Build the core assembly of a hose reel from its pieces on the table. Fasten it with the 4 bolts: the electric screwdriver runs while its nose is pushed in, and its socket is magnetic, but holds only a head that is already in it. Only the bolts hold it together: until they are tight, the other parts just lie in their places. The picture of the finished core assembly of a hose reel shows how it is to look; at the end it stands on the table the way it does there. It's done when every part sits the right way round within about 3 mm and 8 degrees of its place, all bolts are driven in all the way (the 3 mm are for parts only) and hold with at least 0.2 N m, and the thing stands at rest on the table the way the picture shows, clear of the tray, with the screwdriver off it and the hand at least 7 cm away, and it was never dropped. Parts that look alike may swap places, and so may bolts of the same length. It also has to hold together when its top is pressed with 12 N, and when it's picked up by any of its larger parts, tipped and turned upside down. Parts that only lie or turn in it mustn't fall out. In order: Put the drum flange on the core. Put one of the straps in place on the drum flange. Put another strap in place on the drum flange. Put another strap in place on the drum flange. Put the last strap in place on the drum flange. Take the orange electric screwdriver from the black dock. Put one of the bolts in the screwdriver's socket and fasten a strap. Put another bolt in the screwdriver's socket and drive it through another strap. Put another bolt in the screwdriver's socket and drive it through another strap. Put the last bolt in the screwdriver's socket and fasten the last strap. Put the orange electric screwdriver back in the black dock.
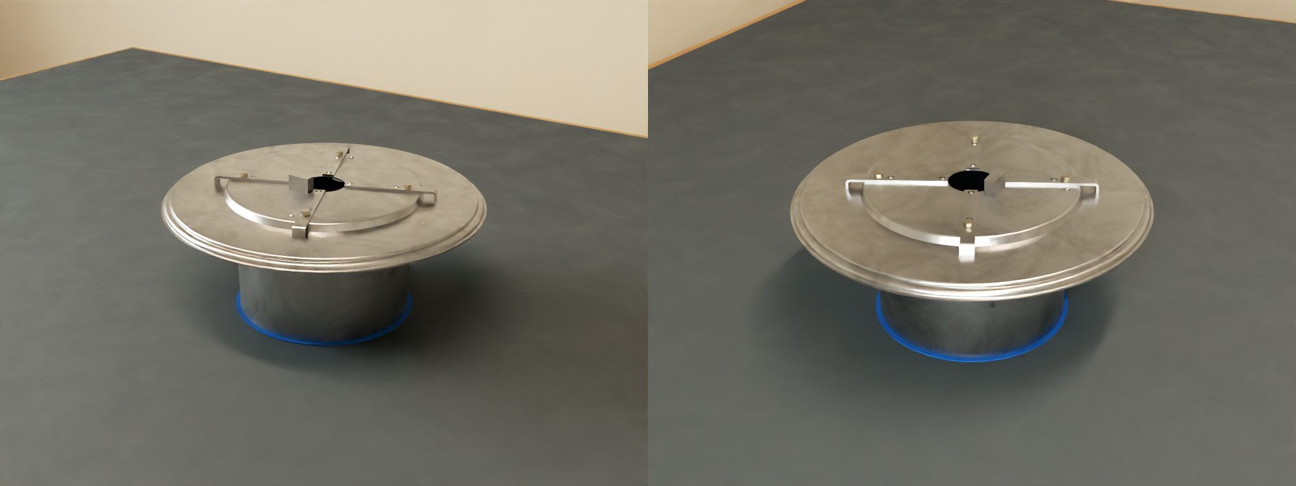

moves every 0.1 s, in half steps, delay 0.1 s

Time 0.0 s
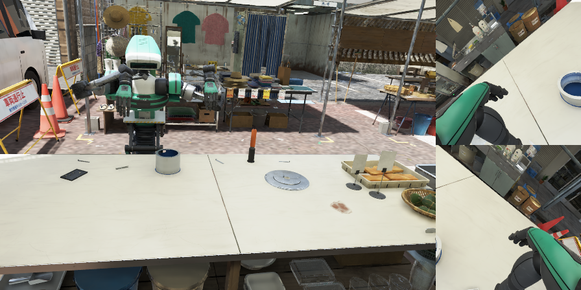C520 R387607648499600500517500401096t515488623i521606624m504606625r487607622l472604602e308593695 L489603692501600501483499599096t515512623i521394624m504394625r487393622l472396602e502614771

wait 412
B500502500
B500506500
L502500501 B500510500
B500513500
B500516500
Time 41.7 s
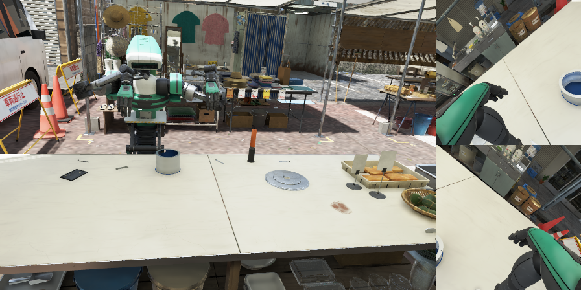C520 R390607648500600500517500401096t515488623i521606624m504606625r487607622l472604602e311593696 L492603692501600501483499599096t515512623i521394624m504394625r487393622l472396602e506614772

B500520500
B500524500
B500527500
B499530501
B499533501
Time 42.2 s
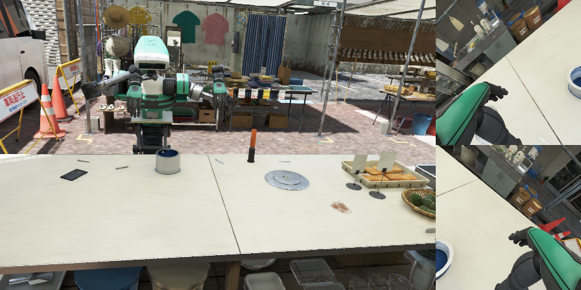C520 R403607650500600500517500401096t515488623i521606624m504606625r487607622l472604602e324593698 L505603695501600501483499599096t515512623i521394624m504394625r487393622l472396602e519614774

B500536500
B500539500
B500542500
B499545500
B499547500
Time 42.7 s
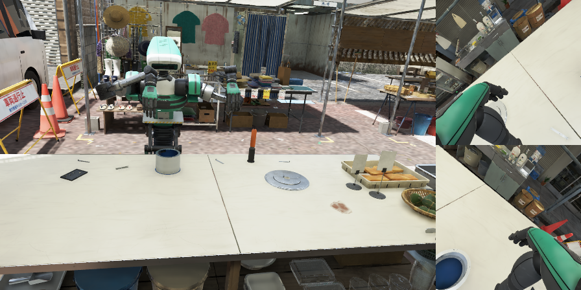C520 R424607654500600500517500401096t515488623i521606624m504606625r487607622l472604602e345593702 L526603698501600501483499599096t515512623i521394624m504394625r487393622l472396602e539614778

R501498503 B499549501
B500552501
B500554500
B500556500
B499558501
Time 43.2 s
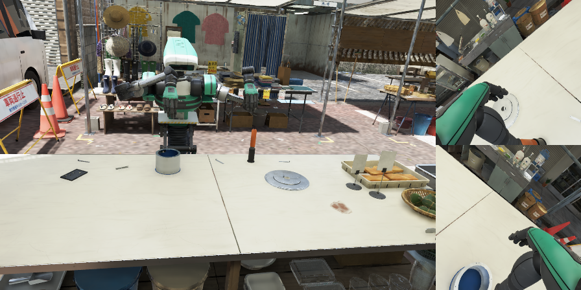C520 R451607659499600500517500401096t515488623i521606624m504606625r487607622l472604602e372593707 L553603704501600501483499599096t515512623i521394624m504394625r487393622l472396602e566614783

B499560501
B500561500
B500562500
B499564501
B499565501
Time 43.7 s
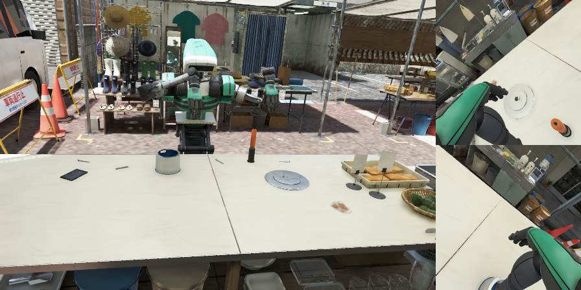C520 R483607665499600500517500402096t515488623i521606624m504606625r487607622l472604602e404593713 L585603710501600501483499598096t515512623i521394624m504394625r487393622l472396602e598614790

B500565500
B500565500
B499566501
B499566501
B499566500
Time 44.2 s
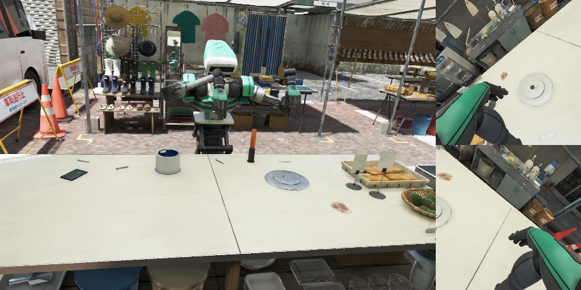C520 R517607672499600500518500402096t515488623i521606624m504606625r487607622l472604602e438593719 L619603717501600501482499598096t515512623i521394624m504394625r487393622l472396602e632614797

B500566500
B500566501
B499565501
B499564500
B500563500
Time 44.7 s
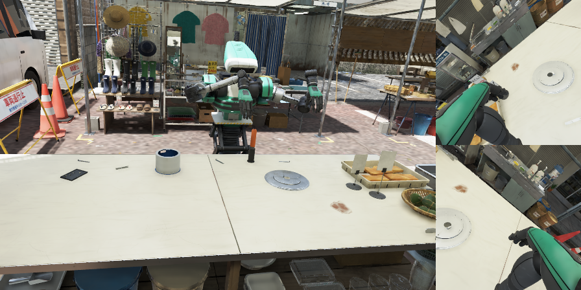C520 R552607679499600500518500402096t515488623i521606624m504606625r487607622l472604602e472593725 L653603723501600501482499598096t515512623i521394624m504394625r487393622l472396602e666614803

B500562501
B499560501
B499558500
B499557500
B500555500
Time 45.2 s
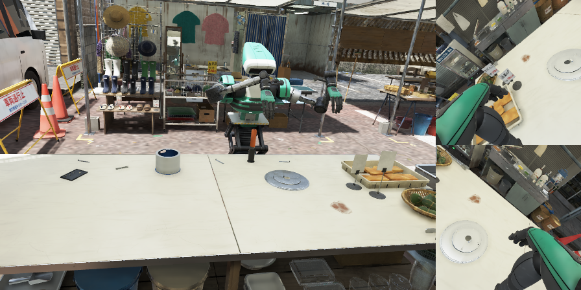C520 R582607685499600500518500402096t515488623i521606624m504606625r487607622l472604602e503593731 L684603730501600501482499598096t515512623i521394624m504394625r487393622l472396602e697614809

B500553501
B500551501
B499549500
B499546500
B499543501
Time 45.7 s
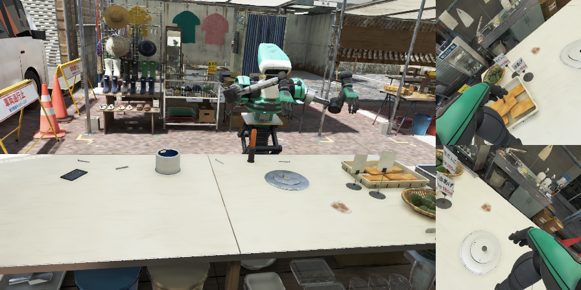C520 R609607690499600500518500402096t515488623i521606624m504606625r487607622l472604602e529593736 L710603735501600501482499598096t515512623i521394624m504394625r487393622l472396602e723614815

B500541501
B500538500
B500535500
B500531500
B500528500
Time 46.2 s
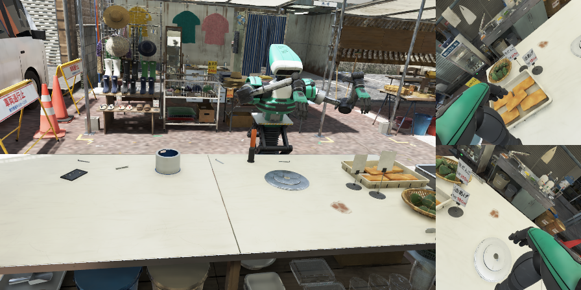C520 R628607693499600500518500402096t515488623i521606624m504606625r487607622l472604602e548593740 L730603739501600501482499598096t515512623i521394624m504394625r487393622l472396602e742614819

B500525500
B500522500
B500518500
B500515500
B500511500
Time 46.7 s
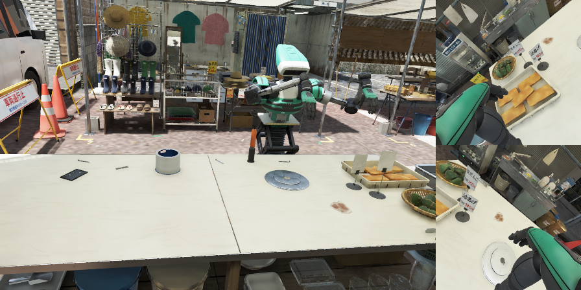C520 R639607696499600500518500402096t515488623i521606624m504606625r487607622l472604602e559593742 L740603741501600501482499598096t515512623i521394624m504394625r487393622l472396602e752614821

B499508500
hold
hold
hold
hold
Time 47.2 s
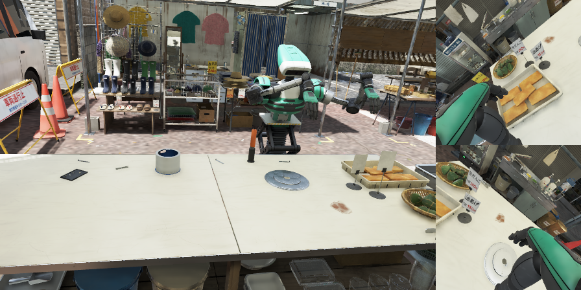C520 R640607696499600500518500402096t515488623i521606624m504606625r487607622l472604602e561593742 L742603742501600501482499598096t515512623i521394624m504394625r487393622l472396602e754614821

hold
hold
hold
hold
hold
hold
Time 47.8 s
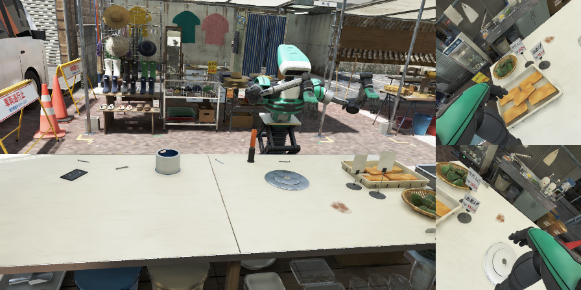C520 R640607696499600500518500402096t515488623i521606624m504606625r487607622l472604602e561593742 L742603741501600501482499598096t515512623i521394624m504394625r487393622l472396602e754614821

hold
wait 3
R500504500 L500504500
R501518498 L501516498e502514501
R501534498e492518493 L501532498e505528498
R499548497502500501500e489528488 L499548497502500501500e506544494
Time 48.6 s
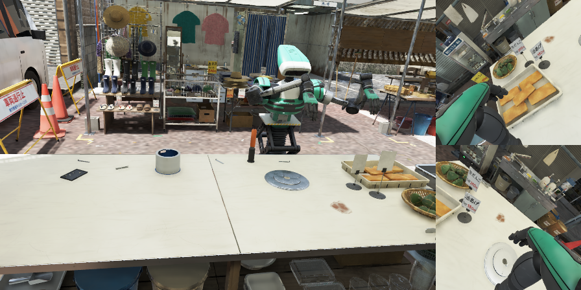C520 R641611696499600500518500402096t515488623i521606624m504606625r487607622l472604602e560595742 L742607741501600501482499598096t515512623i521394624m504394625r487393622l472396602e755617822

R499554496e493542485 L501554496e507554492
R501562498e496560480 L501560498e509562493
R500566500e496568475 L500566500e511570491
R499568502e497572473 L499568502e514572490
R500566500502500501500e496572469 L500568500502500501500e517572487
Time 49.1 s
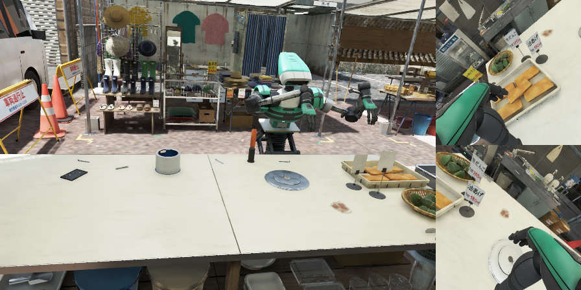C520 R640628695499600501518501402096t515488623i521606624m504606625r487607622l472604602e559611737 L742623741501600502482498598096t515512623i521394624m504394625r487393622l472396602e755634820

R500562500e497568467 L500564500e520568486
R499554502500500500500e497560465 L499554502500500500500e524562487
R499540504e495550466 L499542504e525552488
R501526504498500499500e495534471 L500528506498500499500e525538490
R499512504e495516477 L500512506e523522493
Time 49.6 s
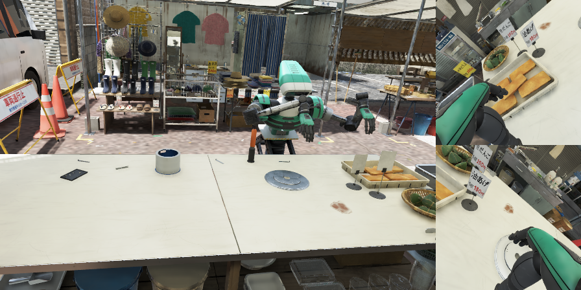C520 R641641696499600500518501402096t515488623i521606624m504606625r487607622l472604602e558626732 L742637741501600502482498598096t515512623i521394624m504394625r487393622l472396602e757649818

R499498504 L499500504498500499500e520504498
Re498496493
hold
R499494502498500499500
hold
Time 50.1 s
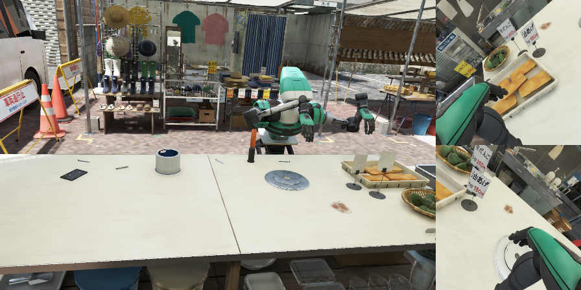C520 R640640696499600500518500402096t515488623i521606624m504606625r487607622l472604602e558625731 L742636742501600501482499598096t515512623i521394624m504394625r487393622l472396602e759649818

L500504500
hold
hold
Ri499500500m500490500r500497501
Ri497500500m500466493r500476499l501488505
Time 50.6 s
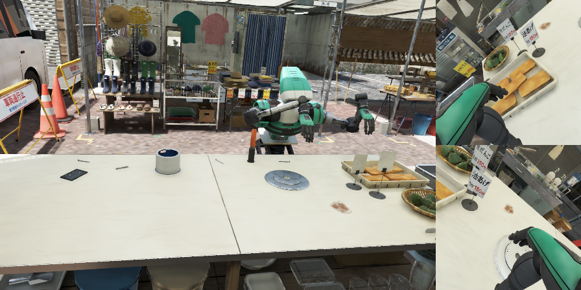C520 R640640696499600500518500402096t515488623i521606624m504603625r487606622l472604602e558626731 L742637742501600501482499598096t515512623i521394624m504394625r487393622l472396602e759650818

Ri495500500m501446471r501442481l505457504
Ri495500500m502453457r502442455l507438480
Rm501476463r503465451l505453456
Rl502481459 L500500500
Rm501498493l500499478
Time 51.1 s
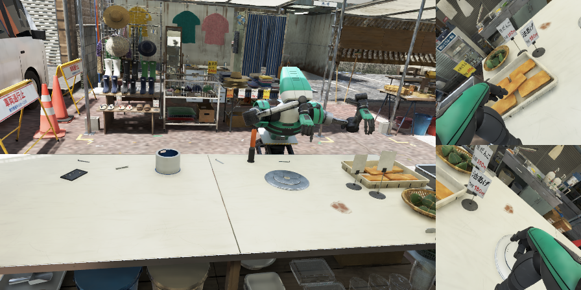C520 R640641696499600500518500402072t515488623i515605624m506544579r490539572l478538568e558626731 L742637742501600501482499598096t515512623i521394624m504394625r487393622l472396602e759650818

Rm501500495r500500495l501500494
Rr500501496l501501497
Rm500500498l501500498
hold
Rl500500499
hold
R501502503503500499500
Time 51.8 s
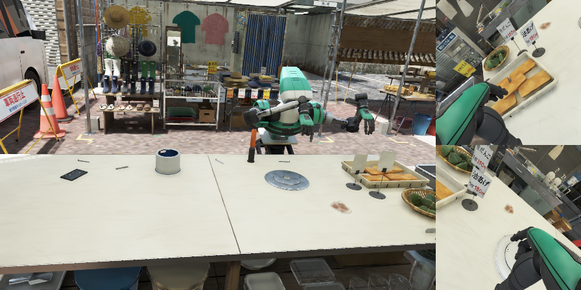C520 R640641696499600500518500402072t515488623i515605624m506544574r490540566l479539560e558626731 L742637742501600501482499598096t515512623i521394624m504394625r487393622l472396602e759650818

R504504506506500496500
R511508510510500491500e496502501
R516510514513500486500
R523514521519500481500e494506500
R527514526525502477500e493506502
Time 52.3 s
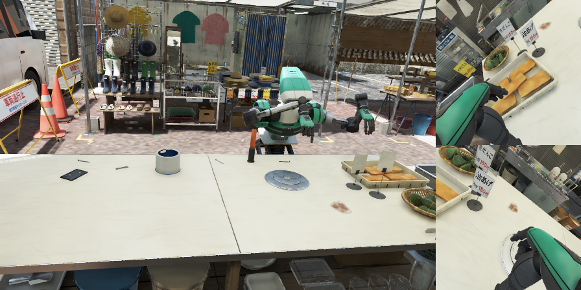C520 R644642699507599508518506402072t515488623i515605624m506544574r490540566l479539559e557627731 L742637741501600501482499598096t515512623i521394624m504394625r487393622l472396602e759650818

R531514532529504472500e491508501
R537510538535506468500e490508503
R540510544543508466500e491514501
R543498547549510462500e489510502
R544492551557514458500e487516502
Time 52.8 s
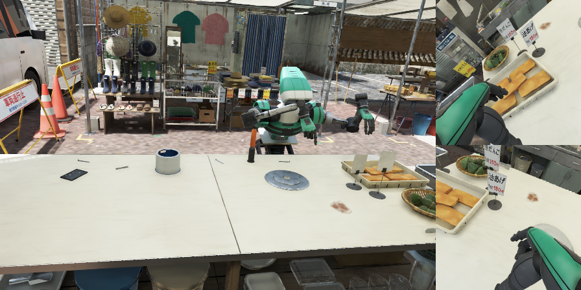C520 R654645710534587536518532407072t515488623i515605624m506544574r490540566l479539559e555629731 L742637742501600501482499598096t515512623i521394624m504394625r487393622l472396602e759650818

R544478551564518457500e486516504
R542466550572522457500e486516504
R539452545580524458500e485518506
R535440533588528459500e483520505
R528426516595532459500e481518506
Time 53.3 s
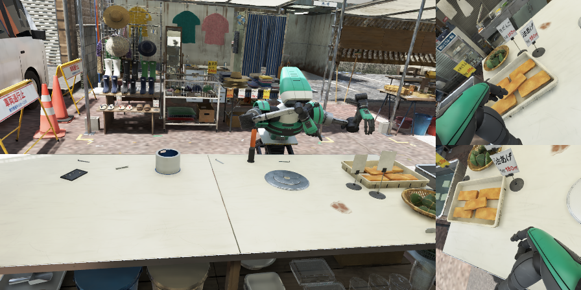C520 R667635723569533565524574438072t515488623i515605624m506544574r490540566l479539559e551633732 L742637742501600501482499598096t515512623i521394624m504394625r487393622l472396602e759649818

R522422499602534461500e481524506
R512414477611534462500e482522509
R502416456618534465500e482522509
R491424433624532467500e480522510
R480438411629532469500
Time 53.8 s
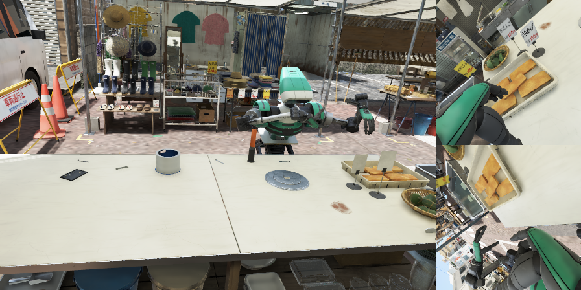C520 R671610717583454530544589513072t515488623i515605624m506544574r490540566l479539559e547638734 L742637742501600501482499598096t515512623i521394624m504394625r487393622l472396602e759650818

R470456390635530471500e480522510
R460480378640526470500
R452504371640524470500e481520512
R444530368640524470500
R434552367636526469500
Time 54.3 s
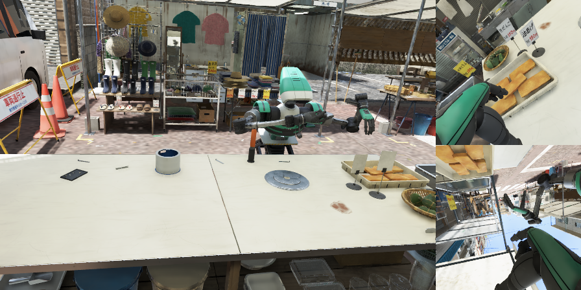C520 R661603684566452442571513569072t515488623i515605624m506544574r490540566l479539559e542642737 L742637742501600501482499598096t515512623i521394624m504394625r487393622l472396602e759649818

R411562359626534466500
R501502504486496504500 L493500489
hold
R507496515475494506500
R506498515477494507500
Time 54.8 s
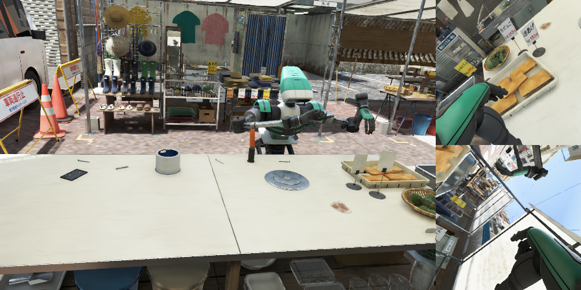C520 R656605674557472423575481563072t515488623i515605624m506544574r490540566l479539559e541643738 L743637743501600501482499598096t515512623i521394624m504394625r487393622l472396602e759650818

hold
hold
hold
hold
hold
R496506494502502501500t500505502i500489502
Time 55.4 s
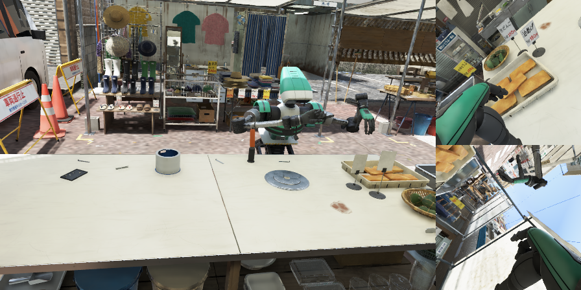C520 R657604676559466427574489566072t515488623i515605624m506544574r490540566l479539559e541643738 L742637742501600501482499598096t515512623i521394624m504394625r487393622l472396602e759649818

R492506493504508501500t500510501i500484500 L497498497e501494509
R486504493507514505500t500511501i500485496 Le502488513
R481500493510524508500t500511500i500488489 L498496499499502502500e502486513
R479498495512530508500t500510495i501488484 L500494500
R477502494514534509500t500511488i502490488 L501494498497502501500e502486511
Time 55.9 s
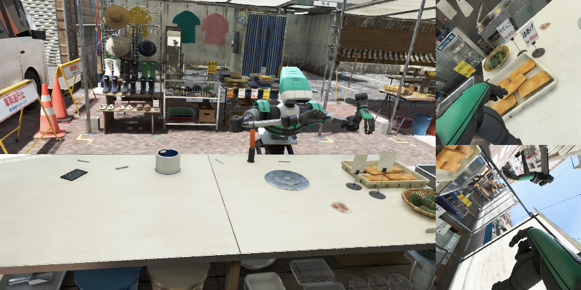C520 R653605674550473418583488555046t515502624i515583617m506544574r490540566l479539559e537639740 L742636741500600501483499598096t515512623i521394624m504394625r487393622l472396602e760647821

R475506491516536510500t500511483i501490494 L499494496497502503500
R476510490516536508500t500509487i501491499 L498494495e500486513
R476510490517536506500t501511493i501489500 L500488494497504503500
R477512492517534506500t501511498i500495500 L500486494496504505500
R480520491520534505500t501511500i500496500 L498490493496504505500e502488505
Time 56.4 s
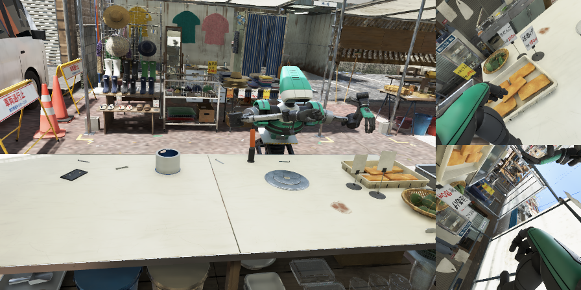C520 R646607671523488403596488524019t516520607i517566608m506543574r490540566l479539559e536632741 L742634740498600499485501599096t515512623i521394624m504394625r487393622l472396602e760643823

R481516487518536504500t501508500i500498500 L500488489496504505500
R479516486518536502500t500497500i501496499 L498488489496506505500
R481510489516536501500t500503497i502490495m500500498r500500498l500500498 L498482489495506507500e499486502
R480516491517536500500t501513493i503483490m500500497r500500497l500500497 L495486490495506507500
R480516491518536498500t502520491i503483490m500500497r500500497l501500497 L496486486495504507500e501492496
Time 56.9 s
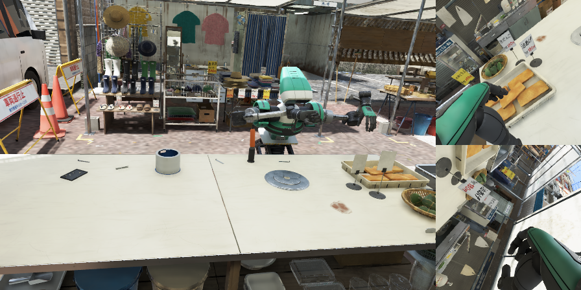C520 R640612667492504400599490491006t517529605i520557605m506543573r490540565l479539558e541628738 L741630737492600496489504599096t515512623i521394624m504394625r487393622l472396602e760638824

R481526489520536498500t500497503i497510505m500500502r500500502l500500502 L497492484495504507500
R480522485518536498500t500493504r500500502l500500502 L498488482495506507500
R479514486517536495500t500492504 L498486482495506507500e500498487
R480516491517536493500i498504501r500500501l500500501 L496488486495506507500
R481518489515536493500t500499501 L496490486496504505500
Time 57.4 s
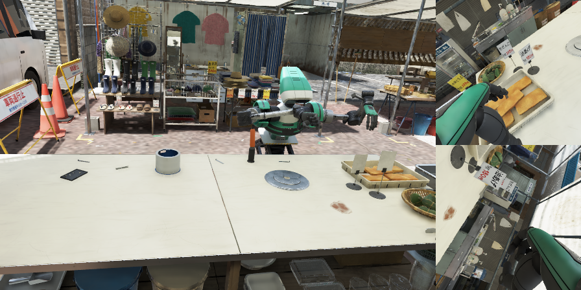C520 R633618665461521410591490459008t518531606i518563608m506543574r490540565l479539559e551627733 L740627733486599492494507600096t515512623i521394624m504394625r487393622l472396602e760638821

R481524487515536493500 L498494482496504505500
R482522485516536491500e541492487 L498492480495506507500
R482520485516536491500 L496492480495506507500
R482520485514534490500 L496492482495506507500
R483522488513534488500 L495490483496504505500
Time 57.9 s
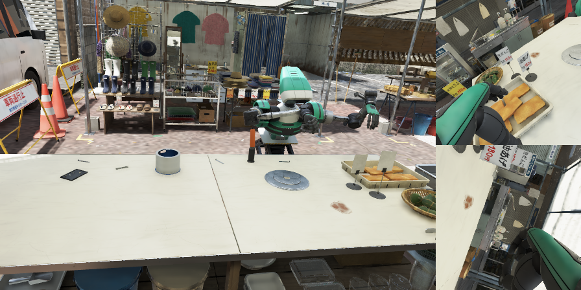C520 R627625662438537431572492431008t518530607i518563608m506543574r490540566l478539559e561626730 L739625728480597490498510599096t515512623i521394624m504394625r487393622l472396602e760642813

R482524490511536487500 L495492483496504505500
R482524490511536487500 L496494482495506507500
R481526487509536486500 L498494480495506507500
R481526487510534484500 L496494482497506508500
R481526489508534484500 L495496483497506508500
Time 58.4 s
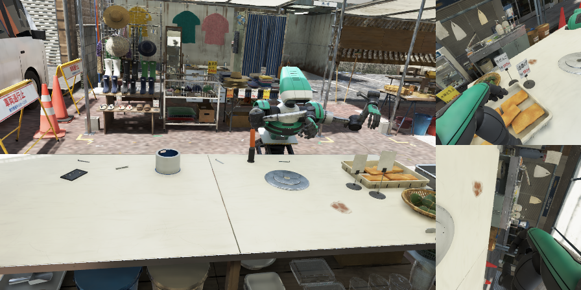C520 R622632660425551458545493411008t518530607i518563608m506543574r490540566l478539559e571628728 L738623723474596488503514599096t515512623i521394624m504394625r487393622l472396602e759644807

R481526489508534484500e530500498 L495496483495506507500
R482526490505534485500 L498496482496504505500
R483524488503536484500 L496494482496504505500
R483528488504536482500 L494496481497506508500
R483526488504534482500 L495496479497506508500
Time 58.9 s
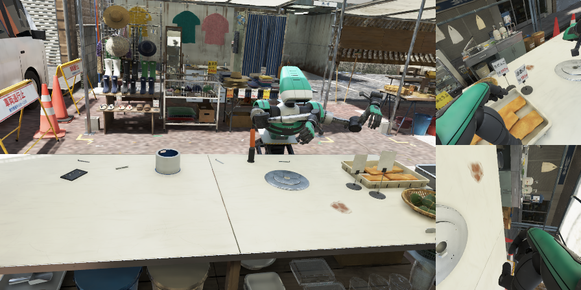C520 R617639658425565486513494401008t518530607i518563608m506543574r490540566l478539559e579629728 L736622718468594486506517598096t515512623i521394624m504394625r487393622l472396602e757645803

R483528488501534484500 L496496480495504507500
R482528490500534483500 L498496482495504507500
R482528492498534482500 L500496483495506507500
R482526490498534482500 L498496482498506506500
R481528489497536484500 L496498482498506506500
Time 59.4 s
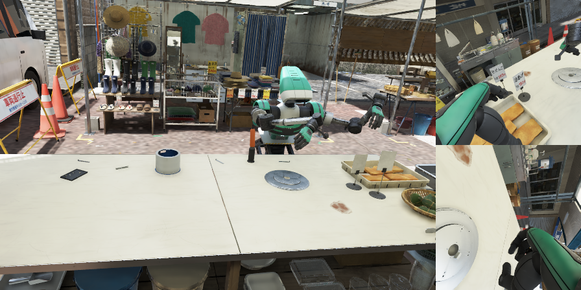C520 R613647656436576509481495402008t518530607i518563608m506543574r490540566l478539559e586631728 L735621713461591485511520597096t515512623i521394624m504394625r487393622l472396602e756646798

R482528492495536483500 L495498479497506508500
R483528494495534483500 L496498480495504507500
R486528493493534483500 L496498482495504507500
R487530495493534485500 L496500482497504508500
R487530495490534486500 L496502482497506508500
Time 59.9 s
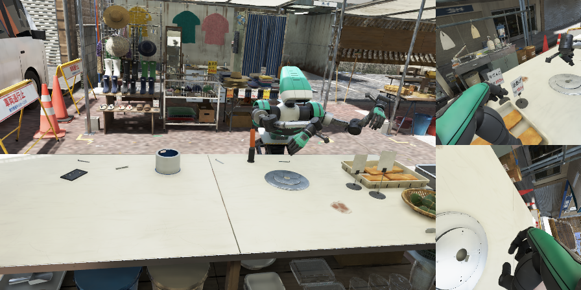C520 R609656654454586523450497413008t518530607i518563608m506543574r490540566l478539559e592632729 L734621708455588485514523596096t515512623i521394624m504394625r487393622l472396602e754647793

R487532495490534486500 L496502482498506506500
R489532496490536486500 L496502482498506506500
R488530498488536485500 L496502482497506508500
R490528499488534487500 L495504483497504508500
R488530498487534489500 L497506484497504508500
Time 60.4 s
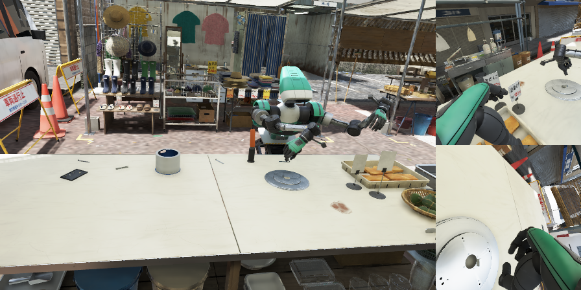C520 R607664653474593527425498434008t518530607i518563608m506543574r490540566l478539559e595634729 L733621703448584486517526595096t515512623i521394624m504394625r487393622l472396602e752648789

R490532499487534489500 L496508486497504508500
R492534499484536490500 L496508486498504506500
R493532502484536492500 L496508488498504506500
R493532502484534492500 L498508489498504506500
R493532502484534492500 L499508491498504506500
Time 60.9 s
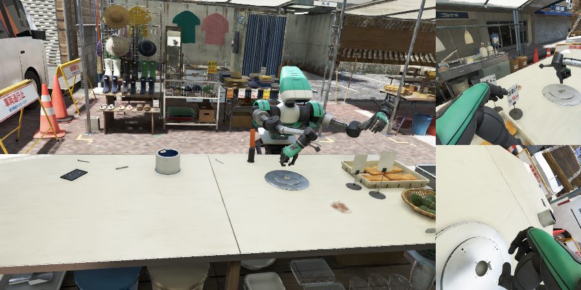C520 R605673652490598520408498462008t518530607i518563608m506543574r490540566l478539559e596637729 L732623699443581487519529594096t515512623i521394624m504394625r487393622l472396602e750650786

R494534500485536495500 L498506493499504504500
R496532501485536495500 L499506496
R499530502482534496500 L501504496499502502500
R497532503482532498500 L501504496499502504500
R495530502485528499500 L499504497
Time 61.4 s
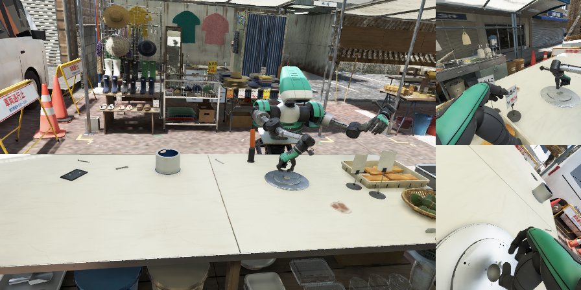C520 R605682652499600506400500493008t518530607i518563608m506543574r490540566l478539559e596640730 L732625697440579488521530593096t515512623i521394624m504394625r487393622l472396602e749651785

R497520501490522499500
R499510502494512498500 L500500500
hold
hold
hold
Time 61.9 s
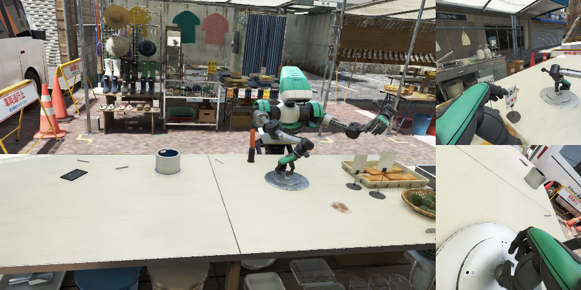C520 R604686652501600500400501506008t518530607i518563608m506543574r490540566l478539559e597642730 L731626697439578488521531593096t515512623i521394624m504394625r487393622l472396602e749651785

hold
hold
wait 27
R501498504e489500496
R503496510e475502493
R505492510e467494491
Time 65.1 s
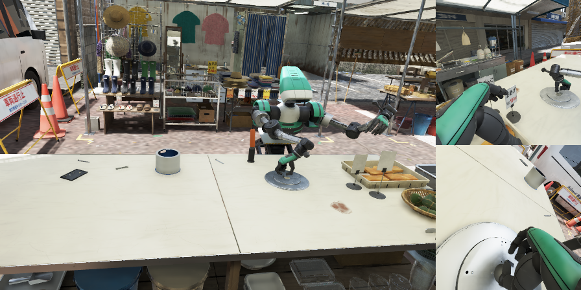C520 R605686653500600499400500506008t518530607i518563608m506543574r490540566l478539559e594642729 L731626697439578488521531593096t515512623i521394624m504394625r487393622l472396602e749651785

R502498513e467484491
R498502512502500501500
hold
R499500504503500499500
R500500500
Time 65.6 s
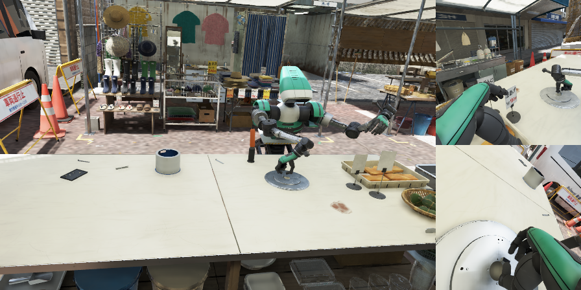C520 R605686655500600500400500506008t518530607i518563608m506543574r490540566l478539559e589640728 L731626697439578488521531593096t515512623i521394624m504394625r487393622l472396602e749651785

hold
hold
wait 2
R500500500
R500504500
R500508500
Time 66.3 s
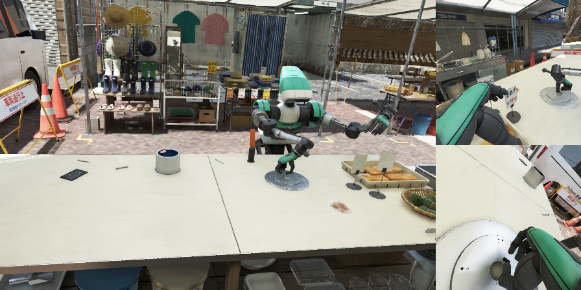C520 R605686655500600500400500506008t518530607i518563608m506543574r490540566l478539559e590640728 L731626697439578488521531593096t515512623i521394624m504394625r487393622l472396602e749651785

R501510498
R501510498
R500510500
R500508500
R500506500
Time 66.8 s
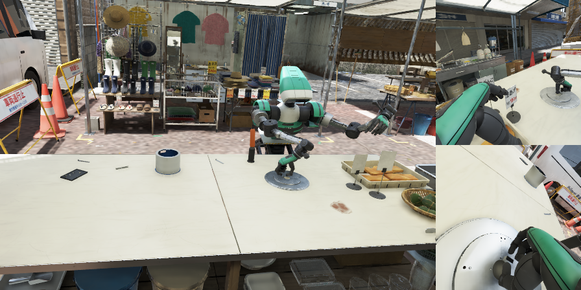C520 R605689654500600501400500506008t518530607i518563608m506543574r490540566l478539559e591641729 L731626697439578488521531593096t515512623i521394624m504394625r487393622l472396602e749651785

R499504502
hold
R500502500
R500504500
R500506500
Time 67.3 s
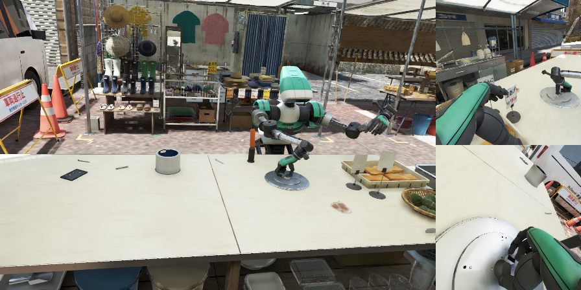C520 R605690654501600500400501506008t518530607i518563608m506543574r490540566l478539559e591642729 L731626697439578488521531593096t515512623i521394624m504394625r487393622l472396602e749651785

R500506500
hold
hold
hold
Ri500500501
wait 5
Rt500503500i500497500
Rt500505500i500495500
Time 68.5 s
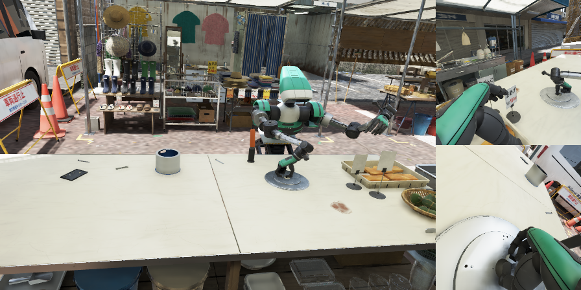C520 R605691654500600500400500506008t518530607i518563608m506543574r490540566l478539559e591642729 L731626697439578488521531593096t515512623i521394624m504394625r487393622l472396602e749651785

hold
Rt500503500i501495500
Ri501495500
R500500500t500502500i500501500
R500500500t500502500
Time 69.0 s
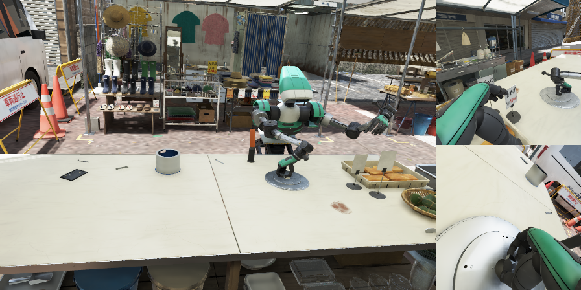C520 R605691654500600500400500506000t518536607i519557608m506543574r490540566l478539559e591642729 L731626697439578488521531593096t515512623i521394624m504394625r487393622l472396602e749651785

Rt500503500
hold
Rt500504499
Rt501504497i501495498m500500499r500500499
Rt501512492i502488493m500500497r500500497l501501498
Rt503518487i504482489
Rt503519487i504482488m500500497r500500497l501500497
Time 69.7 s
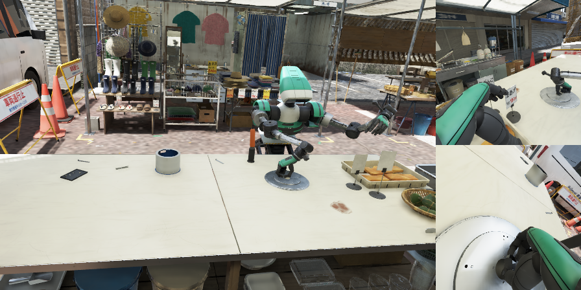C520 R605691654500600500400500506000t518539606i518558607m506544572r490540564l479540558e591642729 L731626697439578488521531593096t515512623i521394624m504394625r487393622l472396602e749651785

Rm500500497r500500497l500500498
Rt503520486i504481487m500500497r500500497l500500498
Rm500500497r500500497l500500498
Rm500500497r500500497l500501498
Rm500500497l500501498
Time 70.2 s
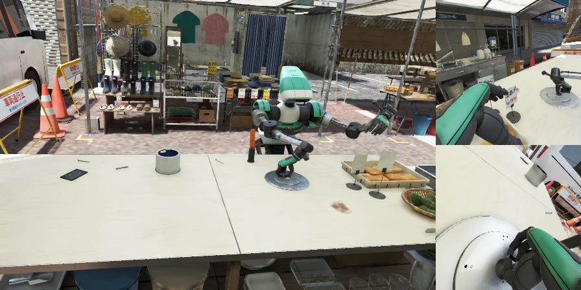C520 R605691654500600500400500506000t518539606i519558607m507544567r490540559l479540554e591642729 L731626697439578488521531593096t515512623i521394624m504394625r487393622l472396602e749651785

Rm500500497r500501498l500501498
Rl500501498
Rm500501498r499501498l500501498
R500498500r499501499
R500496500m500501499
R498492499r500502499
R498482499
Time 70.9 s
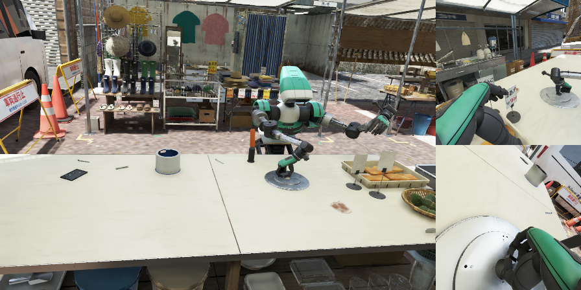C520 R605691654500600501400500506000t518539606i519558608m507545563r490541557l478542551e591642729 L731626697439578488521531593096t515512623i521394624m504394625r487393622l472396602e749651785

R499466502
R499448502
R499446502e491470495
R499464502
hold
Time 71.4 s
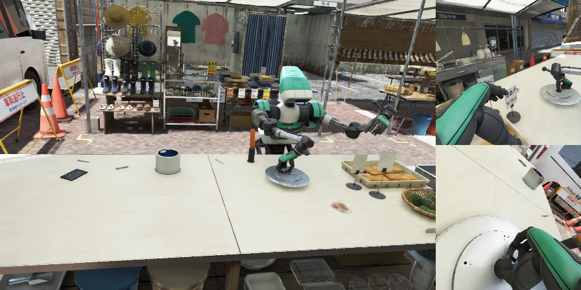C520 R605681654500600500400500506000t518539607i519558608m507545563r490543556l478542551e590637728 L731626697439578488521531593096t515512623i521394624m504394625r487393622l472396602e749651785

R500504500
R500512500
hold
hold
hold
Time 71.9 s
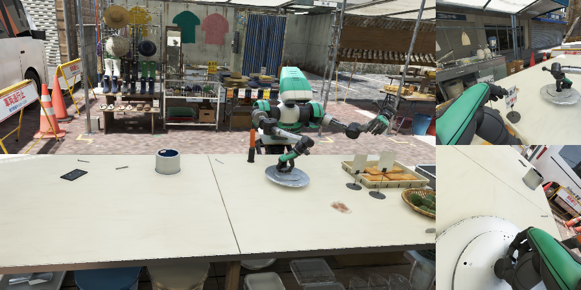C520 R605683654500600501400500506000t519539607i519558608m507545563r490543556l478542551e590638728 L731626697439578488521531593096t515512623i521394624m504394625r487393622l472396602e749651785

R499498502
hold
hold
hold
hold
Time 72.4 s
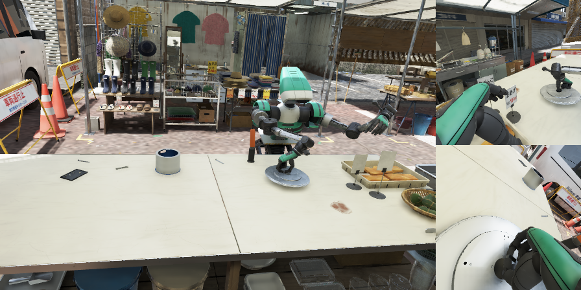C520 R605683654500600501400500506000t519539607i519558608m507545563r490543556l478542551e590638728 L731626697439578488521531593096t515512623i521394624m504394625r487393622l472396602e749651785

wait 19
Rt502520486
hold
hold
hold
hold
hold
hold
hold
hold
hold
hold
hold
hold
R501492503
R501484503
R500470506e485478499
R498454512e473456497
R495440520498500499500e462436500
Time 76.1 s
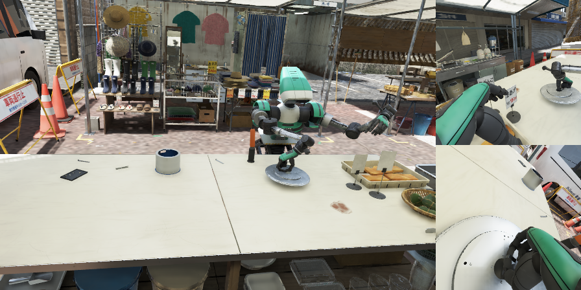C520 R605680655500600500400500506000t519539607i519558608m507545563r490543556l478542551e587633728 L731626697439578488521531593096t515512623i521394624m504394625r487393622l472396602e749651785

R493434532e454426505
R492436542t501519486e448424509
R491448550e449432512
R491464550503500499500e453448513
R493470538 Le497500497
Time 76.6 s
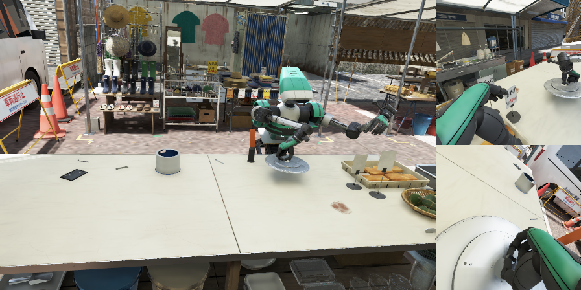C520 R603666664500600499400500506000t518539607i519557608m507545563r490543556l478542551e574616730 L731626697439578488521531593096t515512623i521394624m504394625r487393622l472396602e749651785

R495484526e482478509
R498494512 Le499506496
Re499488502 L501496503
hold
R503486497i504481486
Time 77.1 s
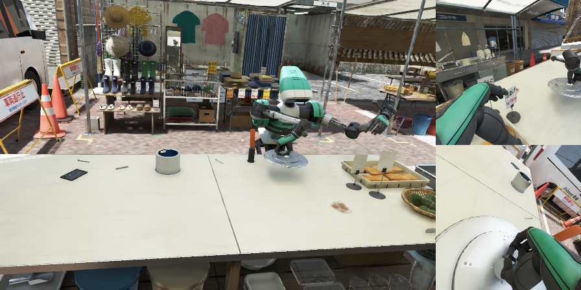C520 R602665669500600500400500506000t518539607i519557608m507545563r490543556l478542551e572614731 L731627697439578488521530593096t515512623i521394624m504394625r487393622l472396602e749652784

hold
hold
hold
B500499500
B499495500
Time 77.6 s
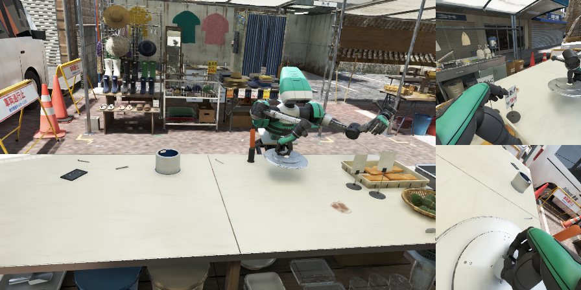C520 R603663669500600500400500506000t518539607i518557608m507545563r490543556l478542551e572613731 L731626697439578488521531593096t515512623i521394624m504394625r487393622l472396602e749652784

B498487500
B496477500
B495468500
B493460500
B492453499
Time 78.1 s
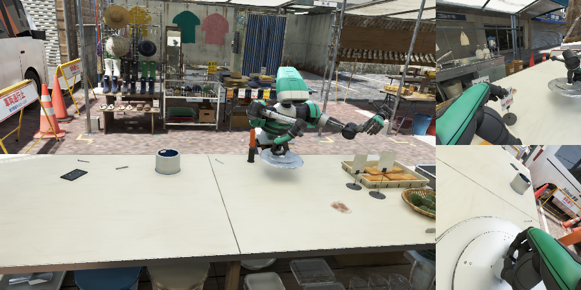C520 R592663668500600500400500506000t518539607i518557608m507545563r490543556l478542551e558613731 L721626697439578488521531593096t515512623i521394624m504394625r487393622l472396602e735652784

B491447499
B490441500
B489437500
B489434499
B488432499
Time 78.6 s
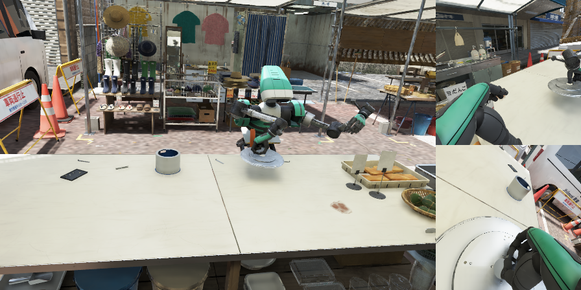C520 R561663668500600500400500506000t518539607i518557608m507545563r490543556l478542551e527613730 L690626696439578488521531593096t515512623i521394624m504394625r487393622l472396602e704652783

B488432500
B489433500
B489435499
B489439499
B490444499
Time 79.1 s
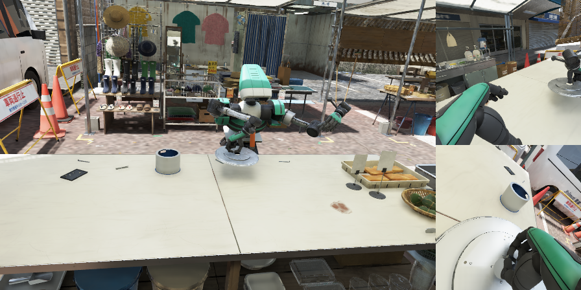C520 R525664667500600500400500506000t518539607i518557608m507545563r490543556l478542551e491613730 L654626695439578488521531593096t515512623i521394624m504394625r487393622l472396602e669652782

B492450500
B493457500
B494465500
B495473500
B497482500
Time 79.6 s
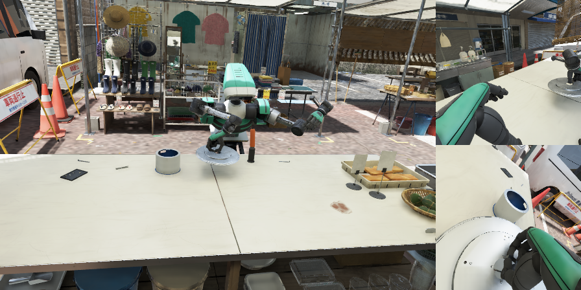C520 R501664667501600500400501506000t518539607i518557608m507545563r490543556l478542551e470613730 L630626695439579488522531593096t515512623i521394624m504394625r487393622l472396602e647652782

B499491499
R504496501
hold
hold
hold
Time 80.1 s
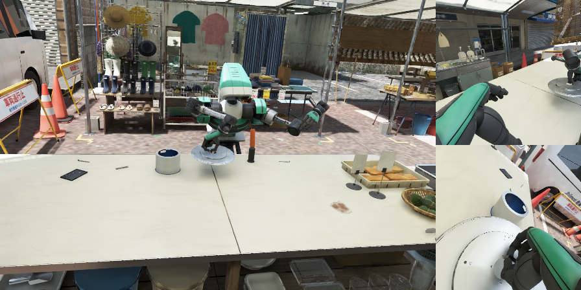C520 R498663667500600500400500506000t518539607i518557608m507545563r490543556l478542551e467613730 L627626694439578488522531593096t515512623i521394624m504394625r487393622l472396602e645652781

hold
hold
hold
hold
hold
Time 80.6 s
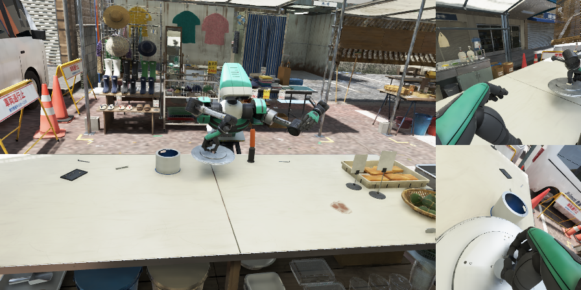C520 R498663667500600500400500506000t518539607i518557608m507545563r490543556l478542551e467613730 L627626695439578488522531593096t515512623i521394624m504394625r487393622l472396602e645652781

hold
Rt501519486
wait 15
R497496501500498500500
R496494501500496500500e496490505
R492490499498492499500 Le500500500
R489488500498488499500e487480508
R485494499501484498500 Le501508496
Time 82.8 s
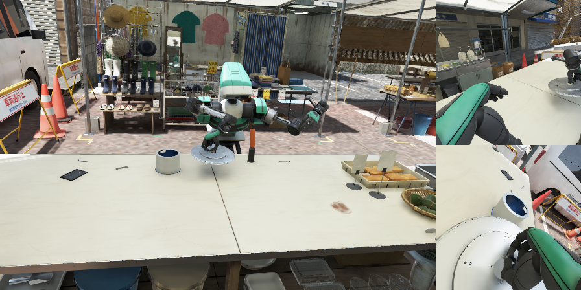C520 R497663667500600500400500502000t518539607i518557608m507545563r490543556l478542551e465612730 L627626695439578488522531593096t515512623i521394624m504394625r487393622l472396602e645652782

R484482497499480497500e475478512
R479496499500478500500 Le501508496
R479484495498478499500i505481485
R477482498499478497500
R478494503501478498500
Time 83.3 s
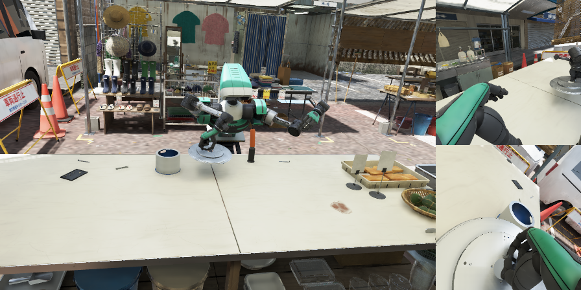C520 R492660666501600499401501483000t518539607i518557608m507545563r490543556l478542551e458607734 L627625694439578488522531593096t515512623i521394624m504394625r487393622l472396602e645652782

R480492497498478499500
R479490495498480499500
R478488497498480499500
R477490500499478497500
R478492501501478498500
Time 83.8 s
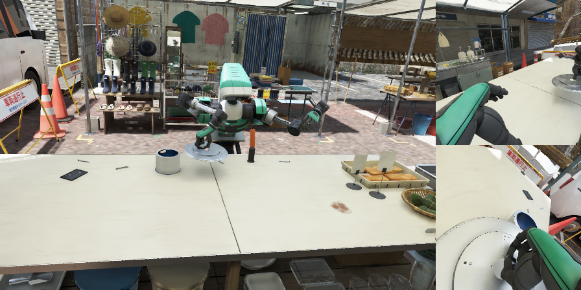C520 R486659665501600499407501464000t518539607i518557608m507545563r490543556l478542551e449607737 L627626694439578488522531593096t515512623i521394624m504394625r487393622l472396602e645652782

R478492497500478500500
R480494497500478500500
R478494497499478497500t500519486
R478492497499478497500
R476492496499480497500
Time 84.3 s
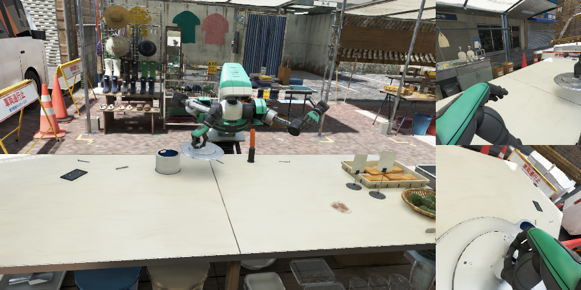C520 R480658664503600499416502446000t518539607i518557608m507545563r490543556l478542551e440608741 L627626694439578488522531593096t515512623i521394624m504394625r487393622l472396602e645652782

R478494497501480498500
R478496497500478500500
R478494497498478499500
R480494497499478497500
R480492497501478498500
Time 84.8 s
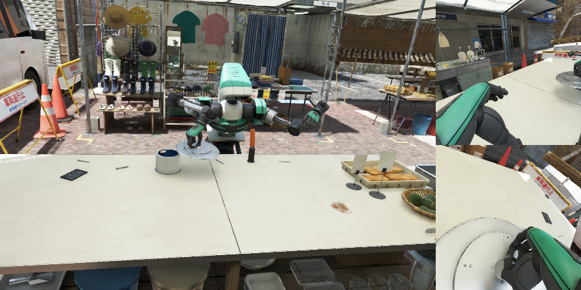C520 R475658663503600499428502431000t518539607i518558608m507545563r490543556l478542551e432610745 L627626694439578488522531593096t515512623i521394624m504394625r487393622l472396602e645652782

R478492497501478498500t501519487
R478494497499478497500
R475496498499478497500
R475496498500480500500
R475494498500480500500
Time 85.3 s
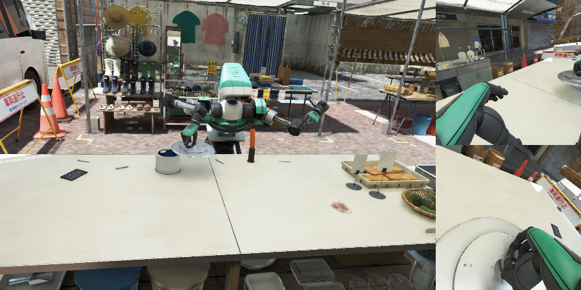C520 R469657662504600500443502418000t518539607i518558608m507545563r490543556l478542551e426613750 L627626695439578488522531593096t515512623i521394624m504394625r487393622l472396602e645652782

R477494498501478498500
R477496498501478498500
R477496498500478500500
R477496498500478500500
R477496498501478498500
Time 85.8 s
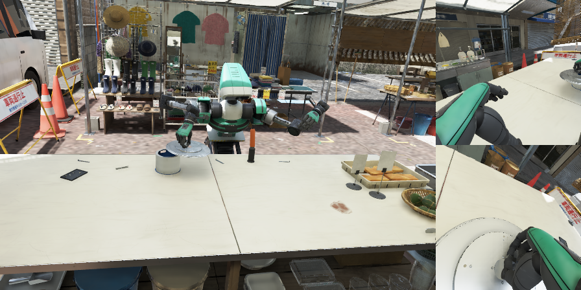C520 R462657661504600501460502408000t518539607i518558608m507545563r490543556l478542551e420617754 L627626695439578488522531593096t515512623i521394624m504394625r487393622l472396602e645652782

R477496498501480498500
R478494497501480498500
R478494497499478497500
R478494497501478498500
R477496498500478500500
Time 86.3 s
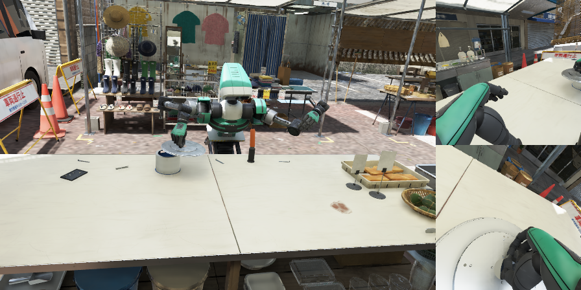C520 R457657660505600502479503402000t518539607i518557608m507545563r490543556l478542551e417620757 L627626694439578488522531593096t515512623i521394624m504394625r487393622l472396602e645652782

R478496497500478500500
R478498497501478498500
R478496497501480498500
R478496497501480498500
R475496498500478500500
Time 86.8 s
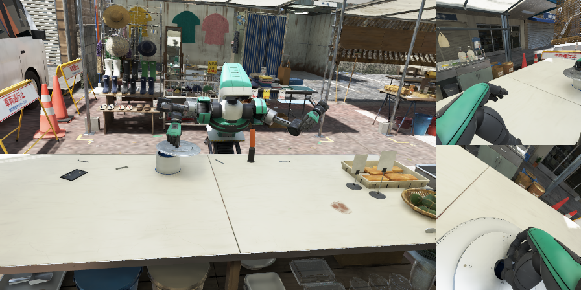C520 R451657659505600503499503400000t518539607i518557608m507545563r490543556l478542551e415622759 L627626694439578488522531593096t515512623i521394624m504394625r487393622l472396602e645652782

R475496498500478500500e499498504
R478496497501478498500
R479496495501478498500
R480498495500478500500
R480498497500480500500
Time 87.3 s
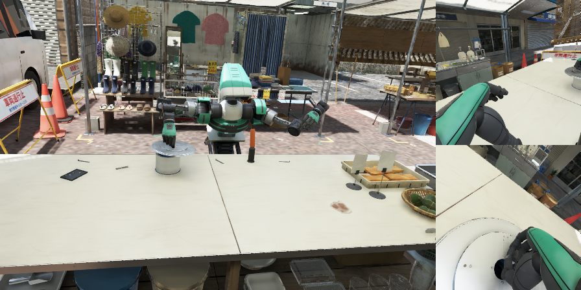C520 R444657657505600504519503402000t517539607i518557608m507545563r490543556l478542551e415623759 L627626694439578488522531593096t515512623i521394624m504394625r487393622l472396602e645652781

R480500497502480501500
R480504497502480501500
R485512499500484500500
R489518500501488498500
R494522500
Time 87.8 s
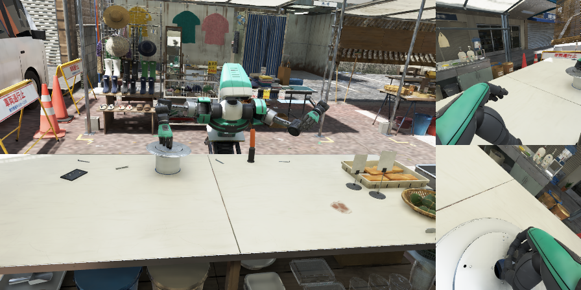C520 R440660657504600505535504406000t517539607i518558608m507545563r490543556l478542551e415624757 L627626694439578488522531593096t515512623i521394624m504394625r487393622l472396602e645652781

R497524501502496501500
R499520502
R499514502500500500500
R499506502
R499502502
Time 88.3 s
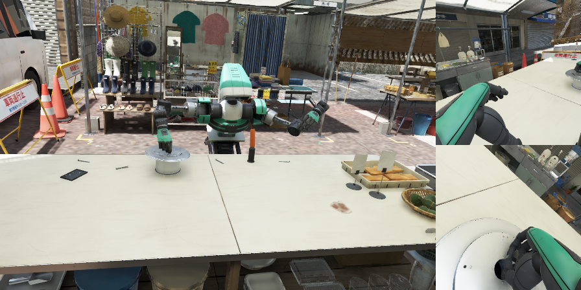C520 R439666657504600506537504407000t517539607i518557608m507545563r490543556l478542551e415626757 L627626694439578488522531593096t515512623i521394624m504394625r487393622l472396602e645652781

hold
hold
hold
hold
hold
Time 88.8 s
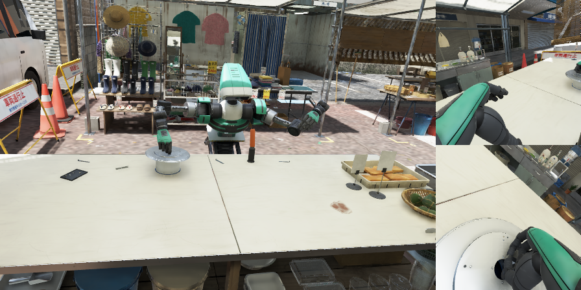C520 R439666657504600506537504407000t517539607i518557608m507545563r490543556l478542551e415626757 L627626695439578488522531593096t515512623i521394624m504394625r487393622l472396602e645652781

hold
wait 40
R501496503
R501498504501500498500
R501498504501502496500
R498500506504502495500
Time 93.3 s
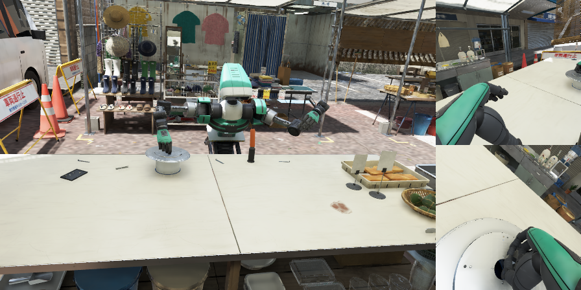C520 R439666657505600506537504407000t517539607i518557608m507545563r490543556l478542551e414626758 L627626695439578488522531593096t515512623i521394624m504394625r487393622l472396602e645652781

R497500508504502495500
R498498506501502496500
R499496504
hold
hold
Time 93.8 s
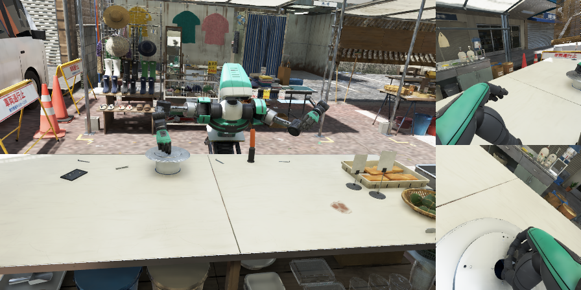C520 R439667658508599507536504407000t517539607i518558608m507545563r490543556l478542551e414627759 L627626695439578488522531593096t515512623i521394624m504394625r487393622l472396602e645652781

hold
hold
hold
hold
hold
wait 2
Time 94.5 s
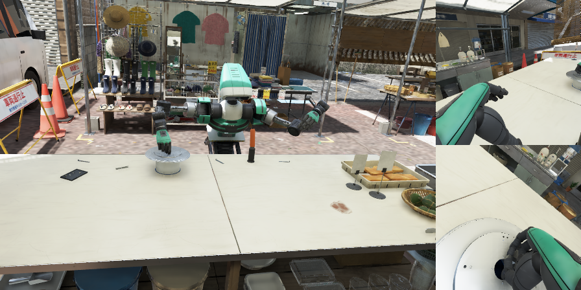C520 R439667658508599507536504407000t517539607i518558608m507545563r490543556l478542551e414627759 L627626695439578488522531593096t515512623i521394624m504394625r487393622l472396602e645652781

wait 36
R502498501501500498500
R502498501499502497500
R500500500
R499498502t502519487
R499500502
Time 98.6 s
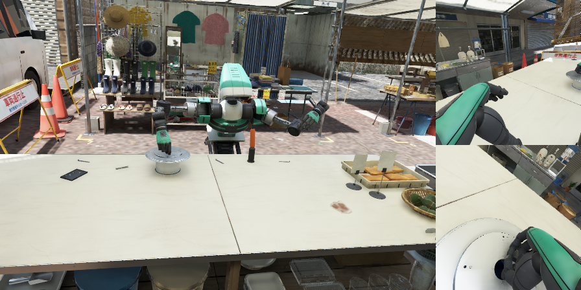C520 R439667658509599506535503406000t517539607i518557608m507545563r490543556l478542551e414627759 L627626695439578488522531593096t515512623i521394624m504394625r487393622l472396602e645652781

R501500503
R501500503
R499500502
R499500502
R499502502
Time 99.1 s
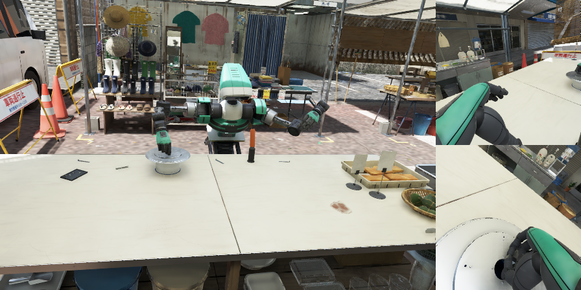C520 R439668658509599506535503406000t517539607i518558608m507545563r490543556l478542551e413628759 L627626695439578488522531593096t515512623i521394624m504394625r487393622l472396602e645652781

R499502502
R499496502
hold
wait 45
R499496502500502500500
R499498502500506500500
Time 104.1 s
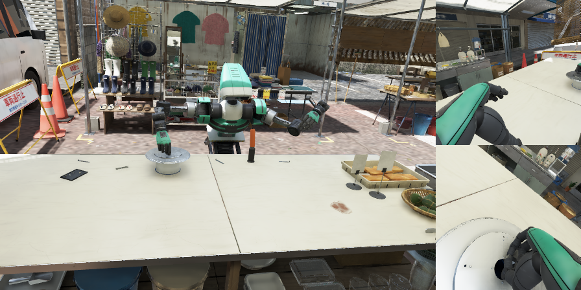C520 R439668658509599507535503406000t517539607i518558608m507545563r490543556l478542551e413628759 L627626694439578488522531593096t515512623i521394624m504394625r487393622l472396602e645652781

R501498503500508500500
R502498501500508500500
R502498501500508500500
R499496502500510500500i505481484
hold
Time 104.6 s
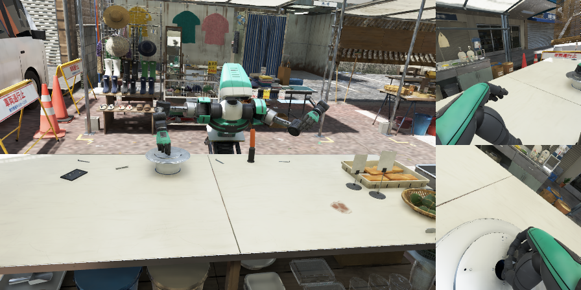C520 R439668658510599506527503404000t517539607i518558608m507545563r490543556l478542551e413628760 L627626695439578488522531593096t515512623i521394624m504394625r487393622l472396602e645652781

R499496504
R499496504500502500500
Rt503518488
R499496502502502501500
R500498500502504501500
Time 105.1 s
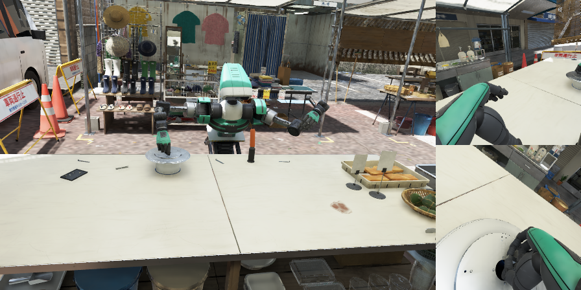C520 R439668658510599506525503403000t517539607i518558608m507545563r490543556l478542551e413628760 L627626694439578488522531593096t515512623i521394624m504394625r487393622l472396602e645652781

R501498498
R501496498500502500500
R500496500500502500500
R499496504500504500500
hold
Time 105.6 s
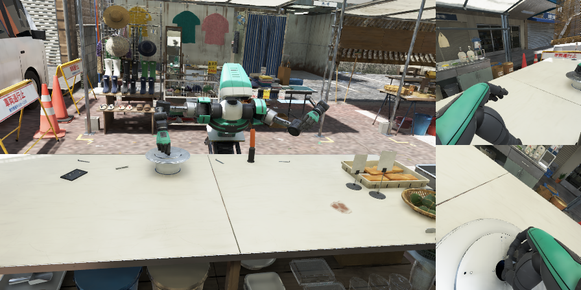C520 R439668658510599505523503403000t516539607i518557608m507545563r490543556l478542551e413628761 L627626695439578488522531593096t515512623i521394624m504394625r487393622l472396602e645652781

R497496503500504500500
R499496502
R500496500
R500498500500502500500
R500498500500504500500i505481485
hold
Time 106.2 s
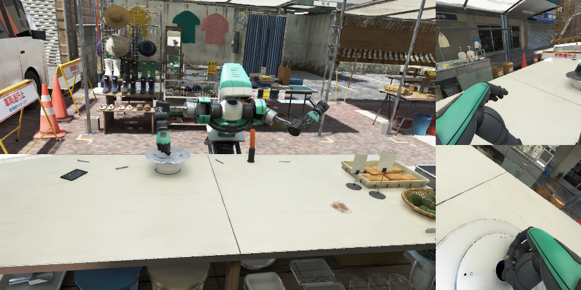C520 R439668658510599505520503402000t516539607i518557608m507545563r490543556l478542551e412628761 L627626695439578488522531593096t515512623i521394624m504394625r487393622l472396602e645652781

R497498503502504501500
R496498505
R497498503500504500500
R497498503500500500500
R497496501500494500500
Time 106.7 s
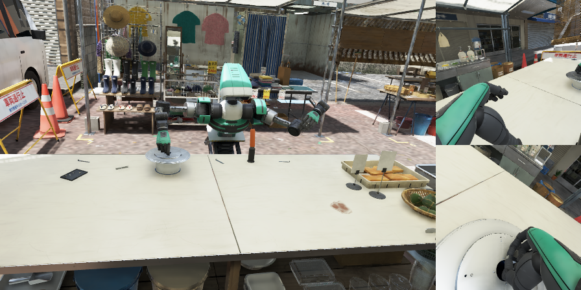C520 R439668658511599505518503402000t516539607i518558608m507545563r490543556l478542551e412628761 L627626694439578488522531593096t515512623i521394624m504394625r487393622l472396602e645652781

R500496500500490500500t504519488
R500498500500488500500
R499498502500486500500
R499498502502486501500
R500498500502490501500
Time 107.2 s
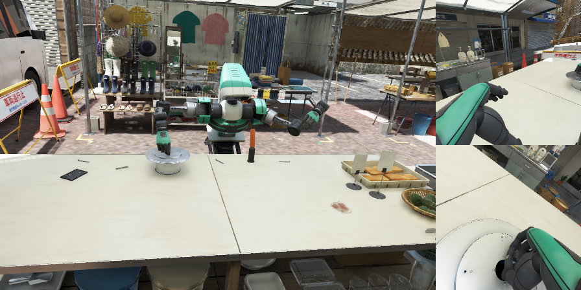C520 R439668658510599506528503404000t517539607i518558608m507545563r490543556l478542551e413628760 L627626695439578488522531593096t515512623i521394624m504394625r487393622l472396602e645652781

R499498502500494500500
hold
hold
hold
hold
hold
hold
hold
hold
hold
hold
hold
hold
hold
hold
hold
hold
Rt504519487
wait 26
Rt503518488i504482486
R500500500t502509495i502490494
Rt500499500i500499500
Ri500501500
Rt500498500i500502500
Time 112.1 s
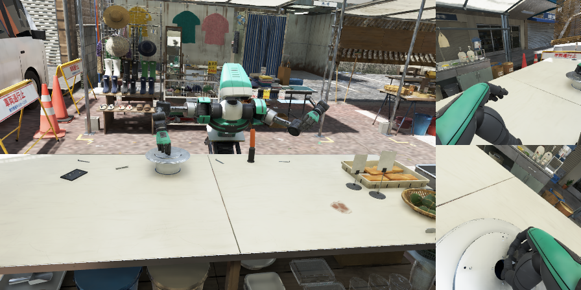C520 R439668658510599506532503405000t517537607i518558608m507545563r490543556l478542551e413628759 L627626695439578488522531593096t515512623i521394624m504394625r487393622l472396602e645652781

Rt500498500i500503500
Rt500497500i499504500
Rt500493501i499505500m500499505r500498503l500500502
Ri499505500m500498507r500498506l500499504
Rt500496500m500498507r500499504l501498506
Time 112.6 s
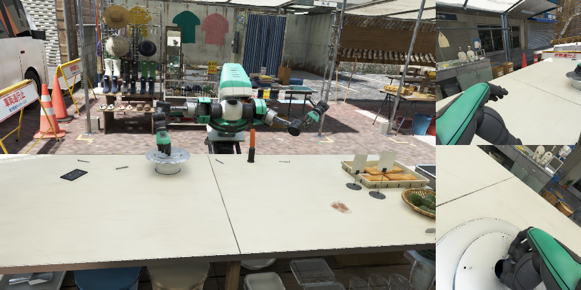C520 R439668658510599506532503405008t517531608i518564608m507544567r490541559l478541553e413628759 L627626695439578488522531593096t515512623i521394624m504394625r487393622l472396602e645652781

Rt500498498m500500506r500500502l500499503
Rr500500502l500500502
Rt500500499m500501503l500500502
Ri500499500r500500502
Rr500500502
Rr500500502l501500501
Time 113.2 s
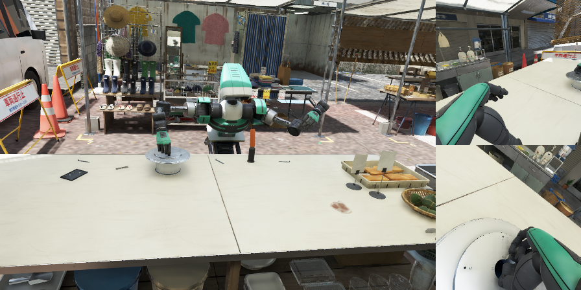C520 R439668658510599506532503405010t517530606i518565607m507544574r490541564l478540558e413628759 L627626695439578488522531593096t515512623i521394624m504394625r487393622l472396602e645652781

Rr500500502
Rl500499501
Rr500499501l500499501
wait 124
Li498500500m500512501r500507501l500501501
Li496500500m500543488r500533498l502518507
Li495500500m501558464r502561474l505549500
Lm502541455r502553453l507561474
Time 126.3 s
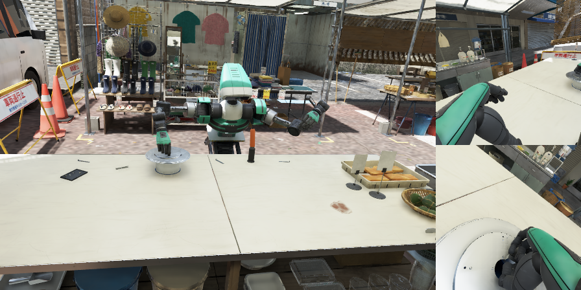C520 R439668658510599506532503405010t517530606i518565607m507544574r490540566l479539560e413628759 L627626695439578488522531593086t515512623i518395624m504427619r487418621l473409608e645652781

Li498500500m502517467r504527453l505541452
Lm501504487l503514463
Lm500502493r500501492l500500484
Lr500500498l500499496
Lm500500497r500500498l500499497
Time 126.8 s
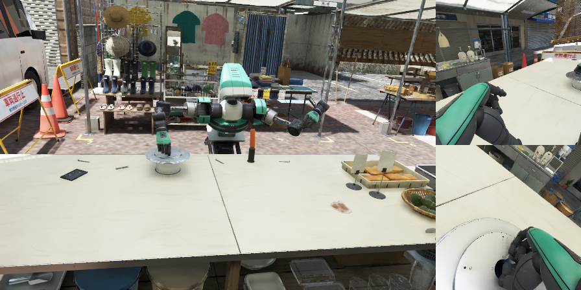C520 R439668658510599506532503405010t517530606i518565607m507544574r490540566l479539560e413628759 L627626695439578488522531593072t515512623i515394624m506457576r490460570l478462563e645652781

Lr500500498
Lr500500498
R499498502
R499494502 Lr500500499
R499488502
R499482502
R499476502
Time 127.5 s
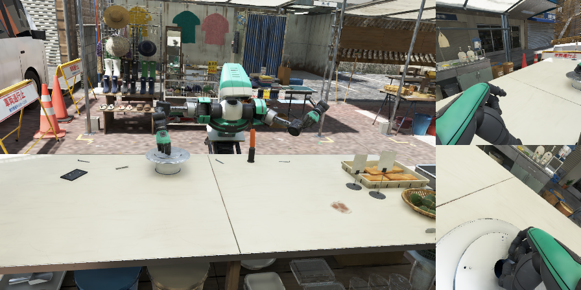C520 R439667658510599506532503405010t517530606i518565608m507544574r490540566l479539560e413628759 L627626695439578488522531593072t515512623i515394624m506456574r490460567l478461560e645652781

R504472501500498500500
R511472504500492500500t500502500i500497500
R525474513499482502500t501504499i501496499m500500499l500500499
R537478521497474501500t501512495i502489495m500500497r500501498l500500498
R547484529497468501500t502519491i503484491r500500497l501500497e498492506
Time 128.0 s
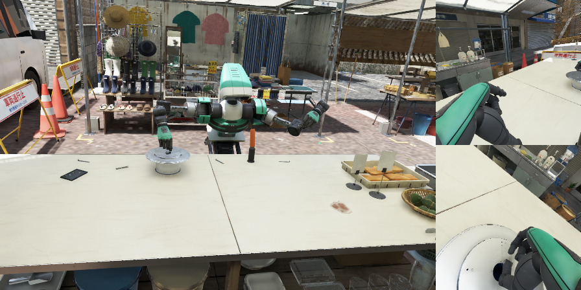C520 R442660660508599507540503408005t518533605i518561607m507544573r490540566l479539559e414627759 L627626695439578488522531593072t515512623i515394624m506456574r490460567l478461560e645652781

R554492534497464501500m500500497r500500497l501501497
R558496535497462501500t499492503i498508505m500500503r500500502l500500502
R558504535500462500500t499490504r500500502l500500502
R557504532500462500500r500500502
R556506534498460499500r500500501l500500501
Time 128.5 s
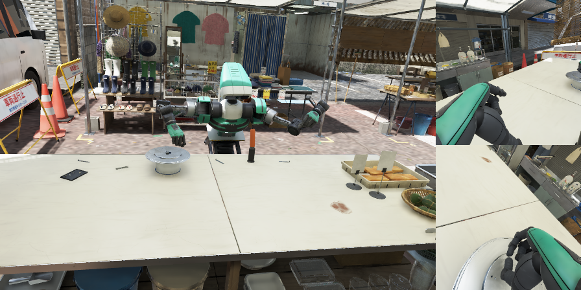C520 R456659668505600507567502426003t518534605i519560607m507544574r490540565l479539559e414626759 L627626695439578488522531593072t515512623i515394624m506456574r490460567l478461560e645652782

R557506537498460499500
R558508535498462499500
R558508535498462499500
R556512534498462499500e507496492
R554512534498462499500 Le501504496
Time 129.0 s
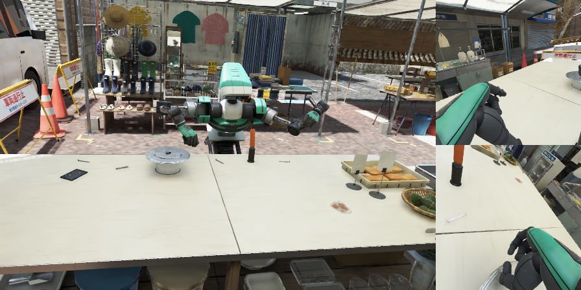C520 R471662677502600506589501454005t518532606i518561608m507544574r490540566l479539560e415627757 L627626695439578488522531593072t515512623i515394624m506456574r490460567l478461560e645651782

R554512534499462497500e512496485
R554518534499462497500 Le502508494
R557506532497462497500e514490484
R553522535498462499500
R554514534496462499500
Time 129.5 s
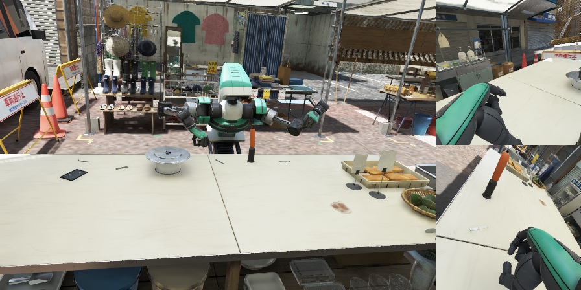C520 R486666685501600504599499488005t518532606i518561608m507544574r490540566l479539560e418626753 L627626694439578488522531593072t515512623i515394624m506456574r490460567l478461560e645651782

R555526536498462499500
R557524532499462497500
R553526531499462497500e526500473
R551528530499462497500 Le499504496
R550530528499462497500e529502470
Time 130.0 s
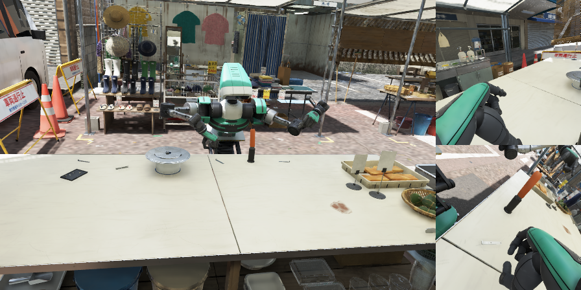C520 R500672694502600502597498523005t518532606i518561608m507544574r490540566l479539560e424627746 L627626694439578488522531593072t515512623i515394624m506456574r490460567l478461560e645651782

R546540527501462498500
R543538523499462497500
R538544526499462497500
R528550522499464497500
R521550514499468497500
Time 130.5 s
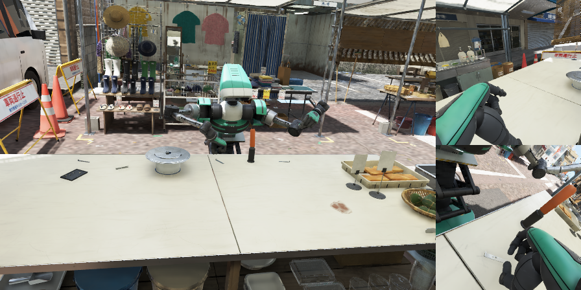C520 R512683700503600502584497555005t518532606i518561608m507544574r490540566l479539560e433631739 L627626695439578488522531593072t515512623i515394624m506456574r490460567l478461560e645653781

R511540506499476497500
R505524504501484498500e515504493
R501510504
hold
hold
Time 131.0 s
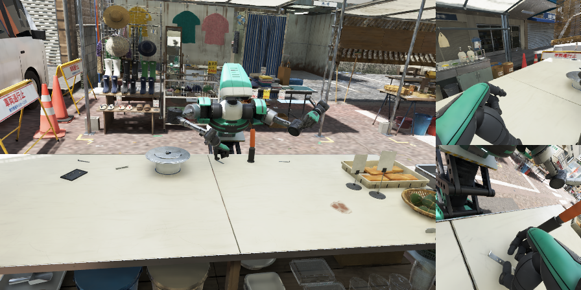C520 R514690702504600502574496567005t518532606i518561608m507544574r490540566l479539560e436633736 L627625695439578488522531593072t515512623i515394624m506456574r490460567l478461560e645652781

hold
hold
hold
hold
hold
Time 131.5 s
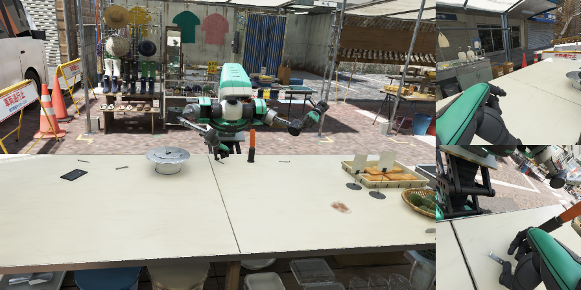C520 R514690702504600502574496567005t518532606i518561608m507544574r490540566l479539560e436633736 L627626695439578488522531593072t515512623i515394624m506456574r490460567l478461560e645652781

hold
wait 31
R497502501497498501500
R493506502
R491508501500498500500
R493506502500498500500
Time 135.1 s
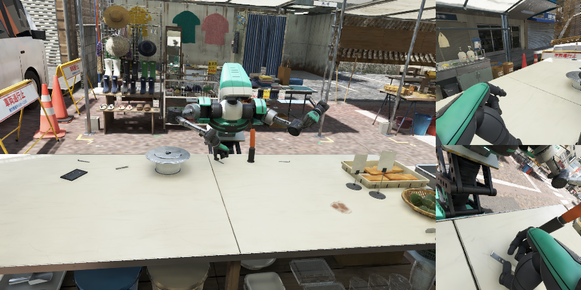C520 R513691702503600501573497568005t518532606i518561608m507544574r490540566l479539560e435633737 L627626695439578488522531593072t515512623i515394624m506456574r490460567l478461560e645652781

hold
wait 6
R500500500
R500504500
R500506500
R499506502
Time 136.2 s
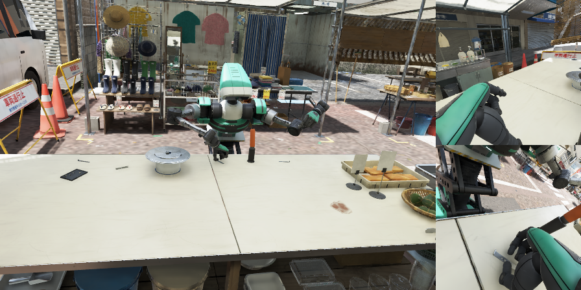C520 R512692702503600501573497568005t518532606i518561608m507544574r490540566l479539560e435634737 L627626695439578488522531593072t515512623i515394624m506456574r490460567l478461560e645652781

R499506502
hold
R500504500
R500504500
R500506500
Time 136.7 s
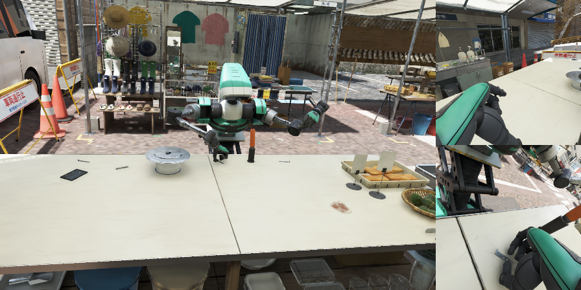C520 R512694702503600501573497568005t518532606i518561608m507544574r490540566l479539560e435634737 L627626695439578488522531593072t515512623i515394624m506456574r490460567l478461560e645652781

R500504500
R500504500
R500500500
hold
Ri499501501
Rt500500501
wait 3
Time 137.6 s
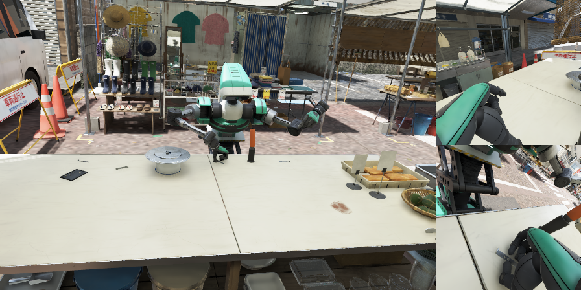C520 R512694702503600501573497568005t518533606i518562608m507544574r490540566l479539560e435635737 L627626695439578488522531593072t515512623i515394624m506456574r490460567l478461560e645652781

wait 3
Rt500504500i501496500
Ri501495500
Rt500504500i501495500
Ri500495500
Ri500495500
Rt500498499i500499499
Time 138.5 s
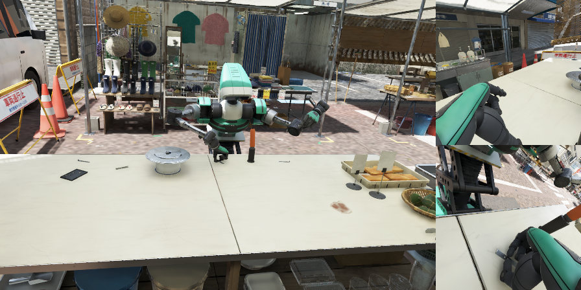C520 R512694702503600501573497568000t517536607i518556608m507544574r490540566l479539560e435635737 L627626695439578488522531593072t515512623i515394624m506456574r490460567l478461560e645652781

Rm500500498r500500499l500500499
Rt500501499i500498499m500500497r500500498l500500498
R500500500
Rr500501498
Rm500500499l501501499
hold
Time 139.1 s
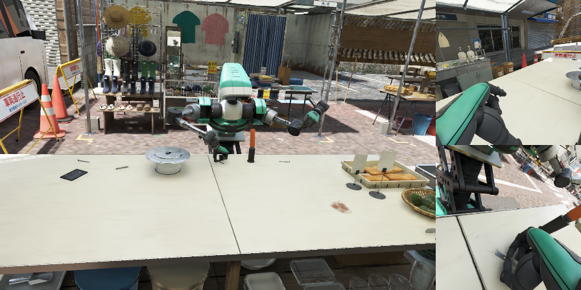C520 R512694702503600501573497568000t518535606i519555608m507544571r490541563l479540557e435635737 L627626695439578488522531593072t515512623i515394624m506456574r490460567l478461560e645652781

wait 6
L500498500t500498501i500502501
R500500500 L498490499t500493502i500507502
R500498500 L498476499498500499500t500488501i500512501
R500490500 L494454500497498497500t500487500i500511500
R498480499502502501500 L490434503493496495500t500491500i500508498
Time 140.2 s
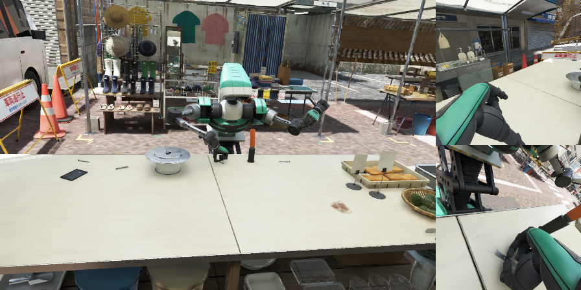C520 R513694702503600501573497568000t517535607i519555608m507544571r490541563l479540557e435634737 L627621694440579487521532592054t515502624i515408626m506456574r490460567l478461560e644649780

R497468501504510506500 L483420507491496495500i499509489
R499462502506518508500 L477416507491496495500i500512482
R502454501506526513500 L465418505493496495500t500500497i501510485
R503448499509532516500 L456422504493496495500t500495493i502509493
R503446499509534516500e503468503 L447430507491496495500t501490485i502510499
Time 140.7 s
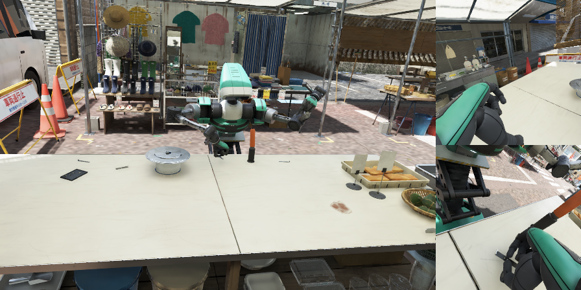C520 R512683702495600507584500554000t517535607i519555608m507544571r490541563l479540557e435630737 L619600695444580480520537591038t515494623i516425608m506456574r490460567l478461560e642639774

R505446498509532516500 L442436509491496495500t501490484i501505500
R503444499509532516500 L433444511491496495500t500491489i500505500
R500448500511534517500 L427458509491496495500t501490495i500504500
R499446496509534516500 L420468506491496495500t501490499
R501446496509532516500e508466503 L415478507493496495500t500497499i500502499l501500499
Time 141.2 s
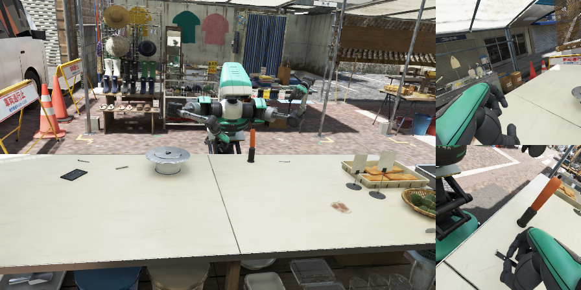C520 R512669702485597519596510527000t517535607i519555608m507544571r490541563l479540557e436623738 L602587697449581471518543589016t517477607i517434608m506457574r490460567l478461560e638633771

R501446496509532516500 L410486509493496495500t500494498i501509496m500500498r500499498l501500498
R501446496509534516500 L410496509491496495500t501485494i503517491m500500497r500500497l501500497
R500446494509534516500 L411506507491496495500t502478490i504520488m500500497r500500497
R499448496509532518500 L411516505491498495500t500502502i498491504m500500502r500500501l500500501
R498448495509532518500 L413522506493498495500t500509504i497485508m500500502
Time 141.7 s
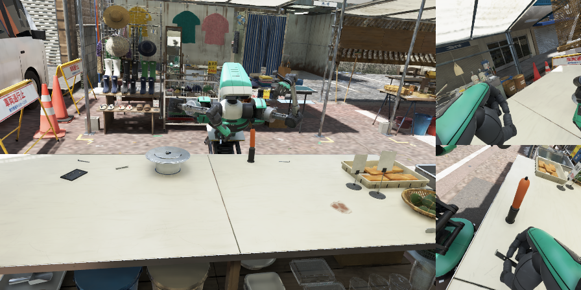C520 R512655702479592533597523499000t517535607i519555608m507544571r490541563l479540557e438615739 L578588698454581464517548586000t518462602i520447601m506457572r490460564l479461558e634634766

R499450496509532516500e515466505 L416528505493496495500t500510505m500500502
R500450494509534516500 L418534505491496495500t500504502m500500501l500500501e491510489
R500450494511532517500 L420542506491496495500
R499452491509532516500 L424546505491496495500
R497460490509532516500 L427552504493496495500
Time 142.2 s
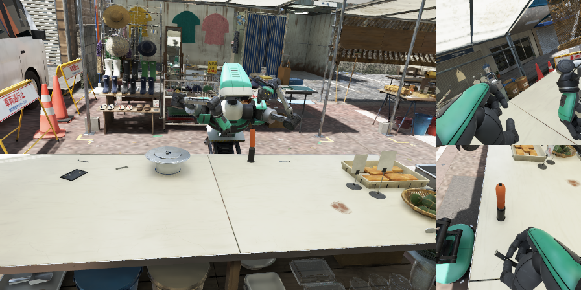C520 R512642700478585548589538473000t517535607i519555608m507544571r490541563l479540557e443607740 L557597699460580456517553583011t517472606i517434608m506457574r490460566l479461560e631637763

R496476488509534516500 L432558502493496495500
R494492485509534518500 L436560501491498495500
R494512485509532518500e513490500 L441564501492498493500
R498530489509532516500 L442564503494496494500
R499544491509532516500 L444568504493496495500
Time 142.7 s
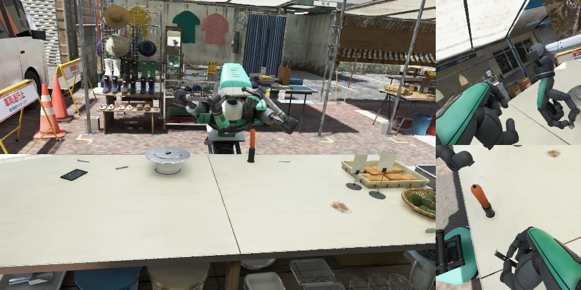C520 R511641698483577561570553453000t517535607i519555608m507544571r490541563l479540557e446605739 L541614699466579450517558580011t517472606i517434608m506457574r490460566l479461560e626644759

R496552492509532516500 L449572501491496495500
R496556494509534516500 L453578501491496495500
R497554497509534516500e499504497 L456580498493496495500e485534499
R497552497509532516500 L458582498493496495500
R499552497509532518500 L460582499491496495500
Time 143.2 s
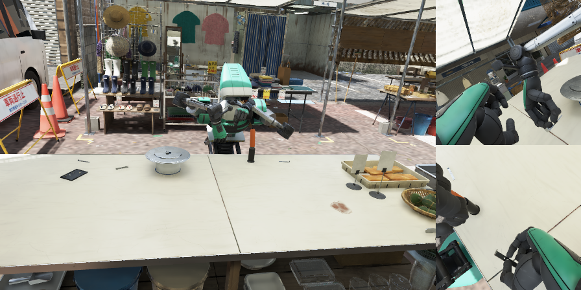C520 R511655696492569572545567441000t517535607i519555608m507544571r490541563l479540557e446607738 L529634699471577443516563576011t517472606i517434608m506457574r490460566l479461560e621653758

R497556497509534518500 L464586500491496495500
R497554497509534516500 L466584499492496493500
R497552497509532516500e499522491 L471584498494496494500e485538507
R496552499509532516500 L473586499493496495500
R496552499509534516500 L478588497491496495500e489540513
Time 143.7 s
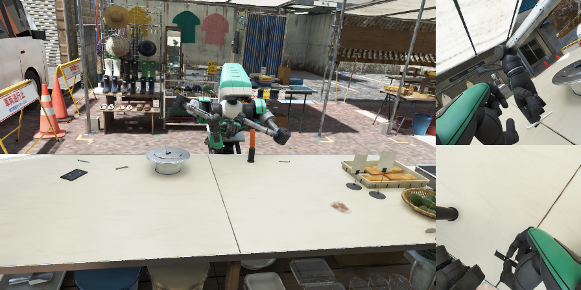C520 R511669696506562579516577438000t517535607i519555608m507544571r490541563l479540557e447611736 L521656698477574436517567572011t517472606i517434608m506457574r490460566l479461560e617665760

R498554499509534516500 L482588496491496495500
R498552499507532515500e501526490 L487584495493496495500
R498546499507528515500 L488578498495498496500e493532514
R498536499506522513500e503520492 L492560497495498496500
R500510500502516507500 L493524502e497496516
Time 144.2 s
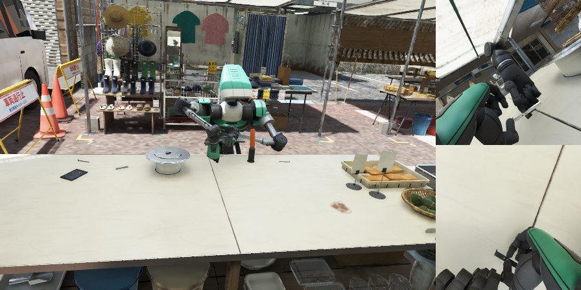C520 R511680695520558579489582443000t517535607i519555608m507544571r490541563l479540557e448615734 L517675696482570431518572567011t517472606i517434608m506457574r490460566l479461560e614674762

R496524505e498520493 L498530506
L499496497498500499500e499486508
R499512504e499514496 L501512503
hold
R499506504
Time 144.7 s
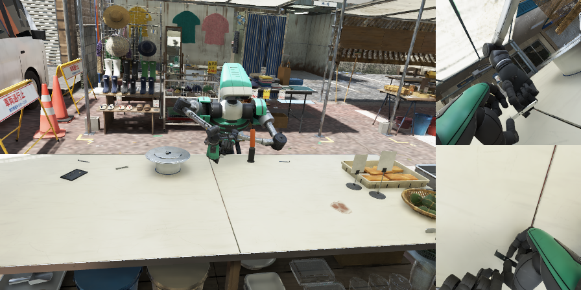C520 R511683695521557579486582445000t517535607i519555608m507544571r490541563l479540557e448617733 L517679697483570431518572568011t517472606i517434608m506457574r490460566l479461560e614674764

hold
hold
hold
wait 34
L498500499
L498504493501496503500
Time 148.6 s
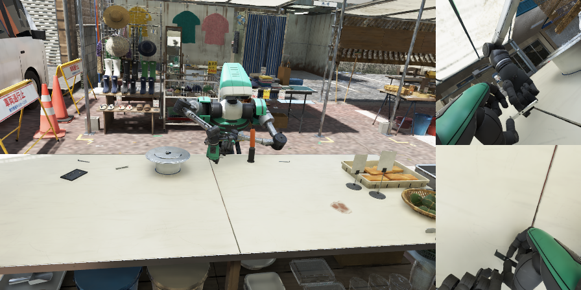C520 R511683695521557579486582445000t517535607i519555608m507544571r490541563l479540557e448617733 L517679697483570431518571568011t517472606i517434608m506457574r490460566l479461560e614675764

L496508488501492503500
L494508485501492503500
L496510486499494502500
L498510487
L498510489
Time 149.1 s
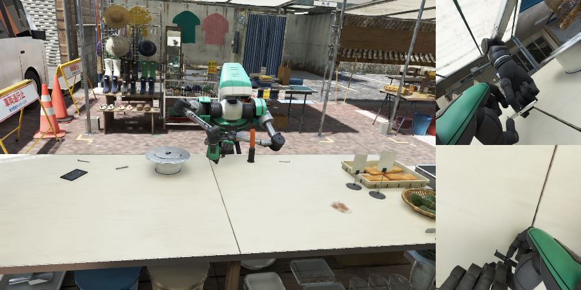C520 R511683695521557579486582445000t517535607i519555608m507544571r490541563l479540557e448617733 L516681694485570430513571569011t517472606i517434608m506457574r490460566l479461560e610676763

L497508490
L497508490
hold
hold
hold
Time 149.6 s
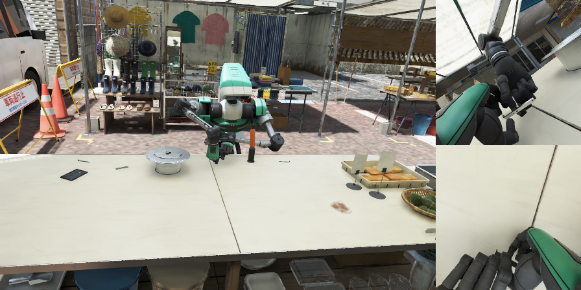C520 R511683695521557579486582445000t517535607i519555608m507544571r490541563l479540557e448617733 L516683691485570430513571569011t517472606i517434608m506457574r490460566l479461560e609677763

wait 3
Lt500498500i500502500
Lt500495500i500505500
Li501505500
Li501505500
Li501505500
Lt500499500i500505500
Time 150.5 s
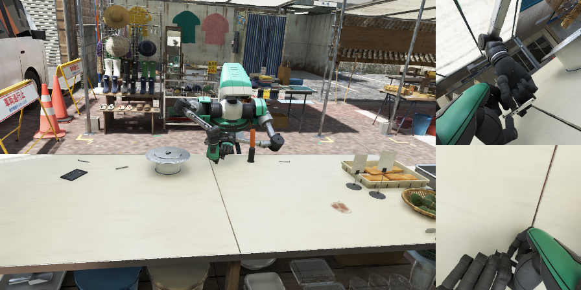C520 R511683695521557579486582445000t517535607i519555608m507544571r490541563l479540557e448617733 L516683691485570430513571569002t517467607i519441608m506457574r490460566l479461560e609677763

Lt500498500i500505500
Lt500497500i500505500
Lt500497500i501505500
Lt500497500
Lt500497500
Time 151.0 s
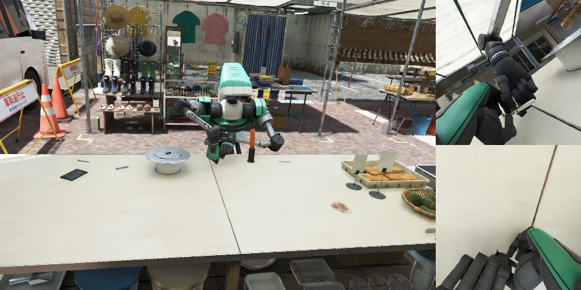C520 R511683695521557579486582445000t517535607i519555608m507544571r490541563l479540557e448617733 L516683691485570430513571569000t517463607i519448608m506457574r490460566l479461560e609677763

Lt500501499i500501499
Lt500499498i500503498m500500499r500500499l500500499
Lt501497498i501505497m500500497r500500497l501500497
Li501504498m500500497
Lm500500497r500500497l501500497
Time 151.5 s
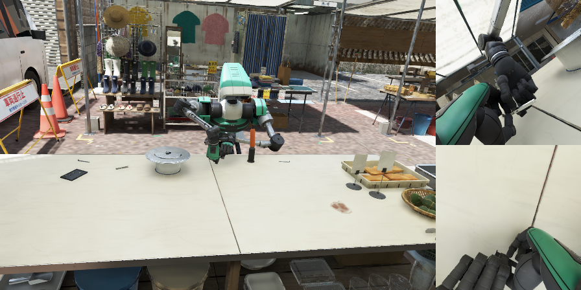C520 R511683695521557579486582445000t517535607i519555608m507544571r490541563l479540557e448617733 L516683691485570430513571569000t518463606i520450607m506457571r490460563l479461557e609677763

Lt500496498m500500497r500500497
Lm500500497r500500497l500500498
Lm500500497r500500497l500500498
Rt501501499 Lm500500497r500499498l500499498
Rt500501500i500499500
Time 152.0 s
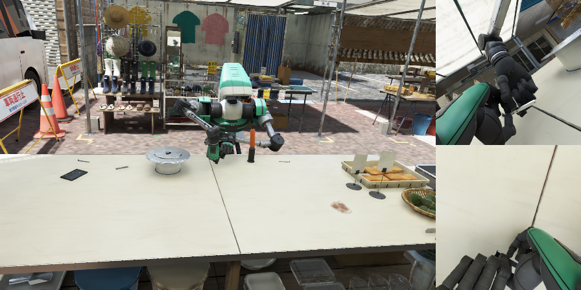C520 R511683695521557579486582445000t517535607i519555608m507544571r490541563l479540557e448617733 L516683691485570430513571569000t517462606i520450608m506457567r490460559l479460554e609677763

Rt500499500i500501500 Lm500499498r500499499l500499499
Lt501496499r499499499l500499499
Rt500497500i500504500
Ri499506500m500500502r500500502l500499501 Lr500499499
Rt500499500l500500502 Li500504498r500499499
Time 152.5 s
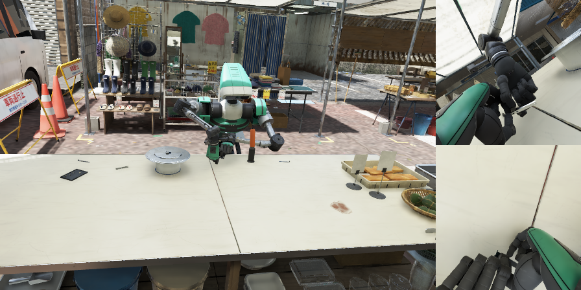C520 R511683695521557579486582445004t517532607i518559608m507544571r490541563l479540557e448617733 L516683691485570430513571569000t518462606i520449608m506456565r490459558l478459552e609677763

Rl500500502
Rm499500502r500499501l500500501
Rr500499501
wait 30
Lt500496498
hold
hold
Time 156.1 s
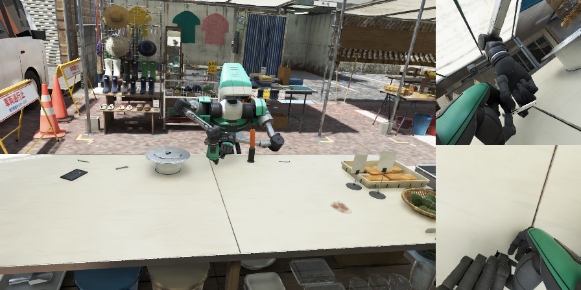C520 R511683695521557579486582445005t517532607i518561608m506544574r490540566l479539559e448617733 L516683691485570430513571569000t517462606i519450608m506456565r490458557l478459552e609677763

hold
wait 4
R498496499
R496492494 L499500502
R488484485 L499502502
R483476475
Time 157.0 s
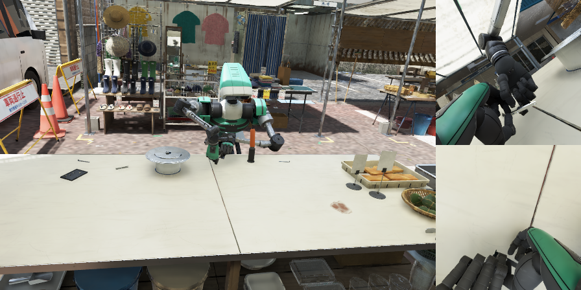C520 R509681694521557579486582445005t517532607i518561608m506544574r490540566l479539559e448617733 L516683692485570430513571569000t517462606i519450608m506456565r490458557l478459552e609677763

R475458464 L501502503
R470444458498500499500 L501502503
R472438465491496495500 L502502505
R479440476485494488500 L504502506
R484442486478490484500e467476522 L508500507
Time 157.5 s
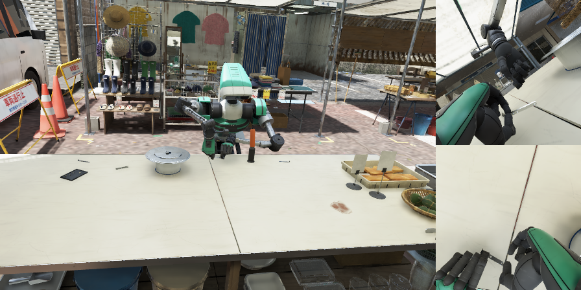C520 R503668685522560577490579440005t517532607i518561608m506544574r490540566l479539559e448615734 L516684692485570430513571569000t517462606i519450608m506456565r490458557l478459552e610677764

R487444494474488483500 L511498506e513498500
R488444498471488481500e453480532 L516494508
R486456497473490480500 L521500507
R485446495472488478500 L520482503
R482450496471488479500 L515480505
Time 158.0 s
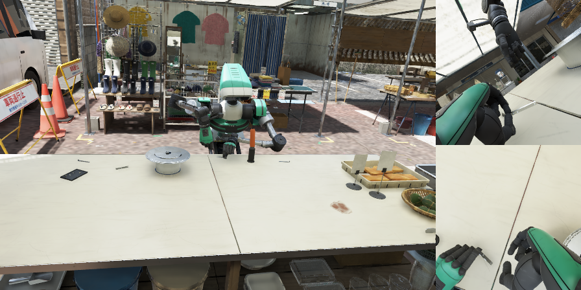C520 R499655683526574562510562422005t517532607i518562608m506544574r490540566l479539559e436611742 L521683694485570430513571569000t517462606i519450608m506456565r490458557l478459552e614677765

R479452495471488479500 L511474506
R476454490471488479500 L509468503
R475456487471488479500 L504462501e503480491
R475456487471488479500 L499456502
R472458488473488480500 L494452504
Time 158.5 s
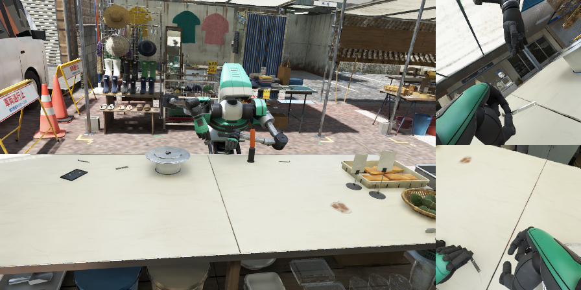C520 R494643679535583544529535411005t517532607i518562608m506544574r490540566l479539559e425613750 L522674694485570430513572569000t517462606i519450608m506456565r490458557l478459552e616673764

R470462488473488480500 L492454506
R467464484471490479500 L492454504
R465466484472490478500e472516526 L490456503e488480481
R465468484472488478500 L488456504
R465468484471488479500 L485456507
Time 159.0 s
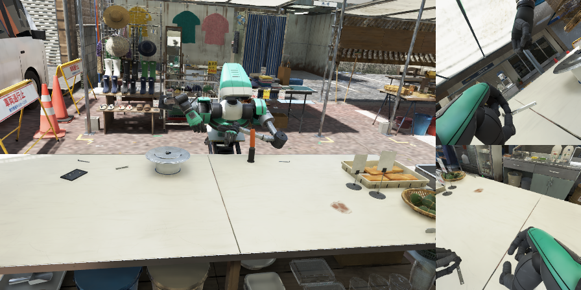C520 R485634675547584527542505409005t517532607i518562608m506544574r490540566l479539559e418618756 L520662695485570430513571569000t517462606i519450608m506456565r490458557l478459552e613669759

R464468483471488479500 L482458509
R464470483473488480500 L482460509
R464474483473490480500 L483468507
R466478482475490481500 L488474504t501496498e483484488
R473484486482492485500 L490484503
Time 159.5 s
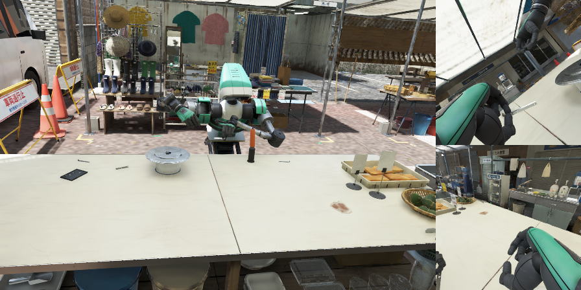C520 R476627669559580511549475417005t517532607i518562608m506544574r490540566l479539559e414623759 L516653697485570430513571569000t517462606i519450608m506456565r490458557l478459552e607666755

R484490492488494492500 L493490502
R492496497493498495500
hold
hold
hold
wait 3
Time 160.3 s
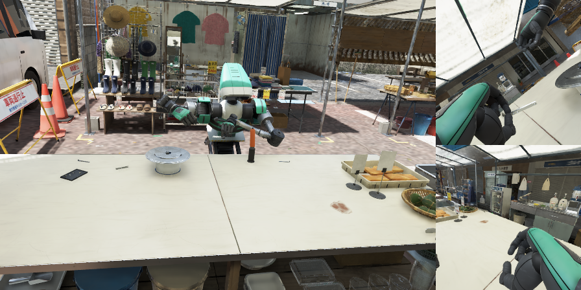C520 R474625668562578508550468419005t517532607i518562608m506544574r490540566l479539559e414624759 L515652697485570430513571569000t517462606i519450608m506456565r490458557l478459552e606665755

B500498500
B500493500
B499486500
B499478500
B499471500
B499465500
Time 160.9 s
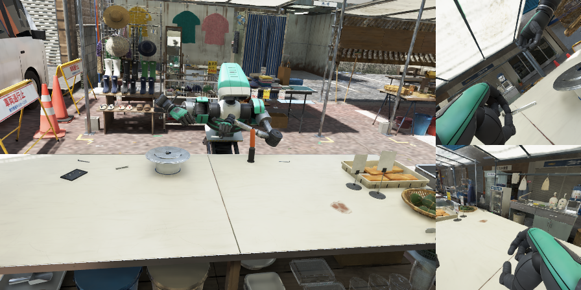C520 R467625667562578508550468419005t517532607i518562608m506544574r490540566l479539559e405624758 L508652697485570430513572569000t517462606i519450608m506456565r490458557l478459552e598665753

B498459500
B498453500
B497448500
B497444500
B497441501
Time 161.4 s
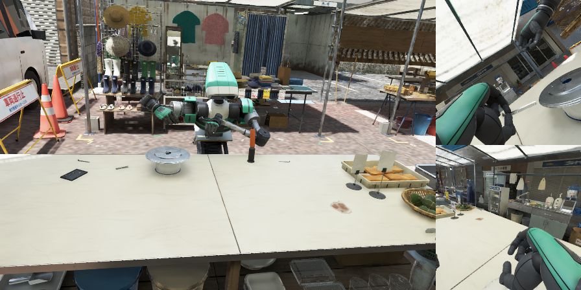C520 R444625664562578508550468419005t517532607i518562608m506544574r490540566l479539559e380624755 L484652693485570430513571569000t517462606i519450608m506456565r490458557l478459552e573665750

L499498502 B498438501
B497436500
B497436500
B497436500
B497436500
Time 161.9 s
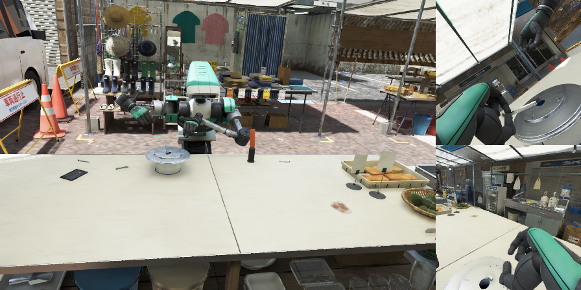C520 R411625660562578508550468419005t517532607i518562608m506544574r490540566l479539559e348624750 L452652689485570430513571569000t517462606i519450608m506456565r490458557l478459552e540665746

B497438500
B498441500
B498444500
B498448500
B498454500
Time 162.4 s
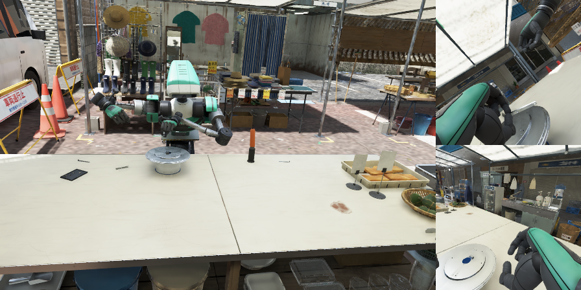C520 R380626655562578508550468419005t517532607i518562608m506544574r490540566l479539559e317624746 L421652684485570430513571569000t517462606i519450608m506456565r490458557l478459552e510665741

B498459500
B498465500
B498472500
B499479500
B500486500
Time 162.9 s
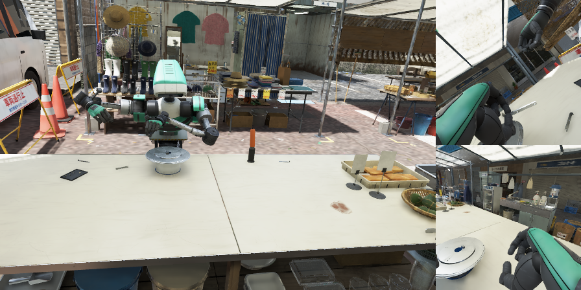C520 R361626653563578508550468419005t517532607i518562608m506544574r490540566l479539559e300624744 L402652682485570430513571569000t517462606i519450608m506456565r490458557l478459552e493665739

B500493500
hold
hold
hold
hold
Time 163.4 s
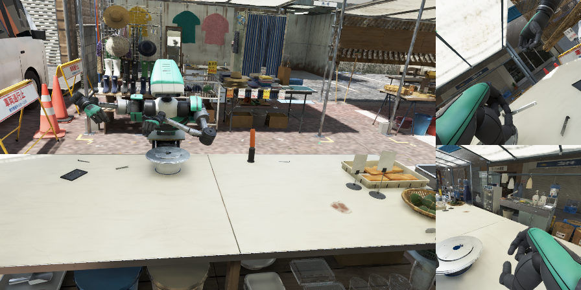C520 R359625652562578508550468420005t517532607i518562608m506544574r490540566l479539559e299624743 L400652682485570430513571569000t517462606i519450608m506456565r490458557l478459552e491665739

hold
hold
hold
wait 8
L508496496503502499500
L518490489508506496500
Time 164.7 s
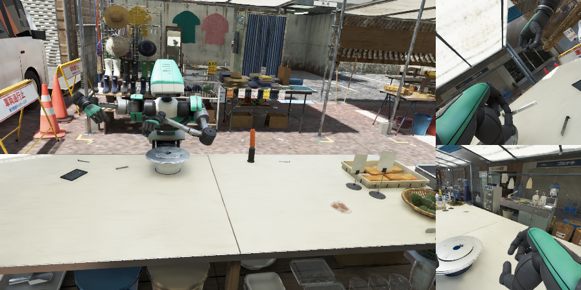C520 R359625652562578508550468419005t517532607i518562608m506544574r490540566l479539559e299624743 L400652681485570431514571569000t517462606i519450608m506456565r490458557l478459552e491665739

L541486474513510494500
L561482458520516490500
L577486448525520488500
L585492445526522486500e566458523
L587502444526522486500
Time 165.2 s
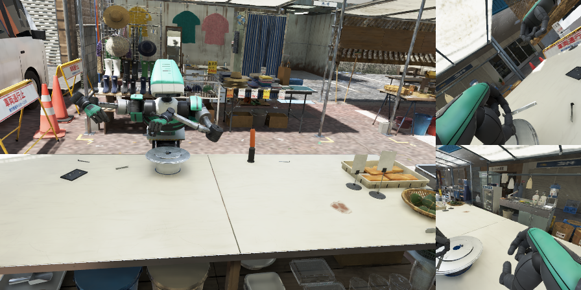C520 R359625652562578508550468419005t517532607i518562608m506544574r490540566l479539559e299624743 L416650671484583447531555578000t517462606i519450608m506456565r490458557l478459552e505657743

L589504444527520488500
L587510444527520488500
L585516445527522488500
L582524446528522486500
L580530447528522486500
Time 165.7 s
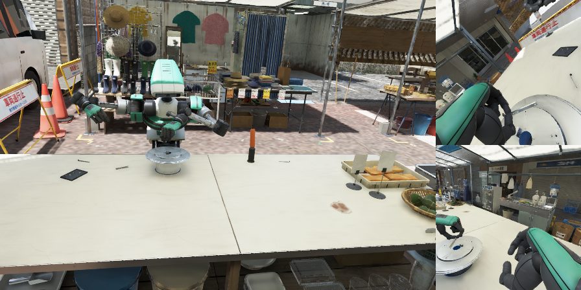C520 R359625652562578508550468419005t517532607i518562608m506544574r490540566l479539559e299624743 L438654657486595472551531580000t517462606i519450608m506456565r490458557l478459552e512649745

L570540452525522488500
L556550460524520487500
L540550471521516488500
L524540485513512492500
L513522494506506496500
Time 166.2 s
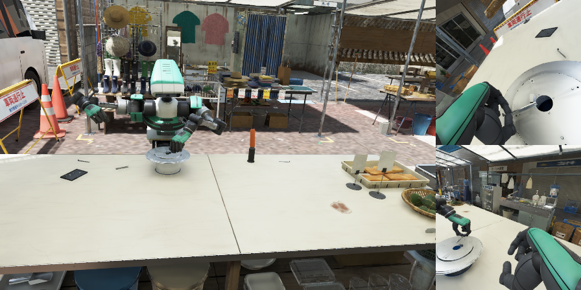C520 R359625652562578508550468419005t517532607i518562608m506544574r490540566l479539559e299624743 L452665649493600494566510575000t517462606i519450608m506456565r490458557l478459552e505647740

L504508499
L500500500
hold
hold
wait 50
L501502498503498503500
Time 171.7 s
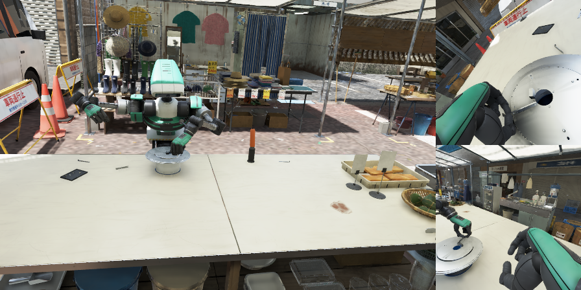C520 R359625652562578508550468419005t517532607i518562608m506544574r490540566l479539559e299624743 L452666649494600494567509574000t517462606i519450608m506456565r490458557l478459552e505647740

L499504496508496507500
L498504495508496507500
L497504497
hold
L500500500
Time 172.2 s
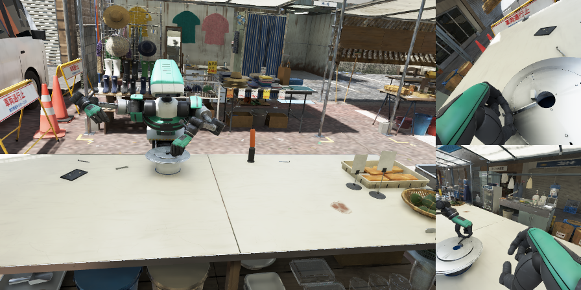C520 R359625652562578508550468419005t517532607i518562608m506544574r490540566l479539559e299624743 L452668648490599498565508576000t517462606i519450608m506456565r490458557l478459552e503647739

hold
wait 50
L499500502499498497500
hold
L501500503
hold
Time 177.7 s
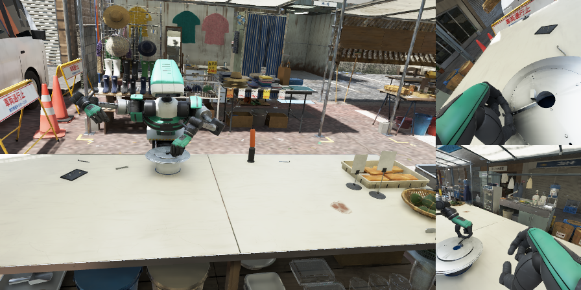C520 R359625652562578508550468419005t517532607i518562608m506544574r490540566l479539559e299624743 L452668648491600498564508577000t517462606i519450608m506456565r490458557l478459552e504647739

L500500500
hold
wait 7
Lt501497499i501503498
Lt500499499i500501499
Lt500501500i500499500
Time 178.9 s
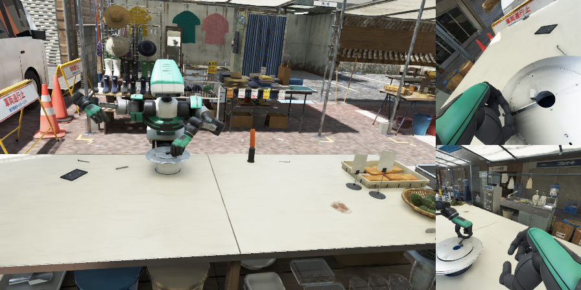C520 R359625652562578508550468419005t517532607i518562608m506544574r490540566l479539559e299624743 L452668648491600498564508577000t517462606i519450608m506456565r490458557l478459552e503648739

Lt500501500
Lt500502500i500498500
Lt500502500
Lt500505500i499495500
Lt500509501i498488500m500499503r500500502l500500502
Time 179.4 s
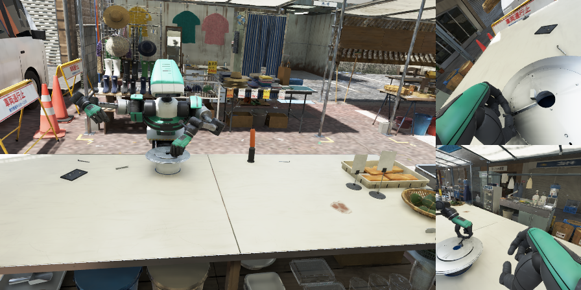C520 R359625652562578508550468419005t517532607i518562608m506544574r490540566l479539559e299624743 L452668648491600498564508577000t517466606i519446608m506456565r490458557l478459552e503648739

Lt500509500i498487500m500500504r500503504l500501503
Lt500505500r500502506l500501503
Lt500501500m500500505
Lt500499500m500501505r500499503l500500502
Lm500501505r500500502
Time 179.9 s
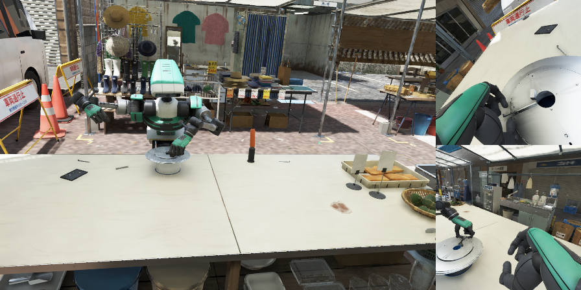C520 R359625652562578508550468419005t517532607i518562608m506544574r490540566l479539559e299624743 L452668648491600498564508577013t517473607i517433608m506456572r490460564l478460556e503648739

Lr500500502l500500502
hold
Ll501501502
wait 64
L495498507
L489498513
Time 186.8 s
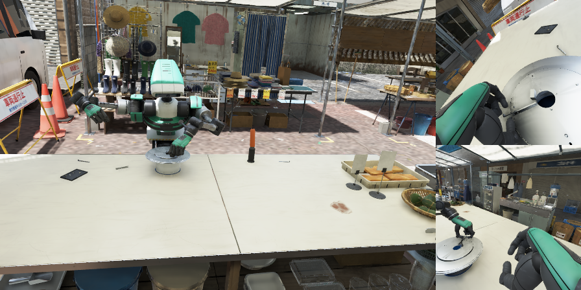C520 R359625652562578508550468419005t517532607i518562608m506544574r490540566l479539559e299624743 L451668648491600498564508577013t517473606i517433608m506457574r490460566l479461559e504648740

L483498518
L481496519
L481498512
L484498503
L486498497e495492496
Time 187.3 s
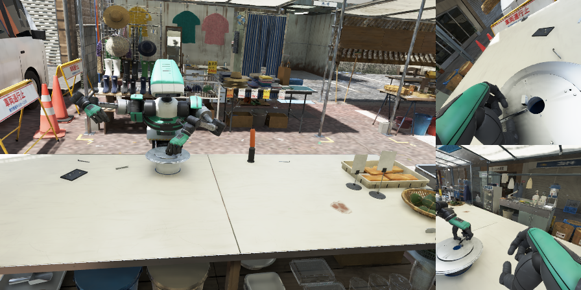C520 R359625652562578508550468419005t517532607i518562608m506544574r490540566l479539559e299624743 L447667652491600498564508577013t517473606i517433608m506457574r490460566l479461559e504648740

L489498496
L489496494
L491494495
L497492497
L502488501
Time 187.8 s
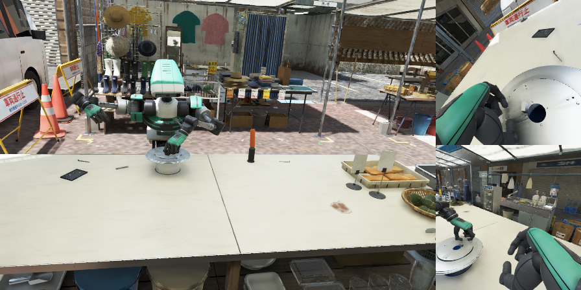C520 R359625652562578508550468419005t517532607i518562608m506544574r490540566l479539559e299624743 L445667650491600498564507577013t517473606i517433608m506457574r490460566l479461559e502647739

L512488496
L523490489
L527492484
L523494483
L515496488
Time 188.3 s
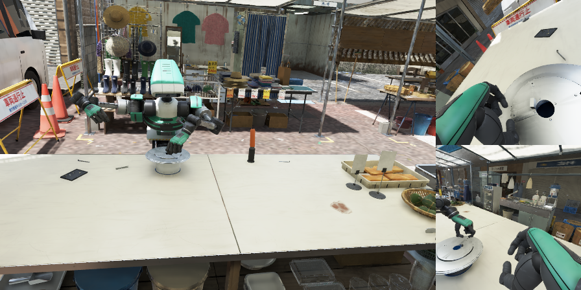C520 R359625652562578508550468419005t517532607i518562608m506544574r490540566l479539559e299624743 L450664647491600498564508577013t517473606i517433608m506457574r490460566l479461559e502645738

hold
hold
hold
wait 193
R504498501
R508496503499498502500e503506492
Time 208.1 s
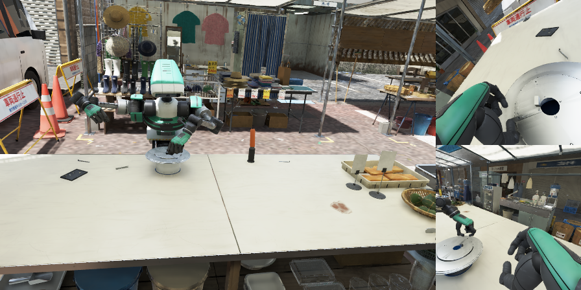C520 R359625652562578508550468419005t517532607i518562608m506544574r490540566l479539559e299624743 L450664647491600498564508577013t517473606i517433608m506457574r490460566l479461559e501645738

R512496502499496502500
R513498500499496502500e507518486
R514492503497496501500e508522484 Le499494502
R510498501499496502500e508528484
R505490504e506520487
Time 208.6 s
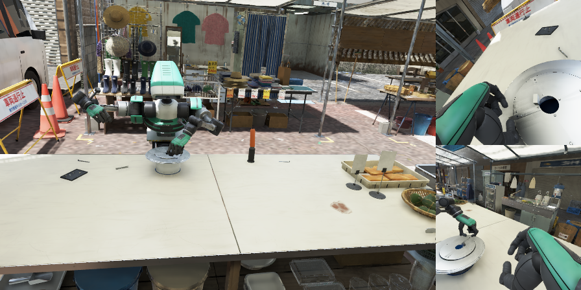C520 R362623652561579509553468422005t517532607i518562608m506544574r490540566l479539559e300628740 L450663646491600497564508576013t517473606i517433608m506457574r490460566l479461559e502644738

R497506503e507534486 Le499504502
R495500496501502498500e506532489
R491498497e505526493
R487504500501504498500e504526495
R486502497e503522497
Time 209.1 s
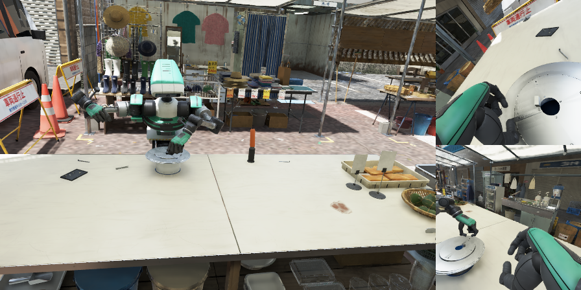C520 R360625652562578509552468421005t517532607i518562608m506544574r490540566l479539559e302636737 L450665647491600498564507577013t517473606i517433608m506457574r490460566l479461559e501645738

R489498500501502498500
R493504502
Re501506498
R500498500
hold
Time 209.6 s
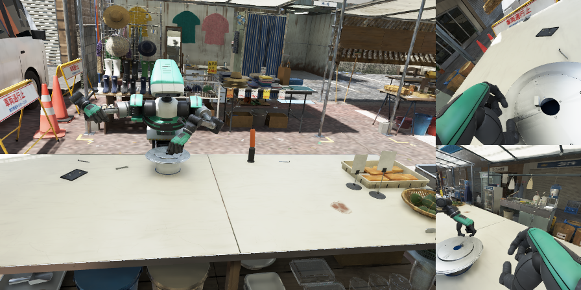C520 R359625652563578509551468420005t517532607i518562608m506544574r490540566l479539559e302638737 L450664647491600498564507577013t517473606i517433608m506457574r490460566l479461559e502645738

hold
hold
hold
hold
R502502501t500498500i500502500 L500498500
R504508501499502502500 L504488501501498503500
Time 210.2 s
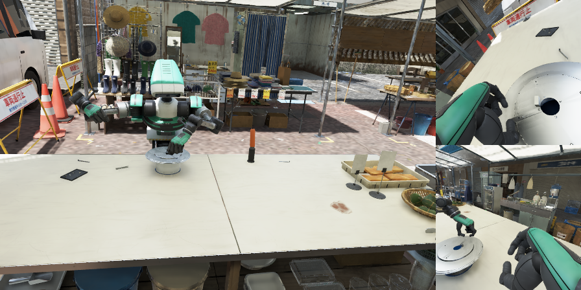C520 R359625652562578508551468420006t517532606i518562608m506544574r490540566l479539559e302638737 L450664647491600498564507577013t517473606i517433608m506457574r490460566l479461559e502644738

R506516500500502506500 L507472505500496506500
R513530500498502512500 L519454511500494511500
R517546500497504516500 L532438517504492514500
R520562498497504520500 L550432521505490517500
R520570498497504520500 L558432527504488518500
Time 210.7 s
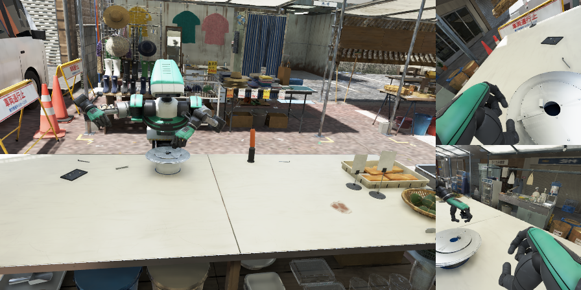C520 R362635652553584506552473419008t517531606i518563608m506544574r490540566l479539559e301640739 L456652650481598499558512580013t517473606i517433608m506457574r490460566l479461559e506642740

R519572500497506522500 L567440532504488518500
R516572503497506522500 L572448536504488520500
R513570505497504522500 L577454540502490520500e551500541
R511572504497504522500 L579458542502490520500
R512574502498506523500 L580462545502488520500
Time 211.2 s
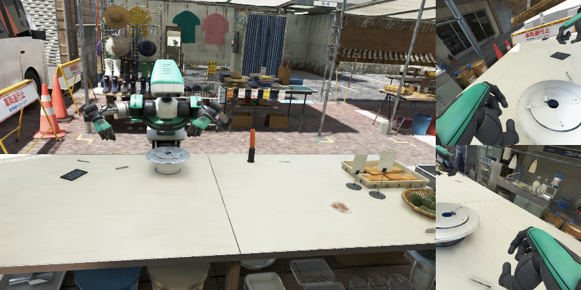C520 R365655652536593501553481417008t517531606i518563608m506544574r490540566l479539559e299642741 L475638659464593498546520586013t517473606i517433608m506457574r490460566l479461559e519642750

R510574501498506523500e499502504 L580466545502488520500
R509574503497504522500 L582468543502488518500
R509572505497504522500 L582468543500490519500
R510576501497504522500 L584472544500490519500
R510574497497506522500 L584474544500490519500
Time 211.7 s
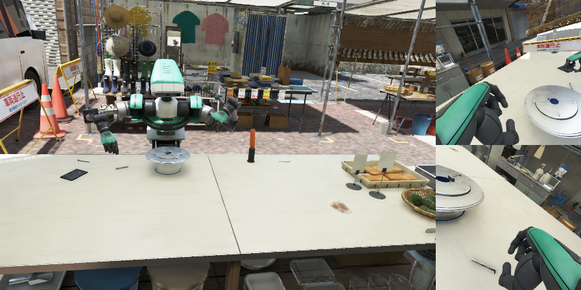C520 R367675652516599498552490415008t517531606i518563608m506544574r490540566l479539559e299644741 L496630670449586493533526591013t517473606i517433608m506457574r490460566l479461559e529644763

R507570498497506520500 L582478543500490519500
R504562501498504518500 L575484541499490516500
R501544503499502515500 L557490532498492512500e520500539
R502526501499502508500 L535494521499494508500
R500512500 L516498510
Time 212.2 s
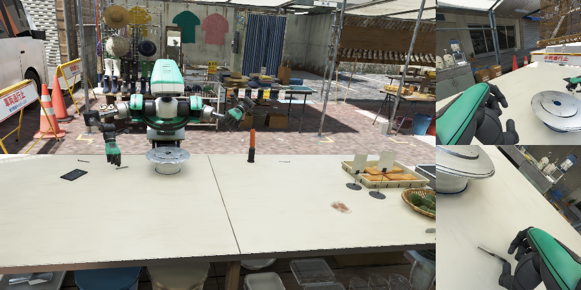C520 R368689652502600497550496414008t517531607i518563608m506544574r490540566l479539559e301648739 L512626679439578488522531593013t517473606i517433608m506457574r490460566l479461559e535645773

hold
hold
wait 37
R502502501
R502508501499502502500
R504512499499504502500
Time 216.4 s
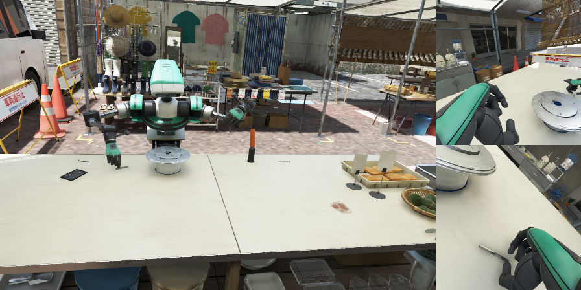C520 R368690652502600497550496413008t517531606i518563608m506544574r490540566l479539559e301648739 L512626679439578488521531593013t517473606i517433608m506457574r490460566l479461559e535645774

R504512499500506500500
R504508501
R502508501500502500500
R500506500500502500500
R500506500
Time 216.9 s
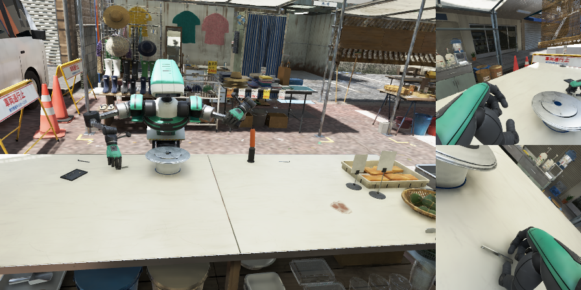C520 R369693652501600497547496412008t517531606i518563608m506544574r490540566l479539559e302649739 L512626679439578488521531593013t517473606i517433608m506457574r490460566l479461559e535645774

R500504500
R499504502
R499506502
R500506500
R500500500
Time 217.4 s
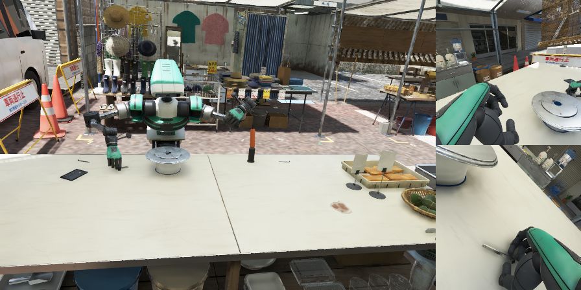C520 R369694652501600496547496412008t517531606i518563608m506544574r490540566l479539559e302649739 L512626679439578488521531593013t517473606i517433608m506457574r490460566l479461559e535645774

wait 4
Rt500499500
hold
hold
hold
R500496500
R499494502t500501501i500499500
R500494500t500505500i500495500
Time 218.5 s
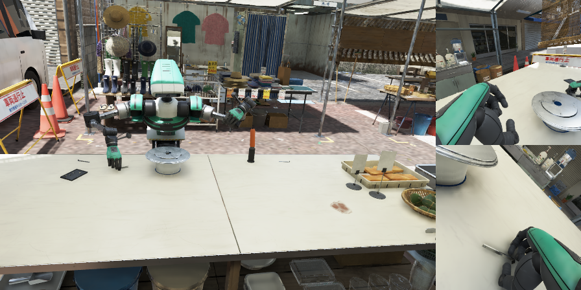C520 R369694652501600497547496412009t517530606i518563608m506544574r490540566l479539559e302649739 L512626679439578488521531593013t517473606i517433608m506457574r490460566l479461559e535645774

R500496500
Ri500495500
Rt500502500i501495500
Ri501494500
Rt500502500i501494499
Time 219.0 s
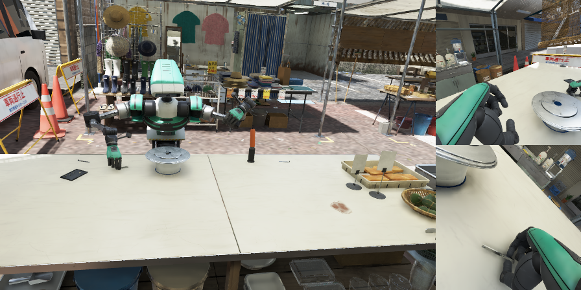C520 R369694652501600497547496412000t517535606i519555609m506544574r490540566l479539559e302649739 L512626679439578488521531593013t517473606i517433608m506457574r490460566l479461559e535645774

Rt500503500
Rt500503500
Rt500503500
Rt500500499
Rt500502498i500496498m500500498r500500498l500500499
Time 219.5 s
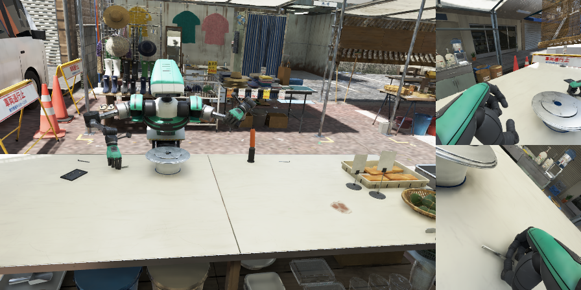C520 R369694652501600497547496412000t517538607i519552608m506544574r490540566l479539559e302649739 L512626679439578488521531593013t517473606i517433608m506457574r490460566l479461559e535645774

Rm500500497r500500497l500500497
Rt501503498i501496498m500500497r500500497
Rt501503499m500500497r500500497l501500498
Rm500500497r500500497l501501498
Rm500500497l500501498
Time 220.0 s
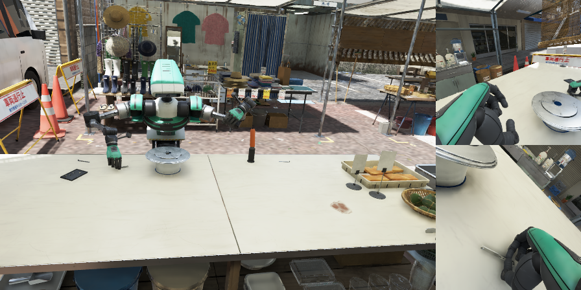C520 R369694652501600497547496412000t518538606i520551607m506544569r490540561l479540556e302649739 L512626679439578488521531593013t517473606i517433608m506457574r490460566l479461559e535645774

Rm500500497r500501498l500500498
Rm500500497l500501498
Rm500501498r499501498
R499496502r499501499
R501488503
R502478501
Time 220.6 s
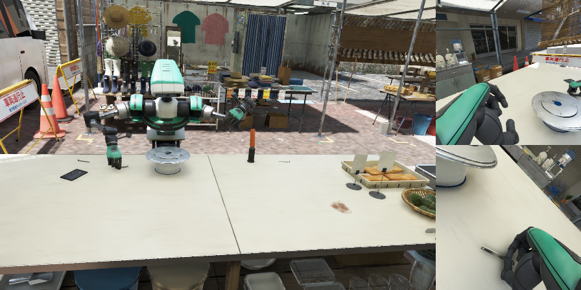C520 R369693652501600497547496412000t518538606i520551607m506545566r490541559l479541553e302649739 L512626679439578488521531593013t517473606i517433608m506457574r490460566l479461559e535645774

R504460499500498500500
R509442499
R522426499498496499500
R532418499498494499500
R545420499
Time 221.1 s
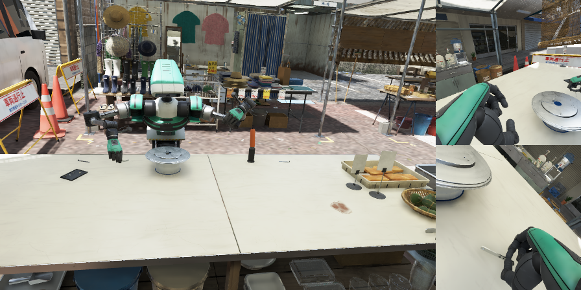C520 R372679652502600496549495413000t518538606i520551607m506545566r490542559l479541553e304646736 L512626679439578488521531593013t517473606i517433608m506457574r490460566l479461559e535645774

R556424498499496497500
R566432500499494497500e537482460
R571440502
R577450497498496499500
R584460495498494499500
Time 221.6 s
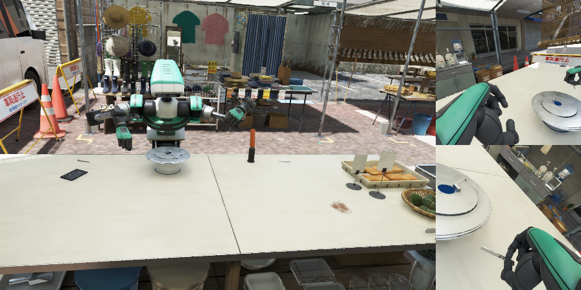C520 R388662651503600495552494415000t518538606i520551607m506545566r490542559l479541553e315642725 L512626679439578488521531593013t517473606i517433608m506457574r490460566l479461559e535645774

R589470495499494497500
R592478496499496497500
R591490494496496499500e562490469
R589502493496494499500
R579522493497494497500
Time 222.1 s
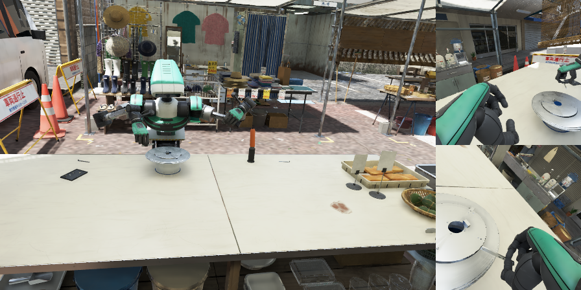C520 R412656649504600494556492418000t518538606i520551607m506545566r490542559l479541553e331640715 L512626679439578488521531593013t517473606i517433608m506457574r490460566l479461559e535644774

R566544498499496497500
R545548499499498497500
R525536500498498499500
R508520501
hold
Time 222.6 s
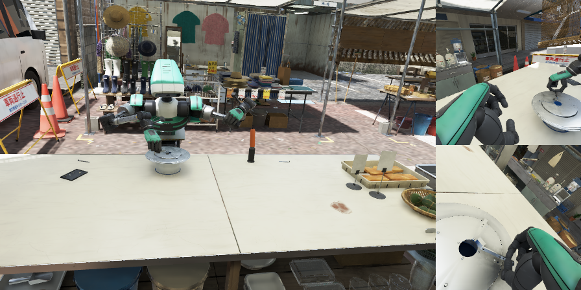C520 R425665648506600493559491420000t518538606i520551607m506545566r490542559l479541553e338644713 L512626679439578488521531593013t517473606i517433608m506457574r490460566l479461559e535644774

R499500502499500497500
hold
hold
hold
hold
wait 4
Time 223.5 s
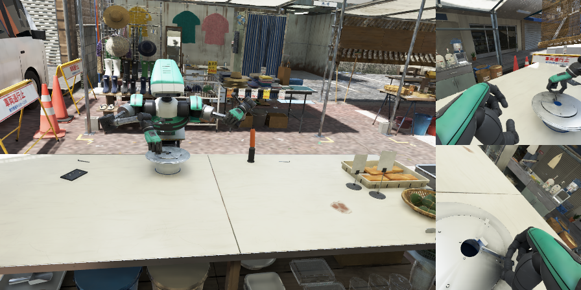C520 R425666648507600493559490420000t518538606i520551607m506545566r490542559l479541553e337644713 L512626679439578488521531593013t517473606i517433608m506457574r490460566l479461559e535644774

hold
hold
hold
hold
hold
hold
hold
hold
hold
R500500500
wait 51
R498500499503502499500
R498504499503504497500
R498506499503502497500
R498506499
hold
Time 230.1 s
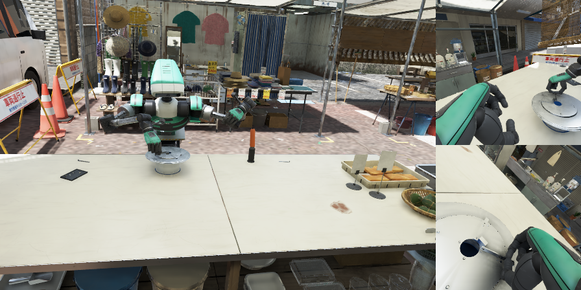C520 R425667648508600495557491419000t518538606i520551607m506545566r490542559l479541553e337645713 L512626679439578488521531593013t517473606i517433608m506457574r490460566l479461559e535644774

R497500501500502500500
hold
R500500500
hold
hold
hold
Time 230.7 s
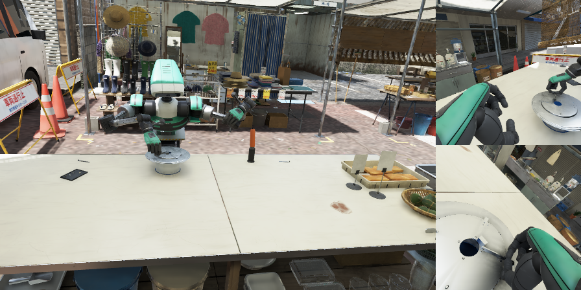C520 R424667648508600495557491418000t518538606i520551607m506545566r490542559l479541553e337645713 L512626679439578488521531593013t517473606i517433608m506457574r490460566l479461559e535644774

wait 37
Ri500496498
hold
hold
hold
hold
hold
hold
hold
hold
hold
hold
hold
hold
hold
hold
hold
hold
hold
Rt500502499
hold
hold
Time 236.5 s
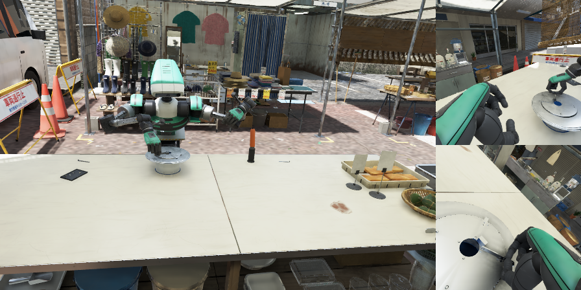C520 R424667648508600495557491418000t518538606i519551608m506545565r490542559l479541553e337645713 L512626679439578488521531593013t517473606i517433608m506457574r490460566l479461559e535644774

hold
hold
Rt501504499i501496497
hold
R499498502501498498500
R499498502503498497500
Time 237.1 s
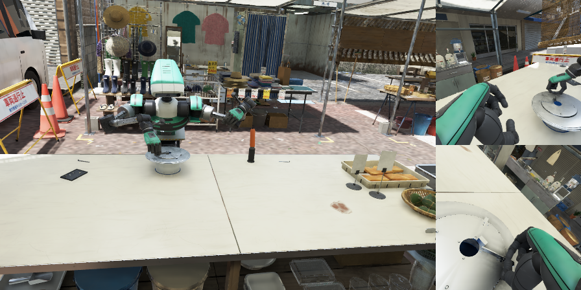C520 R424667648508600495557491418000t518538607i519550607m506545565r490542559l479541553e337645713 L512626679439578488521531593013t517473606i517433608m506457574r490460566l479461559e535644774

R500498500504496495500t500503499
R502498501506496494500
R499498502506496494500
hold
hold
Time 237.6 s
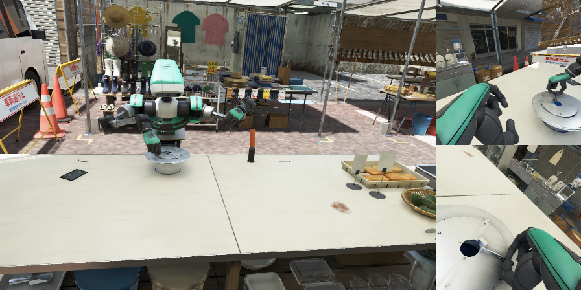C520 R425667649513599500559492420000t517538607i520550607m506545565r490542559l479541553e337646714 L512626679439578488521531593013t517473606i517433608m506457574r490460566l479461559e535644774

R500500500t501504498
hold
hold
Ri501497498
hold
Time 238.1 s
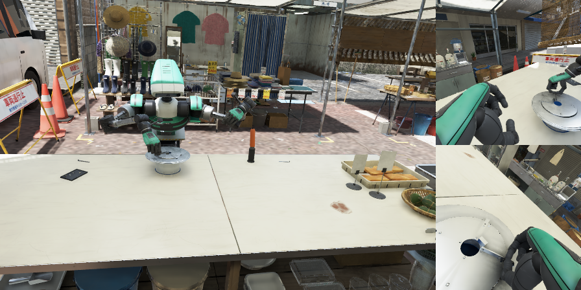C520 R425667649513599500559492420000t518538607i520550607m506545565r490542559l479541553e337646714 L512626679439578488521531593013t517473606i517433608m506457574r490460566l479461559e535644774

Ri500497498
hold
hold
hold
hold
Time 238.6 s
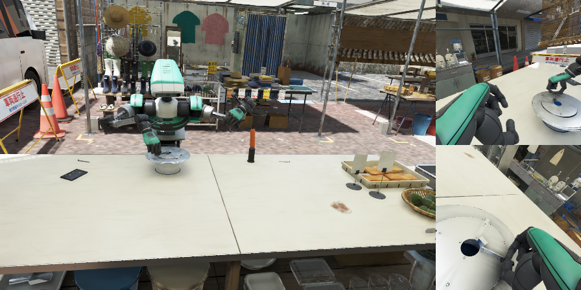C520 R425667649513599500559492420000t518538607i519550607m506545566r490542559l479541553e337646714 L512626679439578488521531593013t517473606i517433608m506457574r490460566l479461559e535644774

hold
hold
hold
Ri501497499
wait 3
Rt500504498
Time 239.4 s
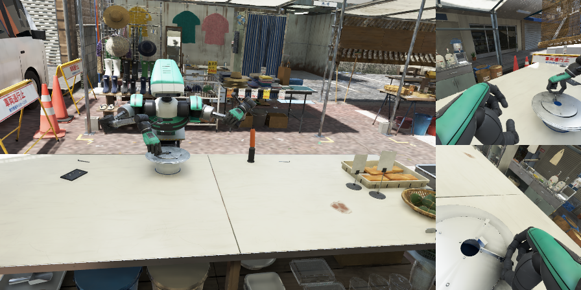C520 R425667649513599500559492420000t518538607i520550608m506545566r490542559l479541553e337646714 L512626679439578488521531593013t517473606i517433608m506457574r490460566l479461559e535644774

Ri500496497
hold
hold
hold
hold
hold
hold
hold
hold
hold
hold
hold
Rt501504498
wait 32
R500498500
R501494503497500501500
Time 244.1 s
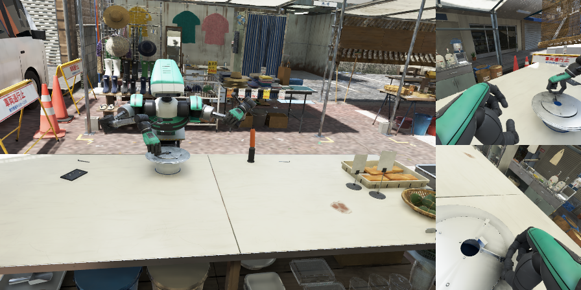C520 R425667649513599500559492420000t517539606i519551608m506545566r490542559l479541553e337646714 L512626679439578488521531593013t517473606i517433608m506457574r490460566l479461559e535644774

R503492503
hold
hold
R500500500t502503499
hold
R499500502
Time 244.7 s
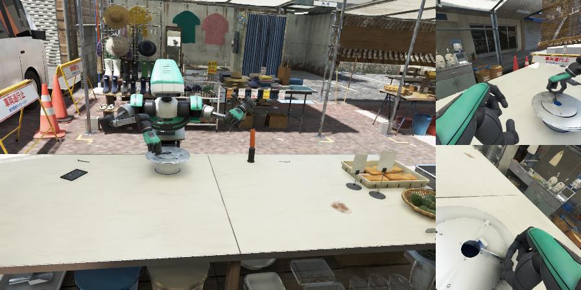C520 R425666649513599498559491420000t518538607i519551608m506545566r490542559l479541553e337646714 L512626679439578488521531593013t517473606i517433608m506457574r490460566l479461559e535644774

Rt501504498
hold
hold
R500500500
Rt500504498
hold
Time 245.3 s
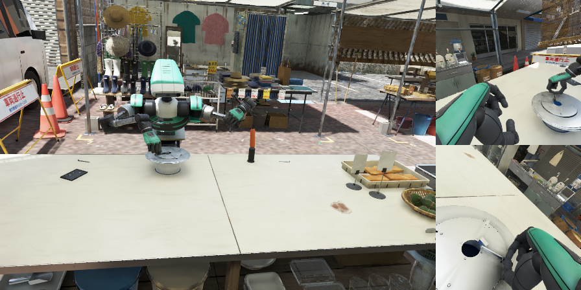C520 R425666649513599498559491420000t518538607i519550607m506545566r490542559l479541553e337646714 L512626679439578488521531593013t517473606i517433608m506457574r490460566l479461559e535644774

hold
Rt500503499i500497499
Rt500501500i500499500
Rt500499500i500501500
Rt500498500i500502500
Rt500497500i500503500
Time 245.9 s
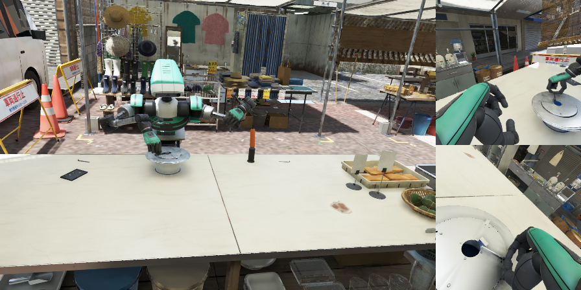C520 R425666649513599499559491420000t518538607i519551608m506545565r490542559l479541553e337646714 L512626679439578488521531593013t517473606i517433608m506457574r490460566l479461559e535644774

Rt500493501i499509500m500499503r500499503l500498502
Rt499488499i498514500m500499505r500498503l500498503
Rt499492499m500501504r501498504l500499502
Rt500497499m500501503l500500502
Rm500500504r500500502
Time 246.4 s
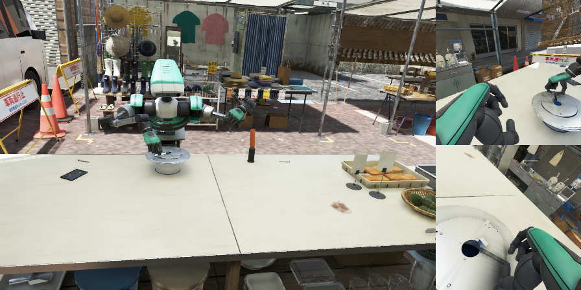C520 R425666649513599498559491420013t517527606i517565608m506544570r490539562l478539555e337646714 L512626679439578488521531593013t517473606i517433608m506457574r490460566l479461559e535644774

Rr500501503l500500504
hold
hold
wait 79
R499498502499500502500t500504500i501496500
R502496505499498504500t500504499i501496499
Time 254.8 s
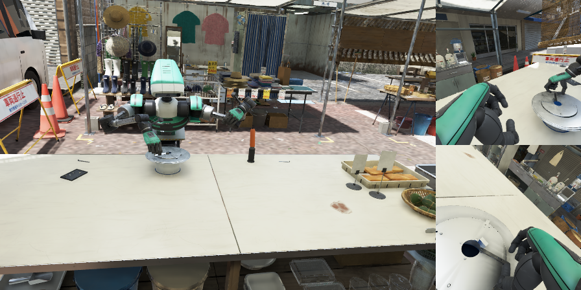C520 R425666649512599498559491420013t518528606i517566608m506544574r491540566l478540560e337646714 L512626679439578488521531593013t517473606i517433608m506457574r490460566l479461559e535644774

R507494509500498506500t501512495i502489494m500500498r500500498l501500498
R514496515499496508500t502519490i503482489m500500497r500500497e508484494
R517496519499496510500t502521489i503482489m500500497l501500497
R518498521496496511500t499492505i498508506m500499500r499500500l500499500
R516498516497496509500m500500503r500500502l500500502
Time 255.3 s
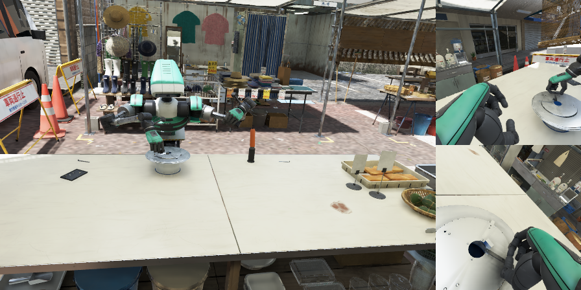C520 R428666652506600498562495421000t519542602i521554602m506544571r491540563l479539557e340643712 L512626679439578488521531593013t517473606i517433608m506457574r490460566l479461559e535645774

R507500509r500500502l500500502
Rm500500502r500500502
Rl500500501
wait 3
R499500502
R499504502
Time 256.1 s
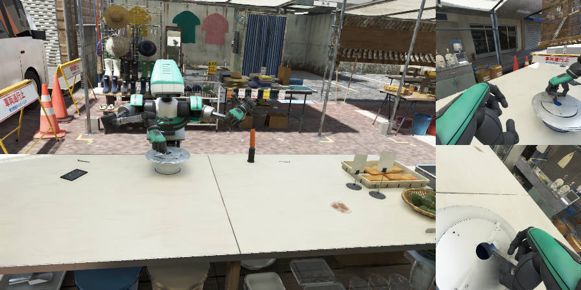C520 R429666654502600497563496422005t518532606i518562608m506543574r490540566l479539560e340643712 L512626679439578488521531593013t517473606i517433608m506457574r490460566l479461559e535645774

R500506500
R500506500
R500504500
R499504502
R499506502
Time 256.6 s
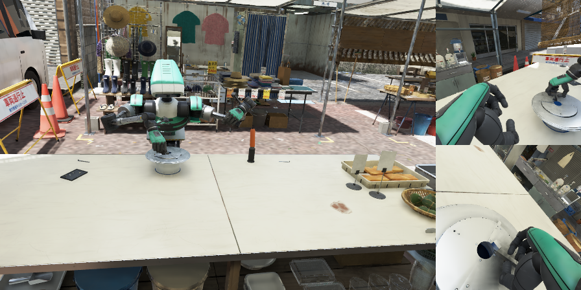C520 R429667654502600497563496422005t518532606i518562608m506543574r490540566l479539560e340643712 L512626679439578488521531593013t517473606i517433608m506457574r490460566l479461559e535645774

R499506502
R500506500
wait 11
Rt499500500
R499502502t500502500i500498500
Rt500505500i500495500
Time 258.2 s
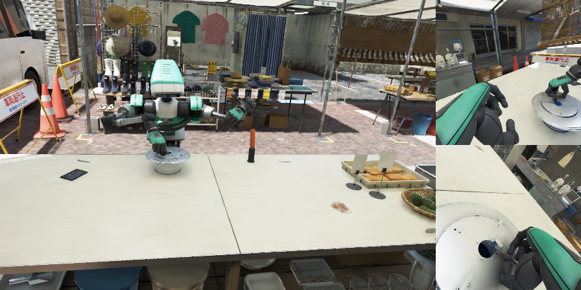C520 R429669654502600497563496422005t517532606i518562608m506543574r490540566l479539560e340644712 L512626679439578488521531593013t517473606i517433608m506457574r490460566l479461559e535645774

hold
Ri500495500
Ri501495500
Rt500497500i500499500
Rt500498499i500500499m500500499r500500499l500500499
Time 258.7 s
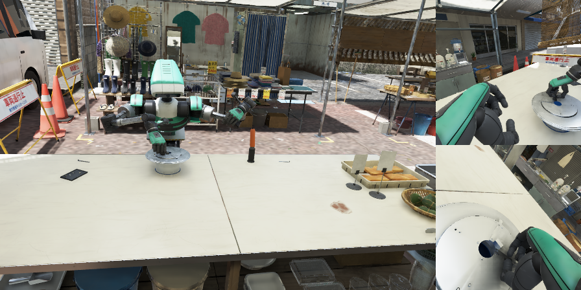C520 R429668654503600497563496422000t518536606i519556608m506543574r490540566l479539560e340644712 L512626679439578488521531593013t517473606i517433608m506457574r490460566l479461559e535645774

Rm500500498r500501498l500500498
Rt500501500i500498500
Rm500500498r500500498l500500498
hold
hold
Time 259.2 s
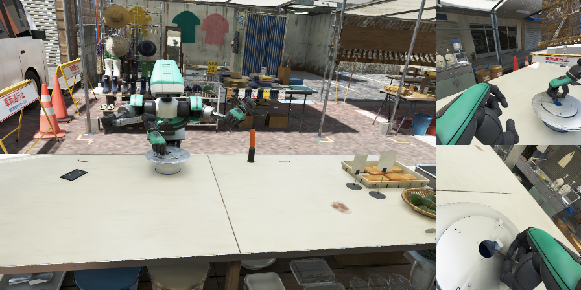C520 R429669654503600497563496422000t517535606i519556608m506543571r490541564l478539557e340644712 L512626679439578488521531593013t517473606i517433608m506457574r490460566l479461559e535645774

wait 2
R498500499
R498498499
R500496500
R500494500i500499499
R502494501i500498499
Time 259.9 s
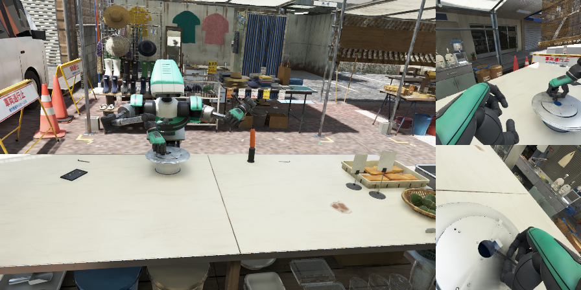C520 R429668654502600497563496422000t518536606i519555608m506543571r490540563l478539557e340644712 L512626679439578488521531593013t517473606i517433608m506457574r490460566l479461559e535645774

R500494500t500501500
R500494500i500499500
R500500500
Rt500501500i500499500
hold
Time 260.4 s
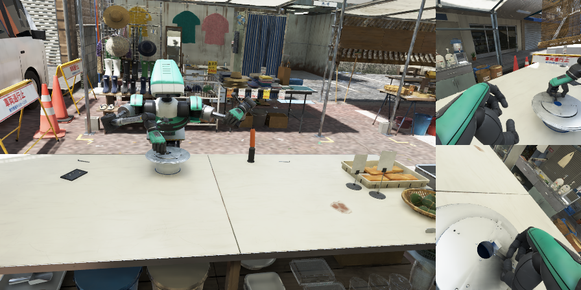C520 R429668654502600497563496422000t518537606i519554607m506543571r490540563l478539557e340644712 L512626679439578488521531593013t517473606i517433608m506457574r490460566l479461559e535645774

R499498502
Rt500501500i500499500
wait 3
Ri500501500
Rt500497500i500505500m500500502r500500501l501500501
Rt500495500i499508500r500500502l500500502
Rt500495500i499507500m500500502l500500502
Rm500500502r500500502l500500502
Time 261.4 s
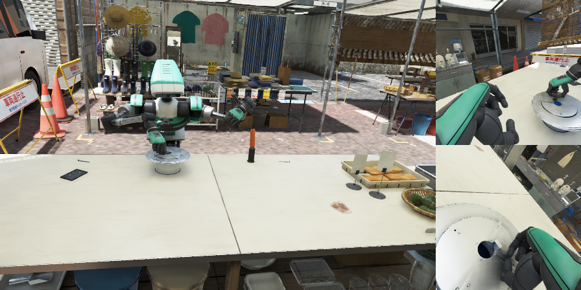C520 R429668654502600497563496422002t518534606i518559608m506543573r490540565l479539558e340644712 L512626679439578488521531593013t517473606i517433608m506457574r490460566l479461559e535645774

hold
R500494500i500501500
R500488500t500499500i500501500
R495484496t500498500i500502500
R486484491
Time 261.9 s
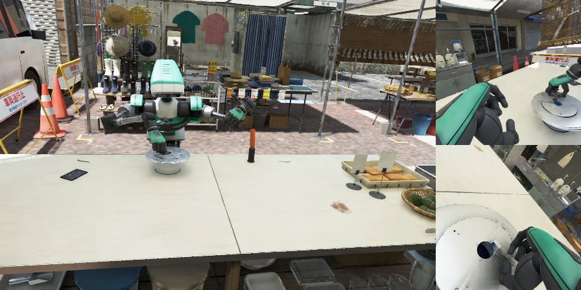C520 R429666654503600497563496422006t518532606i518562608m506543574r490540566l479539560e340643712 L512626679439578488521531593013t517473606i517433608m506457574r490460566l479461559e535645774

R480486485
R478488484
R483492488
hold
R498498499
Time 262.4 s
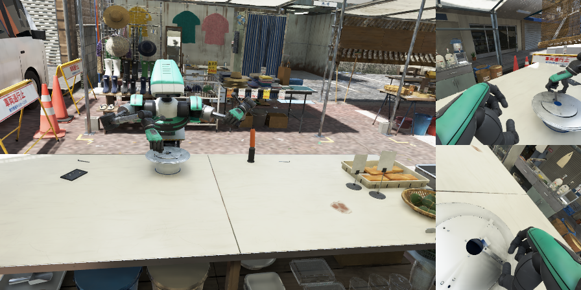C520 R425664650503600497563496422008t518531606i518564608m506543574r490540566l479539560e339642712 L512626679439578488521531593013t517473606i517433608m506457574r490460566l479461559e535645774

hold
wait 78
R501500503t500501500i500499500
R504502506500502500500t500506498i500495498m500500498r500500499l500500499
R509504510500506500500t501512495i502489495m500500497r500500497l501500497
R514506513500508500500t502515493i503486493m500500497
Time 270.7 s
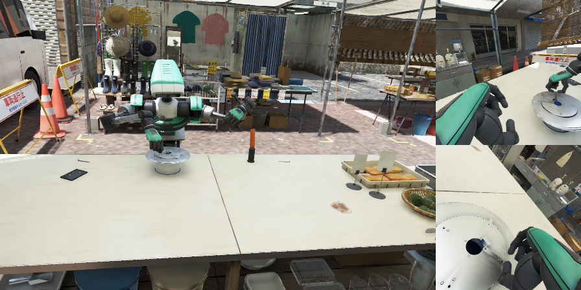C520 R425664651502600497561496421000t518537604i519558605m506543572r490540565l479539559e339642712 L512626679439578488521531593013t517473606i517433608m506457574r490460566l479461559e535645774

R514508513500508500500t500496502i499504502m500500502r500500501l500500501
R512508513500506500500i498508505
R509506510500506500500
hold
hold
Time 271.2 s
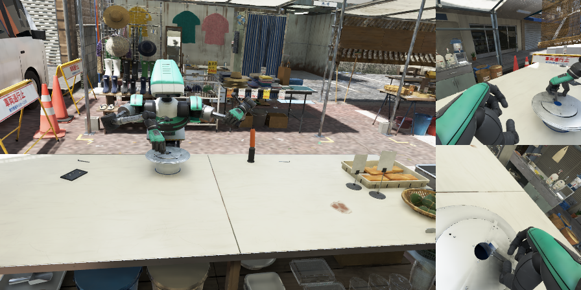C520 R428666654502600496557496418004t518533606i518561608m506543574r490540566l479539559e341643712 L512626679439578488521531593013t517473606i517433608m506457574r490460566l479461559e535645774

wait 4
R502500501
R500502500
R500506500
R498508499
R500506500
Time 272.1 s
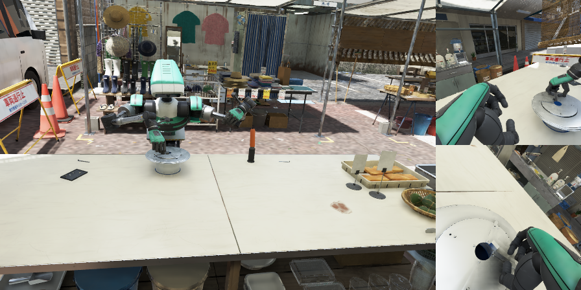C520 R428667654502600497557496418005t518533606i518561608m506543574r490540566l479539559e341643712 L512626679439578488521531593013t517473606i517433608m506457574r490460566l479461559e535645774

R500506500
R499506502
R499506502
R500504500
hold
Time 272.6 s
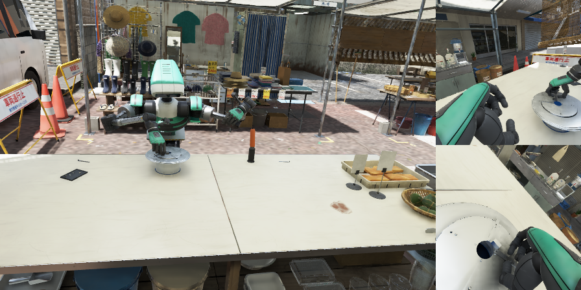C520 R428669654502600497557496418005t518533606i518561608m506543574r490540566l479539559e340644712 L512626679439578488521531593013t517473606i517433608m506457574r490460566l479461559e535645774

hold
hold
hold
Ri499501500
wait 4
Rt500499501
hold
hold
hold
Rt499499501
R497500501t499502500i500497500
Rt500505500i501495500
Rt500504500i501495500
R500498500i500495500
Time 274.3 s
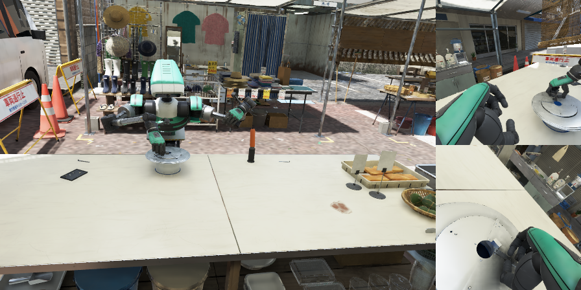C520 R428669654502600497557496418000t517536606i519558608m506543574r490540566l479539559e340644712 L512626679439578488521531593013t517473606i517433608m506457574r490460566l479461559e535645774

Rt500501500i500495500
Rt500497500i500499500
R500502500t500498499i500499499m500500499r500500499l500500499
Rt500501499i500498499m500500498r500500498l500500498
Rm500500498
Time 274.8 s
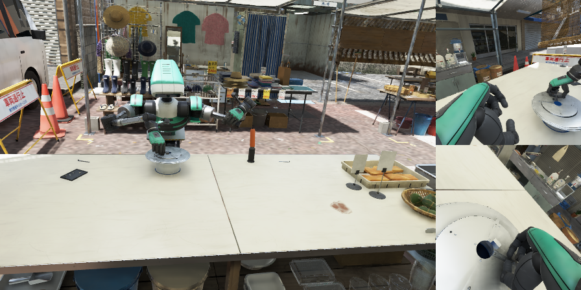C520 R428669654502600497557496418000t517535606i519555608m507543573r490540565l478539558e340644712 L512626679439578488521531593013t517473606i517433608m506457574r490460566l479461559e535645774

Rm500500498
Rr500500499
hold
Rl501500499
hold
R500498500m500500499
R500496500
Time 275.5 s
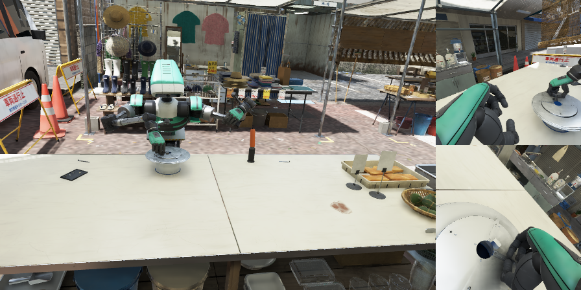C520 R428669654502600497557496418000t517536606i519555608m507543571r490540563l479539557e340644712 L512626679439578488521531593013t517473606i517433608m506457574r490460566l479461559e535645774

R499494502
R499494502i500499500
R500494500
R502494501t500501500i500499499
hold
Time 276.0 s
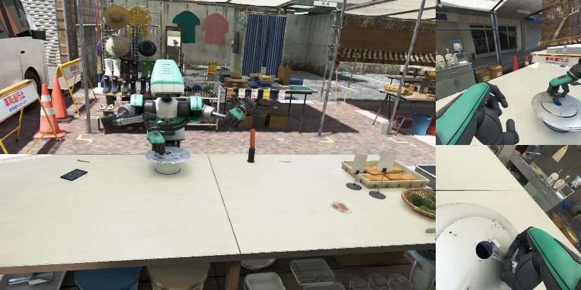C520 R428667654502600497557496418000t517537606i519553608m507543570r490540563l479539557e340644712 L512626679439578488521531593013t517473606i517433608m506457574r490460566l479461559e535645774

R500500500
Ri500499500
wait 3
Rt500501500
hold
hold
Ri500499500
hold
Rt500499500i500501500m500500501l500500501
Rt500496500i499506500m500500502r500500502l500500502
Rt500494501i499509501
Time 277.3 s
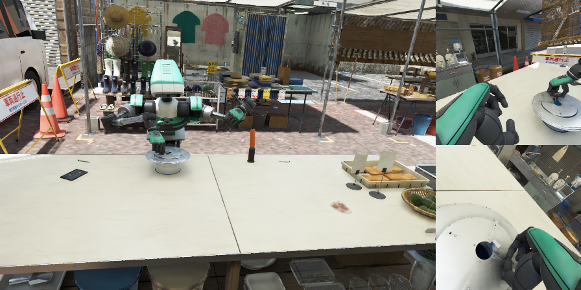C520 R428668653502600497557496418000t517537606i519553607m507543571r490540563l479539557e340644712 L512626679439578488521531593013t517473606i517433608m506457574r490460566l479461559e535645774

Ri499508501m499500502r500500502l500500502
Rm499500502
Rt500499500
R499494502
R498488499t500498500i500502500
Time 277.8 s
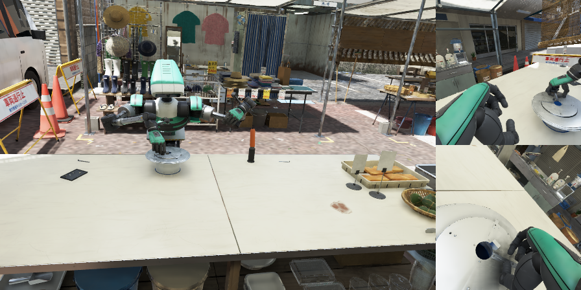C520 R428668654502600497557496418006t517532607i518562608m506543574r490540566l479539559e340644712 L512626679439578488521531593013t517473606i517433608m506457574r490460566l479461559e535645774

R491482495
R484482490
R479486488
R477490486
R484494490
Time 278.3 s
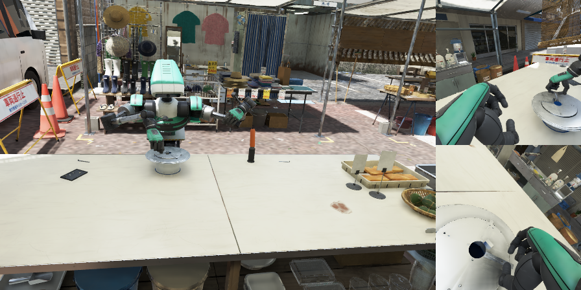C520 R425664651502600497557496418008t517530607i518564608m506543574r490540566l479539560e339642712 L512626679439578488521531593013t517473606i517433608m506457574r490460566l479461559e535645774

hold
hold
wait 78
Rt500501500i500498500
R503500503500496500500t500503499i500497499
R508502507500492500500t501507497i501493497m500501498r500500498l500500498
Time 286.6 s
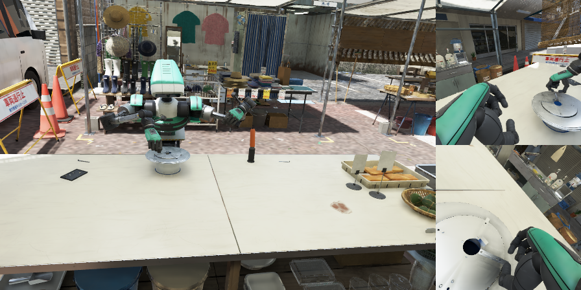C520 R424663651502600497557496418007t517531607i518563608m506543574r490540566l479539560e339642712 L512626679439578488521531593013t517473606i517433608m506457574r490460566l479461559e535645774

R513506511500488500500t501511495i502490495m501500497r500500497
R514508515500486500500t500499501i500501501m500500501r500500501l500500501
R514508515500486500500m500500502
R512508513500486500500
R510506508
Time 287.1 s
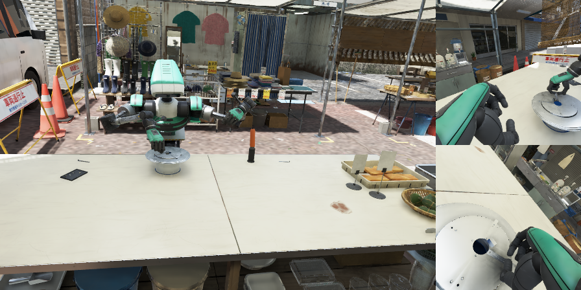C520 R427665654502600497566496425003t518534606i519560608m506543574r490540566l479539560e339644712 L512626679439578488521531593013t517473606i517433608m506457574r490460566l479461559e535645774

R503502503500496500500
hold
hold
hold
hold
hold
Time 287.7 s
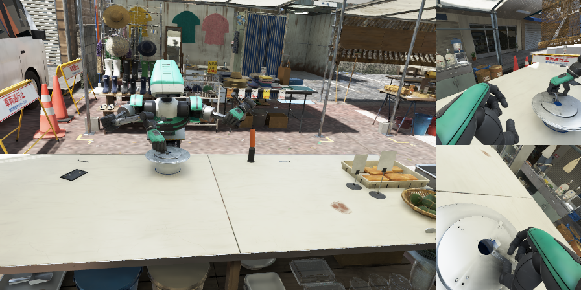C520 R428666654502600497568496427005t518533606i518561608m506543574r490540566l479539560e340644712 L512626679439578488521531593013t517473606i517433608m506457574r490460566l479461559e535645774

hold
R499502502
R499506502
R500508500
R500506500
R500504500
R497504501
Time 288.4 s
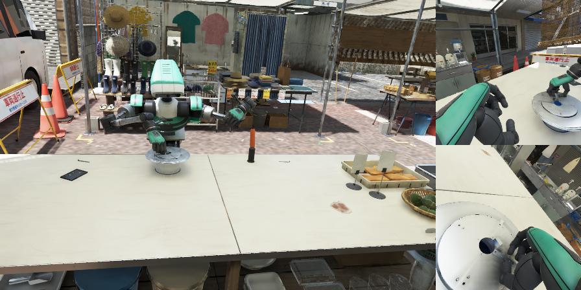C520 R428668654502600497568496427005t518533606i518561608m506543574r490540566l479539560e339645713 L512626679439578488521531593013t517473606i517433608m506457574r490460566l479461559e535645774

R497506501
hold
R502502501
hold
hold
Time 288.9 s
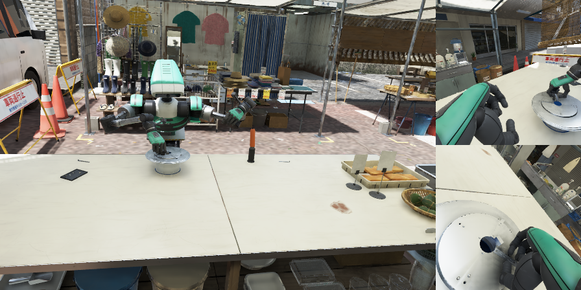C520 R428669654502600497568496427005t518532606i518561608m506543574r490540566l479539560e339646713 L512626679439578488521531593013t517473606i517433608m506457574r490460566l479461559e535645774

Rt500499500
hold
Ri499500500
hold
Ri499501500
Rt500502500i500498500
R498502499t500505500i501495500
hold
Ri501495500
Ri500495500
Rt500497500i500499500
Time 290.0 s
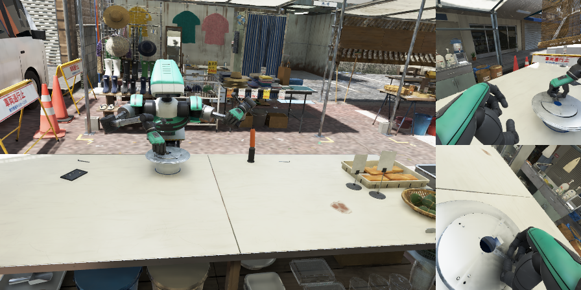C520 R428669654503600497568496427000t518536606i519556608m506543574r490540566l479539560e339646713 L512626679439578488521531593013t517473606i517433608m506457574r490460566l479461559e535645774

Rt500498499m500500499r500500499l500500498
Rt500501499i500499499m500500498r500500498
R499500502t500501500l500500498
Rm500500498r500501498
hold
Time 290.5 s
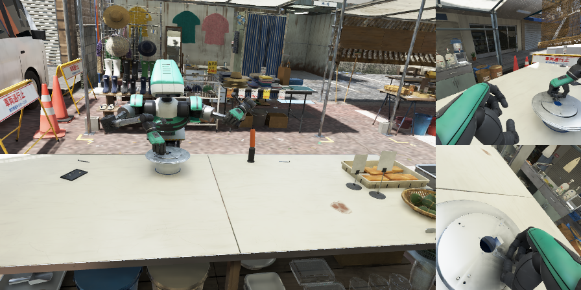C520 R428669654502600497568496427000t517536606i519555607m506543572r490540564l478539558e339646713 L512626679439578488521531593013t517473606i517433608m506457574r490460566l479461559e535645774

Rl501500499
hold
R500496500
hold
R502494501t500501500
R502492501i500499500
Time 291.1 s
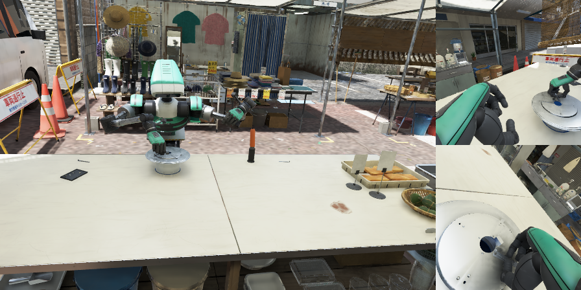C520 R428668654502600497568496427000t517536606i519554607m506543571r491541563l479539557e339646713 L512626679439578488521531593013t517473606i517433608m506457574r490460566l479461559e535645774

R500492500
hold
hold
hold
Ri500499500
hold
hold
Rt500501500
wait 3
Rt500498500i499504500m500500502r500499501l500500501
Rt500495501i499508501r499500502l500500502
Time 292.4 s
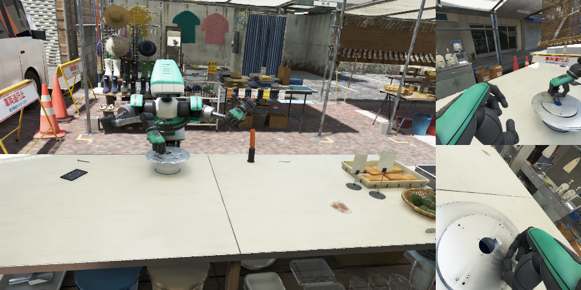C520 R428667654502600497568496427000t518537606i519553607m506543571r491541563l479539557e339645713 L512626679439578488521531593013t517473606i517433608m506457574r490460566l479461559e535645774

Ri499508501m500500502
Rm500500502r500500502l500500502
hold
R500496500t500499500
R500490500
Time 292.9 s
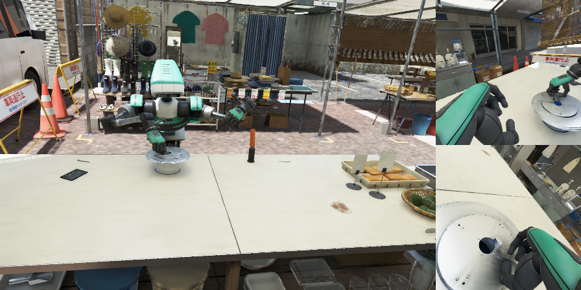C520 R428667654502600497568496427005t517532607i518562608m506543574r490540566l479539560e339645713 L512626679439578488521531593013t517473606i517433608m506457574r490460566l479461559e535645774

R497484497t500498500i500502500
R490484492
R483484488
R479486482
R482490485
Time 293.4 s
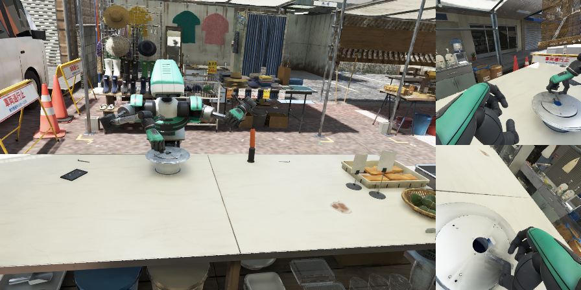C520 R425664652502600497568496427008t517531607i518564608m506543574r490540566l479539560e339644713 L512626679439578488521531593013t517473606i517433608m506457574r490460566l479461559e535645774

hold
R499498497
hold
hold
R499498502
hold
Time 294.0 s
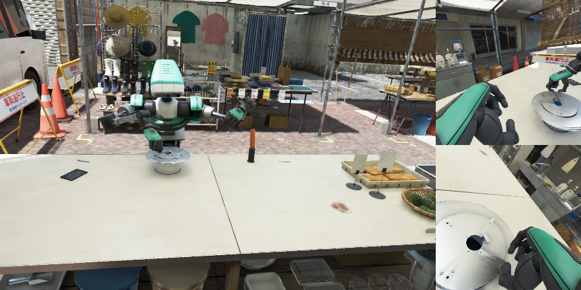C520 R424663651502600497568496427008t517531607i518564608m506543574r490540566l479539560e339643713 L512626679439578488521531593013t517473606i517433608m506457574r490460566l479461559e535645774

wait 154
Rt500501499i500499499
R504504506500496500500t500504498i500496498m500500499r500500499l500500499
R509508511500490500500t501508497i501493497m500500497r500500497l500500497
R513510517500486500500t501511495i502490495m500500497l501500497
R512512519500486500500t501509496i502491496m500500497r500500497l501501497
R512512519501488498500t499494503i499505503m500500502r500500502l500500502
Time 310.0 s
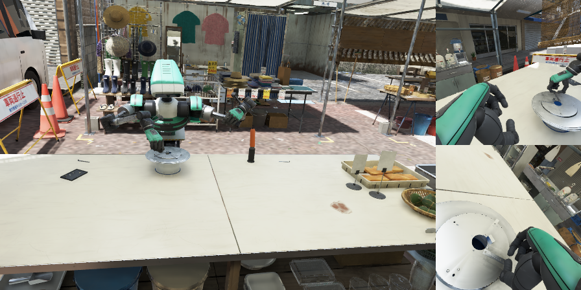C520 R426665653503600497573496432000t518540602i520555604m506543571r490540563l479539557e339645713 L512626679439578488521531593013t517473606i517433608m506457574r490460566l479461559e535645774

R509510516501488498500m500500502r500500502l500500502
R506504508m500500502
Rt500497501m500500502r500500502l500500501
hold
hold
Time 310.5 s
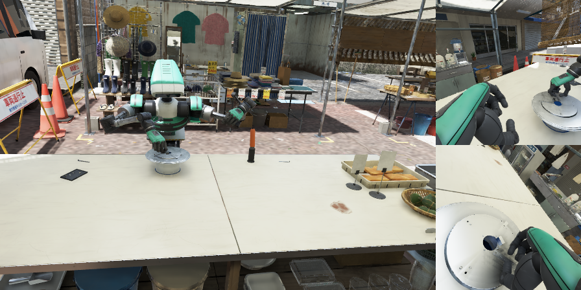C520 R427666655504600497578496437005t517532606i518562608m506543574r490540566l479539559e339646713 L512626679439578488521531593013t517473606i517433608m506457574r490460566l479461559e535645774

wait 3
R500502500
R503506499
R501508498499500502500
R500506500
R499504502
R499504502
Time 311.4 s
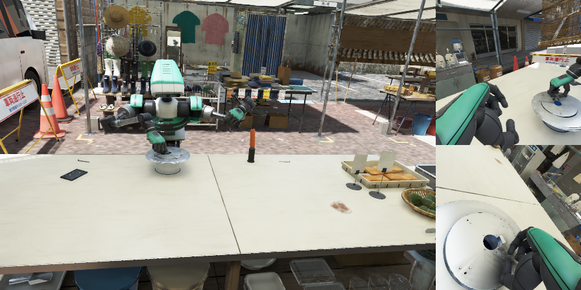C520 R428668655503600497578496437005t517532606i518562608m506543574r490540566l479539559e339647713 L512626679439578488521531593013t517473606i517433608m506457574r490460566l479461559e535645774

R498506499
R498506499
R500498500
hold
hold
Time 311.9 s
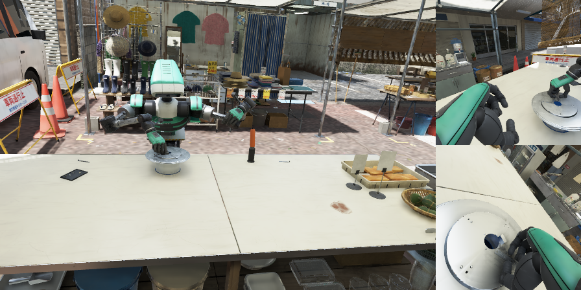C520 R428669655503600497578496437005t518532606i518562608m506543574r490540566l479539559e339647713 L512626679439578488521531593013t517473606i517433608m506457574r490460566l479461559e535645774

hold
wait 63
R497500501t500502500i500498500
Rt500505500i500495500
hold
Ri501495500
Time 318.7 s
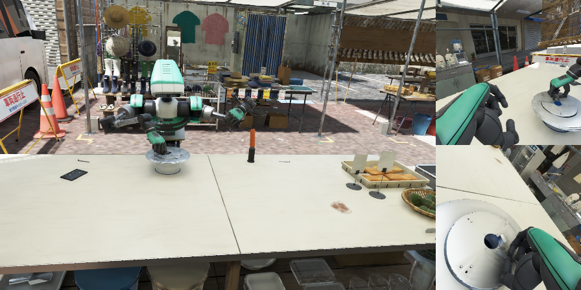C520 R427669655503600497578496437000t518535606i518558608m506543574r490540566l479539559e339647713 L512626679439578488521531593013t517473606i517433608m506457574r490460566l479461559e535645774

Ri501495500
R500498500t500497499i500499499
Rt500498499m500500498r500500498l500500499
R500500500t500501499i500499499l500500498
Rm500500498r500500497
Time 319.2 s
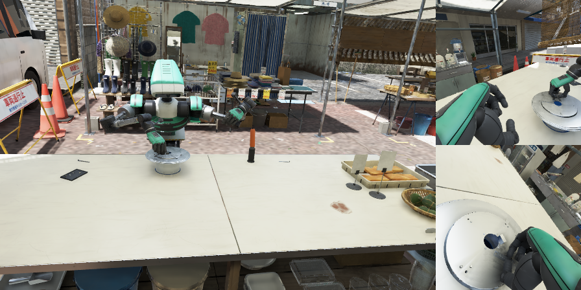C520 R427668655503600497578496437000t517535606i519555607m507543573r490540565l479539559e339647713 L512626679439578488521531593013t517473606i517433608m506457574r490460566l479461559e535645774

R499500502m500500498
hold
hold
hold
hold
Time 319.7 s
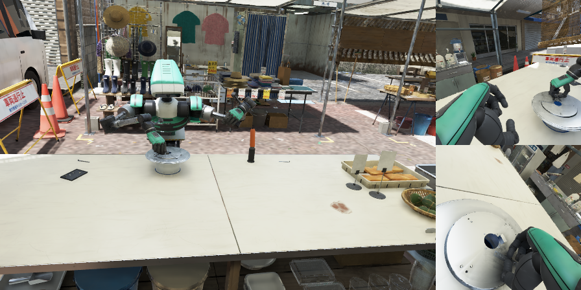C520 R427669655503600497578496437000t517536606i519555607m507543571r490540563l478539557e339647713 L512626679439578488521531593013t517473606i517433608m506457574r490460566l479461559e535645774

hold
hold
hold
hold
hold
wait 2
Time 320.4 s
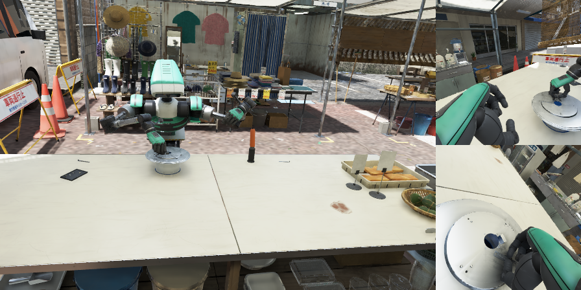C520 R427669655503600497578496437000t517536606i519554607m507543571r490540563l478539557e339647713 L512626679439578488521531593013t517473606i517433608m506457574r490460566l479461559e535645774

hold
hold
hold
hold
hold
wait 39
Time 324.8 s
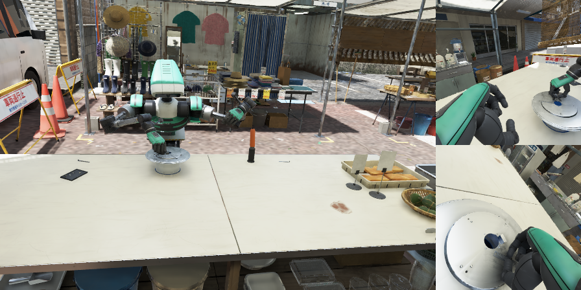C520 R427669655503600497578496437000t517536605i519554607m507543571r490540563l478539557e339647713 L512626679439578488521531593013t517473606i517433608m506457574r490460566l479461559e535645774

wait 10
R500498500
R500496500
R500494500
R500494500
R500494500
hold
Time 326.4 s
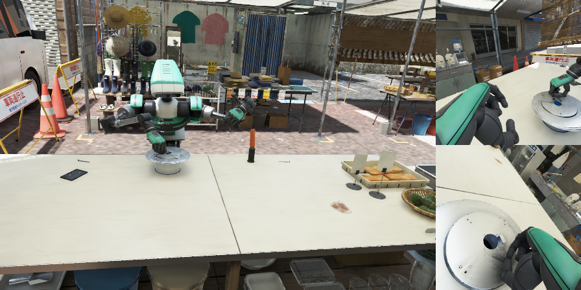C520 R427668655503600497578496437000t517536605i519554607m507543571r490540563l478539557e339647713 L512626679439578488521531593013t517473606i517433608m506457574r490460566l479461559e535645774

R500500500
hold
hold
hold
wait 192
R499498502500496500500i500501500
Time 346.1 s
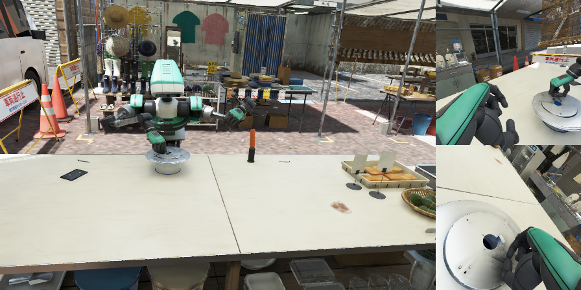C520 R427668655503600497578496437000t517536605i519554607m507543571r490540563l478539557e339647713 L512626679439578488521531593013t517473606i517433608m506457574r490460566l479461559e535645774

R497496501500490500500t500498501i499504501m500500502r500500501l501500501
R497496501500486500500t500496501i499507501r500500502l500500502
R497496501500484500500m500500502l500500502
Rm500500502r500500502
R498498499501496498500
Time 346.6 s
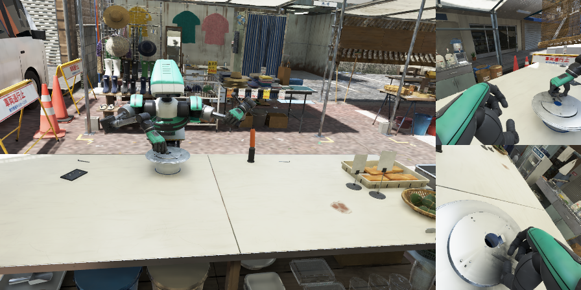C520 R427667655503600497584496445004t517533606i518561608m507543574r490540565l478539559e339647713 L512626679439578488521531593013t517473606i517433608m506457574r490460566l479461559e535645774

hold
hold
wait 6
R500500500499500502500
hold
R500502500
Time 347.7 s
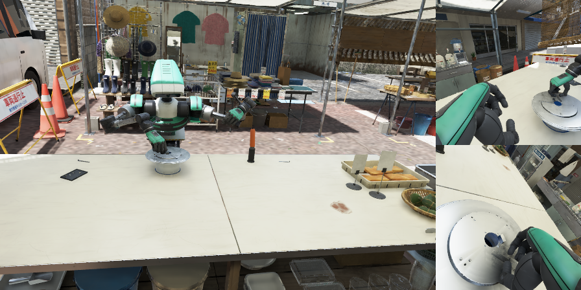C520 R427667655503600497584496446005t517533606i518561608m507543574r491540566l479539559e339647713 L512626679439578488521531593013t517473606i517433608m506457574r490460566l479461559e535645774

R498504499
R497504501
R499504502
R500504500
R500506500
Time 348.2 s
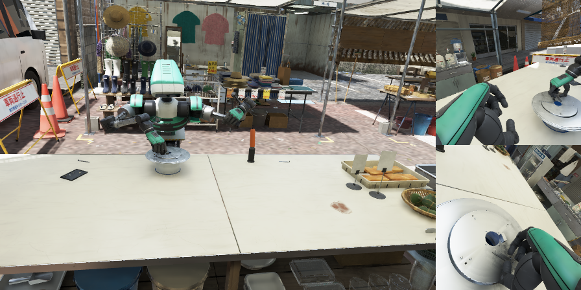C520 R427669655503600497584496446005t517533606i518561608m507543574r491540566l479539559e339648713 L512626679439578488521531593013t517473606i517433608m506457574r490460566l479461559e535645774

R500506500
R500498500
R500498500i500501500
hold
hold
hold
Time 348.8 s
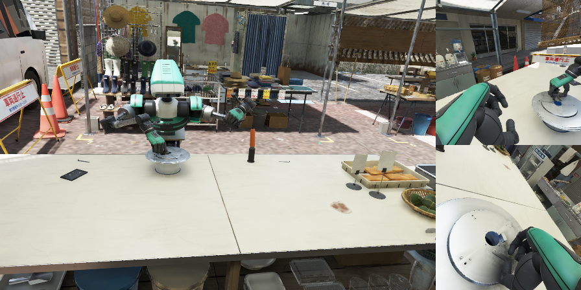C520 R427669655503600497584496446005t517532606i518562608m507543574r491540566l479539559e339648713 L512626679439578488521531593013t517473606i517433608m506457574r490460566l479461559e535645774

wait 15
R499500502
R499502502
Rt500505500i500495500
hold
Ri500495500
Ri500495500
Rt500496500i500499500
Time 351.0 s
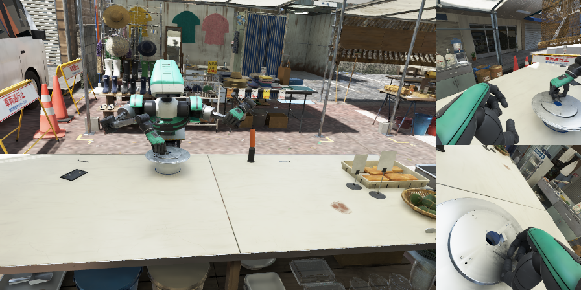C520 R427669655503600497584496446000t517536607i518557608m507543574r490540566l479539559e339648713 L512626679439578488521531593013t517473606i517433608m506457574r490460566l479461559e535645774

Rt500498499i500499499m500500499r500500499l500500499
Rt500500499i500499499m500500498r500500498l500500498
Rm500500497
Ri500499500r499500498
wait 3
Rm500500499l501500499
hold
hold
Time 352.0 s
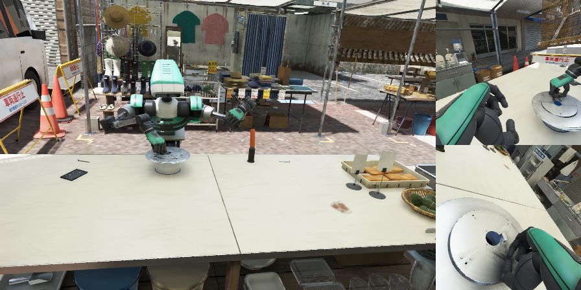C520 R427669655503600497584496446000t517535606i519556607m507543570r490540563l479539557e339648713 L512626679439578488521531593013t517473606i517433608m506457574r490460566l479461559e535645774

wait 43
R500498500
R500496500
R500494500i500499500
R500492500
R500492500
Ri500498499
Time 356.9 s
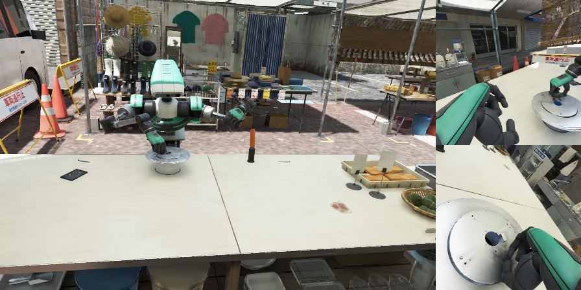C520 R427668655503600497584496446000t517535606i519556608m507543570r490540563l479539557e339647713 L512626679439578488521531593013t517473606i517433608m506457574r490460566l479461559e535645774

Rt500501500
hold
hold
R499498502i500499500
Rt501502499
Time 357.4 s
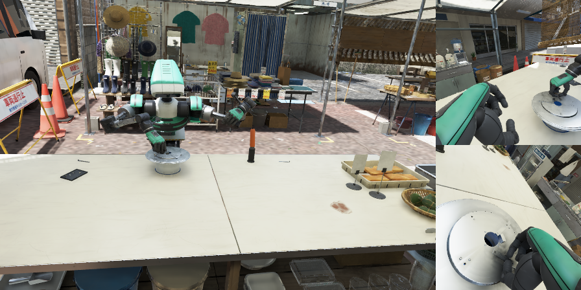C520 R427667655503600497584496446000t517535606i519555607m507543570r490540563l479539557e339647713 L512626679439578488521531593013t517473606i517433608m506457574r490460566l479461559e535645774

hold
hold
hold
hold
hold
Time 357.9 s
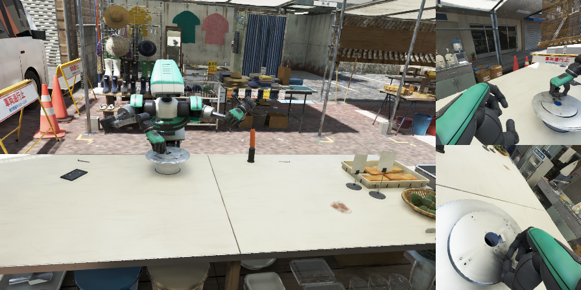C520 R427667655503600497584496446000t518535606i519555608m507543570r490540563l479539557e339647713 L512626679439578488521531593013t517473606i517433608m506457574r490460566l479461559e535645774

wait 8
Rt499502500i500498499
hold
hold
hold
Rt501502499
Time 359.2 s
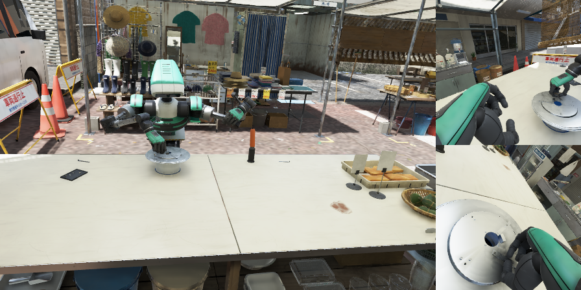C520 R427667655503600497584496446000t517535607i519555608m507543570r490540563l479539557e339647713 L512626679439578488521531593013t517473606i517433608m506457574r490460566l479461559e535645774

hold
hold
hold
hold
hold
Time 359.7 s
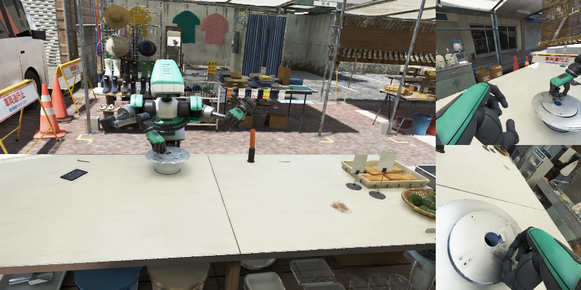C520 R427667655503600497584496446000t517535607i519555608m507543570r490540563l479539557e339647713 L512626679439578488521531593013t517473606i517433608m506457574r490460566l479461559e535645774

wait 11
Ri500499499
hold
hold
hold
hold
hold
hold
hold
hold
hold
hold
Ri500499500
hold
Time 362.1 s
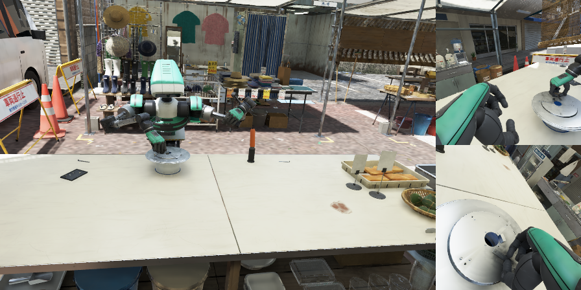C520 R427667655503600497584496446000t517535607i519555608m507543570r490540563l479539557e339647713 L512626679439578488521531593013t517473606i517433608m506457574r490460566l479461559e535645774

hold
Ri500498499
hold
hold
hold
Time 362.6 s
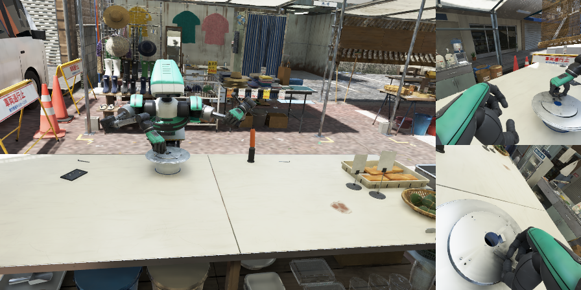C520 R427667655503600497584496446000t518535607i519555608m507543570r490540563l479539557e339647713 L512626679439578488521531593013t517473606i517433608m506457574r490460566l479461559e535645774

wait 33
R500500500500502500500
R501498498500506500500
R501498498500510500500
R503498499500516500500
R503500499500518500500
R503498497500518500500
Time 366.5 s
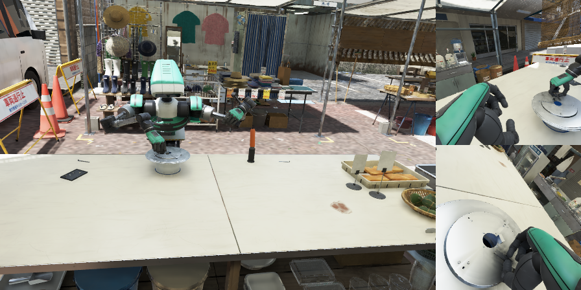C520 R427667654503600497579496438000t518535607i519555608m507543570r490540563l479539557e339647713 L512626679439578488521531593013t517473606i517433608m506457574r490460566l479461559e535645774

R503498497500518500500
R503498497500518500500
R503498497500518500500
R503498499500514500500
R503500499499510502500
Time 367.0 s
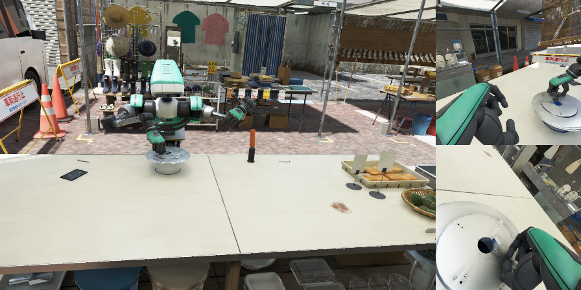C520 R428667653502600497568496426000t518535607i519555608m507543570r490540563l479539557e340646712 L512626679439578488521531593013t517473606i517433608m506457574r490460566l479461559e535645774

hold
hold
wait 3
Rt500502499
hold
hold
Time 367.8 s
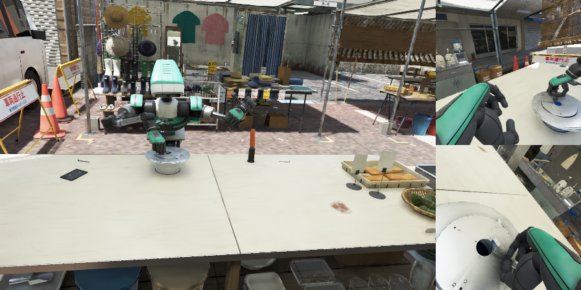C520 R428667653502600497565497424000t517535607i519555608m507543570r490540563l479539557e341646712 L512626679439578488521531593013t517473606i517433608m506457574r490460566l479461559e535645774

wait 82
R500498500500498500500
R500498500500494500500
R500500500
R500504500
R500504500
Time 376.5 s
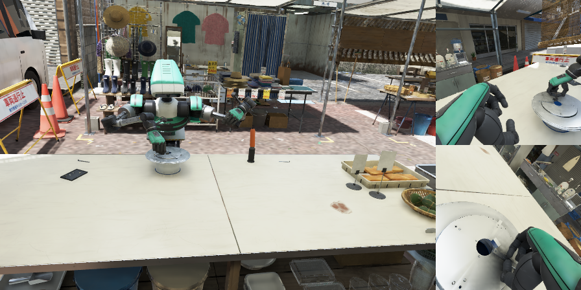C520 R428667653502600497567497426000t517535607i519555608m507543570r490540563l479539557e341646712 L512626679439578488521531593013t517473606i517433608m506457574r490460566l479461559e535645774

R500504500
R499504502
R499506502
R500506500
R500500500
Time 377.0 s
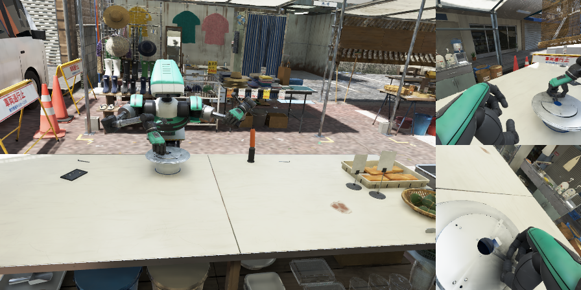C520 R428668653502600497567497426000t517535607i519555608m507543570r490540563l479539557e341647712 L512626679439578488521531593013t517473606i517433608m506457574r490460566l479461559e535645774

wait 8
Rt500501499
Rt500501500i500499500
Rt500499500i500501500
Rt500498500i500502500
Rt500497500i500503500
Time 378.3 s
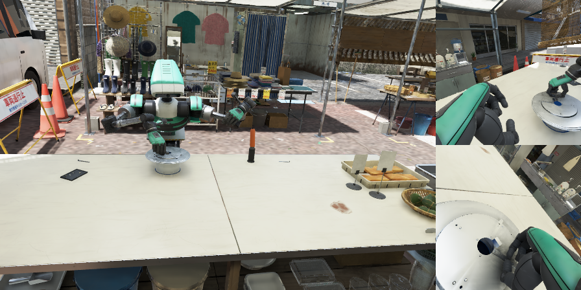C520 R428669653502600497567497426000t517535606i519556608m507543570r490540563l479539556e341647712 L512626679439578488521531593013t517473606i517433608m506457574r490460566l479461559e535645774

Rt500497500i499503500
Rt500495500i499504500
hold
Rt500498500
hold
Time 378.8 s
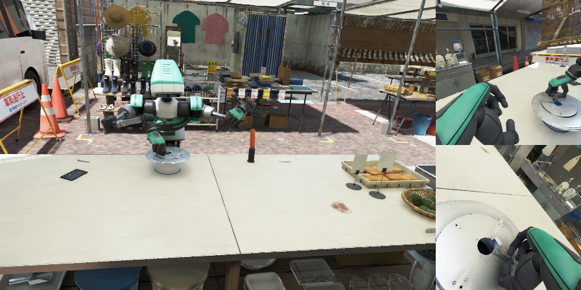C520 R428669653502600497567497426008t517529606i518561608m507543570r490540563l479539556e341647712 L512626679439578488521531593013t517473606i517433608m506457574r490460566l479461559e535645774

R500496500
R500490500
R496486499i500503500m500500501r500500501l500500501
R490484492t500501500m500500503r500500502l500500502
R484484486
R481486483r500500502l500500502
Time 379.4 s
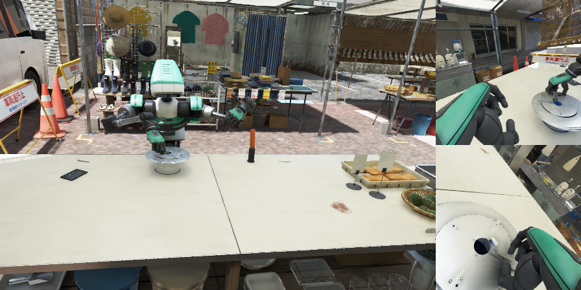C520 R426665652502600497567497426008t517530606i518563608m507543573r490540565l479539558e341645712 L512626679439578488521531593013t517473606i517433608m506457574r490460566l479461559e535645774

R482490485m499500501
R490494492
hold
hold
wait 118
R497494501501500498500
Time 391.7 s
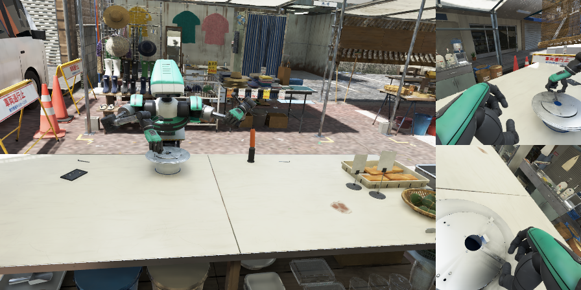C520 R424664649502600497567497426008t517531606i518564608m506543574r490540566l479539559e340645712 L512626679439578488521531593013t517473606i517433608m506457574r490460566l479461559e535645774

R496482501501500496500
R487468500503500492500
R473446499503502484500
R458432500505502480500
R440426502508502477500
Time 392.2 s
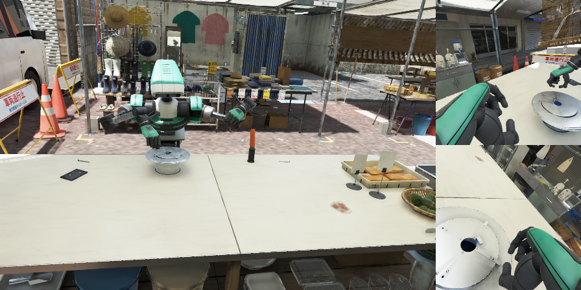C520 R419654649512599499566492426008t517531606i518564608m506543574r490540566l479539559e336643713 L512626679439578488521531593013t517473606i517433608m506457574r490460566l479461559e535645774

R427430502508502477500
R418436503506502477500e441494524
R412444503506502477500
R408450504507502475500
R404456503507504475500
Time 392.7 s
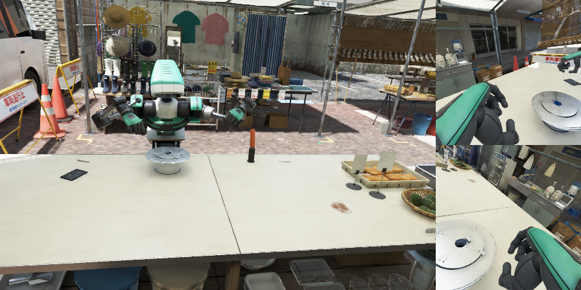C520 R398638651533594504562482424008t517531606i518564608m506543574r490540566l479539559e322643720 L512626679439578488521531593013t517473606i517433608m506457574r490460566l479461559e535645773

R402462502506504477500
R402468502506502477500
R402470502506502477500
R402472502506502477500e460500535
R403474504504502476500
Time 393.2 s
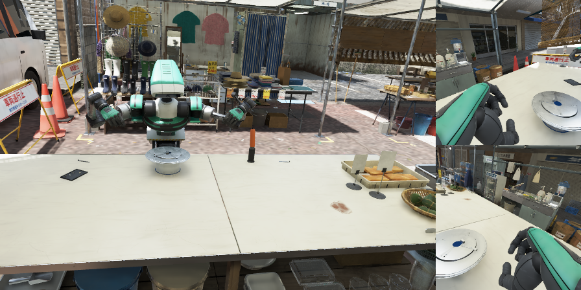C520 R373629651553585507555473421008t517531606i518564608m506543574r490540566l479539559e310644729 L512626679439578488521531593013t517473606i517433608m506457574r490460566l479461559e535645773

R411480505503502478500
R435486505503500484500
R461490503503500492500
hold
R496498501
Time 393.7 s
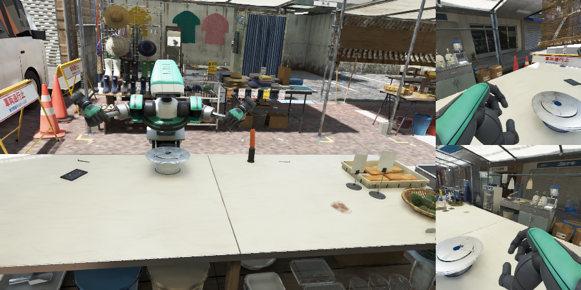C520 R359625652563578508550468420008t517531606i518564608m506543574r490540566l479539559e305645734 L512626679439578488521531593013t517473606i517433608m506457574r490460566l479461559e535645774

hold
hold
R502500501
hold
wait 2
B500498500
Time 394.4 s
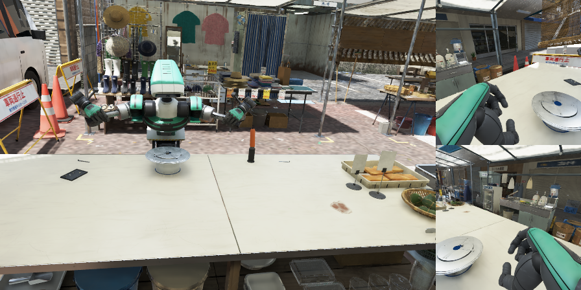C520 R359625652562578508550468420008t517531606i518564608m506543574r490540566l479539559e305645734 L512626679439578488521531593013t517473606i517433608m506457574r490460566l479461559e535645774

B500491500
B501481500
B502470500
B502459500
B502450500
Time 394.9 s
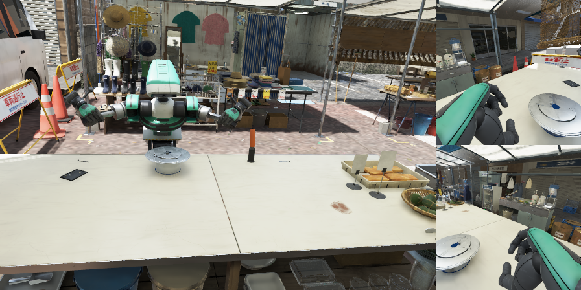C520 R348625649562578508550468420008t517531606i518564608m506543574r490540566l479539559e294645731 L501626677439578488521531593013t517473606i517433608m506457574r490460566l479461559e523645771

B503443500
B504438500
B504433500
B503431500
B503430500
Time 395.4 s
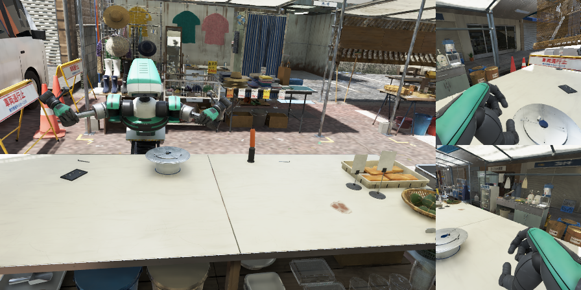C520 R315625642562578508550468420008t517531606i518564608m506543574r490540566l479539559e262645723 L469626669439578488521531593013t517473606i517433608m506457574r490460566l479461559e491645763

B503432499
B503436499
B503442500
B503448500
B502457500
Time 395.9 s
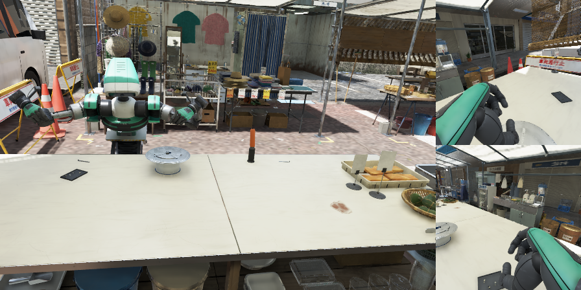C520 R283625634563578508550468420008t517531606i518564608m506543574r490540566l479539559e230645716 L437626661439578488521531593013t517473606i517433608m506457574r490460566l479461559e460645756

B502467500
B501477500
B501488500
R506498502500500500500
hold
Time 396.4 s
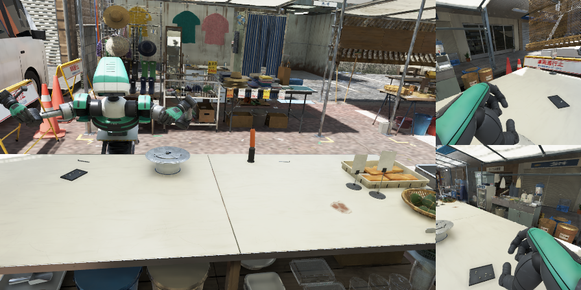C520 R273625632563577508550468420008t517531606i518564608m506543574r490540566l479539559e220645713 L426625659439578488521531593013t517473606i517433608m506457574r490460566l479461559e450645753

hold
hold
R496500501
hold
hold
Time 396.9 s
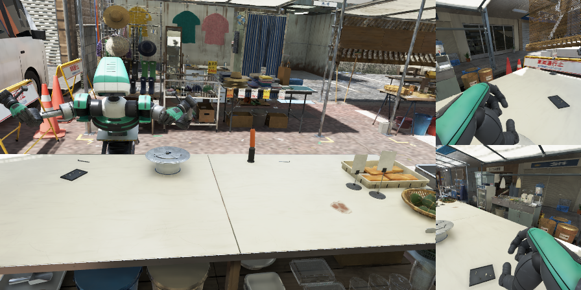C520 R273625632563577508550468420008t517531606i518564608m506543574r490540566l479539559e220645714 L427626659439578488521531593013t517473606i517433608m506457574r490460566l479461559e450645753

hold
hold
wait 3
Lt500498500i500503500
L489498502501500498500t500498499i500502499
L473498505501500496500t501491497i502509496m500500498r500500498l500500499
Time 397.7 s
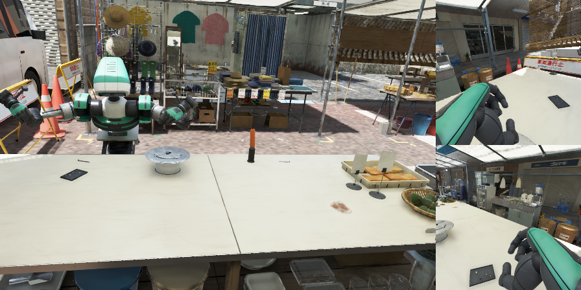C520 R274625632563578508550468420008t517531606i518564608m506543574r490540566l479539559e220645714 L426626659439579488521531593010t517471606i517435608m506457574r490460566l479461559e450645753

L447498507501498492500t502482492i503516491m500500497r500500497l500500497
L423500507501496490500t503477488i504520488m500500497r500500497
L406504508502496488500t502483492i503514493m500500497r500500497l501500497
L402510508504498489500t499509505i498492506m500500502r500500502l500500502
L401516510504498489500m500500502r500500502l500500502
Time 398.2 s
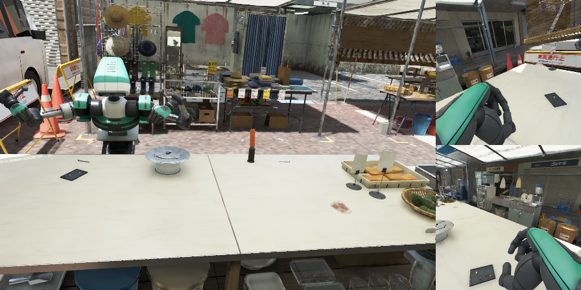C520 R273625632563578508550468420008t517531606i518564608m506543574r490540566l479539559e220645714 L407627661447584488522527594000t518458603i519446604m507457571r490460562l479461556e450646754

L399518511502496488500r500500502e497496490
L399520511503496486500m500500502r500500502l500500502
L401522512503496486500
L403526511502498488500
L407528512502498488500
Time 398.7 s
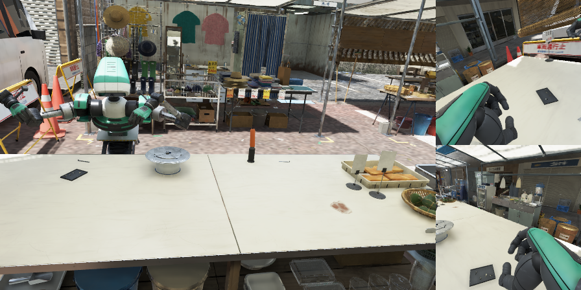C520 R273625632563578508550468420008t517531606i518564608m506543574r490540566l479539559e220645713 L381633664458590489522522595005t517468606i518438608m507457574r490460566l479461560e447645748

L407532512505496487500
L405534511505496487500
L403536511502498488500e466494450
L403538511502498488500
L406544510503496486500
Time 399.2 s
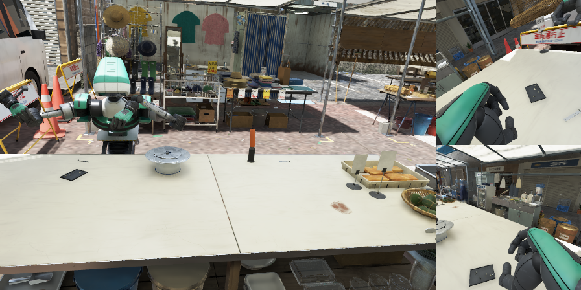C520 R273625632563578508550468420008t517531606i518564608m506543574r490540566l479539559e220645713 L357643667469595491521516596005t517468606i518438608m507457574r490460566l479461560e439644736

L409546506503496486500
L410548509503496486500
L413550512502496488500
L415554513502498488500e439498456
L418558510505498487500
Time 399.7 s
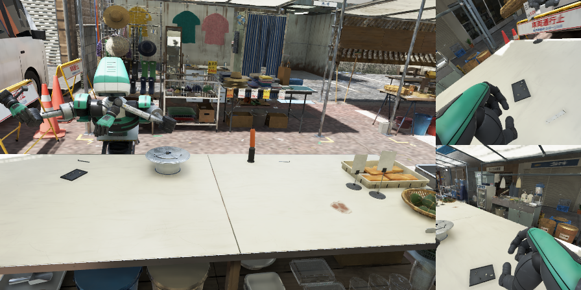C520 R273625632563578508550468420008t517531606i518564608m506543574r490540566l479539559e220645713 L334657669481598493519511597005t517468606i518438608m507457574r490460566l479461560e424644722

L424564505505496487500
L429572503502496488500
L440578502502496488500
L447582505502496488500e445518481
L458586505502498488500
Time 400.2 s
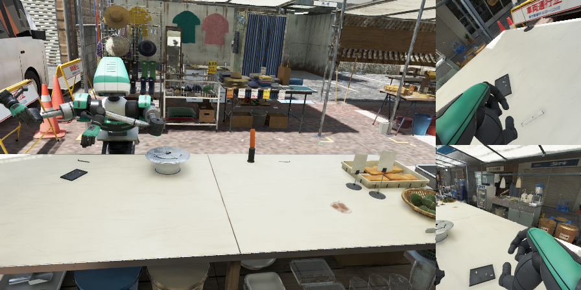C520 R273625632563578508550468420008t517531606i518564608m506543574r490540566l479539559e220645714 L317676671493600496517505598005t517468606i518438608m507457574r490460566l479461560e407648714

L470582502502498488500
L481564500503498491500
L489542500502498494500
L496520501
L500506500
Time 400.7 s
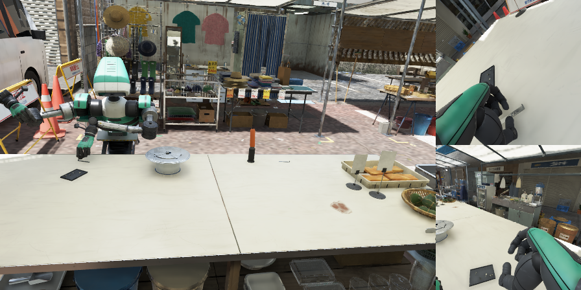C520 R273625632563578508550468420008t517531606i518564608m506543574r490540566l479539559e220645714 L313691671501600498516502599005t517468606i518438608m507457574r490460566l479461560e400653713

hold
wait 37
L501502498
L499506496
L500508494
L500508494
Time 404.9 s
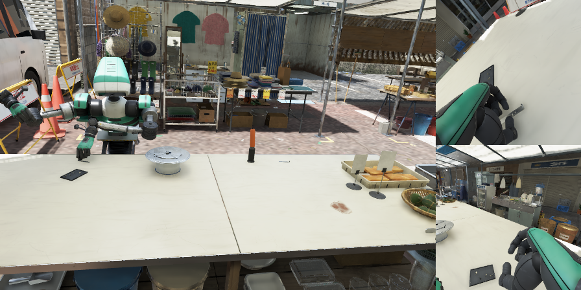C520 R273625632563578508550468420008t517531606i518564608m506543574r490540566l479539559e220645714 L313692670501600498516502599005t517468606i518438608m507457574r490460566l479461560e400653713

L499504496
Le499492497
hold
L500500500
hold
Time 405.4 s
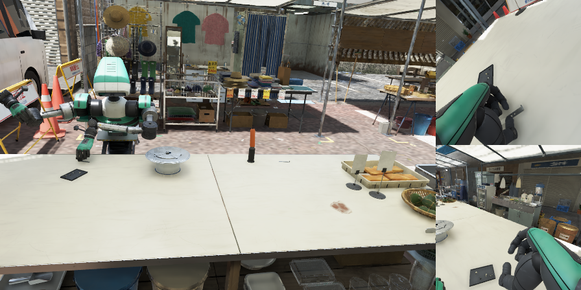C520 R273625632563578508550468420008t517531606i518564608m506543574r490540566l479539559e220645714 L313693669501600498516502599005t517468606i518438608m507457574r490460566l479461560e400652713

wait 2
L500502500
L502506501
L502508501
L500506500
L500504500
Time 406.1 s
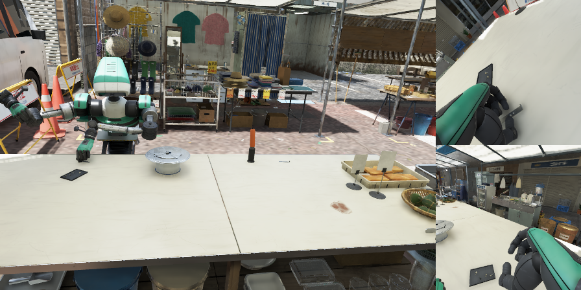C520 R273625632563578508550468420008t517531606i518564608m506543574r490540566l479539559e220645714 L313694669501600498516502599005t517468606i518438608m507457574r490460566l479461560e400653713

L500504500
L502504501
L502504501
L500506500
L500500500
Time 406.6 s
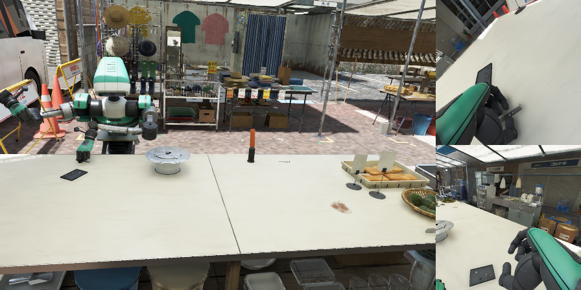C520 R273625632563578508550468420008t517531606i518564608m506543574r490540566l479539559e220645714 L313695669500600498516502599005t518467606i518438607m507457574r490460566l479461560e401654713

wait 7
Li500500501
Lt500501501
Lt500498501i500502501
Lt500495500i501505500
Li501505500
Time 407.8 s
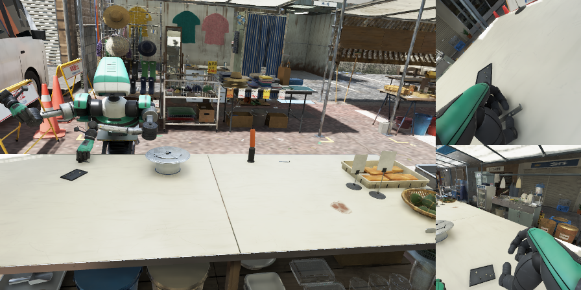C520 R273625632563578508550468420008t517531606i518564608m506543574r490540566l479539559e220645714 L313695669500600498516502599002t518466607i518440608m507457574r490460566l479461560e401654713

Li501506500
Li500505500
Lt500502499i500501499
Lm500500498r500500499l500500499
Lt500499499i500502499r500499498l500500498
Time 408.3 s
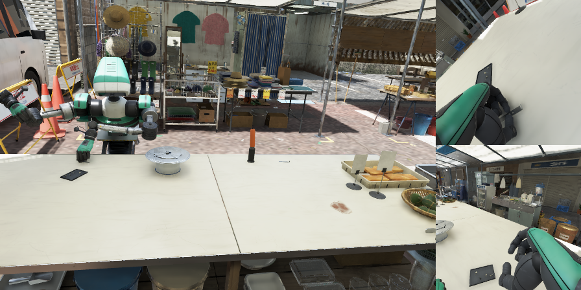C520 R273625632563578508550468420008t517531606i518564608m506543574r490540566l479539559e220645714 L313695669501600498516502599000t517465606i519444607m507457574r490460566l479461559e401654713

Lm500500497
Lr500500498
Ll500499499
Lr500500499
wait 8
R503500503t500498500i499502500
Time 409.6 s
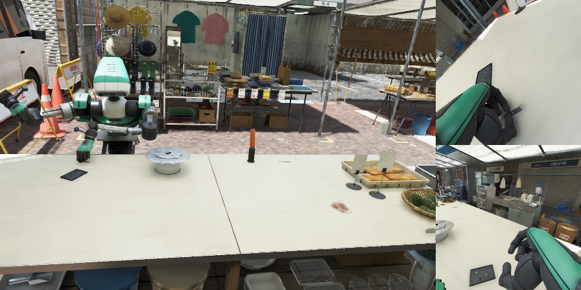C520 R273625632563578508550468420008t517531606i518564608m506543574r490540566l479539559e220645714 L313695669501600498516502599000t517465606i519445608m507457571r490459563l479460557e401654713

R509500505498500499500 L500498500
R518502510494498500500 L500494500
R531506515491498501500 L500486500500498500500
R541512521489498500500 L502480501504494501500
R550518528487498500500 L505476498511488504500
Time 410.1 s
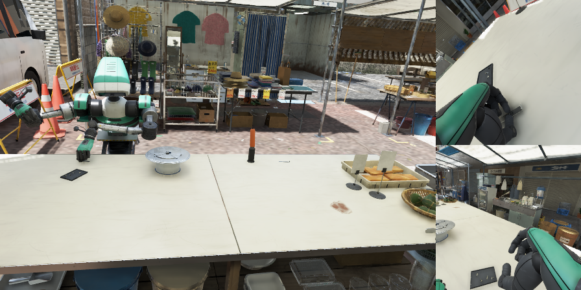C520 R280627635562578504551464422011t517529606i517566608m506543574r490540566l479539559e218647716 L313693669500600499514501599000t517465606i519445608m507457571r490459563l479460557e400653713

R553522529485498499500 L508478494516482508500
R556524528483496500500 L513478494522476510500
R556528528483496500500 L518482491524474510500
R555532530483496500500 L522486491523472512500
R553534529484496499500e485504524 L525490490523472512500
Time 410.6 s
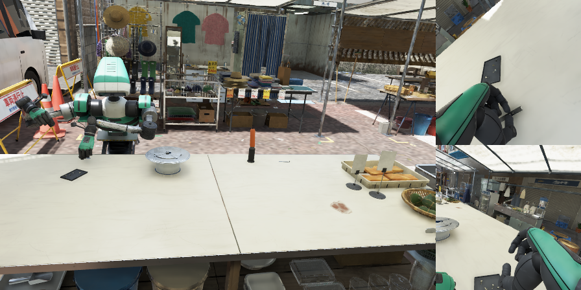C520 R294634642562578494553453430011t517529606i517566608m506543574r490540566l479539559e214651722 L316688668490598517494483598000t517465606i519445608m507457571r490459563l479460557e399653713

R554534527485496499500 L525488490524472510500
R553534525485498501500 L525488490524474510500
R551538524483498500500 L524492491524474510500
R549540523483496500500 L525494490524472510500e508494501
R549542523484496499500 L526494492524472510500e513484498
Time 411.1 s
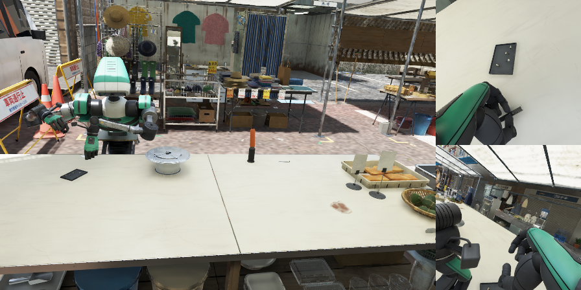C520 R308644648562577485556444439011t517529606i517566608m506543574r490540566l479539559e212653726 L322685666474591533473460588000t517465606i519445608m507457571r490459563l479460557e400653713

R547544523484496499500 L527492490524474510500e517478500
R545546522485498501500 L525494490524474510500e515478499
R545548522485498501500 L525494488523472512500
R544552520483496500500 L525498490523472512500e511498504
R542554519483496500500 L526498492524474510500
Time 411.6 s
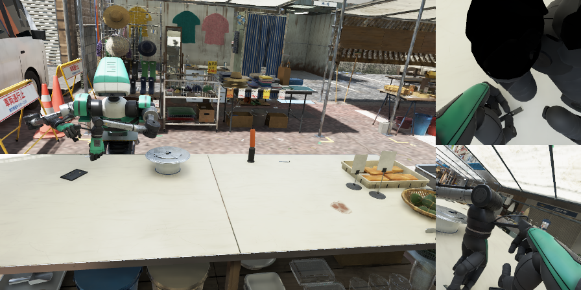C520 R320656653562574475557435449011t517529606i517566608m506543574r490540566l479539559e213657727 L328683664455579543459439568000t517465606i519445608m507457571r490459563l479460557e404650713

R538558518485496501500 L526498492524474510500
R535560516485496499500 L528500493524474510500
R530560511484498499500 L527502490523472512500
R525558509485498501500 L526504492523474512500
R521550507487498502500 L525506494524474510500
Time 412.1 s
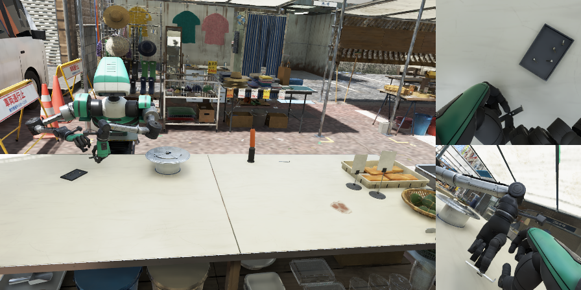C520 R328671656562571466559429461011t517529606i517566608m506543574r490540566l479539559e216665728 L334683662437563545452423542000t517465606i519445608m507457571r490459563l479460557e406652714

R515538505489498500500 L520504496518478508500
R509526503 L513504498513486506500
R504514499 L507502498508492503500
R500506500498500499500 L503500499
R500500500
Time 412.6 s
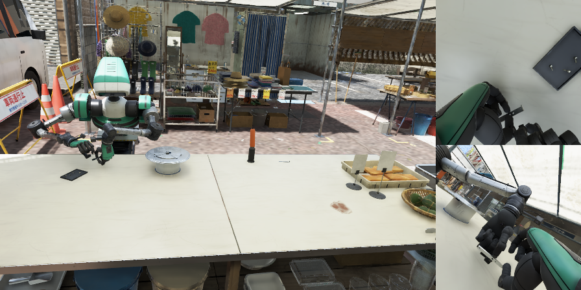C520 R331678656563569463559427465011t517529606i517566608m506543574r490540566l479539559e217668728 L337683661429555543452417527000t517465606i519445608m507457571r490459563l479460557e407654715

hold
hold
hold
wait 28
R503504503503506499500
R508510503507516498500
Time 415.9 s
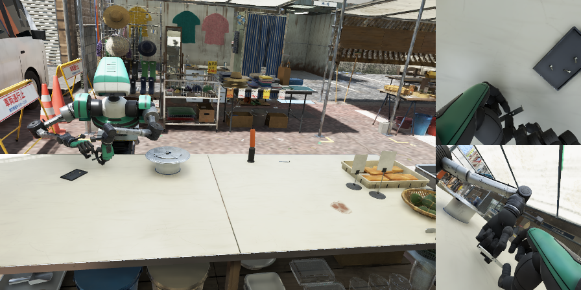C520 R331678656563569463559427465011t517529606i517566608m506543574r490540566l479539559e218670729 L336683661429556544452417527000t517465606i519445608m507457571r490459563l479460557e407654715

R508516501508520496500
R508514496506518496500
R509514493503512499500e528540512
R511512491
R511510493
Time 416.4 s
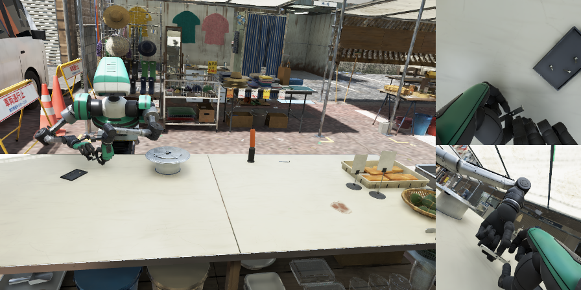C520 R333682655559569458552428454011t517529606i517566608m506543574r490540566l479539559e225684733 L336683661429556544452417527000t517465606i519445608m507457571r490459563l479460557e407654715

R510510497
R505506498
hold
hold
hold
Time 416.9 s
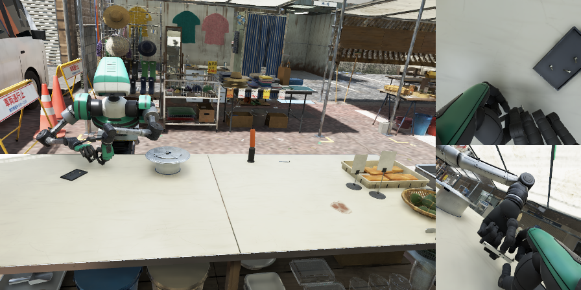C520 R335683654559569458552428454011t517529606i517566608m506543574r490540566l479539559e227685733 L336683661429556544452417527000t517465606i519445608m507457571r490459563l479460557e407654715

Li500502499
hold
Rt500501500i500499500
Rt500505500i501495500
hold
Ri501495500
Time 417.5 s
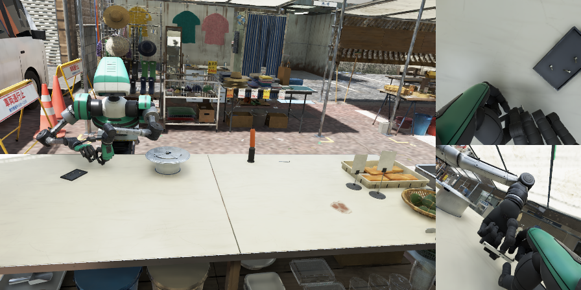C520 R335683654559569458552428454005t517532606i518562608m506543574r490540566l479539559e227685733 L336683661429556544452417527000t517465606i519445608m507457571r490459563l479460557e407654715

Ri500495500
Rt500501500i500495500
Rt500502500i500495500
Rt500503500i501494499
Rt500503500i501494499m500501501
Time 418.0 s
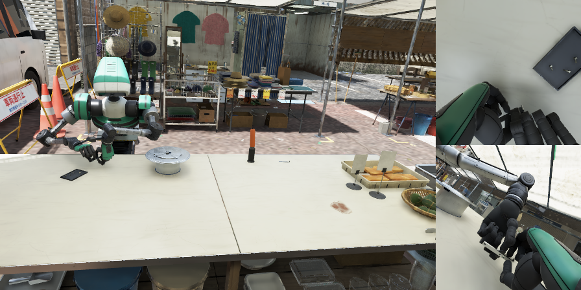C520 R335683654559569458552428454000t517536606i519555608m506543574r490540566l479539559e227685733 L336683661429556544452417527000t517465606i519445608m507457571r490459563l479460557e407654715

Rt500503500
Rt500503500
Rt500499499
Rt501501498i501497498m500500498r500500498l500500498
Rt501502498i501496498m500500497r500500497
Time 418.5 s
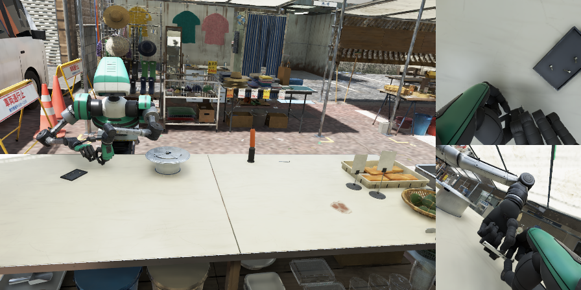C520 R335683654559569458552428454000t518537606i520551608m506544574r490540566l479539559e227685733 L336683661429556544452417527000t517465607i519445608m507457571r490459563l479460557e407654715

Rt500504499i500496498m500500497l500500497
Rm500500497r500500497
Rt500504499m500500497r500500497l500500498
Rm500500497l500501498
Ri501496498m500500497r500501497l500501498
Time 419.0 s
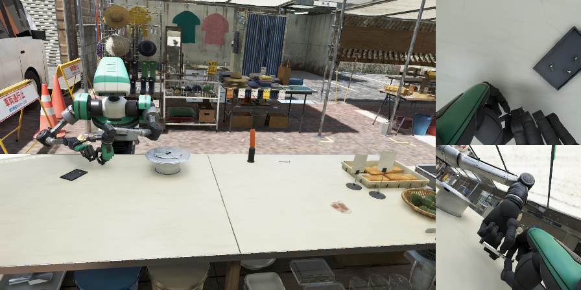C520 R335683654559569458552428454000t518538606i519551608m506544568r490540561l479540555e227685733 L336683661429556544452417527000t517465607i519445608m507457571r490459563l479460557e407654715

Rm500500497l500501498
Rm500500497r500501498l500501498 Lt500499499i500501499
Rm500501498r500501498 Lt500501500i500499500
Lt500504501i499494501m500500502r500500502l500500501
Rr500501499 Li499493501
Lt500501500i499495500m500500502r500500502l500500502
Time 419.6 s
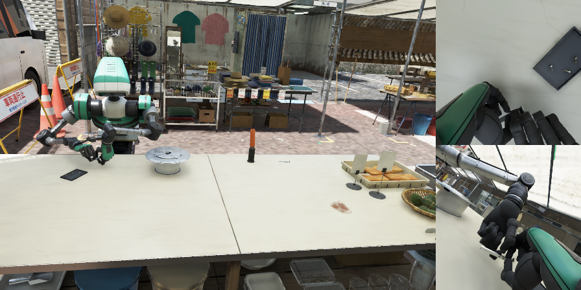C520 R335683654559569458552428454000t517538606i520550608m506545565r490542557l479541552e227685733 L336683661429556544452417527002t517467607i518442608m507457572r490459564l479460558e407654715

Lm499500502l500501502
Lr500500501
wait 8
L502498501
L504496499
L513488498
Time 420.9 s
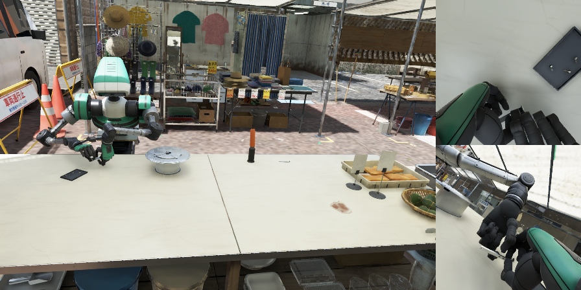C520 R335683654559569458552428454000t517538606i520550608m506545565r490542557l479541552e227685733 L337683661429556544452417527004t517467606i518439608m506457574r490459566l479461560e407654715

R499500502 L526478498
L539464497499500502500
R499502504501500498500 L553448493497500501500e528470505
L555436494494504500500e536450506
R497502503 L546428495485510501500
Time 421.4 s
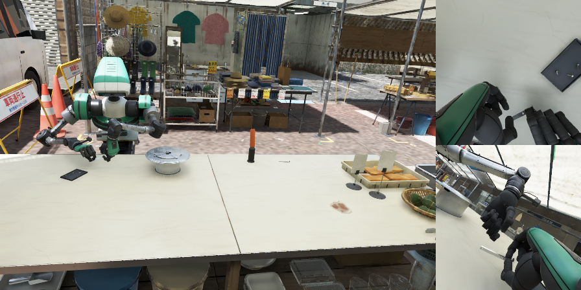C520 R334684655559569458551428454000t517538606i520550608m506545565r490542557l479541552e226685733 L348672659429556543452417530004t517467606i518439608m506457574r490459566l479461560e413647716

R495502502 L539426499477514500500
R494500500 L535430502472518501500
R492498499 L537434502470518502500
R491498497 L544442502468518501500
R487498495t501504498 L550444503466520501500e545482530
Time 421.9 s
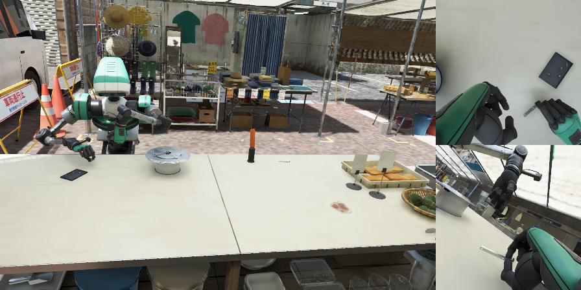C520 R333684655559569458551428454000t517538606i520550608m506545565r490542557l479541552e224684734 L358656659434566537460428556004t517467606i518439608m506457574r490459566l479461560e422641721

R486496493 L554446502468520501500
R484492492 L558450503468520501500
R484488492 L563458503468518501500
R487480494 L563462501467518503500
R491472495 L564464503467520503500
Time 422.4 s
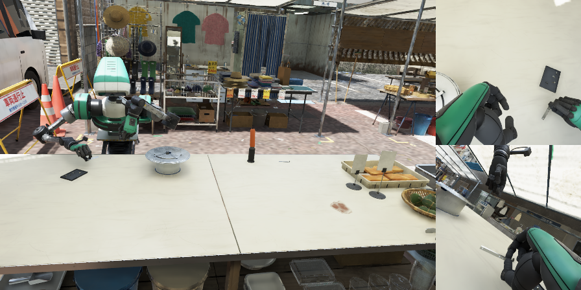C520 R329682653559569458551428454000t518538606i520550608m506545565r490542557l479541552e221678733 L374644659439574527473448581004t517467606i518439608m506457574r490459566l479461560e434639730

R494466498 L566466506468520501500
R498460499 L568468507468518501500
R502456501 L568470507468518501500
R506454502 L570470505468518501500
R508452503 L570470505468520501500
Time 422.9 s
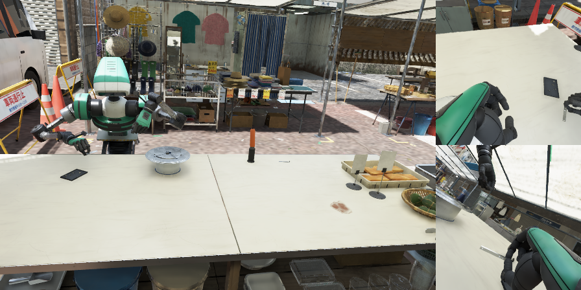C520 R328671652559569458551428454000t518538606i520550608m506545565r490542557l479541552e220676730 L392636659442580514489475596004t517467606i518439608m506457574r490459566l479461560e443642740

R509452503 L570472505468520501500
R513452506 L570474505468518501500
R514454507 L571478503467518503500
R515458505 L573480504467520503500
R515462505 L573480504468520501500
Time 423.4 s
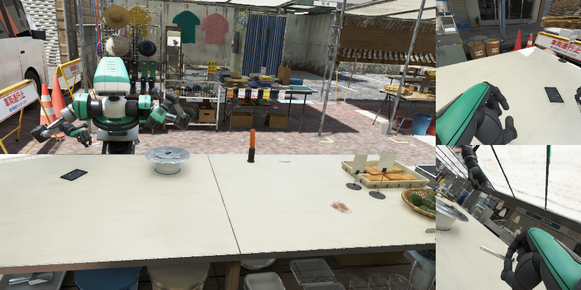C520 R332659654559569458551428454000t518538606i520550608m506545565r490542557l479541552e224675725 L411630659441581501507505600004t517467606i518439608m506457574r490459566l479461560e448645749

R513468505 L570482505468518501500
R511474504 L566486504470518502500
R508482503 L556490503474514502500
R506488502 L540492501481510500500
R504492501 L523494502489506500500
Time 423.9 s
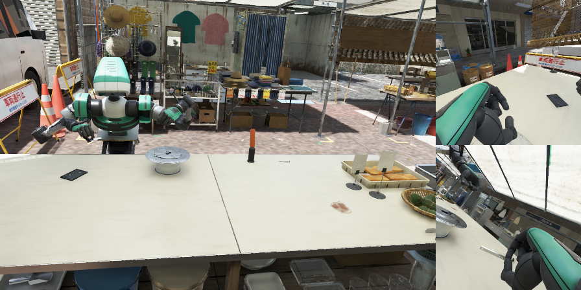C520 R335653654559569458551428454000t518538606i520550608m506545565r490542557l479541552e227675721 L426626660439579489521529593004t517467606i518439608m506457574r490459566l479461560e449647752

hold
hold
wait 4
B500501500
B500505500
B500511500
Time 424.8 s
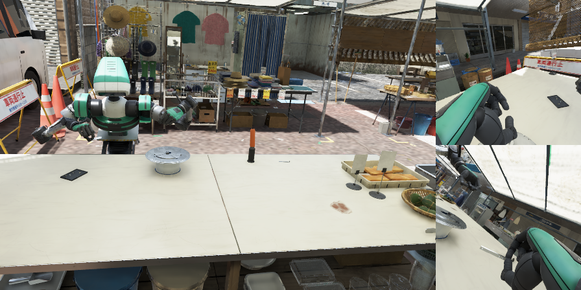C520 R335653654560569458551428454000t518538606i520550608m506545565r490542557l479541552e228676721 L427626660439578488522531593004t517467606i518439608m506457574r490459566l479461560e450647752

B500517500
R504500501499500502500 B500523500
B500528500
B500534499
B501540499
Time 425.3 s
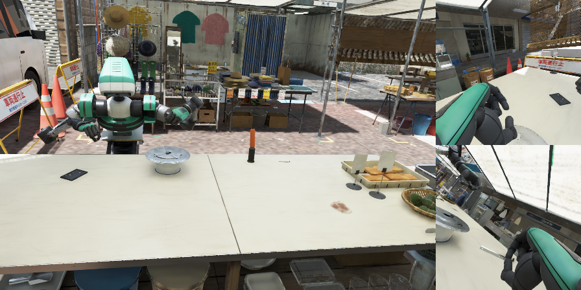C520 R346653656559569458552428454000t518538606i520550608m506545565r490542557l479541552e240675724 L438626662439578488522531593004t517467606i518439608m506457574r490459566l479461560e462647754

B501545500
Ri500497498 B500549500
B500554500
Rt502504498 L501498503498500499500 B500558500
B501562500
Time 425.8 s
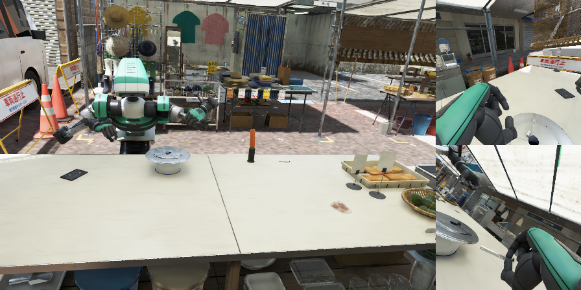C520 R371653661559569458552428454000t518538606i519550608m506545565r490542557l479541552e267675728 L463625666439578488522531593004t517467606i518439608m506457574r490459566l479461560e488647759

L502502501 B501565499
B501568499
B500569500
B500571500
B500572500
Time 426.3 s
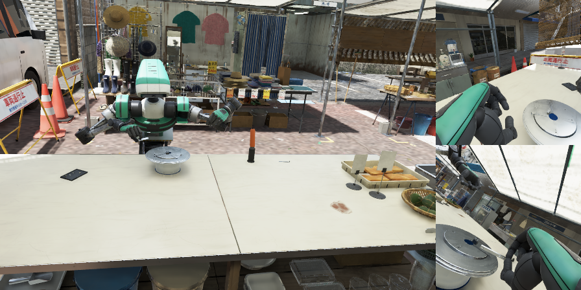C520 R405653667559569458552428454000t518538606i519550608m506545565r490542557l479541552e302675734 L498626672439578488522531592004t517467606i518439608m506457574r490459566l479461560e523647765

B501573499
B501573499
B500573499
B500571500
B501570500
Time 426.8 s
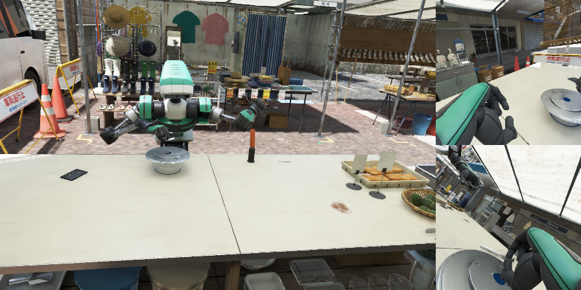C520 R443653673559569458552428454000t518538606i519550608m506545565r490542557l479541552e339675741 L535626678439578488522531592004t517467606i518439608m506457574r490459566l479461560e561647771

B501568500
Rt500503499 B500566499
B500562500
B500559500
B501555500
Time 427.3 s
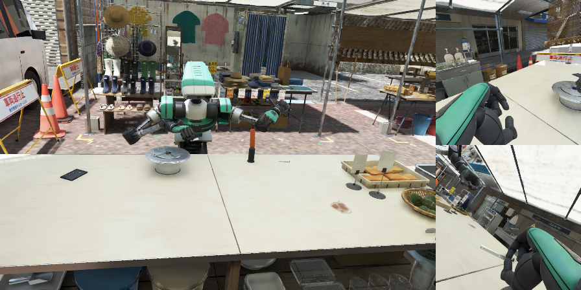C520 R477653679559569458552428454000t518538606i519550608m506545565r490542557l479541552e372675747 L569626684439578488522531592004t517467606i518439608m506457574r490459566l479461560e594647777

B501551499
B500546500
B500541500
B500535500
B500530499
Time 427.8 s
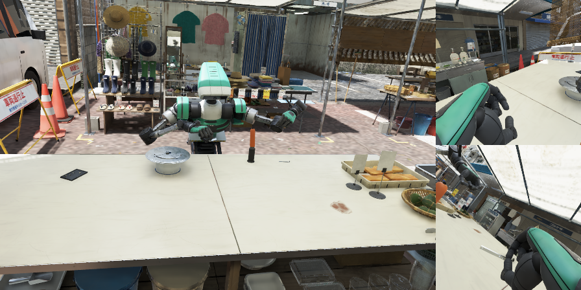C520 R501653683559569458552428454000t518538606i519550608m506545565r490542557l479541552e395675751 L594626688439578488522532592004t517467606i518439608m506457574r490459566l479461560e617647780

B500524500
B501518500
B500512500
B500506500
hold
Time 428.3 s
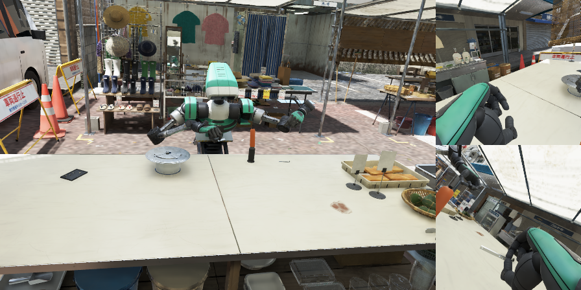C520 R511653685559569458552428454000t518538606i519550608m506545565r490542557l479541552e404675752 L604626689439578488522531592004t517467606i518439608m506457574r490459566l479461560e626647782

hold
hold
hold
hold
hold
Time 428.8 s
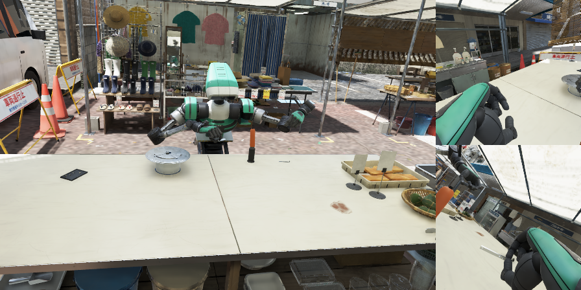C520 R511653685559569458552428454000t518538606i519550608m506545565r490542557l479541552e404675752 L603626689439578488522531592004t517467606i518439608m506457574r490459566l479461560e626647782

hold
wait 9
R499496497500502500500
R496490492502506501500
R493480483506514500500
R485468471511522500500
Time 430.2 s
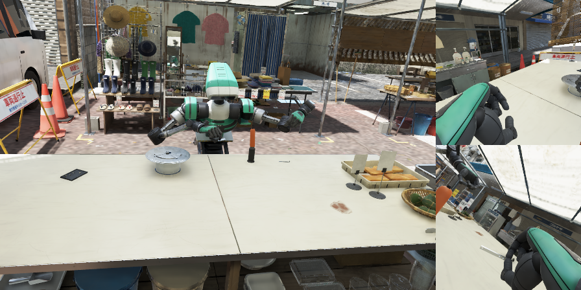C520 R510652683557570457550428451000t518538606i519550608m506545565r490542557l479541552e405676751 L603626689439578488522531592004t517467606i518439608m506457574r490459566l479461560e626647782

R473460463515530501500
R460460463516534501500
R447466469516536501500
R439474475516536501500
R433480479516536501500
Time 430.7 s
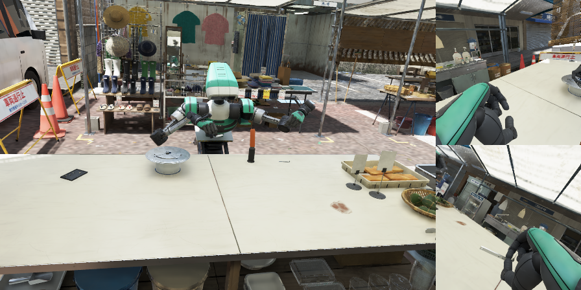C520 R500643675545576453534437430000t518538606i519550608m506545565r490542557l479541552e409673745 L603626689439578488522531592004t517467606i518439608m506457574r490459566l479461560e626647782

R431486480516534501500
R430488482516534501500
R429492486516536501500
R427496490516536501500
R429500492516536501500t501504498i501496498
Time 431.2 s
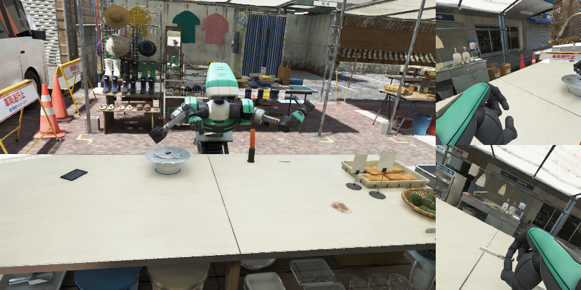C520 R481641670529583453509449414000t518538606i519550608m506545565r490542557l479541552e407668744 L603626689439578488522531592004t517467606i518439608m506457574r490459566l479461560e626647782

R429502492516534503500
R429502492516534503500e485478499
R430506495516536501500
R429510498516536501500t500504498
R430512501516534501500
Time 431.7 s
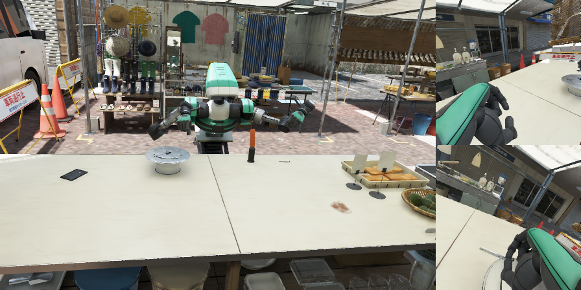C520 R462642668515590459481462409000t518538606i520550608m506545565r490542557l479541552e403664744 L603626689439578488522531592004t517467606i518439608m506457574r490459566l479461560e626647782

R429514503518534502500
R430516505518536502500
R430520505516536501500
R432526506516534501500
R435532511516534501500
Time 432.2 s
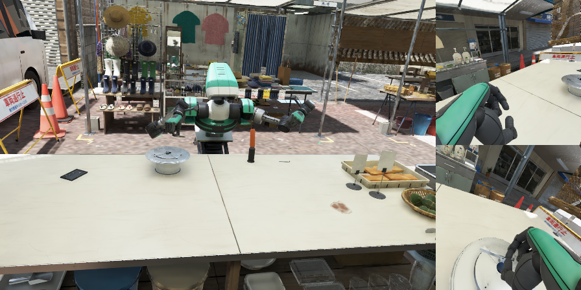C520 R443647670503596471453476415000t517538606i520550608m506545565r490542557l479541552e400662746 L603626689439578488522531592004t517467606i518439608m506457574r490459566l479461560e626647782

R440536515518536502500e483488513
R447542518518536502500e475476517
R455546520516534501500e469464521
R464552524516532501500e464452524
R473548522514530503500e468444519
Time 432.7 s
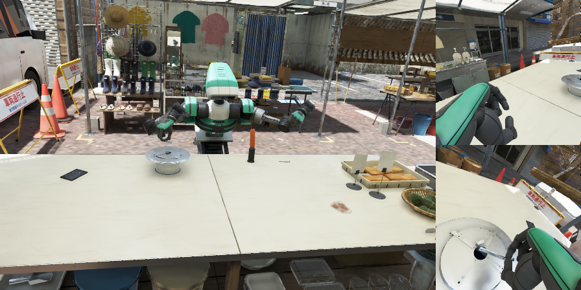C520 R429659675496599486429487431000t517538606i520550608m506545565r490542557l479541552e394654751 L603626689439578488522531592004t517467606i518439608m506457574r490459566l479461560e626647782

R483536518510522501500e481456512
R490520511506514500500e489474507
R495508507
hold
hold
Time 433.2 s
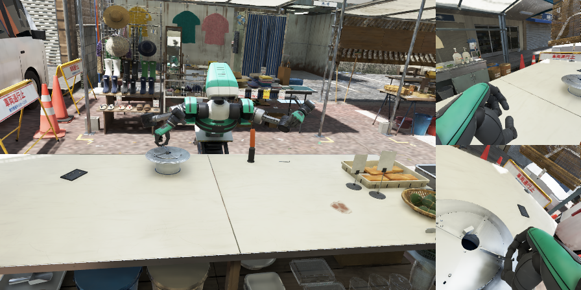C520 R425666678493600493419491441000t517538606i520550608m506545565r490542557l479541552e391648753 L603626689439578488522531592004t517467606i518439608m506457574r490459566l479461560e626647782

hold
hold
Rt501504499
hold
hold
Rt501504498
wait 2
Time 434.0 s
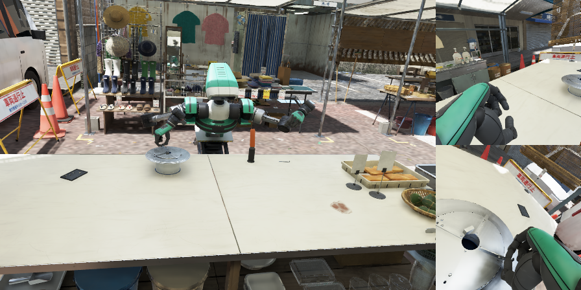C520 R425665678494600494420491441000t518538606i520550608m506545565r490542557l479541552e391648753 L603626689439578488522531592004t517467606i518439608m506457574r490459566l479461560e626647782

hold
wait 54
Rt502504498
hold
hold
hold
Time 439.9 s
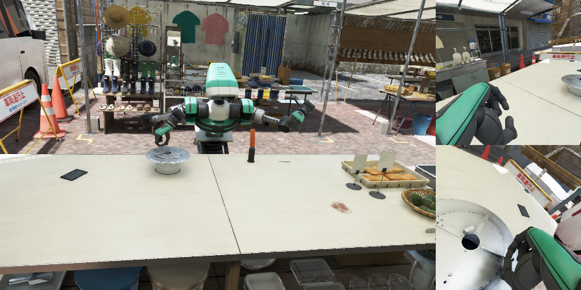C520 R425665678494600493420491441000t518538606i520550608m506545565r490542557l479541552e391648753 L603626689439578488522531592004t517467606i518439608m506457574r490459566l479461560e626647782

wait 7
R500500500499502497500
R499504497496504494500
R495508496492506493500
R497508497494506494500
R498506499497504497500
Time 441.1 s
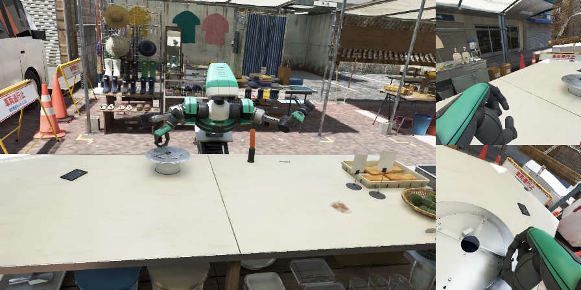C520 R425667678497599490417492445000t519538606i520550608m506545565r490542557l479541552e390648754 L603626689439578488522531592004t517467606i518439608m506457574r490459566l479461560e626647782

hold
hold
hold
Rt500504498
hold
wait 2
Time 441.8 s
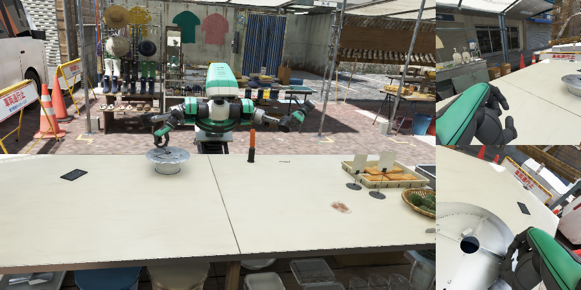C520 R425667677498599489417492445000t518538606i520550608m506545565r490542557l479541552e390648754 L603626689439578488522531592004t517467606i518439608m506457574r490459566l479461560e626647782

hold
hold
hold
hold
hold
hold
hold
R500500500
hold
hold
hold
hold
hold
hold
hold
hold
hold
hold
hold
Rt501504498
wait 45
R500500500498498499500
R499500502495494496500
R499500502494494494500
hold
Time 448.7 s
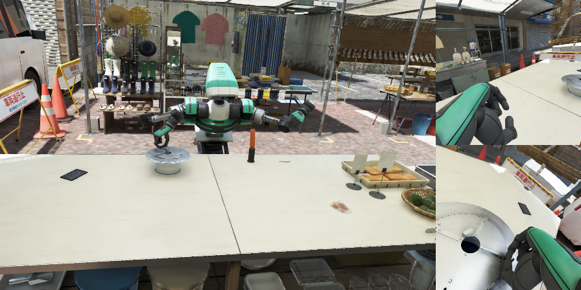C520 R425668677500599487418492443000t518538606i520550608m506545565r490542557l479541552e388647757 L603626689439578488522531592004t517467606i518439608m506457574r490459566l479461560e626647782

R500500500499498497500
hold
hold
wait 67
R500498500501502503500
R500498500505504504500
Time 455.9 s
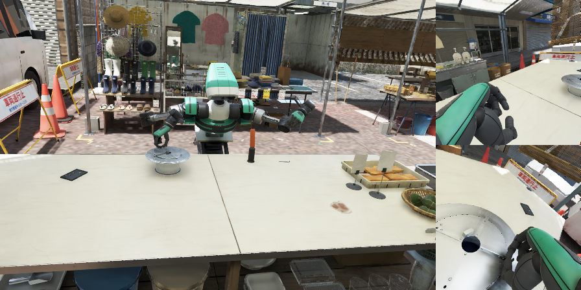C520 R425668677501599486419493442000t518538606i520550608m506545565r490542557l479541552e388647757 L603626689439578488522531592004t517467606i518439608m506457574r490459566l479461560e626647782

R502500501505504504500
hold
hold
R500500500
R500502500
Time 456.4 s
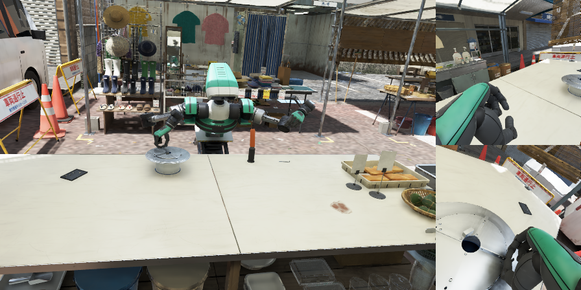C520 R425668677499599489418493444000t518538606i520550608m506545565r490542557l479541552e389648755 L603626689439578488522531592004t517467606i518439608m506457574r490459566l479461560e626647782

hold
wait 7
Rt501502499i500498499
Rt500501500i500499500
Rt500499500i500501500
Rt500498500i500501500
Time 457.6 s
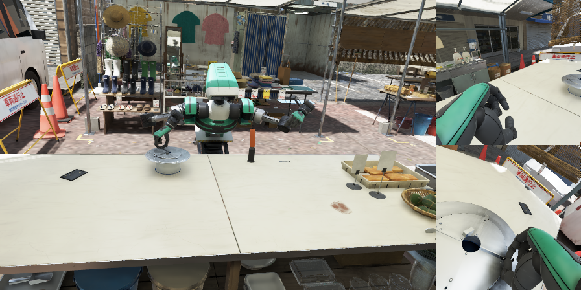C520 R425668677499599489418493444000t518538607i520551608m506545565r490542557l479541552e389648755 L603626689439578488522531592004t517467606i518439608m506457574r490459566l479461560e626647782

Rt500498500i500502500
Rt500497500i500503500
Rt500493500i499510500m500499503r500500502l500500502
Rt499489500i498514500m500499505r500498503l501498503
Rt499493500m500499507r500497504l501497503
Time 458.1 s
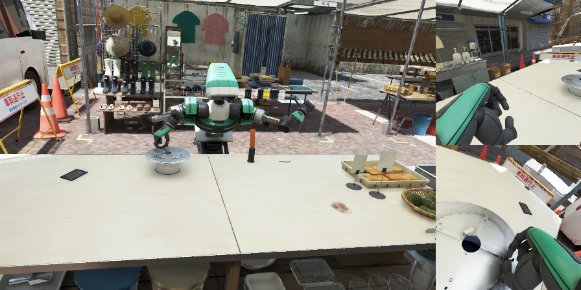C520 R425668677499599489418493444005t518531607i519559608m506544567r490542559l479541553e389648755 L603626689439578488522531592004t517467606i518439608m506457574r490459566l479461560e626647782

Rt500498500m500500506r500499502l500498503
Rr500500502
Rm500500502r500500502l500500502
hold
Rr500500502l500500501
Rr500500502l500500501
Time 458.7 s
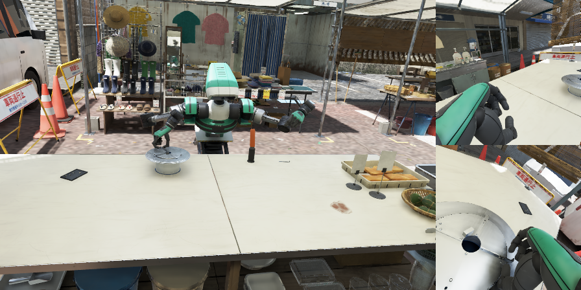C520 R425668677499599489418493444013t518527607i518567608m506543574r490540565l479538558e389648755 L603626689439578488522531592004t517467606i518439608m506457574r490459566l479461560e626647782

Rr500500502
Rr500500502l500501501
Rl500501501
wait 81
R503498497
R510498491
R514496484
R515496480
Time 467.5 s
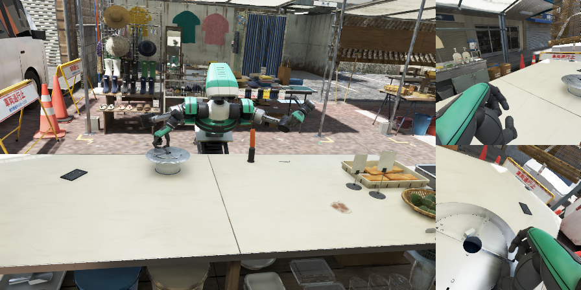C520 R426668676499599489417493444013t518527607i518567608m506543574r490540566l479539559e391649753 L603626689439578488522531592004t517467606i518439608m506457574r490459566l479461560e626647782

R511496481
R504498482
R498500487
R493498489
R493498491
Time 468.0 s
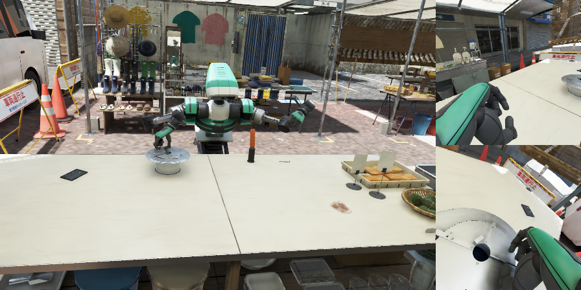C520 R428667671499599489417493444013t518527607i518567608m506543574r490540566l479539559e393651749 L603626689439578488522531592004t517467606i518439608m506457574r490459566l479461560e626647782

R492496493
R495494496
R500490500i500500499
R499488510
R491490520
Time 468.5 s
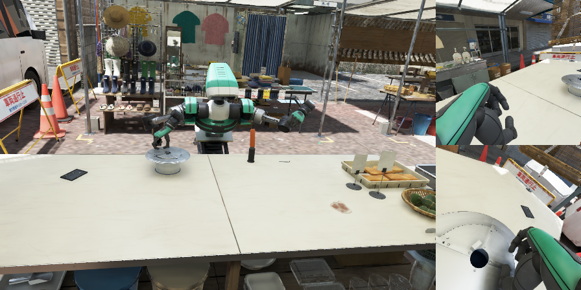C520 R427666670499599489418493444013t518527607i518567608m506543574r490540566l479539559e393650749 L603626689439578488522531592004t517467606i518439608m506457574r490459566l479461560e626647782

R484492526
R483494526
R489496519
hold
hold
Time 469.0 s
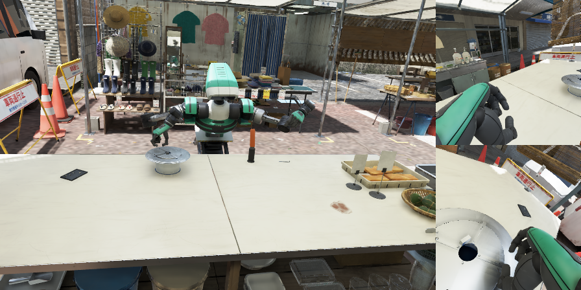C520 R424664676499599488418492444013t518527607i518567607m506543574r490540566l479539559e390648754 L603626689439578488522531592004t517467606i518439608m506457574r490459566l479461560e626647782

hold
hold
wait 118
R500498500
R500490500
R497480501
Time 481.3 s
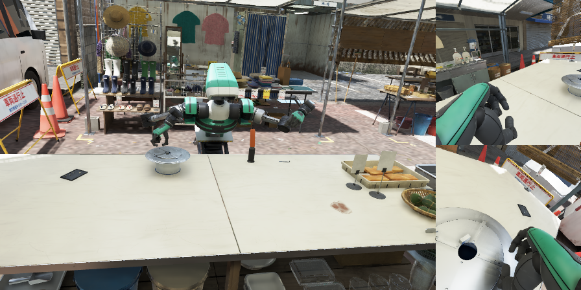C520 R424664676499599489418493444013t518527607i518567607m506543574r490540566l479539559e390648754 L603626689439578488522531592004t517467606i518439608m506457574r490459566l479461560e626647782

R497466501
R499454502e504482489
R502458501e503474492
R499470502
R499484502e500484500
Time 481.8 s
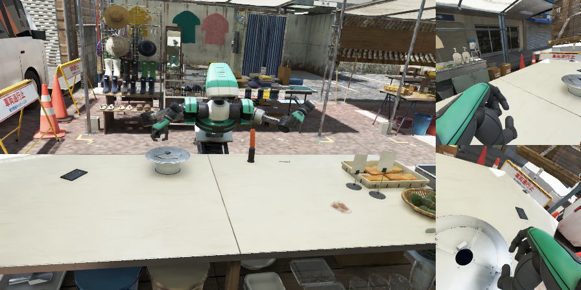C520 R424655676499599489418493444013t518527607i518567607m506543574r490540566l479539559e391644752 L603626689439578488522531592004t517467606i518439608m506457574r490459566l479461560e626647782

hold
hold
hold
R500498500
hold
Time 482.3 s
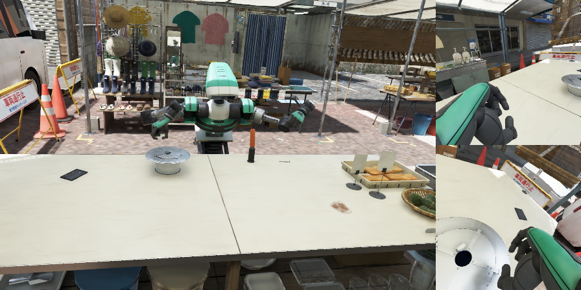C520 R424654676499599489418493444013t518527607i518567607m506543574r490540566l479539559e391643752 L603626689439578488522531592004t517467606i518439608m506457574r490459566l479461560e626647782

hold
R499492502 L499490502e496502494
R499474504498500499500e501482504 L499472504498500499500e486492487
R499454504e504464508 L498452506e477474486
R499442504e509450510 L499440508e472454488
R499446504e512452508 L500444506500500500500e472446490
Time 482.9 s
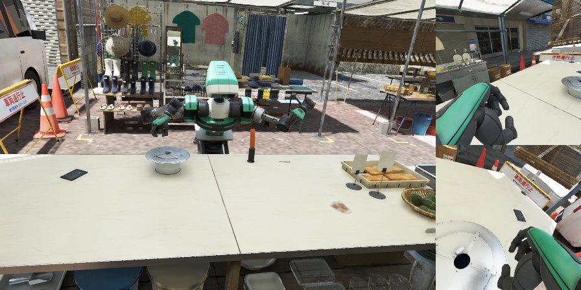C520 R423647676499599488417492444013t518527607i518567607m506543574r490540566l479539559e392637753 L603618690439578487522532592004t517467606i518439608m506457574r490459566l479461560e622642779

R500452500e514458509 L501452498e471446492
R501464496e514466507 L500464494e471452492
R501478496 L500482494503500499500e472470490
R501496498502500501500e510494501 L500498494
R501504498 L499506497502500501500
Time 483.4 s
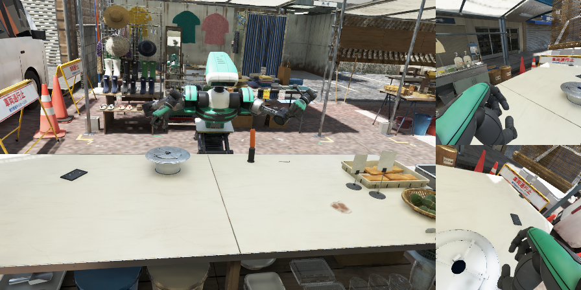C520 R423637676499599488418493444013t518527607i518567607m506543574r490540566l479539559e394628754 L603608690439578488522532592004t517467606i518439608m506457574r490459566l479461560e615632777

L501504498
hold
hold
R499496504
hold
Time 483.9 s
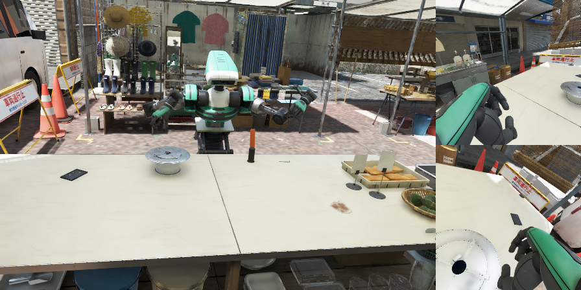C520 R423638676499599489418493444013t518527607i518567607m506543574r490540566l479539559e395630754 L603609689439578488522531592004t517467606i518439608m506457574r490459566l479461560e615632777

hold
B500505500
B500514500
B500525500
B500536500
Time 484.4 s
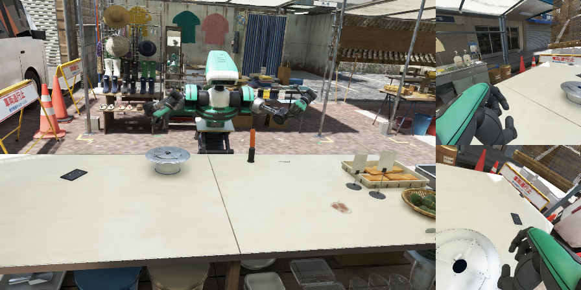C520 R426638676500599489418493444013t518527607i518567607m506543574r490540566l479539559e400630755 L606609690439578488522531592004t517467606i518439608m506457574r490459566l479461560e621632778

B499545500
B499553500
B499558500
B500562500
B500563500
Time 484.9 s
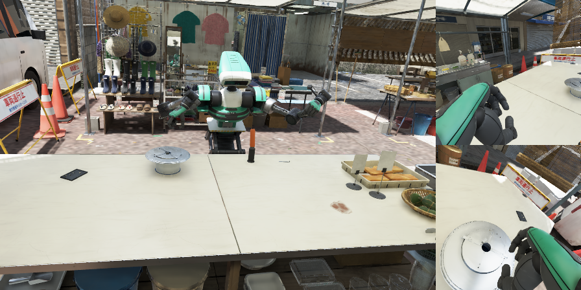C520 R453638681499599489418493444013t518527607i518567607m506543574r490540566l479539559e427630760 L632609695439578488522532592004t517467606i518439608m506457574r490459566l479461560e648632783

B500563500
L500500500 B499560500
B499556500
B499549500
B500540500
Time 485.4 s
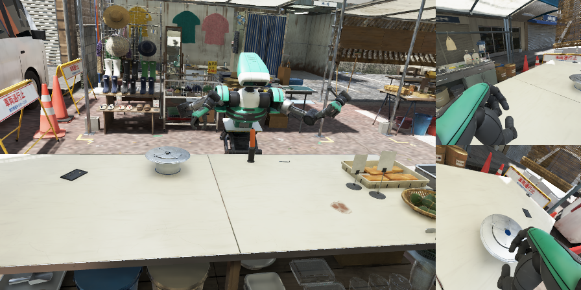C520 R484637687499599489418493444013t518527607i518567607m506543574r490540566l479539559e457630766 L664609701439578488522532592004t517467606i518439608m506457574r490459566l479461560e678632788

B500530500
B500520500
hold
hold
hold
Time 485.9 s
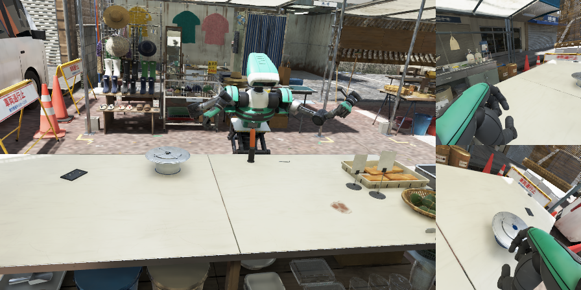C520 R495637689499599489418492444013t518527607i518567607m506543574r490540566l479539559e466630767 L675609703438578488522532592004t517467606i518439608m506457574r490459566l479461560e687632790

hold
hold
hold
hold
hold
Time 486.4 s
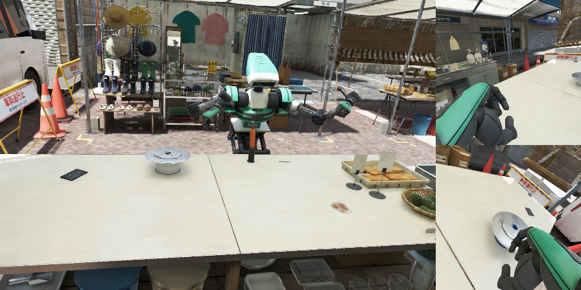C520 R495638689499599489418493444013t518527607i518567607m506543574r490540566l479539559e466630767 L675609703439578488522532592004t517467606i518439608m506457574r490459566l479461560e687632790

hold
hold
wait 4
Rt500501500i500499500
R502490501500498500500t500505500i500495501
R505474504500496500500e497480497
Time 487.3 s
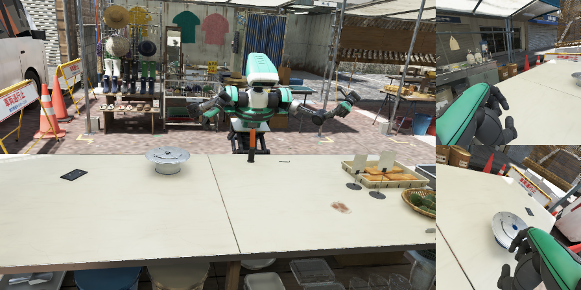C520 R495638689499599489418493444012t518528607i518566607m506543574r490540566l479539559e466629767 L674609702439578488522532592004t517467606i518439608m506457574r490459566l479461560e687632790

R513450506500492500500t500501499i500499499e495454496
R522428510500488500500t500507497i501493496m500500498r500500498l500500499e496432494
R538418511502486501500t502515493i503486492m500500497r500500497l500500497e503420492
R552424514502486501500t503520489i504482489m500500497r500500497l501500497e510422489
R567428515500484500500t500494503i499505504m500500499r500500499l501500500e519424488
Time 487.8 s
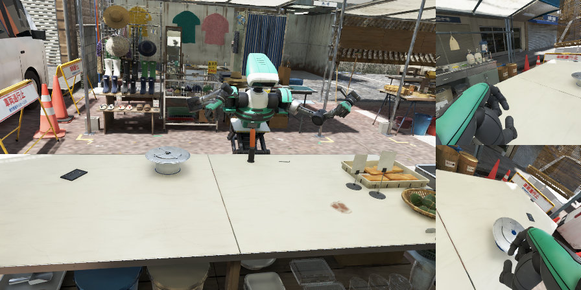C520 R501622691499599490423493436000t519541602i520553603m506543571r490540564l479539557e466613765 L674609703439578488522531592004t517467606i518439608m506457574r490459566l479461560e687632790

R578442519503484499500t499491504m500500502r500500502l500500502e524432485
R588450520503484499500e531436483
R590470523502484501500m500500502r500500502l500500502e534452480 Le501506498
R597476521500484500500m500500502l500500501e539456480
R600492522502484501500e545466475
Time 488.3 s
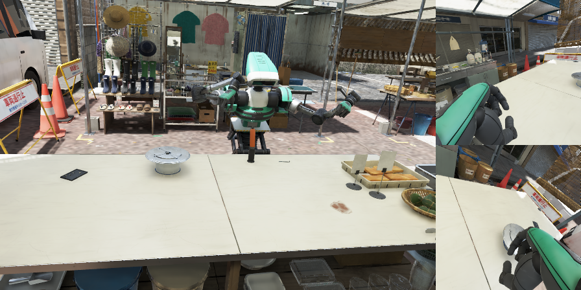C520 R523610696500600490433493426005t518533606i518561608m506543573r490540566l479539559e474598760 L674609703439578488522532592004t517467606i518439608m506457574r490459566l479461560e687633790

R603488519503484499500e546452482
R600498522503484499500e546446490
R598508523500484500500e546444497
R598516521500484500500e549444500
R598522521502484501500e553450499
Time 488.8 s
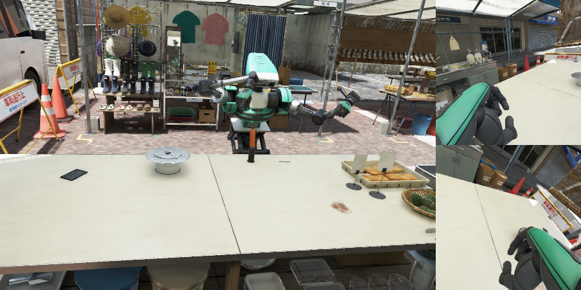C520 R549610702501600492445494417005t518532606i518561608m506543574r490540566l479539560e487584757 L674609703439578488522532592004t517467606i518439608m506457574r490459566l479461560e687632790

R596530523503484499500
R593536524503484499500e555490481
R590540523500482500500
R587544524500484500500
R588548522502484501500
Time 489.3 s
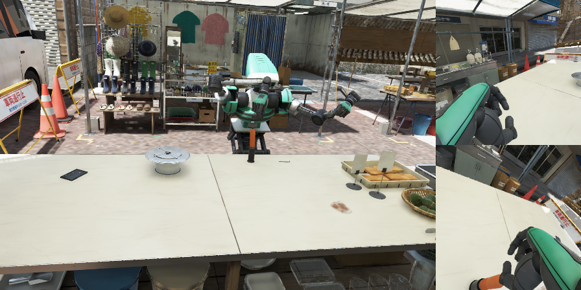C520 R574619707501600493458494410005t518532606i518561608m506543574r490540566l479539560e503581753 L674609702439578488522532592004t517467606i518439608m506457574r490459566l479461560e687632790

R585552519502484501500e560510481
R581556516500484500500
R574562517500484500500
R570568518500484500500
R566572517501484498500e549526487
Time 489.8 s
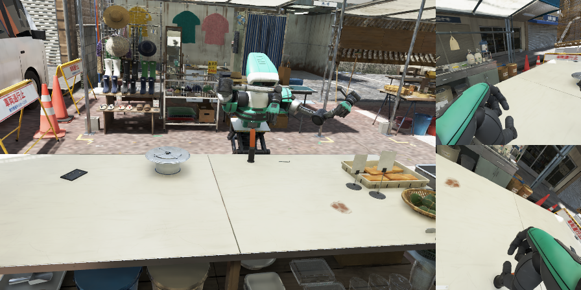C520 R596634712501600495471495404005t518532606i518561608m506543574r490540566l479539560e518586748 L674609703439578488522532592004t517467606i518439608m506457574r490459566l479461560e687632790

R562576515501484498500e548536485
R557582513502484501500
R550582513500484500500
R544592513500484500500
R542592508500484500500
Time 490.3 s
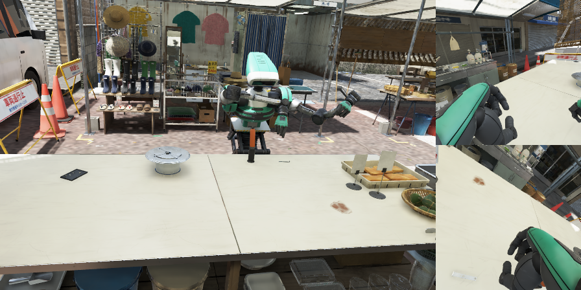C520 R611655716501600496485496401005t518532606i518561608m506543574r490540566l479539560e530596744 L674609703439578488522532592004t517467606i518439608m506457574r490459566l479461560e686632790

R536594506500484500500e532542494
R528596505500484500500
R520596505500484500500
R513590505500484500500e516540497
R507574505500488500500
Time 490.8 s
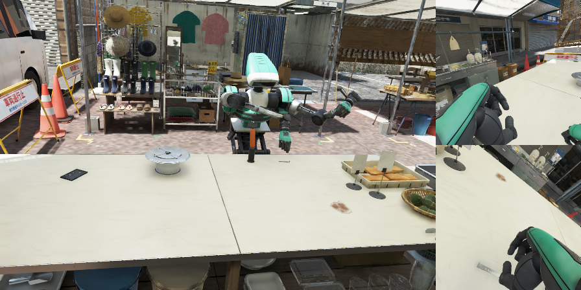C520 R619680717500600497499497400005t518532606i518561608m506543574r490540566l479539560e537608743 L675609702439578488522532592004t517467606i518439608m506457574r490459566l479461560e687632790

R502550501500492500500
R500526500
hold
hold
hold
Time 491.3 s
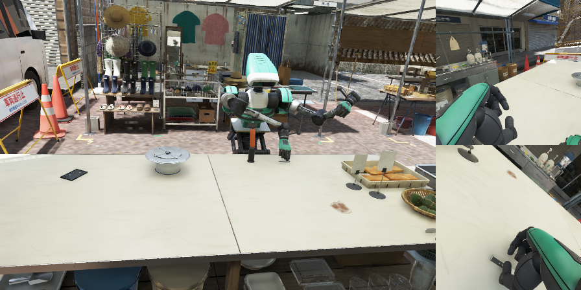C520 R620690718500600497505497400005t518532606i518561608m506543574r490540566l479539560e538612743 L674609703439578488522532592004t517467606i518439608m506457574r490459566l479461560e687632790

hold
R500500500
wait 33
R499500502
R498504506
R497510508500498500500
R495512507
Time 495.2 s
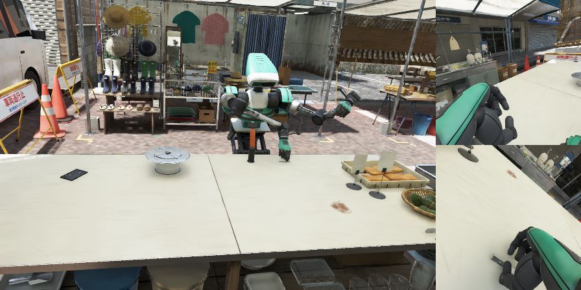C520 R619691719500600497505497400005t518532606i518561608m506543574r490540566l479539560e538612743 L674609702439578488522532592004t517467606i518439608m506457574r490459566l479461560e687632790

R496508505
R499504504
hold
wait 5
R500502500
R500506500
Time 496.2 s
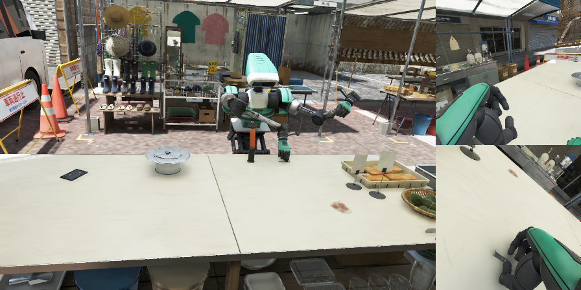C520 R619692719500600497505497400005t518532606i518561608m506543574r490540566l479539560e538613743 L674609702439578488522532592004t517467606i518439608m506457574r490459566l479461560e687632790

R500506500
R500504500
R500504500
R500504500
R500504500
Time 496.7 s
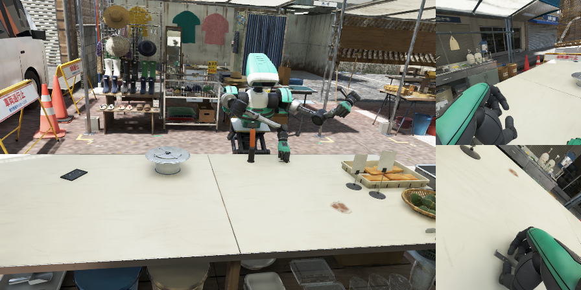C520 R619694719500600497505497400005t518532606i518561608m506543574r490540566l479539560e538614743 L674609702439578488522532592004t517467606i518439608m506457574r490459566l479461560e687632790

R499504502
R497506501
R500498500
R500498500
Ri500501500
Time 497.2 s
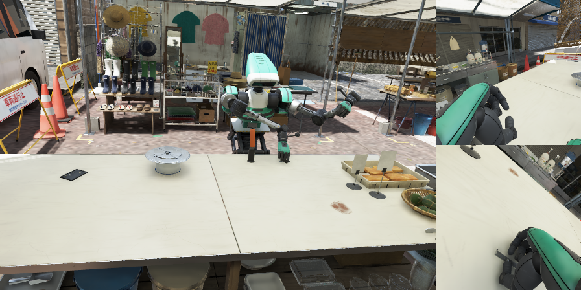C520 R619694719500600497505497400005t518532606i518561608m506543574r490540566l479539560e538614743 L674609703439578488522532592004t517467606i518439608m506457574r490459566l479461560e687632790

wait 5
R499500502
hold
R499502502t500503500i500496500
Rt500505500i500495500
Ri500495500
Ri501495500
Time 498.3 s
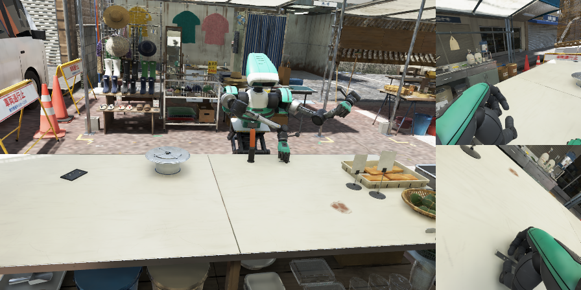C520 R619694719500600497505497400000t518536606i518559608m506543574r490540566l479539560e538614743 L674609703439578488522532592004t517467606i518439608m506457574r490459566l479461560e687632790

Ri501495500
Rt500497500i500499500
Rt500498499m500500498r500500499l500500499
Rt500500499i500498499r500500498l500500498
Rt500501500m500500497
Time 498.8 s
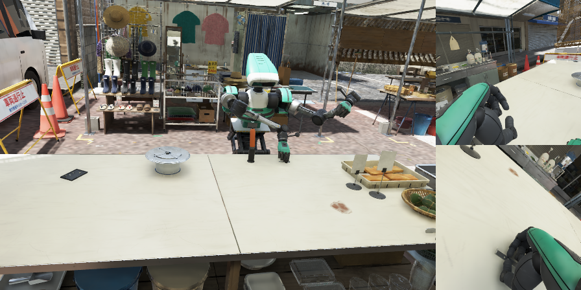C520 R619694719500600497505497400000t518535606i519556608m506543573r490540565l479539559e538614743 L674609702439578488522532592004t517467606i518439608m506457574r490459566l479461560e687632790

Rr500501498
hold
Rl500501499
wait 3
R499500502
hold
R500494500
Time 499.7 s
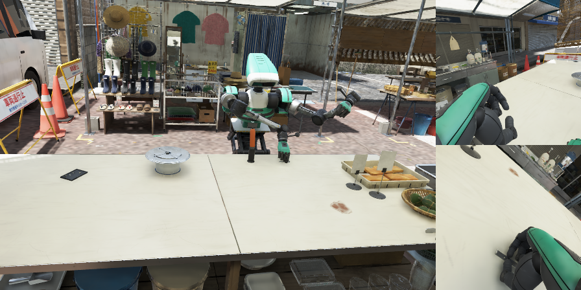C520 R619694719500600497505497400000t518535606i519556608m506543571r490541563l479540557e538614743 L674609702439578488522532592004t517467606i518439608m506457574r490459566l479461560e687632790

R498484499
R499466497
R499444496t500502499
R501422490e489460500
R501408484
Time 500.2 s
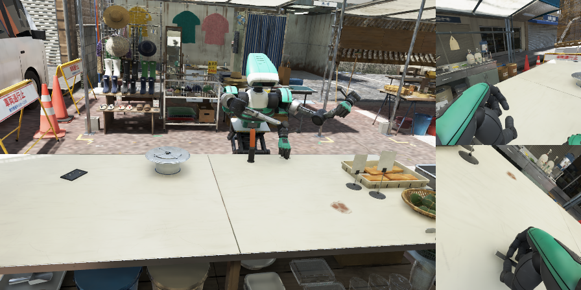C520 R619684718501600497505497400000t518535606i519555608m506543571r490541563l479540557e536609743 L674609702439578488522532592004t517467606i518439608m506457574r490459566l479461560e687632790

R503402480
R503400478e491456507
R504404472
R506406464
R506412460
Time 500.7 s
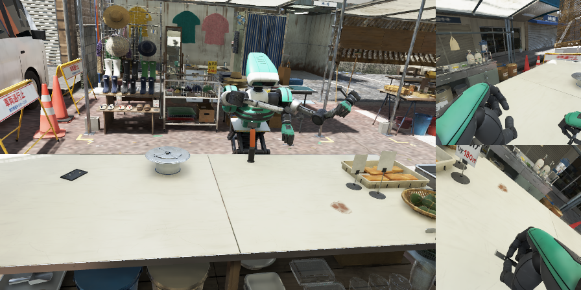C520 R620658711500600497505497400000t518535606i519555608m506543571r490541563l479540557e533599744 L674609703439578488522532592004t517467606i518439608m506457574r490459566l479461560e687632790

R508412452e509468510
R510418446i500499500 Le501502498
R511424443
R511428449
R507462467
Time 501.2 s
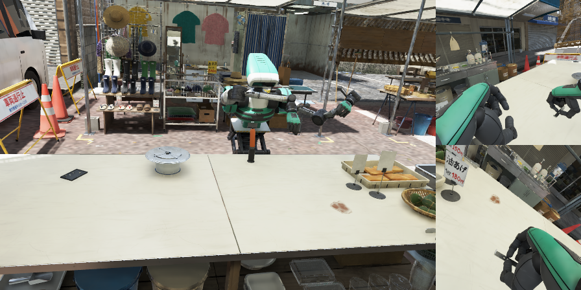C520 R622637698500600497505497400000t518535606i519556608m506543571r490541563l479540557e538592747 L674609703439578488522532592004t517467606i518439608m506457574r490459566l479461560e687632790

R506480477
R501492485
hold
hold
hold
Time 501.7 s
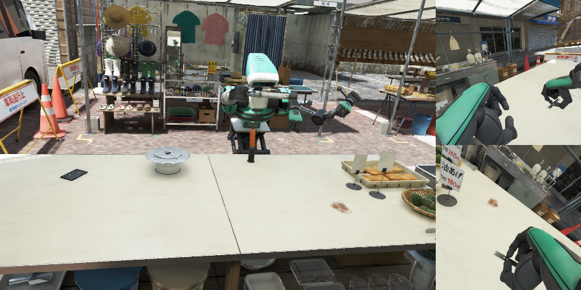C520 R623635694500600497505497400000t518535606i519556608m506543571r490541563l479540557e540592748 L674609702439578488522532592004t517467606i518439608m506457574r490459566l479461560e687632790

Ri500498499
hold
B500498500
B500490500
B500478500
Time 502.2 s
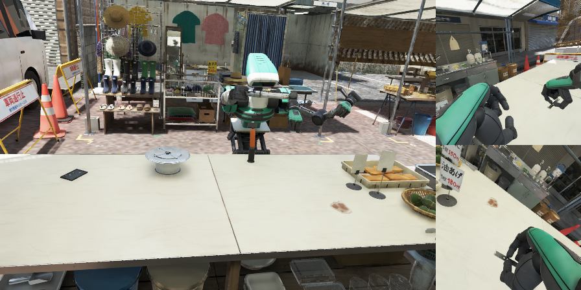C520 R622635694500600497505497400000t518535606i519556608m506543571r490541563l479540557e538592747 L674609702438578488522532592004t517467606i518439608m506457574r490459566l479461560e685632789

B500465500
B500454500
B500445501
B500439501
R499500502 B500435501
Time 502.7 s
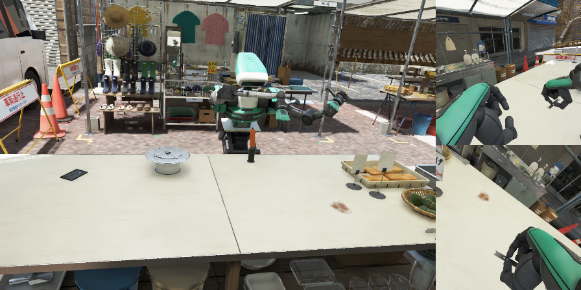C520 R597635690500600497506497400000t518535606i519556608m506543571r490541563l479540557e514592743 L649609698439578488522532592004t517467606i518439608m506457574r490459566l479461560e661632785

B499434500
B499437500
B500443500
B500451500
B500461500
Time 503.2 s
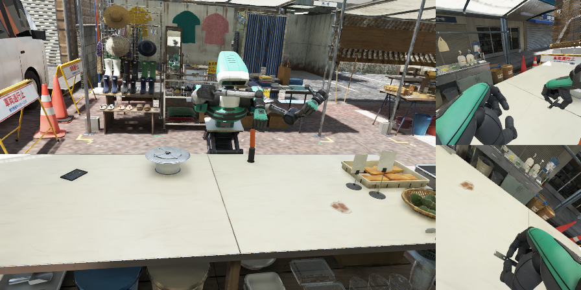C520 R566635685501600497506497400000t518535606i519556608m506543571r490541563l479540557e483592738 L617609693439578488522531592004t517467606i518439608m506457574r490459566l479461560e630632780

B500474500
B500487500
hold
hold
hold
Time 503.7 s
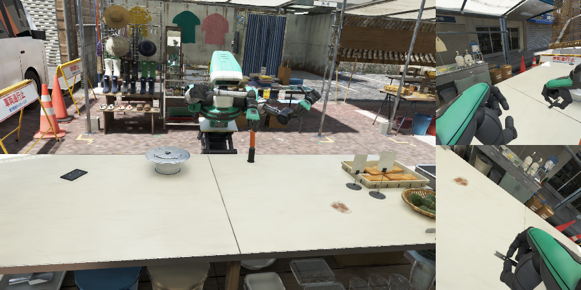C520 R560635684500600497506497400000t518535606i519556608m506543571r490541563l479540557e476592737 L612609692439578488522532592004t517467606i518439608m506457574r490459566l479461560e623632779

hold
hold
hold
hold
hold
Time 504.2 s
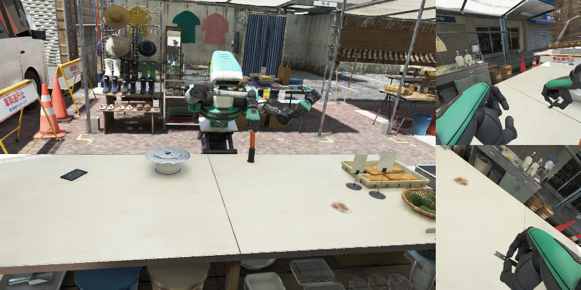C520 R560635684500600497506497400000t518535606i519556608m506543571r490541563l479540557e476592737 L611609692439578488522532592004t517467606i518439608m506457574r490459566l479461560e623632779

hold
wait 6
Lt500501500i500499500
R499494497502500501500 L498492495498498499500t500505501i499495500
R501488492504500501500 L496480488497496497500t500505500
R500476483508500501500 L483462477496494494500i500497500
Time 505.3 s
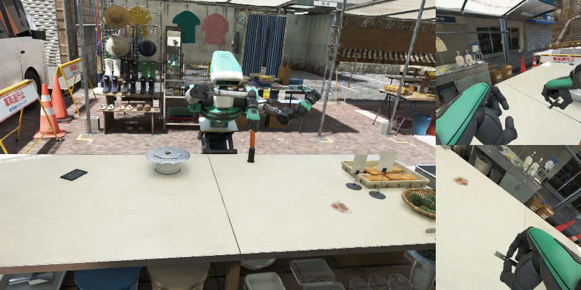C520 R560634683500600498506498400000t518535606i519556608m506543571r490541563l479540557e477592737 L611608691439578487521532592008t517470607i518436608m506457574r490459566l479461560e623631778

R495466477513498500500 L467448467494490492500
R485456469515498501500t500501500 L441446469491486490500
R474454466518498502500 L419456476489484490500
R460462469520498503500 L407478489489484490500
R448478478520498503500t500502499 L400500501489486490500
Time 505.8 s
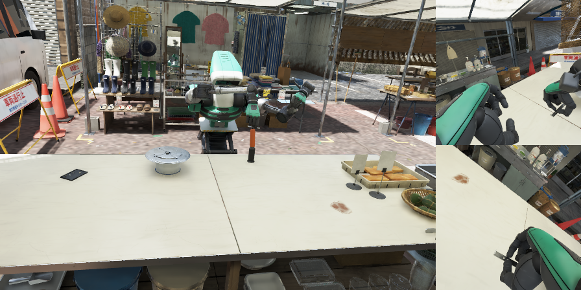C520 R556625676499599511507511401000t518535606i519555608m506543571r490541563l479540557e483592739 L598597683448582475514537592011t517472606i518434608m506457574r490459566l479461560e620629774

R442496490520498503500 L399518511489486490500
R438512502520498503500 L399526516491486490500
R438524514520496503500 L400536518491486490500
R438534521520498503500 L402542519491486490500
R442544522522498503500 L406548520491486490500
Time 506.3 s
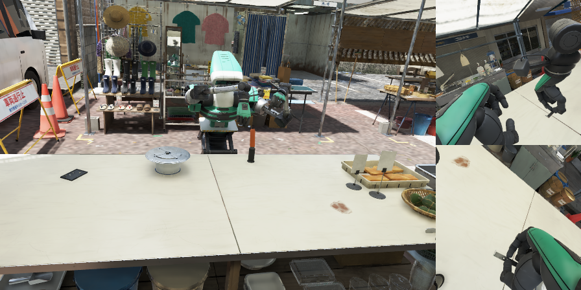C520 R541626677496596529509529405000t518535606i519555608m506543571r490541563l479540557e471594735 L572604686460583461506544590011t517472606i518434608m506457574r490459566l479461560e619639776

R450550523523498502500 L412552522491488489500
R456554523523498502500 L417558524491488489500
R458556524522498503500 L421564526491486490500
R464560525522496503500e469526491 L424568524491486490500
R467562527522496503500 L426572523491486489500
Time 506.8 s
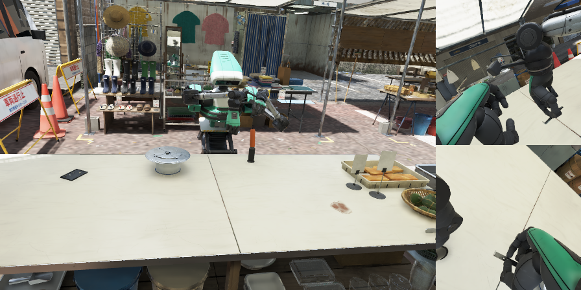C520 R528640684493588547510547412000t518535606i519555608m506543571r490541563l479540557e459602731 L551619692473582450499552586011t517472606i518434608m506457574r490459566l479461560e614648777

R471562528522498503500 L430576524491486489500
R471564528520498503500 L436582526491486489500
R474566527520498503500 L440584526489486490500e469542504
R476570526522498503500 L445586525489486490500
R480572527522498503500 L450588523491486489500
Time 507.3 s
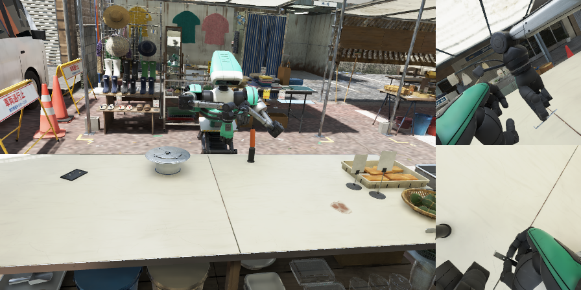C520 R521657691490577563510563423000t518535606i519555608m506543571r490541563l479540557e454611730 L534640698488579440493560580011t517472606i518434608m506457574r490459566l479461560e606660778

R482568528520498503500e492532499 L452588522491486489500
R486568529521498501500 L459592520489484488500
R488568528521498501500 L464594519489484490500e467536516
R491566525520498503500 L471596517491486490500
R493556521518498504500 L476592519491488490500
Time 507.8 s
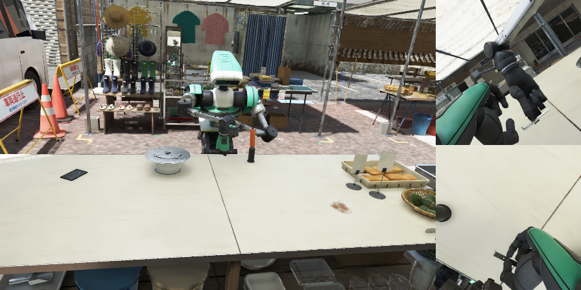C520 R516675699487564576510577437000t518535606i519555608m506543571r490541563l479540557e453621730 L524664703505574433489567573011t517472606i518434608m506457574r490459566l479461560e596670782

R497542516512498502500 L481576517493490491500
R497528509508498501500 L490552511496492494500e483514507
R499514504 L494526504
L499510502
L499502502500500500500
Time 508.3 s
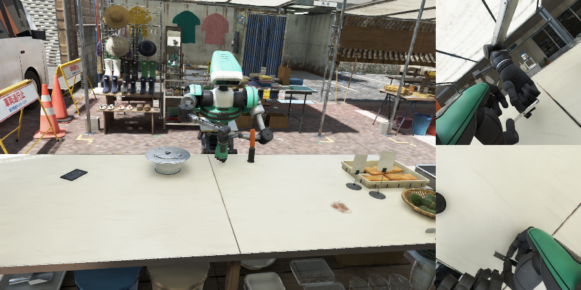C520 R515683702485556581510583445000t518535606i519555608m506543571r490541563l479540557e455625730 L521678706513570430488571569011t517472606i518434608m506457574r490459566l479461560e592674784

hold
L500498500
hold
hold
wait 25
L500500500500498500500
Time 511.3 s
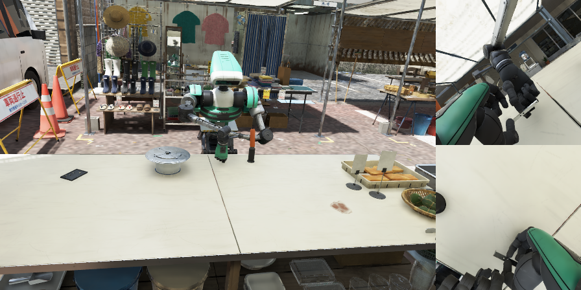C520 R515683702485557581510582444000t518535606i519555608m506543571r490541563l479540557e455625730 L521679706513570430488571569011t517472606i518434608m506457574r490459566l479461560e592674784

L499504497499490502500
L500508494499480504500
L500512489499478504500
L502514488499480504500
L502514488499488502500
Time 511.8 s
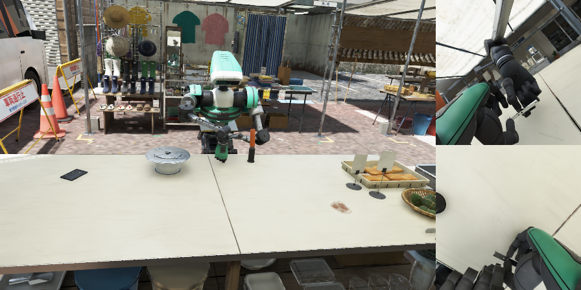C520 R515683702485557581510582444000t518535606i519555608m506543571r490541563l479540557e455625730 L521681704521570432476571566011t517472606i518434608m506457574r490459566l479461560e585676784

L504514489
L504512489
L503510491
L502506494
hold
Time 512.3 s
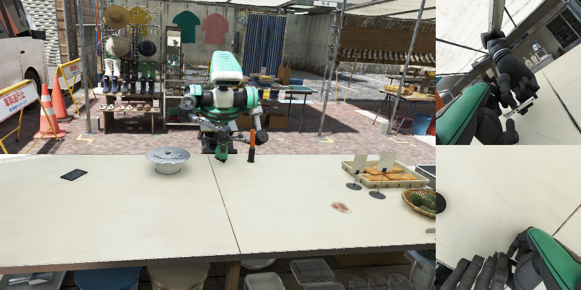C520 R516683702485557581510582444000t518535606i519555608m506543571r490541563l479540557e455625730 L522684701522570432474571565011t517472606i518434608m506457574r490459566l479461560e584677783

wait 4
Lt500498500i500502500
Lt500495500i500505500
Li500505500
Li500505500
Li501505500
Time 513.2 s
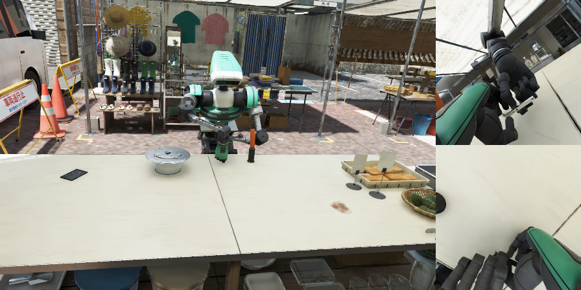C520 R515683702485557581510582444000t518535606i519555608m506543571r490541563l479540557e455625730 L522684701522570432474571566004t517467606i518439608m506457574r490459566l479461560e584677784

Lt500499500i501505500
Lt500498500i501505500
Lt500497500i500505500
Lt500496500i500505499
hold
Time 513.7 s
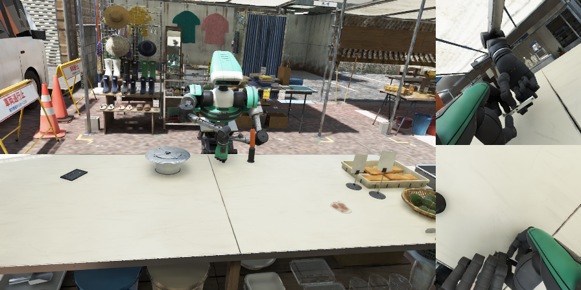C520 R515683702485557581510582444000t518535606i519555608m506543571r490541563l479540557e455625730 L522684701522570432474571566000t517464606i519447608m506457574r490459566l479461560e584677784

Lt500497500
Lt500497500i500501500
Lt500499499i500502499m500499500
Lt501498497i501504497m500500497r500500497l500500497
Lt501498498l501500497
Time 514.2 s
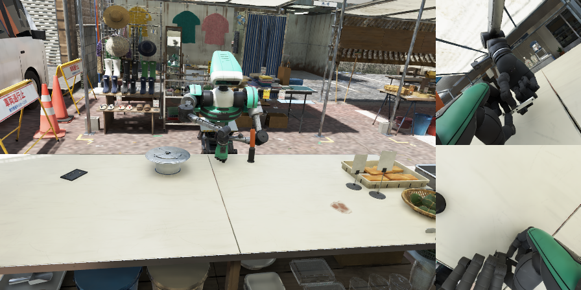C520 R515683702485557581510582444000t517535606i519555608m506543571r490541563l479540557e455625730 L522684701522570432474571566000t517462606i519448608m506457573r490459565l479461559e584677784

Lt501497499i501505498m500500497r500500497
Lt500497499m500500497r500500497l501500497
Lm500500497
Lm500500497r500500497l500500498
Lm500500497r500499497l500499498
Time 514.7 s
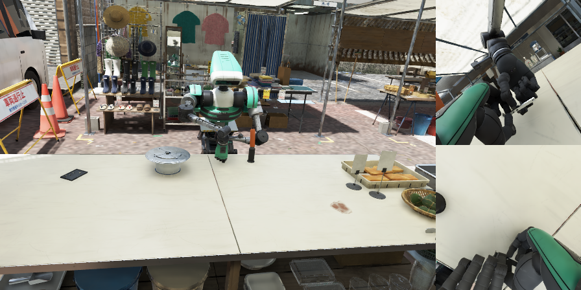C520 R515683702485557581510582444000t517535606i519555608m506543571r490541563l479540557e455625730 L522684701522570432474571565000t518462606i519449608m506457568r490459560l480461554e584677784

Rt500501500i500499500
Rt500499500i500501500 Lm500499498l500499499
Lr500499499
Rt500497500i499505500 Li500503498m500499499l499499499
Ri499505500m500500502r500500502l500500501
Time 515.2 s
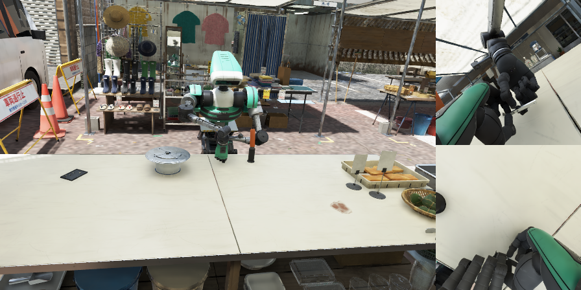C520 R515683702485557581510582444001t517534606i518557608m506543571r490541563l479540557e455625730 L522684701522570432474571566000t517462606i519449608m506456565r490458558l479459552e584677784

Rl500500502
Rm500500502
Rr500499501l500499502
Rm500500501r500499501
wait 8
R499498497
R498494493
R497484484
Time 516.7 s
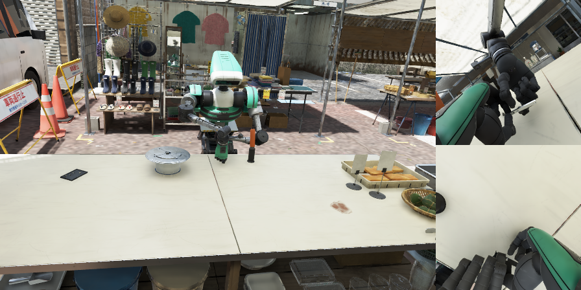C520 R515683702485557581510582444005t517533606i518561608m507543574r490540566l479539560e455625730 L522684701522570432475571566000t517462606i519449608m506456565r490458558l478459552e584677784

R495474471 L499500502
R492456457 L497502503
R489440447497500497500 L497502503
R487430453493500491500e509460499 L499502504
R485428463486498485500 L499502504
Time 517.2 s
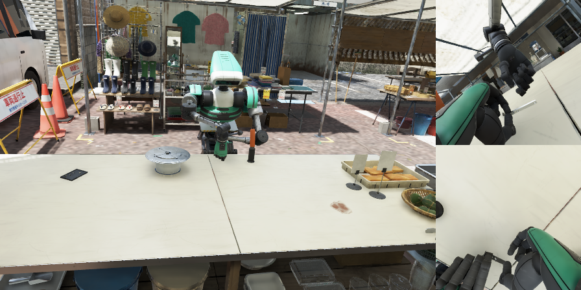C520 R513673692486558580511582443005t517533606i518561608m506543574r490540566l479539560e460619730 L522685702522570432474571566000t517462606i519449608m506456565r490458558l478459552e584677784

R479426476480498478500 L500502506
R473426486477498475500 L502500507
R465428490476498472500 L505498510
R458434487474496472500 L507496511
R450440485474496470500 L511494512
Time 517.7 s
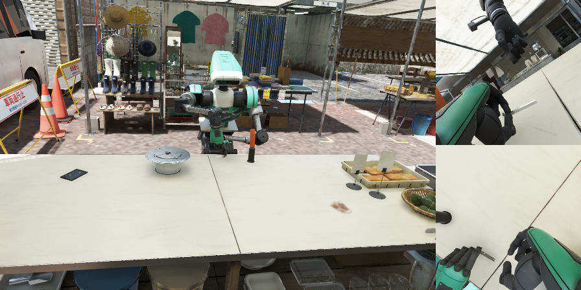C520 R507654686499574567528565429005t517533606i518561608m506543574r490540566l479539560e440613732 L523685703522570432474571566000t517462606i519449608m506456565r490458558l478459552e585677785

R447444482476498471500e414490527 L512492513
R443448480476498471500 L512488513e515496501
R444452478476496472500 L512482515
R442456478474496472500 L508470513
R440464477476498472500 L504470514
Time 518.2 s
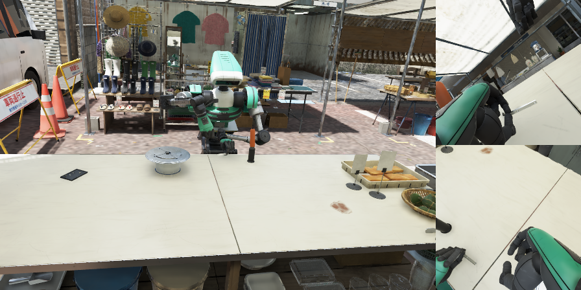C520 R493641680518586548544537418005t517533606i518561608m507543574r490540566l479539560e420612740 L526682707522570432475571566000t517462606i519449608m506456565r490458558l478459552e589676786

R436462476476498471500 L496462511
R434466477476496471500 L490460511
R432468476474496472500 L487458514e484496484
R434470477474498472500 L485458520
R434472477474498470500 L482464521t501496498
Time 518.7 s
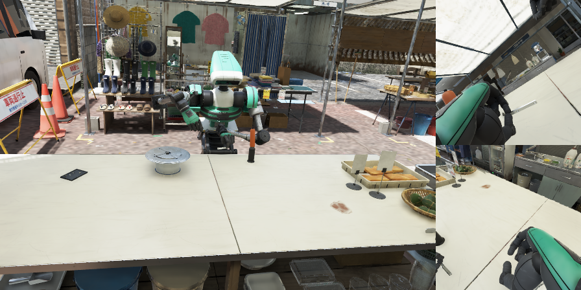C520 R477632673539588528552504415005t517533606i518561608m507543574r490540566l479539560e406616750 L524672710522570432475571566000t517462606i519449608m506456565r490458558l478459552e586676783

R432474476476498471500 L483468519e475506498
R433478474476496472500 L485476518e475512506
R439482475477496475500 L488480515
R452486479482498479500 L492488512e485508507
R469490487488500485500 L495492507
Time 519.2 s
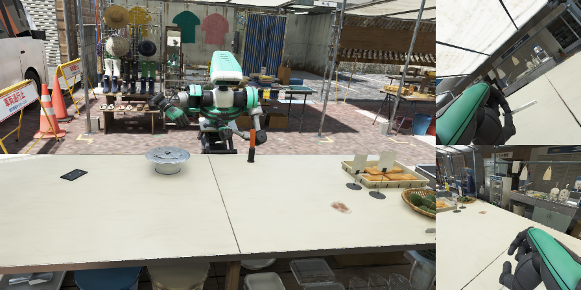C520 R461626666559580511551473419005t517533606i518561608m507543574r490540566l479539560e401620756 L520665715522570432475571566000t517462606i519449608m506456565r490458558l478459552e581678784

R485494495
R496498499 L499498502
hold
hold
hold
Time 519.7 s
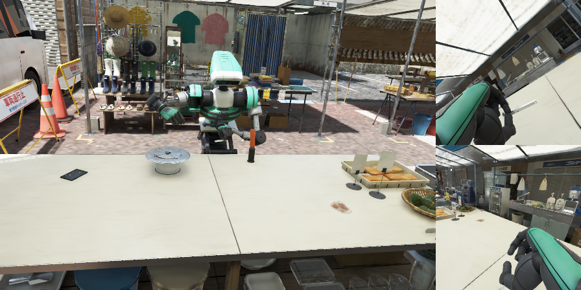C520 R458625664563578508550468419005t517533606i518561608m507543574r490540566l479539560e400621757 L519664716522570432475571566000t517462606i519449608m506456565r490458558l478459552e580678784

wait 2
B500498500
B500494500
B500489500
B500483500
B500477500
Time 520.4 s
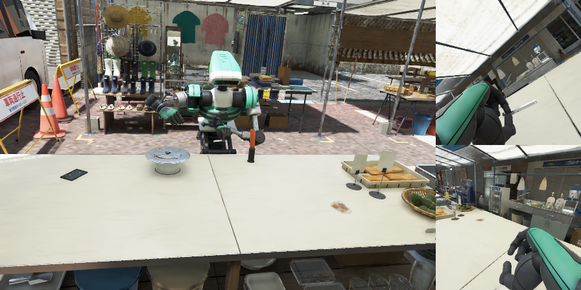C520 R454625664562578508550468419005t517533606i518561608m507543574r490540566l479539560e396621756 L515664715522570432475571566000t517462606i519449608m506456565r490458558l478459552e576678783

B500471500
B500466500
B500461501
B500456501
B500451500
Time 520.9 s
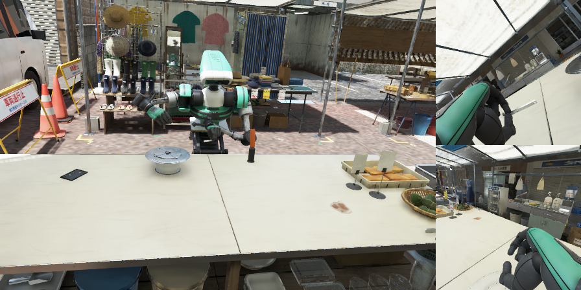C520 R436625660562578508550468420005t517533606i518561608m507543574r490540566l479539560e378621752 L497664712522570432474571566000t517462606i519449608m506456565r490458558l478459552e558678780

B500448500
B500445500
B499442500
B499439500
B500437501
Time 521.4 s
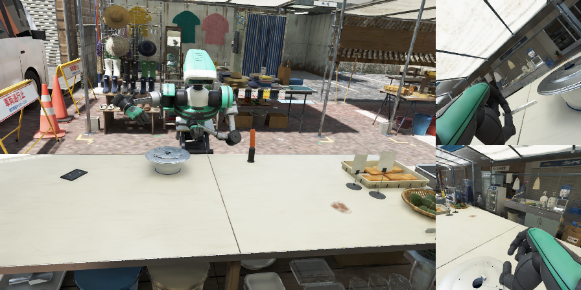C520 R407625655562578508550468420005t517533606i518561608m507543574r490540566l479539560e349621748 L468664707522570432475571566000t517462606i519449608m506456565r490458558l478459552e529678775

B500436501
B500436500
B500436500
B500436500
B500436501
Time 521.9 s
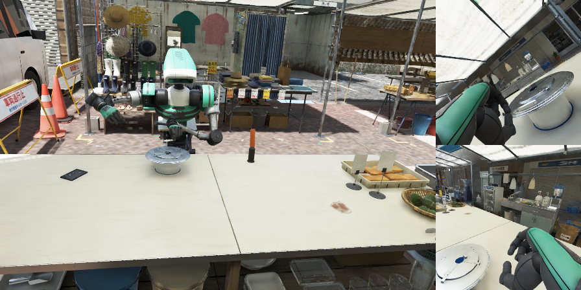C520 R374625649562578508550468420005t517533606i518561608m507543574r490540566l479539560e316621741 L435664701522570432474571566000t517462606i519449608m506456565r490458558l478459552e496678769

B500438501
B500440500
L502500501 B500443500
B500446500
B500449500
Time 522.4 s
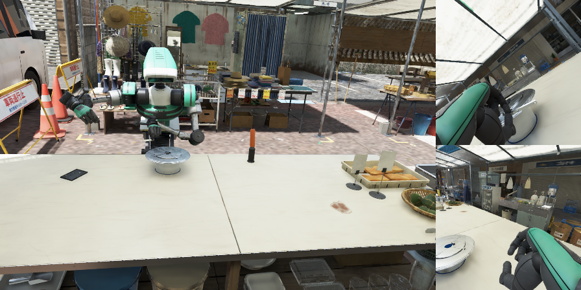C520 R343625643563578508550468420005t517533606i518561608m506543574r490540566l479539560e286621736 L404664695523570433474571565000t517462606i519449608m506456565r490458558l478459552e465678764

B500453500
B500458501
B500463500
B500468500
B500473500
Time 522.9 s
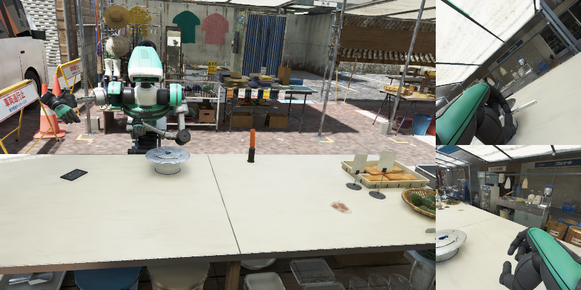C520 R322625640563578508550468420005t517533606i518561608m507543574r490540566l479539560e265621732 L383664691523570433474571565000t517462606i519449608m506456565r490458558l478459552e444678760

B500479500
B500484500
B500490500
hold
hold
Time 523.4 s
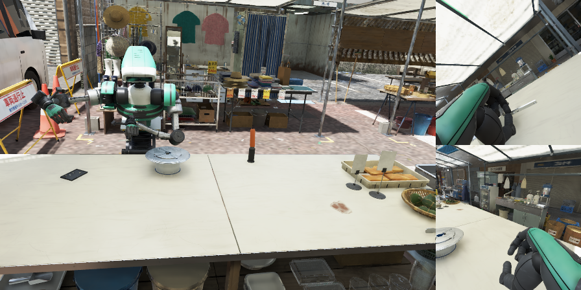C520 R315625638563577508550468420005t517533606i518561608m507543574r490540566l479539560e257621730 L376664690523570433474571565000t517462606i519449608m506456565r490458558l478459552e437678759

hold
hold
hold
hold
hold
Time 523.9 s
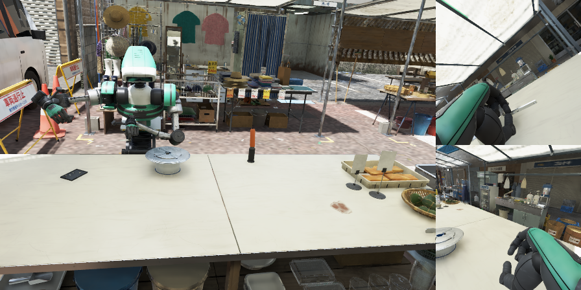C520 R315625638563578508550468420005t517533606i518561608m507543574r490540566l479539560e257621730 L376664690523570433474571565000t517462606i519449608m506456565r490458558l478459552e437678759

hold
hold
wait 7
L506496500502498501500
L516490497503496503500
L536484493509494505500
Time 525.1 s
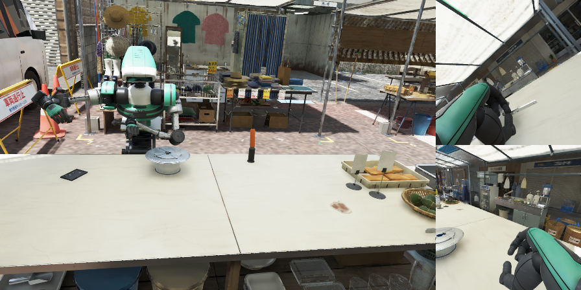C520 R316625638563578508550468420005t517533606i518561608m507543574r490540566l479539560e258621730 L378663690523571434473570566000t517462606i519449608m506456565r490458558l478459552e437678759

L558480491514490509500e511508517
L577480486518488510500e509512524
L584482485519486511500e502516530
L586486483519484511500e497514527
L587490481519484513500
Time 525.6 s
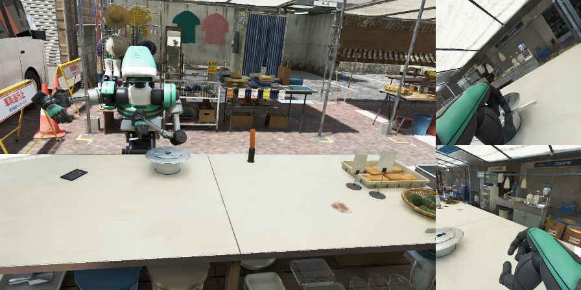C520 R316625638563578508550468420005t517533606i518561608m507543574r490540566l479539560e258621731 L397660687522583448460556572000t517462606i519449608m506456565r490458558l478459552e439681765

L589492480517484512500
L590492485518484510500
L590494485519484511500t501497499
L591498483519484511500
L591502483519484511500e517490487
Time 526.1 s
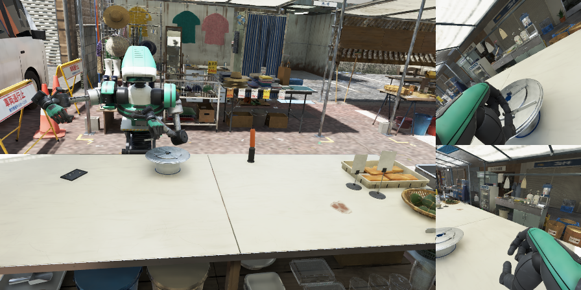C520 R316625638563578508550468420005t517533606i518561608m507543574r490540566l479539560e258621731 L420659683518592466444538574000t518462606i519449608m506456565r490458558l478459552e441680764

L591502483519484513500
L591504483519484513500
L591506483519486511500t501496498i501504498
L586514483519486511500
L580522483518486510500
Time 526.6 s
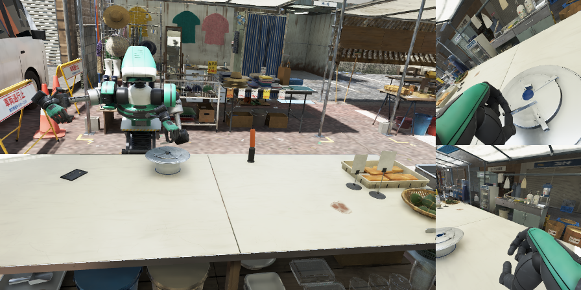C520 R316625638562578508550468420005t517533606i518561608m507543574r490540566l479539560e258621730 L443661679510598486431517571000t518462606i520449608m506456565r490458558l478459552e445676760

L562526487514488509500
L541524493511490506500
L520516496
L507508498502498501500
hold
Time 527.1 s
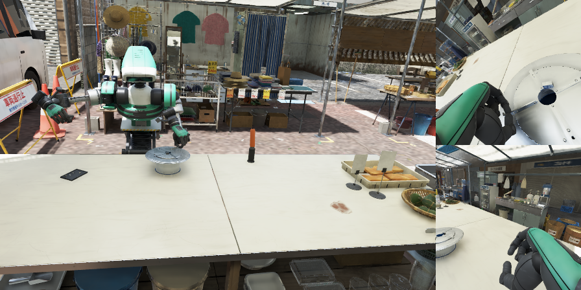C520 R316625638562578508550468420005t517533606i518561608m507543574r490540566l479539560e258621730 L453666677506600495426508567000t518462606i520450608m506456565r490458558l478459552e447675759

hold
L500498500
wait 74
L500504500497498501500
L501510498497496503500
L499510497
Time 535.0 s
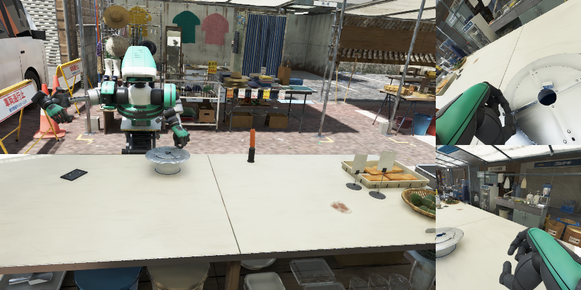C520 R316625638562578508550468420005t517533606i518561608m507543574r490540566l479539560e258621730 L453667677505600494425508566000t518462606i520450608m506456565r490458558l478459552e446676760

L498506499
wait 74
L500500500
hold
hold
L500502500
hold
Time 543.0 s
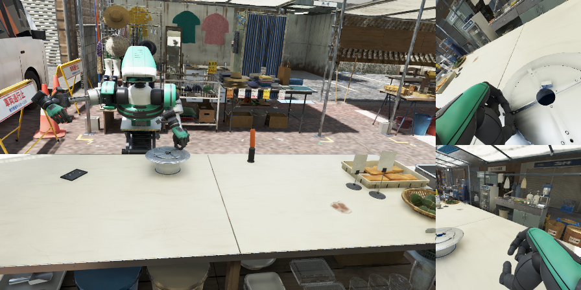C520 R316625638562578508550468420005t517533606i518561608m507543574r490540566l479539560e258621730 L453668677504600493425508565000t518462606i520450608m506456565r490458558l478459552e446676760

hold
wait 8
Lt501497499i500503498
Lt500499499i500501499
Lt500501500i500499500
hold
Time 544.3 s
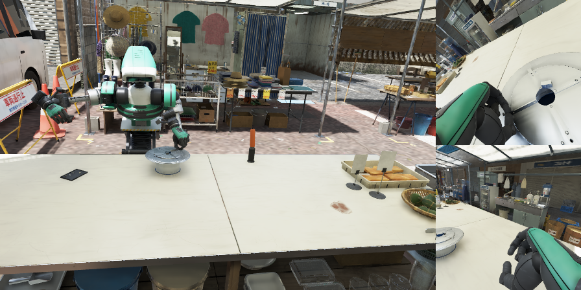C520 R316625638562578508550468420005t517533606i518561608m507543574r490540566l479539560e258621730 L453669677504600493425508565000t518463606i519449608m506456565r490458558l478459552e446676760

Lt500502500i500498500
Lt500503500i500498500
Lt500505500i500495500
Lt500509501i499488500m500501504r500500503l501502502
Lt499509500i498488500m500500506r500500504l501502503
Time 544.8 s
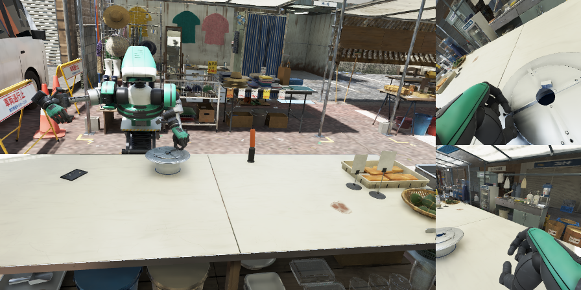C520 R316625638562578508550468420005t517533606i518561608m507543574r490540566l479539560e258621730 L453669677504600493425508565005t518469606i519442608m506456566r490458558l478460552e446676760

Lt499504500m500500506r500501503l500501505
Lm500500505r500500502l500500504
Lt500499500r500500502l500500503
Lm500500502
Lr500500502l500500502
Lm500500501
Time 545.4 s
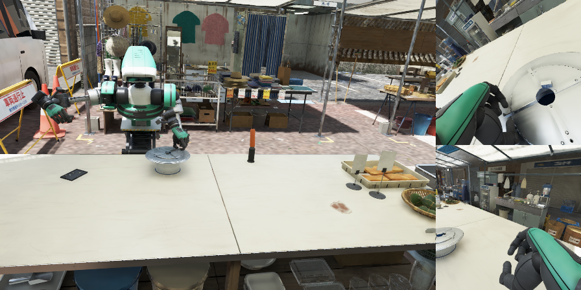C520 R316625638562578508550468420005t517533606i518561608m507543574r490540566l479539560e258621730 L453669677504600493425508565012t517473606i517434608m506456574r490458564l478461559e446676760

Lr500500502
Lr500501501
Lr500502502
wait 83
L495498496
L488498492e501496492
L484498486
L483496481
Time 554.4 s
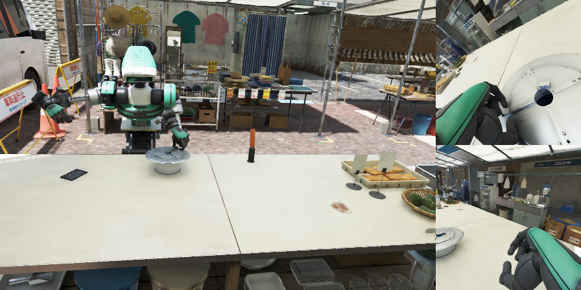C520 R316625638562578508550468420005t517533606i518561608m507543574r490540566l479539560e258621730 L451668675505600493425508565012t517473606i517434608m506456574r490460566l478461560e445675759

L488496481
L495498483
L503498486
L505498487
L506496489
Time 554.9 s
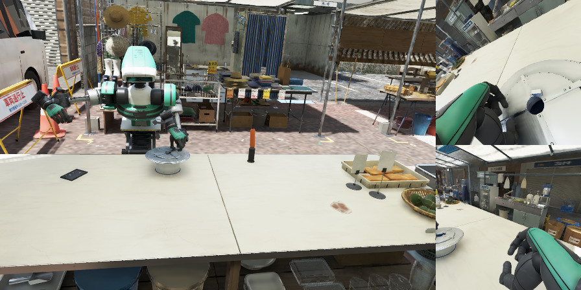C520 R316625638562578508550468420005t517533606i518561608m507543574r490540566l479539560e258621730 L449668671505600494425508565012t517473606i517434608m506456574r490460566l478461560e444674755

L506496494
L505494498
L501490503
L505488510
L512488521
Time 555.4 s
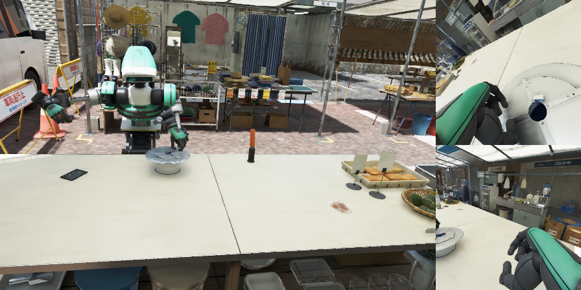C520 R316625638562578508550468420005t517533606i518561608m507543574r490540566l479539560e258621730 L450666670504600493425508565012t517473606i517434608m506456574r490460566l478461560e445673755

L517492525
L517496525
L513498517
L506498508
hold
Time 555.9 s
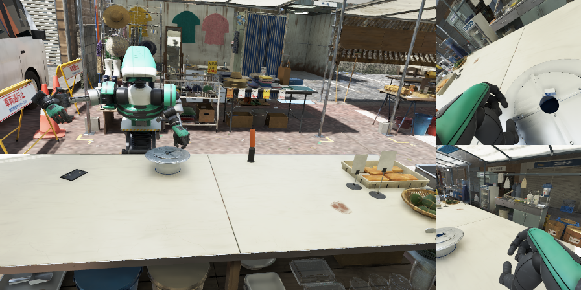C520 R316625638562578508550468420005t517533606i518561608m507543574r490540566l479539560e258621730 L454665675504600493425508565012t517473606i517434608m506456574r490460566l478461560e447674758

hold
hold
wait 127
L502494501497502503500
L501486503494504506500
L503474503488510511500
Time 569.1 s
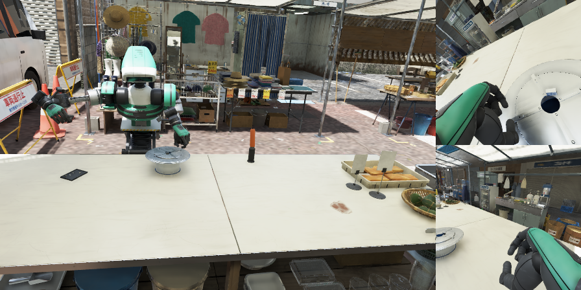C520 R316625638562578508550468420005t517533606i518561608m507543574r490540566l479539560e258621730 L454664675502600491425507566012t517473606i517434608m506456574r490460566l478461560e447674758

L505466504482514515500
L507458505478516520500
L508456507479518523500
L509454505479518523500
L509454505479518523500e500498500
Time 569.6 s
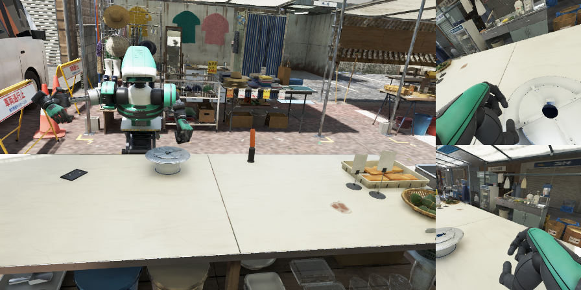C520 R316625638563578508550468420005t517533606i518561608m507543574r490540566l479539560e258621730 L455653675483595475435508575012t517473606i517434608m506456574r490460566l478461560e446675759

L509456505479518524500e512496502
L513458506481518525500e521494505
L514460507483518526500
L517458506483518526500
L517460506483518526500
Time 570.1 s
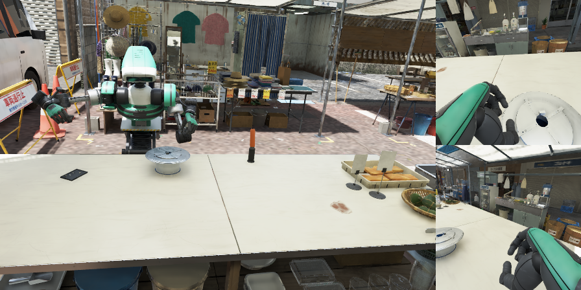C520 R316625638562578508550468420005t517533606i518561608m507543574r490540566l479539560e258621730 L457642676457583465446508584012t517473606i517434608m506456574r490460566l478461560e448674758

L517458506484518526500e512488489
L519460507486518527500e527484497
L523460508486518527500
L526462509486518527500
L525464507486518529500e517484489
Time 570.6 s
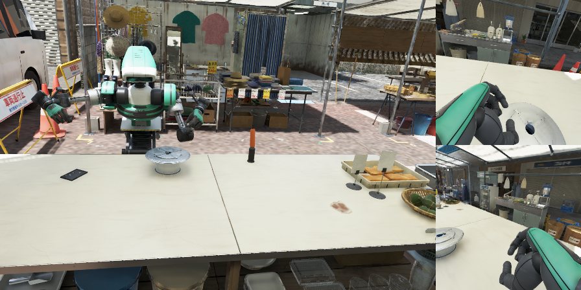C520 R316625638562578508550468420005t517533606i518561608m507543574r490540566l479539560e258621730 L461630678433565464459508591012t517473606i517434608m506456574r490460566l478461560e452670755

L527466507488518528500e528484499
L529468508488518528500e532482505
L530468511489518530500e530482506
L530470512489518530500
L530470512492518529500e522482497
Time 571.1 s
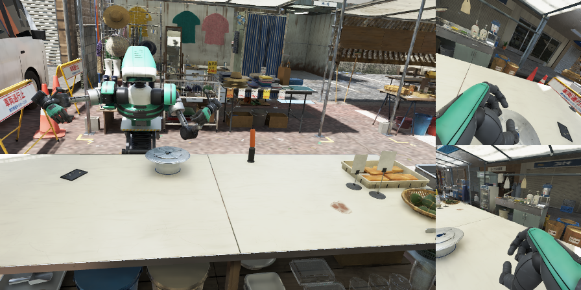C520 R316625638562578508550468420005t517533606i518561608m507543574r490540566l479539560e258621730 L468621681413541472473508596012t517473606i517434608m506456574r490460566l478461560e459665755

L530472511492518529500e529480502
L534474512494518530500
L533476514494518530500e522480499
L533478514494516530500e523480506
L534484512496516528500
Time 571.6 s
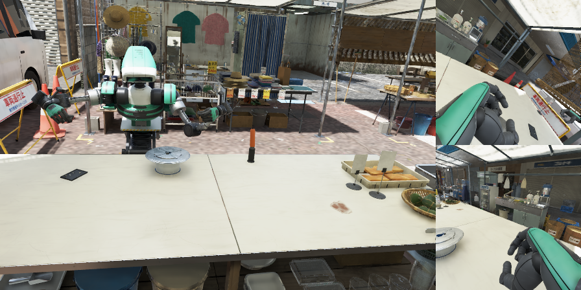C520 R316625638562578508550468420005t517533606i518561608m507543574r490540566l479539560e258621730 L476613684402515485487508599012t517473606i517434608m506456574r490460566l478461560e466660755

L526488509497512520500e515484501
L517494506499508515500
L509496503
hold
hold
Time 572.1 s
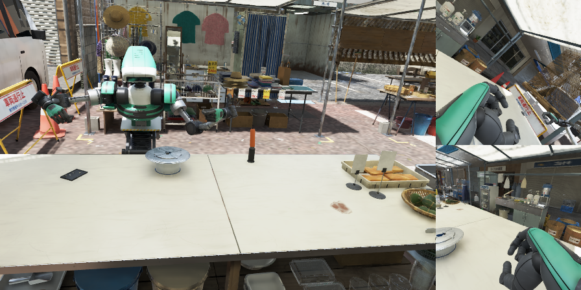C520 R316625638562578508550468420005t517533606i518561608m507543574r490540566l479539560e258621730 L480611686400504492492508599012t517473606i517434608m506456574r490460566l478461560e468657755

hold
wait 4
B500502500
B499508500
B498517500
B497526500
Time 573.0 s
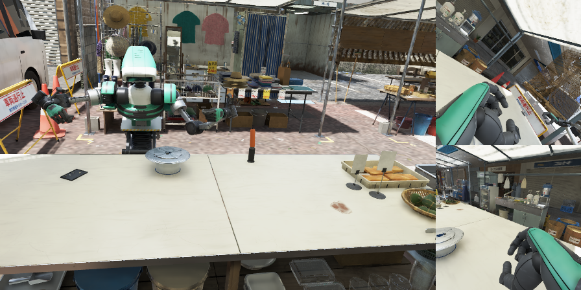C520 R317625639563577509550468420005t517533606i518561608m507543574r490540566l479539560e261621731 L481611686400504492492508599012t517473606i517434608m506456574r490460566l478461560e471657756

B497534500
B496541500
B495547500
B494553500
B494558500
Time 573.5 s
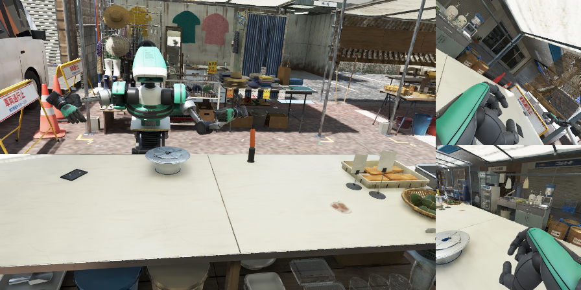C520 R337625645563578509550468420005t517533606i518561608m507543574r490540566l479539560e282621738 L502611692400504492492508599012t517473606i517434608m506456574r490460566l478461560e493657762

B494561500
B493563500
B493565500
B493565500
B494563500
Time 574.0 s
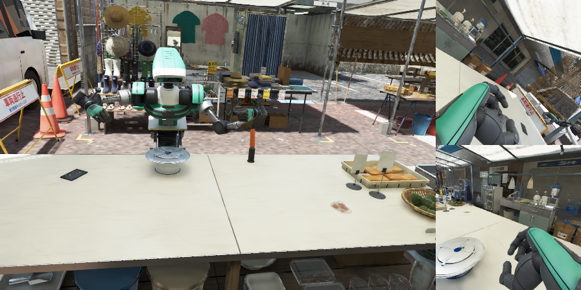C520 R369625654563578508550468420005t517533606i518561608m507543574r490540566l479539560e314621747 L533611702400504492492508599012t517473606i517434608m506456574r490460566l478461560e525657772

B494560500
B494556500
B494551501
B495545501
B496539500
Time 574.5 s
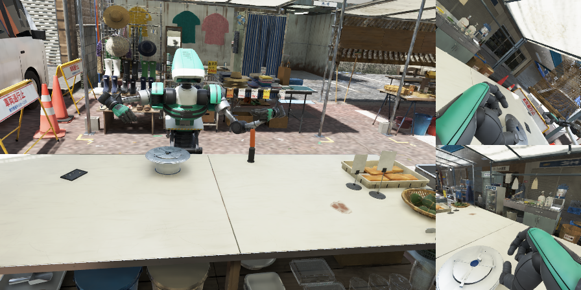C520 R398625662562578509551468420005t517533606i518561608m507543574r490540566l479539560e342621755 L563611711400504492492508599012t517473606i517434608m506456574r490460566l478461560e552657780

B497531500
B498523500
B499514500
hold
hold
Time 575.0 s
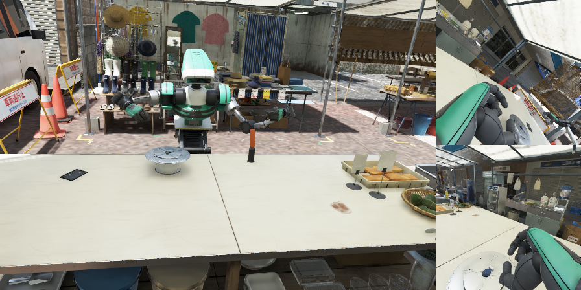C520 R411625666562578508551468420005t517533606i518561608m507543574r490540566l479539560e352621758 L575611714400504492492508599012t517473606i517434608m506456574r490460566l478461560e562657783

hold
hold
hold
hold
hold
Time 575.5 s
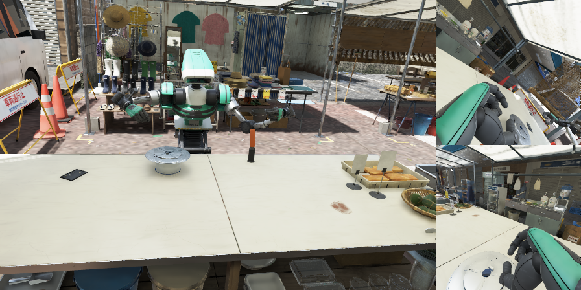C520 R410625666562578508551468420005t517533606i518561608m507543574r490540566l479539560e352621758 L575611714400504492492508599012t517473606i517434608m506456574r490460566l478461560e562657783

hold
hold
hold
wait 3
Lt501502503i499497504m500500503
Lt501510511i498487513m499498517r500501509l501501503
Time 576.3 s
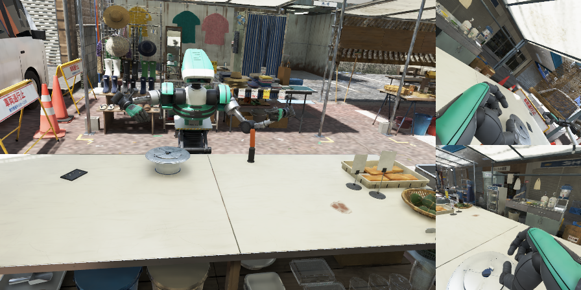C520 R410625666562578509550468420005t517533606i518561608m507543574r490540566l479539560e352621758 L574611714400504492492508599013t517473607i517433609m506457575r490460566l478461560e562657783

Lt501524517i499474516m498478540r498493534l502503521
Lt499531513i503468510m498456544r497467552l498482544
Lt498527505i504477502m499447530r495442542l491447541
Lt497514499i504491499m500463509r498447519l490438518
Lt498506498i503498499m500479500r501467501l496460499
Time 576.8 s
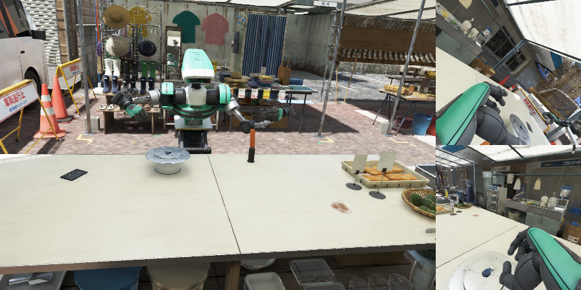C520 R410625666562578509550468420005t517533606i518561608m507543574r490540566l479539560e352621758 L574611714400504492492508599095t516510624i519397625m504403626r486408624l472415609e562657783

Lm500490499r502485498l501483495
Lt500501500
Ll500495498
hold
L504504501
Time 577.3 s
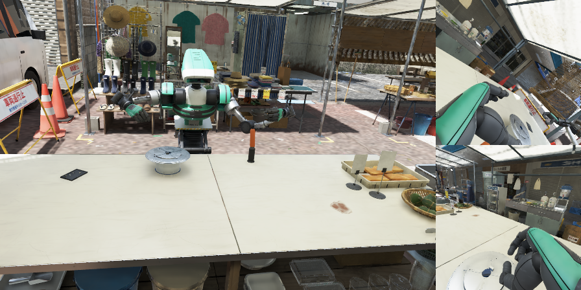C520 R410625666562578509550468420005t517533606i518561608m507543574r490540566l479539560e352621758 L574611714400504492492508599096t515512623i521399626m504394625r488394622l472397603e562657783

L509512503
L516532503
L520552505e510514527
L518570504
L511580504
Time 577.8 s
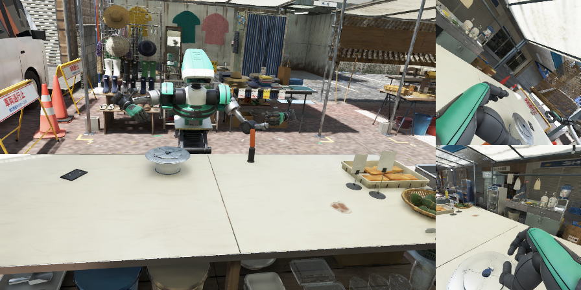C520 R410625666562578509550468420005t517533606i518561608m507543574r490540566l479539560e352621758 L578621715400504492492508599096t515512623i521399626m504394625r488394622l472397603e563659787

L503584499
L495586496
L489582496
L482576498
L484560499
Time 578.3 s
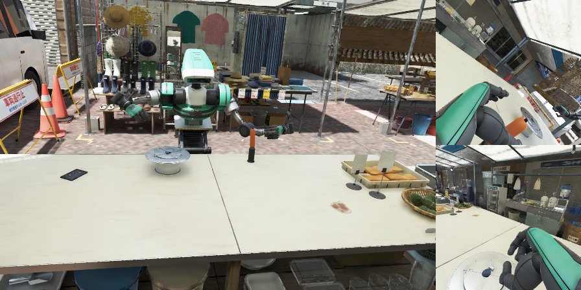C520 R410625666562578509550468420005t517533606i518561608m507543574r490540566l479539560e352621758 L577643714400504492492508599096t515512623i521399626m504394625r488394622l472397603e559667791

L487542500
L492522499
hold
hold
hold
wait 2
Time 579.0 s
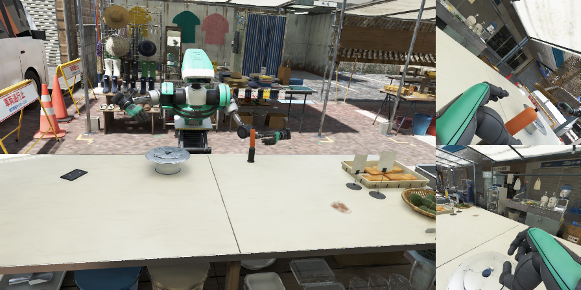C520 R410625666562578509550468420005t517533606i518561608m507543574r490540566l479539560e352621758 L575649714400504492492508599096t515512623i521399626m504394625r488394622l472397603e557669792

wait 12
L492498499
L482498498
L463498498
L450498497498500499500
L442498497
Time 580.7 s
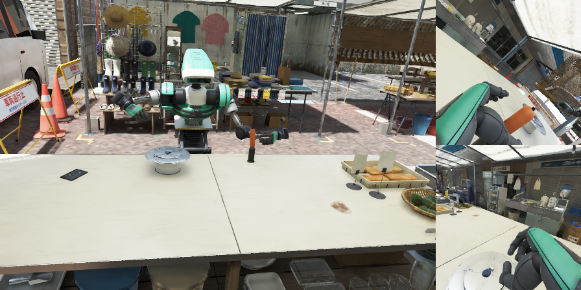C520 R410625666562578509551468420005t517533606i518561608m507543574r490540566l479539560e352621758 L568649713400504491492508599096t515512623i521399626m504394625r488394622l472397603e553673793

L438498495
L441498494500502500500
L445500494
L449502493
L457502496
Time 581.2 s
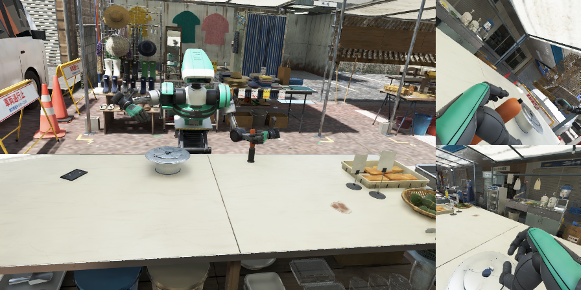C520 R410625666562578509551468420005t517533606i518561608m507543574r490540566l479539560e352621758 L553649712400504492493509599096t515512623i521399626m504394625r488394622l472397603e544679795

L469500498e487512512
L479500499
L491500501
hold
L500500500
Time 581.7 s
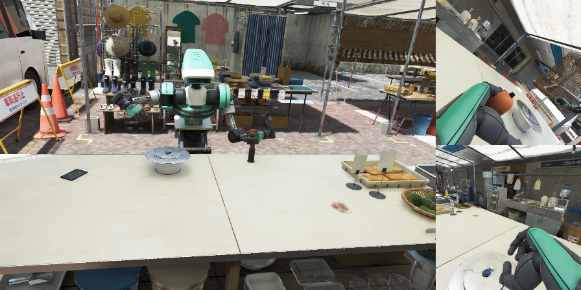C520 R410625666562578508550468420005t517533606i518561608m507543574r490540566l479539560e352621758 L548649711400504492493509599096t515512623i521399626m504394625r488394622l472397603e541680797

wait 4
L496498501
L492498499
L490500499
L490500499e499502508
L491500501
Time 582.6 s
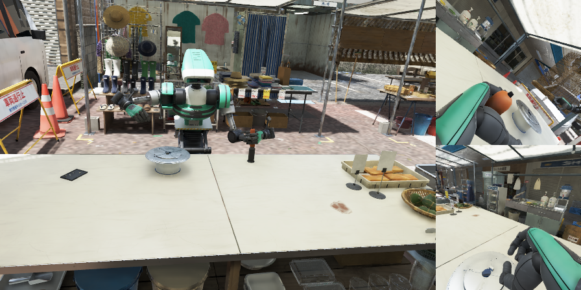C520 R410625666562578509550468420005t517533606i518561608m507543574r490540566l479539560e352621758 L546649711400504492493509599096t515512623i521399626m504394625r488394622l472397603e541681797

L491500501e506504515
L492500499
L500500500
hold
hold
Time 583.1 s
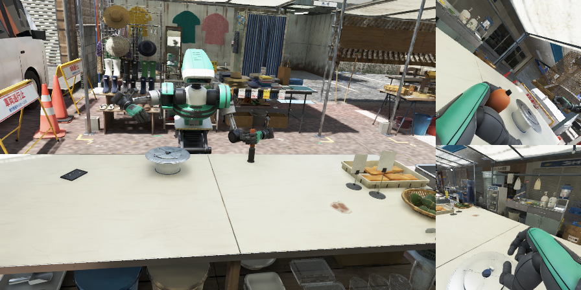C520 R410625666562578509551468420005t517533606i518561608m507543574r490540566l479539560e352621758 L546649711400505493493509599096t515512623i521399626m504394625r488394622l472397603e542681799

hold
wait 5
Lt501498501i500499500m500501500
Lt506483504i500534499m500520499r500508501l500501500
Lt513459501i499560476m501555481r500542495l502521506
Lt514439489i499554446m501561454r502565468l505553496
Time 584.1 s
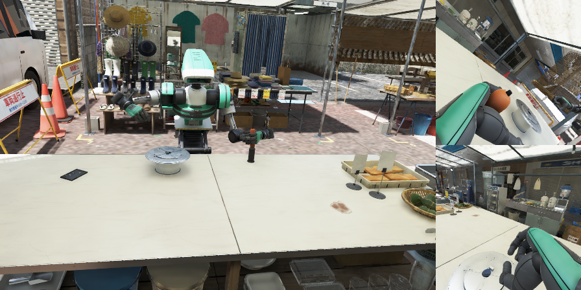C520 R410625666562578509550468420005t517533606i518561608m507543574r490540566l479539560e352621758 L545649711400504493493509599071t519502626i521422627m504409625r488400623l472400605e542681799

Lt512445477i499521446m501538444r503554444l506563466
Lt507465478i500500468m500512465r502523447l504537446
Lt503486488i500497490r501503474l500509461
Lt501492492i500498492m500500493r500499490l499497483
Lt500496495i500497491m500500493r500498490l499496486
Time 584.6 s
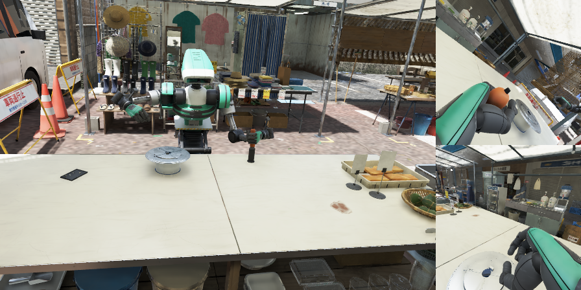C520 R410625666563578508550468420005t517533606i518561608m507543574r490540566l479539560e352621758 L545649711400504492493509599000t535440606i520461573m505461573r490465570l478466568e542681799

Lt498492493i501497490m501499492r500498489l499495484
Lt500494495i501496490m501499491r500497488l500494483
L502498501i501495489m500499490r499497487l500494484
L502492501t501494496m500499489r499496486l499491482
L502486501i500494488m500498489r499495485l499491483e498496493
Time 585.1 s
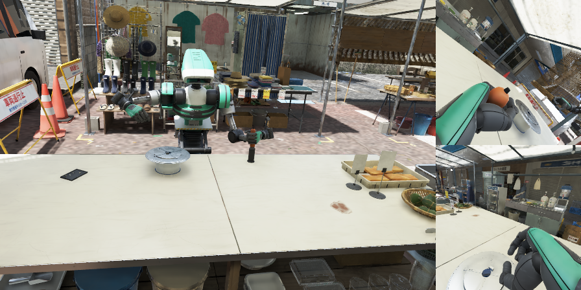C520 R410625666562578509550468420005t517533606i518561608m507543574r490540566l479539560e352621758 L545649711400503492493508599000t534437602i520462571m505462572r490466569l478467567e542681799

L501478503t501494496m500498488
L501466503t501493496i500494488m500497487r499494484l500491481
L499454502i501494487l500491482
L500446500t500493496m500496486r500494483l500491481
L500440500499500496500t500492496
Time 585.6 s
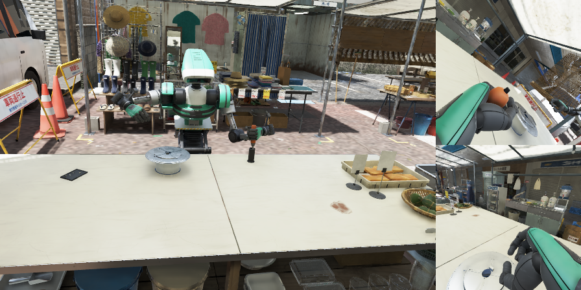C520 R410625666562578509550468420005t517533606i518561608m507543574r490540566l479539560e352621758 L545640711400503492493509599000t535437602i520462570m505462571r490466568l479467566e543679796

L502436501i500494487m500496485l500491480
L501438503t500491495l500491481
L501438503i500494486r499494483l500491480
L500438500t499490494m501496485
L499444497m501496484r499494482
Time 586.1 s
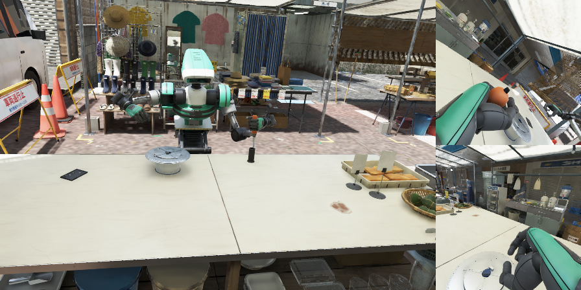C520 R410625666562578509551468420005t517533606i518561608m507543574r490540566l479539560e352621758 L545624711400505492493509599000t535437603i520462570m505462571r490467567l479468566e548674791

L498456499i501494486l500491480
L499472502t499489493
Lm500496483r500494481l500491479
Lt499489492
L500496500t499488492
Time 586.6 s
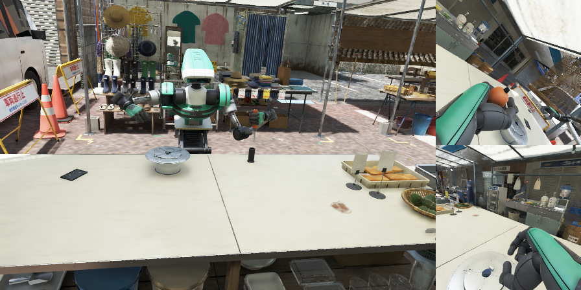C520 R410625666562578509551468420005t517533606i518561608m507543574r490540566l479539560e352621758 L545618711400505492493509599000t534436603i520462570m506462570r491467567l479469565e550672789

Lt499488491m500496482l500490479
Li500494485r500493481
Lt499488491
Lm500496482r499493480
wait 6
L499498502t499489492
hold
Li501495485
Ll499490479
Lt499489493
Lm500495483
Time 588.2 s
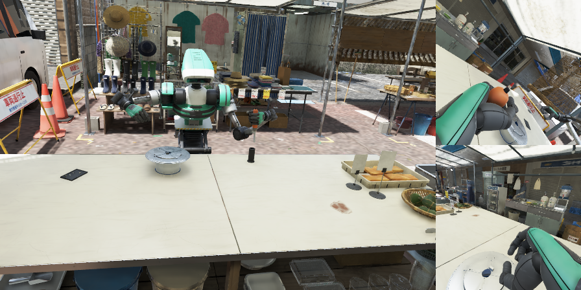C520 R410625666562578509550468420005t517533606i518561608m507543574r490540566l479539560e352621758 L545618711400505492493509599000t535436603i520463570m506464570r491468566l479469565e550672789

Ll499490479
hold
hold
hold
Lr500493480
Li500494484
Lt499489493l498491480
hold
Lm500495484
hold
Lr499493480l499490480
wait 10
Lt498489492
hold
hold
hold
hold
Lt499489493
hold
hold
Lm499494485
Li501494485
hold
hold
hold
Lm500495484
hold
Lr500493480
hold
hold
hold
hold
hold
hold
Lm500495484
hold
Lr499493480
hold
hold
hold
hold
hold
hold
hold
Lm501495484
Li500494485
Lt499489492
hold
hold
Lm500495484
hold
Lt499489493
hold
hold
hold
Lt499489493
hold
Lm499495484
hold
hold
hold
hold
Lm500495484
Lt499489492r500493480
hold
hold
hold
Ll499490479
hold
hold
hold
hold
Lr499493480
hold
hold
Li501494485
Lm501495483
hold
Lt498489493
hold
hold
Lm500494484
hold
hold
hold
hold
hold
Lm499494484
hold
B500499500
Lt499489493 B502493500
B505483500
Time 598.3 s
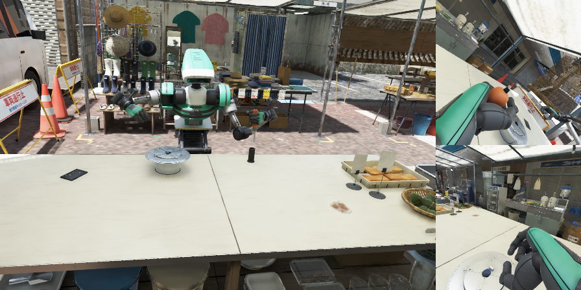C520 R410625666562578509551468420005t517533606i518561608m507543574r490540566l479539560e351621758 L545618711400505492493509599000t534436603i520463570m505464570r491468566l479470564e549672789

B508473500
B510464500
Lr500493480l499490480 B513456500
Lm500494484 B515449500
B517443500
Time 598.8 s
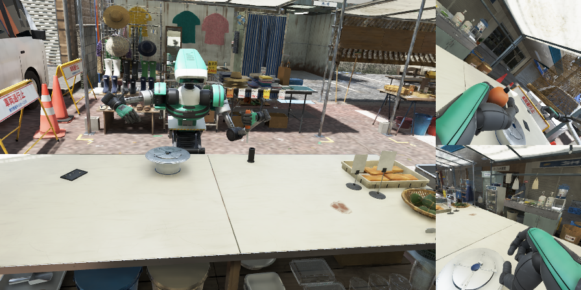C520 R393625658562578508551468420005t517533606i518561608m507543574r490540566l479539560e332621748 L529618702400505492493509599000t535437604i520463570m505464570r491468566l479470565e530672779

B518437500
B520434499
Li500494485 B520432499
Lm500494485 B520432500
B519433500
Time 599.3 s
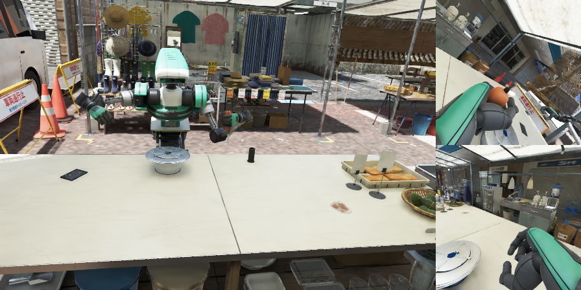C520 R361625641562578508550468420005t517533606i518561608m507543574r490540566l479539560e300621732 L497618686400505493493509599000t535436604i520463570m505464570r491468566l479470565e498672763

Lr499493480 B519436500
B517441500
B516447500
Lt499489492 B514454499
B511462500
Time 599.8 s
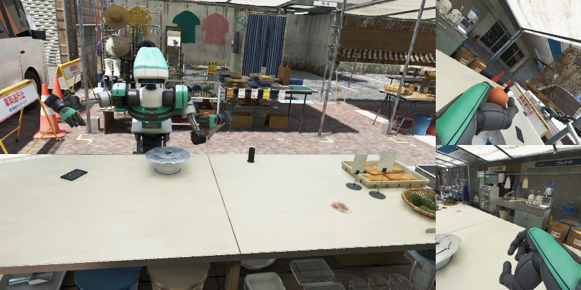C520 R332625627563577508550468420005t517533606i518561608m507543574r490540566l479539560e273621718 L468618671400505493493509599000t535436604i520463570m505464570r491468566l479470565e470672749

Ll498490480 B508471500
B506480500
hold
hold
Ll499490480
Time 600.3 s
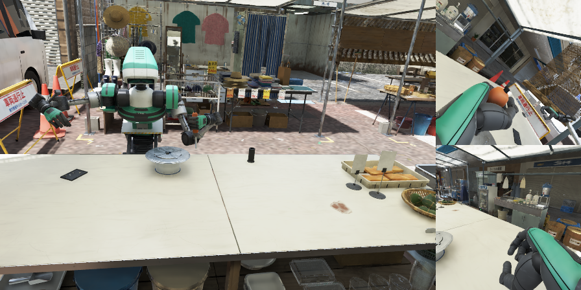C520 R322625621563577509550468420005t517533606i518561608m507543574r490540566l479539560e264621714 L457618666400505493493509599000t535436603i520463570m505464570r491468566l479470565e462672745

hold
hold
hold
hold
hold
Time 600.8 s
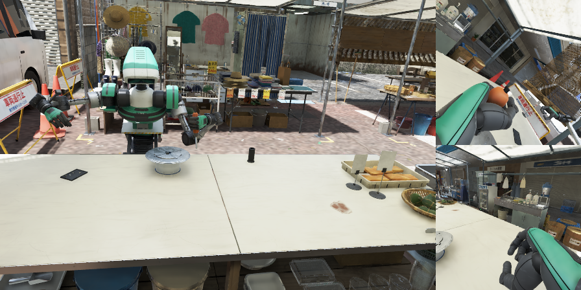C520 R322625622563578508550468420005t517533606i518561608m507543574r490540566l479539560e264621714 L457618666400505493493509599000t535436603i520463570m505464570r491468566l479470565e462672745

hold
hold
hold
Lt498489493i501494485
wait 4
Rt500503500i500497500 L500496500r500493480
R501496498500502500500t501503498i501496498l500500499 L499486496t499489493
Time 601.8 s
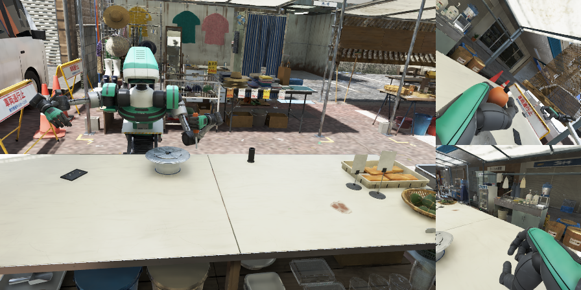C520 R322625622562578508550468420004t517533606i518560608m507543574r490540566l479539560e264621714 L458618666400505493493509599000t534436603i520463569m505464570r491468566l479470565e462672745

R501494496t501510495i502490495m500500498r500501498l500500498 L497470490501498498500
R503492492499506502500t502516491i503485491m500500497r500500497l501500497 L493450478
R501490490501508504500t502515492m500500497r500500497 L485434469501496498500
R501490485500512506500t499495503i498506504m500500502r500500502l500500502 L475424464501494498500
R502492482500514506500t499495503r500500502l500500502 L465422460500494500500
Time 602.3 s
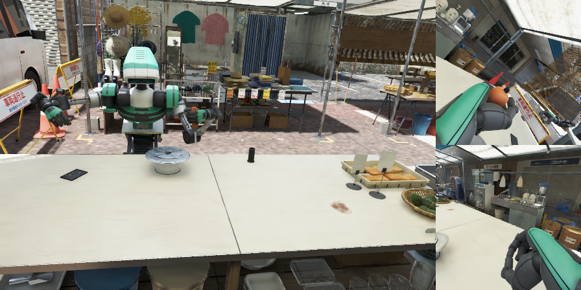C520 R323623619561579505546470417000t518541604i520552605m507543571r490540563l479539557e265620713 L455605660401505490491508599000t535436604i520463569m505464570r491468566l479470565e465665738

R502494482500516506500r500500502 L454426461500494500500r499493480
R501500484502516507500r500500501l500500501 L444432459
R502508488502516507500i500501500 L437438463499494497500
R503518492500516506500 L430442465501494498500
R499524497500518506500 L426448470500494500500
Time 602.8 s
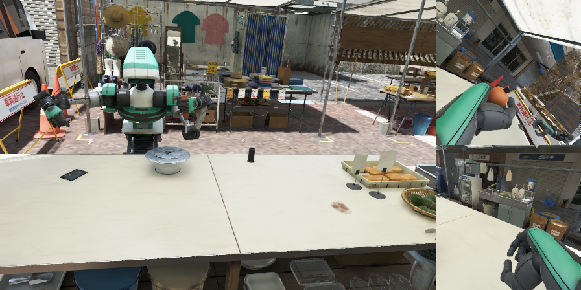C520 R324625615556583498536473411000t517536606i518558608m507543574r490540566l479539560e265619713 L440588649401505487487508599000t535436604i520463569m505464570r491468566l479470564e463656728

R497526503500518506500 L423452473500494500500
R495528507502518507500 L417456476500494500500e466482471
R497530509502516507500 L412458478500494500500e478480478
R499532510502516507500 L407466480501494498500e489482483
R498534512502518507500 L409472483501494498500i500494485e490484486
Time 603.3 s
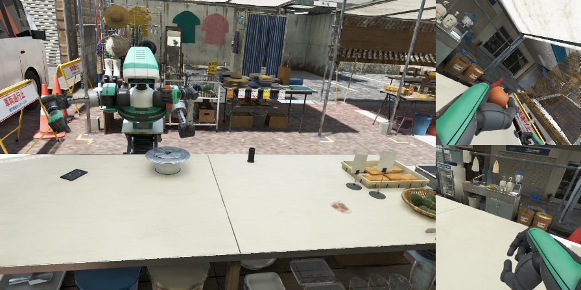C520 R323633616550586490523476406000t517536606i518558608m507543574r490540566l479539560e261619719 L418577642402505482482508598000t535436604i520463569m505464569r491468566l479470564e457650721

R500534513502518507500 L409478487500494500500e495484490
R498532512504516508500 L407486493500494500500t498489492l499490480e496488492
R498534512504516506500 L406498501501494498500e501492496
R496534511504518506500 L410508509501494498500
R497532514502518507500 L421522519500494500500e486518504
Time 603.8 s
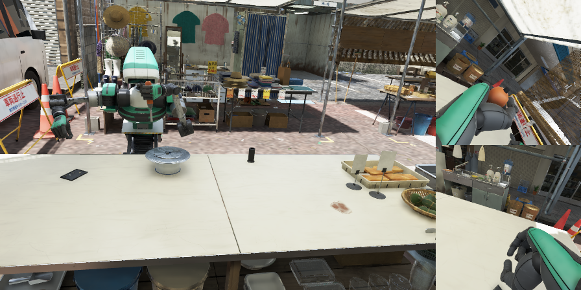C520 R322642619543589486509480402000t517536606i518558608m507543574r490540566l479539560e258619723 L394575641403505477478508597000t534436603i520463569m505464569r491468566l479470564e455647719

R497532516504516508500 L435532528500496500500e495526513
R499530516504516506500 L459532528i501494485
R499532515504518506500 L478520522501498498500
R499546516506522508500 L492510512
R498556518507528509500 L497502503
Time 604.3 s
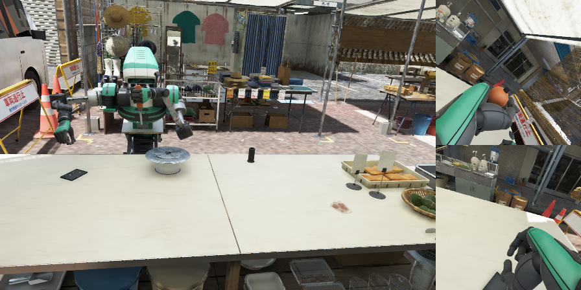C520 R321652622535592483493484402000t517536606i518558608m507543574r490540566l479539560e257620725 L384582646403504474475507596000t534436603i520463569m505464569r491469566l479470564e453653722

R497560520509530510500 Lr500492481
R497560520509530510500
R497560520509530510500 L501498503
R499560521509530510500
R501560522510530508500 Lt499490494
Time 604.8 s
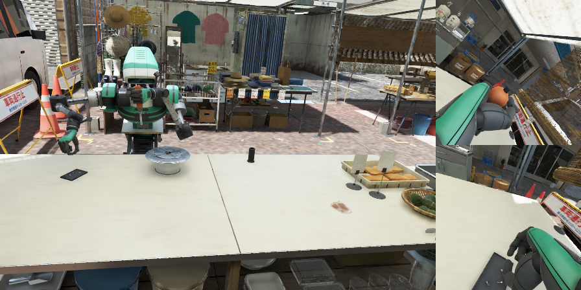C520 R320668627523596483468491406000t517536606i518558608m507543574r490540566l479539560e259623723 L384582646403504475475507597000t534436603i520463569m505464569r491468566l479470564e453653722

R500560519512532508500e517510474
R500560517513530506500 Li501494486r499492482
R500560517511530506500
R498560518511528506500
R497552516511526506500
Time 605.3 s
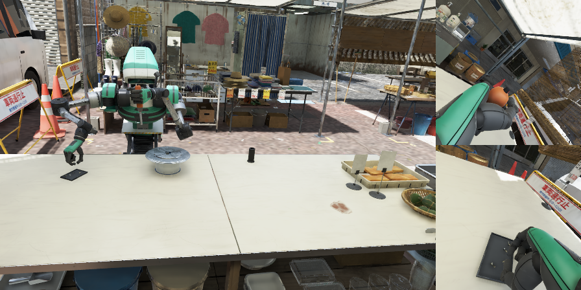C520 R320685632514598488443498418000t517536606i518558608m507543574r490540566l479539560e264627716 L384582646403504475475507597000t535436603i520463569m505464569r491468566l479470564e453653721

R498536512507518505500
R499522508506512502500 Lm500494486
hold
R501502503
hold
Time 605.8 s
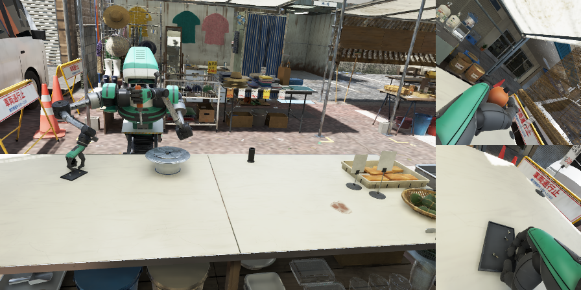C520 R319690634511599491436500423000t517536606i518558608m507543574r490540566l479539560e266629714 L384582646403504475475507597000t534436603i520463569m505464569r491468566l479470564e453653721

Lt498489493
hold
hold
hold
Li500494486
hold
hold
Lt499489492
hold
Lr499492483
hold
hold
hold
Li501494486
hold
hold
hold
Lt498489493
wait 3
R500500500 Li501493487
R506500496
R511500491
R515502488500498500500 Lt498490493
R515502488 Lr500492483
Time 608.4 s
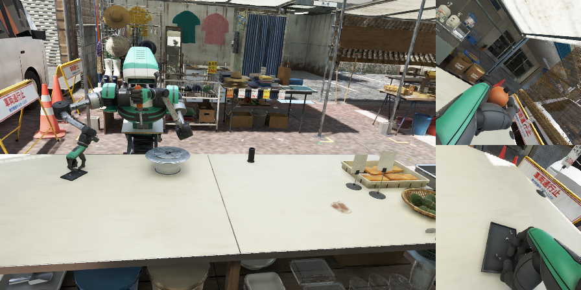C520 R321691632511599491436500423000t517536606i518558608m507543574r490540566l479539560e268630712 L384582646403504475475507597000t535436603i520463569m505464569r491468566l479470564e453653721

R512502489499498502500
R509502493
R508500496
hold
Lt499490494r499492483
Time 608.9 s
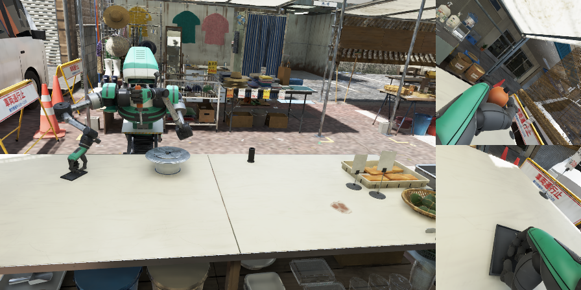C520 R324691630510599491437500423000t517536606i518558608m507543574r490540566l479539560e270631710 L384582646403504475475507597000t535436603i520463569m505464569r491468566l479470564e453653721

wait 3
R499500502
R499504502
R499506502
R500506500
R500504500
R500502500
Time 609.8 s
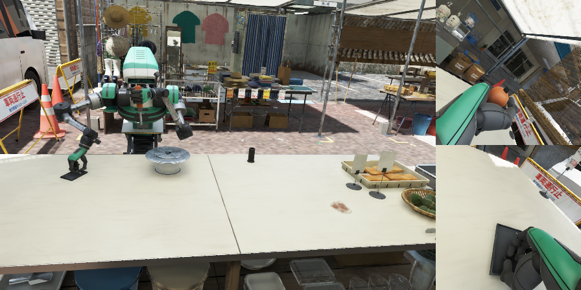C520 R323693630510599491437500423000t517536606i518558608m507543574r490540566l479539560e270631710 L384582646403504475475507597000t535436603i520463569m505464569r491468566l479470564e453653721

R500502500
R500504500
R499504502
R499504502 Lt498489493m500494487
R499504502
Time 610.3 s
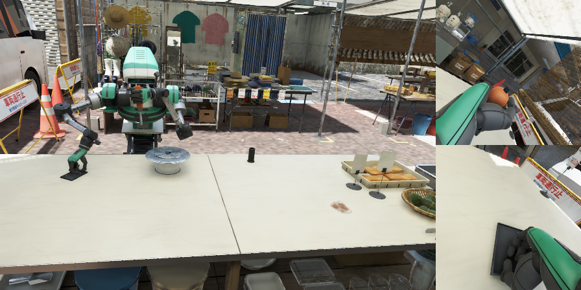C520 R323694630510599491437500423000t518536606i518558608m507543574r490540566l479539560e270632710 L384582646403504475475507597000t535436603i520463569m505464569r491468566l479470564e453653721

R500498500
R499498502
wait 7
R500500500
Rt500502500i500498500
Rt500504500i500496500 Ll498490480
Ri500496500
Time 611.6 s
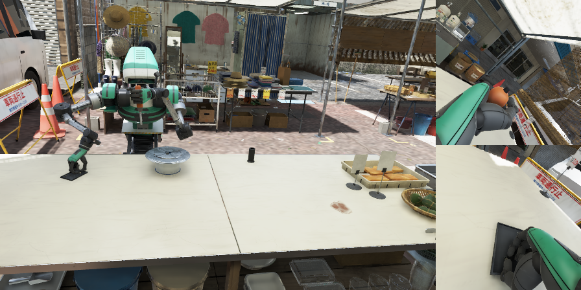C520 R323694630510599491437500423000t518537606i518557608m507543574r490540566l479539560e270632710 L384582646403504475475507597000t535436603i520463569m505464569r491468566l479470564e453653721

Rt500503500i501496500
R501500503t500503500i501496500 Ll499490480
Rt500503500i500497500
Rt500499499i500500499r500500499l500500499
R500502500t500499499m500500499
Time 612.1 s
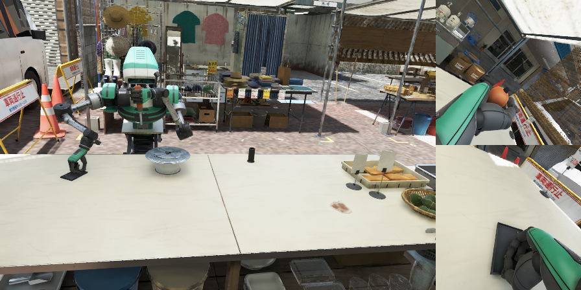C520 R323694631510599491437500423000t517540607i519553608m507543574r490540566l479539560e270632710 L384582646403504475475507597000t535436603i520463569m506464569r491468566l479470564e453653721

Rm500500498r500500498l500500498
Rt500501500i500499500 Lt499489492
R500498500i500498500m500500498r500500498l500501498
R500496500t500502500m500500498r500501498
R500492500m500500498r500501498l500501498
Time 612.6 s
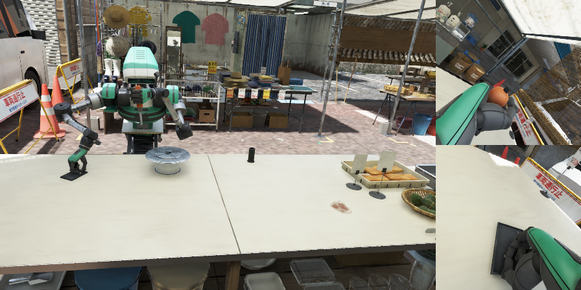C520 R323694630510599491437500423000t517540606i519553608m507543571r490540563l479540557e270632710 L384582646403504475475507597000t535436603i520463569m506464569r491468566l479470564e453653721

R499488502m500501498
R497484503i500498499r500500499
R492480506m500500499r500500499
R489480509
R489482509 Lt499490493
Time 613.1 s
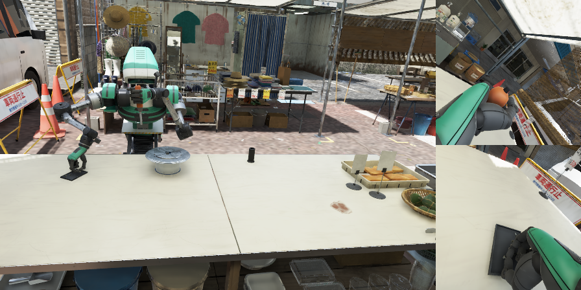C520 R322690631510599491437499423000t517540606i519553608m507544569r490541561l478540555e268630712 L384582646403504475475507597000t535436603i520463569m506464569r491468566l479470564e453653721

R494488506
R497494503501500498500
hold
R499500502 Lt498490494
Ll499489480
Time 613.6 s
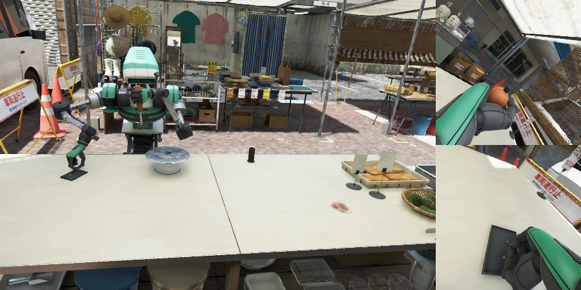C520 R321688632511599491437500423000t517540606i519553608m507544569r490541561l478540555e267630713 L384582646403504475475507597000t535436603i520463569m506464569r491468566l479470564e453653721

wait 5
Rt500502499
Lr499492484
Lt499490494i500494487
hold
Lm499494487
hold
Ll499490480
Lr499492483
Lt499489493
hold
hold
Lm500494487
Lt499489492i501494487
hold
hold
hold
Lr500492483
hold
hold
Lm500494486
hold
hold
Lr499492483
hold
hold
hold
Lm501494487
Ll498490480
hold
hold
Ll499490480
Lm500494486
R500496500498498499500
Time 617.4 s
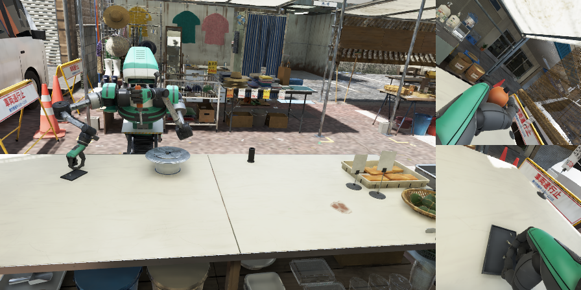C520 R321688632511599491437500423000t517540606i519553608m507544569r490541561l478540555e267630713 L384582646403504475475507597000t535436603i520463569m506464569r491468566l479470564e453653721

R501488498497496497500 L500494500
R502478494494494492500 L501490498
R504460489488488485500 L500484494e505484493
R504444482484484480500 L500478489t498490494m499494487e510476491
R508434482483480475500 L501470485
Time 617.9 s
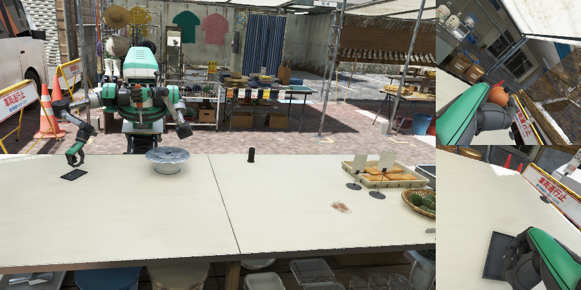C520 R322681629521596485443500418000t517540606i519553608m507544569r490541561l478540555e263627717 L384579644403504475475508597000t535436603i520463569m506464569r491468566l479470564e454650720

R510432482484478473500 L502464482e510460484
R514432484485478471500 L502460477
R519434483485480471500 L500458475e500454481
R520438484487480470500 L494456475r499492482e504450482
R522438484489478471500 L492456474e508444484
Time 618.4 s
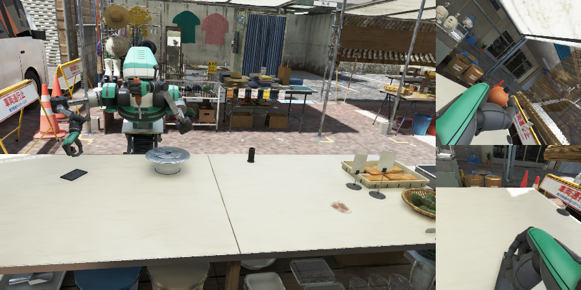C520 R327663625548585479460500408000t517540606i519553608m507544569r490541561l478540555e259623723 L384570638403504475475507597000t535436603i520463569m505464569r491468566l479470564e455639715

R528440486489478471500 L492458474
R532442488490480469500 L490460473t499489493e498450487
R539446492490480469500 L483464475l499489480e500448489
R542448495492480470500 L481470476m500494486
R549452498494478468500 L473480480e492462493
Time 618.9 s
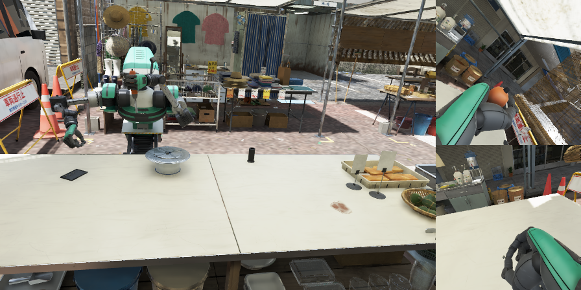C520 R337648622572567484478499402000t517540606i519553608m507544569r490541561l478540555e258623723 L380560631403504475475507597000t535436604i520463569m505464569r491468566l479470564e453626712

R551456499494478468500 L467490484e499466497
R558462503496480469500 L465500490e504474499
R561466508499480468500i501498498e515510482 L466510499t498489492e504484501
R563472513499478468500 L468520508
R562476515499480468500 L468524514
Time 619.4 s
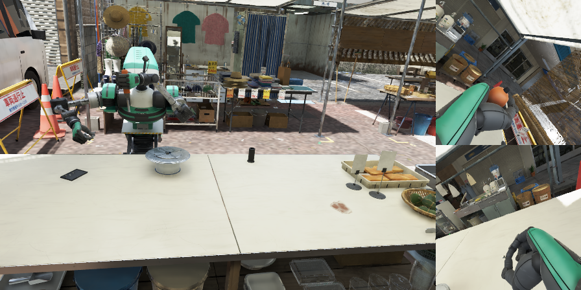C520 R353637623590544498497500400000t517540606i519553607m507544569r490541561l478540555e262626718 L372561629403504475475508597000t535436603i520463569m505464569r491468566l479470564e453621711

R563488520500480468500t500501499 L470534519
R564494524502478469500 L475534523
R562506528503478467500 L481536525m501494487e509528505
R561516532505478468500i500498499 L482536528
R557524537507480468500 L484536528t499490493
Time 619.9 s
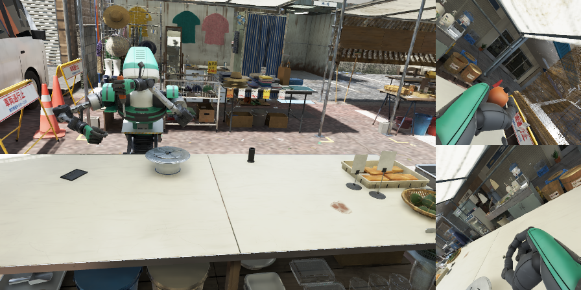C520 R370637630597517516516500401000t517540606i520553607m507544569r490541561l478540555e269639714 L365571634404504474474507596000t535436603i520463569m506464569r491468566l479470564e454629712

R551528543507480468500 L486536529
R542540549509478469500 L488536528e500540511
R534546550509478469500e548590525 L491532525r500492482
R522548546508480471500e553592535 L493524521m500494487
R513546541509482474500e555584538 L495518515
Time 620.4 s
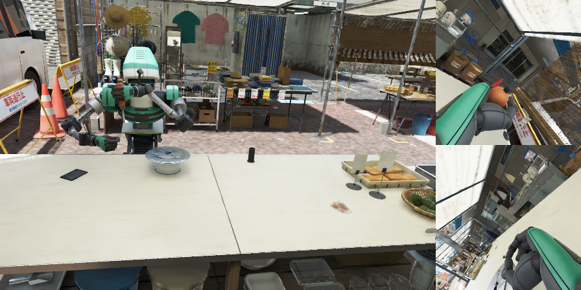C520 R380646642593489534534500406000t517540606i519553607m507544569r490541561l478540555e280661719 L363580641403504474475507596000t535436602i520463569m506464569r491468566l479470564e454638715

R506534532507486479500 L496512511
R502522520505492487500e527534520 L497506508t499490494
R499510510502496494500
hold
Lm499494487r499492483
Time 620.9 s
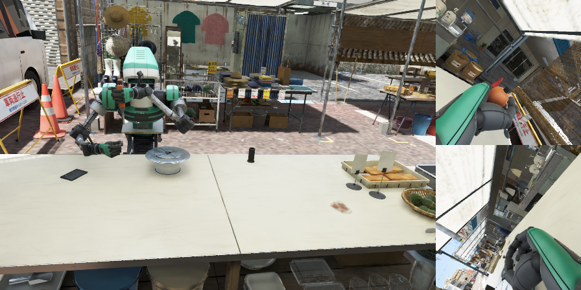C520 R380651647589478540541500409000t517540606i519553607m507544569r490541561l478540555e287669723 L362582642403504474475507597000t535436603i520463569m505464569r491468566l479470564e454639715

hold
hold
hold
hold
Lt498490493
hold
hold
hold
hold
Li501493487m500494487
Ll498490481
hold
hold
hold
Ll499489481
hold
hold
hold
hold
hold
Lm501494487
hold
hold
hold
hold
Lm500494487
hold
hold
hold
hold
Lt499490494m499494487
hold
hold
hold
hold
hold
hold
hold
hold
Lm500494486
Lt498490493
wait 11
Lt499490494m501493487
Rt501502500
hold
hold
hold
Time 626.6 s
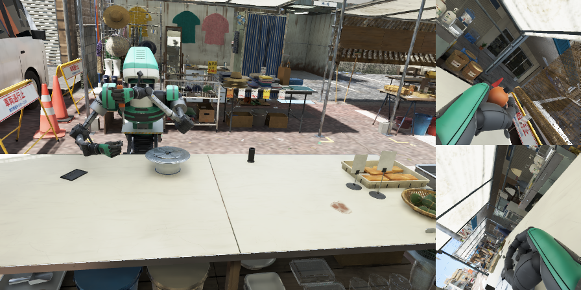C520 R380651647589478540541500409000t518540606i519553607m507544569r490541561l478540555e287669723 L362582642403504474475507597000t535436603i520463569m506464569r491468566l479470564e454639715

Lm500494487
hold
hold
hold
Ll499489481
Lm499494487
Rt500502499
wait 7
Lt498489493
Lm500494487
hold
hold
hold
hold
hold
Lt499489492
hold
Rt500502498
hold
Ri500498500 Ll498490481
Rt500502499
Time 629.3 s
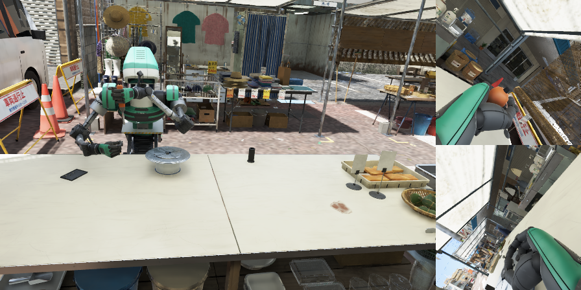C520 R380651647589478540541500409000t518540606i519553607m507544569r490541561l478540555e287669723 L362582642403504474475507597000t535436603i520463569m505464569r491468566l479470564e454639715

Lm501494487
hold
Lt498490493l499489481
hold
hold
L500502500501498498500m500494487
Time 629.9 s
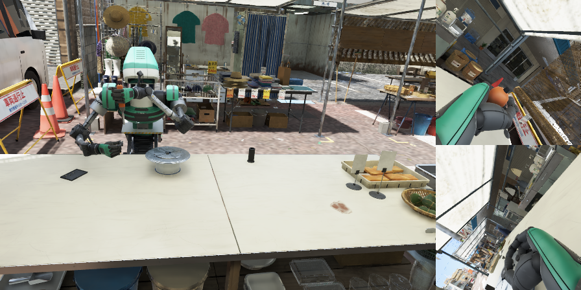C520 R380651647589478540541500409000t518540606i519552608m507544569r490541561l478540555e287669723 L362582642403504474475507597000t535436602i520463569m506464569r491468566l479470564e454639715

Ri500498498 L503506499498492499500t498490494
L506516496498482499500
L507524492497470501500e490522505
L508532488497462501500t499490494r499492484e490520503
L510532489497460501500m499494487e491512501
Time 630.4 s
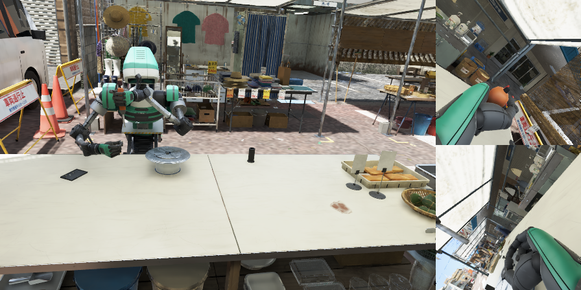C520 R380651647589478540541500409000t518540606i519553608m507544569r490541561l478540555e287669723 L364588639410503456456509590000t535436603i520463569m506464569r491469566l479470564e452644716

L513534488497460501500e487510500
L513532488496460501500e477514500
L511536487497458501500
L510536489497458501500e460520499
L508530490497464501500
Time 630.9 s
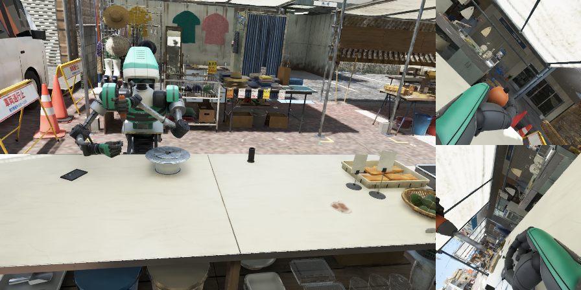C520 R380651647589478540541500409000t518540606i519553608m507544569r490541561l478540555e287669723 L368597634432500427427510568000t535436603i520463569m505464569r491469566l479471563e446649717

L505522491497472501500
L502512494500482500500l499489483
L501504498
Lm500493487
hold
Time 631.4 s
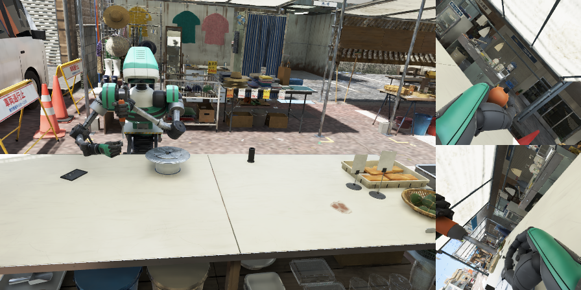C520 R380651647589478540541500409000t518540606i519553608m507544569r490541561l478540555e287669723 L370601632442498418419510557000t535436603i520463569m505464569r491469566l479471563e441650716

Lt498490493
hold
Ll499488483
Lt499490493
Ll499488484
Lr500492484
Lm501494487
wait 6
Lm500494487
Lr499492484
Rt500501500
Ll499488484
hold
Lt498490494m499494487
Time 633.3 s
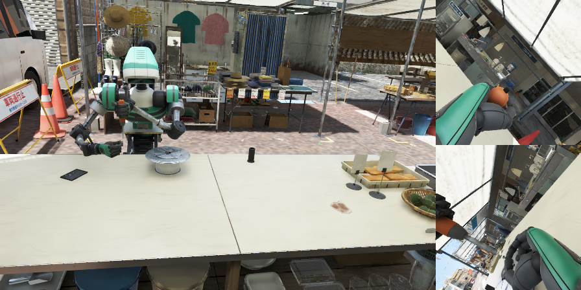C520 R380651647589478540541500409000t517540606i519552608m507544569r490541561l478540555e287669723 L370600632442498418419510557000t535436603i520463569m506464569r491468566l479471563e441650716

Rt500502499
hold
Ll499488485
hold
hold
hold
Lm500494487l498489484
hold
Lt499490493
hold
hold
hold
Ll499489484
Lm501493487
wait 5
Lm500494487
Lt499490494
hold
hold
L499500502500498500500i502494487
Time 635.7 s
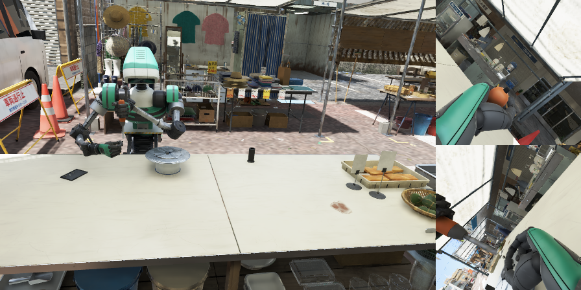C520 R380651647589478540541500409000t517540606i519552607m507544569r490541561l478540555e287669723 L370600632442498418419510557000t535436603i520463569m506464569r491468566l479470564e441650716

L495504502500496500500
L491510501
L494510500503498499500
L497510501m499494487
L499508502
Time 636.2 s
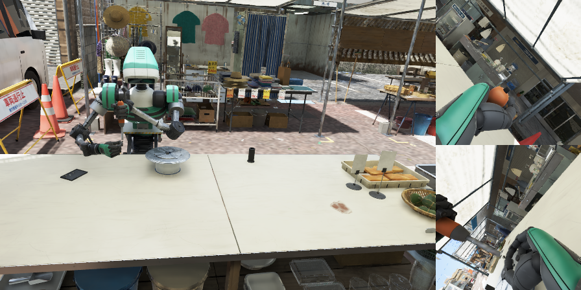C520 R380651647589478540541500409000t517540606i519552607m507544569r490541561l478540555e287669723 L369603632444499417417510555000t535436603i520463569m505464569r491468566l479470564e440651717

L500506500i501494487l499488484e504500499
L500504500
L499502502
Ri500498499 L499502504t498489493
L501502503500496500500
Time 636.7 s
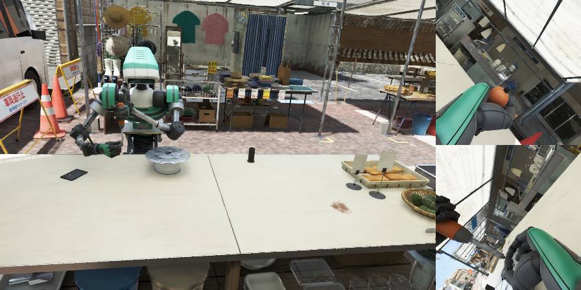C520 R380651647589478540541500409000t517540606i519553608m507544569r490541561l478540555e287669723 L369604632444499417417510555000t535436603i520463569m505464569r491468566l479470564e440652717

L508500496500484500500
L508500494501480498500i500493487
L498500499501498498500m500493487
L490500505500520500500l499489484e526502505
L489498509500532500500t499489492
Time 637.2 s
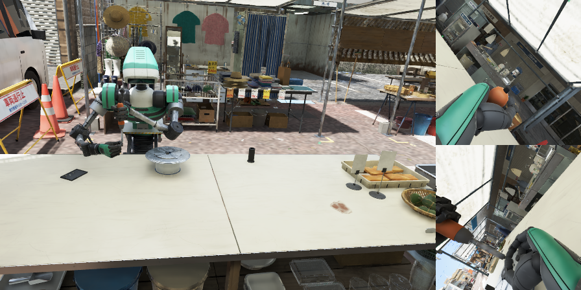C520 R380651647589477540541500409000t517540606i519553608m507544569r490541561l478540555e287669723 L369605632446499416416510553000t535436603i520463569m505464569r491468566l479470564e439652717

L493494508500528500500
L499496502500502500500
L506496496501482498500i501494487
L503492497m501494487
L502488501
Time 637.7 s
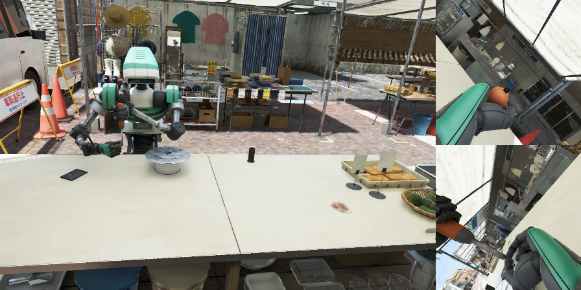C520 R380651647589478540541500409000t517540606i519553608m507544569r490541561l478540555e287669723 L368605632444499417418510556000t535436603i520463569m505464569r491469566l479470564e440652717

L504486501500498500500
L502484501e502488494
L499482502
L499482502
Li501494487
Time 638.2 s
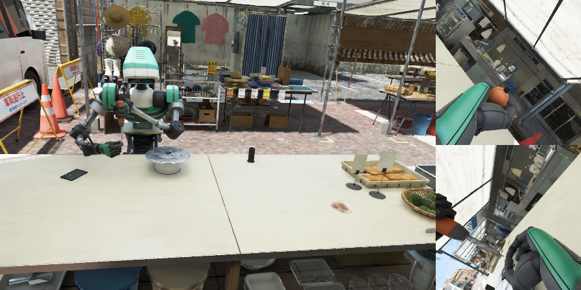C520 R380651647589478540541500409000t517541606i519552607m507544569r490541561l478540555e287669723 L369601632445498417417510555000t535436603i520463569m506464569r491469566l479470564e439650716

hold
L502498501501500498500m500493487
hold
Lt498490493
Ll498489484
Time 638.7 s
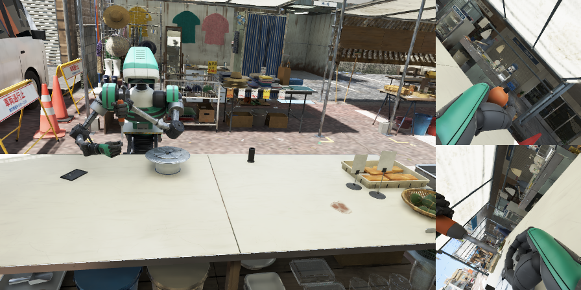C520 R380651647589478540541500409000t517541606i519552607m507544569r490541561l478540555e287669723 L369600632445498417417511555000t535436602i520463569m506464569r491469566l479471563e439650716

hold
hold
Li502494487
Ll499489484
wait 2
Lm499494487
Lt499490494
hold
Li501493487
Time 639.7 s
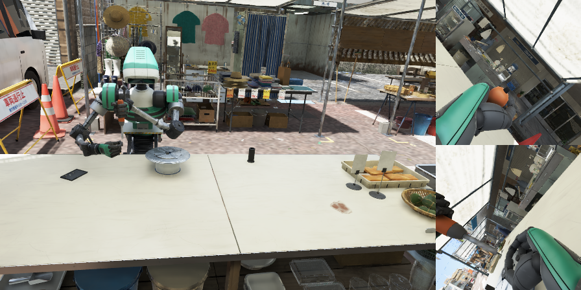C520 R380651647589478540541500409000t517541606i519552607m507544569r490541561l478540555e287669723 L369600632445498417417511555000t535436603i520463569m505464569r491469566l479471563e439650716

hold
hold
Lm500493487
hold
Lt498490493
hold
Ll499488484
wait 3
R496498499t501506497i501495497 L499492502
R487498495t502513492i503488492m500500499 L499482502500502500500i501493487m501493487
R477492492499500504500t502514491 L501462503500504500500
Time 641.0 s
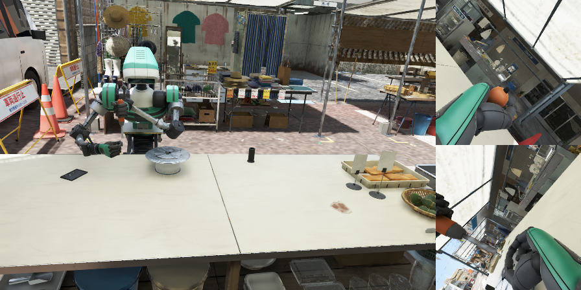C520 R379651646589478540541500409000t518541606i519551607m507543568r490541561l478540555e286669723 L369599632444498417417511555000t535436603i520463569m505464569r491469566l479470563e439649715

R472476490495500509500t501508495i501494496m500500502r500500501l501499501 L507436505503508499500e506468487
R472450490490500511500t501499499i500503500m499501504r500499503l501499503 L516414510503512499500
R477424492486500516500t500495501i499507501r500499505l500498503 L528406516500514500500e526456486
R481408493485500520500t500494501m500500502r500499503l500500502 L541410523500516500500e552446491
R481400493482502521500m500500502r500500502l500500502 L553416529501518498500
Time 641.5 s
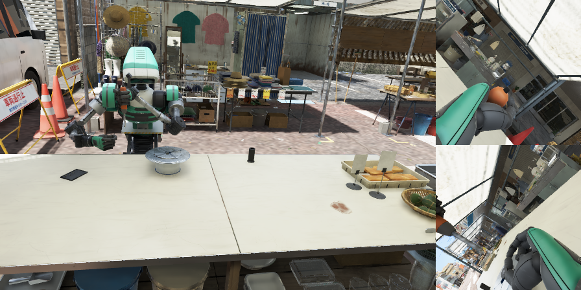C520 R372637644591492541541496409000t518538606i519557608m506544572r490540565l479539558e279659718 L374579635436498423424510564000t535436603i520463569m506464569r491469566l479470563e445639712

R477400492482502521500t500498500m500500502 L566426536501518498500m500493487
R474404489482502521500m500500502 L574442543503518499500
R469406485482500521500 L580454545500516500500e568496524
R464408483482500521500 L584472546500516500500
R456412480482502521500 L585488547501516498500m499493487
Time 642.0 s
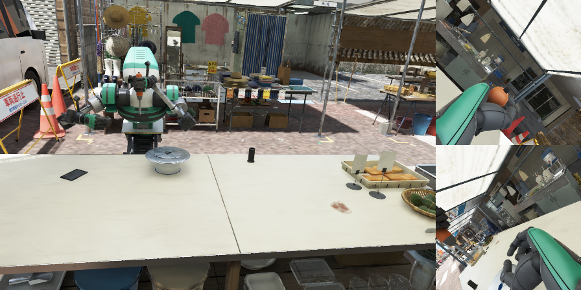C520 R365613641590517539541490410001t518535606i518558608m506544574r490540566l479539560e274643711 L393565646425498434434510575000t535436603i520463569m506464569r491469566l479470563e461636717

R448414478480502521500 L585500547501516498500e578522555
R440420477480502521500 L586512545501516498500
R435430475480502521500 L583528542501518498500
R428446471480502521500e506446483 L577542540503518499500l499489485
R423464467480500521500 L574552538502518501500
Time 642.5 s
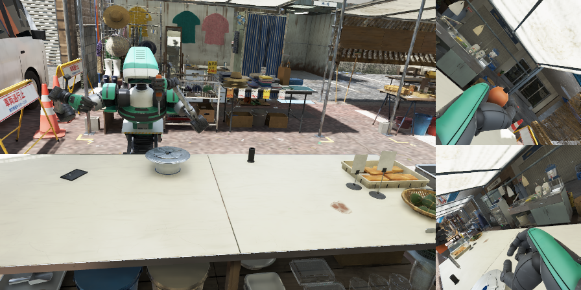C520 R349595634586540533542482411001t518536606i518558608m506544574r490540566l479539560e274628705 L414570658416498446446510584000t535435602i520463569m505464569r491469566l479470563e480644735

R422482469480500521500 L566560536500516500500t499491494
R423508471482502521500 L558574529501516498500
R429528473480502521500 L550582521501518498500m500493487
R438548476480502521500 L541588521501518498500
R450562480480502521500 L536592519502516501500
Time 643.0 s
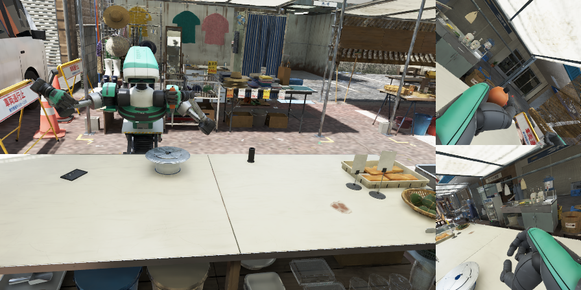C520 R329599626576560523546475415001t518536606i518558608m506544574r490540566l479539560e275623705 L428589666409498459459510591000t535435602i520463569m505464569r491469564l479470563e489655762

R461576484480502521500 L529596514502516501500
R472582488480500521500e478520522 L523596508501516498500
R484584492481500519500 L516596503501516498500m501493487r499490486
R491574497484502516500 L508586501503514499500
R496552501488502511500 L504560501501512498500r499490487
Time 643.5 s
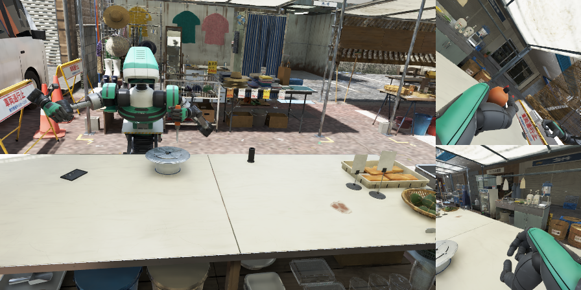C520 R322621622565575511549469419001t518536606i518558608m506544574r490540566l479539560e269628710 L433613669404497472472510595000t535435602i520463569m506464569r491469564l479470563e484666776

R497530503493500508500 L501534503
R499512502 L501514503
hold
Ll498489486
Lr499490488
Lm500493487
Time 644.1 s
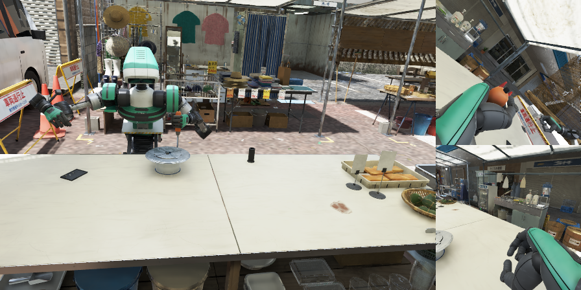C520 R322625622562578508550468420001t518536606i518558608m506544574r490540566l479539560e268630712 L434618670403498475475510596000t535435602i520463569m506464569r491469565l478470563e482668777

Ll499489486
hold
hold
hold
Lr499490488
Lt498491494l499489485
hold
hold
hold
Lm499494487
hold
Lr499490489
hold
Li501494487
Lm500493487
Ll500489485
hold
hold
hold
Lm501493487l499489485
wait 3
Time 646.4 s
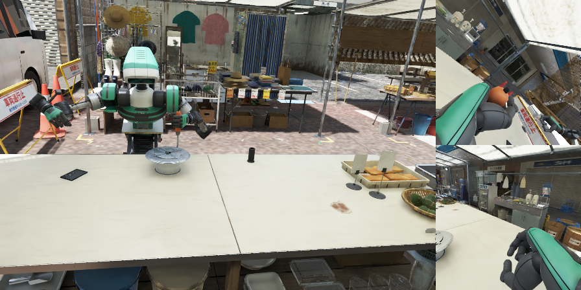C520 R322625622562578508550468420001t518536606i518558608m506544574r490540566l479539560e268630712 L434618670403498475475510596000t535435602i520463569m506464569r491469565l479470563e482668777

hold
hold
hold
hold
hold
hold
Lm500494487
Li501494486
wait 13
Ll498489485
Lm499493487
hold
hold
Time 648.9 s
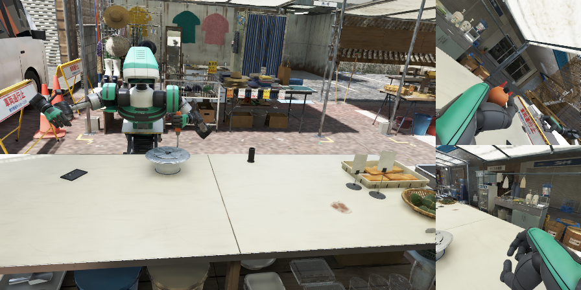C520 R322625622562578508550468420001t518536606i518558608m506544574r490540566l479539560e268630712 L434618670403498475475510596000t535435602i520463569m505464569r491469565l478470563e482668777

Ll499489485
Lm500493487
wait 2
Lt499491494
hold
Lm501493487l500489485
hold
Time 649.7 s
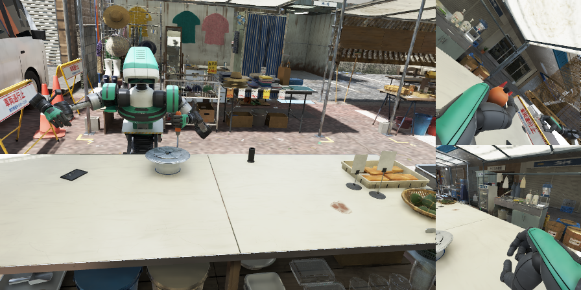C520 R322625622562578508550468420001t518536606i518558608m506544574r490540566l479539560e268630712 L434618670403498475475510596000t535435602i520463569m506464569r491469565l479470563e482668777

hold
hold
hold
Ll499489485
hold
hold
hold
Lm500493487
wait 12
Lm499493487
hold
hold
hold
hold
Lm500493487
hold
hold
hold
Li502494486m501493487
Lt498491495
Ll498489485
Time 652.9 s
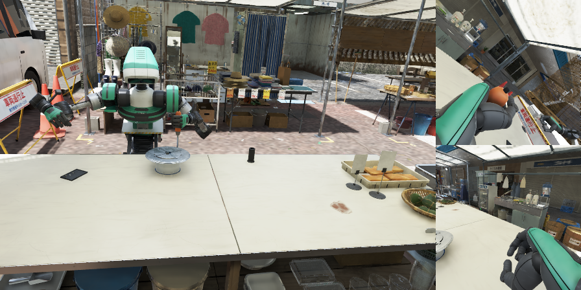C520 R322625622562578508550468420001t518536606i518558608m506544574r490540566l479539560e268630712 L434618670403498475475510596000t535435603i520463569m506464569r491469565l479470563e482668777

Lt498491494
hold
Li501494486
L502502501l499489485
L502506501
L502506501503500499500m500493487
L500504500
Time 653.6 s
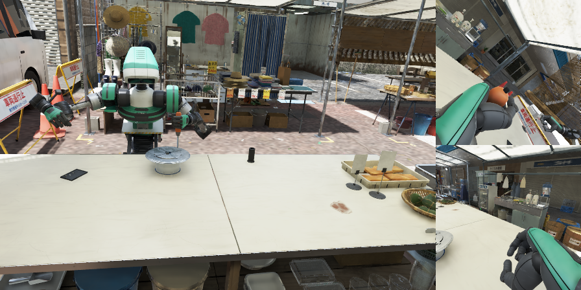C520 R322625622562578508550468420001t518536606i518558608m506544574r490540566l479539560e268630712 L434619670403498475475509596000t535435603i520463569m506464569r491469565l479470563e481669777

hold
hold
hold
hold
hold
hold
Ll500489485
Lm499493487
hold
Li501494486l499489485
hold
hold
Lm500493487
hold
Lt499490493
hold
hold
Lm501493487
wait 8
Lt498491493m500493487
hold
hold
hold
Lt498491495
hold
Ll498489485
hold
hold
hold
Ll499489485
hold
Lm499493487
hold
hold
Li501494485
hold
Lm500493487l500489485
hold
hold
hold
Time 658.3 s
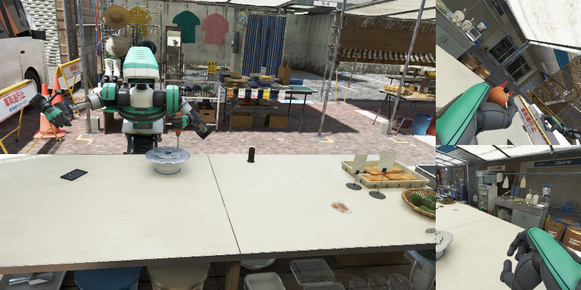C520 R322625622562578508550468420001t518536606i518558608m506544574r490540566l479539560e268630712 L434620670403498475475509596000t535435602i520463569m506464569r491469565l479470563e481669777

Lt499490493l499489485
Lm501493487
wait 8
L499498502t498490493i501494486m500493487
hold
L499500502
L499504502
L500504500
L500504500
L497504501
L499504502
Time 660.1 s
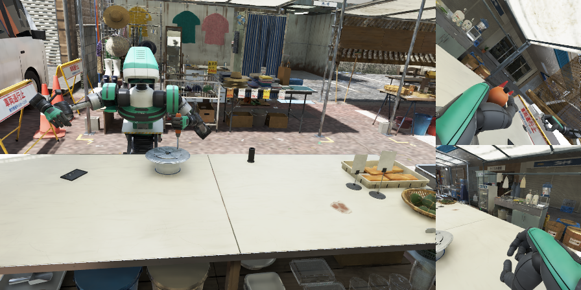C520 R322625622562578508550468420001t518536606i518558608m506544574r490540566l479539560e268630712 L434621670403498475475509596000t535435602i520463569m506464569r491469565l479470563e481669778

L499504502
L500504500
hold
L499498502
hold
Lm499493487
hold
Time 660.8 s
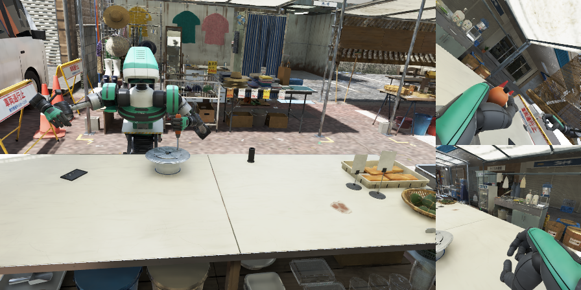C520 R322625622562578508550468420001t518536606i518558608m506544574r490540566l479539560e268630712 L434622670403498475475509596000t535435602i520463569m505464569r491469565l479470563e480670778

hold
L500498500
hold
Lm500493487
hold
L499500502
L499506502
L500510500
L500510500m501493487
Ll498489485
hold
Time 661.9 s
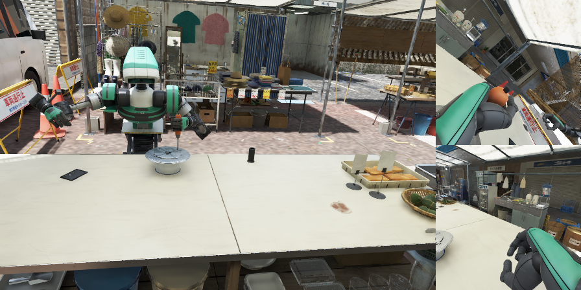C520 R322625622562578508550468420001t518536606i518558608m506544574r490540566l479539560e268630712 L433622670403499475475510596000t535435602i520463569m506464569r491469565l479470563e480670778

L501508498
Ll499489485
hold
hold
Lm500493487
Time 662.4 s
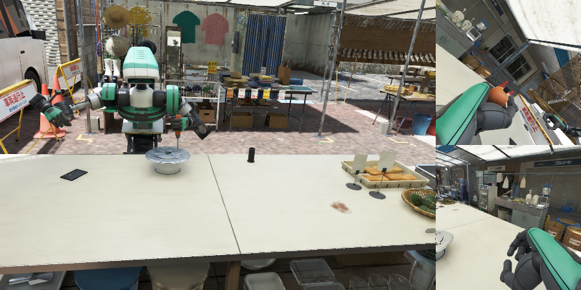C520 R322625622562578508550468420001t518536606i518558608m506544574r490540566l479539560e268630712 L433623670403499475475510596000t535435602i520463569m506464569r491469565l479470563e480670778

L503508499
hold
hold
hold
Lm499493487
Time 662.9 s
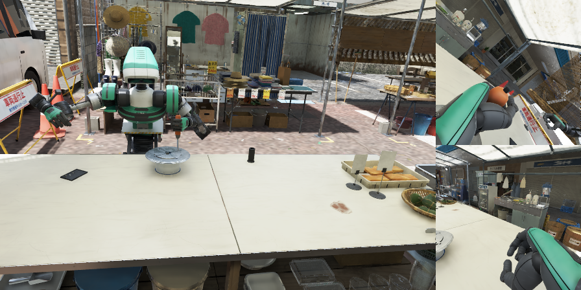C520 R322625622562578508550468420001t518536606i518558608m506544574r490540566l479539560e268630712 L433623670403499475475510596000t535435602i520463569m506464569r491469565l479470563e480670779

L502508501l499489485
hold
hold
hold
L503508499
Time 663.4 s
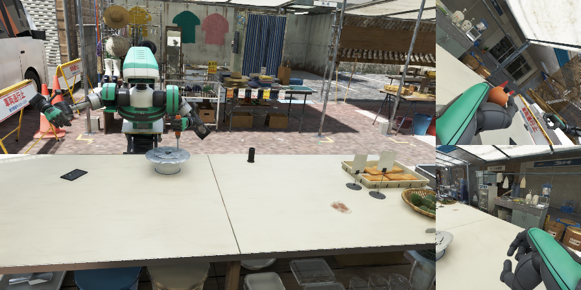C520 R322625622562578508550468420001t518536606i518558608m506544574r490540566l479539560e268630712 L433623670403499475475510596000t535435602i520463569m505464569r491469565l479470563e480670779

hold
hold
Lr498490489
L503508499m500493487
hold
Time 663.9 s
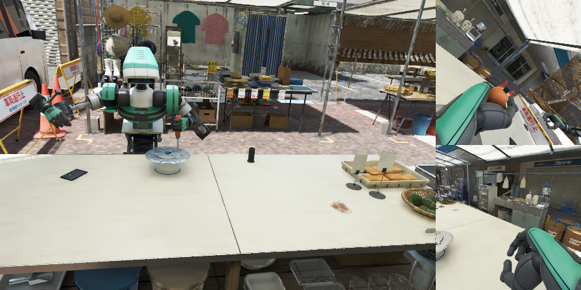C520 R322625622562578508550468420001t518536606i518558608m506544574r490540566l479539560e268630712 L433623670403499475475510596000t535435602i520463569m505464569r491469565l479470563e480670779

hold
L501508498
hold
L503508499
hold
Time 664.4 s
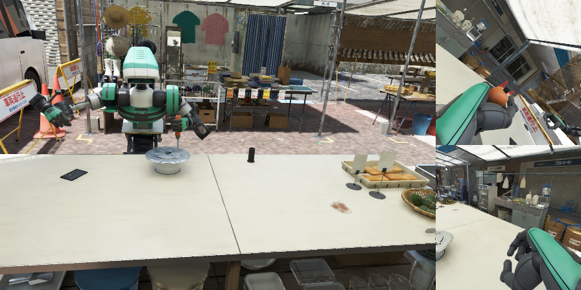C520 R322625622562578508550468420001t518536606i518558608m506544574r490540566l479539560e268630712 L433624670403499475475510596000t535435602i520463569m505464569r491469565l479470563e480670779

L503508499r499490488
hold
Lm501493487
L503508499
hold
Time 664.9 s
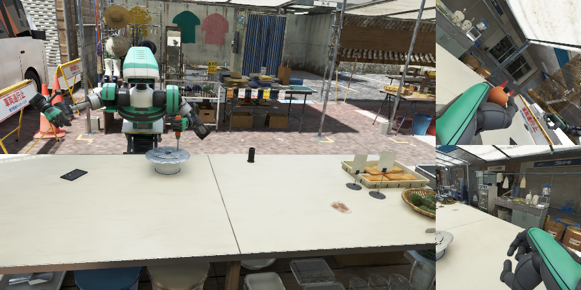C520 R322625622562578508550468420001t518536606i518558608m506544574r490540566l479539560e268630712 L434624670403499474474510596000t535435602i520463569m506464569r491469565l479470563e480670779

hold
hold
L501508498m500494487
hold
Lr499490488
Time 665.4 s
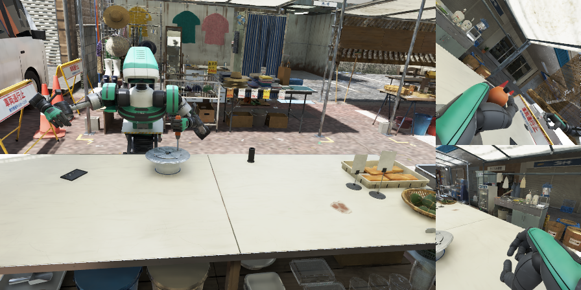C520 R322625622562578508550468420001t518536606i518558608m506544574r490540566l479539560e268630712 L433624670403499475475510596000t535435602i520463569m506464569r491469565l479470563e480670779

L503508499
hold
Le458536487
Lm499494487
hold
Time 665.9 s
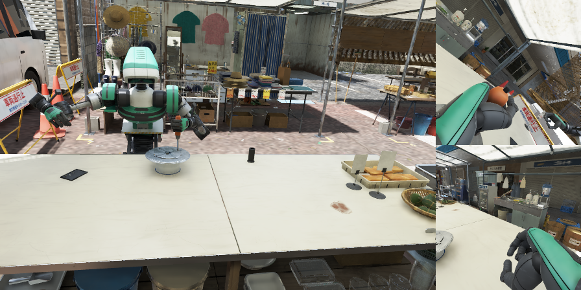C520 R322625622562578508550468420001t518536606i518558608m506544574r490540566l479539560e268630712 L433624670403499475475510596000t535435602i520463569m506464569r491469565l479470563e475675777

hold
hold
hold
hold
hold
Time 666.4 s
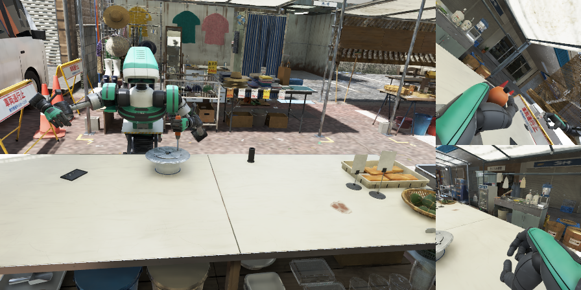C520 R322625622562578508550468420001t518536606i518558608m506544574r490540566l479539560e268630712 L433624670403499475475510596000t535435602i520463569m505464569r491469565l479470563e475674777

hold
Lm500494487
hold
hold
hold
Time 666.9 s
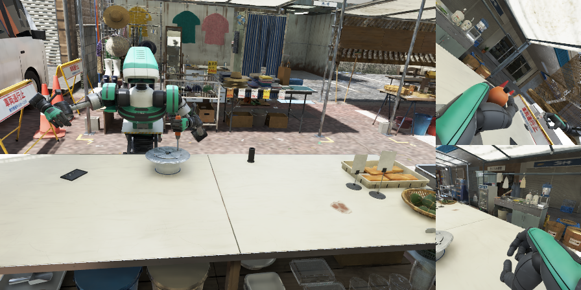C520 R322625622562578508550468420001t518536606i518558608m506544574r490540566l479539560e268630712 L433624670403499475475510596000t535435602i520463569m505464569r491469565l479470563e475674777

hold
Ll500489485
hold
hold
Ll499489485
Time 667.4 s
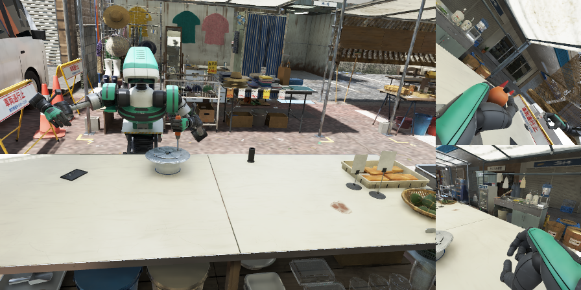C520 R322625622562578508550468420001t518536606i518558608m506544574r490540566l479539560e268630712 L433624670403499475475510596000t535435602i520463569m505464569r491469565l479470563e475674777

hold
Lt498491493
hold
hold
Lm501494487
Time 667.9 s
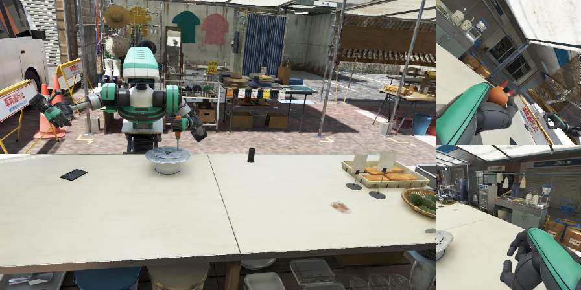C520 R322625622562578508550468420001t518536606i518558608m506544574r490540566l479539560e268630712 L433624670403499475475510596000t535434601i520463569m505464569r491469565l479470563e475674777

hold
hold
hold
Lt498492495
Lm500494487
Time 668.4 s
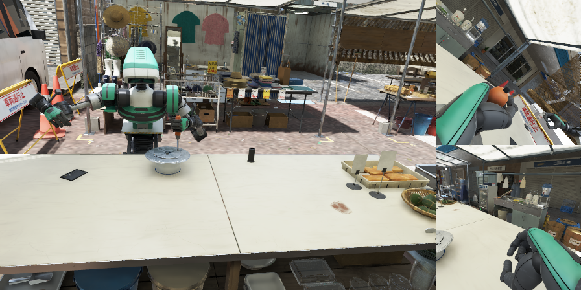C520 R322625622562578508550468420001t518536606i518558608m506544574r490540566l479539560e268630712 L433624670403499475475510596000t535434601i520463569m506464569r491469565l479470563e475674777

hold
Ll498489485
hold
hold
Ll499489485
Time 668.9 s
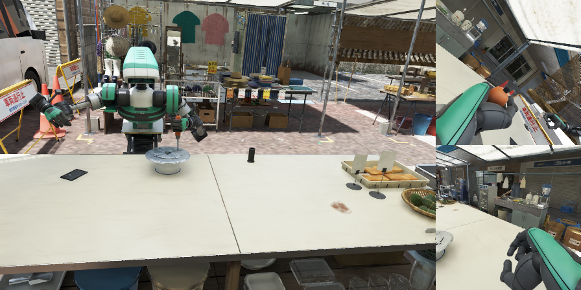C520 R322625622562578508550468420001t518536606i518558608m506544574r490540566l479539560e268630712 L433624670403499475475510596000t535435602i520463569m506464569r491469565l479470563e475674777

Lm499494487
hold
hold
hold
hold
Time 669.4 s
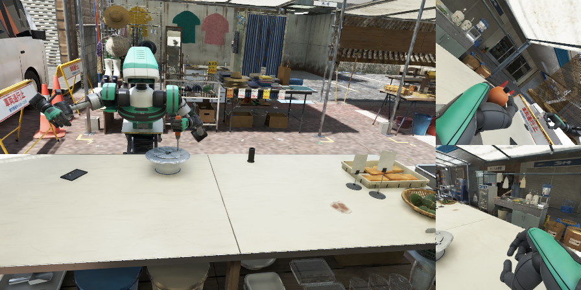C520 R322625622562578508550468420001t518536606i518558608m506544574r490540566l479539560e268630712 L433624670403499475475510596000t535435602i520463569m505464569r491469565l479470563e475674777

hold
hold
Lt499492495
hold
Lm500494487
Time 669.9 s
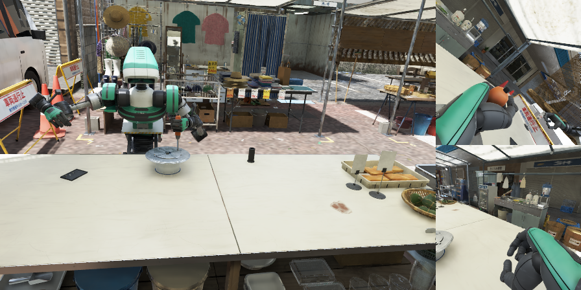C520 R322625622562578508550468420001t518536606i518558608m506544574r490540566l479539560e268630712 L433624670403499475475510596000t535435602i520463569m505464569r491469565l479470563e475674777

hold
hold
hold
hold
Lr499491487
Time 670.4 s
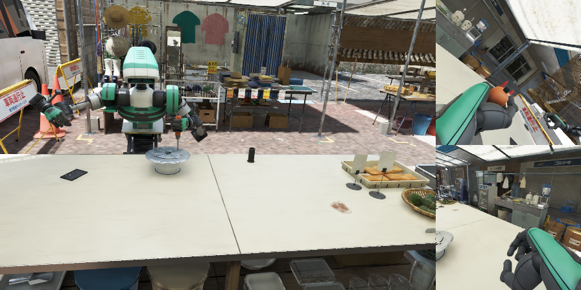C520 R322625622562578508550468420001t518536606i518558608m506544574r490540566l479539560e268630712 L433624670403499475475510596000t535435602i520463569m505464569r491469565l479470563e475674777

hold
hold
hold
hold
Lr499490488
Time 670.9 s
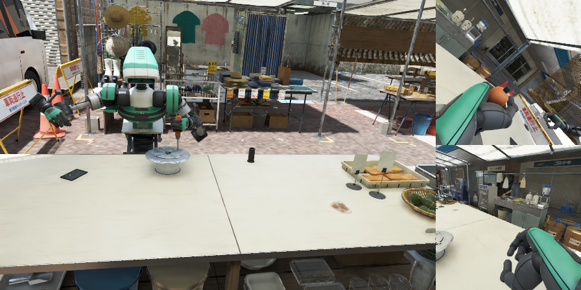C520 R322625622562578508550468420001t518536606i518558608m506544574r490540566l479539560e268630712 L433624670403499475475510596000t535435602i520463569m505464569r491469565l479470563e475674777

hold
hold
hold
Lt498492495m501493487
Ll500489485
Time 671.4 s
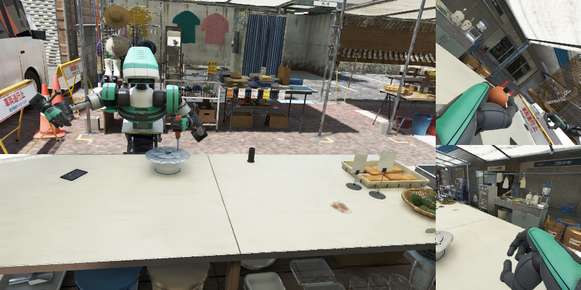C520 R322625622562578508550468420001t518536606i518558608m506544574r490540566l479539560e268630712 L433624670403499475475510596000t535435602i520463569m505464569r491469565l479470563e475674777

hold
hold
hold
Lm500494487l499489484
hold
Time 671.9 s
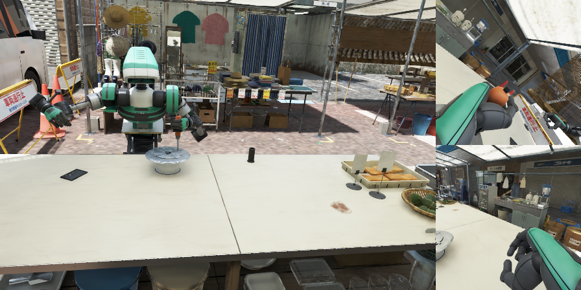C520 R322625622562578508550468420001t518536606i518558608m506544574r490540566l479539560e268630712 L433624670403499475475510596000t535435602i520463569m506464569r491469565l479470563e475674777

hold
Ll499489485
Lm499494487r498490489
hold
hold
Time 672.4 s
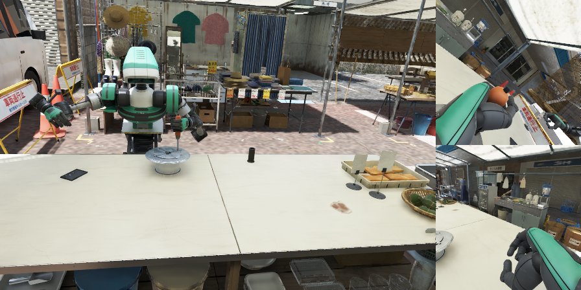C520 R322625622562578508550468420001t518536606i518558608m506544574r490540566l479539560e268630712 L433624670403499475475510596000t535435602i520463569m505464569r491469565l479470563e475674777

hold
hold
hold
hold
Ll498489485
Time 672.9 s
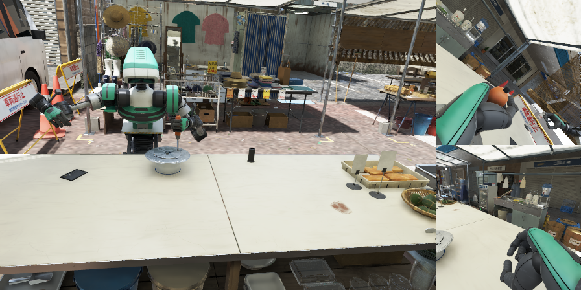C520 R322625622562578508550468420001t518536606i518558608m506544574r490540566l479539560e268630712 L433624670403499475475510596000t535435602i520463569m505464569r491469565l479470563e475674777

Lt498491494r499490488
Lm500494487
Ll499489485
hold
hold
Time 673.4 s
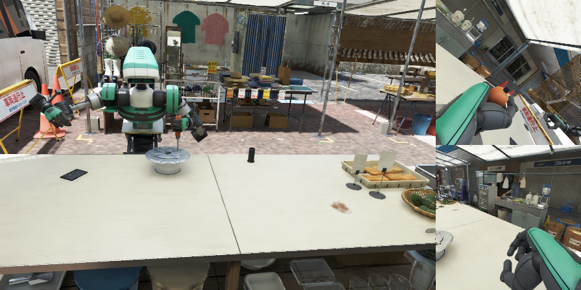C520 R322625622562578508550468420001t518536606i518558608m506544574r490540566l479539560e268630712 L433624670403499475475510596000t535435602i520463569m505464569r491469565l479470563e475674777

hold
hold
hold
hold
hold
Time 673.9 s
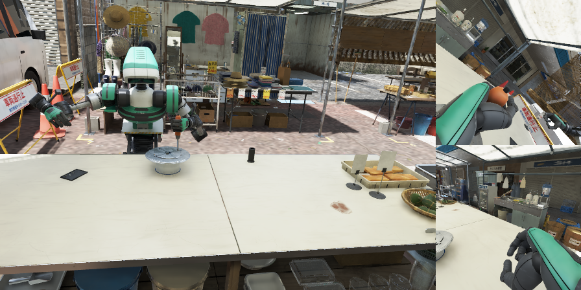C520 R322625622562578508550468420001t518536606i518558608m506544574r490540566l479539560e268630712 L433624670403499475475510596000t535435602i520463569m505464569r491469565l479470563e475674777

hold
Lm501493487
hold
Ll500489485
hold
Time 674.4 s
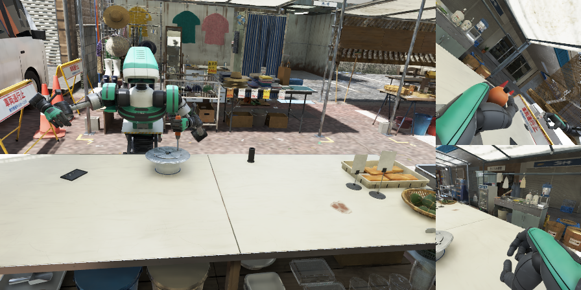C520 R322625622562578508550468420001t518536606i518558608m506544574r490540566l479539560e268630712 L433624670403499475475510596000t535435602i520463569m506464569r491469565l479470563e475674777

hold
Lm500494487r499490488l499489485
Lt499491494
hold
hold
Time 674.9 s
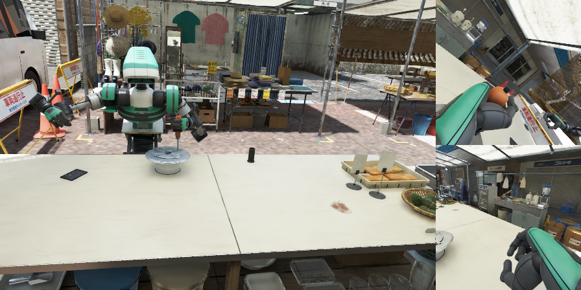C520 R322625622562578508550468420001t518536606i518558608m506544574r490540566l479539560e268630712 L433624670403499475475510596000t535435602i520463569m506464569r491469565l479470563e475674777

hold
Lm499494487
hold
hold
hold
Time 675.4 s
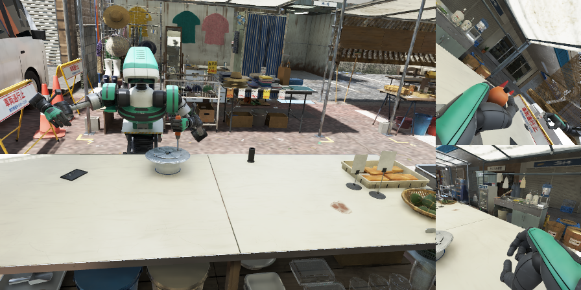C520 R322625622562578508550468420001t518536606i518558608m506544574r490540566l479539560e268630712 L433624670403499475475510596000t536435602i520463569m505464569r491469565l479470563e475674777

Lt498491494
hold
hold
Li502494487l498489485
hold
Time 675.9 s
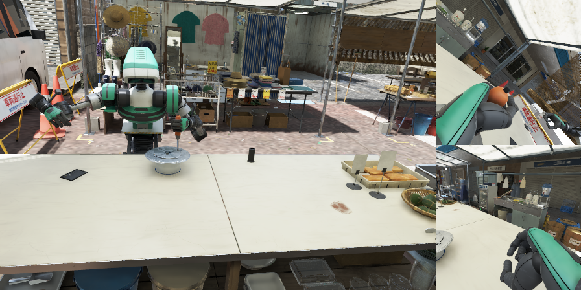C520 R322625622562578508550468420001t518536606i518558608m506544574r490540566l479539560e268630712 L433624670403499475475510596000t535435602i520463569m505464569r491469565l479470563e475674777

hold
Lm500493487l499489485
Li501494487
hold
hold
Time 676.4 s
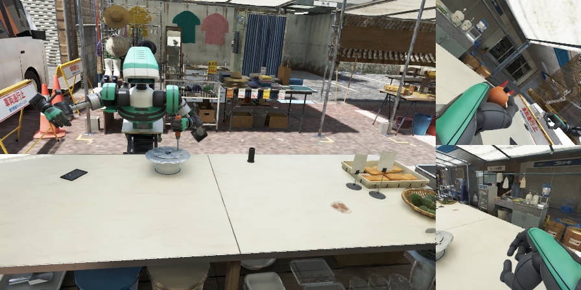C520 R322625622562578508550468420001t518536606i518558608m506544574r490540566l479539560e268630712 L433624670403499475475510596000t535435602i520463569m505464569r491469565l479470563e475674777

hold
hold
hold
L503506499
L503502499
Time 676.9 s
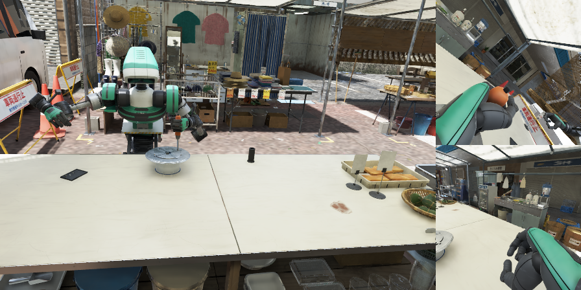C520 R322625622562578508550468420001t518536606i518558608m506544574r490540566l479539560e268630712 L433624670403499475475510596000t535435602i520463569m505464569r491469565l479470563e475674777

L503498499
L503494499
L503488499
L502482501i500494486
L499472502
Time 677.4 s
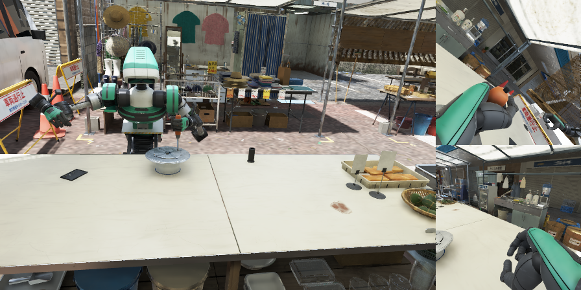C520 R322625622562578508550468420001t518536606i518558608m506544574r490540566l479539560e268630712 L434622669403498475475509596000t535435602i520463569m505464569r491469565l479470563e476674776

L497468501
L497470501m501494487
L499476502
L500486500i501494486
L500492500
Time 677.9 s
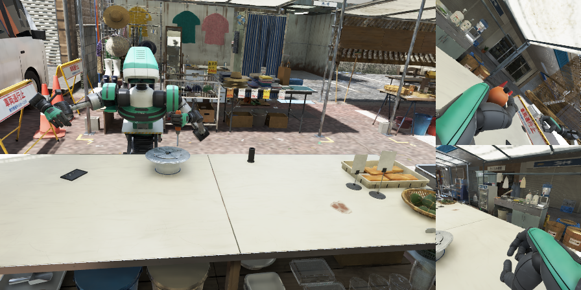C520 R322625622562578508550468420001t518536606i518558608m506544574r490540566l479539560e268630712 L433616670403498475475509596000t535435602i520463569m506464569r491469565l479470563e478671773

hold
Ll500489485
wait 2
Lm500494487
hold
Li502494486
hold
B500499500
B500492500
L499498502l499489485 B500479500
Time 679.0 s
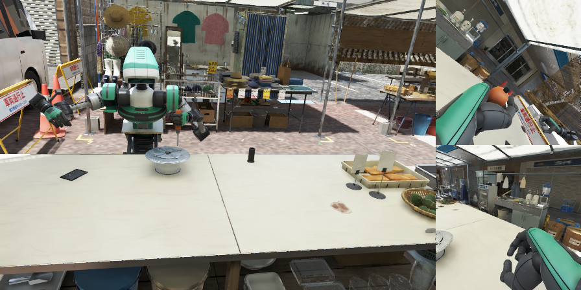C520 R322625622562578508551468420001t518536606i518558608m506544574r490540566l479539560e267630711 L433615669403498475475509596000t535435602i520463569m506464569r491469565l479470563e477671773

B500465500
Lt498491494 B500455500
Li501494486 B499449500
Ll499489486 B499450500
B500456500
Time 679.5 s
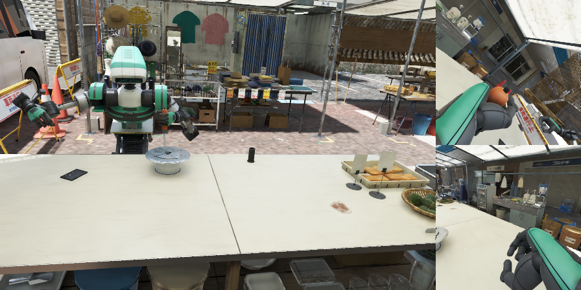C520 R298625618562578508550468420001t518536606i518558608m506544574r490540566l479539560e245630708 L409615665403498475475509596000t535435602i520463569m506464569r491469565l479470563e455671769

B500467500
Lm499494487 B500480501
hold
hold
hold
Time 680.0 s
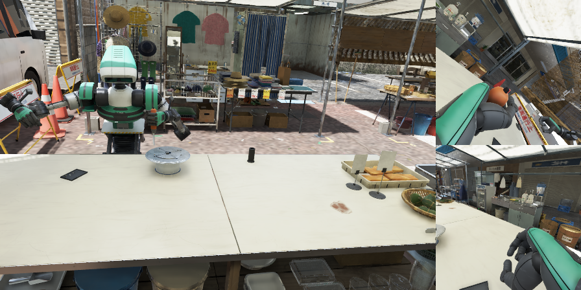C520 R290625616562578508551468420001t518536606i518558608m506544574r490540566l479539560e236630706 L401615664403498475475509596000t535435602i520463569m505464569r491469565l479470563e446671768

hold
Lm500494487
hold
hold
hold
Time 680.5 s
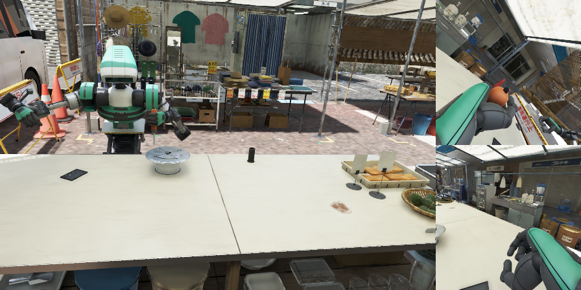C520 R289625616562578508551468420001t518536606i518558608m506544574r490540566l479539560e236630706 L401615664403498475475509596000t535435602i520463569m505464569r491469565l479470563e446671767

hold
Lm501494487
hold
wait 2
R506504500499496502500 Ll499489485
R515512499501492504500
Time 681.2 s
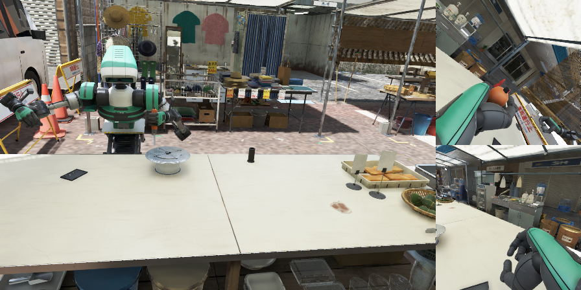C520 R290625616562578509551468420001t518536606i518558608m506544574r490540566l479539560e236630705 L401615664403498475475509596000t535435602i520463569m506464569r491469565l479470563e446671768

R527528497501486509500
R534542495499480515500
R536558493498474518500
R535564495498472518500
R535570497496470518500 Lm500494487
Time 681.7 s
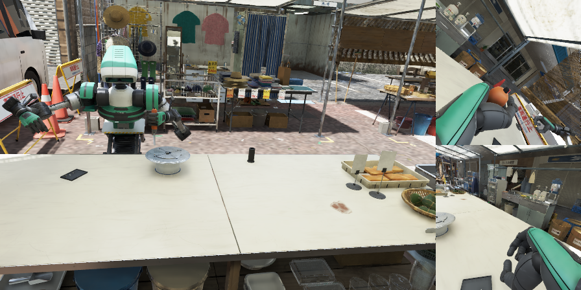C520 R297636615550584518567475430001t518536606i518558608m506544574r490540566l479539560e245631698 L401615664403498475475509596000t535435602i520463569m506464569r491469565l479470563e446671768

R532570499494470517500
R528572499493472519500
R526574498493472519500
R525574500493470519500
R523574502492470516500
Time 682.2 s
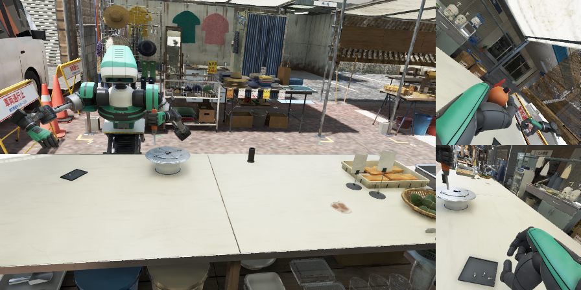C520 R304656615530592525586485452001t518536606i518558608m506544574r490540566l479539560e256633691 L401615664403498475475509596000t535435602i520463569m506464569r491469565l479470563e446671768

R519574500490472516500
R517574500488472517500
R515574501488470517500
R512574502488470515500 Lr499490489
R508574503487472512500e530504492
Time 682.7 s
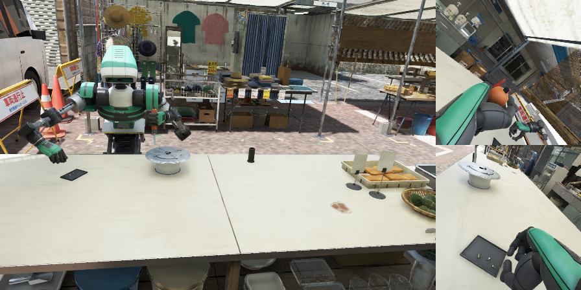C520 R308676615510597521597495478001t518536606i518558608m506544574r490540566l479539560e267635687 L401615664403498475475509596000t535435602i520463569m506464569r491469565l479470563e446671768

R506570502487474512500
R502554501489480509500
R502536501494486506500
R500516500 Lm499494487
R500504500497498501500 Lt498492493
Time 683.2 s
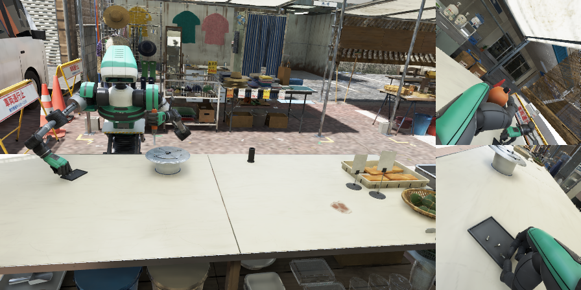C520 R309690614498599514600502496001t518536606i518558608m506544574r490540566l479539560e273636686 L401615664403498475475509596000t535435602i520463569m506464569r491469565l479470563e446671768

hold
hold
R500498500 Lt498492495
Li501494486m500494487
hold
hold
Lt498493495r499490488
hold
Lm501494487
hold
Lt498493496
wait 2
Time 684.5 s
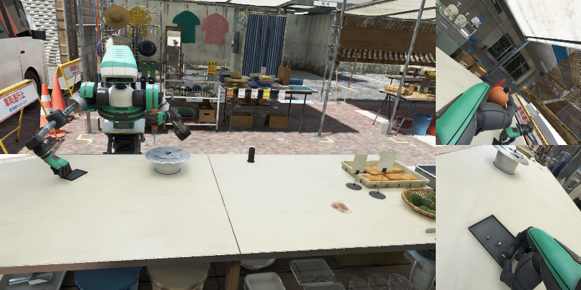C520 R309691614498599513600503496001t518536606i518558608m506544574r490540566l479539560e273636686 L401615664403498475475509596000t535435602i520463569m506464569r491469565l479470563e446671768

Lt499493496
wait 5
Lm500494487
hold
Lt498492495
hold
hold
R501500503500504500500
R504502506501508498500
R506504506499508496500
R506504506499508496500
R506504506499508497500
R504504506501508498500
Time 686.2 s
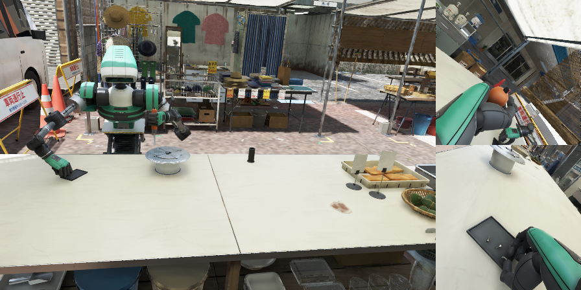C520 R310692615501599513599500490001t518536606i518558608m506544574r490540566l479539560e268640689 L401615664403498475475509596000t535435602i520463569m506464569r491469565l479470563e446671768

R503506503501506498500 Lt499492494
R501506503
R501506503
R499504502
R500504500
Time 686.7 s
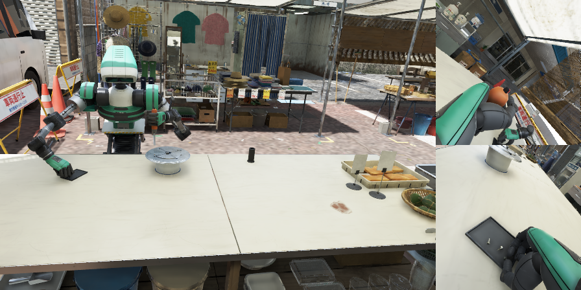C520 R311693616502599513599500487000t518536606i518558608m506544574r490540566l479539560e267641690 L401615664403498475475509596000t535435602i520463569m506464569r491469565l479470563e446671768

R500506500
R500498500 Lm499494487
Rt500500501
Lt498492495
hold
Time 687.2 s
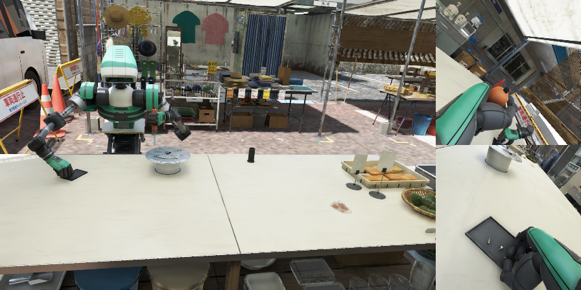C520 R311693616502599513599500487000t518536606i518558608m506544574r490540566l479539560e267641689 L401615664403498475475509596000t535435602i520463569m505464569r491469565l478470563e446671768

hold
Lm500494487
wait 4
R499502502t499499500 Lm501493487
R497504501
R497506501
R500498500
hold
Rt500498502
Rt500500501
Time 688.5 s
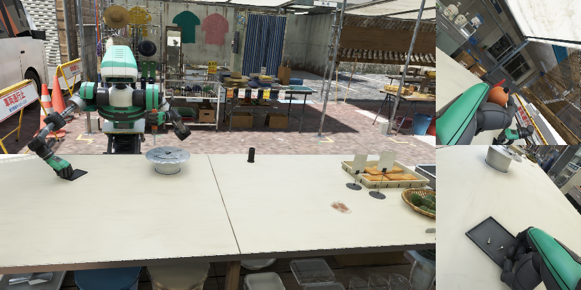C520 R311693616502599513599500487000t517536606i518558608m506544574r490540566l479539560e267641689 L401615664403498475475509596000t535435602i520463569m506464569r491469565l479470563e446671768

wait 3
Lm500494487
Rt501499500
hold
R500502500t500504500i500495500
hold
Ri501495500
Rt500503500i501496499
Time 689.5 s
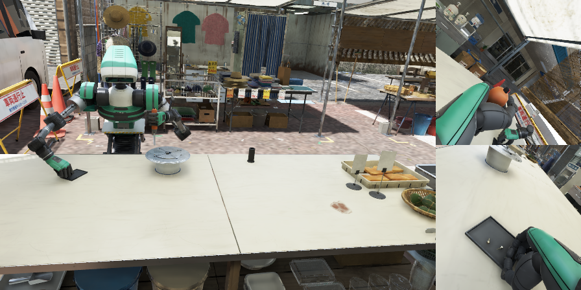C520 R311693616502599513599500487000t517540606i519554608m506544574r490540566l479539560e267641689 L401615664403498475475509596000t535435602i520463569m506464569r491469565l479470563e446671768

Rt500503500
Rt500500499i500499499m500500499r500500499l500500499
Rr500500498
Rm500500498l500501498
Rt500501500i500498500 Li502494486
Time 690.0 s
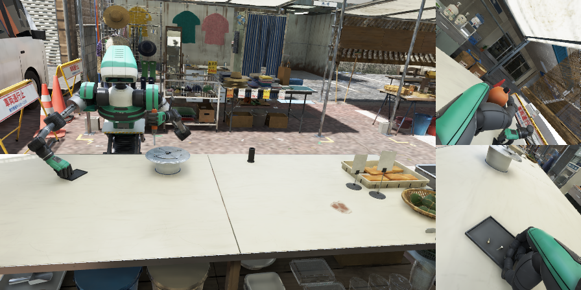C520 R311693616502599513599500487000t517540606i519553608m506544573r490540565l479539558e267641689 L401615664403498475475509596000t535435602i520463569m506464569r491469565l479470563e446671768

Rr500500499
Rm500500499
Rt500502499i500498499
R497498501m500500498r500501498l500500499
R497496501i501498498m500500498l500500498
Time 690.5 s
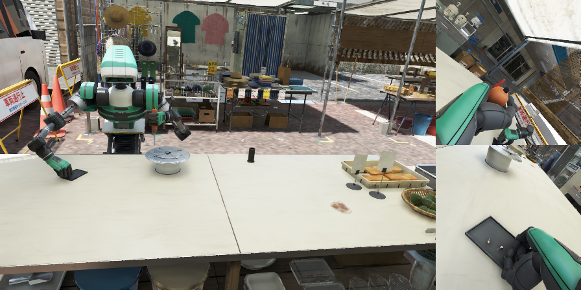C520 R311693616502599513599500487000t517540606i519552608m507544571r490541563l479540557e267641689 L401615664403498475475509596000t535435602i520463569m506464569r491469565l479470563e446671768

R499492502m500500498r500501498 Lm499494487
R501486498t501502499
R500480494i500498499m500500499r500500499l500500499 Li501494486
R501478490
R500480487m500500499
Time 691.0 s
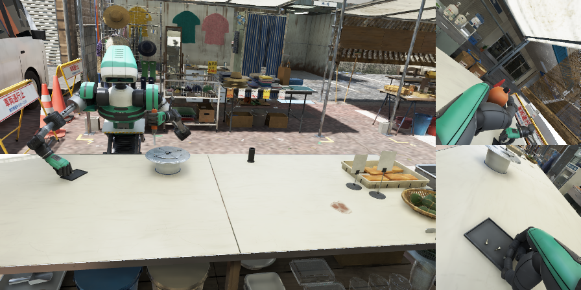C520 R311690615502599513599500487000t518540606i519552608m507544569r490541561l478540555e268639689 L401615664403498475475509596000t535435602i520463569m505464569r491469565l479470563e446671768

R498484489 Lm500494487
R498490495
Ll500489485
Ll499489485
R500500500
Lm501494487
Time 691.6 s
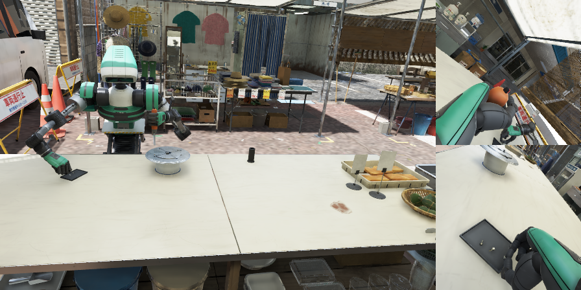C520 R311688613502599513599500487000t518540606i519552608m507544568r490541561l478540555e270638687 L401615664403498475475509596000t535435602i520463569m505464569r491469565l479470563e446671768

hold
hold
hold
hold
hold
hold
hold
hold
hold
Lm500494487
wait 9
Lt499492495
hold
hold
Lm499494487
hold
hold
Li501494486
hold
hold
Lm500494487l500489484
hold
hold
hold
Lm501493487l499489485
hold
hold
hold
hold
hold
Lt498491495
hold
hold
Lt498491494m500494487
hold
hold
hold
R499492504503502499500 L499492504
R500484506507504498500 L498486506
R500466511517510495500 L495474509t498491493
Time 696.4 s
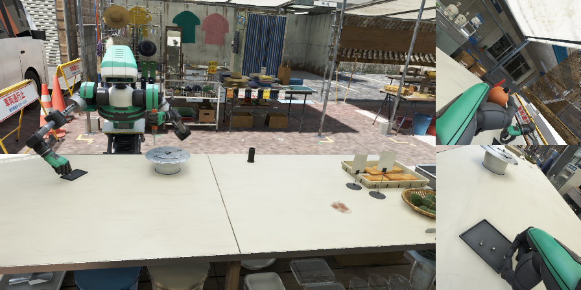C520 R311687614503599515599499486000t518540606i519552608m507544568r490541561l478540555e269637687 L401614664403498475475509596000t535435603i520463569m506464569r491469565l479470562e446670767

R501450515525516494500 L492462512
R504442520532520494500 L488450517
R506444525532520494500t500502498 L485442520
R509446529532520492500 L480438521
R510446531533520490500 L475438517
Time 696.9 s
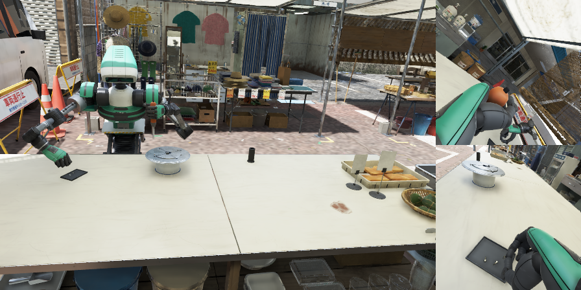C520 R312674619512592537596499471000t518540606i519552608m507544568r490541561l478540555e268634687 L398603668403498475475509596000t535434602i520463569m506464569r491469565l479470562e451665764

R517450531532520488500 L469440510t498492495
R520454533532520486500 L465442505l499489486
R527456533531520485500e474512514 L460446501m499493487
R531458534531520485500 L456448498
R531460534529520483500 L453452496
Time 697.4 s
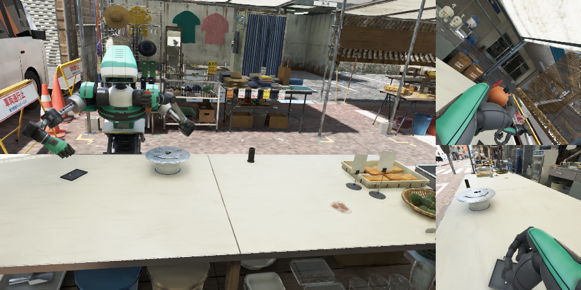C520 R318661628531576557589499453000t518539606i519552608m507544568r490541561l478540555e262637690 L389589669403498475475509596000t535434602i520463569m505464569r491469565l478470563e456655754

R532466535530520481500 L450456491
R535468533530520481500 L448460486
R538468532528520480500 L447464482m500494487
R541470533526520479500 L446470479
R546476533526522479500 L445474477
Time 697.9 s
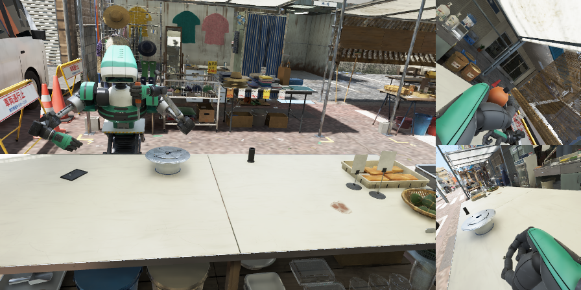C520 R329651637553553566578499438000t517539606i519552608m507544568r490541561l478540555e255645697 L376578666403498475475509596000t535434602i520463569m505464569r491469565l478470563e452649739

R550482534527520478500 L444480472
R550484534526520475500e478534533 L445484468m501494487
R553486531524520474500 L447488465
R556490528524522474500 L445490462
R558494522522522474500 L449498457t499493495
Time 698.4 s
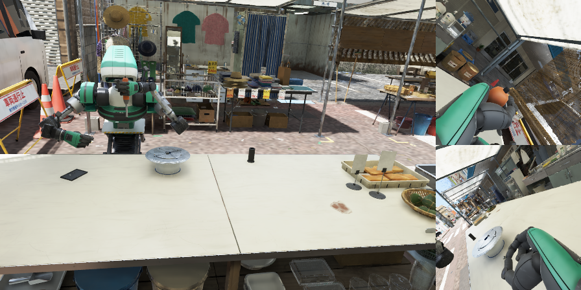C520 R343645645573525563566500424000t517539606i519552608m507544568r490541561l478540555e251655705 L361574657403498475475509596000t535434602i520463569m506464569r491469565l478470563e442645724

R559500520520520473500 L453506454
R561508515518520472500 L460512450
R559514508518520472500 L466514450500500500500
R552522497518520472500 L476518454
R544528488516520472500 L485518459t498493496
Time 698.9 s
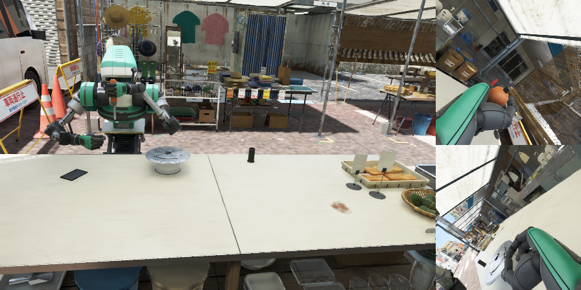C520 R359646648586495551551500414000t517539606i519552608m507544568r490541561l478540555e257667712 L350576645403498475475509596000t535434602i520463569m506464569r491469565l478470563e433645717

R531526483512516479500 L492516470
R520518486507512486500 L496510482r500490489
R507510492505506493500 L499504491
R503504499 Lm500493487
Lr499490489
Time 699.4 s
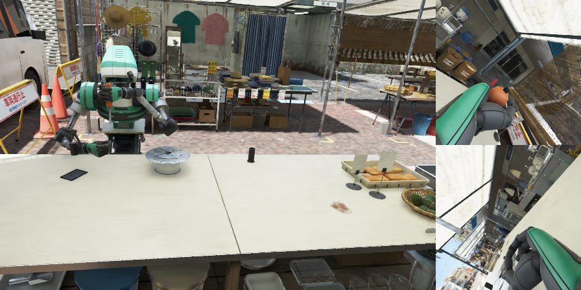C520 R365651644589478540541500409000t517539606i519552608m507544568r490541561l478540555e265674716 L348580639403498475475509596000t535435602i520463569m506464569r492469565l479470563e430645716

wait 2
Ll500489485
Rt501502499 Ll499489485
Ll500489485
Ll499489485
hold
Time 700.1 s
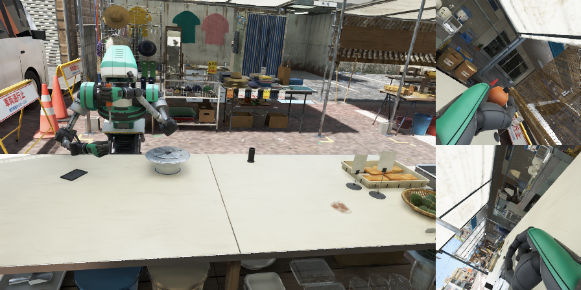C520 R365651644589478540541501409000t518539606i519552608m507544568r490541561l478540555e265674716 L348580639403498475475509596000t535435602i520463569m506464569r491469565l479470563e430646716

Lr498490489
L499498502
hold
hold
Lm499494488
Lr499490489
Ll499489486
hold
hold
Lm500494487
hold
hold
hold
Lm501493487
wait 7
Lr500490490
hold
hold
Lr499490489
Lm500494487
hold
Li502495485
hold
Ll500489485
hold
Lt498493495
hold
hold
Lr498490489l499489485
Li501494486
hold
Lm499493488
hold
hold
Lr499490489
Lm500494487
hold
hold
hold
hold
Lm501494487
hold
hold
hold
hold
Lt499494496
hold
Lr500490488
hold
hold
hold
Lr499490489
Lm500493487
hold
hold
hold
Ll499489486
Lr498490489
hold
hold
Li501494487
Lr499490489
Lm499494487
hold
hold
hold
Lt498493496
Lm500493488
hold
hold
hold
Lm501494487
hold
hold
hold
hold
hold
L499502502501502498500
L501510504501506498500
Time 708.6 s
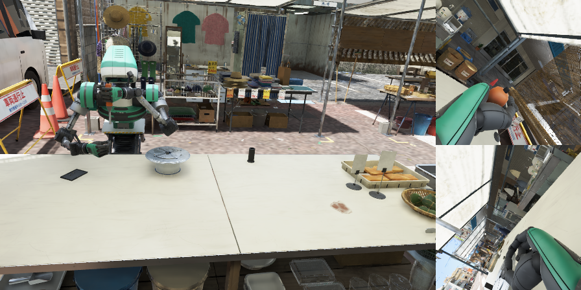C520 R365651644589478540541501409000t518539606i519552608m507544568r490541561l478540555e265674716 L348580639403498475475509596000t535435602i520463569m506464569r491469565l478470563e430646717

L500524506501510498500r500490489
L499536508501516498500e521510518
L499544510501520498500
L498550512501522498500m500494487r499490489
L498550512500522500500l499489485
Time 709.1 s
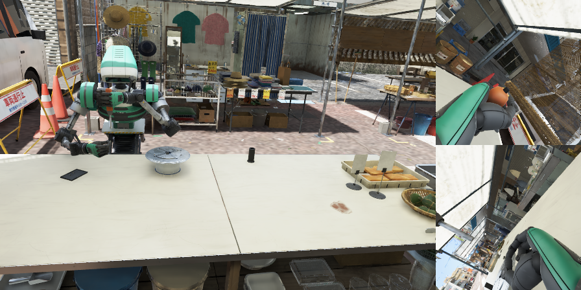C520 R365651644589478540541501409000t518539606i519552608m507544568r490541561l478540555e265674716 L348589641401498487487508599000t535435602i520463569m506464569r491469565l478470563e435649721

L498550512500520500500e514514520
L499542510501518498500
L499530508501514498500
L500516506
hold
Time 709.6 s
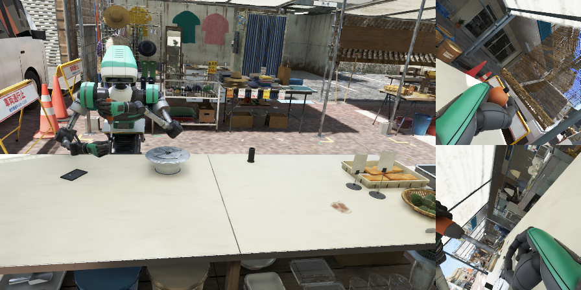C520 R365651644589478540541501409000t518539606i519552608m507544568r490541561l478540555e265674716 L348600644400497503502508600000t535435602i520463569m506464569r491469565l478470562e436653725

L499498502499502497500
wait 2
Lr498490490
Lm499493488
Lt498493495
hold
L499498502500500500500
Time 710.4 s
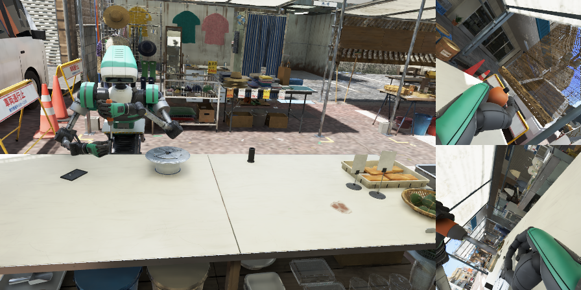C520 R365651644589478540541501409000t518539606i519552608m507544568r490541561l478540555e265674716 L348600644400498504504508600000t535435602i520463569m505464569r491469565l478470562e436653725

hold
Lm500494487r499490489
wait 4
Lm501493487
Rt500502500
Lt499493496
Rt500502499
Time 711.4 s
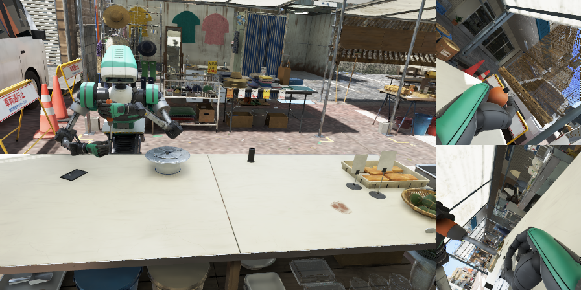C520 R365651644589478540541501409000t518540606i519552608m507544568r490541561l478540555e265674716 L348600644400497504503508600000t535435602i520463569m506464569r491469565l478470562e436653725

Ri500498499
Rt500502499
hold
Lr499490489
Lm500494487
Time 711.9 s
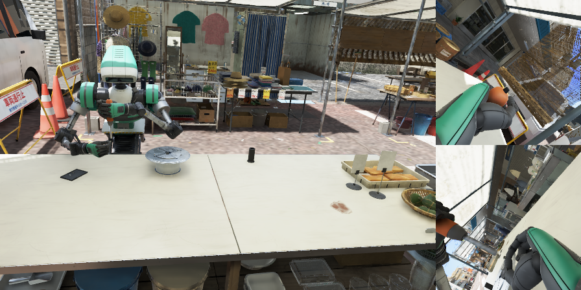C520 R365651644589478540541501409000t518540606i519552608m507544568r490541561l478540555e265674716 L348600644400497504503508600000t535435602i520463569m506464569r491469565l479470562e436653725

hold
hold
hold
hold
hold
Lt498492495
hold
hold
Lm499493488l500489485
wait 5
Lm500494487
hold
hold
hold
hold
Li502494487m501493488
hold
hold
L497504503501504498500l499489486
L494512506501510498500t499492494
L494514506i501494487
L496512505499504497500m500494487
L499508504t498493495
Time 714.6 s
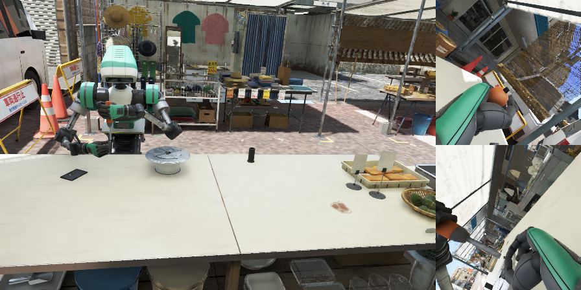C520 R365651644589478540541501409000t518540606i519552608m507544568r490541561l478540555e265674716 L347603645400498508508508599000t536434602i520463569m506464569r491469565l478470563e435654725

L501506503
L502506501
L500504500
L500504500
hold
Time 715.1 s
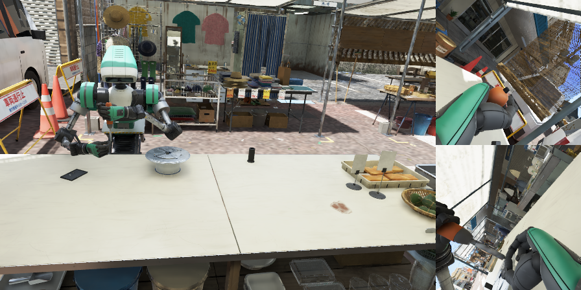C520 R365651644589478540541501409000t517540606i519552608m507544568r490541561l478540555e265674716 L347604645400498509508508599000t535434601i520463569m506464569r491469565l479470563e435655726

L501502496501490498500m499493488
L500500489501478498500t498493496
L499500496500488500500e518486504
L499502508500512500500
L500502513501528498500
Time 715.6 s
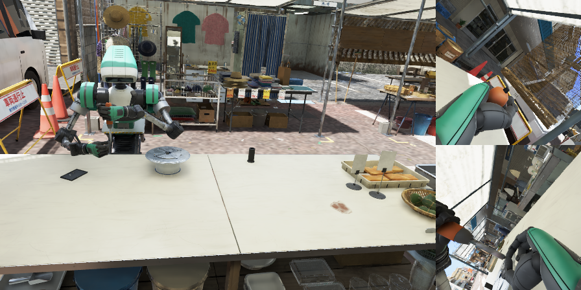C520 R365651644589478540541501409000t517540606i519552608m507544568r490541561l478540555e265674716 L347605645400498504504508600000t535435602i520463569m505464569r491469565l478470563e438653726

L502500513500534500500t498493496
L502500507500516500500l499489485
L501500498500490500500m500494487
L501498496500482500500e524490510
L502494501
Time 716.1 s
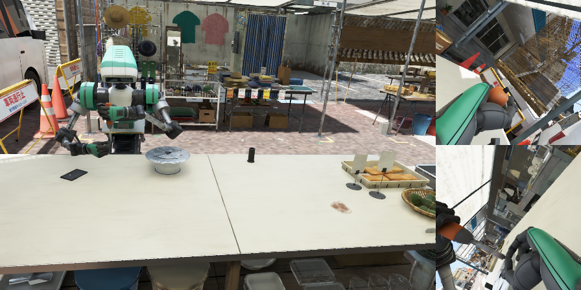C520 R365651644589478540541500409000t517540606i519552608m507544568r490541561l478540555e265674716 L347604646401498510510508599000t535435602i520463569m505464569r491469565l478470563e437653725

L502492501
L500488500
L499482502
L499476502
L499482502m501493487
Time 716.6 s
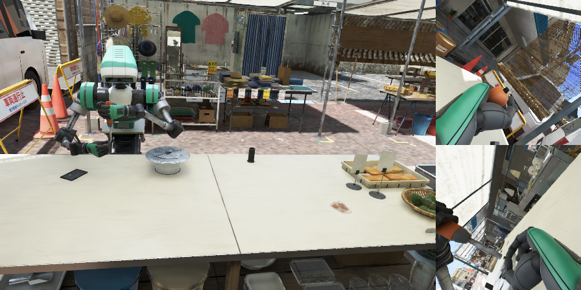C520 R365650644589478540541500409000t517540606i519552608m507544568r490541561l478540555e265674716 L347601645400498509509508599000t535435602i520463569m505464569r491469565l478470562e438651724

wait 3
L499496502
Li501494487
hold
hold
Lt499493495m500493488
hold
hold
Rt500503498
hold
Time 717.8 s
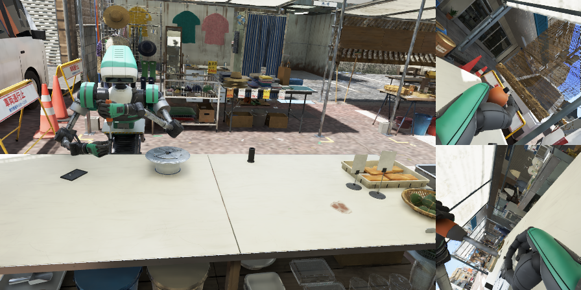C520 R365651644589478540541501409000t517540606i519552608m507544568r490541561l478540555e265674716 L347601645400498509509508599000t535435602i520463569m506464569r491469565l478470562e438651724

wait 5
Lm499494487
hold
Lr499490490
Lt498493496
hold
Ll500489485
Lm500493488
Rt501502499 Lt498493495
hold
hold
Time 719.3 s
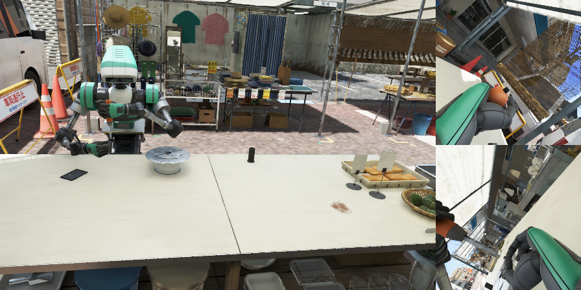C520 R365651644589478540541501409000t518540606i519552608m507544568r490541561l478540555e265674716 L347601645400498509509508599000t535435602i520463569m505464569r491469565l479470562e438651724

Lm501494488
Rt500503498
Ll499489485
hold
hold
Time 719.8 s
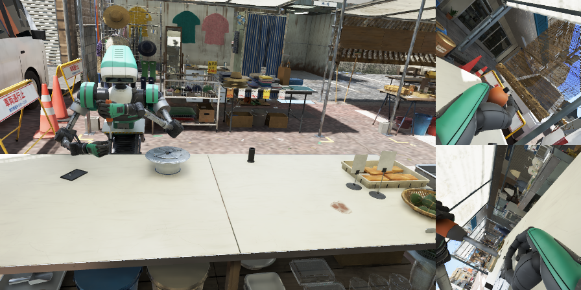C520 R365651644589478540541501409000t518540606i519552608m507544568r490541561l478540555e265674716 L347601645400498509509508599000t535435602i520463569m506464569r491469565l479470562e438651724

hold
hold
hold
hold
Lt498494496m500493487
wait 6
Lt499494496
hold
hold
Lr499490489
Lm499493488
hold
hold
hold
hold
hold
Lm500494488
Lt498494497
hold
hold
Lm501493487
L500500500
L500506500
L500512500
L500512500
L500512500
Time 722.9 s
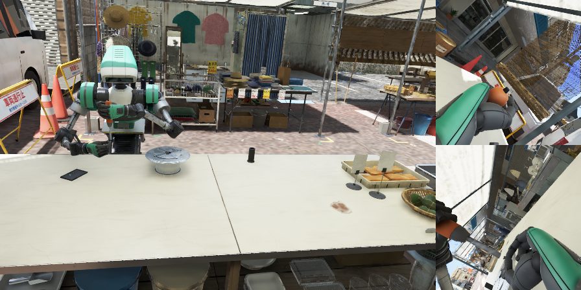C520 R365651644589478540541501409000t518540606i519552608m507544568r490541561l478540555e265674716 L347603645400498509509508599000t535435603i520463569m506464569r491469565l478470562e437652725

L499508502t498494495
L499506502r499490490
L499504502
L499504502t499494496
L501502503m500493488
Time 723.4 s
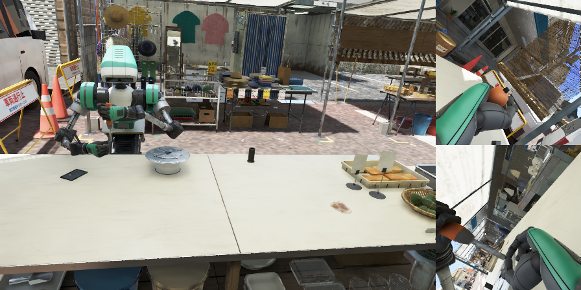C520 R365651644589478540541501409000t517540606i519552608m507544568r490541561l478540555e265674716 L347605645400498509509508599000t535434601i520463569m506464569r491469565l478470562e437653725

L503502499501496498500
L500502494501484498500
L500502494501480498500t498494497e523482508
L499500502501500498500
L499500508501522498500
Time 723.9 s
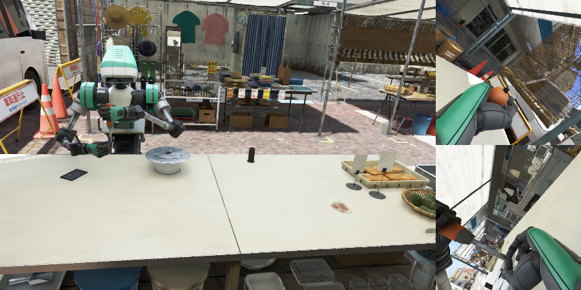C520 R365651644589478540541501409000t517540606i519553608m507544568r490541561l478540555e265674716 L347605644400498502502508600000t535435602i520463569m506464569r491469565l478470562e440651726

L500502513500532500500e481508489
L502500511500526500500
L501500503500502500500m499494488
L499498496500482500500
L501494498
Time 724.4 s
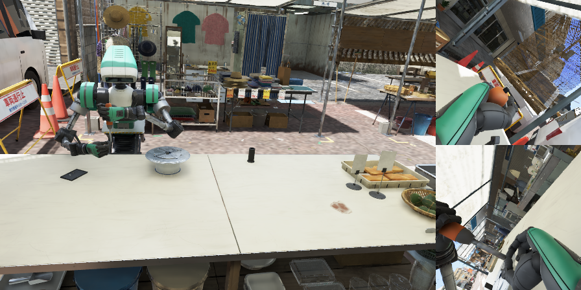C520 R365651644589478540541501409000t517540606i519553608m507544568r490541561l478540555e265674716 L347605645401498512512508599000t535435602i520463569m505464569r491469565l478470562e439651725

L500492500t499494496
L500488500
L500484500
L499478502
Rt500502499 L499480502m500493488
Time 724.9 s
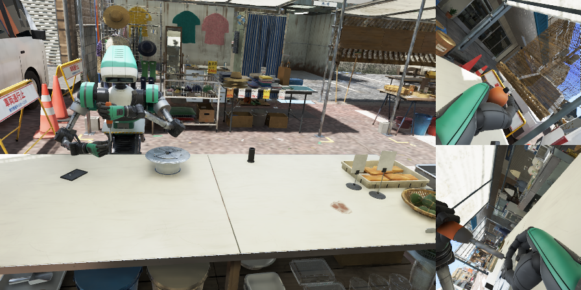C520 R365650644589478540541500409000t517540606i519552608m507544568r490541561l478540555e265674716 L347602645401497510510508599000t535435602i520463569m505464569r491469565l478470562e439649725

Lr498490489
hold
hold
hold
Lr499490490
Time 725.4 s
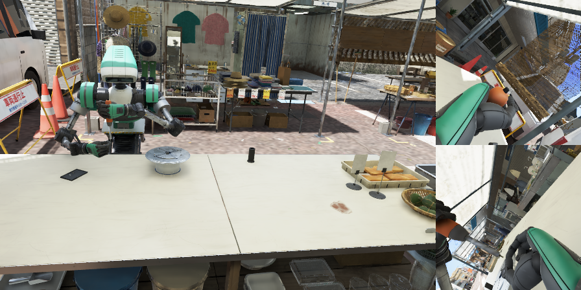C520 R365651644589478540541501409000t517541605i519552608m507544568r490541561l478540555e265674716 L347601645401498510510507599000t535435602i520463569m505464569r491469565l478470562e439648724

Lm501493488
L500496500
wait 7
Lm500494487
hold
hold
Lt498493496
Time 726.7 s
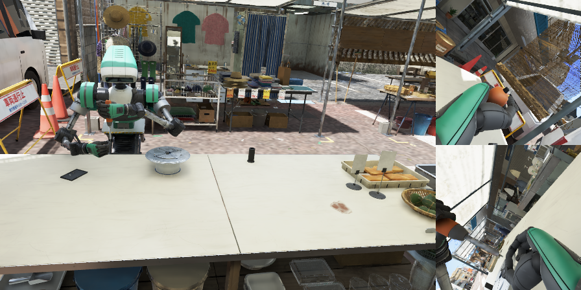C520 R365651644589478540541501409000t517541605i519552608m507544568r490541561l478540555e265674716 L347601645401498510510507599000t535435602i520463569m506464569r491469565l479470562e439648724

Ll500489486
Lr499490490
hold
Lm499493488
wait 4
R496500499t501505497i501494496 L501496503m500493488
R485500495t502513492i503487491 L505490504499498497500
R472494488497500503500t502513492i503487491e480488495 L516484503
R459476484490502509500t501507496i501494495m500500502r500500501l501500501 L530480504498496499500
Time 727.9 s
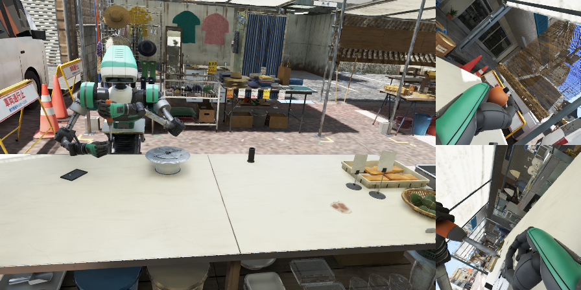C520 R362651643589479540541500409000t517541605i519551607m507544568r490541561l478540555e263673715 L348599645400498509509508599000t535435602i520463569m505464569r491469565l479470562e440647725

R448458480486502516500t501499500i500503499m500501503r500499503l500499503 L545482505500494500500
R443442480481502523500t500494501i499507500m500501504r500499505l500499504 L559486506500490500500l499489486e536490530
R440436479478500526500m500500502r500499503 L569492507499490497500
R436440478476500528500m499500502r500500502 L576498507499490497500m501493488
R428448475475502529500 L576504505501490498500
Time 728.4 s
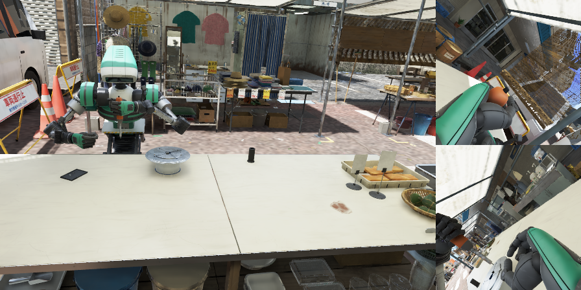C520 R347638637591504540541493409000t517536606i518557607m506544572r490540565l479539559e251660709 L364597646400498501500508600000t535435602i520463569m505464569r491469565l478470562e449646732

R423454473475502529500m500500502 L573506504500490500500
R419456472476502528500e464442488 L573506504498490499500
R419462470476500528500m500499501 L573508504499490497500t498493495
R421464472474500527500 L575510505499490497500
R421466472474502527500 L574514507500492500500
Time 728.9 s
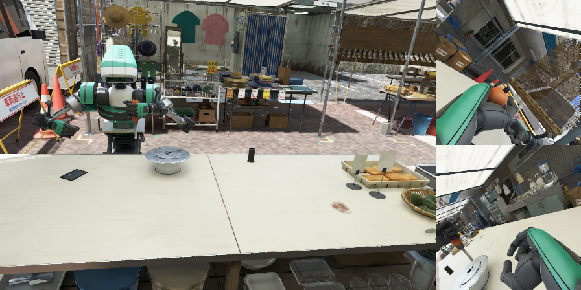C520 R326629630587536534542483411000t517535606i518558607m506544574r490540566l479539559e242646706 L384600646400498491491508599000t535435602i520463569m506464569r491469565l478470562e455648743

R418468474474502527500 L574518507500490500500m500493488
R418470474474502527500 L572522506500490500500e517506544
R420474474474502527500 L570530505499490497500
R419478472474502527500 L566538506499490497500
R421486472476502528500 L557544505500490500500t499494496
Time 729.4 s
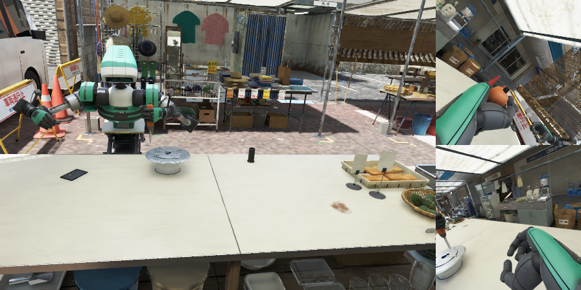C520 R304623622575563521546473415000t517535606i518558607m506543574r490540566l479539559e239636705 L403607647402498481481509598000t535434602i520463569m506464569r491469565l478470562e459651754

R426498474476502526500e490472499 L546550503500490500500
R437508480478500522500 L533548503501492498500
R456512487484500516500 L518534502501494498500
R475508493490500509500 L508518503t498494496m499493488
hold
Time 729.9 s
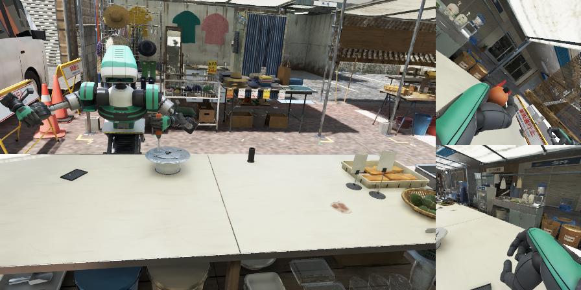C520 R290625617563577509550468420000t517535606i518558607m506543574r490540566l479539559e237632705 L411617647403497475475508596000t535434602i520463569m505464569r491469565l478470562e458655761

R497502501497500501500
L500498500
hold
Lm500493488
hold
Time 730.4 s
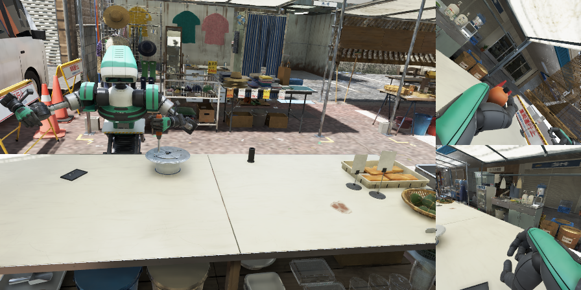C520 R289625617563578508551467420000t517535606i518558607m506543574r490540566l479539559e237632705 L411618647403497475475508596000t535434602i520463569m505464569r491469565l478470562e457656761

hold
hold
R500498500 Li502494487
hold
Lt498495497
hold
hold
Lm501493488
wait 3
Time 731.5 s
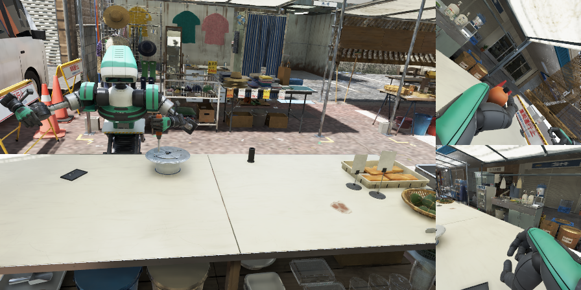C520 R289625616563578508551467420000t517535606i518558607m506543574r490540566l479539559e237632705 L411618647403497475475508596000t535435602i520463569m506464569r491469565l478470562e457656761

hold
Lm500493488
Lt499495497i501494487
Ll499489485
hold
hold
Lr500490490
hold
Lm499493488
Lr499490490
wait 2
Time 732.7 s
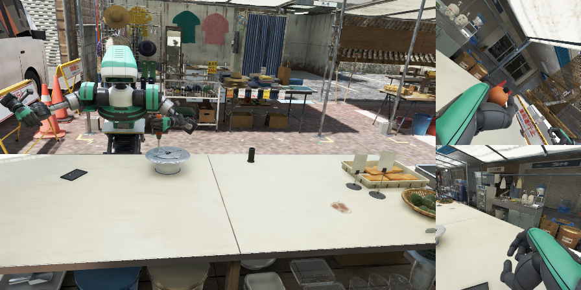C520 R289625616563578508551467420000t517535606i518558607m506543574r490540566l479539559e237632705 L411618647403497475475508596000t535435602i520463569m505464569r491469565l478470562e457656761

hold
Lm500493488
hold
hold
Lr498490490l500489486
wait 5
Lt498494497i501494487r499490490
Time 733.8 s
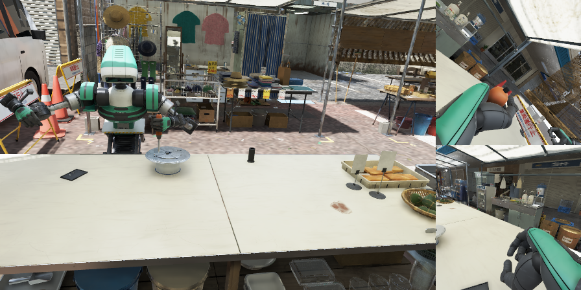C520 R289625616563578508551467420000t517535606i518558607m506543574r490540566l479539559e237632705 L411618647403497475475508596000t535435603i520463569m505464569r491469565l479470562e457656761

hold
hold
Lm501493488
hold
hold
Lt498494496
Lm500493488l499489486
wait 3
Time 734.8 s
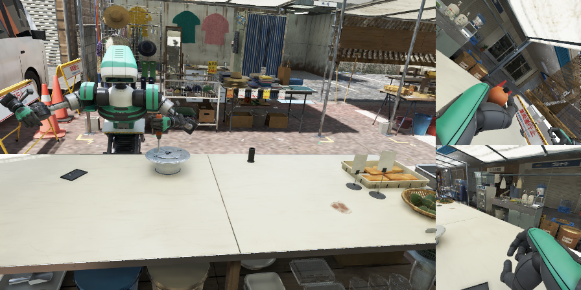C520 R289625616563578508551467420000t517535606i518558607m506543574r490540566l479539559e237632705 L411618647403497475475508596000t535435602i520463569m506464569r491469565l478470562e457656761

Lt499494496
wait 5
Lm499493488
hold
hold
Lt498494495
Lm500493488
Lt498494496
hold
hold
hold
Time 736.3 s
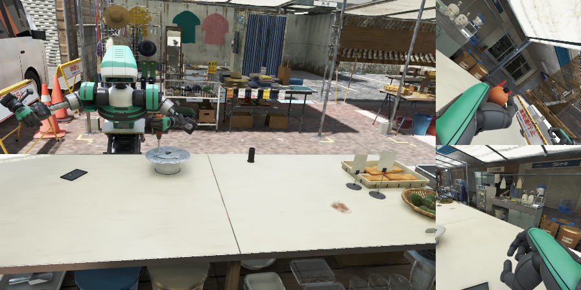C520 R289625616563578508551467420000t517535606i518558607m506543574r490540566l479539559e237632705 L411618647403497475475508596000t535434601i520463569m505464569r491469565l478470562e457656761

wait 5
Lt499495497
Lm501493488
hold
hold
hold
hold
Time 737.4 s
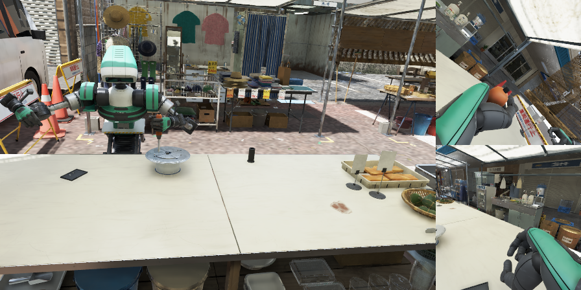C520 R289625616563578508551467420000t517535606i518558607m506543574r490540566l479539559e237632705 L411618647403497475475508596000t535435602i520463569m506464569r491469565l478470562e457656761

Lm500493488
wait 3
Lr500490490
Lt498495498
hold
Lr499490490
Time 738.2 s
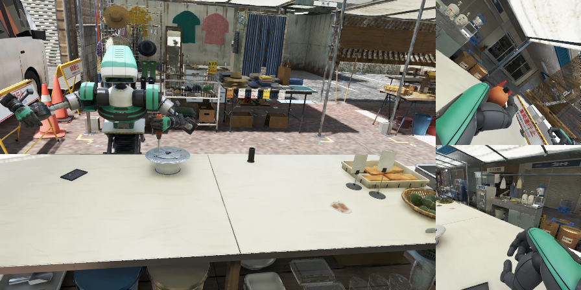C520 R289625616563578508551467420000t517535606i518558607m506543574r490540566l479539559e237632705 L411618647403497475475508596000t535435603i520463569m506464569r491469565l478470562e457656761

hold
Lm499493488
Lt498494496
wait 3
Lr498490490
Lm500493488
hold
Lt499494496
hold
Lr499490490
L497500501
L495504502
L495506502
L494506504499500497500m501493488
L494506504
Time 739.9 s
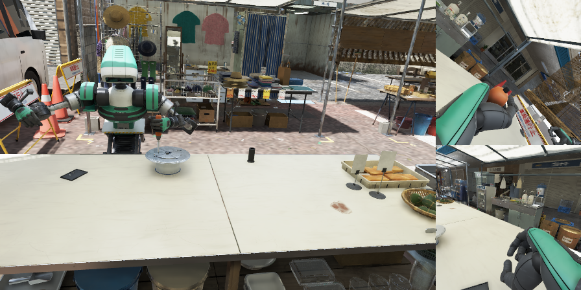C520 R289625616563578508551467420000t517535606i518558607m506543574r490540566l479539559e237632705 L410619647403497475475509596000t535435602i520463569m505464569r491469565l478470562e457656761

hold
hold
Lt498494495
hold
hold
Lm500493489
hold
Lt499495497
hold
hold
hold
Lt498495498m499493488
hold
hold
Ll500489485
hold
hold
Lm500493488
hold
hold
Lt499494496r500490490
hold
hold
Lr499490490
Lm501493488l499489486
hold
hold
hold
hold
Lt498494496
Lm500494488r498490490
hold
hold
hold
hold
hold
Lm499494488
Lr499490490
hold
hold
hold
hold
Lm500494487
hold
hold
hold
hold
hold
Lm501493488
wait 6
Lm500493488
hold
hold
hold
hold
L499500502
L499502502m499493488
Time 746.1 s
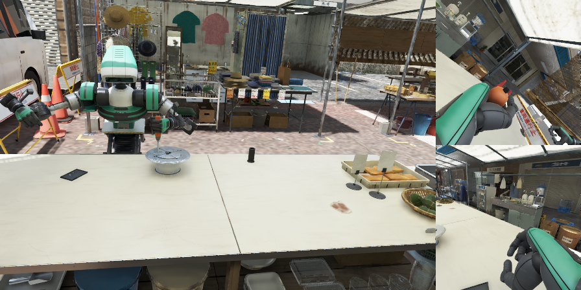C520 R289625616563578508551467420000t517535606i518558607m506543574r490540566l479539559e237632705 L409620648403498475475509596000t535435602i520463569m506464569r491469565l478470562e457657761

L499504502
L499504502
L500504500
L500504500
L499504502
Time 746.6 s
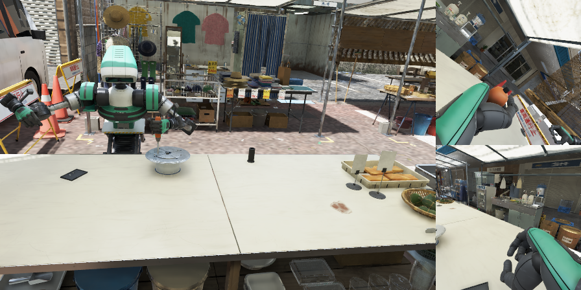C520 R289625616563578508551467420000t517535606i518558607m506543574r490540566l479539559e237632705 L409621648403498475475509596000t535435602i520463569m505464569r491469565l478470562e456658762

L499504502m500493488r500490490
L499504502
L499498502
L500498500r499490490l499489485
hold
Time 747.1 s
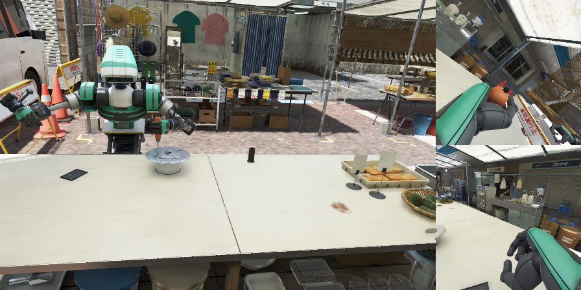C520 R289625616563577508550467420000t517535606i518558607m506543574r490540566l479539559e237632705 L409622648403498475475509596000t535435602i520463569m505464569r491469565l478470562e456658762

Lm500493488
hold
hold
hold
hold
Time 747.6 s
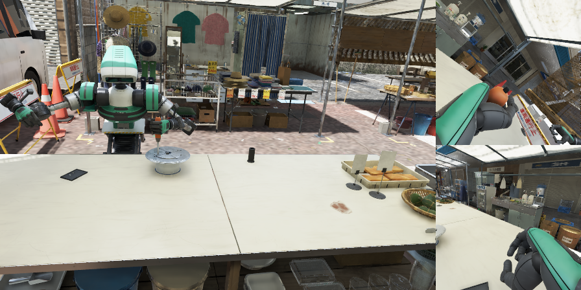C520 R289625616563578508551467420000t517535606i518558607m506543574r490540566l479539559e237632705 L409622648403498475475509596000t535435602i520463569m505464569r491469565l478470562e456658762

Lr498490490
L500502500
L500506500
L500508500m501493488
L500508500
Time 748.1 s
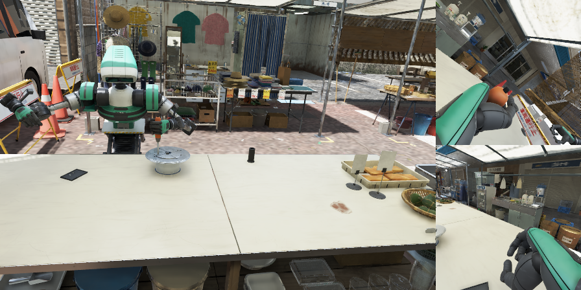C520 R289625617563577508550467420000t517535606i518558607m506543574r490540566l479539559e237632705 L409622648403498475475510596000t535435602i520463569m506464569r491469565l478470562e456658762

L500508500
L500508500
L502508501m500493488r499490490
L503508499
hold
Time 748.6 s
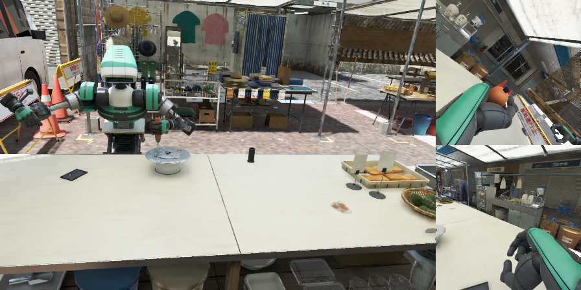C520 R289625617563577508550467420000t517535606i518558607m506543574r490540566l479539559e237632705 L409623648403499475475510596000t535435602i520463569m506464569r491469565l478470562e456659762

L503508499
hold
hold
L503508499m499493488
hold
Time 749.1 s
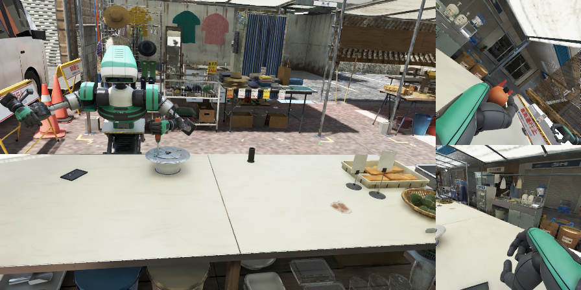C520 R289625617563577508550467420000t517535606i518558607m506543574r490540566l479539559e237632705 L409623648403499475475510596000t535435602i520463569m506464569r491469565l478470562e456659762

Ll500489486
L503510499
hold
hold
hold
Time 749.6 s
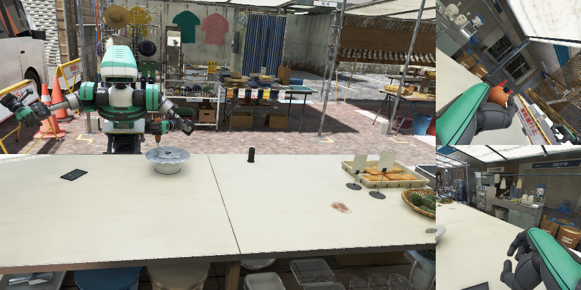C520 R289625617563577508550467420000t517535606i518558607m506543574r490540566l479539559e237632705 L409623648403499475475510596000t535435602i520463569m505464569r491469565l479470562e456659762

hold
L503508499m500493488
hold
L503510499l499489485
hold
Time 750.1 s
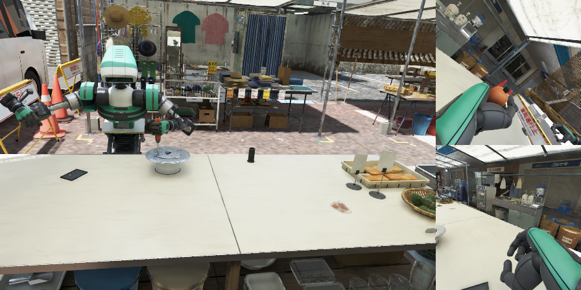C520 R289625617563577508550467420000t517535606i518558607m506543574r490540566l479539559e237632705 L409623648403499475475510596000t535435602i520463569m505464569r491469565l479470562e456659762

L503508499t499495496
L503508499
hold
L503510499
hold
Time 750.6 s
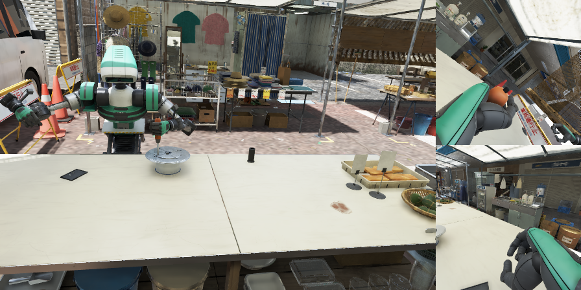C520 R289625617563577508550467420000t517535606i518558607m506543574r490540566l479539559e237632705 L409624648403499475475510596000t535434601i520463569m505464569r491469565l479470562e455659762

hold
hold
hold
hold
L503510499
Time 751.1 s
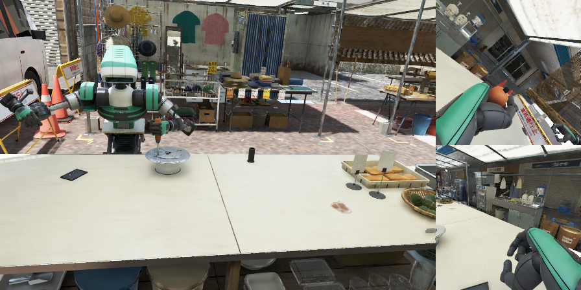C520 R289625617563577508550467420000t517535606i518558607m506543574r490540566l479539559e237632705 L409624648403499475475510596000t535434601i520463569m505464569r491469565l479470562e455659762

Ll499489486
hold
hold
hold
Lt498495498
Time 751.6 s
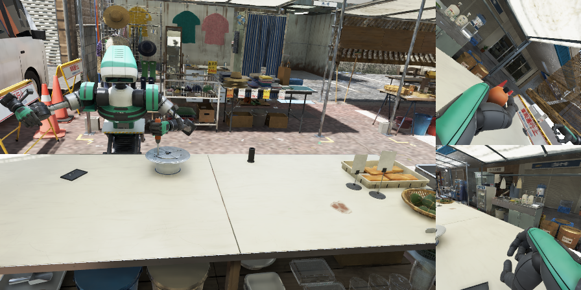C520 R289625617563577508550467420000t517535606i518558607m506543574r490540566l479539559e237632705 L409624648403499475475510596000t535434601i520463569m505464569r491469565l478470563e455659762

hold
hold
hold
Ll499489485e410590467
Lr499490489
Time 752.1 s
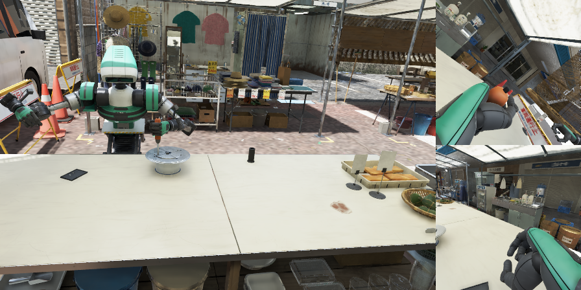C520 R289625617563577508550467420000t517535606i518558607m506543574r490540566l479539559e237632705 L409623649403499476476511596000t535435602i520463569m505464569r491469565l478470562e450665760

hold
hold
hold
hold
Lt499494496
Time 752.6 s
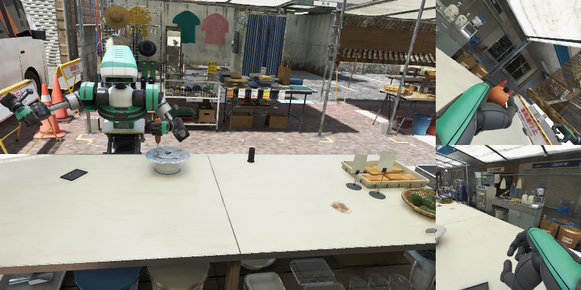C520 R289625617563577508550467420000t517535606i518558607m506543574r490540566l479539559e237632705 L409624648403499475475510596000t535435602i520463569m505464569r491469565l478470562e445670758

hold
hold
hold
hold
hold
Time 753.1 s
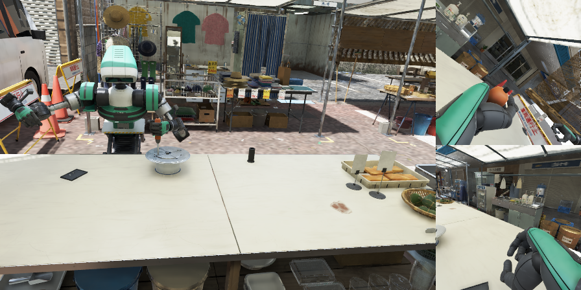C520 R289625617563577508550467420000t517535606i518558607m506543574r490540566l479539559e237632705 L409624648403499475475510596000t535435602i520463569m505464569r491469565l478470562e445670758

hold
hold
hold
Lt498494496
hold
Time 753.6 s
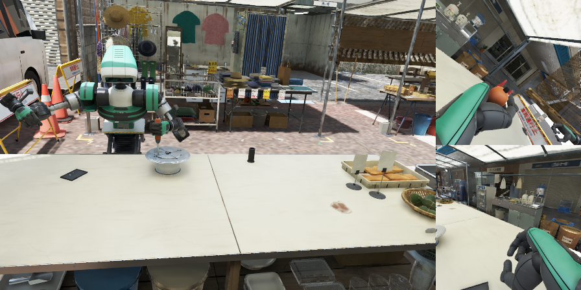C520 R289625617563577508550467420000t517535606i518558607m506543574r490540566l479539559e237632705 L409624648403499475475510596000t535435602i520463569m505464569r491469565l478470562e445670758

Lr498490489
Lm501494488
hold
Ll499489484
hold
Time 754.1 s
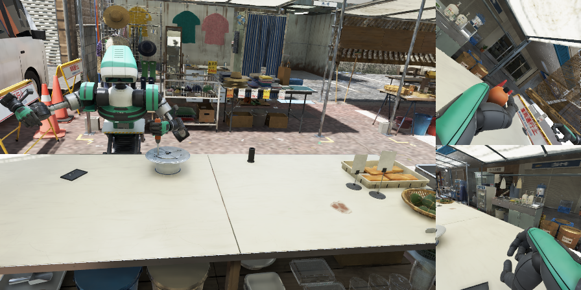C520 R289625617563577508550467420000t517535606i518558607m506543574r490540566l479539559e237632705 L409624648403499475475510596000t535435602i520463569m506464569r491469564l478470562e445670758

Lm500494488
hold
hold
hold
Lr499490490
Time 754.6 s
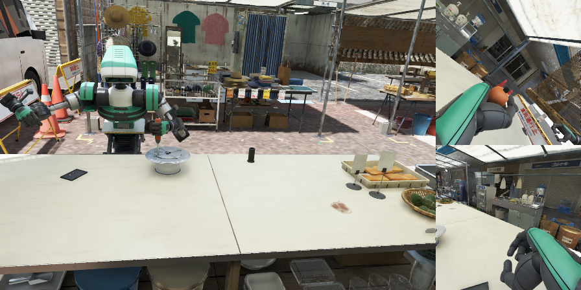C520 R289625617563577508550467420000t517535606i518558607m506543574r490540566l479539559e237632705 L409624648403499475475510596000t535435602i520463569m506464569r491469564l479470562e445670758

Lm499494488
hold
hold
hold
hold
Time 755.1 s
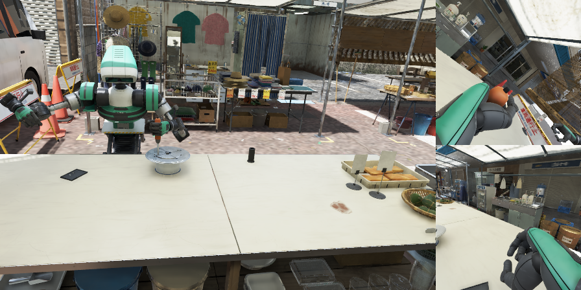C520 R289625617563577508550467420000t517535606i518558607m506543574r490540566l479539559e237632705 L409624648403499475475510596000t535435602i520463569m505464569r491469564l478470562e445670758

Ll500489485
hold
hold
hold
hold
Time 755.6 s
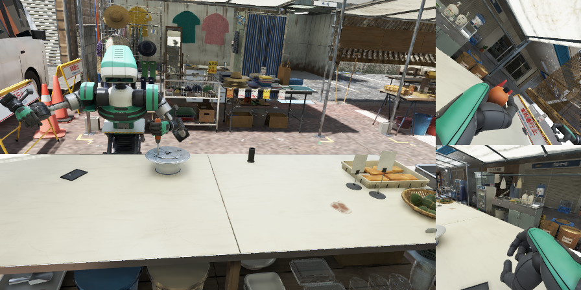C520 R289625617563577508550467420000t517535606i518558607m506543574r490540566l479539559e237632705 L409624648403499475475510596000t535435602i520463569m505464569r491469564l479470562e445670758

hold
Ll499489485
Lm500494487
hold
hold
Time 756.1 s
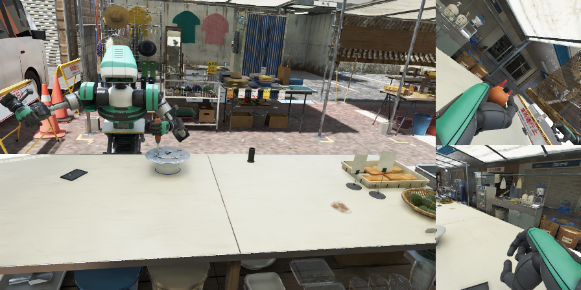C520 R289625617563577508550467420000t517535606i518558607m506543574r490540566l479539559e237632705 L409624648403499475475510596000t535435602i520463569m505464569r491469564l479470562e445670758

hold
hold
hold
hold
hold
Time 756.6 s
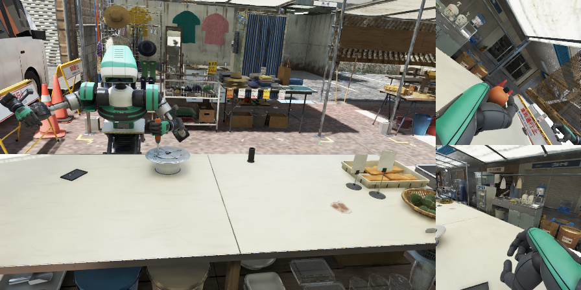C520 R289625617563577508550467420000t517535606i518558607m506543574r490540566l479539559e237632705 L409624648403499475475510596000t535435602i520463569m505464569r491469564l479470562e445670758

hold
hold
hold
Lm500493488
hold
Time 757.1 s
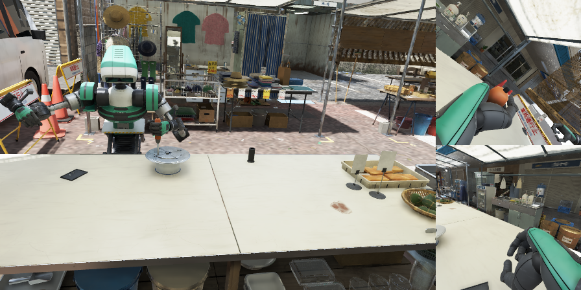C520 R289625617563577508550467420000t517535606i518558607m506543574r490540566l479539559e237632705 L409624648403499475475510596000t535435602i520463569m505464569r491469564l479470562e445670758

hold
hold
hold
hold
hold
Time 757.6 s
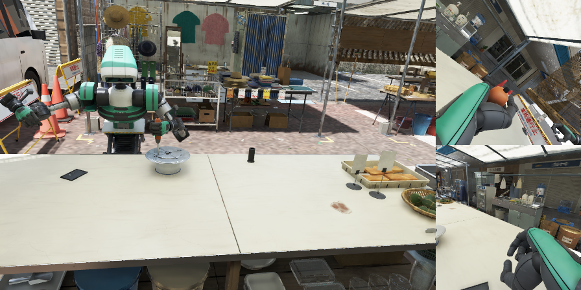C520 R289625617563577508550467420000t517535606i518558607m506543574r490540566l479539559e237632705 L409624648403499475475510596000t535435602i520463569m505464569r491469564l479470562e445670758

hold
hold
hold
Li500494487
hold
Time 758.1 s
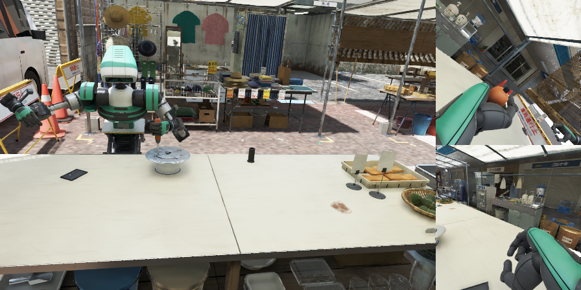C520 R289625617563577508550467420000t517535606i518558607m506543574r490540566l479539559e237632705 L409624648403499475475510596000t535435602i520463569m505464569r491469564l479470562e445670758

hold
Li501494487
hold
hold
hold
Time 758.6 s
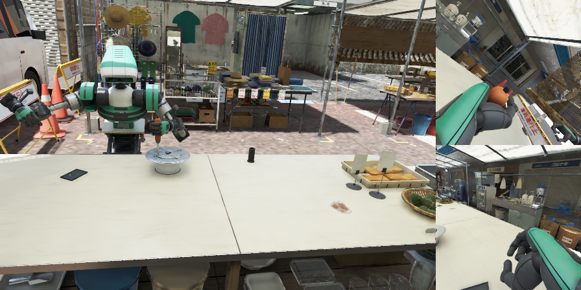C520 R289625617563577508550467420000t517535606i518558607m506543574r490540566l479539559e237632705 L409624648403499475475510596000t535435602i520463569m505464569r491469564l479470562e445670758

Ll499489486
hold
hold
Ll500489485
hold
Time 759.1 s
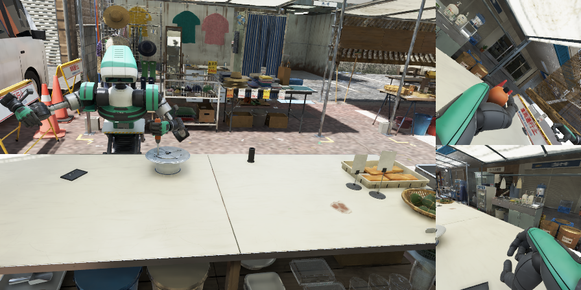C520 R289625617563577508550467420000t517535606i518558607m506543574r490540566l479539559e237632705 L409624648403499475475510596000t535435602i520463569m505464569r491469565l478470562e445670758

hold
hold
hold
hold
Lr499490490
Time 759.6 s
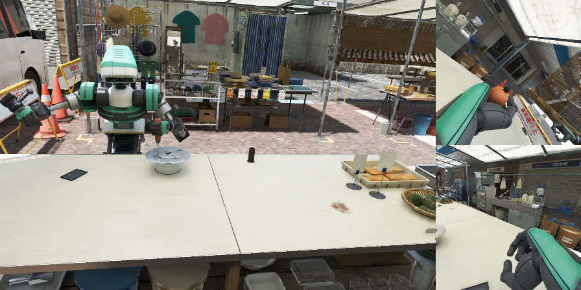C520 R289625617563577508550467420000t517535606i518558607m506543574r490540566l479539559e237632705 L409624648403499475475510596000t535435602i520463569m505464569r491469565l479470562e445670758

Ll499489486
hold
hold
Li502494487
hold
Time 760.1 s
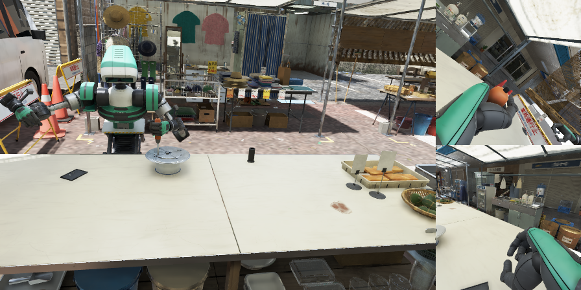C520 R289625617563577508550467420000t517535606i518558607m506543574r490540566l479539559e237632705 L409624648403499475475510596000t535435602i520463569m505464569r491469565l478470562e445670758

hold
Li501494487
Ll499489485
hold
hold
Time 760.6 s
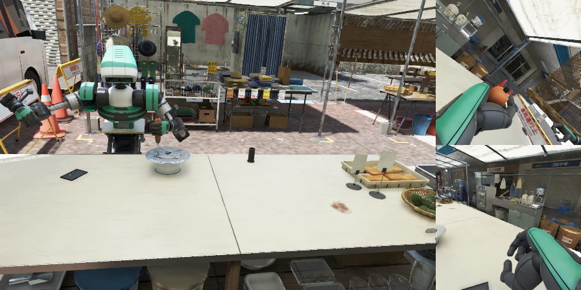C520 R289625617563577508550467420000t517535606i518558607m506543574r490540566l479539559e237632705 L409624648403499475475510596000t535435602i520463569m505464569r491469565l478470562e445670758

hold
hold
hold
Rt500498500i500503500
R504502499t500497500i499504500
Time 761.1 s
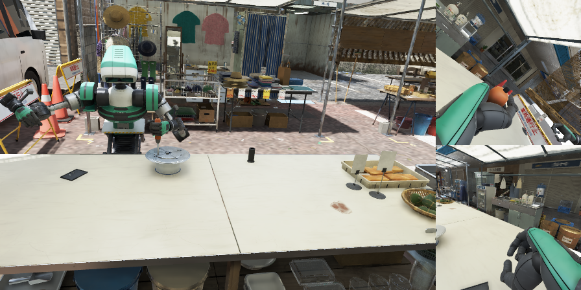C520 R289625617563577508550467420001t517535606i518559607m506543574r490540566l479539559e237632705 L409624648403499475475510596000t535435602i520463569m505464569r491469565l478470562e445670758

R508506501499498502500 L503506499
R515512505501496504500 L503502499
R522516510500494506500 L503498499
R528524512499494508500 L503494499
R533532514499492510500 L503490499
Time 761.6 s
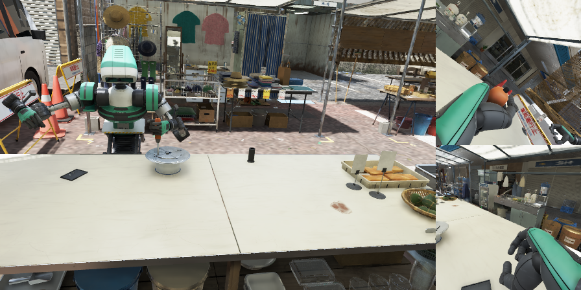C520 R293629618559580510555469422005t517533606i518562608m506543574r490540566l479539559e237633705 L409623648403499475475510596000t535435602i520463569m505464569r491469565l478470562e445669757

R535540516498490512500 L503484499
R533544516498490512500 L500474500
R531546515498490512500 L499470504i501494487
R530550511497490514500 L499472504
R529552508497490514500 L499478502
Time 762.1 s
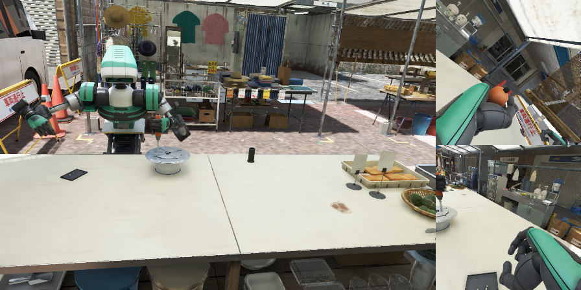C520 R302641622548586513565475428005t517533606i518562608m506543574r490540566l479539559e239637705 L409618648403498475475509596000t535435602i520463569m505464569r491469565l478470562e447667756

R527554507498490512500 L500484500
R528564512495488513500 L500490500
R528580516494484517500e506514502
R526588516493482519500
R524592510493484521500
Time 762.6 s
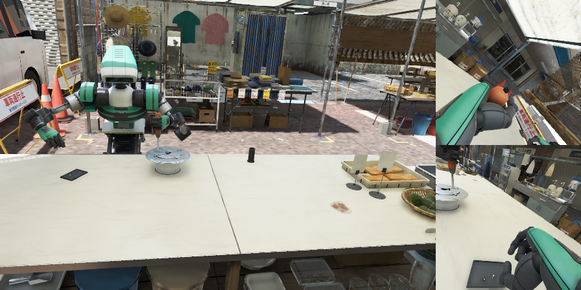C520 R308660625534593515576482438005t517533606i518562608m506543574r490540566l479539559e241641705 L409616648403498475475509596000t535435602i520463569m505464569r491469565l478470562e447666755

R521594507492484518500
R516594508492484518500
R511590506490484518500
R509582503490486516500
R508564503494488513500
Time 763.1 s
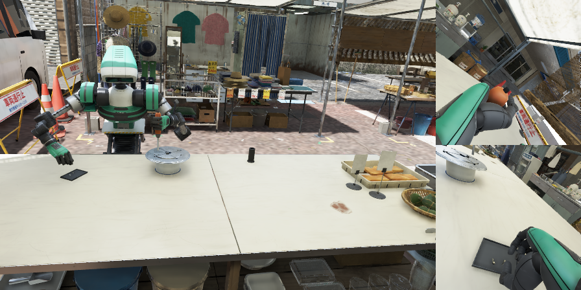C520 R312684626516598511586491450005t517533606i518562608m506543574r490540566l479539559e245647704 L409616648403498475475509596000t535435602i520463569m505464569r491469565l478470562e447666755

R506542502495492509500
R502522501496496505500
hold
hold
hold
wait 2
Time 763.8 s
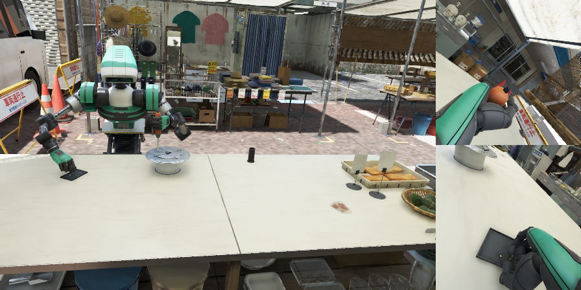C520 R312690626512599509588494454005t517533606i518562608m506543574r490540566l479539559e247649704 L409616648403498475475509596000t535435602i520463569m505464569r490469565l478470562e447666755

hold
hold
hold
hold
hold
hold
hold
Lt499495497
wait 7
Lr498490490
hold
hold
hold
Lr499490490
R502498501
R510500497 Ll500489485
R519500494
R526502492 Lt498494496
R524504491
R517508493
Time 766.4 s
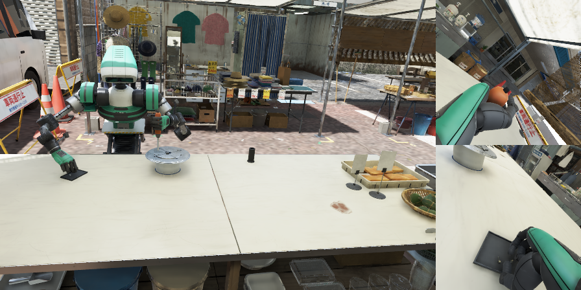C520 R317690624512599509588494454005t517533606i518562608m506543574r490540566l479539559e250649702 L409616648403498475475509596000t535435602i520463569m505464569r491469565l479470562e447666755

R507510498
R499508502
R496506505 Lr499490490
R495502509
R495498513
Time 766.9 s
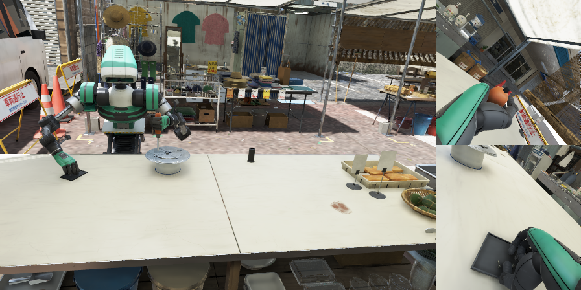C520 R318693624512599509589494454005t517533606i518562608m506543574r490540566l479539559e251650702 L409616648403498475475509596000t535435602i520463569m505464569r491469565l479470562e447666755

R495498513
R495498513e485494507
R498498512
R500498513
R502500513
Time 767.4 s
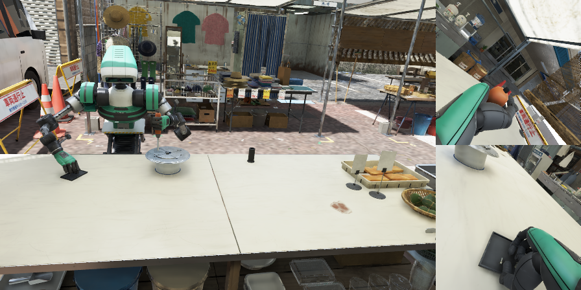C520 R317692627512599509588494454005t517533606i518562608m506543574r490540566l479539559e247649704 L409616648403498475475509596000t535435602i520463569m505464569r491469565l479470562e447666755

R502498511
R504498512
R507500511 Lt499495497l499489486
R507500509
R507500509
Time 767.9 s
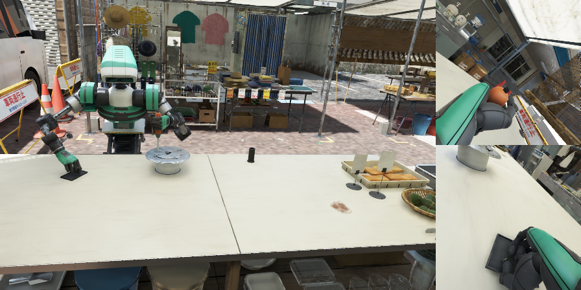C520 R318693630512599509588494454005t517533606i518562608m506543574r490540566l479539559e246650705 L409616648403498475475509596000t535435602i520463569m505464569r491469565l478470562e447666755

R510500508
R511502506
R513500505
R511498504
R507494505
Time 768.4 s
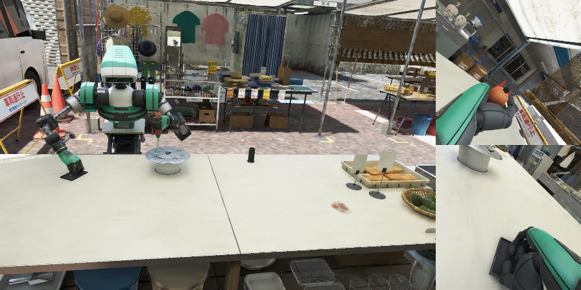C520 R321693632512599509588494454005t517533606i518562608m506543574r490540566l479539559e247650705 L409616648403498475475509596000t535435602i520463569m505464569r491469565l478470562e447666755

R503490503t500503500i500497500
R497488497t500503499i500497499
R491488489t501511495i502490495m500500498r500500498l500501498
R489490483t503518489i504483489m500500497r500500497l501500497
R489492483t503519488i504483489m500500497r500500497l501501497
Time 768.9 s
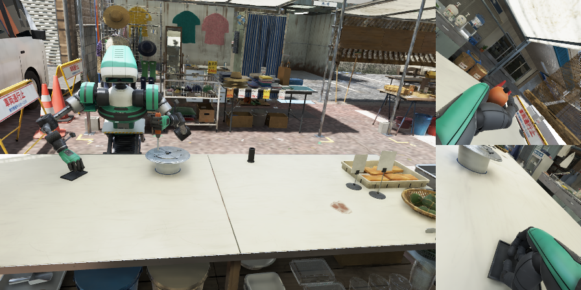C520 R321691630512599509588494454000t518540603i519554604m506543573r490540565l479539558e247649704 L409616648403498475475509596000t535435602i520463569m505464569r491469565l478470562e447666755

R493496491t502514492i502489494m500500497r500500497l501501498
Rt502511494i502490496m500500497r500500497l500500498
Rt499493503i499505504m500499503r500500502l500499503
Ri499505503m500500505l500499503 Lm501493488
Rr500499503l500499503
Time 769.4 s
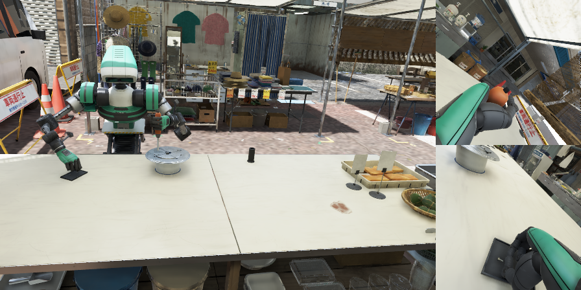C520 R319690629512599509588494454000t518540605i519555606m506543571r490540563l479539557e248649704 L409616648403498475475509596000t535435602i520463569m505464569r491469565l478470562e447666755

Rr500500502l500500502
Lt498494497l499489485
Rr500501501 Lm500493488r500490490
hold
hold
hold
Lt498494496r499490490
hold
hold
hold
Ll500489485
Lm499493488r498490490
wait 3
Lt499494496
Lm500493488
hold
hold
R499500502500498500500
R501502504500494500500
R502504507500492500500
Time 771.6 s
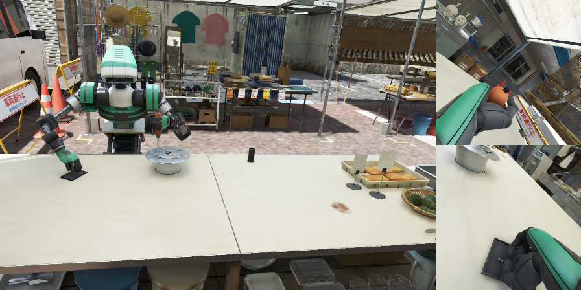C520 R319690629512599509589494455000t517535606i519558608m506543574r490540566l479539560e248649703 L409616648403498475475509596000t535435602i520463569m505464569r491469565l479470562e447666755

R502504507500492500500 Ll499489486
R501506509500490500500 Lt498494495
R503506510500490500500
R502506507 Lr499490490
R501504503500498500500 Lm501493488
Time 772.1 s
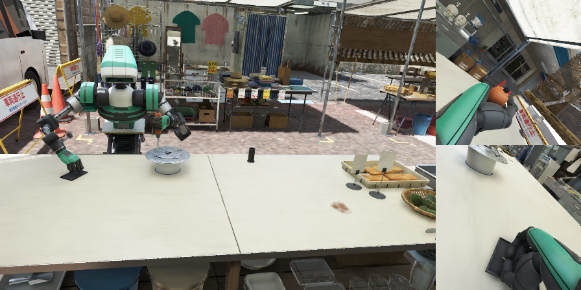C520 R320692631511599510592494462000t517535606i519558608m506543574r490540566l479539560e249650703 L409616648403498475475509596000t535434601i520463569m505464569r491469565l478470562e447666755

R500504500 Lt498495497
R500504500
R500504500
R500504500
R499504502 Lt499495498m500493488
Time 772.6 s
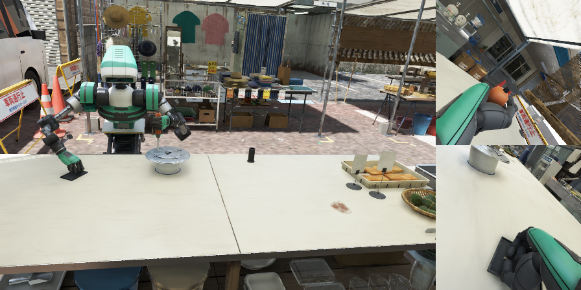C520 R320693631511599510592494462000t517535606i519558608m506543574r490540566l479539560e249651703 L409616648403498475475509596000t535434601i520463569m506464569r491469565l478470562e447666755

R499506502
R500498500
hold
hold
hold
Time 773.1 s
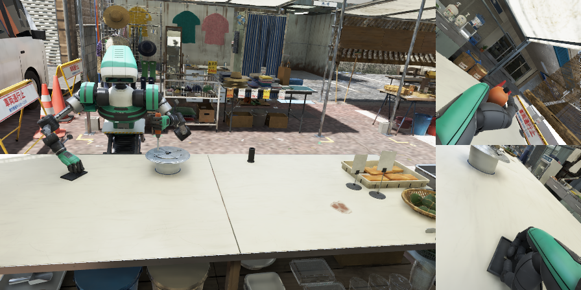C520 R320693631511599510592494462000t517535606i519558608m506543574r490540566l479539560e249651703 L409616648403498475475509596000t535435602i520463569m506464569r491469565l478470562e447666755

hold
R499500502 Lr500490489
hold
Rt501501500
Lt498495496
Lm499493488r499490490
Rt500504500i500495500
hold
Ri501495500
Rt500503500i501496500
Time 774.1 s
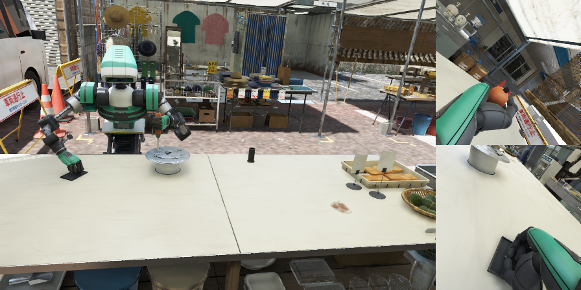C520 R320693631511599510592494462000t518539606i519554608m506543574r490540566l479539560e249651703 L409616648403498475475509596000t535435601i520463569m505464569r491469564l478470562e447666755

Rt500500499i500499499l500500499
Rt500500499m500500499r500500499 Lm500493488r498490490l500489485
Rt500501499i500498499m500500498r500500498l500500498
hold
hold
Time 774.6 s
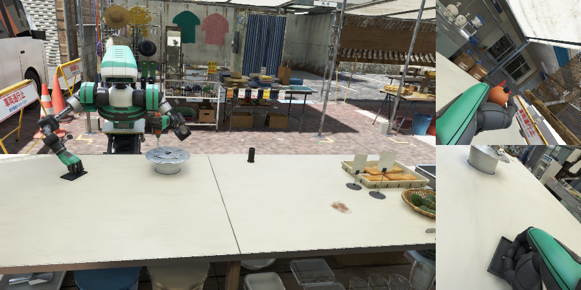C520 R320693631511599510592494462000t518539606i519552608m506543572r490540564l479539558e249651703 L409616648403498475475509596000t535435601i520463569m505464569r491469564l479470562e447666755

Rm500500499
hold
Rt500502499m500500499r500500499 Lt499495497
R499498502i500498499m500500498r500501498l500501499 Lr499490490
R499494502l500501498 Lm501493488
R499490502m500500498r500500498
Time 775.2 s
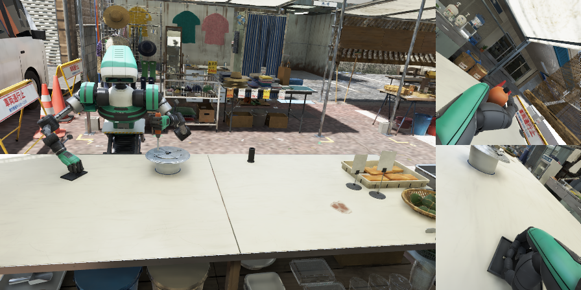C520 R320693631511599510592494462000t518539606i519552608m507544570r490541563l479540557e249651703 L409616648403498475475509596000t535435602i520463569m505464569r491469564l479470562e447666755

R498486499
R498482495m500500499
R497480490
R496482488l500500499 Ll499489486
R496486488 Lm500493488
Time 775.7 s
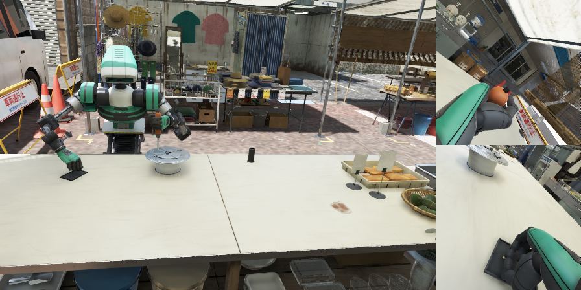C520 R320689630511599510592494462000t518539606i519552608m507544569r490541561l479540555e249649702 L409616648403498475475509596000t535435602i520463569m506464569r491469564l479470562e447666755

Rr499501499
hold
hold
Lt498495498
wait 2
R500498500
Lm499493488
Lt499494496
hold
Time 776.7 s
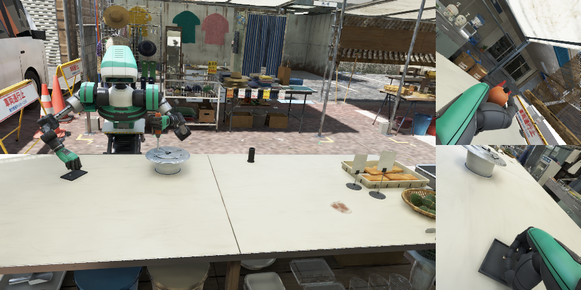C520 R319688628511599510592494462000t518539606i519552608m507544569r490542560l478540555e250649701 L409616648403498475475509596000t535435602i520463569m505464569r491469565l478470562e447666755

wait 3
Lm500493488
hold
hold
Lt498494496
hold
hold
Lm501493488
hold
Lr500490490
Lt499494496
hold
Lr499490490
hold
Lm500493488
hold
hold
Lt498494496
Lm499493488
Lr498490490
hold
hold
Ll500489485
hold
R500496500503500499500 L499494502
R498490499505502498500 L498490499m500493488r499490490
R500478500513506494500 L496482499
R501466498522510491500 L494474500
R505458498527512488500 L489462500
R506456500528514486500 L485454501
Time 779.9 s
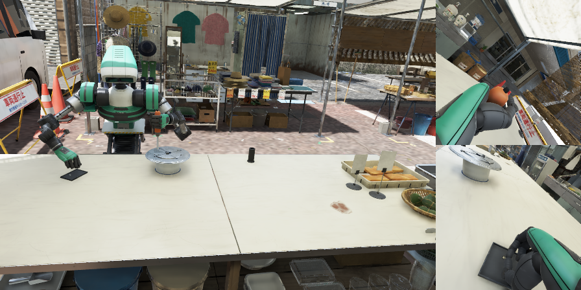C520 R320683628517596521590494457000t518539606i519552608m507544569r490542560l478540555e252647699 L408612648403498475475509596000t535435602i520463569m505464569r491469565l479470562e448664753

R510458501528514486500 L479450499m501493488
R511458504531514485500 L473448497
R515458505531514483500 L468450495
R519460507529514483500 L464454494
R523464508527514482500 L461458495
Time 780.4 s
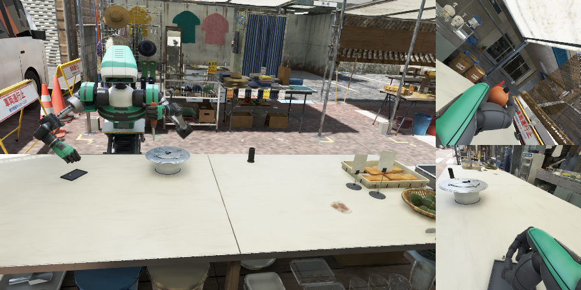C520 R324672630534584543583495444000t518539606i519552608m507544569r490542560l478540555e256646696 L402600646403498475475509596000t535435602i520463569m506464569r491469565l479470562e450658746

R526466509527514482500 L456460498
R528470510528514480500 L454464499
R528470510526514479500 L450468497i502494487m500494488
R530474511527516478500 L449472495
R533476514525516477500e496516511 L445474494l499489486
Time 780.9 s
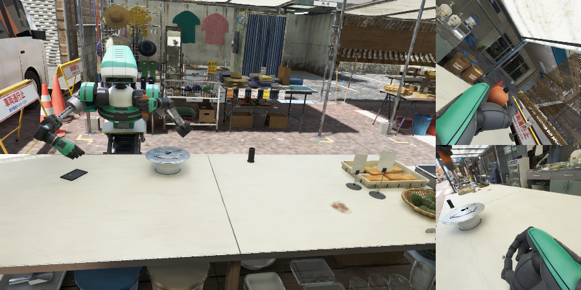C520 R332662632553564555574496433000t518539606i519552608m507544569r490542560l478540555e257649697 L390591645403498475475509596000t535435602i520463569m506464569r491469565l479470562e449654739

R535478514525514477500 L446476492
R536480517525514477500 L446476492
R538482518523514476500 L446480492i501494487m499493488
R538484518523514476500 L445482494
R539488516522514474500 L443482495
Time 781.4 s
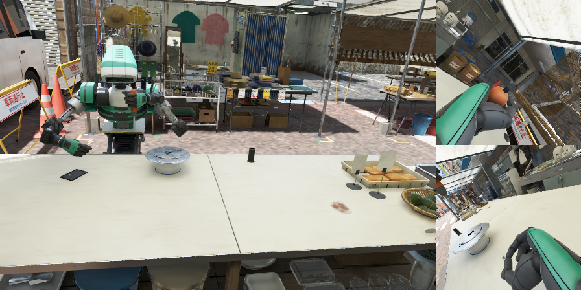C520 R342656636572538559564497423000t518539606i519552608m507544569r490542560l478540555e257655701 L375585643403498475475509596000t535435602i520463569m505464569r491469565l478470562e443651730

R539490516522516474500 L443482495
R541490516520516473500 L443484493
R541490516521514471500 L443486493
R543492517521514471500 L445488494
R544494520519514471500e515538531 L447488494
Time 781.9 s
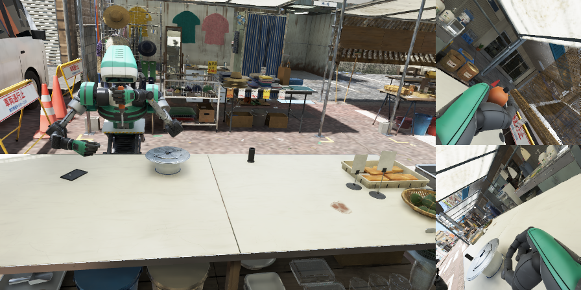C520 R353653640584508553553499415000t518539606i519552608m507544569r490542560l478540555e260665708 L361582641403498475475509596000t535435602i520463569m505464569r491469564l478470562e435649721

R542494519516516472500 L451490496m500494488
R540496518516514474500 L459492496e479490480
R533496514514512477500 L470494496
R524498510510508484500 L482496498
R514498507505504491500 L489496500
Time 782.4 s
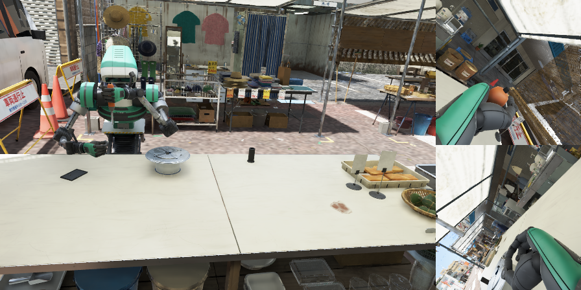C520 R363651643589481542542500409000t518539606i519552608m507544569r490542560l478540555e266674715 L350580639403498475475509596000t535435602i520463569m505464569r491469564l478470562e429647717

R507498505502502494500 L496498501t499495497r500490490
Lm501493488
hold
L499498502r499490490
L499498502501500498500
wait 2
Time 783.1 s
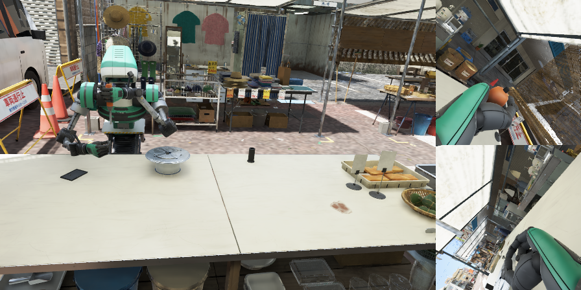C520 R365651644589477540541500409000t518539606i519552608m507544569r490542560l478540555e267675716 L349580639403498475475509596000t535435602i520463569m506464569r491469565l478470562e429647716

Lm500494488
hold
hold
hold
Lr498490490
Lm499493488
hold
Li500494487
hold
Lt498495497r499490490
Li501494487
hold
Lm500494488
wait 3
Lm501493488
hold
hold
Rt501502499
hold
Li502494487
Ri500498498 Ll500489485
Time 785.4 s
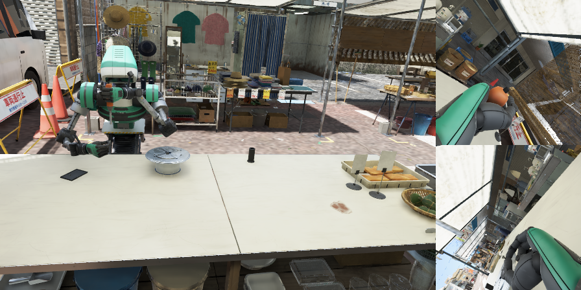C520 R365651644589477540541500409000t518539606i519552608m507544569r490542560l478540555e267675716 L349580639403498475475509596000t535435602i520463569m506464569r491469564l478470562e429647716

Lr500490490
Lm500494488
hold
Li501494487r499490490
hold
Lt498494496
hold
Lm499494488
Ri500498499
Ll499489486
Lr498490490
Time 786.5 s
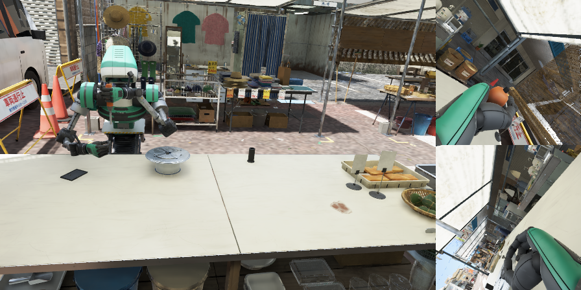C520 R365651644589477540541500409000t518539606i519552607m507544569r490542560l478540555e267675716 L349580639403498475475509596000t535435602i520463569m505464569r491469564l479470562e429647716

Rt500502499
hold
hold
Lr499490490
Lt499495497m500493488
hold
hold
hold
hold
Li501494487m501494488
hold
hold
hold
hold
Lt498495497
hold
Lm500494488
hold
hold
hold
hold
Lr500490490
hold
hold
Lm499493488r499490490
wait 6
Lm500494488
hold
hold
Lr498490490
hold
hold
Lt499495497
Lm501493488r499490490
hold
hold
hold
hold
Rt499503499
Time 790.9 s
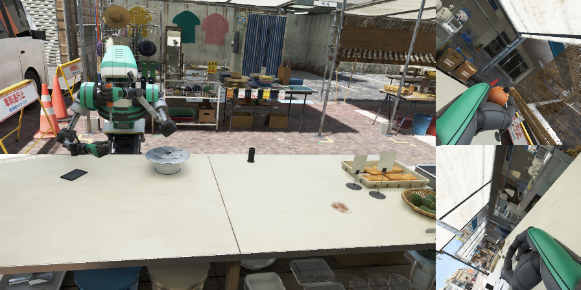C520 R365651644589477540541500409000t518539606i519552608m507544569r490542560l478540555e267675716 L349580639403498475475509596000t535435602i520463569m506464569r491469564l478470562e429647716

hold
Lm500494488
Rt500502499
hold
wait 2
L499502502501504498500
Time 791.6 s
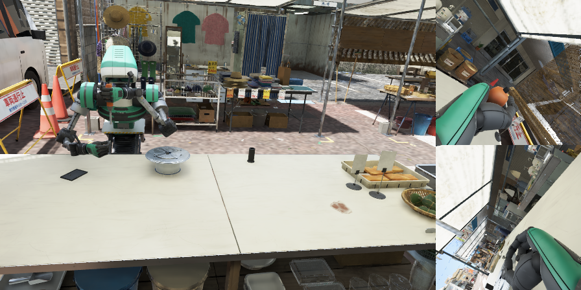C520 R365651644589477540541500409000t517540606i519552608m507544569r490542560l478540555e267675716 L349580639403498475475509596000t535435602i520463569m506464569r491469564l478470562e429647716

L499510504501508498500
L495524507501514498500m499494488
L494538511501522498500
L496546511501528498500
L498550512500530500500
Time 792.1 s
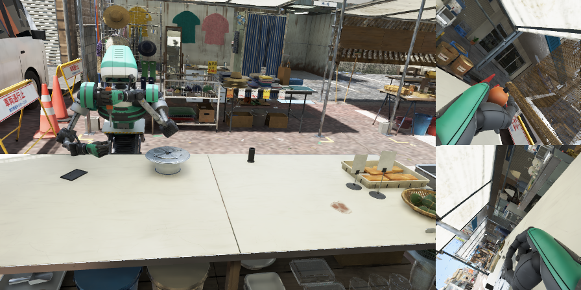C520 R365651644589477540541500409000t517540606i519552608m507544569r490542560l478540555e267675716 L348586641401499487487508599000t535435602i520463569m505464569r491469564l478470562e432650719

L495550513500530500500r500490490
L495546513501528498500
Rt501502499 L499534510501522498500e497514508
L499524508500516500500m500493488r499490490l500489485
L498512506500510500500
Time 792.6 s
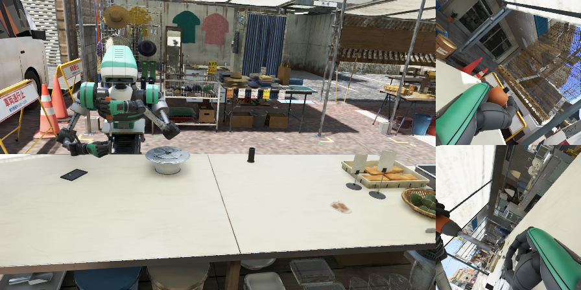C520 R365651644589477540541500409000t518539606i519552608m507544569r490542560l478540555e267675716 L347598645401498510510508599000t535435602i520463569m505464569r491469564l478470562e431655722

L499502504
L499498502499502497500
Lm501494488
hold
hold
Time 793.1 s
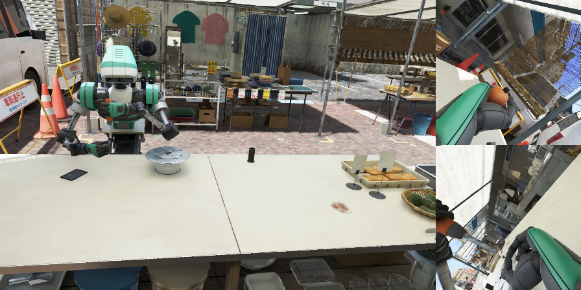C520 R365651644589477540541500409000t518539606i519552608m507544569r490542560l478540555e267675716 L347599645401498514513508599000t535435602i520463569m505464569r491469564l478470562e431655722

Lt498494496
hold
hold
Lr498490490l499489486
Lt498495497
Lm500494488
hold
hold
Lr499490490
hold
hold
hold
hold
hold
hold
Lm499493488
hold
Ri500498499
hold
hold
Lm500494488
Lt499495497
hold
hold
hold
Lm501493488
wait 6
Lr500490490
Rt500503498
Lm500494488
Lr499490490
hold
hold
hold
L499502504501504498500t498495497
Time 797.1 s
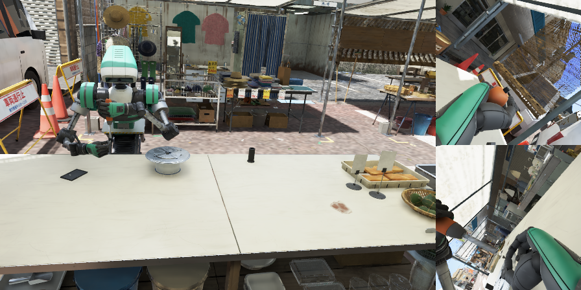C520 R365651644589477540541500409000t518540606i519552608m507544569r490542560l478540555e267675716 L347599645401498514513508599000t535435602i520463569m506464569r491469564l478470562e431655722

L495510509501510498500
L495514509500512500500
L498514506498508499500
L501510503r498490490
L501506503
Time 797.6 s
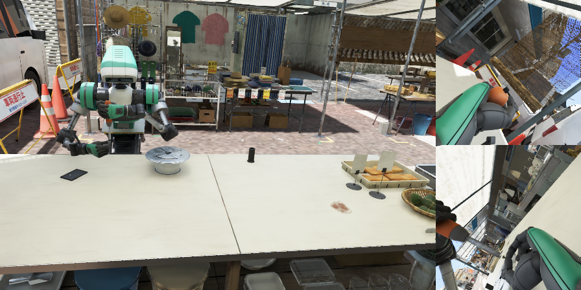C520 R365651644589477540541500409000t518540606i519552608m507544569r490542560l478540555e267675716 L347602647402498520520509598000t535435602i520463569m506464569r491469564l478470562e429657723

L501504503m499494488
L499502502
L499502502
L501502503
L501500498501492498500r499490490
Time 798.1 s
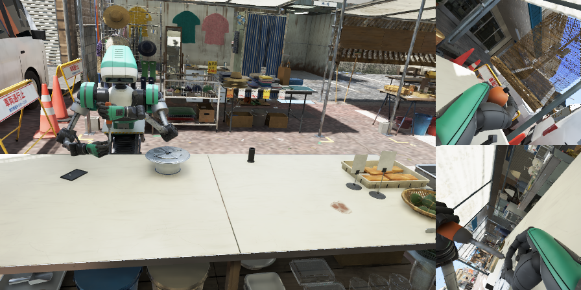C520 R365651644589477540541500409000t517539606i519552608m507544569r490542560l478540555e267675716 L347604647402498520520509598000t535435602i520463569m505464569r491469564l478470562e429658723

L499500491501480498500e522494510
Lm500493488
L499498504499506497500
L500498511499526497500
L502498513500534500500
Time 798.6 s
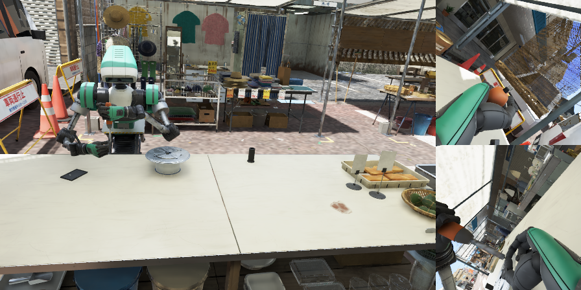C520 R365651644589477540541500409000t517540606i519552608m507544569r490542560l478540555e267675716 L347604646401498517517508598000t535435602i520463569m505464569r491469564l478470562e430657723

L501496509500520500500m501494488
R499498502 L500496500498494499500
L499494496498482499500
L499492497498488499500
L498490499
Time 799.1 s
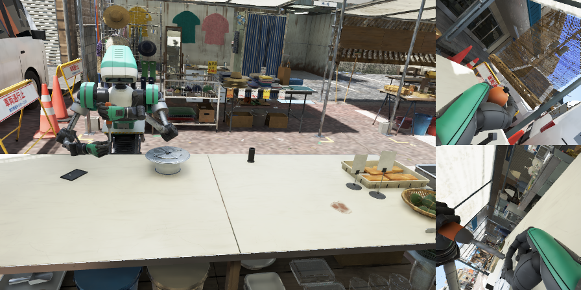C520 R365650644589477540541500409000t518540606i519552608m507544569r490542560l478540555e267675716 L347604647402497521521508598000t535435602i520463569m506464569r491469564l478470562e430657723

L499486502t499495497
L499482502
Rt501502499 L501480503
Rt500501500 L500484500
hold
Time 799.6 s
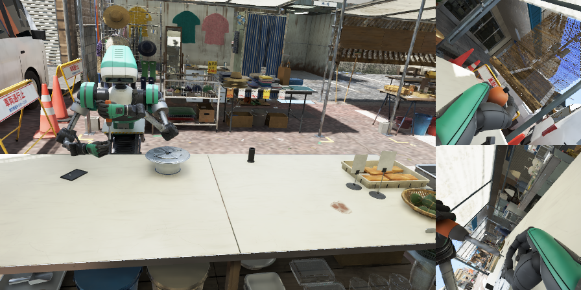C520 R365651644589477540541500409000t518540606i519552608m507544569r490542560l478540555e267675716 L347600647402498520520509598000t535435602i520463569m506464569r491469564l478470562e430655722

hold
Rt500502499 L499498502m500493488
hold
Ri500498499 Ll500489485
hold
Lr500490490
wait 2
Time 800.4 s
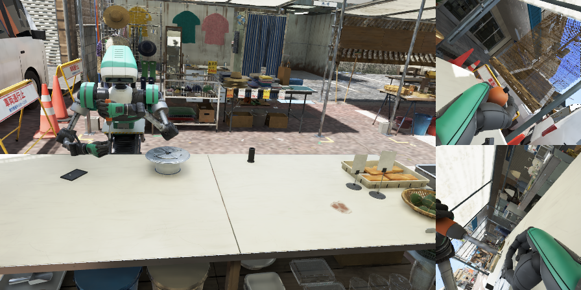C520 R364651644589477540541500409000t517540606i519551607m507543569r490542560l478540555e267675716 L347600647402498520520509598000t535435602i520463569m506464569r491469564l479470562e430655722

Lr499490490
hold
Lt498495497
Lm499494488
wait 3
Lr498490490l499489486
hold
Lm500493488
hold
hold
R492500497 L499494502r499490490
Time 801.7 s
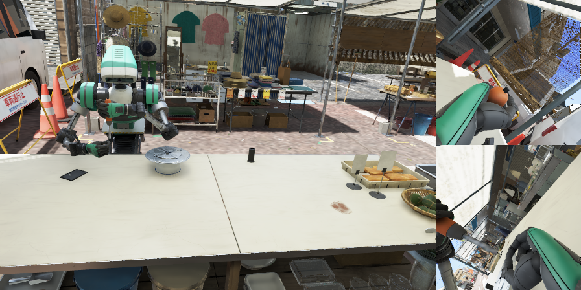C520 R364651644589477540541500409000t517540606i519551607m507543569r490542560l478540555e267675716 L347600647402498520520509598000t535435602i520463569m505464569r491469564l478470562e430655722

R484504492 L499488502m501494488
R476506490 L499484502
R474506491 L499484502e508486496
R479504493 L499486502
R491502497
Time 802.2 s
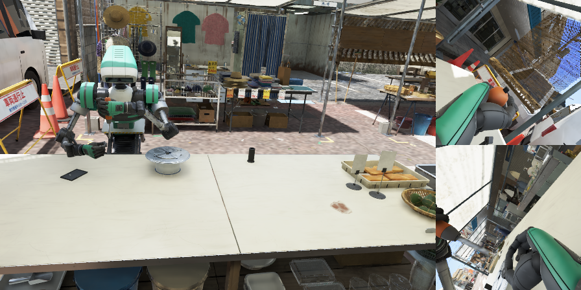C520 R359652641589477540541500409000t517540606i519551607m507543569r490542560l478540555e265675717 L347597647402498520520509598000t535435602i520463569m506464569r491469564l478470562e431653721

hold
L500498500
hold
R499498502
Lm500493488
B497503500
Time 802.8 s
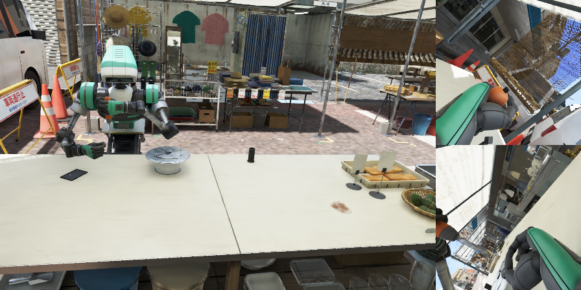C520 R359652641589477540541500409000t517540606i519551607m507543569r490542560l478540555e265675717 L347597647402498520520509598000t535435602i520463569m506464569r491469564l478470562e430653720

B488511500
B478520500
B470527501
B467529501
B470527500
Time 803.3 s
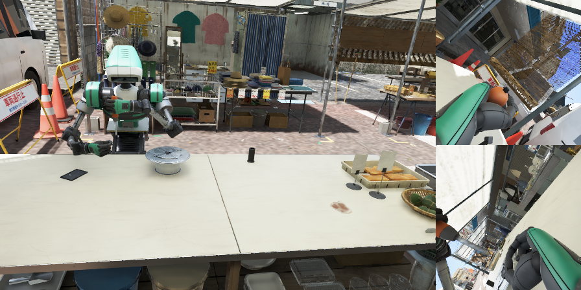C520 R368652655589478540541500409000t517540606i519551607m507543569r490542560l478540555e274675730 L355596660402497520520509598000t535435602i520463569m506464569r491469564l478470562e439653734

B477521500
R496504494500500500500 B488511500
Lr500490490
hold
hold
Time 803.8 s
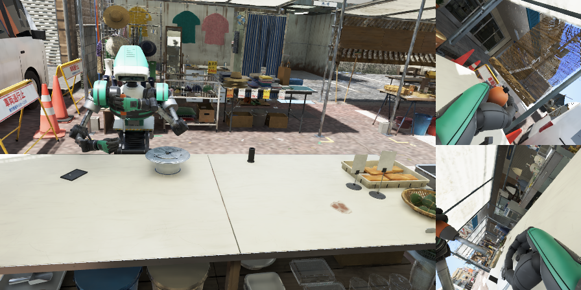C520 R371652661589478540541500409000t517540606i519551607m507543569r490542560l478540555e278675737 L359597666402498520520508598000t535435602i520463569m506464569r491469564l478470562e443653741

Lm499494488
Lr499490490
hold
hold
hold
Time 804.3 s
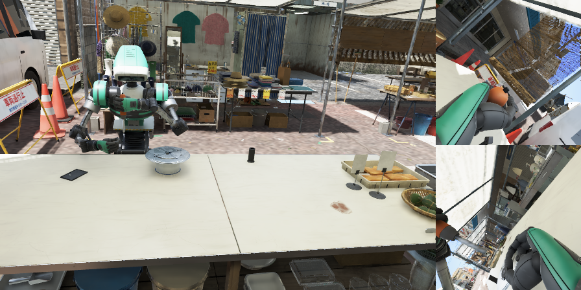C520 R372652662589478540541500409000t517540606i519551607m507543569r490542560l478540555e278675737 L359597667402498520520509598000t535435602i520463569m505464569r491469564l478470562e443653741

Lt499495496
Lm500494488
hold
Lr498490490
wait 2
Lt499496498m501493488
hold
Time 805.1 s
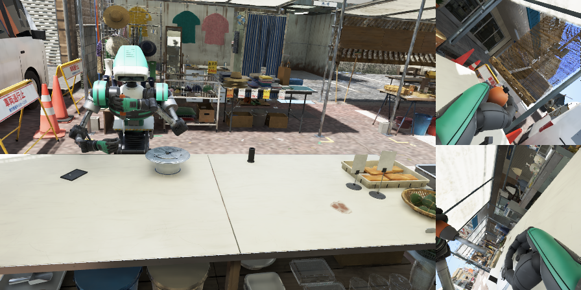C520 R372652662589478540541500409000t517540606i519551607m507543569r490542560l478540555e278675737 L359597667402498520520509598000t535435602i520463569m506464569r491469564l478470562e443653741

hold
R497496501499500502500 L502498501
R494484500496500505500t500499500i500501500m500500502r500500502l501500502 L509496503501498498500
R484468497490500509500t500497500i499505500l501499503 L520496505501496498500
R467446491485502518500t500496501i499507501m500500502r500500502l501498503 L536494506498492499500
R450434485479502524500m500500502r500500502l500499502 L549496506498490499500r499490490
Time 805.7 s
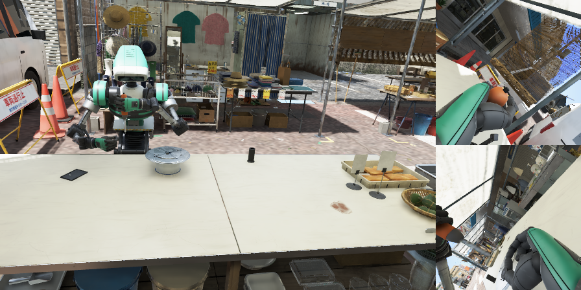C520 R368646661590487541541498409000t517538606i519556608m507543571r490541563l479539557e273670734 L363596667402497517517509598000t536435602i520463569m506464569r491469564l478470562e446653743

R436432478475502529500t500498500m500500502r500500502l500500502 L561496508499488497500m500494488
R429440473475502529500i500501500m500500502r500500502 L569498509499486497500t498496498
R423446471475502529500m499500502 L574502511501484498500
R419450472475502529500r500499501e457438483 L574506511500484500500
R416454475475502529500m500500501 L573508510498484499500
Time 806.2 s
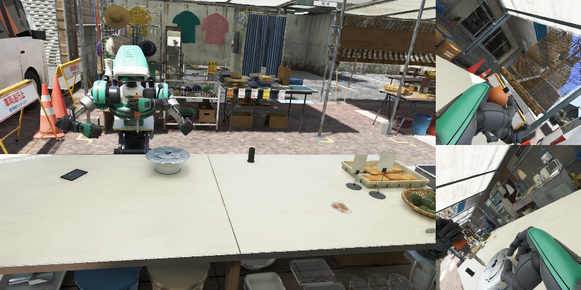C520 R349633654590520538541488410000t517536606i518558608m506543574r490541565l479539559e260655728 L381597669400498504503508600000t535435602i520463569m506464569r491469564l478470562e456655753

R416458475475500529500r500499501 L573512510499486497500
R416464473473500529500 L571520510501486498500
R417466471473502529500 L569526507500486500500
R417472471473502529500 L565530508500486500500l500489486
R416474473473502529500 L561534508499486497500
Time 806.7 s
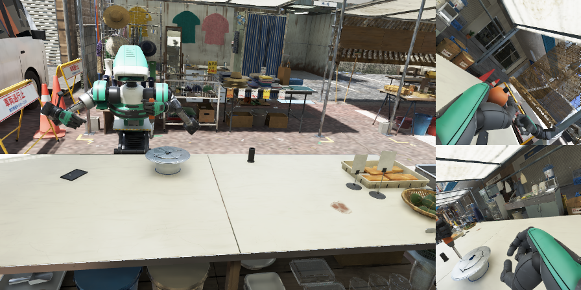C520 R327625646581551528544478413000t517536606i518558608m506543574r490540566l479539559e254642725 L400603670401498490490508599000t535435602i520463569m506464569r491469564l478470562e463658766

R414478472474502527500 L555544506499484497500e517514555
R417484471474502527500e487462495 L547550506500486500500r500490491
R423496473474500527500 L534550505500488500500
R434504477474500525500 L521542505501490498500m499493488
R453510484481502517500 L509532503501492498500t499495497
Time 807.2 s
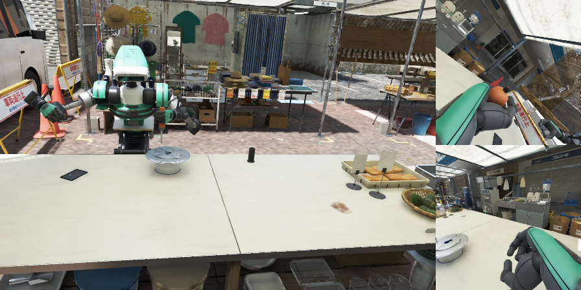C520 R306623638566574513549470419000t517536606i518558608m506543574r490540566l479539559e251634724 L411615671403498477477509597000t535435602i520463569m505464569r491469565l479470562e465662778

R471510492490502511500 L503518503r499490490
R486508497
R496502499497500501500
L500498500t498495497
R501498503500500500500 L500498500501498498500m500494488
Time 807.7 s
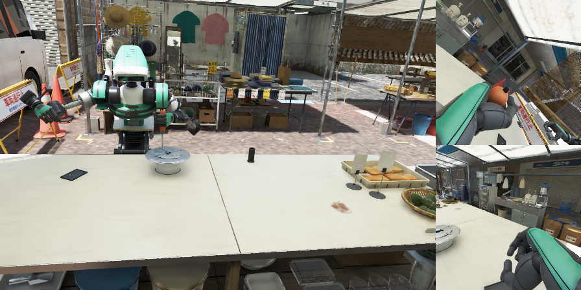C520 R302625637563577508550468420000t517536606i518558608m506543574r490540566l479539559e250634725 L411618671403498476476509597000t535435602i520463569m505464569r491469564l479470562e464663780

Lr498490490
Ll499489486
hold
hold
L499498502
Lm501493488
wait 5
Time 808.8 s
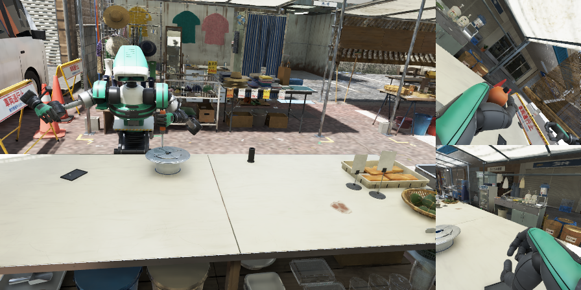C520 R302625637563578508550468420000t517536606i518558608m506543574r490540566l479539559e250634725 L411618671403498475475509596000t535435602i520463569m506464569r491469564l478470562e464663780

Lr499490490
hold
Lm500494488
Lt499495496
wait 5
Lt498496498
Lm499493488
hold
hold
hold
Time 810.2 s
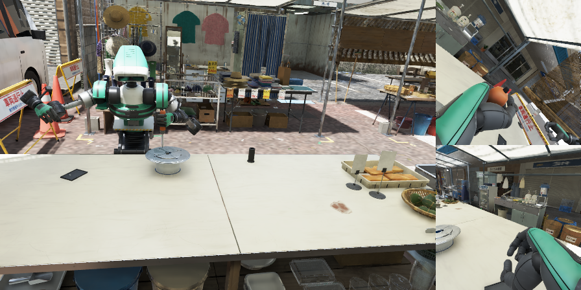C520 R302625637563578508550468420000t517536606i518558608m506543574r490540566l479539559e250634725 L411618671403498475475509596000t535435602i520463569m505464569r491469564l478470562e464663780

Lr500490491
hold
Lm500494488
hold
Lr499490490
hold
Lm501493488
hold
hold
hold
Lt499496498r498490490
hold
hold
Lm500494488
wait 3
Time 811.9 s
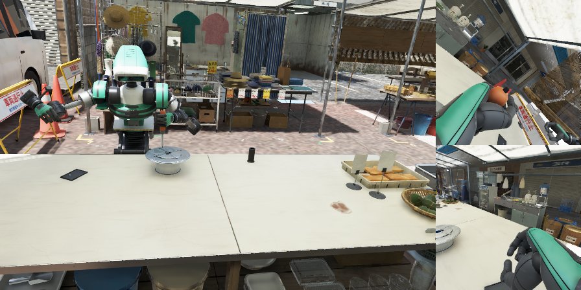C520 R302625637563578508550468420000t517536606i518558608m506543574r490540566l479539559e250634725 L411618671403498475475509596000t535435602i520463569m506464569r491469564l478470562e464663780

hold
hold
hold
hold
Lm499493488r499490490
hold
hold
hold
hold
Lt498495497
Lm500493488
hold
hold
hold
Lm501493488
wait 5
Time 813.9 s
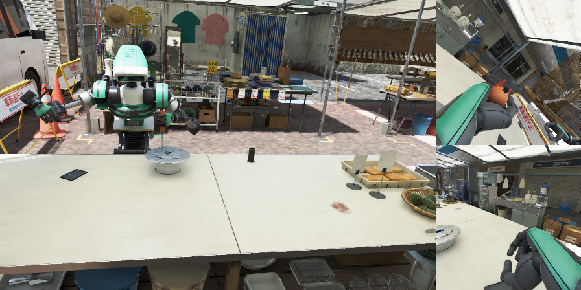C520 R302625637563578508550468420000t517536606i518558608m506543574r490540566l479539559e250634725 L411618671403498475475509596000t535434601i520463569m506464569r492469565l478470562e464663780

hold
Lr500490491
Lt499495496
Lm500494488
hold
Lr499490490
hold
hold
Lm499493488
Lt498496498
Lr498490490
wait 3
Lm500493488
hold
hold
Lt499496498
hold
Lm501493488
Lr499490490
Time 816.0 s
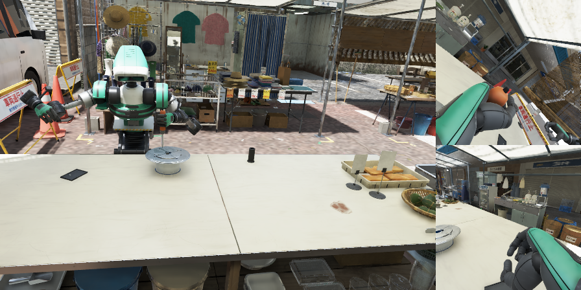C520 R302625637563578508550468420000t517536606i518558608m506543574r490540566l479539559e250634725 L411618671403498475475509596000t535435602i520463569m506464569r491469564l478470562e464663780

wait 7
Lm500494488
hold
hold
hold
Lt498495497
L497502501
L496504501
L496506501
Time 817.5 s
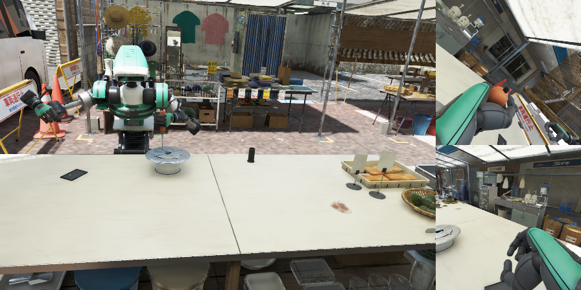C520 R302625637563578508550468420000t517536606i518558608m506543574r490540566l479539559e250634725 L411619671403498475475509596000t535435602i520463569m506464569r491469564l478470562e464663780

L496506501m499493488
hold
hold
hold
hold
Lm500493488
Lr500490490
hold
Lt499495496
hold
hold
Lm501493488
Lr499490491
hold
Lt499496498
Lr498490490
hold
hold
Lm500493488
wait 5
Lt498496498
Lm499493488
Lr499490490
hold
hold
hold
hold
Lm500493488
Lt498495497
hold
hold
hold
Lm501493488
Lt499495497
hold
Li501494488
hold
Ll500489486
hold
hold
Lm500494488
hold
hold
hold
hold
Ll499489486
hold
hold
Lt498495496m499493488
hold
hold
hold
hold
Li501494487r500490490
Lt499496498m500493488
hold
L501498503
L501500503
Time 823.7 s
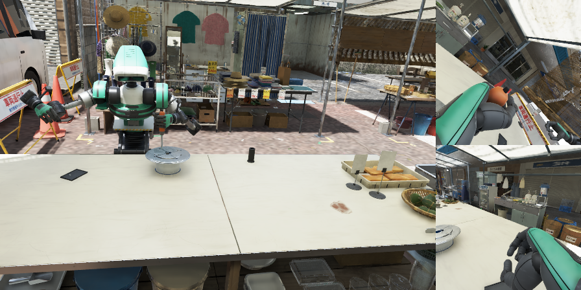C520 R302625637563578508550468420000t517536606i518558608m506543574r490540566l479539559e250634725 L411620671403498475475509596000t535435602i520463569m505464569r491469564l478470562e464664781

L501502503r499490490
L500504500m501493488
L500506500
L499498502
Lr498490490
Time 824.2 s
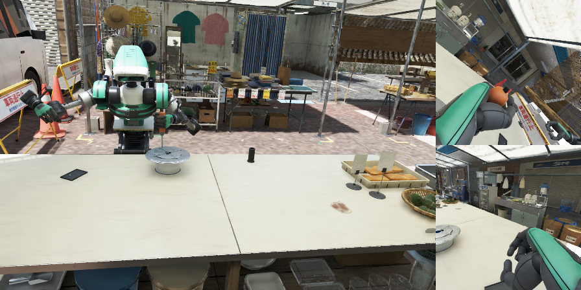C520 R302625637563578508550468420000t517536606i518558608m506543574r490540566l479539559e250634725 L411620671403498475475509596000t535435602i520463569m506464569r491469564l478470562e464664781

hold
hold
hold
Lm500494488
L500498500
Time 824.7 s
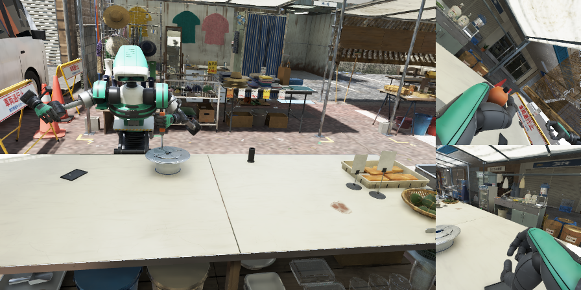C520 R302625637563578508550468420000t517536606i518558608m506543574r490540566l479539559e250634725 L411620671403498475475509596000t535435602i520463569m506464569r491469564l478470562e464664781

hold
hold
hold
hold
Lt498496498m499493488
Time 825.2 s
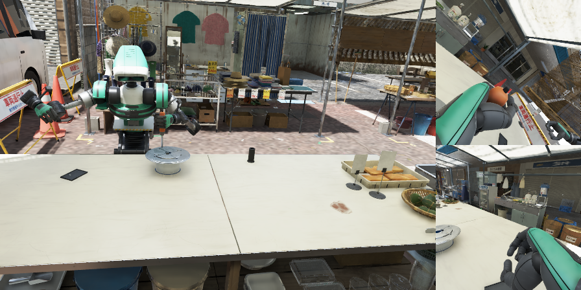C520 R302625637563578508550468420000t517536606i518558608m506543574r490540566l479539559e250634725 L411620671403498475475508596000t535435602i520463569m506464569r491469564l478470562e464664781

hold
hold
Lr499490491
hold
hold
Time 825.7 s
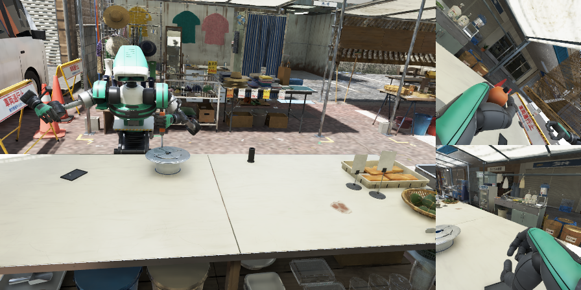C520 R302625637563578508550468420000t517536606i518558608m506543574r490540566l479539559e250634725 L411620671403498475475509596000t535435602i520463569m505464569r491469564l478470562e464664781

Lm500493488
hold
hold
hold
hold
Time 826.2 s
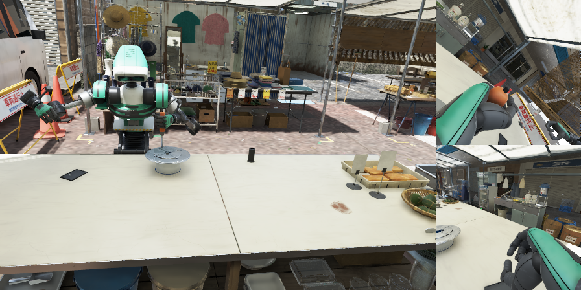C520 R302625637563578508550468420000t517536606i518558608m506543574r490540566l479539559e250634725 L411620671403498475475509596000t535435602i520463569m505464569r491469565l478470562e464664781

Lm501493488
hold
hold
Lt499495497r499490490
hold
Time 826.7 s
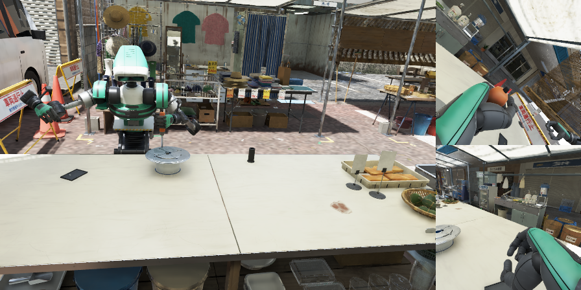C520 R302625637563578508550468420000t517536606i518558608m506543574r490540566l479539559e250634725 L411620671403498475475509596000t535435602i520463569m506464569r491469565l478470562e464664781

hold
hold
hold
hold
Lm500494488
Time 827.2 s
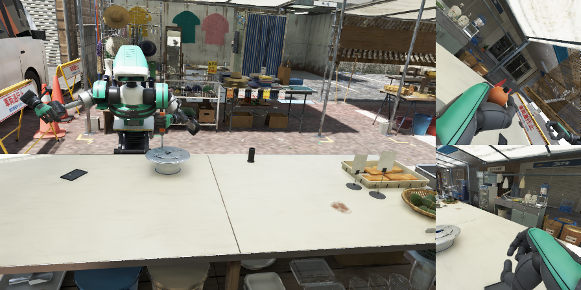C520 R302625637563578508550468420000t517536606i518558608m506543574r490540566l479539559e250634725 L411620671403498475475509596000t535435602i520463569m506464569r491469564l478470562e464664781

hold
hold
hold
hold
hold
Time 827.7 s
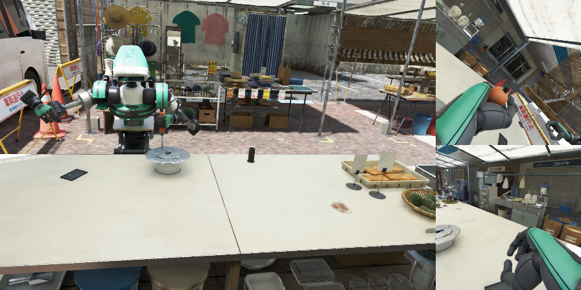C520 R302625637563578508550468420000t517536606i518558608m506543574r490540566l479539559e250634725 L411620671403498475475509596000t535435602i520463569m506464569r491469564l478470562e464664781

Lm499493488
hold
hold
hold
Li502494487
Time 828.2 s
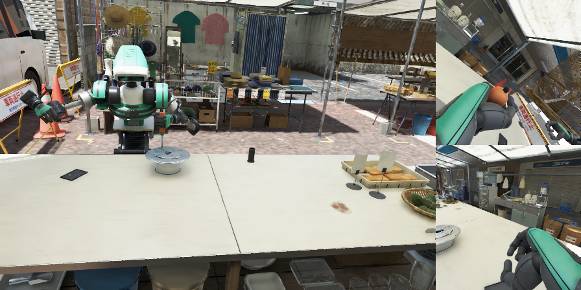C520 R302625637563578508550468420000t517536606i518558608m506543574r490540566l479539559e250634725 L411620671403498475475509596000t535435602i520463569m505464569r491469564l478470562e464664781

hold
Lm500493488
hold
Li501494487
hold
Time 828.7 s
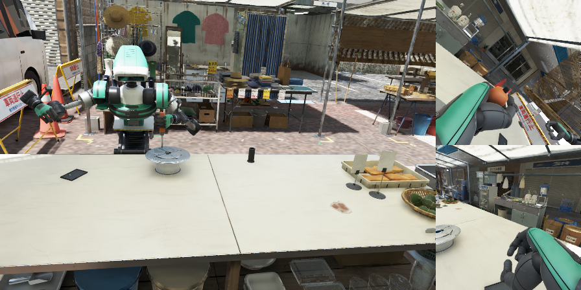C520 R302625637563578508550468420000t517536606i518558608m506543574r490540566l479539559e250634725 L411620671403498475475509596000t535435602i520463569m505464569r491469564l478470562e464664781

hold
Lm501493488
hold
hold
hold
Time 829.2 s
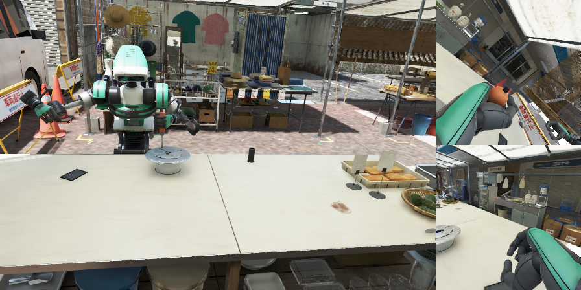C520 R302625637563578508550468420000t517536606i518558608m506543574r490540566l479539559e250634725 L411620671403498475475509596000t535435602i520463569m506464569r491469564l478470562e464664781

hold
hold
hold
Lm500494488
hold
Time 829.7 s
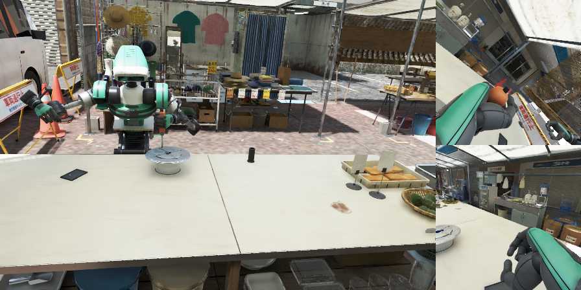C520 R302625637563578508550468420000t517536606i518558608m506543574r490540566l479539559e250634725 L411620671403498475475509596000t535435602i520463569m506464569r491469564l478470562e464664781

hold
hold
hold
hold
Lm499493488
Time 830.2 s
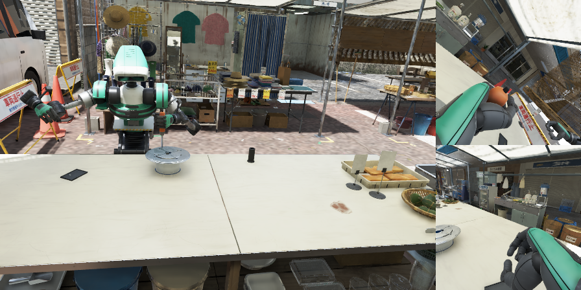C520 R302625637563578508550468420000t517536606i518558608m506543574r490540566l479539559e250634725 L411620671403498475475509596000t535435602i520463569m506464569r491469564l478470562e464664781

L498500499
hold
L498502499
hold
Li501494487
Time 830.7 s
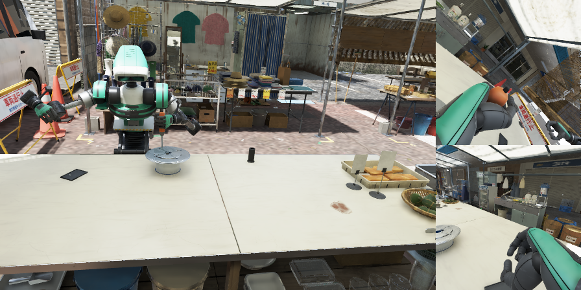C520 R302625637563578508550468420000t517536606i518558608m506543574r490540566l479539559e250634725 L411621671403498475475508596000t535435602i520463569m505464569r491469564l478470562e463664781

Lm500493488
L499498502t498495496
L499500502
L499502502
hold
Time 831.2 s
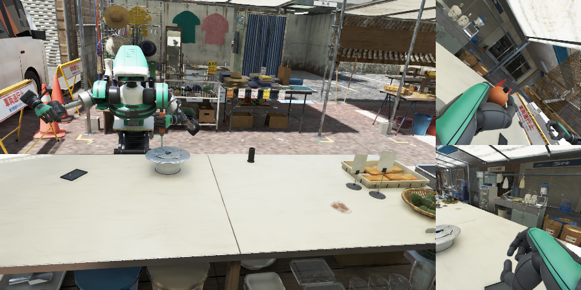C520 R302625637563578508550468420000t517536606i518558608m506543574r490540566l479539559e250634725 L411621671403498475475509596000t535434601i520463569m505464569r491469564l478470562e463665781

hold
Lt498496498m501493488
hold
Le482516492
hold
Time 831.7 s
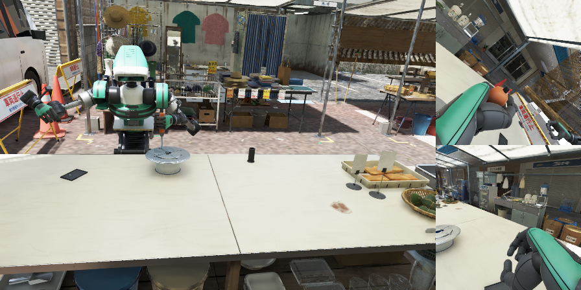C520 R302625637563578508550468420000t517536606i518558608m506543574r490540566l479539559e250634725 L410621671403498475475509596000t535434601i520463569m506464569r491469564l478470562e462666780

hold
L500500500
L500506500
L499510502t499496498
L499514502m500494488
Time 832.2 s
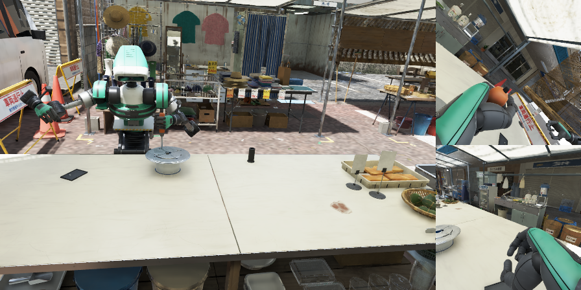C520 R302625637563578508550468420000t517536606i518558608m506543574r490540566l479539559e250634725 L410622671403498475475509596000t535435602i520463569m506464569r491469564l478470562e460667780

L500510500
hold
L503508499
L501510498m499493488
hold
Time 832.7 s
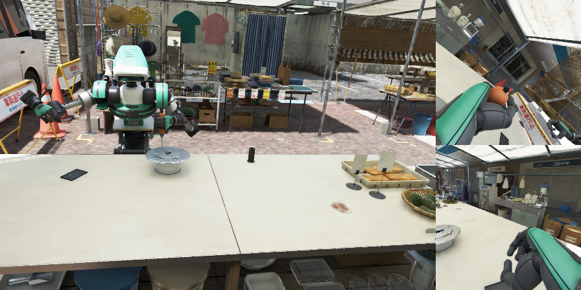C520 R302625637563578508550468420000t517536606i518558608m506543574r490540566l479539559e250634725 L410623671403499475475509596000t535435602i520463569m506464569r491469564l478470562e460667781

Li500494487
L503510499
hold
Li501494487
Ll500489485
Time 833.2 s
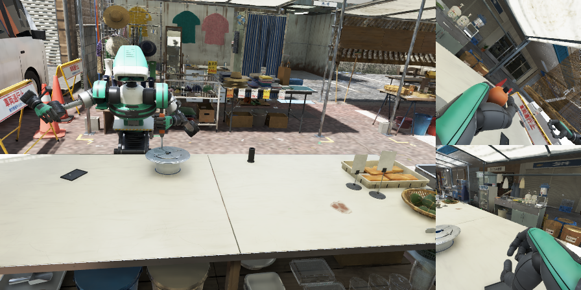C520 R302625637563577508550468420000t517536606i518558608m506543574r490540566l479539559e250634725 L410623671403499475475509596000t535435602i520463569m505464569r491469564l478470562e460668781

hold
L501510498
Lm500493488
hold
L503510499
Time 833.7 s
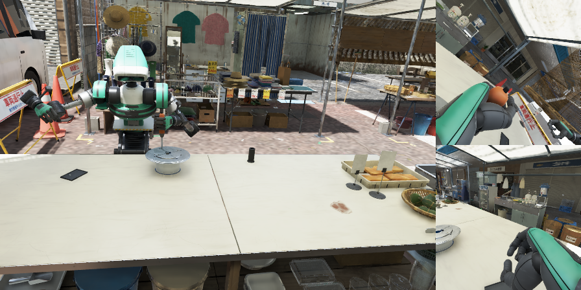C520 R302625637563577508550468420000t517536606i518558608m506543574r490540566l479539559e250634725 L410623671403499475475509596000t535435602i520463569m505464569r491469564l479470562e460668781

hold
hold
L503510499t499495497
Ll499489486
L501510498
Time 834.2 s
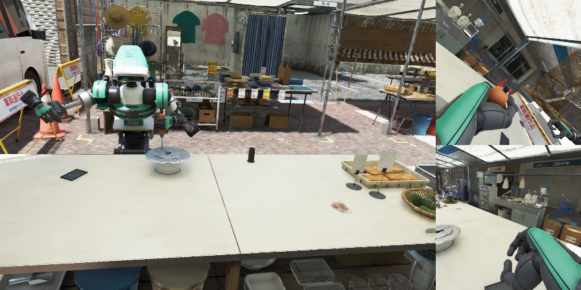C520 R302625637563577508550468420000t517536606i518558608m506543574r490540566l479539559e250634725 L410623671403499475475509596000t535435602i520463569m505464569r491469564l479470562e460668781

hold
L503510499i501494487
L503510499
Lt498495497m501494488
hold
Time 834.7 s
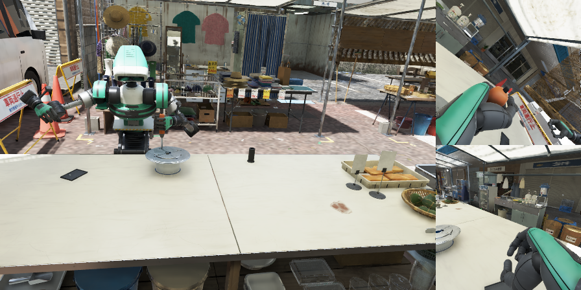C520 R302625637563577508550468420000t517536606i518558608m506543574r490540566l479539559e250634725 L410624671403499475475509596000t535435602i520463569m505464569r491469564l478470562e460668781

L501510498
hold
L503510499
L503510499m500493488
hold
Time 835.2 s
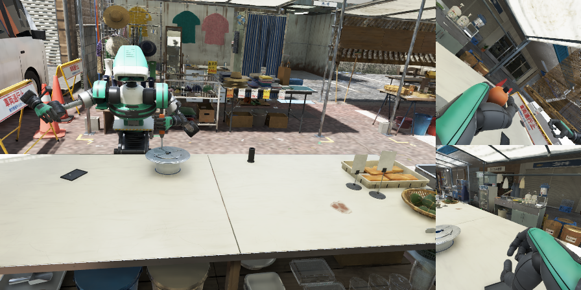C520 R302625637563577508550468420000t517536606i518558608m506543574r490540566l479539559e250634725 L410624671403499475475509596000t535435602i520463569m506464569r491469564l479470562e460668781

hold
L501510498
Lm499494488
L503510499
L503510499
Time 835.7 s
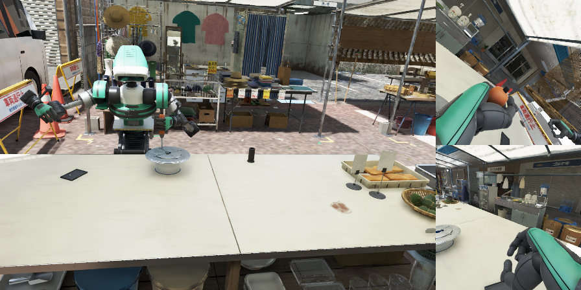C520 R302625637563578508550468420000t517536606i518558608m506543574r490540566l479539559e250634725 L410624671403499475475509596000t535435602i520462569m505464569r491468565l478470562e460668781

Lr499490489
hold
hold
hold
Le451540487
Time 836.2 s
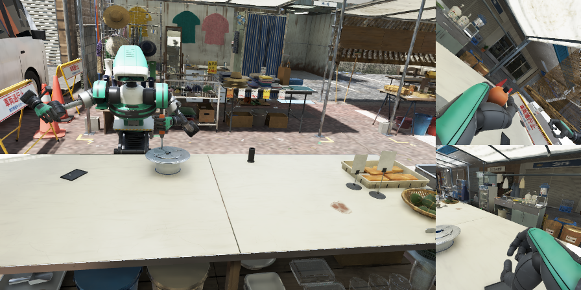C520 R302625637563577508550468420000t517536606i518558608m506543574r490540566l479539559e250634725 L410624671403499475475509596000t535435602i520462569m505464569r491469564l478470562e460668781

Ll499490485
hold
hold
Lm500493488
Lr498490490
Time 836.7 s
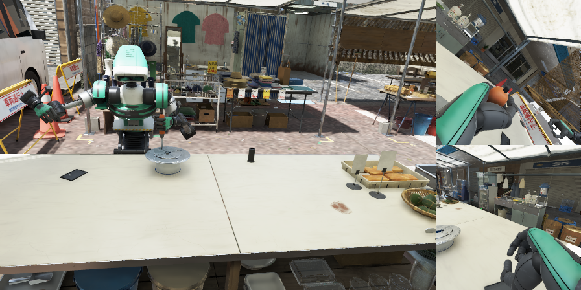C520 R302625637563577508550468420000t517536606i518558608m506543574r490540566l479539559e250634725 L410624671403499475475509596000t535435602i520463569m505464569r491469564l478470562e454672779

hold
hold
hold
hold
Lr499490490
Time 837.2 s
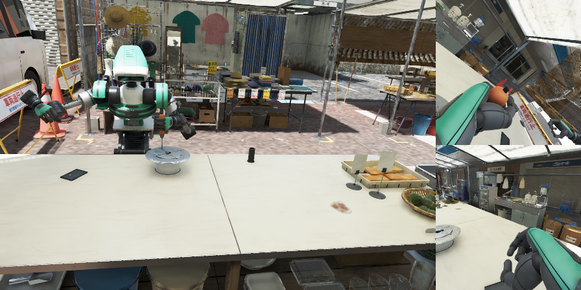C520 R302625637563577508550468420000t517536606i518558608m506543574r490540566l479539559e250634725 L410624671403499475475509596000t535435602i520463569m505464569r491469564l478470562e454672779

hold
hold
Lt499495496l500489485
hold
Li502494487
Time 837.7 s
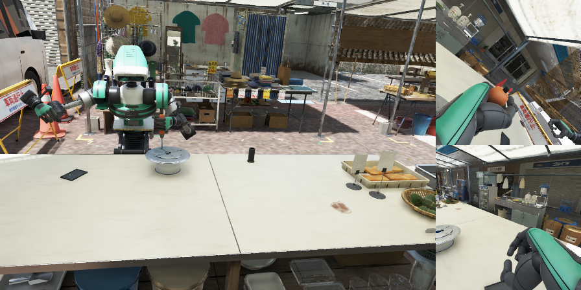C520 R302625637563577508550468420000t517536606i518558608m506543574r490540566l479539559e250634725 L410624671403499475475509596000t535435602i520463569m505464569r491469564l479470562e454672779

hold
hold
Li501494487
Lt498496498
hold
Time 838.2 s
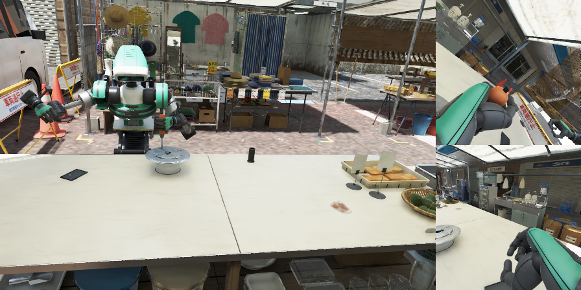C520 R302625637563577508550468420000t517536606i518558608m506543574r490540566l479539559e250634725 L410624671403499475475509596000t536434601i520463569m505464569r491469564l479470562e454672779

hold
hold
hold
hold
Ll499489485
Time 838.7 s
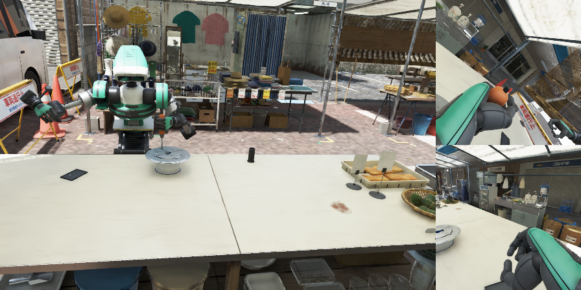C520 R302625637563577508550468420000t517536606i518558608m506543574r490540566l479539559e250634725 L410624671403499475475509596000t535435601i520463569m505464569r491469564l479470562e454672779

hold
hold
hold
hold
Li500494487
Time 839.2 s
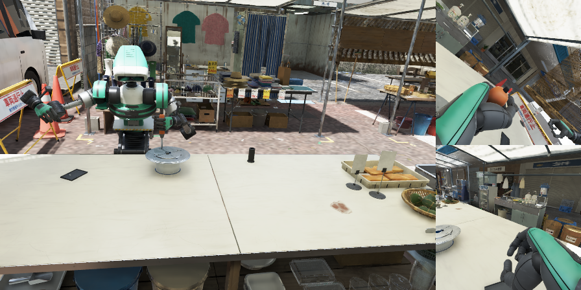C520 R302625637563577508550468420000t517536606i518558608m506543574r490540566l479539559e250634725 L410624671403499475475509596000t535435601i520463569m505464569r491469564l479470562e454672779

hold
Lt499496498
hold
Li501494487
hold
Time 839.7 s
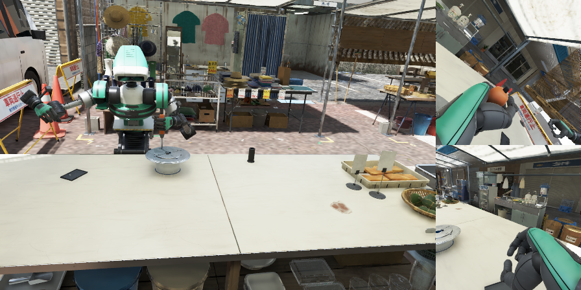C520 R302625637563577508550468420000t517536606i518558608m506543574r490540566l479539559e250634725 L410624671403499475475509596000t535435602i520463569m505464569r491469564l478470562e454672779

hold
Lr499490491
Lm501493488
hold
hold
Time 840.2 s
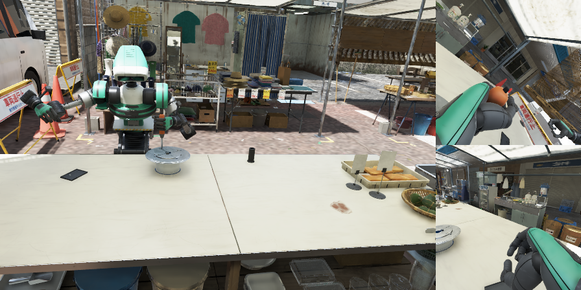C520 R302625637563577508550468420000t517536606i518558608m506543574r490540566l479539559e250634725 L410624671403499475475509596000t535435602i520463569m506464569r491469565l479470562e454672779

hold
hold
Lm500494488
hold
Lm499493488
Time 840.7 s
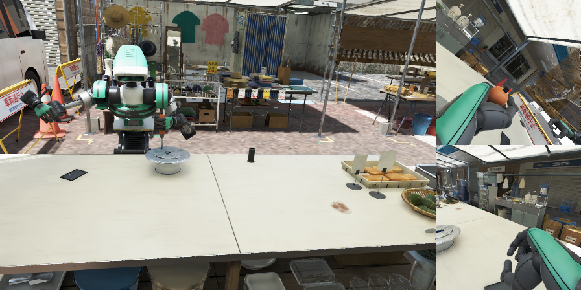C520 R302625637563577508550468420000t517536606i518558608m506543574r490540566l479539559e250634725 L410624671403499475475509596000t535435602i520463569m506464569r491469565l479470562e454672779

Lt498495497
hold
Lr498490490
hold
hold
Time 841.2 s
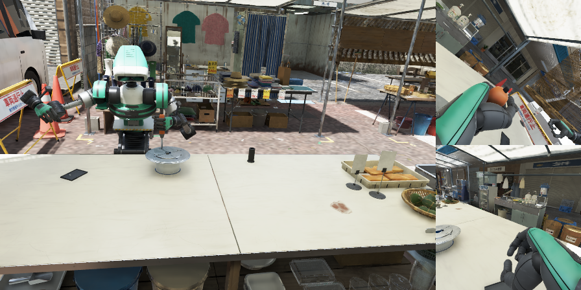C520 R302625637563577508550468420000t517536606i518558608m506543574r490540566l479539559e250634725 L410624671403499475475509596000t535435602i520463569m505464569r491469564l478470562e454672779

hold
hold
Lr499490490
hold
hold
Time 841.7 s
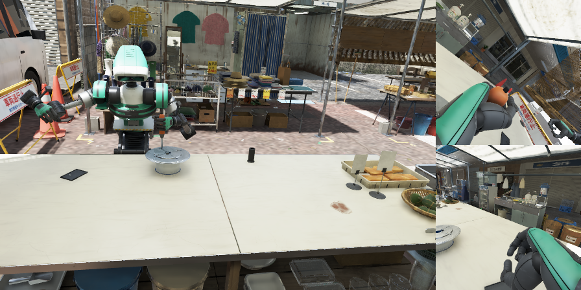C520 R302625637563577508550468420000t517536606i518558608m506543574r490540566l479539559e250634725 L410624671403499475475509596000t535435602i520463569m505464569r491469564l478470562e454672779

hold
hold
hold
hold
hold
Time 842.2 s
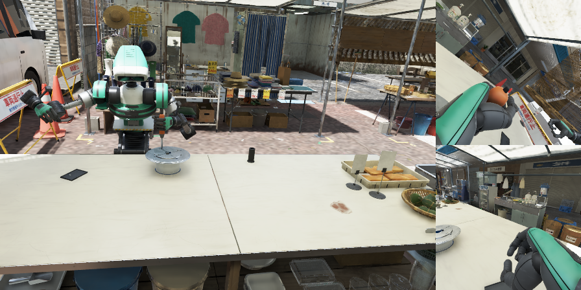C520 R302625637563577508550468420000t517536606i518558608m506543574r490540566l479539559e250634725 L410624671403499475475509596000t535435602i520463569m505464569r491469564l478470562e454672779

hold
hold
Ll499489486
Li502494487
Lm500493488
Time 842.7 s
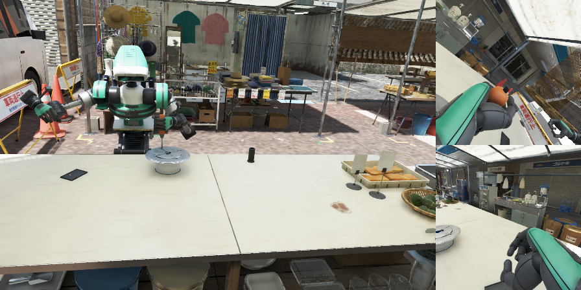C520 R302625637563577508550468420000t517536606i518558608m506543574r490540566l479539559e250634725 L410624671403499475475509596000t535435602i520463569m505464569r491469564l478470562e454672779

hold
Li501494487
hold
hold
hold
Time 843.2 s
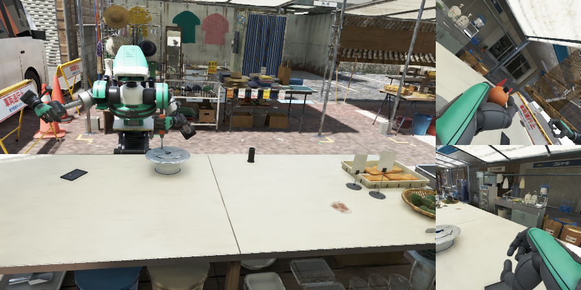C520 R302625637563577508550468420000t517536606i518558608m506543574r490540566l479539559e250634725 L410624671403499475475509596000t535435602i520463569m505464569r491469564l478470562e454672779

Lt499495497
hold
hold
hold
hold
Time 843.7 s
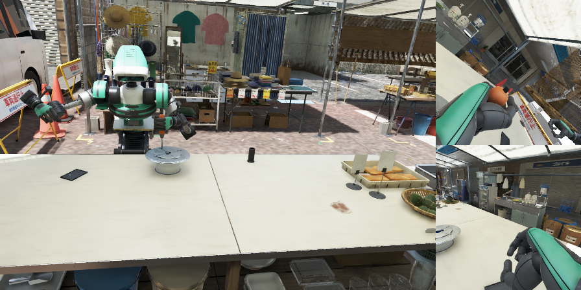C520 R302625637563577508550468420000t517536606i518558608m506543574r490540566l479539559e250634725 L410624671403499475475509596000t536435602i520463569m505464569r491469564l478470562e454672779

hold
R503504497499504502500 L501508498
R506508496501508503500 L501506498
R509518493501514504500 L503502499
R510528489499520508500 L503498499
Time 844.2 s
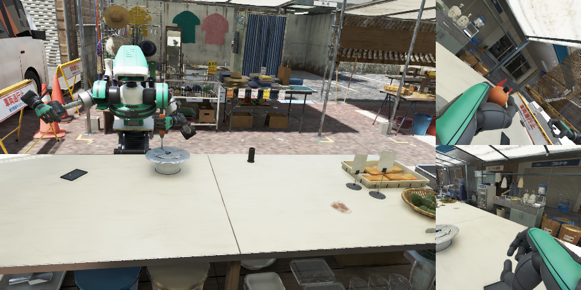C520 R302626637562578506547469418000t517536606i518558608m506543574r490540566l479539559e249634726 L410624671403499475475509596000t536435602i520463569m505464569r491469564l478470562e455672779

R513536486500526511500 L503494499
R513538486500528511500 L500490500
R512542489500528511500 L500482500l500489485
R510544491500530511500 L499474502
R507542492503530510500 L499472502i500494487
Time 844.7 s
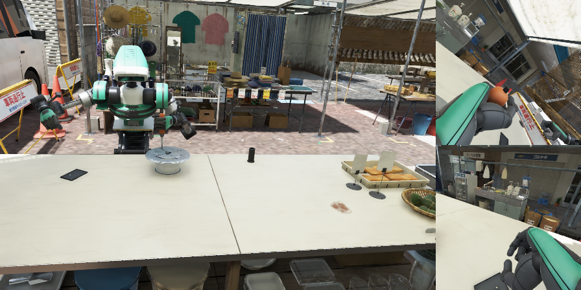C520 R305636633554584493530473408000t517536606i518558608m506543574r490540566l479539559e245635731 L411621671403498475475509596000t536435602i520463569m505464569r491469564l479470562e455671778

R507544492503528510500 L499474502
R510544491503528510500 L502480501
R509546493505530510500 L499486502
R508548494504532512500 L499492502i501494487
R508550494504532512500 Lr499490490
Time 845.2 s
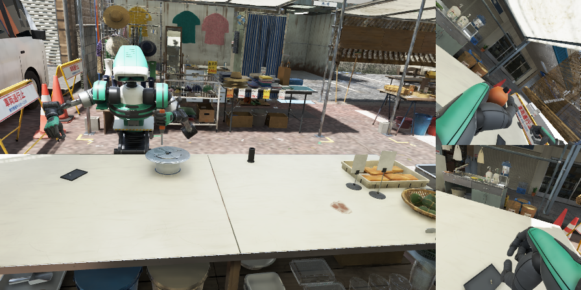C520 R307648630543588483506478403000t517536606i518558608m506543574r490540566l479539559e244636733 L411616671403498475475509596000t535435602i520462569m505464569r491469564l479470562e457669776

R510552495507534511500
R511554493507534511500
R508554494507534511500 Lt498495496
R506554496507536509500e526518479 Ll499489486
R506554496509536510500
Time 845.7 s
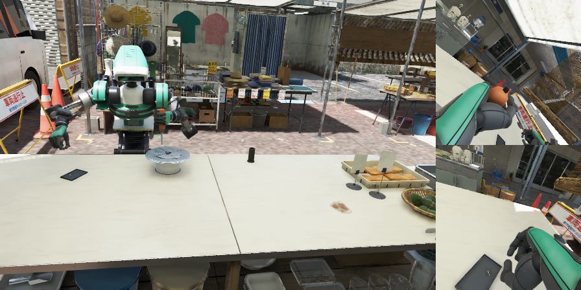C520 R309663628529593478478484404000t517536606i518558608m506543574r490540566l479539559e250641729 L411616671403498475475509596000t535434601i520463569m505464569r491469564l479470562e457669776

R504552495509534510500 Lm501494488
R504554495509534510500
R503554497510534508500 Lt499496498
R506554496510534508500
R506554496513534506500
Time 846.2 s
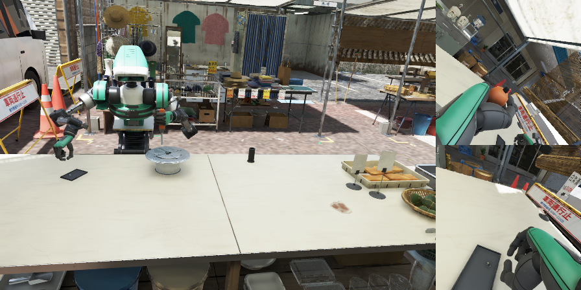C520 R309677627515597480450490414000t517536606i518558608m506543574r490540566l479539559e260647722 L410616671403498475475509596000t535434601i520463569m506464569r491469564l478470562e457669776

R504552499513534506500 Li502494487
R502546501511530506500
R500536500507524505500 Lm500493488
R500522500504516501500
R502510501502508501500
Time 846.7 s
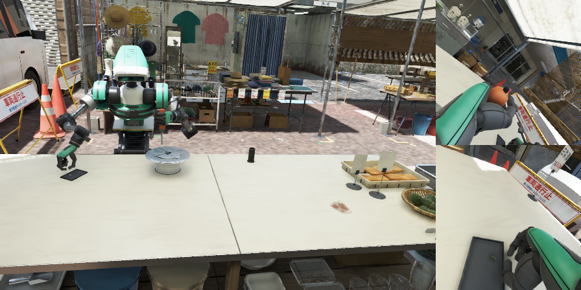C520 R310689626507599486430494429000t517536606i518558608m506543574r490540566l479539559e271651718 L411616671403498475475509596000t535435602i520463569m506464569r491469564l478470562e457669776

hold
R500500500 Li501494487
hold
Lm499494488
Lt498496498
R499498502
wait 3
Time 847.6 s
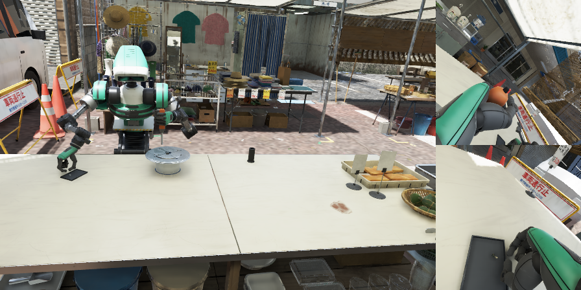C520 R310690626506599486428495430000t517536606i518558608m506543574r490540566l479539559e271651718 L411616671403498475475509596000t535435602i520463569m506464569r491469564l478470562e457669776

hold
Lm500493488
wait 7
Lm501493488
hold
hold
hold
hold
R500500500
R503500497 Li500494487
R509502493 Lt499495497m500494488
R512502489
R513502488
R513502488
R512502489 Li501494486
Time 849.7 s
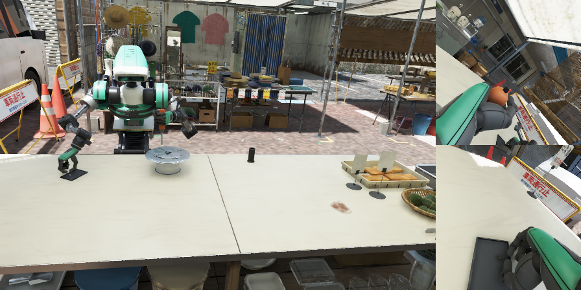C520 R313691624506599486428495430000t517536606i518558608m506543574r490540566l479539559e275651716 L411616671403498475475509596000t535435602i520462569m506464569r491469564l478470562e457669776

hold
hold
Lm499493488
hold
R500500500
hold
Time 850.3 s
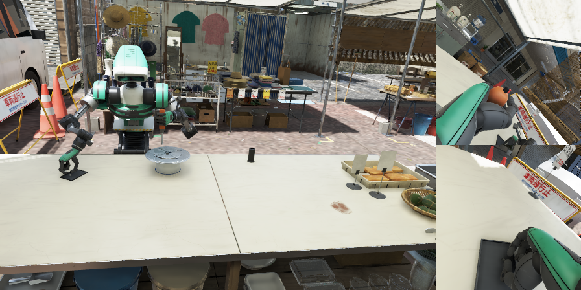C520 R314691622506599486428495430000t517536606i518558608m506543574r490540566l479539559e276651715 L411616671403498475475509596000t535435602i520463569m505464569r491469564l478470562e457669776

hold
R500502500e497494497 Li502494487
R500506500 Lm500493488
R498508499 Lt498495497
R499506502
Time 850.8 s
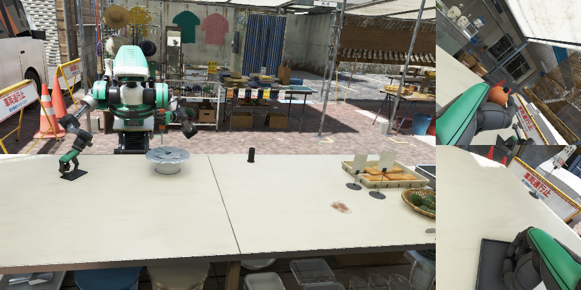C520 R314692622506599486428495430000t517536606i518558608m506543574r490540566l479539559e276651715 L411616671403498475475509596000t535435602i520463569m505464569r491469564l478470562e457670776

R499504502
R500504500
R498506499
R499506502 Li501494487m501493488
R500498500
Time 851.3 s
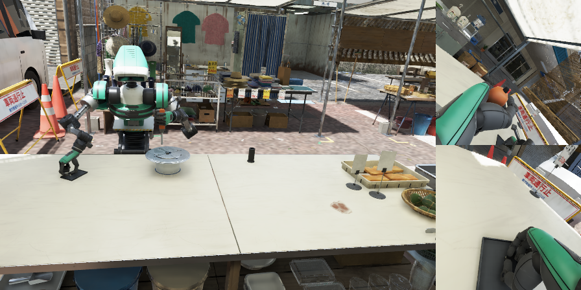C520 R314694622506599486428495430000t518536606i518558608m506543574r490540566l479539559e276651715 L411616671403498475475509596000t535435602i520463569m505464569r491469564l478470562e457670776

R500498500
Rt500499501
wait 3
Lm500494488
hold
hold
R497500501
Rt500501501i500498500
Rt500504500i501495500 Lm499493488
R499500502
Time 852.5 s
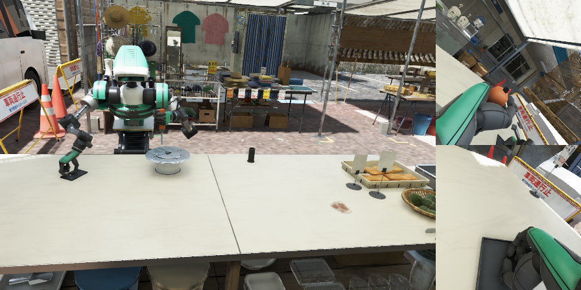C520 R314694622506599486428495430000t518536607i518557608m506543574r490540566l479539559e276651715 L411616671403498475475509596000t535435602i520463569m506464569r491469564l478470562e457670776

Rt500503500i501495500
Rt500503500
Rt500503500
Rt500499499i500499498r500500499 Ll500489485
Rt500499499m500500499l500501499
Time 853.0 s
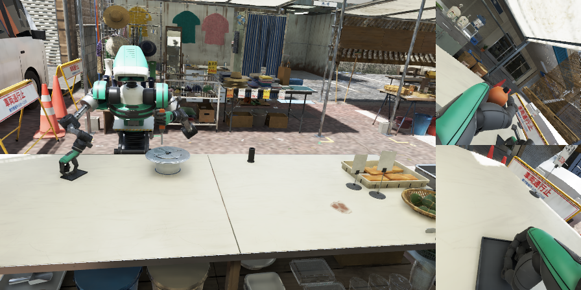C520 R314693622506599486428495430000t518540607i520553609m506543574r490540566l479539559e276651715 L411616671403498475475509596000t535435602i520463569m505464569r491469564l478470562e457670776

Rm500500498r500500498 Lm500493488
Ri500499500l500500499 Lt499495496
Rl500500499
Rm500500499
R500496500t500502499i500498499m500500498r500501498l500500499
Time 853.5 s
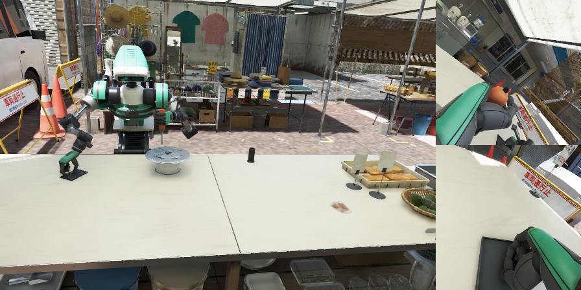C520 R314694622506599486428495430000t518539606i519552608m507543572r490540564l479539558e276651715 L411616671403498475475509596000t535434601i520463569m505464569r491469564l479470562e457670776

Rm500500498l500500498
R501492503m500500498r500501498 Lt499496498m501493488
R499488502m500500498
R495482502r500500499 Ll499489486
R492480506l501501499
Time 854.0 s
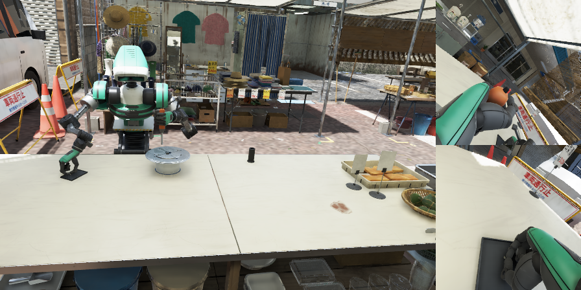C520 R314692622506599486428495430000t518539606i519552608m507544569r490541562l478539556e276651715 L411616671403498475475509596000t536435602i520463569m506464569r491469564l479470562e457670776

R490480509r500500499
R490482511502498501500
R491488507 Lm500494488
R497494503500500500500 Li500494487
hold
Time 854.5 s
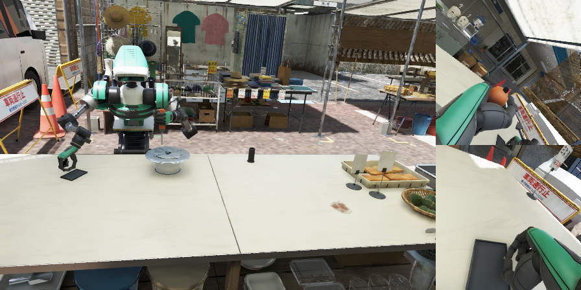C520 R311688624506599487429495430000t518539606i519552608m507543569r490541561l479540555e273650716 L410616671403498475475509596000t536435602i520463569m506464569r491469564l478470562e457670776

hold
Lt498496498i501494487
hold
Lm499493488
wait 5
Lm500493488
hold
Lt499495497
hold
hold
hold
Li502494487m501493488
hold
hold
hold
Li501494487
hold
Ll500489486
Lm500494488
hold
hold
hold
hold
Lm499493488
hold
hold
Ll499489486
hold
hold
hold
hold
R499498502 Lm500493488
R499492502499498497500 L499494502
R499486502496494494500 L499488502
R499472504489488488500 L497476501
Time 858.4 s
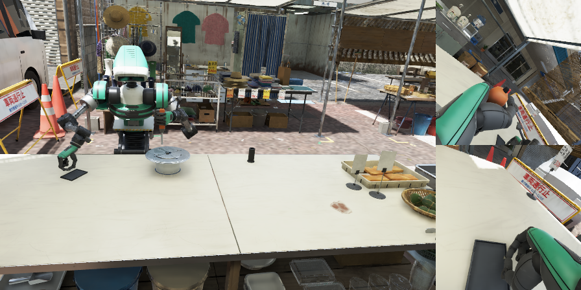C520 R312687624508599485430495429000t518539606i519552608m507543569r490541561l479540555e272650716 L411615671403498475475509596000t535435602i520463569m505464569r491469564l478470562e457669776

R500460506485484482500 L494466500
R501452509484480480500 L489454500t498495496
R503448510483478477500 L487448500m501494488
R507448511483478475500 L485444499
R509450511483478475500e453486530 L482444498
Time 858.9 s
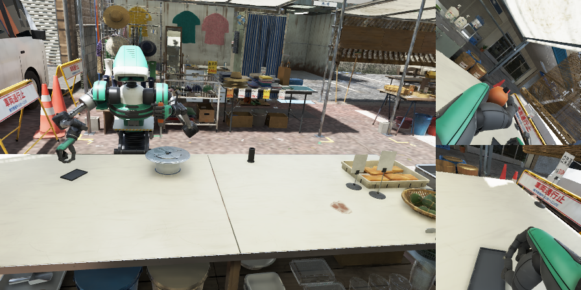C520 R313674626529592474443496418000t518539606i519552608m507543569r490541561l479540555e259649724 L408604670403498475475509596000t535434601i520463569m506464569r491469564l478470562e460664770

R512452515486476474500 L478446497
R513452517486476472500 L472446495t498496498
R518456521488478473500 L467448493
R522456522488478473500 L462450493i500494487m500493488
R524460521489476471500 L460456493
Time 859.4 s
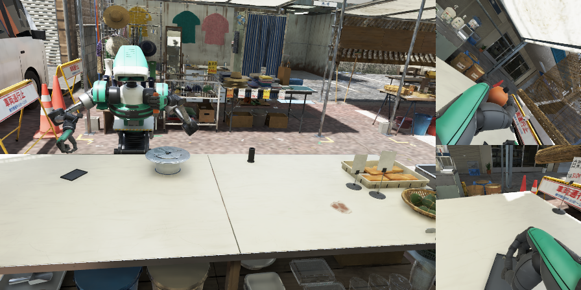C520 R319662631555579472459496409000t518539606i519552608m507543569r490541561l479540555e250646732 L400591669403498475475509596000t535435601i520463569m506464569r491469564l478470562e459657760

R526464522491476471500 L457458489
R528466524493478472500i500499500 L455462489i501494487
R529468525493478472500 L453464490
R532472524493478470500 L450468491
R534474524495478471500t500503499 L448470492
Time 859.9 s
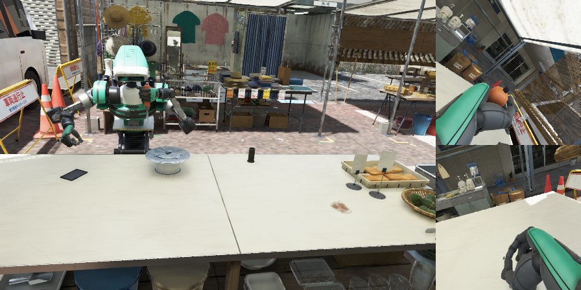C520 R327652637578560481478497402000t518539606i519552608m507543569r490541561l479540555e245645737 L388581666403498475475509596000t535435602i520463569m506464569r491469564l478470562e455652749

R536478525496476469500 L446474492
R535480527498476470500i500498499 L446476492t499496498m499494488
R535486527500478470500e501510504 L444480489
R537484528500478470500 L443482487
R539490528500478470500 L443484487
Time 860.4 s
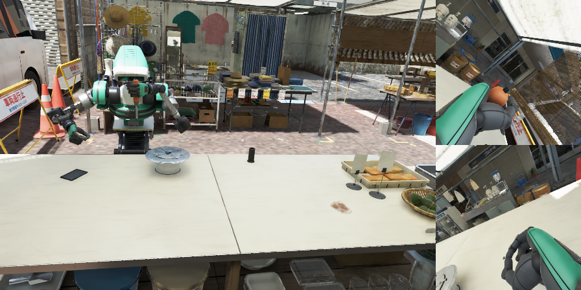C520 R337647644593537497498498400000t517539606i519552608m507543569r490541561l479540555e246648738 L374576663403498475475508596000t535435602i520463569m505464569r491469564l478470562e447648740

R540494531502478469500 L443484489
R540496531504476470500 L443488489i502494487
R543496530504476470500 L443490489
R545498528504478470500 L443498487m500493488
R547504529506478470500 L441504486
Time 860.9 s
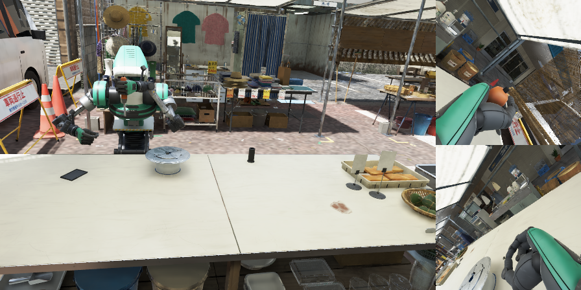C520 R348645652598510517517499402000t517540606i519552608m507543569r490541561l479540555e255661739 L358574659403498475475509596000t535435602i520463569m505464569r491469564l478470562e436645733

R545508528507478473500 L445510487e479490488
R543512528509478474500 L451516489i501494487e494486492
R540520526509478474500 L460518493
R534526524511478474500 L468518495501500498500r499490491e497496497
R524522517507484479500 L476514496e504490499
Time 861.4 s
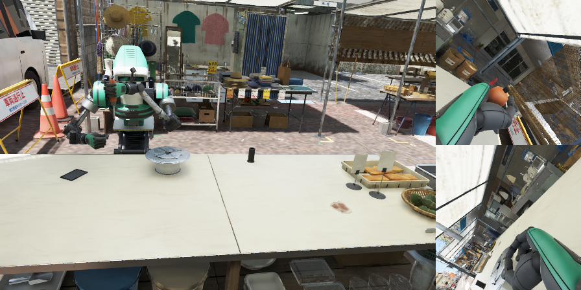C520 R359649660592484536537500407000t517540606i519552608m507543569r490541561l479540555e270673740 L346578656403498475475508596000t535435602i520463569m505464569r491469564l478470562e432643730

R515518512505490487500 L485510499e510490501
R508510507503494492500 L493504502m501493488
hold
Lt499495497
hold
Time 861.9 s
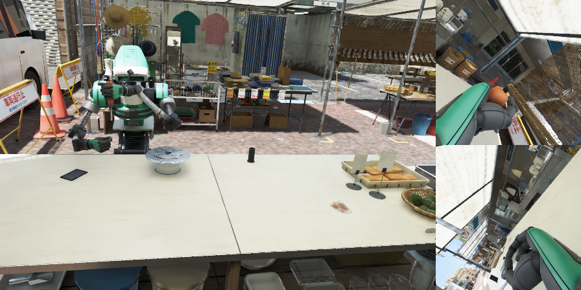C520 R361651661589477540541500409000t517540606i519552608m507543569r490541561l479540555e275676740 L344580656403498475475508596000t535435602i520463569m506464569r491469564l478470562e433642730

R499500502 L499498502
hold
Lm500493488
hold
hold
hold
Lr499490490
Lm499493488
Lt498495497
hold
hold
hold
hold
hold
Lm500493488
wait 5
Ll500489486
hold
Lm501493488
hold
hold
hold
hold
Lt499495496l499489486
Rt501502499 Lm500493488r498490491
hold
hold
hold
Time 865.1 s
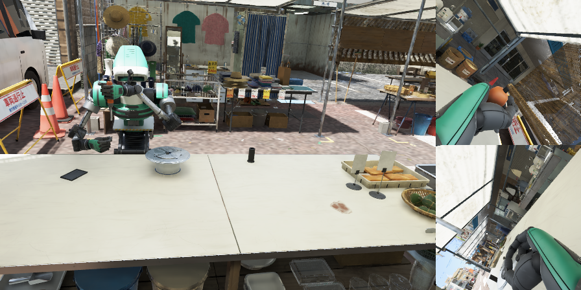C520 R361651661589477540541500409000t518539606i519552608m507543569r490541561l479540555e275676740 L344580656403498475475508596000t535434601i520463569m506464569r491469564l478470562e433642730

hold
Lt498496498m499493488r499490490
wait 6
Lm500493488
Li501494488
hold
hold
hold
hold
Lm501493488
Lt499496498
hold
hold
hold
hold
Lm500493488
hold
hold
hold
Lr499490490
hold
hold
Lm499493488
hold
hold
hold
hold
hold
Lt499495497
Lm500493488
hold
hold
hold
Lt498495497
hold
hold
Lm501493488
hold
Lr500490491
hold
Lr499490491
hold
Lm500493488
hold
hold
hold
Rt500503498
Lm499493488
hold
hold
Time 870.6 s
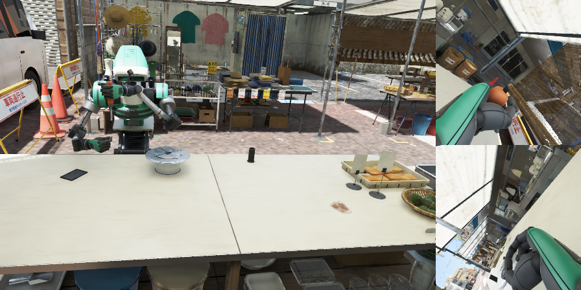C520 R361651661589477540541500409000t517539606i519552608m507543569r490541561l479540555e275676740 L344580656403498475475508596000t535435602i520463569m505464569r491469564l478470562e433642730

Rt500502499
hold
L502506501501496498500
L502514501501492498500
L501530498501484498500m500493488e493526508
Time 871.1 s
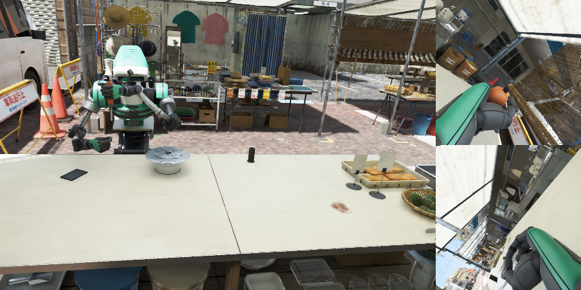C520 R361651661589477540541500409000t517539606i519552608m507543569r490541561l479540555e275676740 L344581655404499473473508596000t535435602i520463569m505464569r491469564l478470562e433643731

L501542496501478498500e494528511
L502550494501474498500r498490490e500528513
L504552495499474497500e502524511
L504552495501474498500e500520511
L504546495501474498500t499495496e490522509
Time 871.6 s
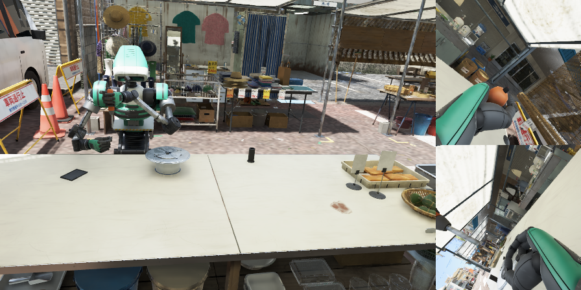C520 R361651661589477540541500409000t517539606i519552608m507543569r490541561l479540555e275676740 L346593653411499454454509588000t535435602i520463569m505464569r491469564l478470562e432651734

L501534496501480498500r499490490
L499522497500486500500m501493488
Li502494487
L500502500
hold
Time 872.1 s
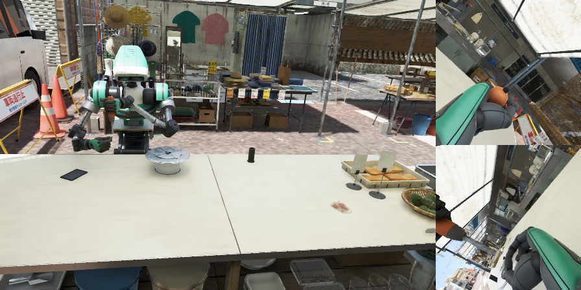C520 R361651661589477540541500409000t517539606i519552608m507543569r490541561l479540555e275676740 L346600651418499442442509581000t535434601i520463569m506464569r491469564l478470562e429655735

Lt498496498
L499498502
Li501494487m500493488
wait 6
Lm499493488
hold
hold
hold
Lt499496498
Lm500493488
hold
hold
Lr499490491
hold
hold
hold
Lm501493488
hold
Li501494487
hold
hold
hold
Lm500493488
hold
Lt498495497
hold
Lr499490490
hold
hold
hold
Lm499493488
hold
hold
hold
hold
Rt500503498
Lm500493488
L497500503501504498500
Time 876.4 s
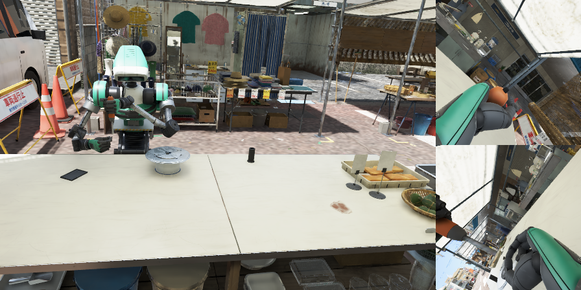C520 R361651661589477540541500409000t517540606i519552608m507543569r490541561l479540555e275676740 L346600651418499442442509581000t535435602i520463569m505464569r491469564l478470562e429655735

L494502506501512498500
L491506507501520498500e527492503
L490506509501522498500
L494508506501518498500i501494488
L496508505m501493488
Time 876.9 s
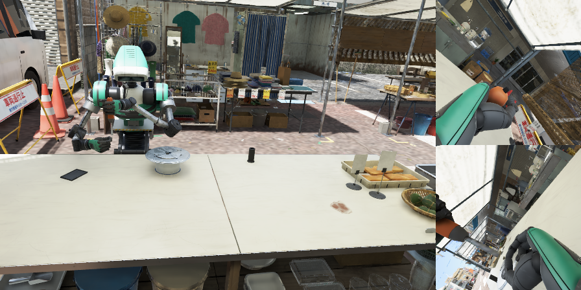C520 R361651661589477540541500409000t517540606i519552608m507543569r490541561l479540555e275676740 L344602653411499455455509589000t535435602i520463569m505464569r491469564l478470562e433654736

L499508502
R499498502 L499506502
L499504502
R500498500 L499504502
L499502502
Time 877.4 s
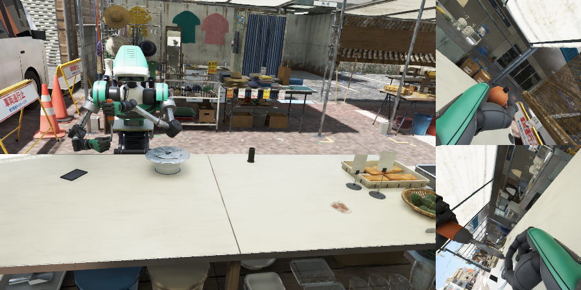C520 R361651661589477540541500409000t517540606i519552608m507543569r490541561l479540555e275676740 L344604654410499456456509589000t535435602i520463569m506464569r491469564l478470562e434655737

L501502503m500493488
Rt501502499 L503502499501492498500e496502501
L505500493501480498500
L499498496
L495500502500506500500t499495496
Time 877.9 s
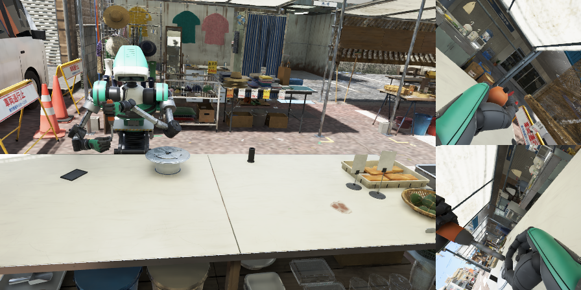C520 R361651661589477540541500409000t517540606i519552608m507543569r490541561l479540555e275676740 L344605653414500448449509585000t535435602i520463569m506464569r491469564l478470562e431656737

L495500509500526500500
L498498512500534500500e550472503
L499498508500520500500
L502498501500494500500
L501496496498482499500m499493488
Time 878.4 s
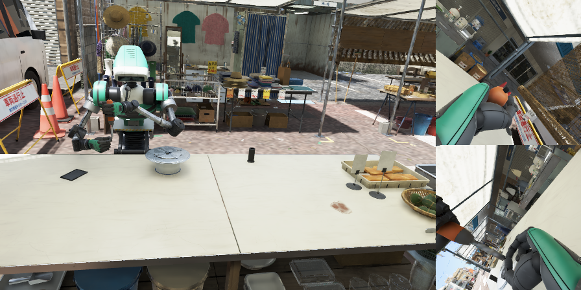C520 R361651661589477540541500409000t517540606i519552608m507543569r490541561l479540555e275676740 L344605654408500461461508592000t535434601i520463569m506464569r491469564l478470562e436654738

L499494497t499496498
L500490500500496500500
L502484501
L499480502e503488492
L497480501m500493488
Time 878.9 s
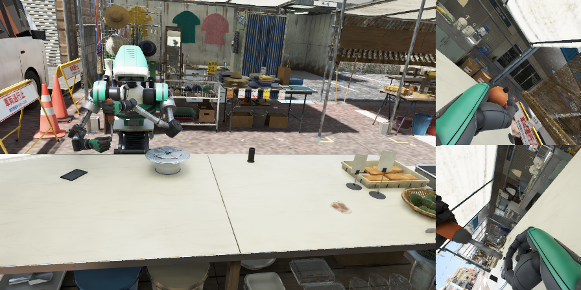C520 R361651661589477540541500409000t517540606i519552608m507543569r490541561l479540555e275676740 L344602654410499456456509589000t535435602i520463569m505464569r491469564l478470562e433654737

L499486502
hold
Lt498496498
hold
R499500502
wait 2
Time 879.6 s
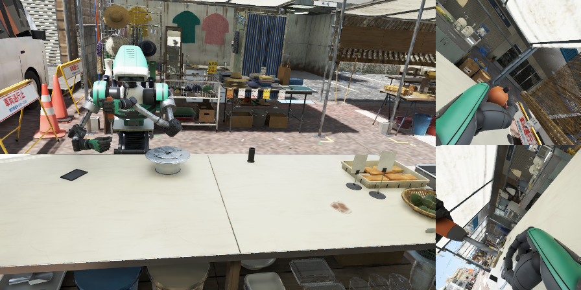C520 R361651661589477540541500409000t517540606i519552608m507543569r490541561l479540555e275676740 L344601654410499456456509589000t535435602i520463569m505464569r491469564l478470562e433653736

hold
hold
Lm501493488
hold
hold
hold
Lt499495497
Lm500493488
hold
hold
hold
Li501494487
hold
hold
Lm499493488
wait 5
Lm500493488
Lt498495497
hold
hold
Ri501497498
hold
hold
hold
hold
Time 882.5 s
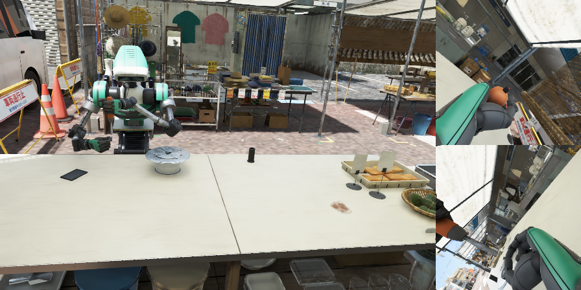C520 R361651661589477540541500409000t518540606i520552608m507543569r490541561l479540555e275676740 L344601654410499456456509589000t535434601i520463569m505464569r491469564l478470562e433653736

hold
Lm501493488
hold
hold
hold
hold
Lm500493488
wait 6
Lm499493488
hold
Li502494488
Lt499495496r499490491
hold
hold
Lm500493488
hold
hold
Lt498496498
hold
L501500498501494498500i501494487
L504508495501482498500
L504512495501478498500
L503512499500486500500
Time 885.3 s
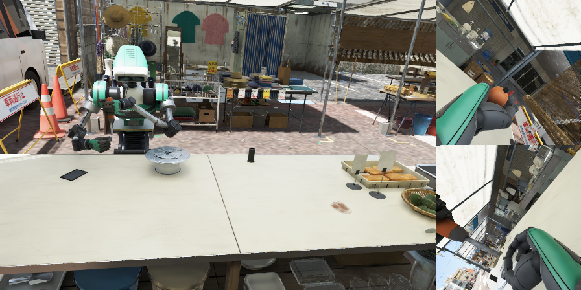C520 R361651661589477540541500409000t518540606i520552608m507543569r490541561l479540555e275676740 L345603652415500448448509585000t535435602i520463569m505464569r491469564l478470562e430656736

L500508500e497504503
R502498501 L500506500
L502504501
L502504501m501493488
Rt500501500 Lt499496498
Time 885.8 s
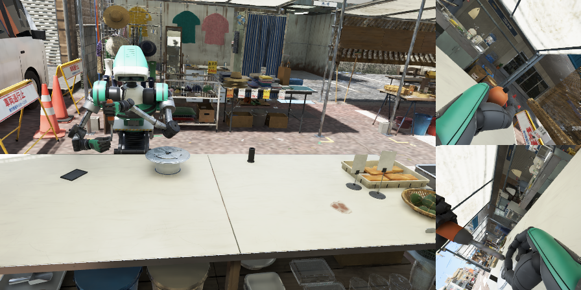C520 R361651661589477540541500409000t517539606i520552608m507543569r490541561l479540555e275676740 L345605652416499446446509584000t535435602i520463569m506464569r491469564l478470562e430657737

L501500503
R499498502 L502500501501494498500r498490490
Rt501502499 L504500495501480498500m500493488
Rt501503498
L497500501501504498500r499490490
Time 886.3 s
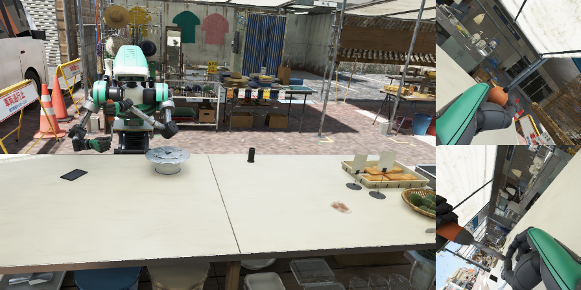C520 R361651661589477540541500409000t518539607i520552608m507543569r490541561l479540555e275676740 L346605651421499439439509579000t535435602i520463569m506464569r491469564l478470562e426658737

Ri500498499 L495500509503524499500e534488501
L495498513501532498500i501494488
L496498511501522498500
L501498503501498498500
L503498497501484498500m499493488
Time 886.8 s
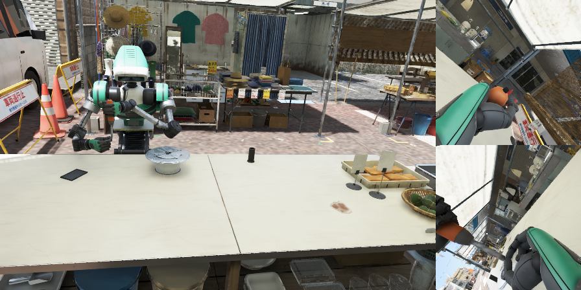C520 R361651661589477540541500409000t518539606i519551607m507543568r490541561l479540555e275676740 L344605653413500451451509587000t535435602i520463569m506464569r491469564l478470562e431657737

Rt500503499 L503496497500486500500
L502490501
L500486500e502488494
Ri500498499 L499482502
L499480502
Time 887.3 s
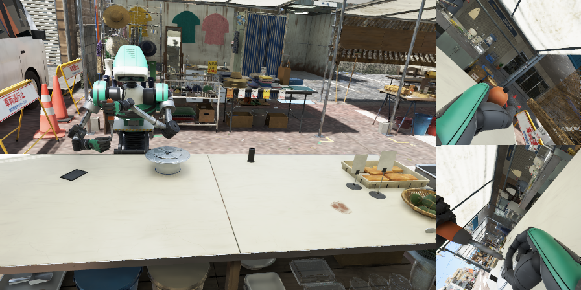C520 R361651661589477540541500409000t517540606i519551607m507543568r490541561l479540555e275676740 L345603652416499445446509583000t535435602i520463569m505464569r491469564l478470562e429656737

L499484502
L499490502m500493488
hold
L499496502501500498500
Lt498496497
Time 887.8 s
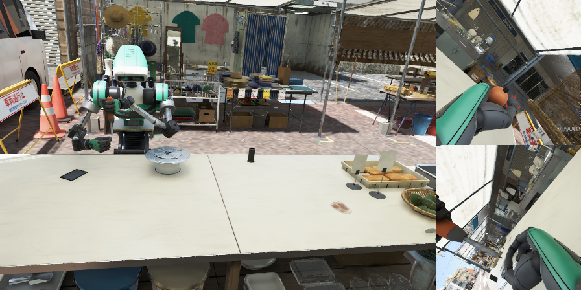C520 R361651661589477540541500409000t517540606i519551607m507543568r490541561l479540555e275676740 L345601652416499445446509583000t535435602i520463569m505464569r491469564l478470562e429655736

hold
hold
hold
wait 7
Li500494487r500490491
hold
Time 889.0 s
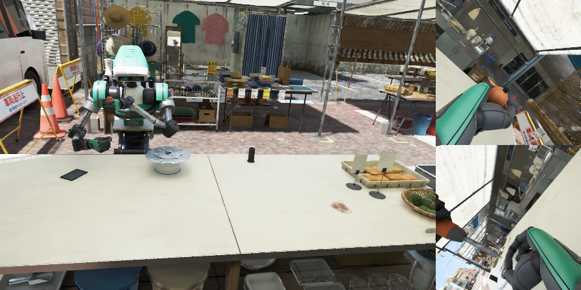C520 R361651661589477540541500409000t517540606i519551607m507543568r490541561l479540555e275676740 L345601652416500445446509583000t535435601i519463569m506464569r491469564l478470562e429655736

Lm501493488
hold
hold
Lt499496498r499490490
Li501494488m500493488
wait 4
R498500499t501503498i501497498 L501496503r498490491
R492500497499500502500t502511494i502490494 L504488501m499493488e513482492
R484498492t502515490i503486490m500501499 L506474500501502498500i502494487e526464486
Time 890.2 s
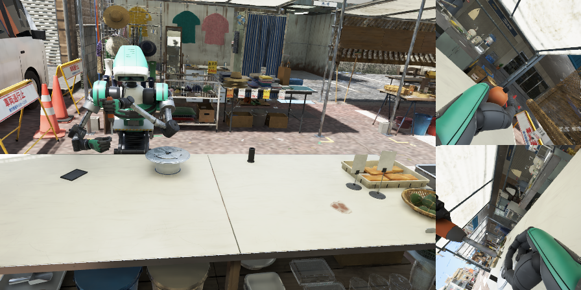C520 R360651661589478540541500409000t518540606i520550607m507543568r490541561l479540555e274675740 L345600652416499445446509583000t535435602i520463569m506464569r491469564l478470562e430654735

R476486490496500505500t502511493i502491493m500500501r500500501l500500501 L517452500501504498500t499495497e529452483
R470468488492500510500t501503497i500500498m500500502r500500502l500499502 L530432500501504498500r499490490e531448485
R472444488486502516500t500496500i499507500l500498503 L549426498501506498500
R475426491482502521500t500495501i499507501m500500502r500500502l500499503 L567430496501508498500e552452503
R477414492481502523500m500500502r500500502 L585442493501508498500m500493488
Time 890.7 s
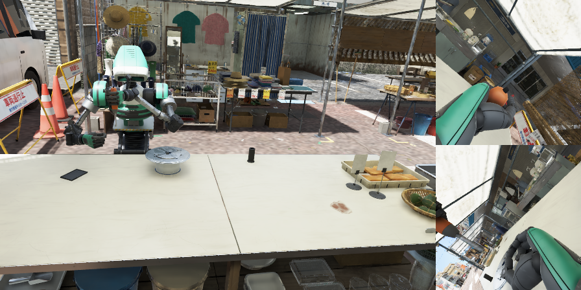C520 R353641658591491541541496409000t518538606i519556607m507544570r490541563l479539558e268669735 L355585652414500449450509586000t535435602i520463569m505464569r491469564l478470562e439642733

R472410490481502523500m500500502r500500502 L596454493500508500500e571464527
R467412486479502523500m499500502r500500502l500500501 L601470495500508500500
R461416484479500524500m499500502e469434466 L603478496501508498500i501494488
R455424482479500524500m500500502r500499501 L603490496501508498500
R449428482479502523500 L603496496501508498500e564478552
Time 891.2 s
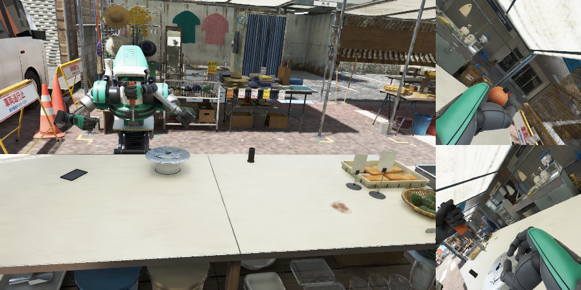C520 R344620654590519539542489410000t517536607i518558608m506543573r490541566l478539559e259652726 L380578650410499456456509589000t535435602i520463569m505464569r491469564l478470562e457635742

R443434480479502523500 L600506492501508498500
R436438476479502523500 L598512492501508498500
R431448474479502523500 L596522491501508498500
R427460473479502523500 L593530494501508498500
R424472474479502523500 L591540495501508498500
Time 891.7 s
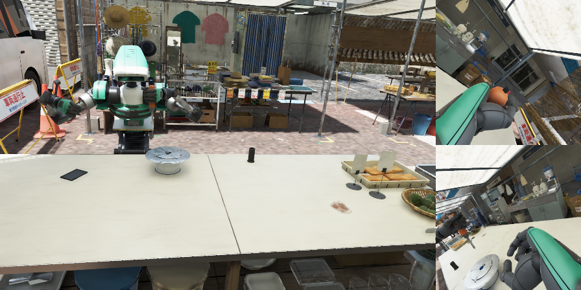C520 R327607647584543532543481412000t518536607i518558608m506543574r490540566l478539559e257638721 L406582648407500462462509592000t535435602i520463569m505464569r491469564l478470562e468633754

R424482474478502522500 L589546495500510500500
R426500474477500524500 L580558494500510500500
R431518474477500524500 L572566495501508498500r500490491
R439538475479502523500 L561576496501508498500m501493488
R450554479479502523500 L551582499499508497500
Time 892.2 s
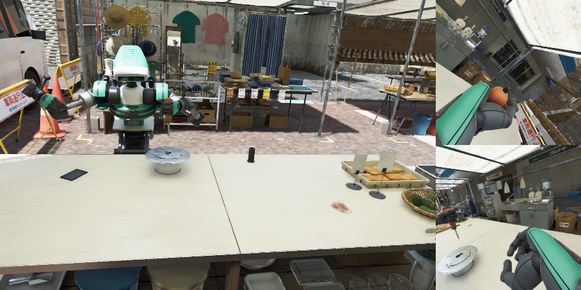C520 R308610640573565520547473416000t518536607i518558608m506543574r490540566l478539559e255632720 L427598647405499469469509595000t535435602i520463569m506464569r491469564l478470562e468643759

R463564485480502521500e478510520 L536588500499508497500
R475562493481502519500 L523584500501508498500i500494487e485536507
R485550499484502516500 L511566500500506500500r499490490
R493530502489500509500 L506540500500504500500m500493488
R497516501494500504500 L502522501
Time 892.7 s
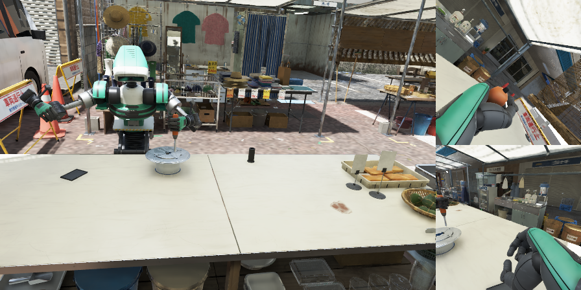C520 R302624637563577508550468419000t518536607i518558608m506543574r490540566l478539559e251635725 L433617647403499474474509596000t535434602i520463569m506464569r491469564l478470562e464652761

hold
hold
Lr498490491
Li501494488
L499496502499500497500
Lm499493488
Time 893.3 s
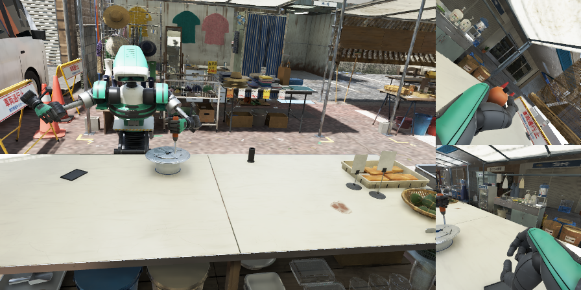C520 R302625637562578508550468420000t518536607i518558608m506543574r490540566l478539559e250635725 L433618647403499475475509596000t535434602i520462569m506464569r491469564l478470562e464652761

L499498502
R499500502
hold
Lr499490490
R499498502
Lt498496498m500493488
Ll500489487
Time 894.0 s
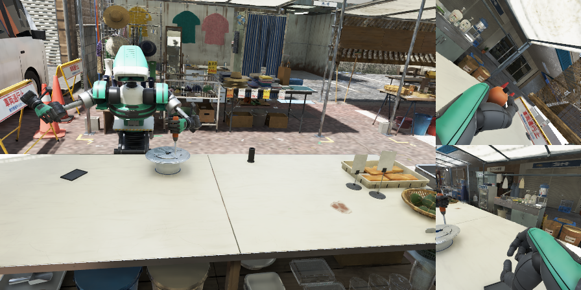C520 R302625637562578508550468420000t518536607i518558608m506543574r490540566l478539559e250635725 L433618647403499475475509596000t535435602i520462569m505464569r491469564l478470562e464652761

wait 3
Li502494487
Lm501493488
Lr500490491
hold
hold
Lt498496497
Lr499490490l499489486
hold
Li501494488m500493488
Lt499496497
hold
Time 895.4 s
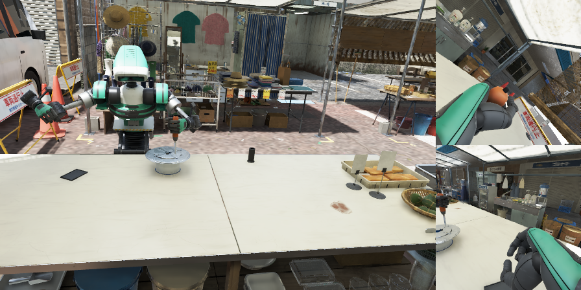C520 R302625637562578508550468420000t518536607i518558608m506543574r490540566l478539559e250635725 L433618647403499475475509596000t535435601i520462569m506464569r491469564l478470562e464652761

Lm499493488r498490490
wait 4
Lt498496498
hold
hold
Li500494487m500493488
Lt499496498
hold
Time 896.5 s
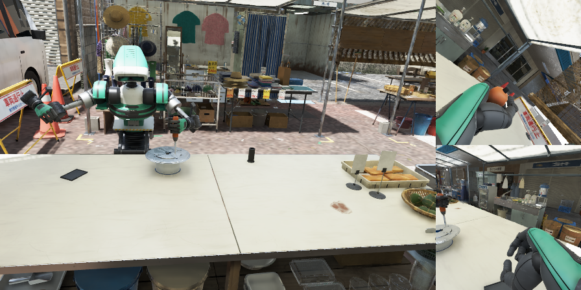C520 R302625637562578508550468420000t518536607i518558608m506543574r490540566l478539559e250635725 L433618647403499475475509596000t535435602i520462569m505464569r491469564l478470562e464652761

Lr499490491
hold
Lm501493489
Li501494487
Lr500490490
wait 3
Lm500493488
Lr499490490
hold
Li501494488
hold
hold
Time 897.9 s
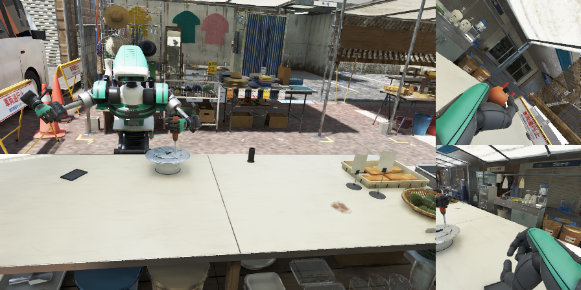C520 R302625637562578508550468420000t518536607i518558608m506543574r490540566l478539559e250635725 L433618647403499475475509596000t535435602i520462569m506464569r491469564l478470562e464652761

hold
Lr498490490
Lm499493488
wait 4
Lm500493488
Li502494487l499490485
hold
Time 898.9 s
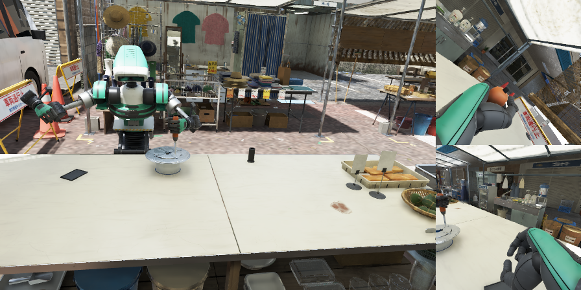C520 R302625637562578508550468420000t518536607i518558608m506543574r490540566l478539559e250635725 L433618647403499475475509596000t535435602i520462569m505464569r491469564l478470562e464652761

Lr499490491
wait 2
Ll500489486
hold
Li501494488
Lm501493488
hold
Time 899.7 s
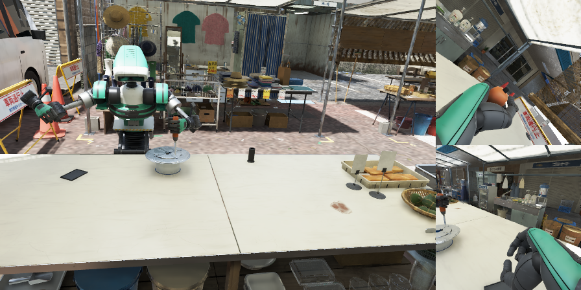C520 R302625637562578508550468420000t518536607i518558608m506543574r490540566l478539559e250635725 L433618647403499475475509596000t535435602i520463569m505464569r491469564l478470562e464652761

Lr500490490
hold
hold
Lm500493488
Lt498495497
Lr499490491
hold
hold
Li500494488
Lm499493488r498490491
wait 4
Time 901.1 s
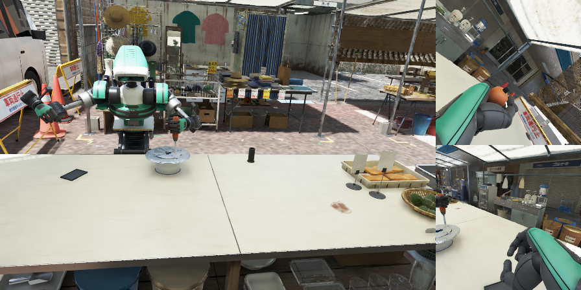C520 R302625637562578508550468420000t518536607i518558608m506543574r490540566l478539559e250635725 L433618647403499475475509596000t535435602i520462569m505464569r491469564l478470562e464652761

Li501494487
Lm500493488
hold
hold
Lt499496497r499490490
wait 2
Ll500489487
Li502494488m501493488
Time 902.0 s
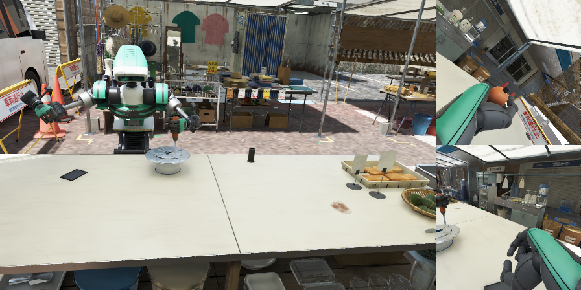C520 R302625637562578508550468420000t518536607i518558608m506543574r490540566l478539559e250635725 L433618647403499475475509596000t535435601i520462569m506464569r491469564l479470562e464652761

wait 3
L497500501r499490491
L497502501503500499500m500493488l499489486
L496502501
L497502501i501494487
hold
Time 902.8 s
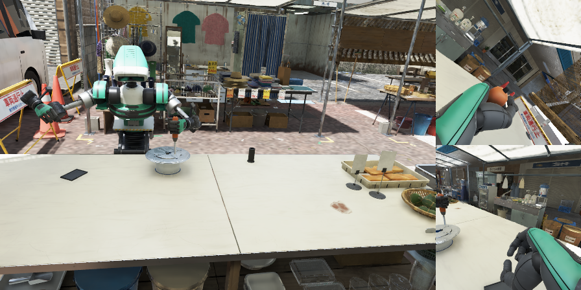C520 R302625637562578508550468420000t518536607i518558608m506543574r490540566l478539559e250635725 L432619647403499475475508596000t535435601i520463569m506464569r491469564l478470562e464653761

hold
L499498502500500500500
hold
Lt498496498m499493488
L500496500
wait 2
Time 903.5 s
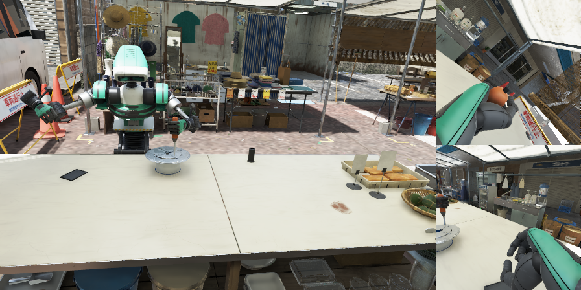C520 R302625637562578508550468420000t518536607i518558608m506543574r490540566l478539559e250635725 L432620646403498475475508596000t535435602i520463569m505464569r491469564l478470562e464653761

Li501494488
hold
Lm500493488
hold
hold
hold
Lr500490490
hold
hold
Lr499490490
hold
Li500494487
Lm501493488
hold
hold
hold
hold
Li501494487
Lm500493488r498490490
hold
hold
hold
Lt499496498
hold
hold
hold
Lt499496497i502494488m499493488
hold
Lr499490491
hold
hold
hold
Lm500493488
hold
Li501494487
hold
Lr500490490
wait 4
Lm501493488r499490490
hold
hold
Li500494488
hold
hold
Lm500493488r498490491
hold
L499498502501500498500
hold
Li501494487
L499502502m500493488r499490490
L499504502
L499504502
L500502500
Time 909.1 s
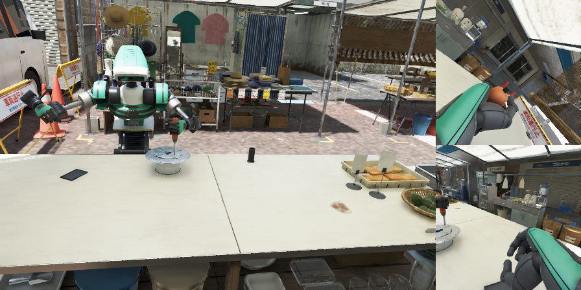C520 R302625637562578508550468420000t518536607i518558608m506543574r490540566l478539559e250635725 L432620647403499475475508596000t535435602i520462569m506464569r491469564l478470562e464653761

L499498502m499493488
hold
L500498500
hold
hold
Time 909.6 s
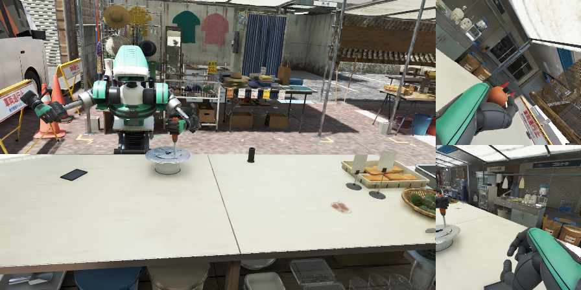C520 R302625637562578508550468420000t518536607i518558608m506543574r490540566l478539559e250635725 L432620647403499475475508596000t535435602i520462569m505464569r491469564l478470562e464653761

hold
Li502494488m500493488
hold
hold
hold
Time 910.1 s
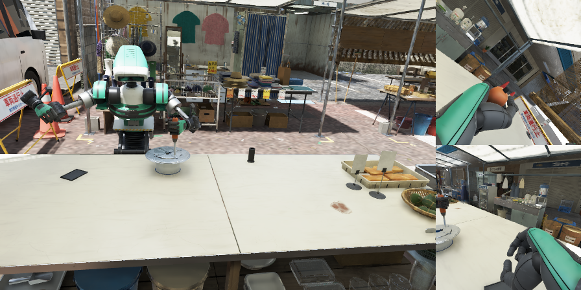C520 R302625637562578508550468420000t518536607i518558608m506543574r490540566l478539559e250635725 L432620647403499475475508596000t535435602i520463569m505464569r491469564l478470562e464653761

hold
hold
Li501494488
Lm501493488
hold
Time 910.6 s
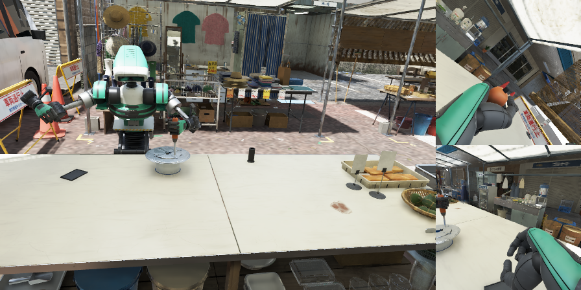C520 R302625637562578508550468420000t518536607i518558608m506543574r490540566l478539559e250635725 L432620647403499475475508596000t535435602i520462569m505464569r491469564l478470562e464653761

hold
hold
Lt498496498
Lr500490490
Lm500493488
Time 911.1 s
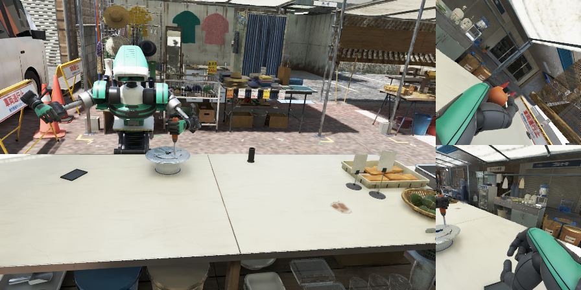C520 R302625637562578508550468420000t518536607i518558608m506543574r490540566l478539559e250635725 L432620647403499475475508596000t535435602i520462569m506464569r491469564l478470562e464653761

Ll499489485
hold
hold
Li500494488r499490491
Lm499493488
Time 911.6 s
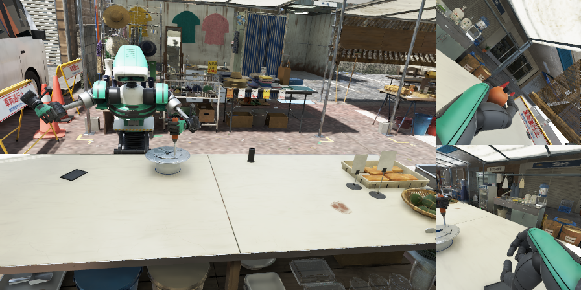C520 R302625637562578508550468420000t518536607i518558608m506543574r490540566l478539559e250635725 L432620647403499475475508596000t535435602i520462569m506464569r491469564l478470562e464653761

Ll500489486
hold
Lr498490491
hold
Li501494487
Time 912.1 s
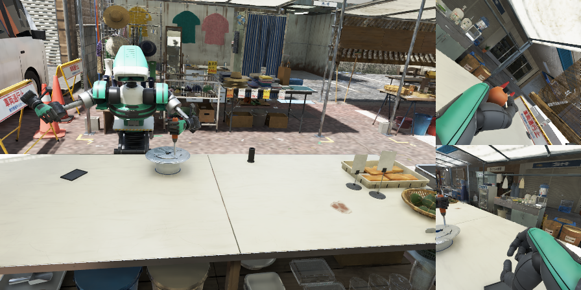C520 R302625637562578508550468420000t518536607i518558608m506543574r490540566l478539559e250635725 L432620647403499475475508596000t535435602i520462569m505464569r491469564l478470562e464653761

Lt499496497
hold
Lm500493488
hold
hold
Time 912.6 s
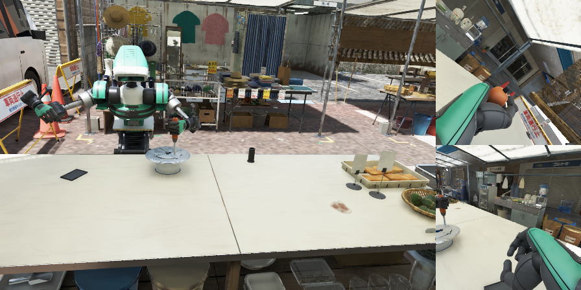C520 R302625637562578508550468420000t518536607i518558608m506543574r490540566l478539559e250635725 L432620647403499475475508596000t535435602i520462569m505464569r491469564l478470562e464653761

Lr499490490
hold
Li502494488m501493488
hold
hold
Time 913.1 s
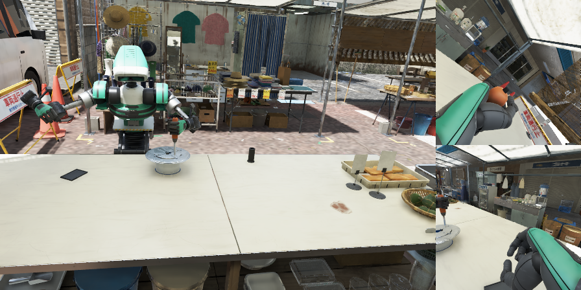C520 R302625637562578508550468420000t518536607i518558608m506543574r490540566l478539559e250635725 L432620647403499475475508596000t535435602i520463569m506464569r491469564l479470562e464653761

hold
Ll499489486
hold
Lm500493488
Li501494488r499490491
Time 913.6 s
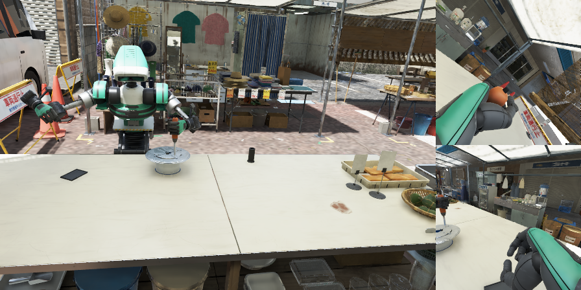C520 R302625637562578508550468420000t518536607i518558608m506543574r490540566l478539559e250635725 L432620647403499475475508596000t535435602i520463569m506464569r491469564l478470562e464653761

hold
hold
hold
Lm499493488
hold
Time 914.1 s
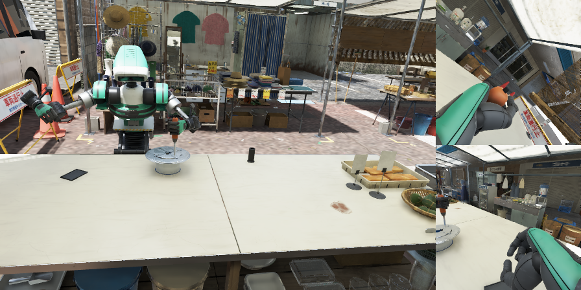C520 R302625637562578508550468420000t518536607i518558608m506543574r490540566l478539559e250635725 L432620647403499475475508596000t535435602i520463569m505464569r491469564l478470562e464653761

hold
hold
Li500494487
hold
hold
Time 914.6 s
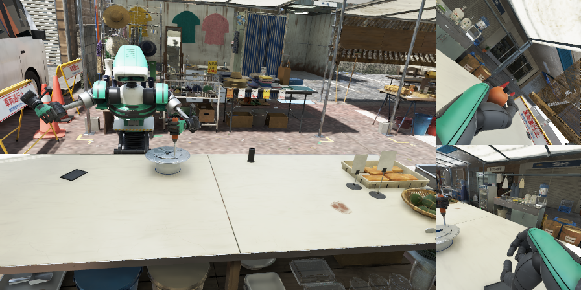C520 R302625637562578508550468420000t518536607i518558608m506543574r490540566l478539559e250635725 L432620647403499475475508596000t535435602i520463569m505464569r491469564l478470562e464653761

hold
Lt499496498m500493488
hold
Li501494488
hold
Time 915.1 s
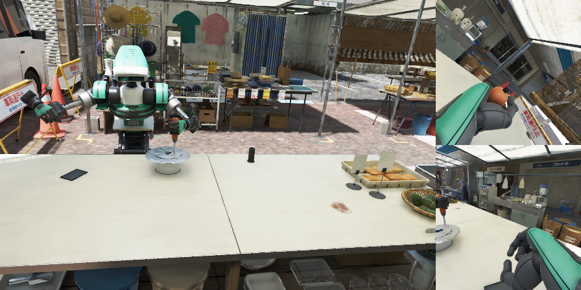C520 R302625637562578508550468420000t518536607i518558608m506543574r490540566l478539559e250635725 L432620647403499475475508596000t535435602i520462569m505464569r491469564l478470562e464653761

Ll500489487
hold
Lm501493488
L498498499
L498500499
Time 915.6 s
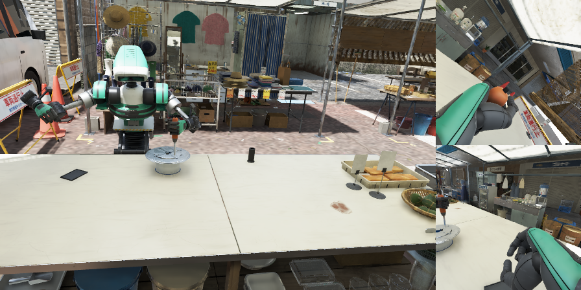C520 R302625637562578508550468420000t518536607i518558608m506543574r490540566l478539559e250635725 L432620646403499475475508596000t535435602i520462569m506464569r491469564l479470562e464653761

L498500499
hold
hold
L499498502i502494487
L499500502m500494488
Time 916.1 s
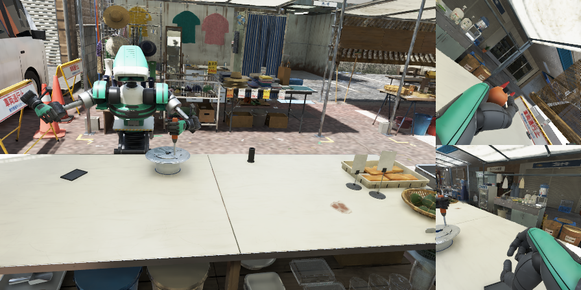C520 R302625637562578508550468420000t518536607i518558608m506543574r490540566l478539559e250635725 L432621646403499475475508596000t535435602i520462569m506464569r491469564l479470562e463653761

L500502500
Ll499489486
Lr499490490
L499498502
Li501494488m499493488
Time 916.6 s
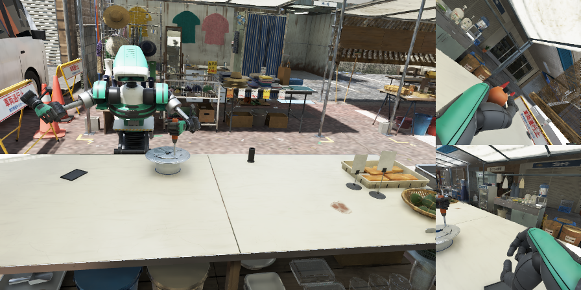C520 R302625637562578508550468420000t518536607i518558608m506543574r490540566l478539559e250635725 L432621646403499475475508596000t535435602i520463569m506464569r491469564l478470562e463654761

hold
Le471528486
hold
hold
L497500501t498495497
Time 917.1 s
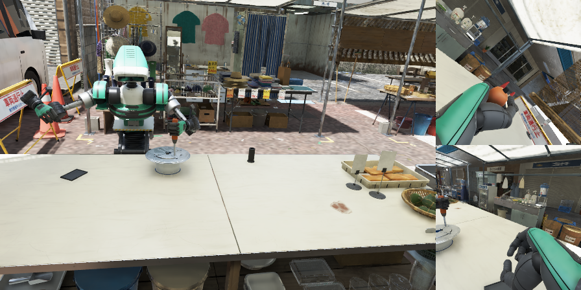C520 R302625637562578508550468420000t518536607i518558608m506543574r490540566l478539559e250635725 L432621646403499475475508596000t535435602i520462569m505464569r491469564l478470562e459657759

L499508502
L499512502m500493488
L500514500
L501512498
L501510498
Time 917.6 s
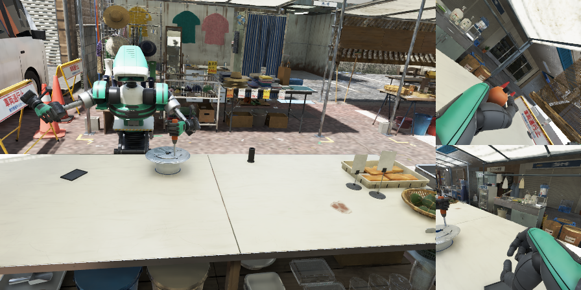C520 R301625638562578507550468420000t518536607i518558608m506543574r490540566l478539559e250635725 L432623646403500475475509596000t535435602i520462569m505464569r491469564l478470562e459658760

L501510498i500494487
L501510498
hold
L501512498
Lm500493488
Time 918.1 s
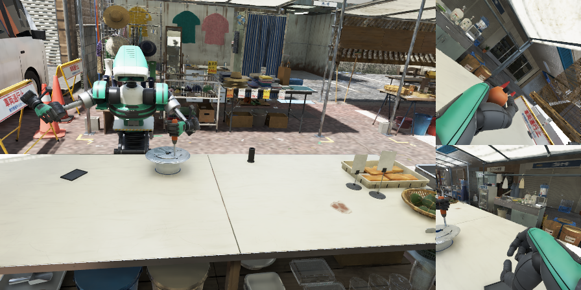C520 R302625638562578508550468420000t518536607i518558608m506543574r490540566l478539559e250635725 L432623646403500475475509596000t535435602i520462569m505464569r491469564l478470562e459658760

hold
L503510499
Li501494488
hold
L503512499
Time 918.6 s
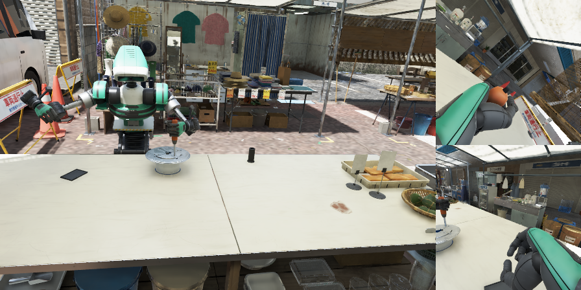C520 R302625638562578508550468420000t518536607i518558608m506543574r490540566l478539559e250635725 L432623646403500475475509596000t535435602i520462569m505464569r491469564l478470562e459658760

hold
hold
hold
hold
hold
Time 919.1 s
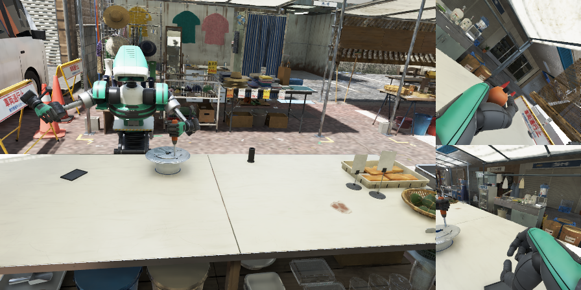C520 R301625638562578508550468420000t518536607i518558608m506543574r490540566l478539559e250635725 L432623646403500475475509596000t535435602i520462569m505464569r491469564l478470562e459658760

L501512498
Lt499496497
Li502494487
hold
hold
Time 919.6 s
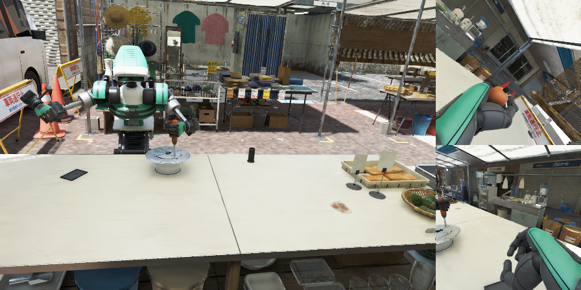C520 R302625638562578508550468420000t518536607i518558608m506543574r490540566l478539559e250635725 L432624646403500475475509596000t535435602i520463569m505464569r491469564l478470562e459658760

hold
L503512499
hold
Li501494488
hold
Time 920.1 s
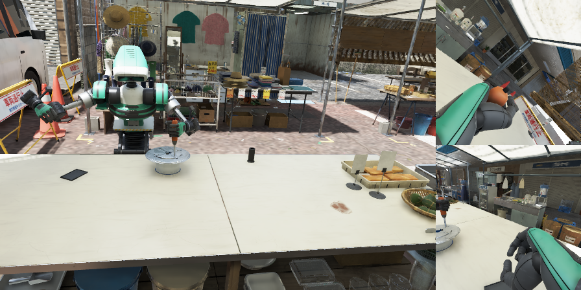C520 R301625638562578507550468420000t518536607i518558608m506543574r490540566l478539559e250635725 L432624646403500475475509596000t535435601i520463569m505464569r491469564l478470562e459658760

hold
L501512498
Lt498496498
hold
Li500494487
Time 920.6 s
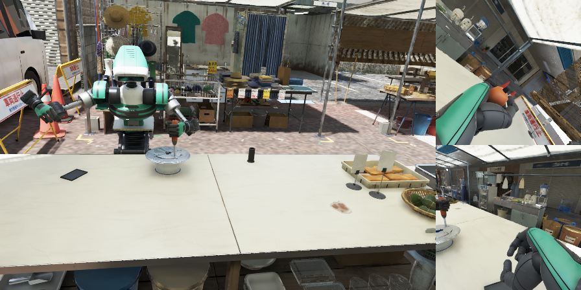C520 R302625638562578507550468420000t518536607i518558608m506543574r490540566l478539559e250635725 L432624646403500474474509596000t535435602i520462569m505464569r491468564l478470562e459658760

L501512498l499490485
Ll500489485
hold
L503512499
Ll499489485
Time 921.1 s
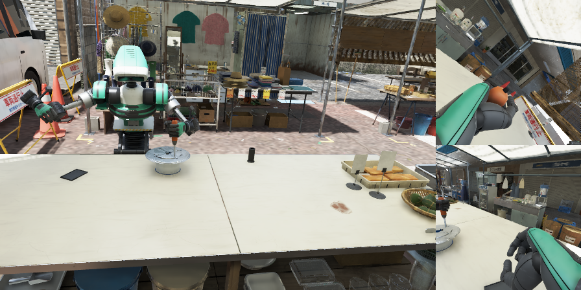C520 R301625638562578507550468420000t518536607i518558608m506543574r490540566l478539559e250635725 L432624646403500475475509596000t535435602i520462569m505464569r491469564l479470562e459658760

hold
Le418548463
hold
hold
Li501494487
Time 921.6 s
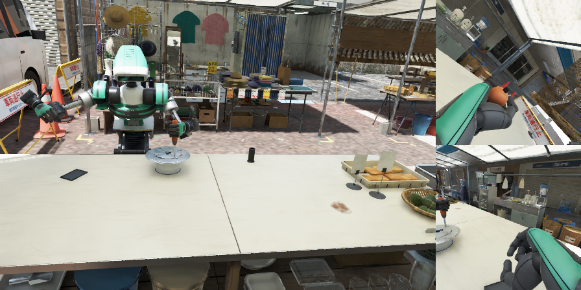C520 R301625637563578508550468420000t518536607i518558608m506543574r490540566l478539559e250635725 L432624646403500474474509596000t535435602i520462569m505464569r491469564l478470562e449664755

hold
Ll499489486
hold
hold
hold
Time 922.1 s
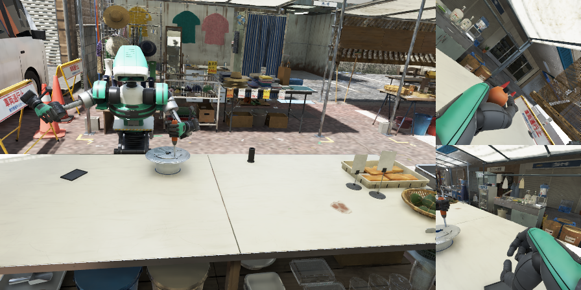C520 R301625638563578508550468420000t518536607i518558608m506543574r490540566l478539559e250635725 L432624647403500475475509596000t535435602i520462569m505464569r491469564l478470562e449664755

hold
hold
hold
hold
hold
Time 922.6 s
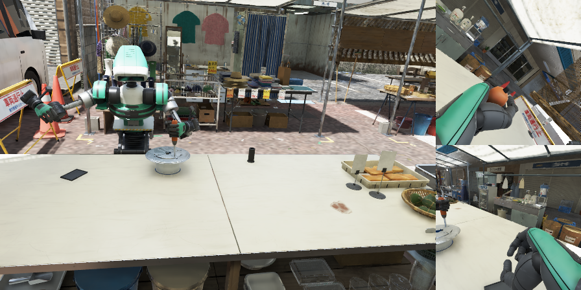C520 R301625638562578507550468420000t518536607i518558608m506543574r490540566l478539559e250635725 L432624647403500475475509596000t535435602i520462569m505464569r491469564l478470562e449664755

hold
hold
Li502494488
Lr498490491
Ll500489486
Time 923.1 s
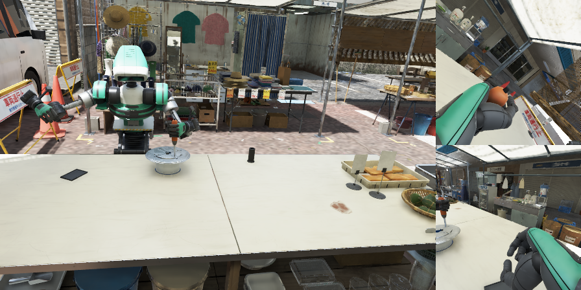C520 R301625638562578507550468420000t518536607i518558608m506543574r490540566l478539559e250635725 L432624647403500475475509596000t535435602i520462569m505464569r491469564l478470562e449664755

Lt499496497
hold
hold
Li501494487
hold
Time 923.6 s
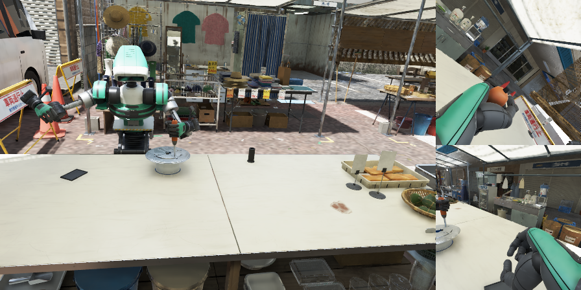C520 R301625638562578507550468420000t518536607i518558608m506543574r490540566l478539559e250635725 L432624647403500475475509596000t535435601i520463569m505464569r491469564l479470562e449664755

Ll499489486
Lt499496498
Lr499490490
hold
Li500494488
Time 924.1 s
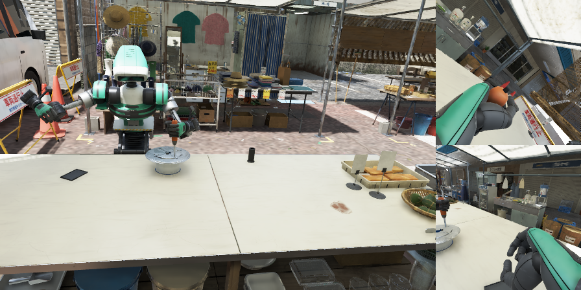C520 R301625638562578507550468420000t518536607i518558608m506543574r490540566l478539559e250635725 L432624647403500475475509596000t536435602i520463569m505464569r491469564l478470562e449664755

hold
hold
hold
hold
Lt498496498
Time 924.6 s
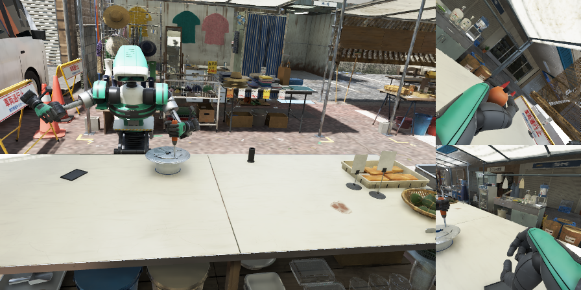C520 R301625638562578507550468420000t518536607i518558608m506543574r490540566l478539559e250635725 L432624647403500475475509596000t536435602i520462569m505464569r491469564l478470562e449664755

hold
L503508497
L503506497
L503500499i501494487
L503496499
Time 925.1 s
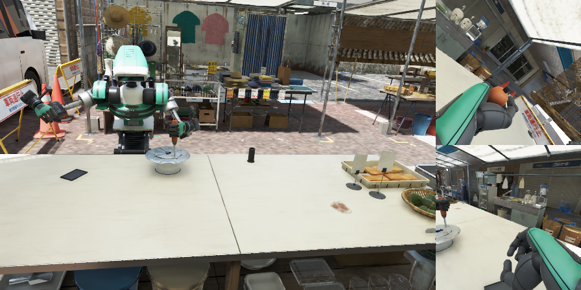C520 R302625637562578508550468420000t518536607i518558608m506543574r490540566l478539559e250635725 L432624646403500475475509596000t535435602i520462569m505464569r491469564l478470562e449664755

L503492499
L503486499
L499474502
L499464504
L497468501t499495497r499490491
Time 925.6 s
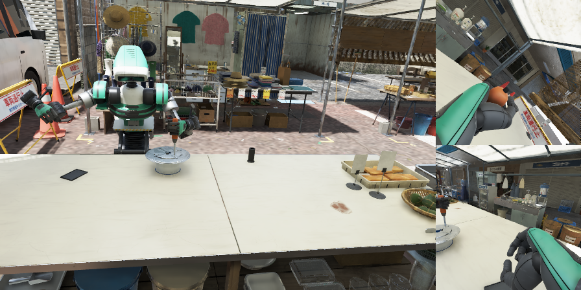C520 R302625637562578508550468420000t518536607i518558608m506543574r490540566l478539559e250635725 L432619646403499475475508596000t535435602i520462569m505464569r491469564l478470562e450662754

L500476500
L500488500m501493489
hold
hold
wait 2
Li502494487
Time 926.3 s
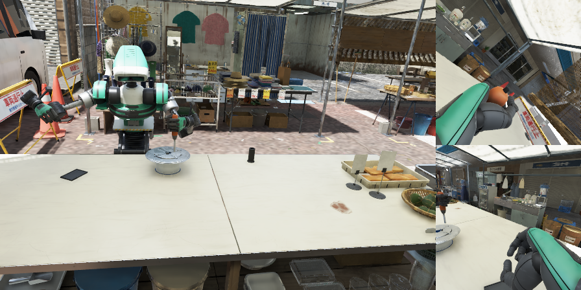C520 R302625637562578508550468420000t518536607i518558608m506543574r490540566l478539559e250635725 L432616646403499475475508596000t535435602i520462569m505464569r491469564l478470562e450661753

Lm500493489
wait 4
Li501494487m499493488
hold
hold
hold
B500502500
B500507500
B500514500
B500521500
B500528500
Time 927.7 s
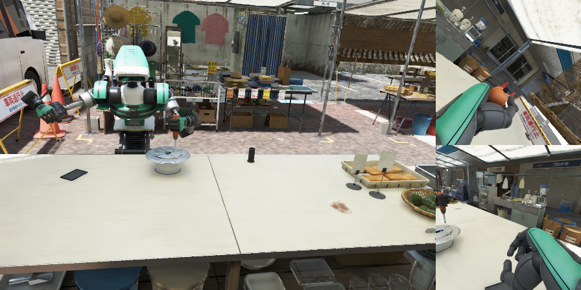C520 R305625638563578508550468420000t518536607i518558608m506543574r490540566l478539559e256635726 L435616647403499475475508596000t535435602i520462569m505464569r491469564l478470562e455661754

Lm500493488 B501535500
B501541500
B500546500
B500552501
B501557501
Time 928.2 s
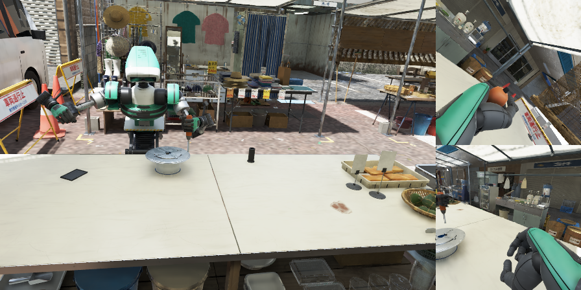C520 R326625641563578508550468420000t518536607i518558608m506543574r490540566l478539559e278635730 L456616650403499475475508596000t535435602i520462569m505464569r491469564l478470562e477661758

B501561500
Li500494487 B500564500
Lt498495496 B500568500
Lm501493488 B501571501
B501572501
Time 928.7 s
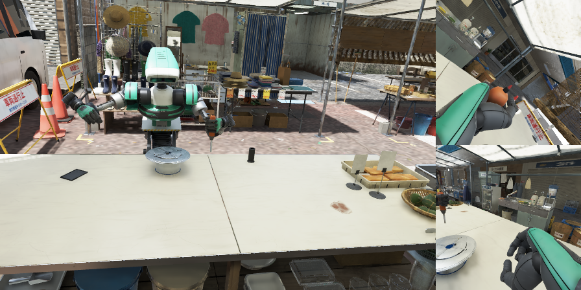C520 R359625647563578508550468420000t518536607i518558608m506543574r490540566l478539559e312635736 L489616656403499475475508596000t535434602i520462569m505464569r491469564l478470562e511661764

B501573501
Li501494487 B501574500
Lt499496498 B501574500
B500573500
Lm500493488 B500572501
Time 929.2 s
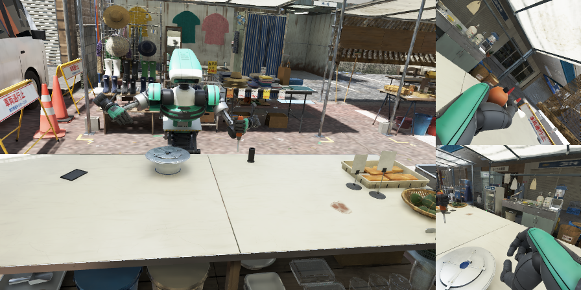C520 R398625654562578508550468420000t518536607i518558608m506543574r490540566l478539559e350635742 L528616663403499474474508596000t535434601i520462569m506464569r491469564l478470562e549661771

B501569501
B501566500
B501563500
B501559500
Lr500490490 B501554500
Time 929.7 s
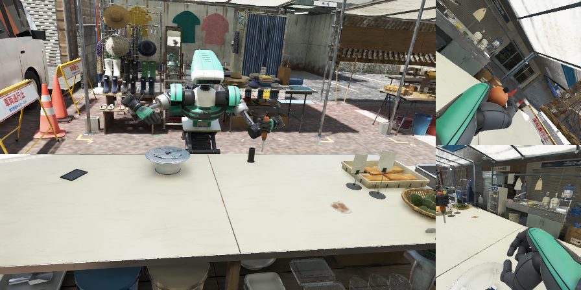C520 R433625660562578508550468420000t518536607i518558608m506543574r490540566l478539559e383635748 L563616669403499474474508596000t535435602i520462569m506464569r491469564l478470562e583661777

Li502494487 B500550500
Lm499493488 B500544501
B500538501
B500531500
Lt498496498r499490490 B500525500
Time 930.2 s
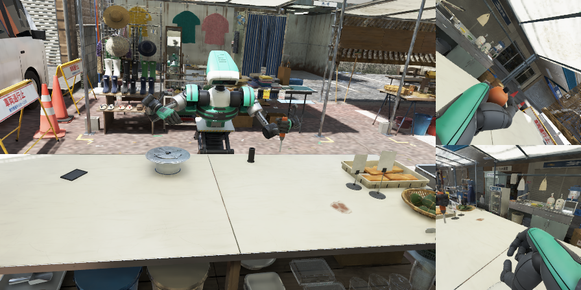C520 R456625664562578508551468420000t518536607i518558608m506543574r490540566l478539559e405635752 L587616674403499474474508596000t535435602i520462569m505464569r492469564l478470562e605661781

B501518500
B500511500
hold
Li501494487r498490491
Lm500493488l500489487
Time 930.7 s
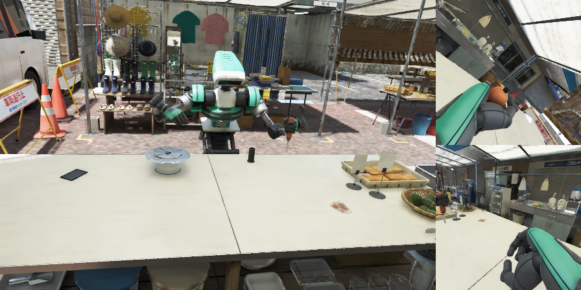C520 R463625665562578508551468420000t518536607i518558608m506543574r490540566l478539559e410635753 L593616675403499474474508596000t535435602i520462569m505464569r491469564l478470562e610661782

hold
hold
Ll500489486
hold
hold
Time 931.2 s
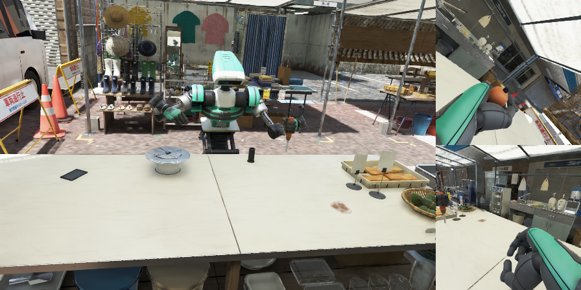C520 R462625665562578508551468420000t518536607i518558608m506543574r490540566l478539559e410635753 L593616675403499474474508596000t535435602i520462569m505464569r491469564l479470562e610661782

hold
Lr499490490
hold
Lm501493488l499489486
Lt499496497
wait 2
L496496505
L488490511501504498500
L473482522501510498500m500493488
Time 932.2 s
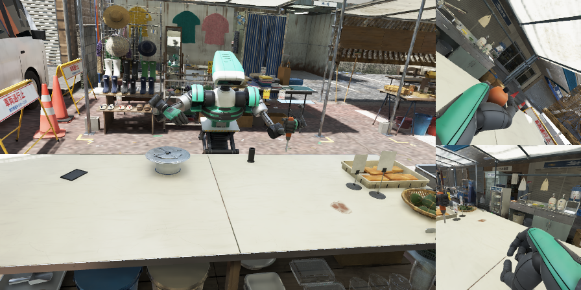C520 R462625665562578508551468420000t518536607i518558608m506543574r490540566l478539559e410635753 L592616676403499474474508596000t535435602i520462569m506464569r491469564l478470562e610661782

L455476537501516498500i500494487
L440478551501520498500
L433484557500522500500
L430492560500522500500
L430496562500522500500
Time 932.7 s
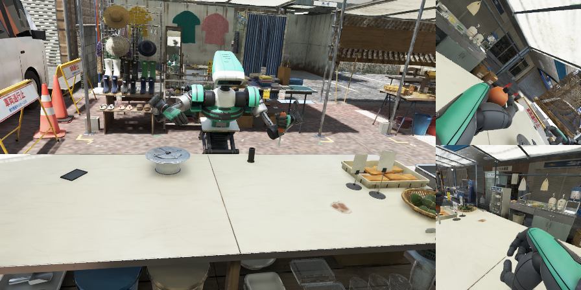C520 R462625665562578508551468420000t518536607i518558608m506543574r490540566l478539559e410635753 L578612688401499489489508599000t535435602i520462569m506464569r491469564l478470562e609665786

L430498562499524497500m499493488
L430502562499524497500i501494487
L430506560501524498500
L431514559500524500500
L434520555500524500500
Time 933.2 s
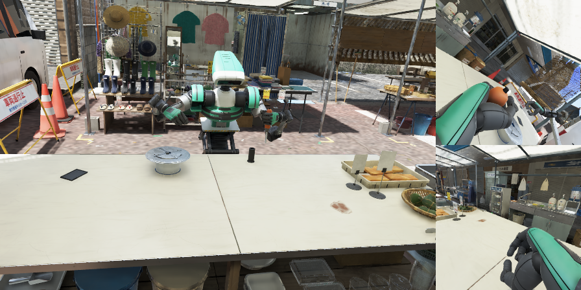C520 R462625665562578508551468420000t518536607i518558608m506543574r490540566l478539559e410635753 L560613704400499509509508599000t535435602i520462569m505464569r491469564l478470562e606670791

L440532551501522498500
L452536541499520497500m500493488r500490491
L467534527498516499500
L482524515498510499500
L494512506i502494488
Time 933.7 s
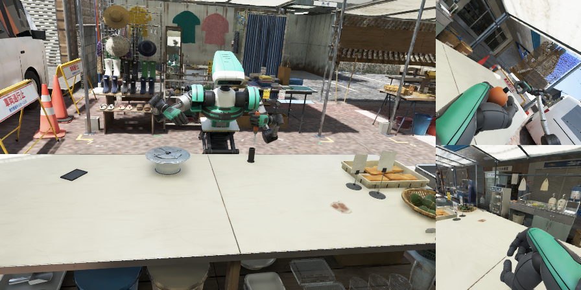C520 R462625665562578508551468420000t518536607i518558608m506543574r490540566l478539559e410635753 L548621716403498526526508596000t535435602i520462569m505464569r491468564l478470562e602676795

L499502502501502498500
Lt498496498r499490490
L499498502499500497500
L499498502m500493488
hold
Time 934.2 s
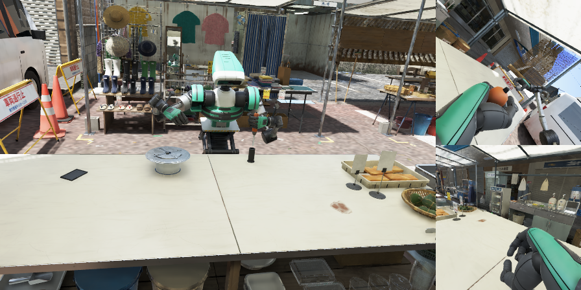C520 R462625665562578508551468420000t518536607i518558608m506543574r490540566l478539559e410635753 L547622716404499527527508596000t535435602i520462569m505464569r491469564l478470562e602676795

hold
Li501494487r498490490
hold
Lt499496498
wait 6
Lm501493488
Lr499490491
hold
Lt498495497
Lm500493488
hold
hold
hold
hold
hold
Lt499495496
Li501494487
Lm499493488l499490485
hold
hold
hold
hold
hold
Lr500490490l500489486
Lm500493488
Lt498496498
hold
hold
Lr499490491
hold
hold
hold
hold
Lr498490490
Lt499496498m501493488
hold
hold
Lr499490491
hold
Lm500493488
hold
hold
L499502504t499495497
L498504506
L496506505
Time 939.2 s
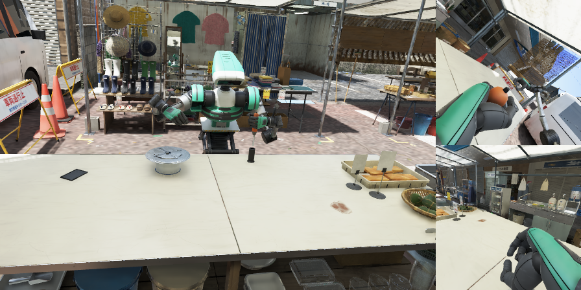C520 R462625665562578508551468420000t518536607i518558608m506543574r490540566l478539559e410635753 L547623717404499527527508596000t535435602i520462569m506464569r491469564l478470562e602676796

L496506505
L496510505m499493488
L496510505
L499510504
L499510502
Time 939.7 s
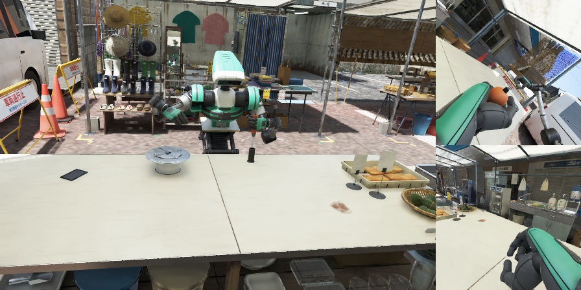C520 R462625665562578508551468420000t518536607i518558608m506543574r490540566l478539559e410635753 L546626717404499527527508596000t535435602i520462569m505464569r491469564l478470562e601677798

L500510500499500497500
L500510500
L501508503l500489487
L501508503m500493488
hold
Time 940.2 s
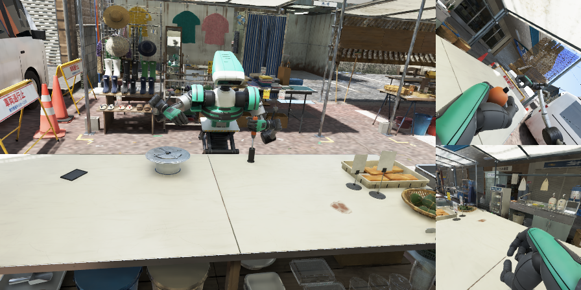C520 R462625665562578508551468420000t518536607i518558608m506543574r490540566l478539559e410635753 L547629717404499527527508596000t535435602i520462569m505464569r491469564l479470562e601678799

hold
Lt498495496
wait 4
L500506500t498496498
L500518500m501493488
L500530500l499489486
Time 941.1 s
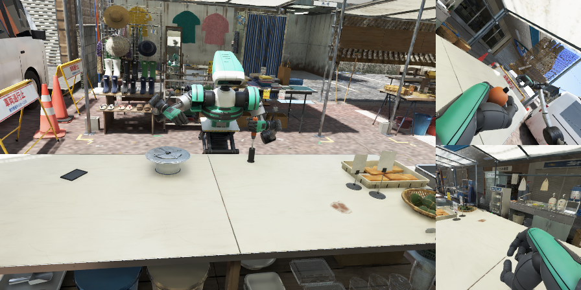C520 R462625665562578508551468420000t518536607i518558608m506543574r490540566l478539559e410635753 L547631717404499527527508596000t535434601i520462569m506464569r491469564l479470562e600679800

L500536500
L500540500
L500542500
L499536502m500493488
L497526501t499496498
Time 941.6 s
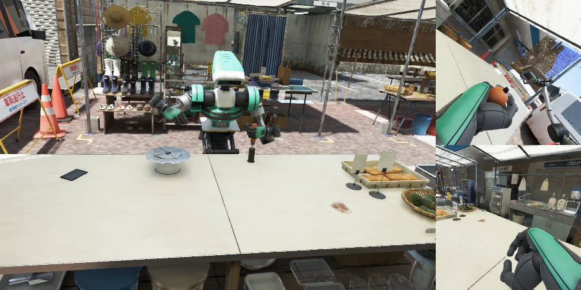C520 R462625665562578508551468420000t518536607i518558608m506543574r490540566l478539559e410635753 L547641717404499527527508596000t535434602i520462569m506464569r491469564l478470562e598681804

L497516501
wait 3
Lr500490490
Lm499493488
hold
hold
L499504502
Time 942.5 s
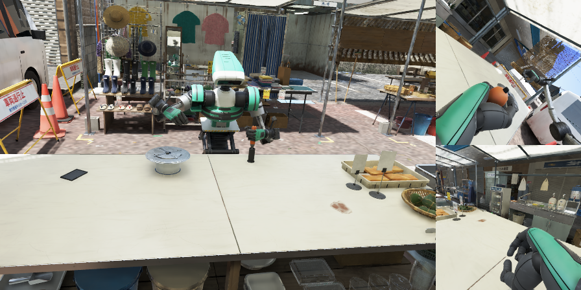C520 R462625665562578508551468420000t518536607i518558608m506543574r490540566l478539559e410635753 L546643717404499527527508596000t535435602i520462569m505464569r491469564l478470562e597681805

L499508502r499490490
L501510503
L501508503m500493488
L499508502
L499508502t499496497
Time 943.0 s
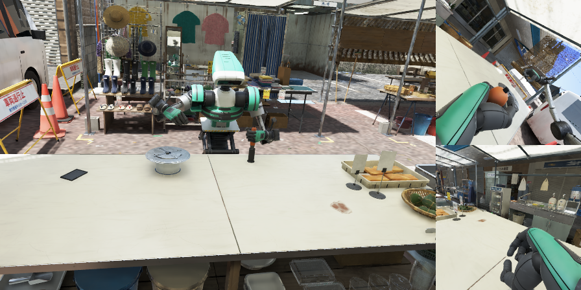C520 R462625665562578508551468420000t518536607i518558608m506543574r490540566l478539559e410635753 L547646717404499527527508596000t535435602i520462569m505464569r491469564l478470562e597682806

L500510500r498490491
L500510500
L500510500
L499508502
L500498500
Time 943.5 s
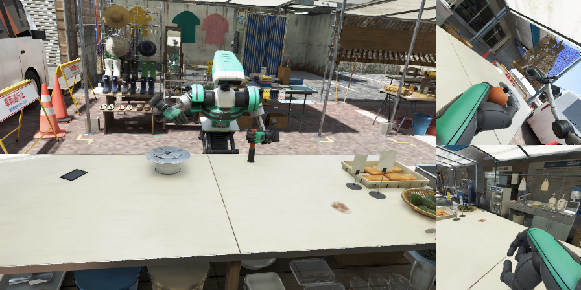C520 R462625666562578508551468420000t518536607i518558608m506543574r490540566l478539559e410635753 L547648717404500527527509596000t535435602i520462569m505464569r491469564l478470562e597682806

L500498500
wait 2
Lr499490490
hold
Lm501493488
hold
L499498502499500502500t499500500i500498497m500498497r500496496l500496496
Lt499504504i500500503m500498499
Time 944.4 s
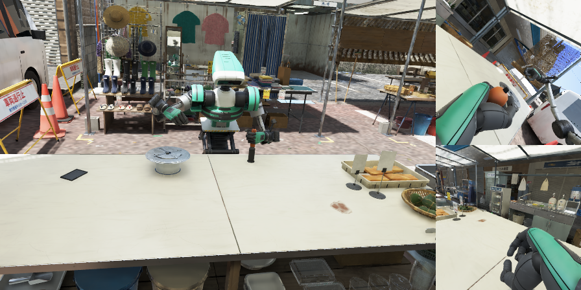C520 R462625665562578508551468420000t518536607i518558608m506543574r490540566l478539559e410635753 L547648717404500527527508596000t535435602i520463569m506464569r491469564l478470562e597682806

Lt498517515i500499528m500498512r499498503l500496497
Lt492544523i502475551m499477543r498489533l501499512
L498500499t484560517i504444550m499449552r497459554l497478538
Lt484552506i501436524m499440538r498437547l493443541
Lt488534497i499462502m499454511r498439520l494432521
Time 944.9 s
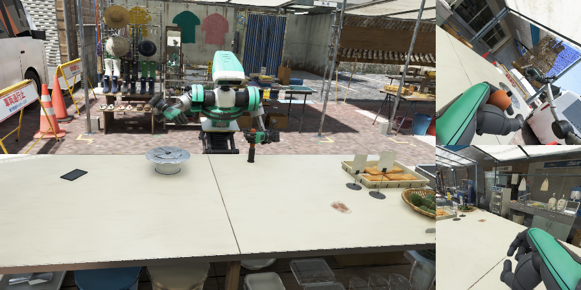C520 R462625665562578508551468420000t518536607i518558608m506543574r490540566l478539559e410635753 L547648717404499527527509596048t524489627i523422628m504428622r489444614l476458595e597682806

Lt494516496i498483496l498456500
Lm500490498r500485498l501481493
Ll501492496
Lm500498500
hold
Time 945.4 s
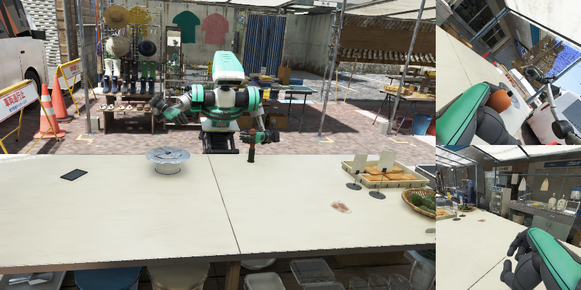C520 R462625665562578508551468420000t518536607i518558608m506543574r490540566l478539559e410635753 L547648717404499527527509596096t515512623i521394624m504394625r487394622l472396603e596682806

hold
L502498501
L511498498
L523498493
L540496488
L556494486
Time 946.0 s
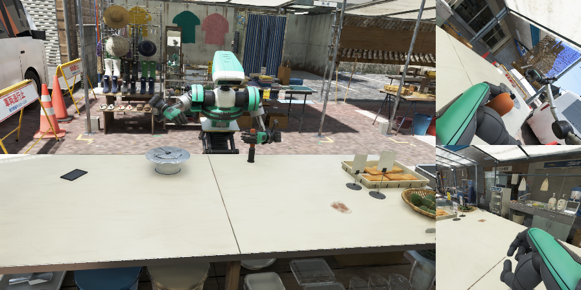C520 R462625666562578508551468420000t518536607i518558608m506543574r490540566l478539559e410635753 L552648716404499527527509596096t515512623i521394624m504394625r487394622l472395602e598681805

L570490482
L582490478
L586488479
L583490480
L569490484
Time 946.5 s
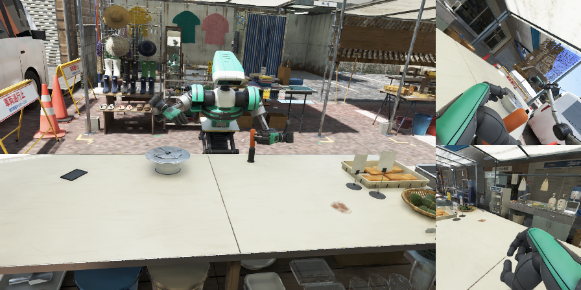C520 R462625665562578508551468420000t518536607i518558608m506543574r490540566l478539559e410635753 L572645710404499527527509596096t515512623i521394624m504394625r487394622l472395602e605675798

L548492489
L525496494
L510498497
L502498501
hold
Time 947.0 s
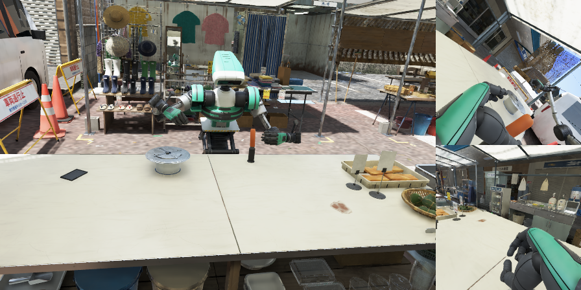C520 R462625665562578508551468420000t518536607i518558608m506543574r490540566l478539559e410635753 L579644709404499527527509596096t515512623i521394624m504394625r488394622l472395602e607672795

hold
hold
hold
hold
hold
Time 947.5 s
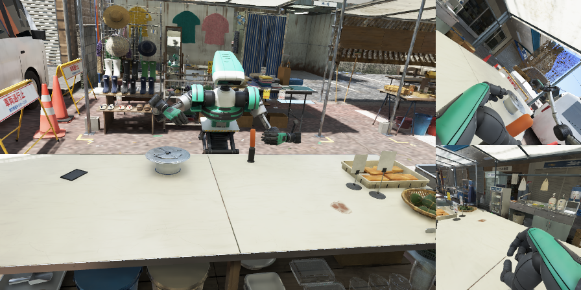C520 R462625665562578508551468420000t518536607i518558608m506543574r490540566l478539559e410635753 L579644709404499527527509596096t515512623i521394624m504394625r488394622l472395602e607672796

hold
hold
hold
hold
hold
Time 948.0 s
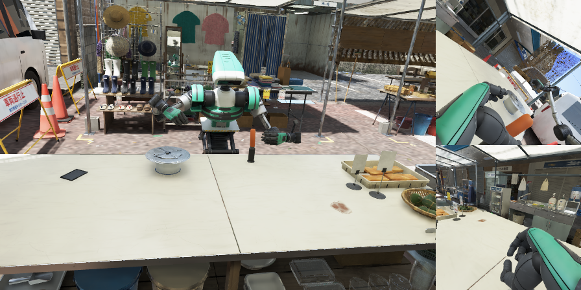C520 R462625665562578508551468420000t518536607i518558608m506543574r490540566l478539559e410635753 L579644709404499527527509596096t515512623i521394624m504394625r488394622l472395602e607672796

done
